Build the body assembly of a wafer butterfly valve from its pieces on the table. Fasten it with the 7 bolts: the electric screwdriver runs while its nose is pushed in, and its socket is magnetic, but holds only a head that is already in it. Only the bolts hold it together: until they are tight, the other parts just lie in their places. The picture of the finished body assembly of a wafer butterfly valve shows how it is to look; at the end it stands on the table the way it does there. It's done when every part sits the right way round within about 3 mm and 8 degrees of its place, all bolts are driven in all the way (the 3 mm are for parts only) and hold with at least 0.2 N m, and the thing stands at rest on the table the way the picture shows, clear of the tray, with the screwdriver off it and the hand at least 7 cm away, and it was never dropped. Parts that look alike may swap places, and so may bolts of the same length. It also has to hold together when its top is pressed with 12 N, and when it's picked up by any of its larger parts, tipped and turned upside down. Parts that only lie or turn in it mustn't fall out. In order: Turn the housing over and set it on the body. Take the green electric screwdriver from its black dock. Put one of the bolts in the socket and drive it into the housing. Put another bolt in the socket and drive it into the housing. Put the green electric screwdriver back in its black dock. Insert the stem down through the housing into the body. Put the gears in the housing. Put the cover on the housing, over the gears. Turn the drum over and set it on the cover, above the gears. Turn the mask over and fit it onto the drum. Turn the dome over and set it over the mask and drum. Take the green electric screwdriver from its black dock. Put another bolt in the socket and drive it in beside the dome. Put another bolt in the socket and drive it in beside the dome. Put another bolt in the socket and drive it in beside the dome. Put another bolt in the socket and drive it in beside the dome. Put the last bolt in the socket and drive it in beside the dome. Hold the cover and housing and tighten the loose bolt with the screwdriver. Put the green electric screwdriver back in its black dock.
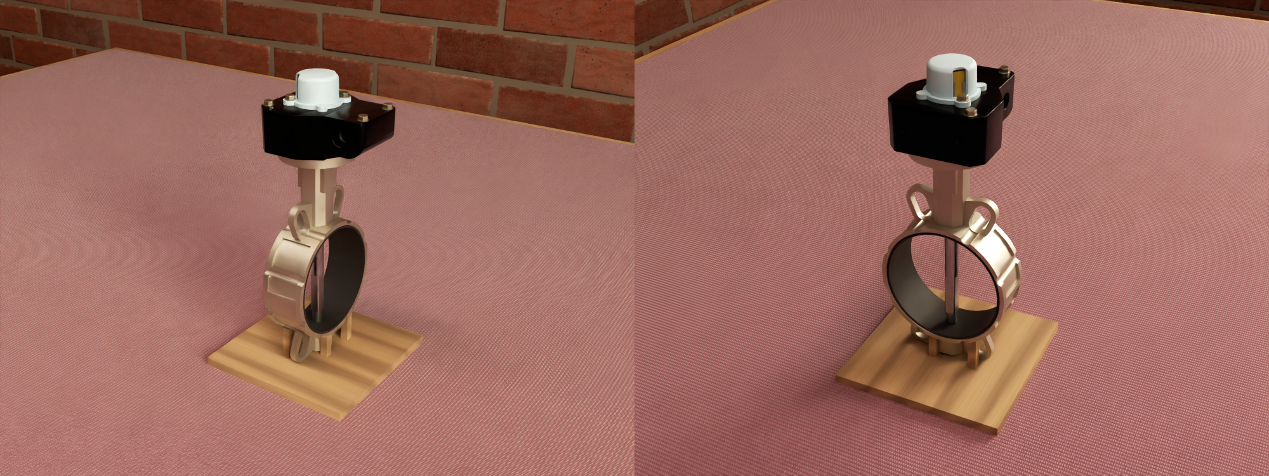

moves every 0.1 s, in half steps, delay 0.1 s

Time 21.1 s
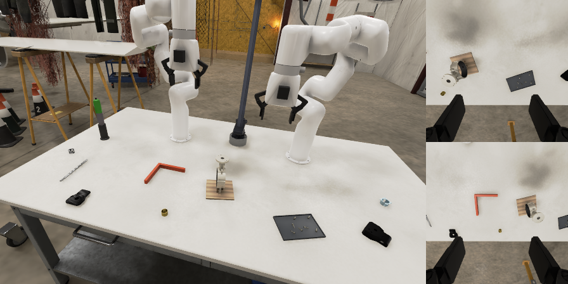C530 R478555443500600500597500475089e433518535 L560574417500600500597500476089e647515480

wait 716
L501500498500498500462
L510506494500488500500
L522514485500472500500
L539526476500452500500
L550532469500438500500
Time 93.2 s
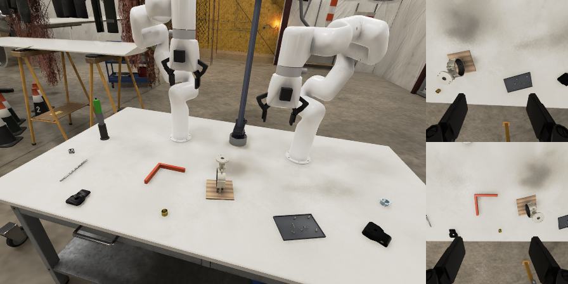C530 R478555443500600500597500475089e433518535 L563576415500600500599500489074e648515482

L557536464500428500500
L559536460500424500500
L561538457500422500500
L560538458500424500500
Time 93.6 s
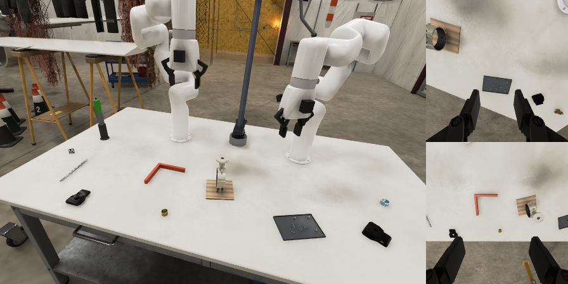C530 R478555443500600500597500475089e433518535 L575583407500600500591500541051e648515487

L562538459500424500500
L559536457500424500500
L560538458498422499500
L561538461498424499500
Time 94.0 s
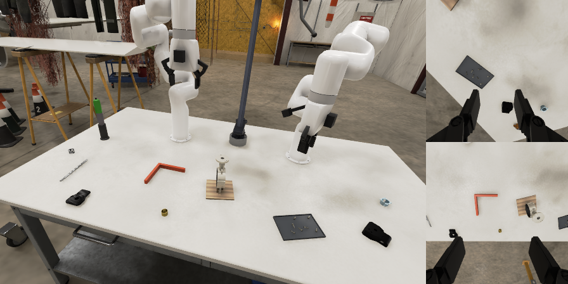C530 R478555443500600500597500475089e433518535 L588591398500600501556499583051e644514489

L563538462500424500500
L561538461500424500500
L561538461498424499500
L562538459498424499500
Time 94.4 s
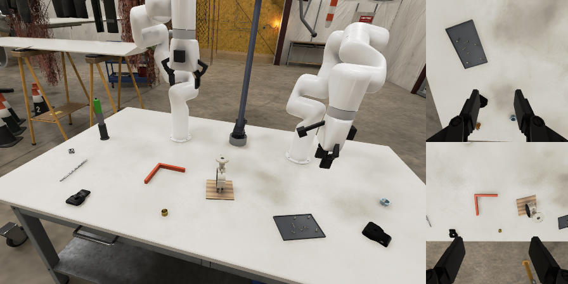C530 R478555443500600500597500475089e433518535 L602599390500600501502499600051e638512487

L560536458498424499500
L560538458500422500500
L559538460498422499500
L559536460498422499500
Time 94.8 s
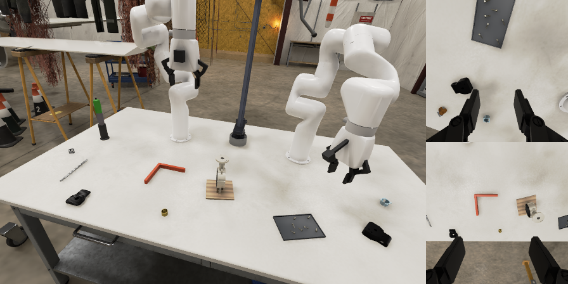C530 R478555443500600500597500475089e433518535 L615607382499600501449499586051e631511480

L558538459498424499500
L560540458500424500500
L560540458500426500500
L562540459498424499500
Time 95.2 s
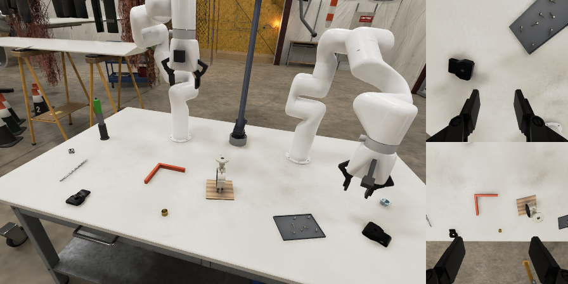C530 R478555443500600500597500475089e433518535 L628615374499600501411499546051e625511469

L559542460498422499500
L558538459498424499500
L560536458500422500500
L559536460498426499500e470526432
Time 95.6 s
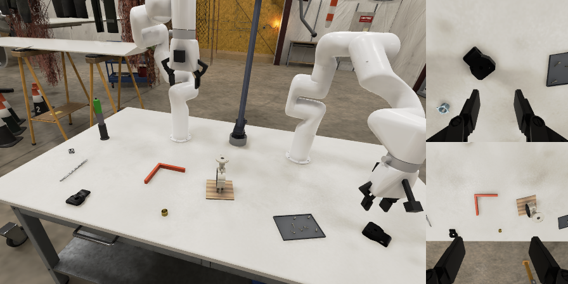C530 R478555443500600499597500475089e433518535 L641624366500600500400500491051e619514456

L561536461498426499500
L549536466500436500500
L537536475500454500500
L516538488500478500500
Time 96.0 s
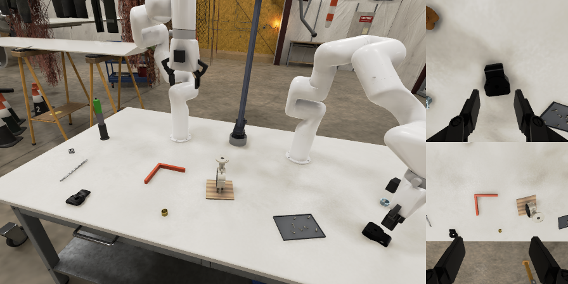C530 R478555443500600499597500475089e433518535 L653631359500600500418500443051e615520443

L500526496498492499500
hold
hold
hold
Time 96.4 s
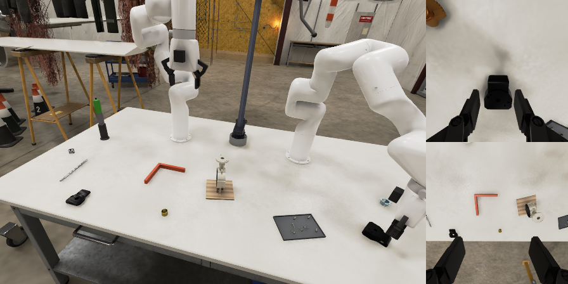C530 R478555443500600500597500475089e433518535 L654635358500600499421500438051e614522441

hold
L500500500
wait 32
L500510500
L498524499
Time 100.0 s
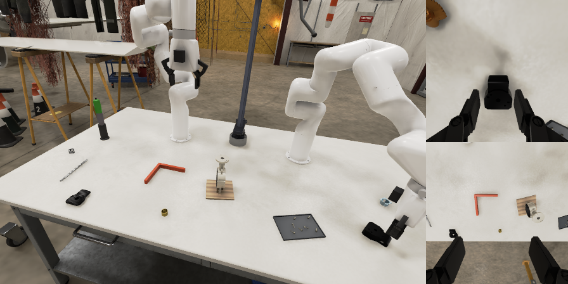C530 R478555443500600500597500475089e433518535 L654635358500600499421500438051e614522440

L497538501
L498540499
L498538499
L497534498
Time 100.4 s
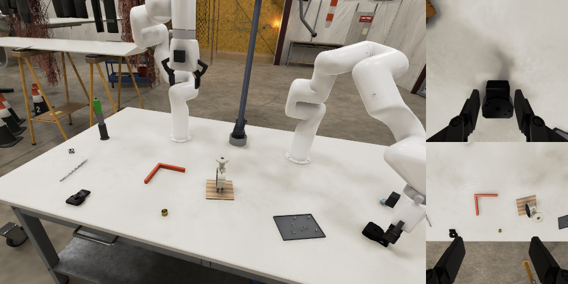C530 R478555443500600500597500475089e433518535 L653643358500600500421500438051e613525436

L498526499
L500518500
L500510500
hold
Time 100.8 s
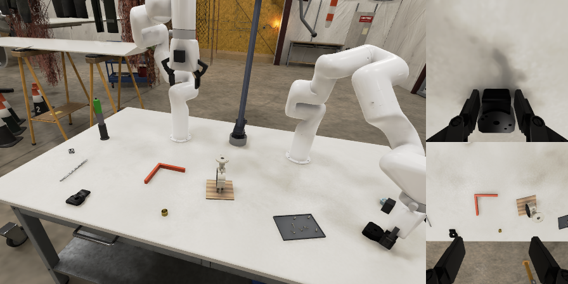C530 R478555443500600500597500475089e433518535 L653648358500600500421500438051e613527434

hold
L501498498500500500460
L500498500500500500460
L500500500500500500460
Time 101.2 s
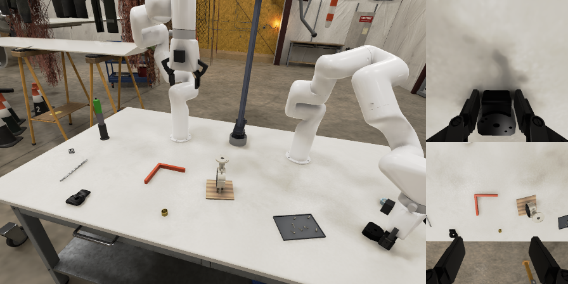C530 R478555443500600500597500475089e433518535 L653648357500600500421500439049e613527434

L500502500500500500460
L500502500500502500490
L500502500500502500490
L500502500500500500490
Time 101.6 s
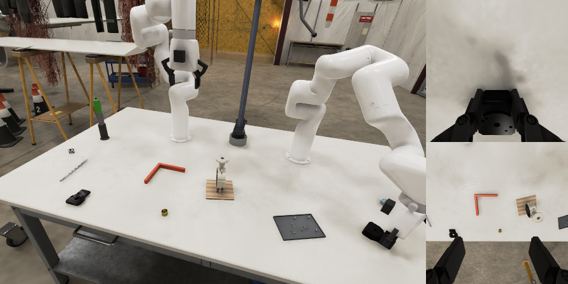C530 R478555443500600500597500475089e433518535 L653648358500600500421500439040e613527434

hold
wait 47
R500500500500500500478 L500500500
R502500497499510497500 L500486500
R507502492501524494500 L499466502499500502500
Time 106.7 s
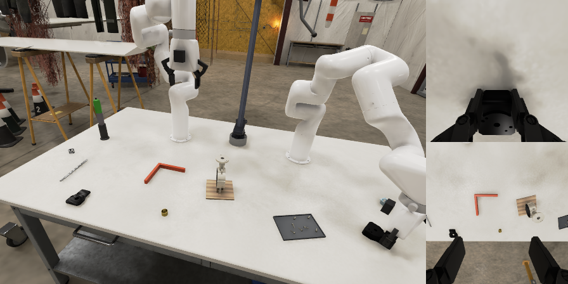C530 R478555443500600500597500475089e433518535 L653648358500600500421500439040e613526434

R511504488502540488500 L485444503498508508500
R516506484503552483500 L466434511499516513500
R517506482503562479500 L444432514499526522500
R520508481505564480500 L432438519500534528500
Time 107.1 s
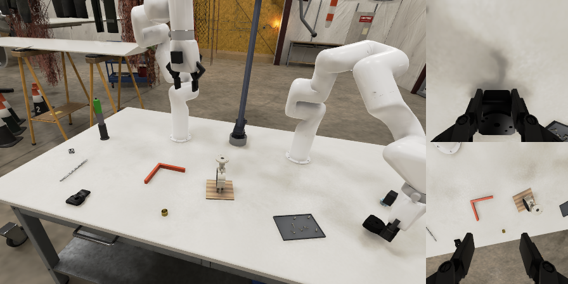C530 R481555440509600500584492446067e436517536 L648636359493600498417494445040e616520444

R519508479505566480500 L426446525500538532500
R523508481507566479500 L422446525497538533500
R523506481508566477500 L422446525497538533500
R520504481511566476500 L422446525497538533500
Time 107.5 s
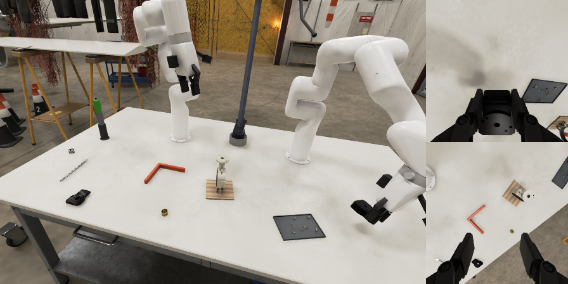C530 R485557436523597497547486413067e439516538 L633625364472596501409474469040e620515452

R520506481516564477500 L422448525497538533500
R520506481517562475500 L422446525495536534500
R522508482518562476500 L418442523491536536500
R520506481519560474500 L423440523488534537500
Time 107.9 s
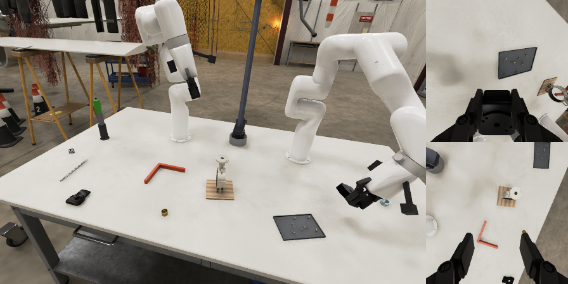C530 R489559433537593493501493400067e442516540 L616614368452588508412453495040e622514457

R520508481522560473500 L423440523486532536500
R518508480525560473500e504500500 L421440522484530537500
R521506480526558474500 L420444524483528539500
R521508480529556473500 L424446524483528539500
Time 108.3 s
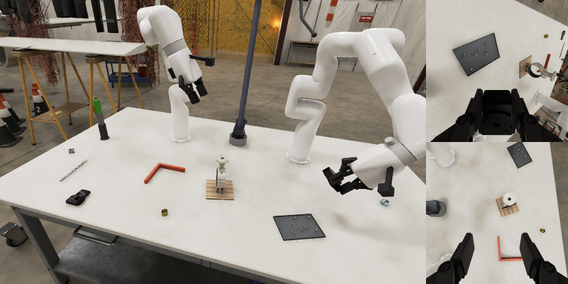C530 R494560429550586490459513410067e443515540 L600602373434574512428433520040e623512462

R521508480532556472500 L424446524481528538500
R520508481535554471500 L422446525481526538500
R521504480535552471500 L422446525478524538500
R519506479535552471500 L421446526477522540500
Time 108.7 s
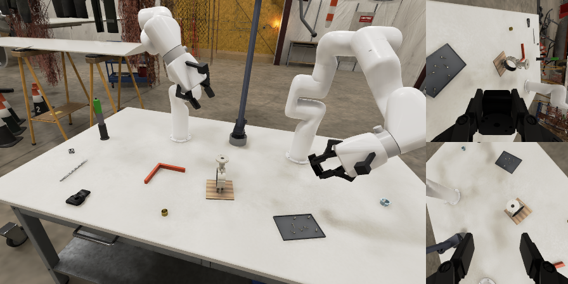C530 R498562425561578487433543439067e446514538 L584592378420557517453422541040e623512464

R521508480537550471500 L419442525476518539500
R518506480540546470500 L420446524474514538500
R517506482543544469500 L420444524473512540500
R519508483543544469500 L423446526473512540500
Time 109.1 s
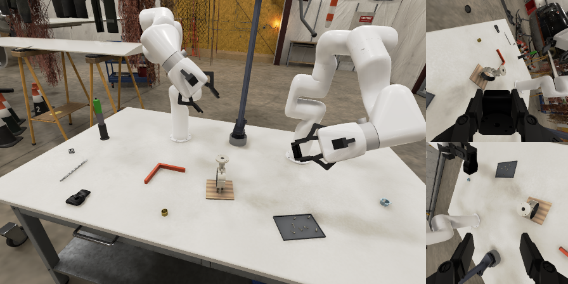C530 R502563421571568485430569481067e449513535 L566580382409537519482423561040e623511468

R518504480546544468500 L423444526471510539500
R518506480547540467500 L426442525471510539500
R518504480547538467500 L434444520474508538500
R518504480548536468500 L436450519476508535500
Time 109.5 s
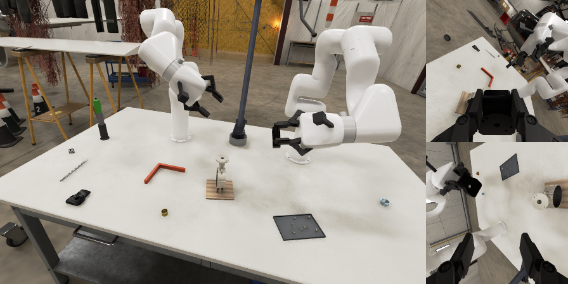C530 R506564417581556482449582526067e451512532 L550568387403515521507436577040e622511469

R522504482551534467500 L450464515481506529500
R519506479553532468500 L463474513486506520500
R521508480553528468500 L482486508493502512500
R521504480554526466500
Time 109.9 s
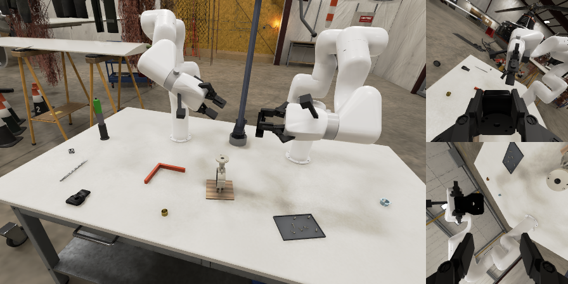C530 R511565413588544481477573565067e453511526 L540561390403501525521449583040e621511468

R520506481555526464500 L500498500500500500500
R520504481555524464500
R521506480556522465500
R521506480556518465500
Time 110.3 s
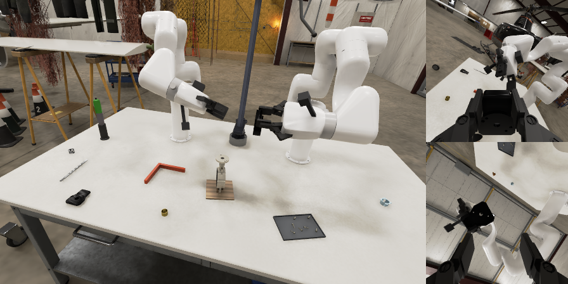C530 R515566409593530480506542591067e456510520 L540560390403500525521450584040e621511468

R518506480558516466500
R519506483558512466500
R520504481559510465500
R520506481556510465500
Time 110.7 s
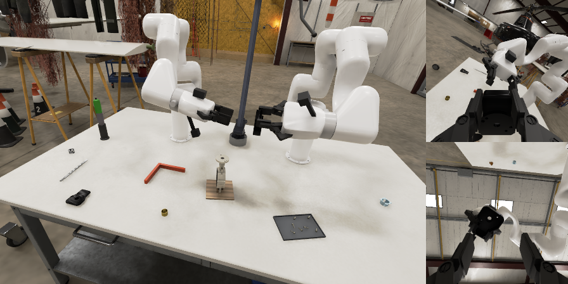C530 R519567405597516479522497598067e460511512 L540560390403500525521450584040e621511468

R521504480555510464500
R522504482551508467500
R527504485536504477500
R534502489518502489500
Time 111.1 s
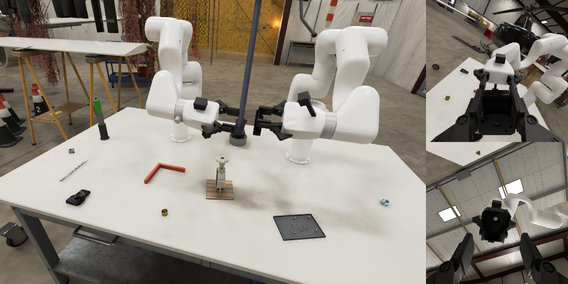C530 R524568401597502476522455586067e463512506 L540560390403500525521450584040e621511468

R529500493506502497500
hold
hold
hold
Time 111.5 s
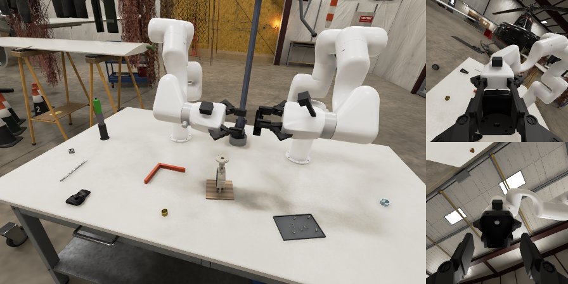C530 R528568399597500475521450584067e464512505 L540560390403500525521450584040e621511468

hold
R500500500
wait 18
R508500498
R523498492
R535498490
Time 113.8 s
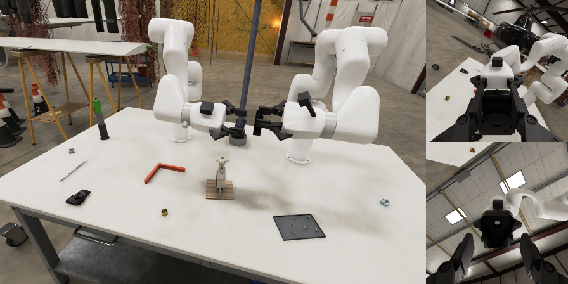C530 R530567399597500475521450584067e465512504 L540560390403500525521450584040e621511468

R538500489
R534500489
R535498495
R525500493
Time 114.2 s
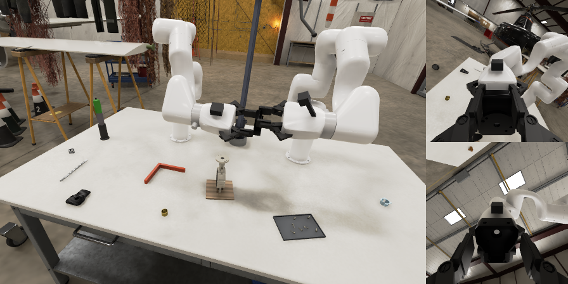C530 R538567397597500476521450584067e467513502 L540560390403500525521450584040e621511468

R517502494
R509502496
hold
L500500500
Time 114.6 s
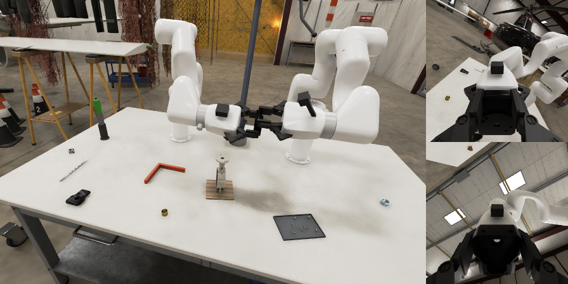C530 R540568396597500475521450584067e468513501 L540560390403500525521450584040e621511468

R500498500500500500460
R500500500500500500460
R500500500500500500460
hold
R500500500500500500460
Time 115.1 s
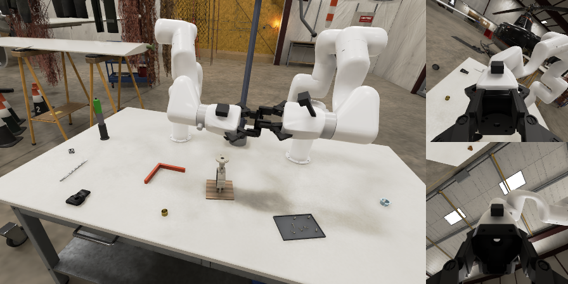C530 R540568396597500475521450584058e468513501 L540560390403500525521450584040e621511468

R500500500500500500490
R500500500500500500490
R500500500500500500490
hold
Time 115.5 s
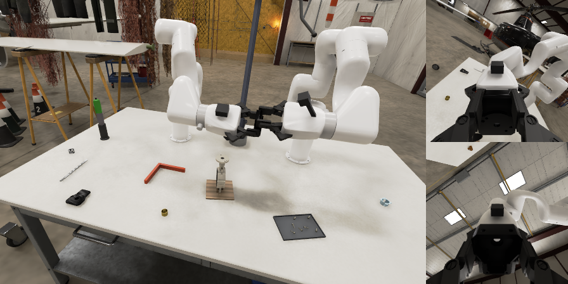C530 R540568396597500475521450584058e468513501 L540560390403500525521450584040e621511468

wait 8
L500500500500500500515
L500500500500500500506
hold
hold
hold
hold
hold
L508500498
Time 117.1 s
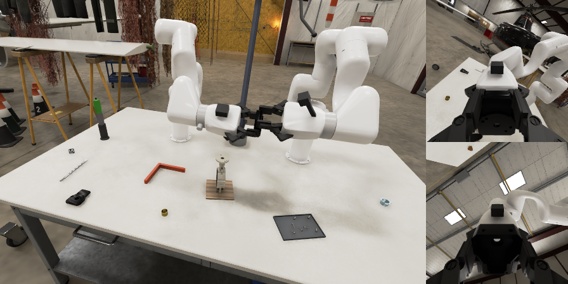C530 R540568396597500475521450584058e468513501 L540560390403500525521450584046e621511468

L522502494
L536502488
L544502488
L541500489
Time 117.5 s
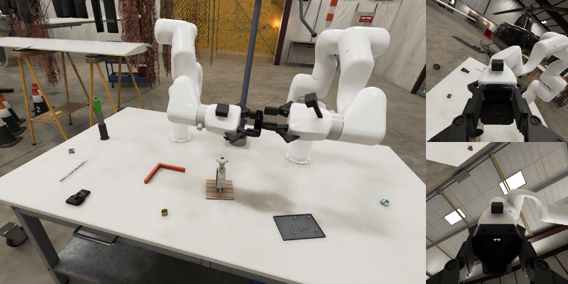C530 R540568396597500475521450584058e468513501 L546560389403500525521450584046e621511467

L533500491
L521500496
hold
L500500500
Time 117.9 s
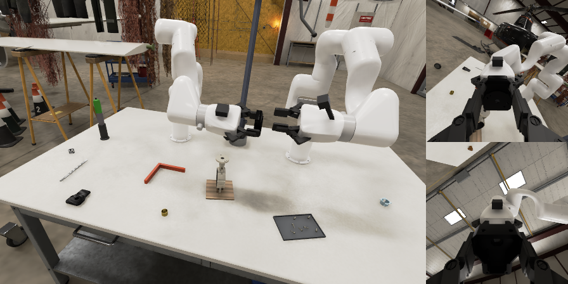C530 R540568396597500475521450584058e468513501 L551560387403500525521450584046e622511466

hold
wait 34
R499502502499498502500 L506502501
R496506502498498508500 L522508506498500495500
R493512505496498519500 L542516510497500489500
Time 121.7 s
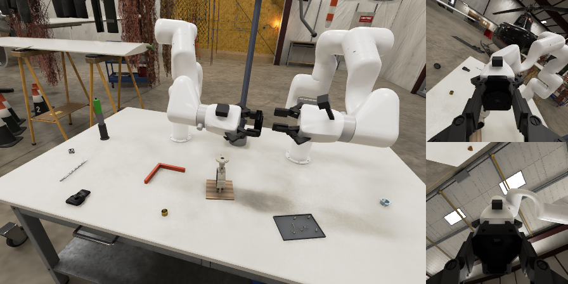C530 R540568396597501476521450584058e468513501 L552561388403500525521449584046e622511467

R488518509494496527500 L560522516495500481500
R486522513495494534500 L570530519495500476500
R483526513495494536500 L580532520493500475500
R483522513493492537500 L584534522493500475500
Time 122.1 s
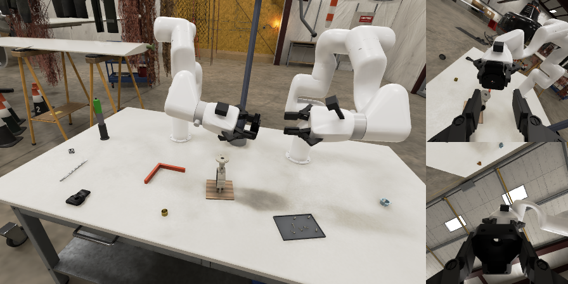C530 R537572398596519479528459587058e466512505 L565566391404514524514450585046e625511473

R483528513493492540500 L585532525492502473500
R481526512492494539500 L579530522492502473500
R483526513492494539500 L578530521493502475500
R483526513494494538500 L564526520496502479500e514502524
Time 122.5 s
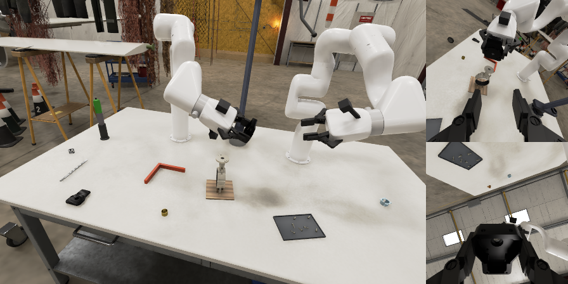C530 R534578401588544481533472590058e464511509 L582573396408533523505453588046e628510480

R483526513494492538500 L547520515497502485500
R483524513494492538500 L527510509497502489500
R481526512496490539500 L511506504
R485526514496488539500
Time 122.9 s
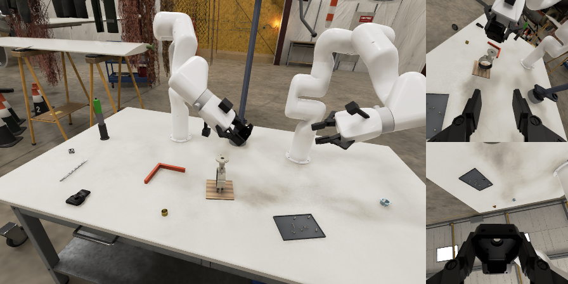C530 R530583404574565483534486593058e464511512 L591576399412542523501454589046e629511482

R481524512497488537500 L500500500500500500500
R480524514501486535500
R482524515503484536500
R480526514503484536500
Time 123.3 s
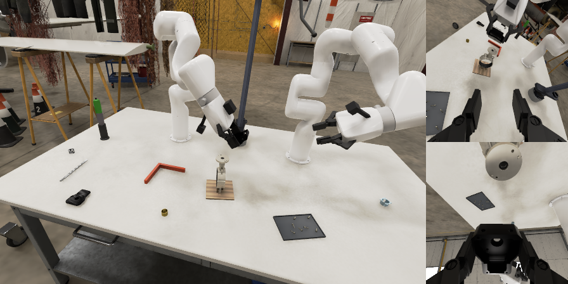C530 R526589407556582489527495596058e464511511 L591576399412542523501454589046e629511482

R480522514503484536500
R480524514503484536500
R481524512503484536500
R483524513504484537500
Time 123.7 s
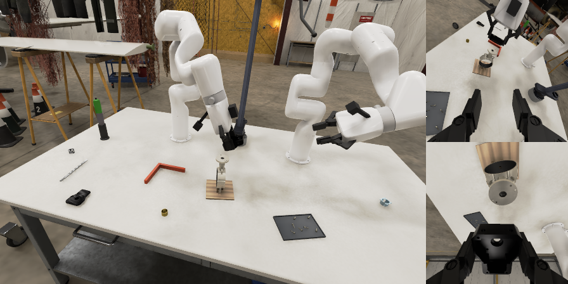C530 R522594409534594495516500599058e466511509 L591576399412542523501454589046e629511482

R483522513503484536500
R483526513503484536500
R483532513502484533500
R489538512502488524500
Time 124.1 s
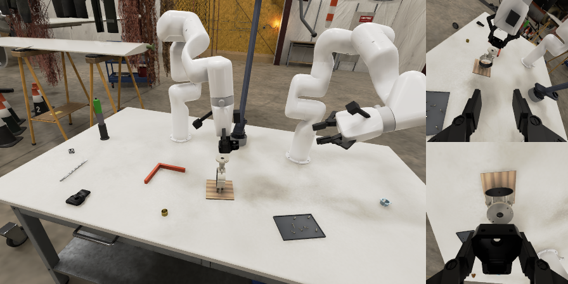C530 R518599412509600499505501600058e469512506 L591576399412542523501454589046e629511482

R493540508501494514500
R496534502
R502518501
hold
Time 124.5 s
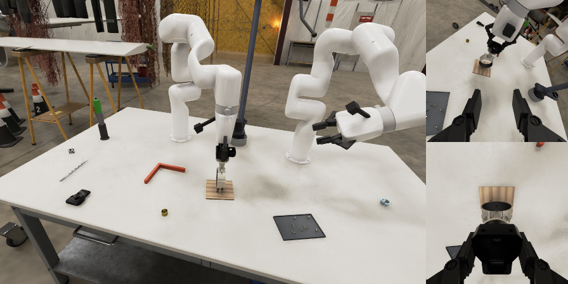C530 R517607413500600500500500600058e471512504 L591576399412542523501454589046e629511482

hold
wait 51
R500502500
R498506499501498503500
R498510499
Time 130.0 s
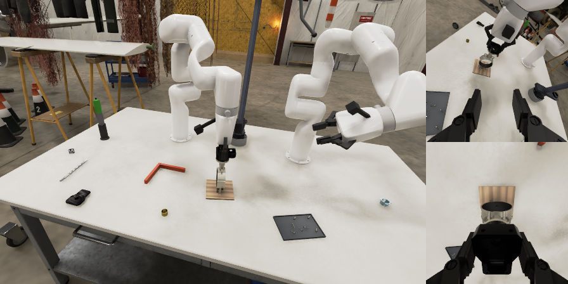C530 R517607413500600500500500600058e471513504 L591576399412542523501454589046e629511482

R501508498
R501506498
R500506500
R500504500
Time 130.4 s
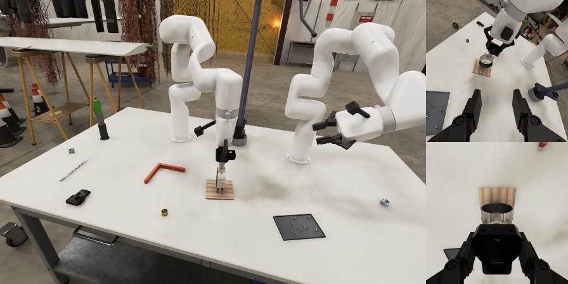C530 R517609413499600500500500600058e472513503 L591576399412542523501454589046e629511482

R500504500
R500504500
R500500500
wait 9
R500500500500500500514
R500500500500500500506
hold
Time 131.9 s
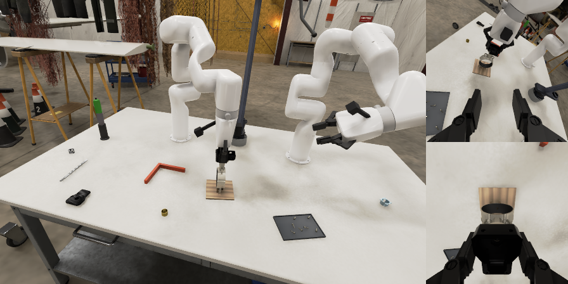C530 R517609413499600500500500600060e472513503 L591576399412542523501454589046e629511482

hold
hold
R500492500
R500478500
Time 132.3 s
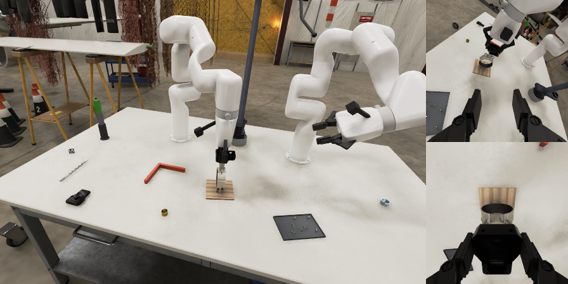C530 R517609413499600500500500600064e472513503 L591576399412542523501454589046e629511482

R500462500
R500452500
R500456500
R500462500
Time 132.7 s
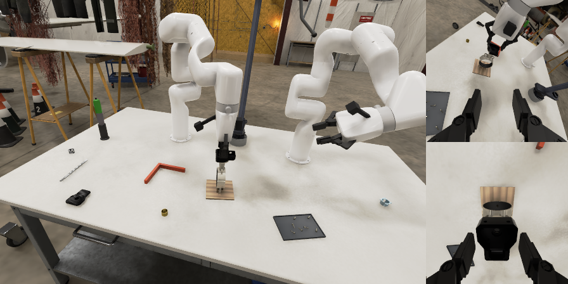C530 R517601413499600500500500600064e470512506 L591576399412542523501454589046e629511482

R499480502
hold
R500498500
hold
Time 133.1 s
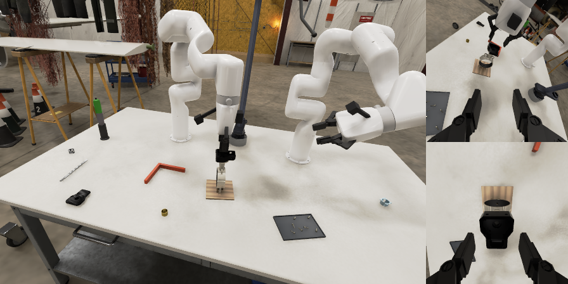C530 R517597413499600500500500600064e470512506 L591576399412542523501454589046e629511482

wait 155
R494498503500502500488 L499504497502498497463
R477498508500506500500 L495512493508494491500
R453496515500510500500 L492524486515488486500
R430494522500514500500 L488538481524482477500
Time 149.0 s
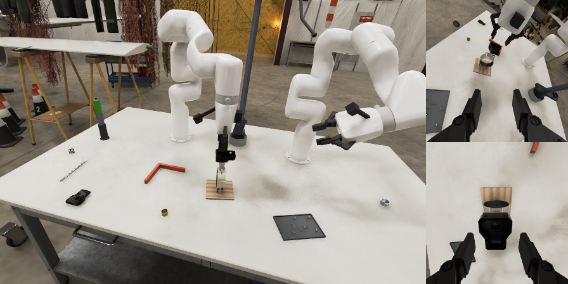C530 R513597414499600500502500600062e467511509 L591578398413545522496451587043e629511482

R417494529500516500500 L488546477528476470500
R407496535500518500500 L485548473531474465500
R403496537500518500500 L486552472531470465500
R401494536500520500500 L485552471531470465500
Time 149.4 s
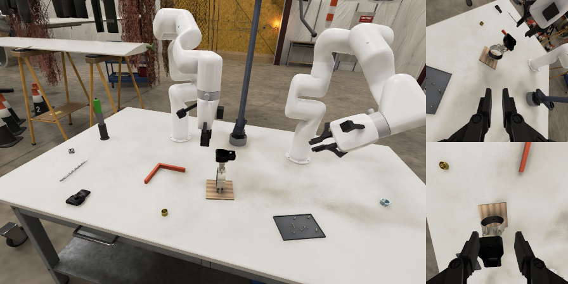C530 R496596420499600500514500599052e459510520 L588588393421558519471437572008e627510479

R403492533500520500500 L486552472530468464500
R402492534502520501500 L482552471530466464500
R402492534502520501500e471510550 L484554472527464465500
R405498538502518501500 L486554472524462465500
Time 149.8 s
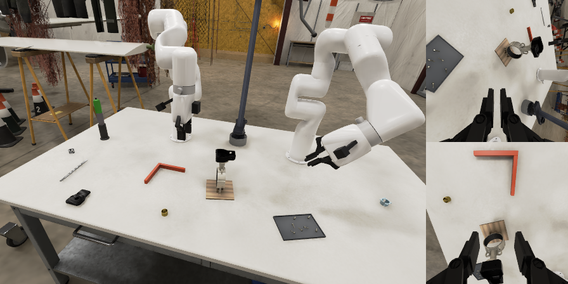C530 R475594427499600499528501596052e453512531 L585598387433572517441434546009e624510474

R400498538500520500500 L485554471522460464500
R403496537500518500500 L486552472521460466500
R404494535502518501500 L486550472519460467500
R400494535502520501500 L485552471517458466500
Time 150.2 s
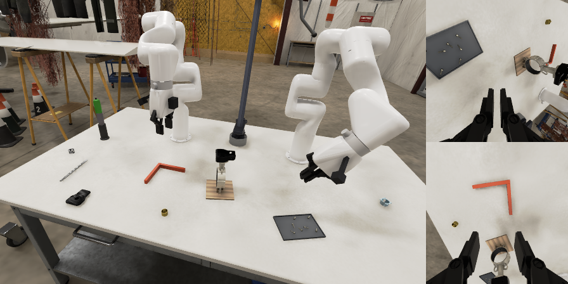C530 R455593435500600500541501591052e451514541 L583609381447584513417446516009e621511468

R400492535500520500500e496512532 L483554470516456468500
R401492536500520500500 L486554469513454468500
R402492539500520500500 L485552471512454467500
R405490542502520501500 L488550473509454468500
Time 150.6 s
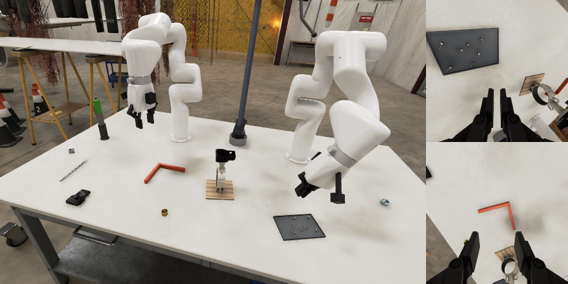C530 R434592442500600499554500584052e451516548 L580620375464593510408467481009e616513460

R406488548502520501500e506508522 L488548473506454469500
R412486554500520500500 L486550472503452470500
R415488560500520500500 L484552475503454470500
R421492566502520501500 L487556474504458472500
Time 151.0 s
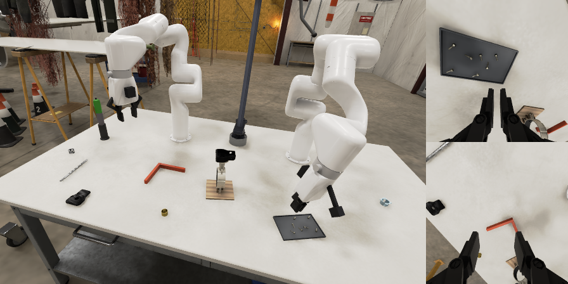C530 R415590453501600500566500576052e453518553 L577631370483598506414488450009e610517452

R426494570502518501500e512512527 L491554479503466479500
R428496574502518501500 L495548488501480487500
R429494572500520500500 L497534498
R427496576500520500500 L499518502500498500500
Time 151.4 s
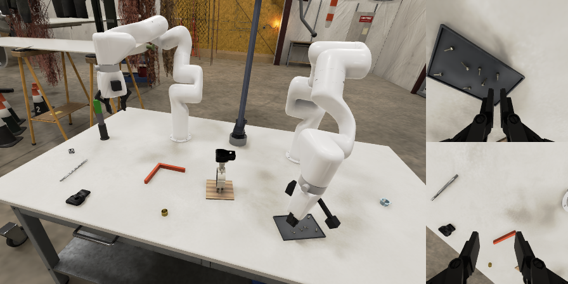C530 R399588467500600500575500566052e456521558 L575641366494600506425500433009e604521445

R424494577499520502500e510506510
R424496577502520501500
R425494575502520501500 L500500500
R428494574502518501500e499496493
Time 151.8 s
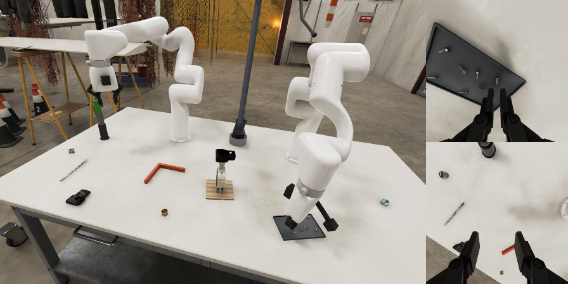C530 R383587483500600500584500554052e458521558 L575642367494600506426500433009e604521445

R429492572500518500500
R428492574500520500500
R432494572502518501500e491492483
R435498569502518501500
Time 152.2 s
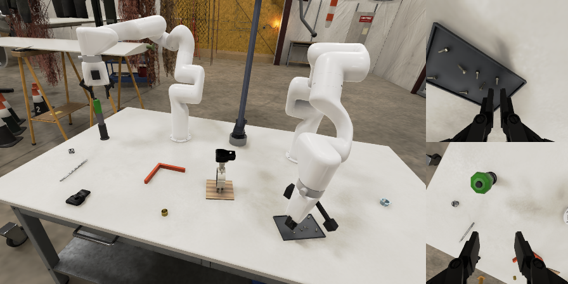C530 R368586499501600500591499542052e457519556 L575643367494600506426499433009e604521445

R448504555500514500500
R464516535500510500500
R485524514
hold
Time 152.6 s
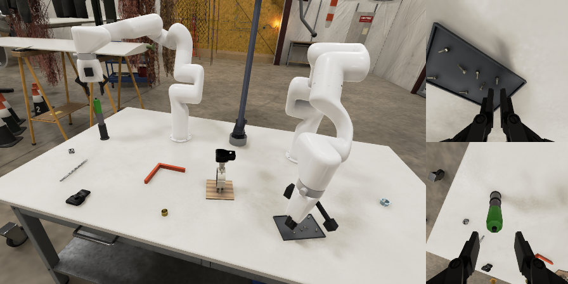C530 R358588508501600500594499533052e454518552 L575643367494600506426499433009e604521445

hold
hold
R500500500
hold
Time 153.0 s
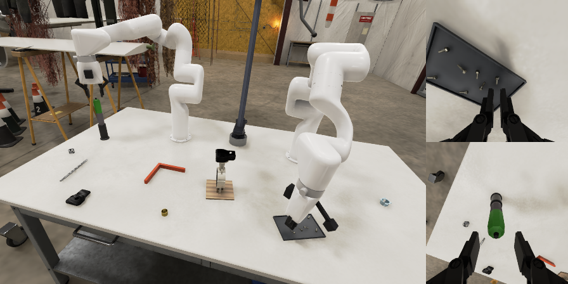C530 R358589509501600500594499533052e454518552 L575643367494600506426499433009e604521445

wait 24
R500506500
R500524500
R502542501e496504507
R501556498
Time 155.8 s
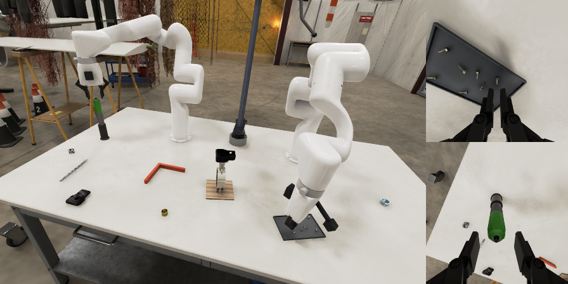C530 R358594509501600500594499534052e453518553 L575643367494600506426499433009e604521445

R498558499
R499554497499500502500
R499544502
R500528500
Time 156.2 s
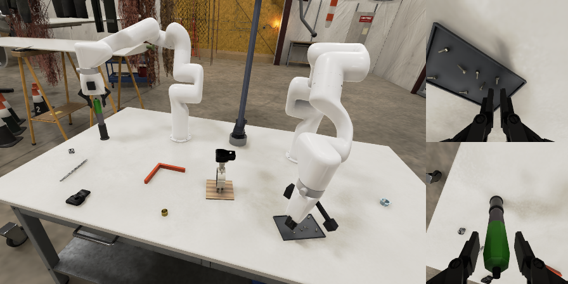C530 R358604509501600500594499533052e452518551 L575643367494600506426500433009e604521445

R501516498
R500506500
hold
hold
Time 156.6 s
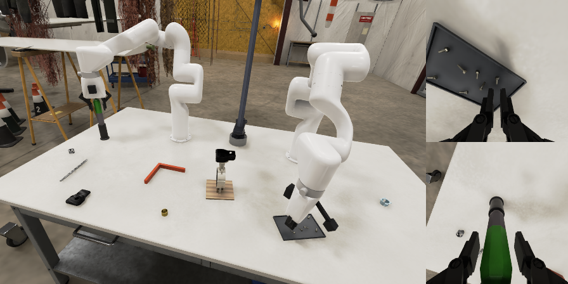C530 R358607508501600500594500533052e452518551 L575643367494600506426499433009e604521445

hold
R500500500502500501460
R500500500500500500460
R500500500500500500460
hold
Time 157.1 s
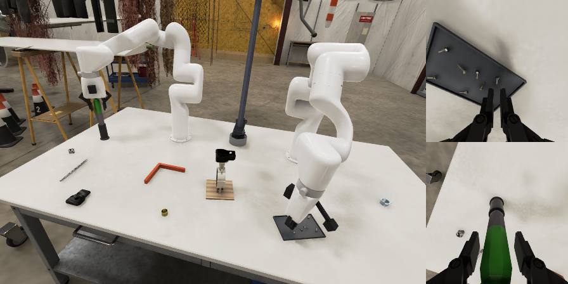C530 R358607509500600500594500533052e452518551 L575643367494600506426499433009e604521445

hold
hold
R500500500500500500460
R500500500500500500460
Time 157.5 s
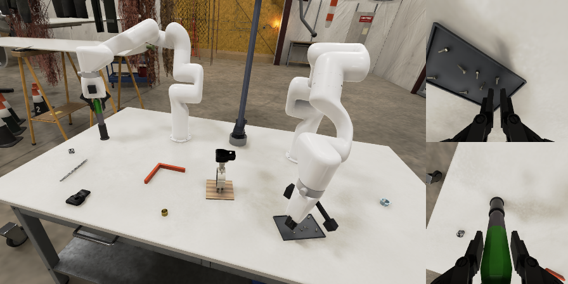C530 R358606509500600500594500533032e452518551 L575643367494600506426499433009e604521445

hold
hold
hold
hold
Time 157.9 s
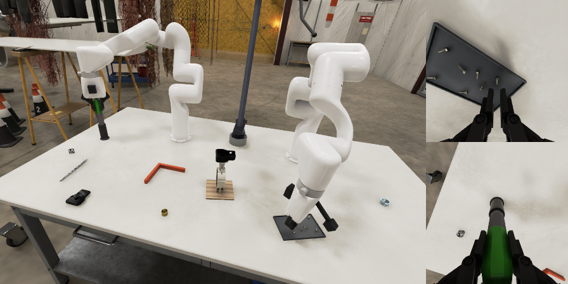C530 R358606509500600500594500533030e452518551 L575643367494600506426499433009e604521445

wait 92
L500502500500502500500
L500506500500508500500
L502512501500510500500
L502512501500512500500
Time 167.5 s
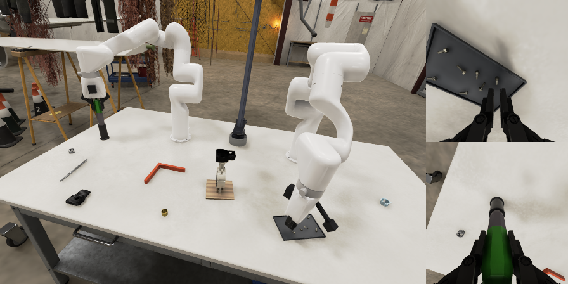C530 R358606509500600500594500533030e452518551 L575643367494600506423499436009e604522444

L502514501
L500512500
L500512500
L500508500
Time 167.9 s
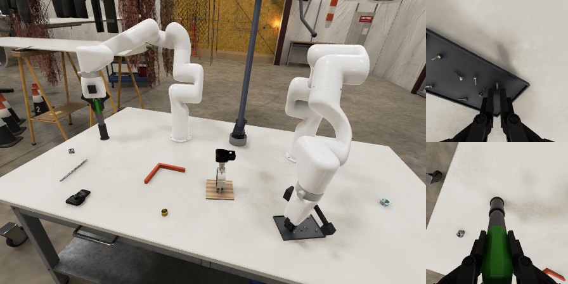C530 R358606509500600500594500533030e452518551 L575646367494600507421500439009e603523443

L499508502
L500506500
hold
L502504501
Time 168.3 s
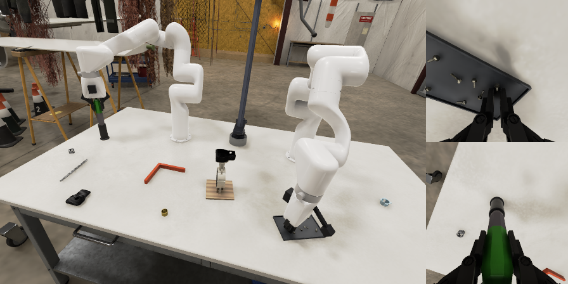C530 R358606509500600500594500533030e452518551 L575648367494600506421500439009e603523442

hold
L502504501
L500506500
R500500500 L500500500
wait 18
L500500500500500500495
L500500500500500500495
L501500498500500500495
hold
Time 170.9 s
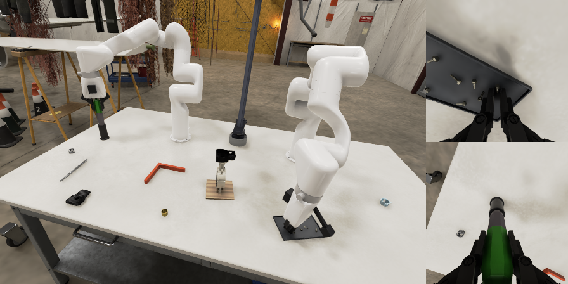C530 R358606509500600500594500533030e452518551 L575648367494600506421500439006e603523442

hold
hold
hold
hold
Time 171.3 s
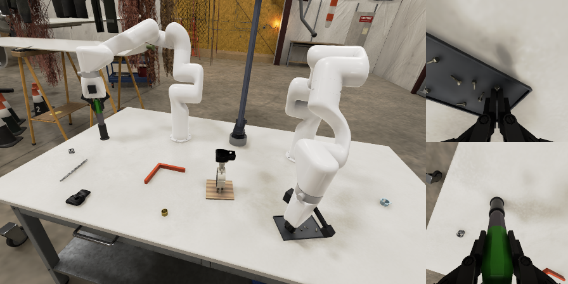C530 R358606509500600500594500533030e452518551 L575648367494600506421500439002e603523442

hold
hold
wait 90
R500498500 L500498500
R500482500 L497482501498502499500
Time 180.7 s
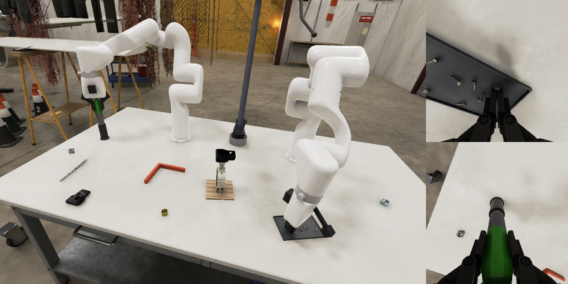C530 R358606509500600500594500533030e452518551 L575648367494600506421500439002e603523442

R501462498 L493460501496502500500
R499442497 L475438500487508502500
R499432497 L455430502480516503500
R498426499e508504509 L433424505474522501500
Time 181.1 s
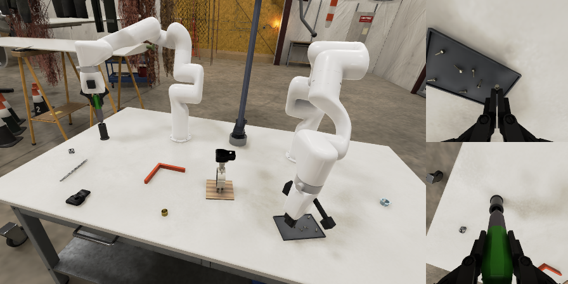C530 R358597508500600500594500533030e454518552 L570637367493600498417494444002e605519449

R501428498 L428426505469524501500
R509430489500500496500 L425428506467526502500
R520436472503500490500 L423428507467526502500
R539452451505500482500 L419428509467526502500
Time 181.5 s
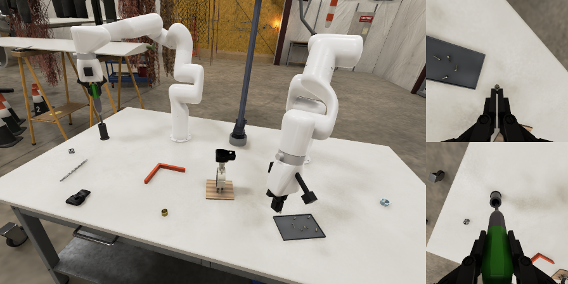C530 R360583506503600500594497533030e455517551 L555621367490597477409482463002e608514460

R559468432508500477500e482486458 L421426510466526504500
R569480422510500474500 L417428513464526503500
R571482419510498471500 L413430520464526503500
R571484419510498471500 L416440531464528503500
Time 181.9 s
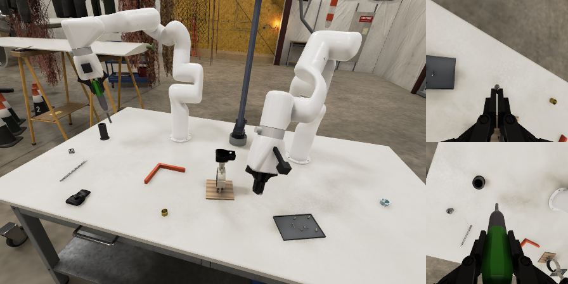C530 R373578492521598507592478532030e451514541 L537606370483588456404474486002e611512466

R570484420510500471500 L428448542464528503500
R570484420509500473500 L437462559464528503500
R570486420509500473500 L441472575464528503500
R569486422510500471500 L449488586467528502500
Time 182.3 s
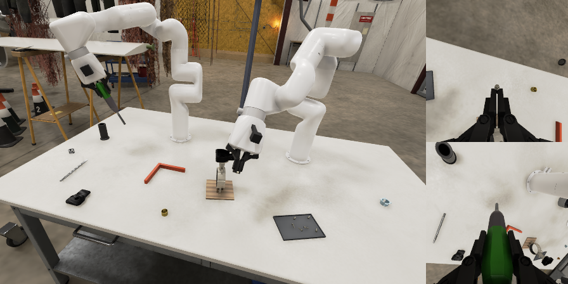C530 R388575475539591513586459530030e450511525 L523598382470574439405472513002e614511471

R568486424510500471500 L453496591467526502500
R567486423509500473500 L457500593467526502500
R568484421510500471500e512516390 L452502601467528502500
R569484422510500471500 L455502596467524502500
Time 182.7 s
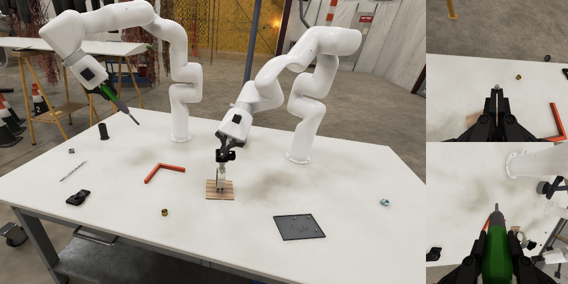C530 R402572460556581519576441527030e452513504 L513597401456558431410477537002e617510476

R572484421510500471500 L454502598465524501500
R569484422510500471500 L454500598464526503500
R569486422510500471500 L456498597466526504500
R570486420510500471500 L456500597467524502500
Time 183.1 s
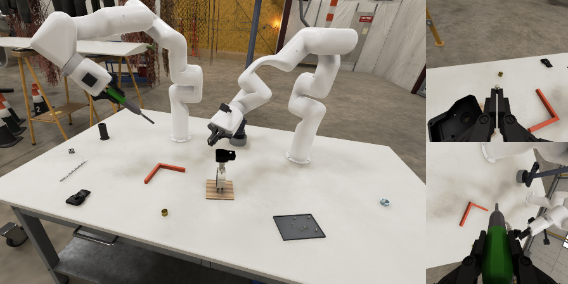C530 R417569443571567524563426523030e452518488 L503597421442539428420487558002e617510479

R568488424510500471500 L460498590469522501500
R565488426510500471500 L468500572477518501500
R556488433509502473500 L479498550483512502500
R544490447507502479500 L489500524
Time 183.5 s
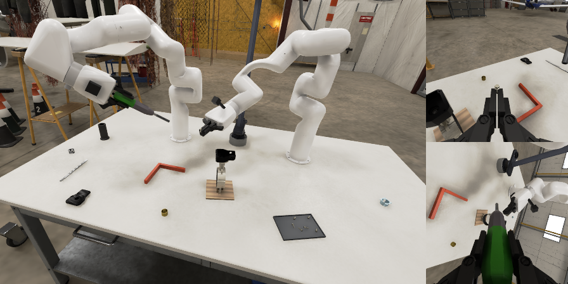C530 R431566428582551528548414517030e450525478 L497597435433526431428498569002e614511480

R532492463504500484500
R517494482 L499498497499500502500
hold
hold
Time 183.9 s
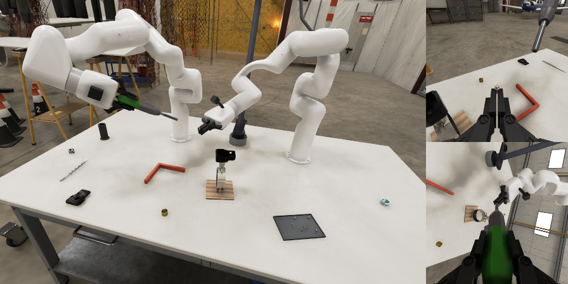C530 R435565423585545529542411516030e449527475 L496597437432525431429499570002e613511480

R500498500501502498500
hold
hold
hold
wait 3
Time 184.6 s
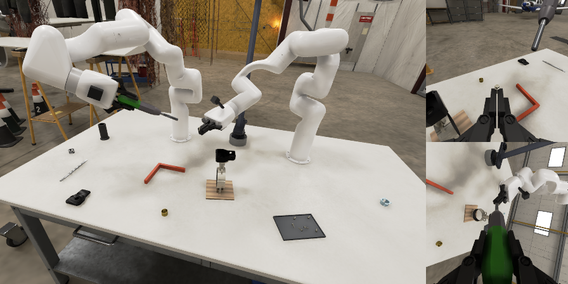C530 R435565423585545528542410515030e449527475 L496597437432525431429499570002e613511480

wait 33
R508492502499498502500
R520482505495498509500
R537470507492496518500
R550462510488494525500
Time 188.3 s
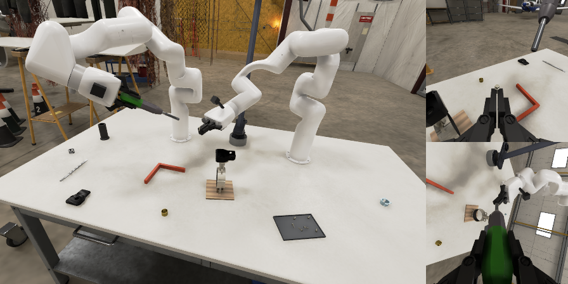C530 R439562424581551528548414518030e453523480 L496597437432525431429499570002e613511480

R558454512485492531500
R557448514484492532500
R557448514486492533500
R562452512486492533500
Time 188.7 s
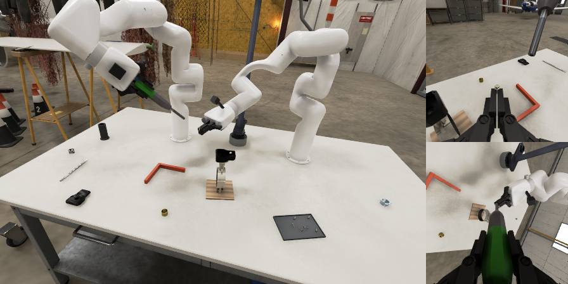C530 R451553427565571526564430530030e459513499 L496597437432525431429499570002e613511480

R564452513484492532500
R564454513484494532500
R567460512484494532500
R571464513484492532500e468502556
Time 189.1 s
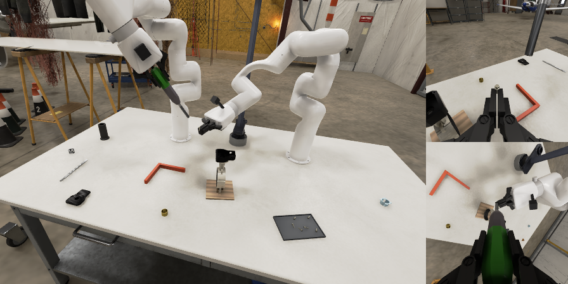C530 R464544430545587519577451541030e453511517 L496597437432525431429499570002e613511480

R573470514484492532500
R574476515484492532500
R574484515484492532500
R575486513484492532500
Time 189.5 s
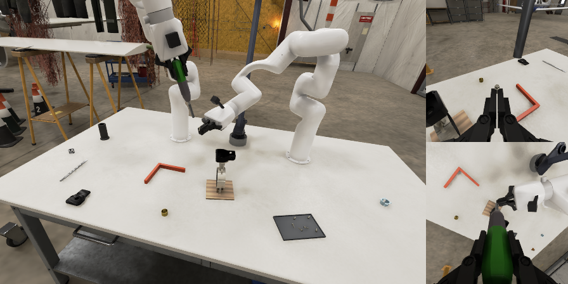C530 R480540433522597510583476550030e450511524 L496597437432525431429499570002e613511480

R572492511487492532500
R568502511488494530500
R546514508491496520500
R523528504495498509500
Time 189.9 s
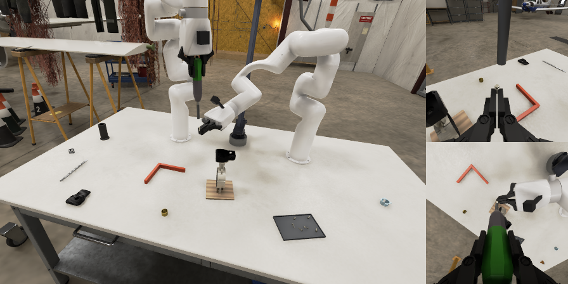C530 R493540435501600501584498555030e452511525 L496597437432525431429499570002e613511480

R503526499499500502500
hold
R502500501
hold
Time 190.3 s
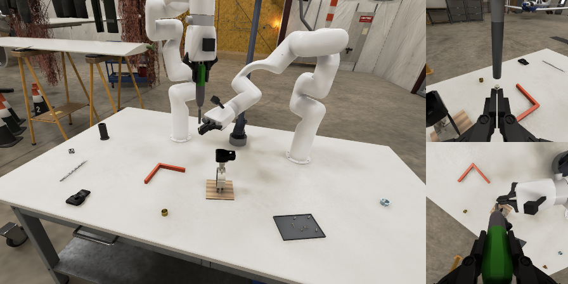C530 R494544435501600501584499555030e451511526 L496597437432525431429499570002e613511480

hold
R500498500499500502500
hold
hold
hold
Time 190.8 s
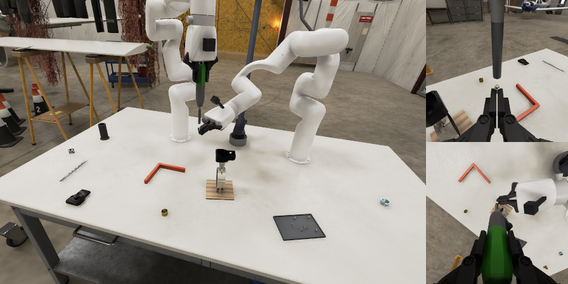C530 R494544435500600500584500555030e451511526 L496597437432525431429499570002e613511480

hold
hold
hold
hold
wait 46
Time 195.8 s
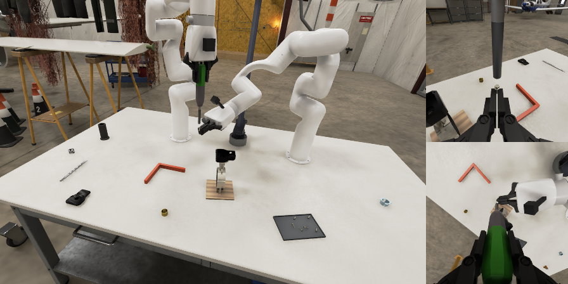C530 R494544435500600500584500555030e451511526 L496597437432525431429499570002e613511480

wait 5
R500500500 L500500500500502500500
R502506501 L503500499500504500500
R502510501 L504500498501506498500
R502510501
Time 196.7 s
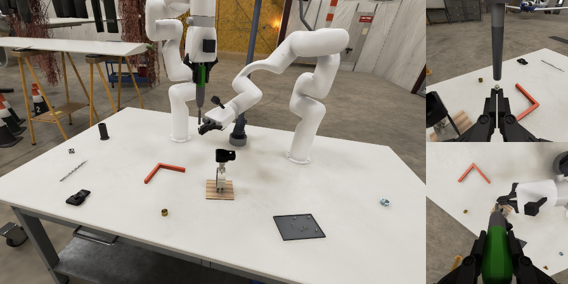C530 R494546435500600501584500555030e451511527 L496597437430525433430499572002e614511480

R500508500 L500498500
R500508500 L499500502500500500500
R499506502
R499504502
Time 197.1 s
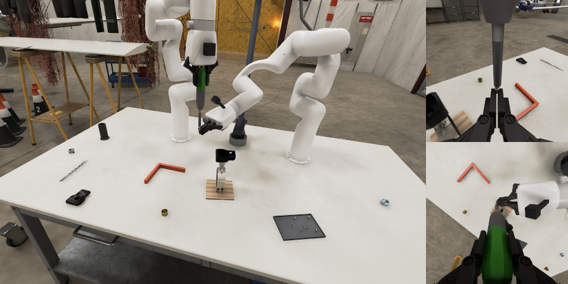C530 R494548435500600500584500555030e451511528 L496597437430525433431499572002e614511480

hold
R500502500
R500502500
R500504500
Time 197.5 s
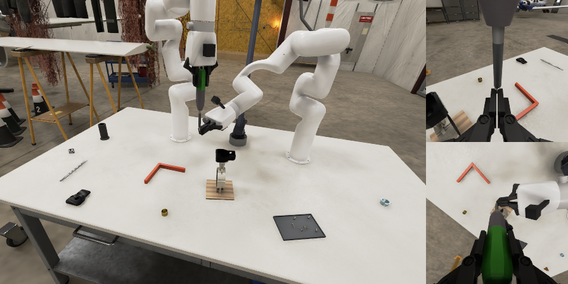C530 R494548435500600500584500555030e450512528 L496597437430526433431499572002e614511480

R500496500 L500498500
hold
hold
hold
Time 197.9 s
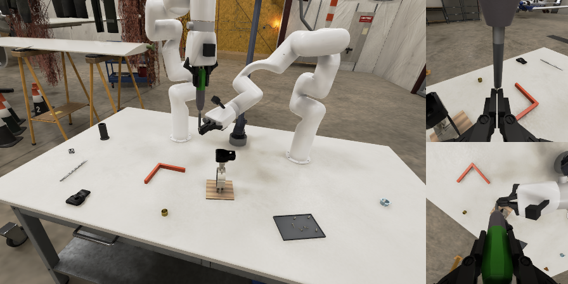C530 R494548435500600500584500555030e451512528 L496597437430526433431499572002e614511480

hold
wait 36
R501500498
R503500499
R503500499
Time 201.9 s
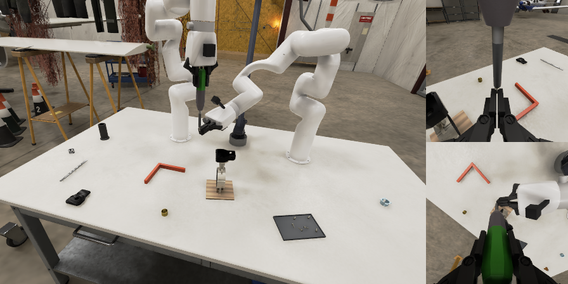C530 R494548435500600500584500555030e451511528 L496597437430526433431499572002e614511480

hold
R502498501
R501498503
R499498502
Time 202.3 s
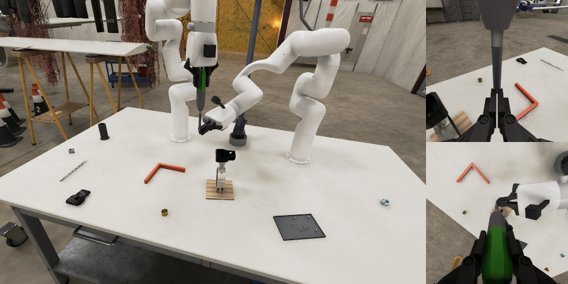C530 R494549435499600500584500555030e451511528 L496597437430525433431499572002e614511480

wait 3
R500498500
hold
R500500500
hold
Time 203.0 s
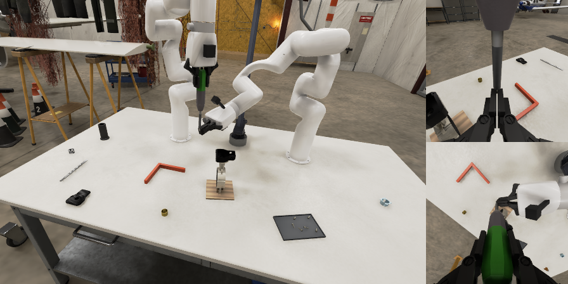C530 R494549435500600500584500555030e451512528 L496597437430525433431499572002e614511480

R500500500
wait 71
L500500500500500500503
hold
L505500503
L516500512
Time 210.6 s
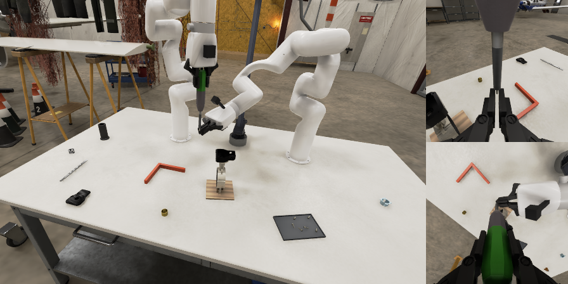C530 R494549435500600501584500555030e451512528 L496597437430525433431499572008e614511480

L528496520501500498500
L543492525501502494500
R504494498500498500500 L560490511501502487500
R509486492500496500500 L573494477503504474500
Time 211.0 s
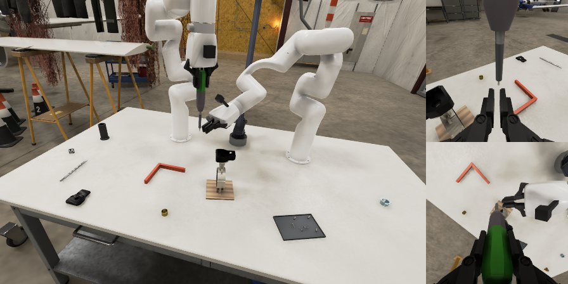C530 R494549435500600500584500555030e451511528 L503596441430528434432500573008e625510485

R520484481500490500500 L576498442505504464500
R536494465500482500500 L580500428508506458500
R547510453500474500500 L574502434508506458500
R549516450500474500500 L565500438507506463500
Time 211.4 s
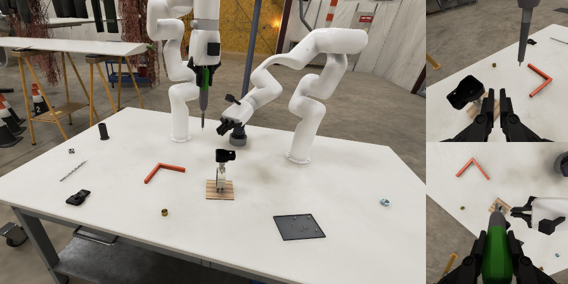C530 R500548430500600501578500563030e457510521 L519595431437547438436515575008e637513491

R543512453498478499500 L556504449507506467500
R538514457498480499500 L554500450504504472500
R533518466500482500500 L548498456505504475500
R526518471500486500500 L545494457504504477500
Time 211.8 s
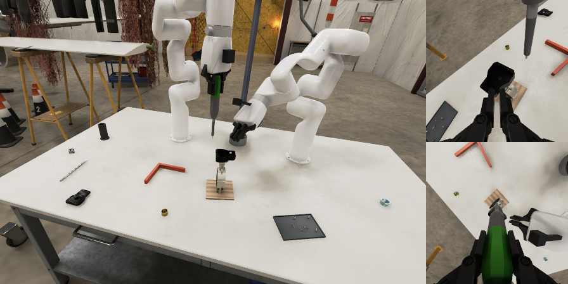C530 R509551421500600500567500575030e464511513 L531595421448562441443526578008e639514496

R523518476500488500500 L546496459504506477500
R517520482498490499500 L553504454505506471500
R510526490 L567514443506508465500
R502520497 L570522438510510462500
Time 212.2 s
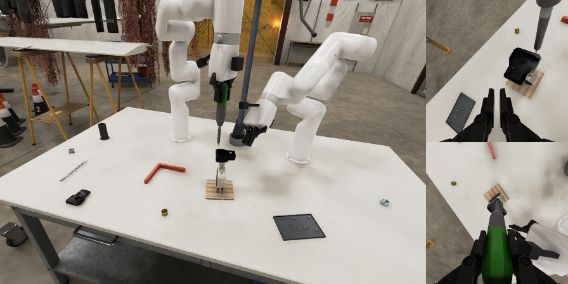C530 R513556416500600500560500580030e467511510 L542595411459573446452533581008e648516490

R500508500 L573530436511512460500e517502454
L566540441514514460500
L565550442515514462500
L565558442515516461500
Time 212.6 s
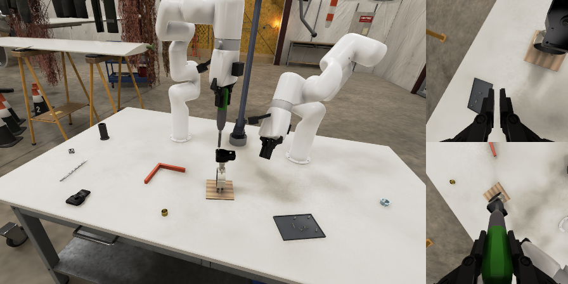C530 R513558416500600500560500580030e466511510 L556602398477587456469536588008e648515481

L565558442516516463500
L563558446518516464500
L567560443520516465500
L563562446520518468500
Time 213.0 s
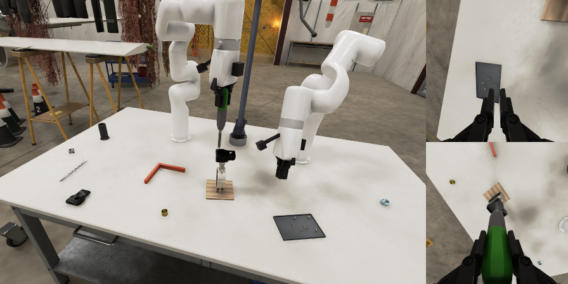C530 R513558416500600500560500580030e466511510 L570615386497595470489530595008e634512473

L563562446520518468500
L565564447522518469500
L564558444521518471500
L563560446521516471500
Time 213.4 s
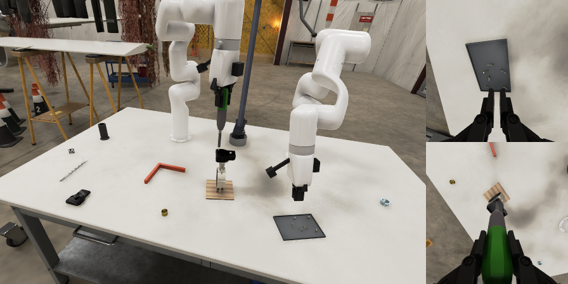C530 R513558416500600500560500580030e466511510 L584628375516598485507514599008e606513465

L551560455519516474500
L533560470514512483500
L518548485507504492500
L503528495
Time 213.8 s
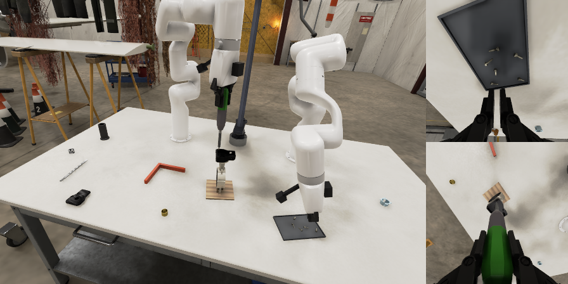C530 R513558416500600500560500580030e466511510 L593640367530595495517500599008e590522456

hold
L500502500
hold
hold
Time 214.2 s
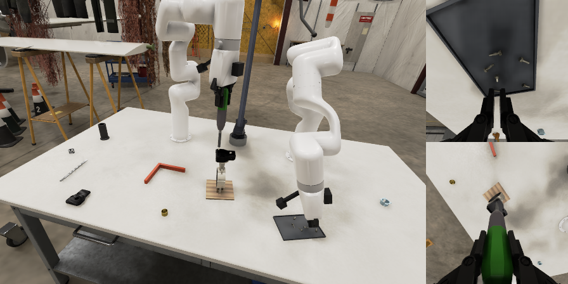C530 R513558416500600500560500580030e466511510 L593643367530595495517500599008e589523455

hold
hold
hold
hold
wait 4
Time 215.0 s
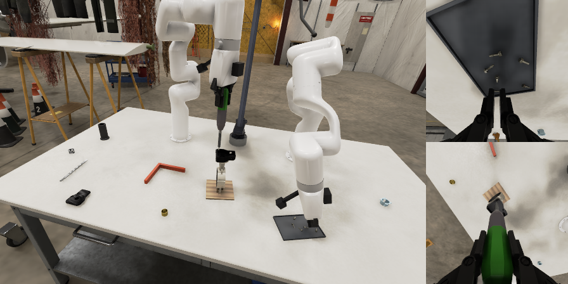C530 R513558416500600500560500580030e466511510 L593643367530595495517500599008e589522455

hold
hold
hold
hold
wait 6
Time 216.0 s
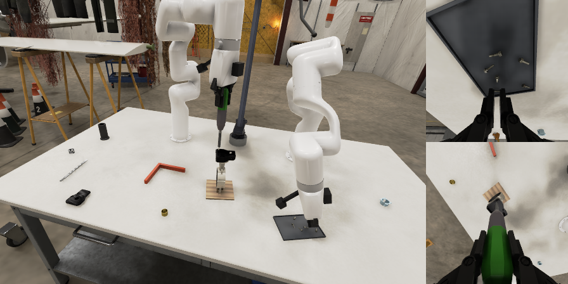C530 R513558416500600500560500580030e466511510 L593642367530595495517500599008e589522455

hold
hold
hold
hold
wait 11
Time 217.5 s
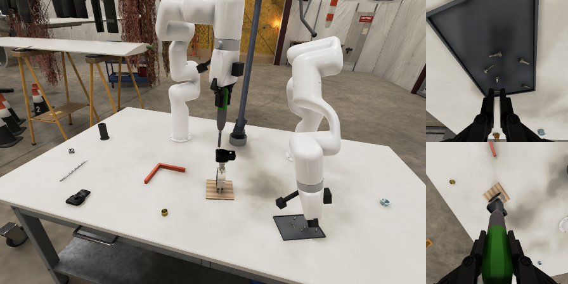C530 R513558416500600500560500580030e466511510 L593642367530595495517500599008e589522455

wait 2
R502500501
R502504501
R502508501
R499510502
R497512501
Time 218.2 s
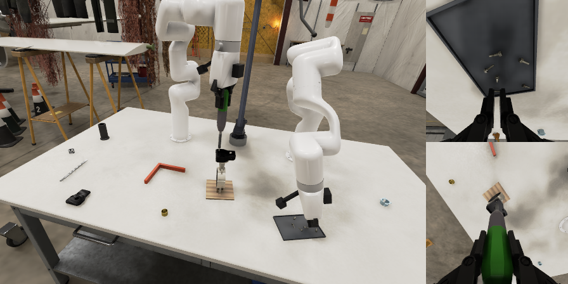C530 R514560416500600500560500580030e466511511 L593642367530595495517500599008e589522455

R498510499
R500510500
R500510500
R500508500
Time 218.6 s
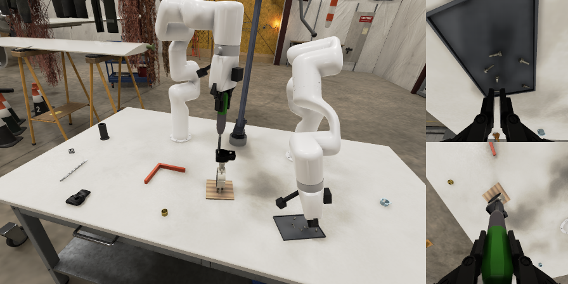C530 R513563416500600500560500580030e466511511 L593642367530595495517500599008e589522455

R498504499
R500504500
R500502500
R500498500
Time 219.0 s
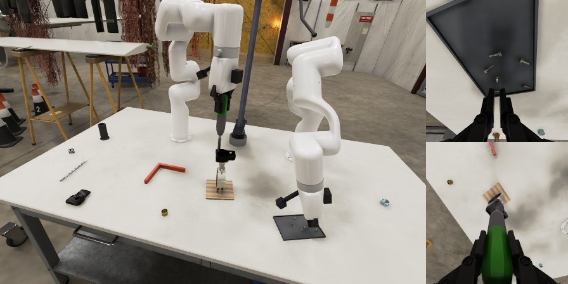C530 R513564416500600500560500580030e466511511 L593642367530595495517500599008e589522455

hold
hold
hold
hold
hold
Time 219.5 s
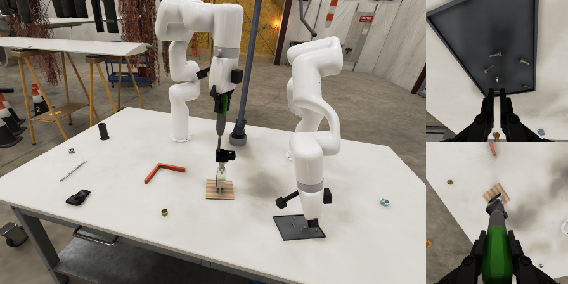C530 R513563416500600500560500580030e466511511 L593642367530595495517500599008e589522455

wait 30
R503498499
R504500498
R503500499
R497500505
R497500505
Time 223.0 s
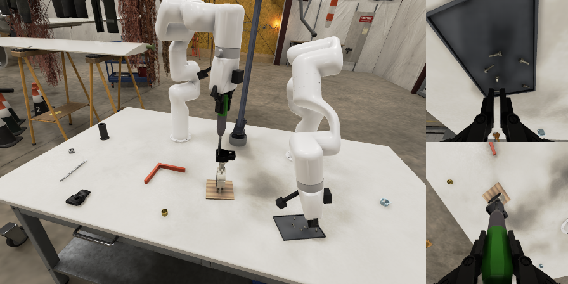C530 R513563416500600500560500580030e466511511 L593642367530595495517500599008e589522455

R499500497
R502500497
R502500501
hold
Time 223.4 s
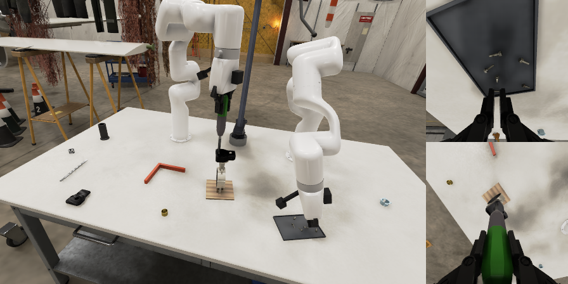C530 R513564416500600500560500580030e466511511 L593642367530595495517500599008e589522455

R498496499
hold
R502498497
R503498499
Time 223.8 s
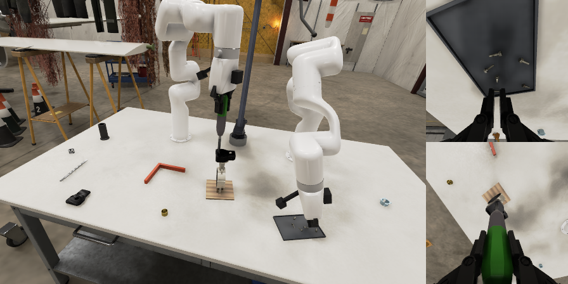C530 R513564416500600500560500580030e466511511 L593642367530595495517500599008e589522455

R501498503
R498496503
R499500502
R498504499
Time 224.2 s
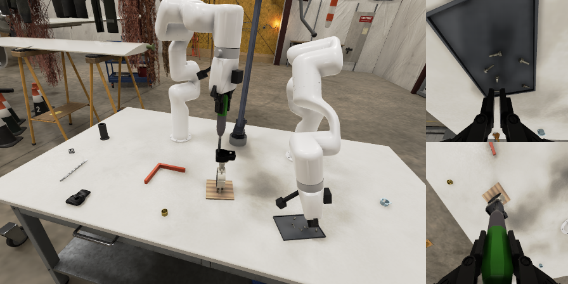C530 R513564416500600500560500580030e466511511 L593642367530595495517500599008e589522455

R498502499
R500502500
hold
R500502500
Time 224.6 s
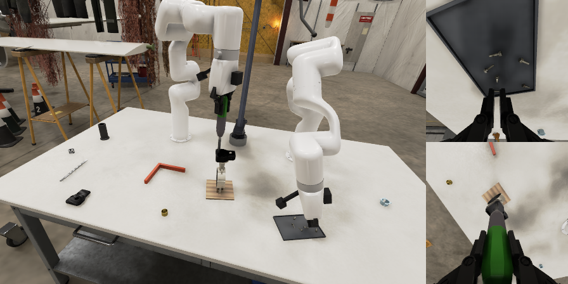C530 R513565416500600500560500580030e466511511 L593642367530595495517500599008e589522455

R499502502
R499504502
R499504502
R500504500
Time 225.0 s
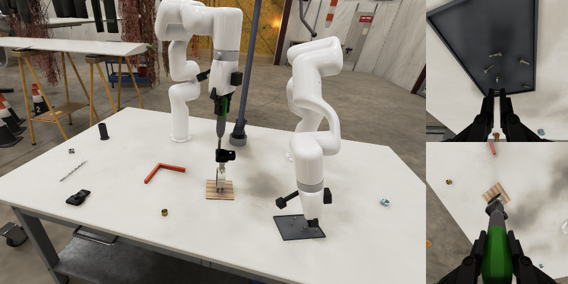C530 R513565416500600500560500580030e465511512 L593642367530595495517500599008e589522455

R500506500
R500498500
hold
hold
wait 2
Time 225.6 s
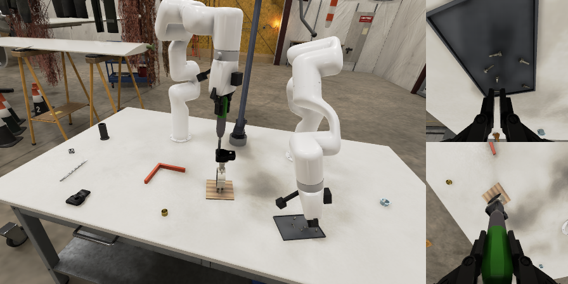C530 R513565416500600500560500580030e465511512 L593642367530595495517500599008e589522455

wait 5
R500500500
R500504500
R499508502
R499510502
R499510502
R500510500
hold
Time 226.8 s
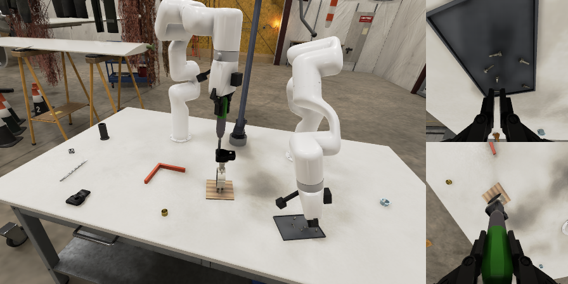C530 R513566417501600500560500580030e465511512 L593642367530595495517500599008e589522455

R500510500502500501500
R499510502
R499512502
hold
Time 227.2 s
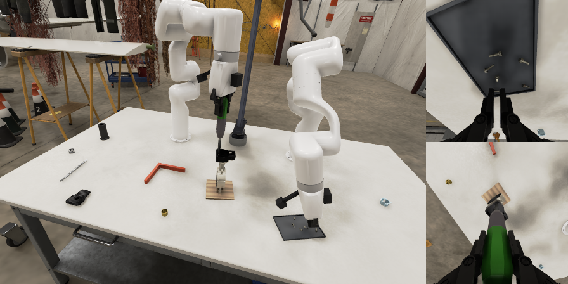C530 R513566416501600500560500580030e465511512 L593642367530595495517500599008e589522455

hold
hold
R499512502
hold
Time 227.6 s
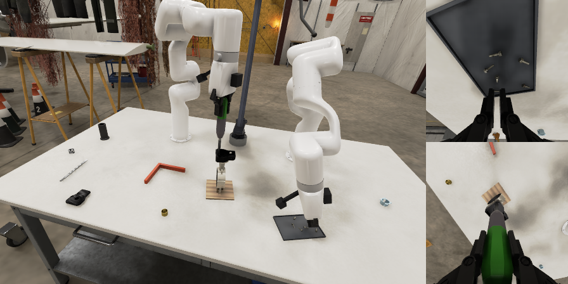C530 R513566416501600500560500580030e465511512 L593642367530595495517500599008e589522455

hold
hold
hold
R501512503
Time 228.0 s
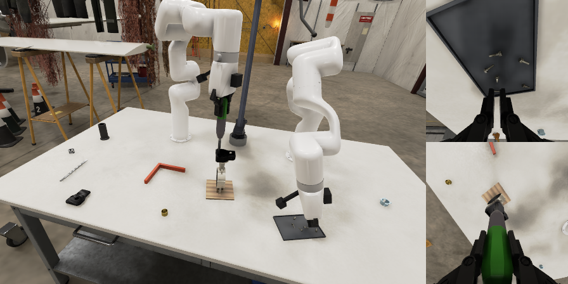C530 R513566416501600500560500580030e465511512 L593642367530595495517500599008e589522455

hold
hold
hold
R499512502
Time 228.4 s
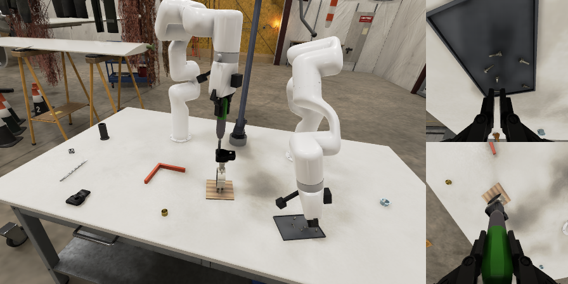C530 R513567416500600500560500580030e465511512 L593642367530595495517500599008e589522455

hold
hold
hold
hold
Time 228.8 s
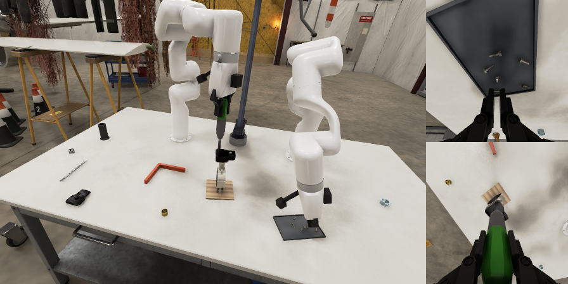C530 R513567416500600500560500580030e465511512 L593642367530595495517500599008e589522455

R499512502
hold
hold
R499512502
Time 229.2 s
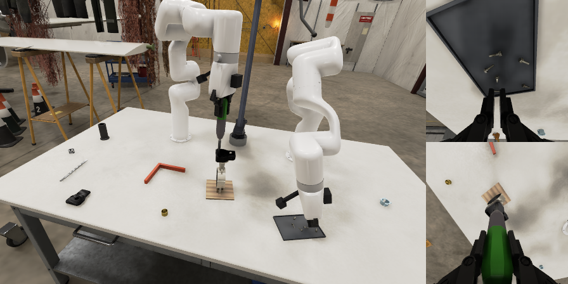C530 R513567416501600500560500580030e465511512 L593642367530595495517500599008e589522455

hold
hold
R501514503
hold
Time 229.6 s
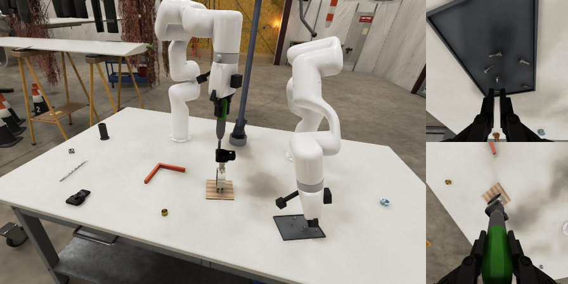C530 R513567416501600500560500580030e465511512 L593642367530595495517500599008e589522455

hold
hold
hold
hold
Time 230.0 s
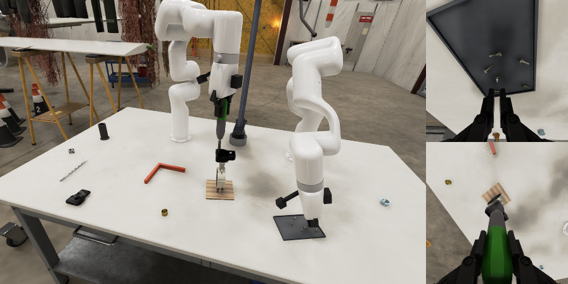C530 R513567416500600500560500580030e465511512 L593642367530595495517500599008e589522455

R499512502
hold
hold
hold
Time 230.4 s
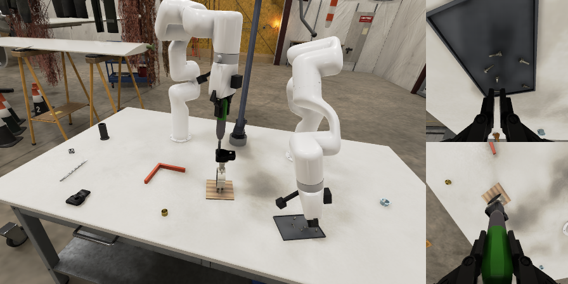C530 R513567416500600500560500580030e465511512 L593642367530595495517500599008e589522455

R499512502
hold
hold
hold
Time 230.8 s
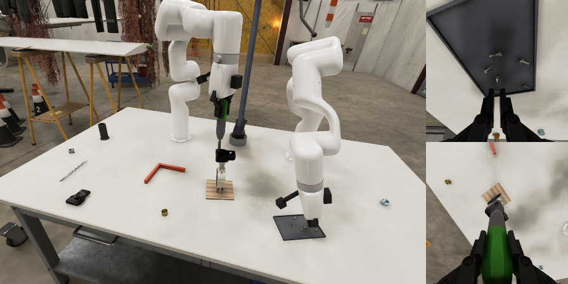C530 R513567416500600500559500581030e465511512 L593642367530595495517500599008e589522455

hold
hold
Re511500504
hold
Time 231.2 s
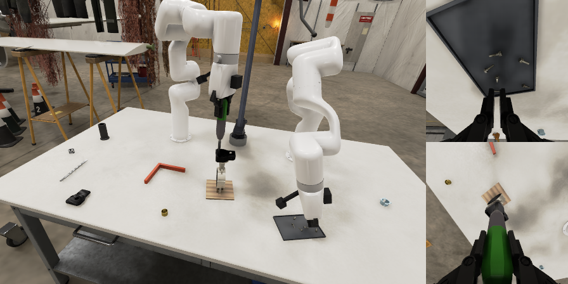C530 R513567416501600500560500580030e466511512 L593642367530595495517500599008e589522455

hold
hold
R499508502
R500502500
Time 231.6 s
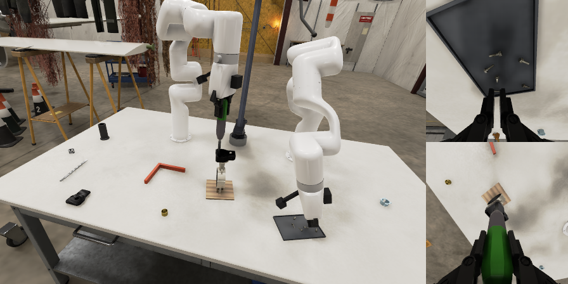C530 R513567416500600500560500580030e467511512 L593642367530595495517500599008e589522455

R500498500
R500494500
R499490502
R497484501
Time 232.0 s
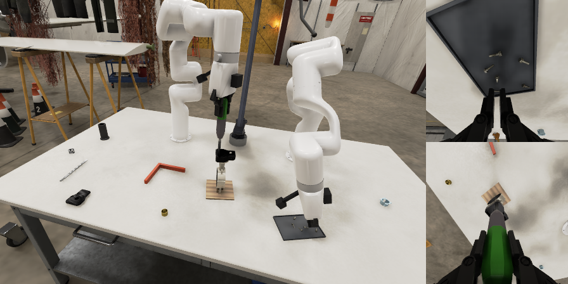C530 R513567416500600500560499580030e467511512 L593643367530595495517500599008e589522455

R498472499
R500462500
R501466503
R500468500
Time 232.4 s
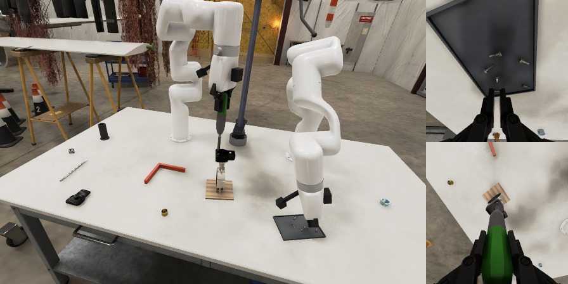C530 R513560417500600501560499580030e467511511 L593642367530595495517500599008e589522455

R501478498
R500492500
hold
R500496500
hold
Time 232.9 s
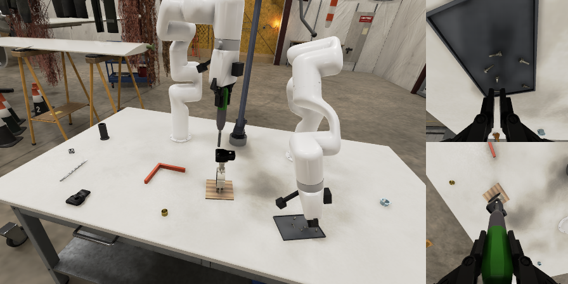C530 R513558417500600501560499580030e467511511 L593642367530595495517500599008e589522455

hold
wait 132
L499504502500496500500
L498510503500490500500
L498512503502490501500
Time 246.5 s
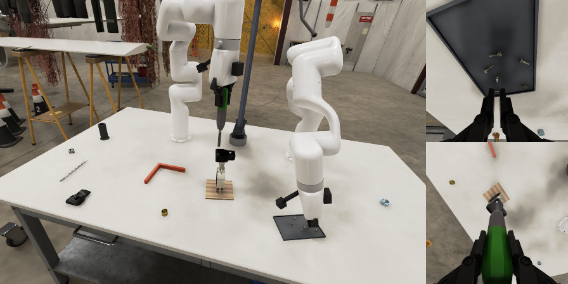C530 R513558416500600501560499580030e467511511 L593643367530595495515500599008e589523455

L500512500
L501510498
L499510502
L500506500
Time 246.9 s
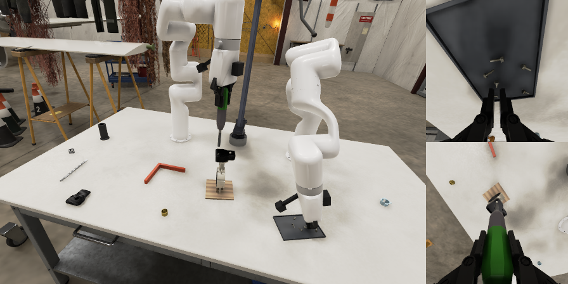C530 R513558417500600501560499580030e467511511 L593645367530595497512499599008e588524453

L500506500
L501504498
L499504497
L500504500
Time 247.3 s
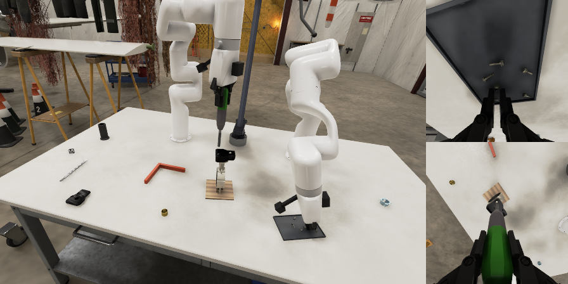C530 R513558417500600501560499580030e467511511 L593646367530595497512499599008e587525453

L499504502
L500504500
L500506500
L500500500
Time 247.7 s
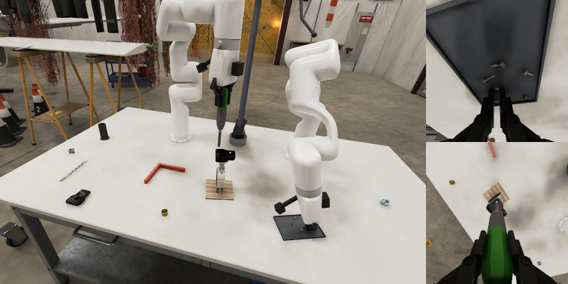C530 R513558417500600501560499580030e467511511 L593647367530595497512499599008e587525452

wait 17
L500500500500500500495
hold
hold
hold
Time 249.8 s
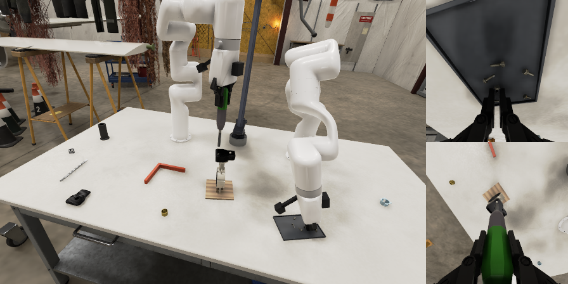C530 R513558416500600501560499580030e467511511 L593647367530595497512499599002e587525452

hold
hold
hold
hold
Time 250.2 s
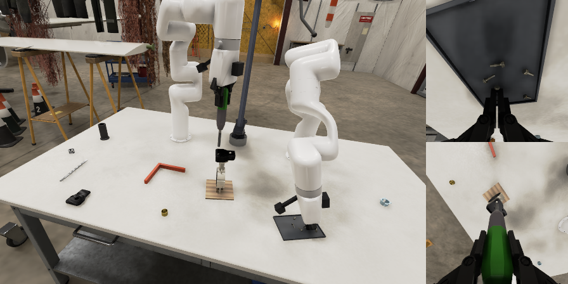C530 R513558416500600501560499580030e467511511 L593647367530595497512499599002e587525452

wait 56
L500498500
R512490495500496500500 L499482502499500502500
R529480489500494500500 L495464504502502505500
R550470485500488500500 L484456512508504514500
R562466480500484500500 L473462524515508522500
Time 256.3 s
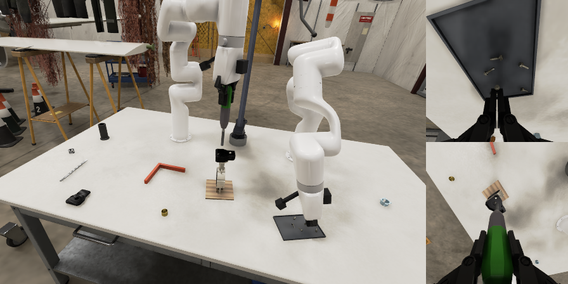C530 R519555415500600501556500583030e469512506 L591641368525597499513498599002e592521455

R577470474500482500500 L464468528517510530500
R587482471500480500500 L463474529520510534500
R586508470500478500500 L461480533521510535500
R580526472499480497500 L459478532520510534500
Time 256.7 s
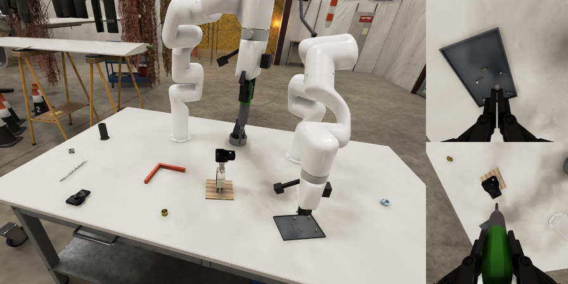C530 R535551409500600501544499590030e478518492 L583636374503599510522490597002e601517456

R569538475499482497500 L461480533520510534500
R554542478498486499500 L461478533520510534500
R534542485500492500500 L461476533520510537500
R517536494500496500500 L461474533519510539500
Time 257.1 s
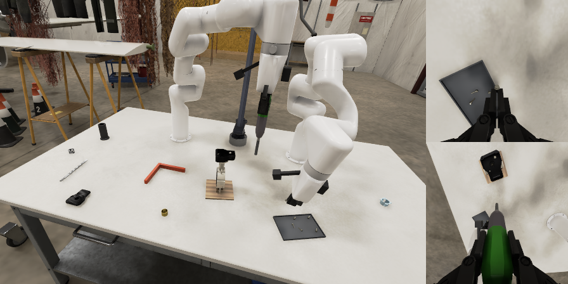C530 R548561405500600501534499594030e484523485 L575631381480595524532483593002e605516456

R501520498 L463476532518508538500
L462476531516508537500
L460476535515508538500
L463476532512506539500
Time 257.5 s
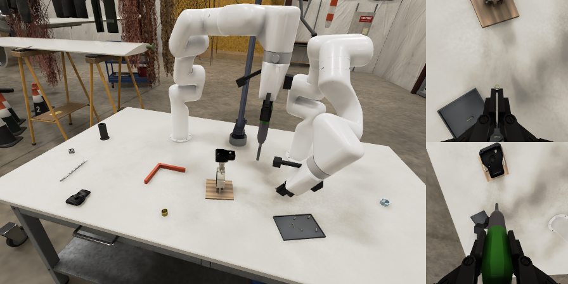C530 R548563405501600501534499594030e483522486 L567626388458584536543483589002e608516456

L465474533512506539500
L464474530512506539500
L462474531511506541500
L463478532512506539500
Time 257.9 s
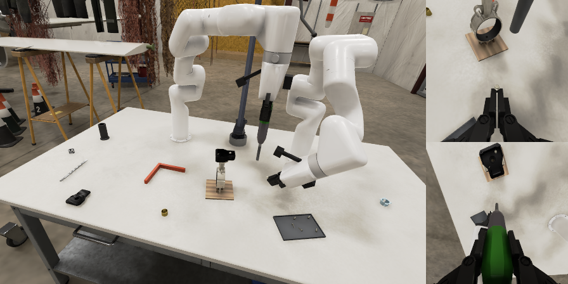C530 R548563405500600501534499594030e483522486 L559621395439566544550490586002e609516454

L463478532512506536500
L466478531510506535500
L472482525508504530500e487508486
L483488513507502520500
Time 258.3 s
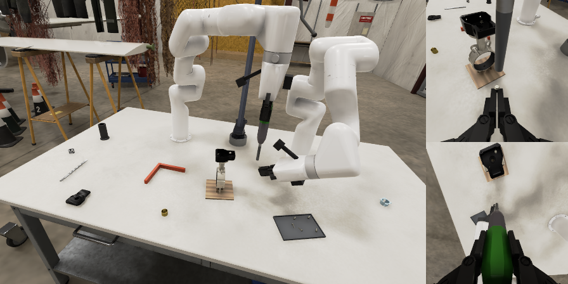C530 R548563405500600501534499594030e483522486 L552616401427547550555497583002e608517451

L491496508
L497498501502500504500
hold
hold
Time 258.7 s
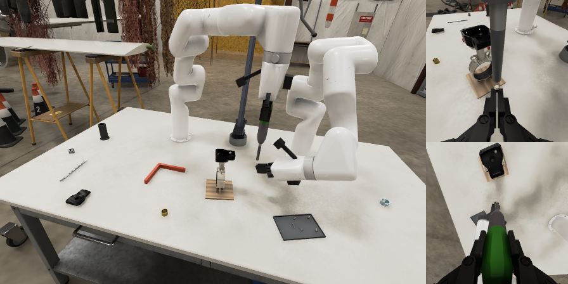C530 R548563405500600501534499594030e483522486 L550615402425542551556498583002e607518450

hold
L500500500
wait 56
R501500498 L500500500500494500500
R503504499 L502500501500484500500
R503508499 L503500502500480500500
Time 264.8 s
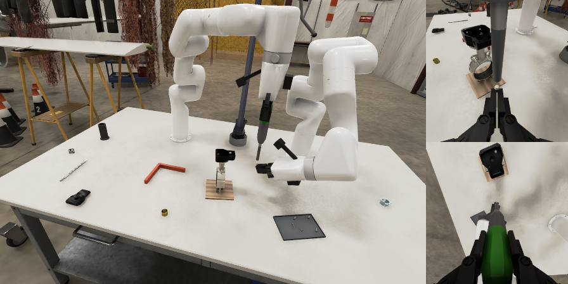C530 R548564405500600501534499594030e484522486 L550615402424542549554498584002e608517452

R503508499 L503500502498486499500
R501508498
R500508500 L500498500
R499506502
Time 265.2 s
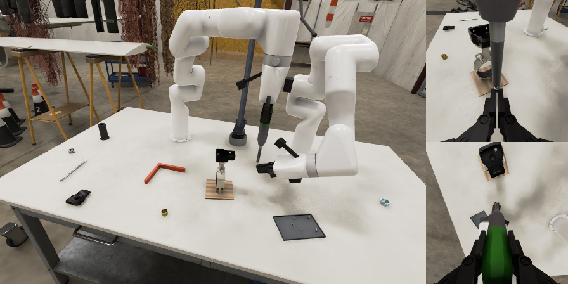C530 R548566404500600501534499594030e483522486 L551615402420543543546498589002e610516454

R499502502
R500502500
R500502500
R500502500
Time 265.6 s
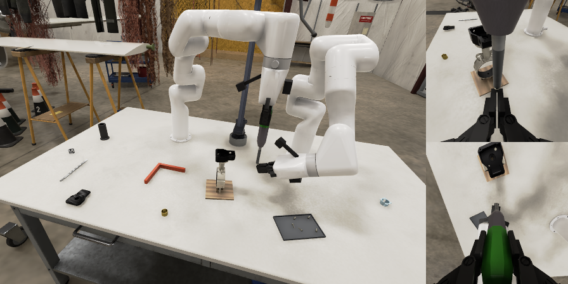C530 R548567405500600501534499594030e483522487 L551615402420543543546498589002e610516454

hold
R500504500
R500498500
hold
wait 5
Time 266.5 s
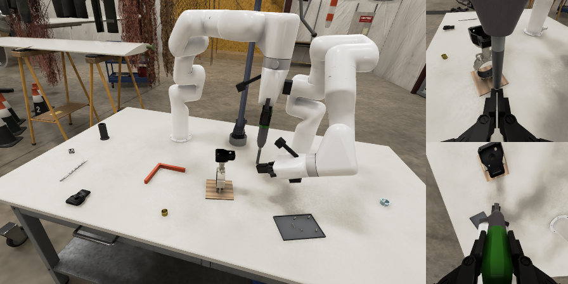C530 R548567405500600501534499594030e483522486 L551615402420543543546498589002e610516454

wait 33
R501500498
hold
R503500499
hold
R502500501
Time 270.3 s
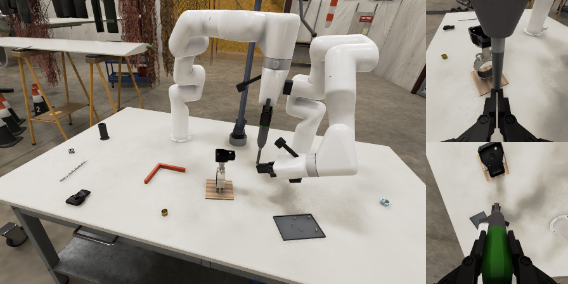C530 R549567404500600501534499594030e483522486 L551615402420543543547498589002e610516454

hold
R499500502
R497500501
hold
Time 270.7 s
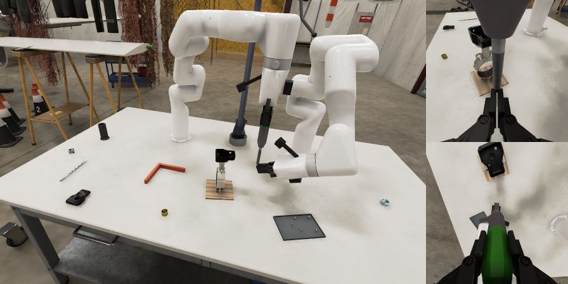C530 R548567405500600501534499594030e483522487 L551615402420543543547498589002e610516454

R498500499
R501500498
R501502498
R502504501
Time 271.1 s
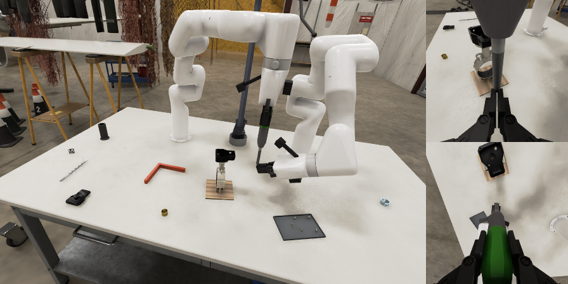C530 R548567404500600501534499594030e483522486 L551615402420543543546498589002e610516454

hold
hold
hold
hold
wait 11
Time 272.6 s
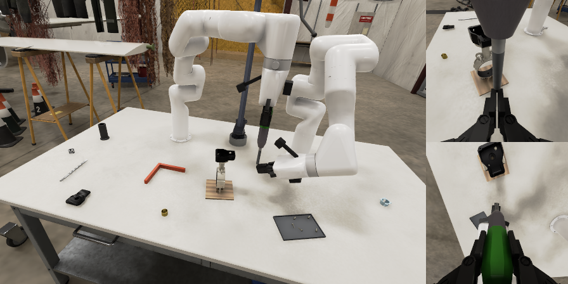C530 R549567405500600501534499594030e483522486 L551616402421543543547498589002e610516454

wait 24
R501502498
R504500498
R503500499
R500500504
R498500503
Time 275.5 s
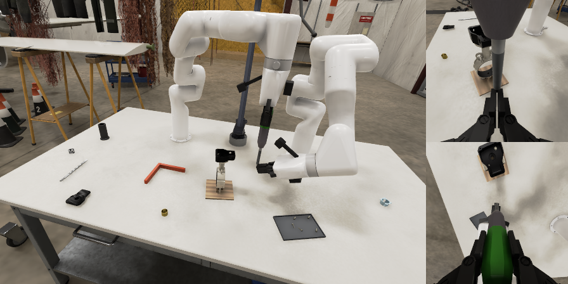C530 R549567405500600501534499594030e483522486 L551615402421543543547498588002e610516454

R498498499
R499500497
R502500501
R502500501
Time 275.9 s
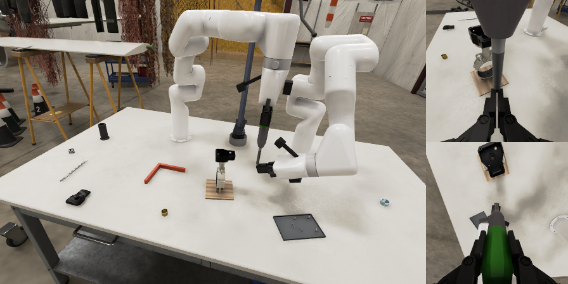C530 R548567404500600501534499594030e483522486 L551615402420543543547498588002e610516454

R497500501
R498500499
R501500498
hold
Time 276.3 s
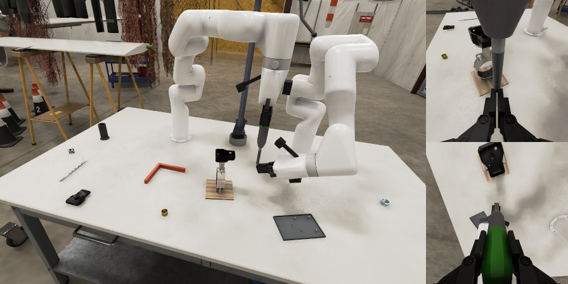C530 R548567404500600501534499594030e483522486 L551615402420543543546498589002e610516454

R501500503
hold
R500502500
hold
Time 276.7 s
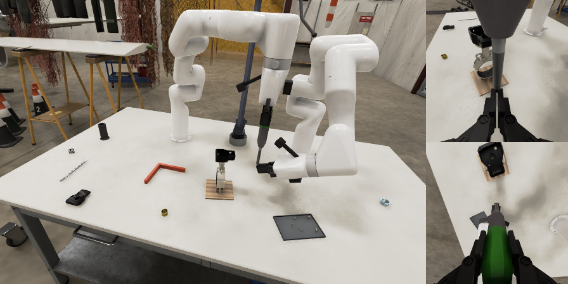C530 R549567405500600501534499594030e483522487 L551615402420543543547498589002e610516454

R500504500
R500504500
hold
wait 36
R500500500 L501498498502512501500
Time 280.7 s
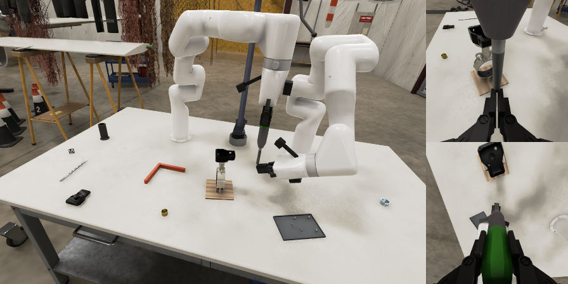C530 R549568405500600501534499594030e483522486 L551616402421543543546498589002e610516454

R500498500 L502498497502524501500
R500498500 L502500497502522501500
R498496499
R500498500500500500500 L500498500500500500500
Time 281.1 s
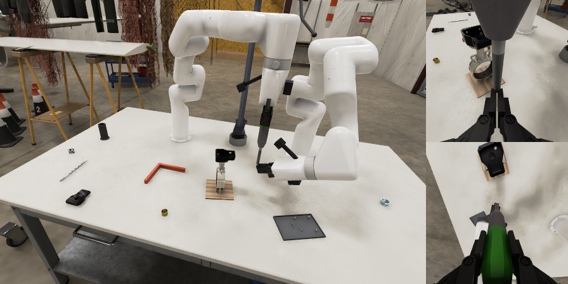C530 R549568405501600501534499594030e483522487 L551615402426543553557498582002e606518449

R500496500
hold
L500500500
hold
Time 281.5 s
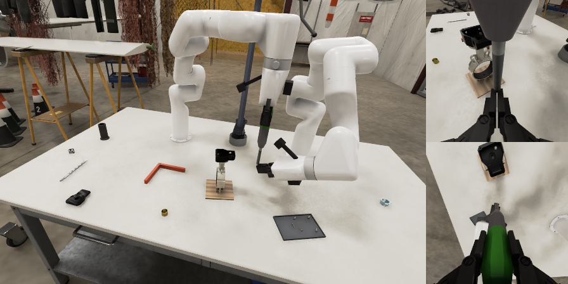C530 R549567405500600500534499594030e483522486 L551615402426543552557498582002e607518450

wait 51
L500500500500500500514
L500498500500500500503
L503496499
R498498499 L511494493
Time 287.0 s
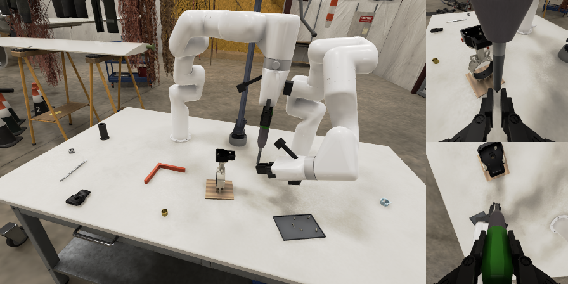C530 R549568405500600501534499594030e483522486 L551615402426543552557498582009e607518450

L522490485
L537480475
R499494502 L552468474
R494484503 L563450483
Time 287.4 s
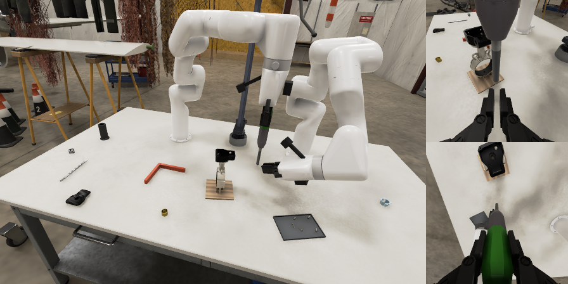C530 R548567405500600501534499594030e483522487 L558611397426543552556498583008e609518449

R482470504 L565430498
R458460506 L569420504
R432458507 L571420508
R418460511 L570422510
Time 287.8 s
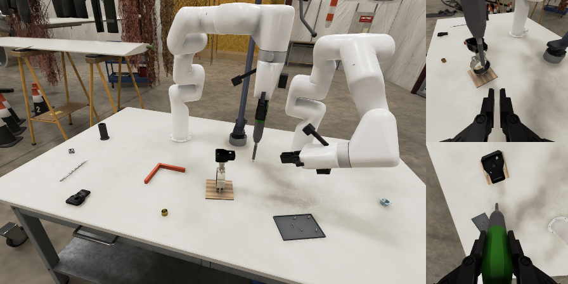C530 R540561406500600500534500594030e479519490 L572596398426543551556498583008e617514457

R413460515 L570420510
R416466514 L567424508
R422480511 L561432507
R449504508 L548446504
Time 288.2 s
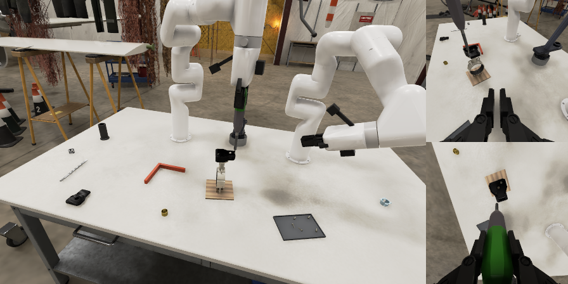C530 R523555408501600500534499594030e472514499 L586580400426543551556498583008e623512464

R477520503500500500500 L535462504501502503500
R495520502 L517480503
hold
hold
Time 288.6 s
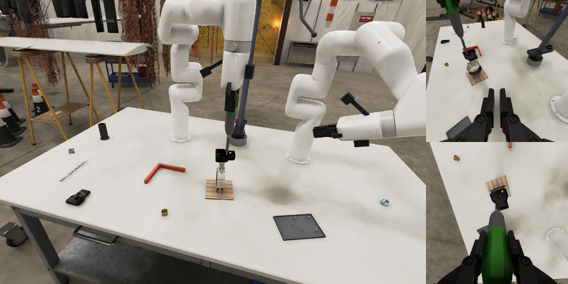C530 R520558409501600500534499594030e471513501 L591575400426542552556499583008e624512464

hold
hold
hold
hold
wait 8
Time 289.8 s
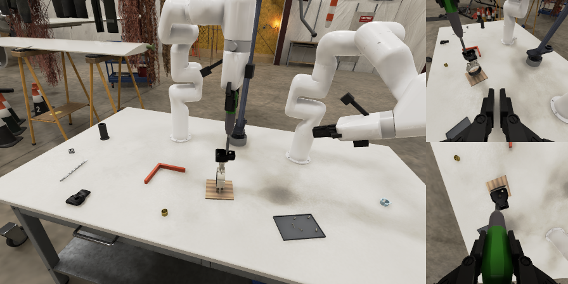C530 R520558409501600500534499594030e471513501 L591575400426542552557499582008e624512464

hold
hold
hold
hold
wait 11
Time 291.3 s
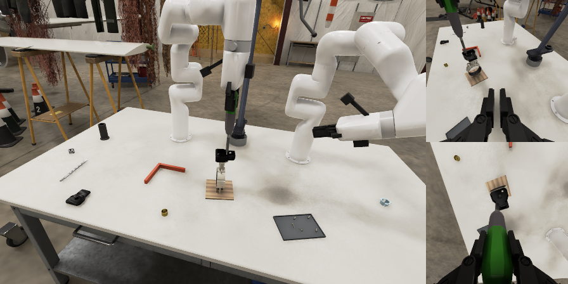C530 R520558409501600500534499594030e471513501 L591575400426542552557499582008e624512464

hold
hold
hold
hold
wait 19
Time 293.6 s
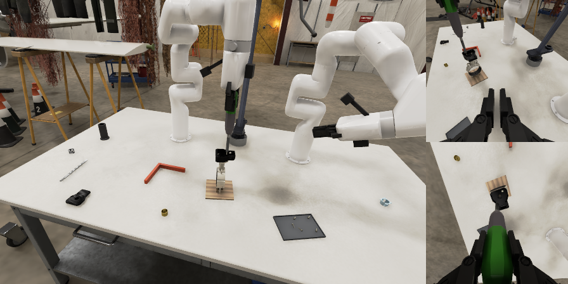C530 R520558409501600500534499594030e471513501 L591575400426542552557499582008e624512464

hold
hold
hold
hold
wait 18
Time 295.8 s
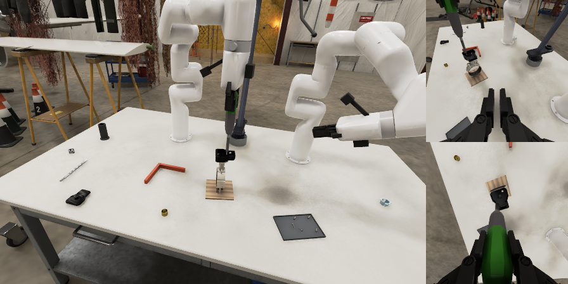C530 R520558409501600500534499594030e471513501 L591575400426542552557499582008e624512464

hold
hold
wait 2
R501498503
R501500503
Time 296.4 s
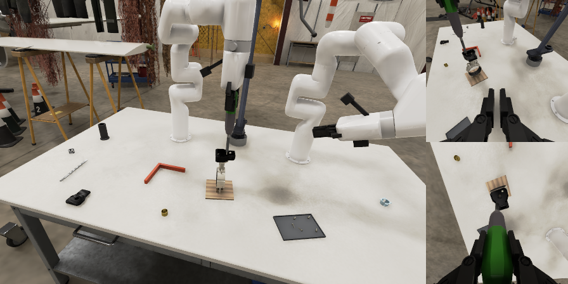C530 R520558409501600500534499594030e471513501 L591575400426542552557499582008e624512464

R501506503
R499510502
R499510502
R500508500
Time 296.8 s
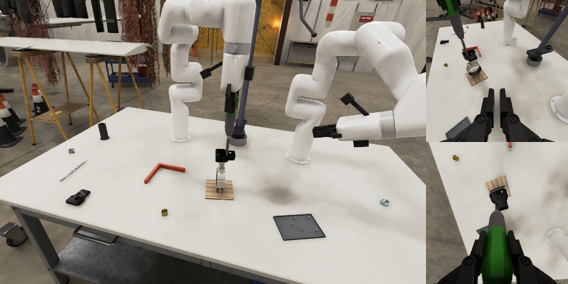C530 R520560409501600500534499594030e471513502 L591575400426542552557499582008e624512464

R500508500
R502510501
R500506500
R500502500
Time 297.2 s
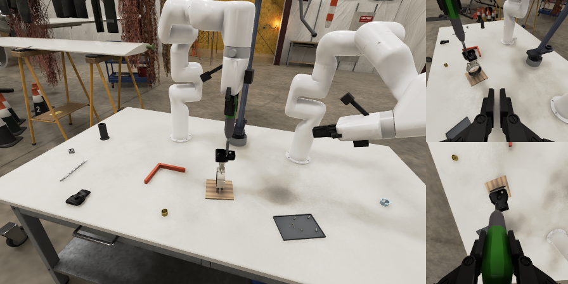C530 R520562409501600500534499594030e471513503 L591575400426542552557499582008e624512464

R500502500
R500504500
hold
R500502500
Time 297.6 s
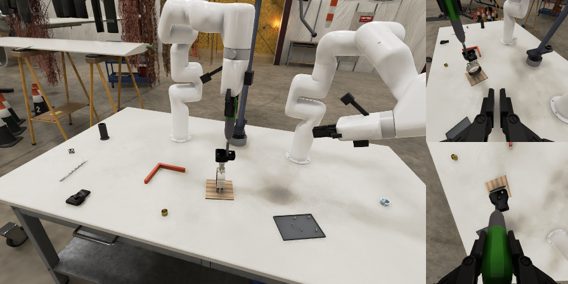C530 R520563409501600500534499594030e470513503 L591575400426542552557499582008e624512464

R500504500
R500506500
R500504500
R500504500
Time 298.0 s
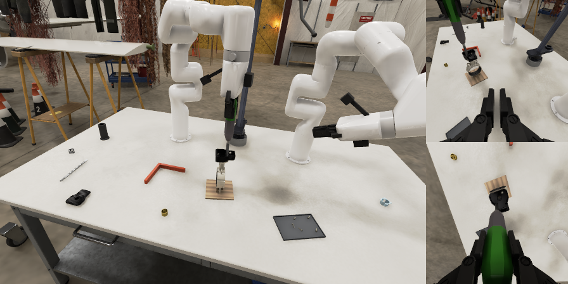C530 R520564409501600500534500594030e470513503 L591575400426542552557499582008e624512464

R500504500
R500504500
hold
R500502500
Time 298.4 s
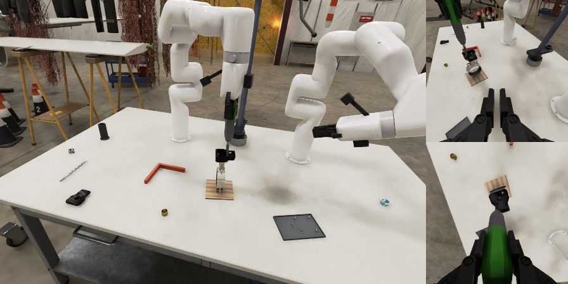C530 R520565409501600500534500594030e470513503 L591575400426542552557499582008e624512464

R500498500
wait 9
R500502500
R500506500
R500510500
R500512500
R500512500
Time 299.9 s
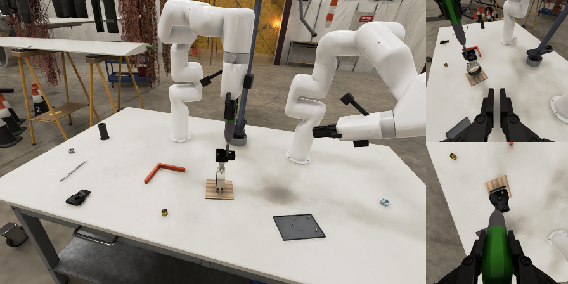C530 R520566409501600500534499594030e470513503 L591575400426542552557499582008e624512464

hold
R500512500
hold
hold
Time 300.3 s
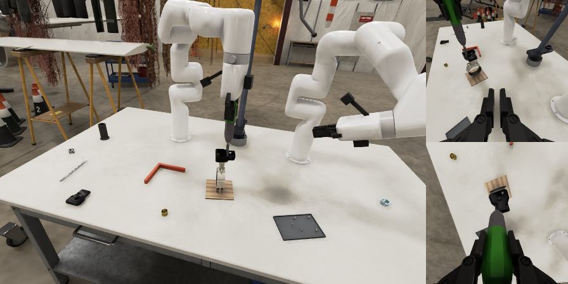C530 R520566409501600500534499594030e470513503 L591575400426542552557499582008e624512464

R500512500
hold
hold
R499512502
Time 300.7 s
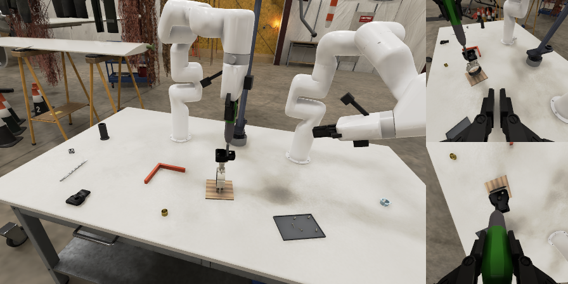C530 R520566409501600500534499594030e470513503 L591575400426542552557499582008e624512464

hold
hold
R500512500
hold
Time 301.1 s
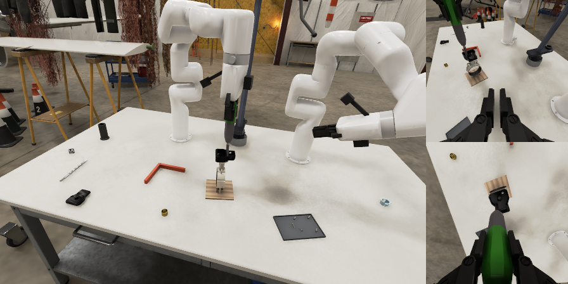C530 R520566409501600500534500594030e470513503 L591575400426542552557499582008e624512464

hold
R500512500
hold
R500514500
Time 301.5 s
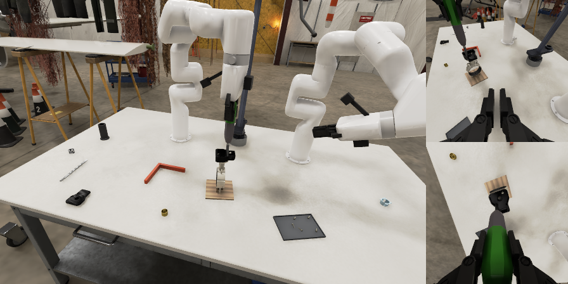C530 R520567409501600500534500594030e470513503 L591575400426542552557499582008e624512464

hold
hold
hold
hold
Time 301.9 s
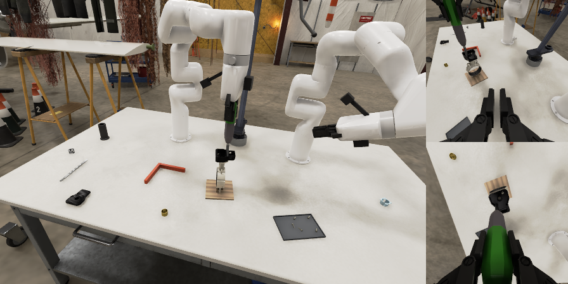C530 R520567409501600500534500594030e470513503 L591575400426542552557499582008e624512464

hold
hold
hold
hold
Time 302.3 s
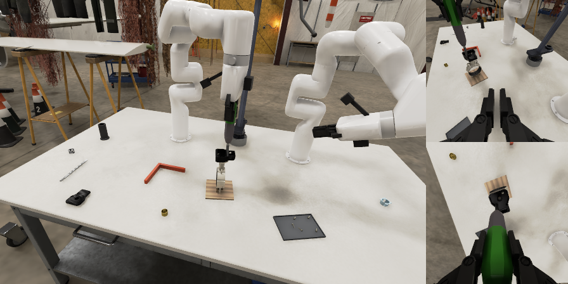C530 R520567409501600500534500594030e470513503 L591575400426542552557499582008e624512464

R500512500
hold
R500514500
hold
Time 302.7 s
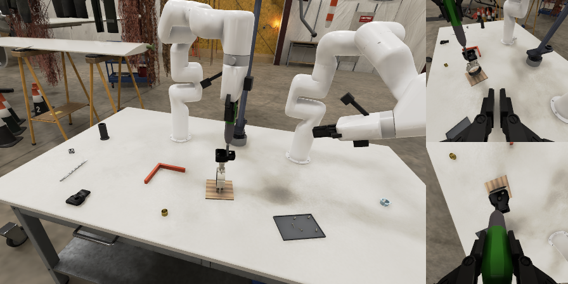C530 R520567409501600500534499594030e470513503 L591575400426542552557499582008e624512464

hold
hold
hold
hold
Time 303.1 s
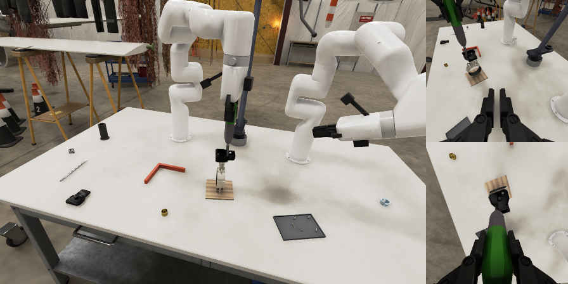C530 R520567409501600500534499594030e470513503 L591575400426542552557499582008e624512464

hold
hold
R499512502
hold
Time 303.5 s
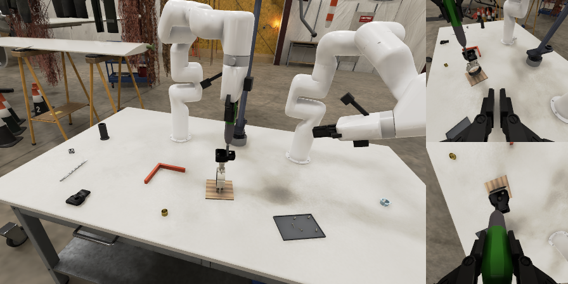C530 R520567409501600500534500594030e470513503 L591575400426542552557499582008e624512464

hold
R500512500
hold
hold
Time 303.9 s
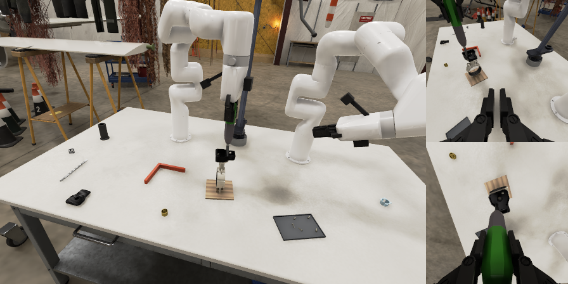C530 R520567409501600500533500594030e470513503 L591575400426542552557499582008e624512464

hold
hold
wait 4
R500506500
R502502501
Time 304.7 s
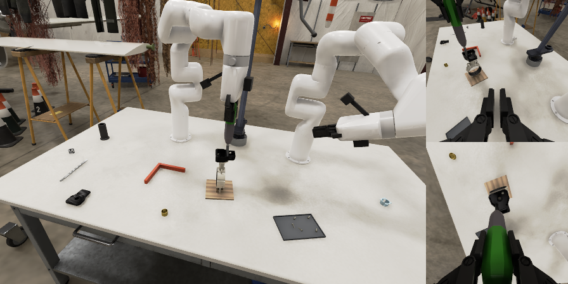C530 R520567409501600500534500594030e470513503 L591575400426542552557499582008e624512464

R502498501
R502494501
R499490502
R499482502
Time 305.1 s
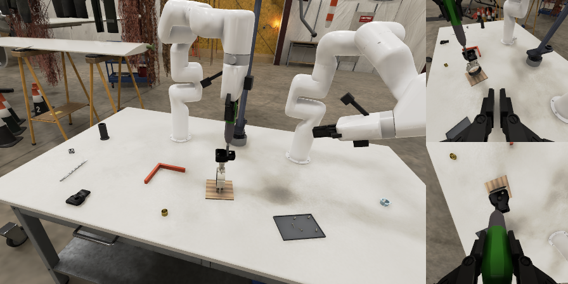C530 R520567409500600500534500594030e470513503 L591575400426542552557499582008e624512464

R498468499
R500458496
R498464499
R500472500
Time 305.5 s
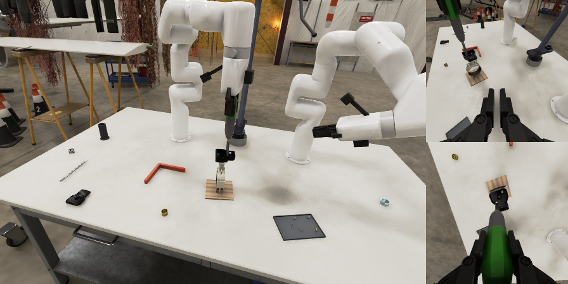C530 R520561409501600500534500594030e471513502 L591575400426542552557499582008e624512464

R500480500
R500490500
hold
hold
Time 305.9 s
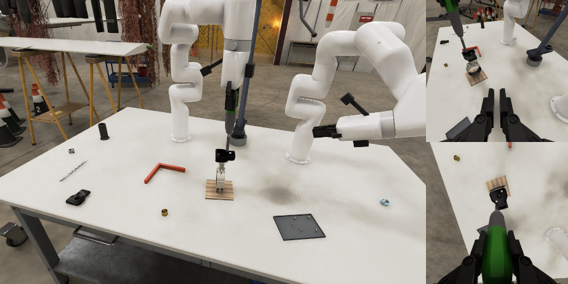C530 R520558409501600500534499594030e471513502 L591575400426542552557499582008e624512464

hold
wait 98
R497498501
R483496506500506500500
R463492513500512500500
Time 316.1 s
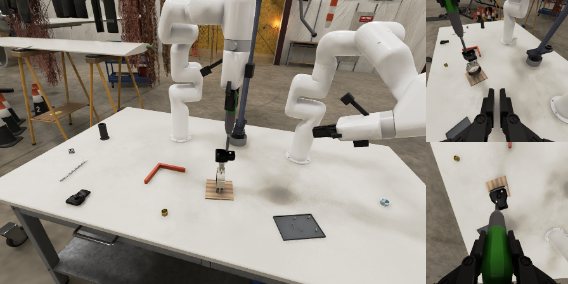C530 R519558410500600501535499594030e470513502 L591575400426542552557499582008e624512464

R436488524500520500500
R420488531500524500500
R409486536500528500500
R404482535500530500500
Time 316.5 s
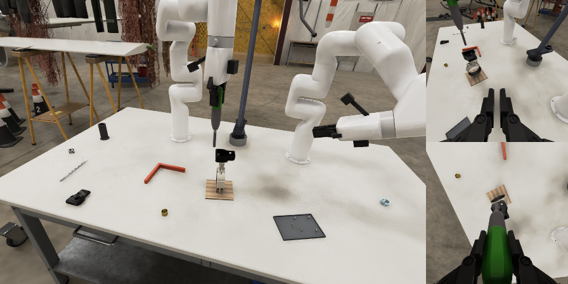C530 R503556415501600500550500587030e466511513 L591575400426542552557499582008e624512464

R403486537500530500500
R401488536500530500500
R400486538502530501500e495502553
R399484537502532501500
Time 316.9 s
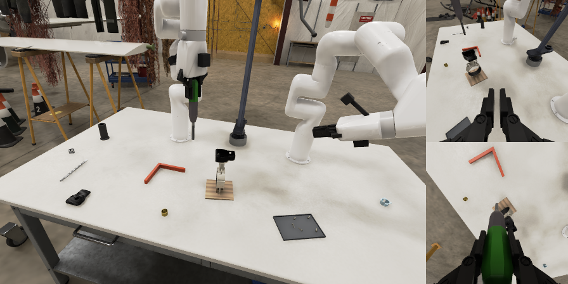C530 R483553423501600500568500574030e462510525 L591575400426542552557499582008e624512464

R404484540500530500500
R405488538500530500500
R402488539500530500500
R399488540502532501500
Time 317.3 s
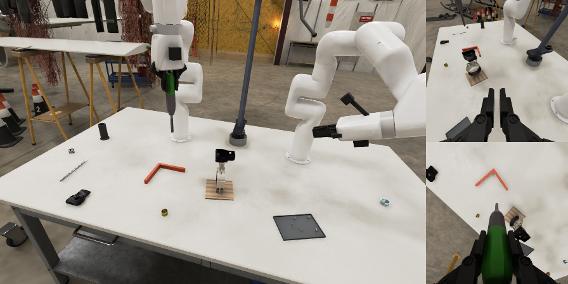C530 R462551431501600499582500557030e462511534 L591575400426542552557499582008e624512464

R403488541500530500500
R408486540500528500500
R404486540500530500500
R404488540502530501500e498502512
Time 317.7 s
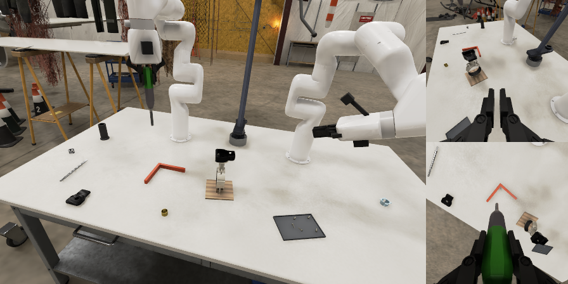C530 R442549439501600500593499537030e463513539 L591575400426542552557499582008e624512464

R403492541502530501500
R406498543500530500500
R410504550500532500500
R409508559499532502500
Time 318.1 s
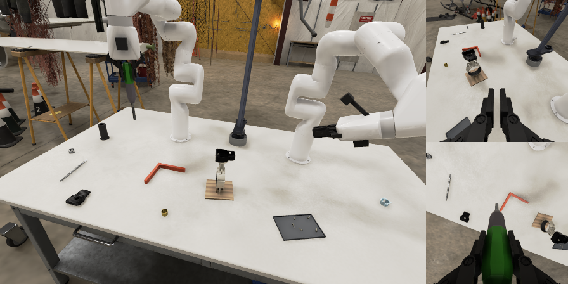C530 R422548448501600500599499515030e463513541 L591575400426542552557499582008e624512464

R417516561500530500500
R420524565500532500500
R426530566500532500500e507508520
R430532566502530501500
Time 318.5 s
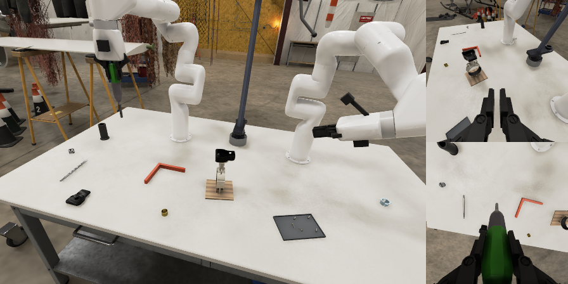C530 R405554462501600499600499492030e465514545 L591575400426542552557499582008e624512464

R429532568502528501500
R430534571500530500500
R428534574499532502500
R435536569500530500500
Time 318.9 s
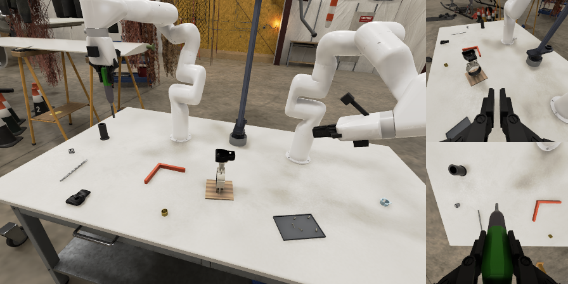C530 R390561476501600499596499471030e467515546 L591575400426542552557499582008e624512464

R435534566500528500500e499498497
R429536568500530500500
R428534570499530502500
R431534569502530501500
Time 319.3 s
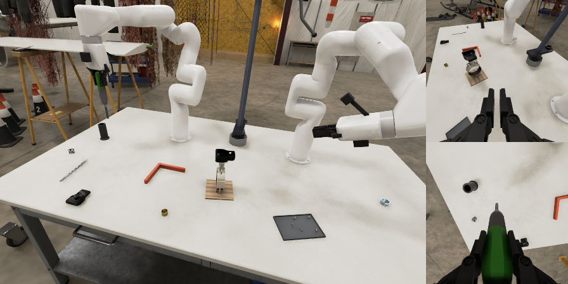C530 R375569490501600499587499451030e467514544 L591575400426542552557499582008e624512464

R432532572502530501500
R435532566500530500500
R440534560499526502500
R451542550499520502500
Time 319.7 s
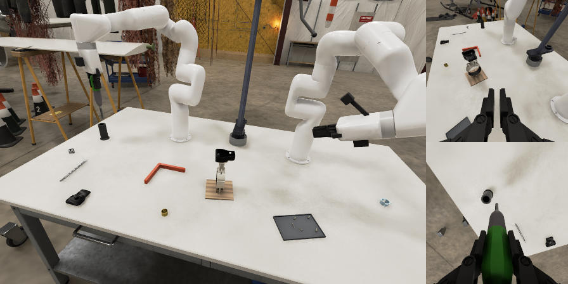C530 R361576504501600499575499434030e463512538 L591575400426542552557499582008e624512464

R470556529502512501500e483496486
R489572512
R499580497
R501578498
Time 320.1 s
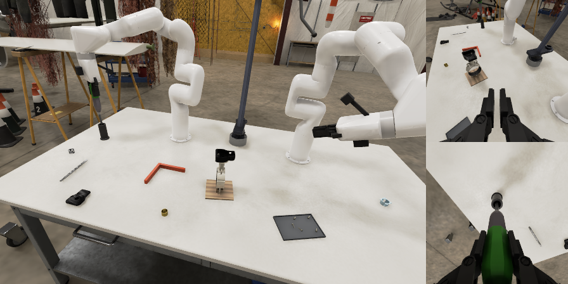C530 R357591508501600500571499430030e459512534 L591575400426542552557499582008e624512464

R503562499
R504544498
R502522497
hold
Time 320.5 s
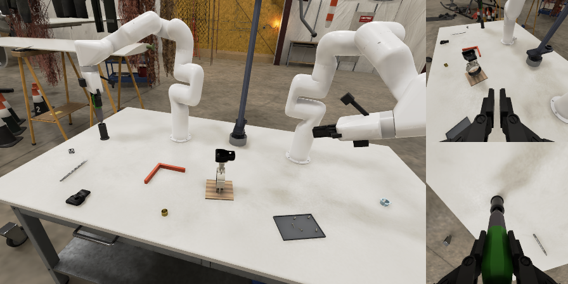C530 R358601509501600500571499430030e458511532 L591575400426542552557499582008e624512464

R498496499
hold
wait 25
R501500498
R499504497
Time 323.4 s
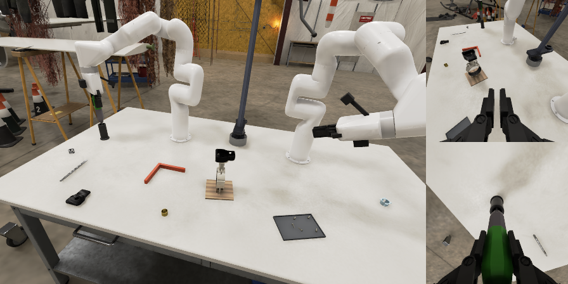C530 R357601508500600499572499430030e458511532 L591575400426542552557499582008e624512464

R499508497
R500510500
R499508502
R499506502
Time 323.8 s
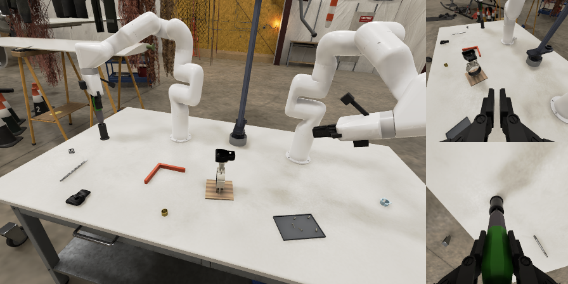C530 R357603508500600499572499430030e457511531 L591575400426542552557499582008e624512464

R500504500
R501502498
R501502498
R500502500
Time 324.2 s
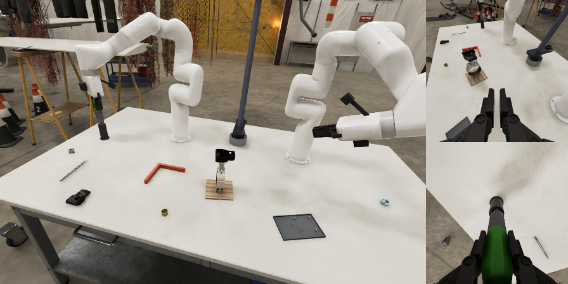C530 R357604508500600499572499430030e457511531 L591575400426542552557499582008e624512464

R500504500
R500504500
R500506500
R500506500
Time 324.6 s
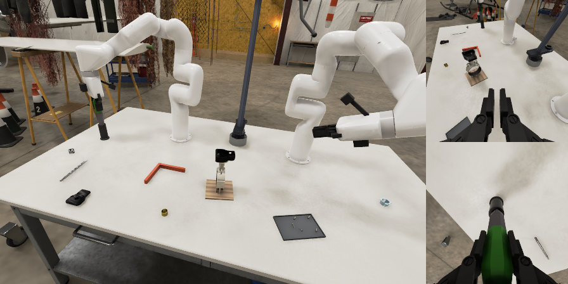C530 R357606508500600500572499430030e456511530 L591575400426542552557499582008e624512464

R500506500
hold
R501504498
R500498500
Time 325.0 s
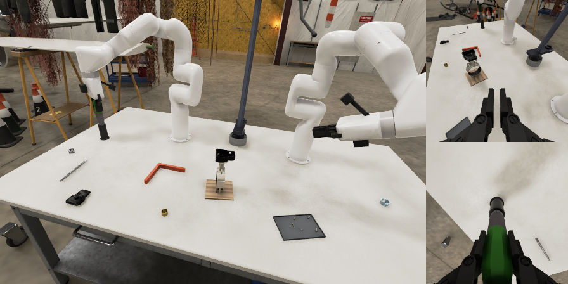C530 R357606508500600500571500430030e456511529 L591575400426542552557499582008e624512464

hold
hold
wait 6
R501500498500500500520
hold
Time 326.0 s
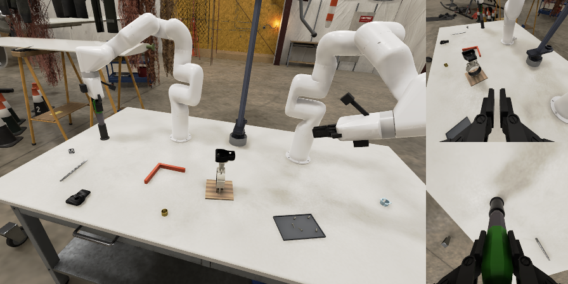C530 R357606508500600500572500430030e456511530 L591575400426542552557499582008e624512464

hold
hold
hold
hold
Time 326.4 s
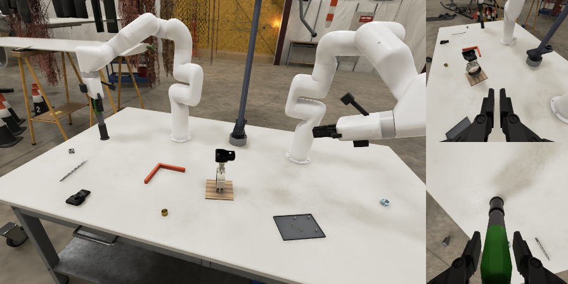C530 R357606508500600500572500430050e456511530 L591575400426542552557499582008e624512464

R501498503
R499486502
R499472502
R498456499
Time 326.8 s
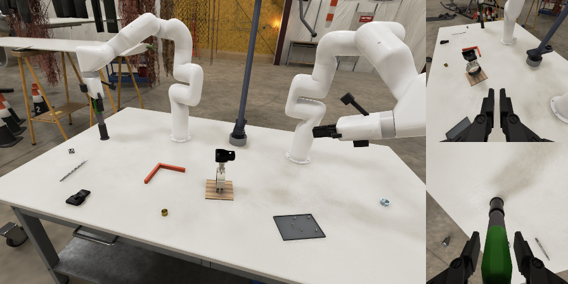C530 R357605508500600500572500430051e457511531 L591575400426542552557499582008e624512464

R499446502
R497440501
R497442501498500499500
R500454500
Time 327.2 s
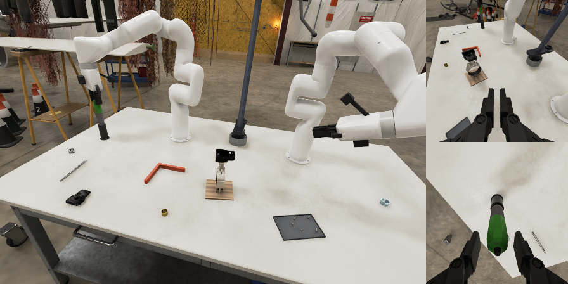C530 R357594509500600500571500430050e459511534 L591575400426542552557499582008e624512464

R502468501
R502486501
hold
R500500500
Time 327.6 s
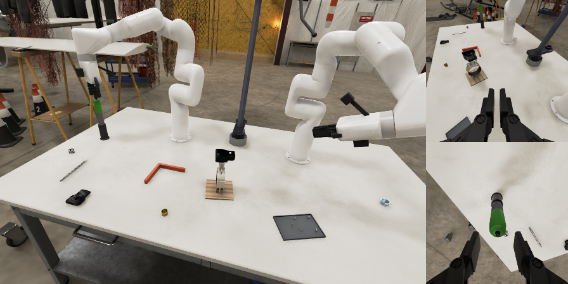C530 R357588509500600499572499430050e460512534 L591575400426542552557499582008e624512464

hold
hold
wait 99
R500500500500500500469
R500486500
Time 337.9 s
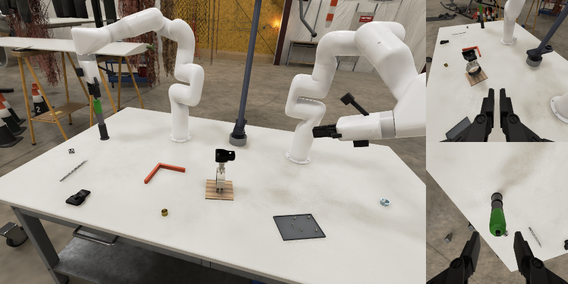C530 R357588509500600499572499430050e460512534 L591575400426542552557499582008e624512464

R501468498
R498452483499498502500
R498450462500492500500
R500482440500486500500
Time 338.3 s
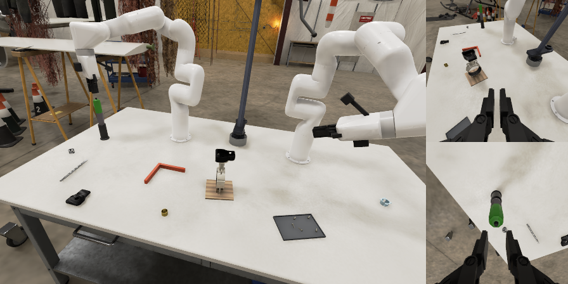C530 R357579505500600499573499432019e460512534 L591575400426542552557499582008e624512464

R500524427501482498500
R501560420501480498500
R499564417500480500500
R499566421499482502500
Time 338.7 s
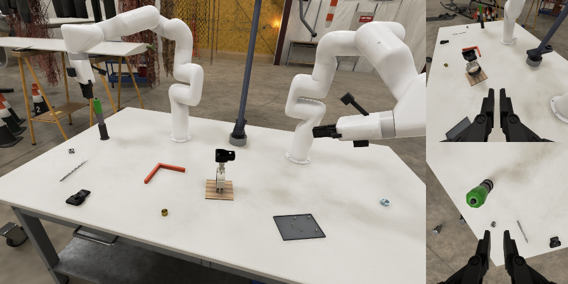C530 R357587489501600499582499442019e456511527 L591575400426542552557499582008e624512464

R502570416500482500500
R501570418499482502500
R501572418499480502500
R498572418499480502500
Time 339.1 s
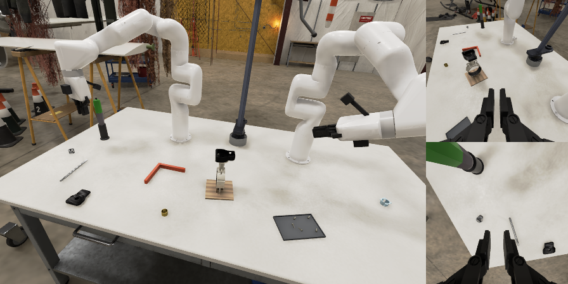C530 R357602472501600499589499454019e450511515 L591575400426542552557499582008e624512464

R499566417499482502500
R498564418499482502500
R501566420499482502500
R502566423499482502500
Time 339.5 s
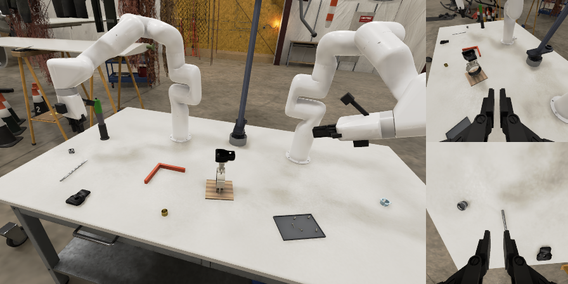C530 R358616454501600500594499467020e445515500 L591575400426542552557499582008e624512464

R499564421499482502500
R500564424499482502500
R499560433499484502500
R499552453499488502500
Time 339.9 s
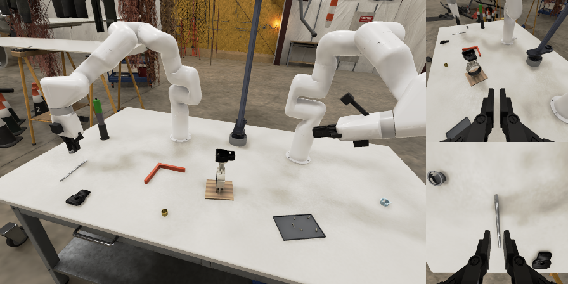C530 R358629439501600500598499479020e440522487 L591575400426542552557499582008e624512464

R500544475
R498528495500498500500
hold
hold
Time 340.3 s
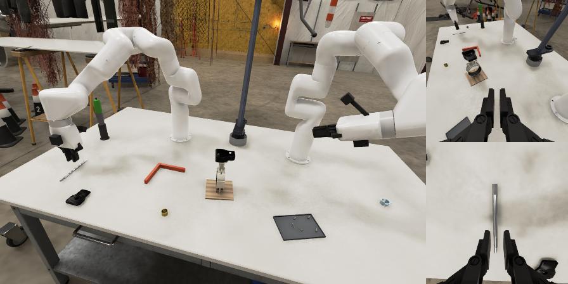C530 R358636435501600500598499482020e438525483 L591575400426542552557499582008e624512464

hold
R499500502
hold
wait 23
R500508500
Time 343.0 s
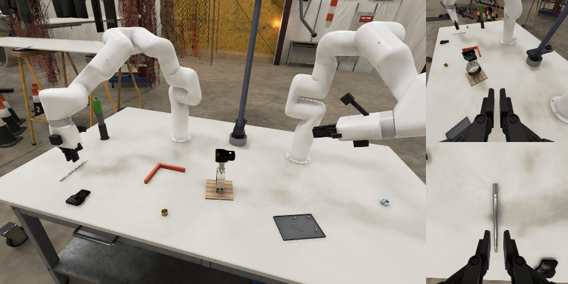C530 R358635436501600500598499482019e438525483 L591575400426542552557499582008e624512464

R501522498
R501536498
R500542500502500501500
R497540501502502501500
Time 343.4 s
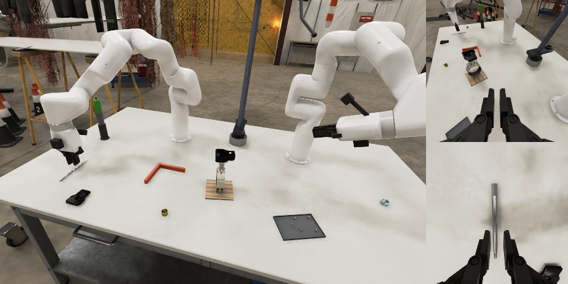C530 R358641435500600500598500482020e437527481 L591575400426542552557499582008e624512464

R500536500
R500526500
R500518500
R500512500
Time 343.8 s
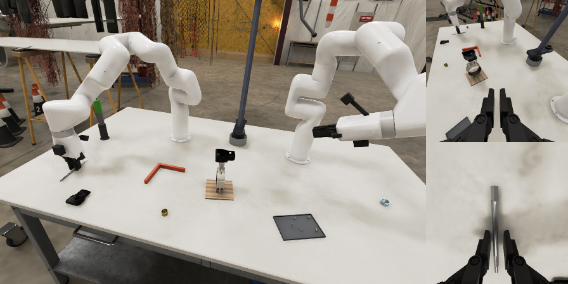C530 R358647435500600501598500481020e435530478 L591575400426542552557499582008e624512464

R500506500
hold
hold
R500500500500500500481
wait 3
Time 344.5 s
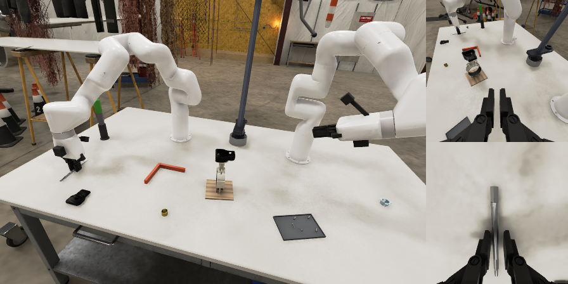C530 R358648435500600501598500481017e435530478 L591575400426542552557499582008e624512464

hold
R503502499
hold
hold
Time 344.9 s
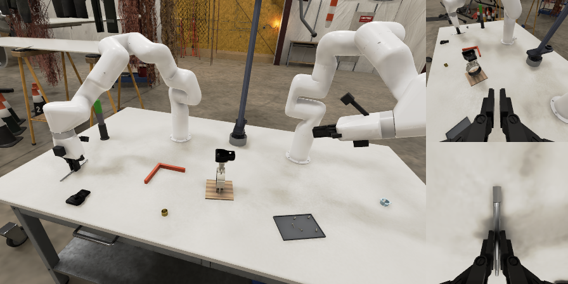C530 R358648436500600501598500481008e435530478 L591575400426542552557499582008e624512464

hold
hold
hold
hold
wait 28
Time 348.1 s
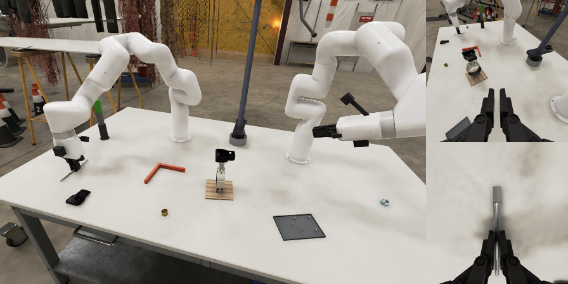C530 R358648435500600501598500481008e435530478 L591575400426542552557499582008e624512464

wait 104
L500500500500500500508
R499486502 L488494498500496496500
R502466501500498500500 L472484493501488489500
R513444494498486496500 L449470489505480480500
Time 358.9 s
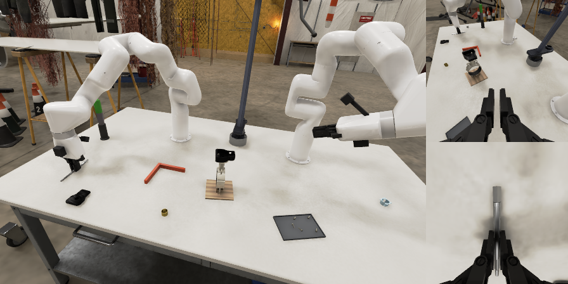C530 R359647436501600501598499482008e436528479 L589574400425544550555497584013e625511467

R532438484495468493500 L432464487507472472500
R553446479494450487500 L414456486507468467500
R567456476490440485500 L412454485506464465500
R573466477490434485500 L411454482506464465500
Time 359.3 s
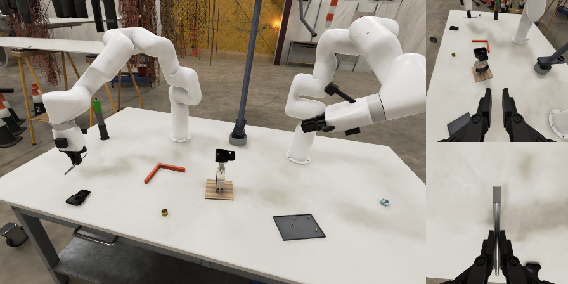C530 R367635432507600498599493508008e440522486 L575567397427556539536483592016e628510478

R576468476488432484500 L406450479506462465500
R576468476486432485500 L407454482506462465500
R574466480486434485500 L410454484505464466500
R576464476483434486500 L409452485506464465500
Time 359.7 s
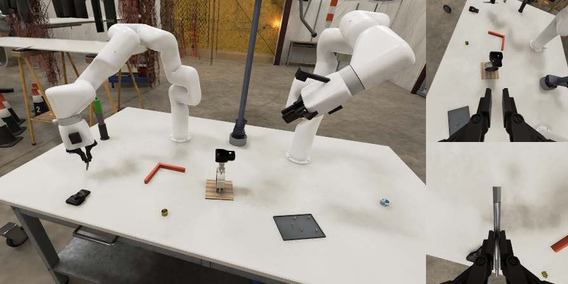C530 R383629428519598495583487555008e443518492 L556557392435572524505472596016e627510480

R578466475480436486500 L413456483506464465500
R580468476478434485500 L407452482505464464500
R574468475477436487500 L410454481506464465500
R571470476475438488500 L414458481507466467500
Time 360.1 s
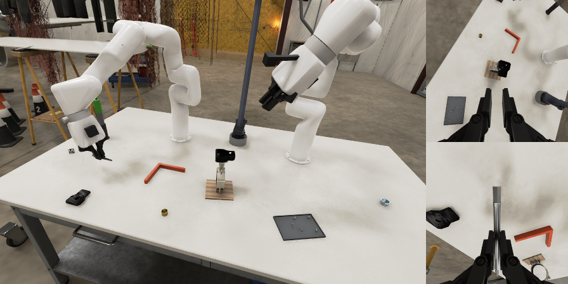C530 R399621423531595493546491588008e446516497 L538547389451586513473470592016e618511471

R573466477472438489500 L419462484506468469500
R576466476470438488500 L439486491504476477500
R577468474469438489500 L460512498501488489500
R576468476466440490500 L480518498500496496500
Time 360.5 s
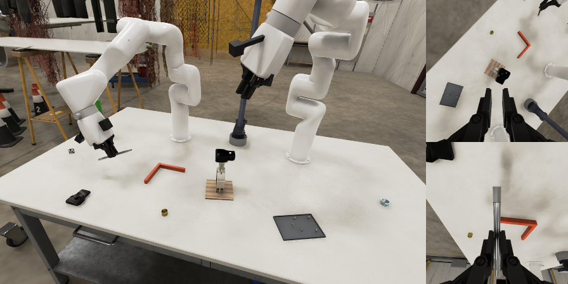C530 R415615419543590491503508600008e449514500 L523542386466593509450474583016e607514460

R576466476465442489500
R575466478463442488500
R577466477460442489500
R575466478459446491500 L500502500
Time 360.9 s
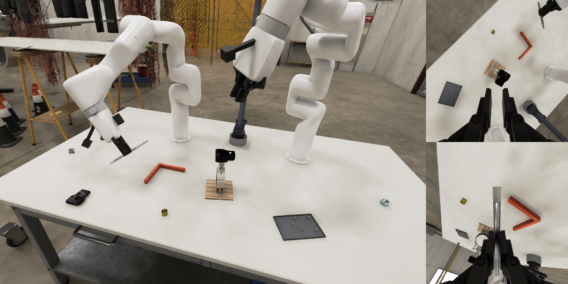C530 R430608414553584489463534586008e452513502 L522543386467594509449474582016e606515460

R577468477457446491500
R577466477455446490500
R578464475454446492500
R577464477452450491500
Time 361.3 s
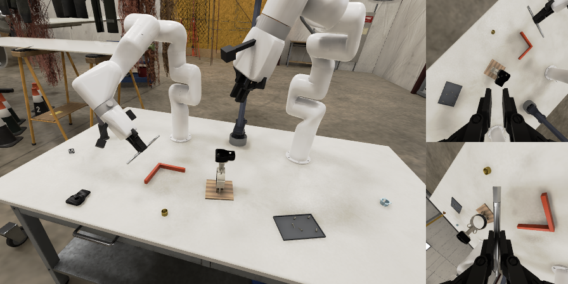C530 R446601410563576487438560551008e454512504 L522544386467594509449474582016e606515460

R575464478451452493500
R575466478448452494500
R575466478448454494500
R573466477447458493500
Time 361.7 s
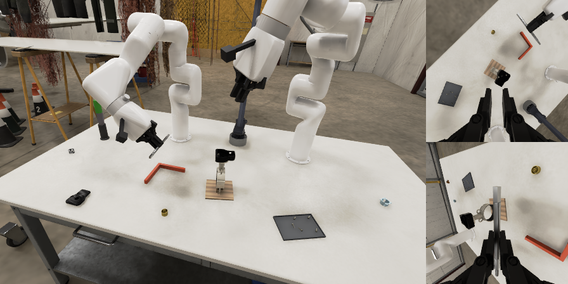C530 R462594405572568486431573503008e456512505 L522544386467594509449474582016e606515460

R575466473445458492500
R577468474444460493500
R574470475441462494500
R573468477441464494500
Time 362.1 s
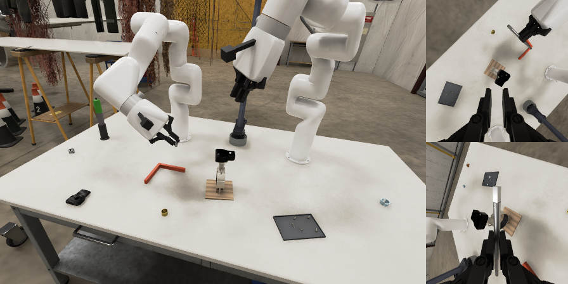C530 R478587400580558483442567454008e458512505 L522544386467594509449474582016e606515460

R577468477440464496500
R575466478440468496500
R576464479438468495500
R572466479438470495500
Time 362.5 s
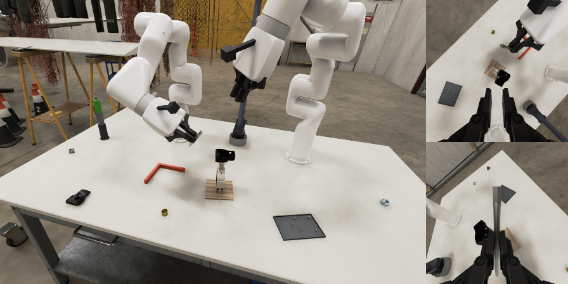C530 R494580395586547482460540418008e459512503 L522544386467594509449474582016e606515460

R565468479443474495500
R554474482454478497500
R539480488467484497500
R520490493480492498500
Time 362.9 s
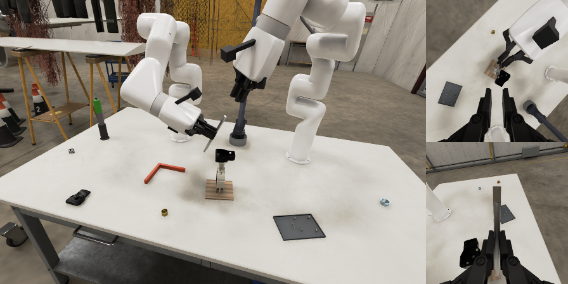C530 R507574391591538482478507403008e460513501 L522544386467594509449474582016e606515460

hold
hold
hold
hold
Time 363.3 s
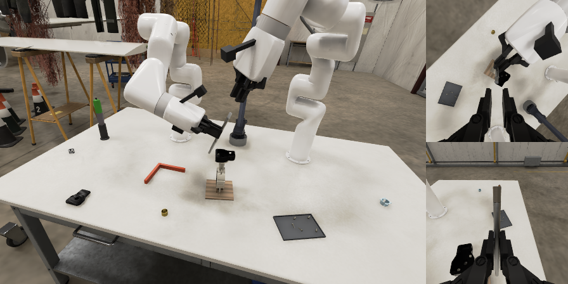C530 R508573390592536482480502402008e460513500 L522544386467594509449474582016e606515460

hold
hold
hold
hold
hold
hold
hold
hold
hold
hold
hold
hold
hold
hold
hold
hold
hold
R500500500
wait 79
L497510501502496501500
L494524503503494502500
L491536504503492502500
L490538506502490504500
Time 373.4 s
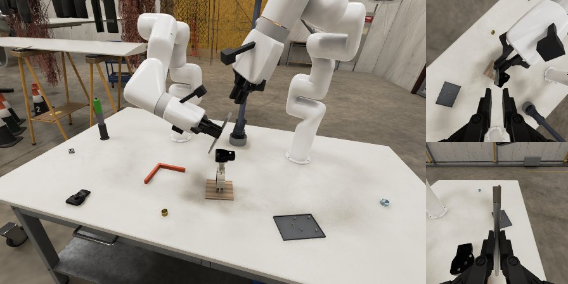C530 R508574390592536482480502402008e460513500 L521547386466593509447473580016e607514461

L490536506502490504500
L491532504503492502500
L493524505
L495516502
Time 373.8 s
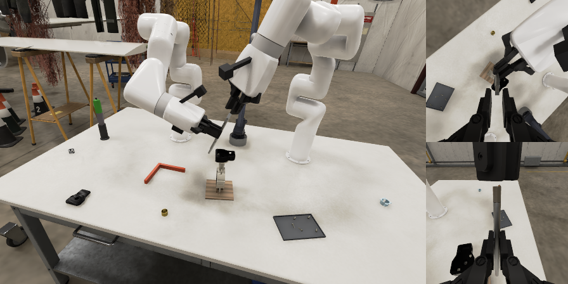C530 R508574390592536482480502402008e460513500 L519554387464593509443470576016e608513463

L495510502
L497506501500498500500
hold
hold
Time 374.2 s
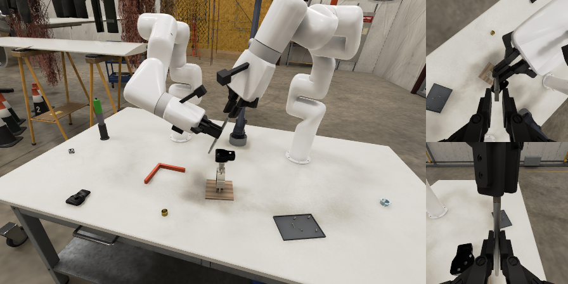C530 R508574390592536482480502402008e460513500 L518556388463593509442470576016e608513463

L501500498500500500484
hold
hold
L500500500
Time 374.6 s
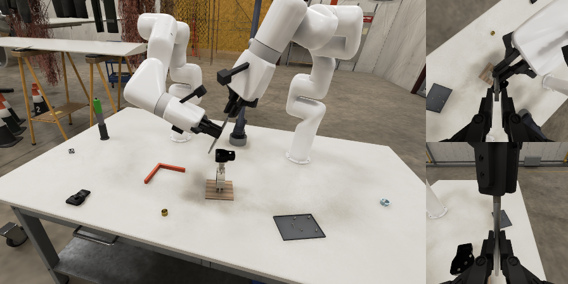C530 R508574390592536482480502402008e460513500 L518556388463593509442470576006e608513463

hold
hold
hold
hold
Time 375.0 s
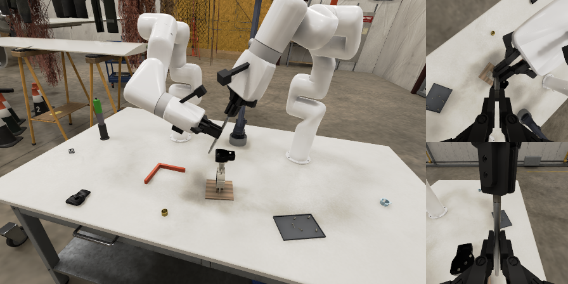C530 R508574390592536482480502402008e460513500 L518556388463593509442470576005e608513463

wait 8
R500500500500500500514
R500500500500500500507
hold
hold
R495498502
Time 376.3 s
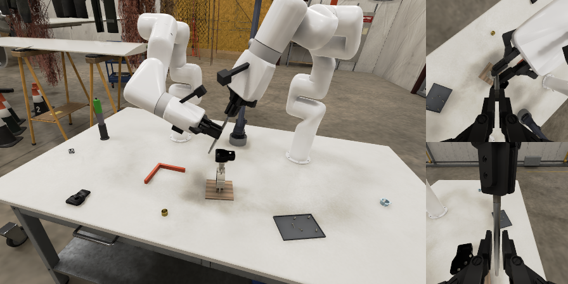C530 R508574390592536482480502402015e460513500 L518556388463593509442470576005e608513463

R485494503
R470490504
R462486506
R459484507
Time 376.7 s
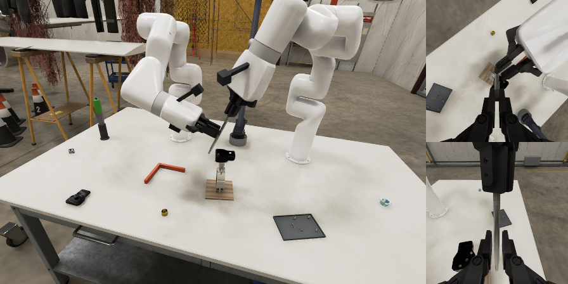C530 R504572391591536482480502402015e459513502 L518556388463593509442470576005e608513463

R464486507
R478492506500498500500
hold
hold
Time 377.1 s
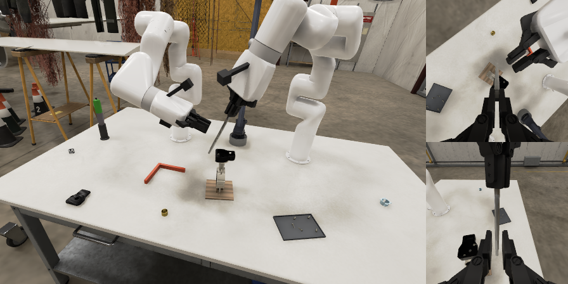C530 R498569392592536482481502402015e458512503 L518556388463593509442470576005e608513463

hold
hold
hold
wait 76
R493502505 L500500504498504499500
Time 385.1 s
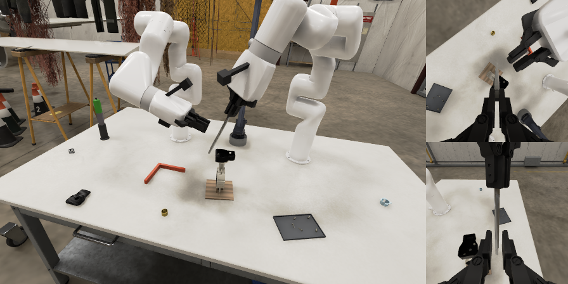C530 R498570392592536483481502402015e458512502 L518556388463593509442470576005e608513463

R478504518 L499502513496512495500
R459506536 L498506529494522490500
R443506555501500503500 L498510540490532485500
R432508567 L500512548488540481500
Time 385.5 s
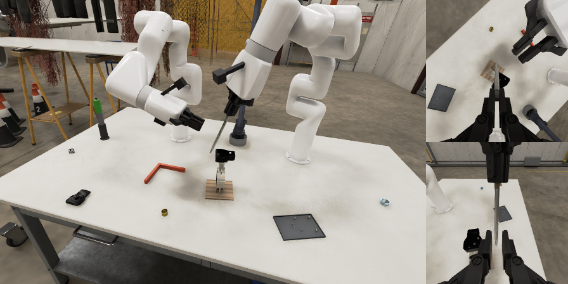C530 R491571399591537482480502402015e459511507 L518557393471595509452477585005e608513464

R424508569500500504500 L499512555486546480500
R423510571 L496512555484546479500
R420510576502498504500 L498512556485546478500
R419512578502498504500 L496514555487544479500
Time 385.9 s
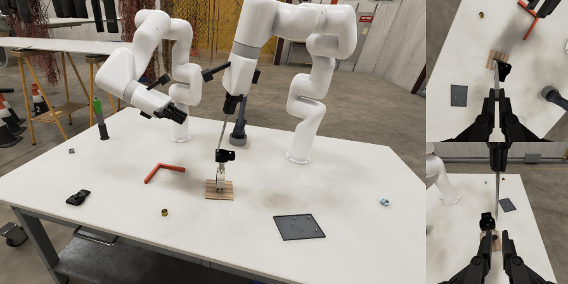C530 R474573414590539482480501402015e460510515 L517560404488599506481492598005e607513466

R424510574 L497524546488540481500
R424510569501498503500 L496532535490530485500
R427512569502498504500 L498536520495516493500
R436508560 L501528507
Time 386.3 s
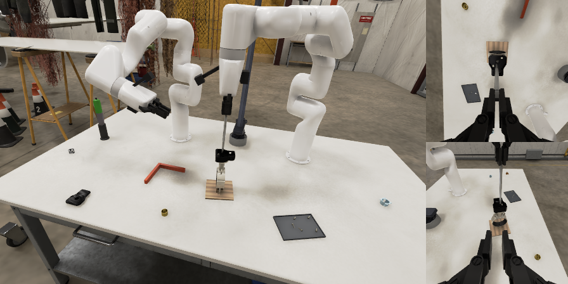C530 R458575429589541482480501402015e460510519 L516566411499600500502500600005e606513468

R454506545501498503500
R470504529501498503500 L500504500
R488502514
hold
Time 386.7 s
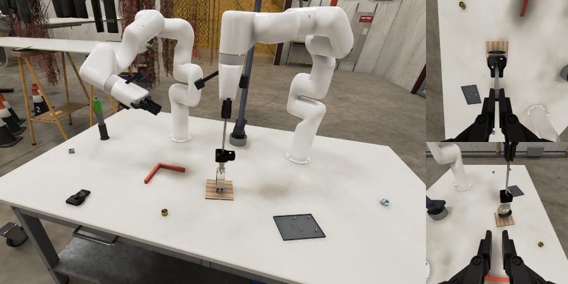C530 R451576436589542483480502402015e460510520 L516568412499600500503500600005e607513469

hold
hold
hold
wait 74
L499504502
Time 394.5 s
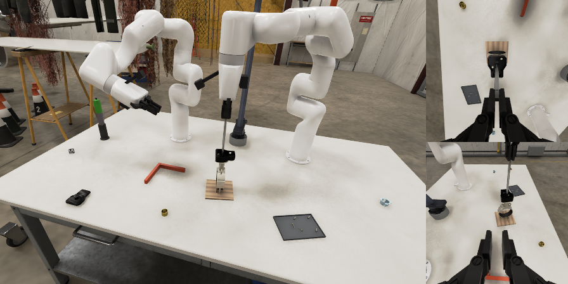C530 R451576436589543483481502402015e460510520 L516568411499600500502500600005e607513469

L499508502
L501512503
L502510501
L502508501
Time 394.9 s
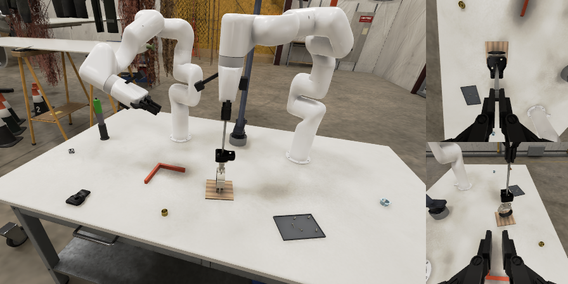C530 R451576436589543483481502402015e460510520 L516570412499600501502499600005e607513469

L500504500
L500504500
L500504500
L500506500
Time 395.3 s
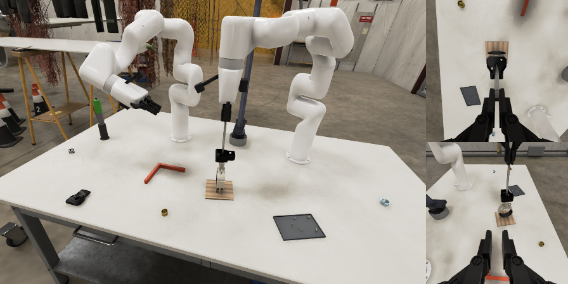C530 R451576436589543483481502402015e460510520 L517571412499600501502500600005e607512469

L500508500
L500510500
L500510500
L500510500
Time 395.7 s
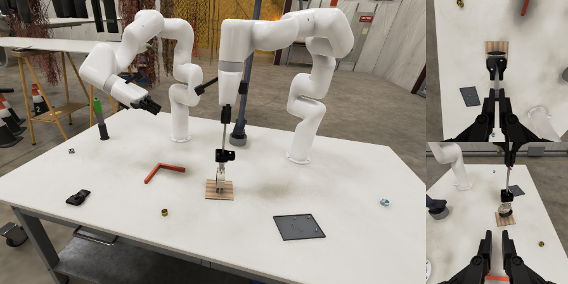C530 R451576436589543483481502402015e460510520 L516573412499600501502500600005e607512469

L500512500
L500512500
L500512500
L500510500
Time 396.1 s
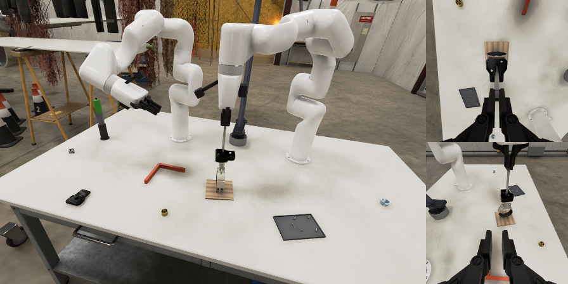C530 R451576436589543483481502402015e460510520 L516576412499600501502499600005e607512469

L501506498
L501506498
L500506500
L500506500
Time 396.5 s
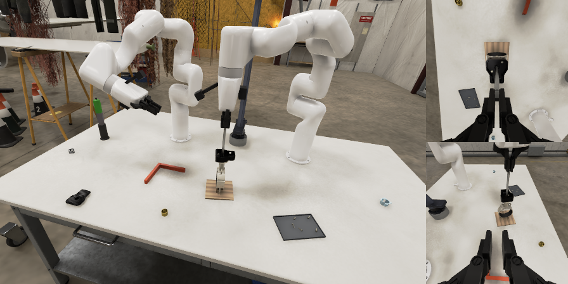C530 R451576436589543483481502402015e460510520 L517577412499600501502499600005e607512469

L500508500
L500510500
L500512500
L500510500
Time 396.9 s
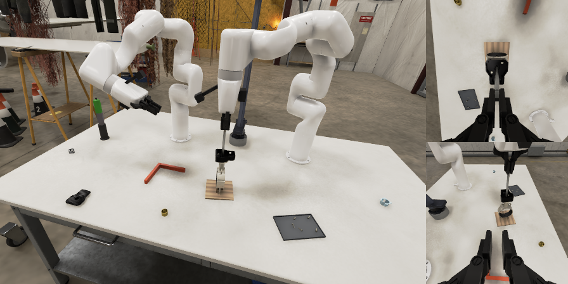C530 R451576436589543483481502402015e460510520 L517579412499600501502499600005e607512469

L500510500
L500512500
L500512500
L500512500
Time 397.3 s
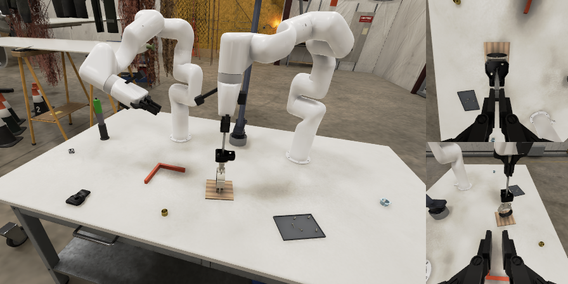C530 R451576436589543483481502402015e460510520 L517582412499600501502499600005e607512469

L500510500
L500508500
L500508500
L500506500
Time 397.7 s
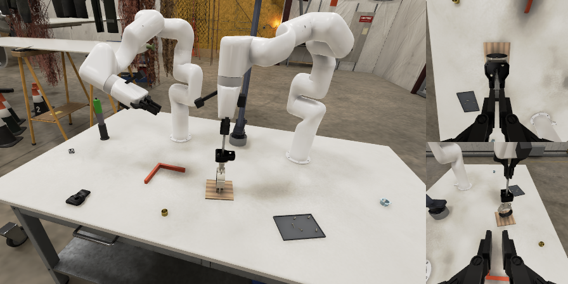C530 R451576436589543483481502402015e460510520 L517584412499600501502500600005e607513469

L500504500
L500504500
L500508500
L500514500
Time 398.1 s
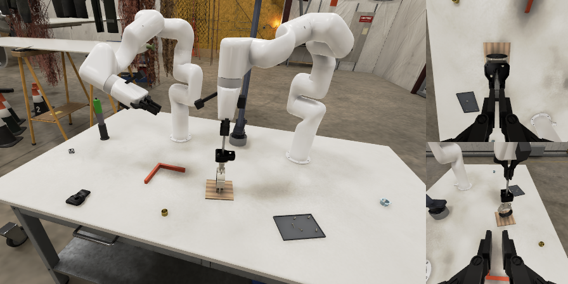C530 R451576436589543483481502402015e460510520 L516584412499600500502500600005e607513469

L500500500
hold
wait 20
L501502498
L500502496
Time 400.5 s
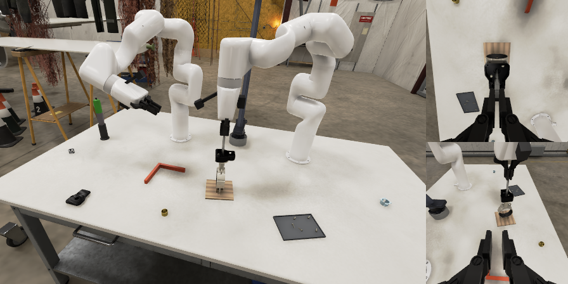C530 R451576436589543483481502402015e460510520 L516584411499600501502500600005e607513469

L503502499
hold
L500502504
L496500502
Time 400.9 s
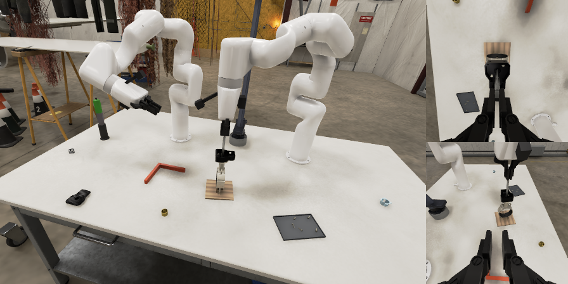C530 R451576436589543483481502402015e460510520 L517584411499600500502500600005e607512469

L495502502
L497502498
L500500496
L502496497
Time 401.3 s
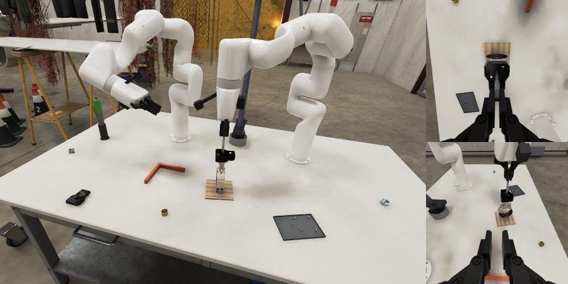C530 R451576436589543483481502402015e460510520 L516585411499600501503499600005e606513469

L503498499
L501500503
hold
L498500503
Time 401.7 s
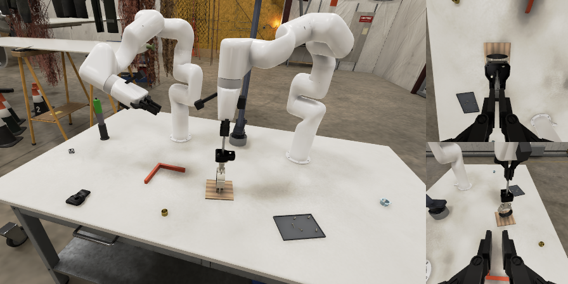C530 R451576436589543483481502402015e460510520 L516585411499600500502500600005e607513469

L497498501
L498498499
L501500498
L503500499
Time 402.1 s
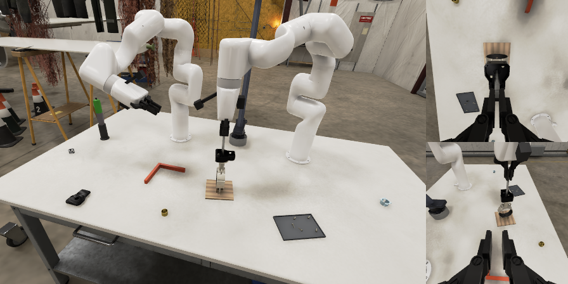C530 R451576436589543483481502402015e460510520 L516585411499600501503499600005e607513469

L502502501
hold
L500506500
L500508500
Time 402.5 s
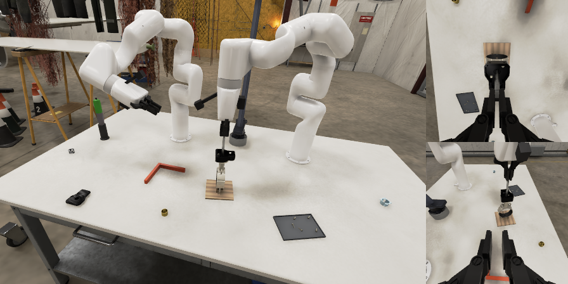C530 R451576436589543483481502402015e460510520 L516585412499600500502500600005e607513469

L500510500
L500510500
L500512500
L500512500
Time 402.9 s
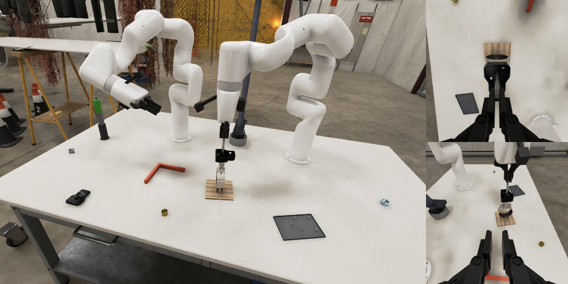C530 R451576436589543483481502402015e460510520 L516587412499600501502500600005e607513469

L500512500
L500512500
L500514500
L500510500
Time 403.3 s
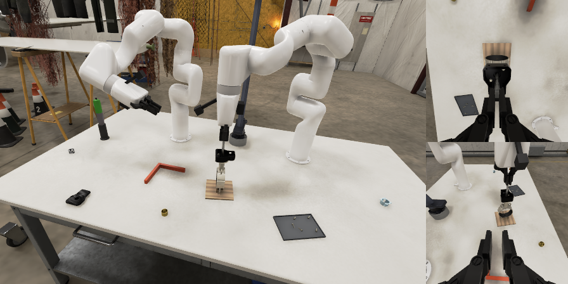C530 R451576436589543483481502402015e460510520 L516590412499600500502500600005e606513469

L500510500
L500512500
L500516500
L500516500
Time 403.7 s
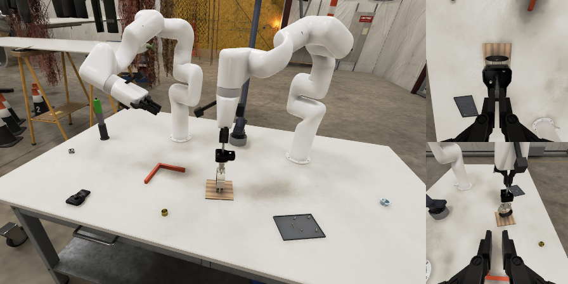C530 R451576436589543483481502402015e460510520 L516592412499600501502499600005e606513468

L500512500
L500510500
L500510500
L500512500
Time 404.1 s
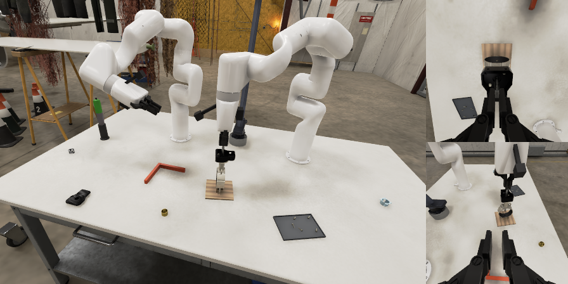C530 R451576436589543483481502402015e460510520 L516595412499600501502499600005e606513468

L500512500
L500512500
L500510500
L500512500
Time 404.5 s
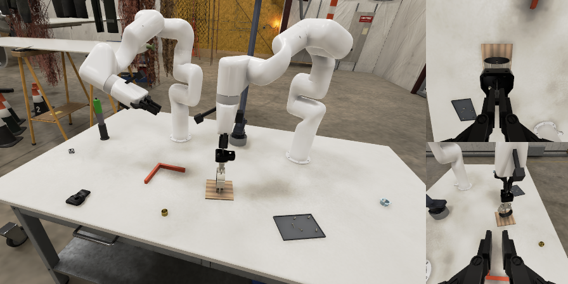C530 R451576436589543483481502402015e460510520 L516597412499600500502500600005e605513468

L500512500
L500512500
L500510500
L500514500
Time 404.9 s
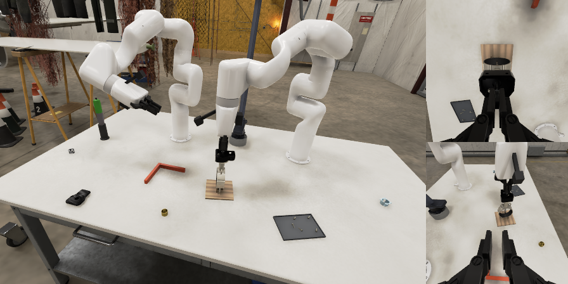C530 R451576436589543483481502402015e460510520 L516600412499600500502500600005e605513467

L500516500
L500516500
L498510499
L498510499
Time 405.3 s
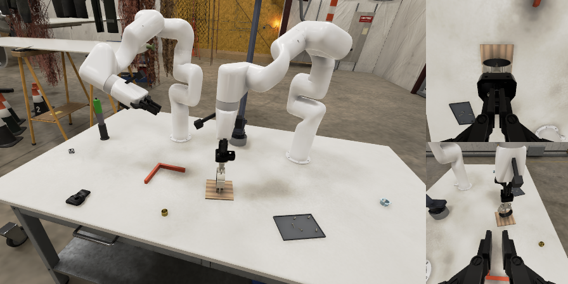C530 R451576436589543483481502402015e460510520 L516602412499600501502499600005e604513467

L497510501
L500510500
L500504500
L500506500
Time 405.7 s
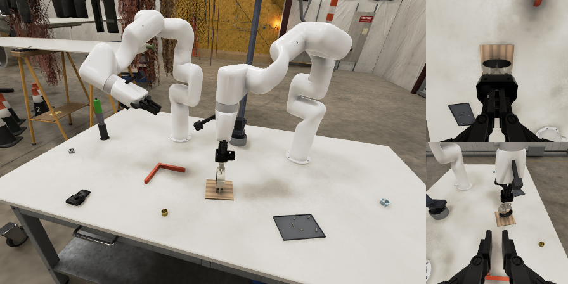C530 R451576436589543483481502402015e460510520 L516604412499600501502500600005e604514467

L500506500
L499508502
L499510502
L500500500
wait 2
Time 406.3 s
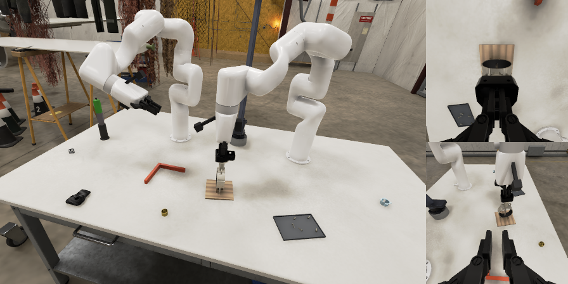C530 R451576436589543483481502402015e460510520 L516604412499600500502500600005e604514467

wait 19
L498500499
hold
L502502501
hold
L501502503
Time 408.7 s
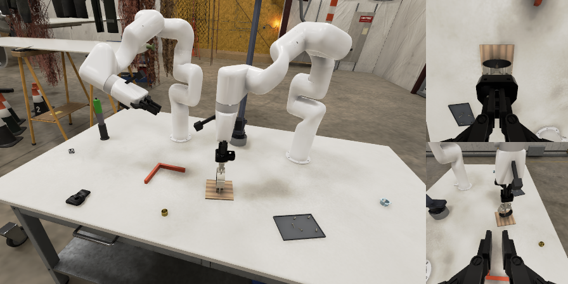C530 R451576436589543483481502402015e460510520 L516604412498600500502500600005e604513467

hold
L497500501
L498500499
L501500498
L503500499
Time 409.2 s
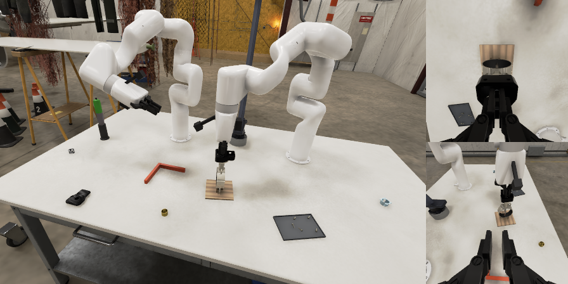C530 R451576436589543483481502402015e460510520 L516604412499600500503500600005e604514466

L501500503
hold
hold
L499500502
L498500499
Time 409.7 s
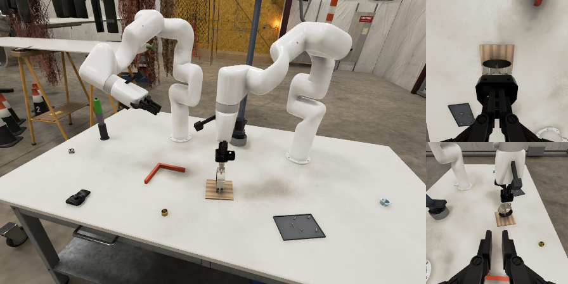C530 R451576436589543483481502402015e460510520 L516604412499600500502500600005e604514467

L500500500
hold
L502500501
L500502500
L500504500
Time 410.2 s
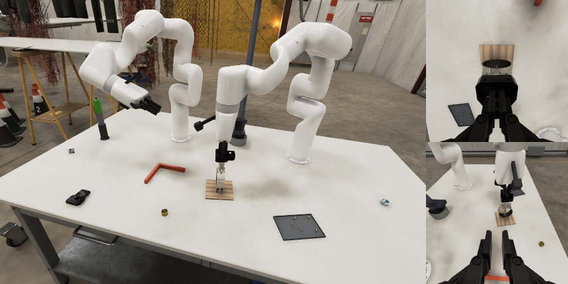C530 R451576436589543483481502402015e460510520 L516604412499600500502500600005e604514467

L500506500
L500506500
L500506500
L500506500
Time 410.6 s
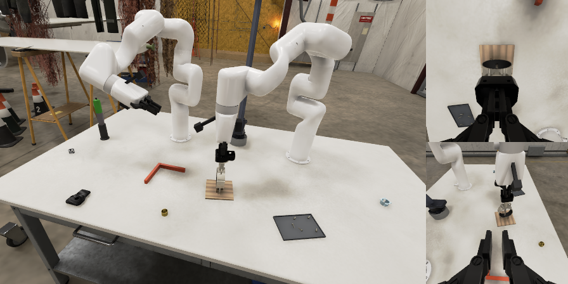C530 R451576436589543483481502402015e460510520 L516606412499600500502500600005e604514466

L500504500
L500504500
L500504500
L502504501
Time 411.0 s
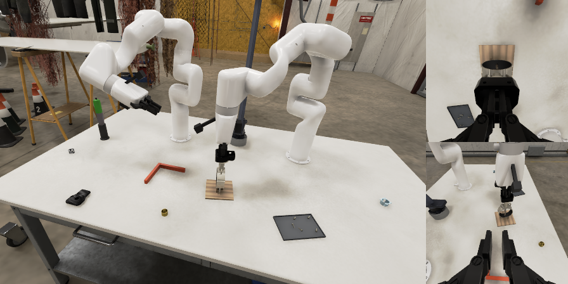C530 R451576436589543483481502402015e460510520 L516606412499600500502500600005e604514466

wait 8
L502502501500500500514
L502500501500500500506
L502492501
L499480497
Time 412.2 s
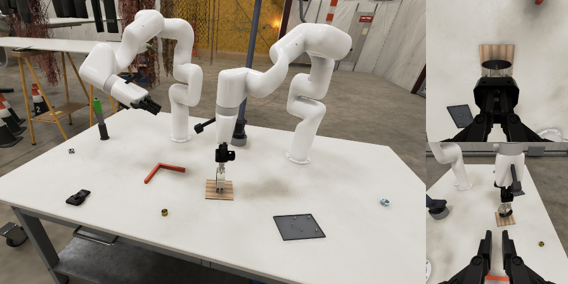C530 R451576436589543483481502402015e460510520 L517606412499600501503499600012e604514466

L498464496
L500456500
L497452501
L497462501
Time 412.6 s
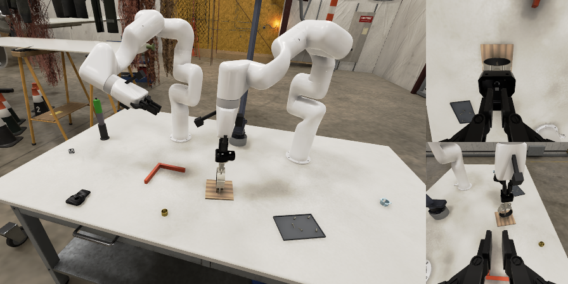C530 R451576436589543483481502402015e460510520 L516597412498600500502500600012e606513468

L500478500
L500488500
hold
hold
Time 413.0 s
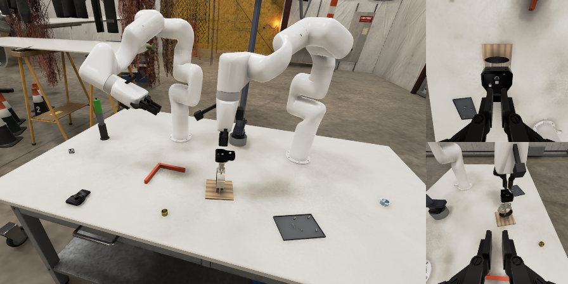C530 R451576436589543483481502402015e460510520 L516595412499600500502500600012e606513468

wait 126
L506500497500500500512
L524504490503502499500
L547508478504504500500
L569514468504506500500
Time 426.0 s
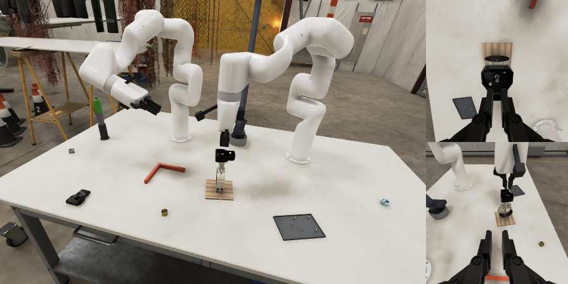C530 R451576436589543483481502402015e460510520 L520595410499600501503499600015e608512469

L584514465506506501500
L595516462506508501500
L601516460508508502500
L601518460508508502500
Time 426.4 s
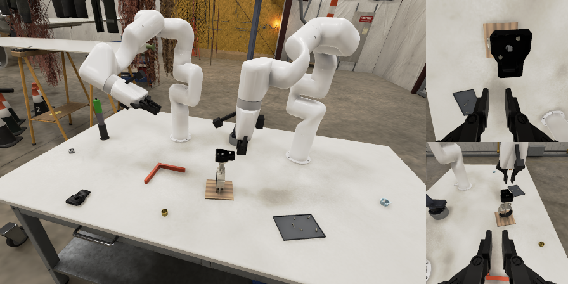C530 R451576436589543483480502402015e460510520 L537598403498600505509495599024e615511472

L599518459506508501500
L595520462506508501500
L598518461507508499500
L603520460507508499500
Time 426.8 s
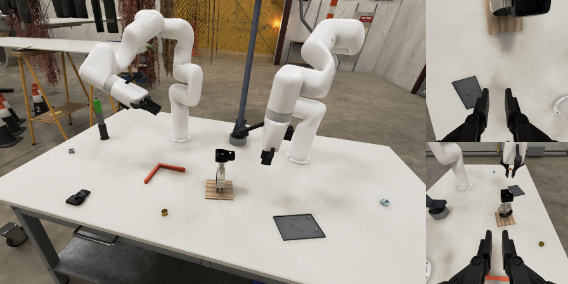C530 R451576436589543483481502402015e460510520 L558602395497599510515490598024e619511474

L598518461506508501500
L603520457508506502500
L600520458508508502500
L598520457507508499500
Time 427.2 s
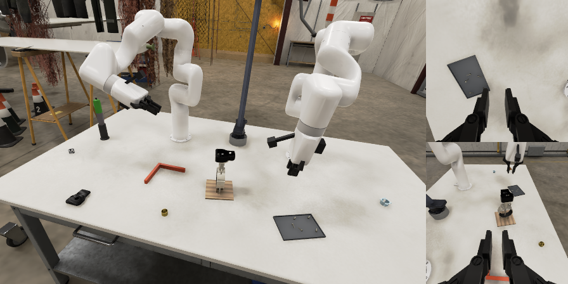C530 R451576436589543483480502402015e460510520 L579606387497599516520485597024e620511471

L603520457507508499500
L599518459506508501500
L599518459506508501500
L599518459506508501500
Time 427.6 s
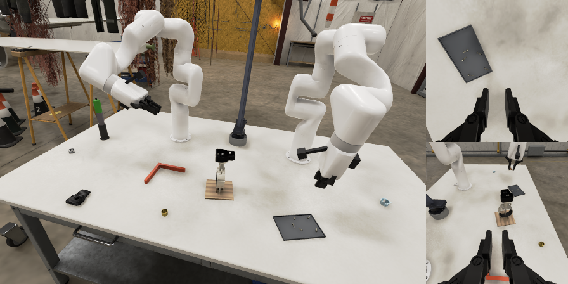C530 R451576436589543483480502402015e460510520 L600610378497598521526481594024e619512464

L599518459507508499500
L597516459506508501500
L599520459506508501500
L603518460506506501500
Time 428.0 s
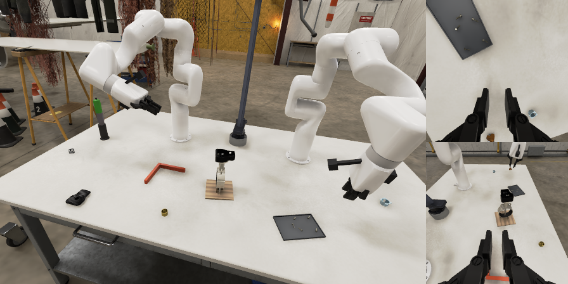C530 R451576436589543483480502402015e460510520 L621614370498596526533476591024e619515453

L599516459506508501500
L602520459507508499500
L602522459507508499500e507540431
L599524455506508501500
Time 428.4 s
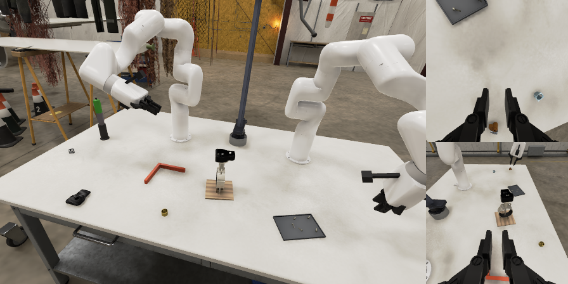C530 R451576436589543483480502402015e460510520 L643618362499595531538472588024e620522439

L599524455506508501500
L599524459506508501500
L597522459506508501500
L602520459506508501500
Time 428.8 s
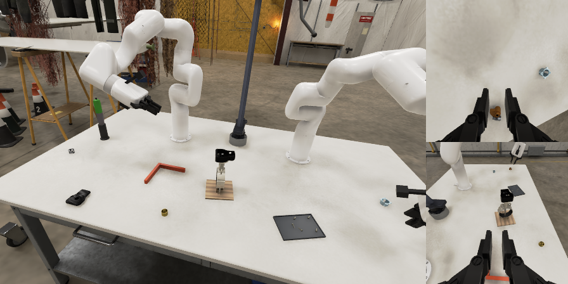C530 R451576436589543483480502402015e460510520 L663623353500593536543468584024e627534425

L599520459506508501500
L591520462506508501500
L577520470504506500500
L548530484503504499500
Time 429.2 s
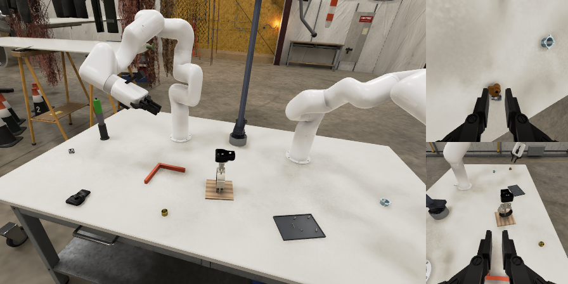C530 R451576436589543483480502402015e460510520 L683627345501592540548465580024e639553414

L519528490
L504516493500502500500
hold
hold
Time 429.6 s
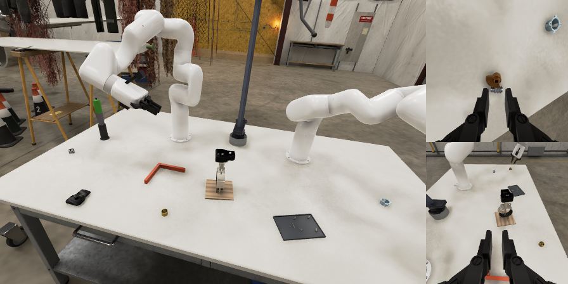C530 R451576436589543483481502402015e460510520 L688632344501591541549464579024e642558413

L498500499
hold
hold
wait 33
L500510504
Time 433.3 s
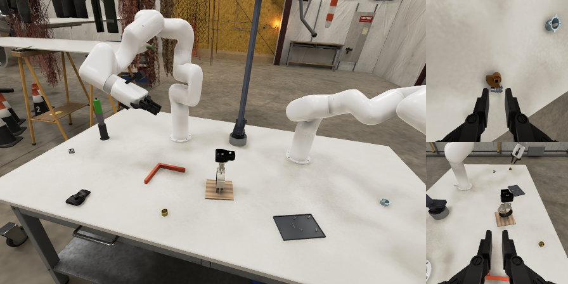C530 R451576436589543483481502402015e460510520 L687632344501591541549464579024e641558413

L501522510
L501534514
L502536517
L500534516497500501500
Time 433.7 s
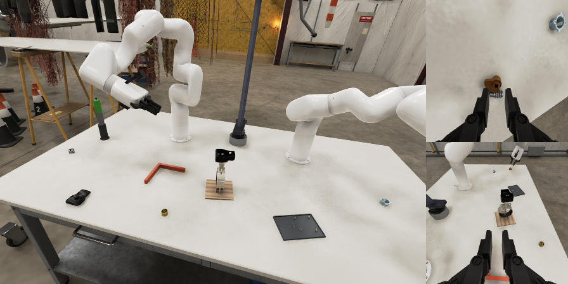C530 R451576436589543483481502402015e460510520 L688638346501591541549464579024e640555413

L500530512
L500524509e491498500
L498518508
L500508504500498500500
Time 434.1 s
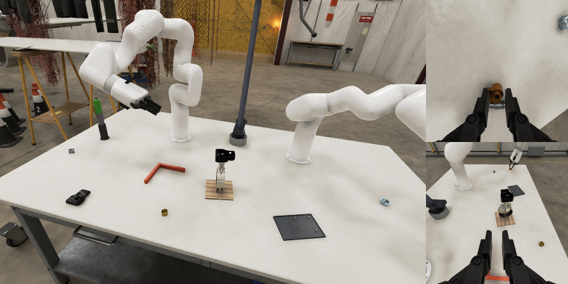C530 R451576436589543483481502402015e460510520 L687643348501591540550465579024e638554414

hold
L498502499
hold
L500500500500500500476
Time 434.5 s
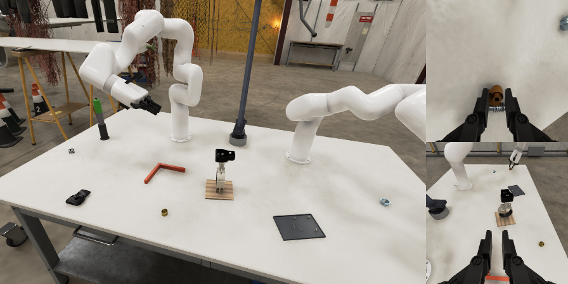C530 R451576436589543483481502402015e460510520 L688643349500591541549464580024e639554414

hold
hold
hold
hold
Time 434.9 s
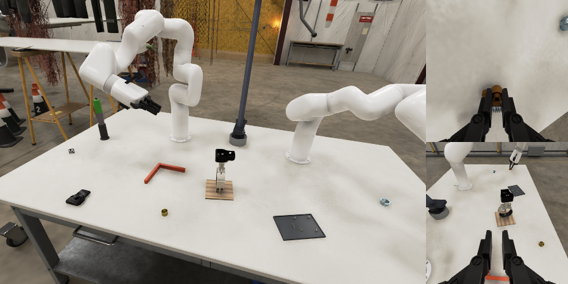C530 R451576436589543483481502402015e460510520 L688643349500591541549464580013e639554414

hold
hold
hold
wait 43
L500486500
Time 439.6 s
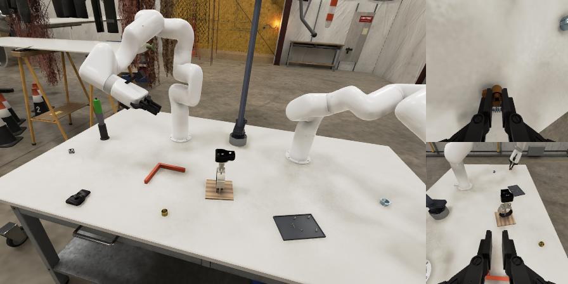C530 R451576436589543483481502402015e460510520 L688643349500591540549465580013e639554414

L499466502
L480446507498498499500
L452444519497496498500
L424456528497496498500
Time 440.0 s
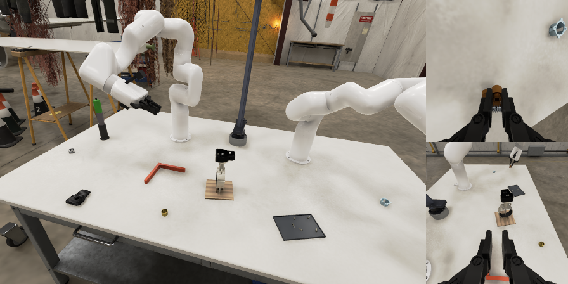C530 R451576436589543483481502402015e460510520 L683634350500592539548465581013e635546417

L411466535494494499500
L403474537494492499500
L402476539494492499500
L401476536494492499500e458444559
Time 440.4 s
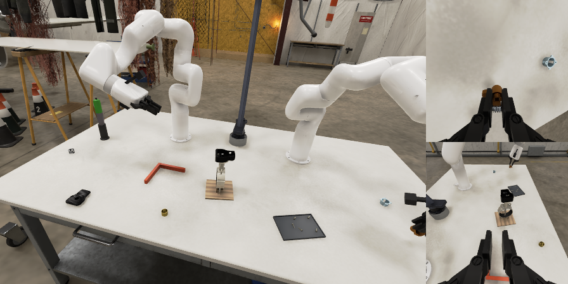C530 R451576436589543483481502402015e460510520 L663628358500594535543469585013e625530429

L407474535494492499500
L401474536494492499500
L401470536494492499500
L400472535494492499500
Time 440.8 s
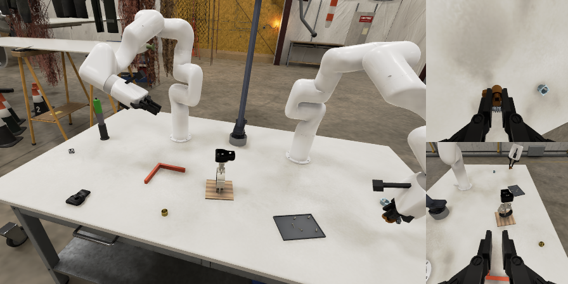C530 R451576436589542483481502402015e460510520 L643623365499595530537473589013e620520443

L400474538497492498500
L399474540494492499500
L402474539494492499500
L406474536494492499500
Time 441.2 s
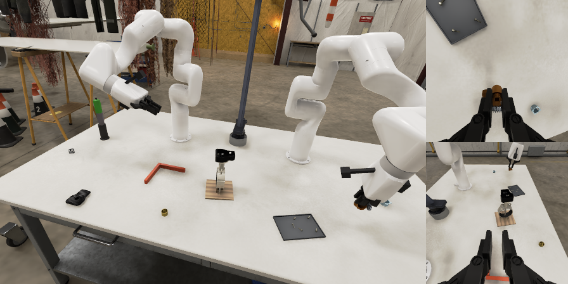C530 R451576436589542483481502402015e460510520 L622618373498597525531477592013e619514456

L401474536494494499500
L399474537494494499500
L399474537494492499500
L400476538494492499500
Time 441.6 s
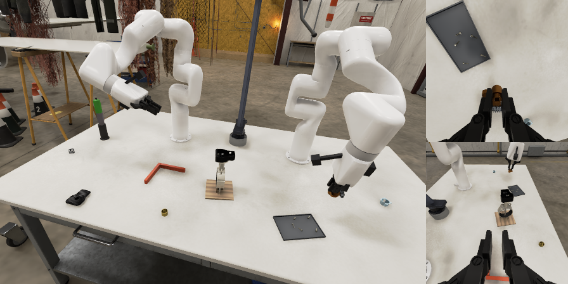C530 R451576436589542483481502402015e460510520 L602612380498598521526480594013e620511466

L399474537494492499500
L400474538494492499500
L399472537494492499500
L402474534494492499500
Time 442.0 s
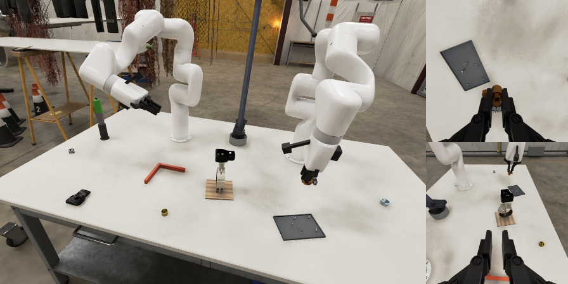C530 R451576436589543483481502402015e460510520 L581607388498599516520485597013e620511472

L400472535494492499500
L404474535494492499500
L401474536494492499500
L401474536494492499500
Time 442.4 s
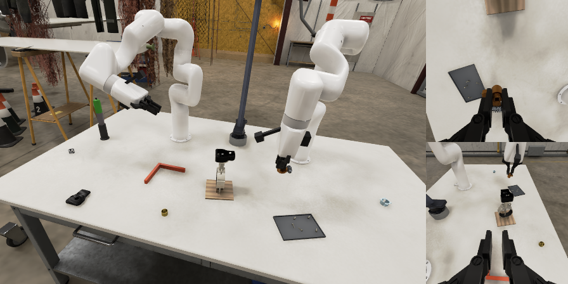C530 R451576436589543483481502402015e460510520 L560601395499599511514489598013e619510474

L399474540494494499500
L402474539494494499500
L401474541494492499500
L403474537494492499500
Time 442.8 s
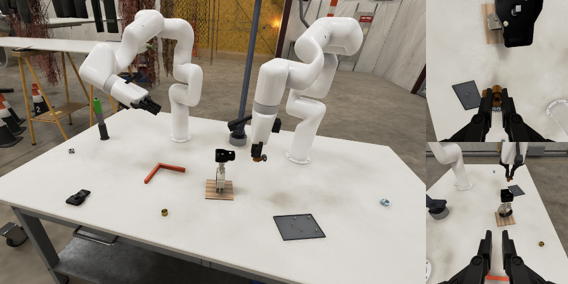C530 R451576436589543483481502402015e460510520 L539596403499600507509493599013e614511472

L402476534493492501500
L405482534494492499500
L412488533494494499500
L439506523494496499500
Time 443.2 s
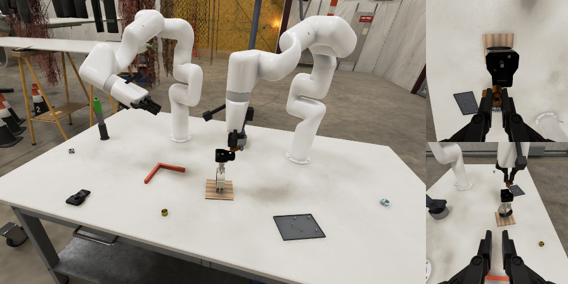C530 R451576436589543483481502402015e460510520 L520592410500600502503498600013e607513468

L468522512
L491524504
hold
L500502500
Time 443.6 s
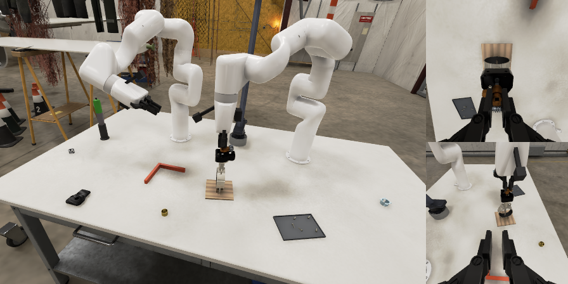C530 R451576436589543483480502402015e460510520 L515596412500600501503499600013e605513467

hold
hold
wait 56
L500502500
L501506503
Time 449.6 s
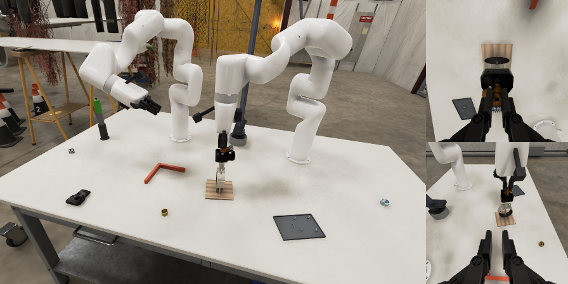C530 R451576436589543483481502402015e460510520 L516596412500600501503499600013e605513467

L501512503
L499512502
L500508500
L500506500
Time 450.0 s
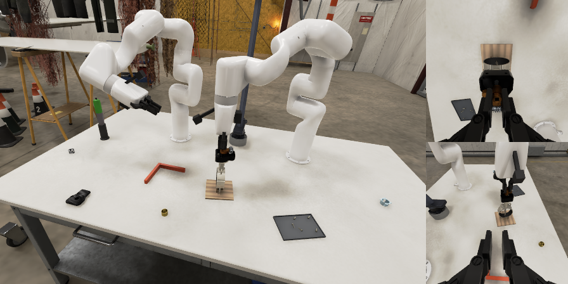C530 R451576436589543483481502402015e460510520 L515598412500600501503499600013e604514467

L500504500500498500500
L500504500
hold
L502504501
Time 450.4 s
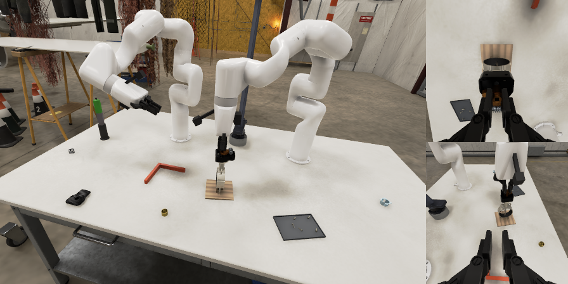C530 R451576436589543483481502402015e460510520 L516599412500600501502499600013e604514467

L502506501
L502508501
L500500500
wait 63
L501500498
L502502497
L504502498
L504500500
L501500503
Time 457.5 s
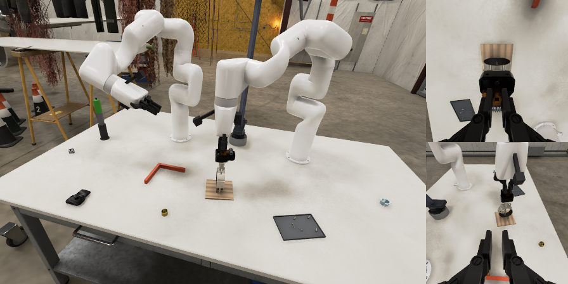C530 R451576436589543483481502402015e460510520 L516599412500600501502499600013e605513467

hold
L496498500
hold
L498498499
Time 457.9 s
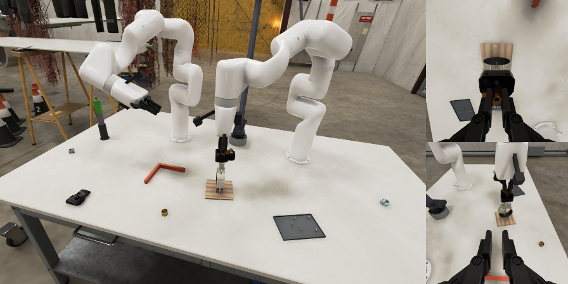C530 R451576436589543483481502402015e460510520 L516599412500600501502499600013e604514466

L501498498
hold
L499498502
hold
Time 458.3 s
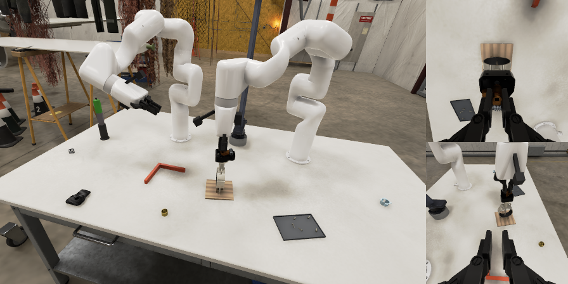C530 R451576436589543483481502402015e460510520 L516599412500600501502499600013e604514466

hold
L497500501
L498500499
hold
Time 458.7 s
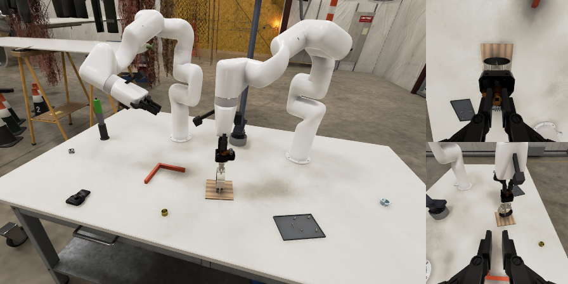C530 R451576436589543483481502402015e460510520 L516599412500600501502499600013e604514466

L503500499
L502502501
L500504500
L500506500
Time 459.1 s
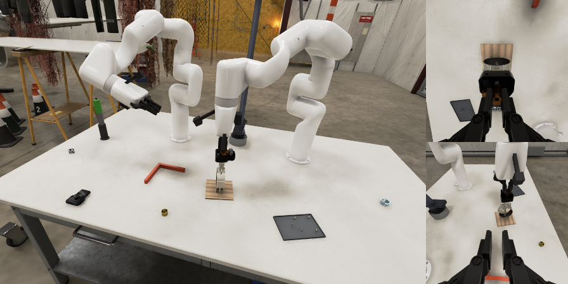C530 R451576436589543483481502402015e460510520 L516599412500600501502499600013e604514467

L500506500
L500504500
L498504499
L498506499
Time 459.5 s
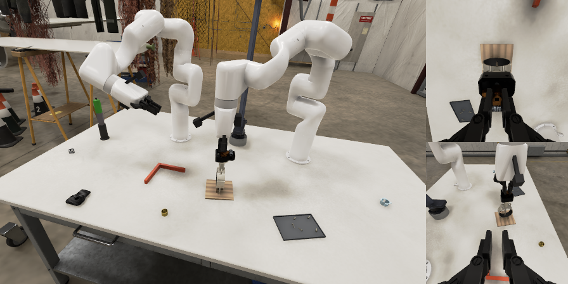C530 R451576436589543483481502402015e460510520 L516601412500600501502499600013e604514466

L500508500
hold
L499504502
L500504500
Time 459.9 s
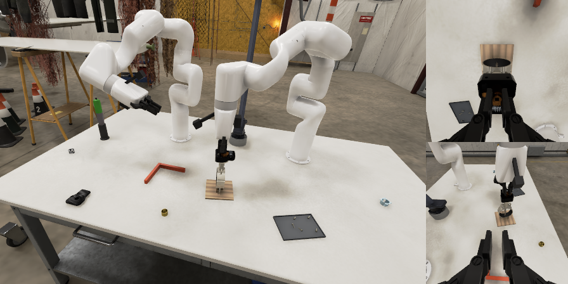C530 R451576436589543483481502402015e460510520 L516602412500600501502499600013e604514466

L500508500
L502508501
L502508501
L502504501
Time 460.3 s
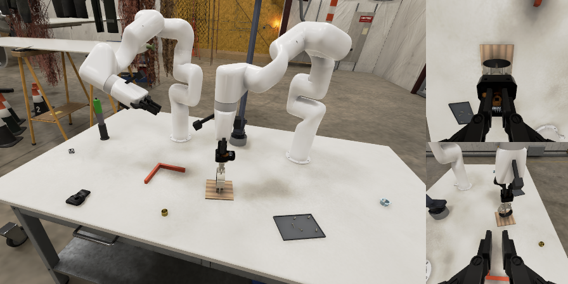C530 R451576436589543483481502402015e460510520 L516603412500600500502500600013e604514466

L502506501
L500506500
hold
hold
hold
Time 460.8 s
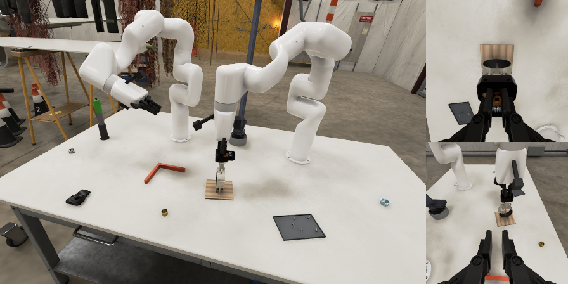C530 R451576436589543483481502402015e460510520 L516603412500600501502499600013e604514466

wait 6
L502506501500500500514
L500504500500500500506
L500500500
L500486500
L500474500
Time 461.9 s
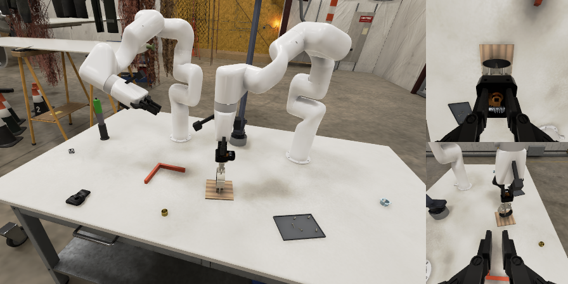C530 R451576436589543483481502402015e460510520 L516603412500600501502499600018e604514466

L498460499
L500456500
L498456499
L500466500
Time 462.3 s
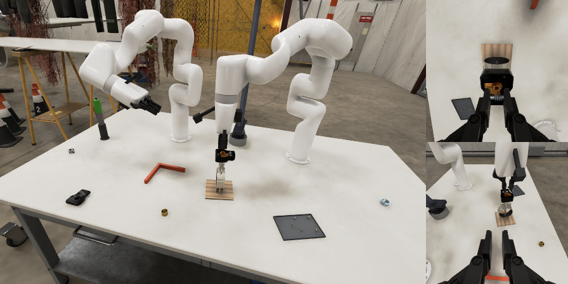C530 R451576436589543483481502402015e460510520 L516594412500600500502500600019e605513467

L502480501
hold
hold
hold
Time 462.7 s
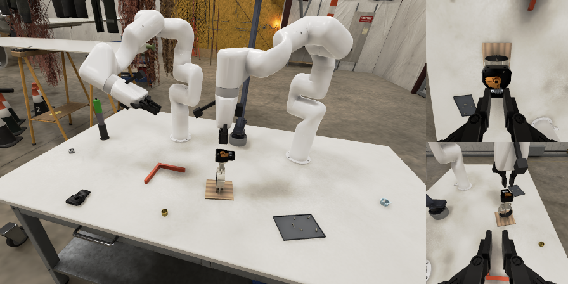C530 R451576436589543483481502402015e460510520 L516592412500600500502500600019e606513468

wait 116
R498500499500500500540
R488510493502500505540 L514498496
R475524483502500513540 L533494494
R457540471504502521540 L560488488500500500500
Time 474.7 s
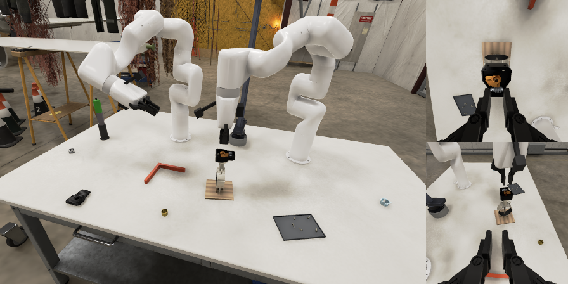C530 R449578434587546483480502402021e459510518 L519591411500600500502500600019e607512469

R439552461507502529540 L580486485
R431560456508502534540 L591484485
R427564454509502537540 L596484488
R424566452508502539535 L598484489
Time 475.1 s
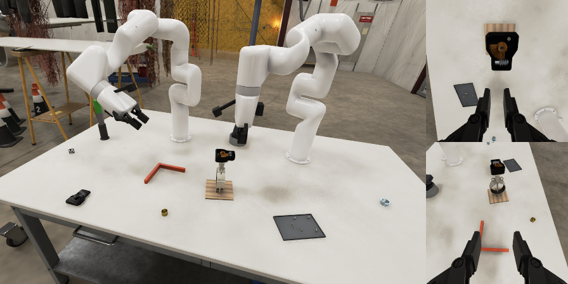C530 R435590425574565485479502402057e453511510 L537588409500600500502500600019e618510477

R423564449508502539500 L598486485
R425564450509502537500 L599482483
R422564451509502537500 L600478481
R419564452508504539500 L598478482
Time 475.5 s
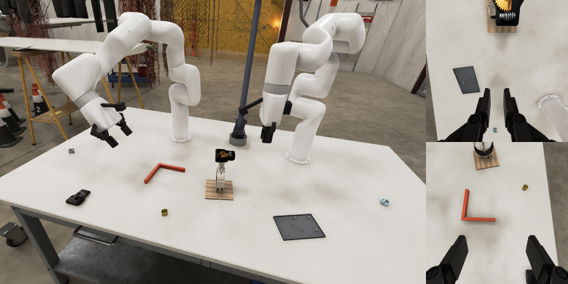C530 R418603415555583489477502403083e448515500 L558584405500600500502500600019e627511487

R423564454508502539500 L597482484
R418562454508502539500 L597484484
R421564453508502539500 L596482481
R419562452507502541500 L591484481
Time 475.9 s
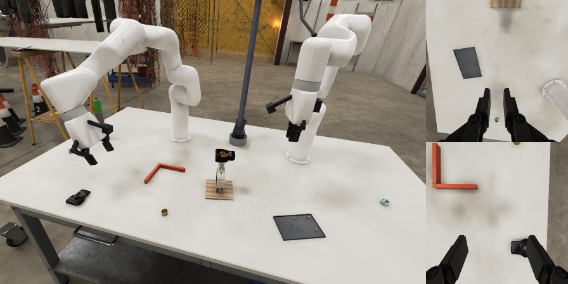C530 R402616405531595494476501403083e443520489 L578580402500600500502500600019e633512494

R419564452508502539500 L586486482
R423562454506502538500 L568490486501500498500
R431560459505502535500 L547492490
R453554469504502525500 L526494494
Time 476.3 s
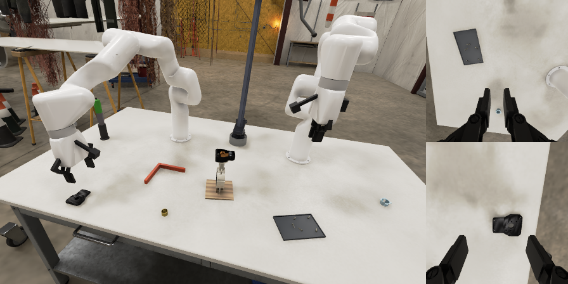C530 R386629396506600499475500403083e440528477 L593578399500600501502499600019e636514497

R477542484501502514500 L511496497
R490526494
R497512498501500503500
hold
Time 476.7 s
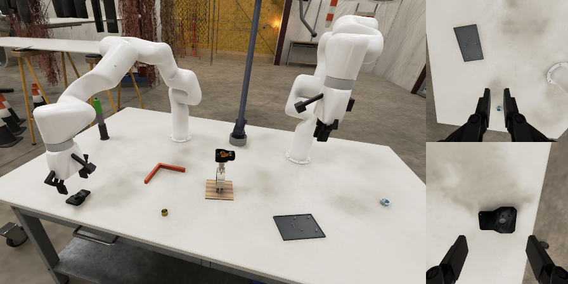C530 R383635393500600500474500403083e439531474 L594578399501600501502499600019e636514497

hold
hold
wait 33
R500510500
R502524501
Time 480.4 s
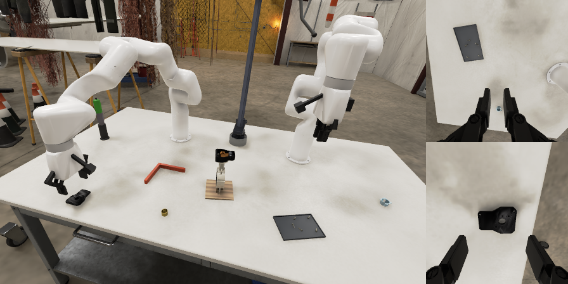C530 R383635393500600500474499403083e439532473 L594578399501600501502499600019e636514497

R502540501
R502544501
R498540499
R498534499
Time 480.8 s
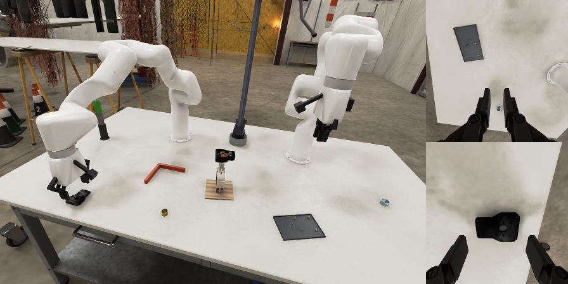C530 R383643393500600500474500403083e438535471 L594578399501600501502499600019e636514497

R498528499
R498518499
R498512499
hold
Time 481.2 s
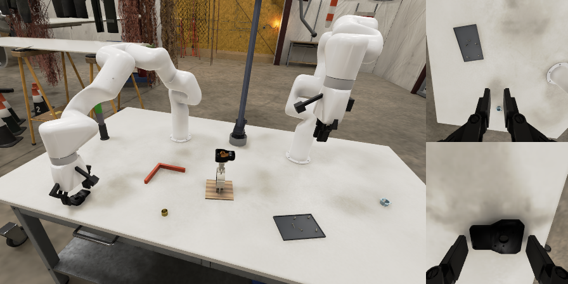C530 R383648393500600500474500403083e437537469 L594578399501600501502499600019e636514497

hold
R502498501500500500460
R502500501500500500460
R500500500500500500460
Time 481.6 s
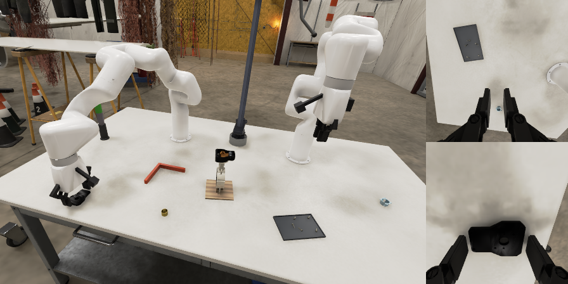C530 R383648393500600500474499403080e437536469 L594578399501600501502499600019e636514497

R500500500500500500460
R500500500500500500460
R500500500500500500490
R500500500500500500490
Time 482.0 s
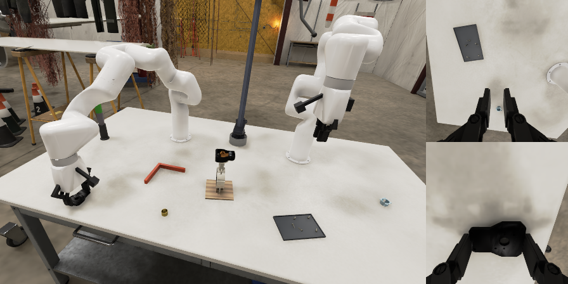C530 R383648393500600500474500403073e437537469 L594578399501600501502499600019e636514497

R500500500500500500490
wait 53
R500498500
R502482501
R506462501500502500500
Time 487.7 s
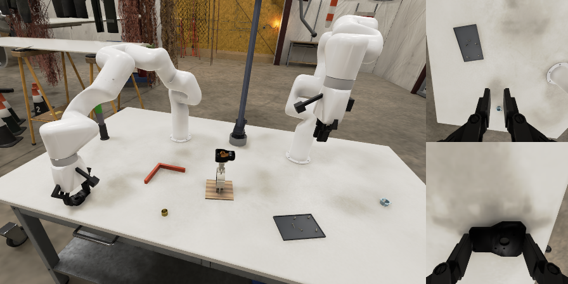C530 R383648394500600500474500403073e437536470 L594578399501600501502499600019e636514497

R524440502498508499500
R553436507500514500500
R576440511500520500500
R589446514503526499500
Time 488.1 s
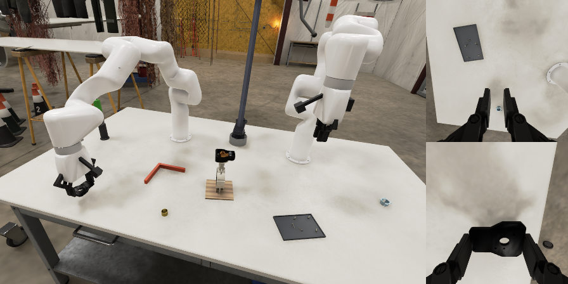C530 R393635395500600499465498406073e444527477 L594578399501600501502499600019e636514497

R590454516503528499500
R597454511501528498500
R600454511500528500500
R599454512503528499500
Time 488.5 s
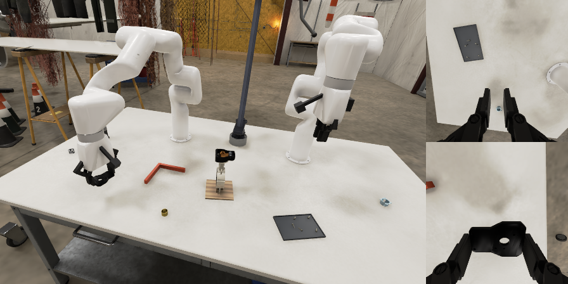C530 R413625398500600499447499415073e453519486 L594578399501600501502499600019e636514497

R599452512503528499500
R597450511500528500500
R598452514500530500500
R598454514501528498500
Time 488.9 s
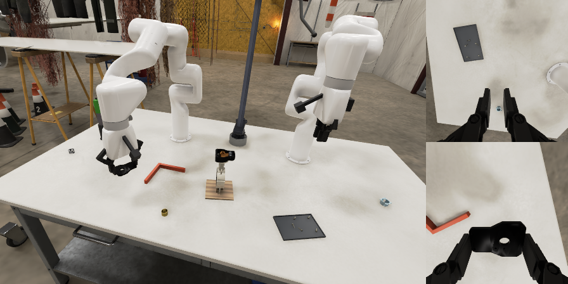C530 R433615401499600499430499429073e458514497 L594578399501600501502499600019e636514497

R600456515501528498500
R603460517503528499500
R604466515503528499500
R602470514502528501500
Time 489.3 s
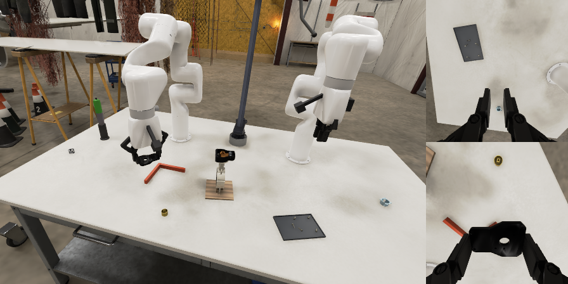C530 R455607404500600500417500445073e462512505 L594578399501600501502499600019e636514497

R601474512500528500500
R606480512501528498500
R607482515501528498500
R607480515500528500500
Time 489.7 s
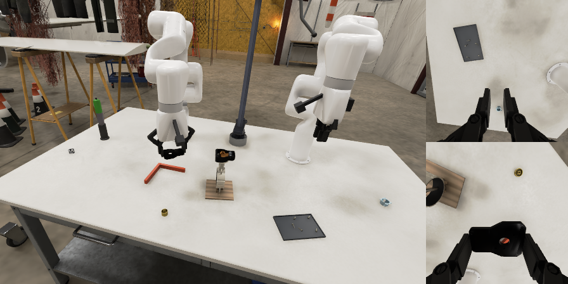C530 R476602408500600500407500463073e464511509 L594578399501600501502499600019e636514497

R609478514500528500500
R610478512500528500500
R607478515501528498500
R604478515501528498500
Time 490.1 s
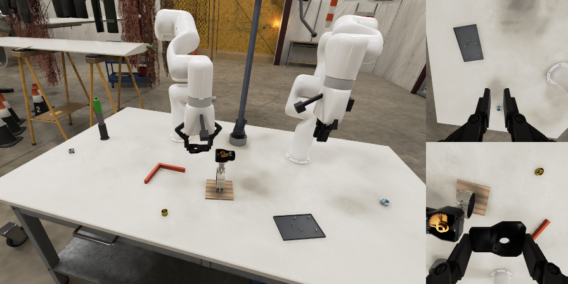C530 R499598411500600500401500483073e466511509 L594578399501600501502499600019e636514497

R595484515501528498500
R593494514500524500500
R562512508500516500500
R530530503500508500500
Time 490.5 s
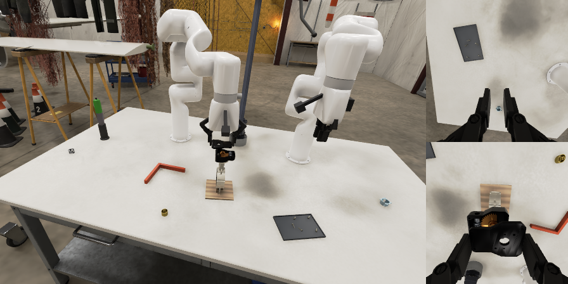C530 R518596414500600500400500500073e469512506 L594578399501600501502499600019e636514497

R504528500
hold
R501498498
hold
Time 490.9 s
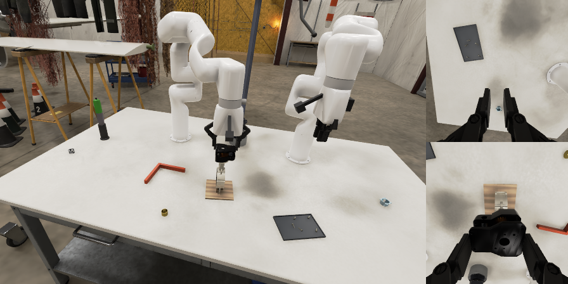C530 R518600414500600500400500502073e470512505 L594578399501600501502499600019e636514497

hold
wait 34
R500502500
R501506498
R503512499
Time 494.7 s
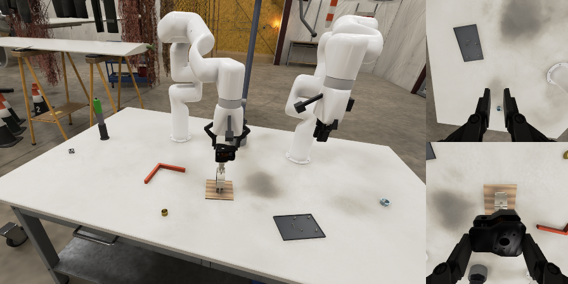C530 R518600414500600500400500502073e470512505 L594578399501600501502499600019e636514497

R502514501
R502512501
R500508500
R500506500
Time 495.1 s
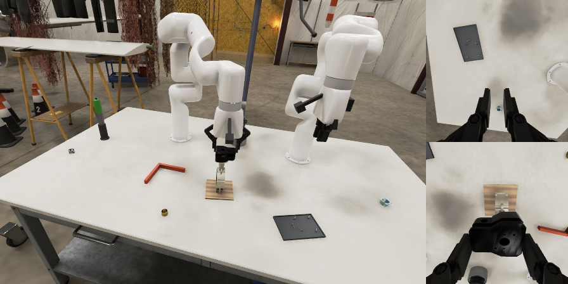C530 R519603413500600500400500502073e470512504 L594578399501600501502499600019e636514497

R500504500
R500504500
R500504500
hold
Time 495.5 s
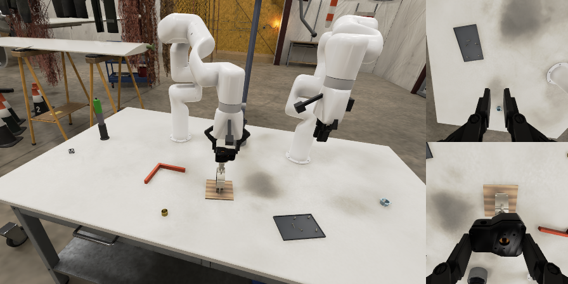C530 R519603414500600500400500502073e470512504 L594578399501600501502499600019e636514497

R500500500
hold
hold
hold
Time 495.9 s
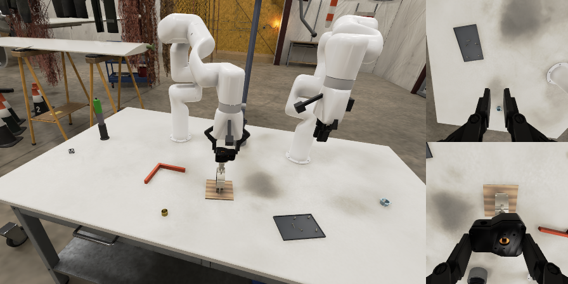C530 R519603414500600500400500502073e470512504 L594578399501600501502499600019e636514497

hold
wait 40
R498502499
R500502500
R502500501
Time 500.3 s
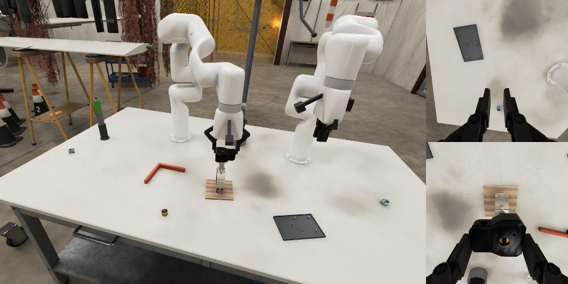C530 R518604413500600500400500502073e470513504 L594578399501600501502499600019e636514497

R502498504
hold
R499500502
R498502499
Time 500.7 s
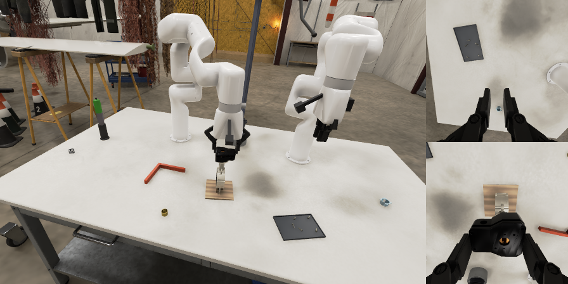C530 R519603414500600500400500502073e470512504 L594578399501600501502499600019e636514497

hold
R499500497
R501498498
R502498501
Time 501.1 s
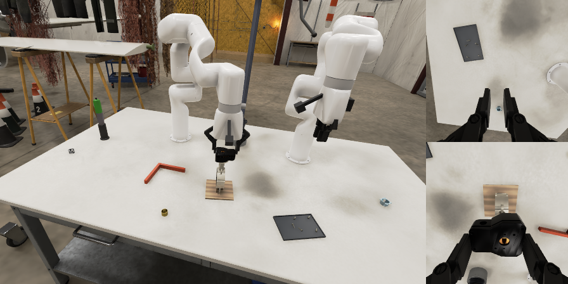C530 R519604413500600500400500502073e470512504 L594578399501600501502499600019e636514497

R501500503
R499500502
hold
R498498499
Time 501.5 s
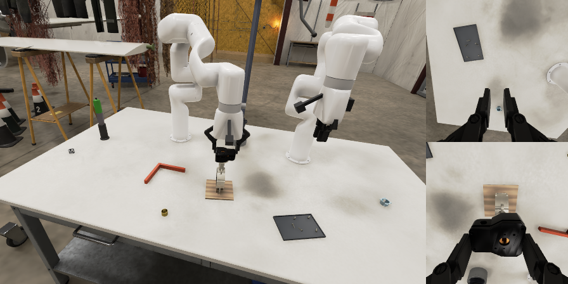C530 R519604414500600500400500501073e470512504 L594578399501600501502499600019e636514497

hold
R501500498
R503502499
R502504501
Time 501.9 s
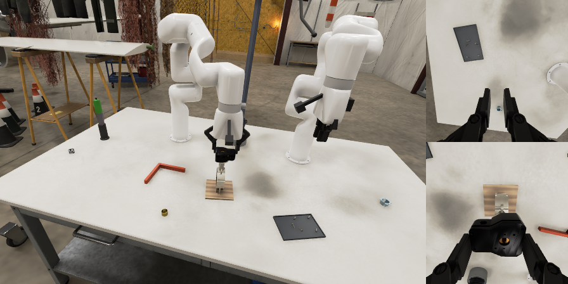C530 R519604414500600500400500502073e470513504 L594578399501600501502499600019e636514497

hold
R499504502
R500506500
R499506502
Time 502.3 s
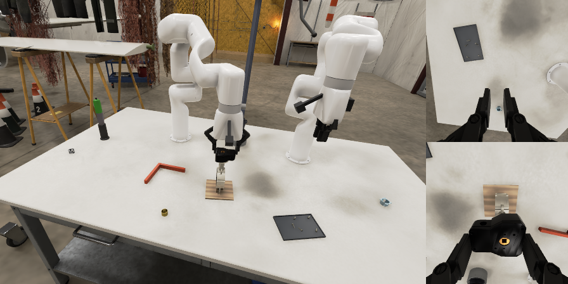C530 R519604414500600500400500501073e470513504 L594578399501600501502499600019e636514497

R499506502
hold
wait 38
R499506502502500501514
R499504502502500501506
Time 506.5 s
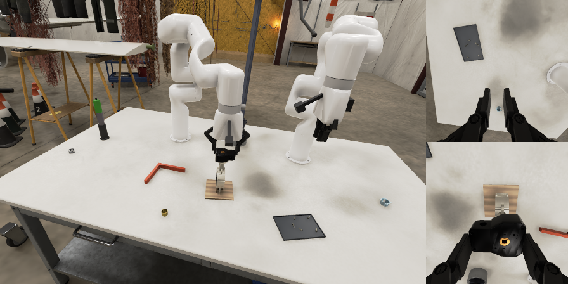C530 R519604414500600500400500501073e470513503 L594578399501600501502499600019e636514497

R499502502
R500488500
R501472498
R501460498
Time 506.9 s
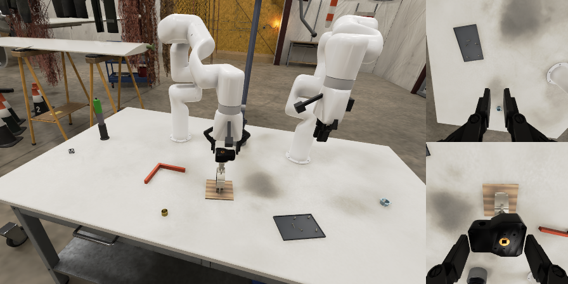C530 R518603414500600501400500501079e470512504 L594578399501600501502499600019e636514497

R498454499
R499454497
R501462498
R499480502
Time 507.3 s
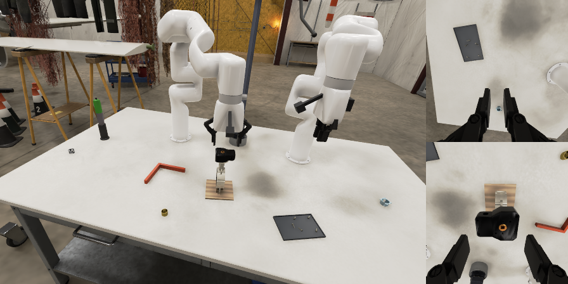C530 R518594414500600500400500501079e469512506 L594578399501600501502499600019e636514497

hold
R500498500
hold
hold
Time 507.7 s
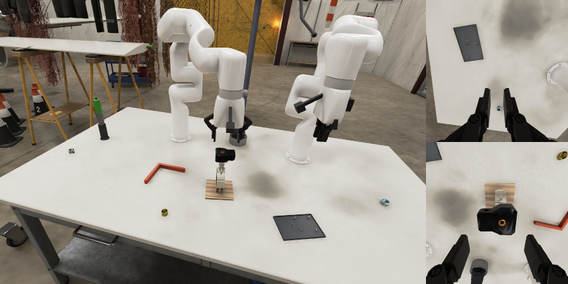C530 R518592414500600501400500502079e469512506 L594578399501600501502499600019e636514497

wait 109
R498500499500502500460
R486498492497508501460
R470494481496514502460
R448488466495524504460
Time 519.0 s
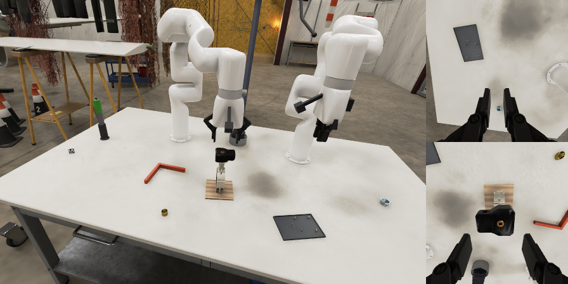C530 R516592412499600499400499507064e469512506 L594578399501600501502499600019e636514497

R434488458494532503460
R421492448491538504462
R419500447492540507500
R419516445492544507500
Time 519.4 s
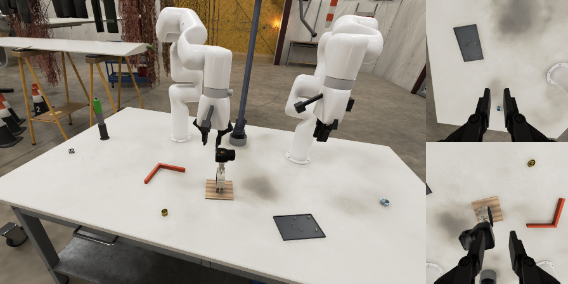C530 R501590402495600494405497532027e468512504 L594578399501600501502499600019e636514497

R423534445492546507500
R430554453492546507500
R438564460489544507500
R440574464489542507500
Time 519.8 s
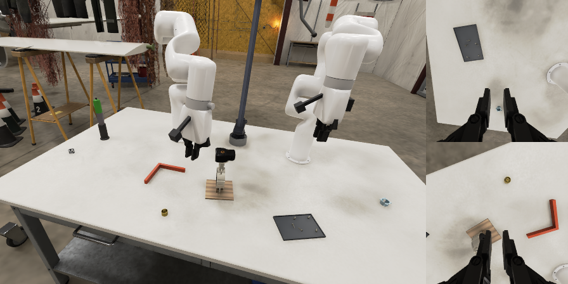C530 R486600391488599491422496562017e467514497 L594578399501600501502499600019e636514497

R448580466490538506500
R450586467492540507500
R450586467492540507500
R456578468490536506500
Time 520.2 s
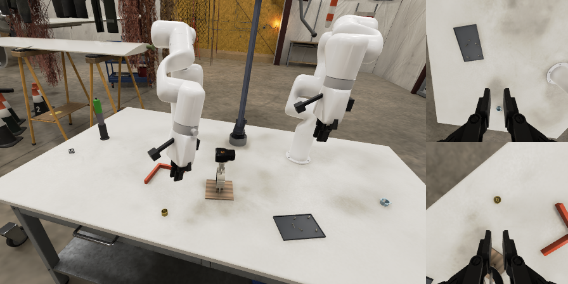C530 R475617384481598490443497582017e468518487 L594578399501600501502499600019e636514497

R458570472493530505500
R473558482494520503500
R486544492496510502500
R498524496
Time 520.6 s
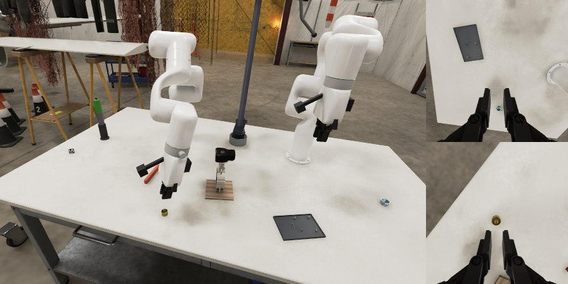C530 R469629380477597490457499590017e469523480 L594578399501600501502499600019e636514497

hold
hold
hold
hold
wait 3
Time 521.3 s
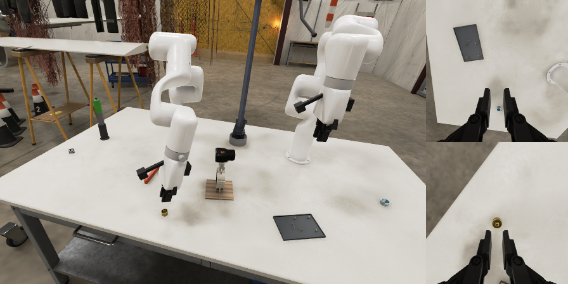C530 R469631380476597489457500590017e469523479 L594578399501600501502499600019e636514497

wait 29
R498506499
R494520499
R491536500
R489542499
R493538496
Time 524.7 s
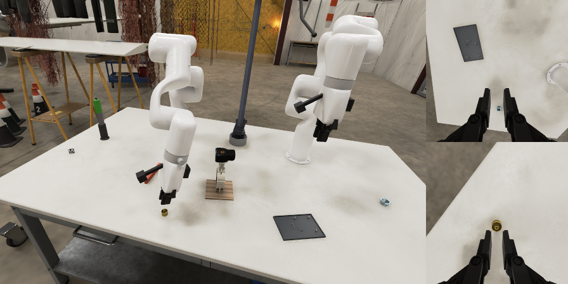C530 R468636380476597490457499590017e469525476 L594578399501600501502499600019e636514497

R492534493499498497500
R494526494
R493520496
R497512498
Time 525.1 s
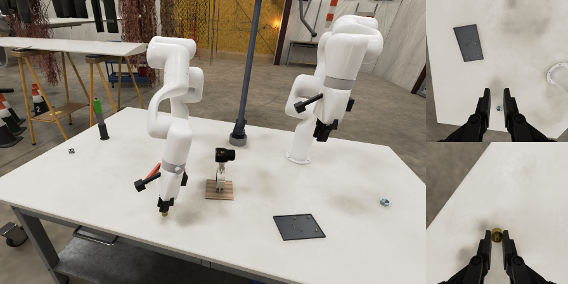C530 R466642379478597489456500590017e469527473 L594578399501600501502499600019e636514497

hold
hold
R502500501500500500484
hold
hold
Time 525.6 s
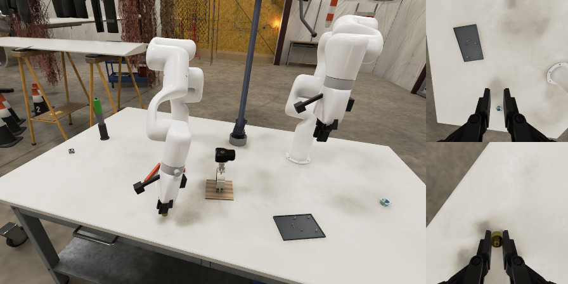C530 R466643378478597489456500590017e469528473 L594578399501600501502499600019e636514497

hold
hold
hold
hold
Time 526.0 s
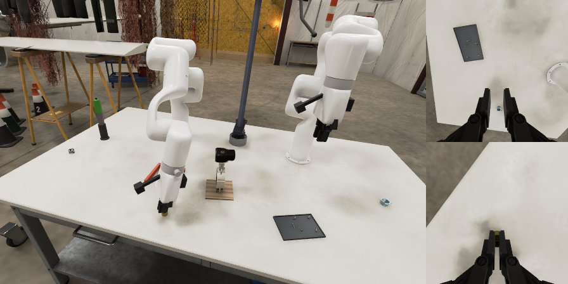C530 R466643378478597489456500590006e469528473 L594578399501600501502499600019e636514497

hold
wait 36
L500500500500500500511
R500486500 L492500498502500505500
R500464500 L481500496502502513500
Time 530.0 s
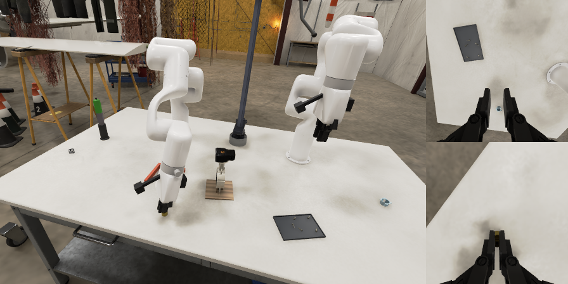C530 R466643379478597489456500590006e469527473 L594578399500600501502499600022e636514497

R507444499498504492500 L469498494504504521500
R515438502496508479500 L457496491507504529500
R521444507494510469500 L451496489507504536500
R527450509491512463500 L445498487508504539500
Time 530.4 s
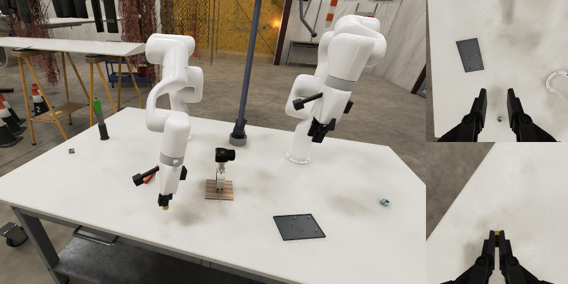C530 R468632379486598488460506591006e466522480 L587577397484599505505496600030e636513494

R533460512493512459500 L447498488508504539500
R529460510493512459500 L444496489508506539500
R528458507493512459500 L445494487506506538500
R532460509493512459500 L443496486506506538500
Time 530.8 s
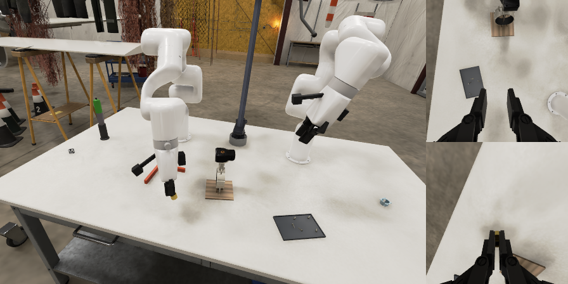C530 R474623381512598482471520594006e462518487 L575577395458590511510493599030e636512489

R530460508493512459500 L446498486508504539500
R530458508495510460500 L446498486507504541500
R527460509498510460500 L446498486507504541500
R529460510499510458500 L448498487507502541500
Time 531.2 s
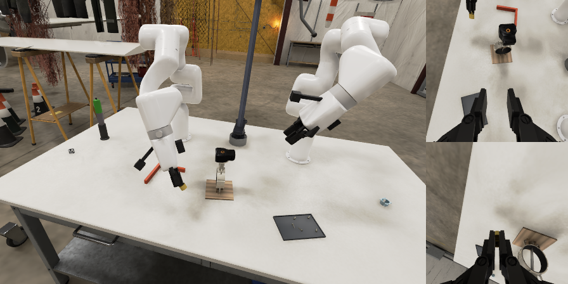C530 R480614383537590477486530594006e460516493 L563576392436575517516492598030e633511482

R527458509500510456500 L448498487507502541500
R527458509501508457500 L447496488505502540500
R528458507503508458500 L447496488505502540500
R530460508503506458500 L447496488505502540500
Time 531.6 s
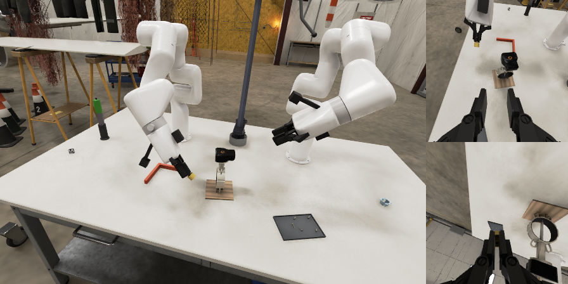C530 R486606385560576474502531595006e458514496 L552575389419554521520493598030e628511475

R529460510503506458500 L447498488504502541500
R527458509503506458500 L446496490504502541500
R529456510504504456500 L449496489505500540500
R526458510506502457500 L451492489505500540500
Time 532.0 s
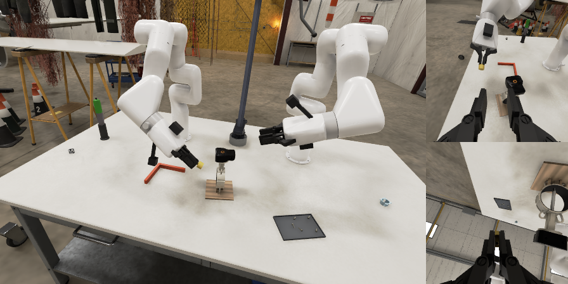C530 R492597387578556472515526595006e457514497 L541575387407529524524496597030e619511466

R526458510508500458500 L449492489505502540500
R526458508508500458500 L446494490504502537500
R527456509508498458500 L447498495503500527500
R525456512509498457500 L453500501503500515500
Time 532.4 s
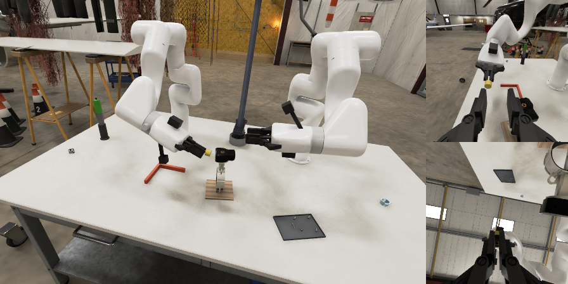C530 R498587389591532474522515596006e455515495 L530573384403504525525500597030e610515458

R524460511509498459500 L469500506
R524464511508500461500 L486500504
R518470508506500469500
R511480504504500477500
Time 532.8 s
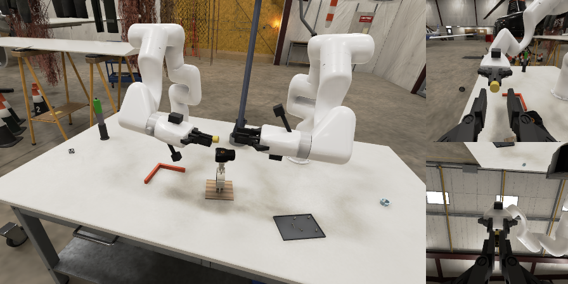C530 R503579391597507475525503597006e454516494 L525573385403500525525500597030e608515457

R508488502503498486500
R505496503501498494500
hold
hold
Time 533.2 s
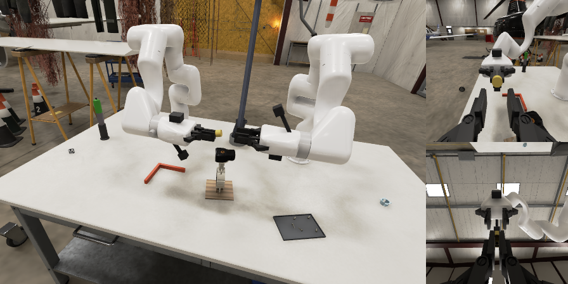C530 R504577391597499476524499597006e453516493 L525573385403500525525500597030e608515457

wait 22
L497500501
L486500504
L472500509499500502500
L461502512
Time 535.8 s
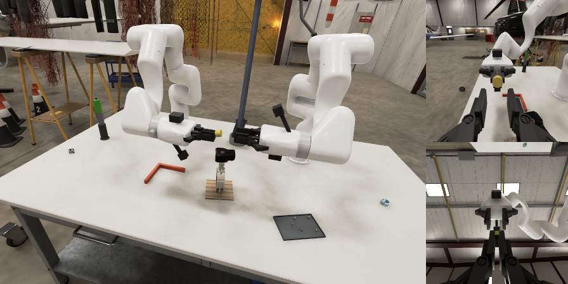C530 R504577391597499476524499597006e453516493 L523573385403500525525500597030e607515457

L459502511
L462500511
L466502511502498501500
L476502505
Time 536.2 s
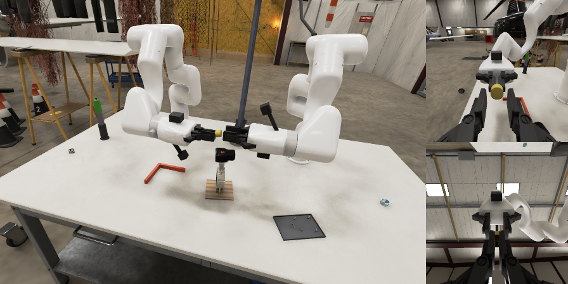C530 R504577391597499476524499597006e453516493 L515573388403499525525500597030e605516457

L482500508
hold
hold
hold
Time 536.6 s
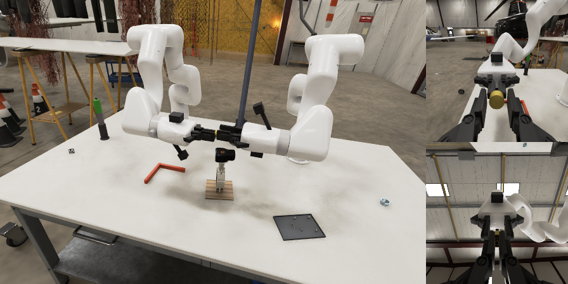C530 R504577391597499476524499597006e453516493 L512573389403499525525500597030e605516458

L500500500500500500470
hold
hold
hold
L500500500
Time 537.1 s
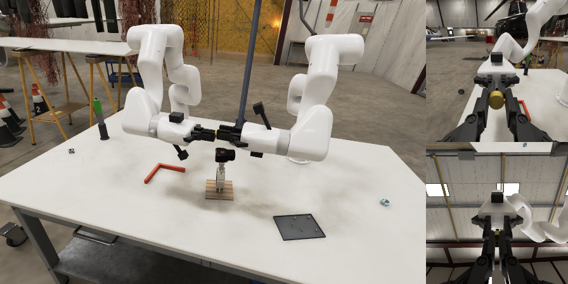C530 R504577392597499476524499597006e453516493 L512573388403499524524500597021e605516458

hold
hold
hold
hold
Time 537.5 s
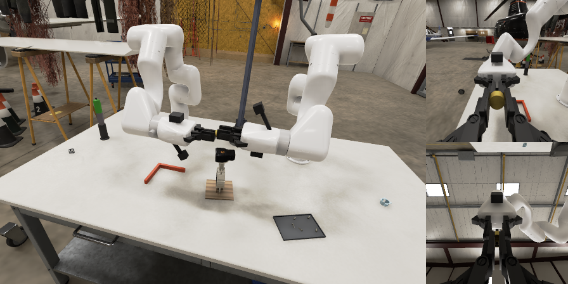C530 R504577392597499476524499597006e453516493 L512573388403499524524500597021e605516457

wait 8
R500500500500500500514
R500500500500500500506
hold
hold
R500500500
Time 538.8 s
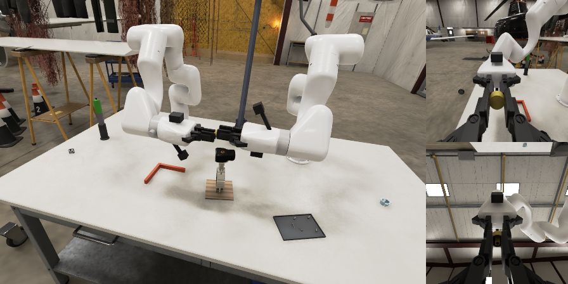C530 R504577391597499476524499597012e453516493 L512573389403499525525500597021e605516457

R492500502
R478500506
R462500511
R456500512
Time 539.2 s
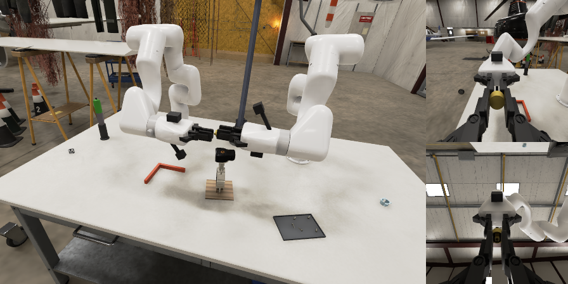C530 R500577393597499476524499597012e452516493 L512573388403499525525500597021e605516457

R462498511
R470498508
R484498505
hold
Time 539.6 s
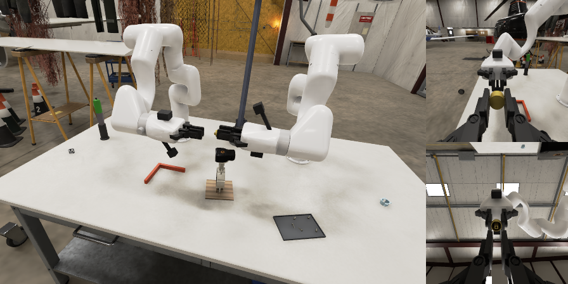C530 R493576394597499476524499597012e451516494 L512573388403499525525500597021e605516457

hold
hold
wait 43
R491500508501500503500 L501502503498500495500
R478500522503500506500 L499506506497498489500
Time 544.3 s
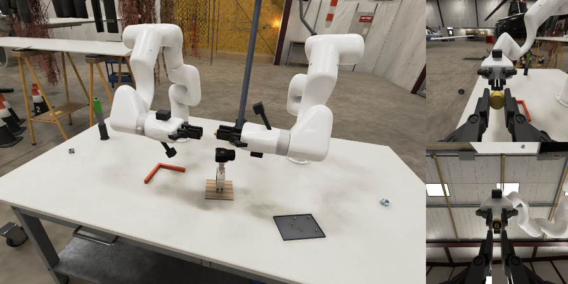C530 R493576394597499476524499597012e451516494 L512573388403499525525500597021e605515458

R458498541502502513500 L500510512497498480500
R447500557505500516500 L502516517497498473500
R434498564505500519500 L503514520495496468500
R430500571506500522500 L503518523495496465500
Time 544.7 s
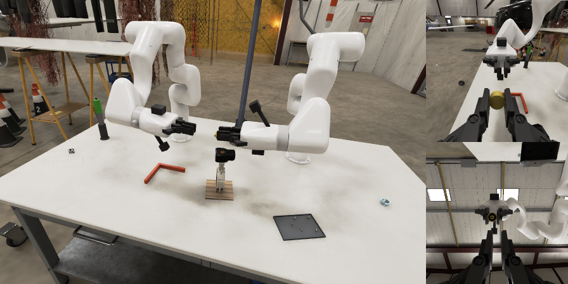C530 R484576403597509475525499597012e454512504 L512576391404513523523498597021e610513463

R426496573506498522500 L503518523496496463500
R429496572506498522500 L503518523496496463500
R427496571506498522500 L503514523494496462500
R427496571506498522500 L504514521494496462500
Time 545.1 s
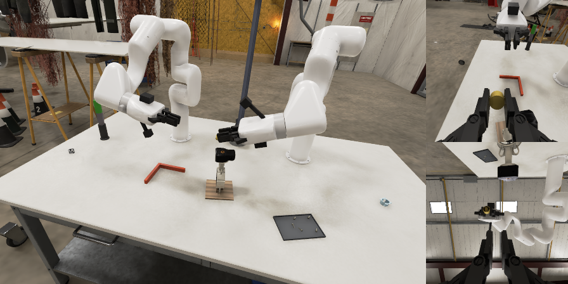C530 R470576418594524476525499597012e459510515 L513580396410538520520496598021e616511469

R427496571506498522500 L502516522494496462500
R437494563505498519500 L499516522495494465500
R449496549506498515500 L501516523495494465500
R459500536503498511500 L501516526495496465500
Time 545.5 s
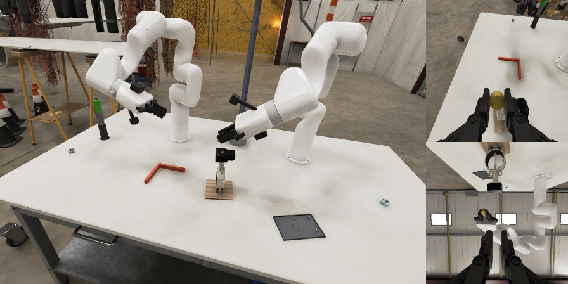C530 R455575432589538477525499597012e462510521 L514583400422561515514495599021e620511473

R479504520503498506500 L505516524493494464500
R491500508 L505516524493494464500
L503516523493494464500
R500500500 L505516519495494465500
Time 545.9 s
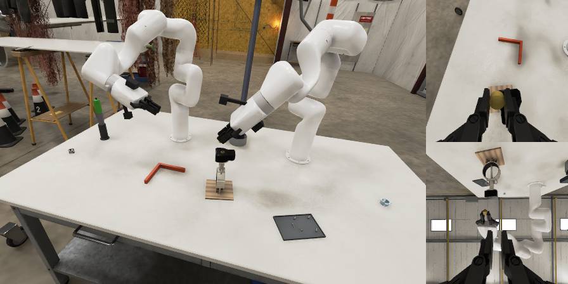C530 R451575436588542478525499597012e463510521 L514586405440579509509496599021e621510475

L504514521495494465500
L504516521495494465500
L504520518494494467500
L506530517493494468500
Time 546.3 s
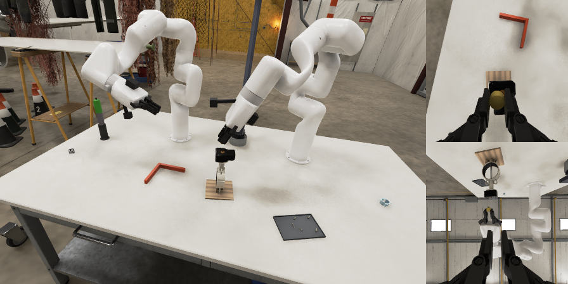C530 R451575436588542478525499597012e463510521 L515589409461592503504498600021e618510475

L504536514496496479500
L500536509
L501530503500500496500
hold
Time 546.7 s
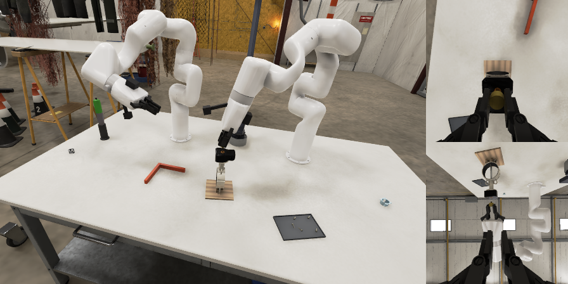C530 R451575436588542478525499597012e463510521 L516597412473596500502500600021e615511474

hold
hold
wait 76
L500504500
L500508500
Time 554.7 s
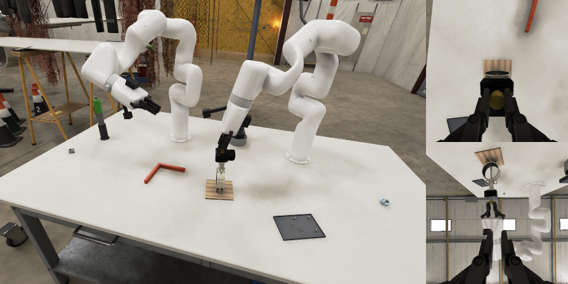C530 R451575436588542478525499597012e463510521 L516597412473596500502500600021e615511474

L500512500
L498508499
L500506500
L500504500
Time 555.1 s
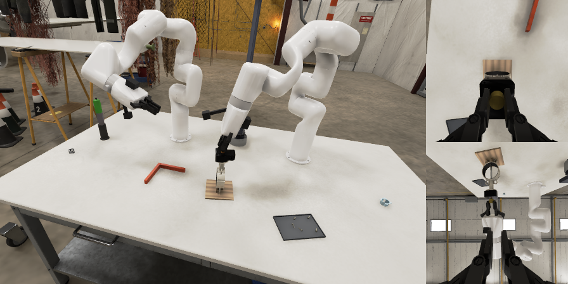C530 R451575436588542478525499597012e463510521 L516599412473596500502500600021e614511473

L500504500
L500504500
L500506500
L500506500
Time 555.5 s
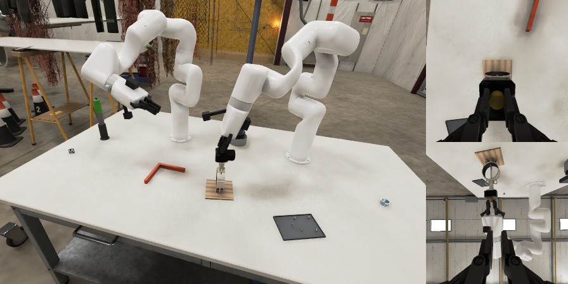C530 R451575436588542478525499597012e463510521 L516600412473596500502500600021e614511473

hold
L498504499
hold
hold
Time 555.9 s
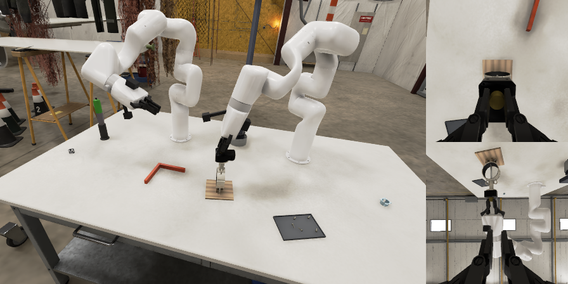C530 R451575436588542478525499597012e463510521 L516601411473596500502500600021e613511473

L500500500
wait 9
L500500500500500500515
L500498500500500500506
L501490498
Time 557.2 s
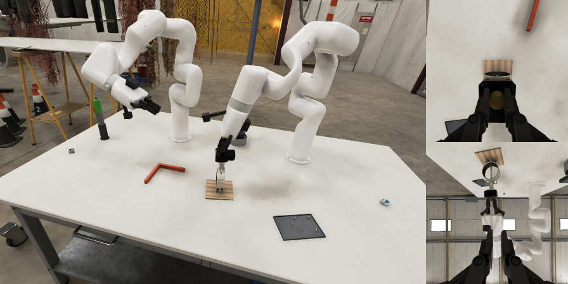C530 R451575436588542478525499597012e463510521 L516601411473596500502500600021e613511473

L504478498
L506464497
L505456498
L504454500
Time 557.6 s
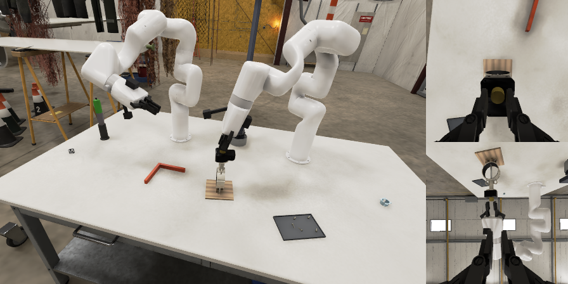C530 R451575436588542478525499597012e463510521 L517595411473596500502500600027e616511474

L503462502
L503476502
L502490501
hold
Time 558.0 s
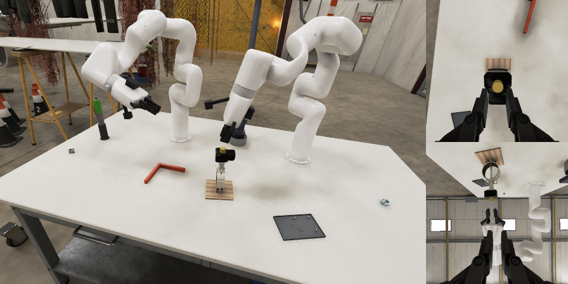C530 R451575436588542478525499597012e463510521 L518589411473596500502500600027e618510475

hold
hold
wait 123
R495502502499500502525
R477512508499498506500
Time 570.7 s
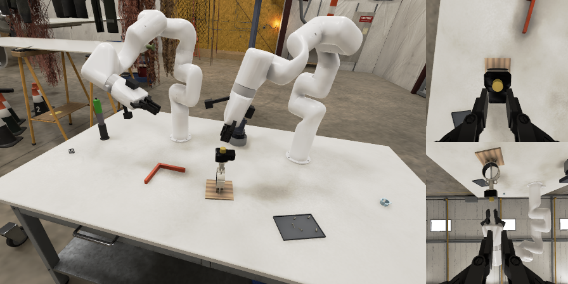C530 R451575436588542478525499597012e463510521 L517588411473596500502500600027e617510475

R455522514500494512500
R434532520501492519500
R419538525501490523500
R406544527500490528500
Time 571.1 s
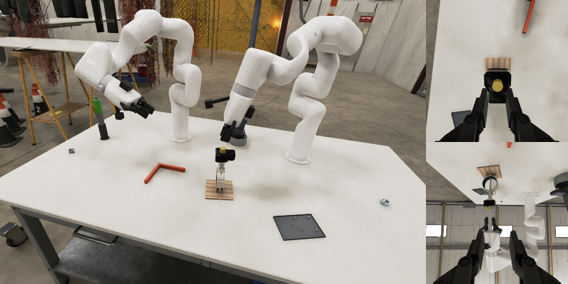C530 R439581440583553482520502598037e458510517 L517588411473596500502500600027e617510475

R404548531500488528500
R403546533499486530500
R402546534499488530500
R405542529499488530500
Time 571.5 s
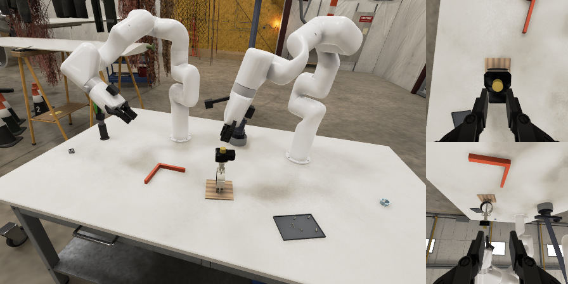C530 R418591446572568488511506599037e452511513 L517588411473596500502500600027e617510475

R406544527502488529500
R402544527501488531500
R400544531499488530500
R404544528499488530500
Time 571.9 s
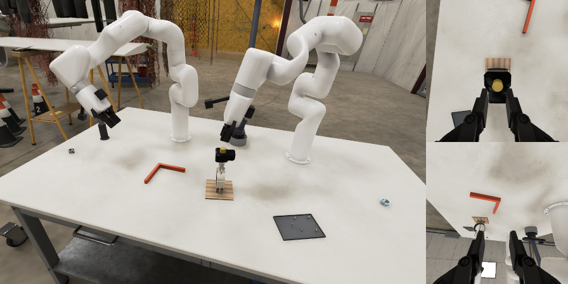C530 R398600452558581494501507600037e446513509 L517588411473596500502500600027e617510475

R405546526499488530500
R403548525501488531500
R404546528501488531500
R404546528499488530500
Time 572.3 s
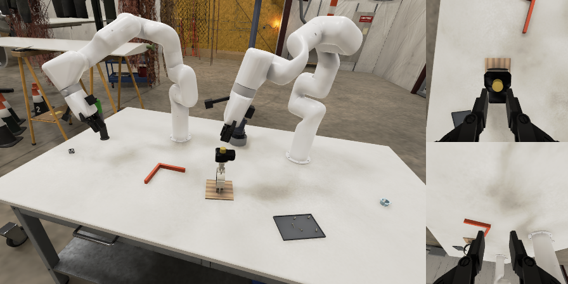C530 R378609458541591498490506599037e440515505 L517588411473596500502500600027e617510475

R400544531499488530500
R404544528499488530500
R406542525499488530500
R405542529499490530500
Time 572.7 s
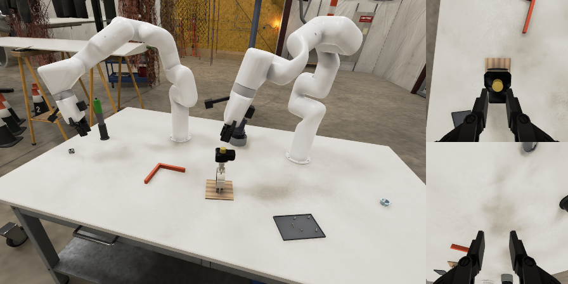C530 R358619464522597500480504598037e434518502 L517588411473596500502500600027e617510475

R406538527499490530500
R411540528499490530500
R424540521500490525500
R452542516500494516500
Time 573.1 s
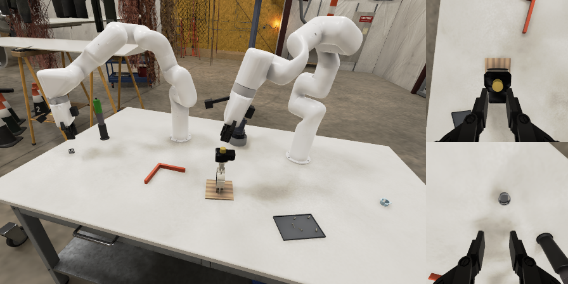C530 R339627469504600501472500596037e428522500 L517588411473596500502500600027e618510475

R478534506500498509500
R494520499
hold
hold
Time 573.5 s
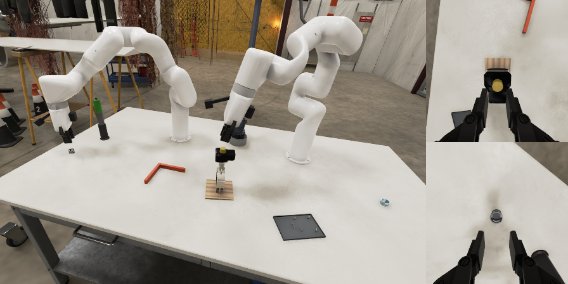C530 R336632470500600501472499596037e426523499 L517588411473596500502500600027e617510475

hold
hold
R500500500
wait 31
R500502500
R500512500
R503528499
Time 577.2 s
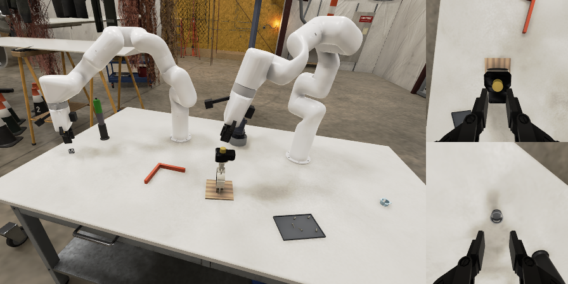C530 R336632470500600501472499596037e426524499 L517588411473596500502500600027e617510475

R503540499
R501542498498502499500
R500538500
R500534500
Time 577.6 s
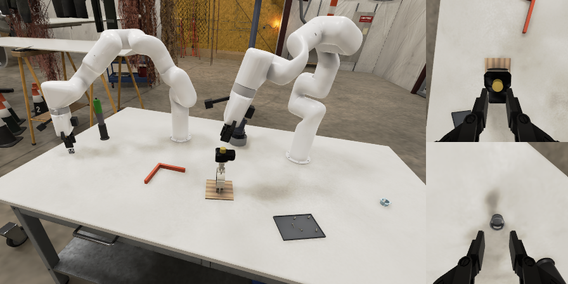C530 R336640470501600500472500596037e423526497 L517588411473596500502500600027e617510475

R500526500
R500518500
hold
hold
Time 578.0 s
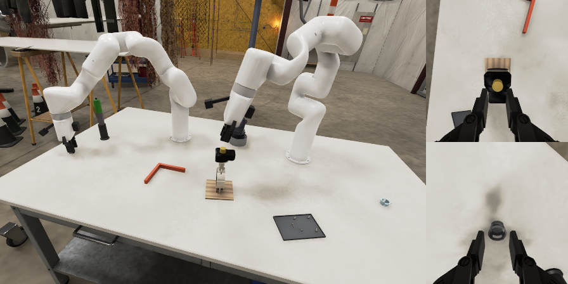C530 R336645470501600500472500596037e421528496 L517588411473596500502500600027e617510475

hold
R499500502500500500463
hold
hold
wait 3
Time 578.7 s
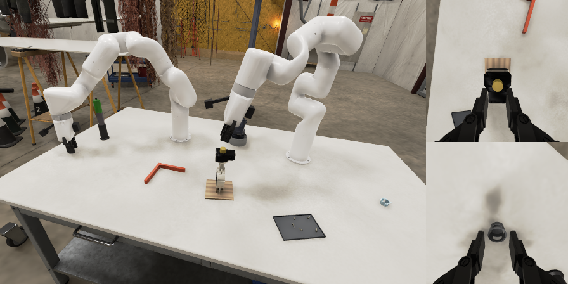C530 R336645470501600500472500596037e421528496 L517588411473596500502500600027e617510475

hold
R501500498
hold
hold
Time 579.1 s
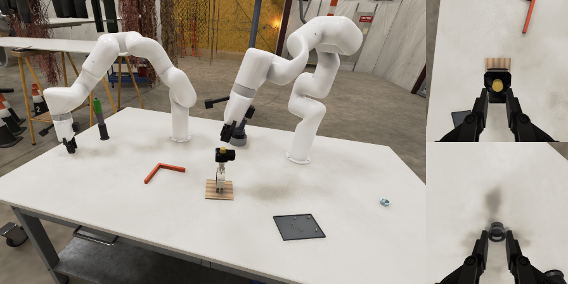C530 R336645470501600500472500596026e421528496 L517588411473596500502500600027e617510475

hold
hold
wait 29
R500490500 L498498499501500503506
R503472499 L497496498502502508500
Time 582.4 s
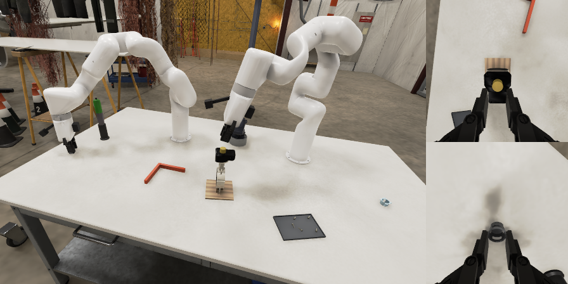C530 R337644470501600500472500596026e421528496 L517588411472596500502500600027e618510475

R513452494500500496500 L495490497502502517500
R534444485497500489500 L494486494502504524500
R558442475496500482500 L491482492504504530500
R580446469493500475500 L491482492506506533500
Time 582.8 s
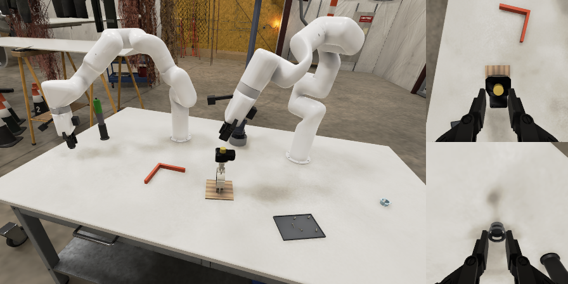C530 R343633467507600499473503596026e427523499 L516586410458591503504499600033e621510477

R593454461493500471500 L488480493505506535500
R596458460493500471500 L492480491505506535500
R602458459493500468500 L491478492505506535500
R599458459492500470500 L492480491505504535500
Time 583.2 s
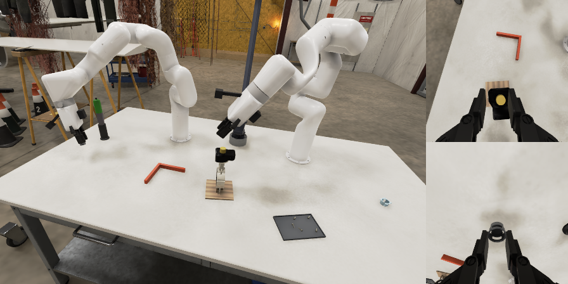C530 R363624460526596494475513596026e434518502 L514581408437577508509497599033e624510477

R595456462492500470500 L490478494505504535500
R595452462492500470500 L492478491505504535500
R593452465492500470500 L492478491505506535500
R592454463492500470500 L491480492505506535500
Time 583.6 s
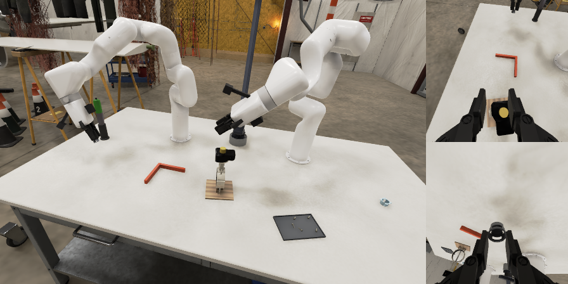C530 R382614452545589488479523595026e440515505 L511577407420559513514496599033e625510476

R593456461493500471500 L491480492505506535500
R596456460493498468500 L491480492505506535500
R594454459492498470500 L493480489505506535500
R595454458492500470500 L492478491505506535500
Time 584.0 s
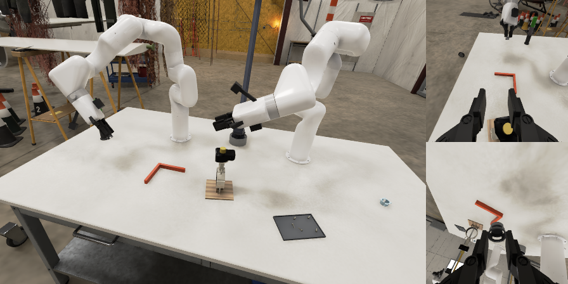C530 R402605445562577485484532593026e444514507 L509573405409537519519497598033e623510474

R596450456492500470500 L492478491507506536500
R593452461492500470500 L491478492507506536500
R593454461492500470500 L491480492506504533500
R597454459492500470500 L489480491505504532500
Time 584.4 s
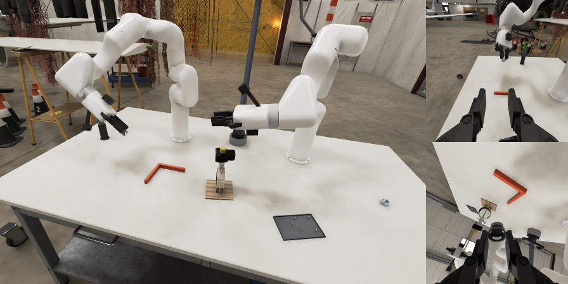C530 R422595436576562481491539591026e448512509 L507568403404513523523499597033e617511470

R593456461493500471500 L481484496503504527500
R591452462493502471500 L473492503503502515500
R595452462492500470500 L471496507
R592454463492502470500 L483500506
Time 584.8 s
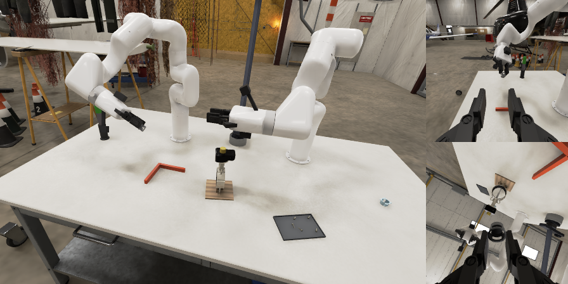C530 R441585428587545478499544590026e452512510 L502566404403500525525500597033e612512467

R592456463492500470500
R592456463492500470500
R588454463492502473500
R588452463492502473500
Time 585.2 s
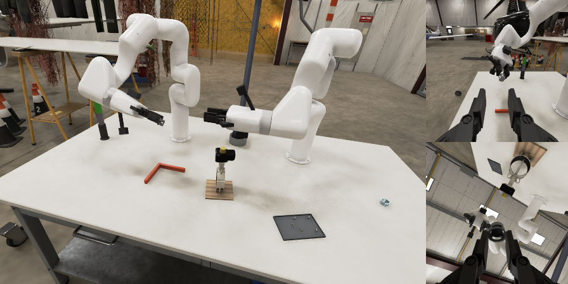C530 R461576420594524477509548587026e455511511 L502566404403500525525500597033e612512467

R584454465492502473500
R582458466492502473500
R573464468492502477500
R555472476495500484500
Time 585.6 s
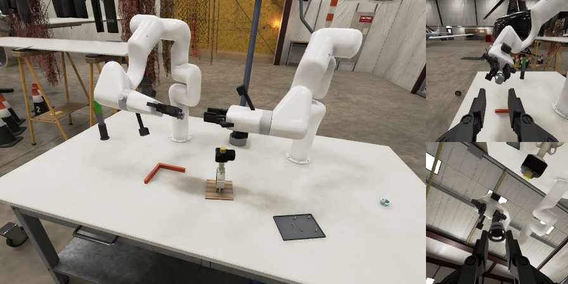C530 R478567413597506476518550585026e457511511 L502566404403500525525500597033e612512467

R534482485497500489500
hold
hold
hold
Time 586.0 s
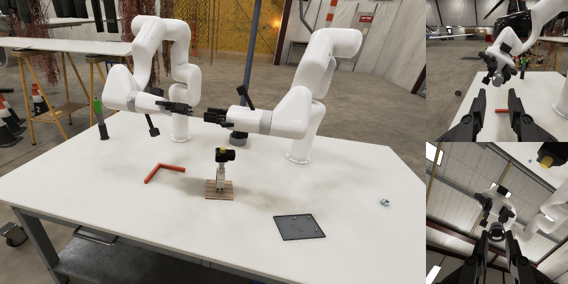C530 R482564411597501476521550584026e458511510 L502566404403500525525500597033e612512467

R500500500
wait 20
L491498504
L475498507
L464498512499502502500
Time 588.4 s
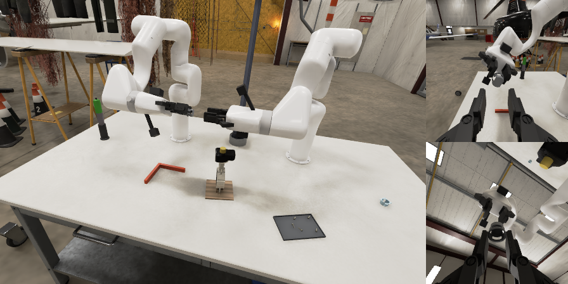C530 R482564411597501476521550584026e458511510 L501565404403500525525500597033e611512467

L460502510
L466500508
L464498512
L473498510
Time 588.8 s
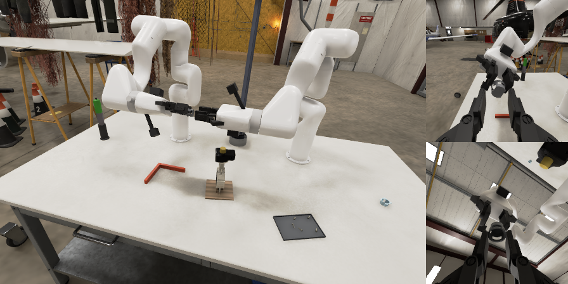C530 R483564411597501476521550584026e458511510 L493566406403500526526500597033e607513466

L483500506
L492500502
hold
hold
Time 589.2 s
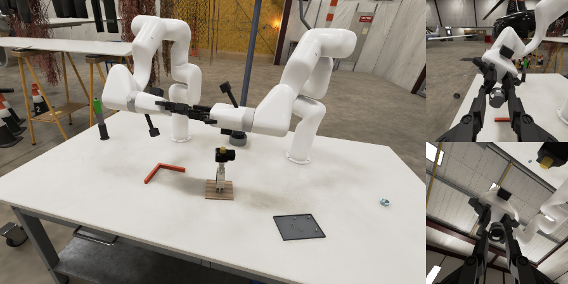C530 R482564411597501476521550584026e458511510 L489565407403500526526500597033e606513466

L501500498500500500467
hold
hold
hold
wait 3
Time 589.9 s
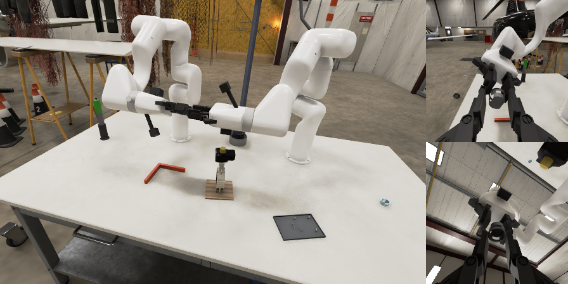C530 R482564411597501476521550584026e458511510 L489565407403500526526500597027e606513466

hold
hold
hold
hold
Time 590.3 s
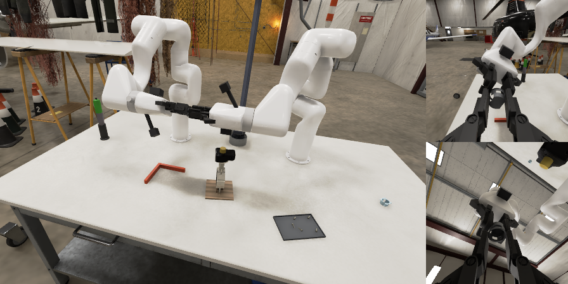C530 R482564411597501476521550584026e458511510 L489565407403500526526500597023e606513466

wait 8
R500500500501500498514
R500500500501500498507
hold
hold
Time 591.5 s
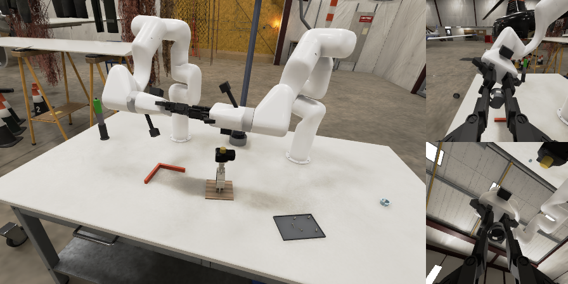C530 R483564411597500476521550584035e458511510 L489565407403500526526500597023e606513466

hold
R490500501
R477500503
R464502507
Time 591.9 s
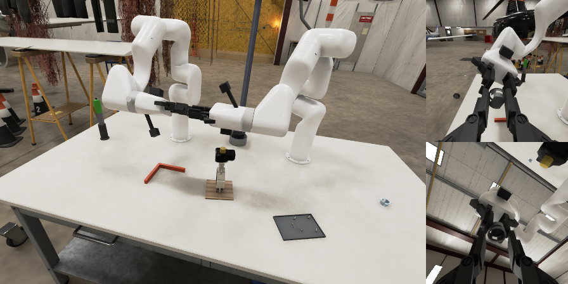C530 R481564411597500476521550584033e457511510 L489565407403500526526500597023e606513466

R457502510
R460502510
R468500507
R484500505
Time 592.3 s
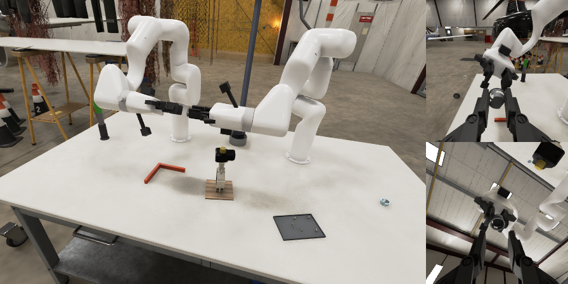C530 R473565413597500475521550584033e455511509 L489565407403500526526500597023e606513466

hold
R500500500500500500500
hold
hold
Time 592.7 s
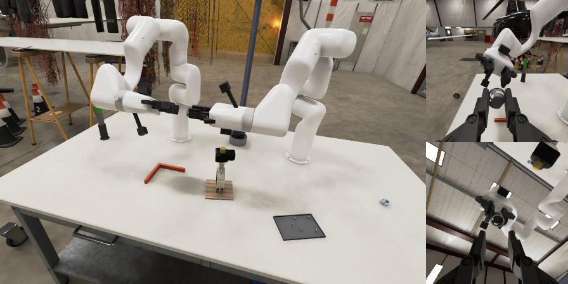C530 R472565414597500475521550584033e455512508 L489565407403500526526500597023e606513466

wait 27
R498502503501500503500
R489506515501500507500 L503504502498500492500
R476512526504500514500 L508510502495500484500
R464518539506500522500 L514512503493500475500
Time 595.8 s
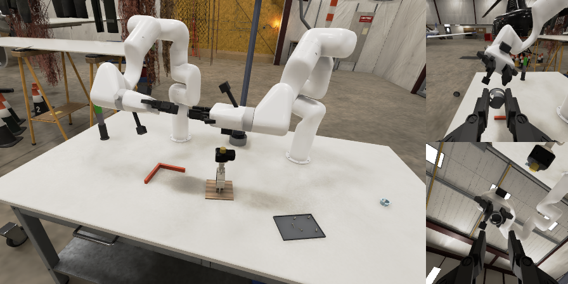C530 R469566416597506475519550585033e456511510 L490566407403505526526500597023e608513467

R459522548508500527500 L516516504491500467500
R450526556507500532500 L518516505489500462500
R447528557509500533500 L518520505489500462500
R448526555508500530500 L521520503489500462500
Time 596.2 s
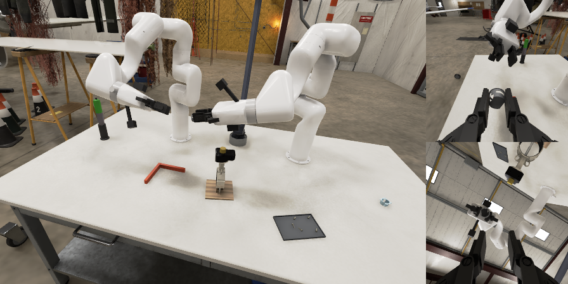C530 R459571427593527475509548587033e460510517 L494570409408530524526500597023e613511470

R457522547508498527500e522500517 L521518503489500462500
R466518536507498520500 L521516503488500464500
R477510524504498514500 L520520505489502462500
R490506513 L521518503489500462500
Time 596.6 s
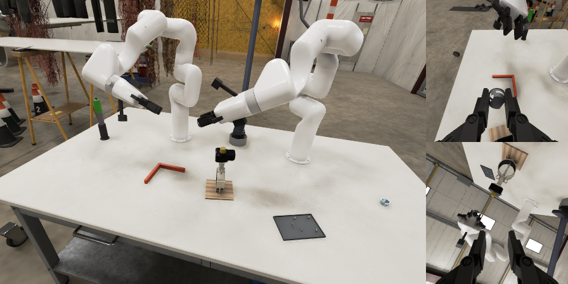C530 R452575435588541477502545589033e463510520 L499574409419555522526500597023e616511472

R498500503500500504500 L521518503489500462500
L520518505489502462500
L521520503489502462500
L521518503488502464500
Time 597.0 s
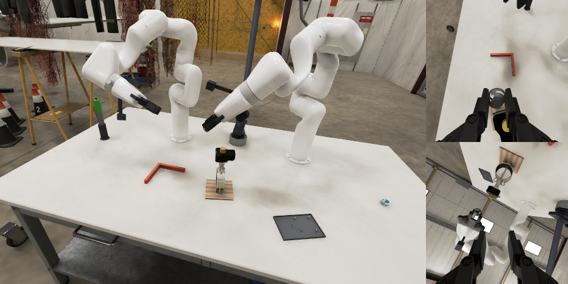C530 R452575436588542477501546589033e464510521 L503578410437576517527500596023e616511473

L521520503489500462500
L521518503489500462500
L521518503489502462500
L523520504489502462500
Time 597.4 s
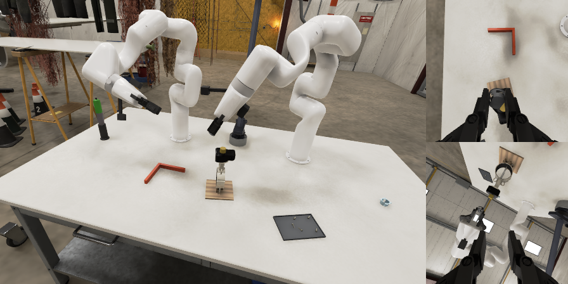C530 R452575436588543477501545589033e464510521 L508582410459591511527500596023e614511472

L523516504489502462500
L523516504491500463500
L522518506491500463500
L520524505490502465500
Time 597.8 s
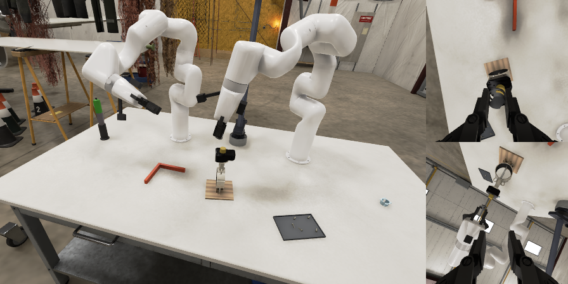C530 R452575436588543477501545589033e464510521 L513585411485599505527500596023e609512471

L517530503492502470500
L511538501495500481500
L503534502498500492500
L503522499
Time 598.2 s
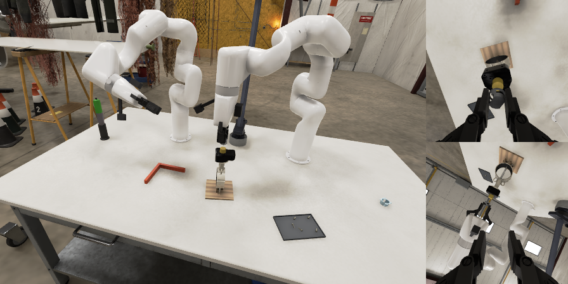C530 R452575436588543477501545589033e464510521 L515592411500600501528500596023e604513470

hold
hold
L500500500
hold
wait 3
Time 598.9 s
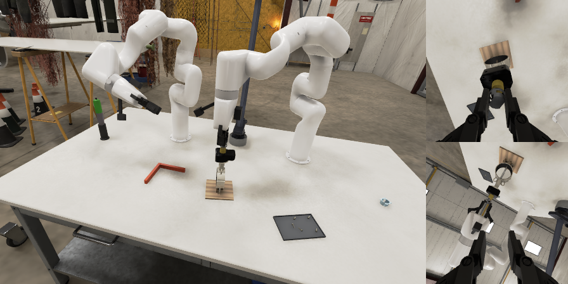C530 R452575436588542477501545589033e464510521 L515593411500600501528499596023e604513469

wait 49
L500502500
L499506502
L499510502
L499510502
L498508499
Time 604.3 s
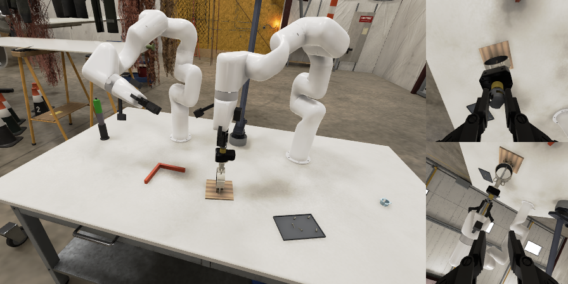C530 R452575436588542477501545589033e464510521 L515595412500600501528499596023e603513469

L500508500
L499506502
L499504502
L499504502
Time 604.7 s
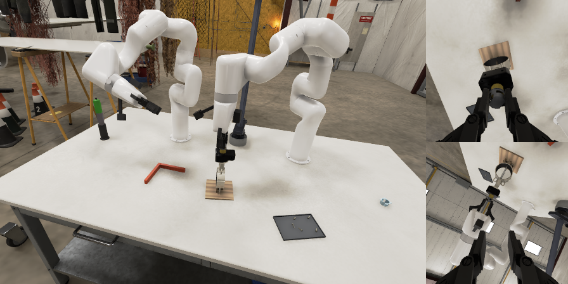C530 R452575436588542477501545589033e464510521 L515596412500600501528499596023e603513469

L500510500
L500512500
L500500500
hold
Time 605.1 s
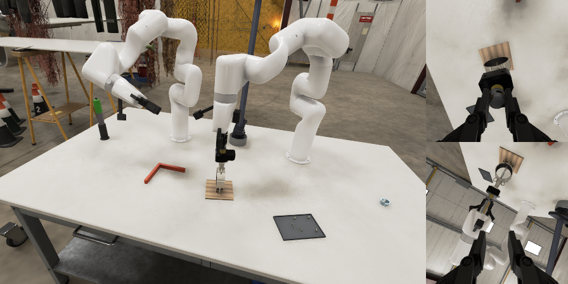C530 R452575436588542477501545589033e464510521 L515596412500600501528499596023e603513469

hold
hold
hold
hold
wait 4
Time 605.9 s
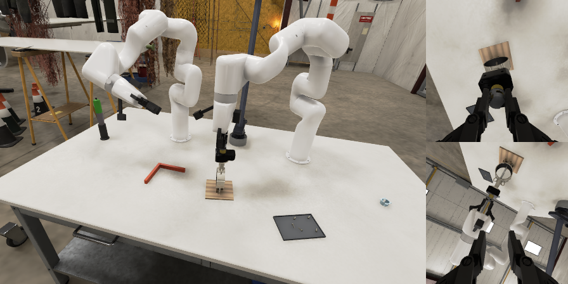C530 R452575436588542477501545589033e464510521 L515596412500600501528499596023e603513469

hold
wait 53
L501500498
L502502497
L503502499
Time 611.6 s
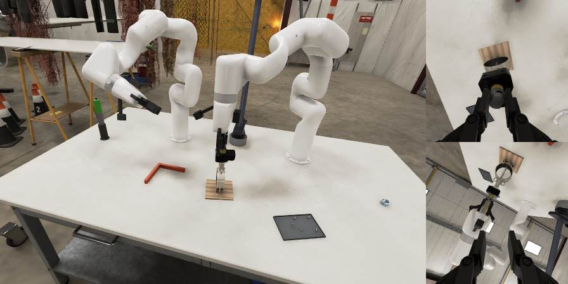C530 R452575436588542477501545589033e464510521 L515596412500600501528499596023e603513469

L504502500
L502502504
L498502503
L496502502
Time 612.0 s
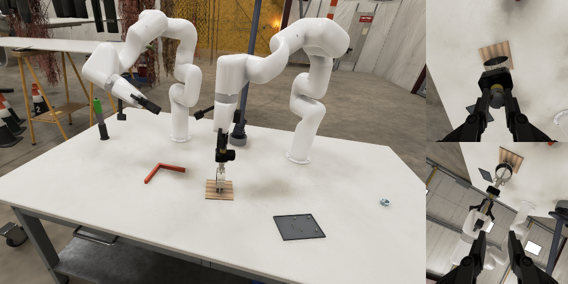C530 R452575436588542477501545589033e464510521 L515596412500600501528500596023e604513469

L497502498
L499502497
L504502498
L504502500
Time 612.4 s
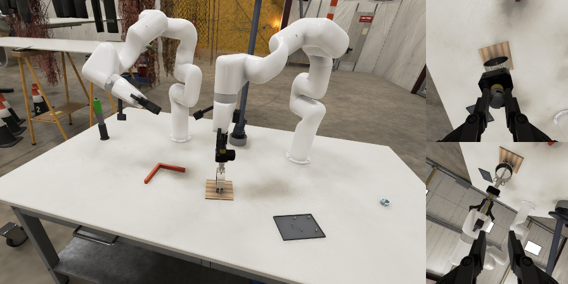C530 R452575436588542477501545589033e464510521 L515596412500600501528499596023e603513469

hold
L499500502
L496500502
L496500500
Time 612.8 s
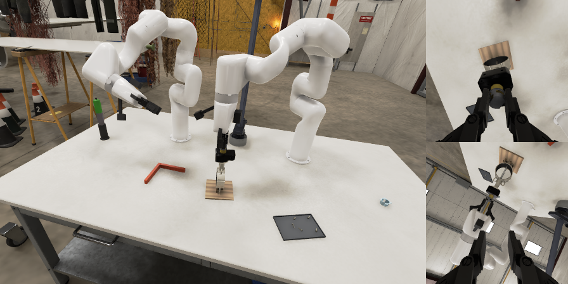C530 R452575436588542477501545589033e464510521 L515596412500600501528499596023e603513469

hold
L501502498
hold
hold
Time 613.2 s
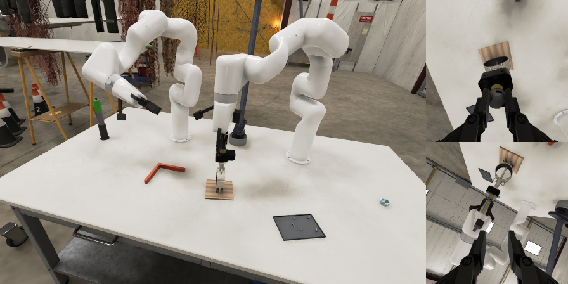C530 R452575436588542477501545589033e464510521 L515596412500600501528499596023e603513469

L500506500
hold
L500510500
L500514500
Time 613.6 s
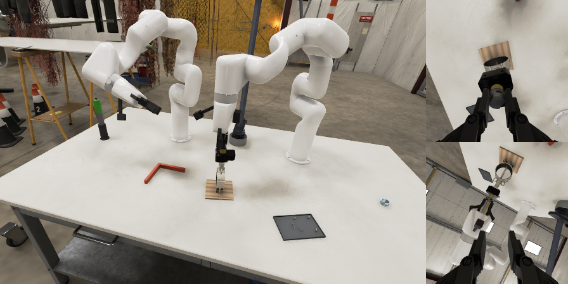C530 R452575436588542477501545589033e464510521 L515596412500600501528499596023e603513469

L500518500
L500498500
hold
hold
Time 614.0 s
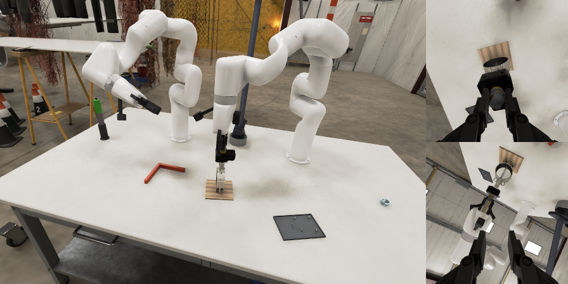C530 R452575436588542477501545589033e464510521 L515596412499600501528500596023e603513469

hold
L500500500
hold
hold
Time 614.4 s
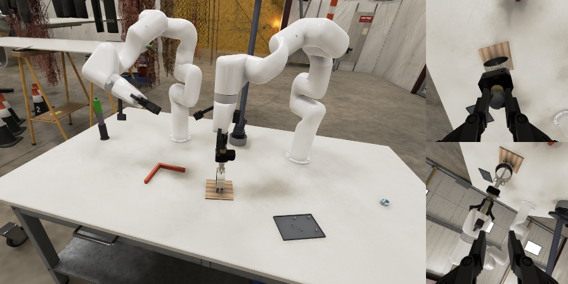C530 R452575436588542477501545589033e464510521 L515596412500600501528499596023e603513469

hold
hold
hold
hold
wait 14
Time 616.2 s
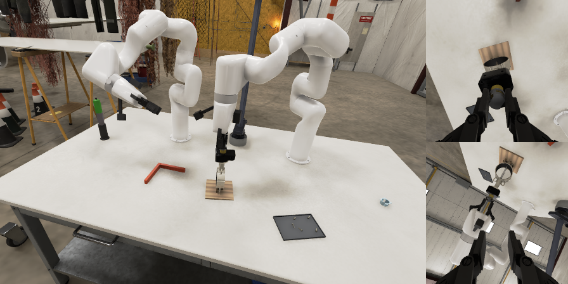C530 R452575436588542477501545589033e464510521 L515596412500600501528499596023e603513469

hold
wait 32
L500500500502500505500
L501498498506502517500
L503496495507502525500
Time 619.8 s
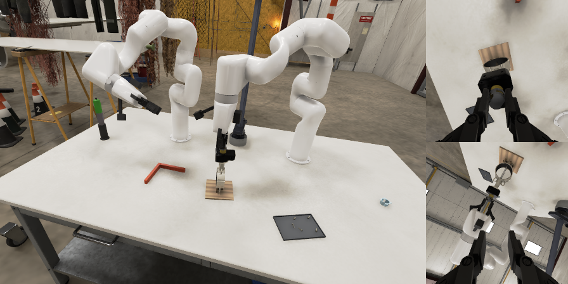C530 R452575436588542477501545589033e464510521 L515596412495600502529499596023e605513470

L506496497504502518500
hold
L500500504
hold
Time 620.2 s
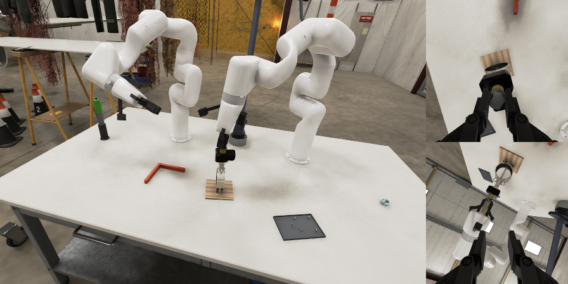C530 R452575436588542477501545589033e464510521 L515596412487599504529500596023e609512471

L497500501
hold
L499500497
hold
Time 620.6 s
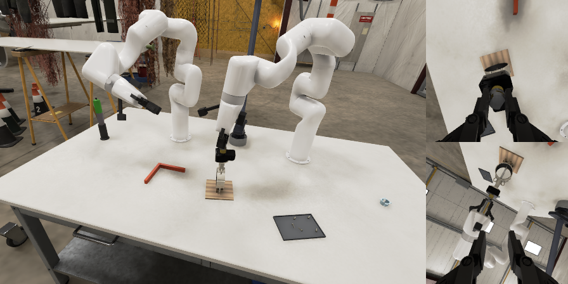C530 R452575436588542477501545589033e464510521 L515596412487599504530500596023e608512471

L503500499
L502500504
L501500503
L497500501
hold
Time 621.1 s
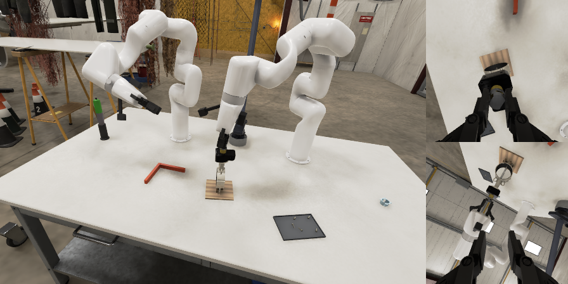C530 R452575436588542477501545589033e464510521 L515596412487599504530500596023e609512471

L499500497
L501500498
L503500499
L502502501
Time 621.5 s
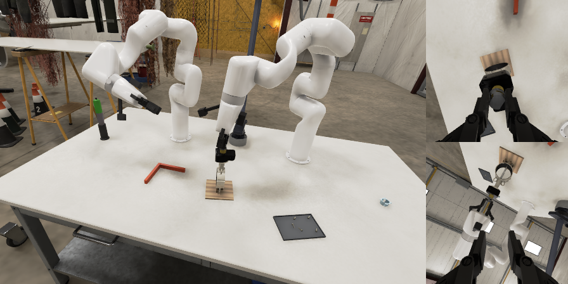C530 R452575436588542477501545589033e464510521 L515596412487599504530500596023e608512471

L500506500
L499506502
L500510500
L502514501
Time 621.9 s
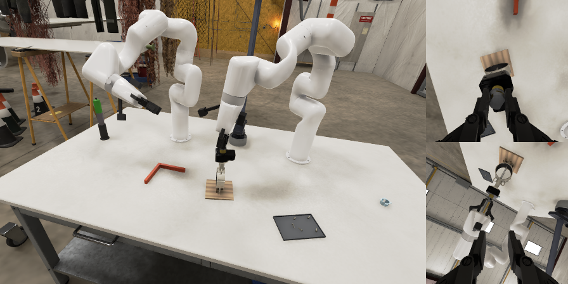C530 R452575436588542477501545589033e464510521 L515596412487599504530500596023e608512471

L503518499
L500500500
hold
L500500500
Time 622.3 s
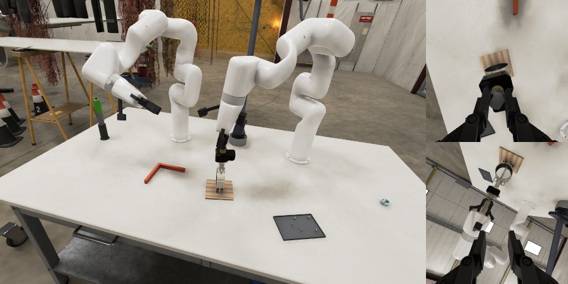C530 R452575436588542477501545589033e464510521 L515596412487599504529500596023e608512471

hold
hold
hold
hold
hold
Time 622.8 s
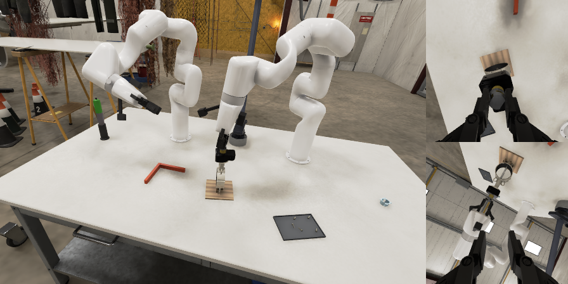C530 R452575436588542477501545589033e464510521 L515596412487599504530500596023e608512471

hold
hold
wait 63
L503498499502500501500
L504496500502500505500
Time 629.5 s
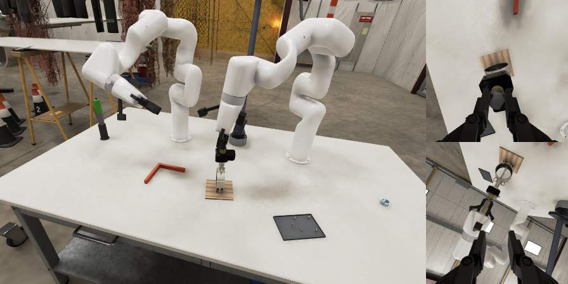C530 R452575436588542477501545589033e464510521 L515596412487599504530500595023e608512471

L504494500502500505500
L500496500
L497498501
hold
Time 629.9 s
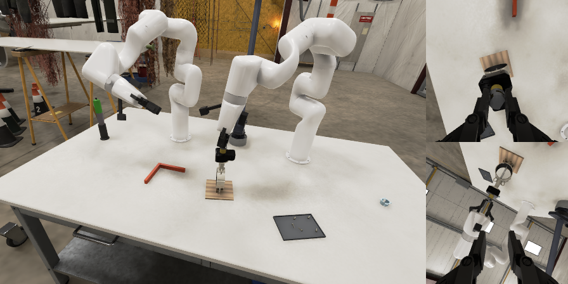C530 R452575436588542477501545589033e464510521 L515595412484599505530500595023e610512471

hold
L498500499
L499500497
hold
L503500499
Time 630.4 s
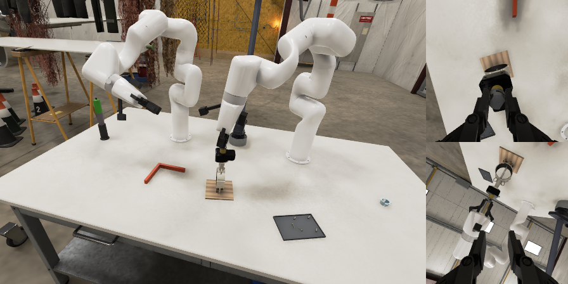C530 R452575436588542477501545589033e464510521 L515595412485599505530500595023e609512471

hold
L502500501
L501500503
L498500503
hold
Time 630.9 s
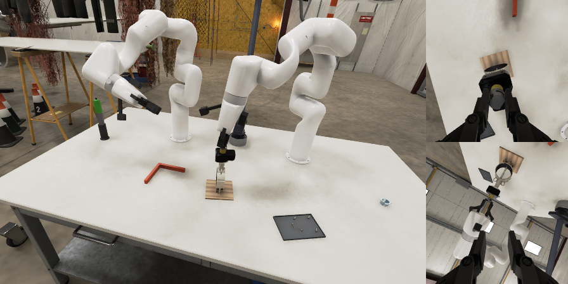C530 R452575436588542477501545589033e464510521 L516595412484599505530500596023e610512471

L496500500
L498500496
hold
L502500497
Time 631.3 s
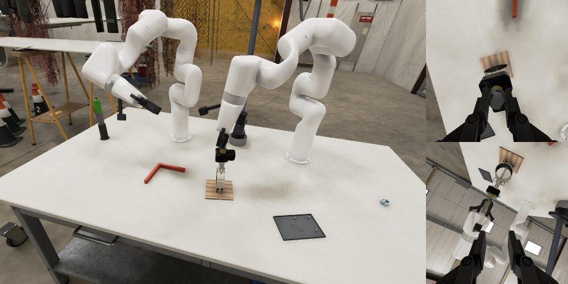C530 R452575436588542477501545589033e464510521 L515595412485599505530500595023e609512471

L504500498
L503502499
L501504503
L501506503
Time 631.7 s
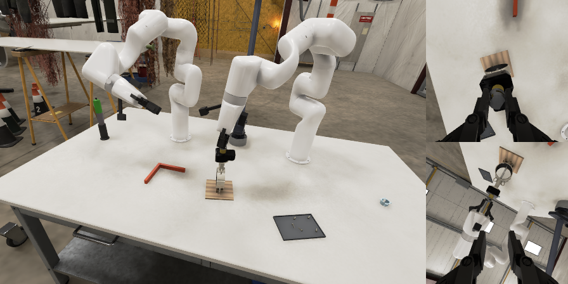C530 R452575436588542477501545589033e464510521 L515595411484599505530500596023e609512471

L501508503
L502512501
L502516501500500500500
L500500500
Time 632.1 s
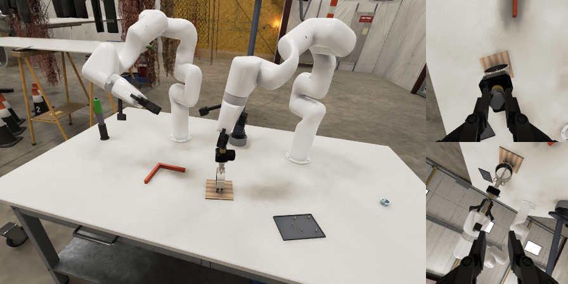C530 R452575436588542477501545589033e464510521 L515596412484599505530500595023e610512471

L502500501
hold
hold
hold
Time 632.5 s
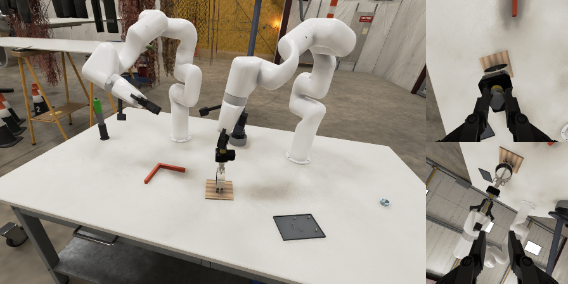C530 R452575436588542477501545589033e464510521 L515596412484599505530500595023e610512471

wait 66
L499498502
L500494504
L496494502500496500500
L495496497500490500500
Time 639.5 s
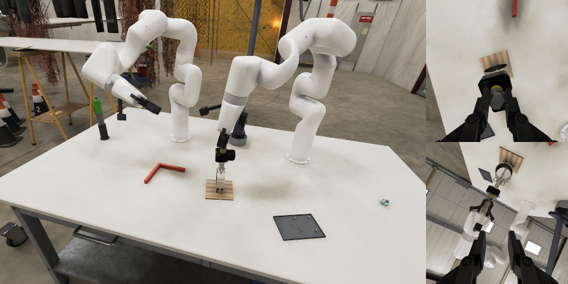C530 R452575436588542477501545589033e464510521 L515595412484599505529500596023e610512471

L498502495500494500500
L503500495500504500500
L506500497500512500500
L506500501500514500500
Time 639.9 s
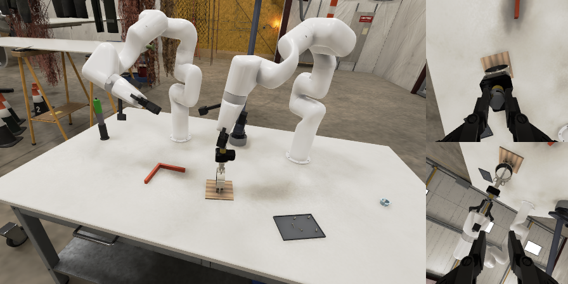C530 R452575436588542477501545589033e464510521 L515595411484599505529500596023e610512471

L502500504
L499500506500498500500
L495500504500488500500
L495500502500486500500
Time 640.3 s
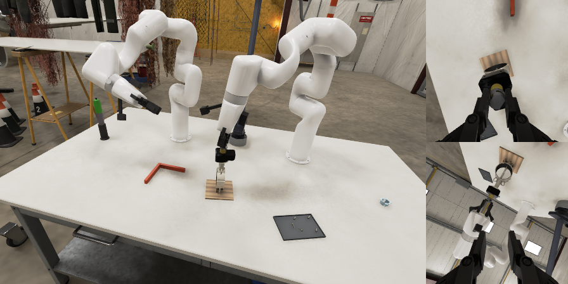C530 R452575436588542477501545589033e464510521 L516595412484599505531500595023e610512471

L498500496
L500500496500500500500
L502500497500508500500
L503498499500514500500
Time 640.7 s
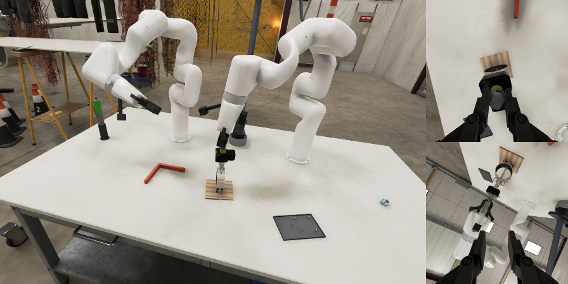C530 R452575436588542477501545589033e464510521 L515595412484599505527500596023e610512471

L502500501
L501500503
L498500503500494500500
L496500502500486500500
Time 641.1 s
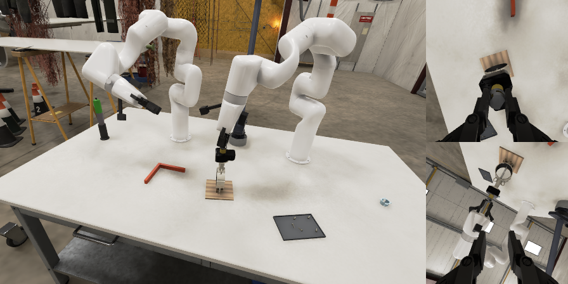C530 R452575436588542477501545589033e464510521 L516595412484599505532500595023e610512471

L496500500500488500500
L499500497
L501500498500506500500
L503500499500514500500
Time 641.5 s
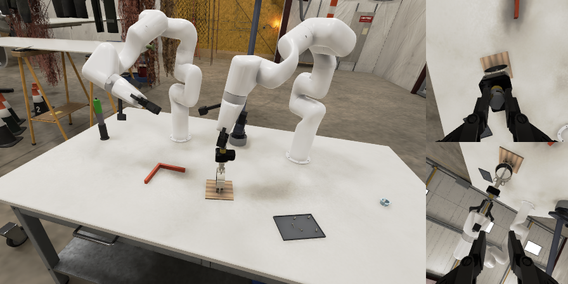C530 R452575436588542477501545589033e464510521 L515595412484599505527500596023e610512471

hold
L500504500500498500500
L500504500
L500506500
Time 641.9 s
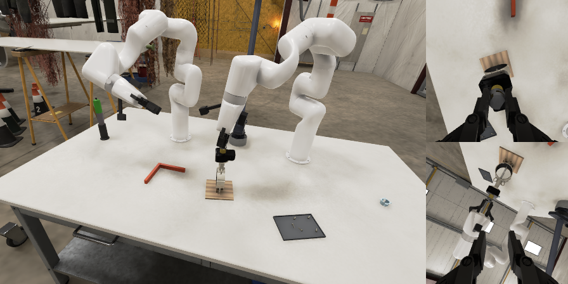C530 R452575436588542477501545589033e464510521 L515595412484599505530500595023e609512471

L499506502
L499510502
L500510500
L502514501
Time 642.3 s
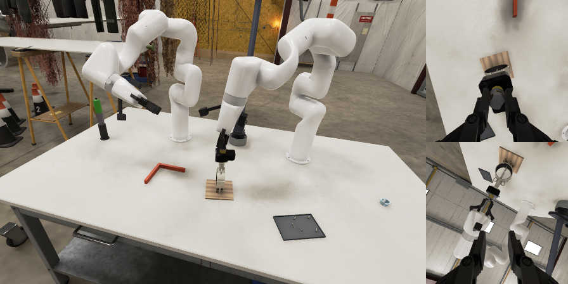C530 R452575436588542477501545589033e464510521 L515596412484599505530500595023e609512471

L502516501
L502500501
hold
hold
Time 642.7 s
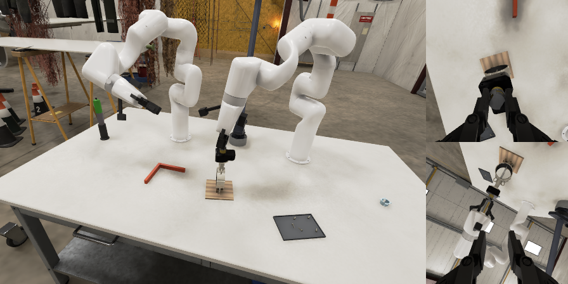C530 R452575436588542477501545589033e464510521 L515596412484599505530500595023e609512471

hold
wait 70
L501498498501500503500
L500494496501500507500
L502494497501498507500
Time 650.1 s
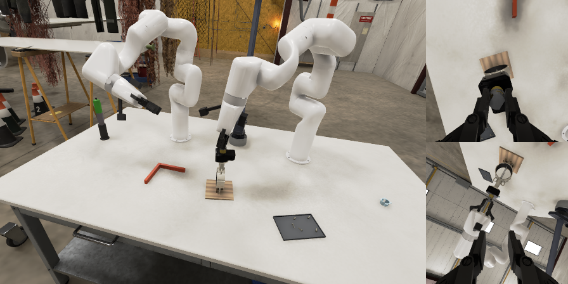C530 R452575436588542477501545589033e464510521 L515596411482598505530500595023e610512471

L503498499
L502500504
L500498504
L496498502
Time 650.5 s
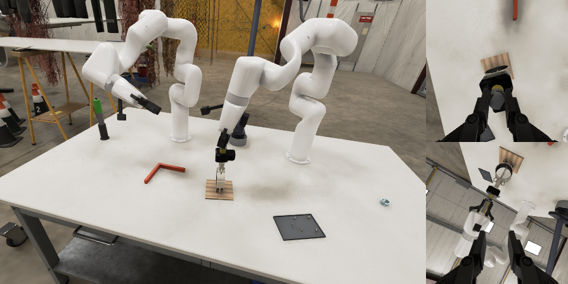C530 R452575436588542477501545589033e464510521 L516595412480598505529501596023e611511472

L497500498
hold
L502500497
L504500500
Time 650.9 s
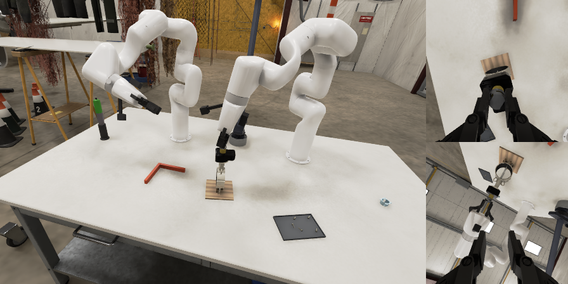C530 R452575436588542477501545589033e464510521 L515595411481598505529501596023e611512471

L503500502
hold
L496500502
L497500501
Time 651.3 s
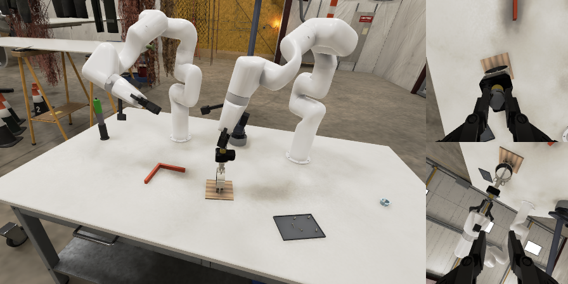C530 R452575436588542477501545589033e464510521 L515595412481598505529501596023e611511472

L498500499
L502500497
hold
L503502499
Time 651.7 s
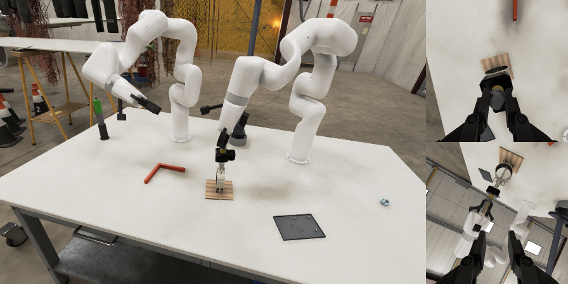C530 R452575436588542477501545589033e464510521 L515595411481598505529501596023e611511471

L500504500
L499506502
L499506502
L500508500
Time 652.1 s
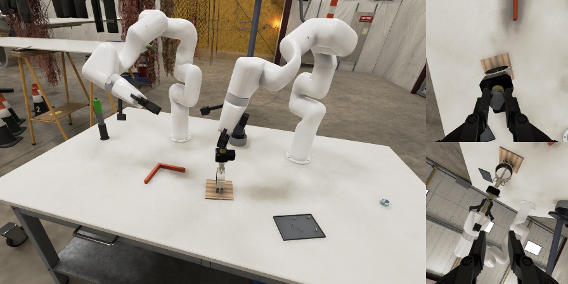C530 R452575436588542477501545589033e464510521 L515596412480598505529501596023e611511471

L500512500
L500516500
L500500500
hold
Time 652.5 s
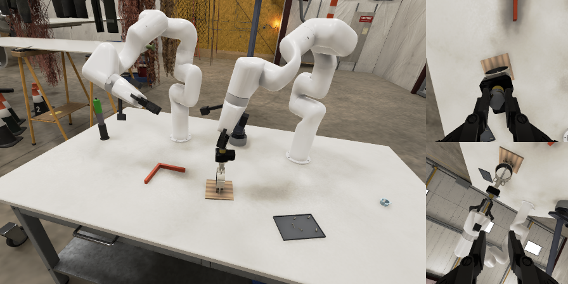C530 R452575436588542477501545589033e464510521 L515596412481598506529500596023e611512471

hold
hold
hold
hold
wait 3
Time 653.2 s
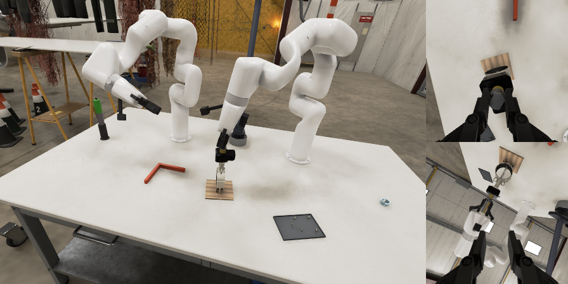C530 R452575436588542477501545589033e464510521 L515596412481598505529501596023e611512471

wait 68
L501498498501500503500
L503494499502500508500
L504492500502500508500
hold
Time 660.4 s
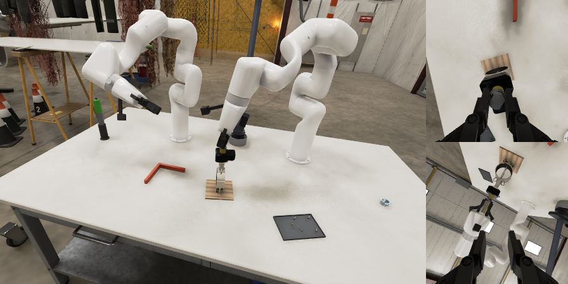C530 R452575436588542477501545589033e464510521 L516595411477597506529501596023e613511472

L499500502
hold
L498500499
L498500499
hold
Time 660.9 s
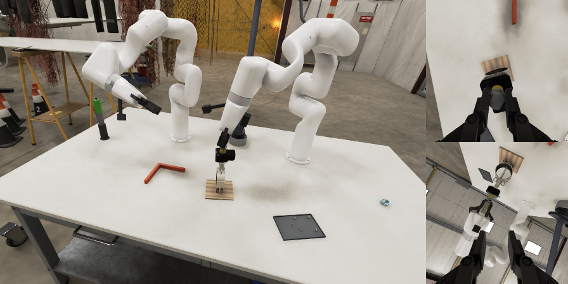C530 R452575436588542477501545589033e464510521 L516595411477597506529501596023e612511472

L501500498499500502500
hold
L502500501
L502500504
L500500504
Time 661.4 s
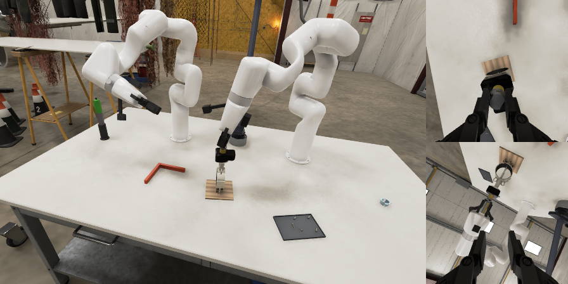C530 R452575436588542477501545589033e464510521 L516595411476597506529501596023e613511472

hold
L497500501
hold
L498500496
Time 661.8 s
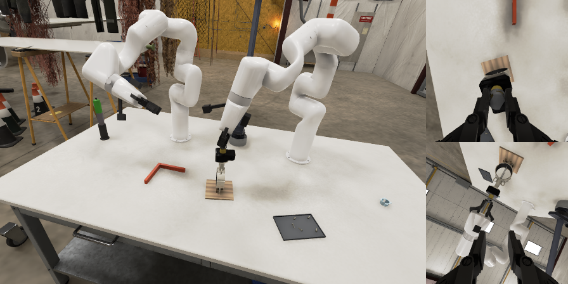C530 R452575436588542477501545589033e464510521 L515595412476597506529501596023e613511472

hold
L502500497
hold
L503502502
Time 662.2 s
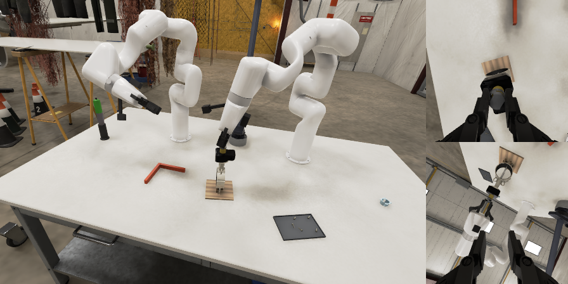C530 R452575436588542477501545589033e464510521 L515595411476597506529501596023e613511472

L501504503
L501506503
L499506502
L502510501
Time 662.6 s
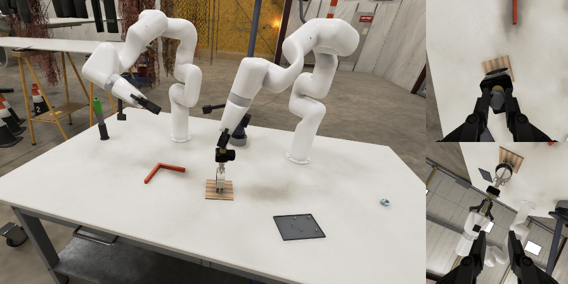C530 R452575436588542477501545589033e464510521 L516595412476597506529501596023e613511472

L500510500
L500512500
L500508500
L500506500
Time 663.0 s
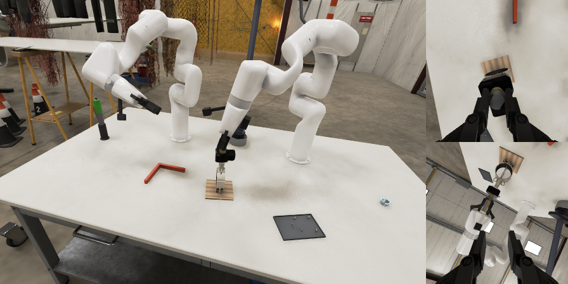C530 R452575436588542477501545589033e464510521 L516598412476597506529501596023e612511472

L498504499
L498504499
L500504500
L500504500
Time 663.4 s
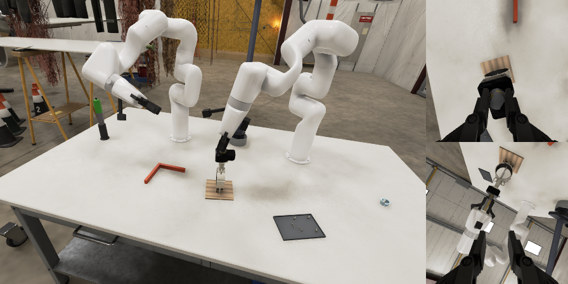C530 R452575436588542477501545589033e464510521 L516599412476597506529501596023e612511472

L500504500
hold
hold
hold
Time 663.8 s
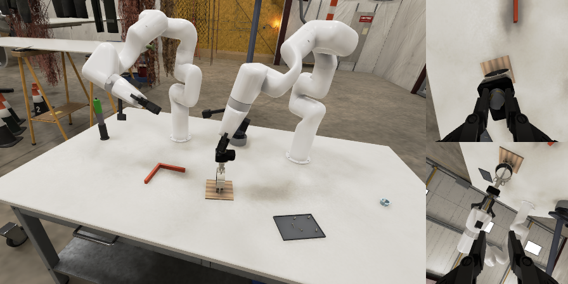C530 R452575436588542477501545589033e464510521 L516599412476597506529501596023e612511472

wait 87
L501496498
L501492498
L503492499
L503498502
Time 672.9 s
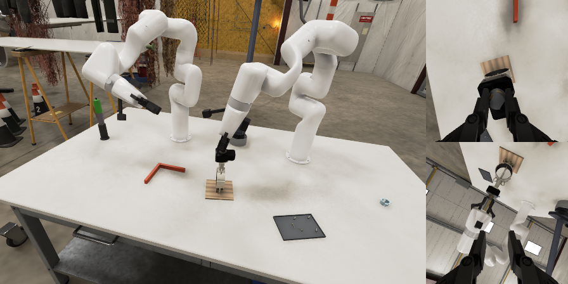C530 R452575436588542477501545589033e464510521 L516598411476597506529502596023e612511472

L502502505
L498502503
L496502502
L497502498
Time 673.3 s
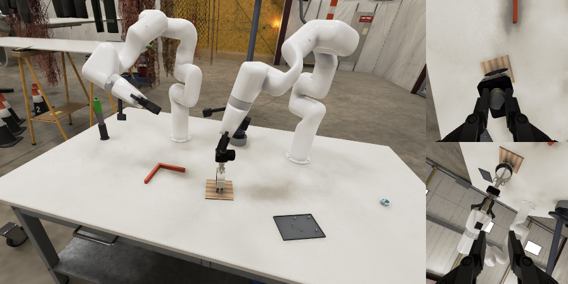C530 R452575436588542477501545589033e464510521 L516598412476597506529502596023e612511472

L499500497
L502500497
L504498498
L503498502
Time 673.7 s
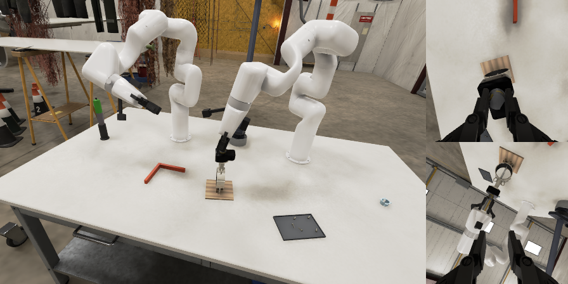C530 R452575436588542477501545589033e464510521 L516598412476597506529501596023e612511472

L501498503
L498500503
L497502501
L499500497
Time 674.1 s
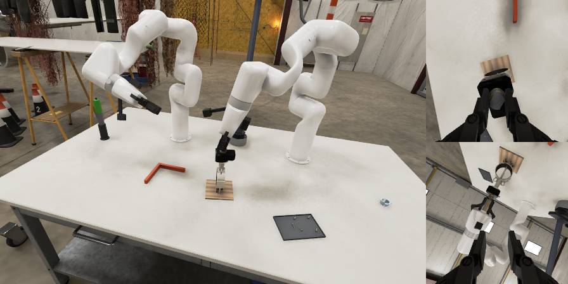C530 R452575436588542477501545589033e464510521 L516598412476597506529501596023e612511472

hold
hold
L500502500
L500504500
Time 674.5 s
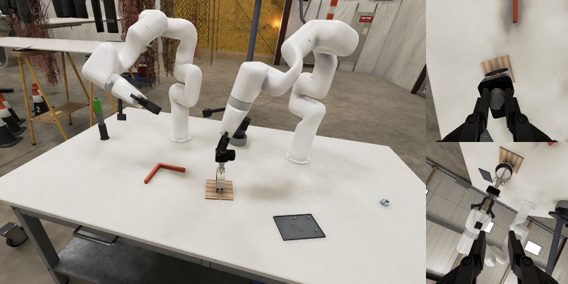C530 R452575436588542477501545589033e464510521 L516598412476597506529501596023e612511472

L499506502
L500506500
L499504502
hold
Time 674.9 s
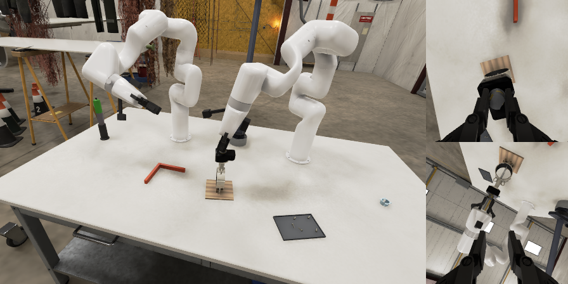C530 R452575436588542477501545589033e464510521 L516599412476597506529501596023e612511472

hold
hold
hold
hold
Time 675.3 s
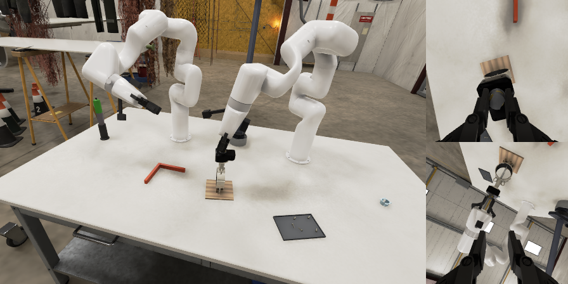C530 R452575436588542477501545589033e464510521 L516599412476597506529501596023e612511472

hold
hold
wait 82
L500498500
L501494498
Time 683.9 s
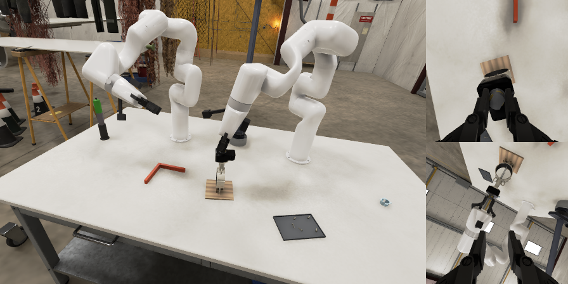C530 R452575436588542477501545589033e464510521 L516599412476597506529501596023e612511472

L501492498
L500494500
hold
L497500501
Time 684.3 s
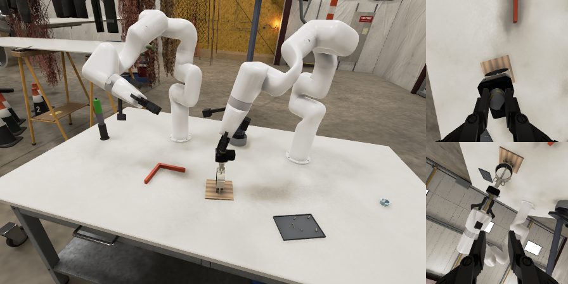C530 R452575436588542477501545589033e464510521 L516598412476597506529501596023e612511472

hold
hold
L501500498
L502500497
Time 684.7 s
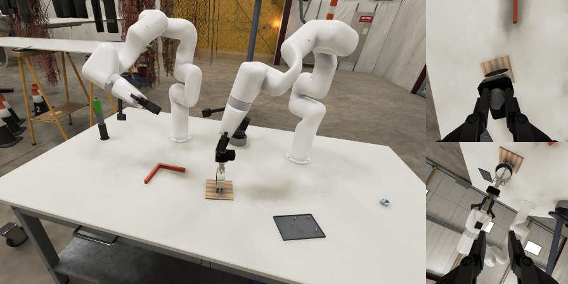C530 R452575436588542477501545589033e464510521 L515598412476597506529501596023e612511472

hold
L502500501
hold
L501500503
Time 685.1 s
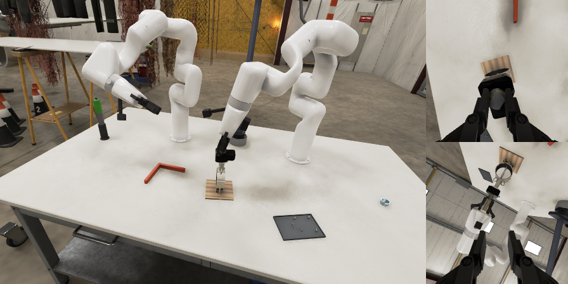C530 R452575436588542477501545589033e464510521 L516598412476597506529501596023e612511472

hold
L497500501
hold
L498500499
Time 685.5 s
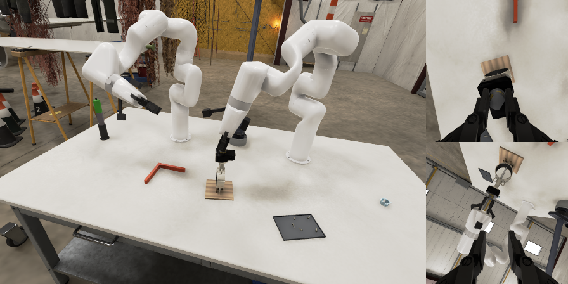C530 R452575436588542477501545589033e464510521 L516598412476597506529501596023e612511472

L501498498
L502498497
L502500497
L500504500
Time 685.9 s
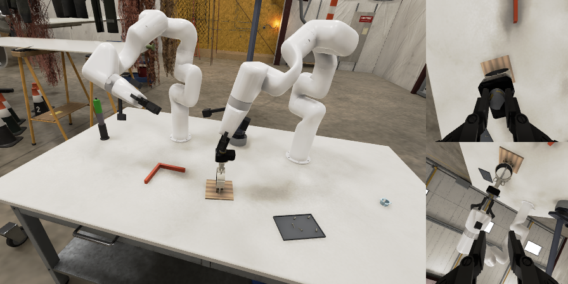C530 R452575436588542477501545589033e464510521 L516598411476597506529501596023e612511472

L499506502
L501508503
hold
hold
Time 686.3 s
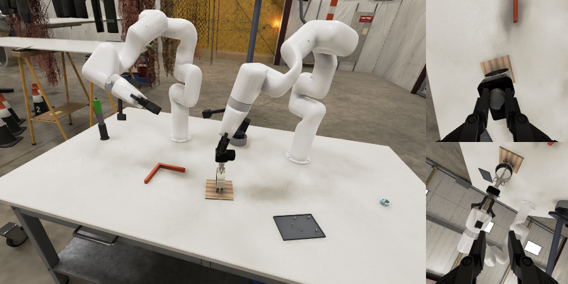C530 R452575436588542477501545589033e464510521 L516599412476597506529501596023e612511472

hold
hold
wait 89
L500498500
L499494502
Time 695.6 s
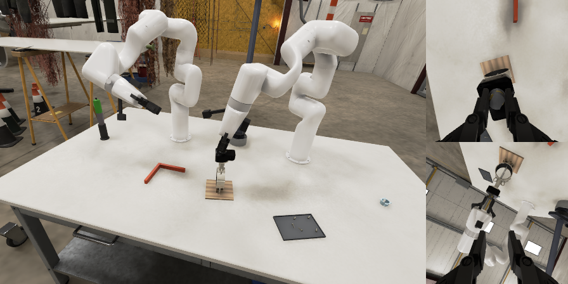C530 R452575436588542477501545589033e464510521 L516599412476597506529501596023e612511472

L497492501500498500500
L497496498500492500500
L498500496
L500500496500502500500
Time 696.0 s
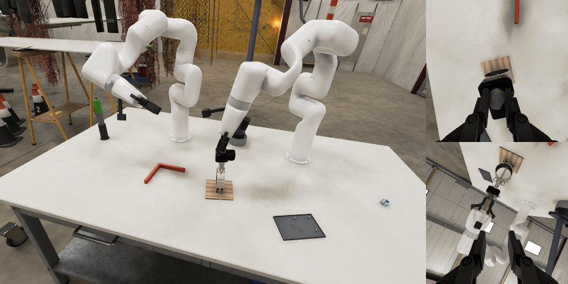C530 R452575436588542477501545589033e464510521 L515598412476597505526501597023e612511472

L504498498500512500500
L507500499500514500500
L505500503
L502500505500498500500
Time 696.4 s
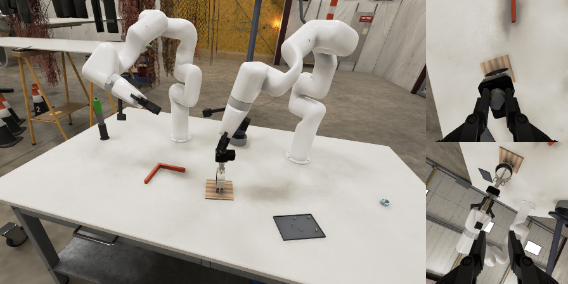C530 R452575436588542477501545589033e464510521 L516598412476597507533501594023e612511472

L498500503501492498500
L496500502501486498500
L496502500500490500500
L499500497499498502500
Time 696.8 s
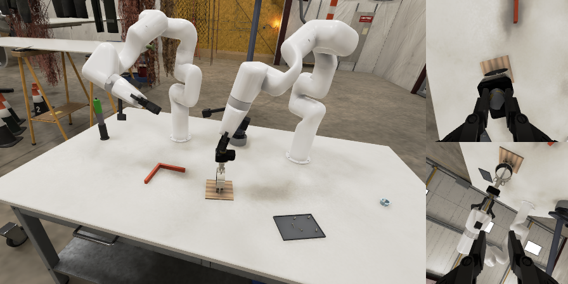C530 R452575436588542477501545589033e464510521 L516598412476597506526501597023e612511472

L502500497500508500500
L504500498500514500500
L502500501500512500500
L501500503500504500500
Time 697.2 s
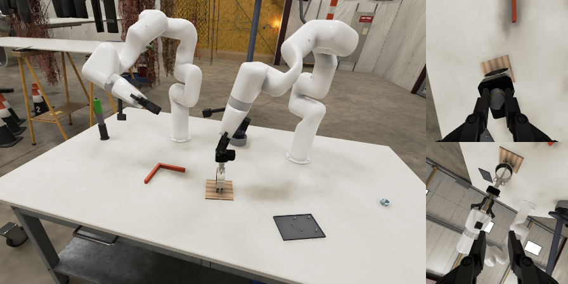C530 R452575436588542477501545589033e464510521 L516598412476597507533501594023e612511472

L499500502500494500500
L497500501500486500500
L497500501500488500500
L498500499
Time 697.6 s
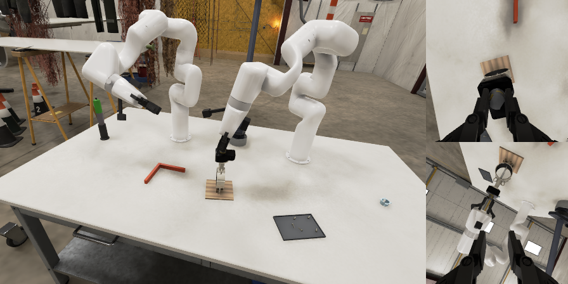C530 R452575436588542477501545589033e464510521 L516598412476597506526501596023e612511472

L501500498500504500500
L501500498500512500500
L501500498500510500500
L500504500500500500500
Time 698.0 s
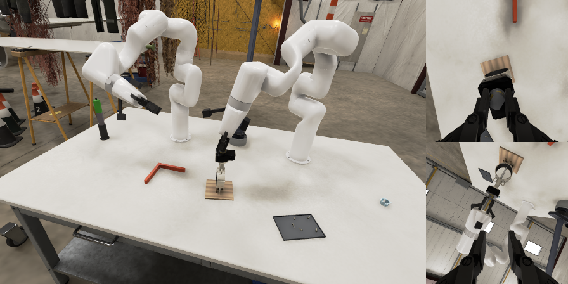C530 R452575436588542477501545589033e464510521 L516598412476597507532501595023e612511472

hold
L501504503
L499502502
hold
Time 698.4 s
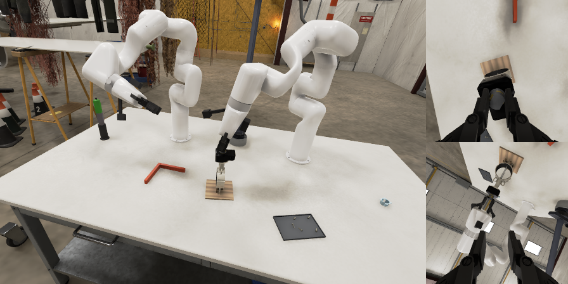C530 R452575436588542477501545589033e464510521 L516599412476597506530501595023e612511472

hold
hold
hold
hold
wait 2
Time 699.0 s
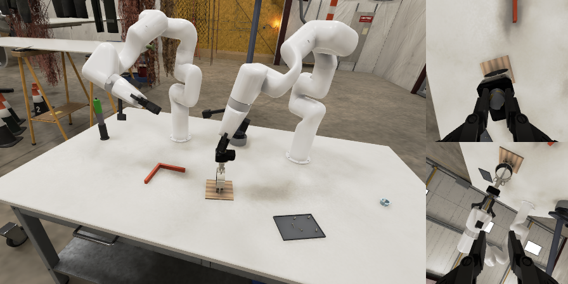C530 R452575436588542477501545589033e464510521 L516599412476597506530501595023e612511472

hold
hold
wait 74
L500504500
L500506500
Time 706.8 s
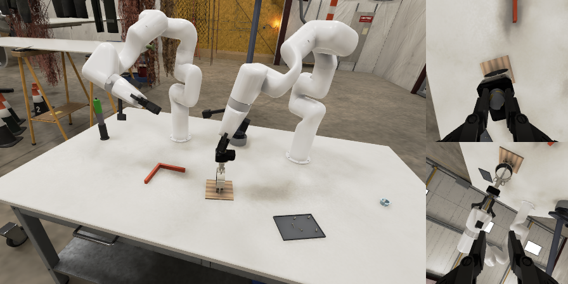C530 R452575436588542477501545589033e464510521 L516599412476597506530501595023e612511472

L500508500
L501508498
L500500500
hold
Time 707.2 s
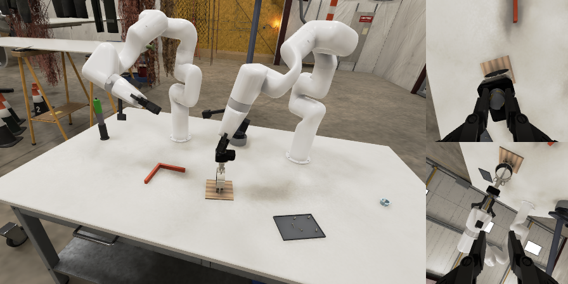C530 R452575436588542477501545589033e464510521 L515600412476597506530501595023e611511472

hold
hold
hold
hold
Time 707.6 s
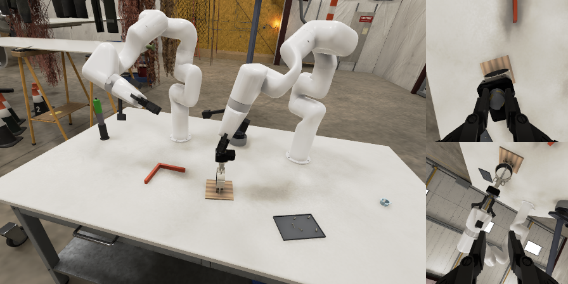C530 R452575436588542477501545589033e464510521 L515600412476597506530501595023e611511472

hold
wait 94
L501502498500502500500
hold
L503502499500502500500
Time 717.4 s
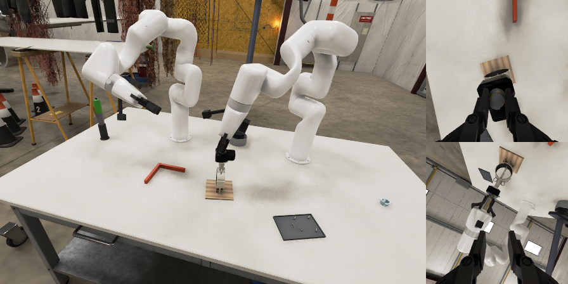C530 R452575436588542477501545589033e464510521 L515600412476597507531501595023e611511472

L502502501
L501500503
hold
L497500501
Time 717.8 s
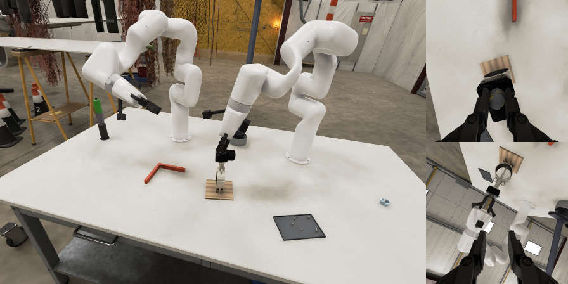C530 R452575436588542477501545589033e464510521 L516600412476597506531501595023e612511472

L498500499
hold
hold
L502498501
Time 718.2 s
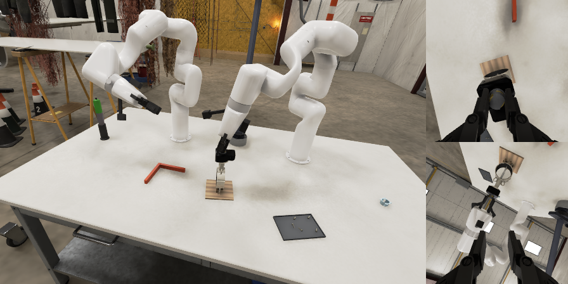C530 R452575436588542477501545589033e464510521 L516600412476597507531501595023e611511471

hold
L499500502
L498502499
hold
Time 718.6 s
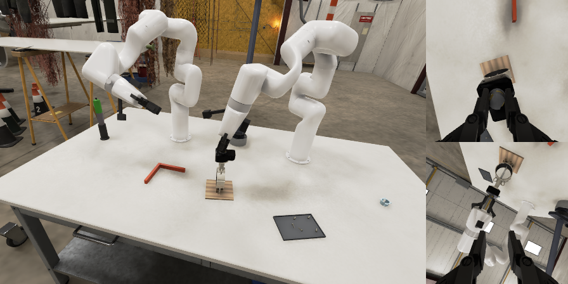C530 R452575436588542477501545589033e464510521 L516600412476597507531501595023e611511472

L501500498
hold
L503502499
hold
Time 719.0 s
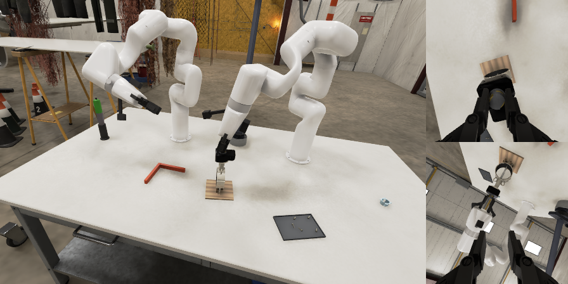C530 R452575436588542477501545589033e464510521 L516600412476597507531501595023e611511472

L502504501
L502506501
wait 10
L502506501501500498514
L502502501501500498506
L502498501
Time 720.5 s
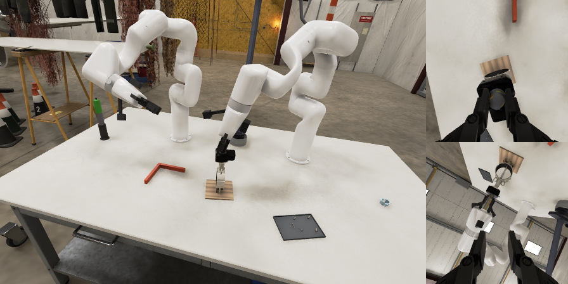C530 R452575436588542477501545589033e464510521 L516600412476597506531502595024e612511472

L503484499
L504470498
L505458496
L506454497
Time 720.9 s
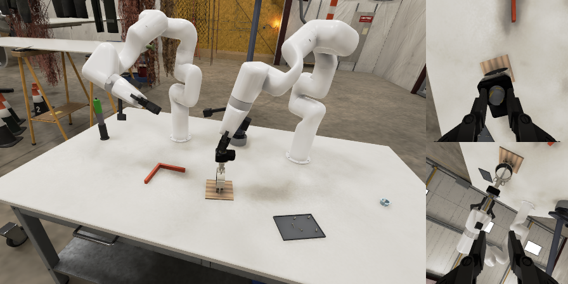C530 R452575436588542477501545589033e464510521 L517596412476597507531501595029e613511472

L504456498
L503470499
L502488501
hold
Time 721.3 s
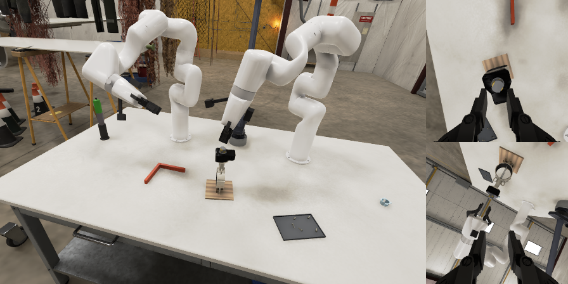C530 R452575436588542477501545589033e464510521 L517589411476597507531501595029e615511473

L498498499
hold
hold
hold
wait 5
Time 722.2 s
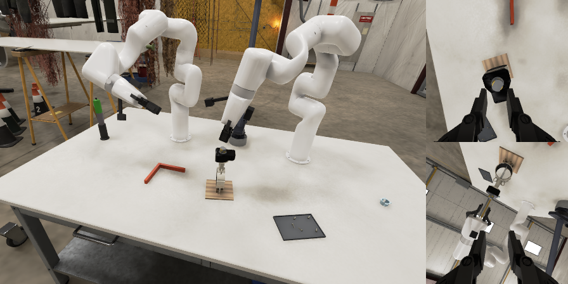C530 R452575436588542477501545589033e464510521 L517588411476597507531501595029e615511473

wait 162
L510502499501492498512
L524506498506478497500
L545510493509462496500
L563514490515444494500
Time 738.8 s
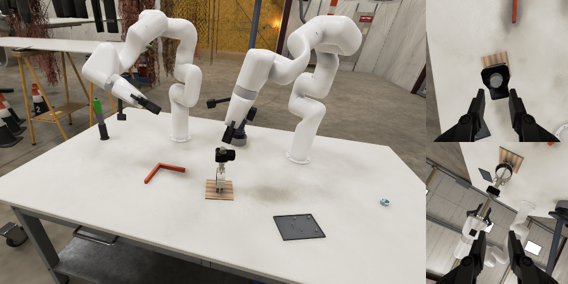C530 R452575436588542477501545589033e464510521 L522590411477597507517497598042e617511474

L578516489518432492500
L585518488521428491500
L587520489518426492500
L586522491519424490500
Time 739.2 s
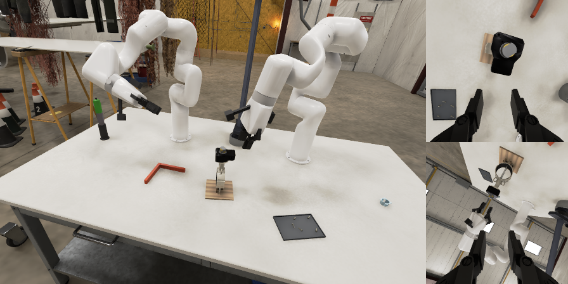C530 R452575436588542477501546589033e464510521 L540593408478597508466484593041e625510479

L584524495519424490500
L582520494519426490500
L585520493519426488500
L586518491519424488500
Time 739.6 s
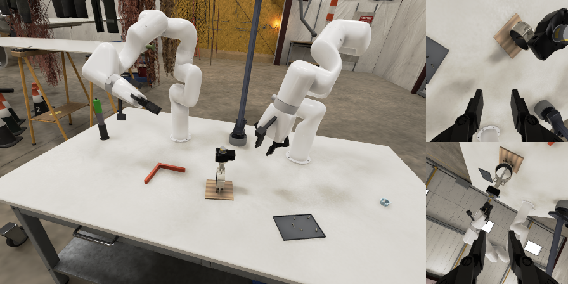C530 R452575436588542477501546589033e464510521 L558598408479597510421477557041e631511485

L584520490518424489500
L586522487518424489500
L588524488517424487500
L589522489518424485500
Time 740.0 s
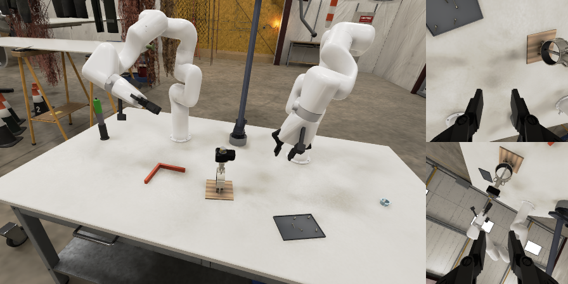C530 R452575436588542477501545589033e464510521 L576603406481597512402480503041e633512490

L587520489517426487500e503502511
L587522489517426487500
L584522490515426486500
L586522491515426486500
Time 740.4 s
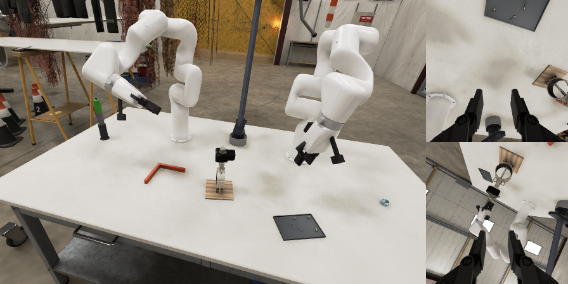C530 R452575436588542477501545589033e464510521 L594607404483598514414492449041e633512492

L586520491515426486500
L587522492514424483500
L590522491514424483500
L586520491514426483500
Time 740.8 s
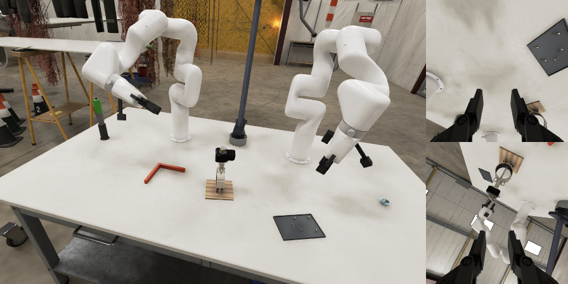C530 R452575436588542477501546589033e464510521 L612611403485598516453507412041e630512491

L589520489514424483500
L585518488513426482500
L585520488513426482500
L584520486513424482500
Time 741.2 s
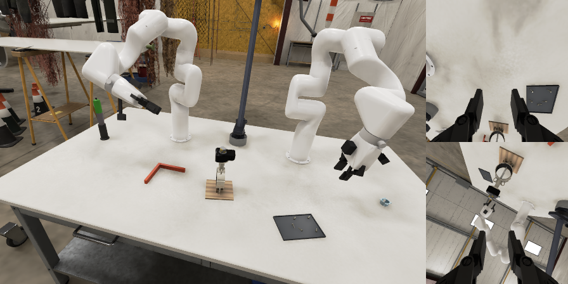C530 R452575436588543477501545589033e464510521 L630615401487598518507519402041e627511486

L585524488513424482500
L586522491511426481500
L586524494511424481500
L588522490512424479500
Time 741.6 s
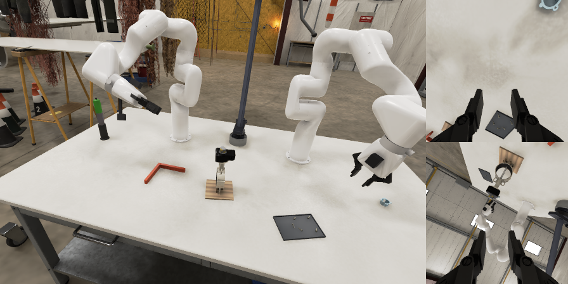C530 R452575436588543477501545589033e464510521 L648620399489597520561522424041e627510476

L582520489511426481500
L586520487509424480500
L588518488510424478500
L585520488510426478500
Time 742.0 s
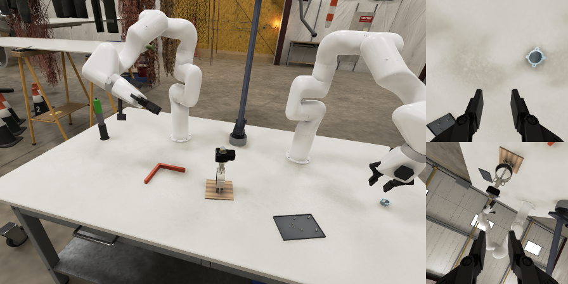C530 R452575436588543477501545589033e464510521 L665624396491597523593516468041e628512465

L586520491509426480500
L577520493508432482500
L561524493507446483500
L537530496504468489500
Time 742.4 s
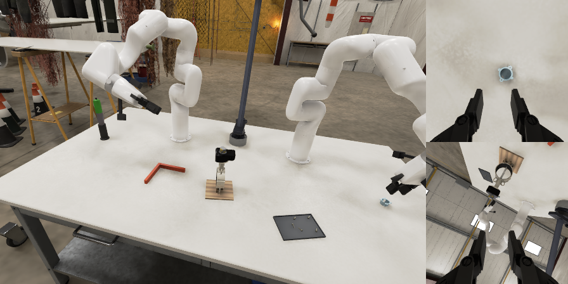C530 R452575436588543477501545589033e464510521 L682629394493596525598503517041e631516453

L517526498500486496500
L506514501
hold
hold
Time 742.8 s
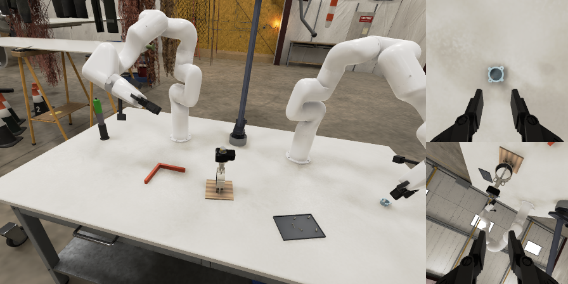C530 R452575436588542477501545589033e464510521 L684633394493597525597501524041e632517450

hold
hold
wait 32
L500502500
L498514503
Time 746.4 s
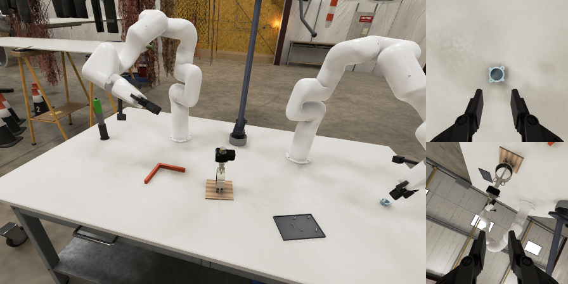C530 R452575436588542477501545589033e464510521 L684633394493597525597501523041e632517451

L498528508
L496538511503500499500
L498540508
L495538509
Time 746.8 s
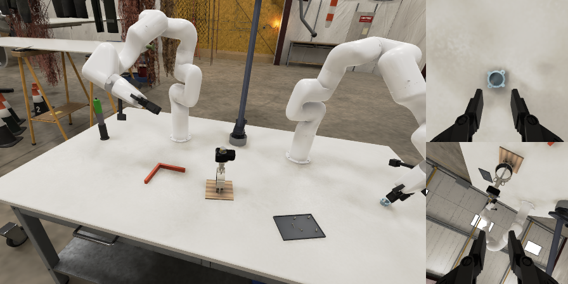C530 R452575436588542477501545589033e464510521 L683640396493596526597501523041e632518447

L498532508
L500522504
L498516503
L499508502
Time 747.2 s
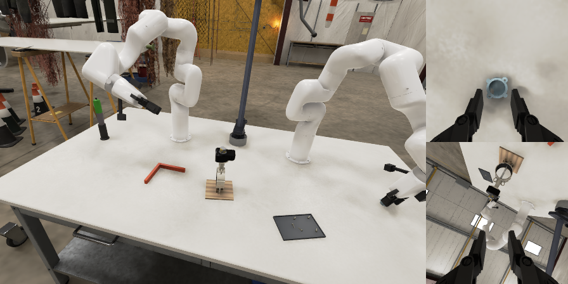C530 R452575436588542477501545589033e464510521 L683645397493596526597501523041e633520445

L499502502
hold
hold
hold
L501500498500500500460
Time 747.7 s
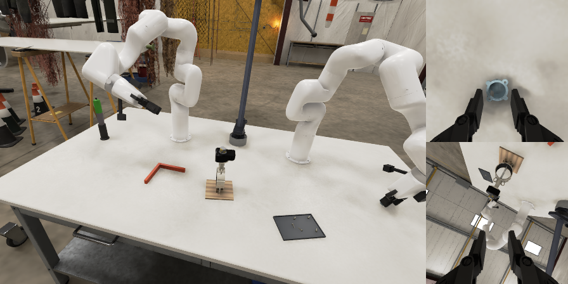C530 R452575436588542477501545589033e464510521 L683645397493596526597501523041e633519445

L500500500500500500460
L500500500500500500460
hold
L500500500500500500466
L500500500
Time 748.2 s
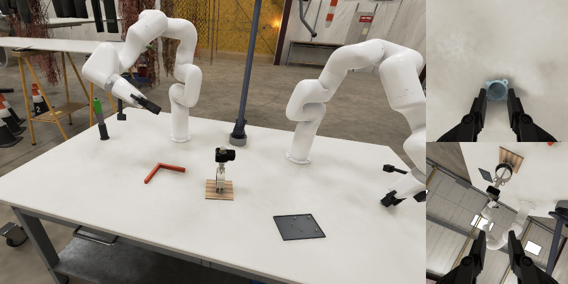C530 R452575436588542477501545589033e464510521 L683645397493596526597501523031e633519445

hold
hold
hold
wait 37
R507498495493498501503 L500490500
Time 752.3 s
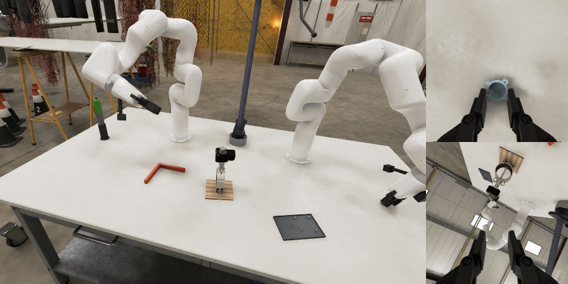C530 R452575436588542477501545589033e464510521 L683645397493596526597501523031e633519445

R521496487480496503500 L500472500
R542494478465492505500 L489452499495502504500
R562492468450490506500 L467440497493506512500
R572490463440488508500 L441438499488512521500
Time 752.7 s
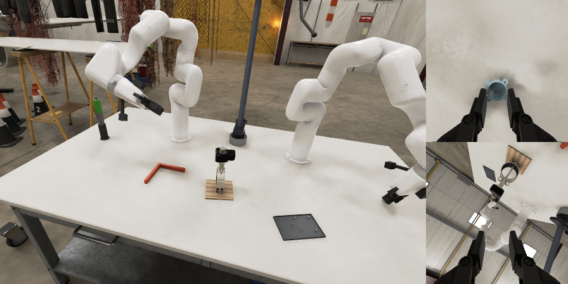C530 R458574432588540474496561579036e467510524 L681638397492597524597503522031e632516452

R577488458435486509500 L415444500484516528500
R578488457432486510500 L405450501482518531500
R579488458431486509500 L400452498480520532500
R576488460431488509500 L403452496480518532500
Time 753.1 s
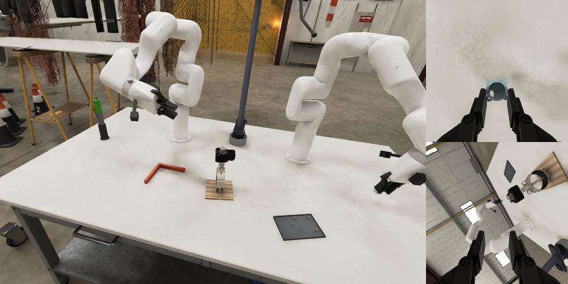C530 R474572424589531467485589542036e470511527 L663626397476596514597523509031e629512467

R579488458431486509500 L403452498480518535500
R582488457429486508500 L402450495480520535500
R579492458431486509500 L404454494479520534500
R582490457431486509500 L403452493479520534500
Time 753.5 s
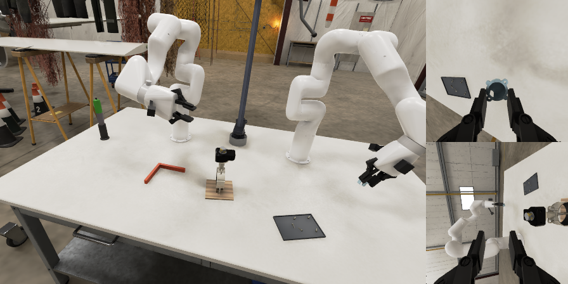C530 R490570415592518464478597492036e468511524 L643616396456590505589544491031e628510478

R582490457431486509500 L401450497480520535500
R579488458431486509500 L403448496480518535500
R577486458431486509500 L406450500479518534500
R577484458434488506500 L404452499479518534500
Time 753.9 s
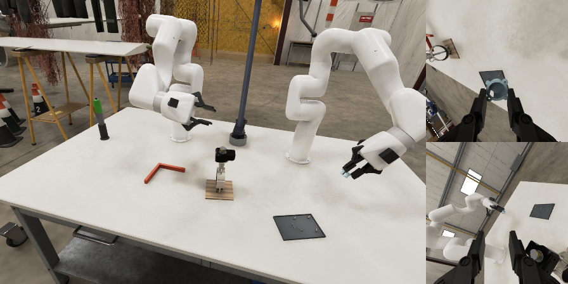C530 R507568406595507469476579444036e464510515 L623606395437577500574561471031e627511485

R576488460440490508500 L402450495479520534500
R571494469456492505500 L402450495480520535500
R553498479477496503500 L404450494480518535500
R534502489493498501500 L403450496479518534500
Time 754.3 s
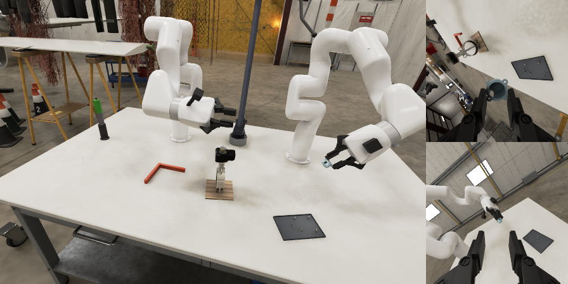C530 R522566399597500475479552417036e462512506 L603595394421561499553570452031e628511487

R515498494497500501500 L403450498480520532500
L405448497479520534500
R500498500 L405450497480518535500
L407452498481518533500
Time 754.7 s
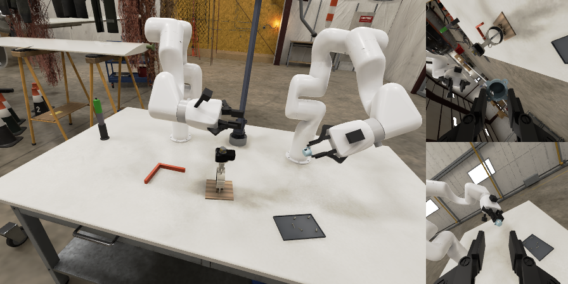C530 R525566398597500475479550416036e462512505 L583584394409541504529570435031e628511484

L407450498480518532500
L407448498479518534500
L405448497479518534500
L410454497481518533500
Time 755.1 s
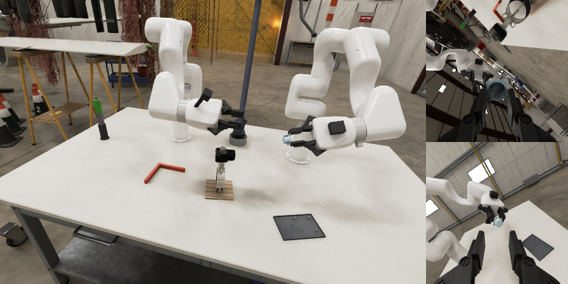C530 R525566398597500475478550416036e462512505 L563573393403520513503563423031e626510477

L417458497482516531500
L429466499485514526500
L447476500489510519500
L468486500493506512500
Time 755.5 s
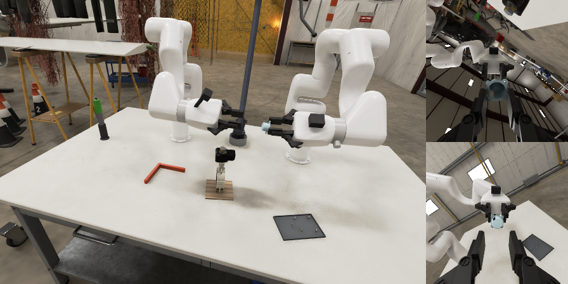C530 R525566398597500475478550416036e462512505 L547565393403503522483552416031e622511469

L487494499
hold
hold
hold
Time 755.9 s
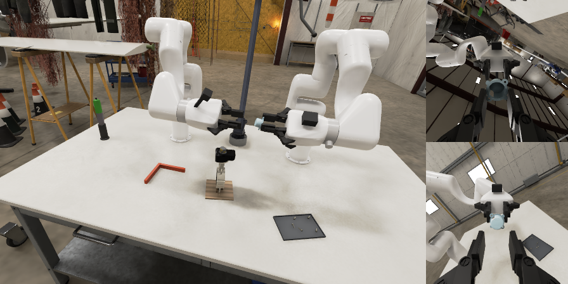C530 R525566398597500475478550416036e462512505 L545564393403500524479549416031e621511467

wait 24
R508500498
R522500494
R535500490
R539500488
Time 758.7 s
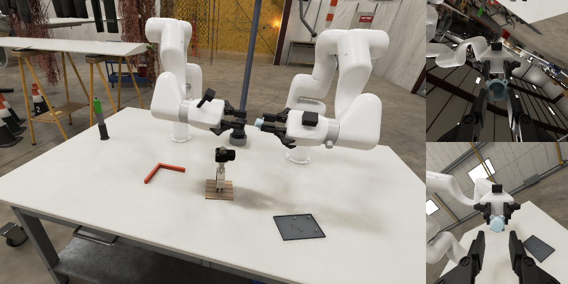C530 R529566397597500476479550416036e462512504 L545564393403500524479549416031e621511468

R538500489
R537496491
R526498491
R517502494
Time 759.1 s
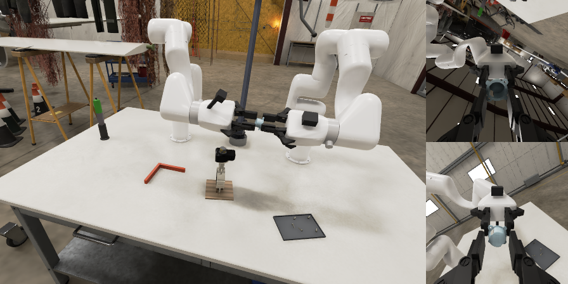C530 R536566395597500475479550416036e463513501 L545564393403500524479549416031e621511468

R514500496
hold
hold
hold
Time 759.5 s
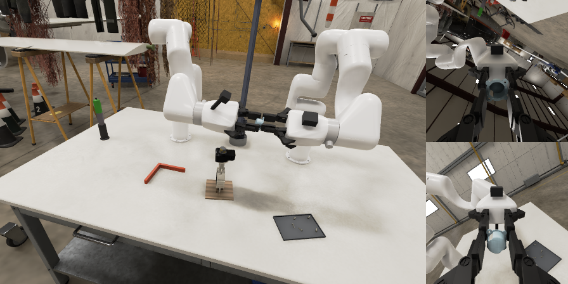C530 R538566394597500475479550416036e463513501 L545564393403500524479549416031e621511468

R499500502500500500464
hold
hold
hold
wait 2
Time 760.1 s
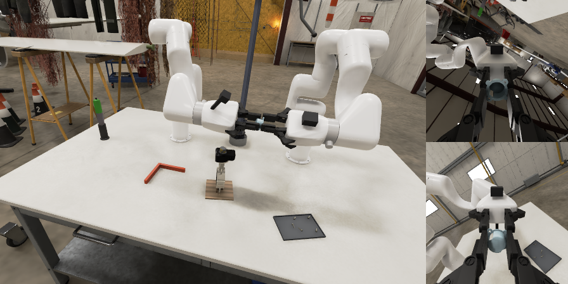C530 R537566395597500475479550416027e463513501 L545564393403500524479549416031e621511468

hold
hold
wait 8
L500500500500500500514
L500500500500500500507
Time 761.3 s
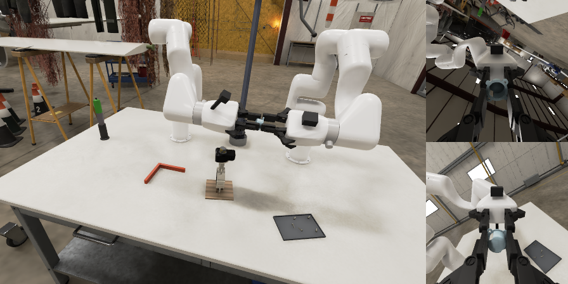C530 R537566395597500475479550416027e463513501 L545564393403500524479549416031e621511467

hold
hold
hold
L508500498
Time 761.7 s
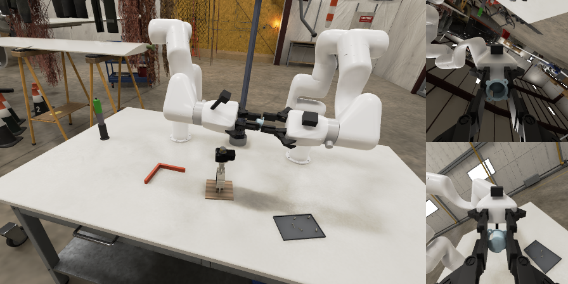C530 R537566395597500475479550416027e463513501 L545564393403500524479549416038e621511467

L518500496
L533502491
L541502489
L545502486
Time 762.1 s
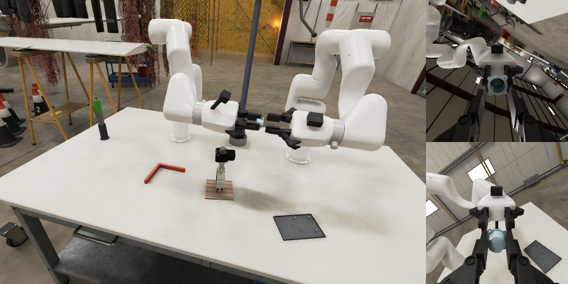C530 R537566395597500475478550416027e463513501 L551564391403500524480550416038e622511467

L534500492
L521500496
hold
L500500500500502500500
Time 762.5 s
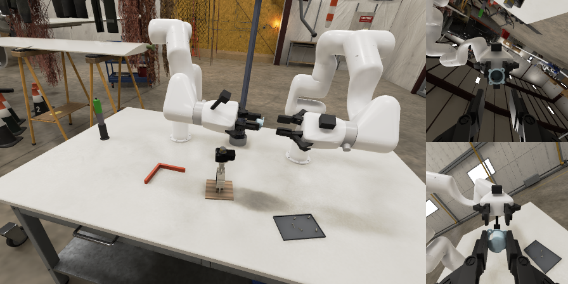C530 R537566395597500475479550416027e463513501 L556564390403500524480550416038e622511466

hold
hold
hold
L500500500
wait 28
L502500501
R496504502499498506500 L516506504498500495500
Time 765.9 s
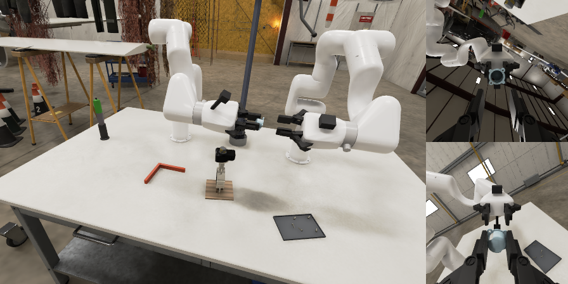C530 R537566395597500475479550416027e463513501 L556564390403500524479550416038e622512465

R494508506497496514500 L536512509496500486500
R490512510493494524500 L561518514494500478500
R488518514493494533500 L577524523492500473500
R482520515491492536500 L589526525492500470500
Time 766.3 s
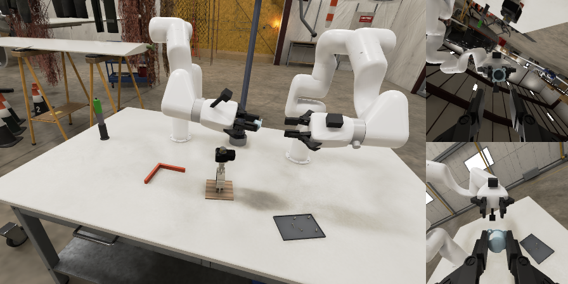C530 R535569397597515479474543413027e464512504 L567568394404515524486549414038e625511471

R482520515490492538500 L591526526493502468500
R479522516491492541500 L592524525493502468500
R483520518492492539500 L579522522492502473500
R483520518492490539500 L562518517492502477500
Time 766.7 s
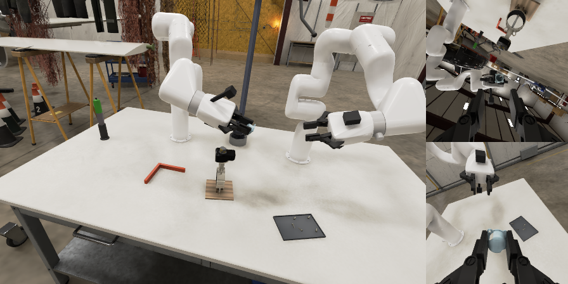C530 R531573400590539482470529409027e465511509 L585573399409535523496546411038e628510480

R483522518492490539500 L544514511495500484500
R483520518492488539500 L522508506499502490500
R481520517494486538500
R479520516494486538500 L497500501
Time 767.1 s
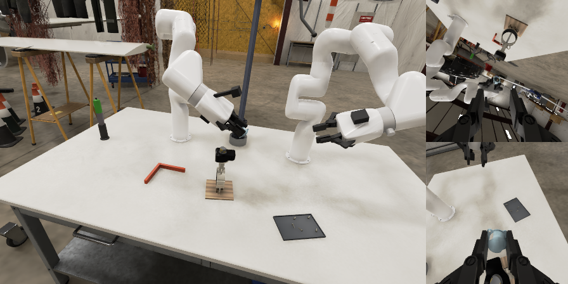C530 R527577403578561486472515405027e466511513 L591575400412542522499545411038e628510482

R479522516495484536500
R481520517497482537500
R479520516497482537500 L500500500
R481520517498482536500
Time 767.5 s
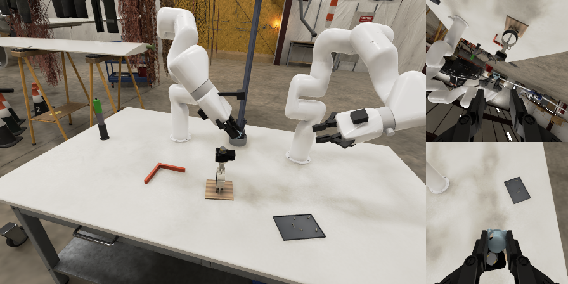C530 R523581407561579492481505402027e467511514 L591575400412543523499545411038e628510482

R481520517498482536500
R479518516500480537500
R481520517500480537500
R482526515499482534500
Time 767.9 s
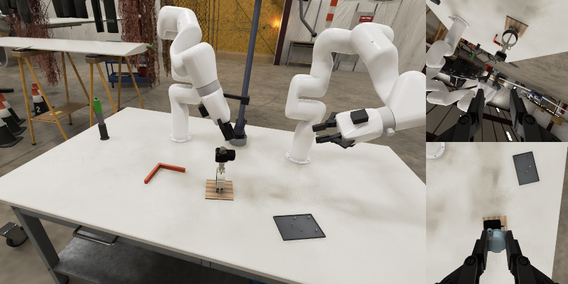C530 R518585410539592498494501400027e467511513 L591575400412543523499545411038e628510482

R485534514498486529500
R490538510498490520500
R496536507
R498526503
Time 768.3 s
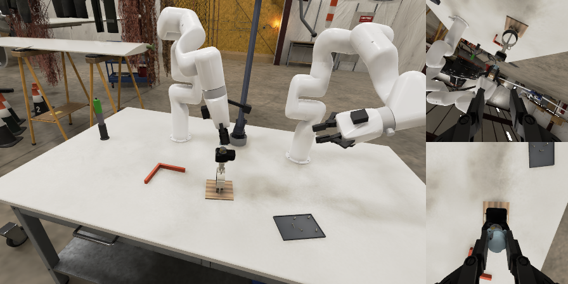C530 R516592412525597500502499400027e468511512 L591575400412543523499545411038e628510482

hold
hold
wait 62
R500502500
R500506500
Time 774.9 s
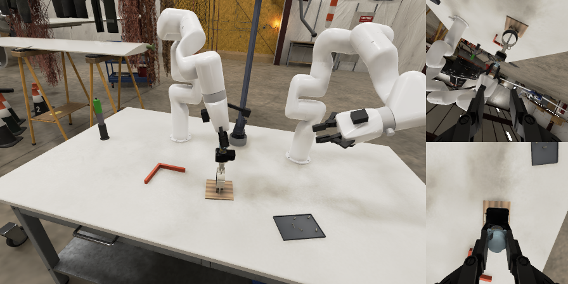C530 R516594412526597499501499400027e468511511 L591575400412543523499545411038e628510482

R502510501
R502510501
R502506501
R499506502
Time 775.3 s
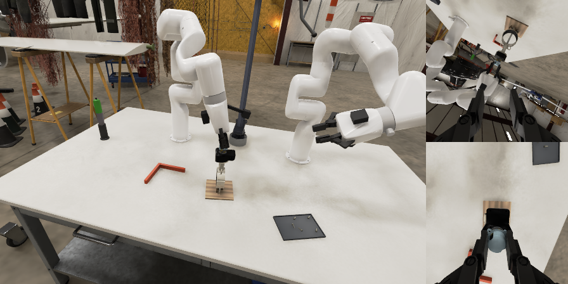C530 R516595412526597499501499400027e468511511 L591575400412543523499545411038e628510482

hold
R498504499
hold
R498510499
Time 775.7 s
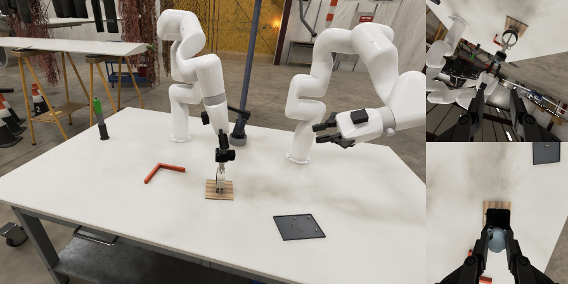C530 R516596412526597499501499400027e467511511 L591575400412543523499545411038e628510482

R500512500
R500512500
R500510500
R500510500
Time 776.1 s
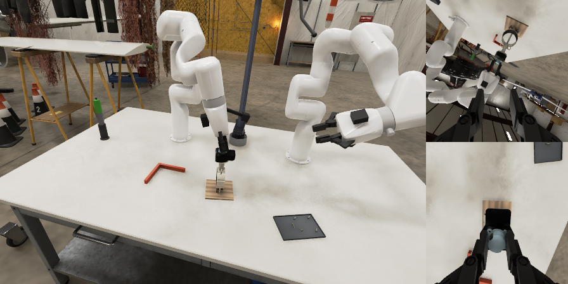C530 R516598412526597499501499400027e467511510 L591575400412543523499545411038e628510482

R501508503
R502504501
R502504501
R500506500
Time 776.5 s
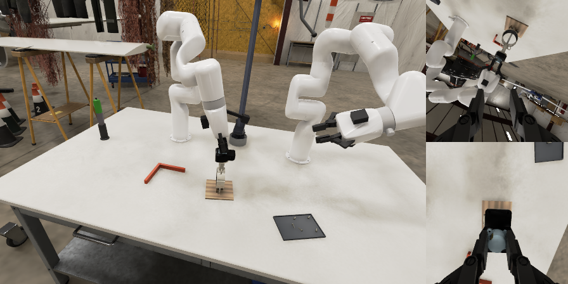C530 R516600412526597499501499400027e467511510 L591575400412543523499545411038e628510482

R500506500
hold
R500500500
hold
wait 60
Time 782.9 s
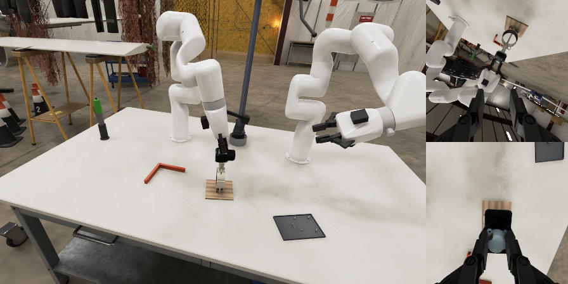C530 R516600412526597499501499400027e467511510 L591575400412543523499545411038e628510482

hold
hold
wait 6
R500500500500500500515
R499500502500500500506
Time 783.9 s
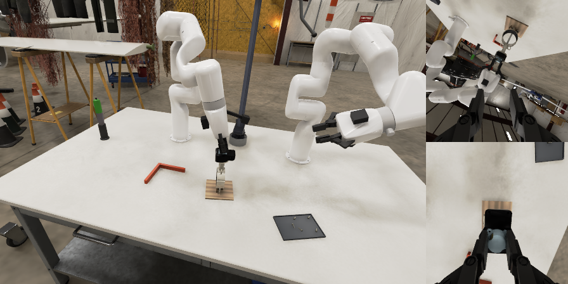C530 R516600412526597499501499400027e467511510 L591575400412543523499545411038e628510482

hold
hold
hold
R498490499
R496478500
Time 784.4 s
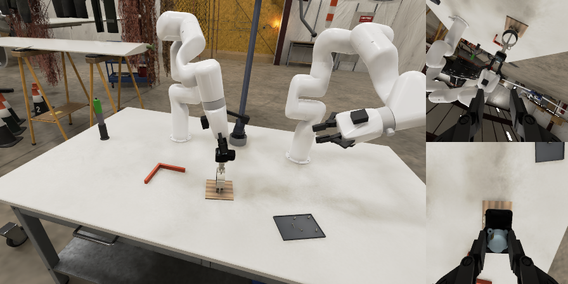C530 R516600413526597499501499400033e467511510 L591575400412543523499545411038e628510482

R494462499
R493456501
R496458500
R496468500
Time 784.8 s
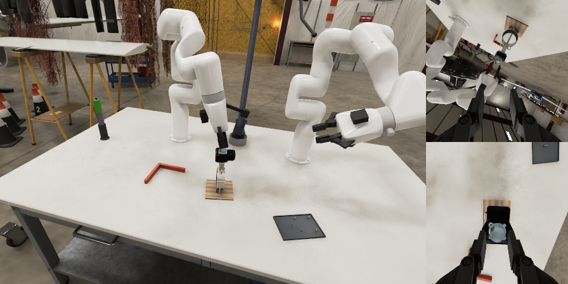C530 R515592412526597499501499400033e468511513 L591575400412543523499545411038e628510482

R497480501
hold
hold
hold
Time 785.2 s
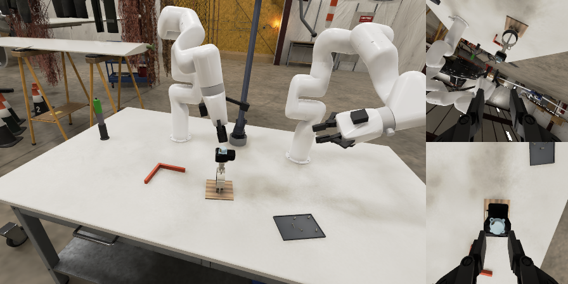C530 R514589413526597499501499400033e468511514 L591575400412543523499545411038e628510482

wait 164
R500500500500500500519 L500500500500500500471
R485498506502504501500 L499504497491504500500
R464498512502510501500 L496510495478512499500
R435498521501516503500 L495518493460520498500
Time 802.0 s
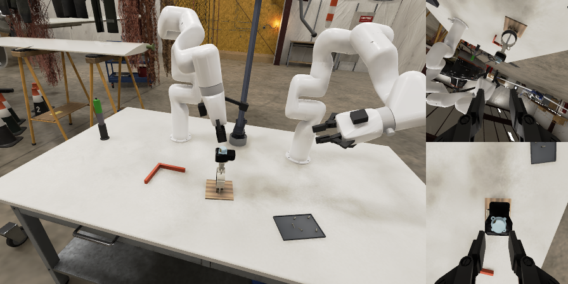C530 R511589414525597499498500400044e468511516 L591576400413545523495538408029e628510482

R418500532502520504500 L494524490447524500500
R406498536503524502500 L494528485440528500500
R399498537503526502500 L492532486436532498500
R398498539504526505500 L493532484436534496500
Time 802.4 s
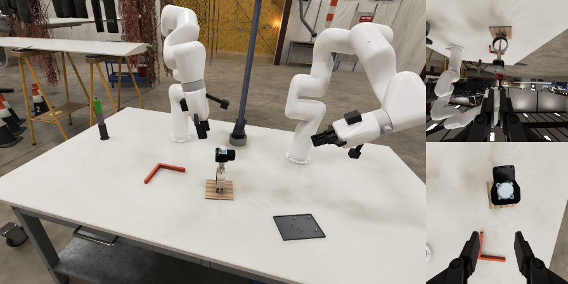C530 R492588421523597497481501402052e470511528 L590582397418554520475498403008e628510482

R399498540504526505500 L495530484436534496500
R395498539505528503500 L493530484436538496500
R401496536505526503500 L495530484438538495500
R399496537504526505500e518508524 L494530483439540493500
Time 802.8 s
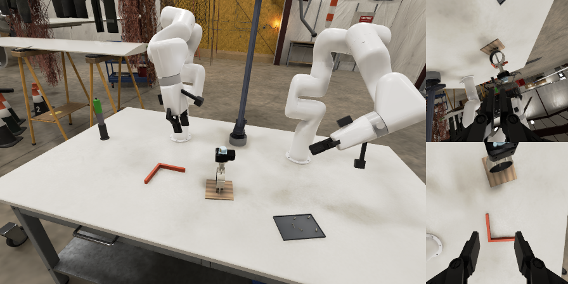C530 R471588429520598495462503407052e472513537 L589589394425564514450458424008e628511483

R400494535504524505500 L494530483442540492500
R395496539504526505500 L494530483440544492500
R398498541504526505500 L494532485443546491500
R398498539504526505500 L495530484446546490500
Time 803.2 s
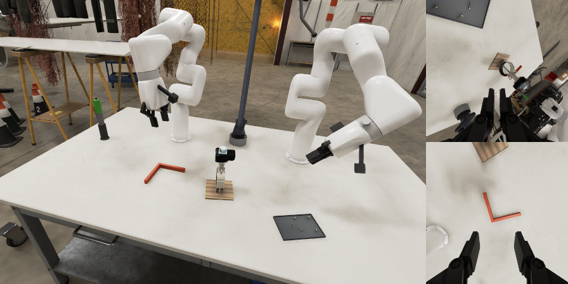C530 R450587437516598494446504416052e476514540 L588596390432573508430438465008e628511484

R394498537504526505500 L493530484447548488500
R396498538504526505500 L493530484448550487500
R397498540504526505500 L491530483451550486500
R402498548504526505500e506498485 L493530484452552484500
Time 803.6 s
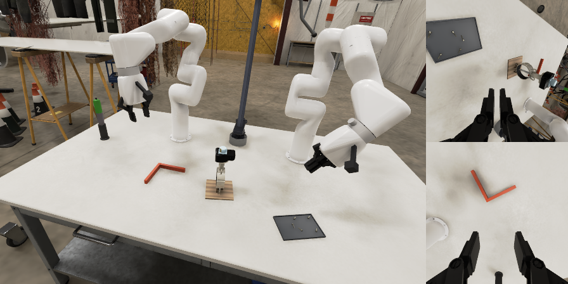C530 R428587445513599494431504428052e476514539 L587602386441581502420441516008e628510483

R405496554504526505500 L493530484452554484500
R411494560504526505500 L494530485456554484500
R414496566505526503500 L493530484459554484500
R418498571505526503500 L494528483460556482500
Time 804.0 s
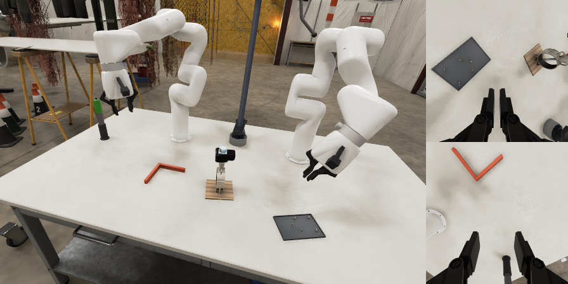C530 R409586457510599495418505442052e477513537 L586608382451587497431463562008e627510480

R419496574504526505500 L494528483461558480500
R420498576504526505500 L494532485462560478500
R423500578504526505500 L494532485462560478500
R428502579504526505500 L495530484466560479500
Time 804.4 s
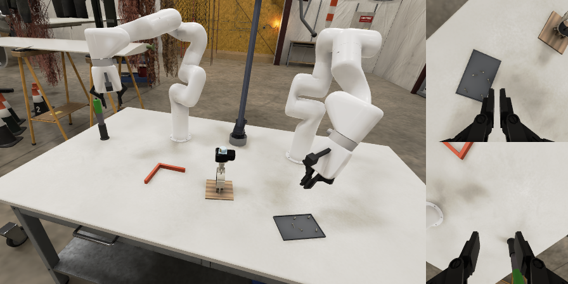C530 R392585473506600496409504459052e476513535 L584614378462592491462493592008e625510477

R429500577504526505500 L495530484470560476500
R430498575504526505500 L494528483471560474500
R429498577502526504500 L494530485473560475500
R422498580504526505500 L495530484474564474500
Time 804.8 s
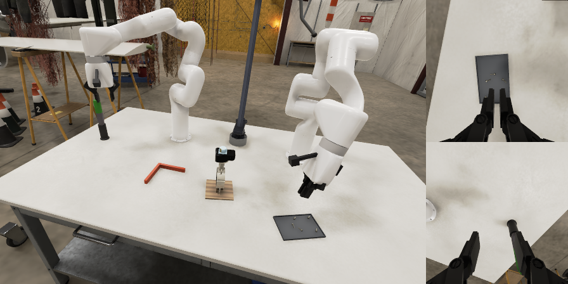C530 R377585489503600497403502477052e473512532 L583620375473595486506516598008e621511472

R422498580505526503500 L494530485476564473500
R424498574505524503500 L493528484479564472500
R426500573502524504500 L494530483480564470500
R446512550502516504500 L494530483483564470500
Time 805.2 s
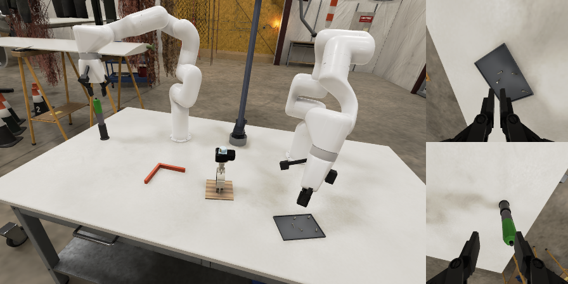C530 R361585505501600500400501495052e464511527 L581626371486597481554524581008e618511467

R472524530501510503500 L493530484486564469500
R489522507 L495526484487562470500
L494530485488562468500
L495532484490558469500
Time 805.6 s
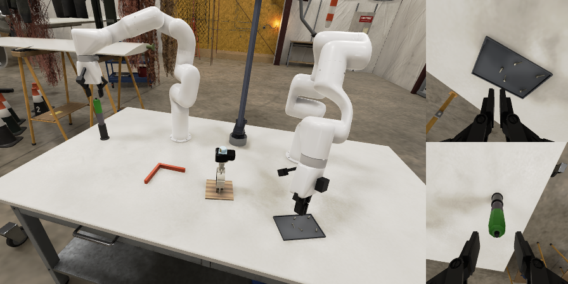C530 R357589509500600500400500499052e461510526 L580632368498597475589513544008e613513461

L494536485492554470500
L498538492493538480500
L498542499497520489500
L499530502
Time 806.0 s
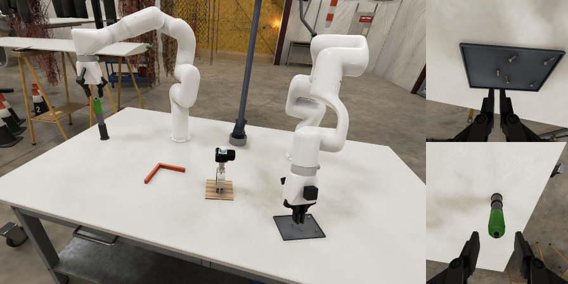C530 R357588509499600500400499499052e462510526 L579640367505596471599500517008e608516454

hold
hold
hold
hold
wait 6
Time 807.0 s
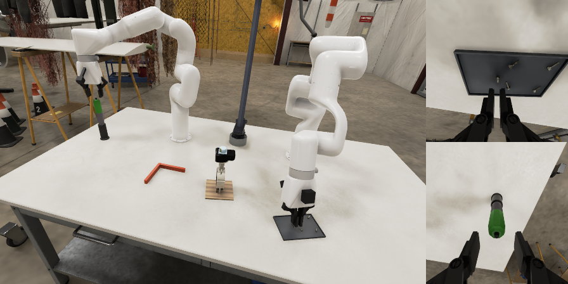C530 R357588509499600500400499499052e462510526 L578642367506595471599500517008e608516453

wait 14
R500502500
R500516500
R502536501
R502554501
R499560502
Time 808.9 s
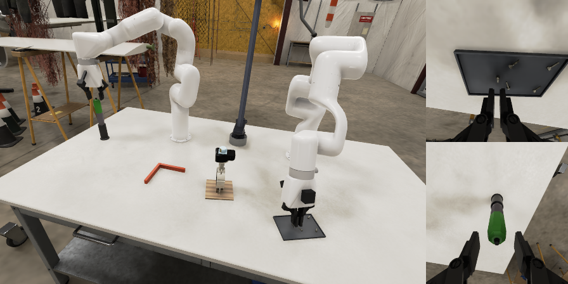C530 R357595509500600500400500499052e460510525 L578642367506595471599500517008e608516453

R500556500
R502550501
R500530500
R502522501
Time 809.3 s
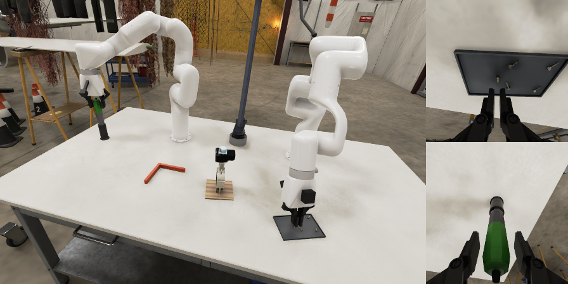C530 R357605509500600500400500499052e458510524 L578642367506595471599500517008e608516453

hold
R500502500
R500500500
R500500500500500500460
R500500500500500500460
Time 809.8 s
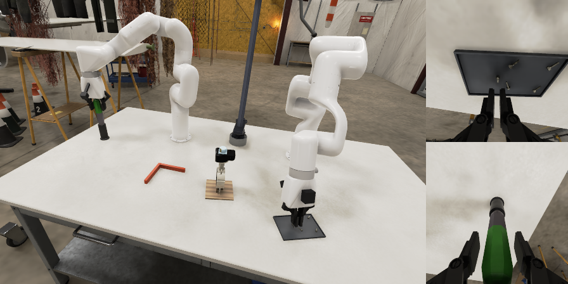C530 R357606509500600500400500499052e457510524 L578642367506595471599500517008e608516453

R500500500500500500460
R500500500500500500460
R500500500500500500460
R500500500500500500468
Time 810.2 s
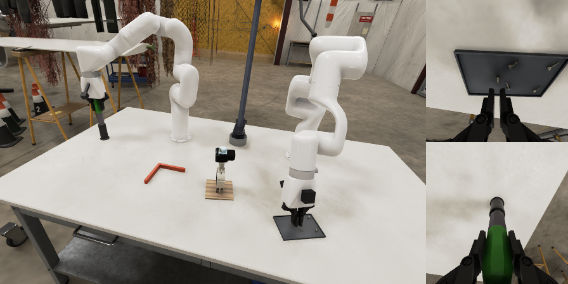C530 R357606509500600500400500499030e457510524 L578642367506595471599500517008e608516453

hold
hold
hold
hold
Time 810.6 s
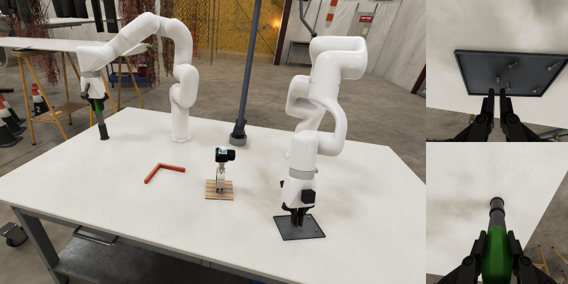C530 R357606509499600500400499499030e457510524 L578642367506595471599500517008e608516453

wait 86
L500502500
L501508498500502500500
L503512499
L503514499500502500500
L501512498
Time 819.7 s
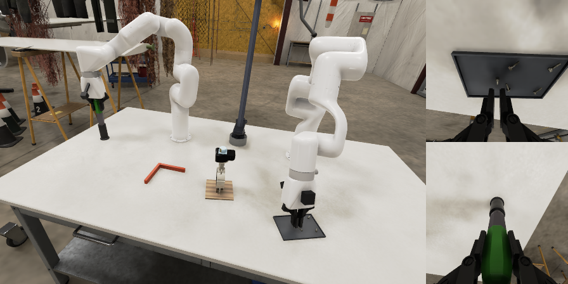C530 R357606509499600500400499499030e457510524 L579644367505596471599499516008e607517452

L501512498
L500510500
L499508502
L499506502
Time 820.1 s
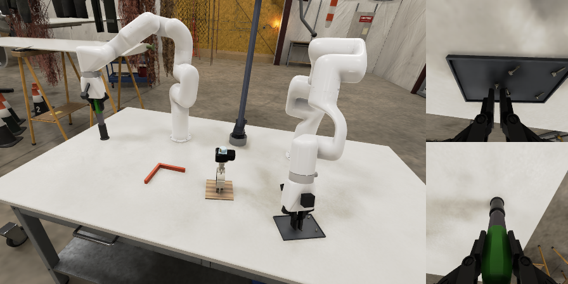C530 R357606509499600500400499499030e457510524 L579646366505595471599499516008e606518450

L498506499
hold
L500504500
hold
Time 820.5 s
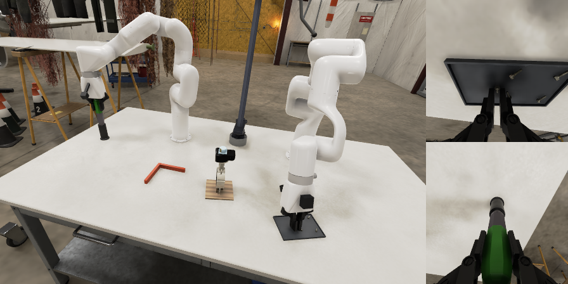C530 R357606509499600500400499499030e457510524 L579647366505595471599500516008e605518450

L502504501
L500500500
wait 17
L502500501500500500495
hold
L502500501500500500492
hold
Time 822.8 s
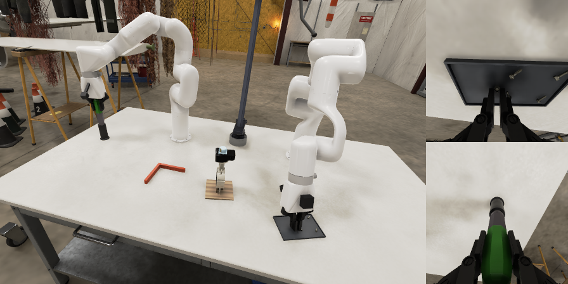C530 R357606509499600500400499499030e457510524 L579647366505595471599500516005e606518450

L500500500
hold
hold
hold
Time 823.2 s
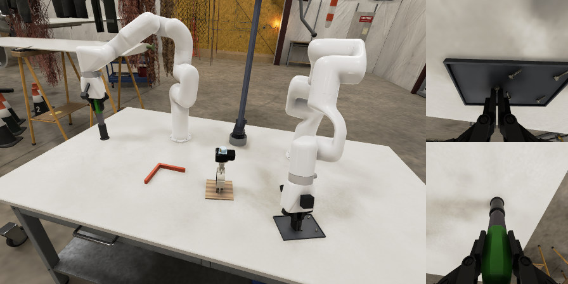C530 R357606509499600500400499499030e457510524 L579647366505595471599500516002e606518450

hold
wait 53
R500492500 L500492500
R500474500 L496474502502500501500
R501452498 L484458505506498506500
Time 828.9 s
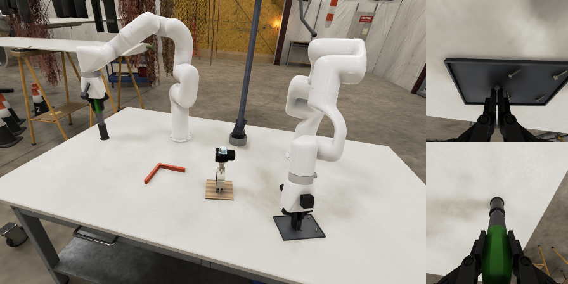C530 R358605509500600500400500499030e458510524 L579645367505596471599500516002e607517451

R499432497 L460456510514490515500
R500426496 L438464516522486522500
R498426499 L426472518526484526500
R506430494 L422478520528482527500
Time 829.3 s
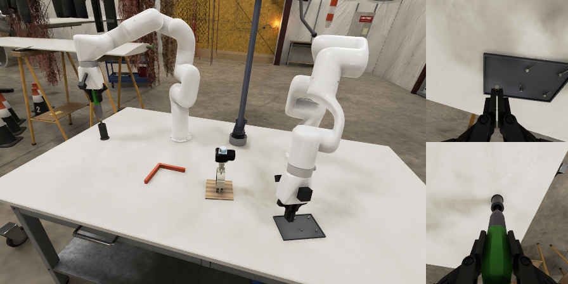C530 R358591509499600500400499499030e462510526 L567637369493598484596511525002e610516454

R519436483501504498500 L423480518530482528500
R538446466500506500500 L423478518529482530500
R557464447500510500500 L423476518527482529500
R571476435500512500500 L422478520530482528500
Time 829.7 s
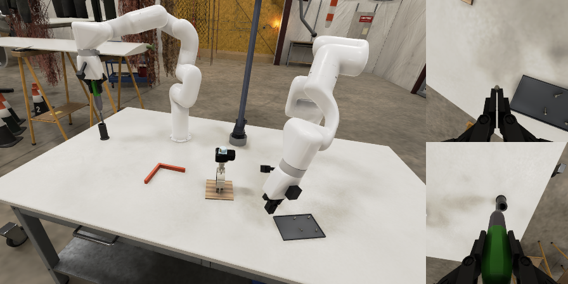C530 R365580503499600500400499504030e468511529 L551633373474596501588523541002e609517451

R580486428501512498500 L419478521531482527500
R579484434500512500500 L425478519532482525500
R583484430498514499500 L420476524535484524500
R582484429500514500500 L425474519536486522500
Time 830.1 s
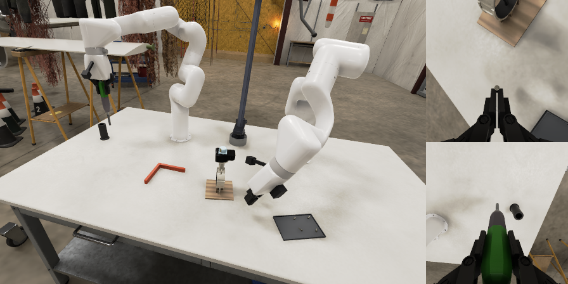C530 R382577488499600500401499513030e478513535 L535628378456588518577527557002e608520446

R579482430501512498500 L426476518537488521500
R576480431500512500500e527508506 L425476519538488519500
R575482432498512499500 L427476516539488517500
R578486432498512499500 L425474515540488518500
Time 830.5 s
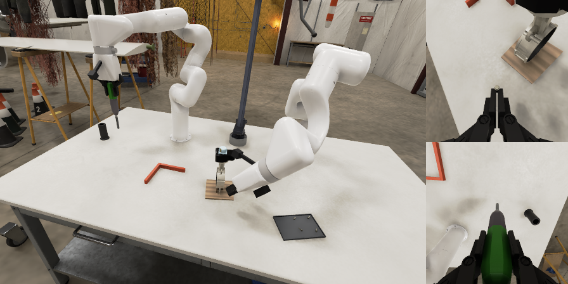C530 R398574473499600500402499522030e484515537 L518622381442573535568520570002e606525438

R577486433501514498500 L427478516540488518500e482534462
R578484432501514498500 L427478516539488517500
R576482431500512500500 L430480518537490516500
R576482431500512500500 L439480514531490515500
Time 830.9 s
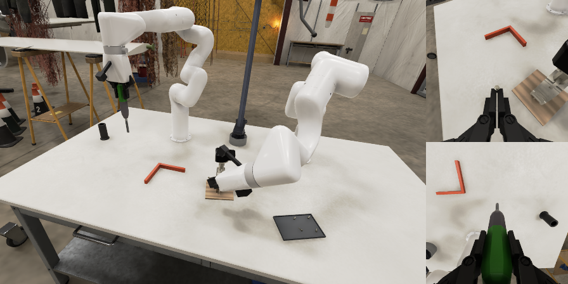C530 R415571459499600501405499532030e486516538 L503618385431553548560507579002e603532431

R576484431500512500500 L456486509524492511500
R577484429498512499500 L469492506516496509500
R580484428498512499500e496496482 L486498504507498504500
R581482426500514500500
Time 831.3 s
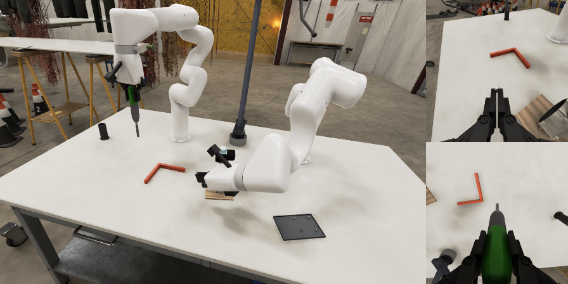C530 R432568445500600500408500540030e485515535 L496616387426543551557501582002e601536427

R577484429500514500500
R575484428500512500500
R578484427500512500500
R580484428500512500500 L500500500
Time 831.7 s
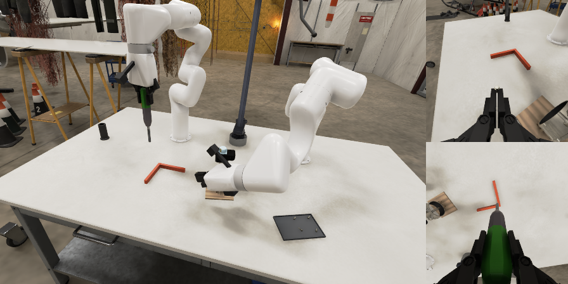C530 R448565429499600501413499549030e481513529 L496616387426543551557501582002e601536427

R578484432498512499500
R576484431498512499500
R579484430500514500500
R581486431500514500500
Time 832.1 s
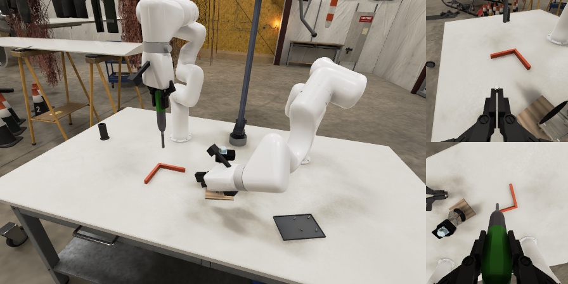C530 R465562415499600501418499557030e474511519 L496616387426543551557501582002e601536427

R580486433498512499500
R578484432498512499500
R577484429500512500500
R574486430500512500500
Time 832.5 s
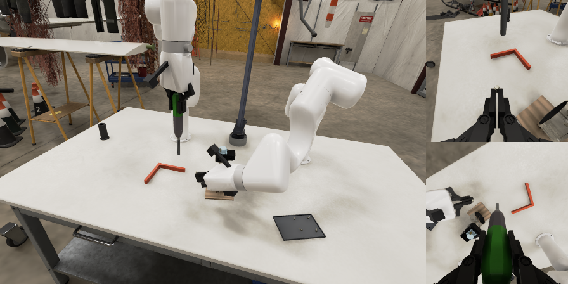C530 R482559401499600500423499564030e461512503 L496616387426543551557501582002e601536427

R568494433499512497500
R557504445499510497500
R537522468500506500500
R514526487
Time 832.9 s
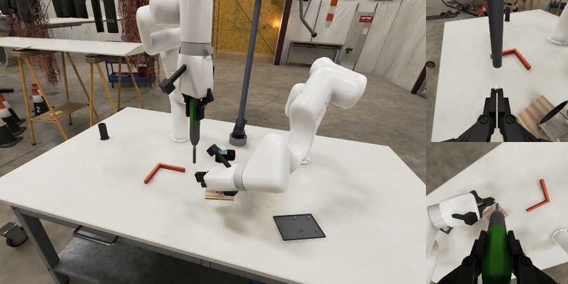C530 R493561390499600501428499570030e457519486 L496616387426543551557501582002e601536427

R504514498
hold
hold
R500498500
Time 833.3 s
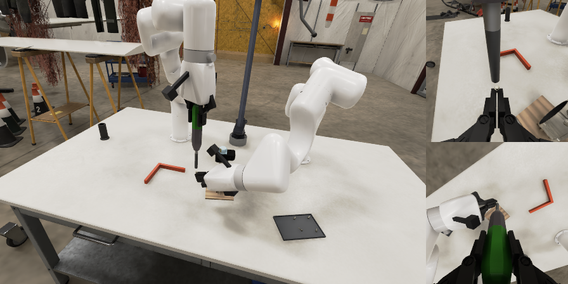C530 R493563389500600500428499570030e457519486 L496616387426543551557501582002e601536427

hold
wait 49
R502500501
R502504501e493500501
R502508501
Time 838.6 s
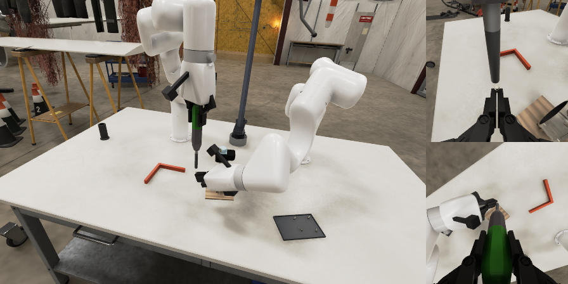C530 R494563389499600500428499570030e456519486 L496616387426543551557501582002e601536427

R499508502
R501508503
R500506500 L500498500
R500506500
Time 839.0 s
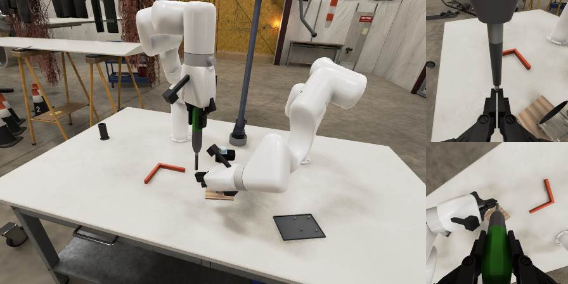C530 R494566390500600500428499570030e456518487 L496616387426543551557501582002e601536427

R500504500
R500504500
hold
R500502500
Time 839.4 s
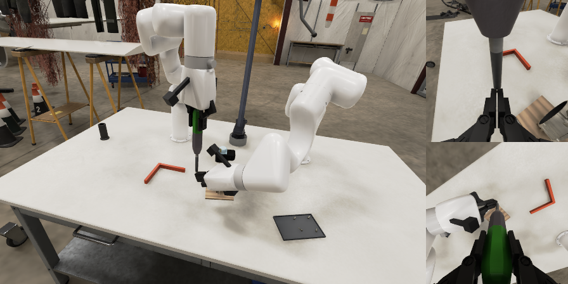C530 R494567390499600500428499570030e456518487 L496615387426543551557501582002e601536428

R500502500
R499502502
R499502502
R500498500 L500498500
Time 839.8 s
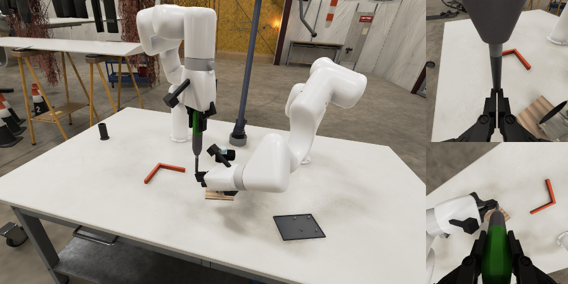C530 R494568390500600500428500570030e456518488 L496615387426543551557501582002e601536428

hold
hold
hold
hold
hold
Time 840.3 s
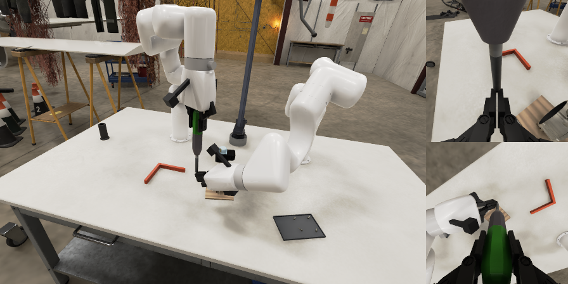C530 R494567390499600500428499570030e456518487 L496615387426543551557501582002e601535428

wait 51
L500500500500500500514
L500500500500500500503
L504500498
L514496492
L529492482501498498500
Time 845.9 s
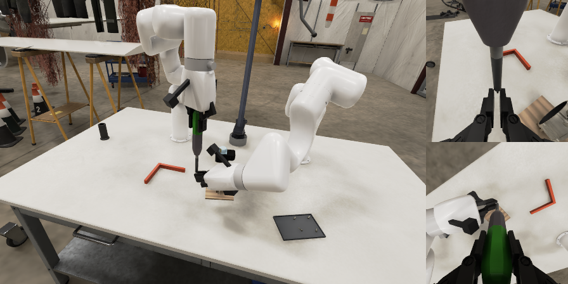C530 R494568390499600501428499570030e456518487 L496615386426543551557501582008e602535428

L546488471504494493500
R502492501 L558490471511488485500
R506480506 L562502475519480471500
R514466512 L562518484524472458500
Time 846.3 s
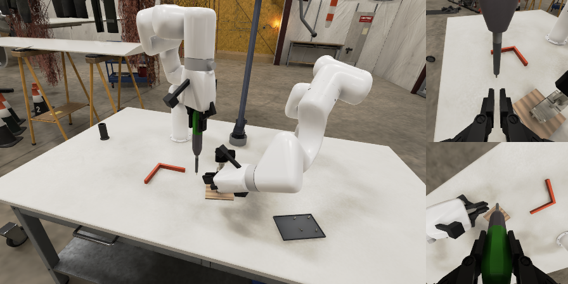C530 R494567390500600501428499570030e456518487 L506613381426546548551493586008e606532430

R529452526 L560522492527468453500
R544448536 L560518491526466455500
R554444542 L561518489527466456500
R558448544 L560520491526466455500
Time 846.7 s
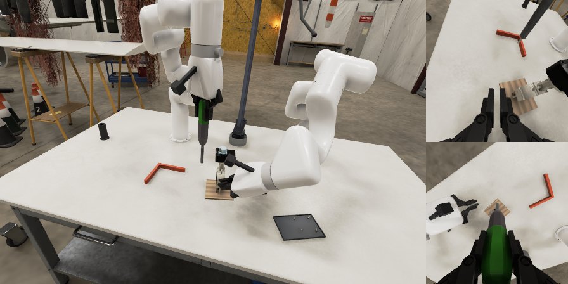C530 R501558396500600500428500570030e459517490 L520618379432560542523463590008e607527435

R565454548 L560518491524464454500
R568466550 L560518492523462456500
R569482553 L562520492522458457500
R569498553 L561520489519456458500
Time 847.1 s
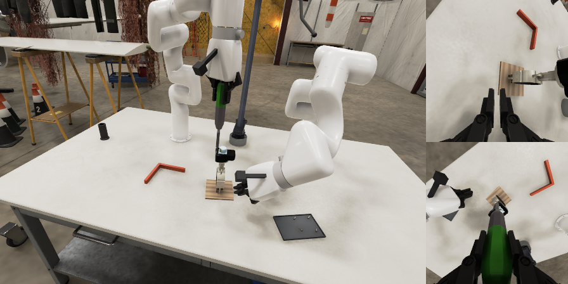C530 R514549406500600500428500570030e463515493 L533622377443573537484446582008e607523440

R564512550498500499500 L560520488516454459500
R552520539 L560522488515454461500
R531528522 L561520489513452461500
R511528509 L564520488513450461500
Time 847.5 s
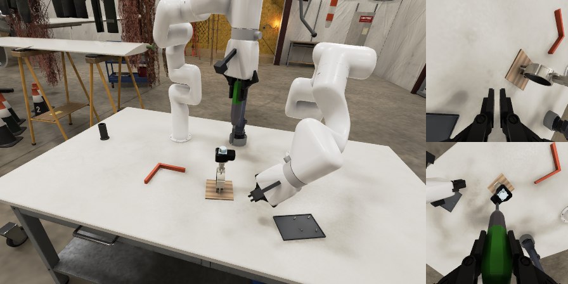C530 R526552415500600499428500570030e466513499 L546626375454584530443447563008e608521444

R501516503 L561520489512450463500
R500502500 L560522488508450465500
L559518490505448466500
L560518491504446468500
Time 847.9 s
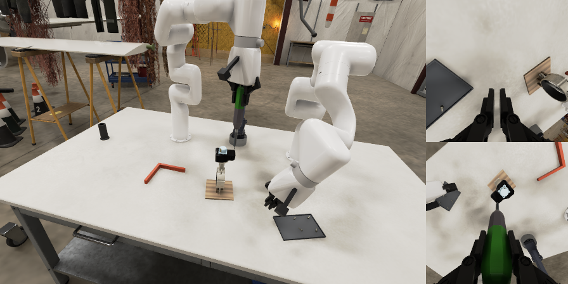C530 R527556416500600499428500570030e467513501 L559630373467592522413461532008e608519447

L561520489502444469500
L561520489499444469500
L560520492499444469500
L560520492498446471500
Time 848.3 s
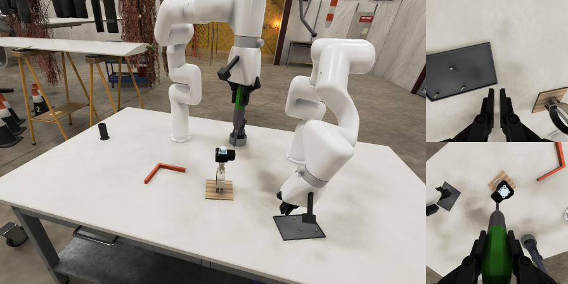C530 R527556416500600499428500570030e467513501 L572634371481597512402482493008e608518450

L555524492497448473500
L548530493498454476500
L530534496500472484500
L513532498499490493500
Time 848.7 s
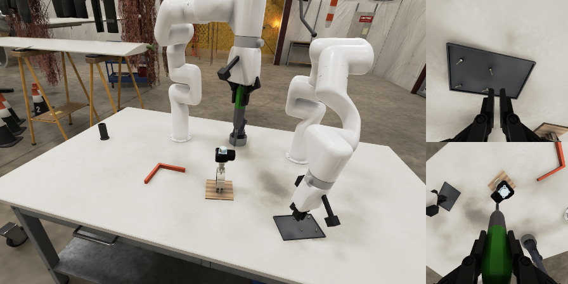C530 R527556416500600499428500570030e467513501 L583639370495600507409498460008e606519449

L502522501
L500508500500500500500
hold
hold
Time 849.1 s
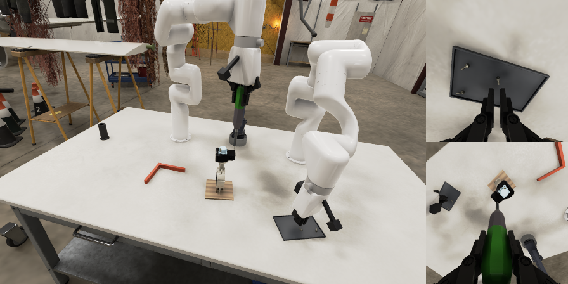C530 R527556416500600499428500570030e467513501 L584643370496600507409500458008e605520448

hold
hold
hold
hold
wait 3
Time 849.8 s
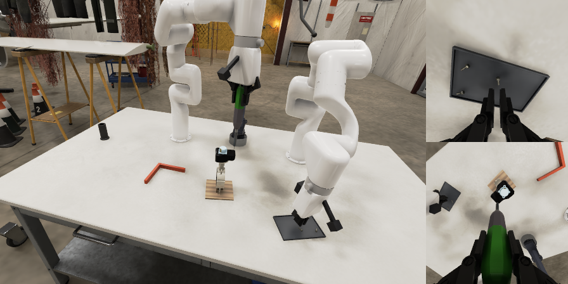C530 R527556416500600499428500570030e467513501 L584643370496600507409500458008e605520448

hold
hold
hold
hold
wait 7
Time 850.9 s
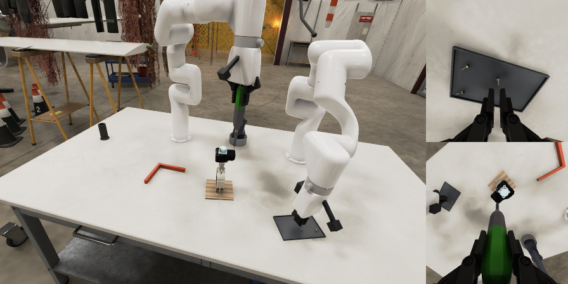C530 R527556416500600499428500570030e467513501 L584643370496600507409500458008e605520448

hold
hold
hold
hold
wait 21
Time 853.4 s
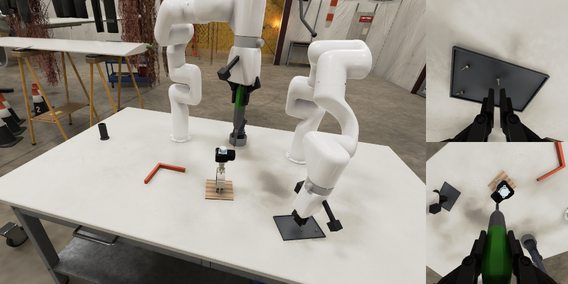C530 R527556416500600499428500570030e467513501 L584643370496600507409500458008e605520448

R500502500
R502508501
R501510503
R499506502
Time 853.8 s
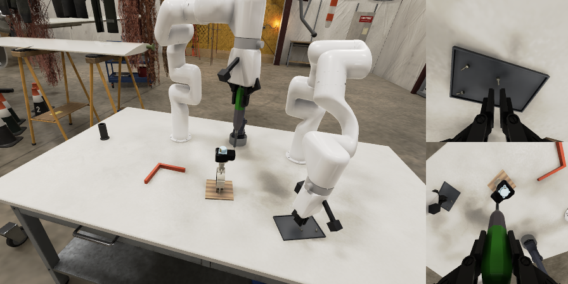C530 R527557416500600500428500570030e467513501 L584643370496600507409500458008e605520448

hold
R498502499
R499504502
R499506502
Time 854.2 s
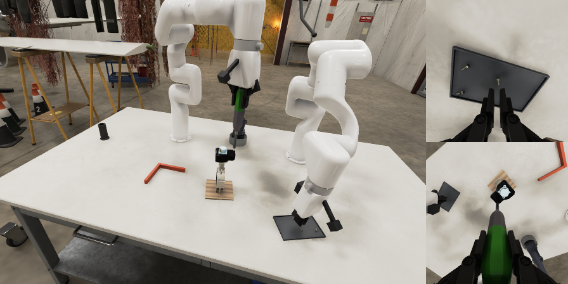C530 R527558416500600500428500570030e467513502 L584643370496600507409500458008e605520448

R502504501
R500504500
R500502500
R500502500
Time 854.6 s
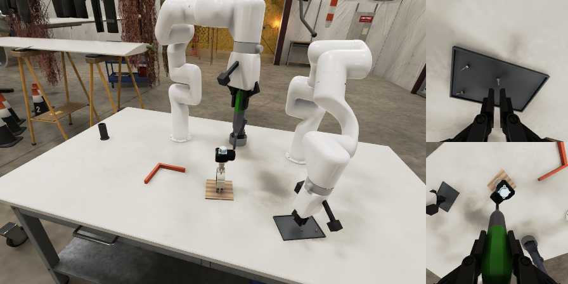C530 R527560416500600499428500570030e467512503 L584643370496600507409500458008e605520448

R500502500
R500498500
hold
hold
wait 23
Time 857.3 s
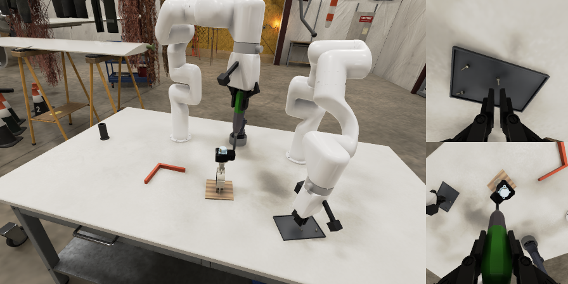C530 R527560416500600499428500570030e467512503 L584643370496600507409500458008e605520448

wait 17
R500500500
R500504500
R500510500
R498512499
hold
R498508499
R500510500
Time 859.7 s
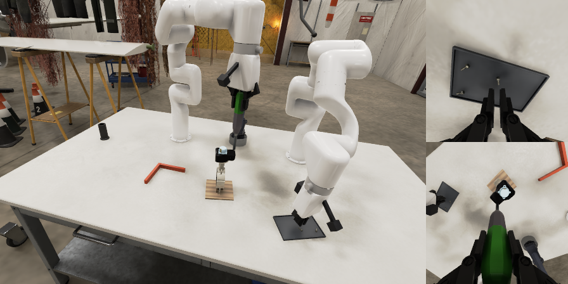C530 R527560416500600500428500570030e467512503 L584643370496600507409500458008e605520448

hold
hold
hold
R498510499
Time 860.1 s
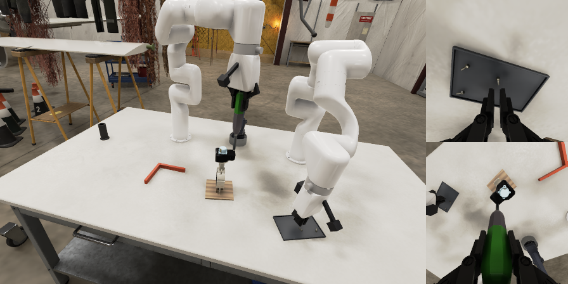C530 R527560416500600500428500570030e467512503 L584643370496600507409500458008e605520448

hold
R498510499
R500510500
hold
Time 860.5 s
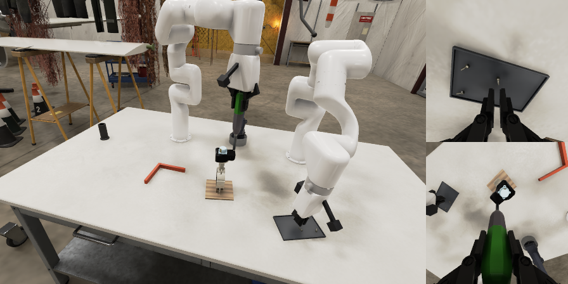C530 R527561416500600500428500570030e467512503 L584643370496600507409500458008e605520448

R500510500
hold
hold
R498512499
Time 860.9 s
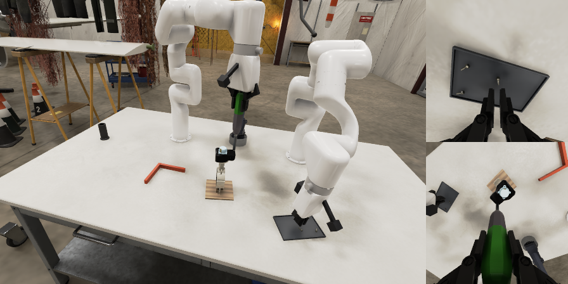C530 R527561416500600500428500570030e467512503 L584643370496600507409500458008e605520448

hold
hold
R500508500
hold
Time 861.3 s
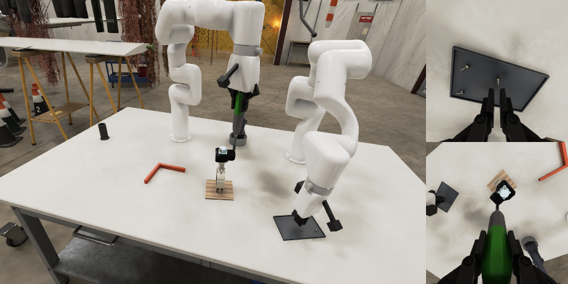C530 R527561416500600500428500570030e467512503 L584643370496600507409500458008e605520448

hold
hold
Re512498511
hold
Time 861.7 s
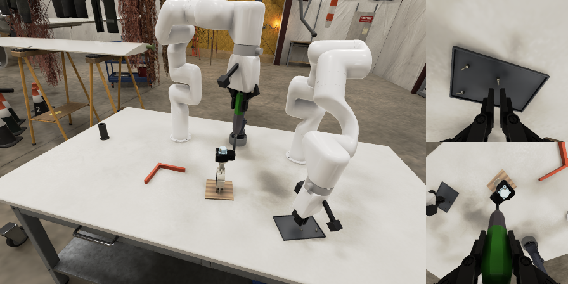C530 R527561416500600500428500570030e468512503 L584643370496600507409500458008e605520448

hold
hold
R498510499
hold
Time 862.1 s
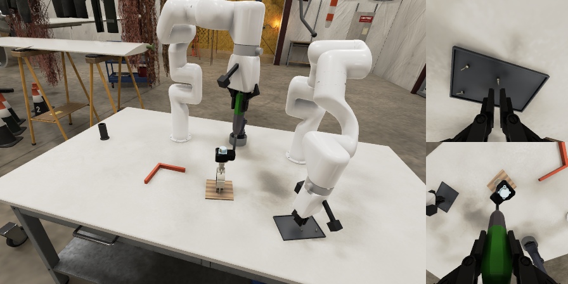C530 R527561416500600500428500570030e468512504 L584643370496600507409500458008e605520448

hold
R500510500
hold
R500510500
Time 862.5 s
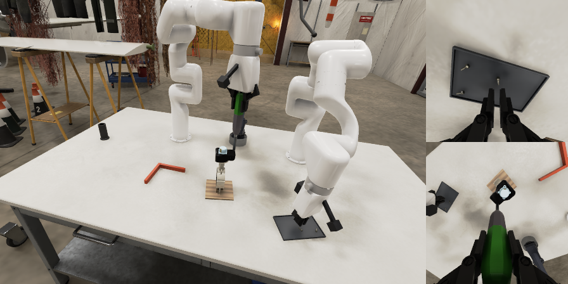C530 R527561416500600500428500570030e468512504 L584643370496600507409500458008e605519448

hold
hold
R498510499
hold
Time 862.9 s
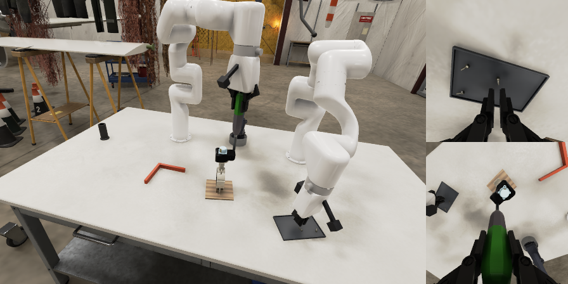C530 R527561416500600500428500570030e468512504 L584643370496600507409500458008e605520448

R500512500
hold
R500510500
hold
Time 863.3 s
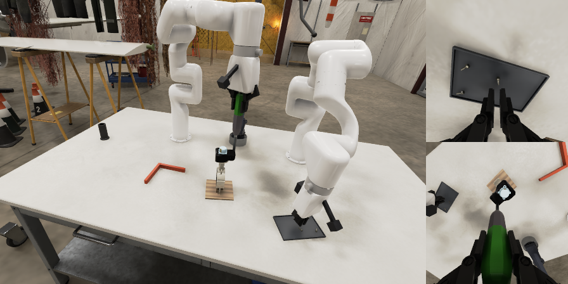C530 R527562416500600500428500570030e468512504 L584643370496600507409500458008e605520448

hold
hold
R498512499
hold
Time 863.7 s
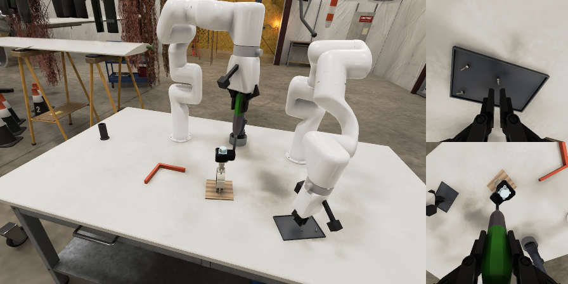C530 R527562416500600500428500570030e468512504 L584643370496600507409500458008e605520448

hold
hold
hold
hold
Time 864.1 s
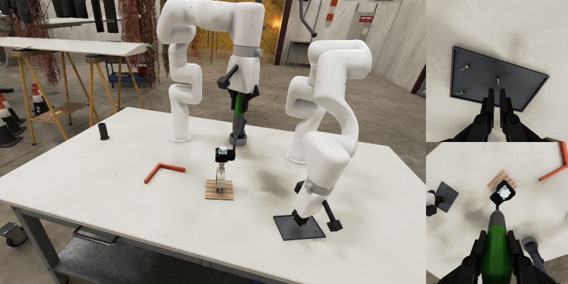C530 R527562416500600500428500570030e468512504 L584643370496600507409500458008e605520448

hold
hold
hold
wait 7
R500510500
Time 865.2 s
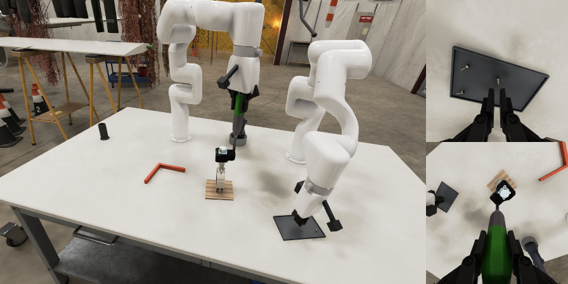C530 R527562416500600500428500570030e468512504 L584643370496600507409500458008e605520448

R500504500
R500500500
R498496499
R498492499
R498488499
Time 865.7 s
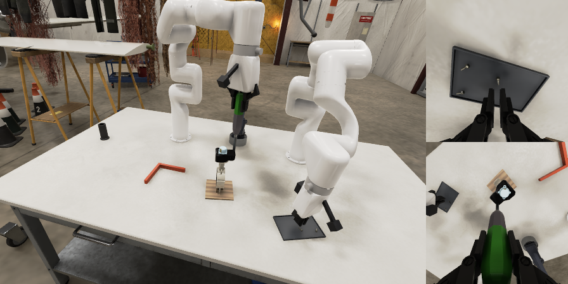C530 R527561416500600500428500570030e468512504 L584643370496600507409500458008e605520448

R498480499500500500500
R501466498
R502460501
R501466503
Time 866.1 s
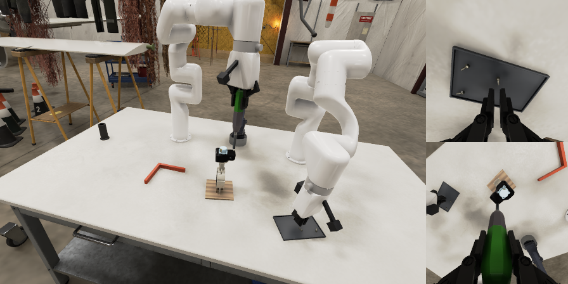C530 R527556416500600499428501570030e468513502 L584643370496600507409500458008e605520448

R501472503
R502484501
R502494501
hold
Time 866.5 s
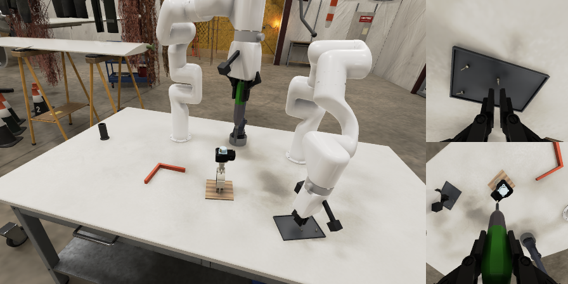C530 R527552416500600500428500570030e468513501 L584643370496600507409500458008e605520448

hold
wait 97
L500502500500498500500
L498508499500496500500
L497512498500494500500
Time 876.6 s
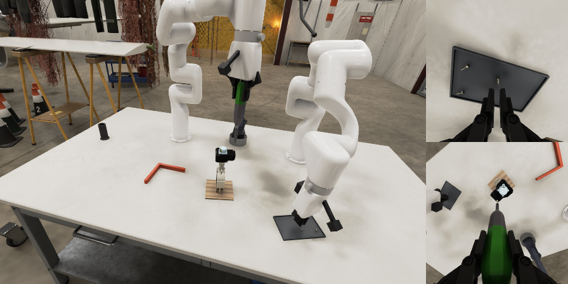C530 R527552416500600500428500570030e468513501 L584643370496600507410500457008e605520447

L497510498500494500500
L498508496
L500510500
L500510500
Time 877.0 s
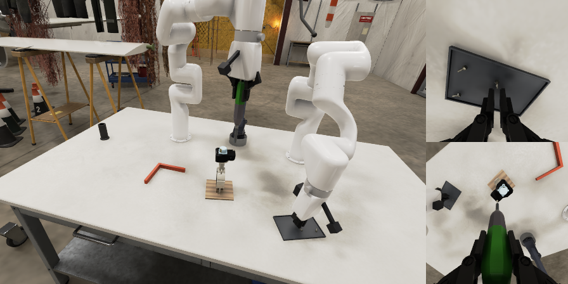C530 R527552416500600500428500570030e468513501 L583645370496600507411500454008e604521446

L500508500
L500508500
L500506500
L502506501
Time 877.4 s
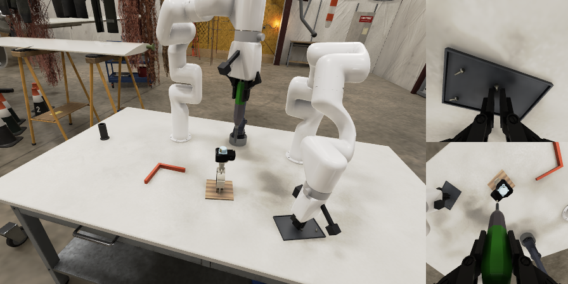C530 R527552416500600500428500570030e468513501 L583647370496600507411500454008e604521445

L500504500
L500504500
hold
L500500500
hold
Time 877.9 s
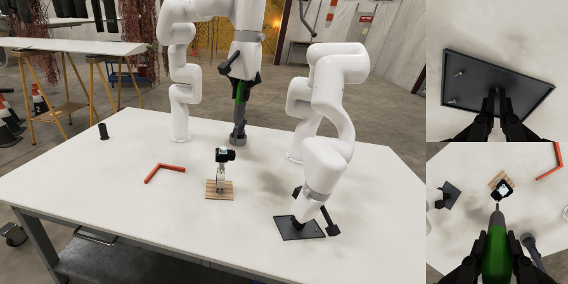C530 R527552416500600500428500570030e468513501 L583648370496600507411500454008e603521445

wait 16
L500500500500500500495
hold
L502500501500500500492
hold
hold
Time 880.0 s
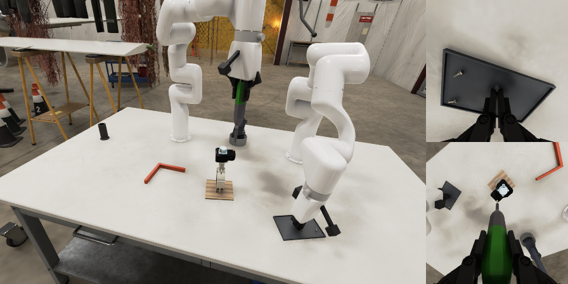C530 R527552416500600500428500570030e468513501 L583648370496600507411500454002e604521445

hold
hold
hold
hold
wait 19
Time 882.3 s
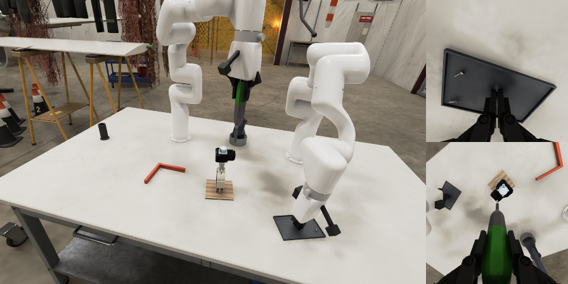C530 R527552416500600500428500570030e468513501 L583648370496600507411500454002e604521445

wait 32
R498498499 L500498500
R487492490500498500500 L497484501501502503500
R470484476500496500500 L494466503501506503500
R450476458500492500500 L476456505502520513500
R437476448501488498500 L456462512504536521500
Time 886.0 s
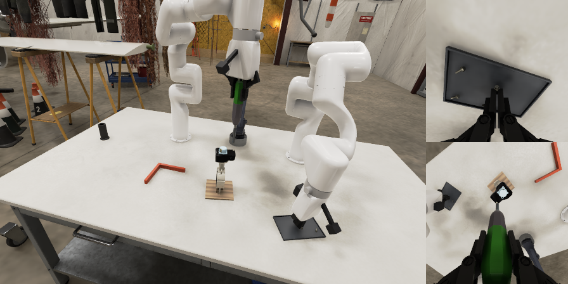C530 R523550413500600499427500568030e467514498 L582643370494600507410498457002e606519448

R425484441500486500500 L445472512506548526500
R419496440500486500500 L438480513505552528500
R420514438500486500500 L438484513503552531500
R423532440500488500500 L437484515502552533500
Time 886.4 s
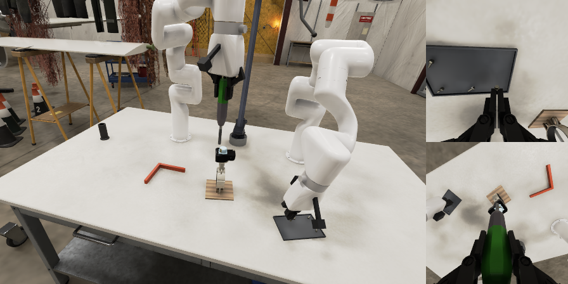C530 R507548401500600500420500560030e464516491 L571638372480597515402481490002e607519447

R434546446500488500500 L437484515501552535500
R444550457500490500500 L435484514498552536500
R465548473500492500500 L438484513495550536500
R485538489 L438482513495546536500
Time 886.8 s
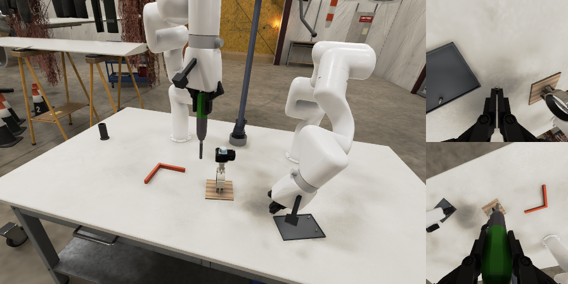C530 R494558390500600501416500554030e461518488 L557635375464590525413458526002e608521444

R498522499 L437482515494546538500
R502506501 L437480515491546541500
L438480513488544541500
L438482513487540543500
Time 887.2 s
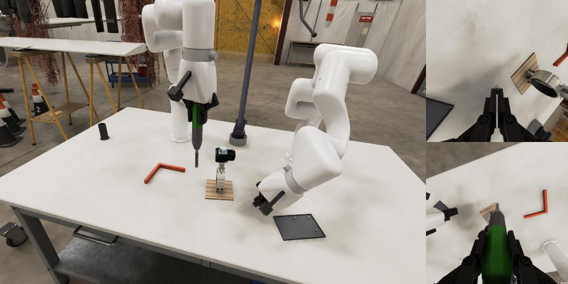C530 R493563390500600500415500553030e460517489 L544631378451580534441441554002e608524439

L435484514484540544500
L438484513483538543500
L439482511482536545500
L439482511481534546500
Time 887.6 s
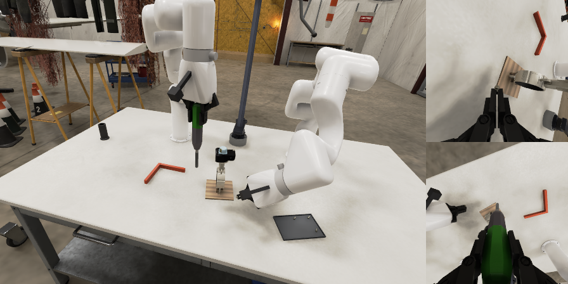C530 R493563390500600500415500553030e460517489 L530627380439568541479436574002e608527434

L440482512481532546500
L439478514477532549500
L440478512474530550500
L442478513474526550500
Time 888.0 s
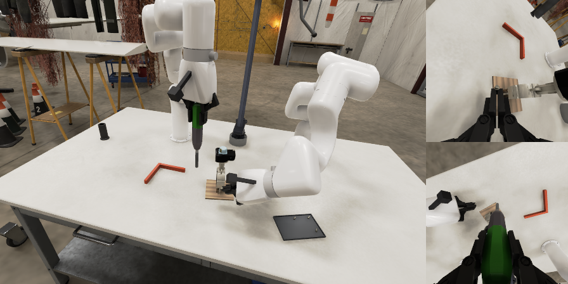C530 R494562390500600500415500553030e460517489 L517623382429552547518449584002e608532429

L441480515474522550500
L441480515474520550500
L443480511474520550500
L446484513477518544500
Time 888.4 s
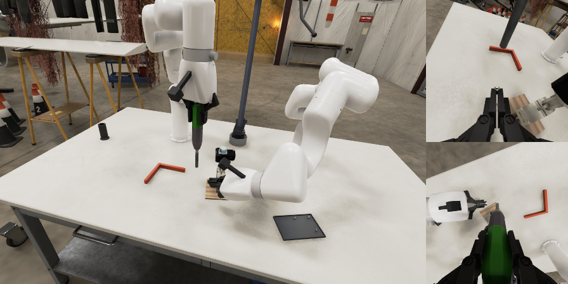C530 R494562390500600500415500553030e460517489 L504618385422536551546477586002e608538423

L457488510480514535500
L469490506485508526500e488520489
L484492500492504514500
hold
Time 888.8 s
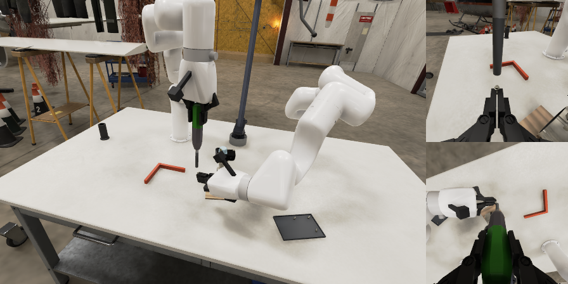C530 R494562390500600500415500553030e460517489 L496615386420524555556501583002e606543420

hold
hold
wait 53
R501504498 L500500500500496500500
R500510496 L502500501500492500500
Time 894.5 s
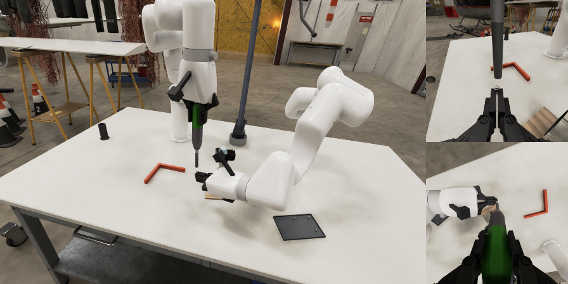C530 R494563390500600500415500553030e460517489 L496616387420524555557501582002e606542420

R499512497
R498510499
R500508500 L500498500
R500506500
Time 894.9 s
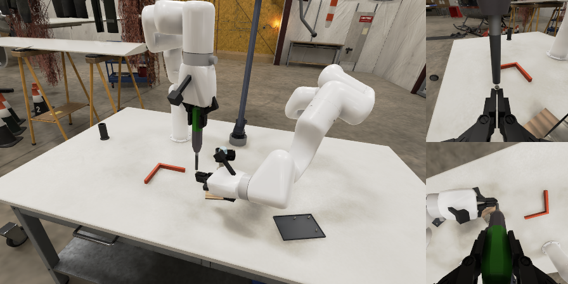C530 R494565389500600500415500553030e460517489 L496615387418524552554501584002e607541421

R500504500
R502502501
R502502501
R500502500
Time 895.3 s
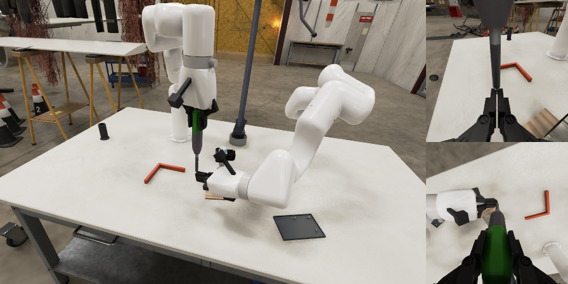C530 R494567389500600500415500553030e460517489 L496615387418524552554501584002e607541421

hold
R498500499
R500498500 L500498500
hold
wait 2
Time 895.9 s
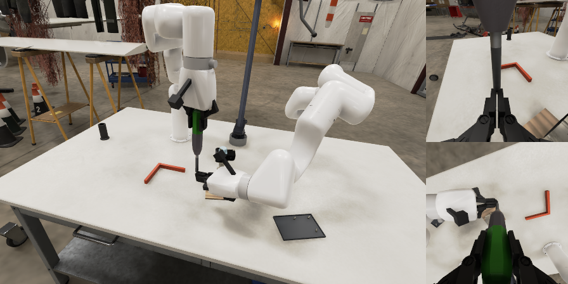C530 R494567389500600500415500553030e460517489 L496615387418524552554501584002e607541421

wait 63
L500500500500500500514
L500500500500500500503
L503498499500500500506
L510496494
L523496488
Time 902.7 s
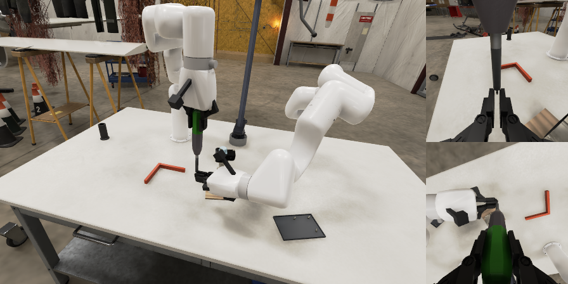C530 R494567389500600500415500553030e460517489 L496615387418524552554501584008e607541421

L543498476502498497500
R500496500 L559500469502496492500
R505484503 L566506473505492480500
R508470509 L564512484508486465500
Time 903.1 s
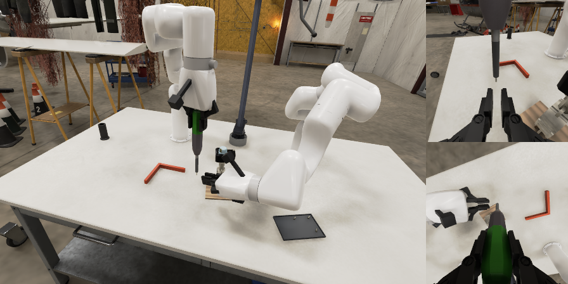C530 R494567389500600500415500553030e460517489 L506615382418527551552497585012e611537423

R524460523 L562518492509484459500
R540460539 L566522496509482457500
R555456552 L566522496509482457500
R557452558 L562520496509482457500
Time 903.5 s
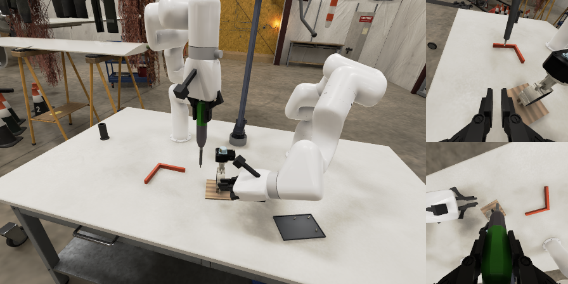C530 R500559395500600500415500553030e463515493 L520619380423547543537478590012e613528432

R550462554 L563522494509480457500
R546474549500500500500 L562518492506476457500
R532496537 L562520492505474459500
R513516517 L563522494504474461500
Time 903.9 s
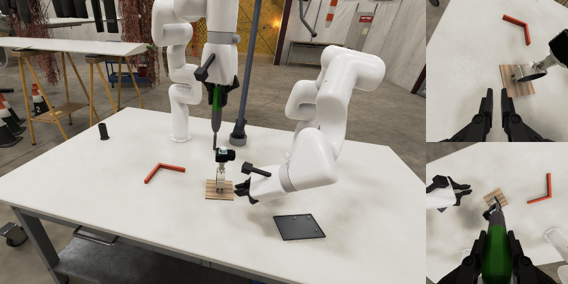C530 R510553406500600500415500553030e466513500 L533623379434567535513465593012e612522440

R499520502 L564520493503472463500
R498506499 L561516493501472462500
R502496501 L561520493501470462500
L562522492500468463500
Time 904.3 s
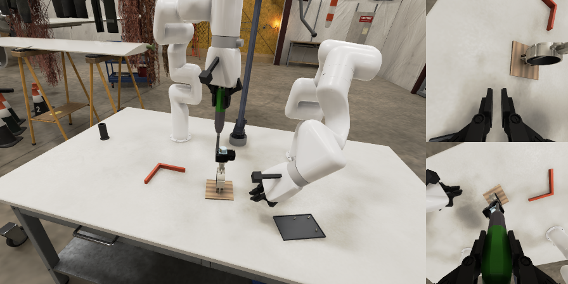C530 R511556407500600500415500553030e466513501 L547627377448582524484463591012e612518447

L565524491497466464500
L565520491494466467500
L562518492493466468500
L566520494493464468500
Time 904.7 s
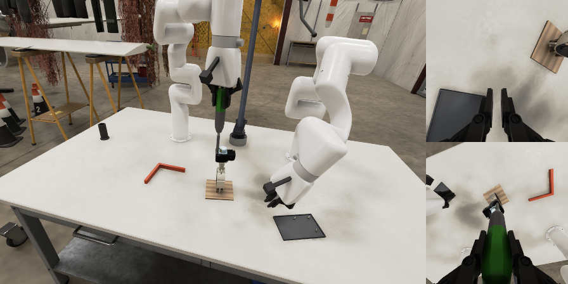C530 R511556407500600500415500553030e466513501 L561631376465593512454472584012e613516452

L565518495492464470500
L565518495489464471500
L563522494489466471500
L555528497491468474500
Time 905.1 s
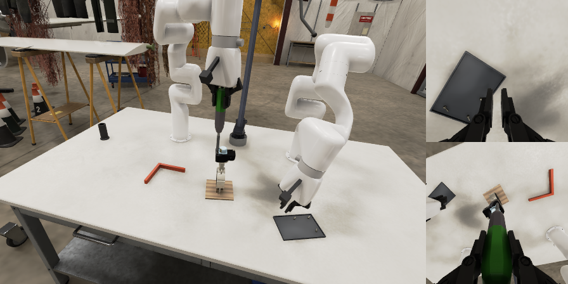C530 R511556407500600500415500553030e466513501 L575635375484599499429489569012e613514456

L539534497495478481500
L517534498497490489500
L503524502
L502512501
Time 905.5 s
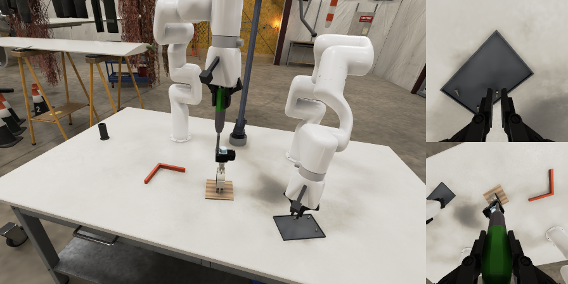C530 R511556407500600500415500553030e466513501 L582642374496600495420500559012e612516454

hold
hold
hold
hold
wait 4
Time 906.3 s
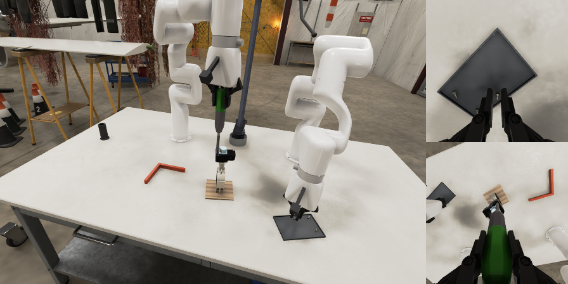C530 R511556407500600500415500553030e466513501 L582642374496600495420500560012e612516453

hold
hold
hold
hold
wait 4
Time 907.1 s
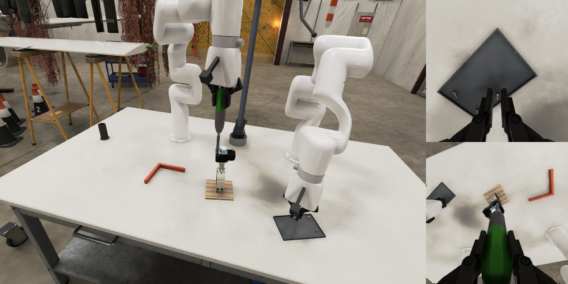C530 R511556407500600500415500553030e466513501 L582642374496600495420500560012e612516453

hold
hold
hold
hold
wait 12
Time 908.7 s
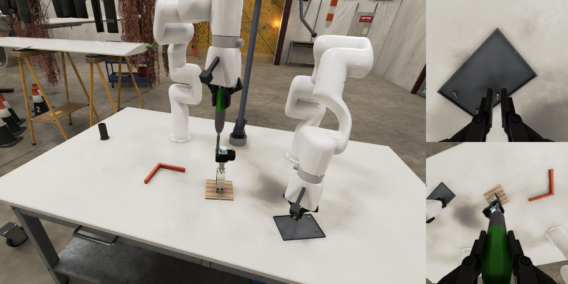C530 R511556407500600500415500553030e466513501 L582642374496600495420500560012e612516453

hold
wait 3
R500500500
R500506500
R498508499
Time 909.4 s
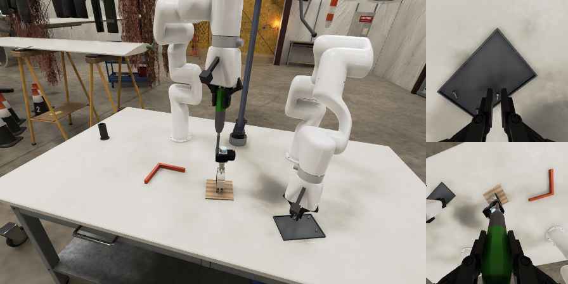C530 R511556407500600500415500553030e466513501 L582642374496600495420500560012e612516453

R498508499
R498504499
R500504500
R500498500
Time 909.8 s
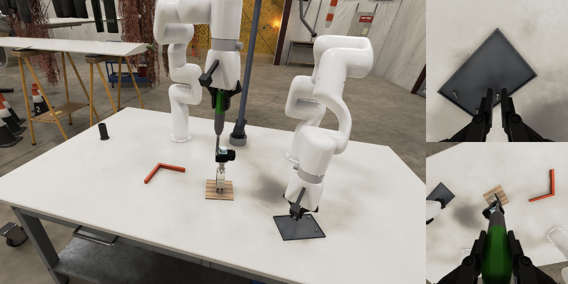C530 R511558407500600500415500553030e466513502 L582642374496600495420500560012e612516453

R500498500
hold
hold
hold
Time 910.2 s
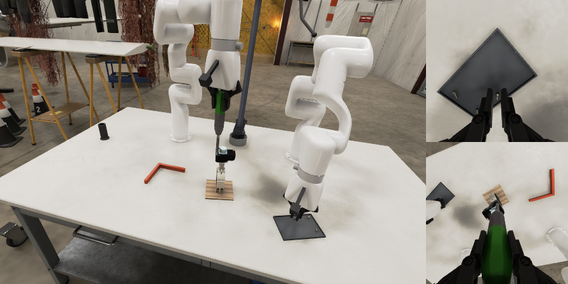C530 R511558407500600500415500553030e466513501 L582642374496600495420500560012e612516453

hold
hold
hold
hold
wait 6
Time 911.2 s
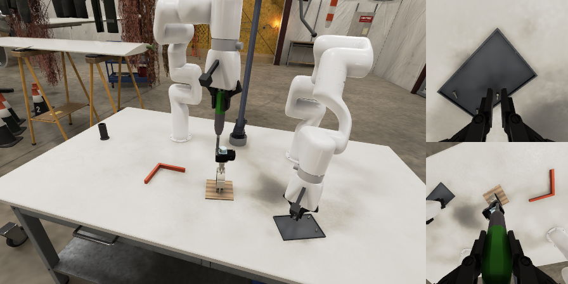C530 R511558407500600500415500553030e466513502 L582642374496600495420500560012e612516453

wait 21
R502498501
R503498499
R502500501
R498500503
R496500502
R498498496
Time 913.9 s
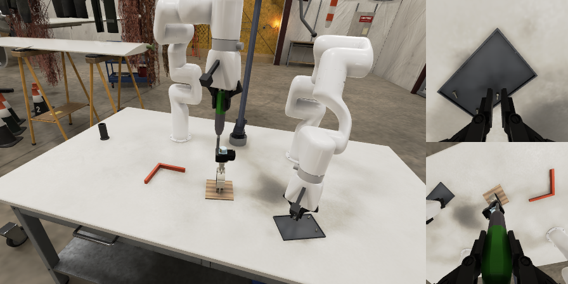C530 R511558408500600500415500553030e466512502 L582642374496600495420500560012e612516453

hold
R503500502
R502496504
R498496503
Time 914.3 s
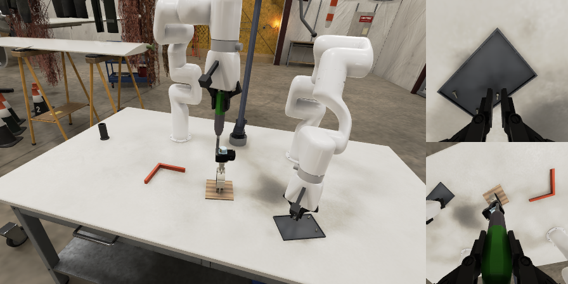C530 R511558407500600500415500553030e466513502 L582642374496600495420500560012e612516453

R497498501
R501498498
hold
R502496501
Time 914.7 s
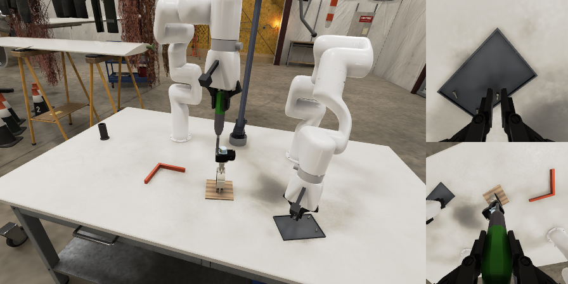C530 R511558407500600500415500553030e466513502 L582642374496600495420500560012e612516453

R499498502
hold
R498502499
R498502499
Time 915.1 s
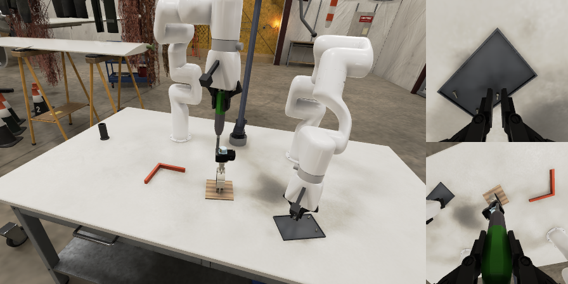C530 R511558407500600500415500553030e466513502 L582642374496600495420500560012e612516453

R500504500
R500504500
R500502500
R500502500
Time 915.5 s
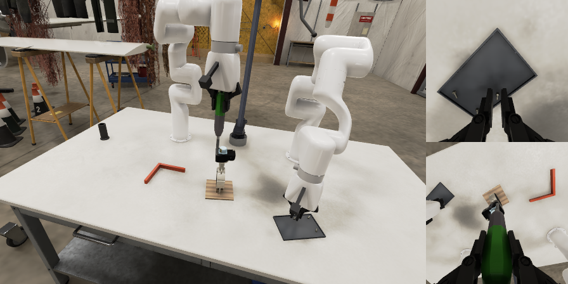C530 R511559407500600500415500553030e466512502 L582642374496600495420500560012e612516453

R500502500
R500504500
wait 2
R500498500
hold
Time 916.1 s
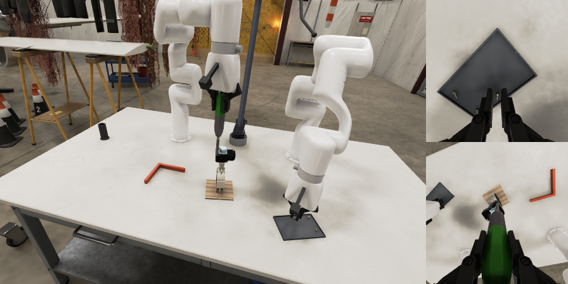C530 R511560407500600500415500553030e466512502 L582642374496600495420500560012e612516453

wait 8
R500500500
R500504500
R500506500
R500510500
hold
R498508499
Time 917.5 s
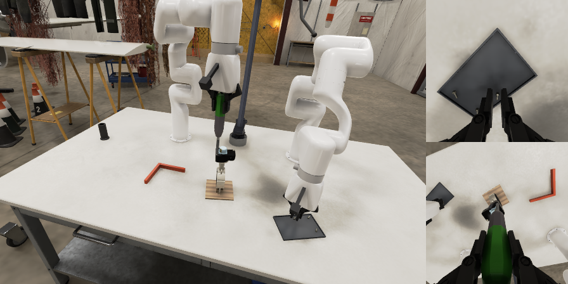C530 R511560407500600500415500553030e466512502 L582642374496600495420500560012e612516453

R500510500
hold
R500510500
hold
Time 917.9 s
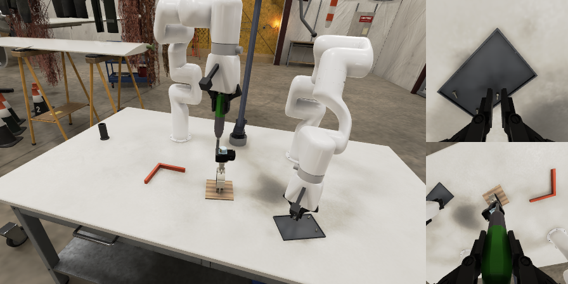C530 R511560407500600500415500553030e466513502 L582642374496600495420500560012e612516453

hold
R500510500
hold
R500510500
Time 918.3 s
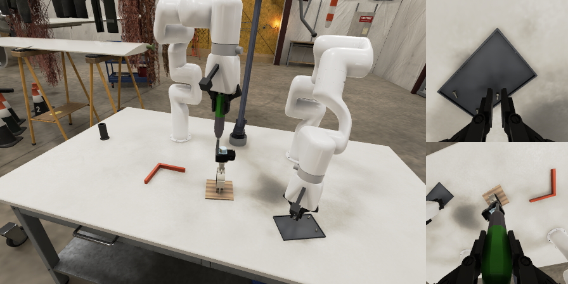C530 R511560407500600500415500553030e466513502 L582642374496600495420500560012e612516453

hold
R498510499
R498510499
hold
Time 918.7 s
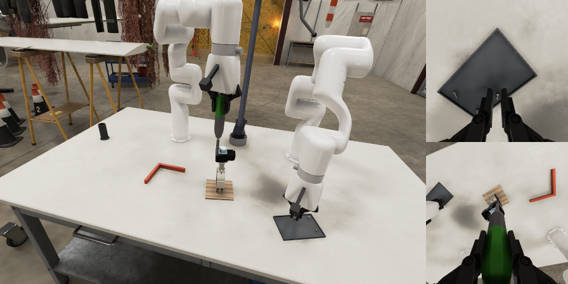C530 R511561407500600500415500553030e466513502 L582642374496600495420500560012e612516453

R500510500
hold
R500510500
hold
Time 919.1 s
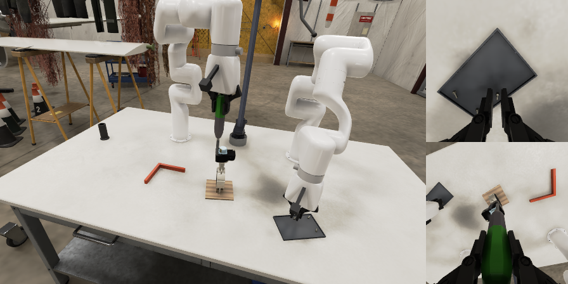C530 R511561407500600500415500553030e466513502 L582642374496600495420500560012e612516453

hold
R500510500
hold
R499512502
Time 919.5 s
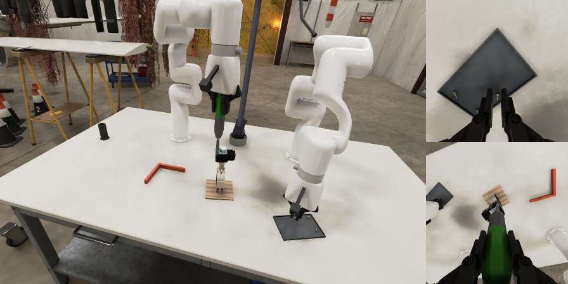C530 R511561407500600500415500553030e466513502 L582642374496600495420500560012e612516453

hold
hold
hold
hold
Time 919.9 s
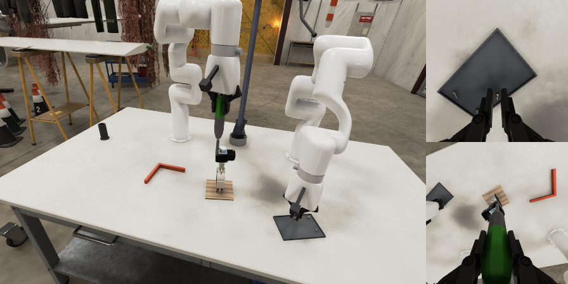C530 R511561407500600500415500553030e466512503 L582642374496600495420500560012e612516453

R498510499
hold
hold
R500512500
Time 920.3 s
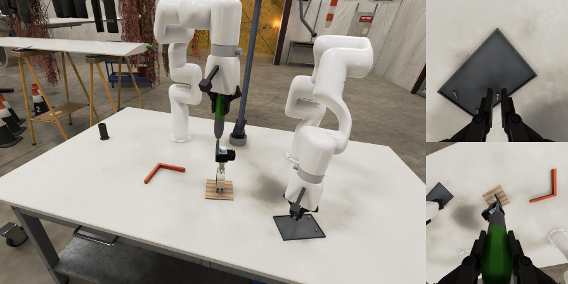C530 R511561407500600500415500553030e466512503 L582642374496600495420500560012e612516453

hold
hold
hold
hold
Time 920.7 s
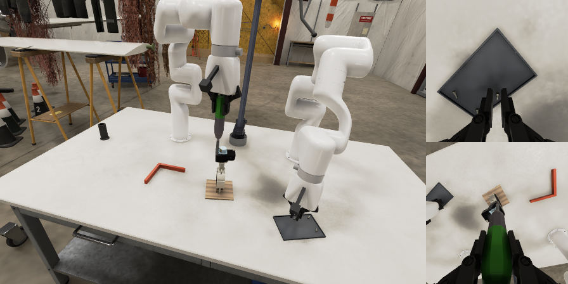C530 R511562407500600500415500553030e466512503 L582642374496600495420500560012e612516453

hold
hold
R500512500
hold
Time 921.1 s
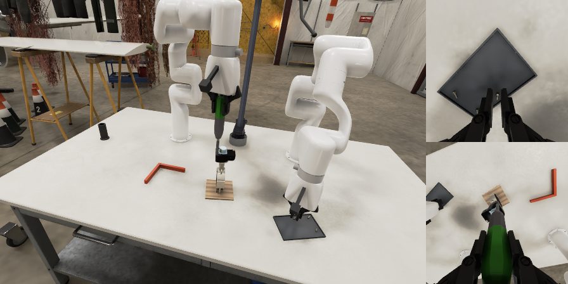C530 R511562407500600500415500553030e466512503 L582642374496600495420500560012e612516453

hold
hold
hold
hold
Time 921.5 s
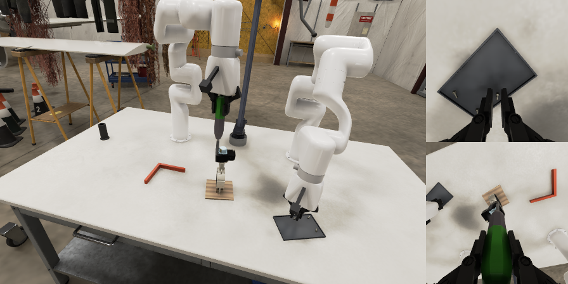C530 R511562407500600500414500552030e466512503 L582642374496600495420500560012e612516453

hold
hold
hold
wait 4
Re510498510
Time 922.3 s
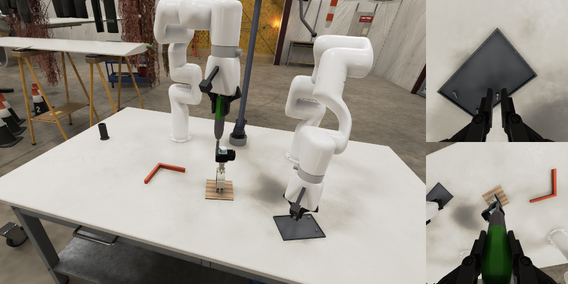C530 R511562407500600500415500553030e466512503 L582642374496600495420500560012e612516453

hold
hold
hold
R500506500
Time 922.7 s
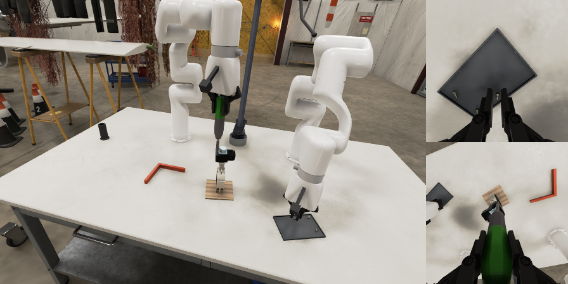C530 R511562407500600500415500553030e468512503 L582642374496600495420500560012e612516453

R500500500
R501496498
R501494498
R500490500
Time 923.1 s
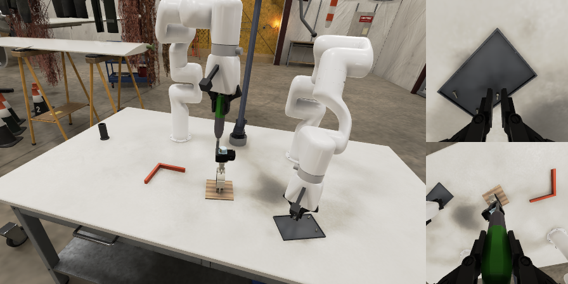C530 R511561407500600500415500553030e468513503 L582642374496600495420500560012e612516453

R500484500
R500470500
R500462500
R500466500
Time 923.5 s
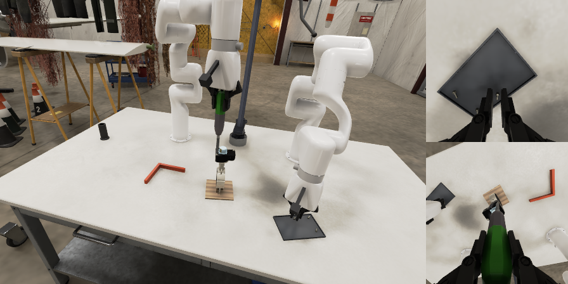C530 R511556407500600500415500553030e468513502 L582642374496600495420500560012e612516453

R500468500
R500478500
hold
R500498500
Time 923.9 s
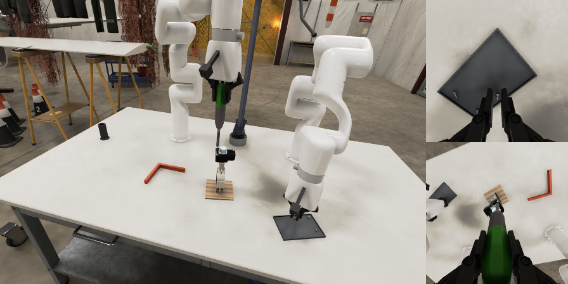C530 R511552407500600500415500553030e468513501 L582642374496600495420500560012e612516453

hold
hold
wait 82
L500504500
L498508499500502500500
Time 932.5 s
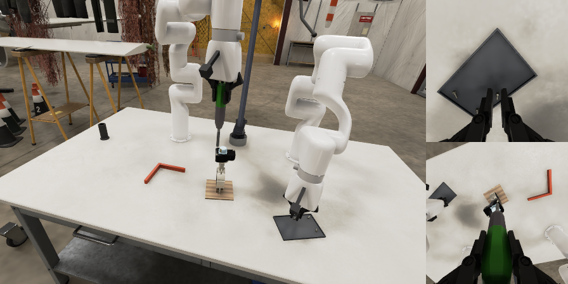C530 R511552407500600500415500553030e468513501 L582642374496600495420500560012e611516453

L497512501500504500500
L497510501
L500512500499502502500
L500512500
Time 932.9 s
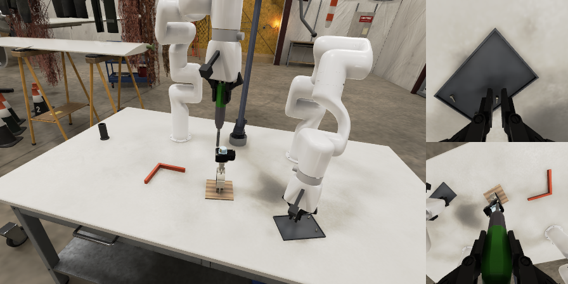C530 R511552407500600500415500553030e468513501 L581645374495600495421500561012e611517452

L500512500
L497510501
L500508500
L500504500
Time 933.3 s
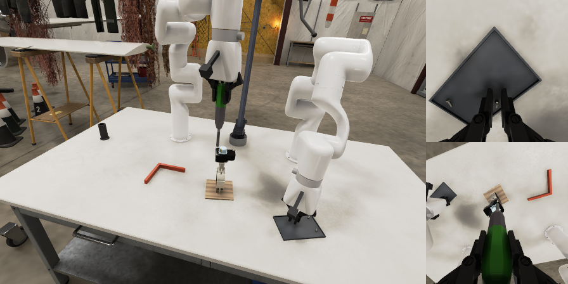C530 R511552407500600500415500553030e468513501 L581647374495600494421499561012e610517450

L500504500
L500506500
L500506500
L500504500
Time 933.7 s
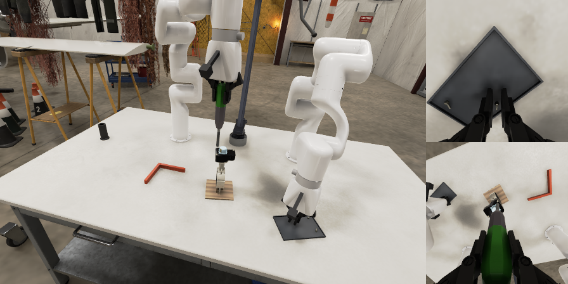C530 R511552407500600500415500553030e468513501 L581648374495600494421499561012e610518450

L500500500
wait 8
L500500500500500500494
L500500500500500500494
L500500500500500500494
L500500500500500500495
hold
hold
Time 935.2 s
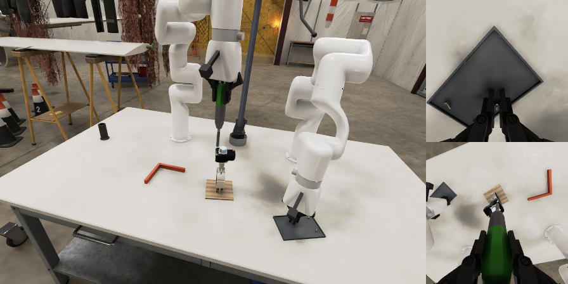C530 R511552407500600500415500553030e468513501 L581648374495600494421499561006e610517450

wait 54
L500498500
L501490498
L501482494
L504482477
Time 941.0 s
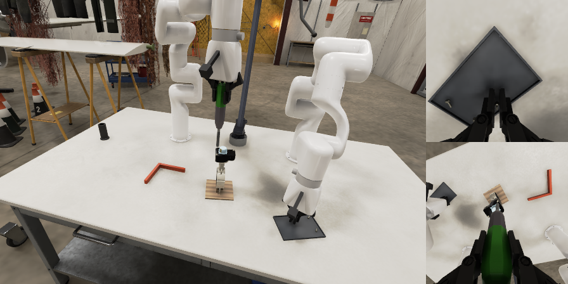C530 R511552407500600500415500553030e468513501 L581646374495600494421500561006e611517451

L507492463
L509504464
L507512476
L501512489
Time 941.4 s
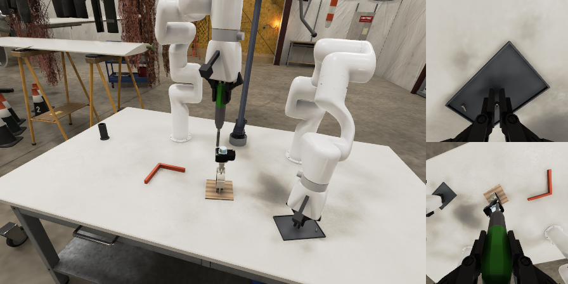C530 R511552407500600500415500553030e468513501 L583646368495600495421499561006e610519447

L499512497
hold
hold
hold
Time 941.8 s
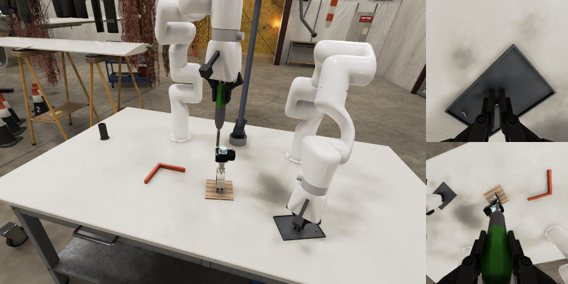C530 R511552407500600500415500553030e468513501 L583648367495600494421499561006e610519446

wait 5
L500500500500500500506
hold
hold
hold
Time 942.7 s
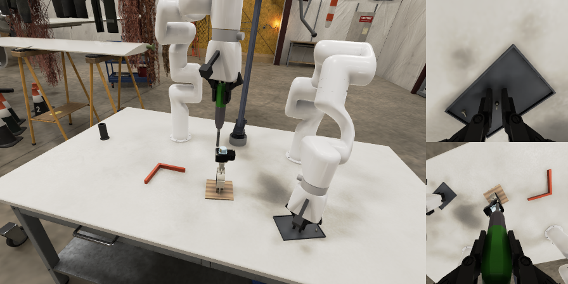C530 R511552407500600500415500553030e468513501 L583648367495600494421499561012e610519446

L500494500
L501484498
L499476497
L499476497
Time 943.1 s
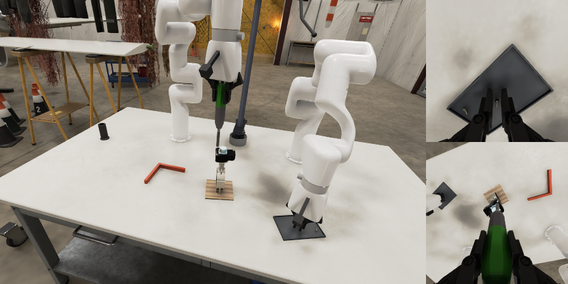C530 R511552407500600500415500553030e468513501 L583645367495600494421500561012e610519447

L500482500
hold
L500498500
hold
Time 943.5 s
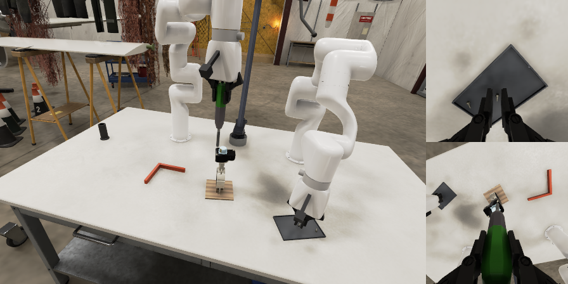C530 R511552407500600500415500553030e468513501 L583643367495600494421499561012e611518449

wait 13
L501494503501500498497
L505478507504500498500
L510470515508500493500
L520480525517500487500
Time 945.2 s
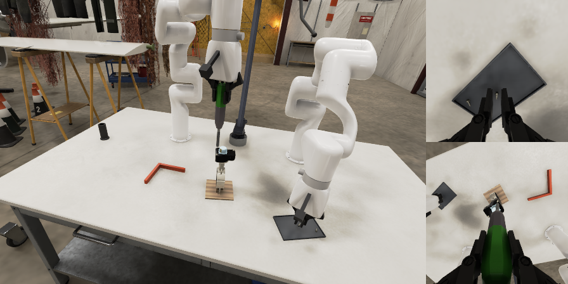C530 R511552407500600500415500553030e468513501 L584640368496600496421499561009e612517451

L520500530520500486500
L517520519513500489500
L507528508506500494500
L502522505
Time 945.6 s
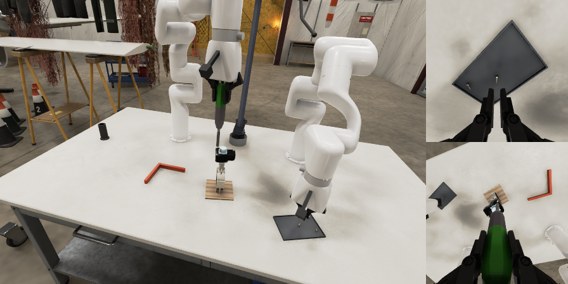C530 R511552407500600500415500553030e468513501 L587641372504600506421500561009e611518449

hold
hold
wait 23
L500502500500502500500
L500506500500506500500
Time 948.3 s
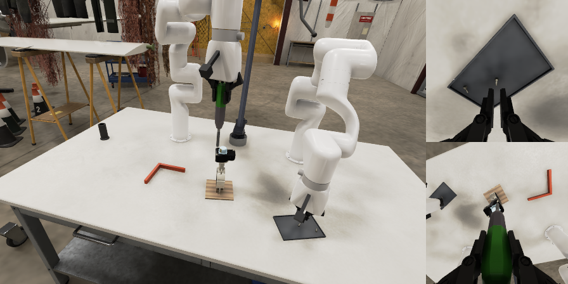C530 R511552407500600500415500553030e468513501 L587642373505600506421500562009e610518449

L503510499500510500500
L503512499500510500500
L503512499500508500500
L500512500
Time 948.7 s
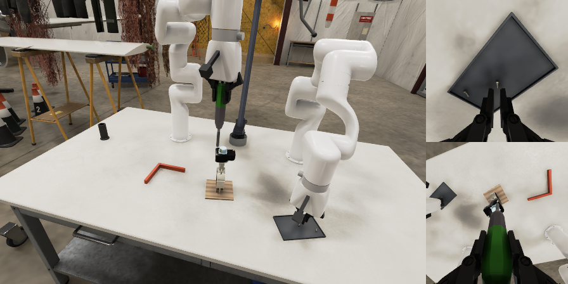C530 R511552407500600500415500553030e468513501 L587645372505600506426500567009e610519447

L502512501
L500510500
L500508500
L500506500
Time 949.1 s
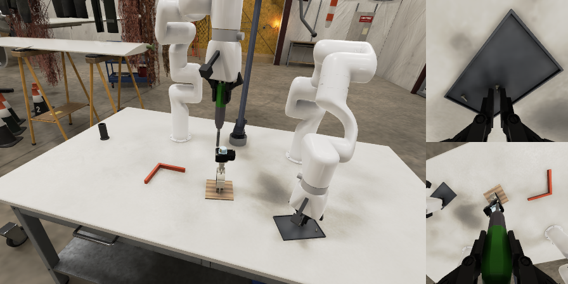C530 R511552407500600500415500553030e468513501 L588647373506600506426500567009e609519446

L500504500
L500504500
hold
L500502500
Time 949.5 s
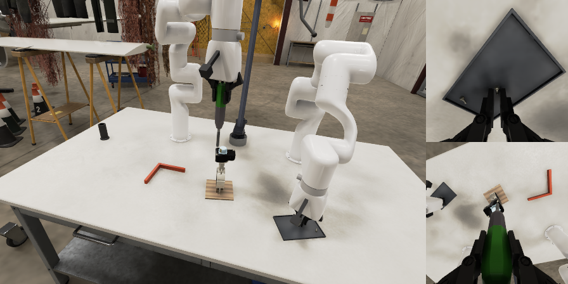C530 R511552407500600500415500553030e468513501 L587648372505600506426500567009e609520446

L500502500
L500504500
hold
L500500500
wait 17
L500500500500500500491
hold
L500502500
hold
hold
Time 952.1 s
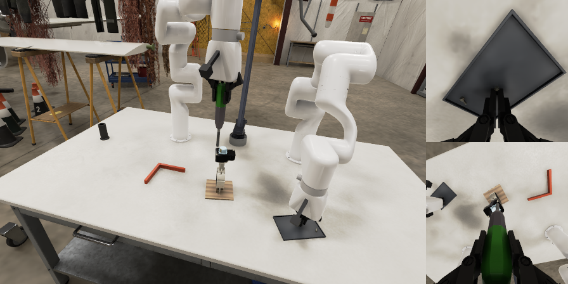C530 R511552407500600500415500553030e468513501 L587648372505600506426500567002e609520446

hold
hold
hold
hold
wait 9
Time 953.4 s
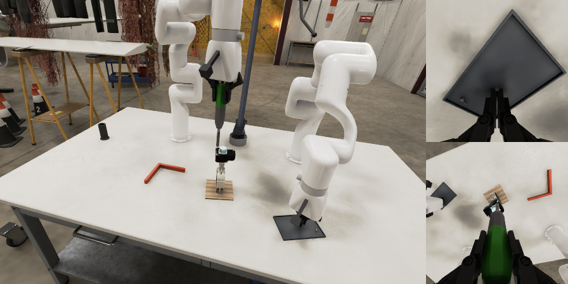C530 R511552407500600500415500553030e468513501 L587648372505600506426500567002e609520446

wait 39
R491500492500498500500 L499490502502500501500
R478506478500494500500 L495470504502502504500
R458512460500488500500 L476456502503510511500
R445516446500484500500 L450458506507520520500
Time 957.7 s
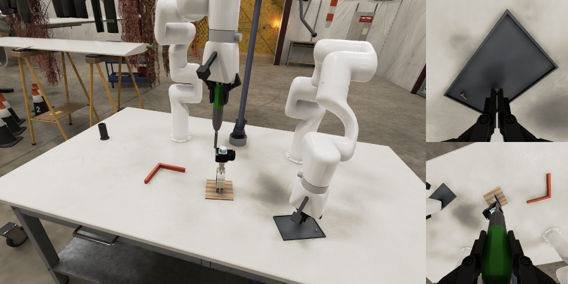C530 R506553403500600500413500549030e467514498 L586643373502600507428497569002e611518448

R435520436500482500500 L433468513512528527500
R434528435501482498500 L428470510514532533500
R450532451500486500500 L425476510514532536500
R474532474 L420480512514532536500
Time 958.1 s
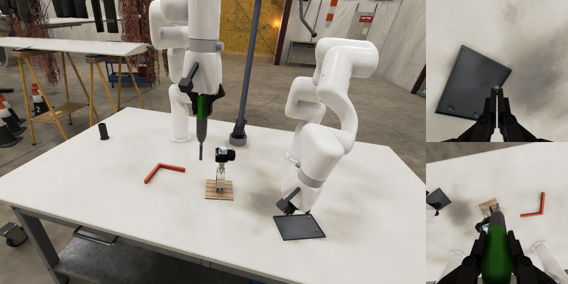C530 R493559390500600501408500538030e465517489 L571637375484597517447477582002e612518448

R498524492498496499500 L420480512512532536500
L421480513511532538500
L424478512508530539500
L421478510504530541500
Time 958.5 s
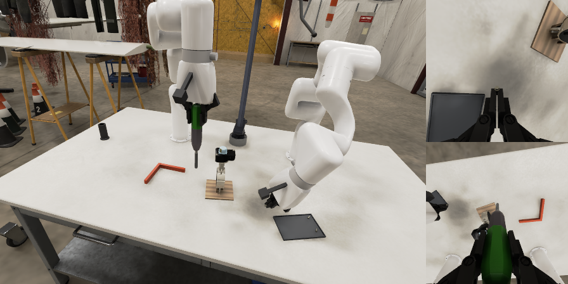C530 R493563389501600500407501537030e464517490 L554633378465589530475461589002e612521443

L422478511504528541500
L426478513503526543500
L426478513500526544500
L423480514499526543500
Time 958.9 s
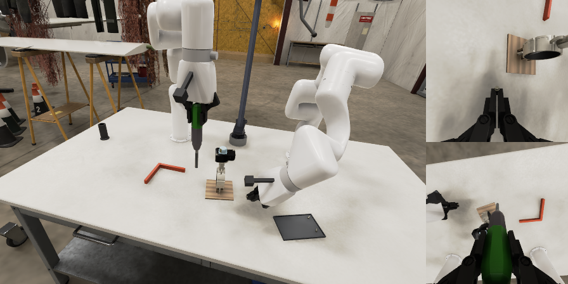C530 R493563389501600500407501537030e465517490 L538628380447575539506457590002e612524437

L424480512499524543500
L422478511497520546500
L422478511495518545500
L422478511494516547500
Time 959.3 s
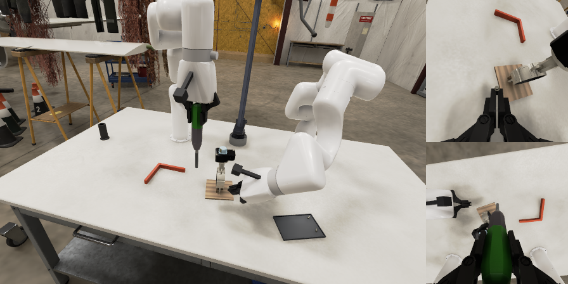C530 R493563389501600500407501537030e465517490 L521624383433557547533466588002e613530429

L423476514492514546500
L427478511492512546500
L429476512492512546500
L432480510491512543500
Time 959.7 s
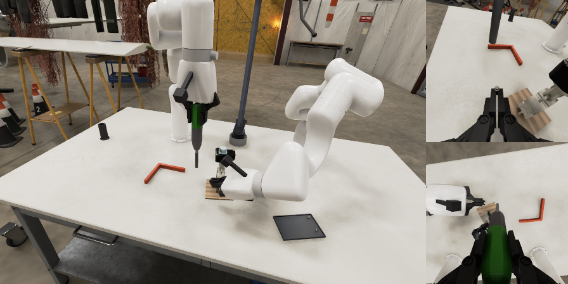C530 R493563389501600500407501537030e465517490 L505619385423536552551486585002e612538422

L445484508494510535500
L458486506497506526500
L475494504498504515500
hold
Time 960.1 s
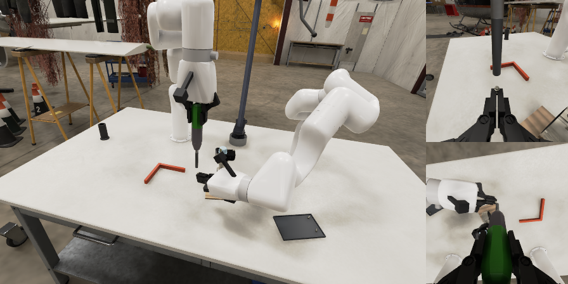C530 R493563389501600500407501537030e465517490 L496616387420522555557500582002e611546417

L497500501499500502500
hold
hold
hold
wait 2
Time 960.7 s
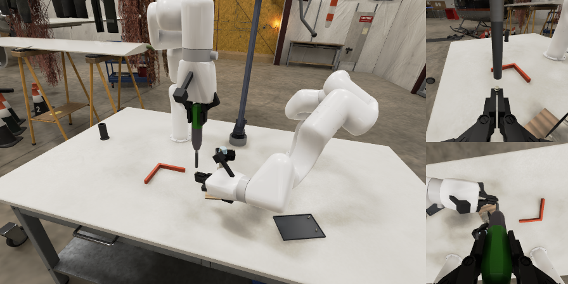C530 R493563389501600500407501537030e465517490 L495616387420522555557500582002e610546417

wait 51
R500500500
R500502500 L500500500500492500500
R498506499 L500502500500482500500
R498508499 L502502501500482500500
R500512500
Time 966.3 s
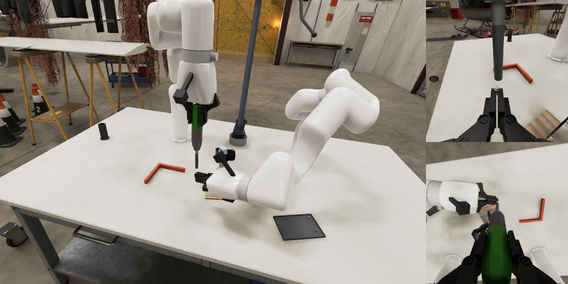C530 R493564389501600500407501536030e464517490 L495616387416522549550500586002e612543419

R500512500
R500508500
R500504500
R500504500
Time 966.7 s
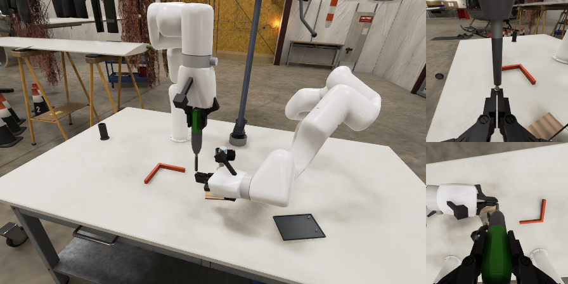C530 R493566389501600500407501537030e464516491 L496616387415522547548500588002e613542419

R500502500
R500502500
R500502500
R500502500
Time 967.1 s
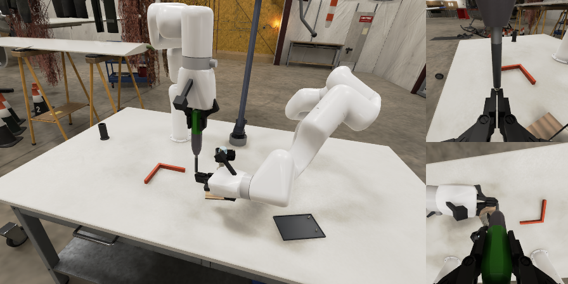C530 R493567389501600500407501537030e464516491 L495616387415522547548500588002e613542419

R500502500
R500502500
R502504501
hold
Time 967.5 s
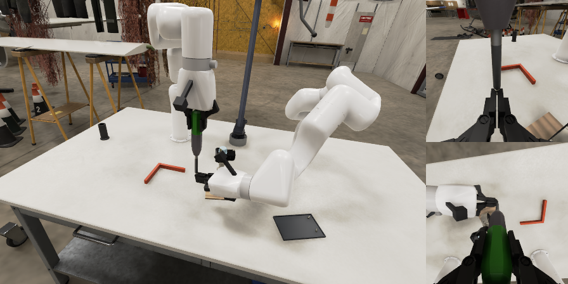C530 R493568389501600500407501537030e464516491 L496616387415522547548500588002e613542419

R500498500 L500498500
hold
hold
R500498500
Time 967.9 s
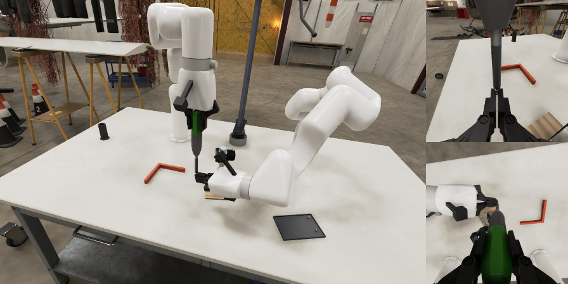C530 R493568389501600500407501537030e464516491 L496616387415522547548500587002e613542419

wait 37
R501500498
hold
R503500499
hold
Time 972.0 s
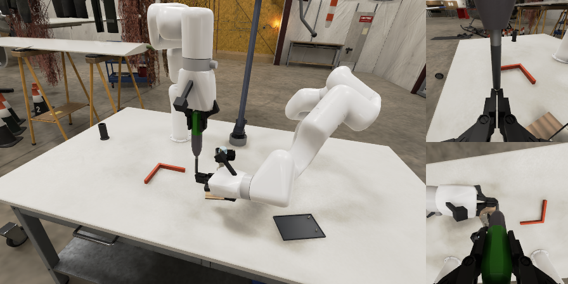C530 R493568389501600500407501537030e464517490 L496616387415522547548500588002e613542419

R502500501
R499500502
hold
R497498501
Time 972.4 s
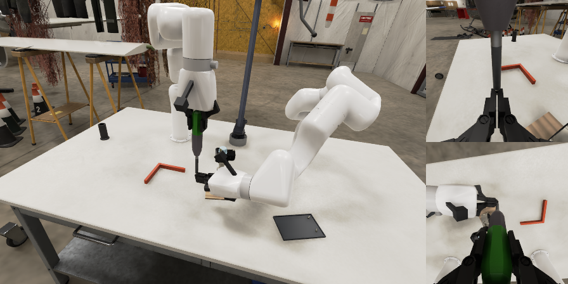C530 R493568389501600500407501536030e464516491 L496616387415522547548500587002e613542419

R496498500
R498500499
R500502500
hold
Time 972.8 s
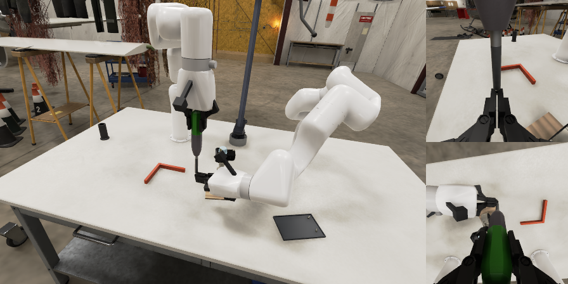C530 R493568389501600500407501537030e464516491 L496616387415522547548500588002e613542419

R502504501
hold
hold
hold
hold
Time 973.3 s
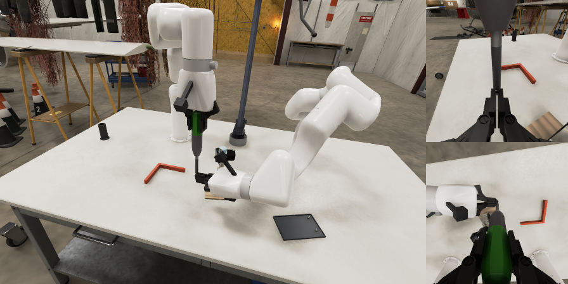C530 R493568389501600500407501537030e464516491 L496616387415522547548500588002e613542419

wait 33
R500502500
R501500498
hold
R501500503
R498500503
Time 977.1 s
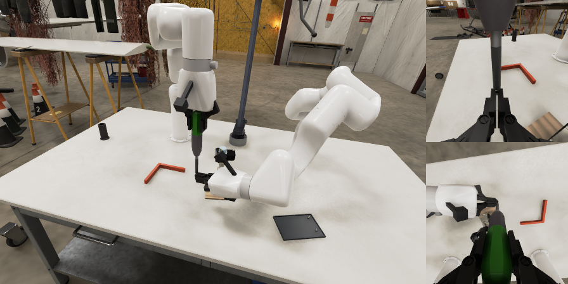C530 R493568389501600500407501537030e464516491 L496616387415522547548500588002e613542419

hold
R499502497
R501502498
R503502502
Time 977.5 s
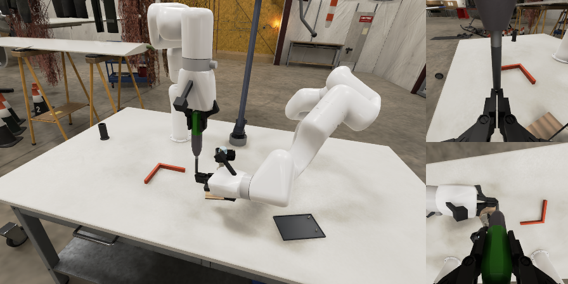C530 R493568389501600500407501537030e464516490 L496616387415522547548500588002e613542419

R501500503
R498500499
R499502497
R501502498
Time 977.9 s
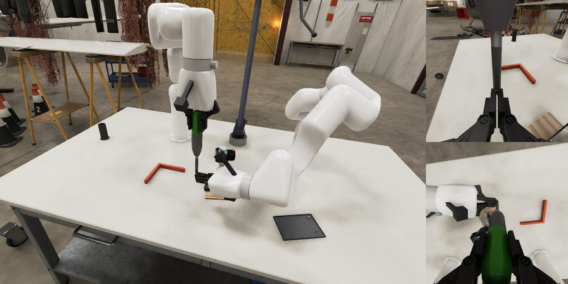C530 R493568389501600500407501536030e464516490 L496616387415522547548500588002e613542419

R502502501
R501502503
hold
R500502500
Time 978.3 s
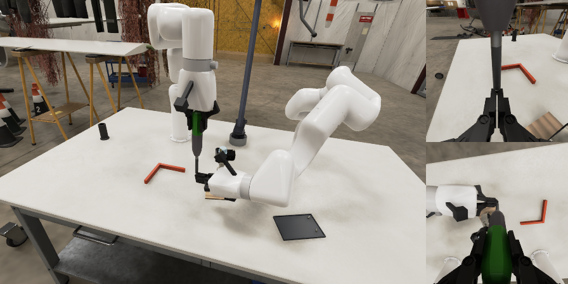C530 R493568389501600500407501536030e464516491 L496616387415522547548500587002e613542419

R501504498
hold
R500504500
hold
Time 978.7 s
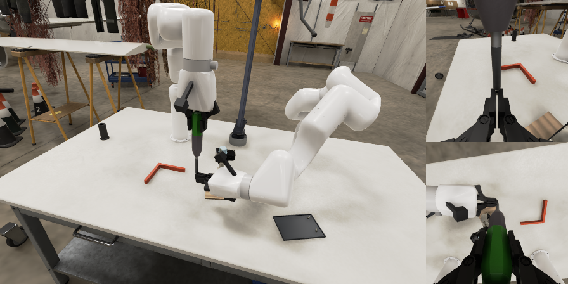C530 R493568389501600500407501537030e464516491 L496617387415523547548500588002e613542419

hold
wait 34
R500502500 L501498498502506501500
R500498500 L499498497502518501500
R500496500 L500500496500522500500
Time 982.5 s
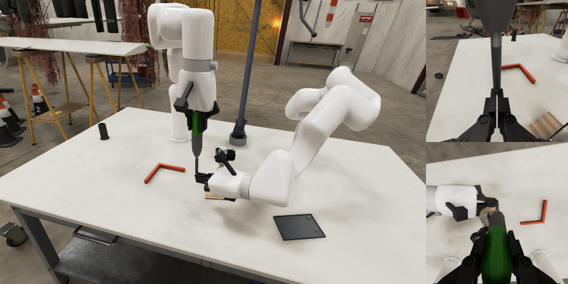C530 R493568389501600500407501537030e464516491 L496616387416522550551500586002e611545418

R500496500 L501502498500514500500
R498494499
R500496500500500500500
R500496500 L504502498500500500500
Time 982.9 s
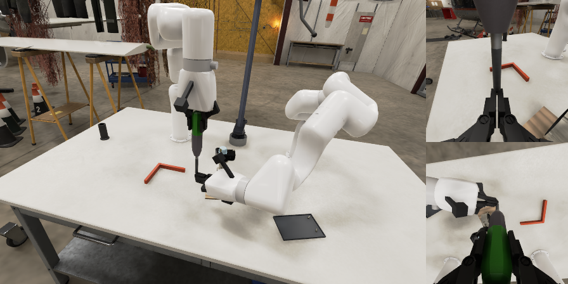C530 R493568389501600500407501537030e464516491 L495616387421522557559500581002e610547416

hold
hold
R497496501
R496496500 L500502500
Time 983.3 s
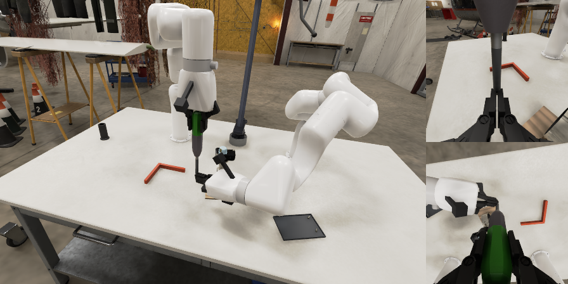C530 R493568389501600500407501536030e464516491 L496616386421522557559500581002e610547416

R500498500 L500498500
R500498500
hold
hold
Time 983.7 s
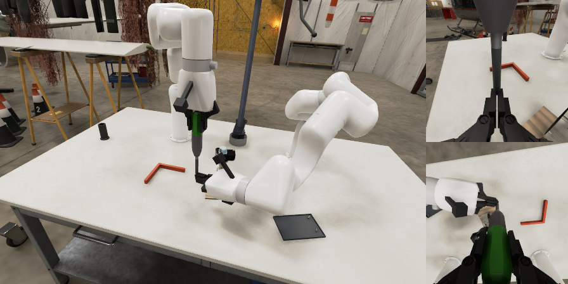C530 R493568389501600500407501537030e464516491 L496616386421522557558500581002e610547416

hold
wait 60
R498498499 L500500500500500500514
L501500498500500500503
L504500498500500500506
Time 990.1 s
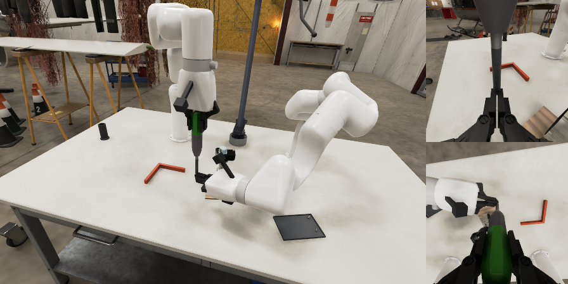C530 R493568389501600500407501537030e464516491 L495616386421522557559500581002e610547416

L512500491
L524500486
L543498474501498498500
L560498467502496492500
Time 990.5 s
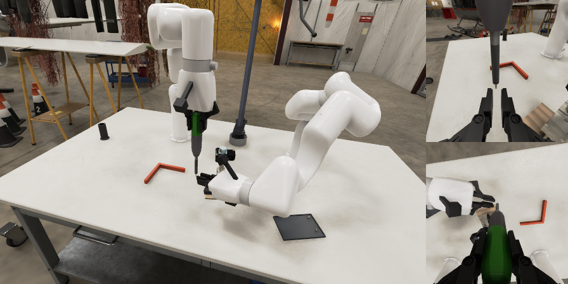C530 R493568389500600500407500537030e464516491 L500616383421523557558500581012e612547416

R506486506 L573506472503492479500
R515472511 L577514491506488465500
R538460522 L573518500509484457500
R559462534 L578520496508482454500
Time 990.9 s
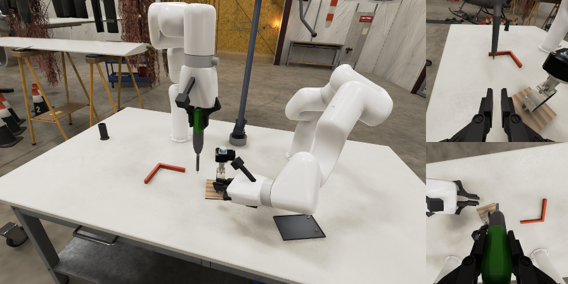C530 R496564391501600500407501537030e465516492 L516618380423538551549484586012e617537423

R573466541 L576522495507482456500
R577464543 L575520497507480456500
R576462545 L573518498506478457500
R577462546 L573518498506478457500
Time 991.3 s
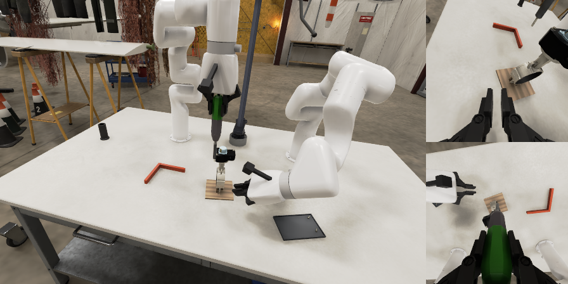C530 R512557400500600500407501537030e468515494 L532623379431558542528467590012e617527432

R576468545 L575522497503476458500
R568476538 L573520493502474460500
R545500526 L574518496501472462500
R523518513 L575518497499470461500
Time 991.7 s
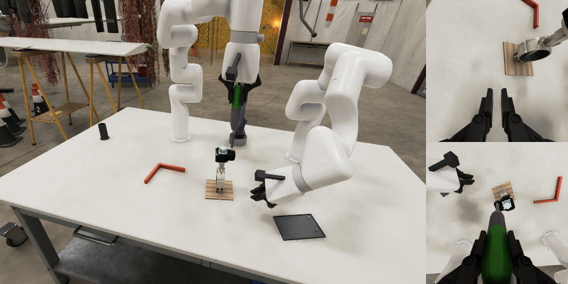C530 R526552408500600499407501537030e471515495 L548627378443575532499460592012e617521442

R505522503 L574516496497470461500
L572518495498468462500
L575518494496466463500
L576520492495464465500
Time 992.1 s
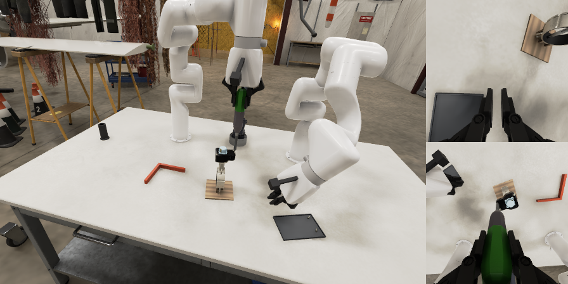C530 R526555409501600500407501537030e471515496 L565631377459589519468466588012e617516450

L575520494491464467500
L577518493490464469500
L579518494490464469500
L575518494489464471500
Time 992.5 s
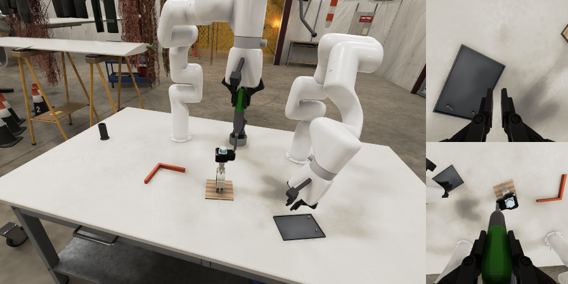C530 R526556409501600500407501537030e471515496 L581634376476597505439481577012e617514457

L573522498489464471500
L565524498490468473500
L541530500492480482500
L521538503496490491500
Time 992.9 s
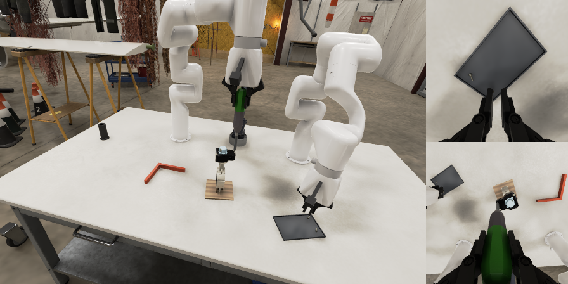C530 R526556409501600500407501537030e471515496 L594639376493600495422498562012e618513458

L503528502
hold
L498500499
hold
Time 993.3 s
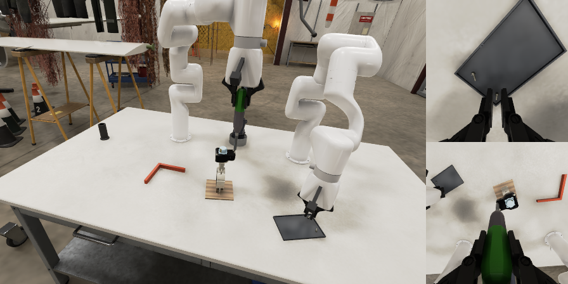C530 R526556409501600500407501537030e471515496 L595642376495600495421499561012e617514456

hold
hold
hold
hold
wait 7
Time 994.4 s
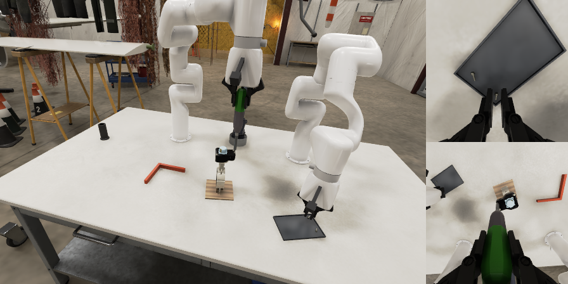C530 R526556409501600500407501537030e471515496 L595642376495600495421499562012e617514456

hold
hold
hold
hold
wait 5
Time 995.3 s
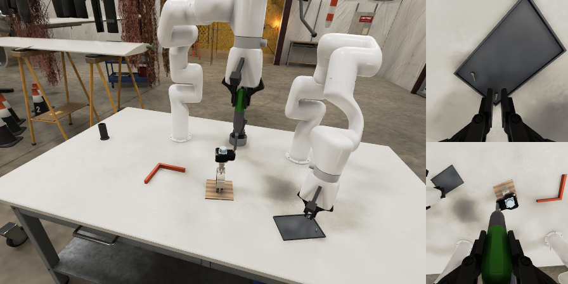C530 R526556409501600500407501537030e471515496 L595642376495600495421499562012e617514456

hold
hold
hold
hold
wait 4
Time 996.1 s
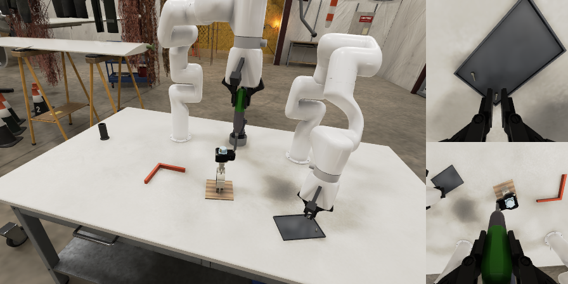C530 R526556409501600500407501537030e471515496 L595642376495600495421499562012e617514456

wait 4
R500502500
R501506503
R501508503
R500504500
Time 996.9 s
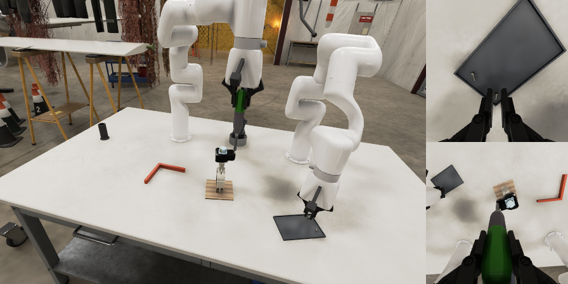C530 R526557409500600500407500537030e471514497 L595642376495600495421499562012e617514456

R500504500
R499506502
R499504502
R500498500
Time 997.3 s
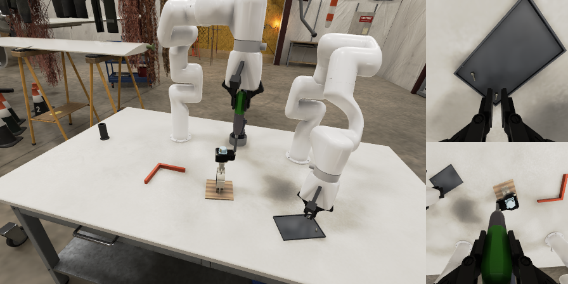C530 R526558409501600499407501537030e471514498 L595642376495600495421499562012e617514456

hold
hold
hold
hold
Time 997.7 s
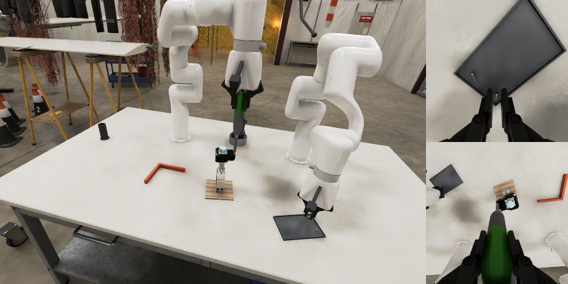C530 R526558409500600500407501537030e471514497 L595642376495600495421499562012e617514456

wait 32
R499500497
hold
R501500498
R502498501
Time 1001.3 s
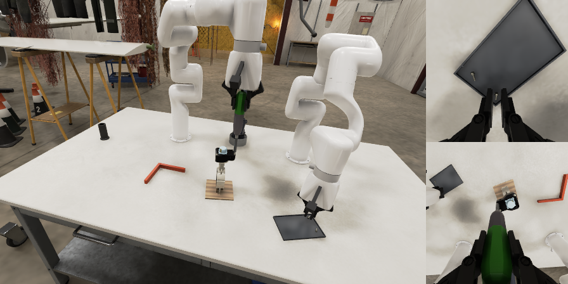C530 R526558409501600500407501537030e471514497 L595642376495600495421499562012e617514456

R500498504
R497498505
R496498500
R496500495
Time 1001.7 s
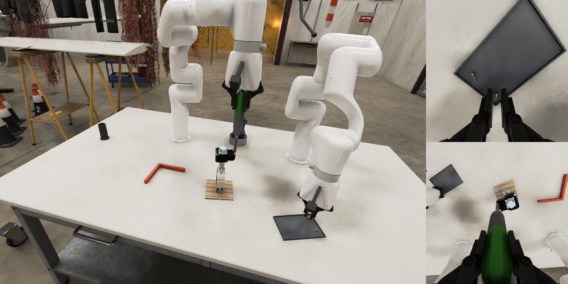C530 R526558409501600499407501536030e471514498 L595642376495600495421499562012e617514456

R503500495
R505498498
R505498503
R502498505
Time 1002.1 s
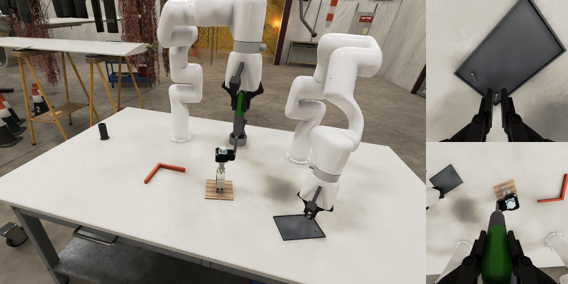C530 R527558409500600500407500537030e471515497 L595642376495600495421499562012e617514456

R498498503
R496498500
R497498498
R499498497
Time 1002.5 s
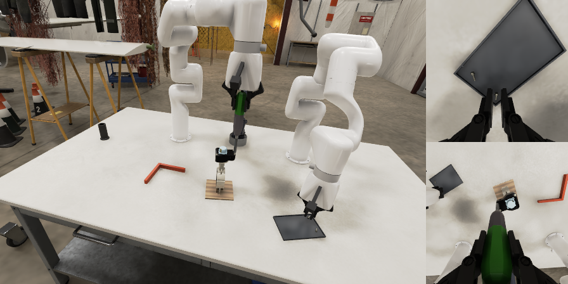C530 R526558409501600500407501536030e471514497 L595642376495600495421499562012e617514456

R503500499
R502502501
R502502501
R500502500
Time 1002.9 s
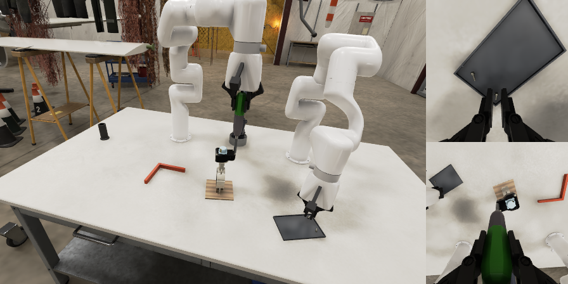C530 R527559409500600500407501537030e471514497 L595642376495600495421499562012e617514456

R500502500
R500502500
R500502500
R500504500
R500506500
hold
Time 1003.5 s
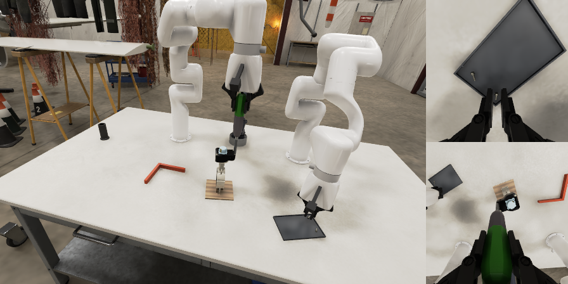C530 R527560409500600500407500537030e471514497 L595642376495600495421499562012e617514456

R500498500
hold
hold
hold
R500498500
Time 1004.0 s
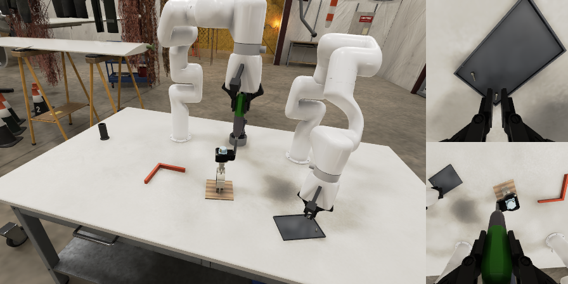C530 R527560409500600500407501537030e471514497 L595642376495600495421499562012e617514456

hold
hold
hold
hold
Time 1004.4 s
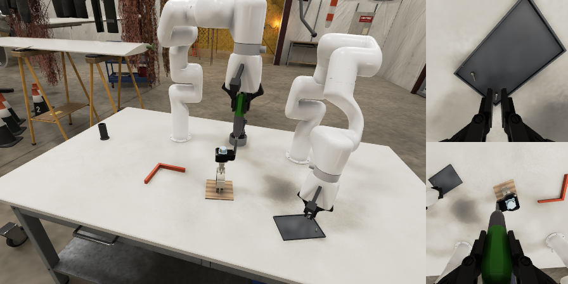C530 R527560409500600500407500537030e471514497 L595642376495600495421499562012e617514456

hold
R500500500
R500504500
R500508500
R500510500
R500510500
R500510500
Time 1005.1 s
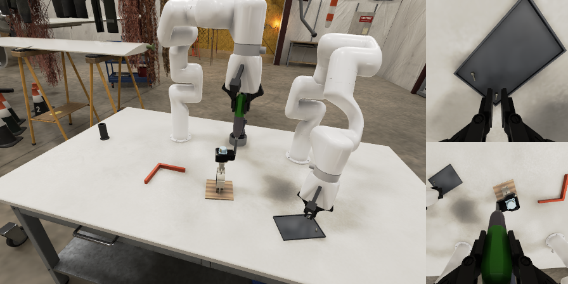C530 R527560409500600500407500537030e471514498 L595642376495600495421499562012e617514456

hold
R500510500
hold
R501512498
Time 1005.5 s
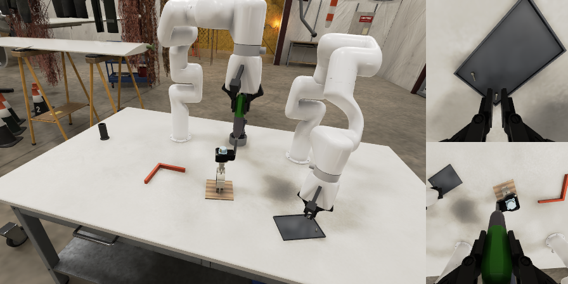C530 R527560409500600500407500537030e471514498 L595642376495600495421499562012e617514456

hold
hold
R500510500
hold
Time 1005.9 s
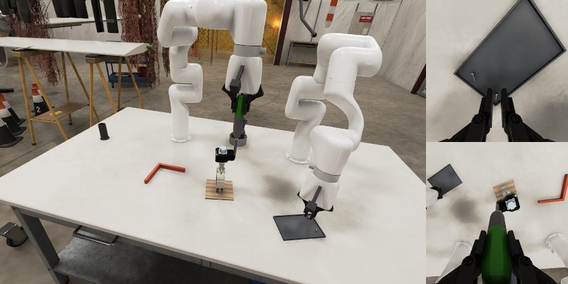C530 R527561409500600500407500537030e471514497 L595642376495600495421499562012e617514456

hold
hold
R500512500
hold
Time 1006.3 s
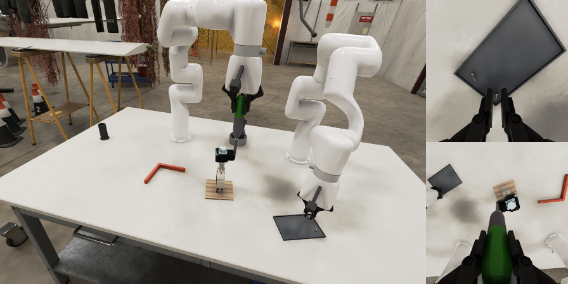C530 R527561409500600500407500537030e471514498 L595642376495600495421499562012e617514456

hold
hold
hold
R500512500
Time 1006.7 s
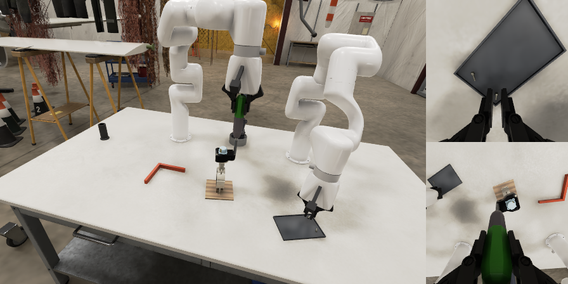C530 R527561409500600500407500537030e471514498 L595642376495600495421499562012e617514456

hold
hold
hold
R500512500
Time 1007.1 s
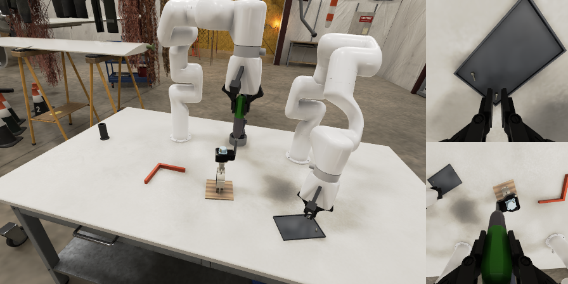C530 R527561409500600500407500537030e471514498 L595642376495600495421499562012e617514456

hold
hold
hold
R500512500
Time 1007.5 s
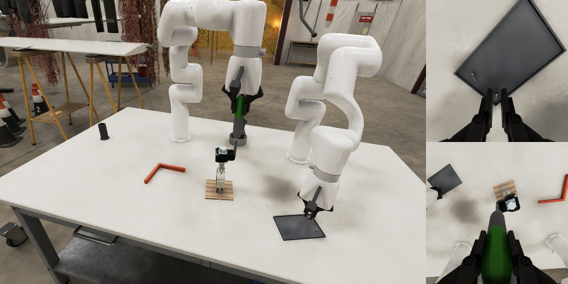C530 R527561409500600500407500537030e471514498 L595642376495600495421499562012e617514456

hold
hold
hold
hold
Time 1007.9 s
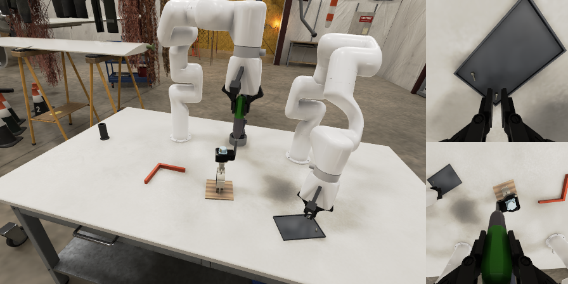C530 R527561409500600500407500537030e471514498 L595642376495600495421499562012e617514456

R500512500
hold
hold
hold
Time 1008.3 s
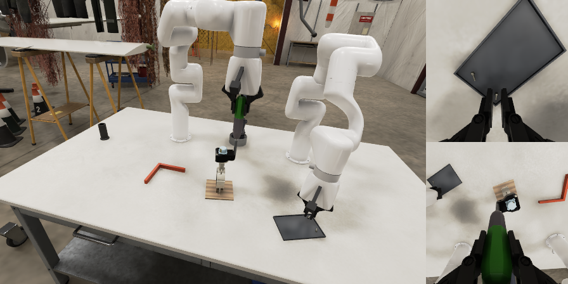C530 R527561409500600500407500537030e471514498 L595642376495600495421499562012e617514456

R500512500
hold
hold
hold
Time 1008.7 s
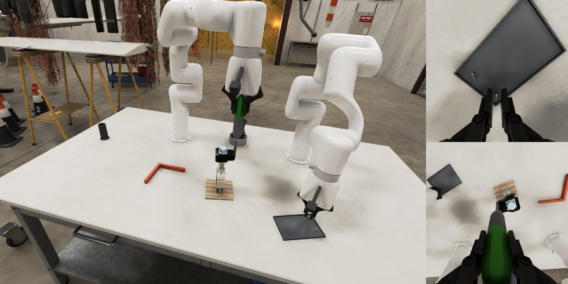C530 R527562409500600500407500537030e471514498 L595642376495600495421499562012e617514456

R500512500
hold
hold
hold
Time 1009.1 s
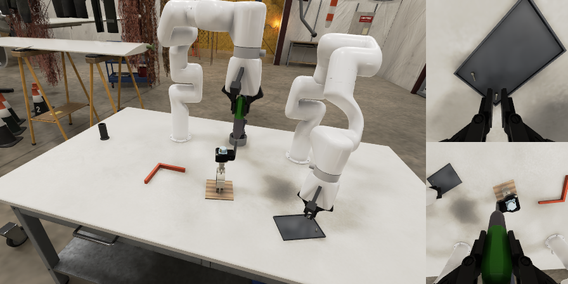C530 R527562409500600500407500536030e471514498 L595642376495600495421499562012e617514456

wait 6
R500510500
R500506500
R500500500
R500496500
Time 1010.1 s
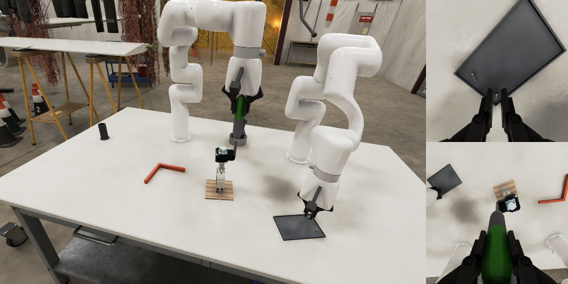C530 R527561409500600500407500537030e471514498 L595642376495600495421499562012e617514456

R500494500
R500490500
R500482500
R500468500
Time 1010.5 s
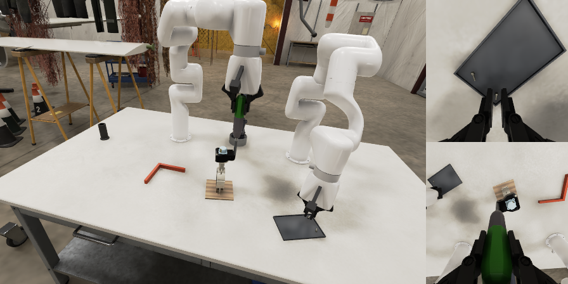C530 R527561409500600500407500537030e471514497 L595642376495600495421499562012e617514456

R503456499
R500460500
R500474500
R498480499
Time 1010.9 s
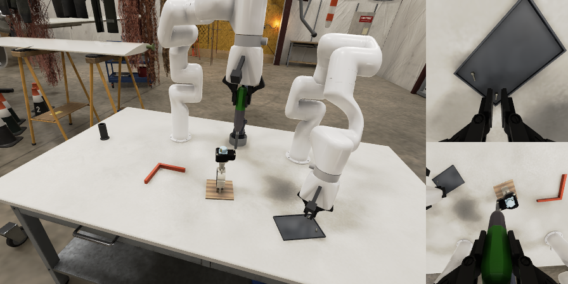C530 R527554409500600500407501537030e471515495 L595642376495600495421499562012e617514456

hold
hold
hold
hold
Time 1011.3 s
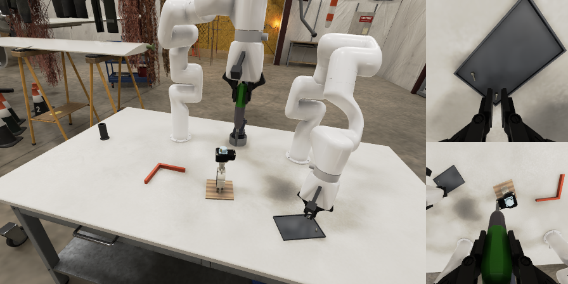C530 R527552409501600500407501537030e471515495 L595642376495600495421499562012e617514456

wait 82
L500506500500502500500
L498510499500504500500
L498514499
L498512496498504499500
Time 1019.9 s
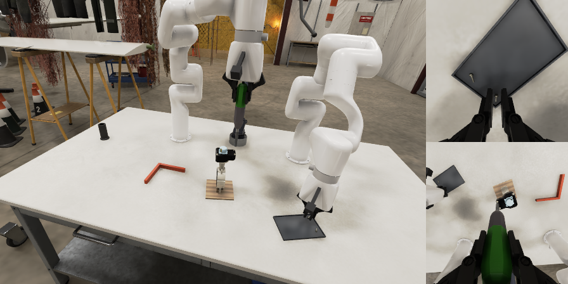C530 R527552409501600500407501537030e471515495 L595644376495600495422499563012e617515454

L500512500
L500512500
L501510498
L500508500
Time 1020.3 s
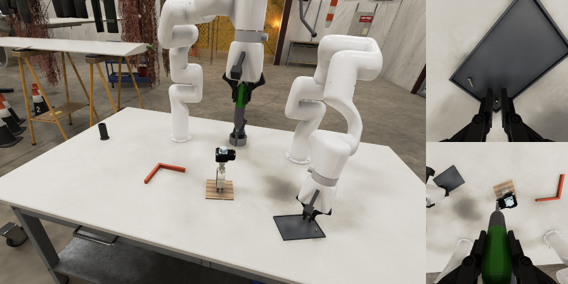C530 R527552409501600500407501537030e471515495 L595647376495600495423500564012e617516452

L500504500
L500506500
L500506500
L500504500
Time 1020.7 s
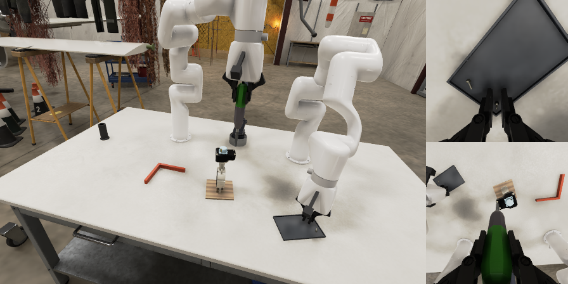C530 R527552409501600500407501537030e471515495 L595648376495600495423500564012e616516451

L500502500
L502504501
hold
L500500500
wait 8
L500500500500500500494
L502500501500500500494
L502500501500500500494
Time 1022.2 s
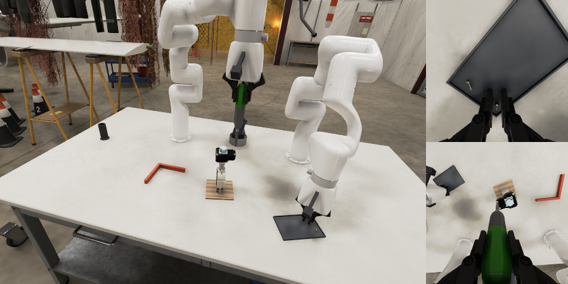C530 R527552409501600500407501537030e471515495 L595648376495600494423500564007e616516451

L500500500500500500493
hold
hold
hold
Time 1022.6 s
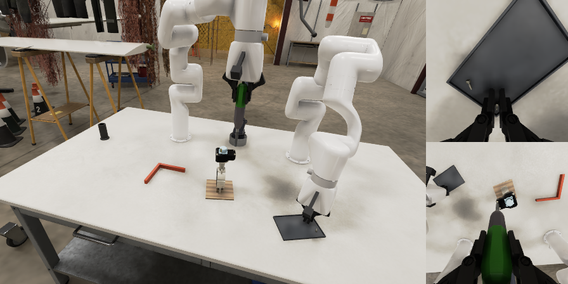C530 R527552409501600500407501537030e471515495 L595648376495600494423500564006e616516451

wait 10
L501492498
L498482496
L488480481
L475490467
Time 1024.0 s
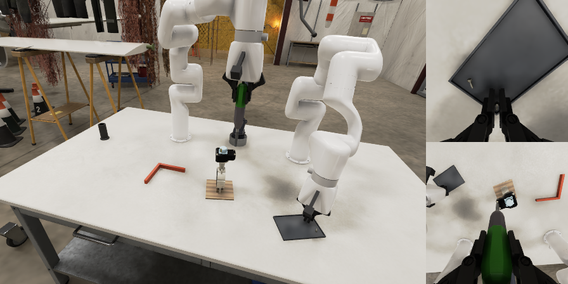C530 R526552409501600500407501537030e471515495 L594645375495600494423500564006e616515453

L473502462
L478510467
L486514480
L493514492
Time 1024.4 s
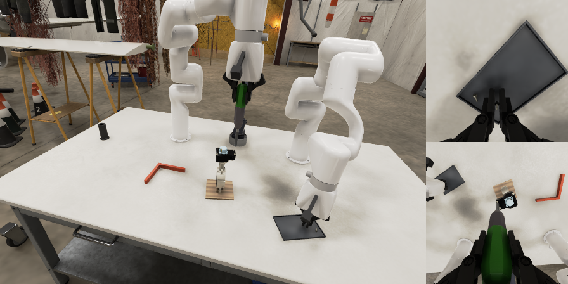C530 R527552409501600500407501537030e471515495 L589646368495600495423500564006e615518447

hold
hold
L500500500
hold
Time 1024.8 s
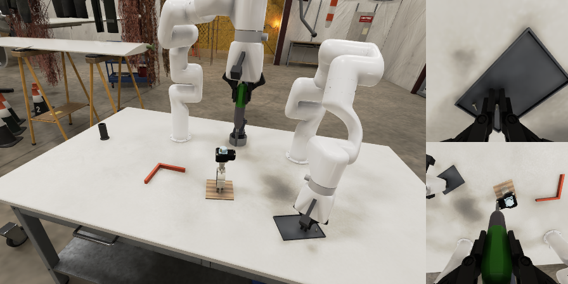C530 R526552409501600500407501537030e471515495 L589648368495600494423500564006e614519446

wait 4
L500500500500500500514
L500500500500500500506
hold
hold
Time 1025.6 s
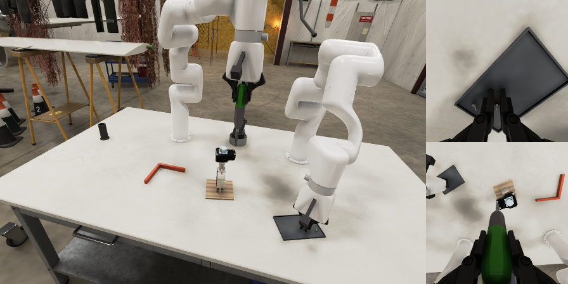C530 R527552409501600500407501537030e471515495 L589648368495600494423500564012e614519446

L500498500
L500488500
L500476500
L500472500
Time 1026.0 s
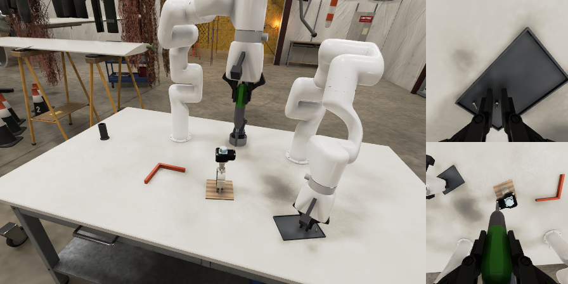C530 R527552409501600500407501537030e471515495 L589645368495600494423500564012e615518447

L499478502
L499488502
hold
hold
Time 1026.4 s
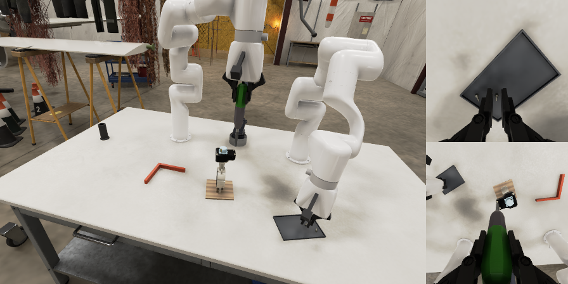C530 R527552409501600500407501537030e471515495 L589642368495600494423500564012e615517449

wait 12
L500498500500500500497
L504486505504498498500
L507472508506498497500
L514474515512500491506
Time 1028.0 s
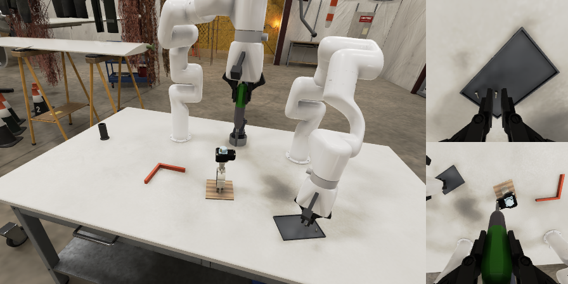C530 R527552409501600500407501537030e471515495 L590640369496600496423499563008e616516451

L524492527518500485500
L521514523515500486500
L512528511509500492500
L503526506
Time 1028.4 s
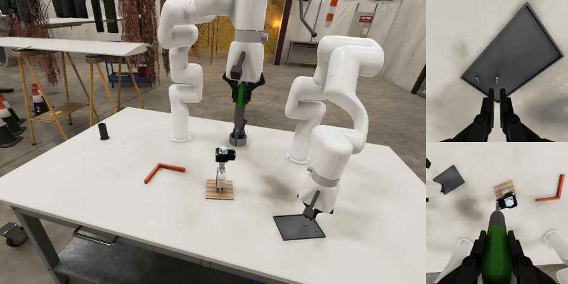C530 R527552409501600500407501537030e471515495 L593641373505600506422500563008e615517450

hold
hold
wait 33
L501502498500504500500
L503506499500510500500
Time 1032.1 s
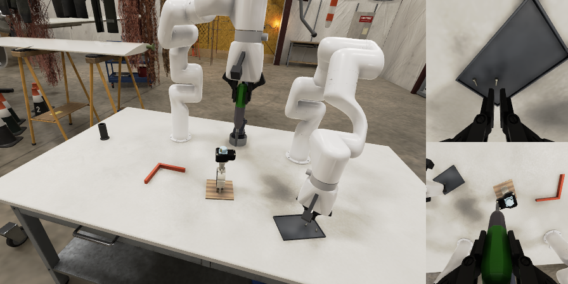C530 R527552409501600500407501537030e471515495 L593643373505600507423500563008e615517449

L504510498500516500500
L503512499500518500500
L503512499500514500500
L503512499
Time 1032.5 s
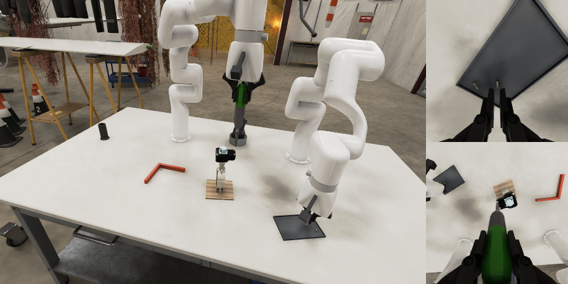C530 R527552409501600500407501537030e471515495 L594645373506600506430500572008e615518448

L502510501
L502510501
L500508500
L500506500
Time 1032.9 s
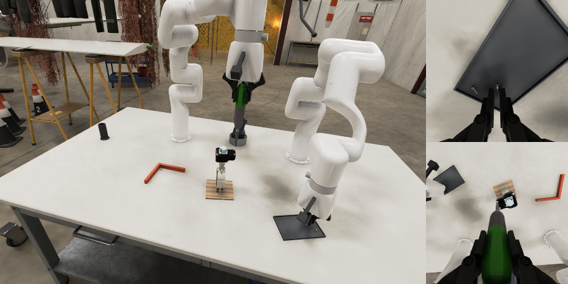C530 R527552409501600500407501537030e471515495 L594647373506600506431500573008e614518446

L498504499
hold
L500504500
L500504500
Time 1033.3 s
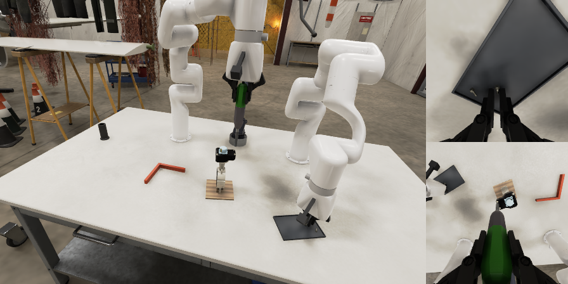C530 R527552409501600500407501537030e471515495 L594648373506600506431500573008e614519446

hold
L500500500
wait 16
L500500500500500500495
hold
L500502500
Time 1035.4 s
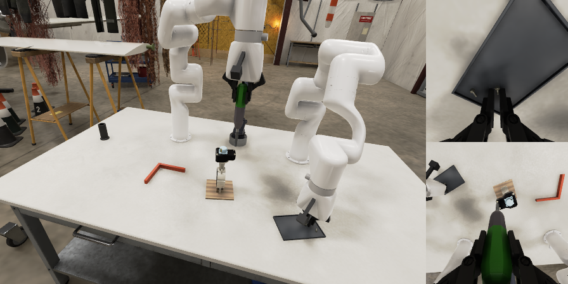C530 R527552409501600500407501537030e471515495 L594648373506600506431500573005e614519446

L500502500500500500494
hold
hold
hold
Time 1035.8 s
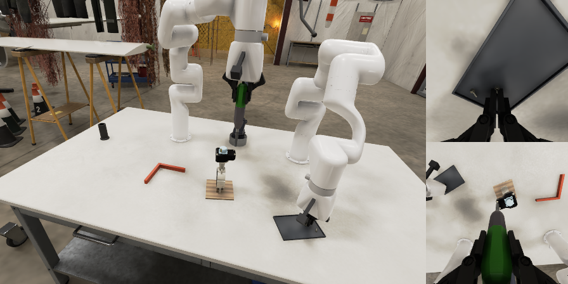C530 R527552409501600500407501537030e471515495 L594648373506600506431500573002e614519446

hold
hold
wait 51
R508500498500506500500 L500492500
R524504495500516500500 L497474501502500501500
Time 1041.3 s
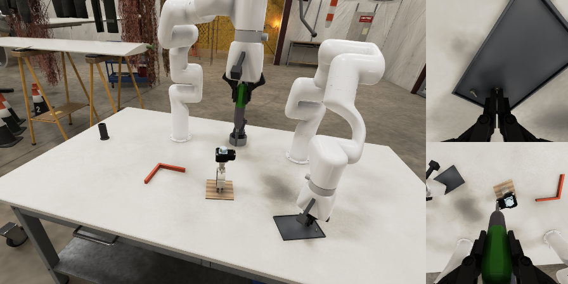C530 R527552409501600500408501538030e472515495 L594648373506600506431499573002e614519446

R546510492500532500500 L490458501500504509500
R567514487500546500500 L479458509500512521500
R580522485500554500500 L473468519502518529500
R578530484500552500500 L466474524502522533500
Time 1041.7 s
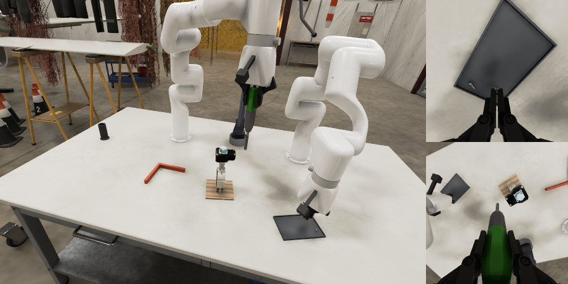C530 R540555406500600500423500564030e477520487 L590640375494600506438491578002e617515452

R558530487500542500500 L465476526501522535500
R533532491500524500500 L464476528502522538500
R510528494500510500500 L464478528502522538500
R501512498 L465480526502522538500
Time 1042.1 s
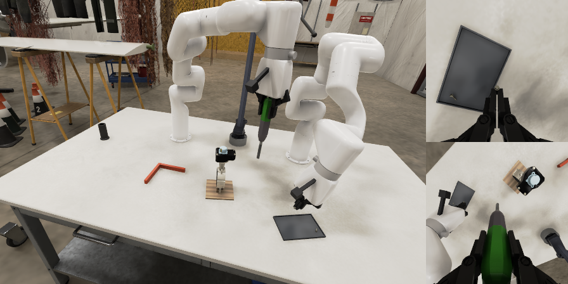C530 R548562404500600500438500578030e481523483 L583635380470595510455477586002e619514458

L463478525500522537500
L463478525500522537500
L463480529499522538500
L464480528497520537500
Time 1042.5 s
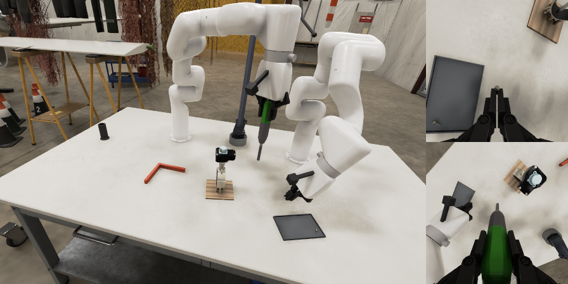C530 R548563404500600500438500578030e481523483 L575631386449584515477469592002e620513459

R500498500 L465476526494518538500
L465476526493516537500
L465478526492514539500
L463478525489514540500
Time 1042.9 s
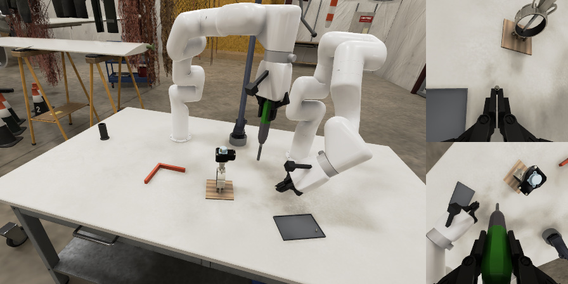C530 R548563404500600500438500578030e481523483 L566626391430569518497471596002e620513460

L467480525487512539500
L468480528487512539500
L466480527487510539500
L466478527489512540500
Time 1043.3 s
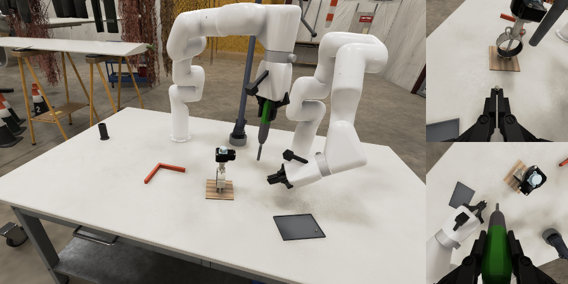C530 R548563404500600500438500578030e481523483 L559622397415550519511482598002e621513459

L466478527489512540500
L470478524488510537500
L476482523489508531500
L481486517493508524500
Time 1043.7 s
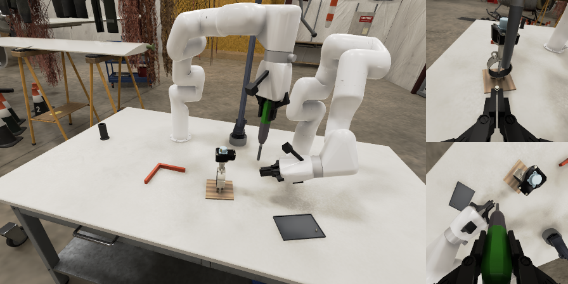C530 R548563404500600500438500578030e481523483 L552617402407529522522495597002e622515454

L490492510496506516500
L495496504
hold
hold
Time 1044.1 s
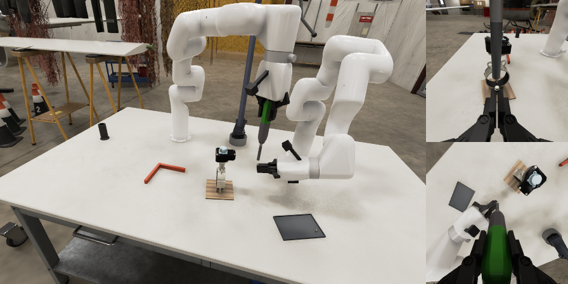C530 R548563404500600500438500578030e481523483 L551616403406523524525498597002e623516451

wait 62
R500500500 L500500500500498500500
R500506500 L502500501500494500500
R502510501 L502500501500492500500
R502510501
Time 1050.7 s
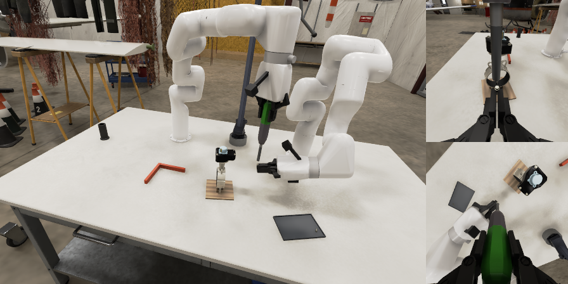C530 R548564404500600500438500578030e481523483 L551616403405523521521498598002e622515453

R502508501 L500500500500498500500
R499508502
R499506502
R500504500
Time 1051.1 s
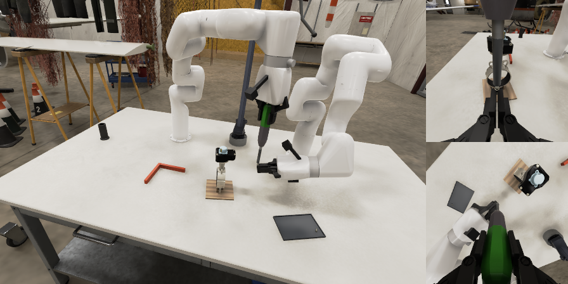C530 R548566405500600500438500578030e480522484 L551616403405523520521498598002e622515453

R500502500
R500502500
R500502500
R500502500
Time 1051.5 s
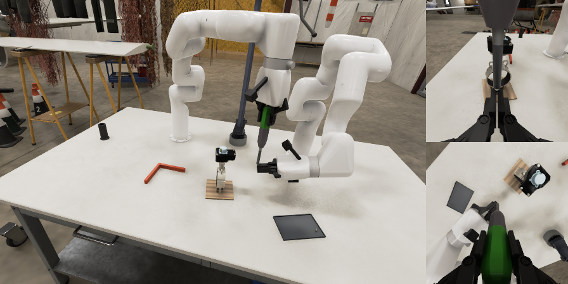C530 R548567405500600500438500578030e480522484 L551616403405523521521498598002e622515453

hold
R500502500
R500496500 L500498500
hold
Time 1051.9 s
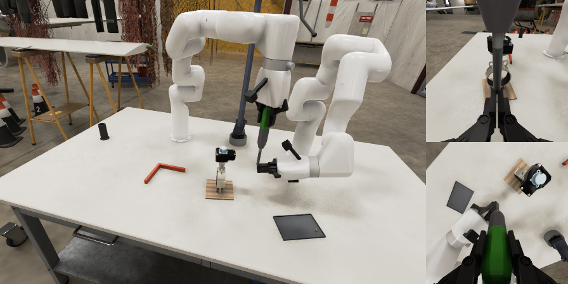C530 R548568405500600500438500578030e480522484 L551616403405523521521498598002e622515453

hold
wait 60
L500500500500500500514
L500502500500500500503
L502502501500500500506
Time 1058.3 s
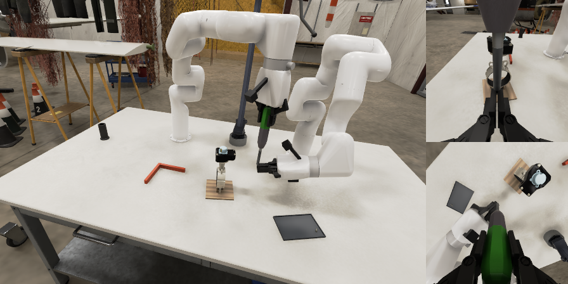C530 R548568405500600500438500578030e480522484 L551616403405523521521498598008e622515453

L512498500
L526496494
L545496486502500497500
L557500484508500491500
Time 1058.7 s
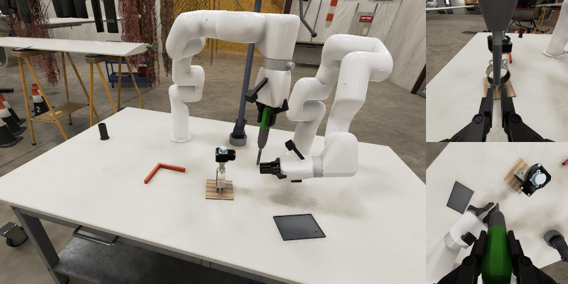C530 R548568405500600500438500578030e480522484 L556615402405524521521497598012e623515454

R495488502 L557506477515498478500
R489472503 L540512474522498469500
R468460505498500499500 L526514474526500462500
R445458508 L525518473528500458500
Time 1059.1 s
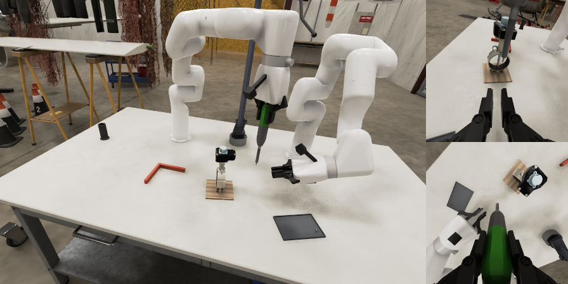C530 R546563405500600499437501578030e479521486 L566618397411538524517479596012e624514455

R425458510 L526518474526498457500
R420456515 L528518475525498459500
R415454516 L528516470525496459500
R414454513 L527518472525494457500
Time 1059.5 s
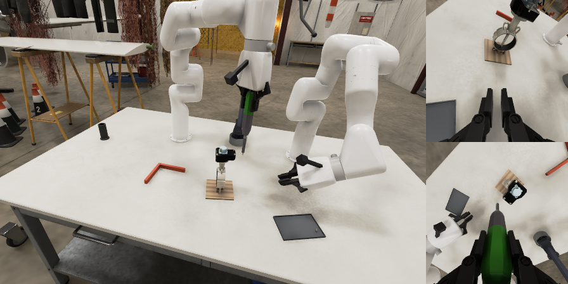C530 R529554408501600499438501578030e472515495 L572622392425557532505457590012e623515453

R420464512 L526518474522492457500
R428474510 L527516472518490455500
R447494504 L526518474518488455500
R473514503 L526516471516488456500
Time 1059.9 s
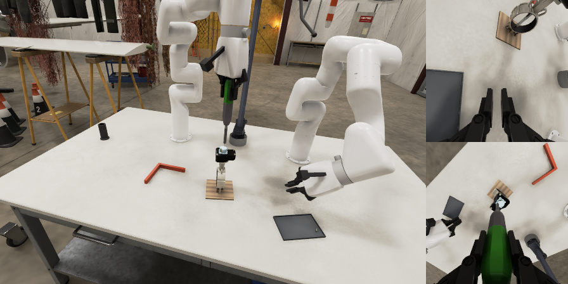C530 R514549410501600499438501578030e469513502 L578625386443573537484446582012e622516450

R494518503 L527518472514486455500
R498508499 L526518474512486454500
R500498500 L526516474511486456500
L530516471511484453500
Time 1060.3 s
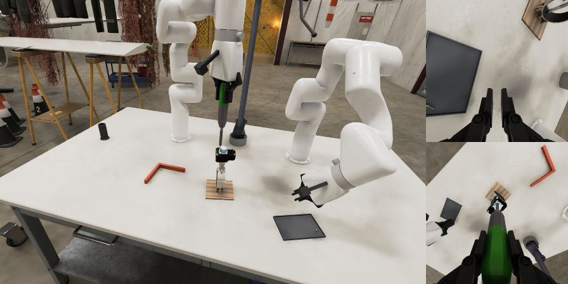C530 R513552410500600499438501578030e468512503 L584629381464584540458447574012e620518445

L530514471508484454500
L526514474503484454500
L527516472501482454500
L526514471498482455500
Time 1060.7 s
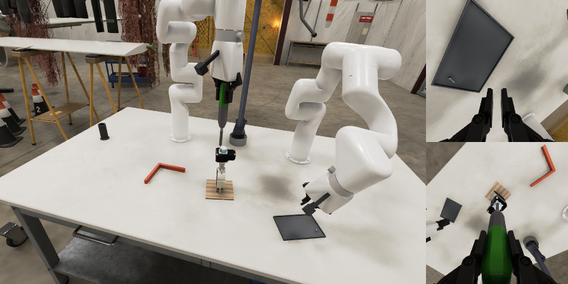C530 R513552410500600499438501578030e469512503 L591632375487591540434462565012e616521441

L527516472498482455500
L526514474498482455500
L528518475497484457500
L525522475498484460500
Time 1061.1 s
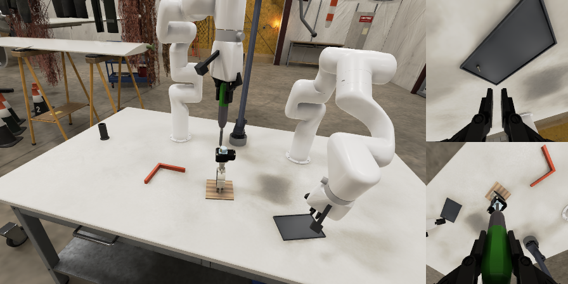C530 R513552410500600499438501578030e468512503 L597635369511591539417487555012e611526435

L517530482499488469500
L508536491498494483500
L501528498498500495500
L502514501
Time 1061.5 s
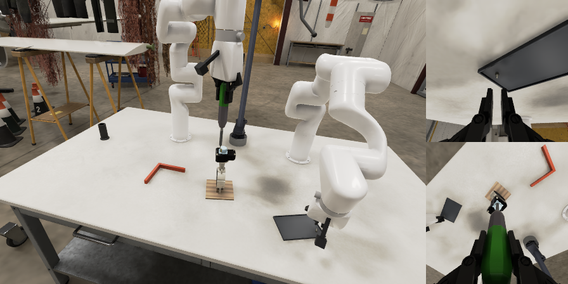C530 R513552410500600499438501578030e469512503 L599641366522589539413500550012e608530431

hold
hold
hold
hold
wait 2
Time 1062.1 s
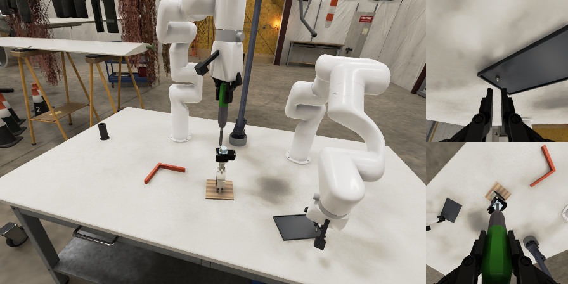C530 R513552410500600500438501578030e468512503 L599641367522589539414500550012e608530431

hold
hold
hold
hold
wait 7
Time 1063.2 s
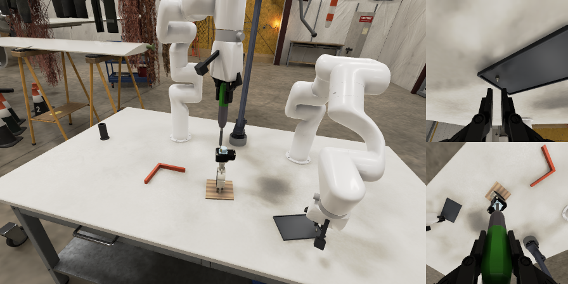C530 R513552410500600500438501578030e468512503 L599641367522589539414500550012e608530431

hold
hold
hold
hold
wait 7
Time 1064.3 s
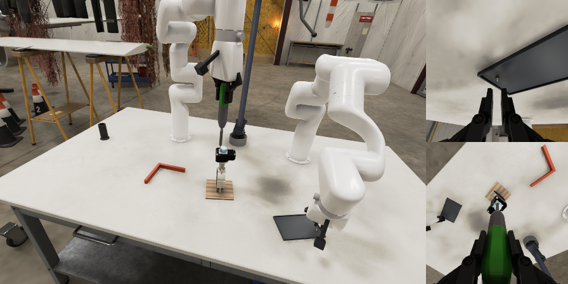C530 R513552410500600500438501578030e468512503 L599641367522589539414500550012e608530431

hold
hold
hold
hold
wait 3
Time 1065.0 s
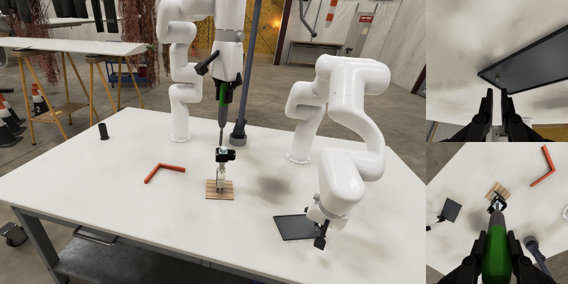C530 R513552410500600500438501578030e468512503 L599641367522589539414500550012e608530431

hold
hold
hold
hold
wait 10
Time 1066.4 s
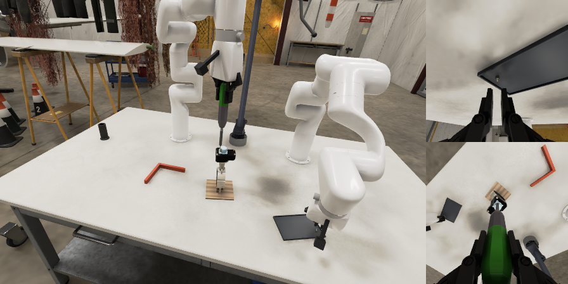C530 R513552410500600500438501578030e468512503 L599641367522589539414500550012e608530431

hold
R501500498
R501504498
R500510500
R499510502
R500508500
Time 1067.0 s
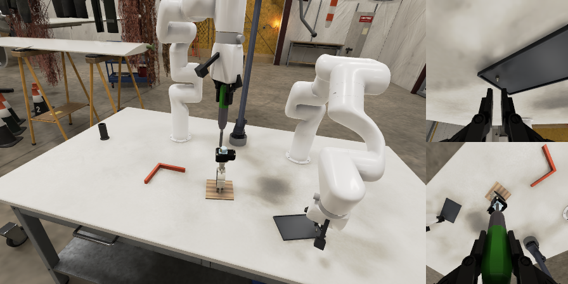C530 R513554410500600500437500578030e468512504 L599641367522589539414500550012e608530431

R500508500
R502510501
R500508500
R500504500
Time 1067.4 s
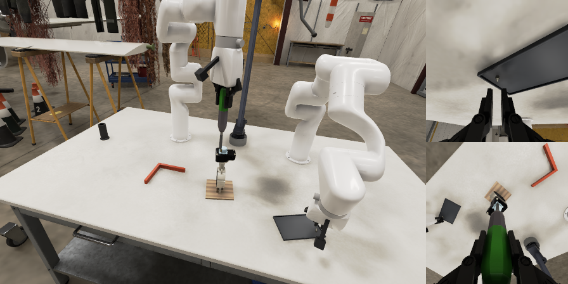C530 R514556410500600499438501578030e468512504 L599641367522589539414500550012e608530431

R500504500
R500502500
R498502499
R498504499
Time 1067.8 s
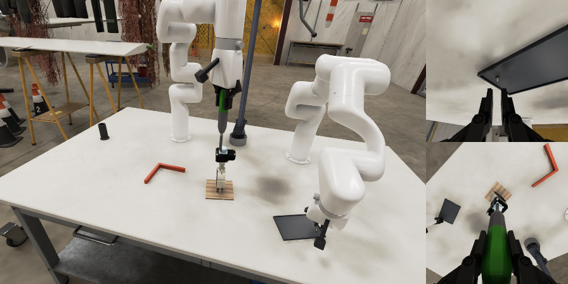C530 R513557410500600499437501578030e468512505 L599641367522589539414500550012e608530431

R497506501
R499504502
R500502500
R500502500
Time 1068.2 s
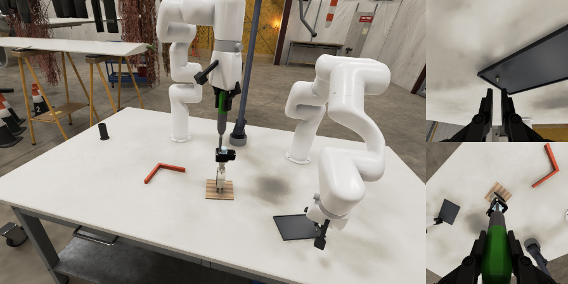C530 R513559410500600499438501578030e468512505 L599641367522589539414500550012e608530431

R500502500
R500504500
R500498500
hold
hold
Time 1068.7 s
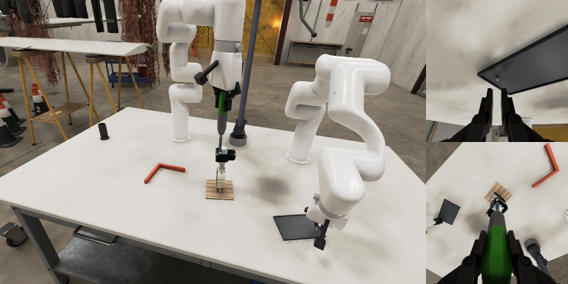C530 R513559410500600500438501578030e468512505 L599641367522589539414500550012e608530431

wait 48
R500502500
R500508500
R499512502
R497514501
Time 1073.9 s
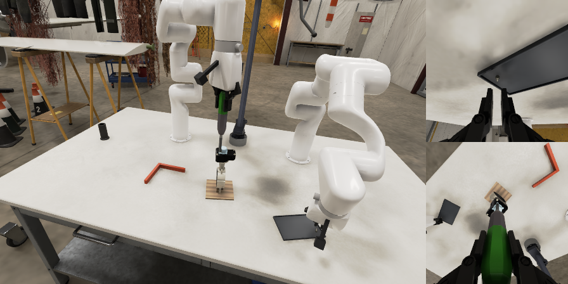C530 R513559410500600499437501578030e468512505 L599641367522589539414500550012e608530431

hold
R498512499
hold
hold
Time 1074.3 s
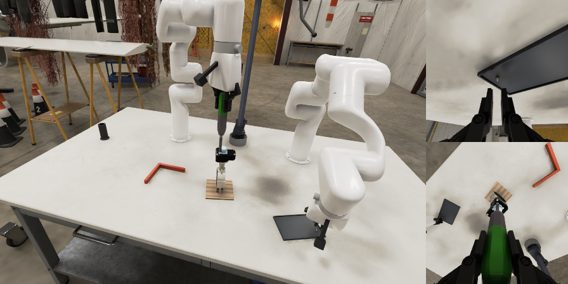C530 R513560410501600499437501578030e468512505 L599641367522589539414500550012e608530431

R500512500
hold
hold
hold
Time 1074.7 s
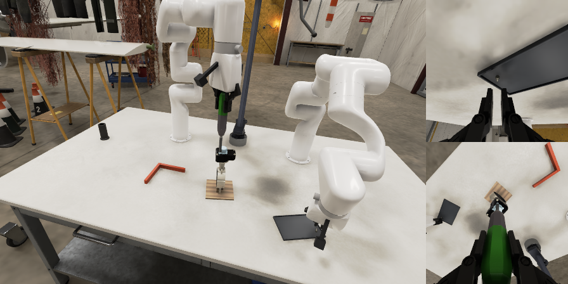C530 R513560410501600499437501578030e468512505 L599641367522589539414500550012e608530431

R497512501
hold
hold
R498512499
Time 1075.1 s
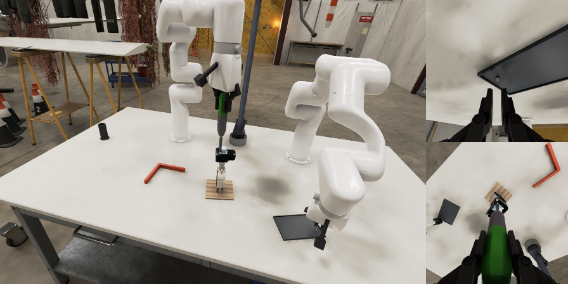C530 R513560410501600499437501578030e468512506 L599641367522589539414500550012e608530431

hold
hold
hold
R500512500
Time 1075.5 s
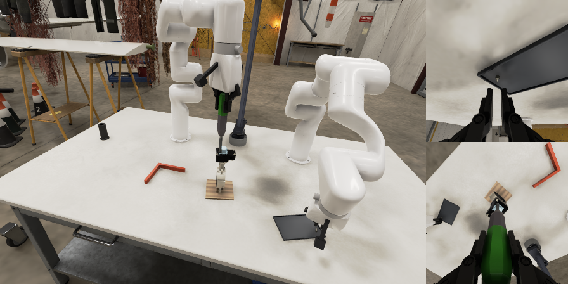C530 R513560410501600499437501578030e468512505 L599641367522589539414500550012e608530431

hold
hold
hold
hold
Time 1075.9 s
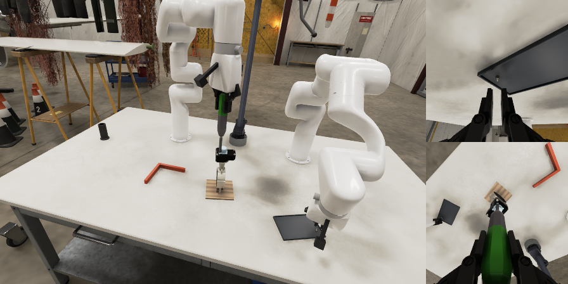C530 R513560410501600499437501578030e468512505 L599641367522589539414500550012e608530431

hold
hold
hold
hold
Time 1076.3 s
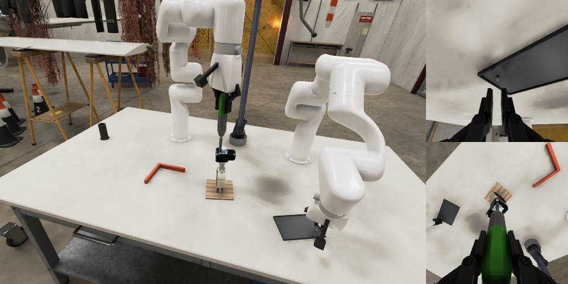C530 R513560410501600499437501578030e468512505 L599641367522589539414500550012e608530431

R497508501
R497504501
R497498501
R498494499
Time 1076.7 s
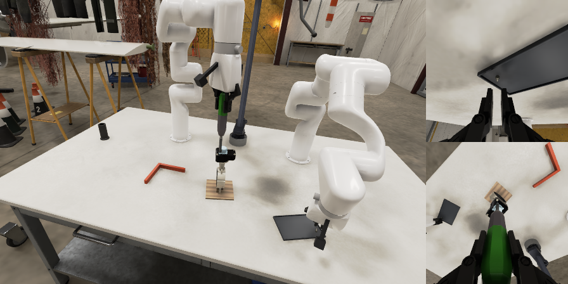C530 R513560410501600499437501578030e468512506 L599641367522589539414500550012e608530431

R500490500
R500484500
R500474500
R500468500
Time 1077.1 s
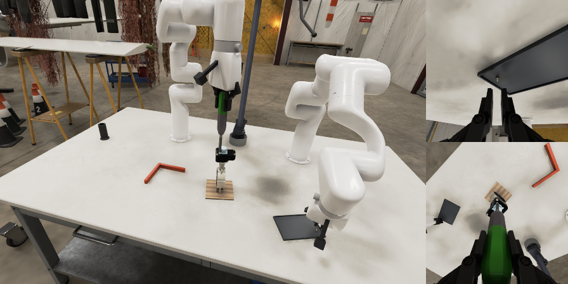C530 R513557410500600499438501578030e468512505 L599641367522589539414500550012e608530431

R500468500
R498464499
R500470500
hold
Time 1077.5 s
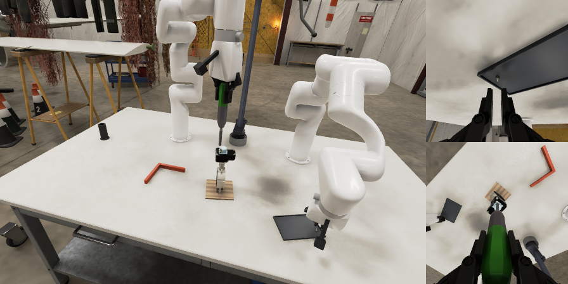C530 R513551410500600499438501578030e468512503 L599641367522589539414500550012e608530431

hold
hold
hold
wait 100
L500504500500504500500
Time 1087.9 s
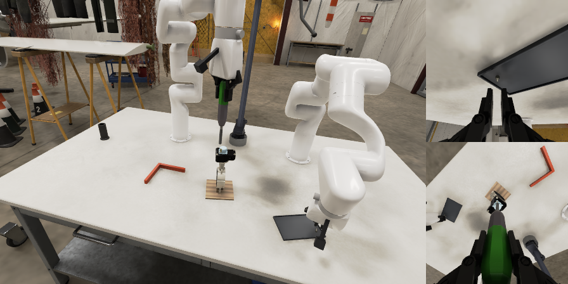C530 R513551410500600500438501578030e469513503 L599641367522589539414500550012e608530431

L500508500500508500500
L498512499500512500500
L498512499500510500500
L498512499
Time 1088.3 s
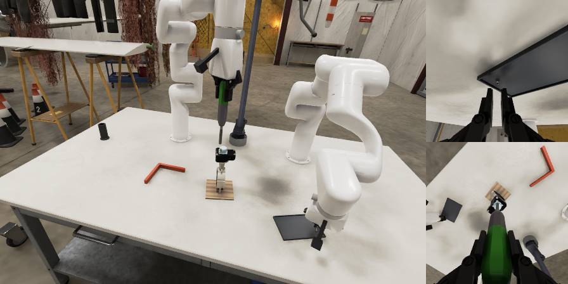C530 R513551410500600500438501578030e469513503 L599643366525589537417500556012e607531430

L500512500
L500510500
L500508500
hold
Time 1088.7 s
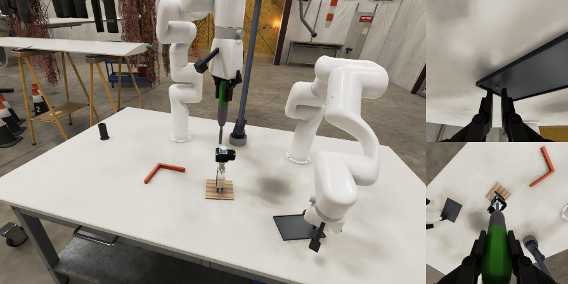C530 R513551410500600499438501578030e469513503 L599646366525589537417500556012e607532429

L500506500
L500504500
L502506501
L502506501
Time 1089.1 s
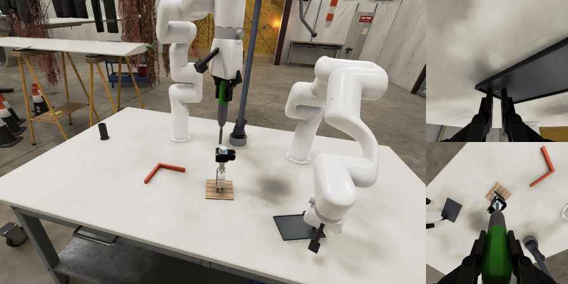C530 R513551410500600499438501578030e469513503 L599647366525589537417500556012e607532429

hold
L500500500
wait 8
L500500500500500500494
L500500500500500500494
L500500500500500500494
L500500500500500500492
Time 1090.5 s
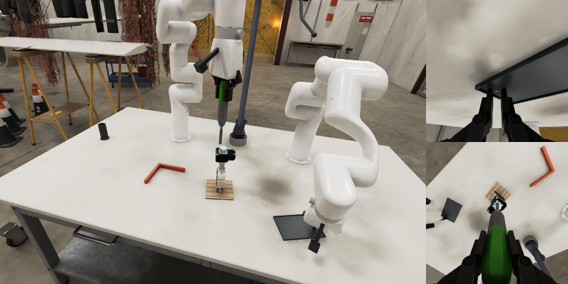C530 R513551410500600500438501578030e469513503 L599646366525589537417500556007e607532429

hold
hold
hold
hold
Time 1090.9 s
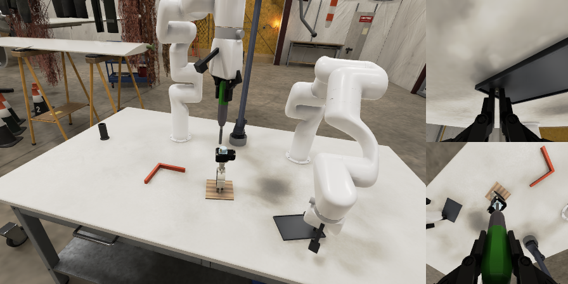C530 R513551410500600500438501578030e469513503 L599647366525589537417500556006e607532429

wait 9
L500494500
L499486502
L489482503
L475488507
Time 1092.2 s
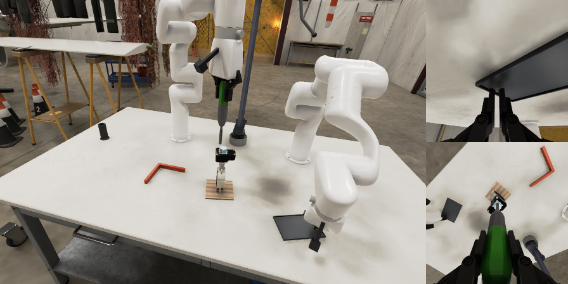C530 R513551410500600500438501578030e469513503 L599644367525589537417500556006e607531430

L460494510
L454498508
L464506507
L476512505
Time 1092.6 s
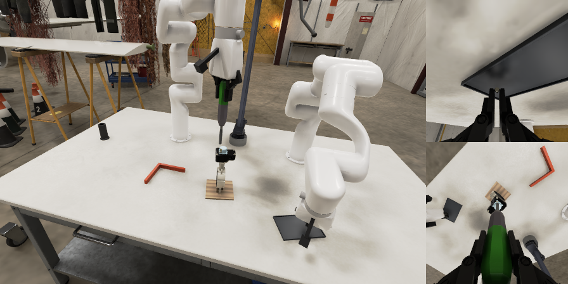C530 R513551410500600500438501578030e469513503 L590644368525589537417500556006e605532430

L490514501
L496512500
hold
L502504501
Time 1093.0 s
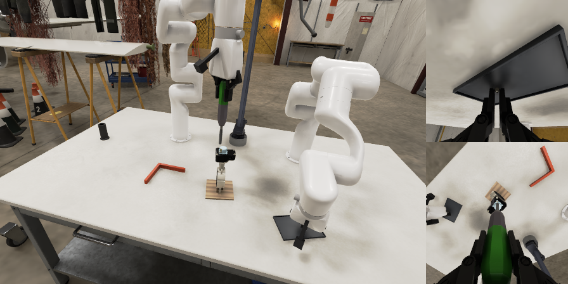C530 R513551410500600500438501578030e469513503 L589646369525589538417500556006e604533429

hold
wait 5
L500500500500500500515
L500500500500500500506
hold
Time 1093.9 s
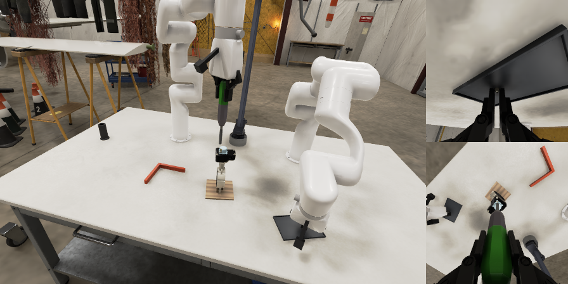C530 R513551410500600500438501578030e469513503 L589646368525589537417500556006e604533429

hold
L500496500
L499486502
L499476502
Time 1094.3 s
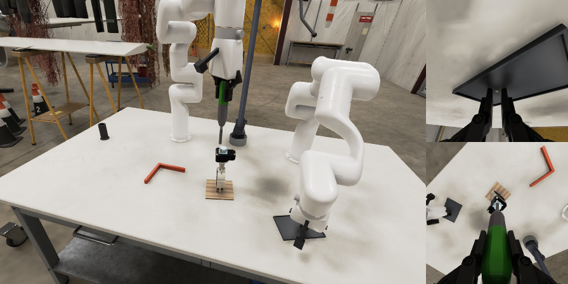C530 R513551410500600500438501578030e469513503 L589645369525589537417500556012e604532430

L500474500
L500478500
hold
hold
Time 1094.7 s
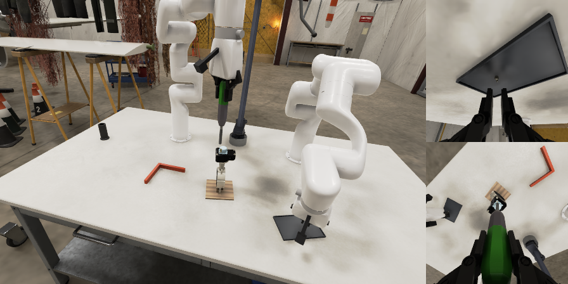C530 R513551410500600500438501578030e469513503 L589641368525590537417500556012e605530432

hold
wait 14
L500496500500500500497
L502484501499500502500
L503472502495500504500
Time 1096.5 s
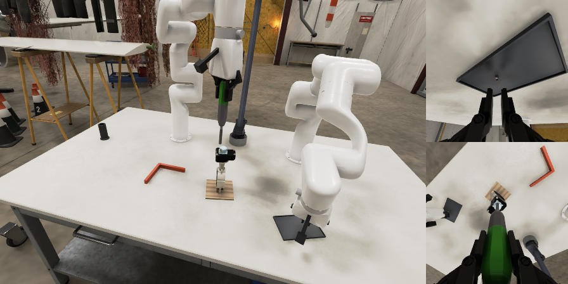C530 R513551410500600500438501578030e469513503 L589641369525589537417500556012e605530432

L503476502485500510500
L502492504478500515500
L503500506473500519500
L503500506472500521500
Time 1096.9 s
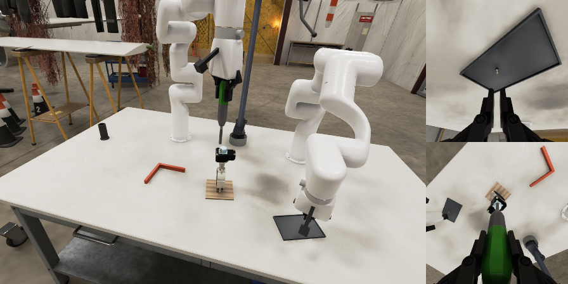C530 R513551410500600500438501578030e469513503 L590637369518595527417500556008e609523441

L504504505473500519500
L504512505475500516500
L502524504482500511500
L502530501
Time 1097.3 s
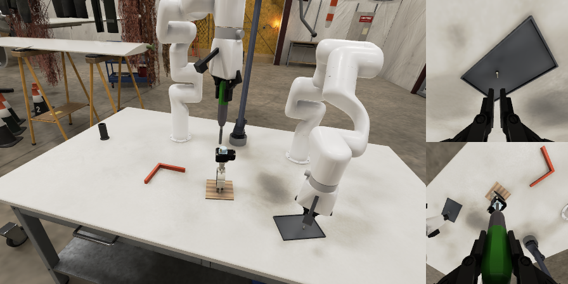C530 R513551410500600500438501578030e469513503 L590639370506599509418500557008e613518448

L500524500
hold
hold
hold
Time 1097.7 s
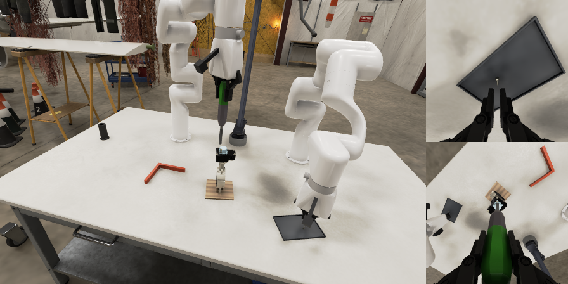C530 R513551410500600500438501578030e469513503 L590642370505600507417500556008e612519447

hold
hold
hold
hold
L500500500
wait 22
L500502500499496502500
L497508501499488502500
L499512502500482500500
L497514501500482500500
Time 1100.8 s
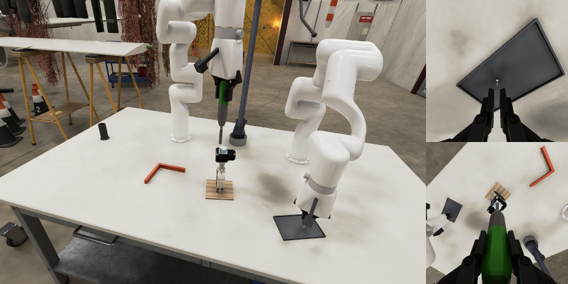C530 R513551410500600500438501578030e469513503 L590643370504600507414499552008e612519446

L498510499500486500500
L497510501
L499510502
L502510501
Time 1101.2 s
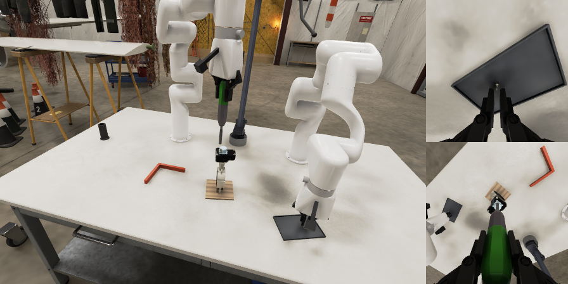C530 R513551410500600499438501578030e469513503 L590646370503600508411499545008e612520445

L500508500
L500506500
L498504499
L500504500
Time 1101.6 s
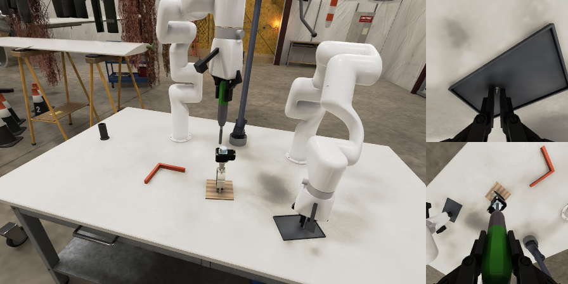C530 R513551410500600500438501578030e469513503 L590647370503600508411499545008e611520444

L500504500
L500504500
L500500500
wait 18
L500500500500500500495
hold
hold
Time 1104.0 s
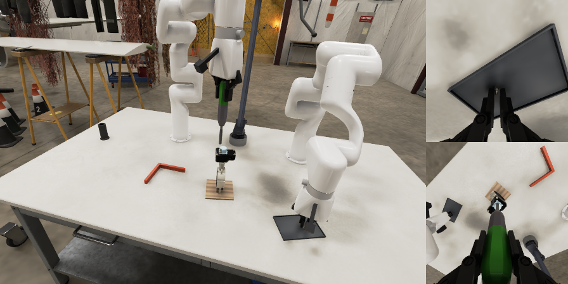C530 R513551410500600500438501578030e469513503 L590648370503600508411499545008e611520444

L500500500500500500490
hold
hold
hold
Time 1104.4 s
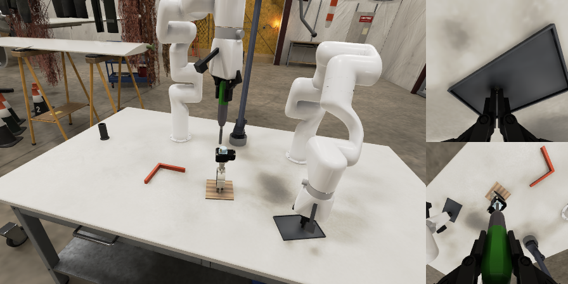C530 R513551410500600500438501578030e469513503 L590648370503600508411499545002e611520444

hold
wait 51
R514500499500498500500 L499484502
R534504496500496500500 L497464505500504504500
R565512495500494500500 L490454510499512513500
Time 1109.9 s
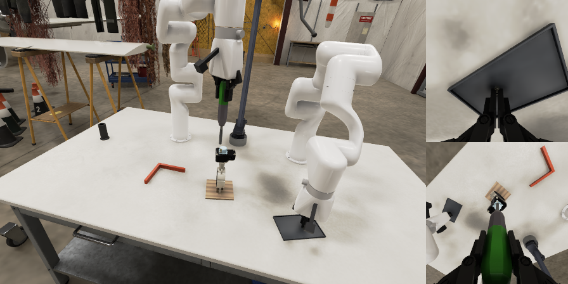C530 R515551410501600500437501578030e469513501 L590646371503600507411499545002e612519446

R582514489500492500500 L481464521502520524500
R598516489500490500500 L471472527503528531500
R596514488500490500500 L468476528503530536500
R594518489498490499500 L467480530502530538500
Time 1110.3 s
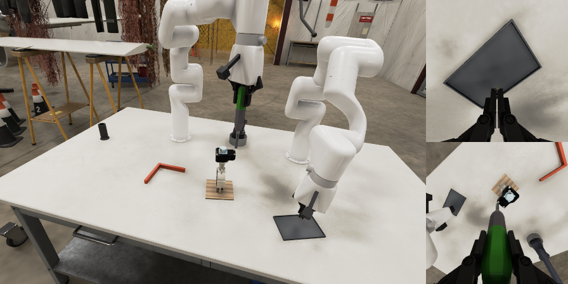C530 R532554408500600500432500574030e475517491 L585638375487599509421484559002e616516452

R588528488500492500500 L468480528501530539500
R560534491500494500500 L465480529499530538500
R530532492 L467480525497530537500
R508520493 L466478524494528538500
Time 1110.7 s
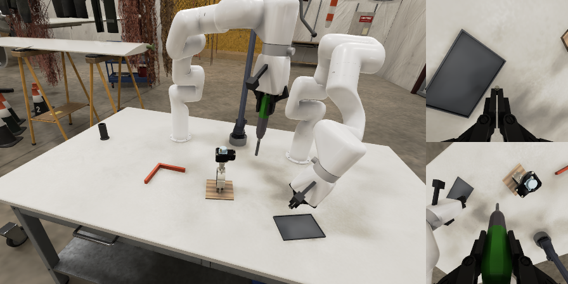C530 R547560406500600500429500570030e481522484 L578634381463592514442466574002e618514456

R501512498 L468478528493528540500
L469478531492526539500
L470478529489524540500
L468476528486524540500
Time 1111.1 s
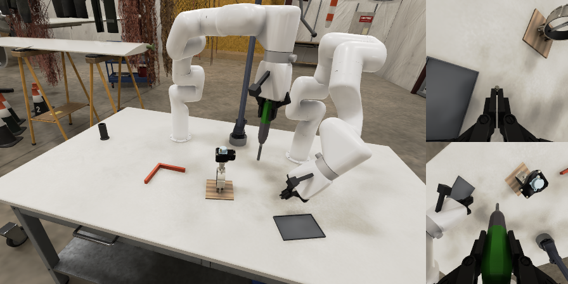C530 R548563405501600499429501570030e481522484 L571630386443580518469459586002e619513458

L468478528486524540500
L468476528485522539500
L470478529485520539500
L468476528482518540500
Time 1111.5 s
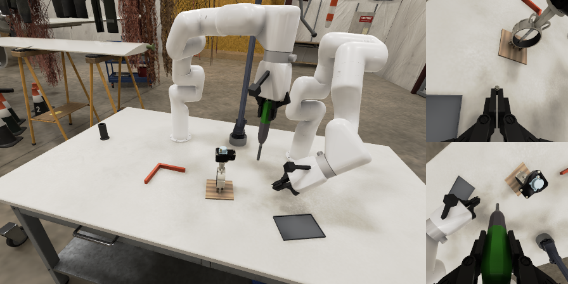C530 R548563405500600500429501570030e481522484 L564625392426564520495464593002e620513458

L469476526481516542500
L468478528481514542500
L471478527479512541500
L472478525478512538500
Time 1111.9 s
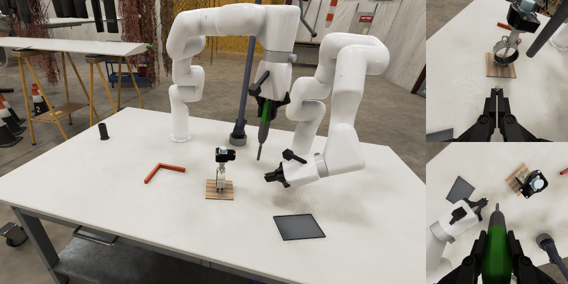C530 R548563405500600499429501570030e481522484 L556620398412543522514479597002e621514456

L474480526481512538500
L478484522485510531500
L485488514490506522500
L491492508493502512500
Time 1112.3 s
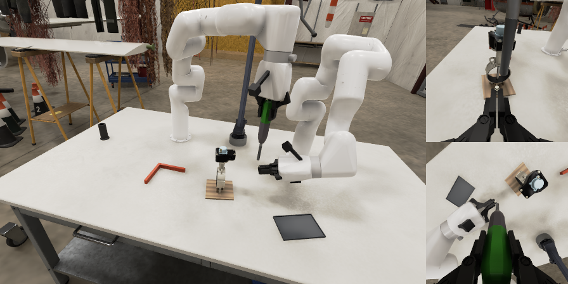C530 R548563405500600499429501570030e481522484 L551616402406525524524497597002e622515452

hold
L500500500499500502500
hold
hold
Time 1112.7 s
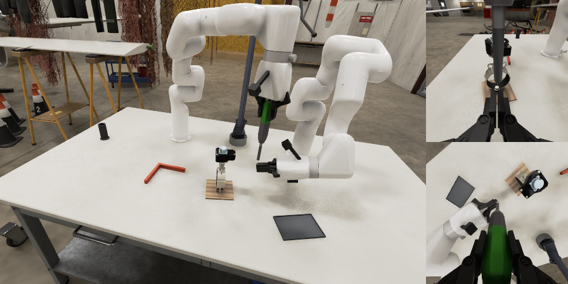C530 R548563405500600499429501570030e481522484 L550615403405521524525500597002e622516452

hold
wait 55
R500502500
R498506499
R498508499
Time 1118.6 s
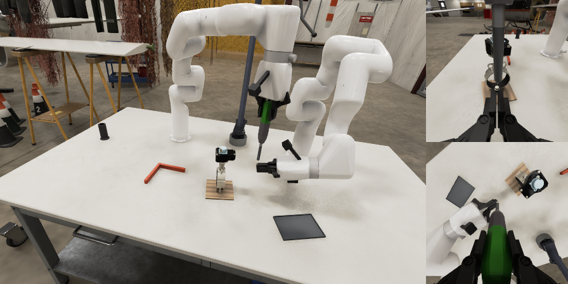C530 R548563405500600499429501570030e480522484 L550615403405522524525500597002e622516452

R499506497
R500506500 L500498500
R500508500
R500506500
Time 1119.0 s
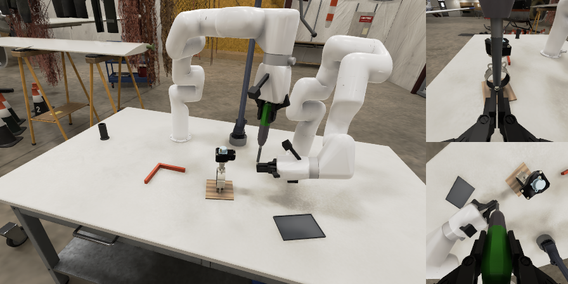C530 R548565405500600500429500570030e480522485 L550615403405522524525500597002e622516452

R500502500
R500502500
R500502500
R500502500
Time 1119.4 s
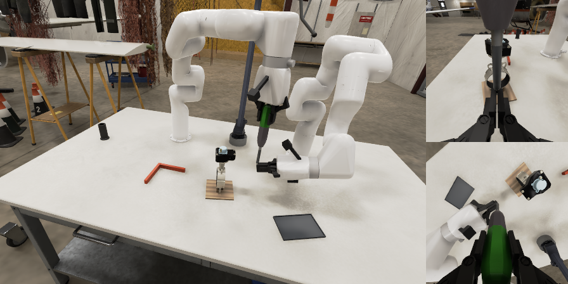C530 R548566405500600499429501570030e480522485 L550615403405522524525500597002e622516452

R500504500
R500498500
L500498500
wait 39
R501500498
hold
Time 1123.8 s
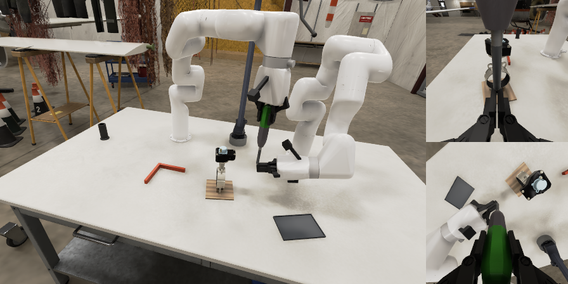C530 R548566405500600500429501570030e480522484 L550615403405522524525500597002e622516452

hold
R502500501
R501500503
R499500502
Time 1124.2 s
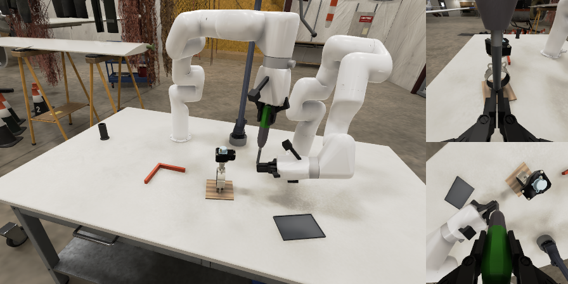C530 R548567405500600499429500570030e480522485 L551615403405522524525500597002e622516452

hold
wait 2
R500502500
R501502498
hold
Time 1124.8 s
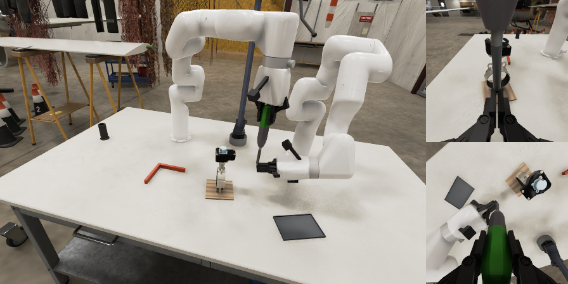C530 R548567405500600499429501570030e480522485 L550615403405522524525500597002e622516452

R500502500
hold
hold
hold
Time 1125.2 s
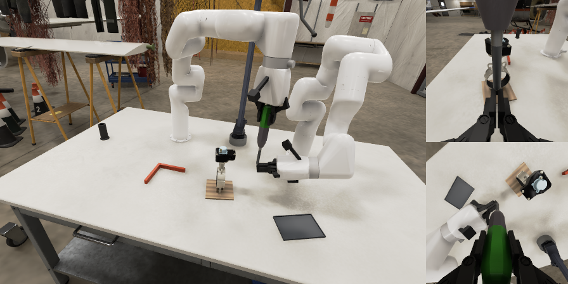C530 R548567405500600500429501570030e480522485 L550615403405522524525500597002e622516452

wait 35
L500498500500504500500
R500500500 L501498498500516500500
R499498497 L499500497501524503500
L500500500501516503500
R502498497
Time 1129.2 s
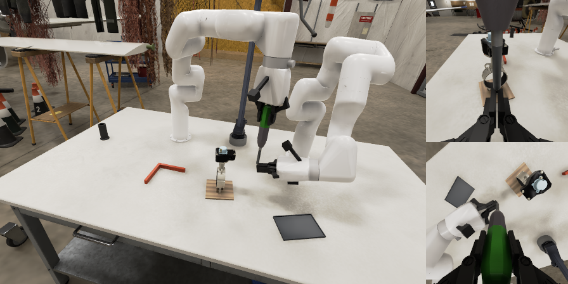C530 R548567405500600499429501570030e480522484 L550615402409521534535500594002e623518447

R500498500
R499498502
hold
R499498497
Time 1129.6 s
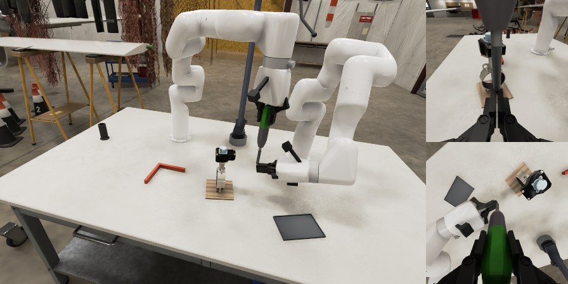C530 R548567405501600500429501570030e480522485 L550615403409521535536500593002e623518447

R503498499
hold
R501498503
R497498501
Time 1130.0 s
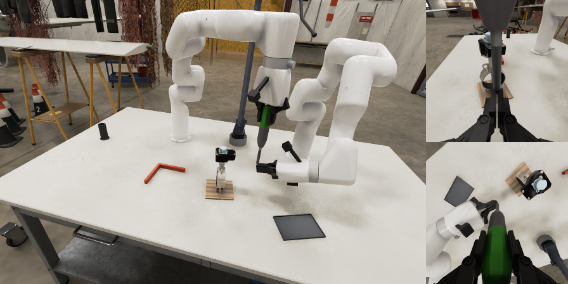C530 R548567405500600500429500570030e480522484 L550615403409521535536500593002e623518447

R498498499
R501500498
R502500501
hold
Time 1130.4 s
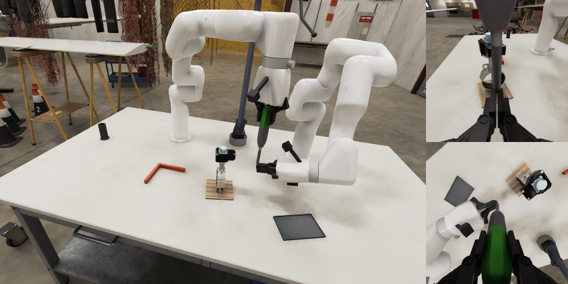C530 R548567405500600500429500570030e480522484 L550615403409521535536500593002e623518447

R500500500
R499502497
hold
L500498500
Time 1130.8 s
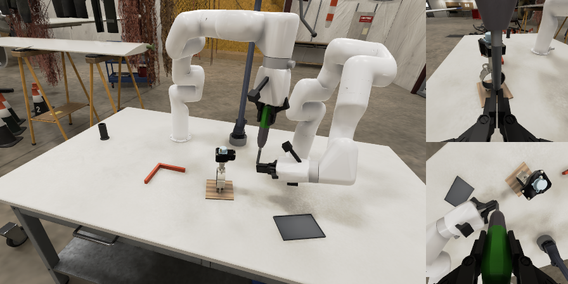C530 R548567405500600500429500570030e480522484 L550615403409522535535500593002e623518447

R500502500
hold
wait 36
L500498500500492500500
R500498500 L501500503500480500500
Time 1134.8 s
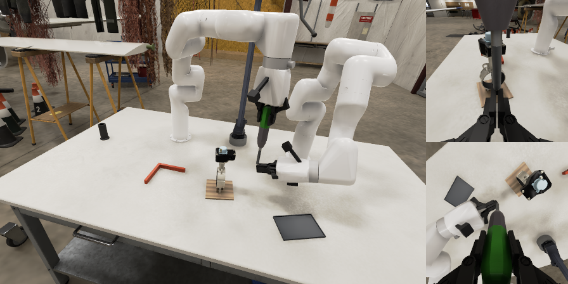C530 R548567405500600500429501570030e480522485 L550615403409522534535500594002e622517448

R502498501 L502500505500470500500
L502500504500466500500
R502494501 L501500503500474500500
R502492501
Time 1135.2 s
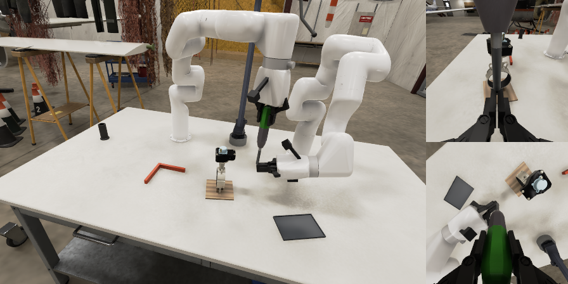C530 R548567405500600500429500570030e480522484 L551615403404522515516500599002e621514456

R500494500
R500496500
R500498500
hold
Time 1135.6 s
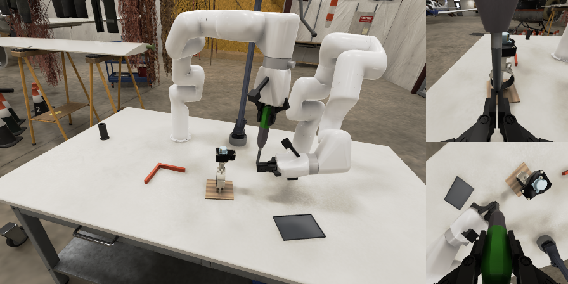C530 R548567405500600500429500570030e480522485 L551615403403522512513500599001e621514457

L500502500
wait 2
R499496497
R500498500 L500498500
R501498498
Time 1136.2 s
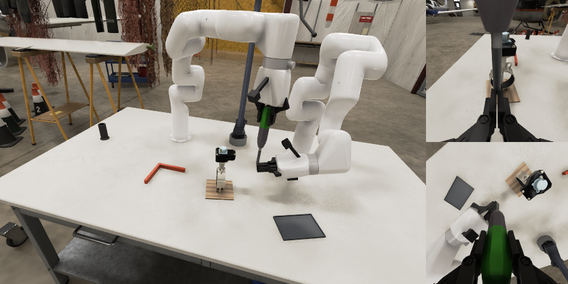C530 R548567405500600500429500570030e480522485 L551615403403522512513500599001e621514457

hold
hold
R500498500
hold
hold
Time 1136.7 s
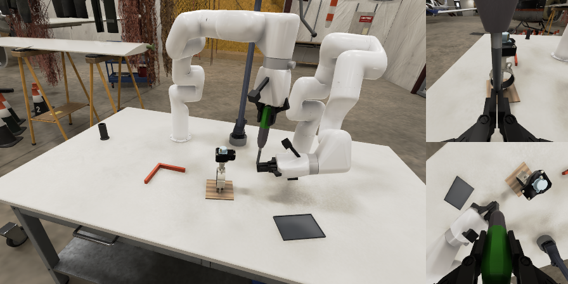C530 R548567405500600500429500570030e480522484 L551615403403522513513500599001e621514457

hold
L500500500
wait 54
R501498498 L500500500500500500514
L500500500500500500503
L507498499
L521498496
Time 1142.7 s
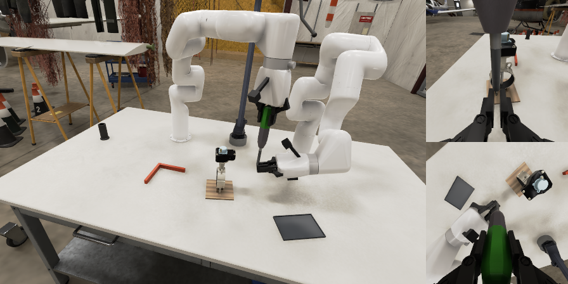C530 R548567404500600500429501570030e480522484 L551615403403522513513500599018e621514457

L541494493500500500500
L557484493498504499500
R496490502 L566466494498510496500
R488474505 L567442492498518492500
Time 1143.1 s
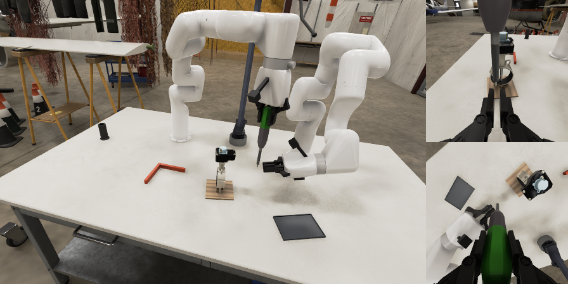C530 R548567404500600500429501570030e480522485 L560613402404522514514501599008e623513460

R471458511 L565422495497526489500
R447450521 L564416497495528488500
R428452530 L564416497496530486500
R419448533 L564418493496530486500
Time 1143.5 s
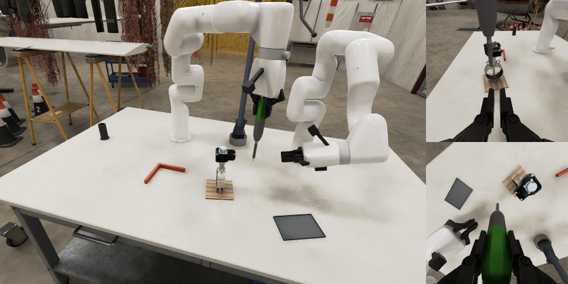C530 R540559408500600499429501570030e475517492 L573597402409531528530501595008e623511468

R417450533 L567420492495528488500
R420454531 L563426494497526489500
R432472526 L553432496496524491500
R460502514 L540450495499520493500
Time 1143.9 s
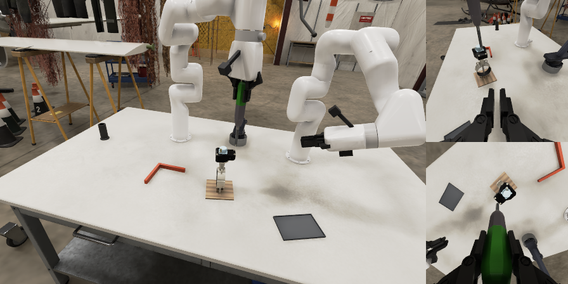C530 R523550414501600499429501570030e470512504 L586581401419540543547501588008e624511468

R483524506 L525468496500514496500
R495518502
hold
hold
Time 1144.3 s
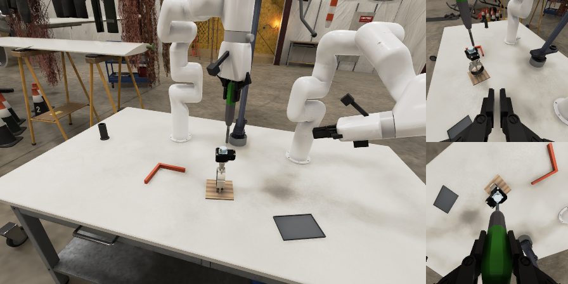C530 R519552416500600500429501570030e469512506 L591576400423542548553500585008e625511466

hold
hold
hold
hold
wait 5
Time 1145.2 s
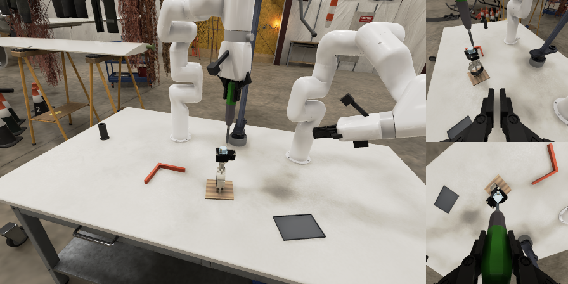C530 R520552416500600500429501570030e469512506 L591576400423542549554500584008e625511466

hold
hold
hold
hold
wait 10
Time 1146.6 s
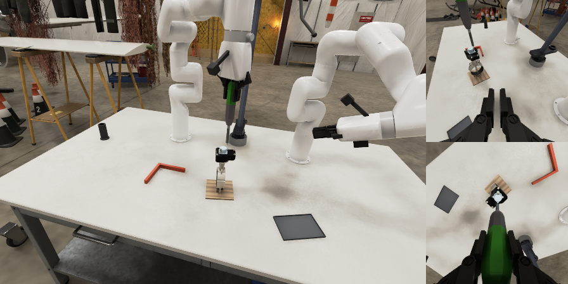C530 R520552416500600500429501570030e469512506 L591576400423542549554500584008e625511466

hold
hold
hold
hold
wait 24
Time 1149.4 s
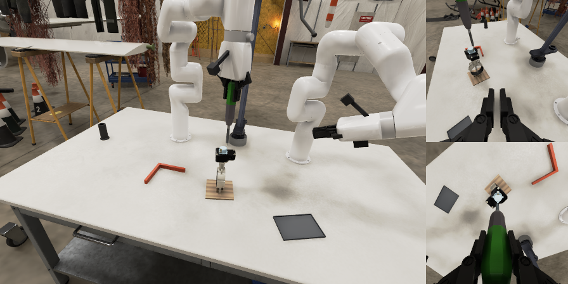C530 R520552416500600500429501570030e469512506 L591576400423542549554500584008e625511466

hold
hold
hold
hold
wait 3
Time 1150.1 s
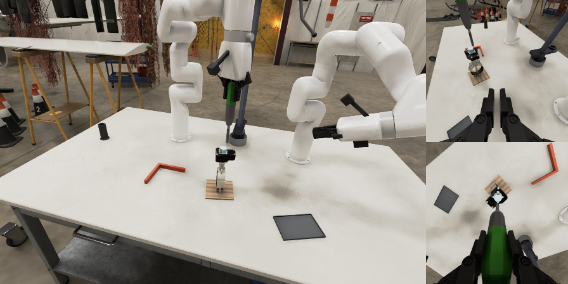C530 R520552416500600500429501570030e469512506 L591576400423542549554500584008e625511466

hold
hold
hold
hold
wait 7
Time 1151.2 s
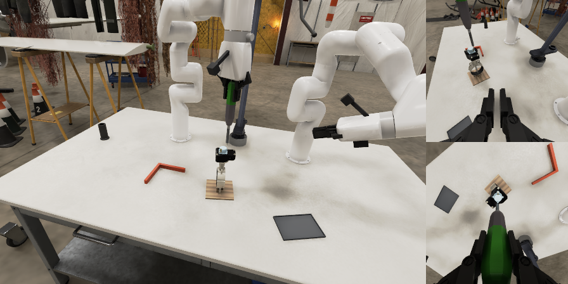C530 R520552416500600500429501570030e469512506 L591576400423542549554500584008e625511466

hold
hold
hold
hold
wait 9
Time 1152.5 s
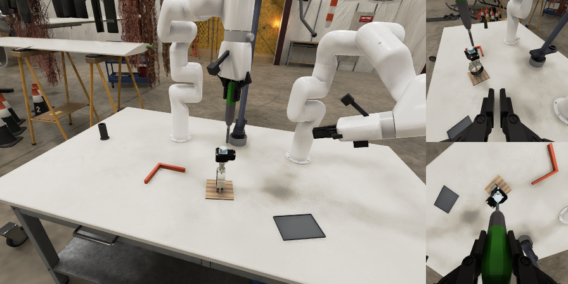C530 R520552416500600500429501570030e469512506 L591576400423542549554500584008e625511466

hold
R498500499
R497502501
R497506501
R500508500
R500510500
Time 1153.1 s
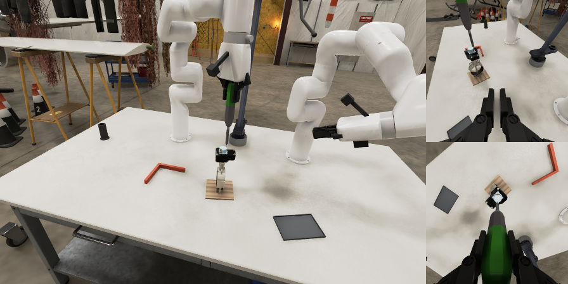C530 R519554416500600499429501570030e469512507 L591576400423542549554500584008e625511466

R499510502
R500508500
R500508500
hold
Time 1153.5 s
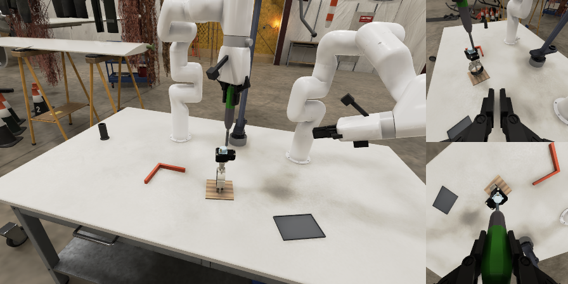C530 R519556416500600499429501570030e469512507 L591576400423542549554500584008e625511466

R500504500
R500500500
R500504500
R500498500
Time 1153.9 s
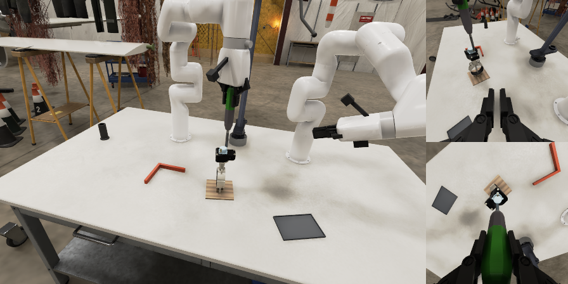C530 R519557416500600499429501570030e469512508 L591576400423542549554500584008e625511466

hold
hold
hold
hold
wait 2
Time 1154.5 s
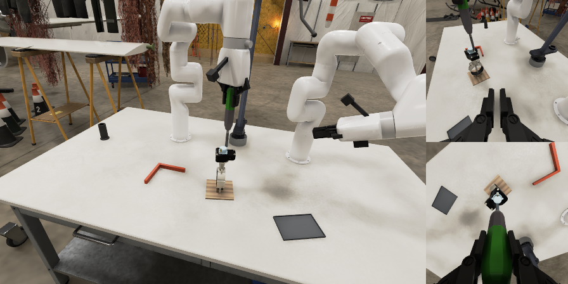C530 R519557416500600500429501570030e469512508 L591576400423542549554500584008e625511466

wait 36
R502496501
R501496503
hold
hold
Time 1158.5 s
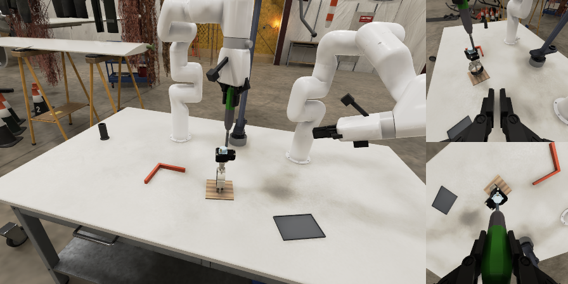C530 R519557416500600500429501570030e469512508 L591576400423542549554500584008e625511466

R501500498
hold
hold
R502496501
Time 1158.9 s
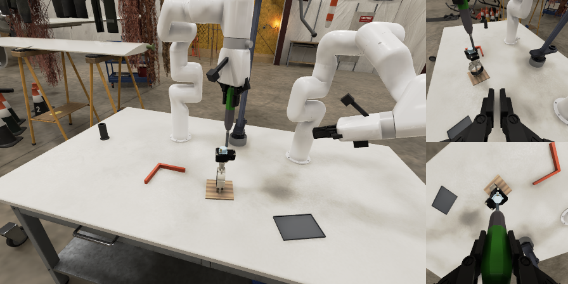C530 R520557416500600500429500570030e469512508 L591576400423542549554500584008e625511466

R501498503
R498498503
R497498501
R498498496
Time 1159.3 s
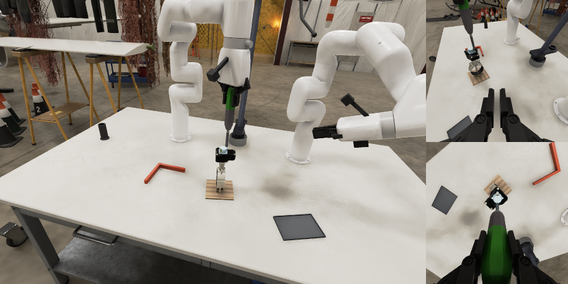C530 R519557416500600499429501570030e469511508 L591576400423542549554500584008e625511466

R500500496
R504498498
R503498502
R502498505
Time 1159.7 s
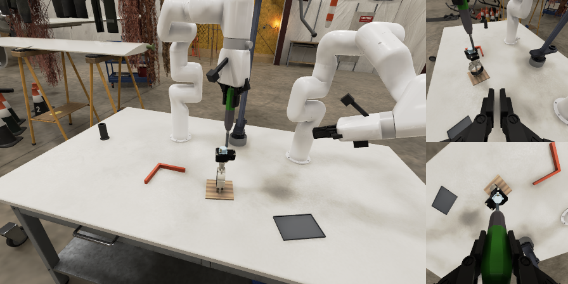C530 R520557416500600500429500570030e469512507 L591576400423542549554500584008e625511466

R498498503
R498498499
hold
R501498498
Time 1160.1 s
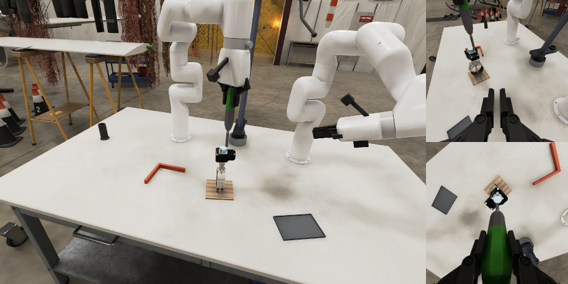C530 R519557416500600500429500570030e469512508 L591576400423542549554500584008e625511466

hold
R502500501
R500502500
R500504500
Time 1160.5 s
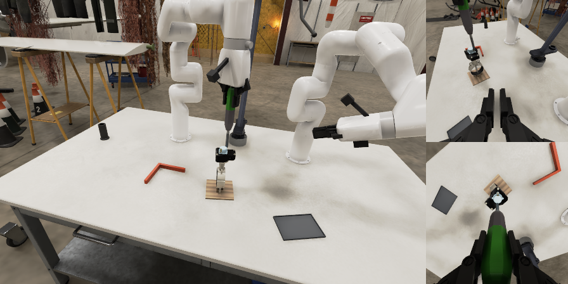C530 R520558416500600499429501570030e469512508 L591576400423542549554500584008e625511466

hold
R500502500
R500502500
R500504500
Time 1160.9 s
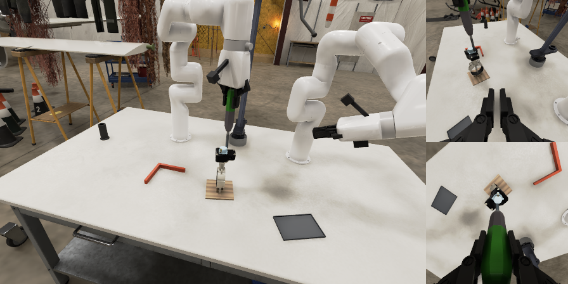C530 R520559416500600500429501570030e469512508 L591576400423542549554500584008e625511466

R500502500
hold
hold
hold
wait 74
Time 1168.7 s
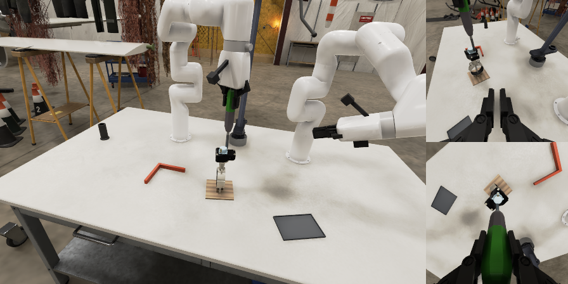C530 R520559416500600499429501570030e469511508 L591576400423542549554500584008e625511466

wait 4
R500500500
R500496500
R500494500
hold
hold
hold
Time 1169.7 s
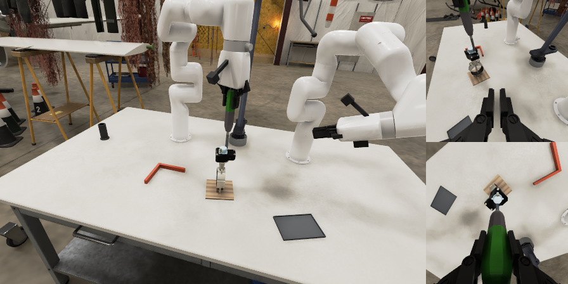C530 R520558416500600500429500570030e469512508 L591576400423542549554500584008e625511466

hold
hold
hold
hold
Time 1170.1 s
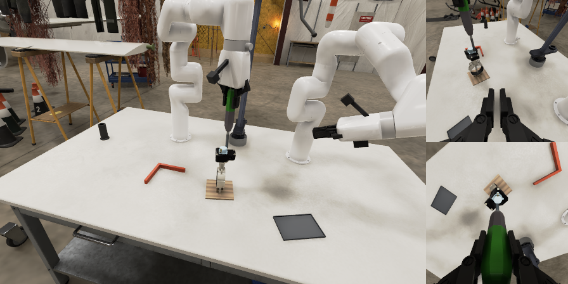C530 R520558416500600500429501570030e469512508 L591576400423542549554500584008e625511466

hold
hold
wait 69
R500502500
R502506501
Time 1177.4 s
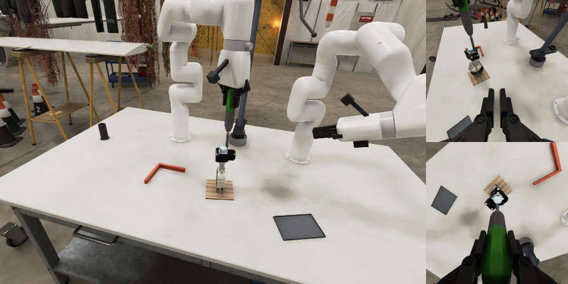C530 R520558416500600499429501570030e469512508 L591576400423542549554500584008e625511466

R502510501
R502512501
R500512500
hold
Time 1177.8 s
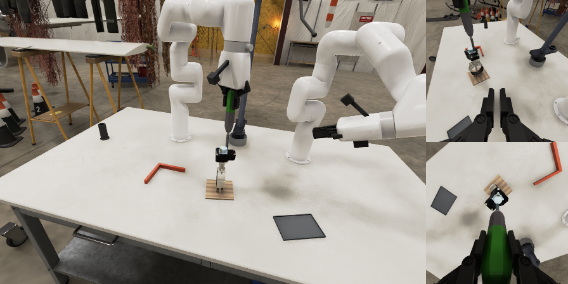C530 R520559416500600499429501570030e469511508 L591576400423542549554500584008e625511466

R500510500
R500512500
hold
hold
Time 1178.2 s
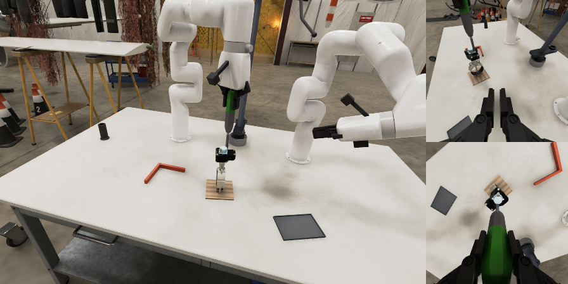C530 R520559416500600499429501570030e469511508 L591576400423542549554500584008e625511466

hold
R500512500
hold
hold
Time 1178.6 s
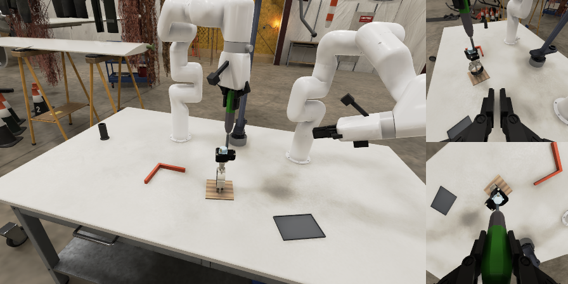C530 R520560416500600499429501570030e469511508 L591576400423542549554500584008e625511466

hold
R500512500
hold
hold
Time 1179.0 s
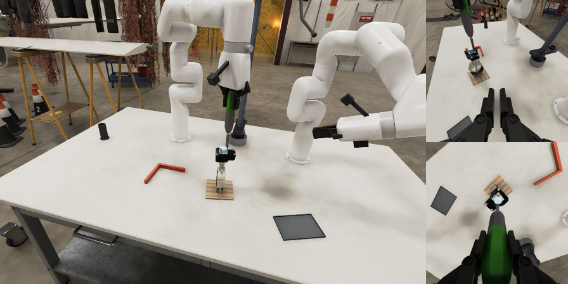C530 R520560416500600499429501570030e469511508 L591576400423542549554500584008e625511466

R500514500
hold
hold
hold
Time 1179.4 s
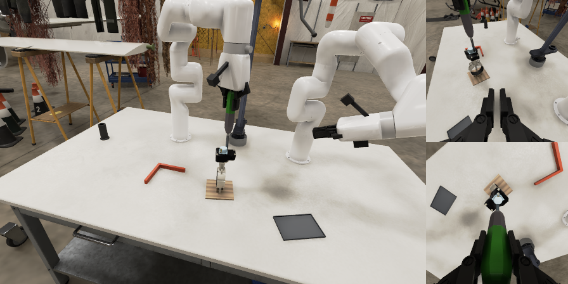C530 R520560416500600499429501570030e469511508 L591576400423542549554500584008e625511466

hold
hold
hold
hold
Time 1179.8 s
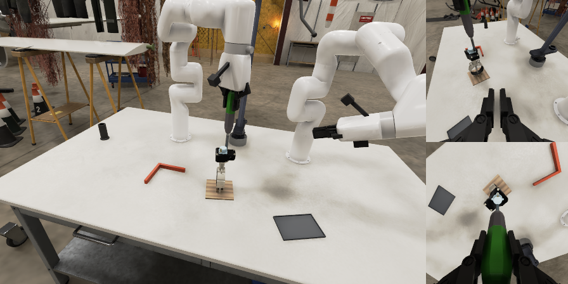C530 R520560416500600501428499569030e469512507 L591576400423542549554500584008e625511466

R502508501
hold
R497516501
R494514499
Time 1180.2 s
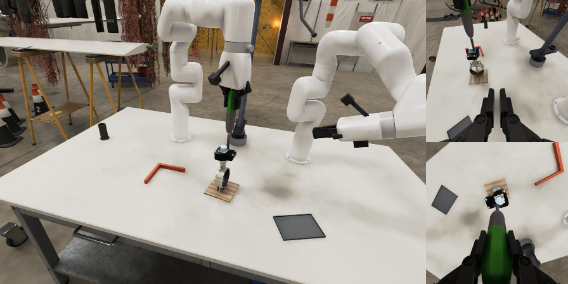C530 R521560416501600499428501569030e469511508 L591576400423542549554500584008e625511466

hold
hold
hold
hold
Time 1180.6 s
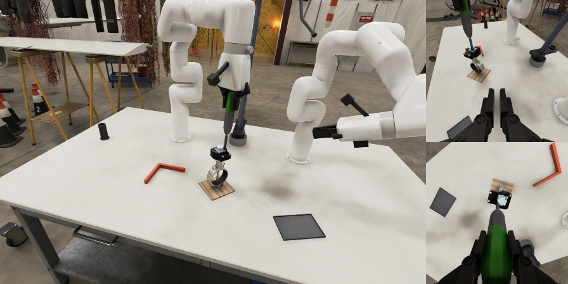C530 R520560416498600499428500570030e469511508 L591576400423542549554500584008e625511466

hold
R503510499
hold
hold
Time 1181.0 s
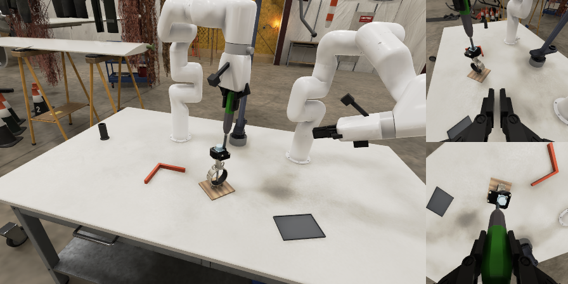C530 R519560416498600502428497570031e469512506 L591576400423542549554500584008e625511466

R503512499
R501514498
hold
hold
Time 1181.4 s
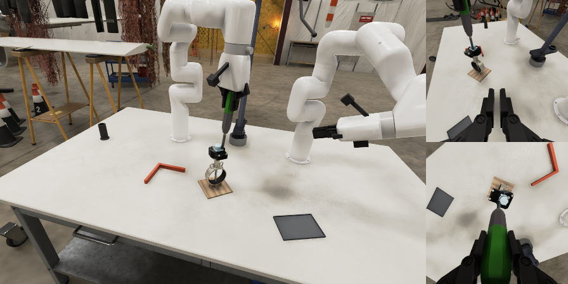C530 R519560416498600501429498570031e469512507 L591576400423542549554500584008e625511466

hold
hold
hold
hold
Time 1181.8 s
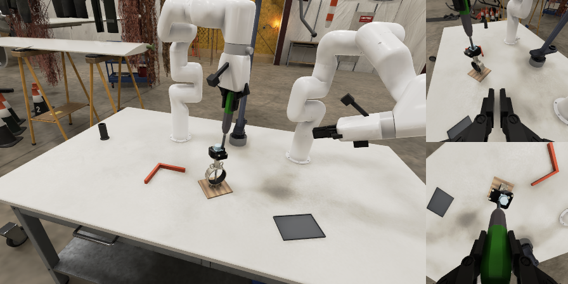C530 R519561416498600501429498570031e469512507 L591576400423542549554500584008e625511466

hold
hold
R505510498
hold
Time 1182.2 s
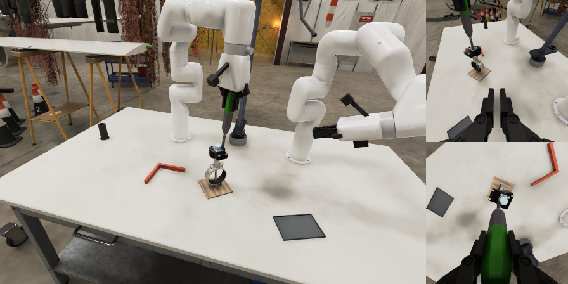C530 R519561416498600501429498570031e469512507 L591576400423542549554500584008e625511466

hold
hold
hold
hold
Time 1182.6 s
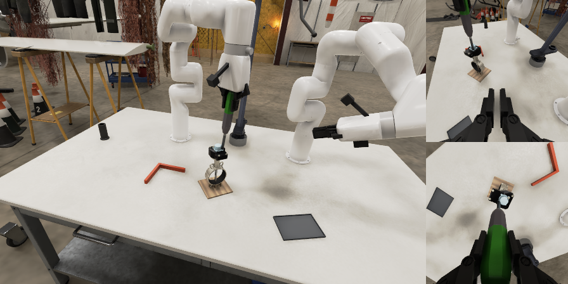C530 R519561416498600501429498570031e469512507 L591576400423542549554500584008e625511466

R505510498
hold
hold
hold
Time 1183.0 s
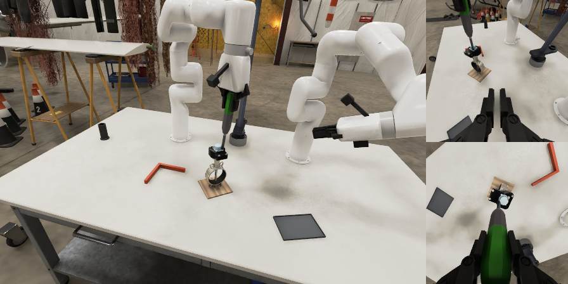C530 R519561416498600501429498570031e469512507 L591576400423542549554500584008e625511466

hold
hold
hold
hold
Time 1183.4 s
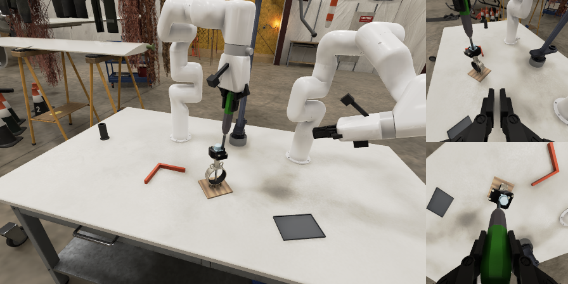C530 R519561416498600501429498570031e469512507 L591576400423542549554500584008e625511466

hold
hold
hold
hold
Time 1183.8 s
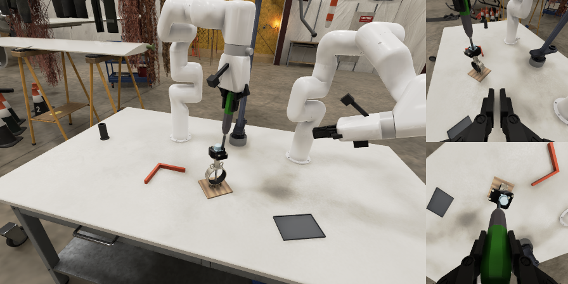C530 R519561416498600500428498570031e469512508 L591576400423542549554500584008e625511466

hold
R500510496
R502510497
hold
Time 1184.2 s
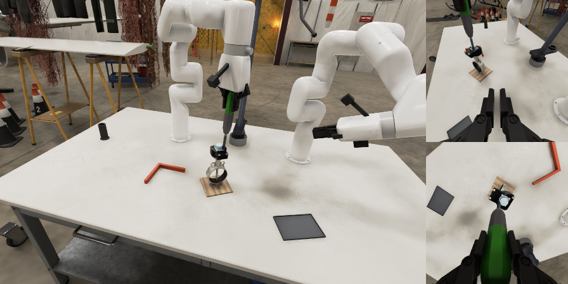C530 R520561416499600501429499570031e469512507 L591576400423542549554500584008e625511466

hold
hold
hold
hold
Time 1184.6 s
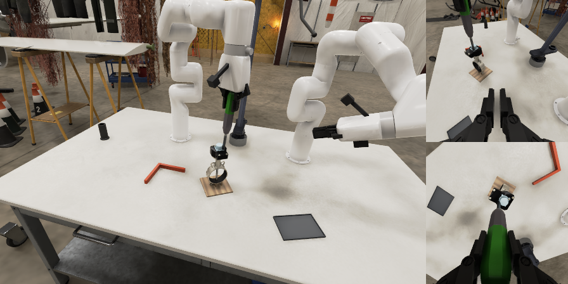C530 R520561416499600501429498570031e469512507 L591576400423542549554500584008e625511466

hold
hold
hold
hold
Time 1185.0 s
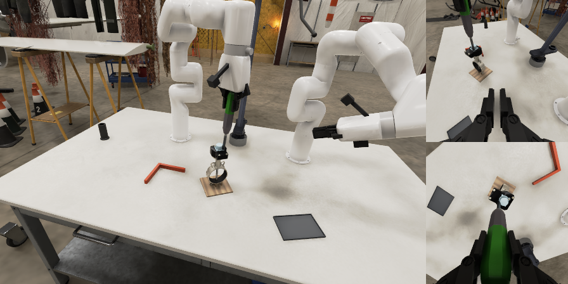C530 R520561416499600501429498570031e469512507 L591576400423542549554500584008e625511466

R501504498
R501498498
R504494498
R504492498
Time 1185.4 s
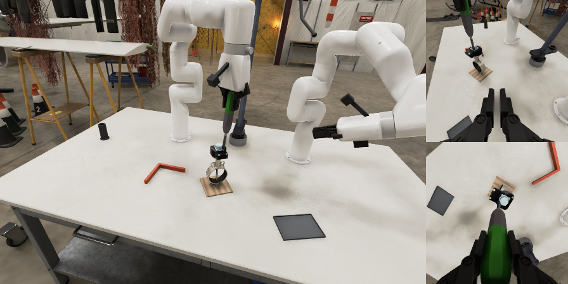C530 R520560416499600501429498570031e469512507 L591576400423542549554500584008e625511466

R504488498
R503480499
R503466499
R501460498
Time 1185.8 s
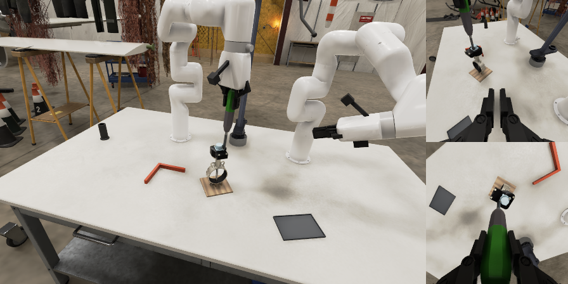C530 R520557416501600499428501570030e469512508 L591576400423542549554500584008e625511466

R498468499
R498472499
R500480500
R500492500
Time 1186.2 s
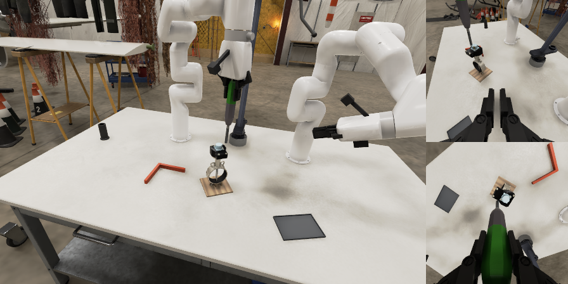C530 R520551416501600499429501570030e469512506 L591576400423542549554500584008e625511466

hold
hold
hold
hold
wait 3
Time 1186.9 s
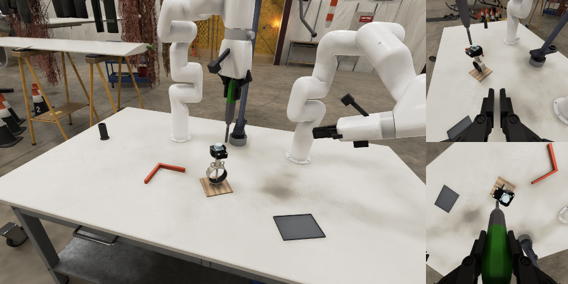C530 R520551416500600500429501570030e469512506 L591576400423542549554500584008e625511466

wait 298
L500500500500500500540
L487504499500504500540
L469512498502508501540
L444522498503516502540
L430528495505520503537
L412532496504524505500
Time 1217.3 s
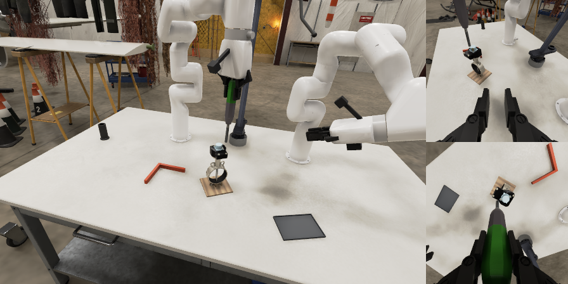C530 R520551416500600500429501570030e469512506 L583579400427540555560499580032e625513460

L409534494504526505500
L407534493504526505500
L403536496507526504500
L409536494505524503500
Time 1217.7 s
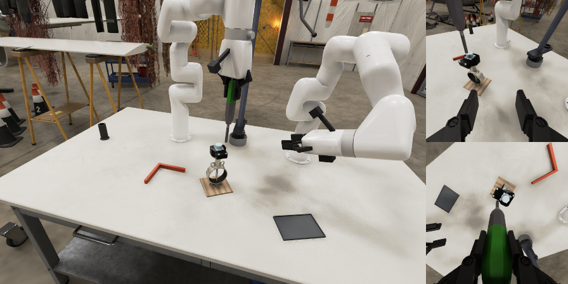C530 R520551416500600500429501570030e469512506 L563586399438536570575498567055e622519445

L409536494504526505500
L405538497504526505500
L407538493505524503500
R497500501 L406538491505526503500
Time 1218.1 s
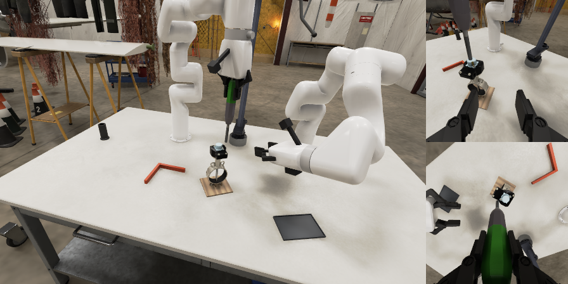C530 R520551416500600500429501570030e469512506 L544594397451531582586498552055e615530429

R493504501501500498500 L404538494504526505500
R489506503502500497500 L411538495504524505500
R489506503505500496500 L422532500505522503500
R491506504 L441528510503516502500
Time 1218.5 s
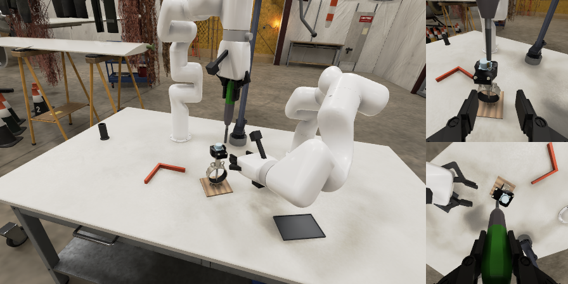C530 R518553416502600501429501570030e469512507 L525601396467527590594499535055e603550416

R488506505504502498500 L465518521
R491504504 L484508516
R496498500501500498500
R500498500
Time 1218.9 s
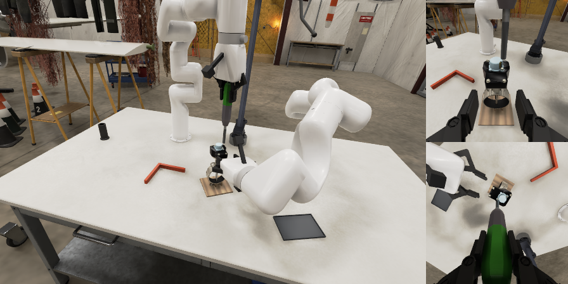C530 R517554417504600503429501571030e468511508 L518605399472526592596499530055e599553416

hold
hold
hold
hold
hold
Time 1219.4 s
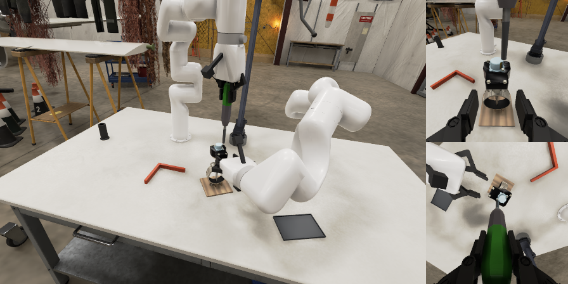C530 R517554417504600503429501570030e468511508 L518605399471526592595500530055e600552416

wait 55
L498500503
L495504513
L492506526
L490508534
L488508533
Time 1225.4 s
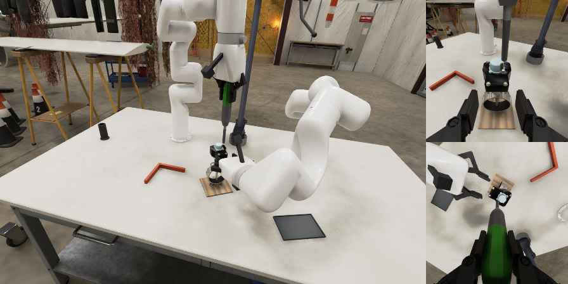C530 R517554417504600503429501570030e468511508 L517606403471526592595500530055e600549418

L490510529
L493506524502502501500
L495504518
L498504512500500500500
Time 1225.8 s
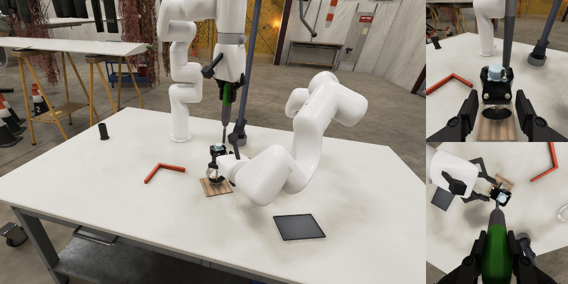C530 R517554417504600503429501570030e468511508 L515607408472525593596500529055e599547419

hold
L500500500
L500502500500500500460
L500500500500500500460
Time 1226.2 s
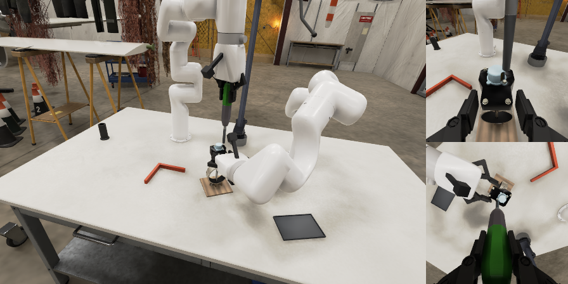C530 R517554417504600503429501570030e468511508 L515608410472525592596500530055e600547420

L500500500500500500460
L500500500500500500460
L500500500500500500460
L500500500500500500490
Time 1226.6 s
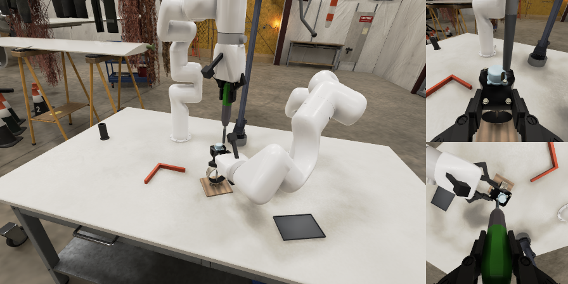C530 R517554417504600503429501570030e468511508 L515608410471525592596500530041e600547420

L500500500500500500490
L500500500500500500490
hold
hold
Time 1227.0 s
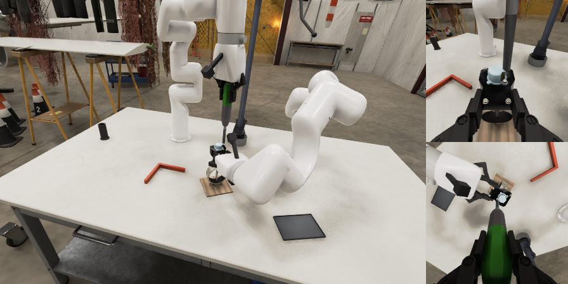C530 R517554417504600503429501570030e468511508 L515608410471525592596500530040e600547420

hold
hold
hold
hold
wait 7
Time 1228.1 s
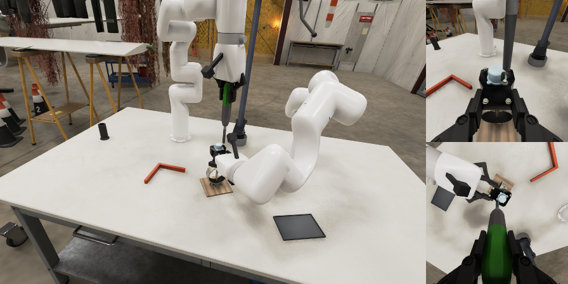C530 R517554417504600503429501570030e468511508 L515608409471525592596500530040e600547420

hold
hold
hold
hold
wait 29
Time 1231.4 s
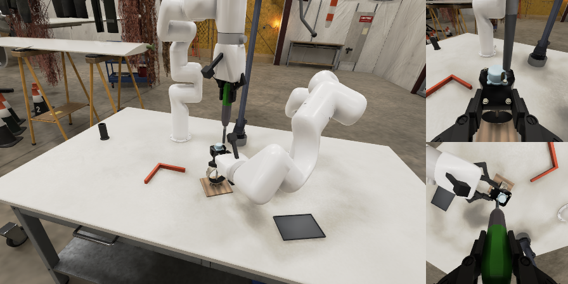C530 R517554417504600503429501570030e468511508 L515608409471525592596500530040e600547420

hold
hold
hold
hold
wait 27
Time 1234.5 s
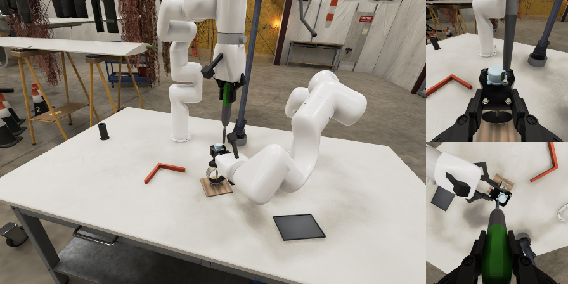C530 R517554417504600503429501570030e468511508 L515608409471525592596500530040e600547420

hold
hold
hold
hold
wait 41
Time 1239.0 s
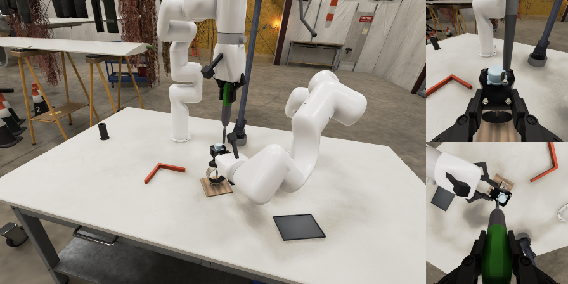C530 R517554417504600503429501570030e468511508 L515608409471525592596500530040e600547420

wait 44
R500500500
R500502500
R500506500
R500508500
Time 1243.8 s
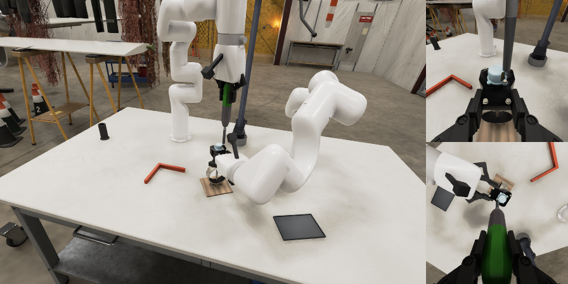C530 R517555417504600503429501570030e468511508 L515608409471525592596500530040e600547420

R500508500
R500506500
R502502501
R502502501
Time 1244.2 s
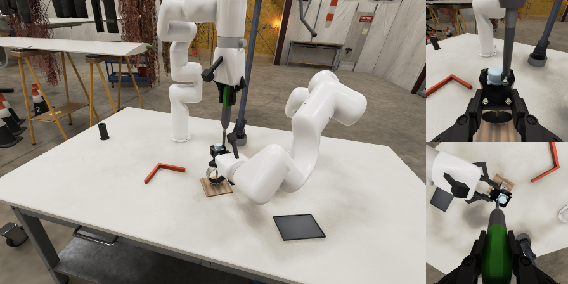C530 R517557417504600503429501570030e468511509 L515608409471525592596500530040e600547420

R500502500
R499504502
R497506501
R498508499
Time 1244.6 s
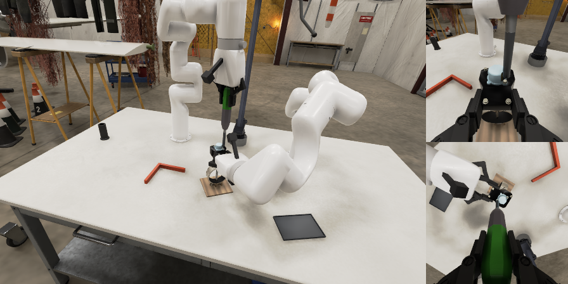C530 R517558417504600503429501570030e468511509 L515608409471525592596500530040e600547420

R498506499
R500504500
R500502500
R502504501
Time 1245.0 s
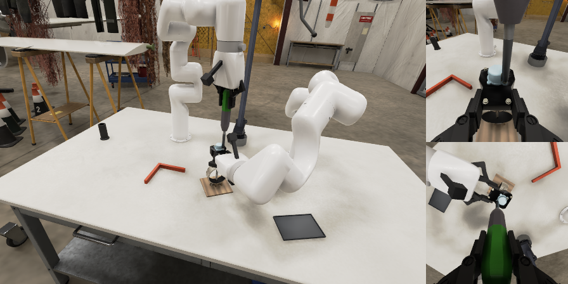C530 R517559417504600503429501570030e468511509 L515608409471525592596500530040e600547420

R502504501
R502502501
R500504500
hold
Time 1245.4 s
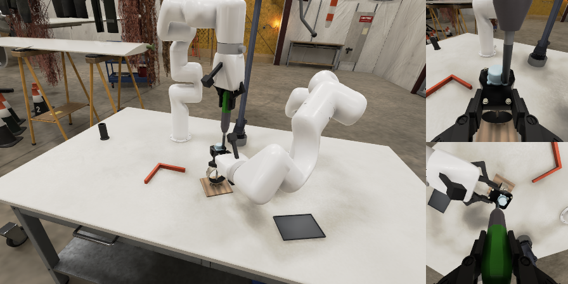C530 R517560417504600503429501570030e468511510 L515608409471525592596500530040e600547420

R500498500
L500500500
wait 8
R500500500
R500504500
R500506500
R500510500
hold
R500510500
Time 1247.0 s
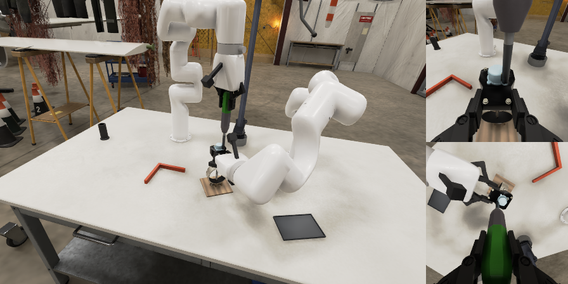C530 R517561417504600503429501570030e468511510 L515608409471525592596500530040e600547420

hold
R500510500
R500510500
hold
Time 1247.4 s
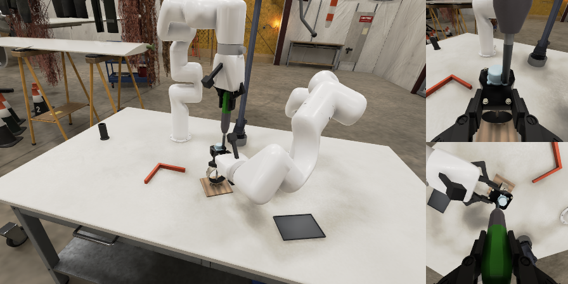C530 R517561417503600503429500570030e468511510 L515608409472525592596500529040e600547420

hold
R500510500
hold
hold
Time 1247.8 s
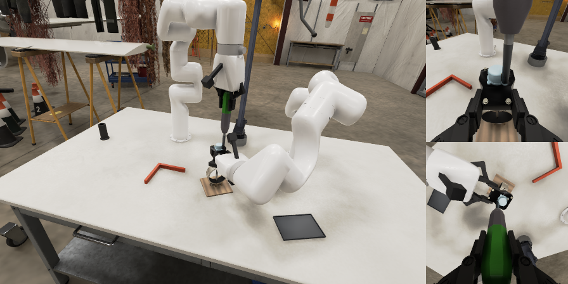C530 R517561417503600503429500570030e468511510 L515608409471525592596500529040e600547420

hold
hold
hold
hold
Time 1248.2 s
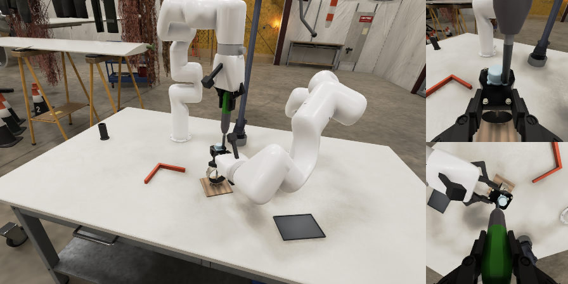C530 R517561417503600503429500570030e468511510 L515608409471525592596500530040e600547420

hold
R499508502
R499502502
R500496500
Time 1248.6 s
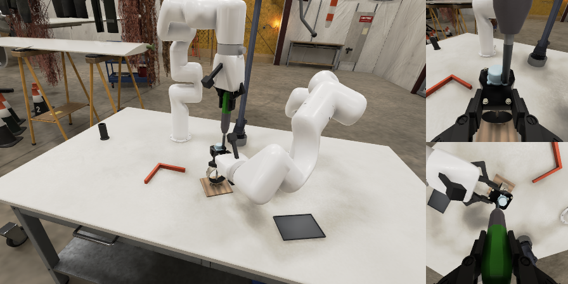C530 R517561417504600503429501570030e468511510 L515608409472525592596500529040e600547420

R500494500
R500490500
R500484500
R500474500
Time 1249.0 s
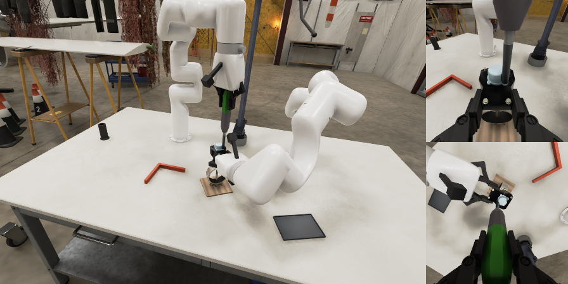C530 R517559417504600503429501570030e468511510 L515608409471525592596500530040e600547420

R500466500
R500466500
R500464500
R500472500
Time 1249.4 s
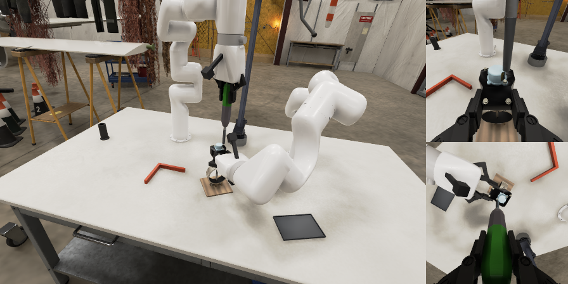C530 R517553417504600503429501570030e468511508 L515608409471525592596500530040e600547420

R498484499
hold
hold
hold
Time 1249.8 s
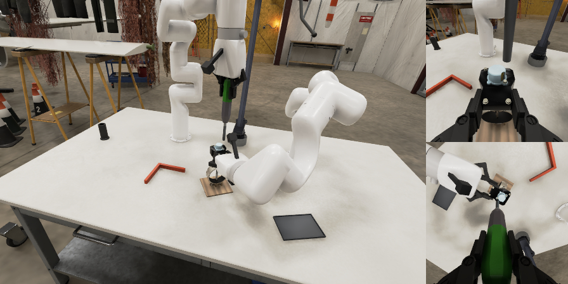C530 R516551417504600503429501570030e468512507 L515608409471525592596500530040e600547420

hold
hold
hold
hold
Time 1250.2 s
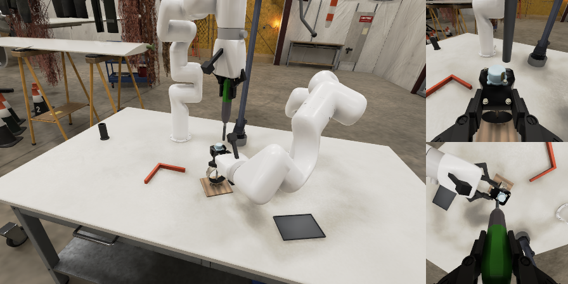C530 R516551417504600503429501570030e468512507 L515608409471525592596500530040e600547420

hold
hold
hold
hold
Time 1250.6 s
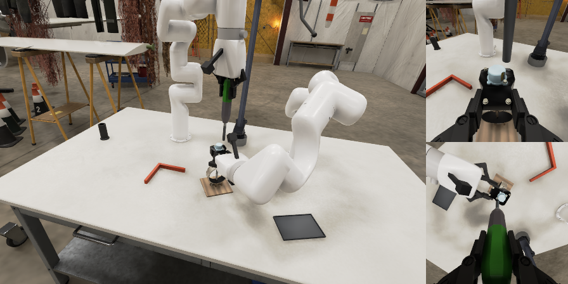C530 R516551417504600503429501570030e468512507 L515608409471525592596500530040e600547420

hold
hold
hold
hold
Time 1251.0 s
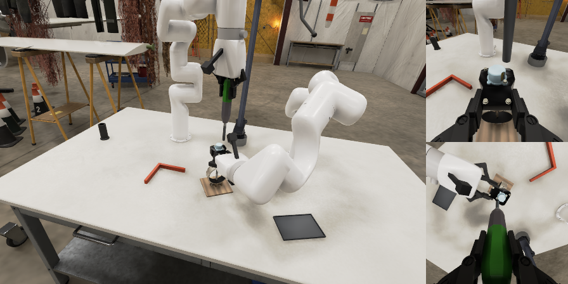C530 R516551417504600503429501570030e468512507 L515608409471525592596500530040e600547420

hold
hold
hold
hold
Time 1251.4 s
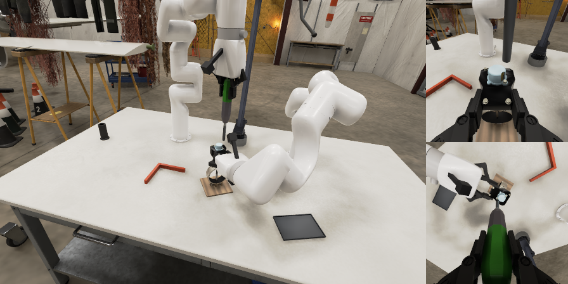C530 R516551417504600503429501570030e468512507 L515608409471525592596500530040e600547420

hold
hold
hold
hold
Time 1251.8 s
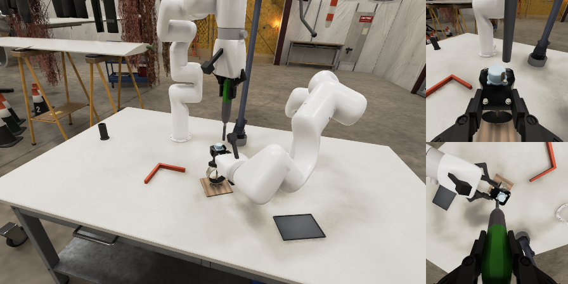C530 R516551417504600503429501570030e468512507 L515608409471525592596500530040e600547420

hold
hold
hold
hold
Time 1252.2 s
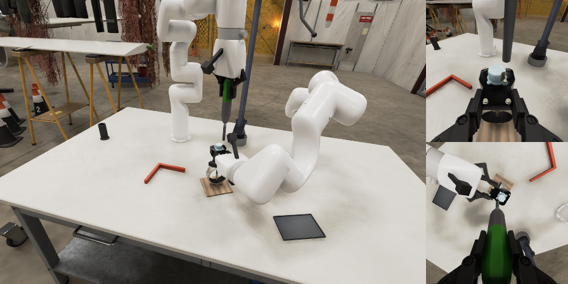C530 R516551417504600503429501570030e468512507 L515608409471525592596500529040e600547420

hold
hold
hold
hold
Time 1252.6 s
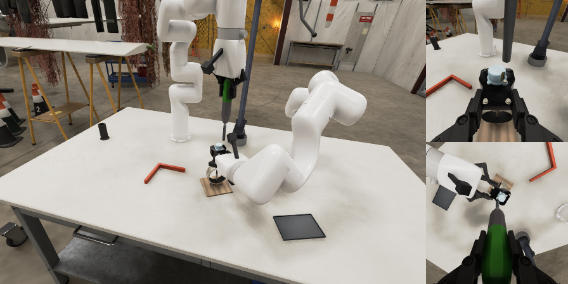C530 R516551417504600503429501570030e468512507 L515608409471525592596500530040e600547420

hold
hold
hold
hold
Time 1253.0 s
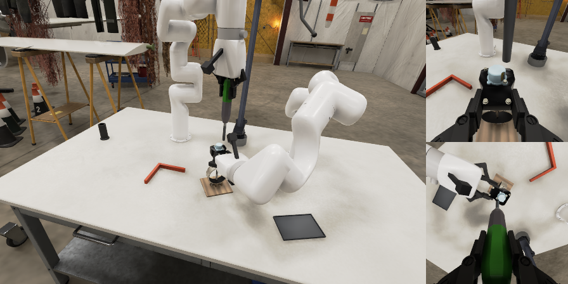C530 R516551417504600503429501570030e468512507 L515608409471525592596500530040e600547420

hold
hold
hold
hold
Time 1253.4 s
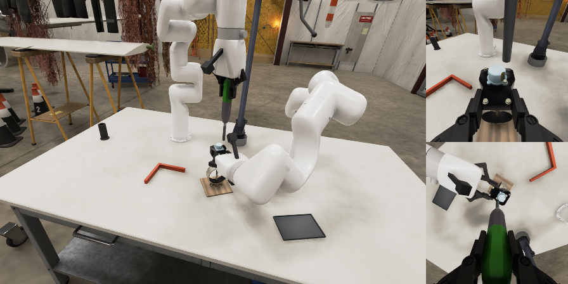C530 R516551417504600503429501570030e468512507 L515608409472525592596500529040e600547420

hold
hold
hold
hold
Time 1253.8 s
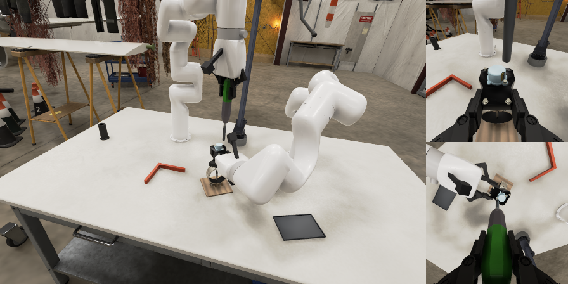C530 R516551417504600503429501570030e468512507 L515608409471525592596500530040e600547420

hold
hold
hold
hold
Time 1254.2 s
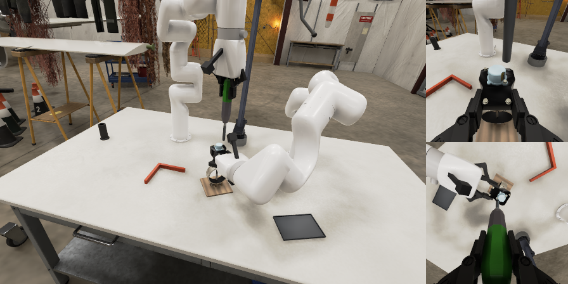C530 R516551417504600503429501570030e468512507 L515608409471525592596500530040e600547420

hold
hold
hold
hold
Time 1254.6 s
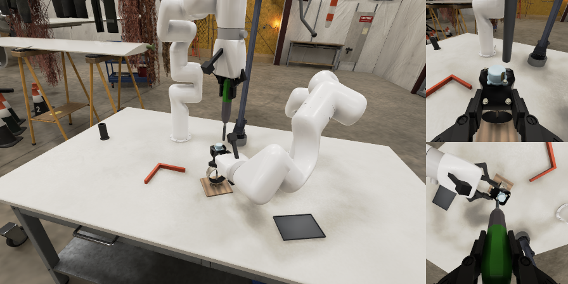C530 R516551417504600503429501570030e468512507 L515608409471525592596500530040e600547420

hold
hold
hold
hold
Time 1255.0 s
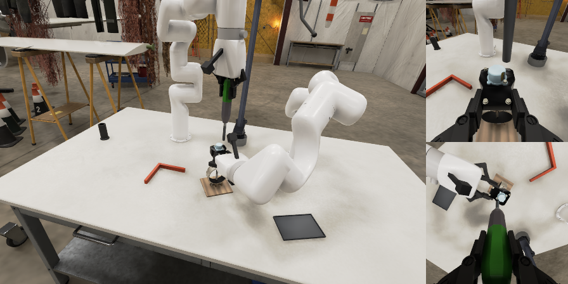C530 R516551417504600503429501570030e468512507 L515608409471525592596500530040e600547420

hold
hold
hold
hold
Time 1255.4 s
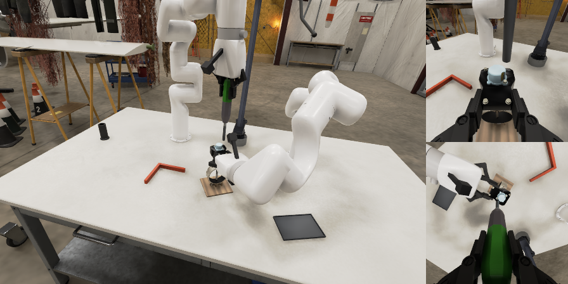C530 R516551417504600503429501570030e468512507 L515608409471525592596500530040e600547420

hold
hold
hold
hold
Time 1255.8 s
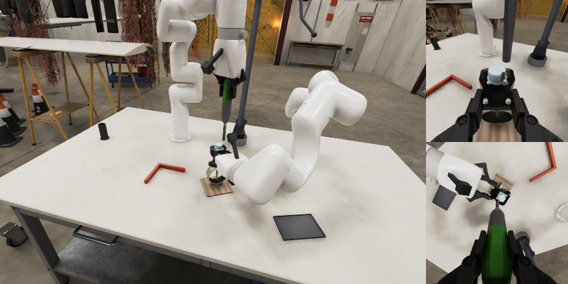C530 R516551417504600503429501570030e468512507 L515608409471525592596500530040e600547420

hold
hold
hold
hold
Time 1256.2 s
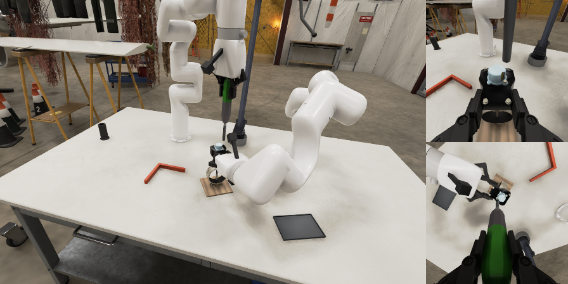C530 R516551417504600503429501570030e468512507 L515608409471525592596500530040e600547420

hold
hold
hold
hold
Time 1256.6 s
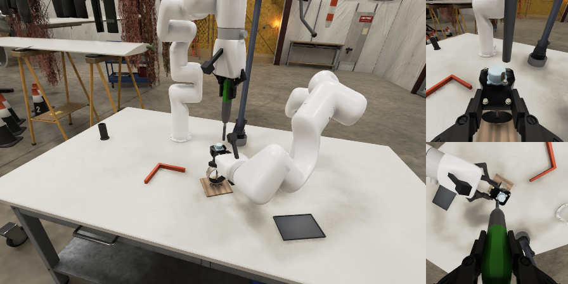C530 R516551417504600503429501570030e468512507 L515608409471525592596500530040e600547420

hold
hold
hold
hold
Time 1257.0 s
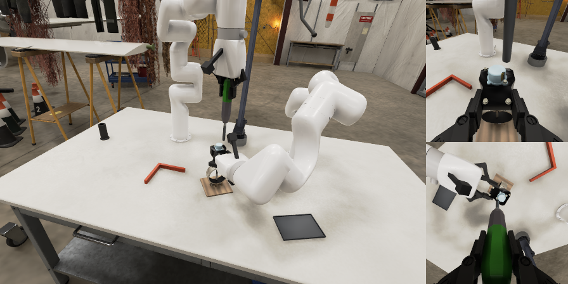C530 R516551417504600503429501570030e468512507 L515608409472525592596500529040e600547420

R494500503
R483500509
R474500513
R468502516
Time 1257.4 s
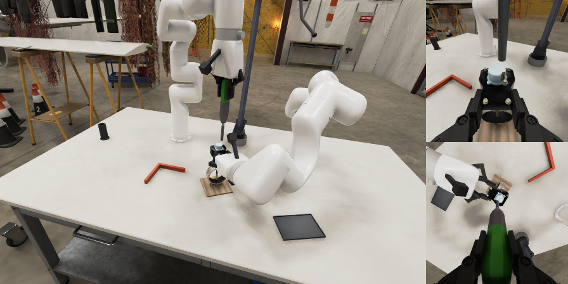C530 R513551419504600503429501570030e468511510 L515608409472525592596500529040e600547420

R471508515
R479512509
R490512506
hold
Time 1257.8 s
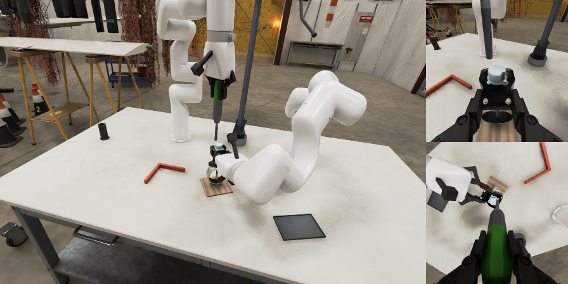C530 R509554421504600503429500570030e467511515 L515608409472525592596500529040e600547420

hold
hold
hold
hold
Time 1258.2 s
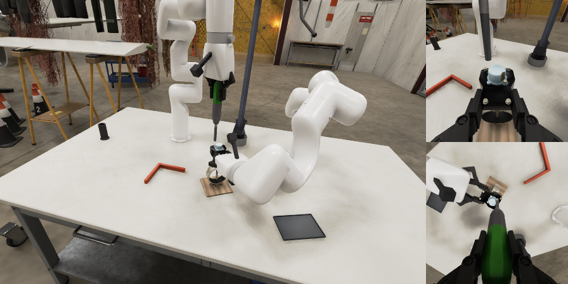C530 R509554421504600503429501570030e467510515 L515608409472525592596500529040e600547420

hold
hold
hold
hold
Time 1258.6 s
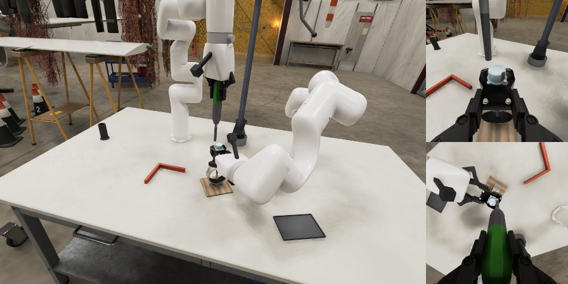C530 R509554421504600503429501570030e467511515 L515608409472525592596500529040e600547420

hold
hold
hold
hold
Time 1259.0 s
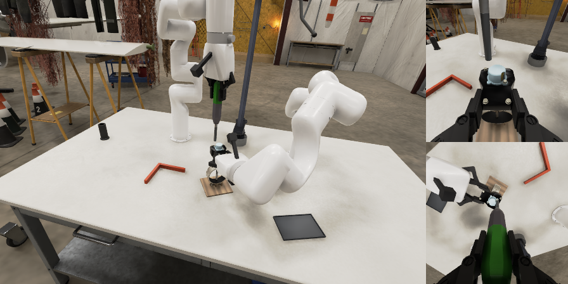C530 R509554421504600503429501570030e467511515 L515608409472525592596500529040e600547420

hold
hold
hold
hold
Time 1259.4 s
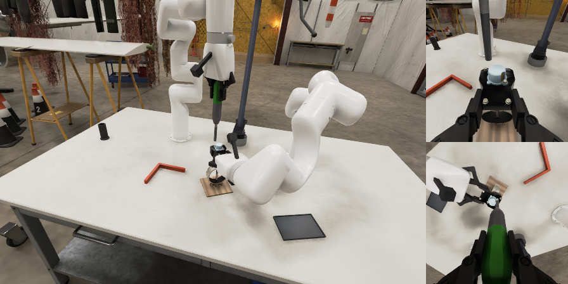C530 R509554421504600503429501570030e467511515 L515608409472525592596500529040e600547420

hold
hold
hold
hold
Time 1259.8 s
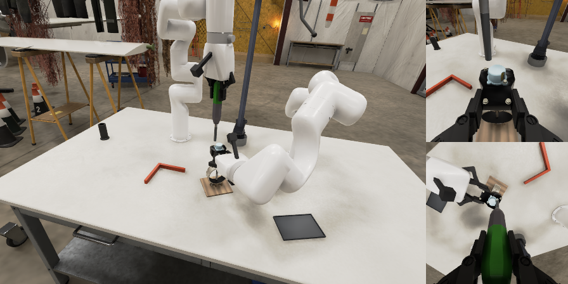C530 R509554421504600503429501570030e467511515 L515608409472525592596500529040e600547420

hold
hold
hold
hold
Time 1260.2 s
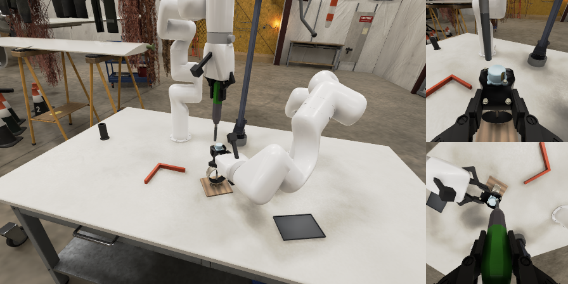C530 R509554421504600503429501570030e467511515 L515608409472525592596500529040e600547420

hold
hold
hold
hold
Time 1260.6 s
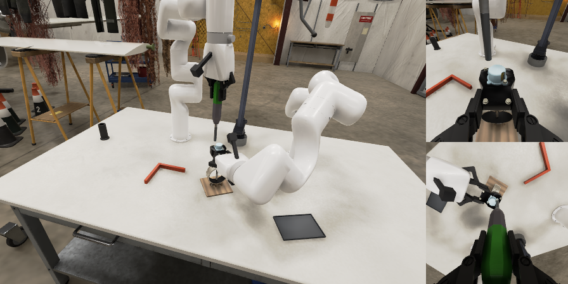C530 R509554421504600503429501570030e467511515 L515608409472525592596500529040e600547420

hold
hold
hold
hold
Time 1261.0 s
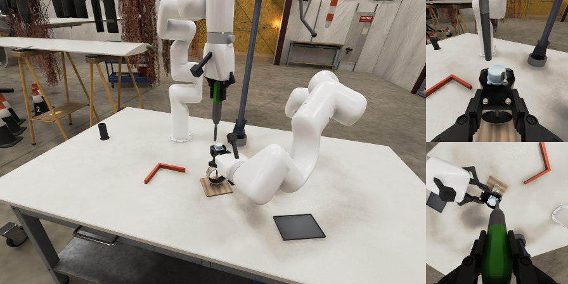C530 R509554421504600503429501570030e467511515 L515608409472525592596500529040e600547420

hold
hold
hold
hold
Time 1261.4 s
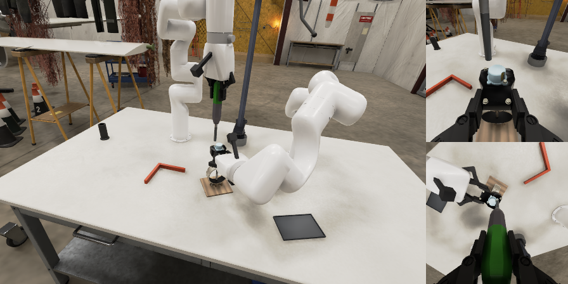C530 R509554421504600503429501570030e467511515 L515608409472525592596500529040e600547420

hold
hold
hold
hold
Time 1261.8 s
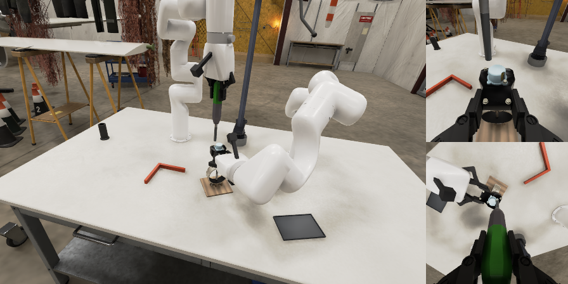C530 R509554421504600503429501570030e467511515 L515608409472525592596500529040e600547420

hold
hold
hold
hold
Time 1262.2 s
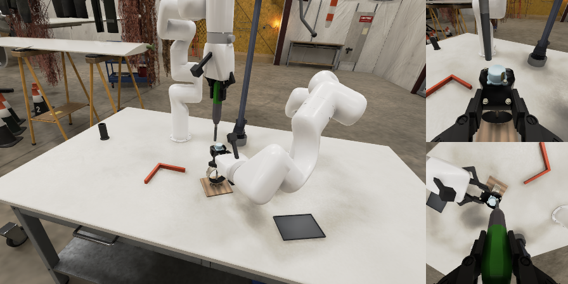C530 R509554421504600503429501570030e467511515 L515608409472525592596500529040e600547420

hold
hold
hold
hold
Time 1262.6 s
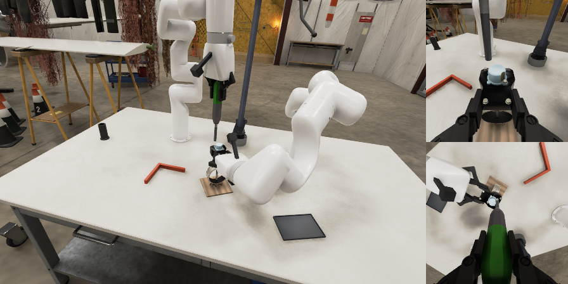C530 R509554421504600503429501570030e467511515 L515608409472525592596500529040e600547420

hold
hold
hold
hold
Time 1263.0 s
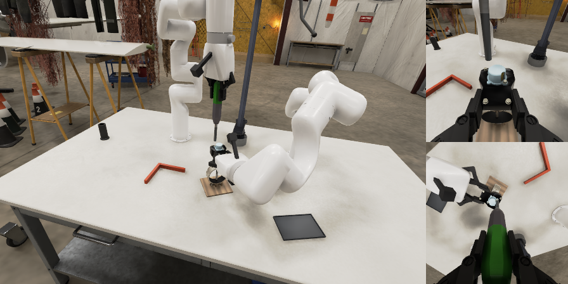C530 R509554421504600503429501570030e467511515 L515608409472525592596500529040e600547420

hold
hold
hold
hold
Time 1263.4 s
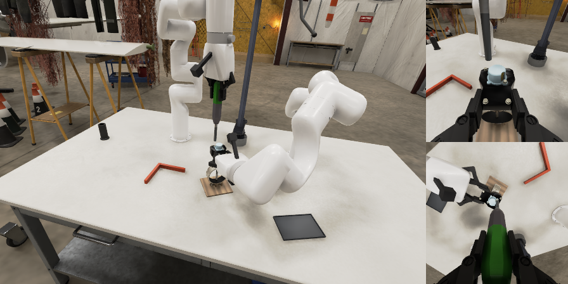C530 R509554421504600503429501570030e467511515 L515608409471525592596500529040e600547420

hold
hold
hold
hold
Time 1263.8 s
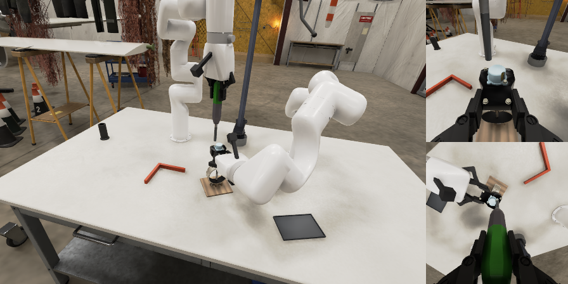C530 R509554421504600503429501570030e467511515 L515608409471525592596500530040e600547420

hold
hold
hold
hold
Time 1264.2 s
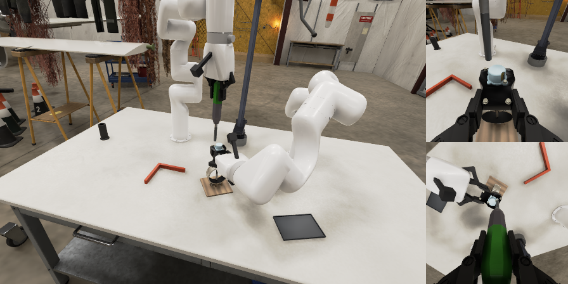C530 R509554421504600503429501570030e467511515 L515608409471525592596500530040e600547420

hold
hold
hold
hold
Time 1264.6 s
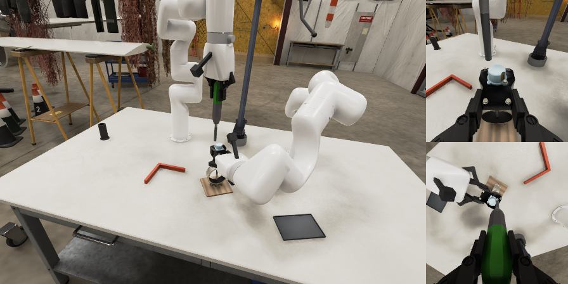C530 R509554421504600503429501570030e467511515 L515608409472525592596500529040e600547420

hold
hold
hold
hold
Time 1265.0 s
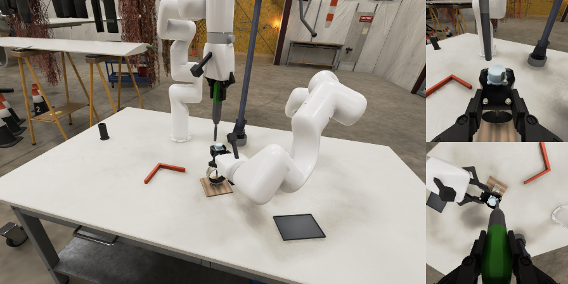C530 R509554421504600503429501570030e467511515 L515608409472525592596500529040e600547420

hold
hold
hold
hold
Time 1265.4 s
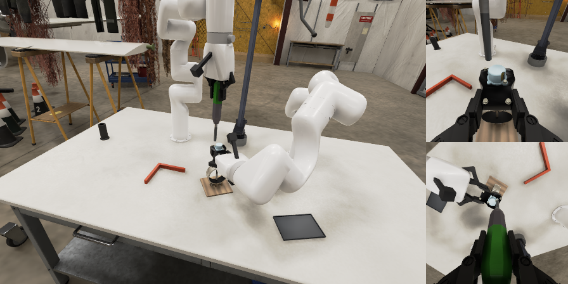C530 R509554421504600503429501570030e467511515 L515608409472525592596500529040e600547420

hold
hold
hold
hold
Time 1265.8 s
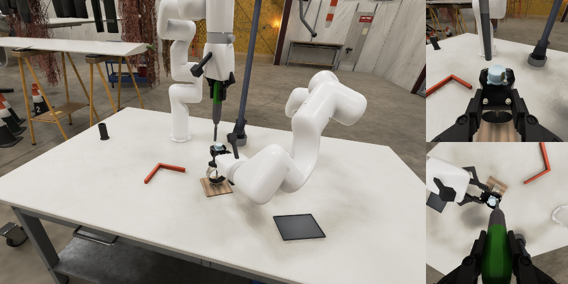C530 R509554421504600503429501570030e467511515 L515608409471525592596500530040e600547420

hold
hold
hold
hold
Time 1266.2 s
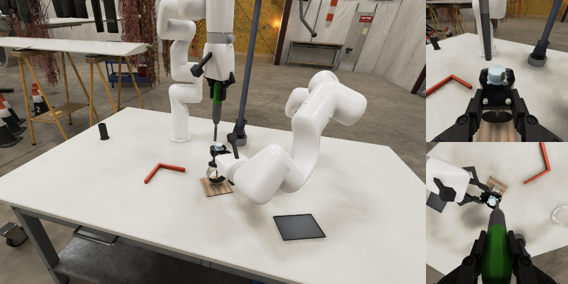C530 R509554421504600503429501570030e467511515 L515608409471525592596500530040e600547420

hold
hold
hold
hold
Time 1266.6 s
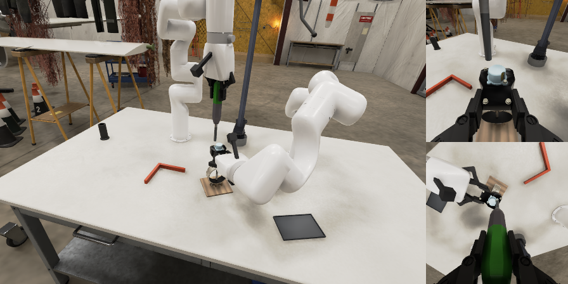C530 R509554421504600503429501570030e467511515 L515608409471525592596500530040e600547420

hold
hold
hold
hold
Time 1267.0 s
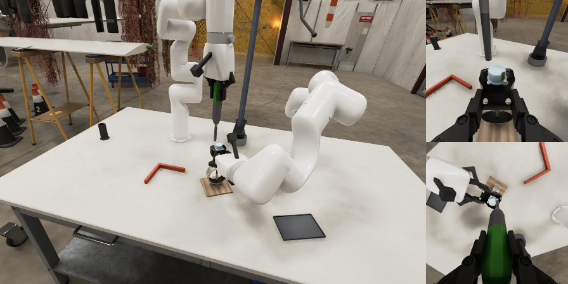C530 R509554421504600503429501570030e467511515 L515608409471525592596500530040e600547420

hold
hold
R500500500
R500502500
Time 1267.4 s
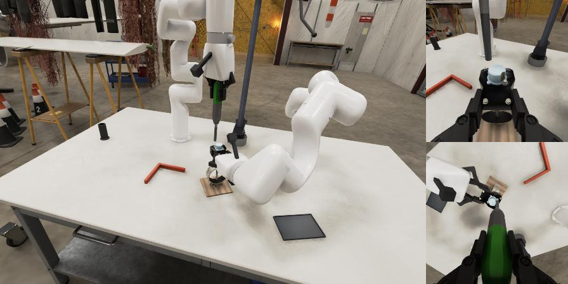C530 R509554421504600503429501570030e467510515 L515608409472525592596500529040e600547420

R500506500
R500506500
R500506500
R501504498
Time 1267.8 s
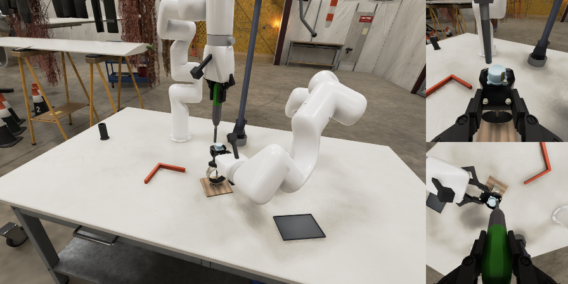C530 R509556421504600503429501570030e467510516 L515608409471525592596500530040e600547420

R501504498
hold
R500502500
R502502501
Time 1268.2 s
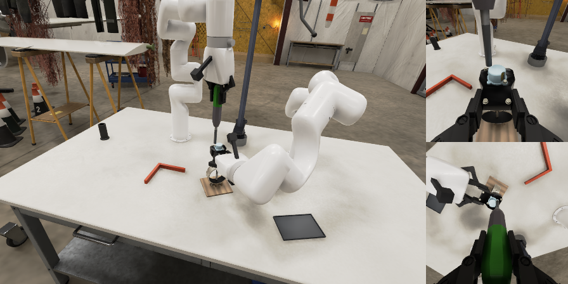C530 R509557421504600503429501570030e467510516 L515608409471525592596500530040e600547420

R502504501
R500504500
R500504500
R498504499
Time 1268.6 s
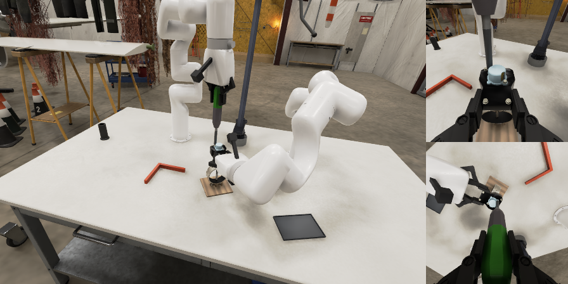C530 R509558421504600503429501570030e467510516 L515608409471525592596500530040e600547420

R500502500
R500502500
R500502500
R500502500
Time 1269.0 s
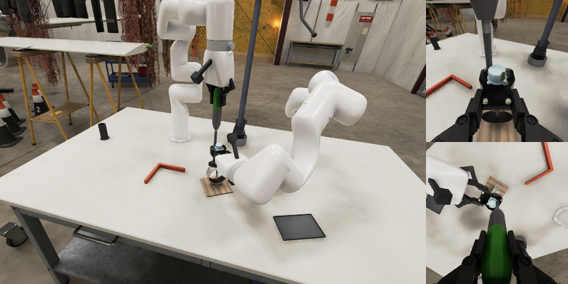C530 R509559421504600503429501570030e467510516 L515608409471525592596500530040e600547420

R500502500
hold
R500498500
hold
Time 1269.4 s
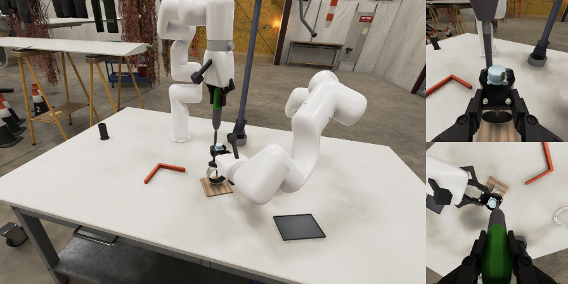C530 R509559421504600503429501570030e467510516 L515608409471525592596500530040e600547420

hold
hold
hold
hold
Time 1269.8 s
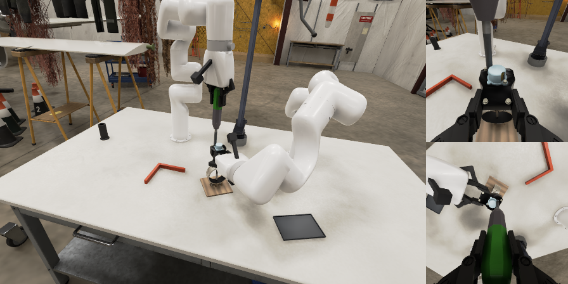C530 R509559421504600503429501570030e467510516 L515608409471525592596500530040e600547420

hold
hold
hold
hold
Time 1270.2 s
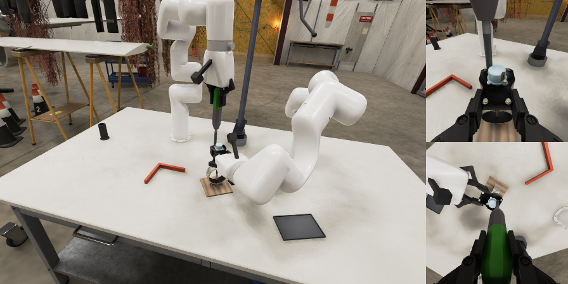C530 R509559421504600503429501570030e467510516 L515608409471525592596500530040e600547420

hold
R500502500
R500506500
R500508500
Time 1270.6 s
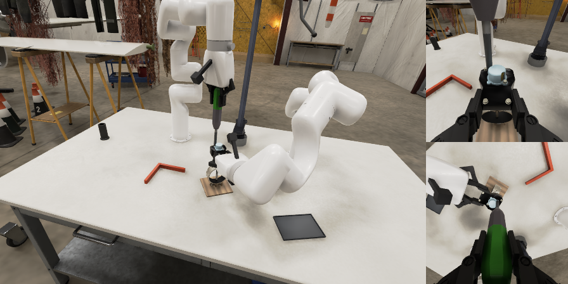C530 R509559421504600503429501570030e467510516 L515608409471525592596500530040e600547420

R500510500
R500510500
R500510500
R500510500
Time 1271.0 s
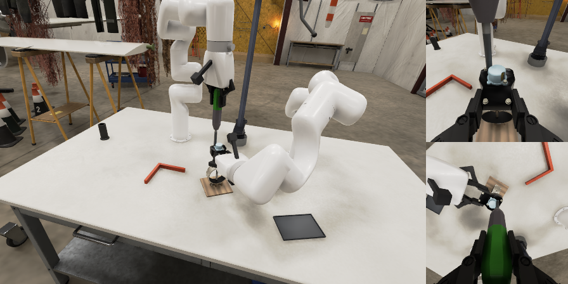C530 R509560421503600503429500570030e467510516 L515608409471525592596500530040e600547420

R502510501
hold
R502510501
hold
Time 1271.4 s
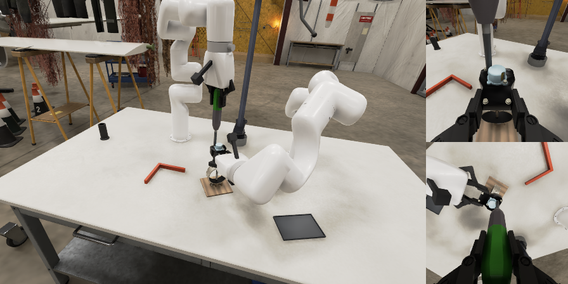C530 R509560421504600503429500570030e467510516 L515608409471525592596500530040e600547420

hold
R500508500
R500510500
hold
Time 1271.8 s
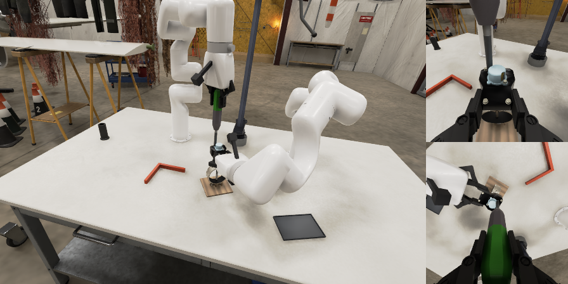C530 R509560421504600503429500570030e467510516 L515608409471525592596500530040e600547420

R500510500
R500510500
hold
R500512500
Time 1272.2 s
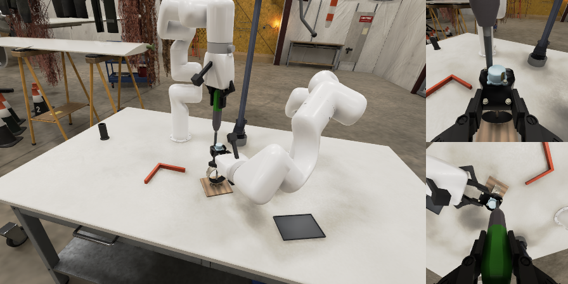C530 R509561421504600503429500570030e467510516 L515608409471525592596500530040e600547420

hold
hold
hold
hold
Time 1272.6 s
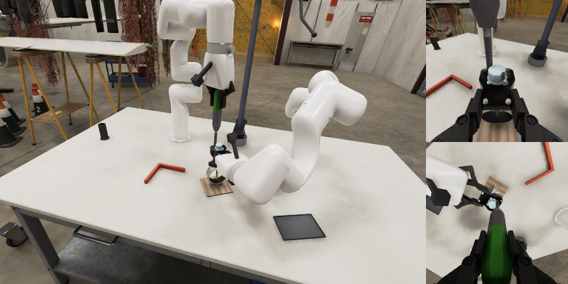C530 R509561421504600503429500570030e467510516 L515608409471525592596500530040e600547420

R500512500
hold
hold
hold
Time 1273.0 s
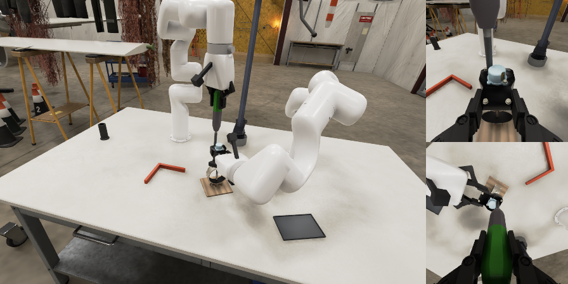C530 R509561421504600503429500570030e467510516 L515608409471525592596500530040e600547420

hold
hold
hold
R500512500
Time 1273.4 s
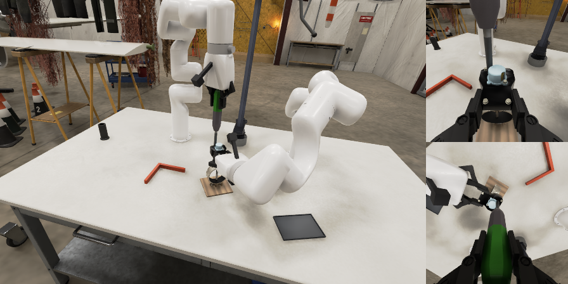C530 R509561421503600503428500570030e467510516 L515608409471525592596500530040e600547420

hold
hold
hold
hold
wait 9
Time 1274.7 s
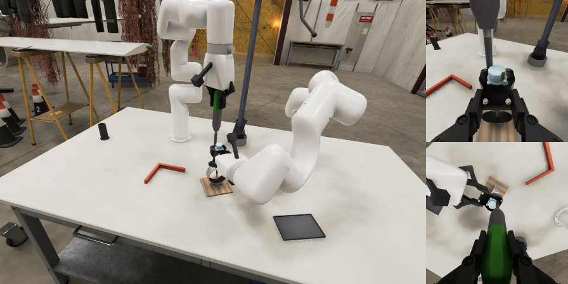C530 R509561421503600503429500570030e467510516 L515608409471525592596500530040e600547420

R500510500
R500504500
R500500500
R500496500
R500494500
R501490498
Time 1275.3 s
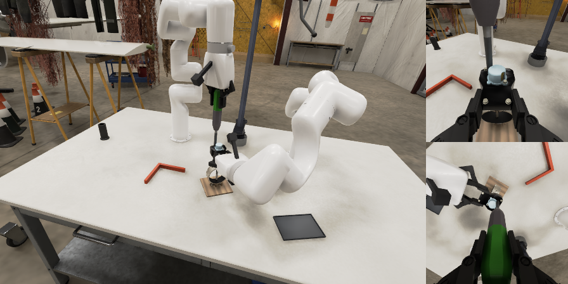C530 R509560421504600503429500570030e467510516 L515608409472525592596500529040e600547420

R501480498
R500466500
R499458502
R500464500
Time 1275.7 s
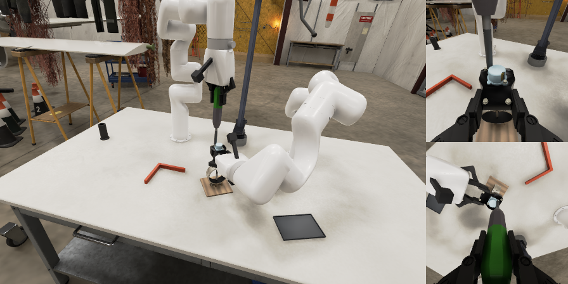C530 R509556421504600503429500570030e467511515 L515608409472525592596500529040e600547420

R501470498
hold
hold
hold
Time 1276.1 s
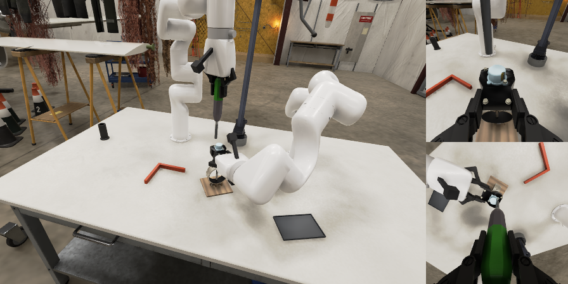C530 R509551421504600503429501570030e467511514 L515608409472525592596500529040e600547420

R500498500
hold
hold
hold
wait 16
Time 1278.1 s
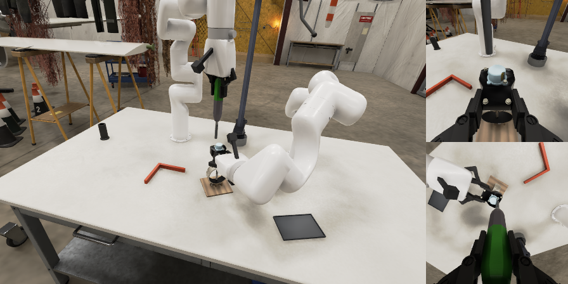C530 R509551421504600503429501570030e467511514 L515608409472525592596500529040e600547420

hold
hold
hold
hold
hold
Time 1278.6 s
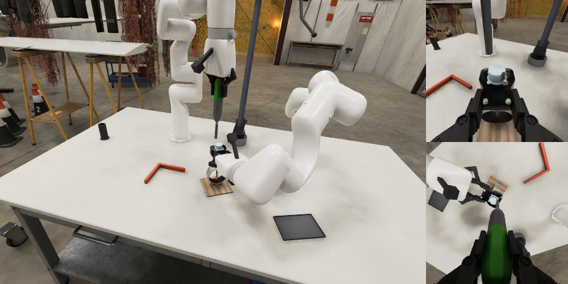C530 R509551421504600503429501570030e467511514 L515608409472525592596500529040e600547420

hold
hold
hold
hold
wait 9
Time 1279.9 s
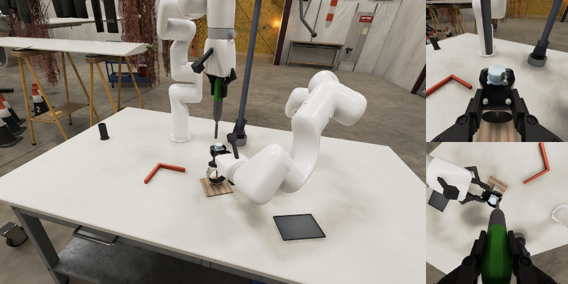C530 R509551421504600503429501570030e467511514 L515608409472525592596500529040e600547420

hold
hold
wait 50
L500500500500500500515
hold
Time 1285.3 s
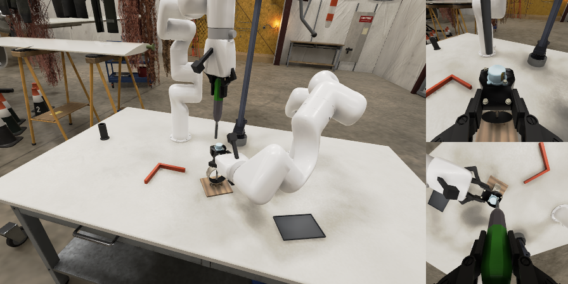C530 R509551421504600503429501570030e467511514 L515608409472525593596500529040e600547419

hold
hold
hold
L500500500
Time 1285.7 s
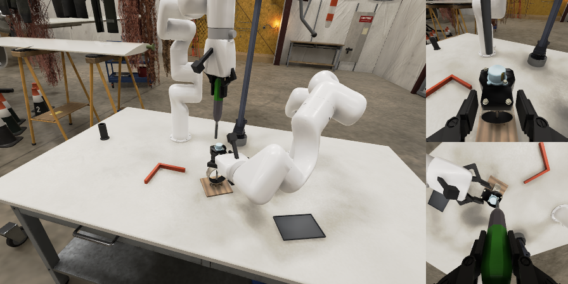C530 R509551421504600503429501570030e467511514 L515608409472525593596500529056e600547420

hold
L503496490
L507494479
L512490463
L513490452
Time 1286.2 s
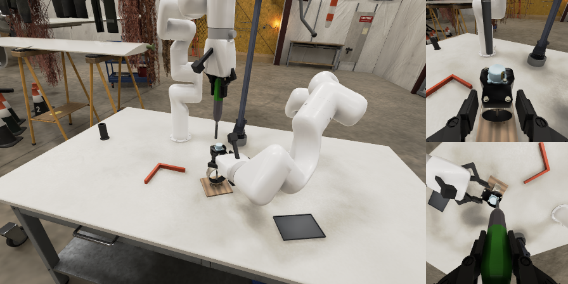C530 R509551421504600503429501570030e467511514 L516607407472525592596500529056e600549418

L512490454
L511492465
L505494482
L502498492
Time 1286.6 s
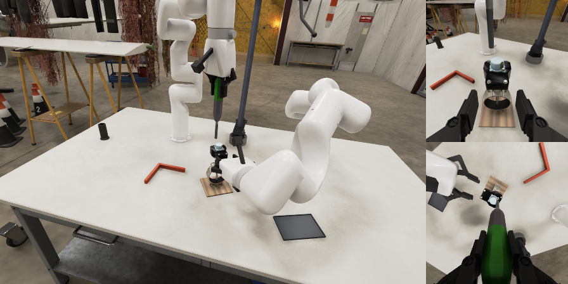C530 R509551421504600503429501570030e467511514 L518605398472525592596500529056e600554415

hold
hold
hold
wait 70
R489500507500504500500 L512496500500498500500
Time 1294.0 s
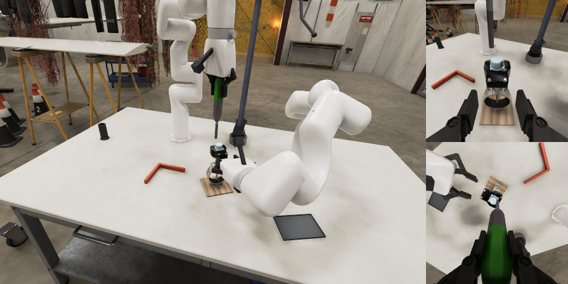C530 R509551421504600503429501570030e467511514 L518605398472525593596500529056e599555415

R473502519500510500500 L528490500498496499500
R452504532500518500500 L549478498497490498500
R436508544500524500500 L566470501495488497500
R424512553500528500500 L580466501495486497500
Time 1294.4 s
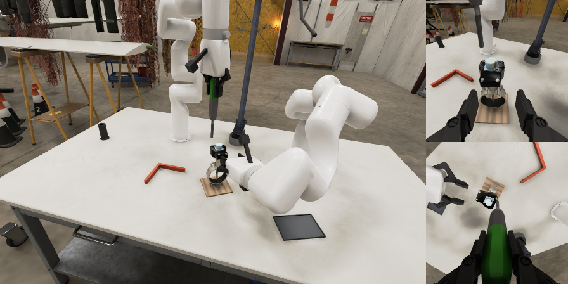C530 R502553426504600503435500576030e466510524 L526602398468527591594499534056e607544419

R416514558500530500500 L587466505495486497500
R413514564500532500500 L594466505495484497500
R412512563500532500500 L597464502493484496500
R417512561500530500500 L596464501495486497500
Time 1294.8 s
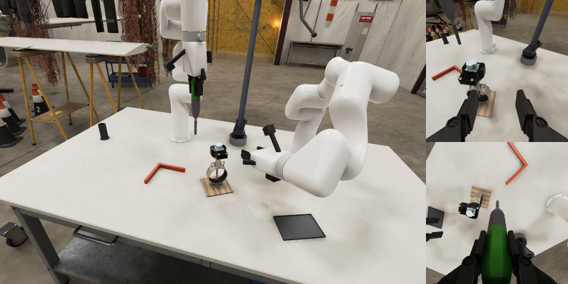C530 R485556438505600501454501589030e466513541 L544595399458531585590499544056e617529430

R414512562502530501500 L596462501495486497500
R416512563502532501500 L596466501495484497500
R416510563500532500500 L592464504495484497500
R415508560499530502500 L591462506496486495500
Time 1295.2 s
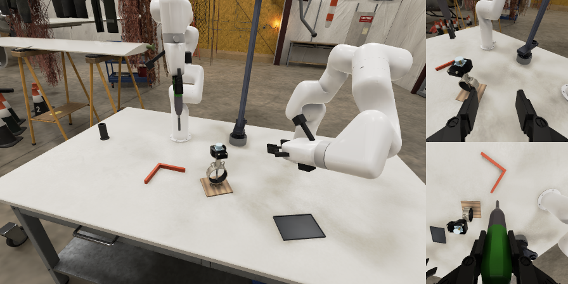C530 R467559451505600501475501597030e468519555 L564587399449536578584500554056e624520443

R416508558499530502500 L592462504496486495500
R418510559502532501500 L590460503495486497500
R419510562502532501500 L580464504495488497500
R416512563502530501500 L565472503497490498500
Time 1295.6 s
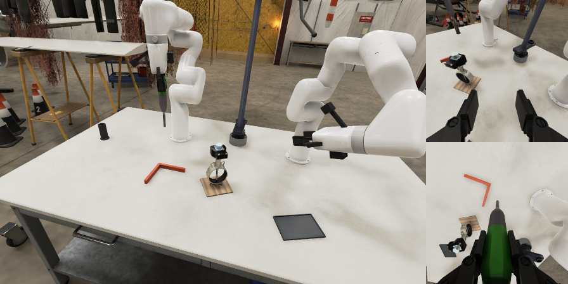C530 R450561463505600499498501600030e473525563 L583579400442540571577500563056e626515453

R413510561500530500500 L549482503498492499500
R413512556500530500500 L529492502
R408510556500532500500 L512494500498500499500
R406514552502532501500
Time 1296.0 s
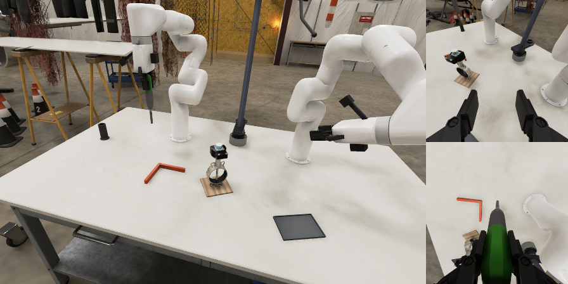C530 R432564475505600498520501598030e479528565 L592576401439542567574500567056e627514455

R406512548502530501500
R405514545502530501500e502486480
R403514541499532502500
R407514539499532502500
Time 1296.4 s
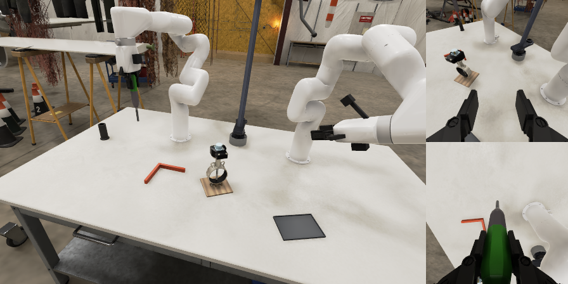C530 R412568486505600498541500591030e480525561 L592576401439542568574500567056e627514455

R408514540499530502500
R407514542502530501500
R407516542502530501500
R403516541501532503500e467472461
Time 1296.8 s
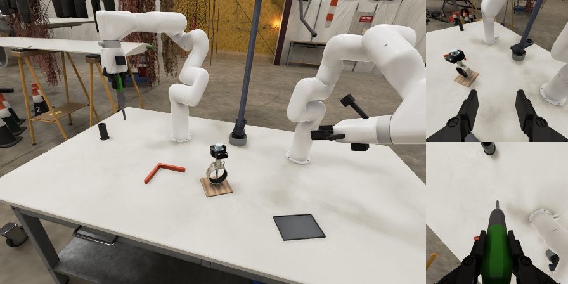C530 R392571494504600497561500580030e477519553 L592576401439542568574500567056e627514455

R406516541499532502500
R405516538499532502500
R404516540500530500500
R409520538502528501500
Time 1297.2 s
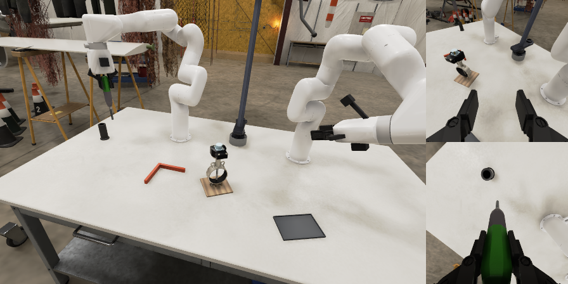C530 R373575502503600496577500564030e468514543 L592576401439542568574500567056e627514455

R419524533501524503500
R445540520501516503500
R473560508
R494578499500502500500
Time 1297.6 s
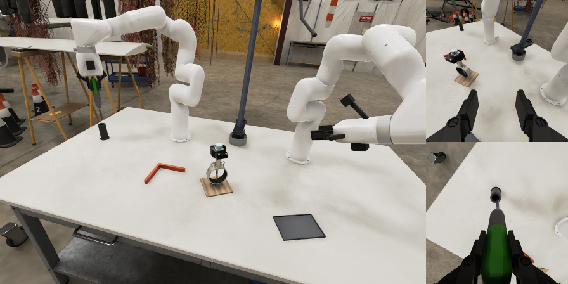C530 R358582509502600496586500551030e460511534 L592576401439542568574500567056e627514455

R499582497
R501568498
R500552496
R500530496
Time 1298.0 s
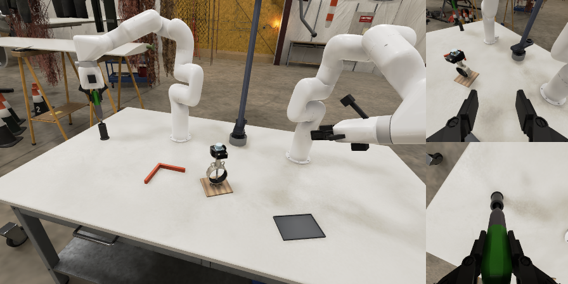C530 R358598509502600496586500551030e458511531 L592576401439542568574500567056e627514455

R502514497
hold
hold
hold
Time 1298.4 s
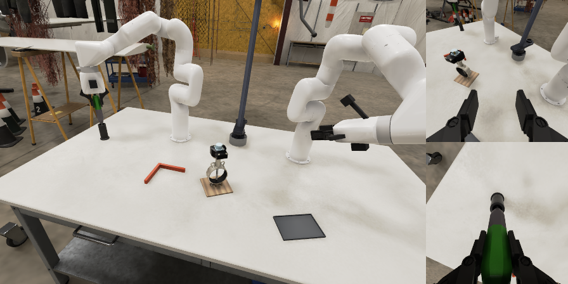C530 R358601508502600496586500551030e458511530 L592576401439542568574500567056e627514455

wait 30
R499502502
R499506502
R499510502
R500508500
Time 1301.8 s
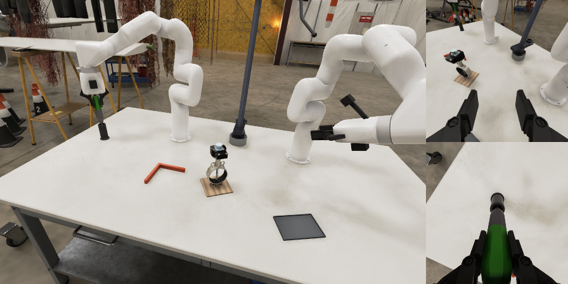C530 R358602508502600496586500551030e457511530 L592576401439542568574500567056e627514455

R500506500
R500504500
R500504500
R503504499
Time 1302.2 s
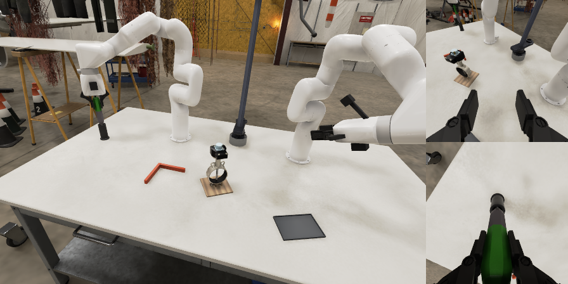C530 R358604508502600496586500551030e457511529 L592576401439542568574500567056e627514455

R502506501
R500506500
R498506499
R498504499
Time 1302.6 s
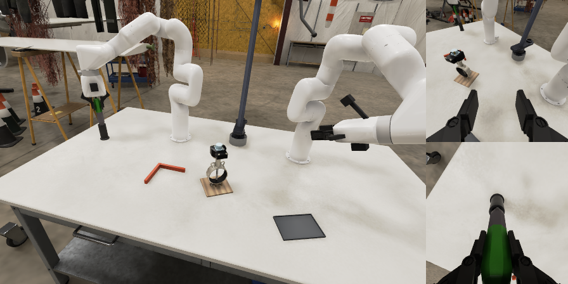C530 R358605508502600496586501551030e456511529 L592576401439542568574500567056e627514455

R500504500
R500504500
hold
R500498500
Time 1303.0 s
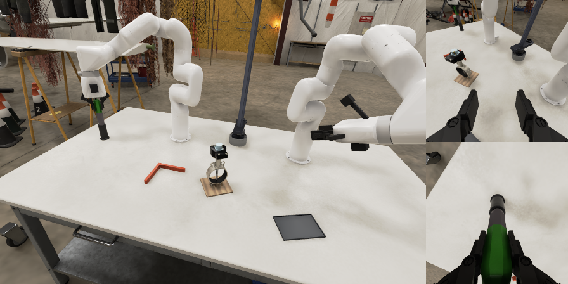C530 R358606508502600496586500551030e456511528 L592576401439542568574500567056e627514455

hold
hold
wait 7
R500500500500500500520
hold
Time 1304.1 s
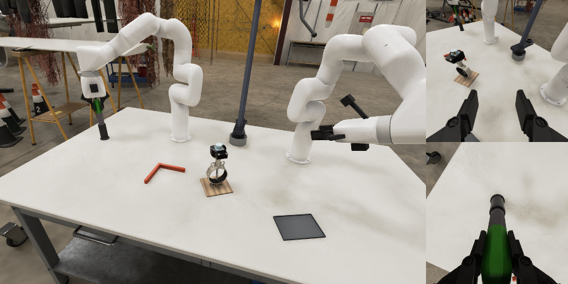C530 R358606508502600496586500551030e456511528 L592576401439542568574500567056e627514455

hold
hold
hold
hold
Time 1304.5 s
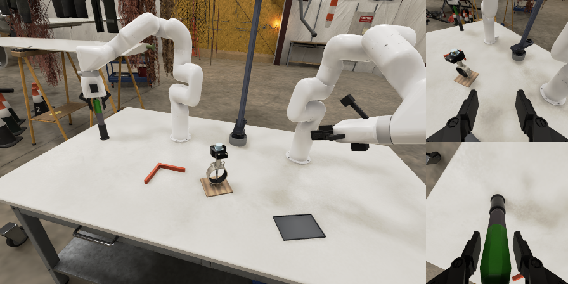C530 R358606508502600496586500551050e456511528 L592576401439542568574500567056e627514455

R500494500
R500480500
R499464502
R499450502
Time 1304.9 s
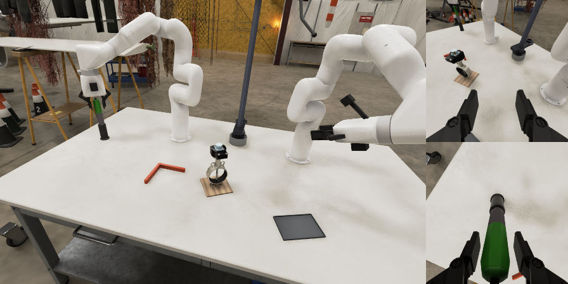C530 R358602509502600496586501551051e457511530 L592576401439542568574500567056e627514455

R501444503
R498440503
R500448504
R499458502
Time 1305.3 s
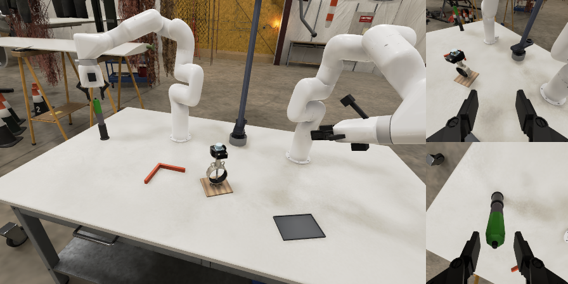C530 R358591509502600496586501551050e460511533 L592576401439542568574500567056e627514455

R499472502
R500488500
hold
hold
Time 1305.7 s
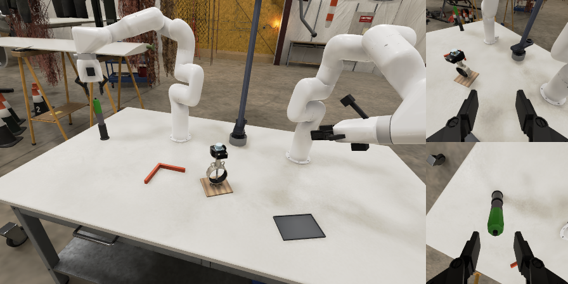C530 R358587509502600496586501551051e460511533 L592576401439542568574500567056e627514455

hold
hold
hold
hold
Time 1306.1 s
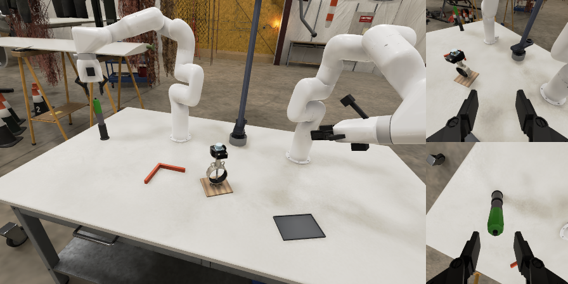C530 R358587509502600496586500551051e460511533 L592576401439542568574500567056e627514455

hold
hold
hold
hold
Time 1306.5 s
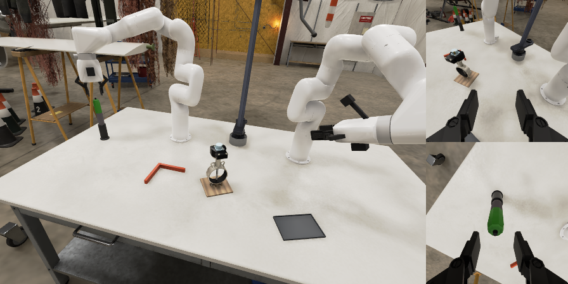C530 R358587509502600496586500551051e460511533 L592576401439542568574500567056e627514455

done
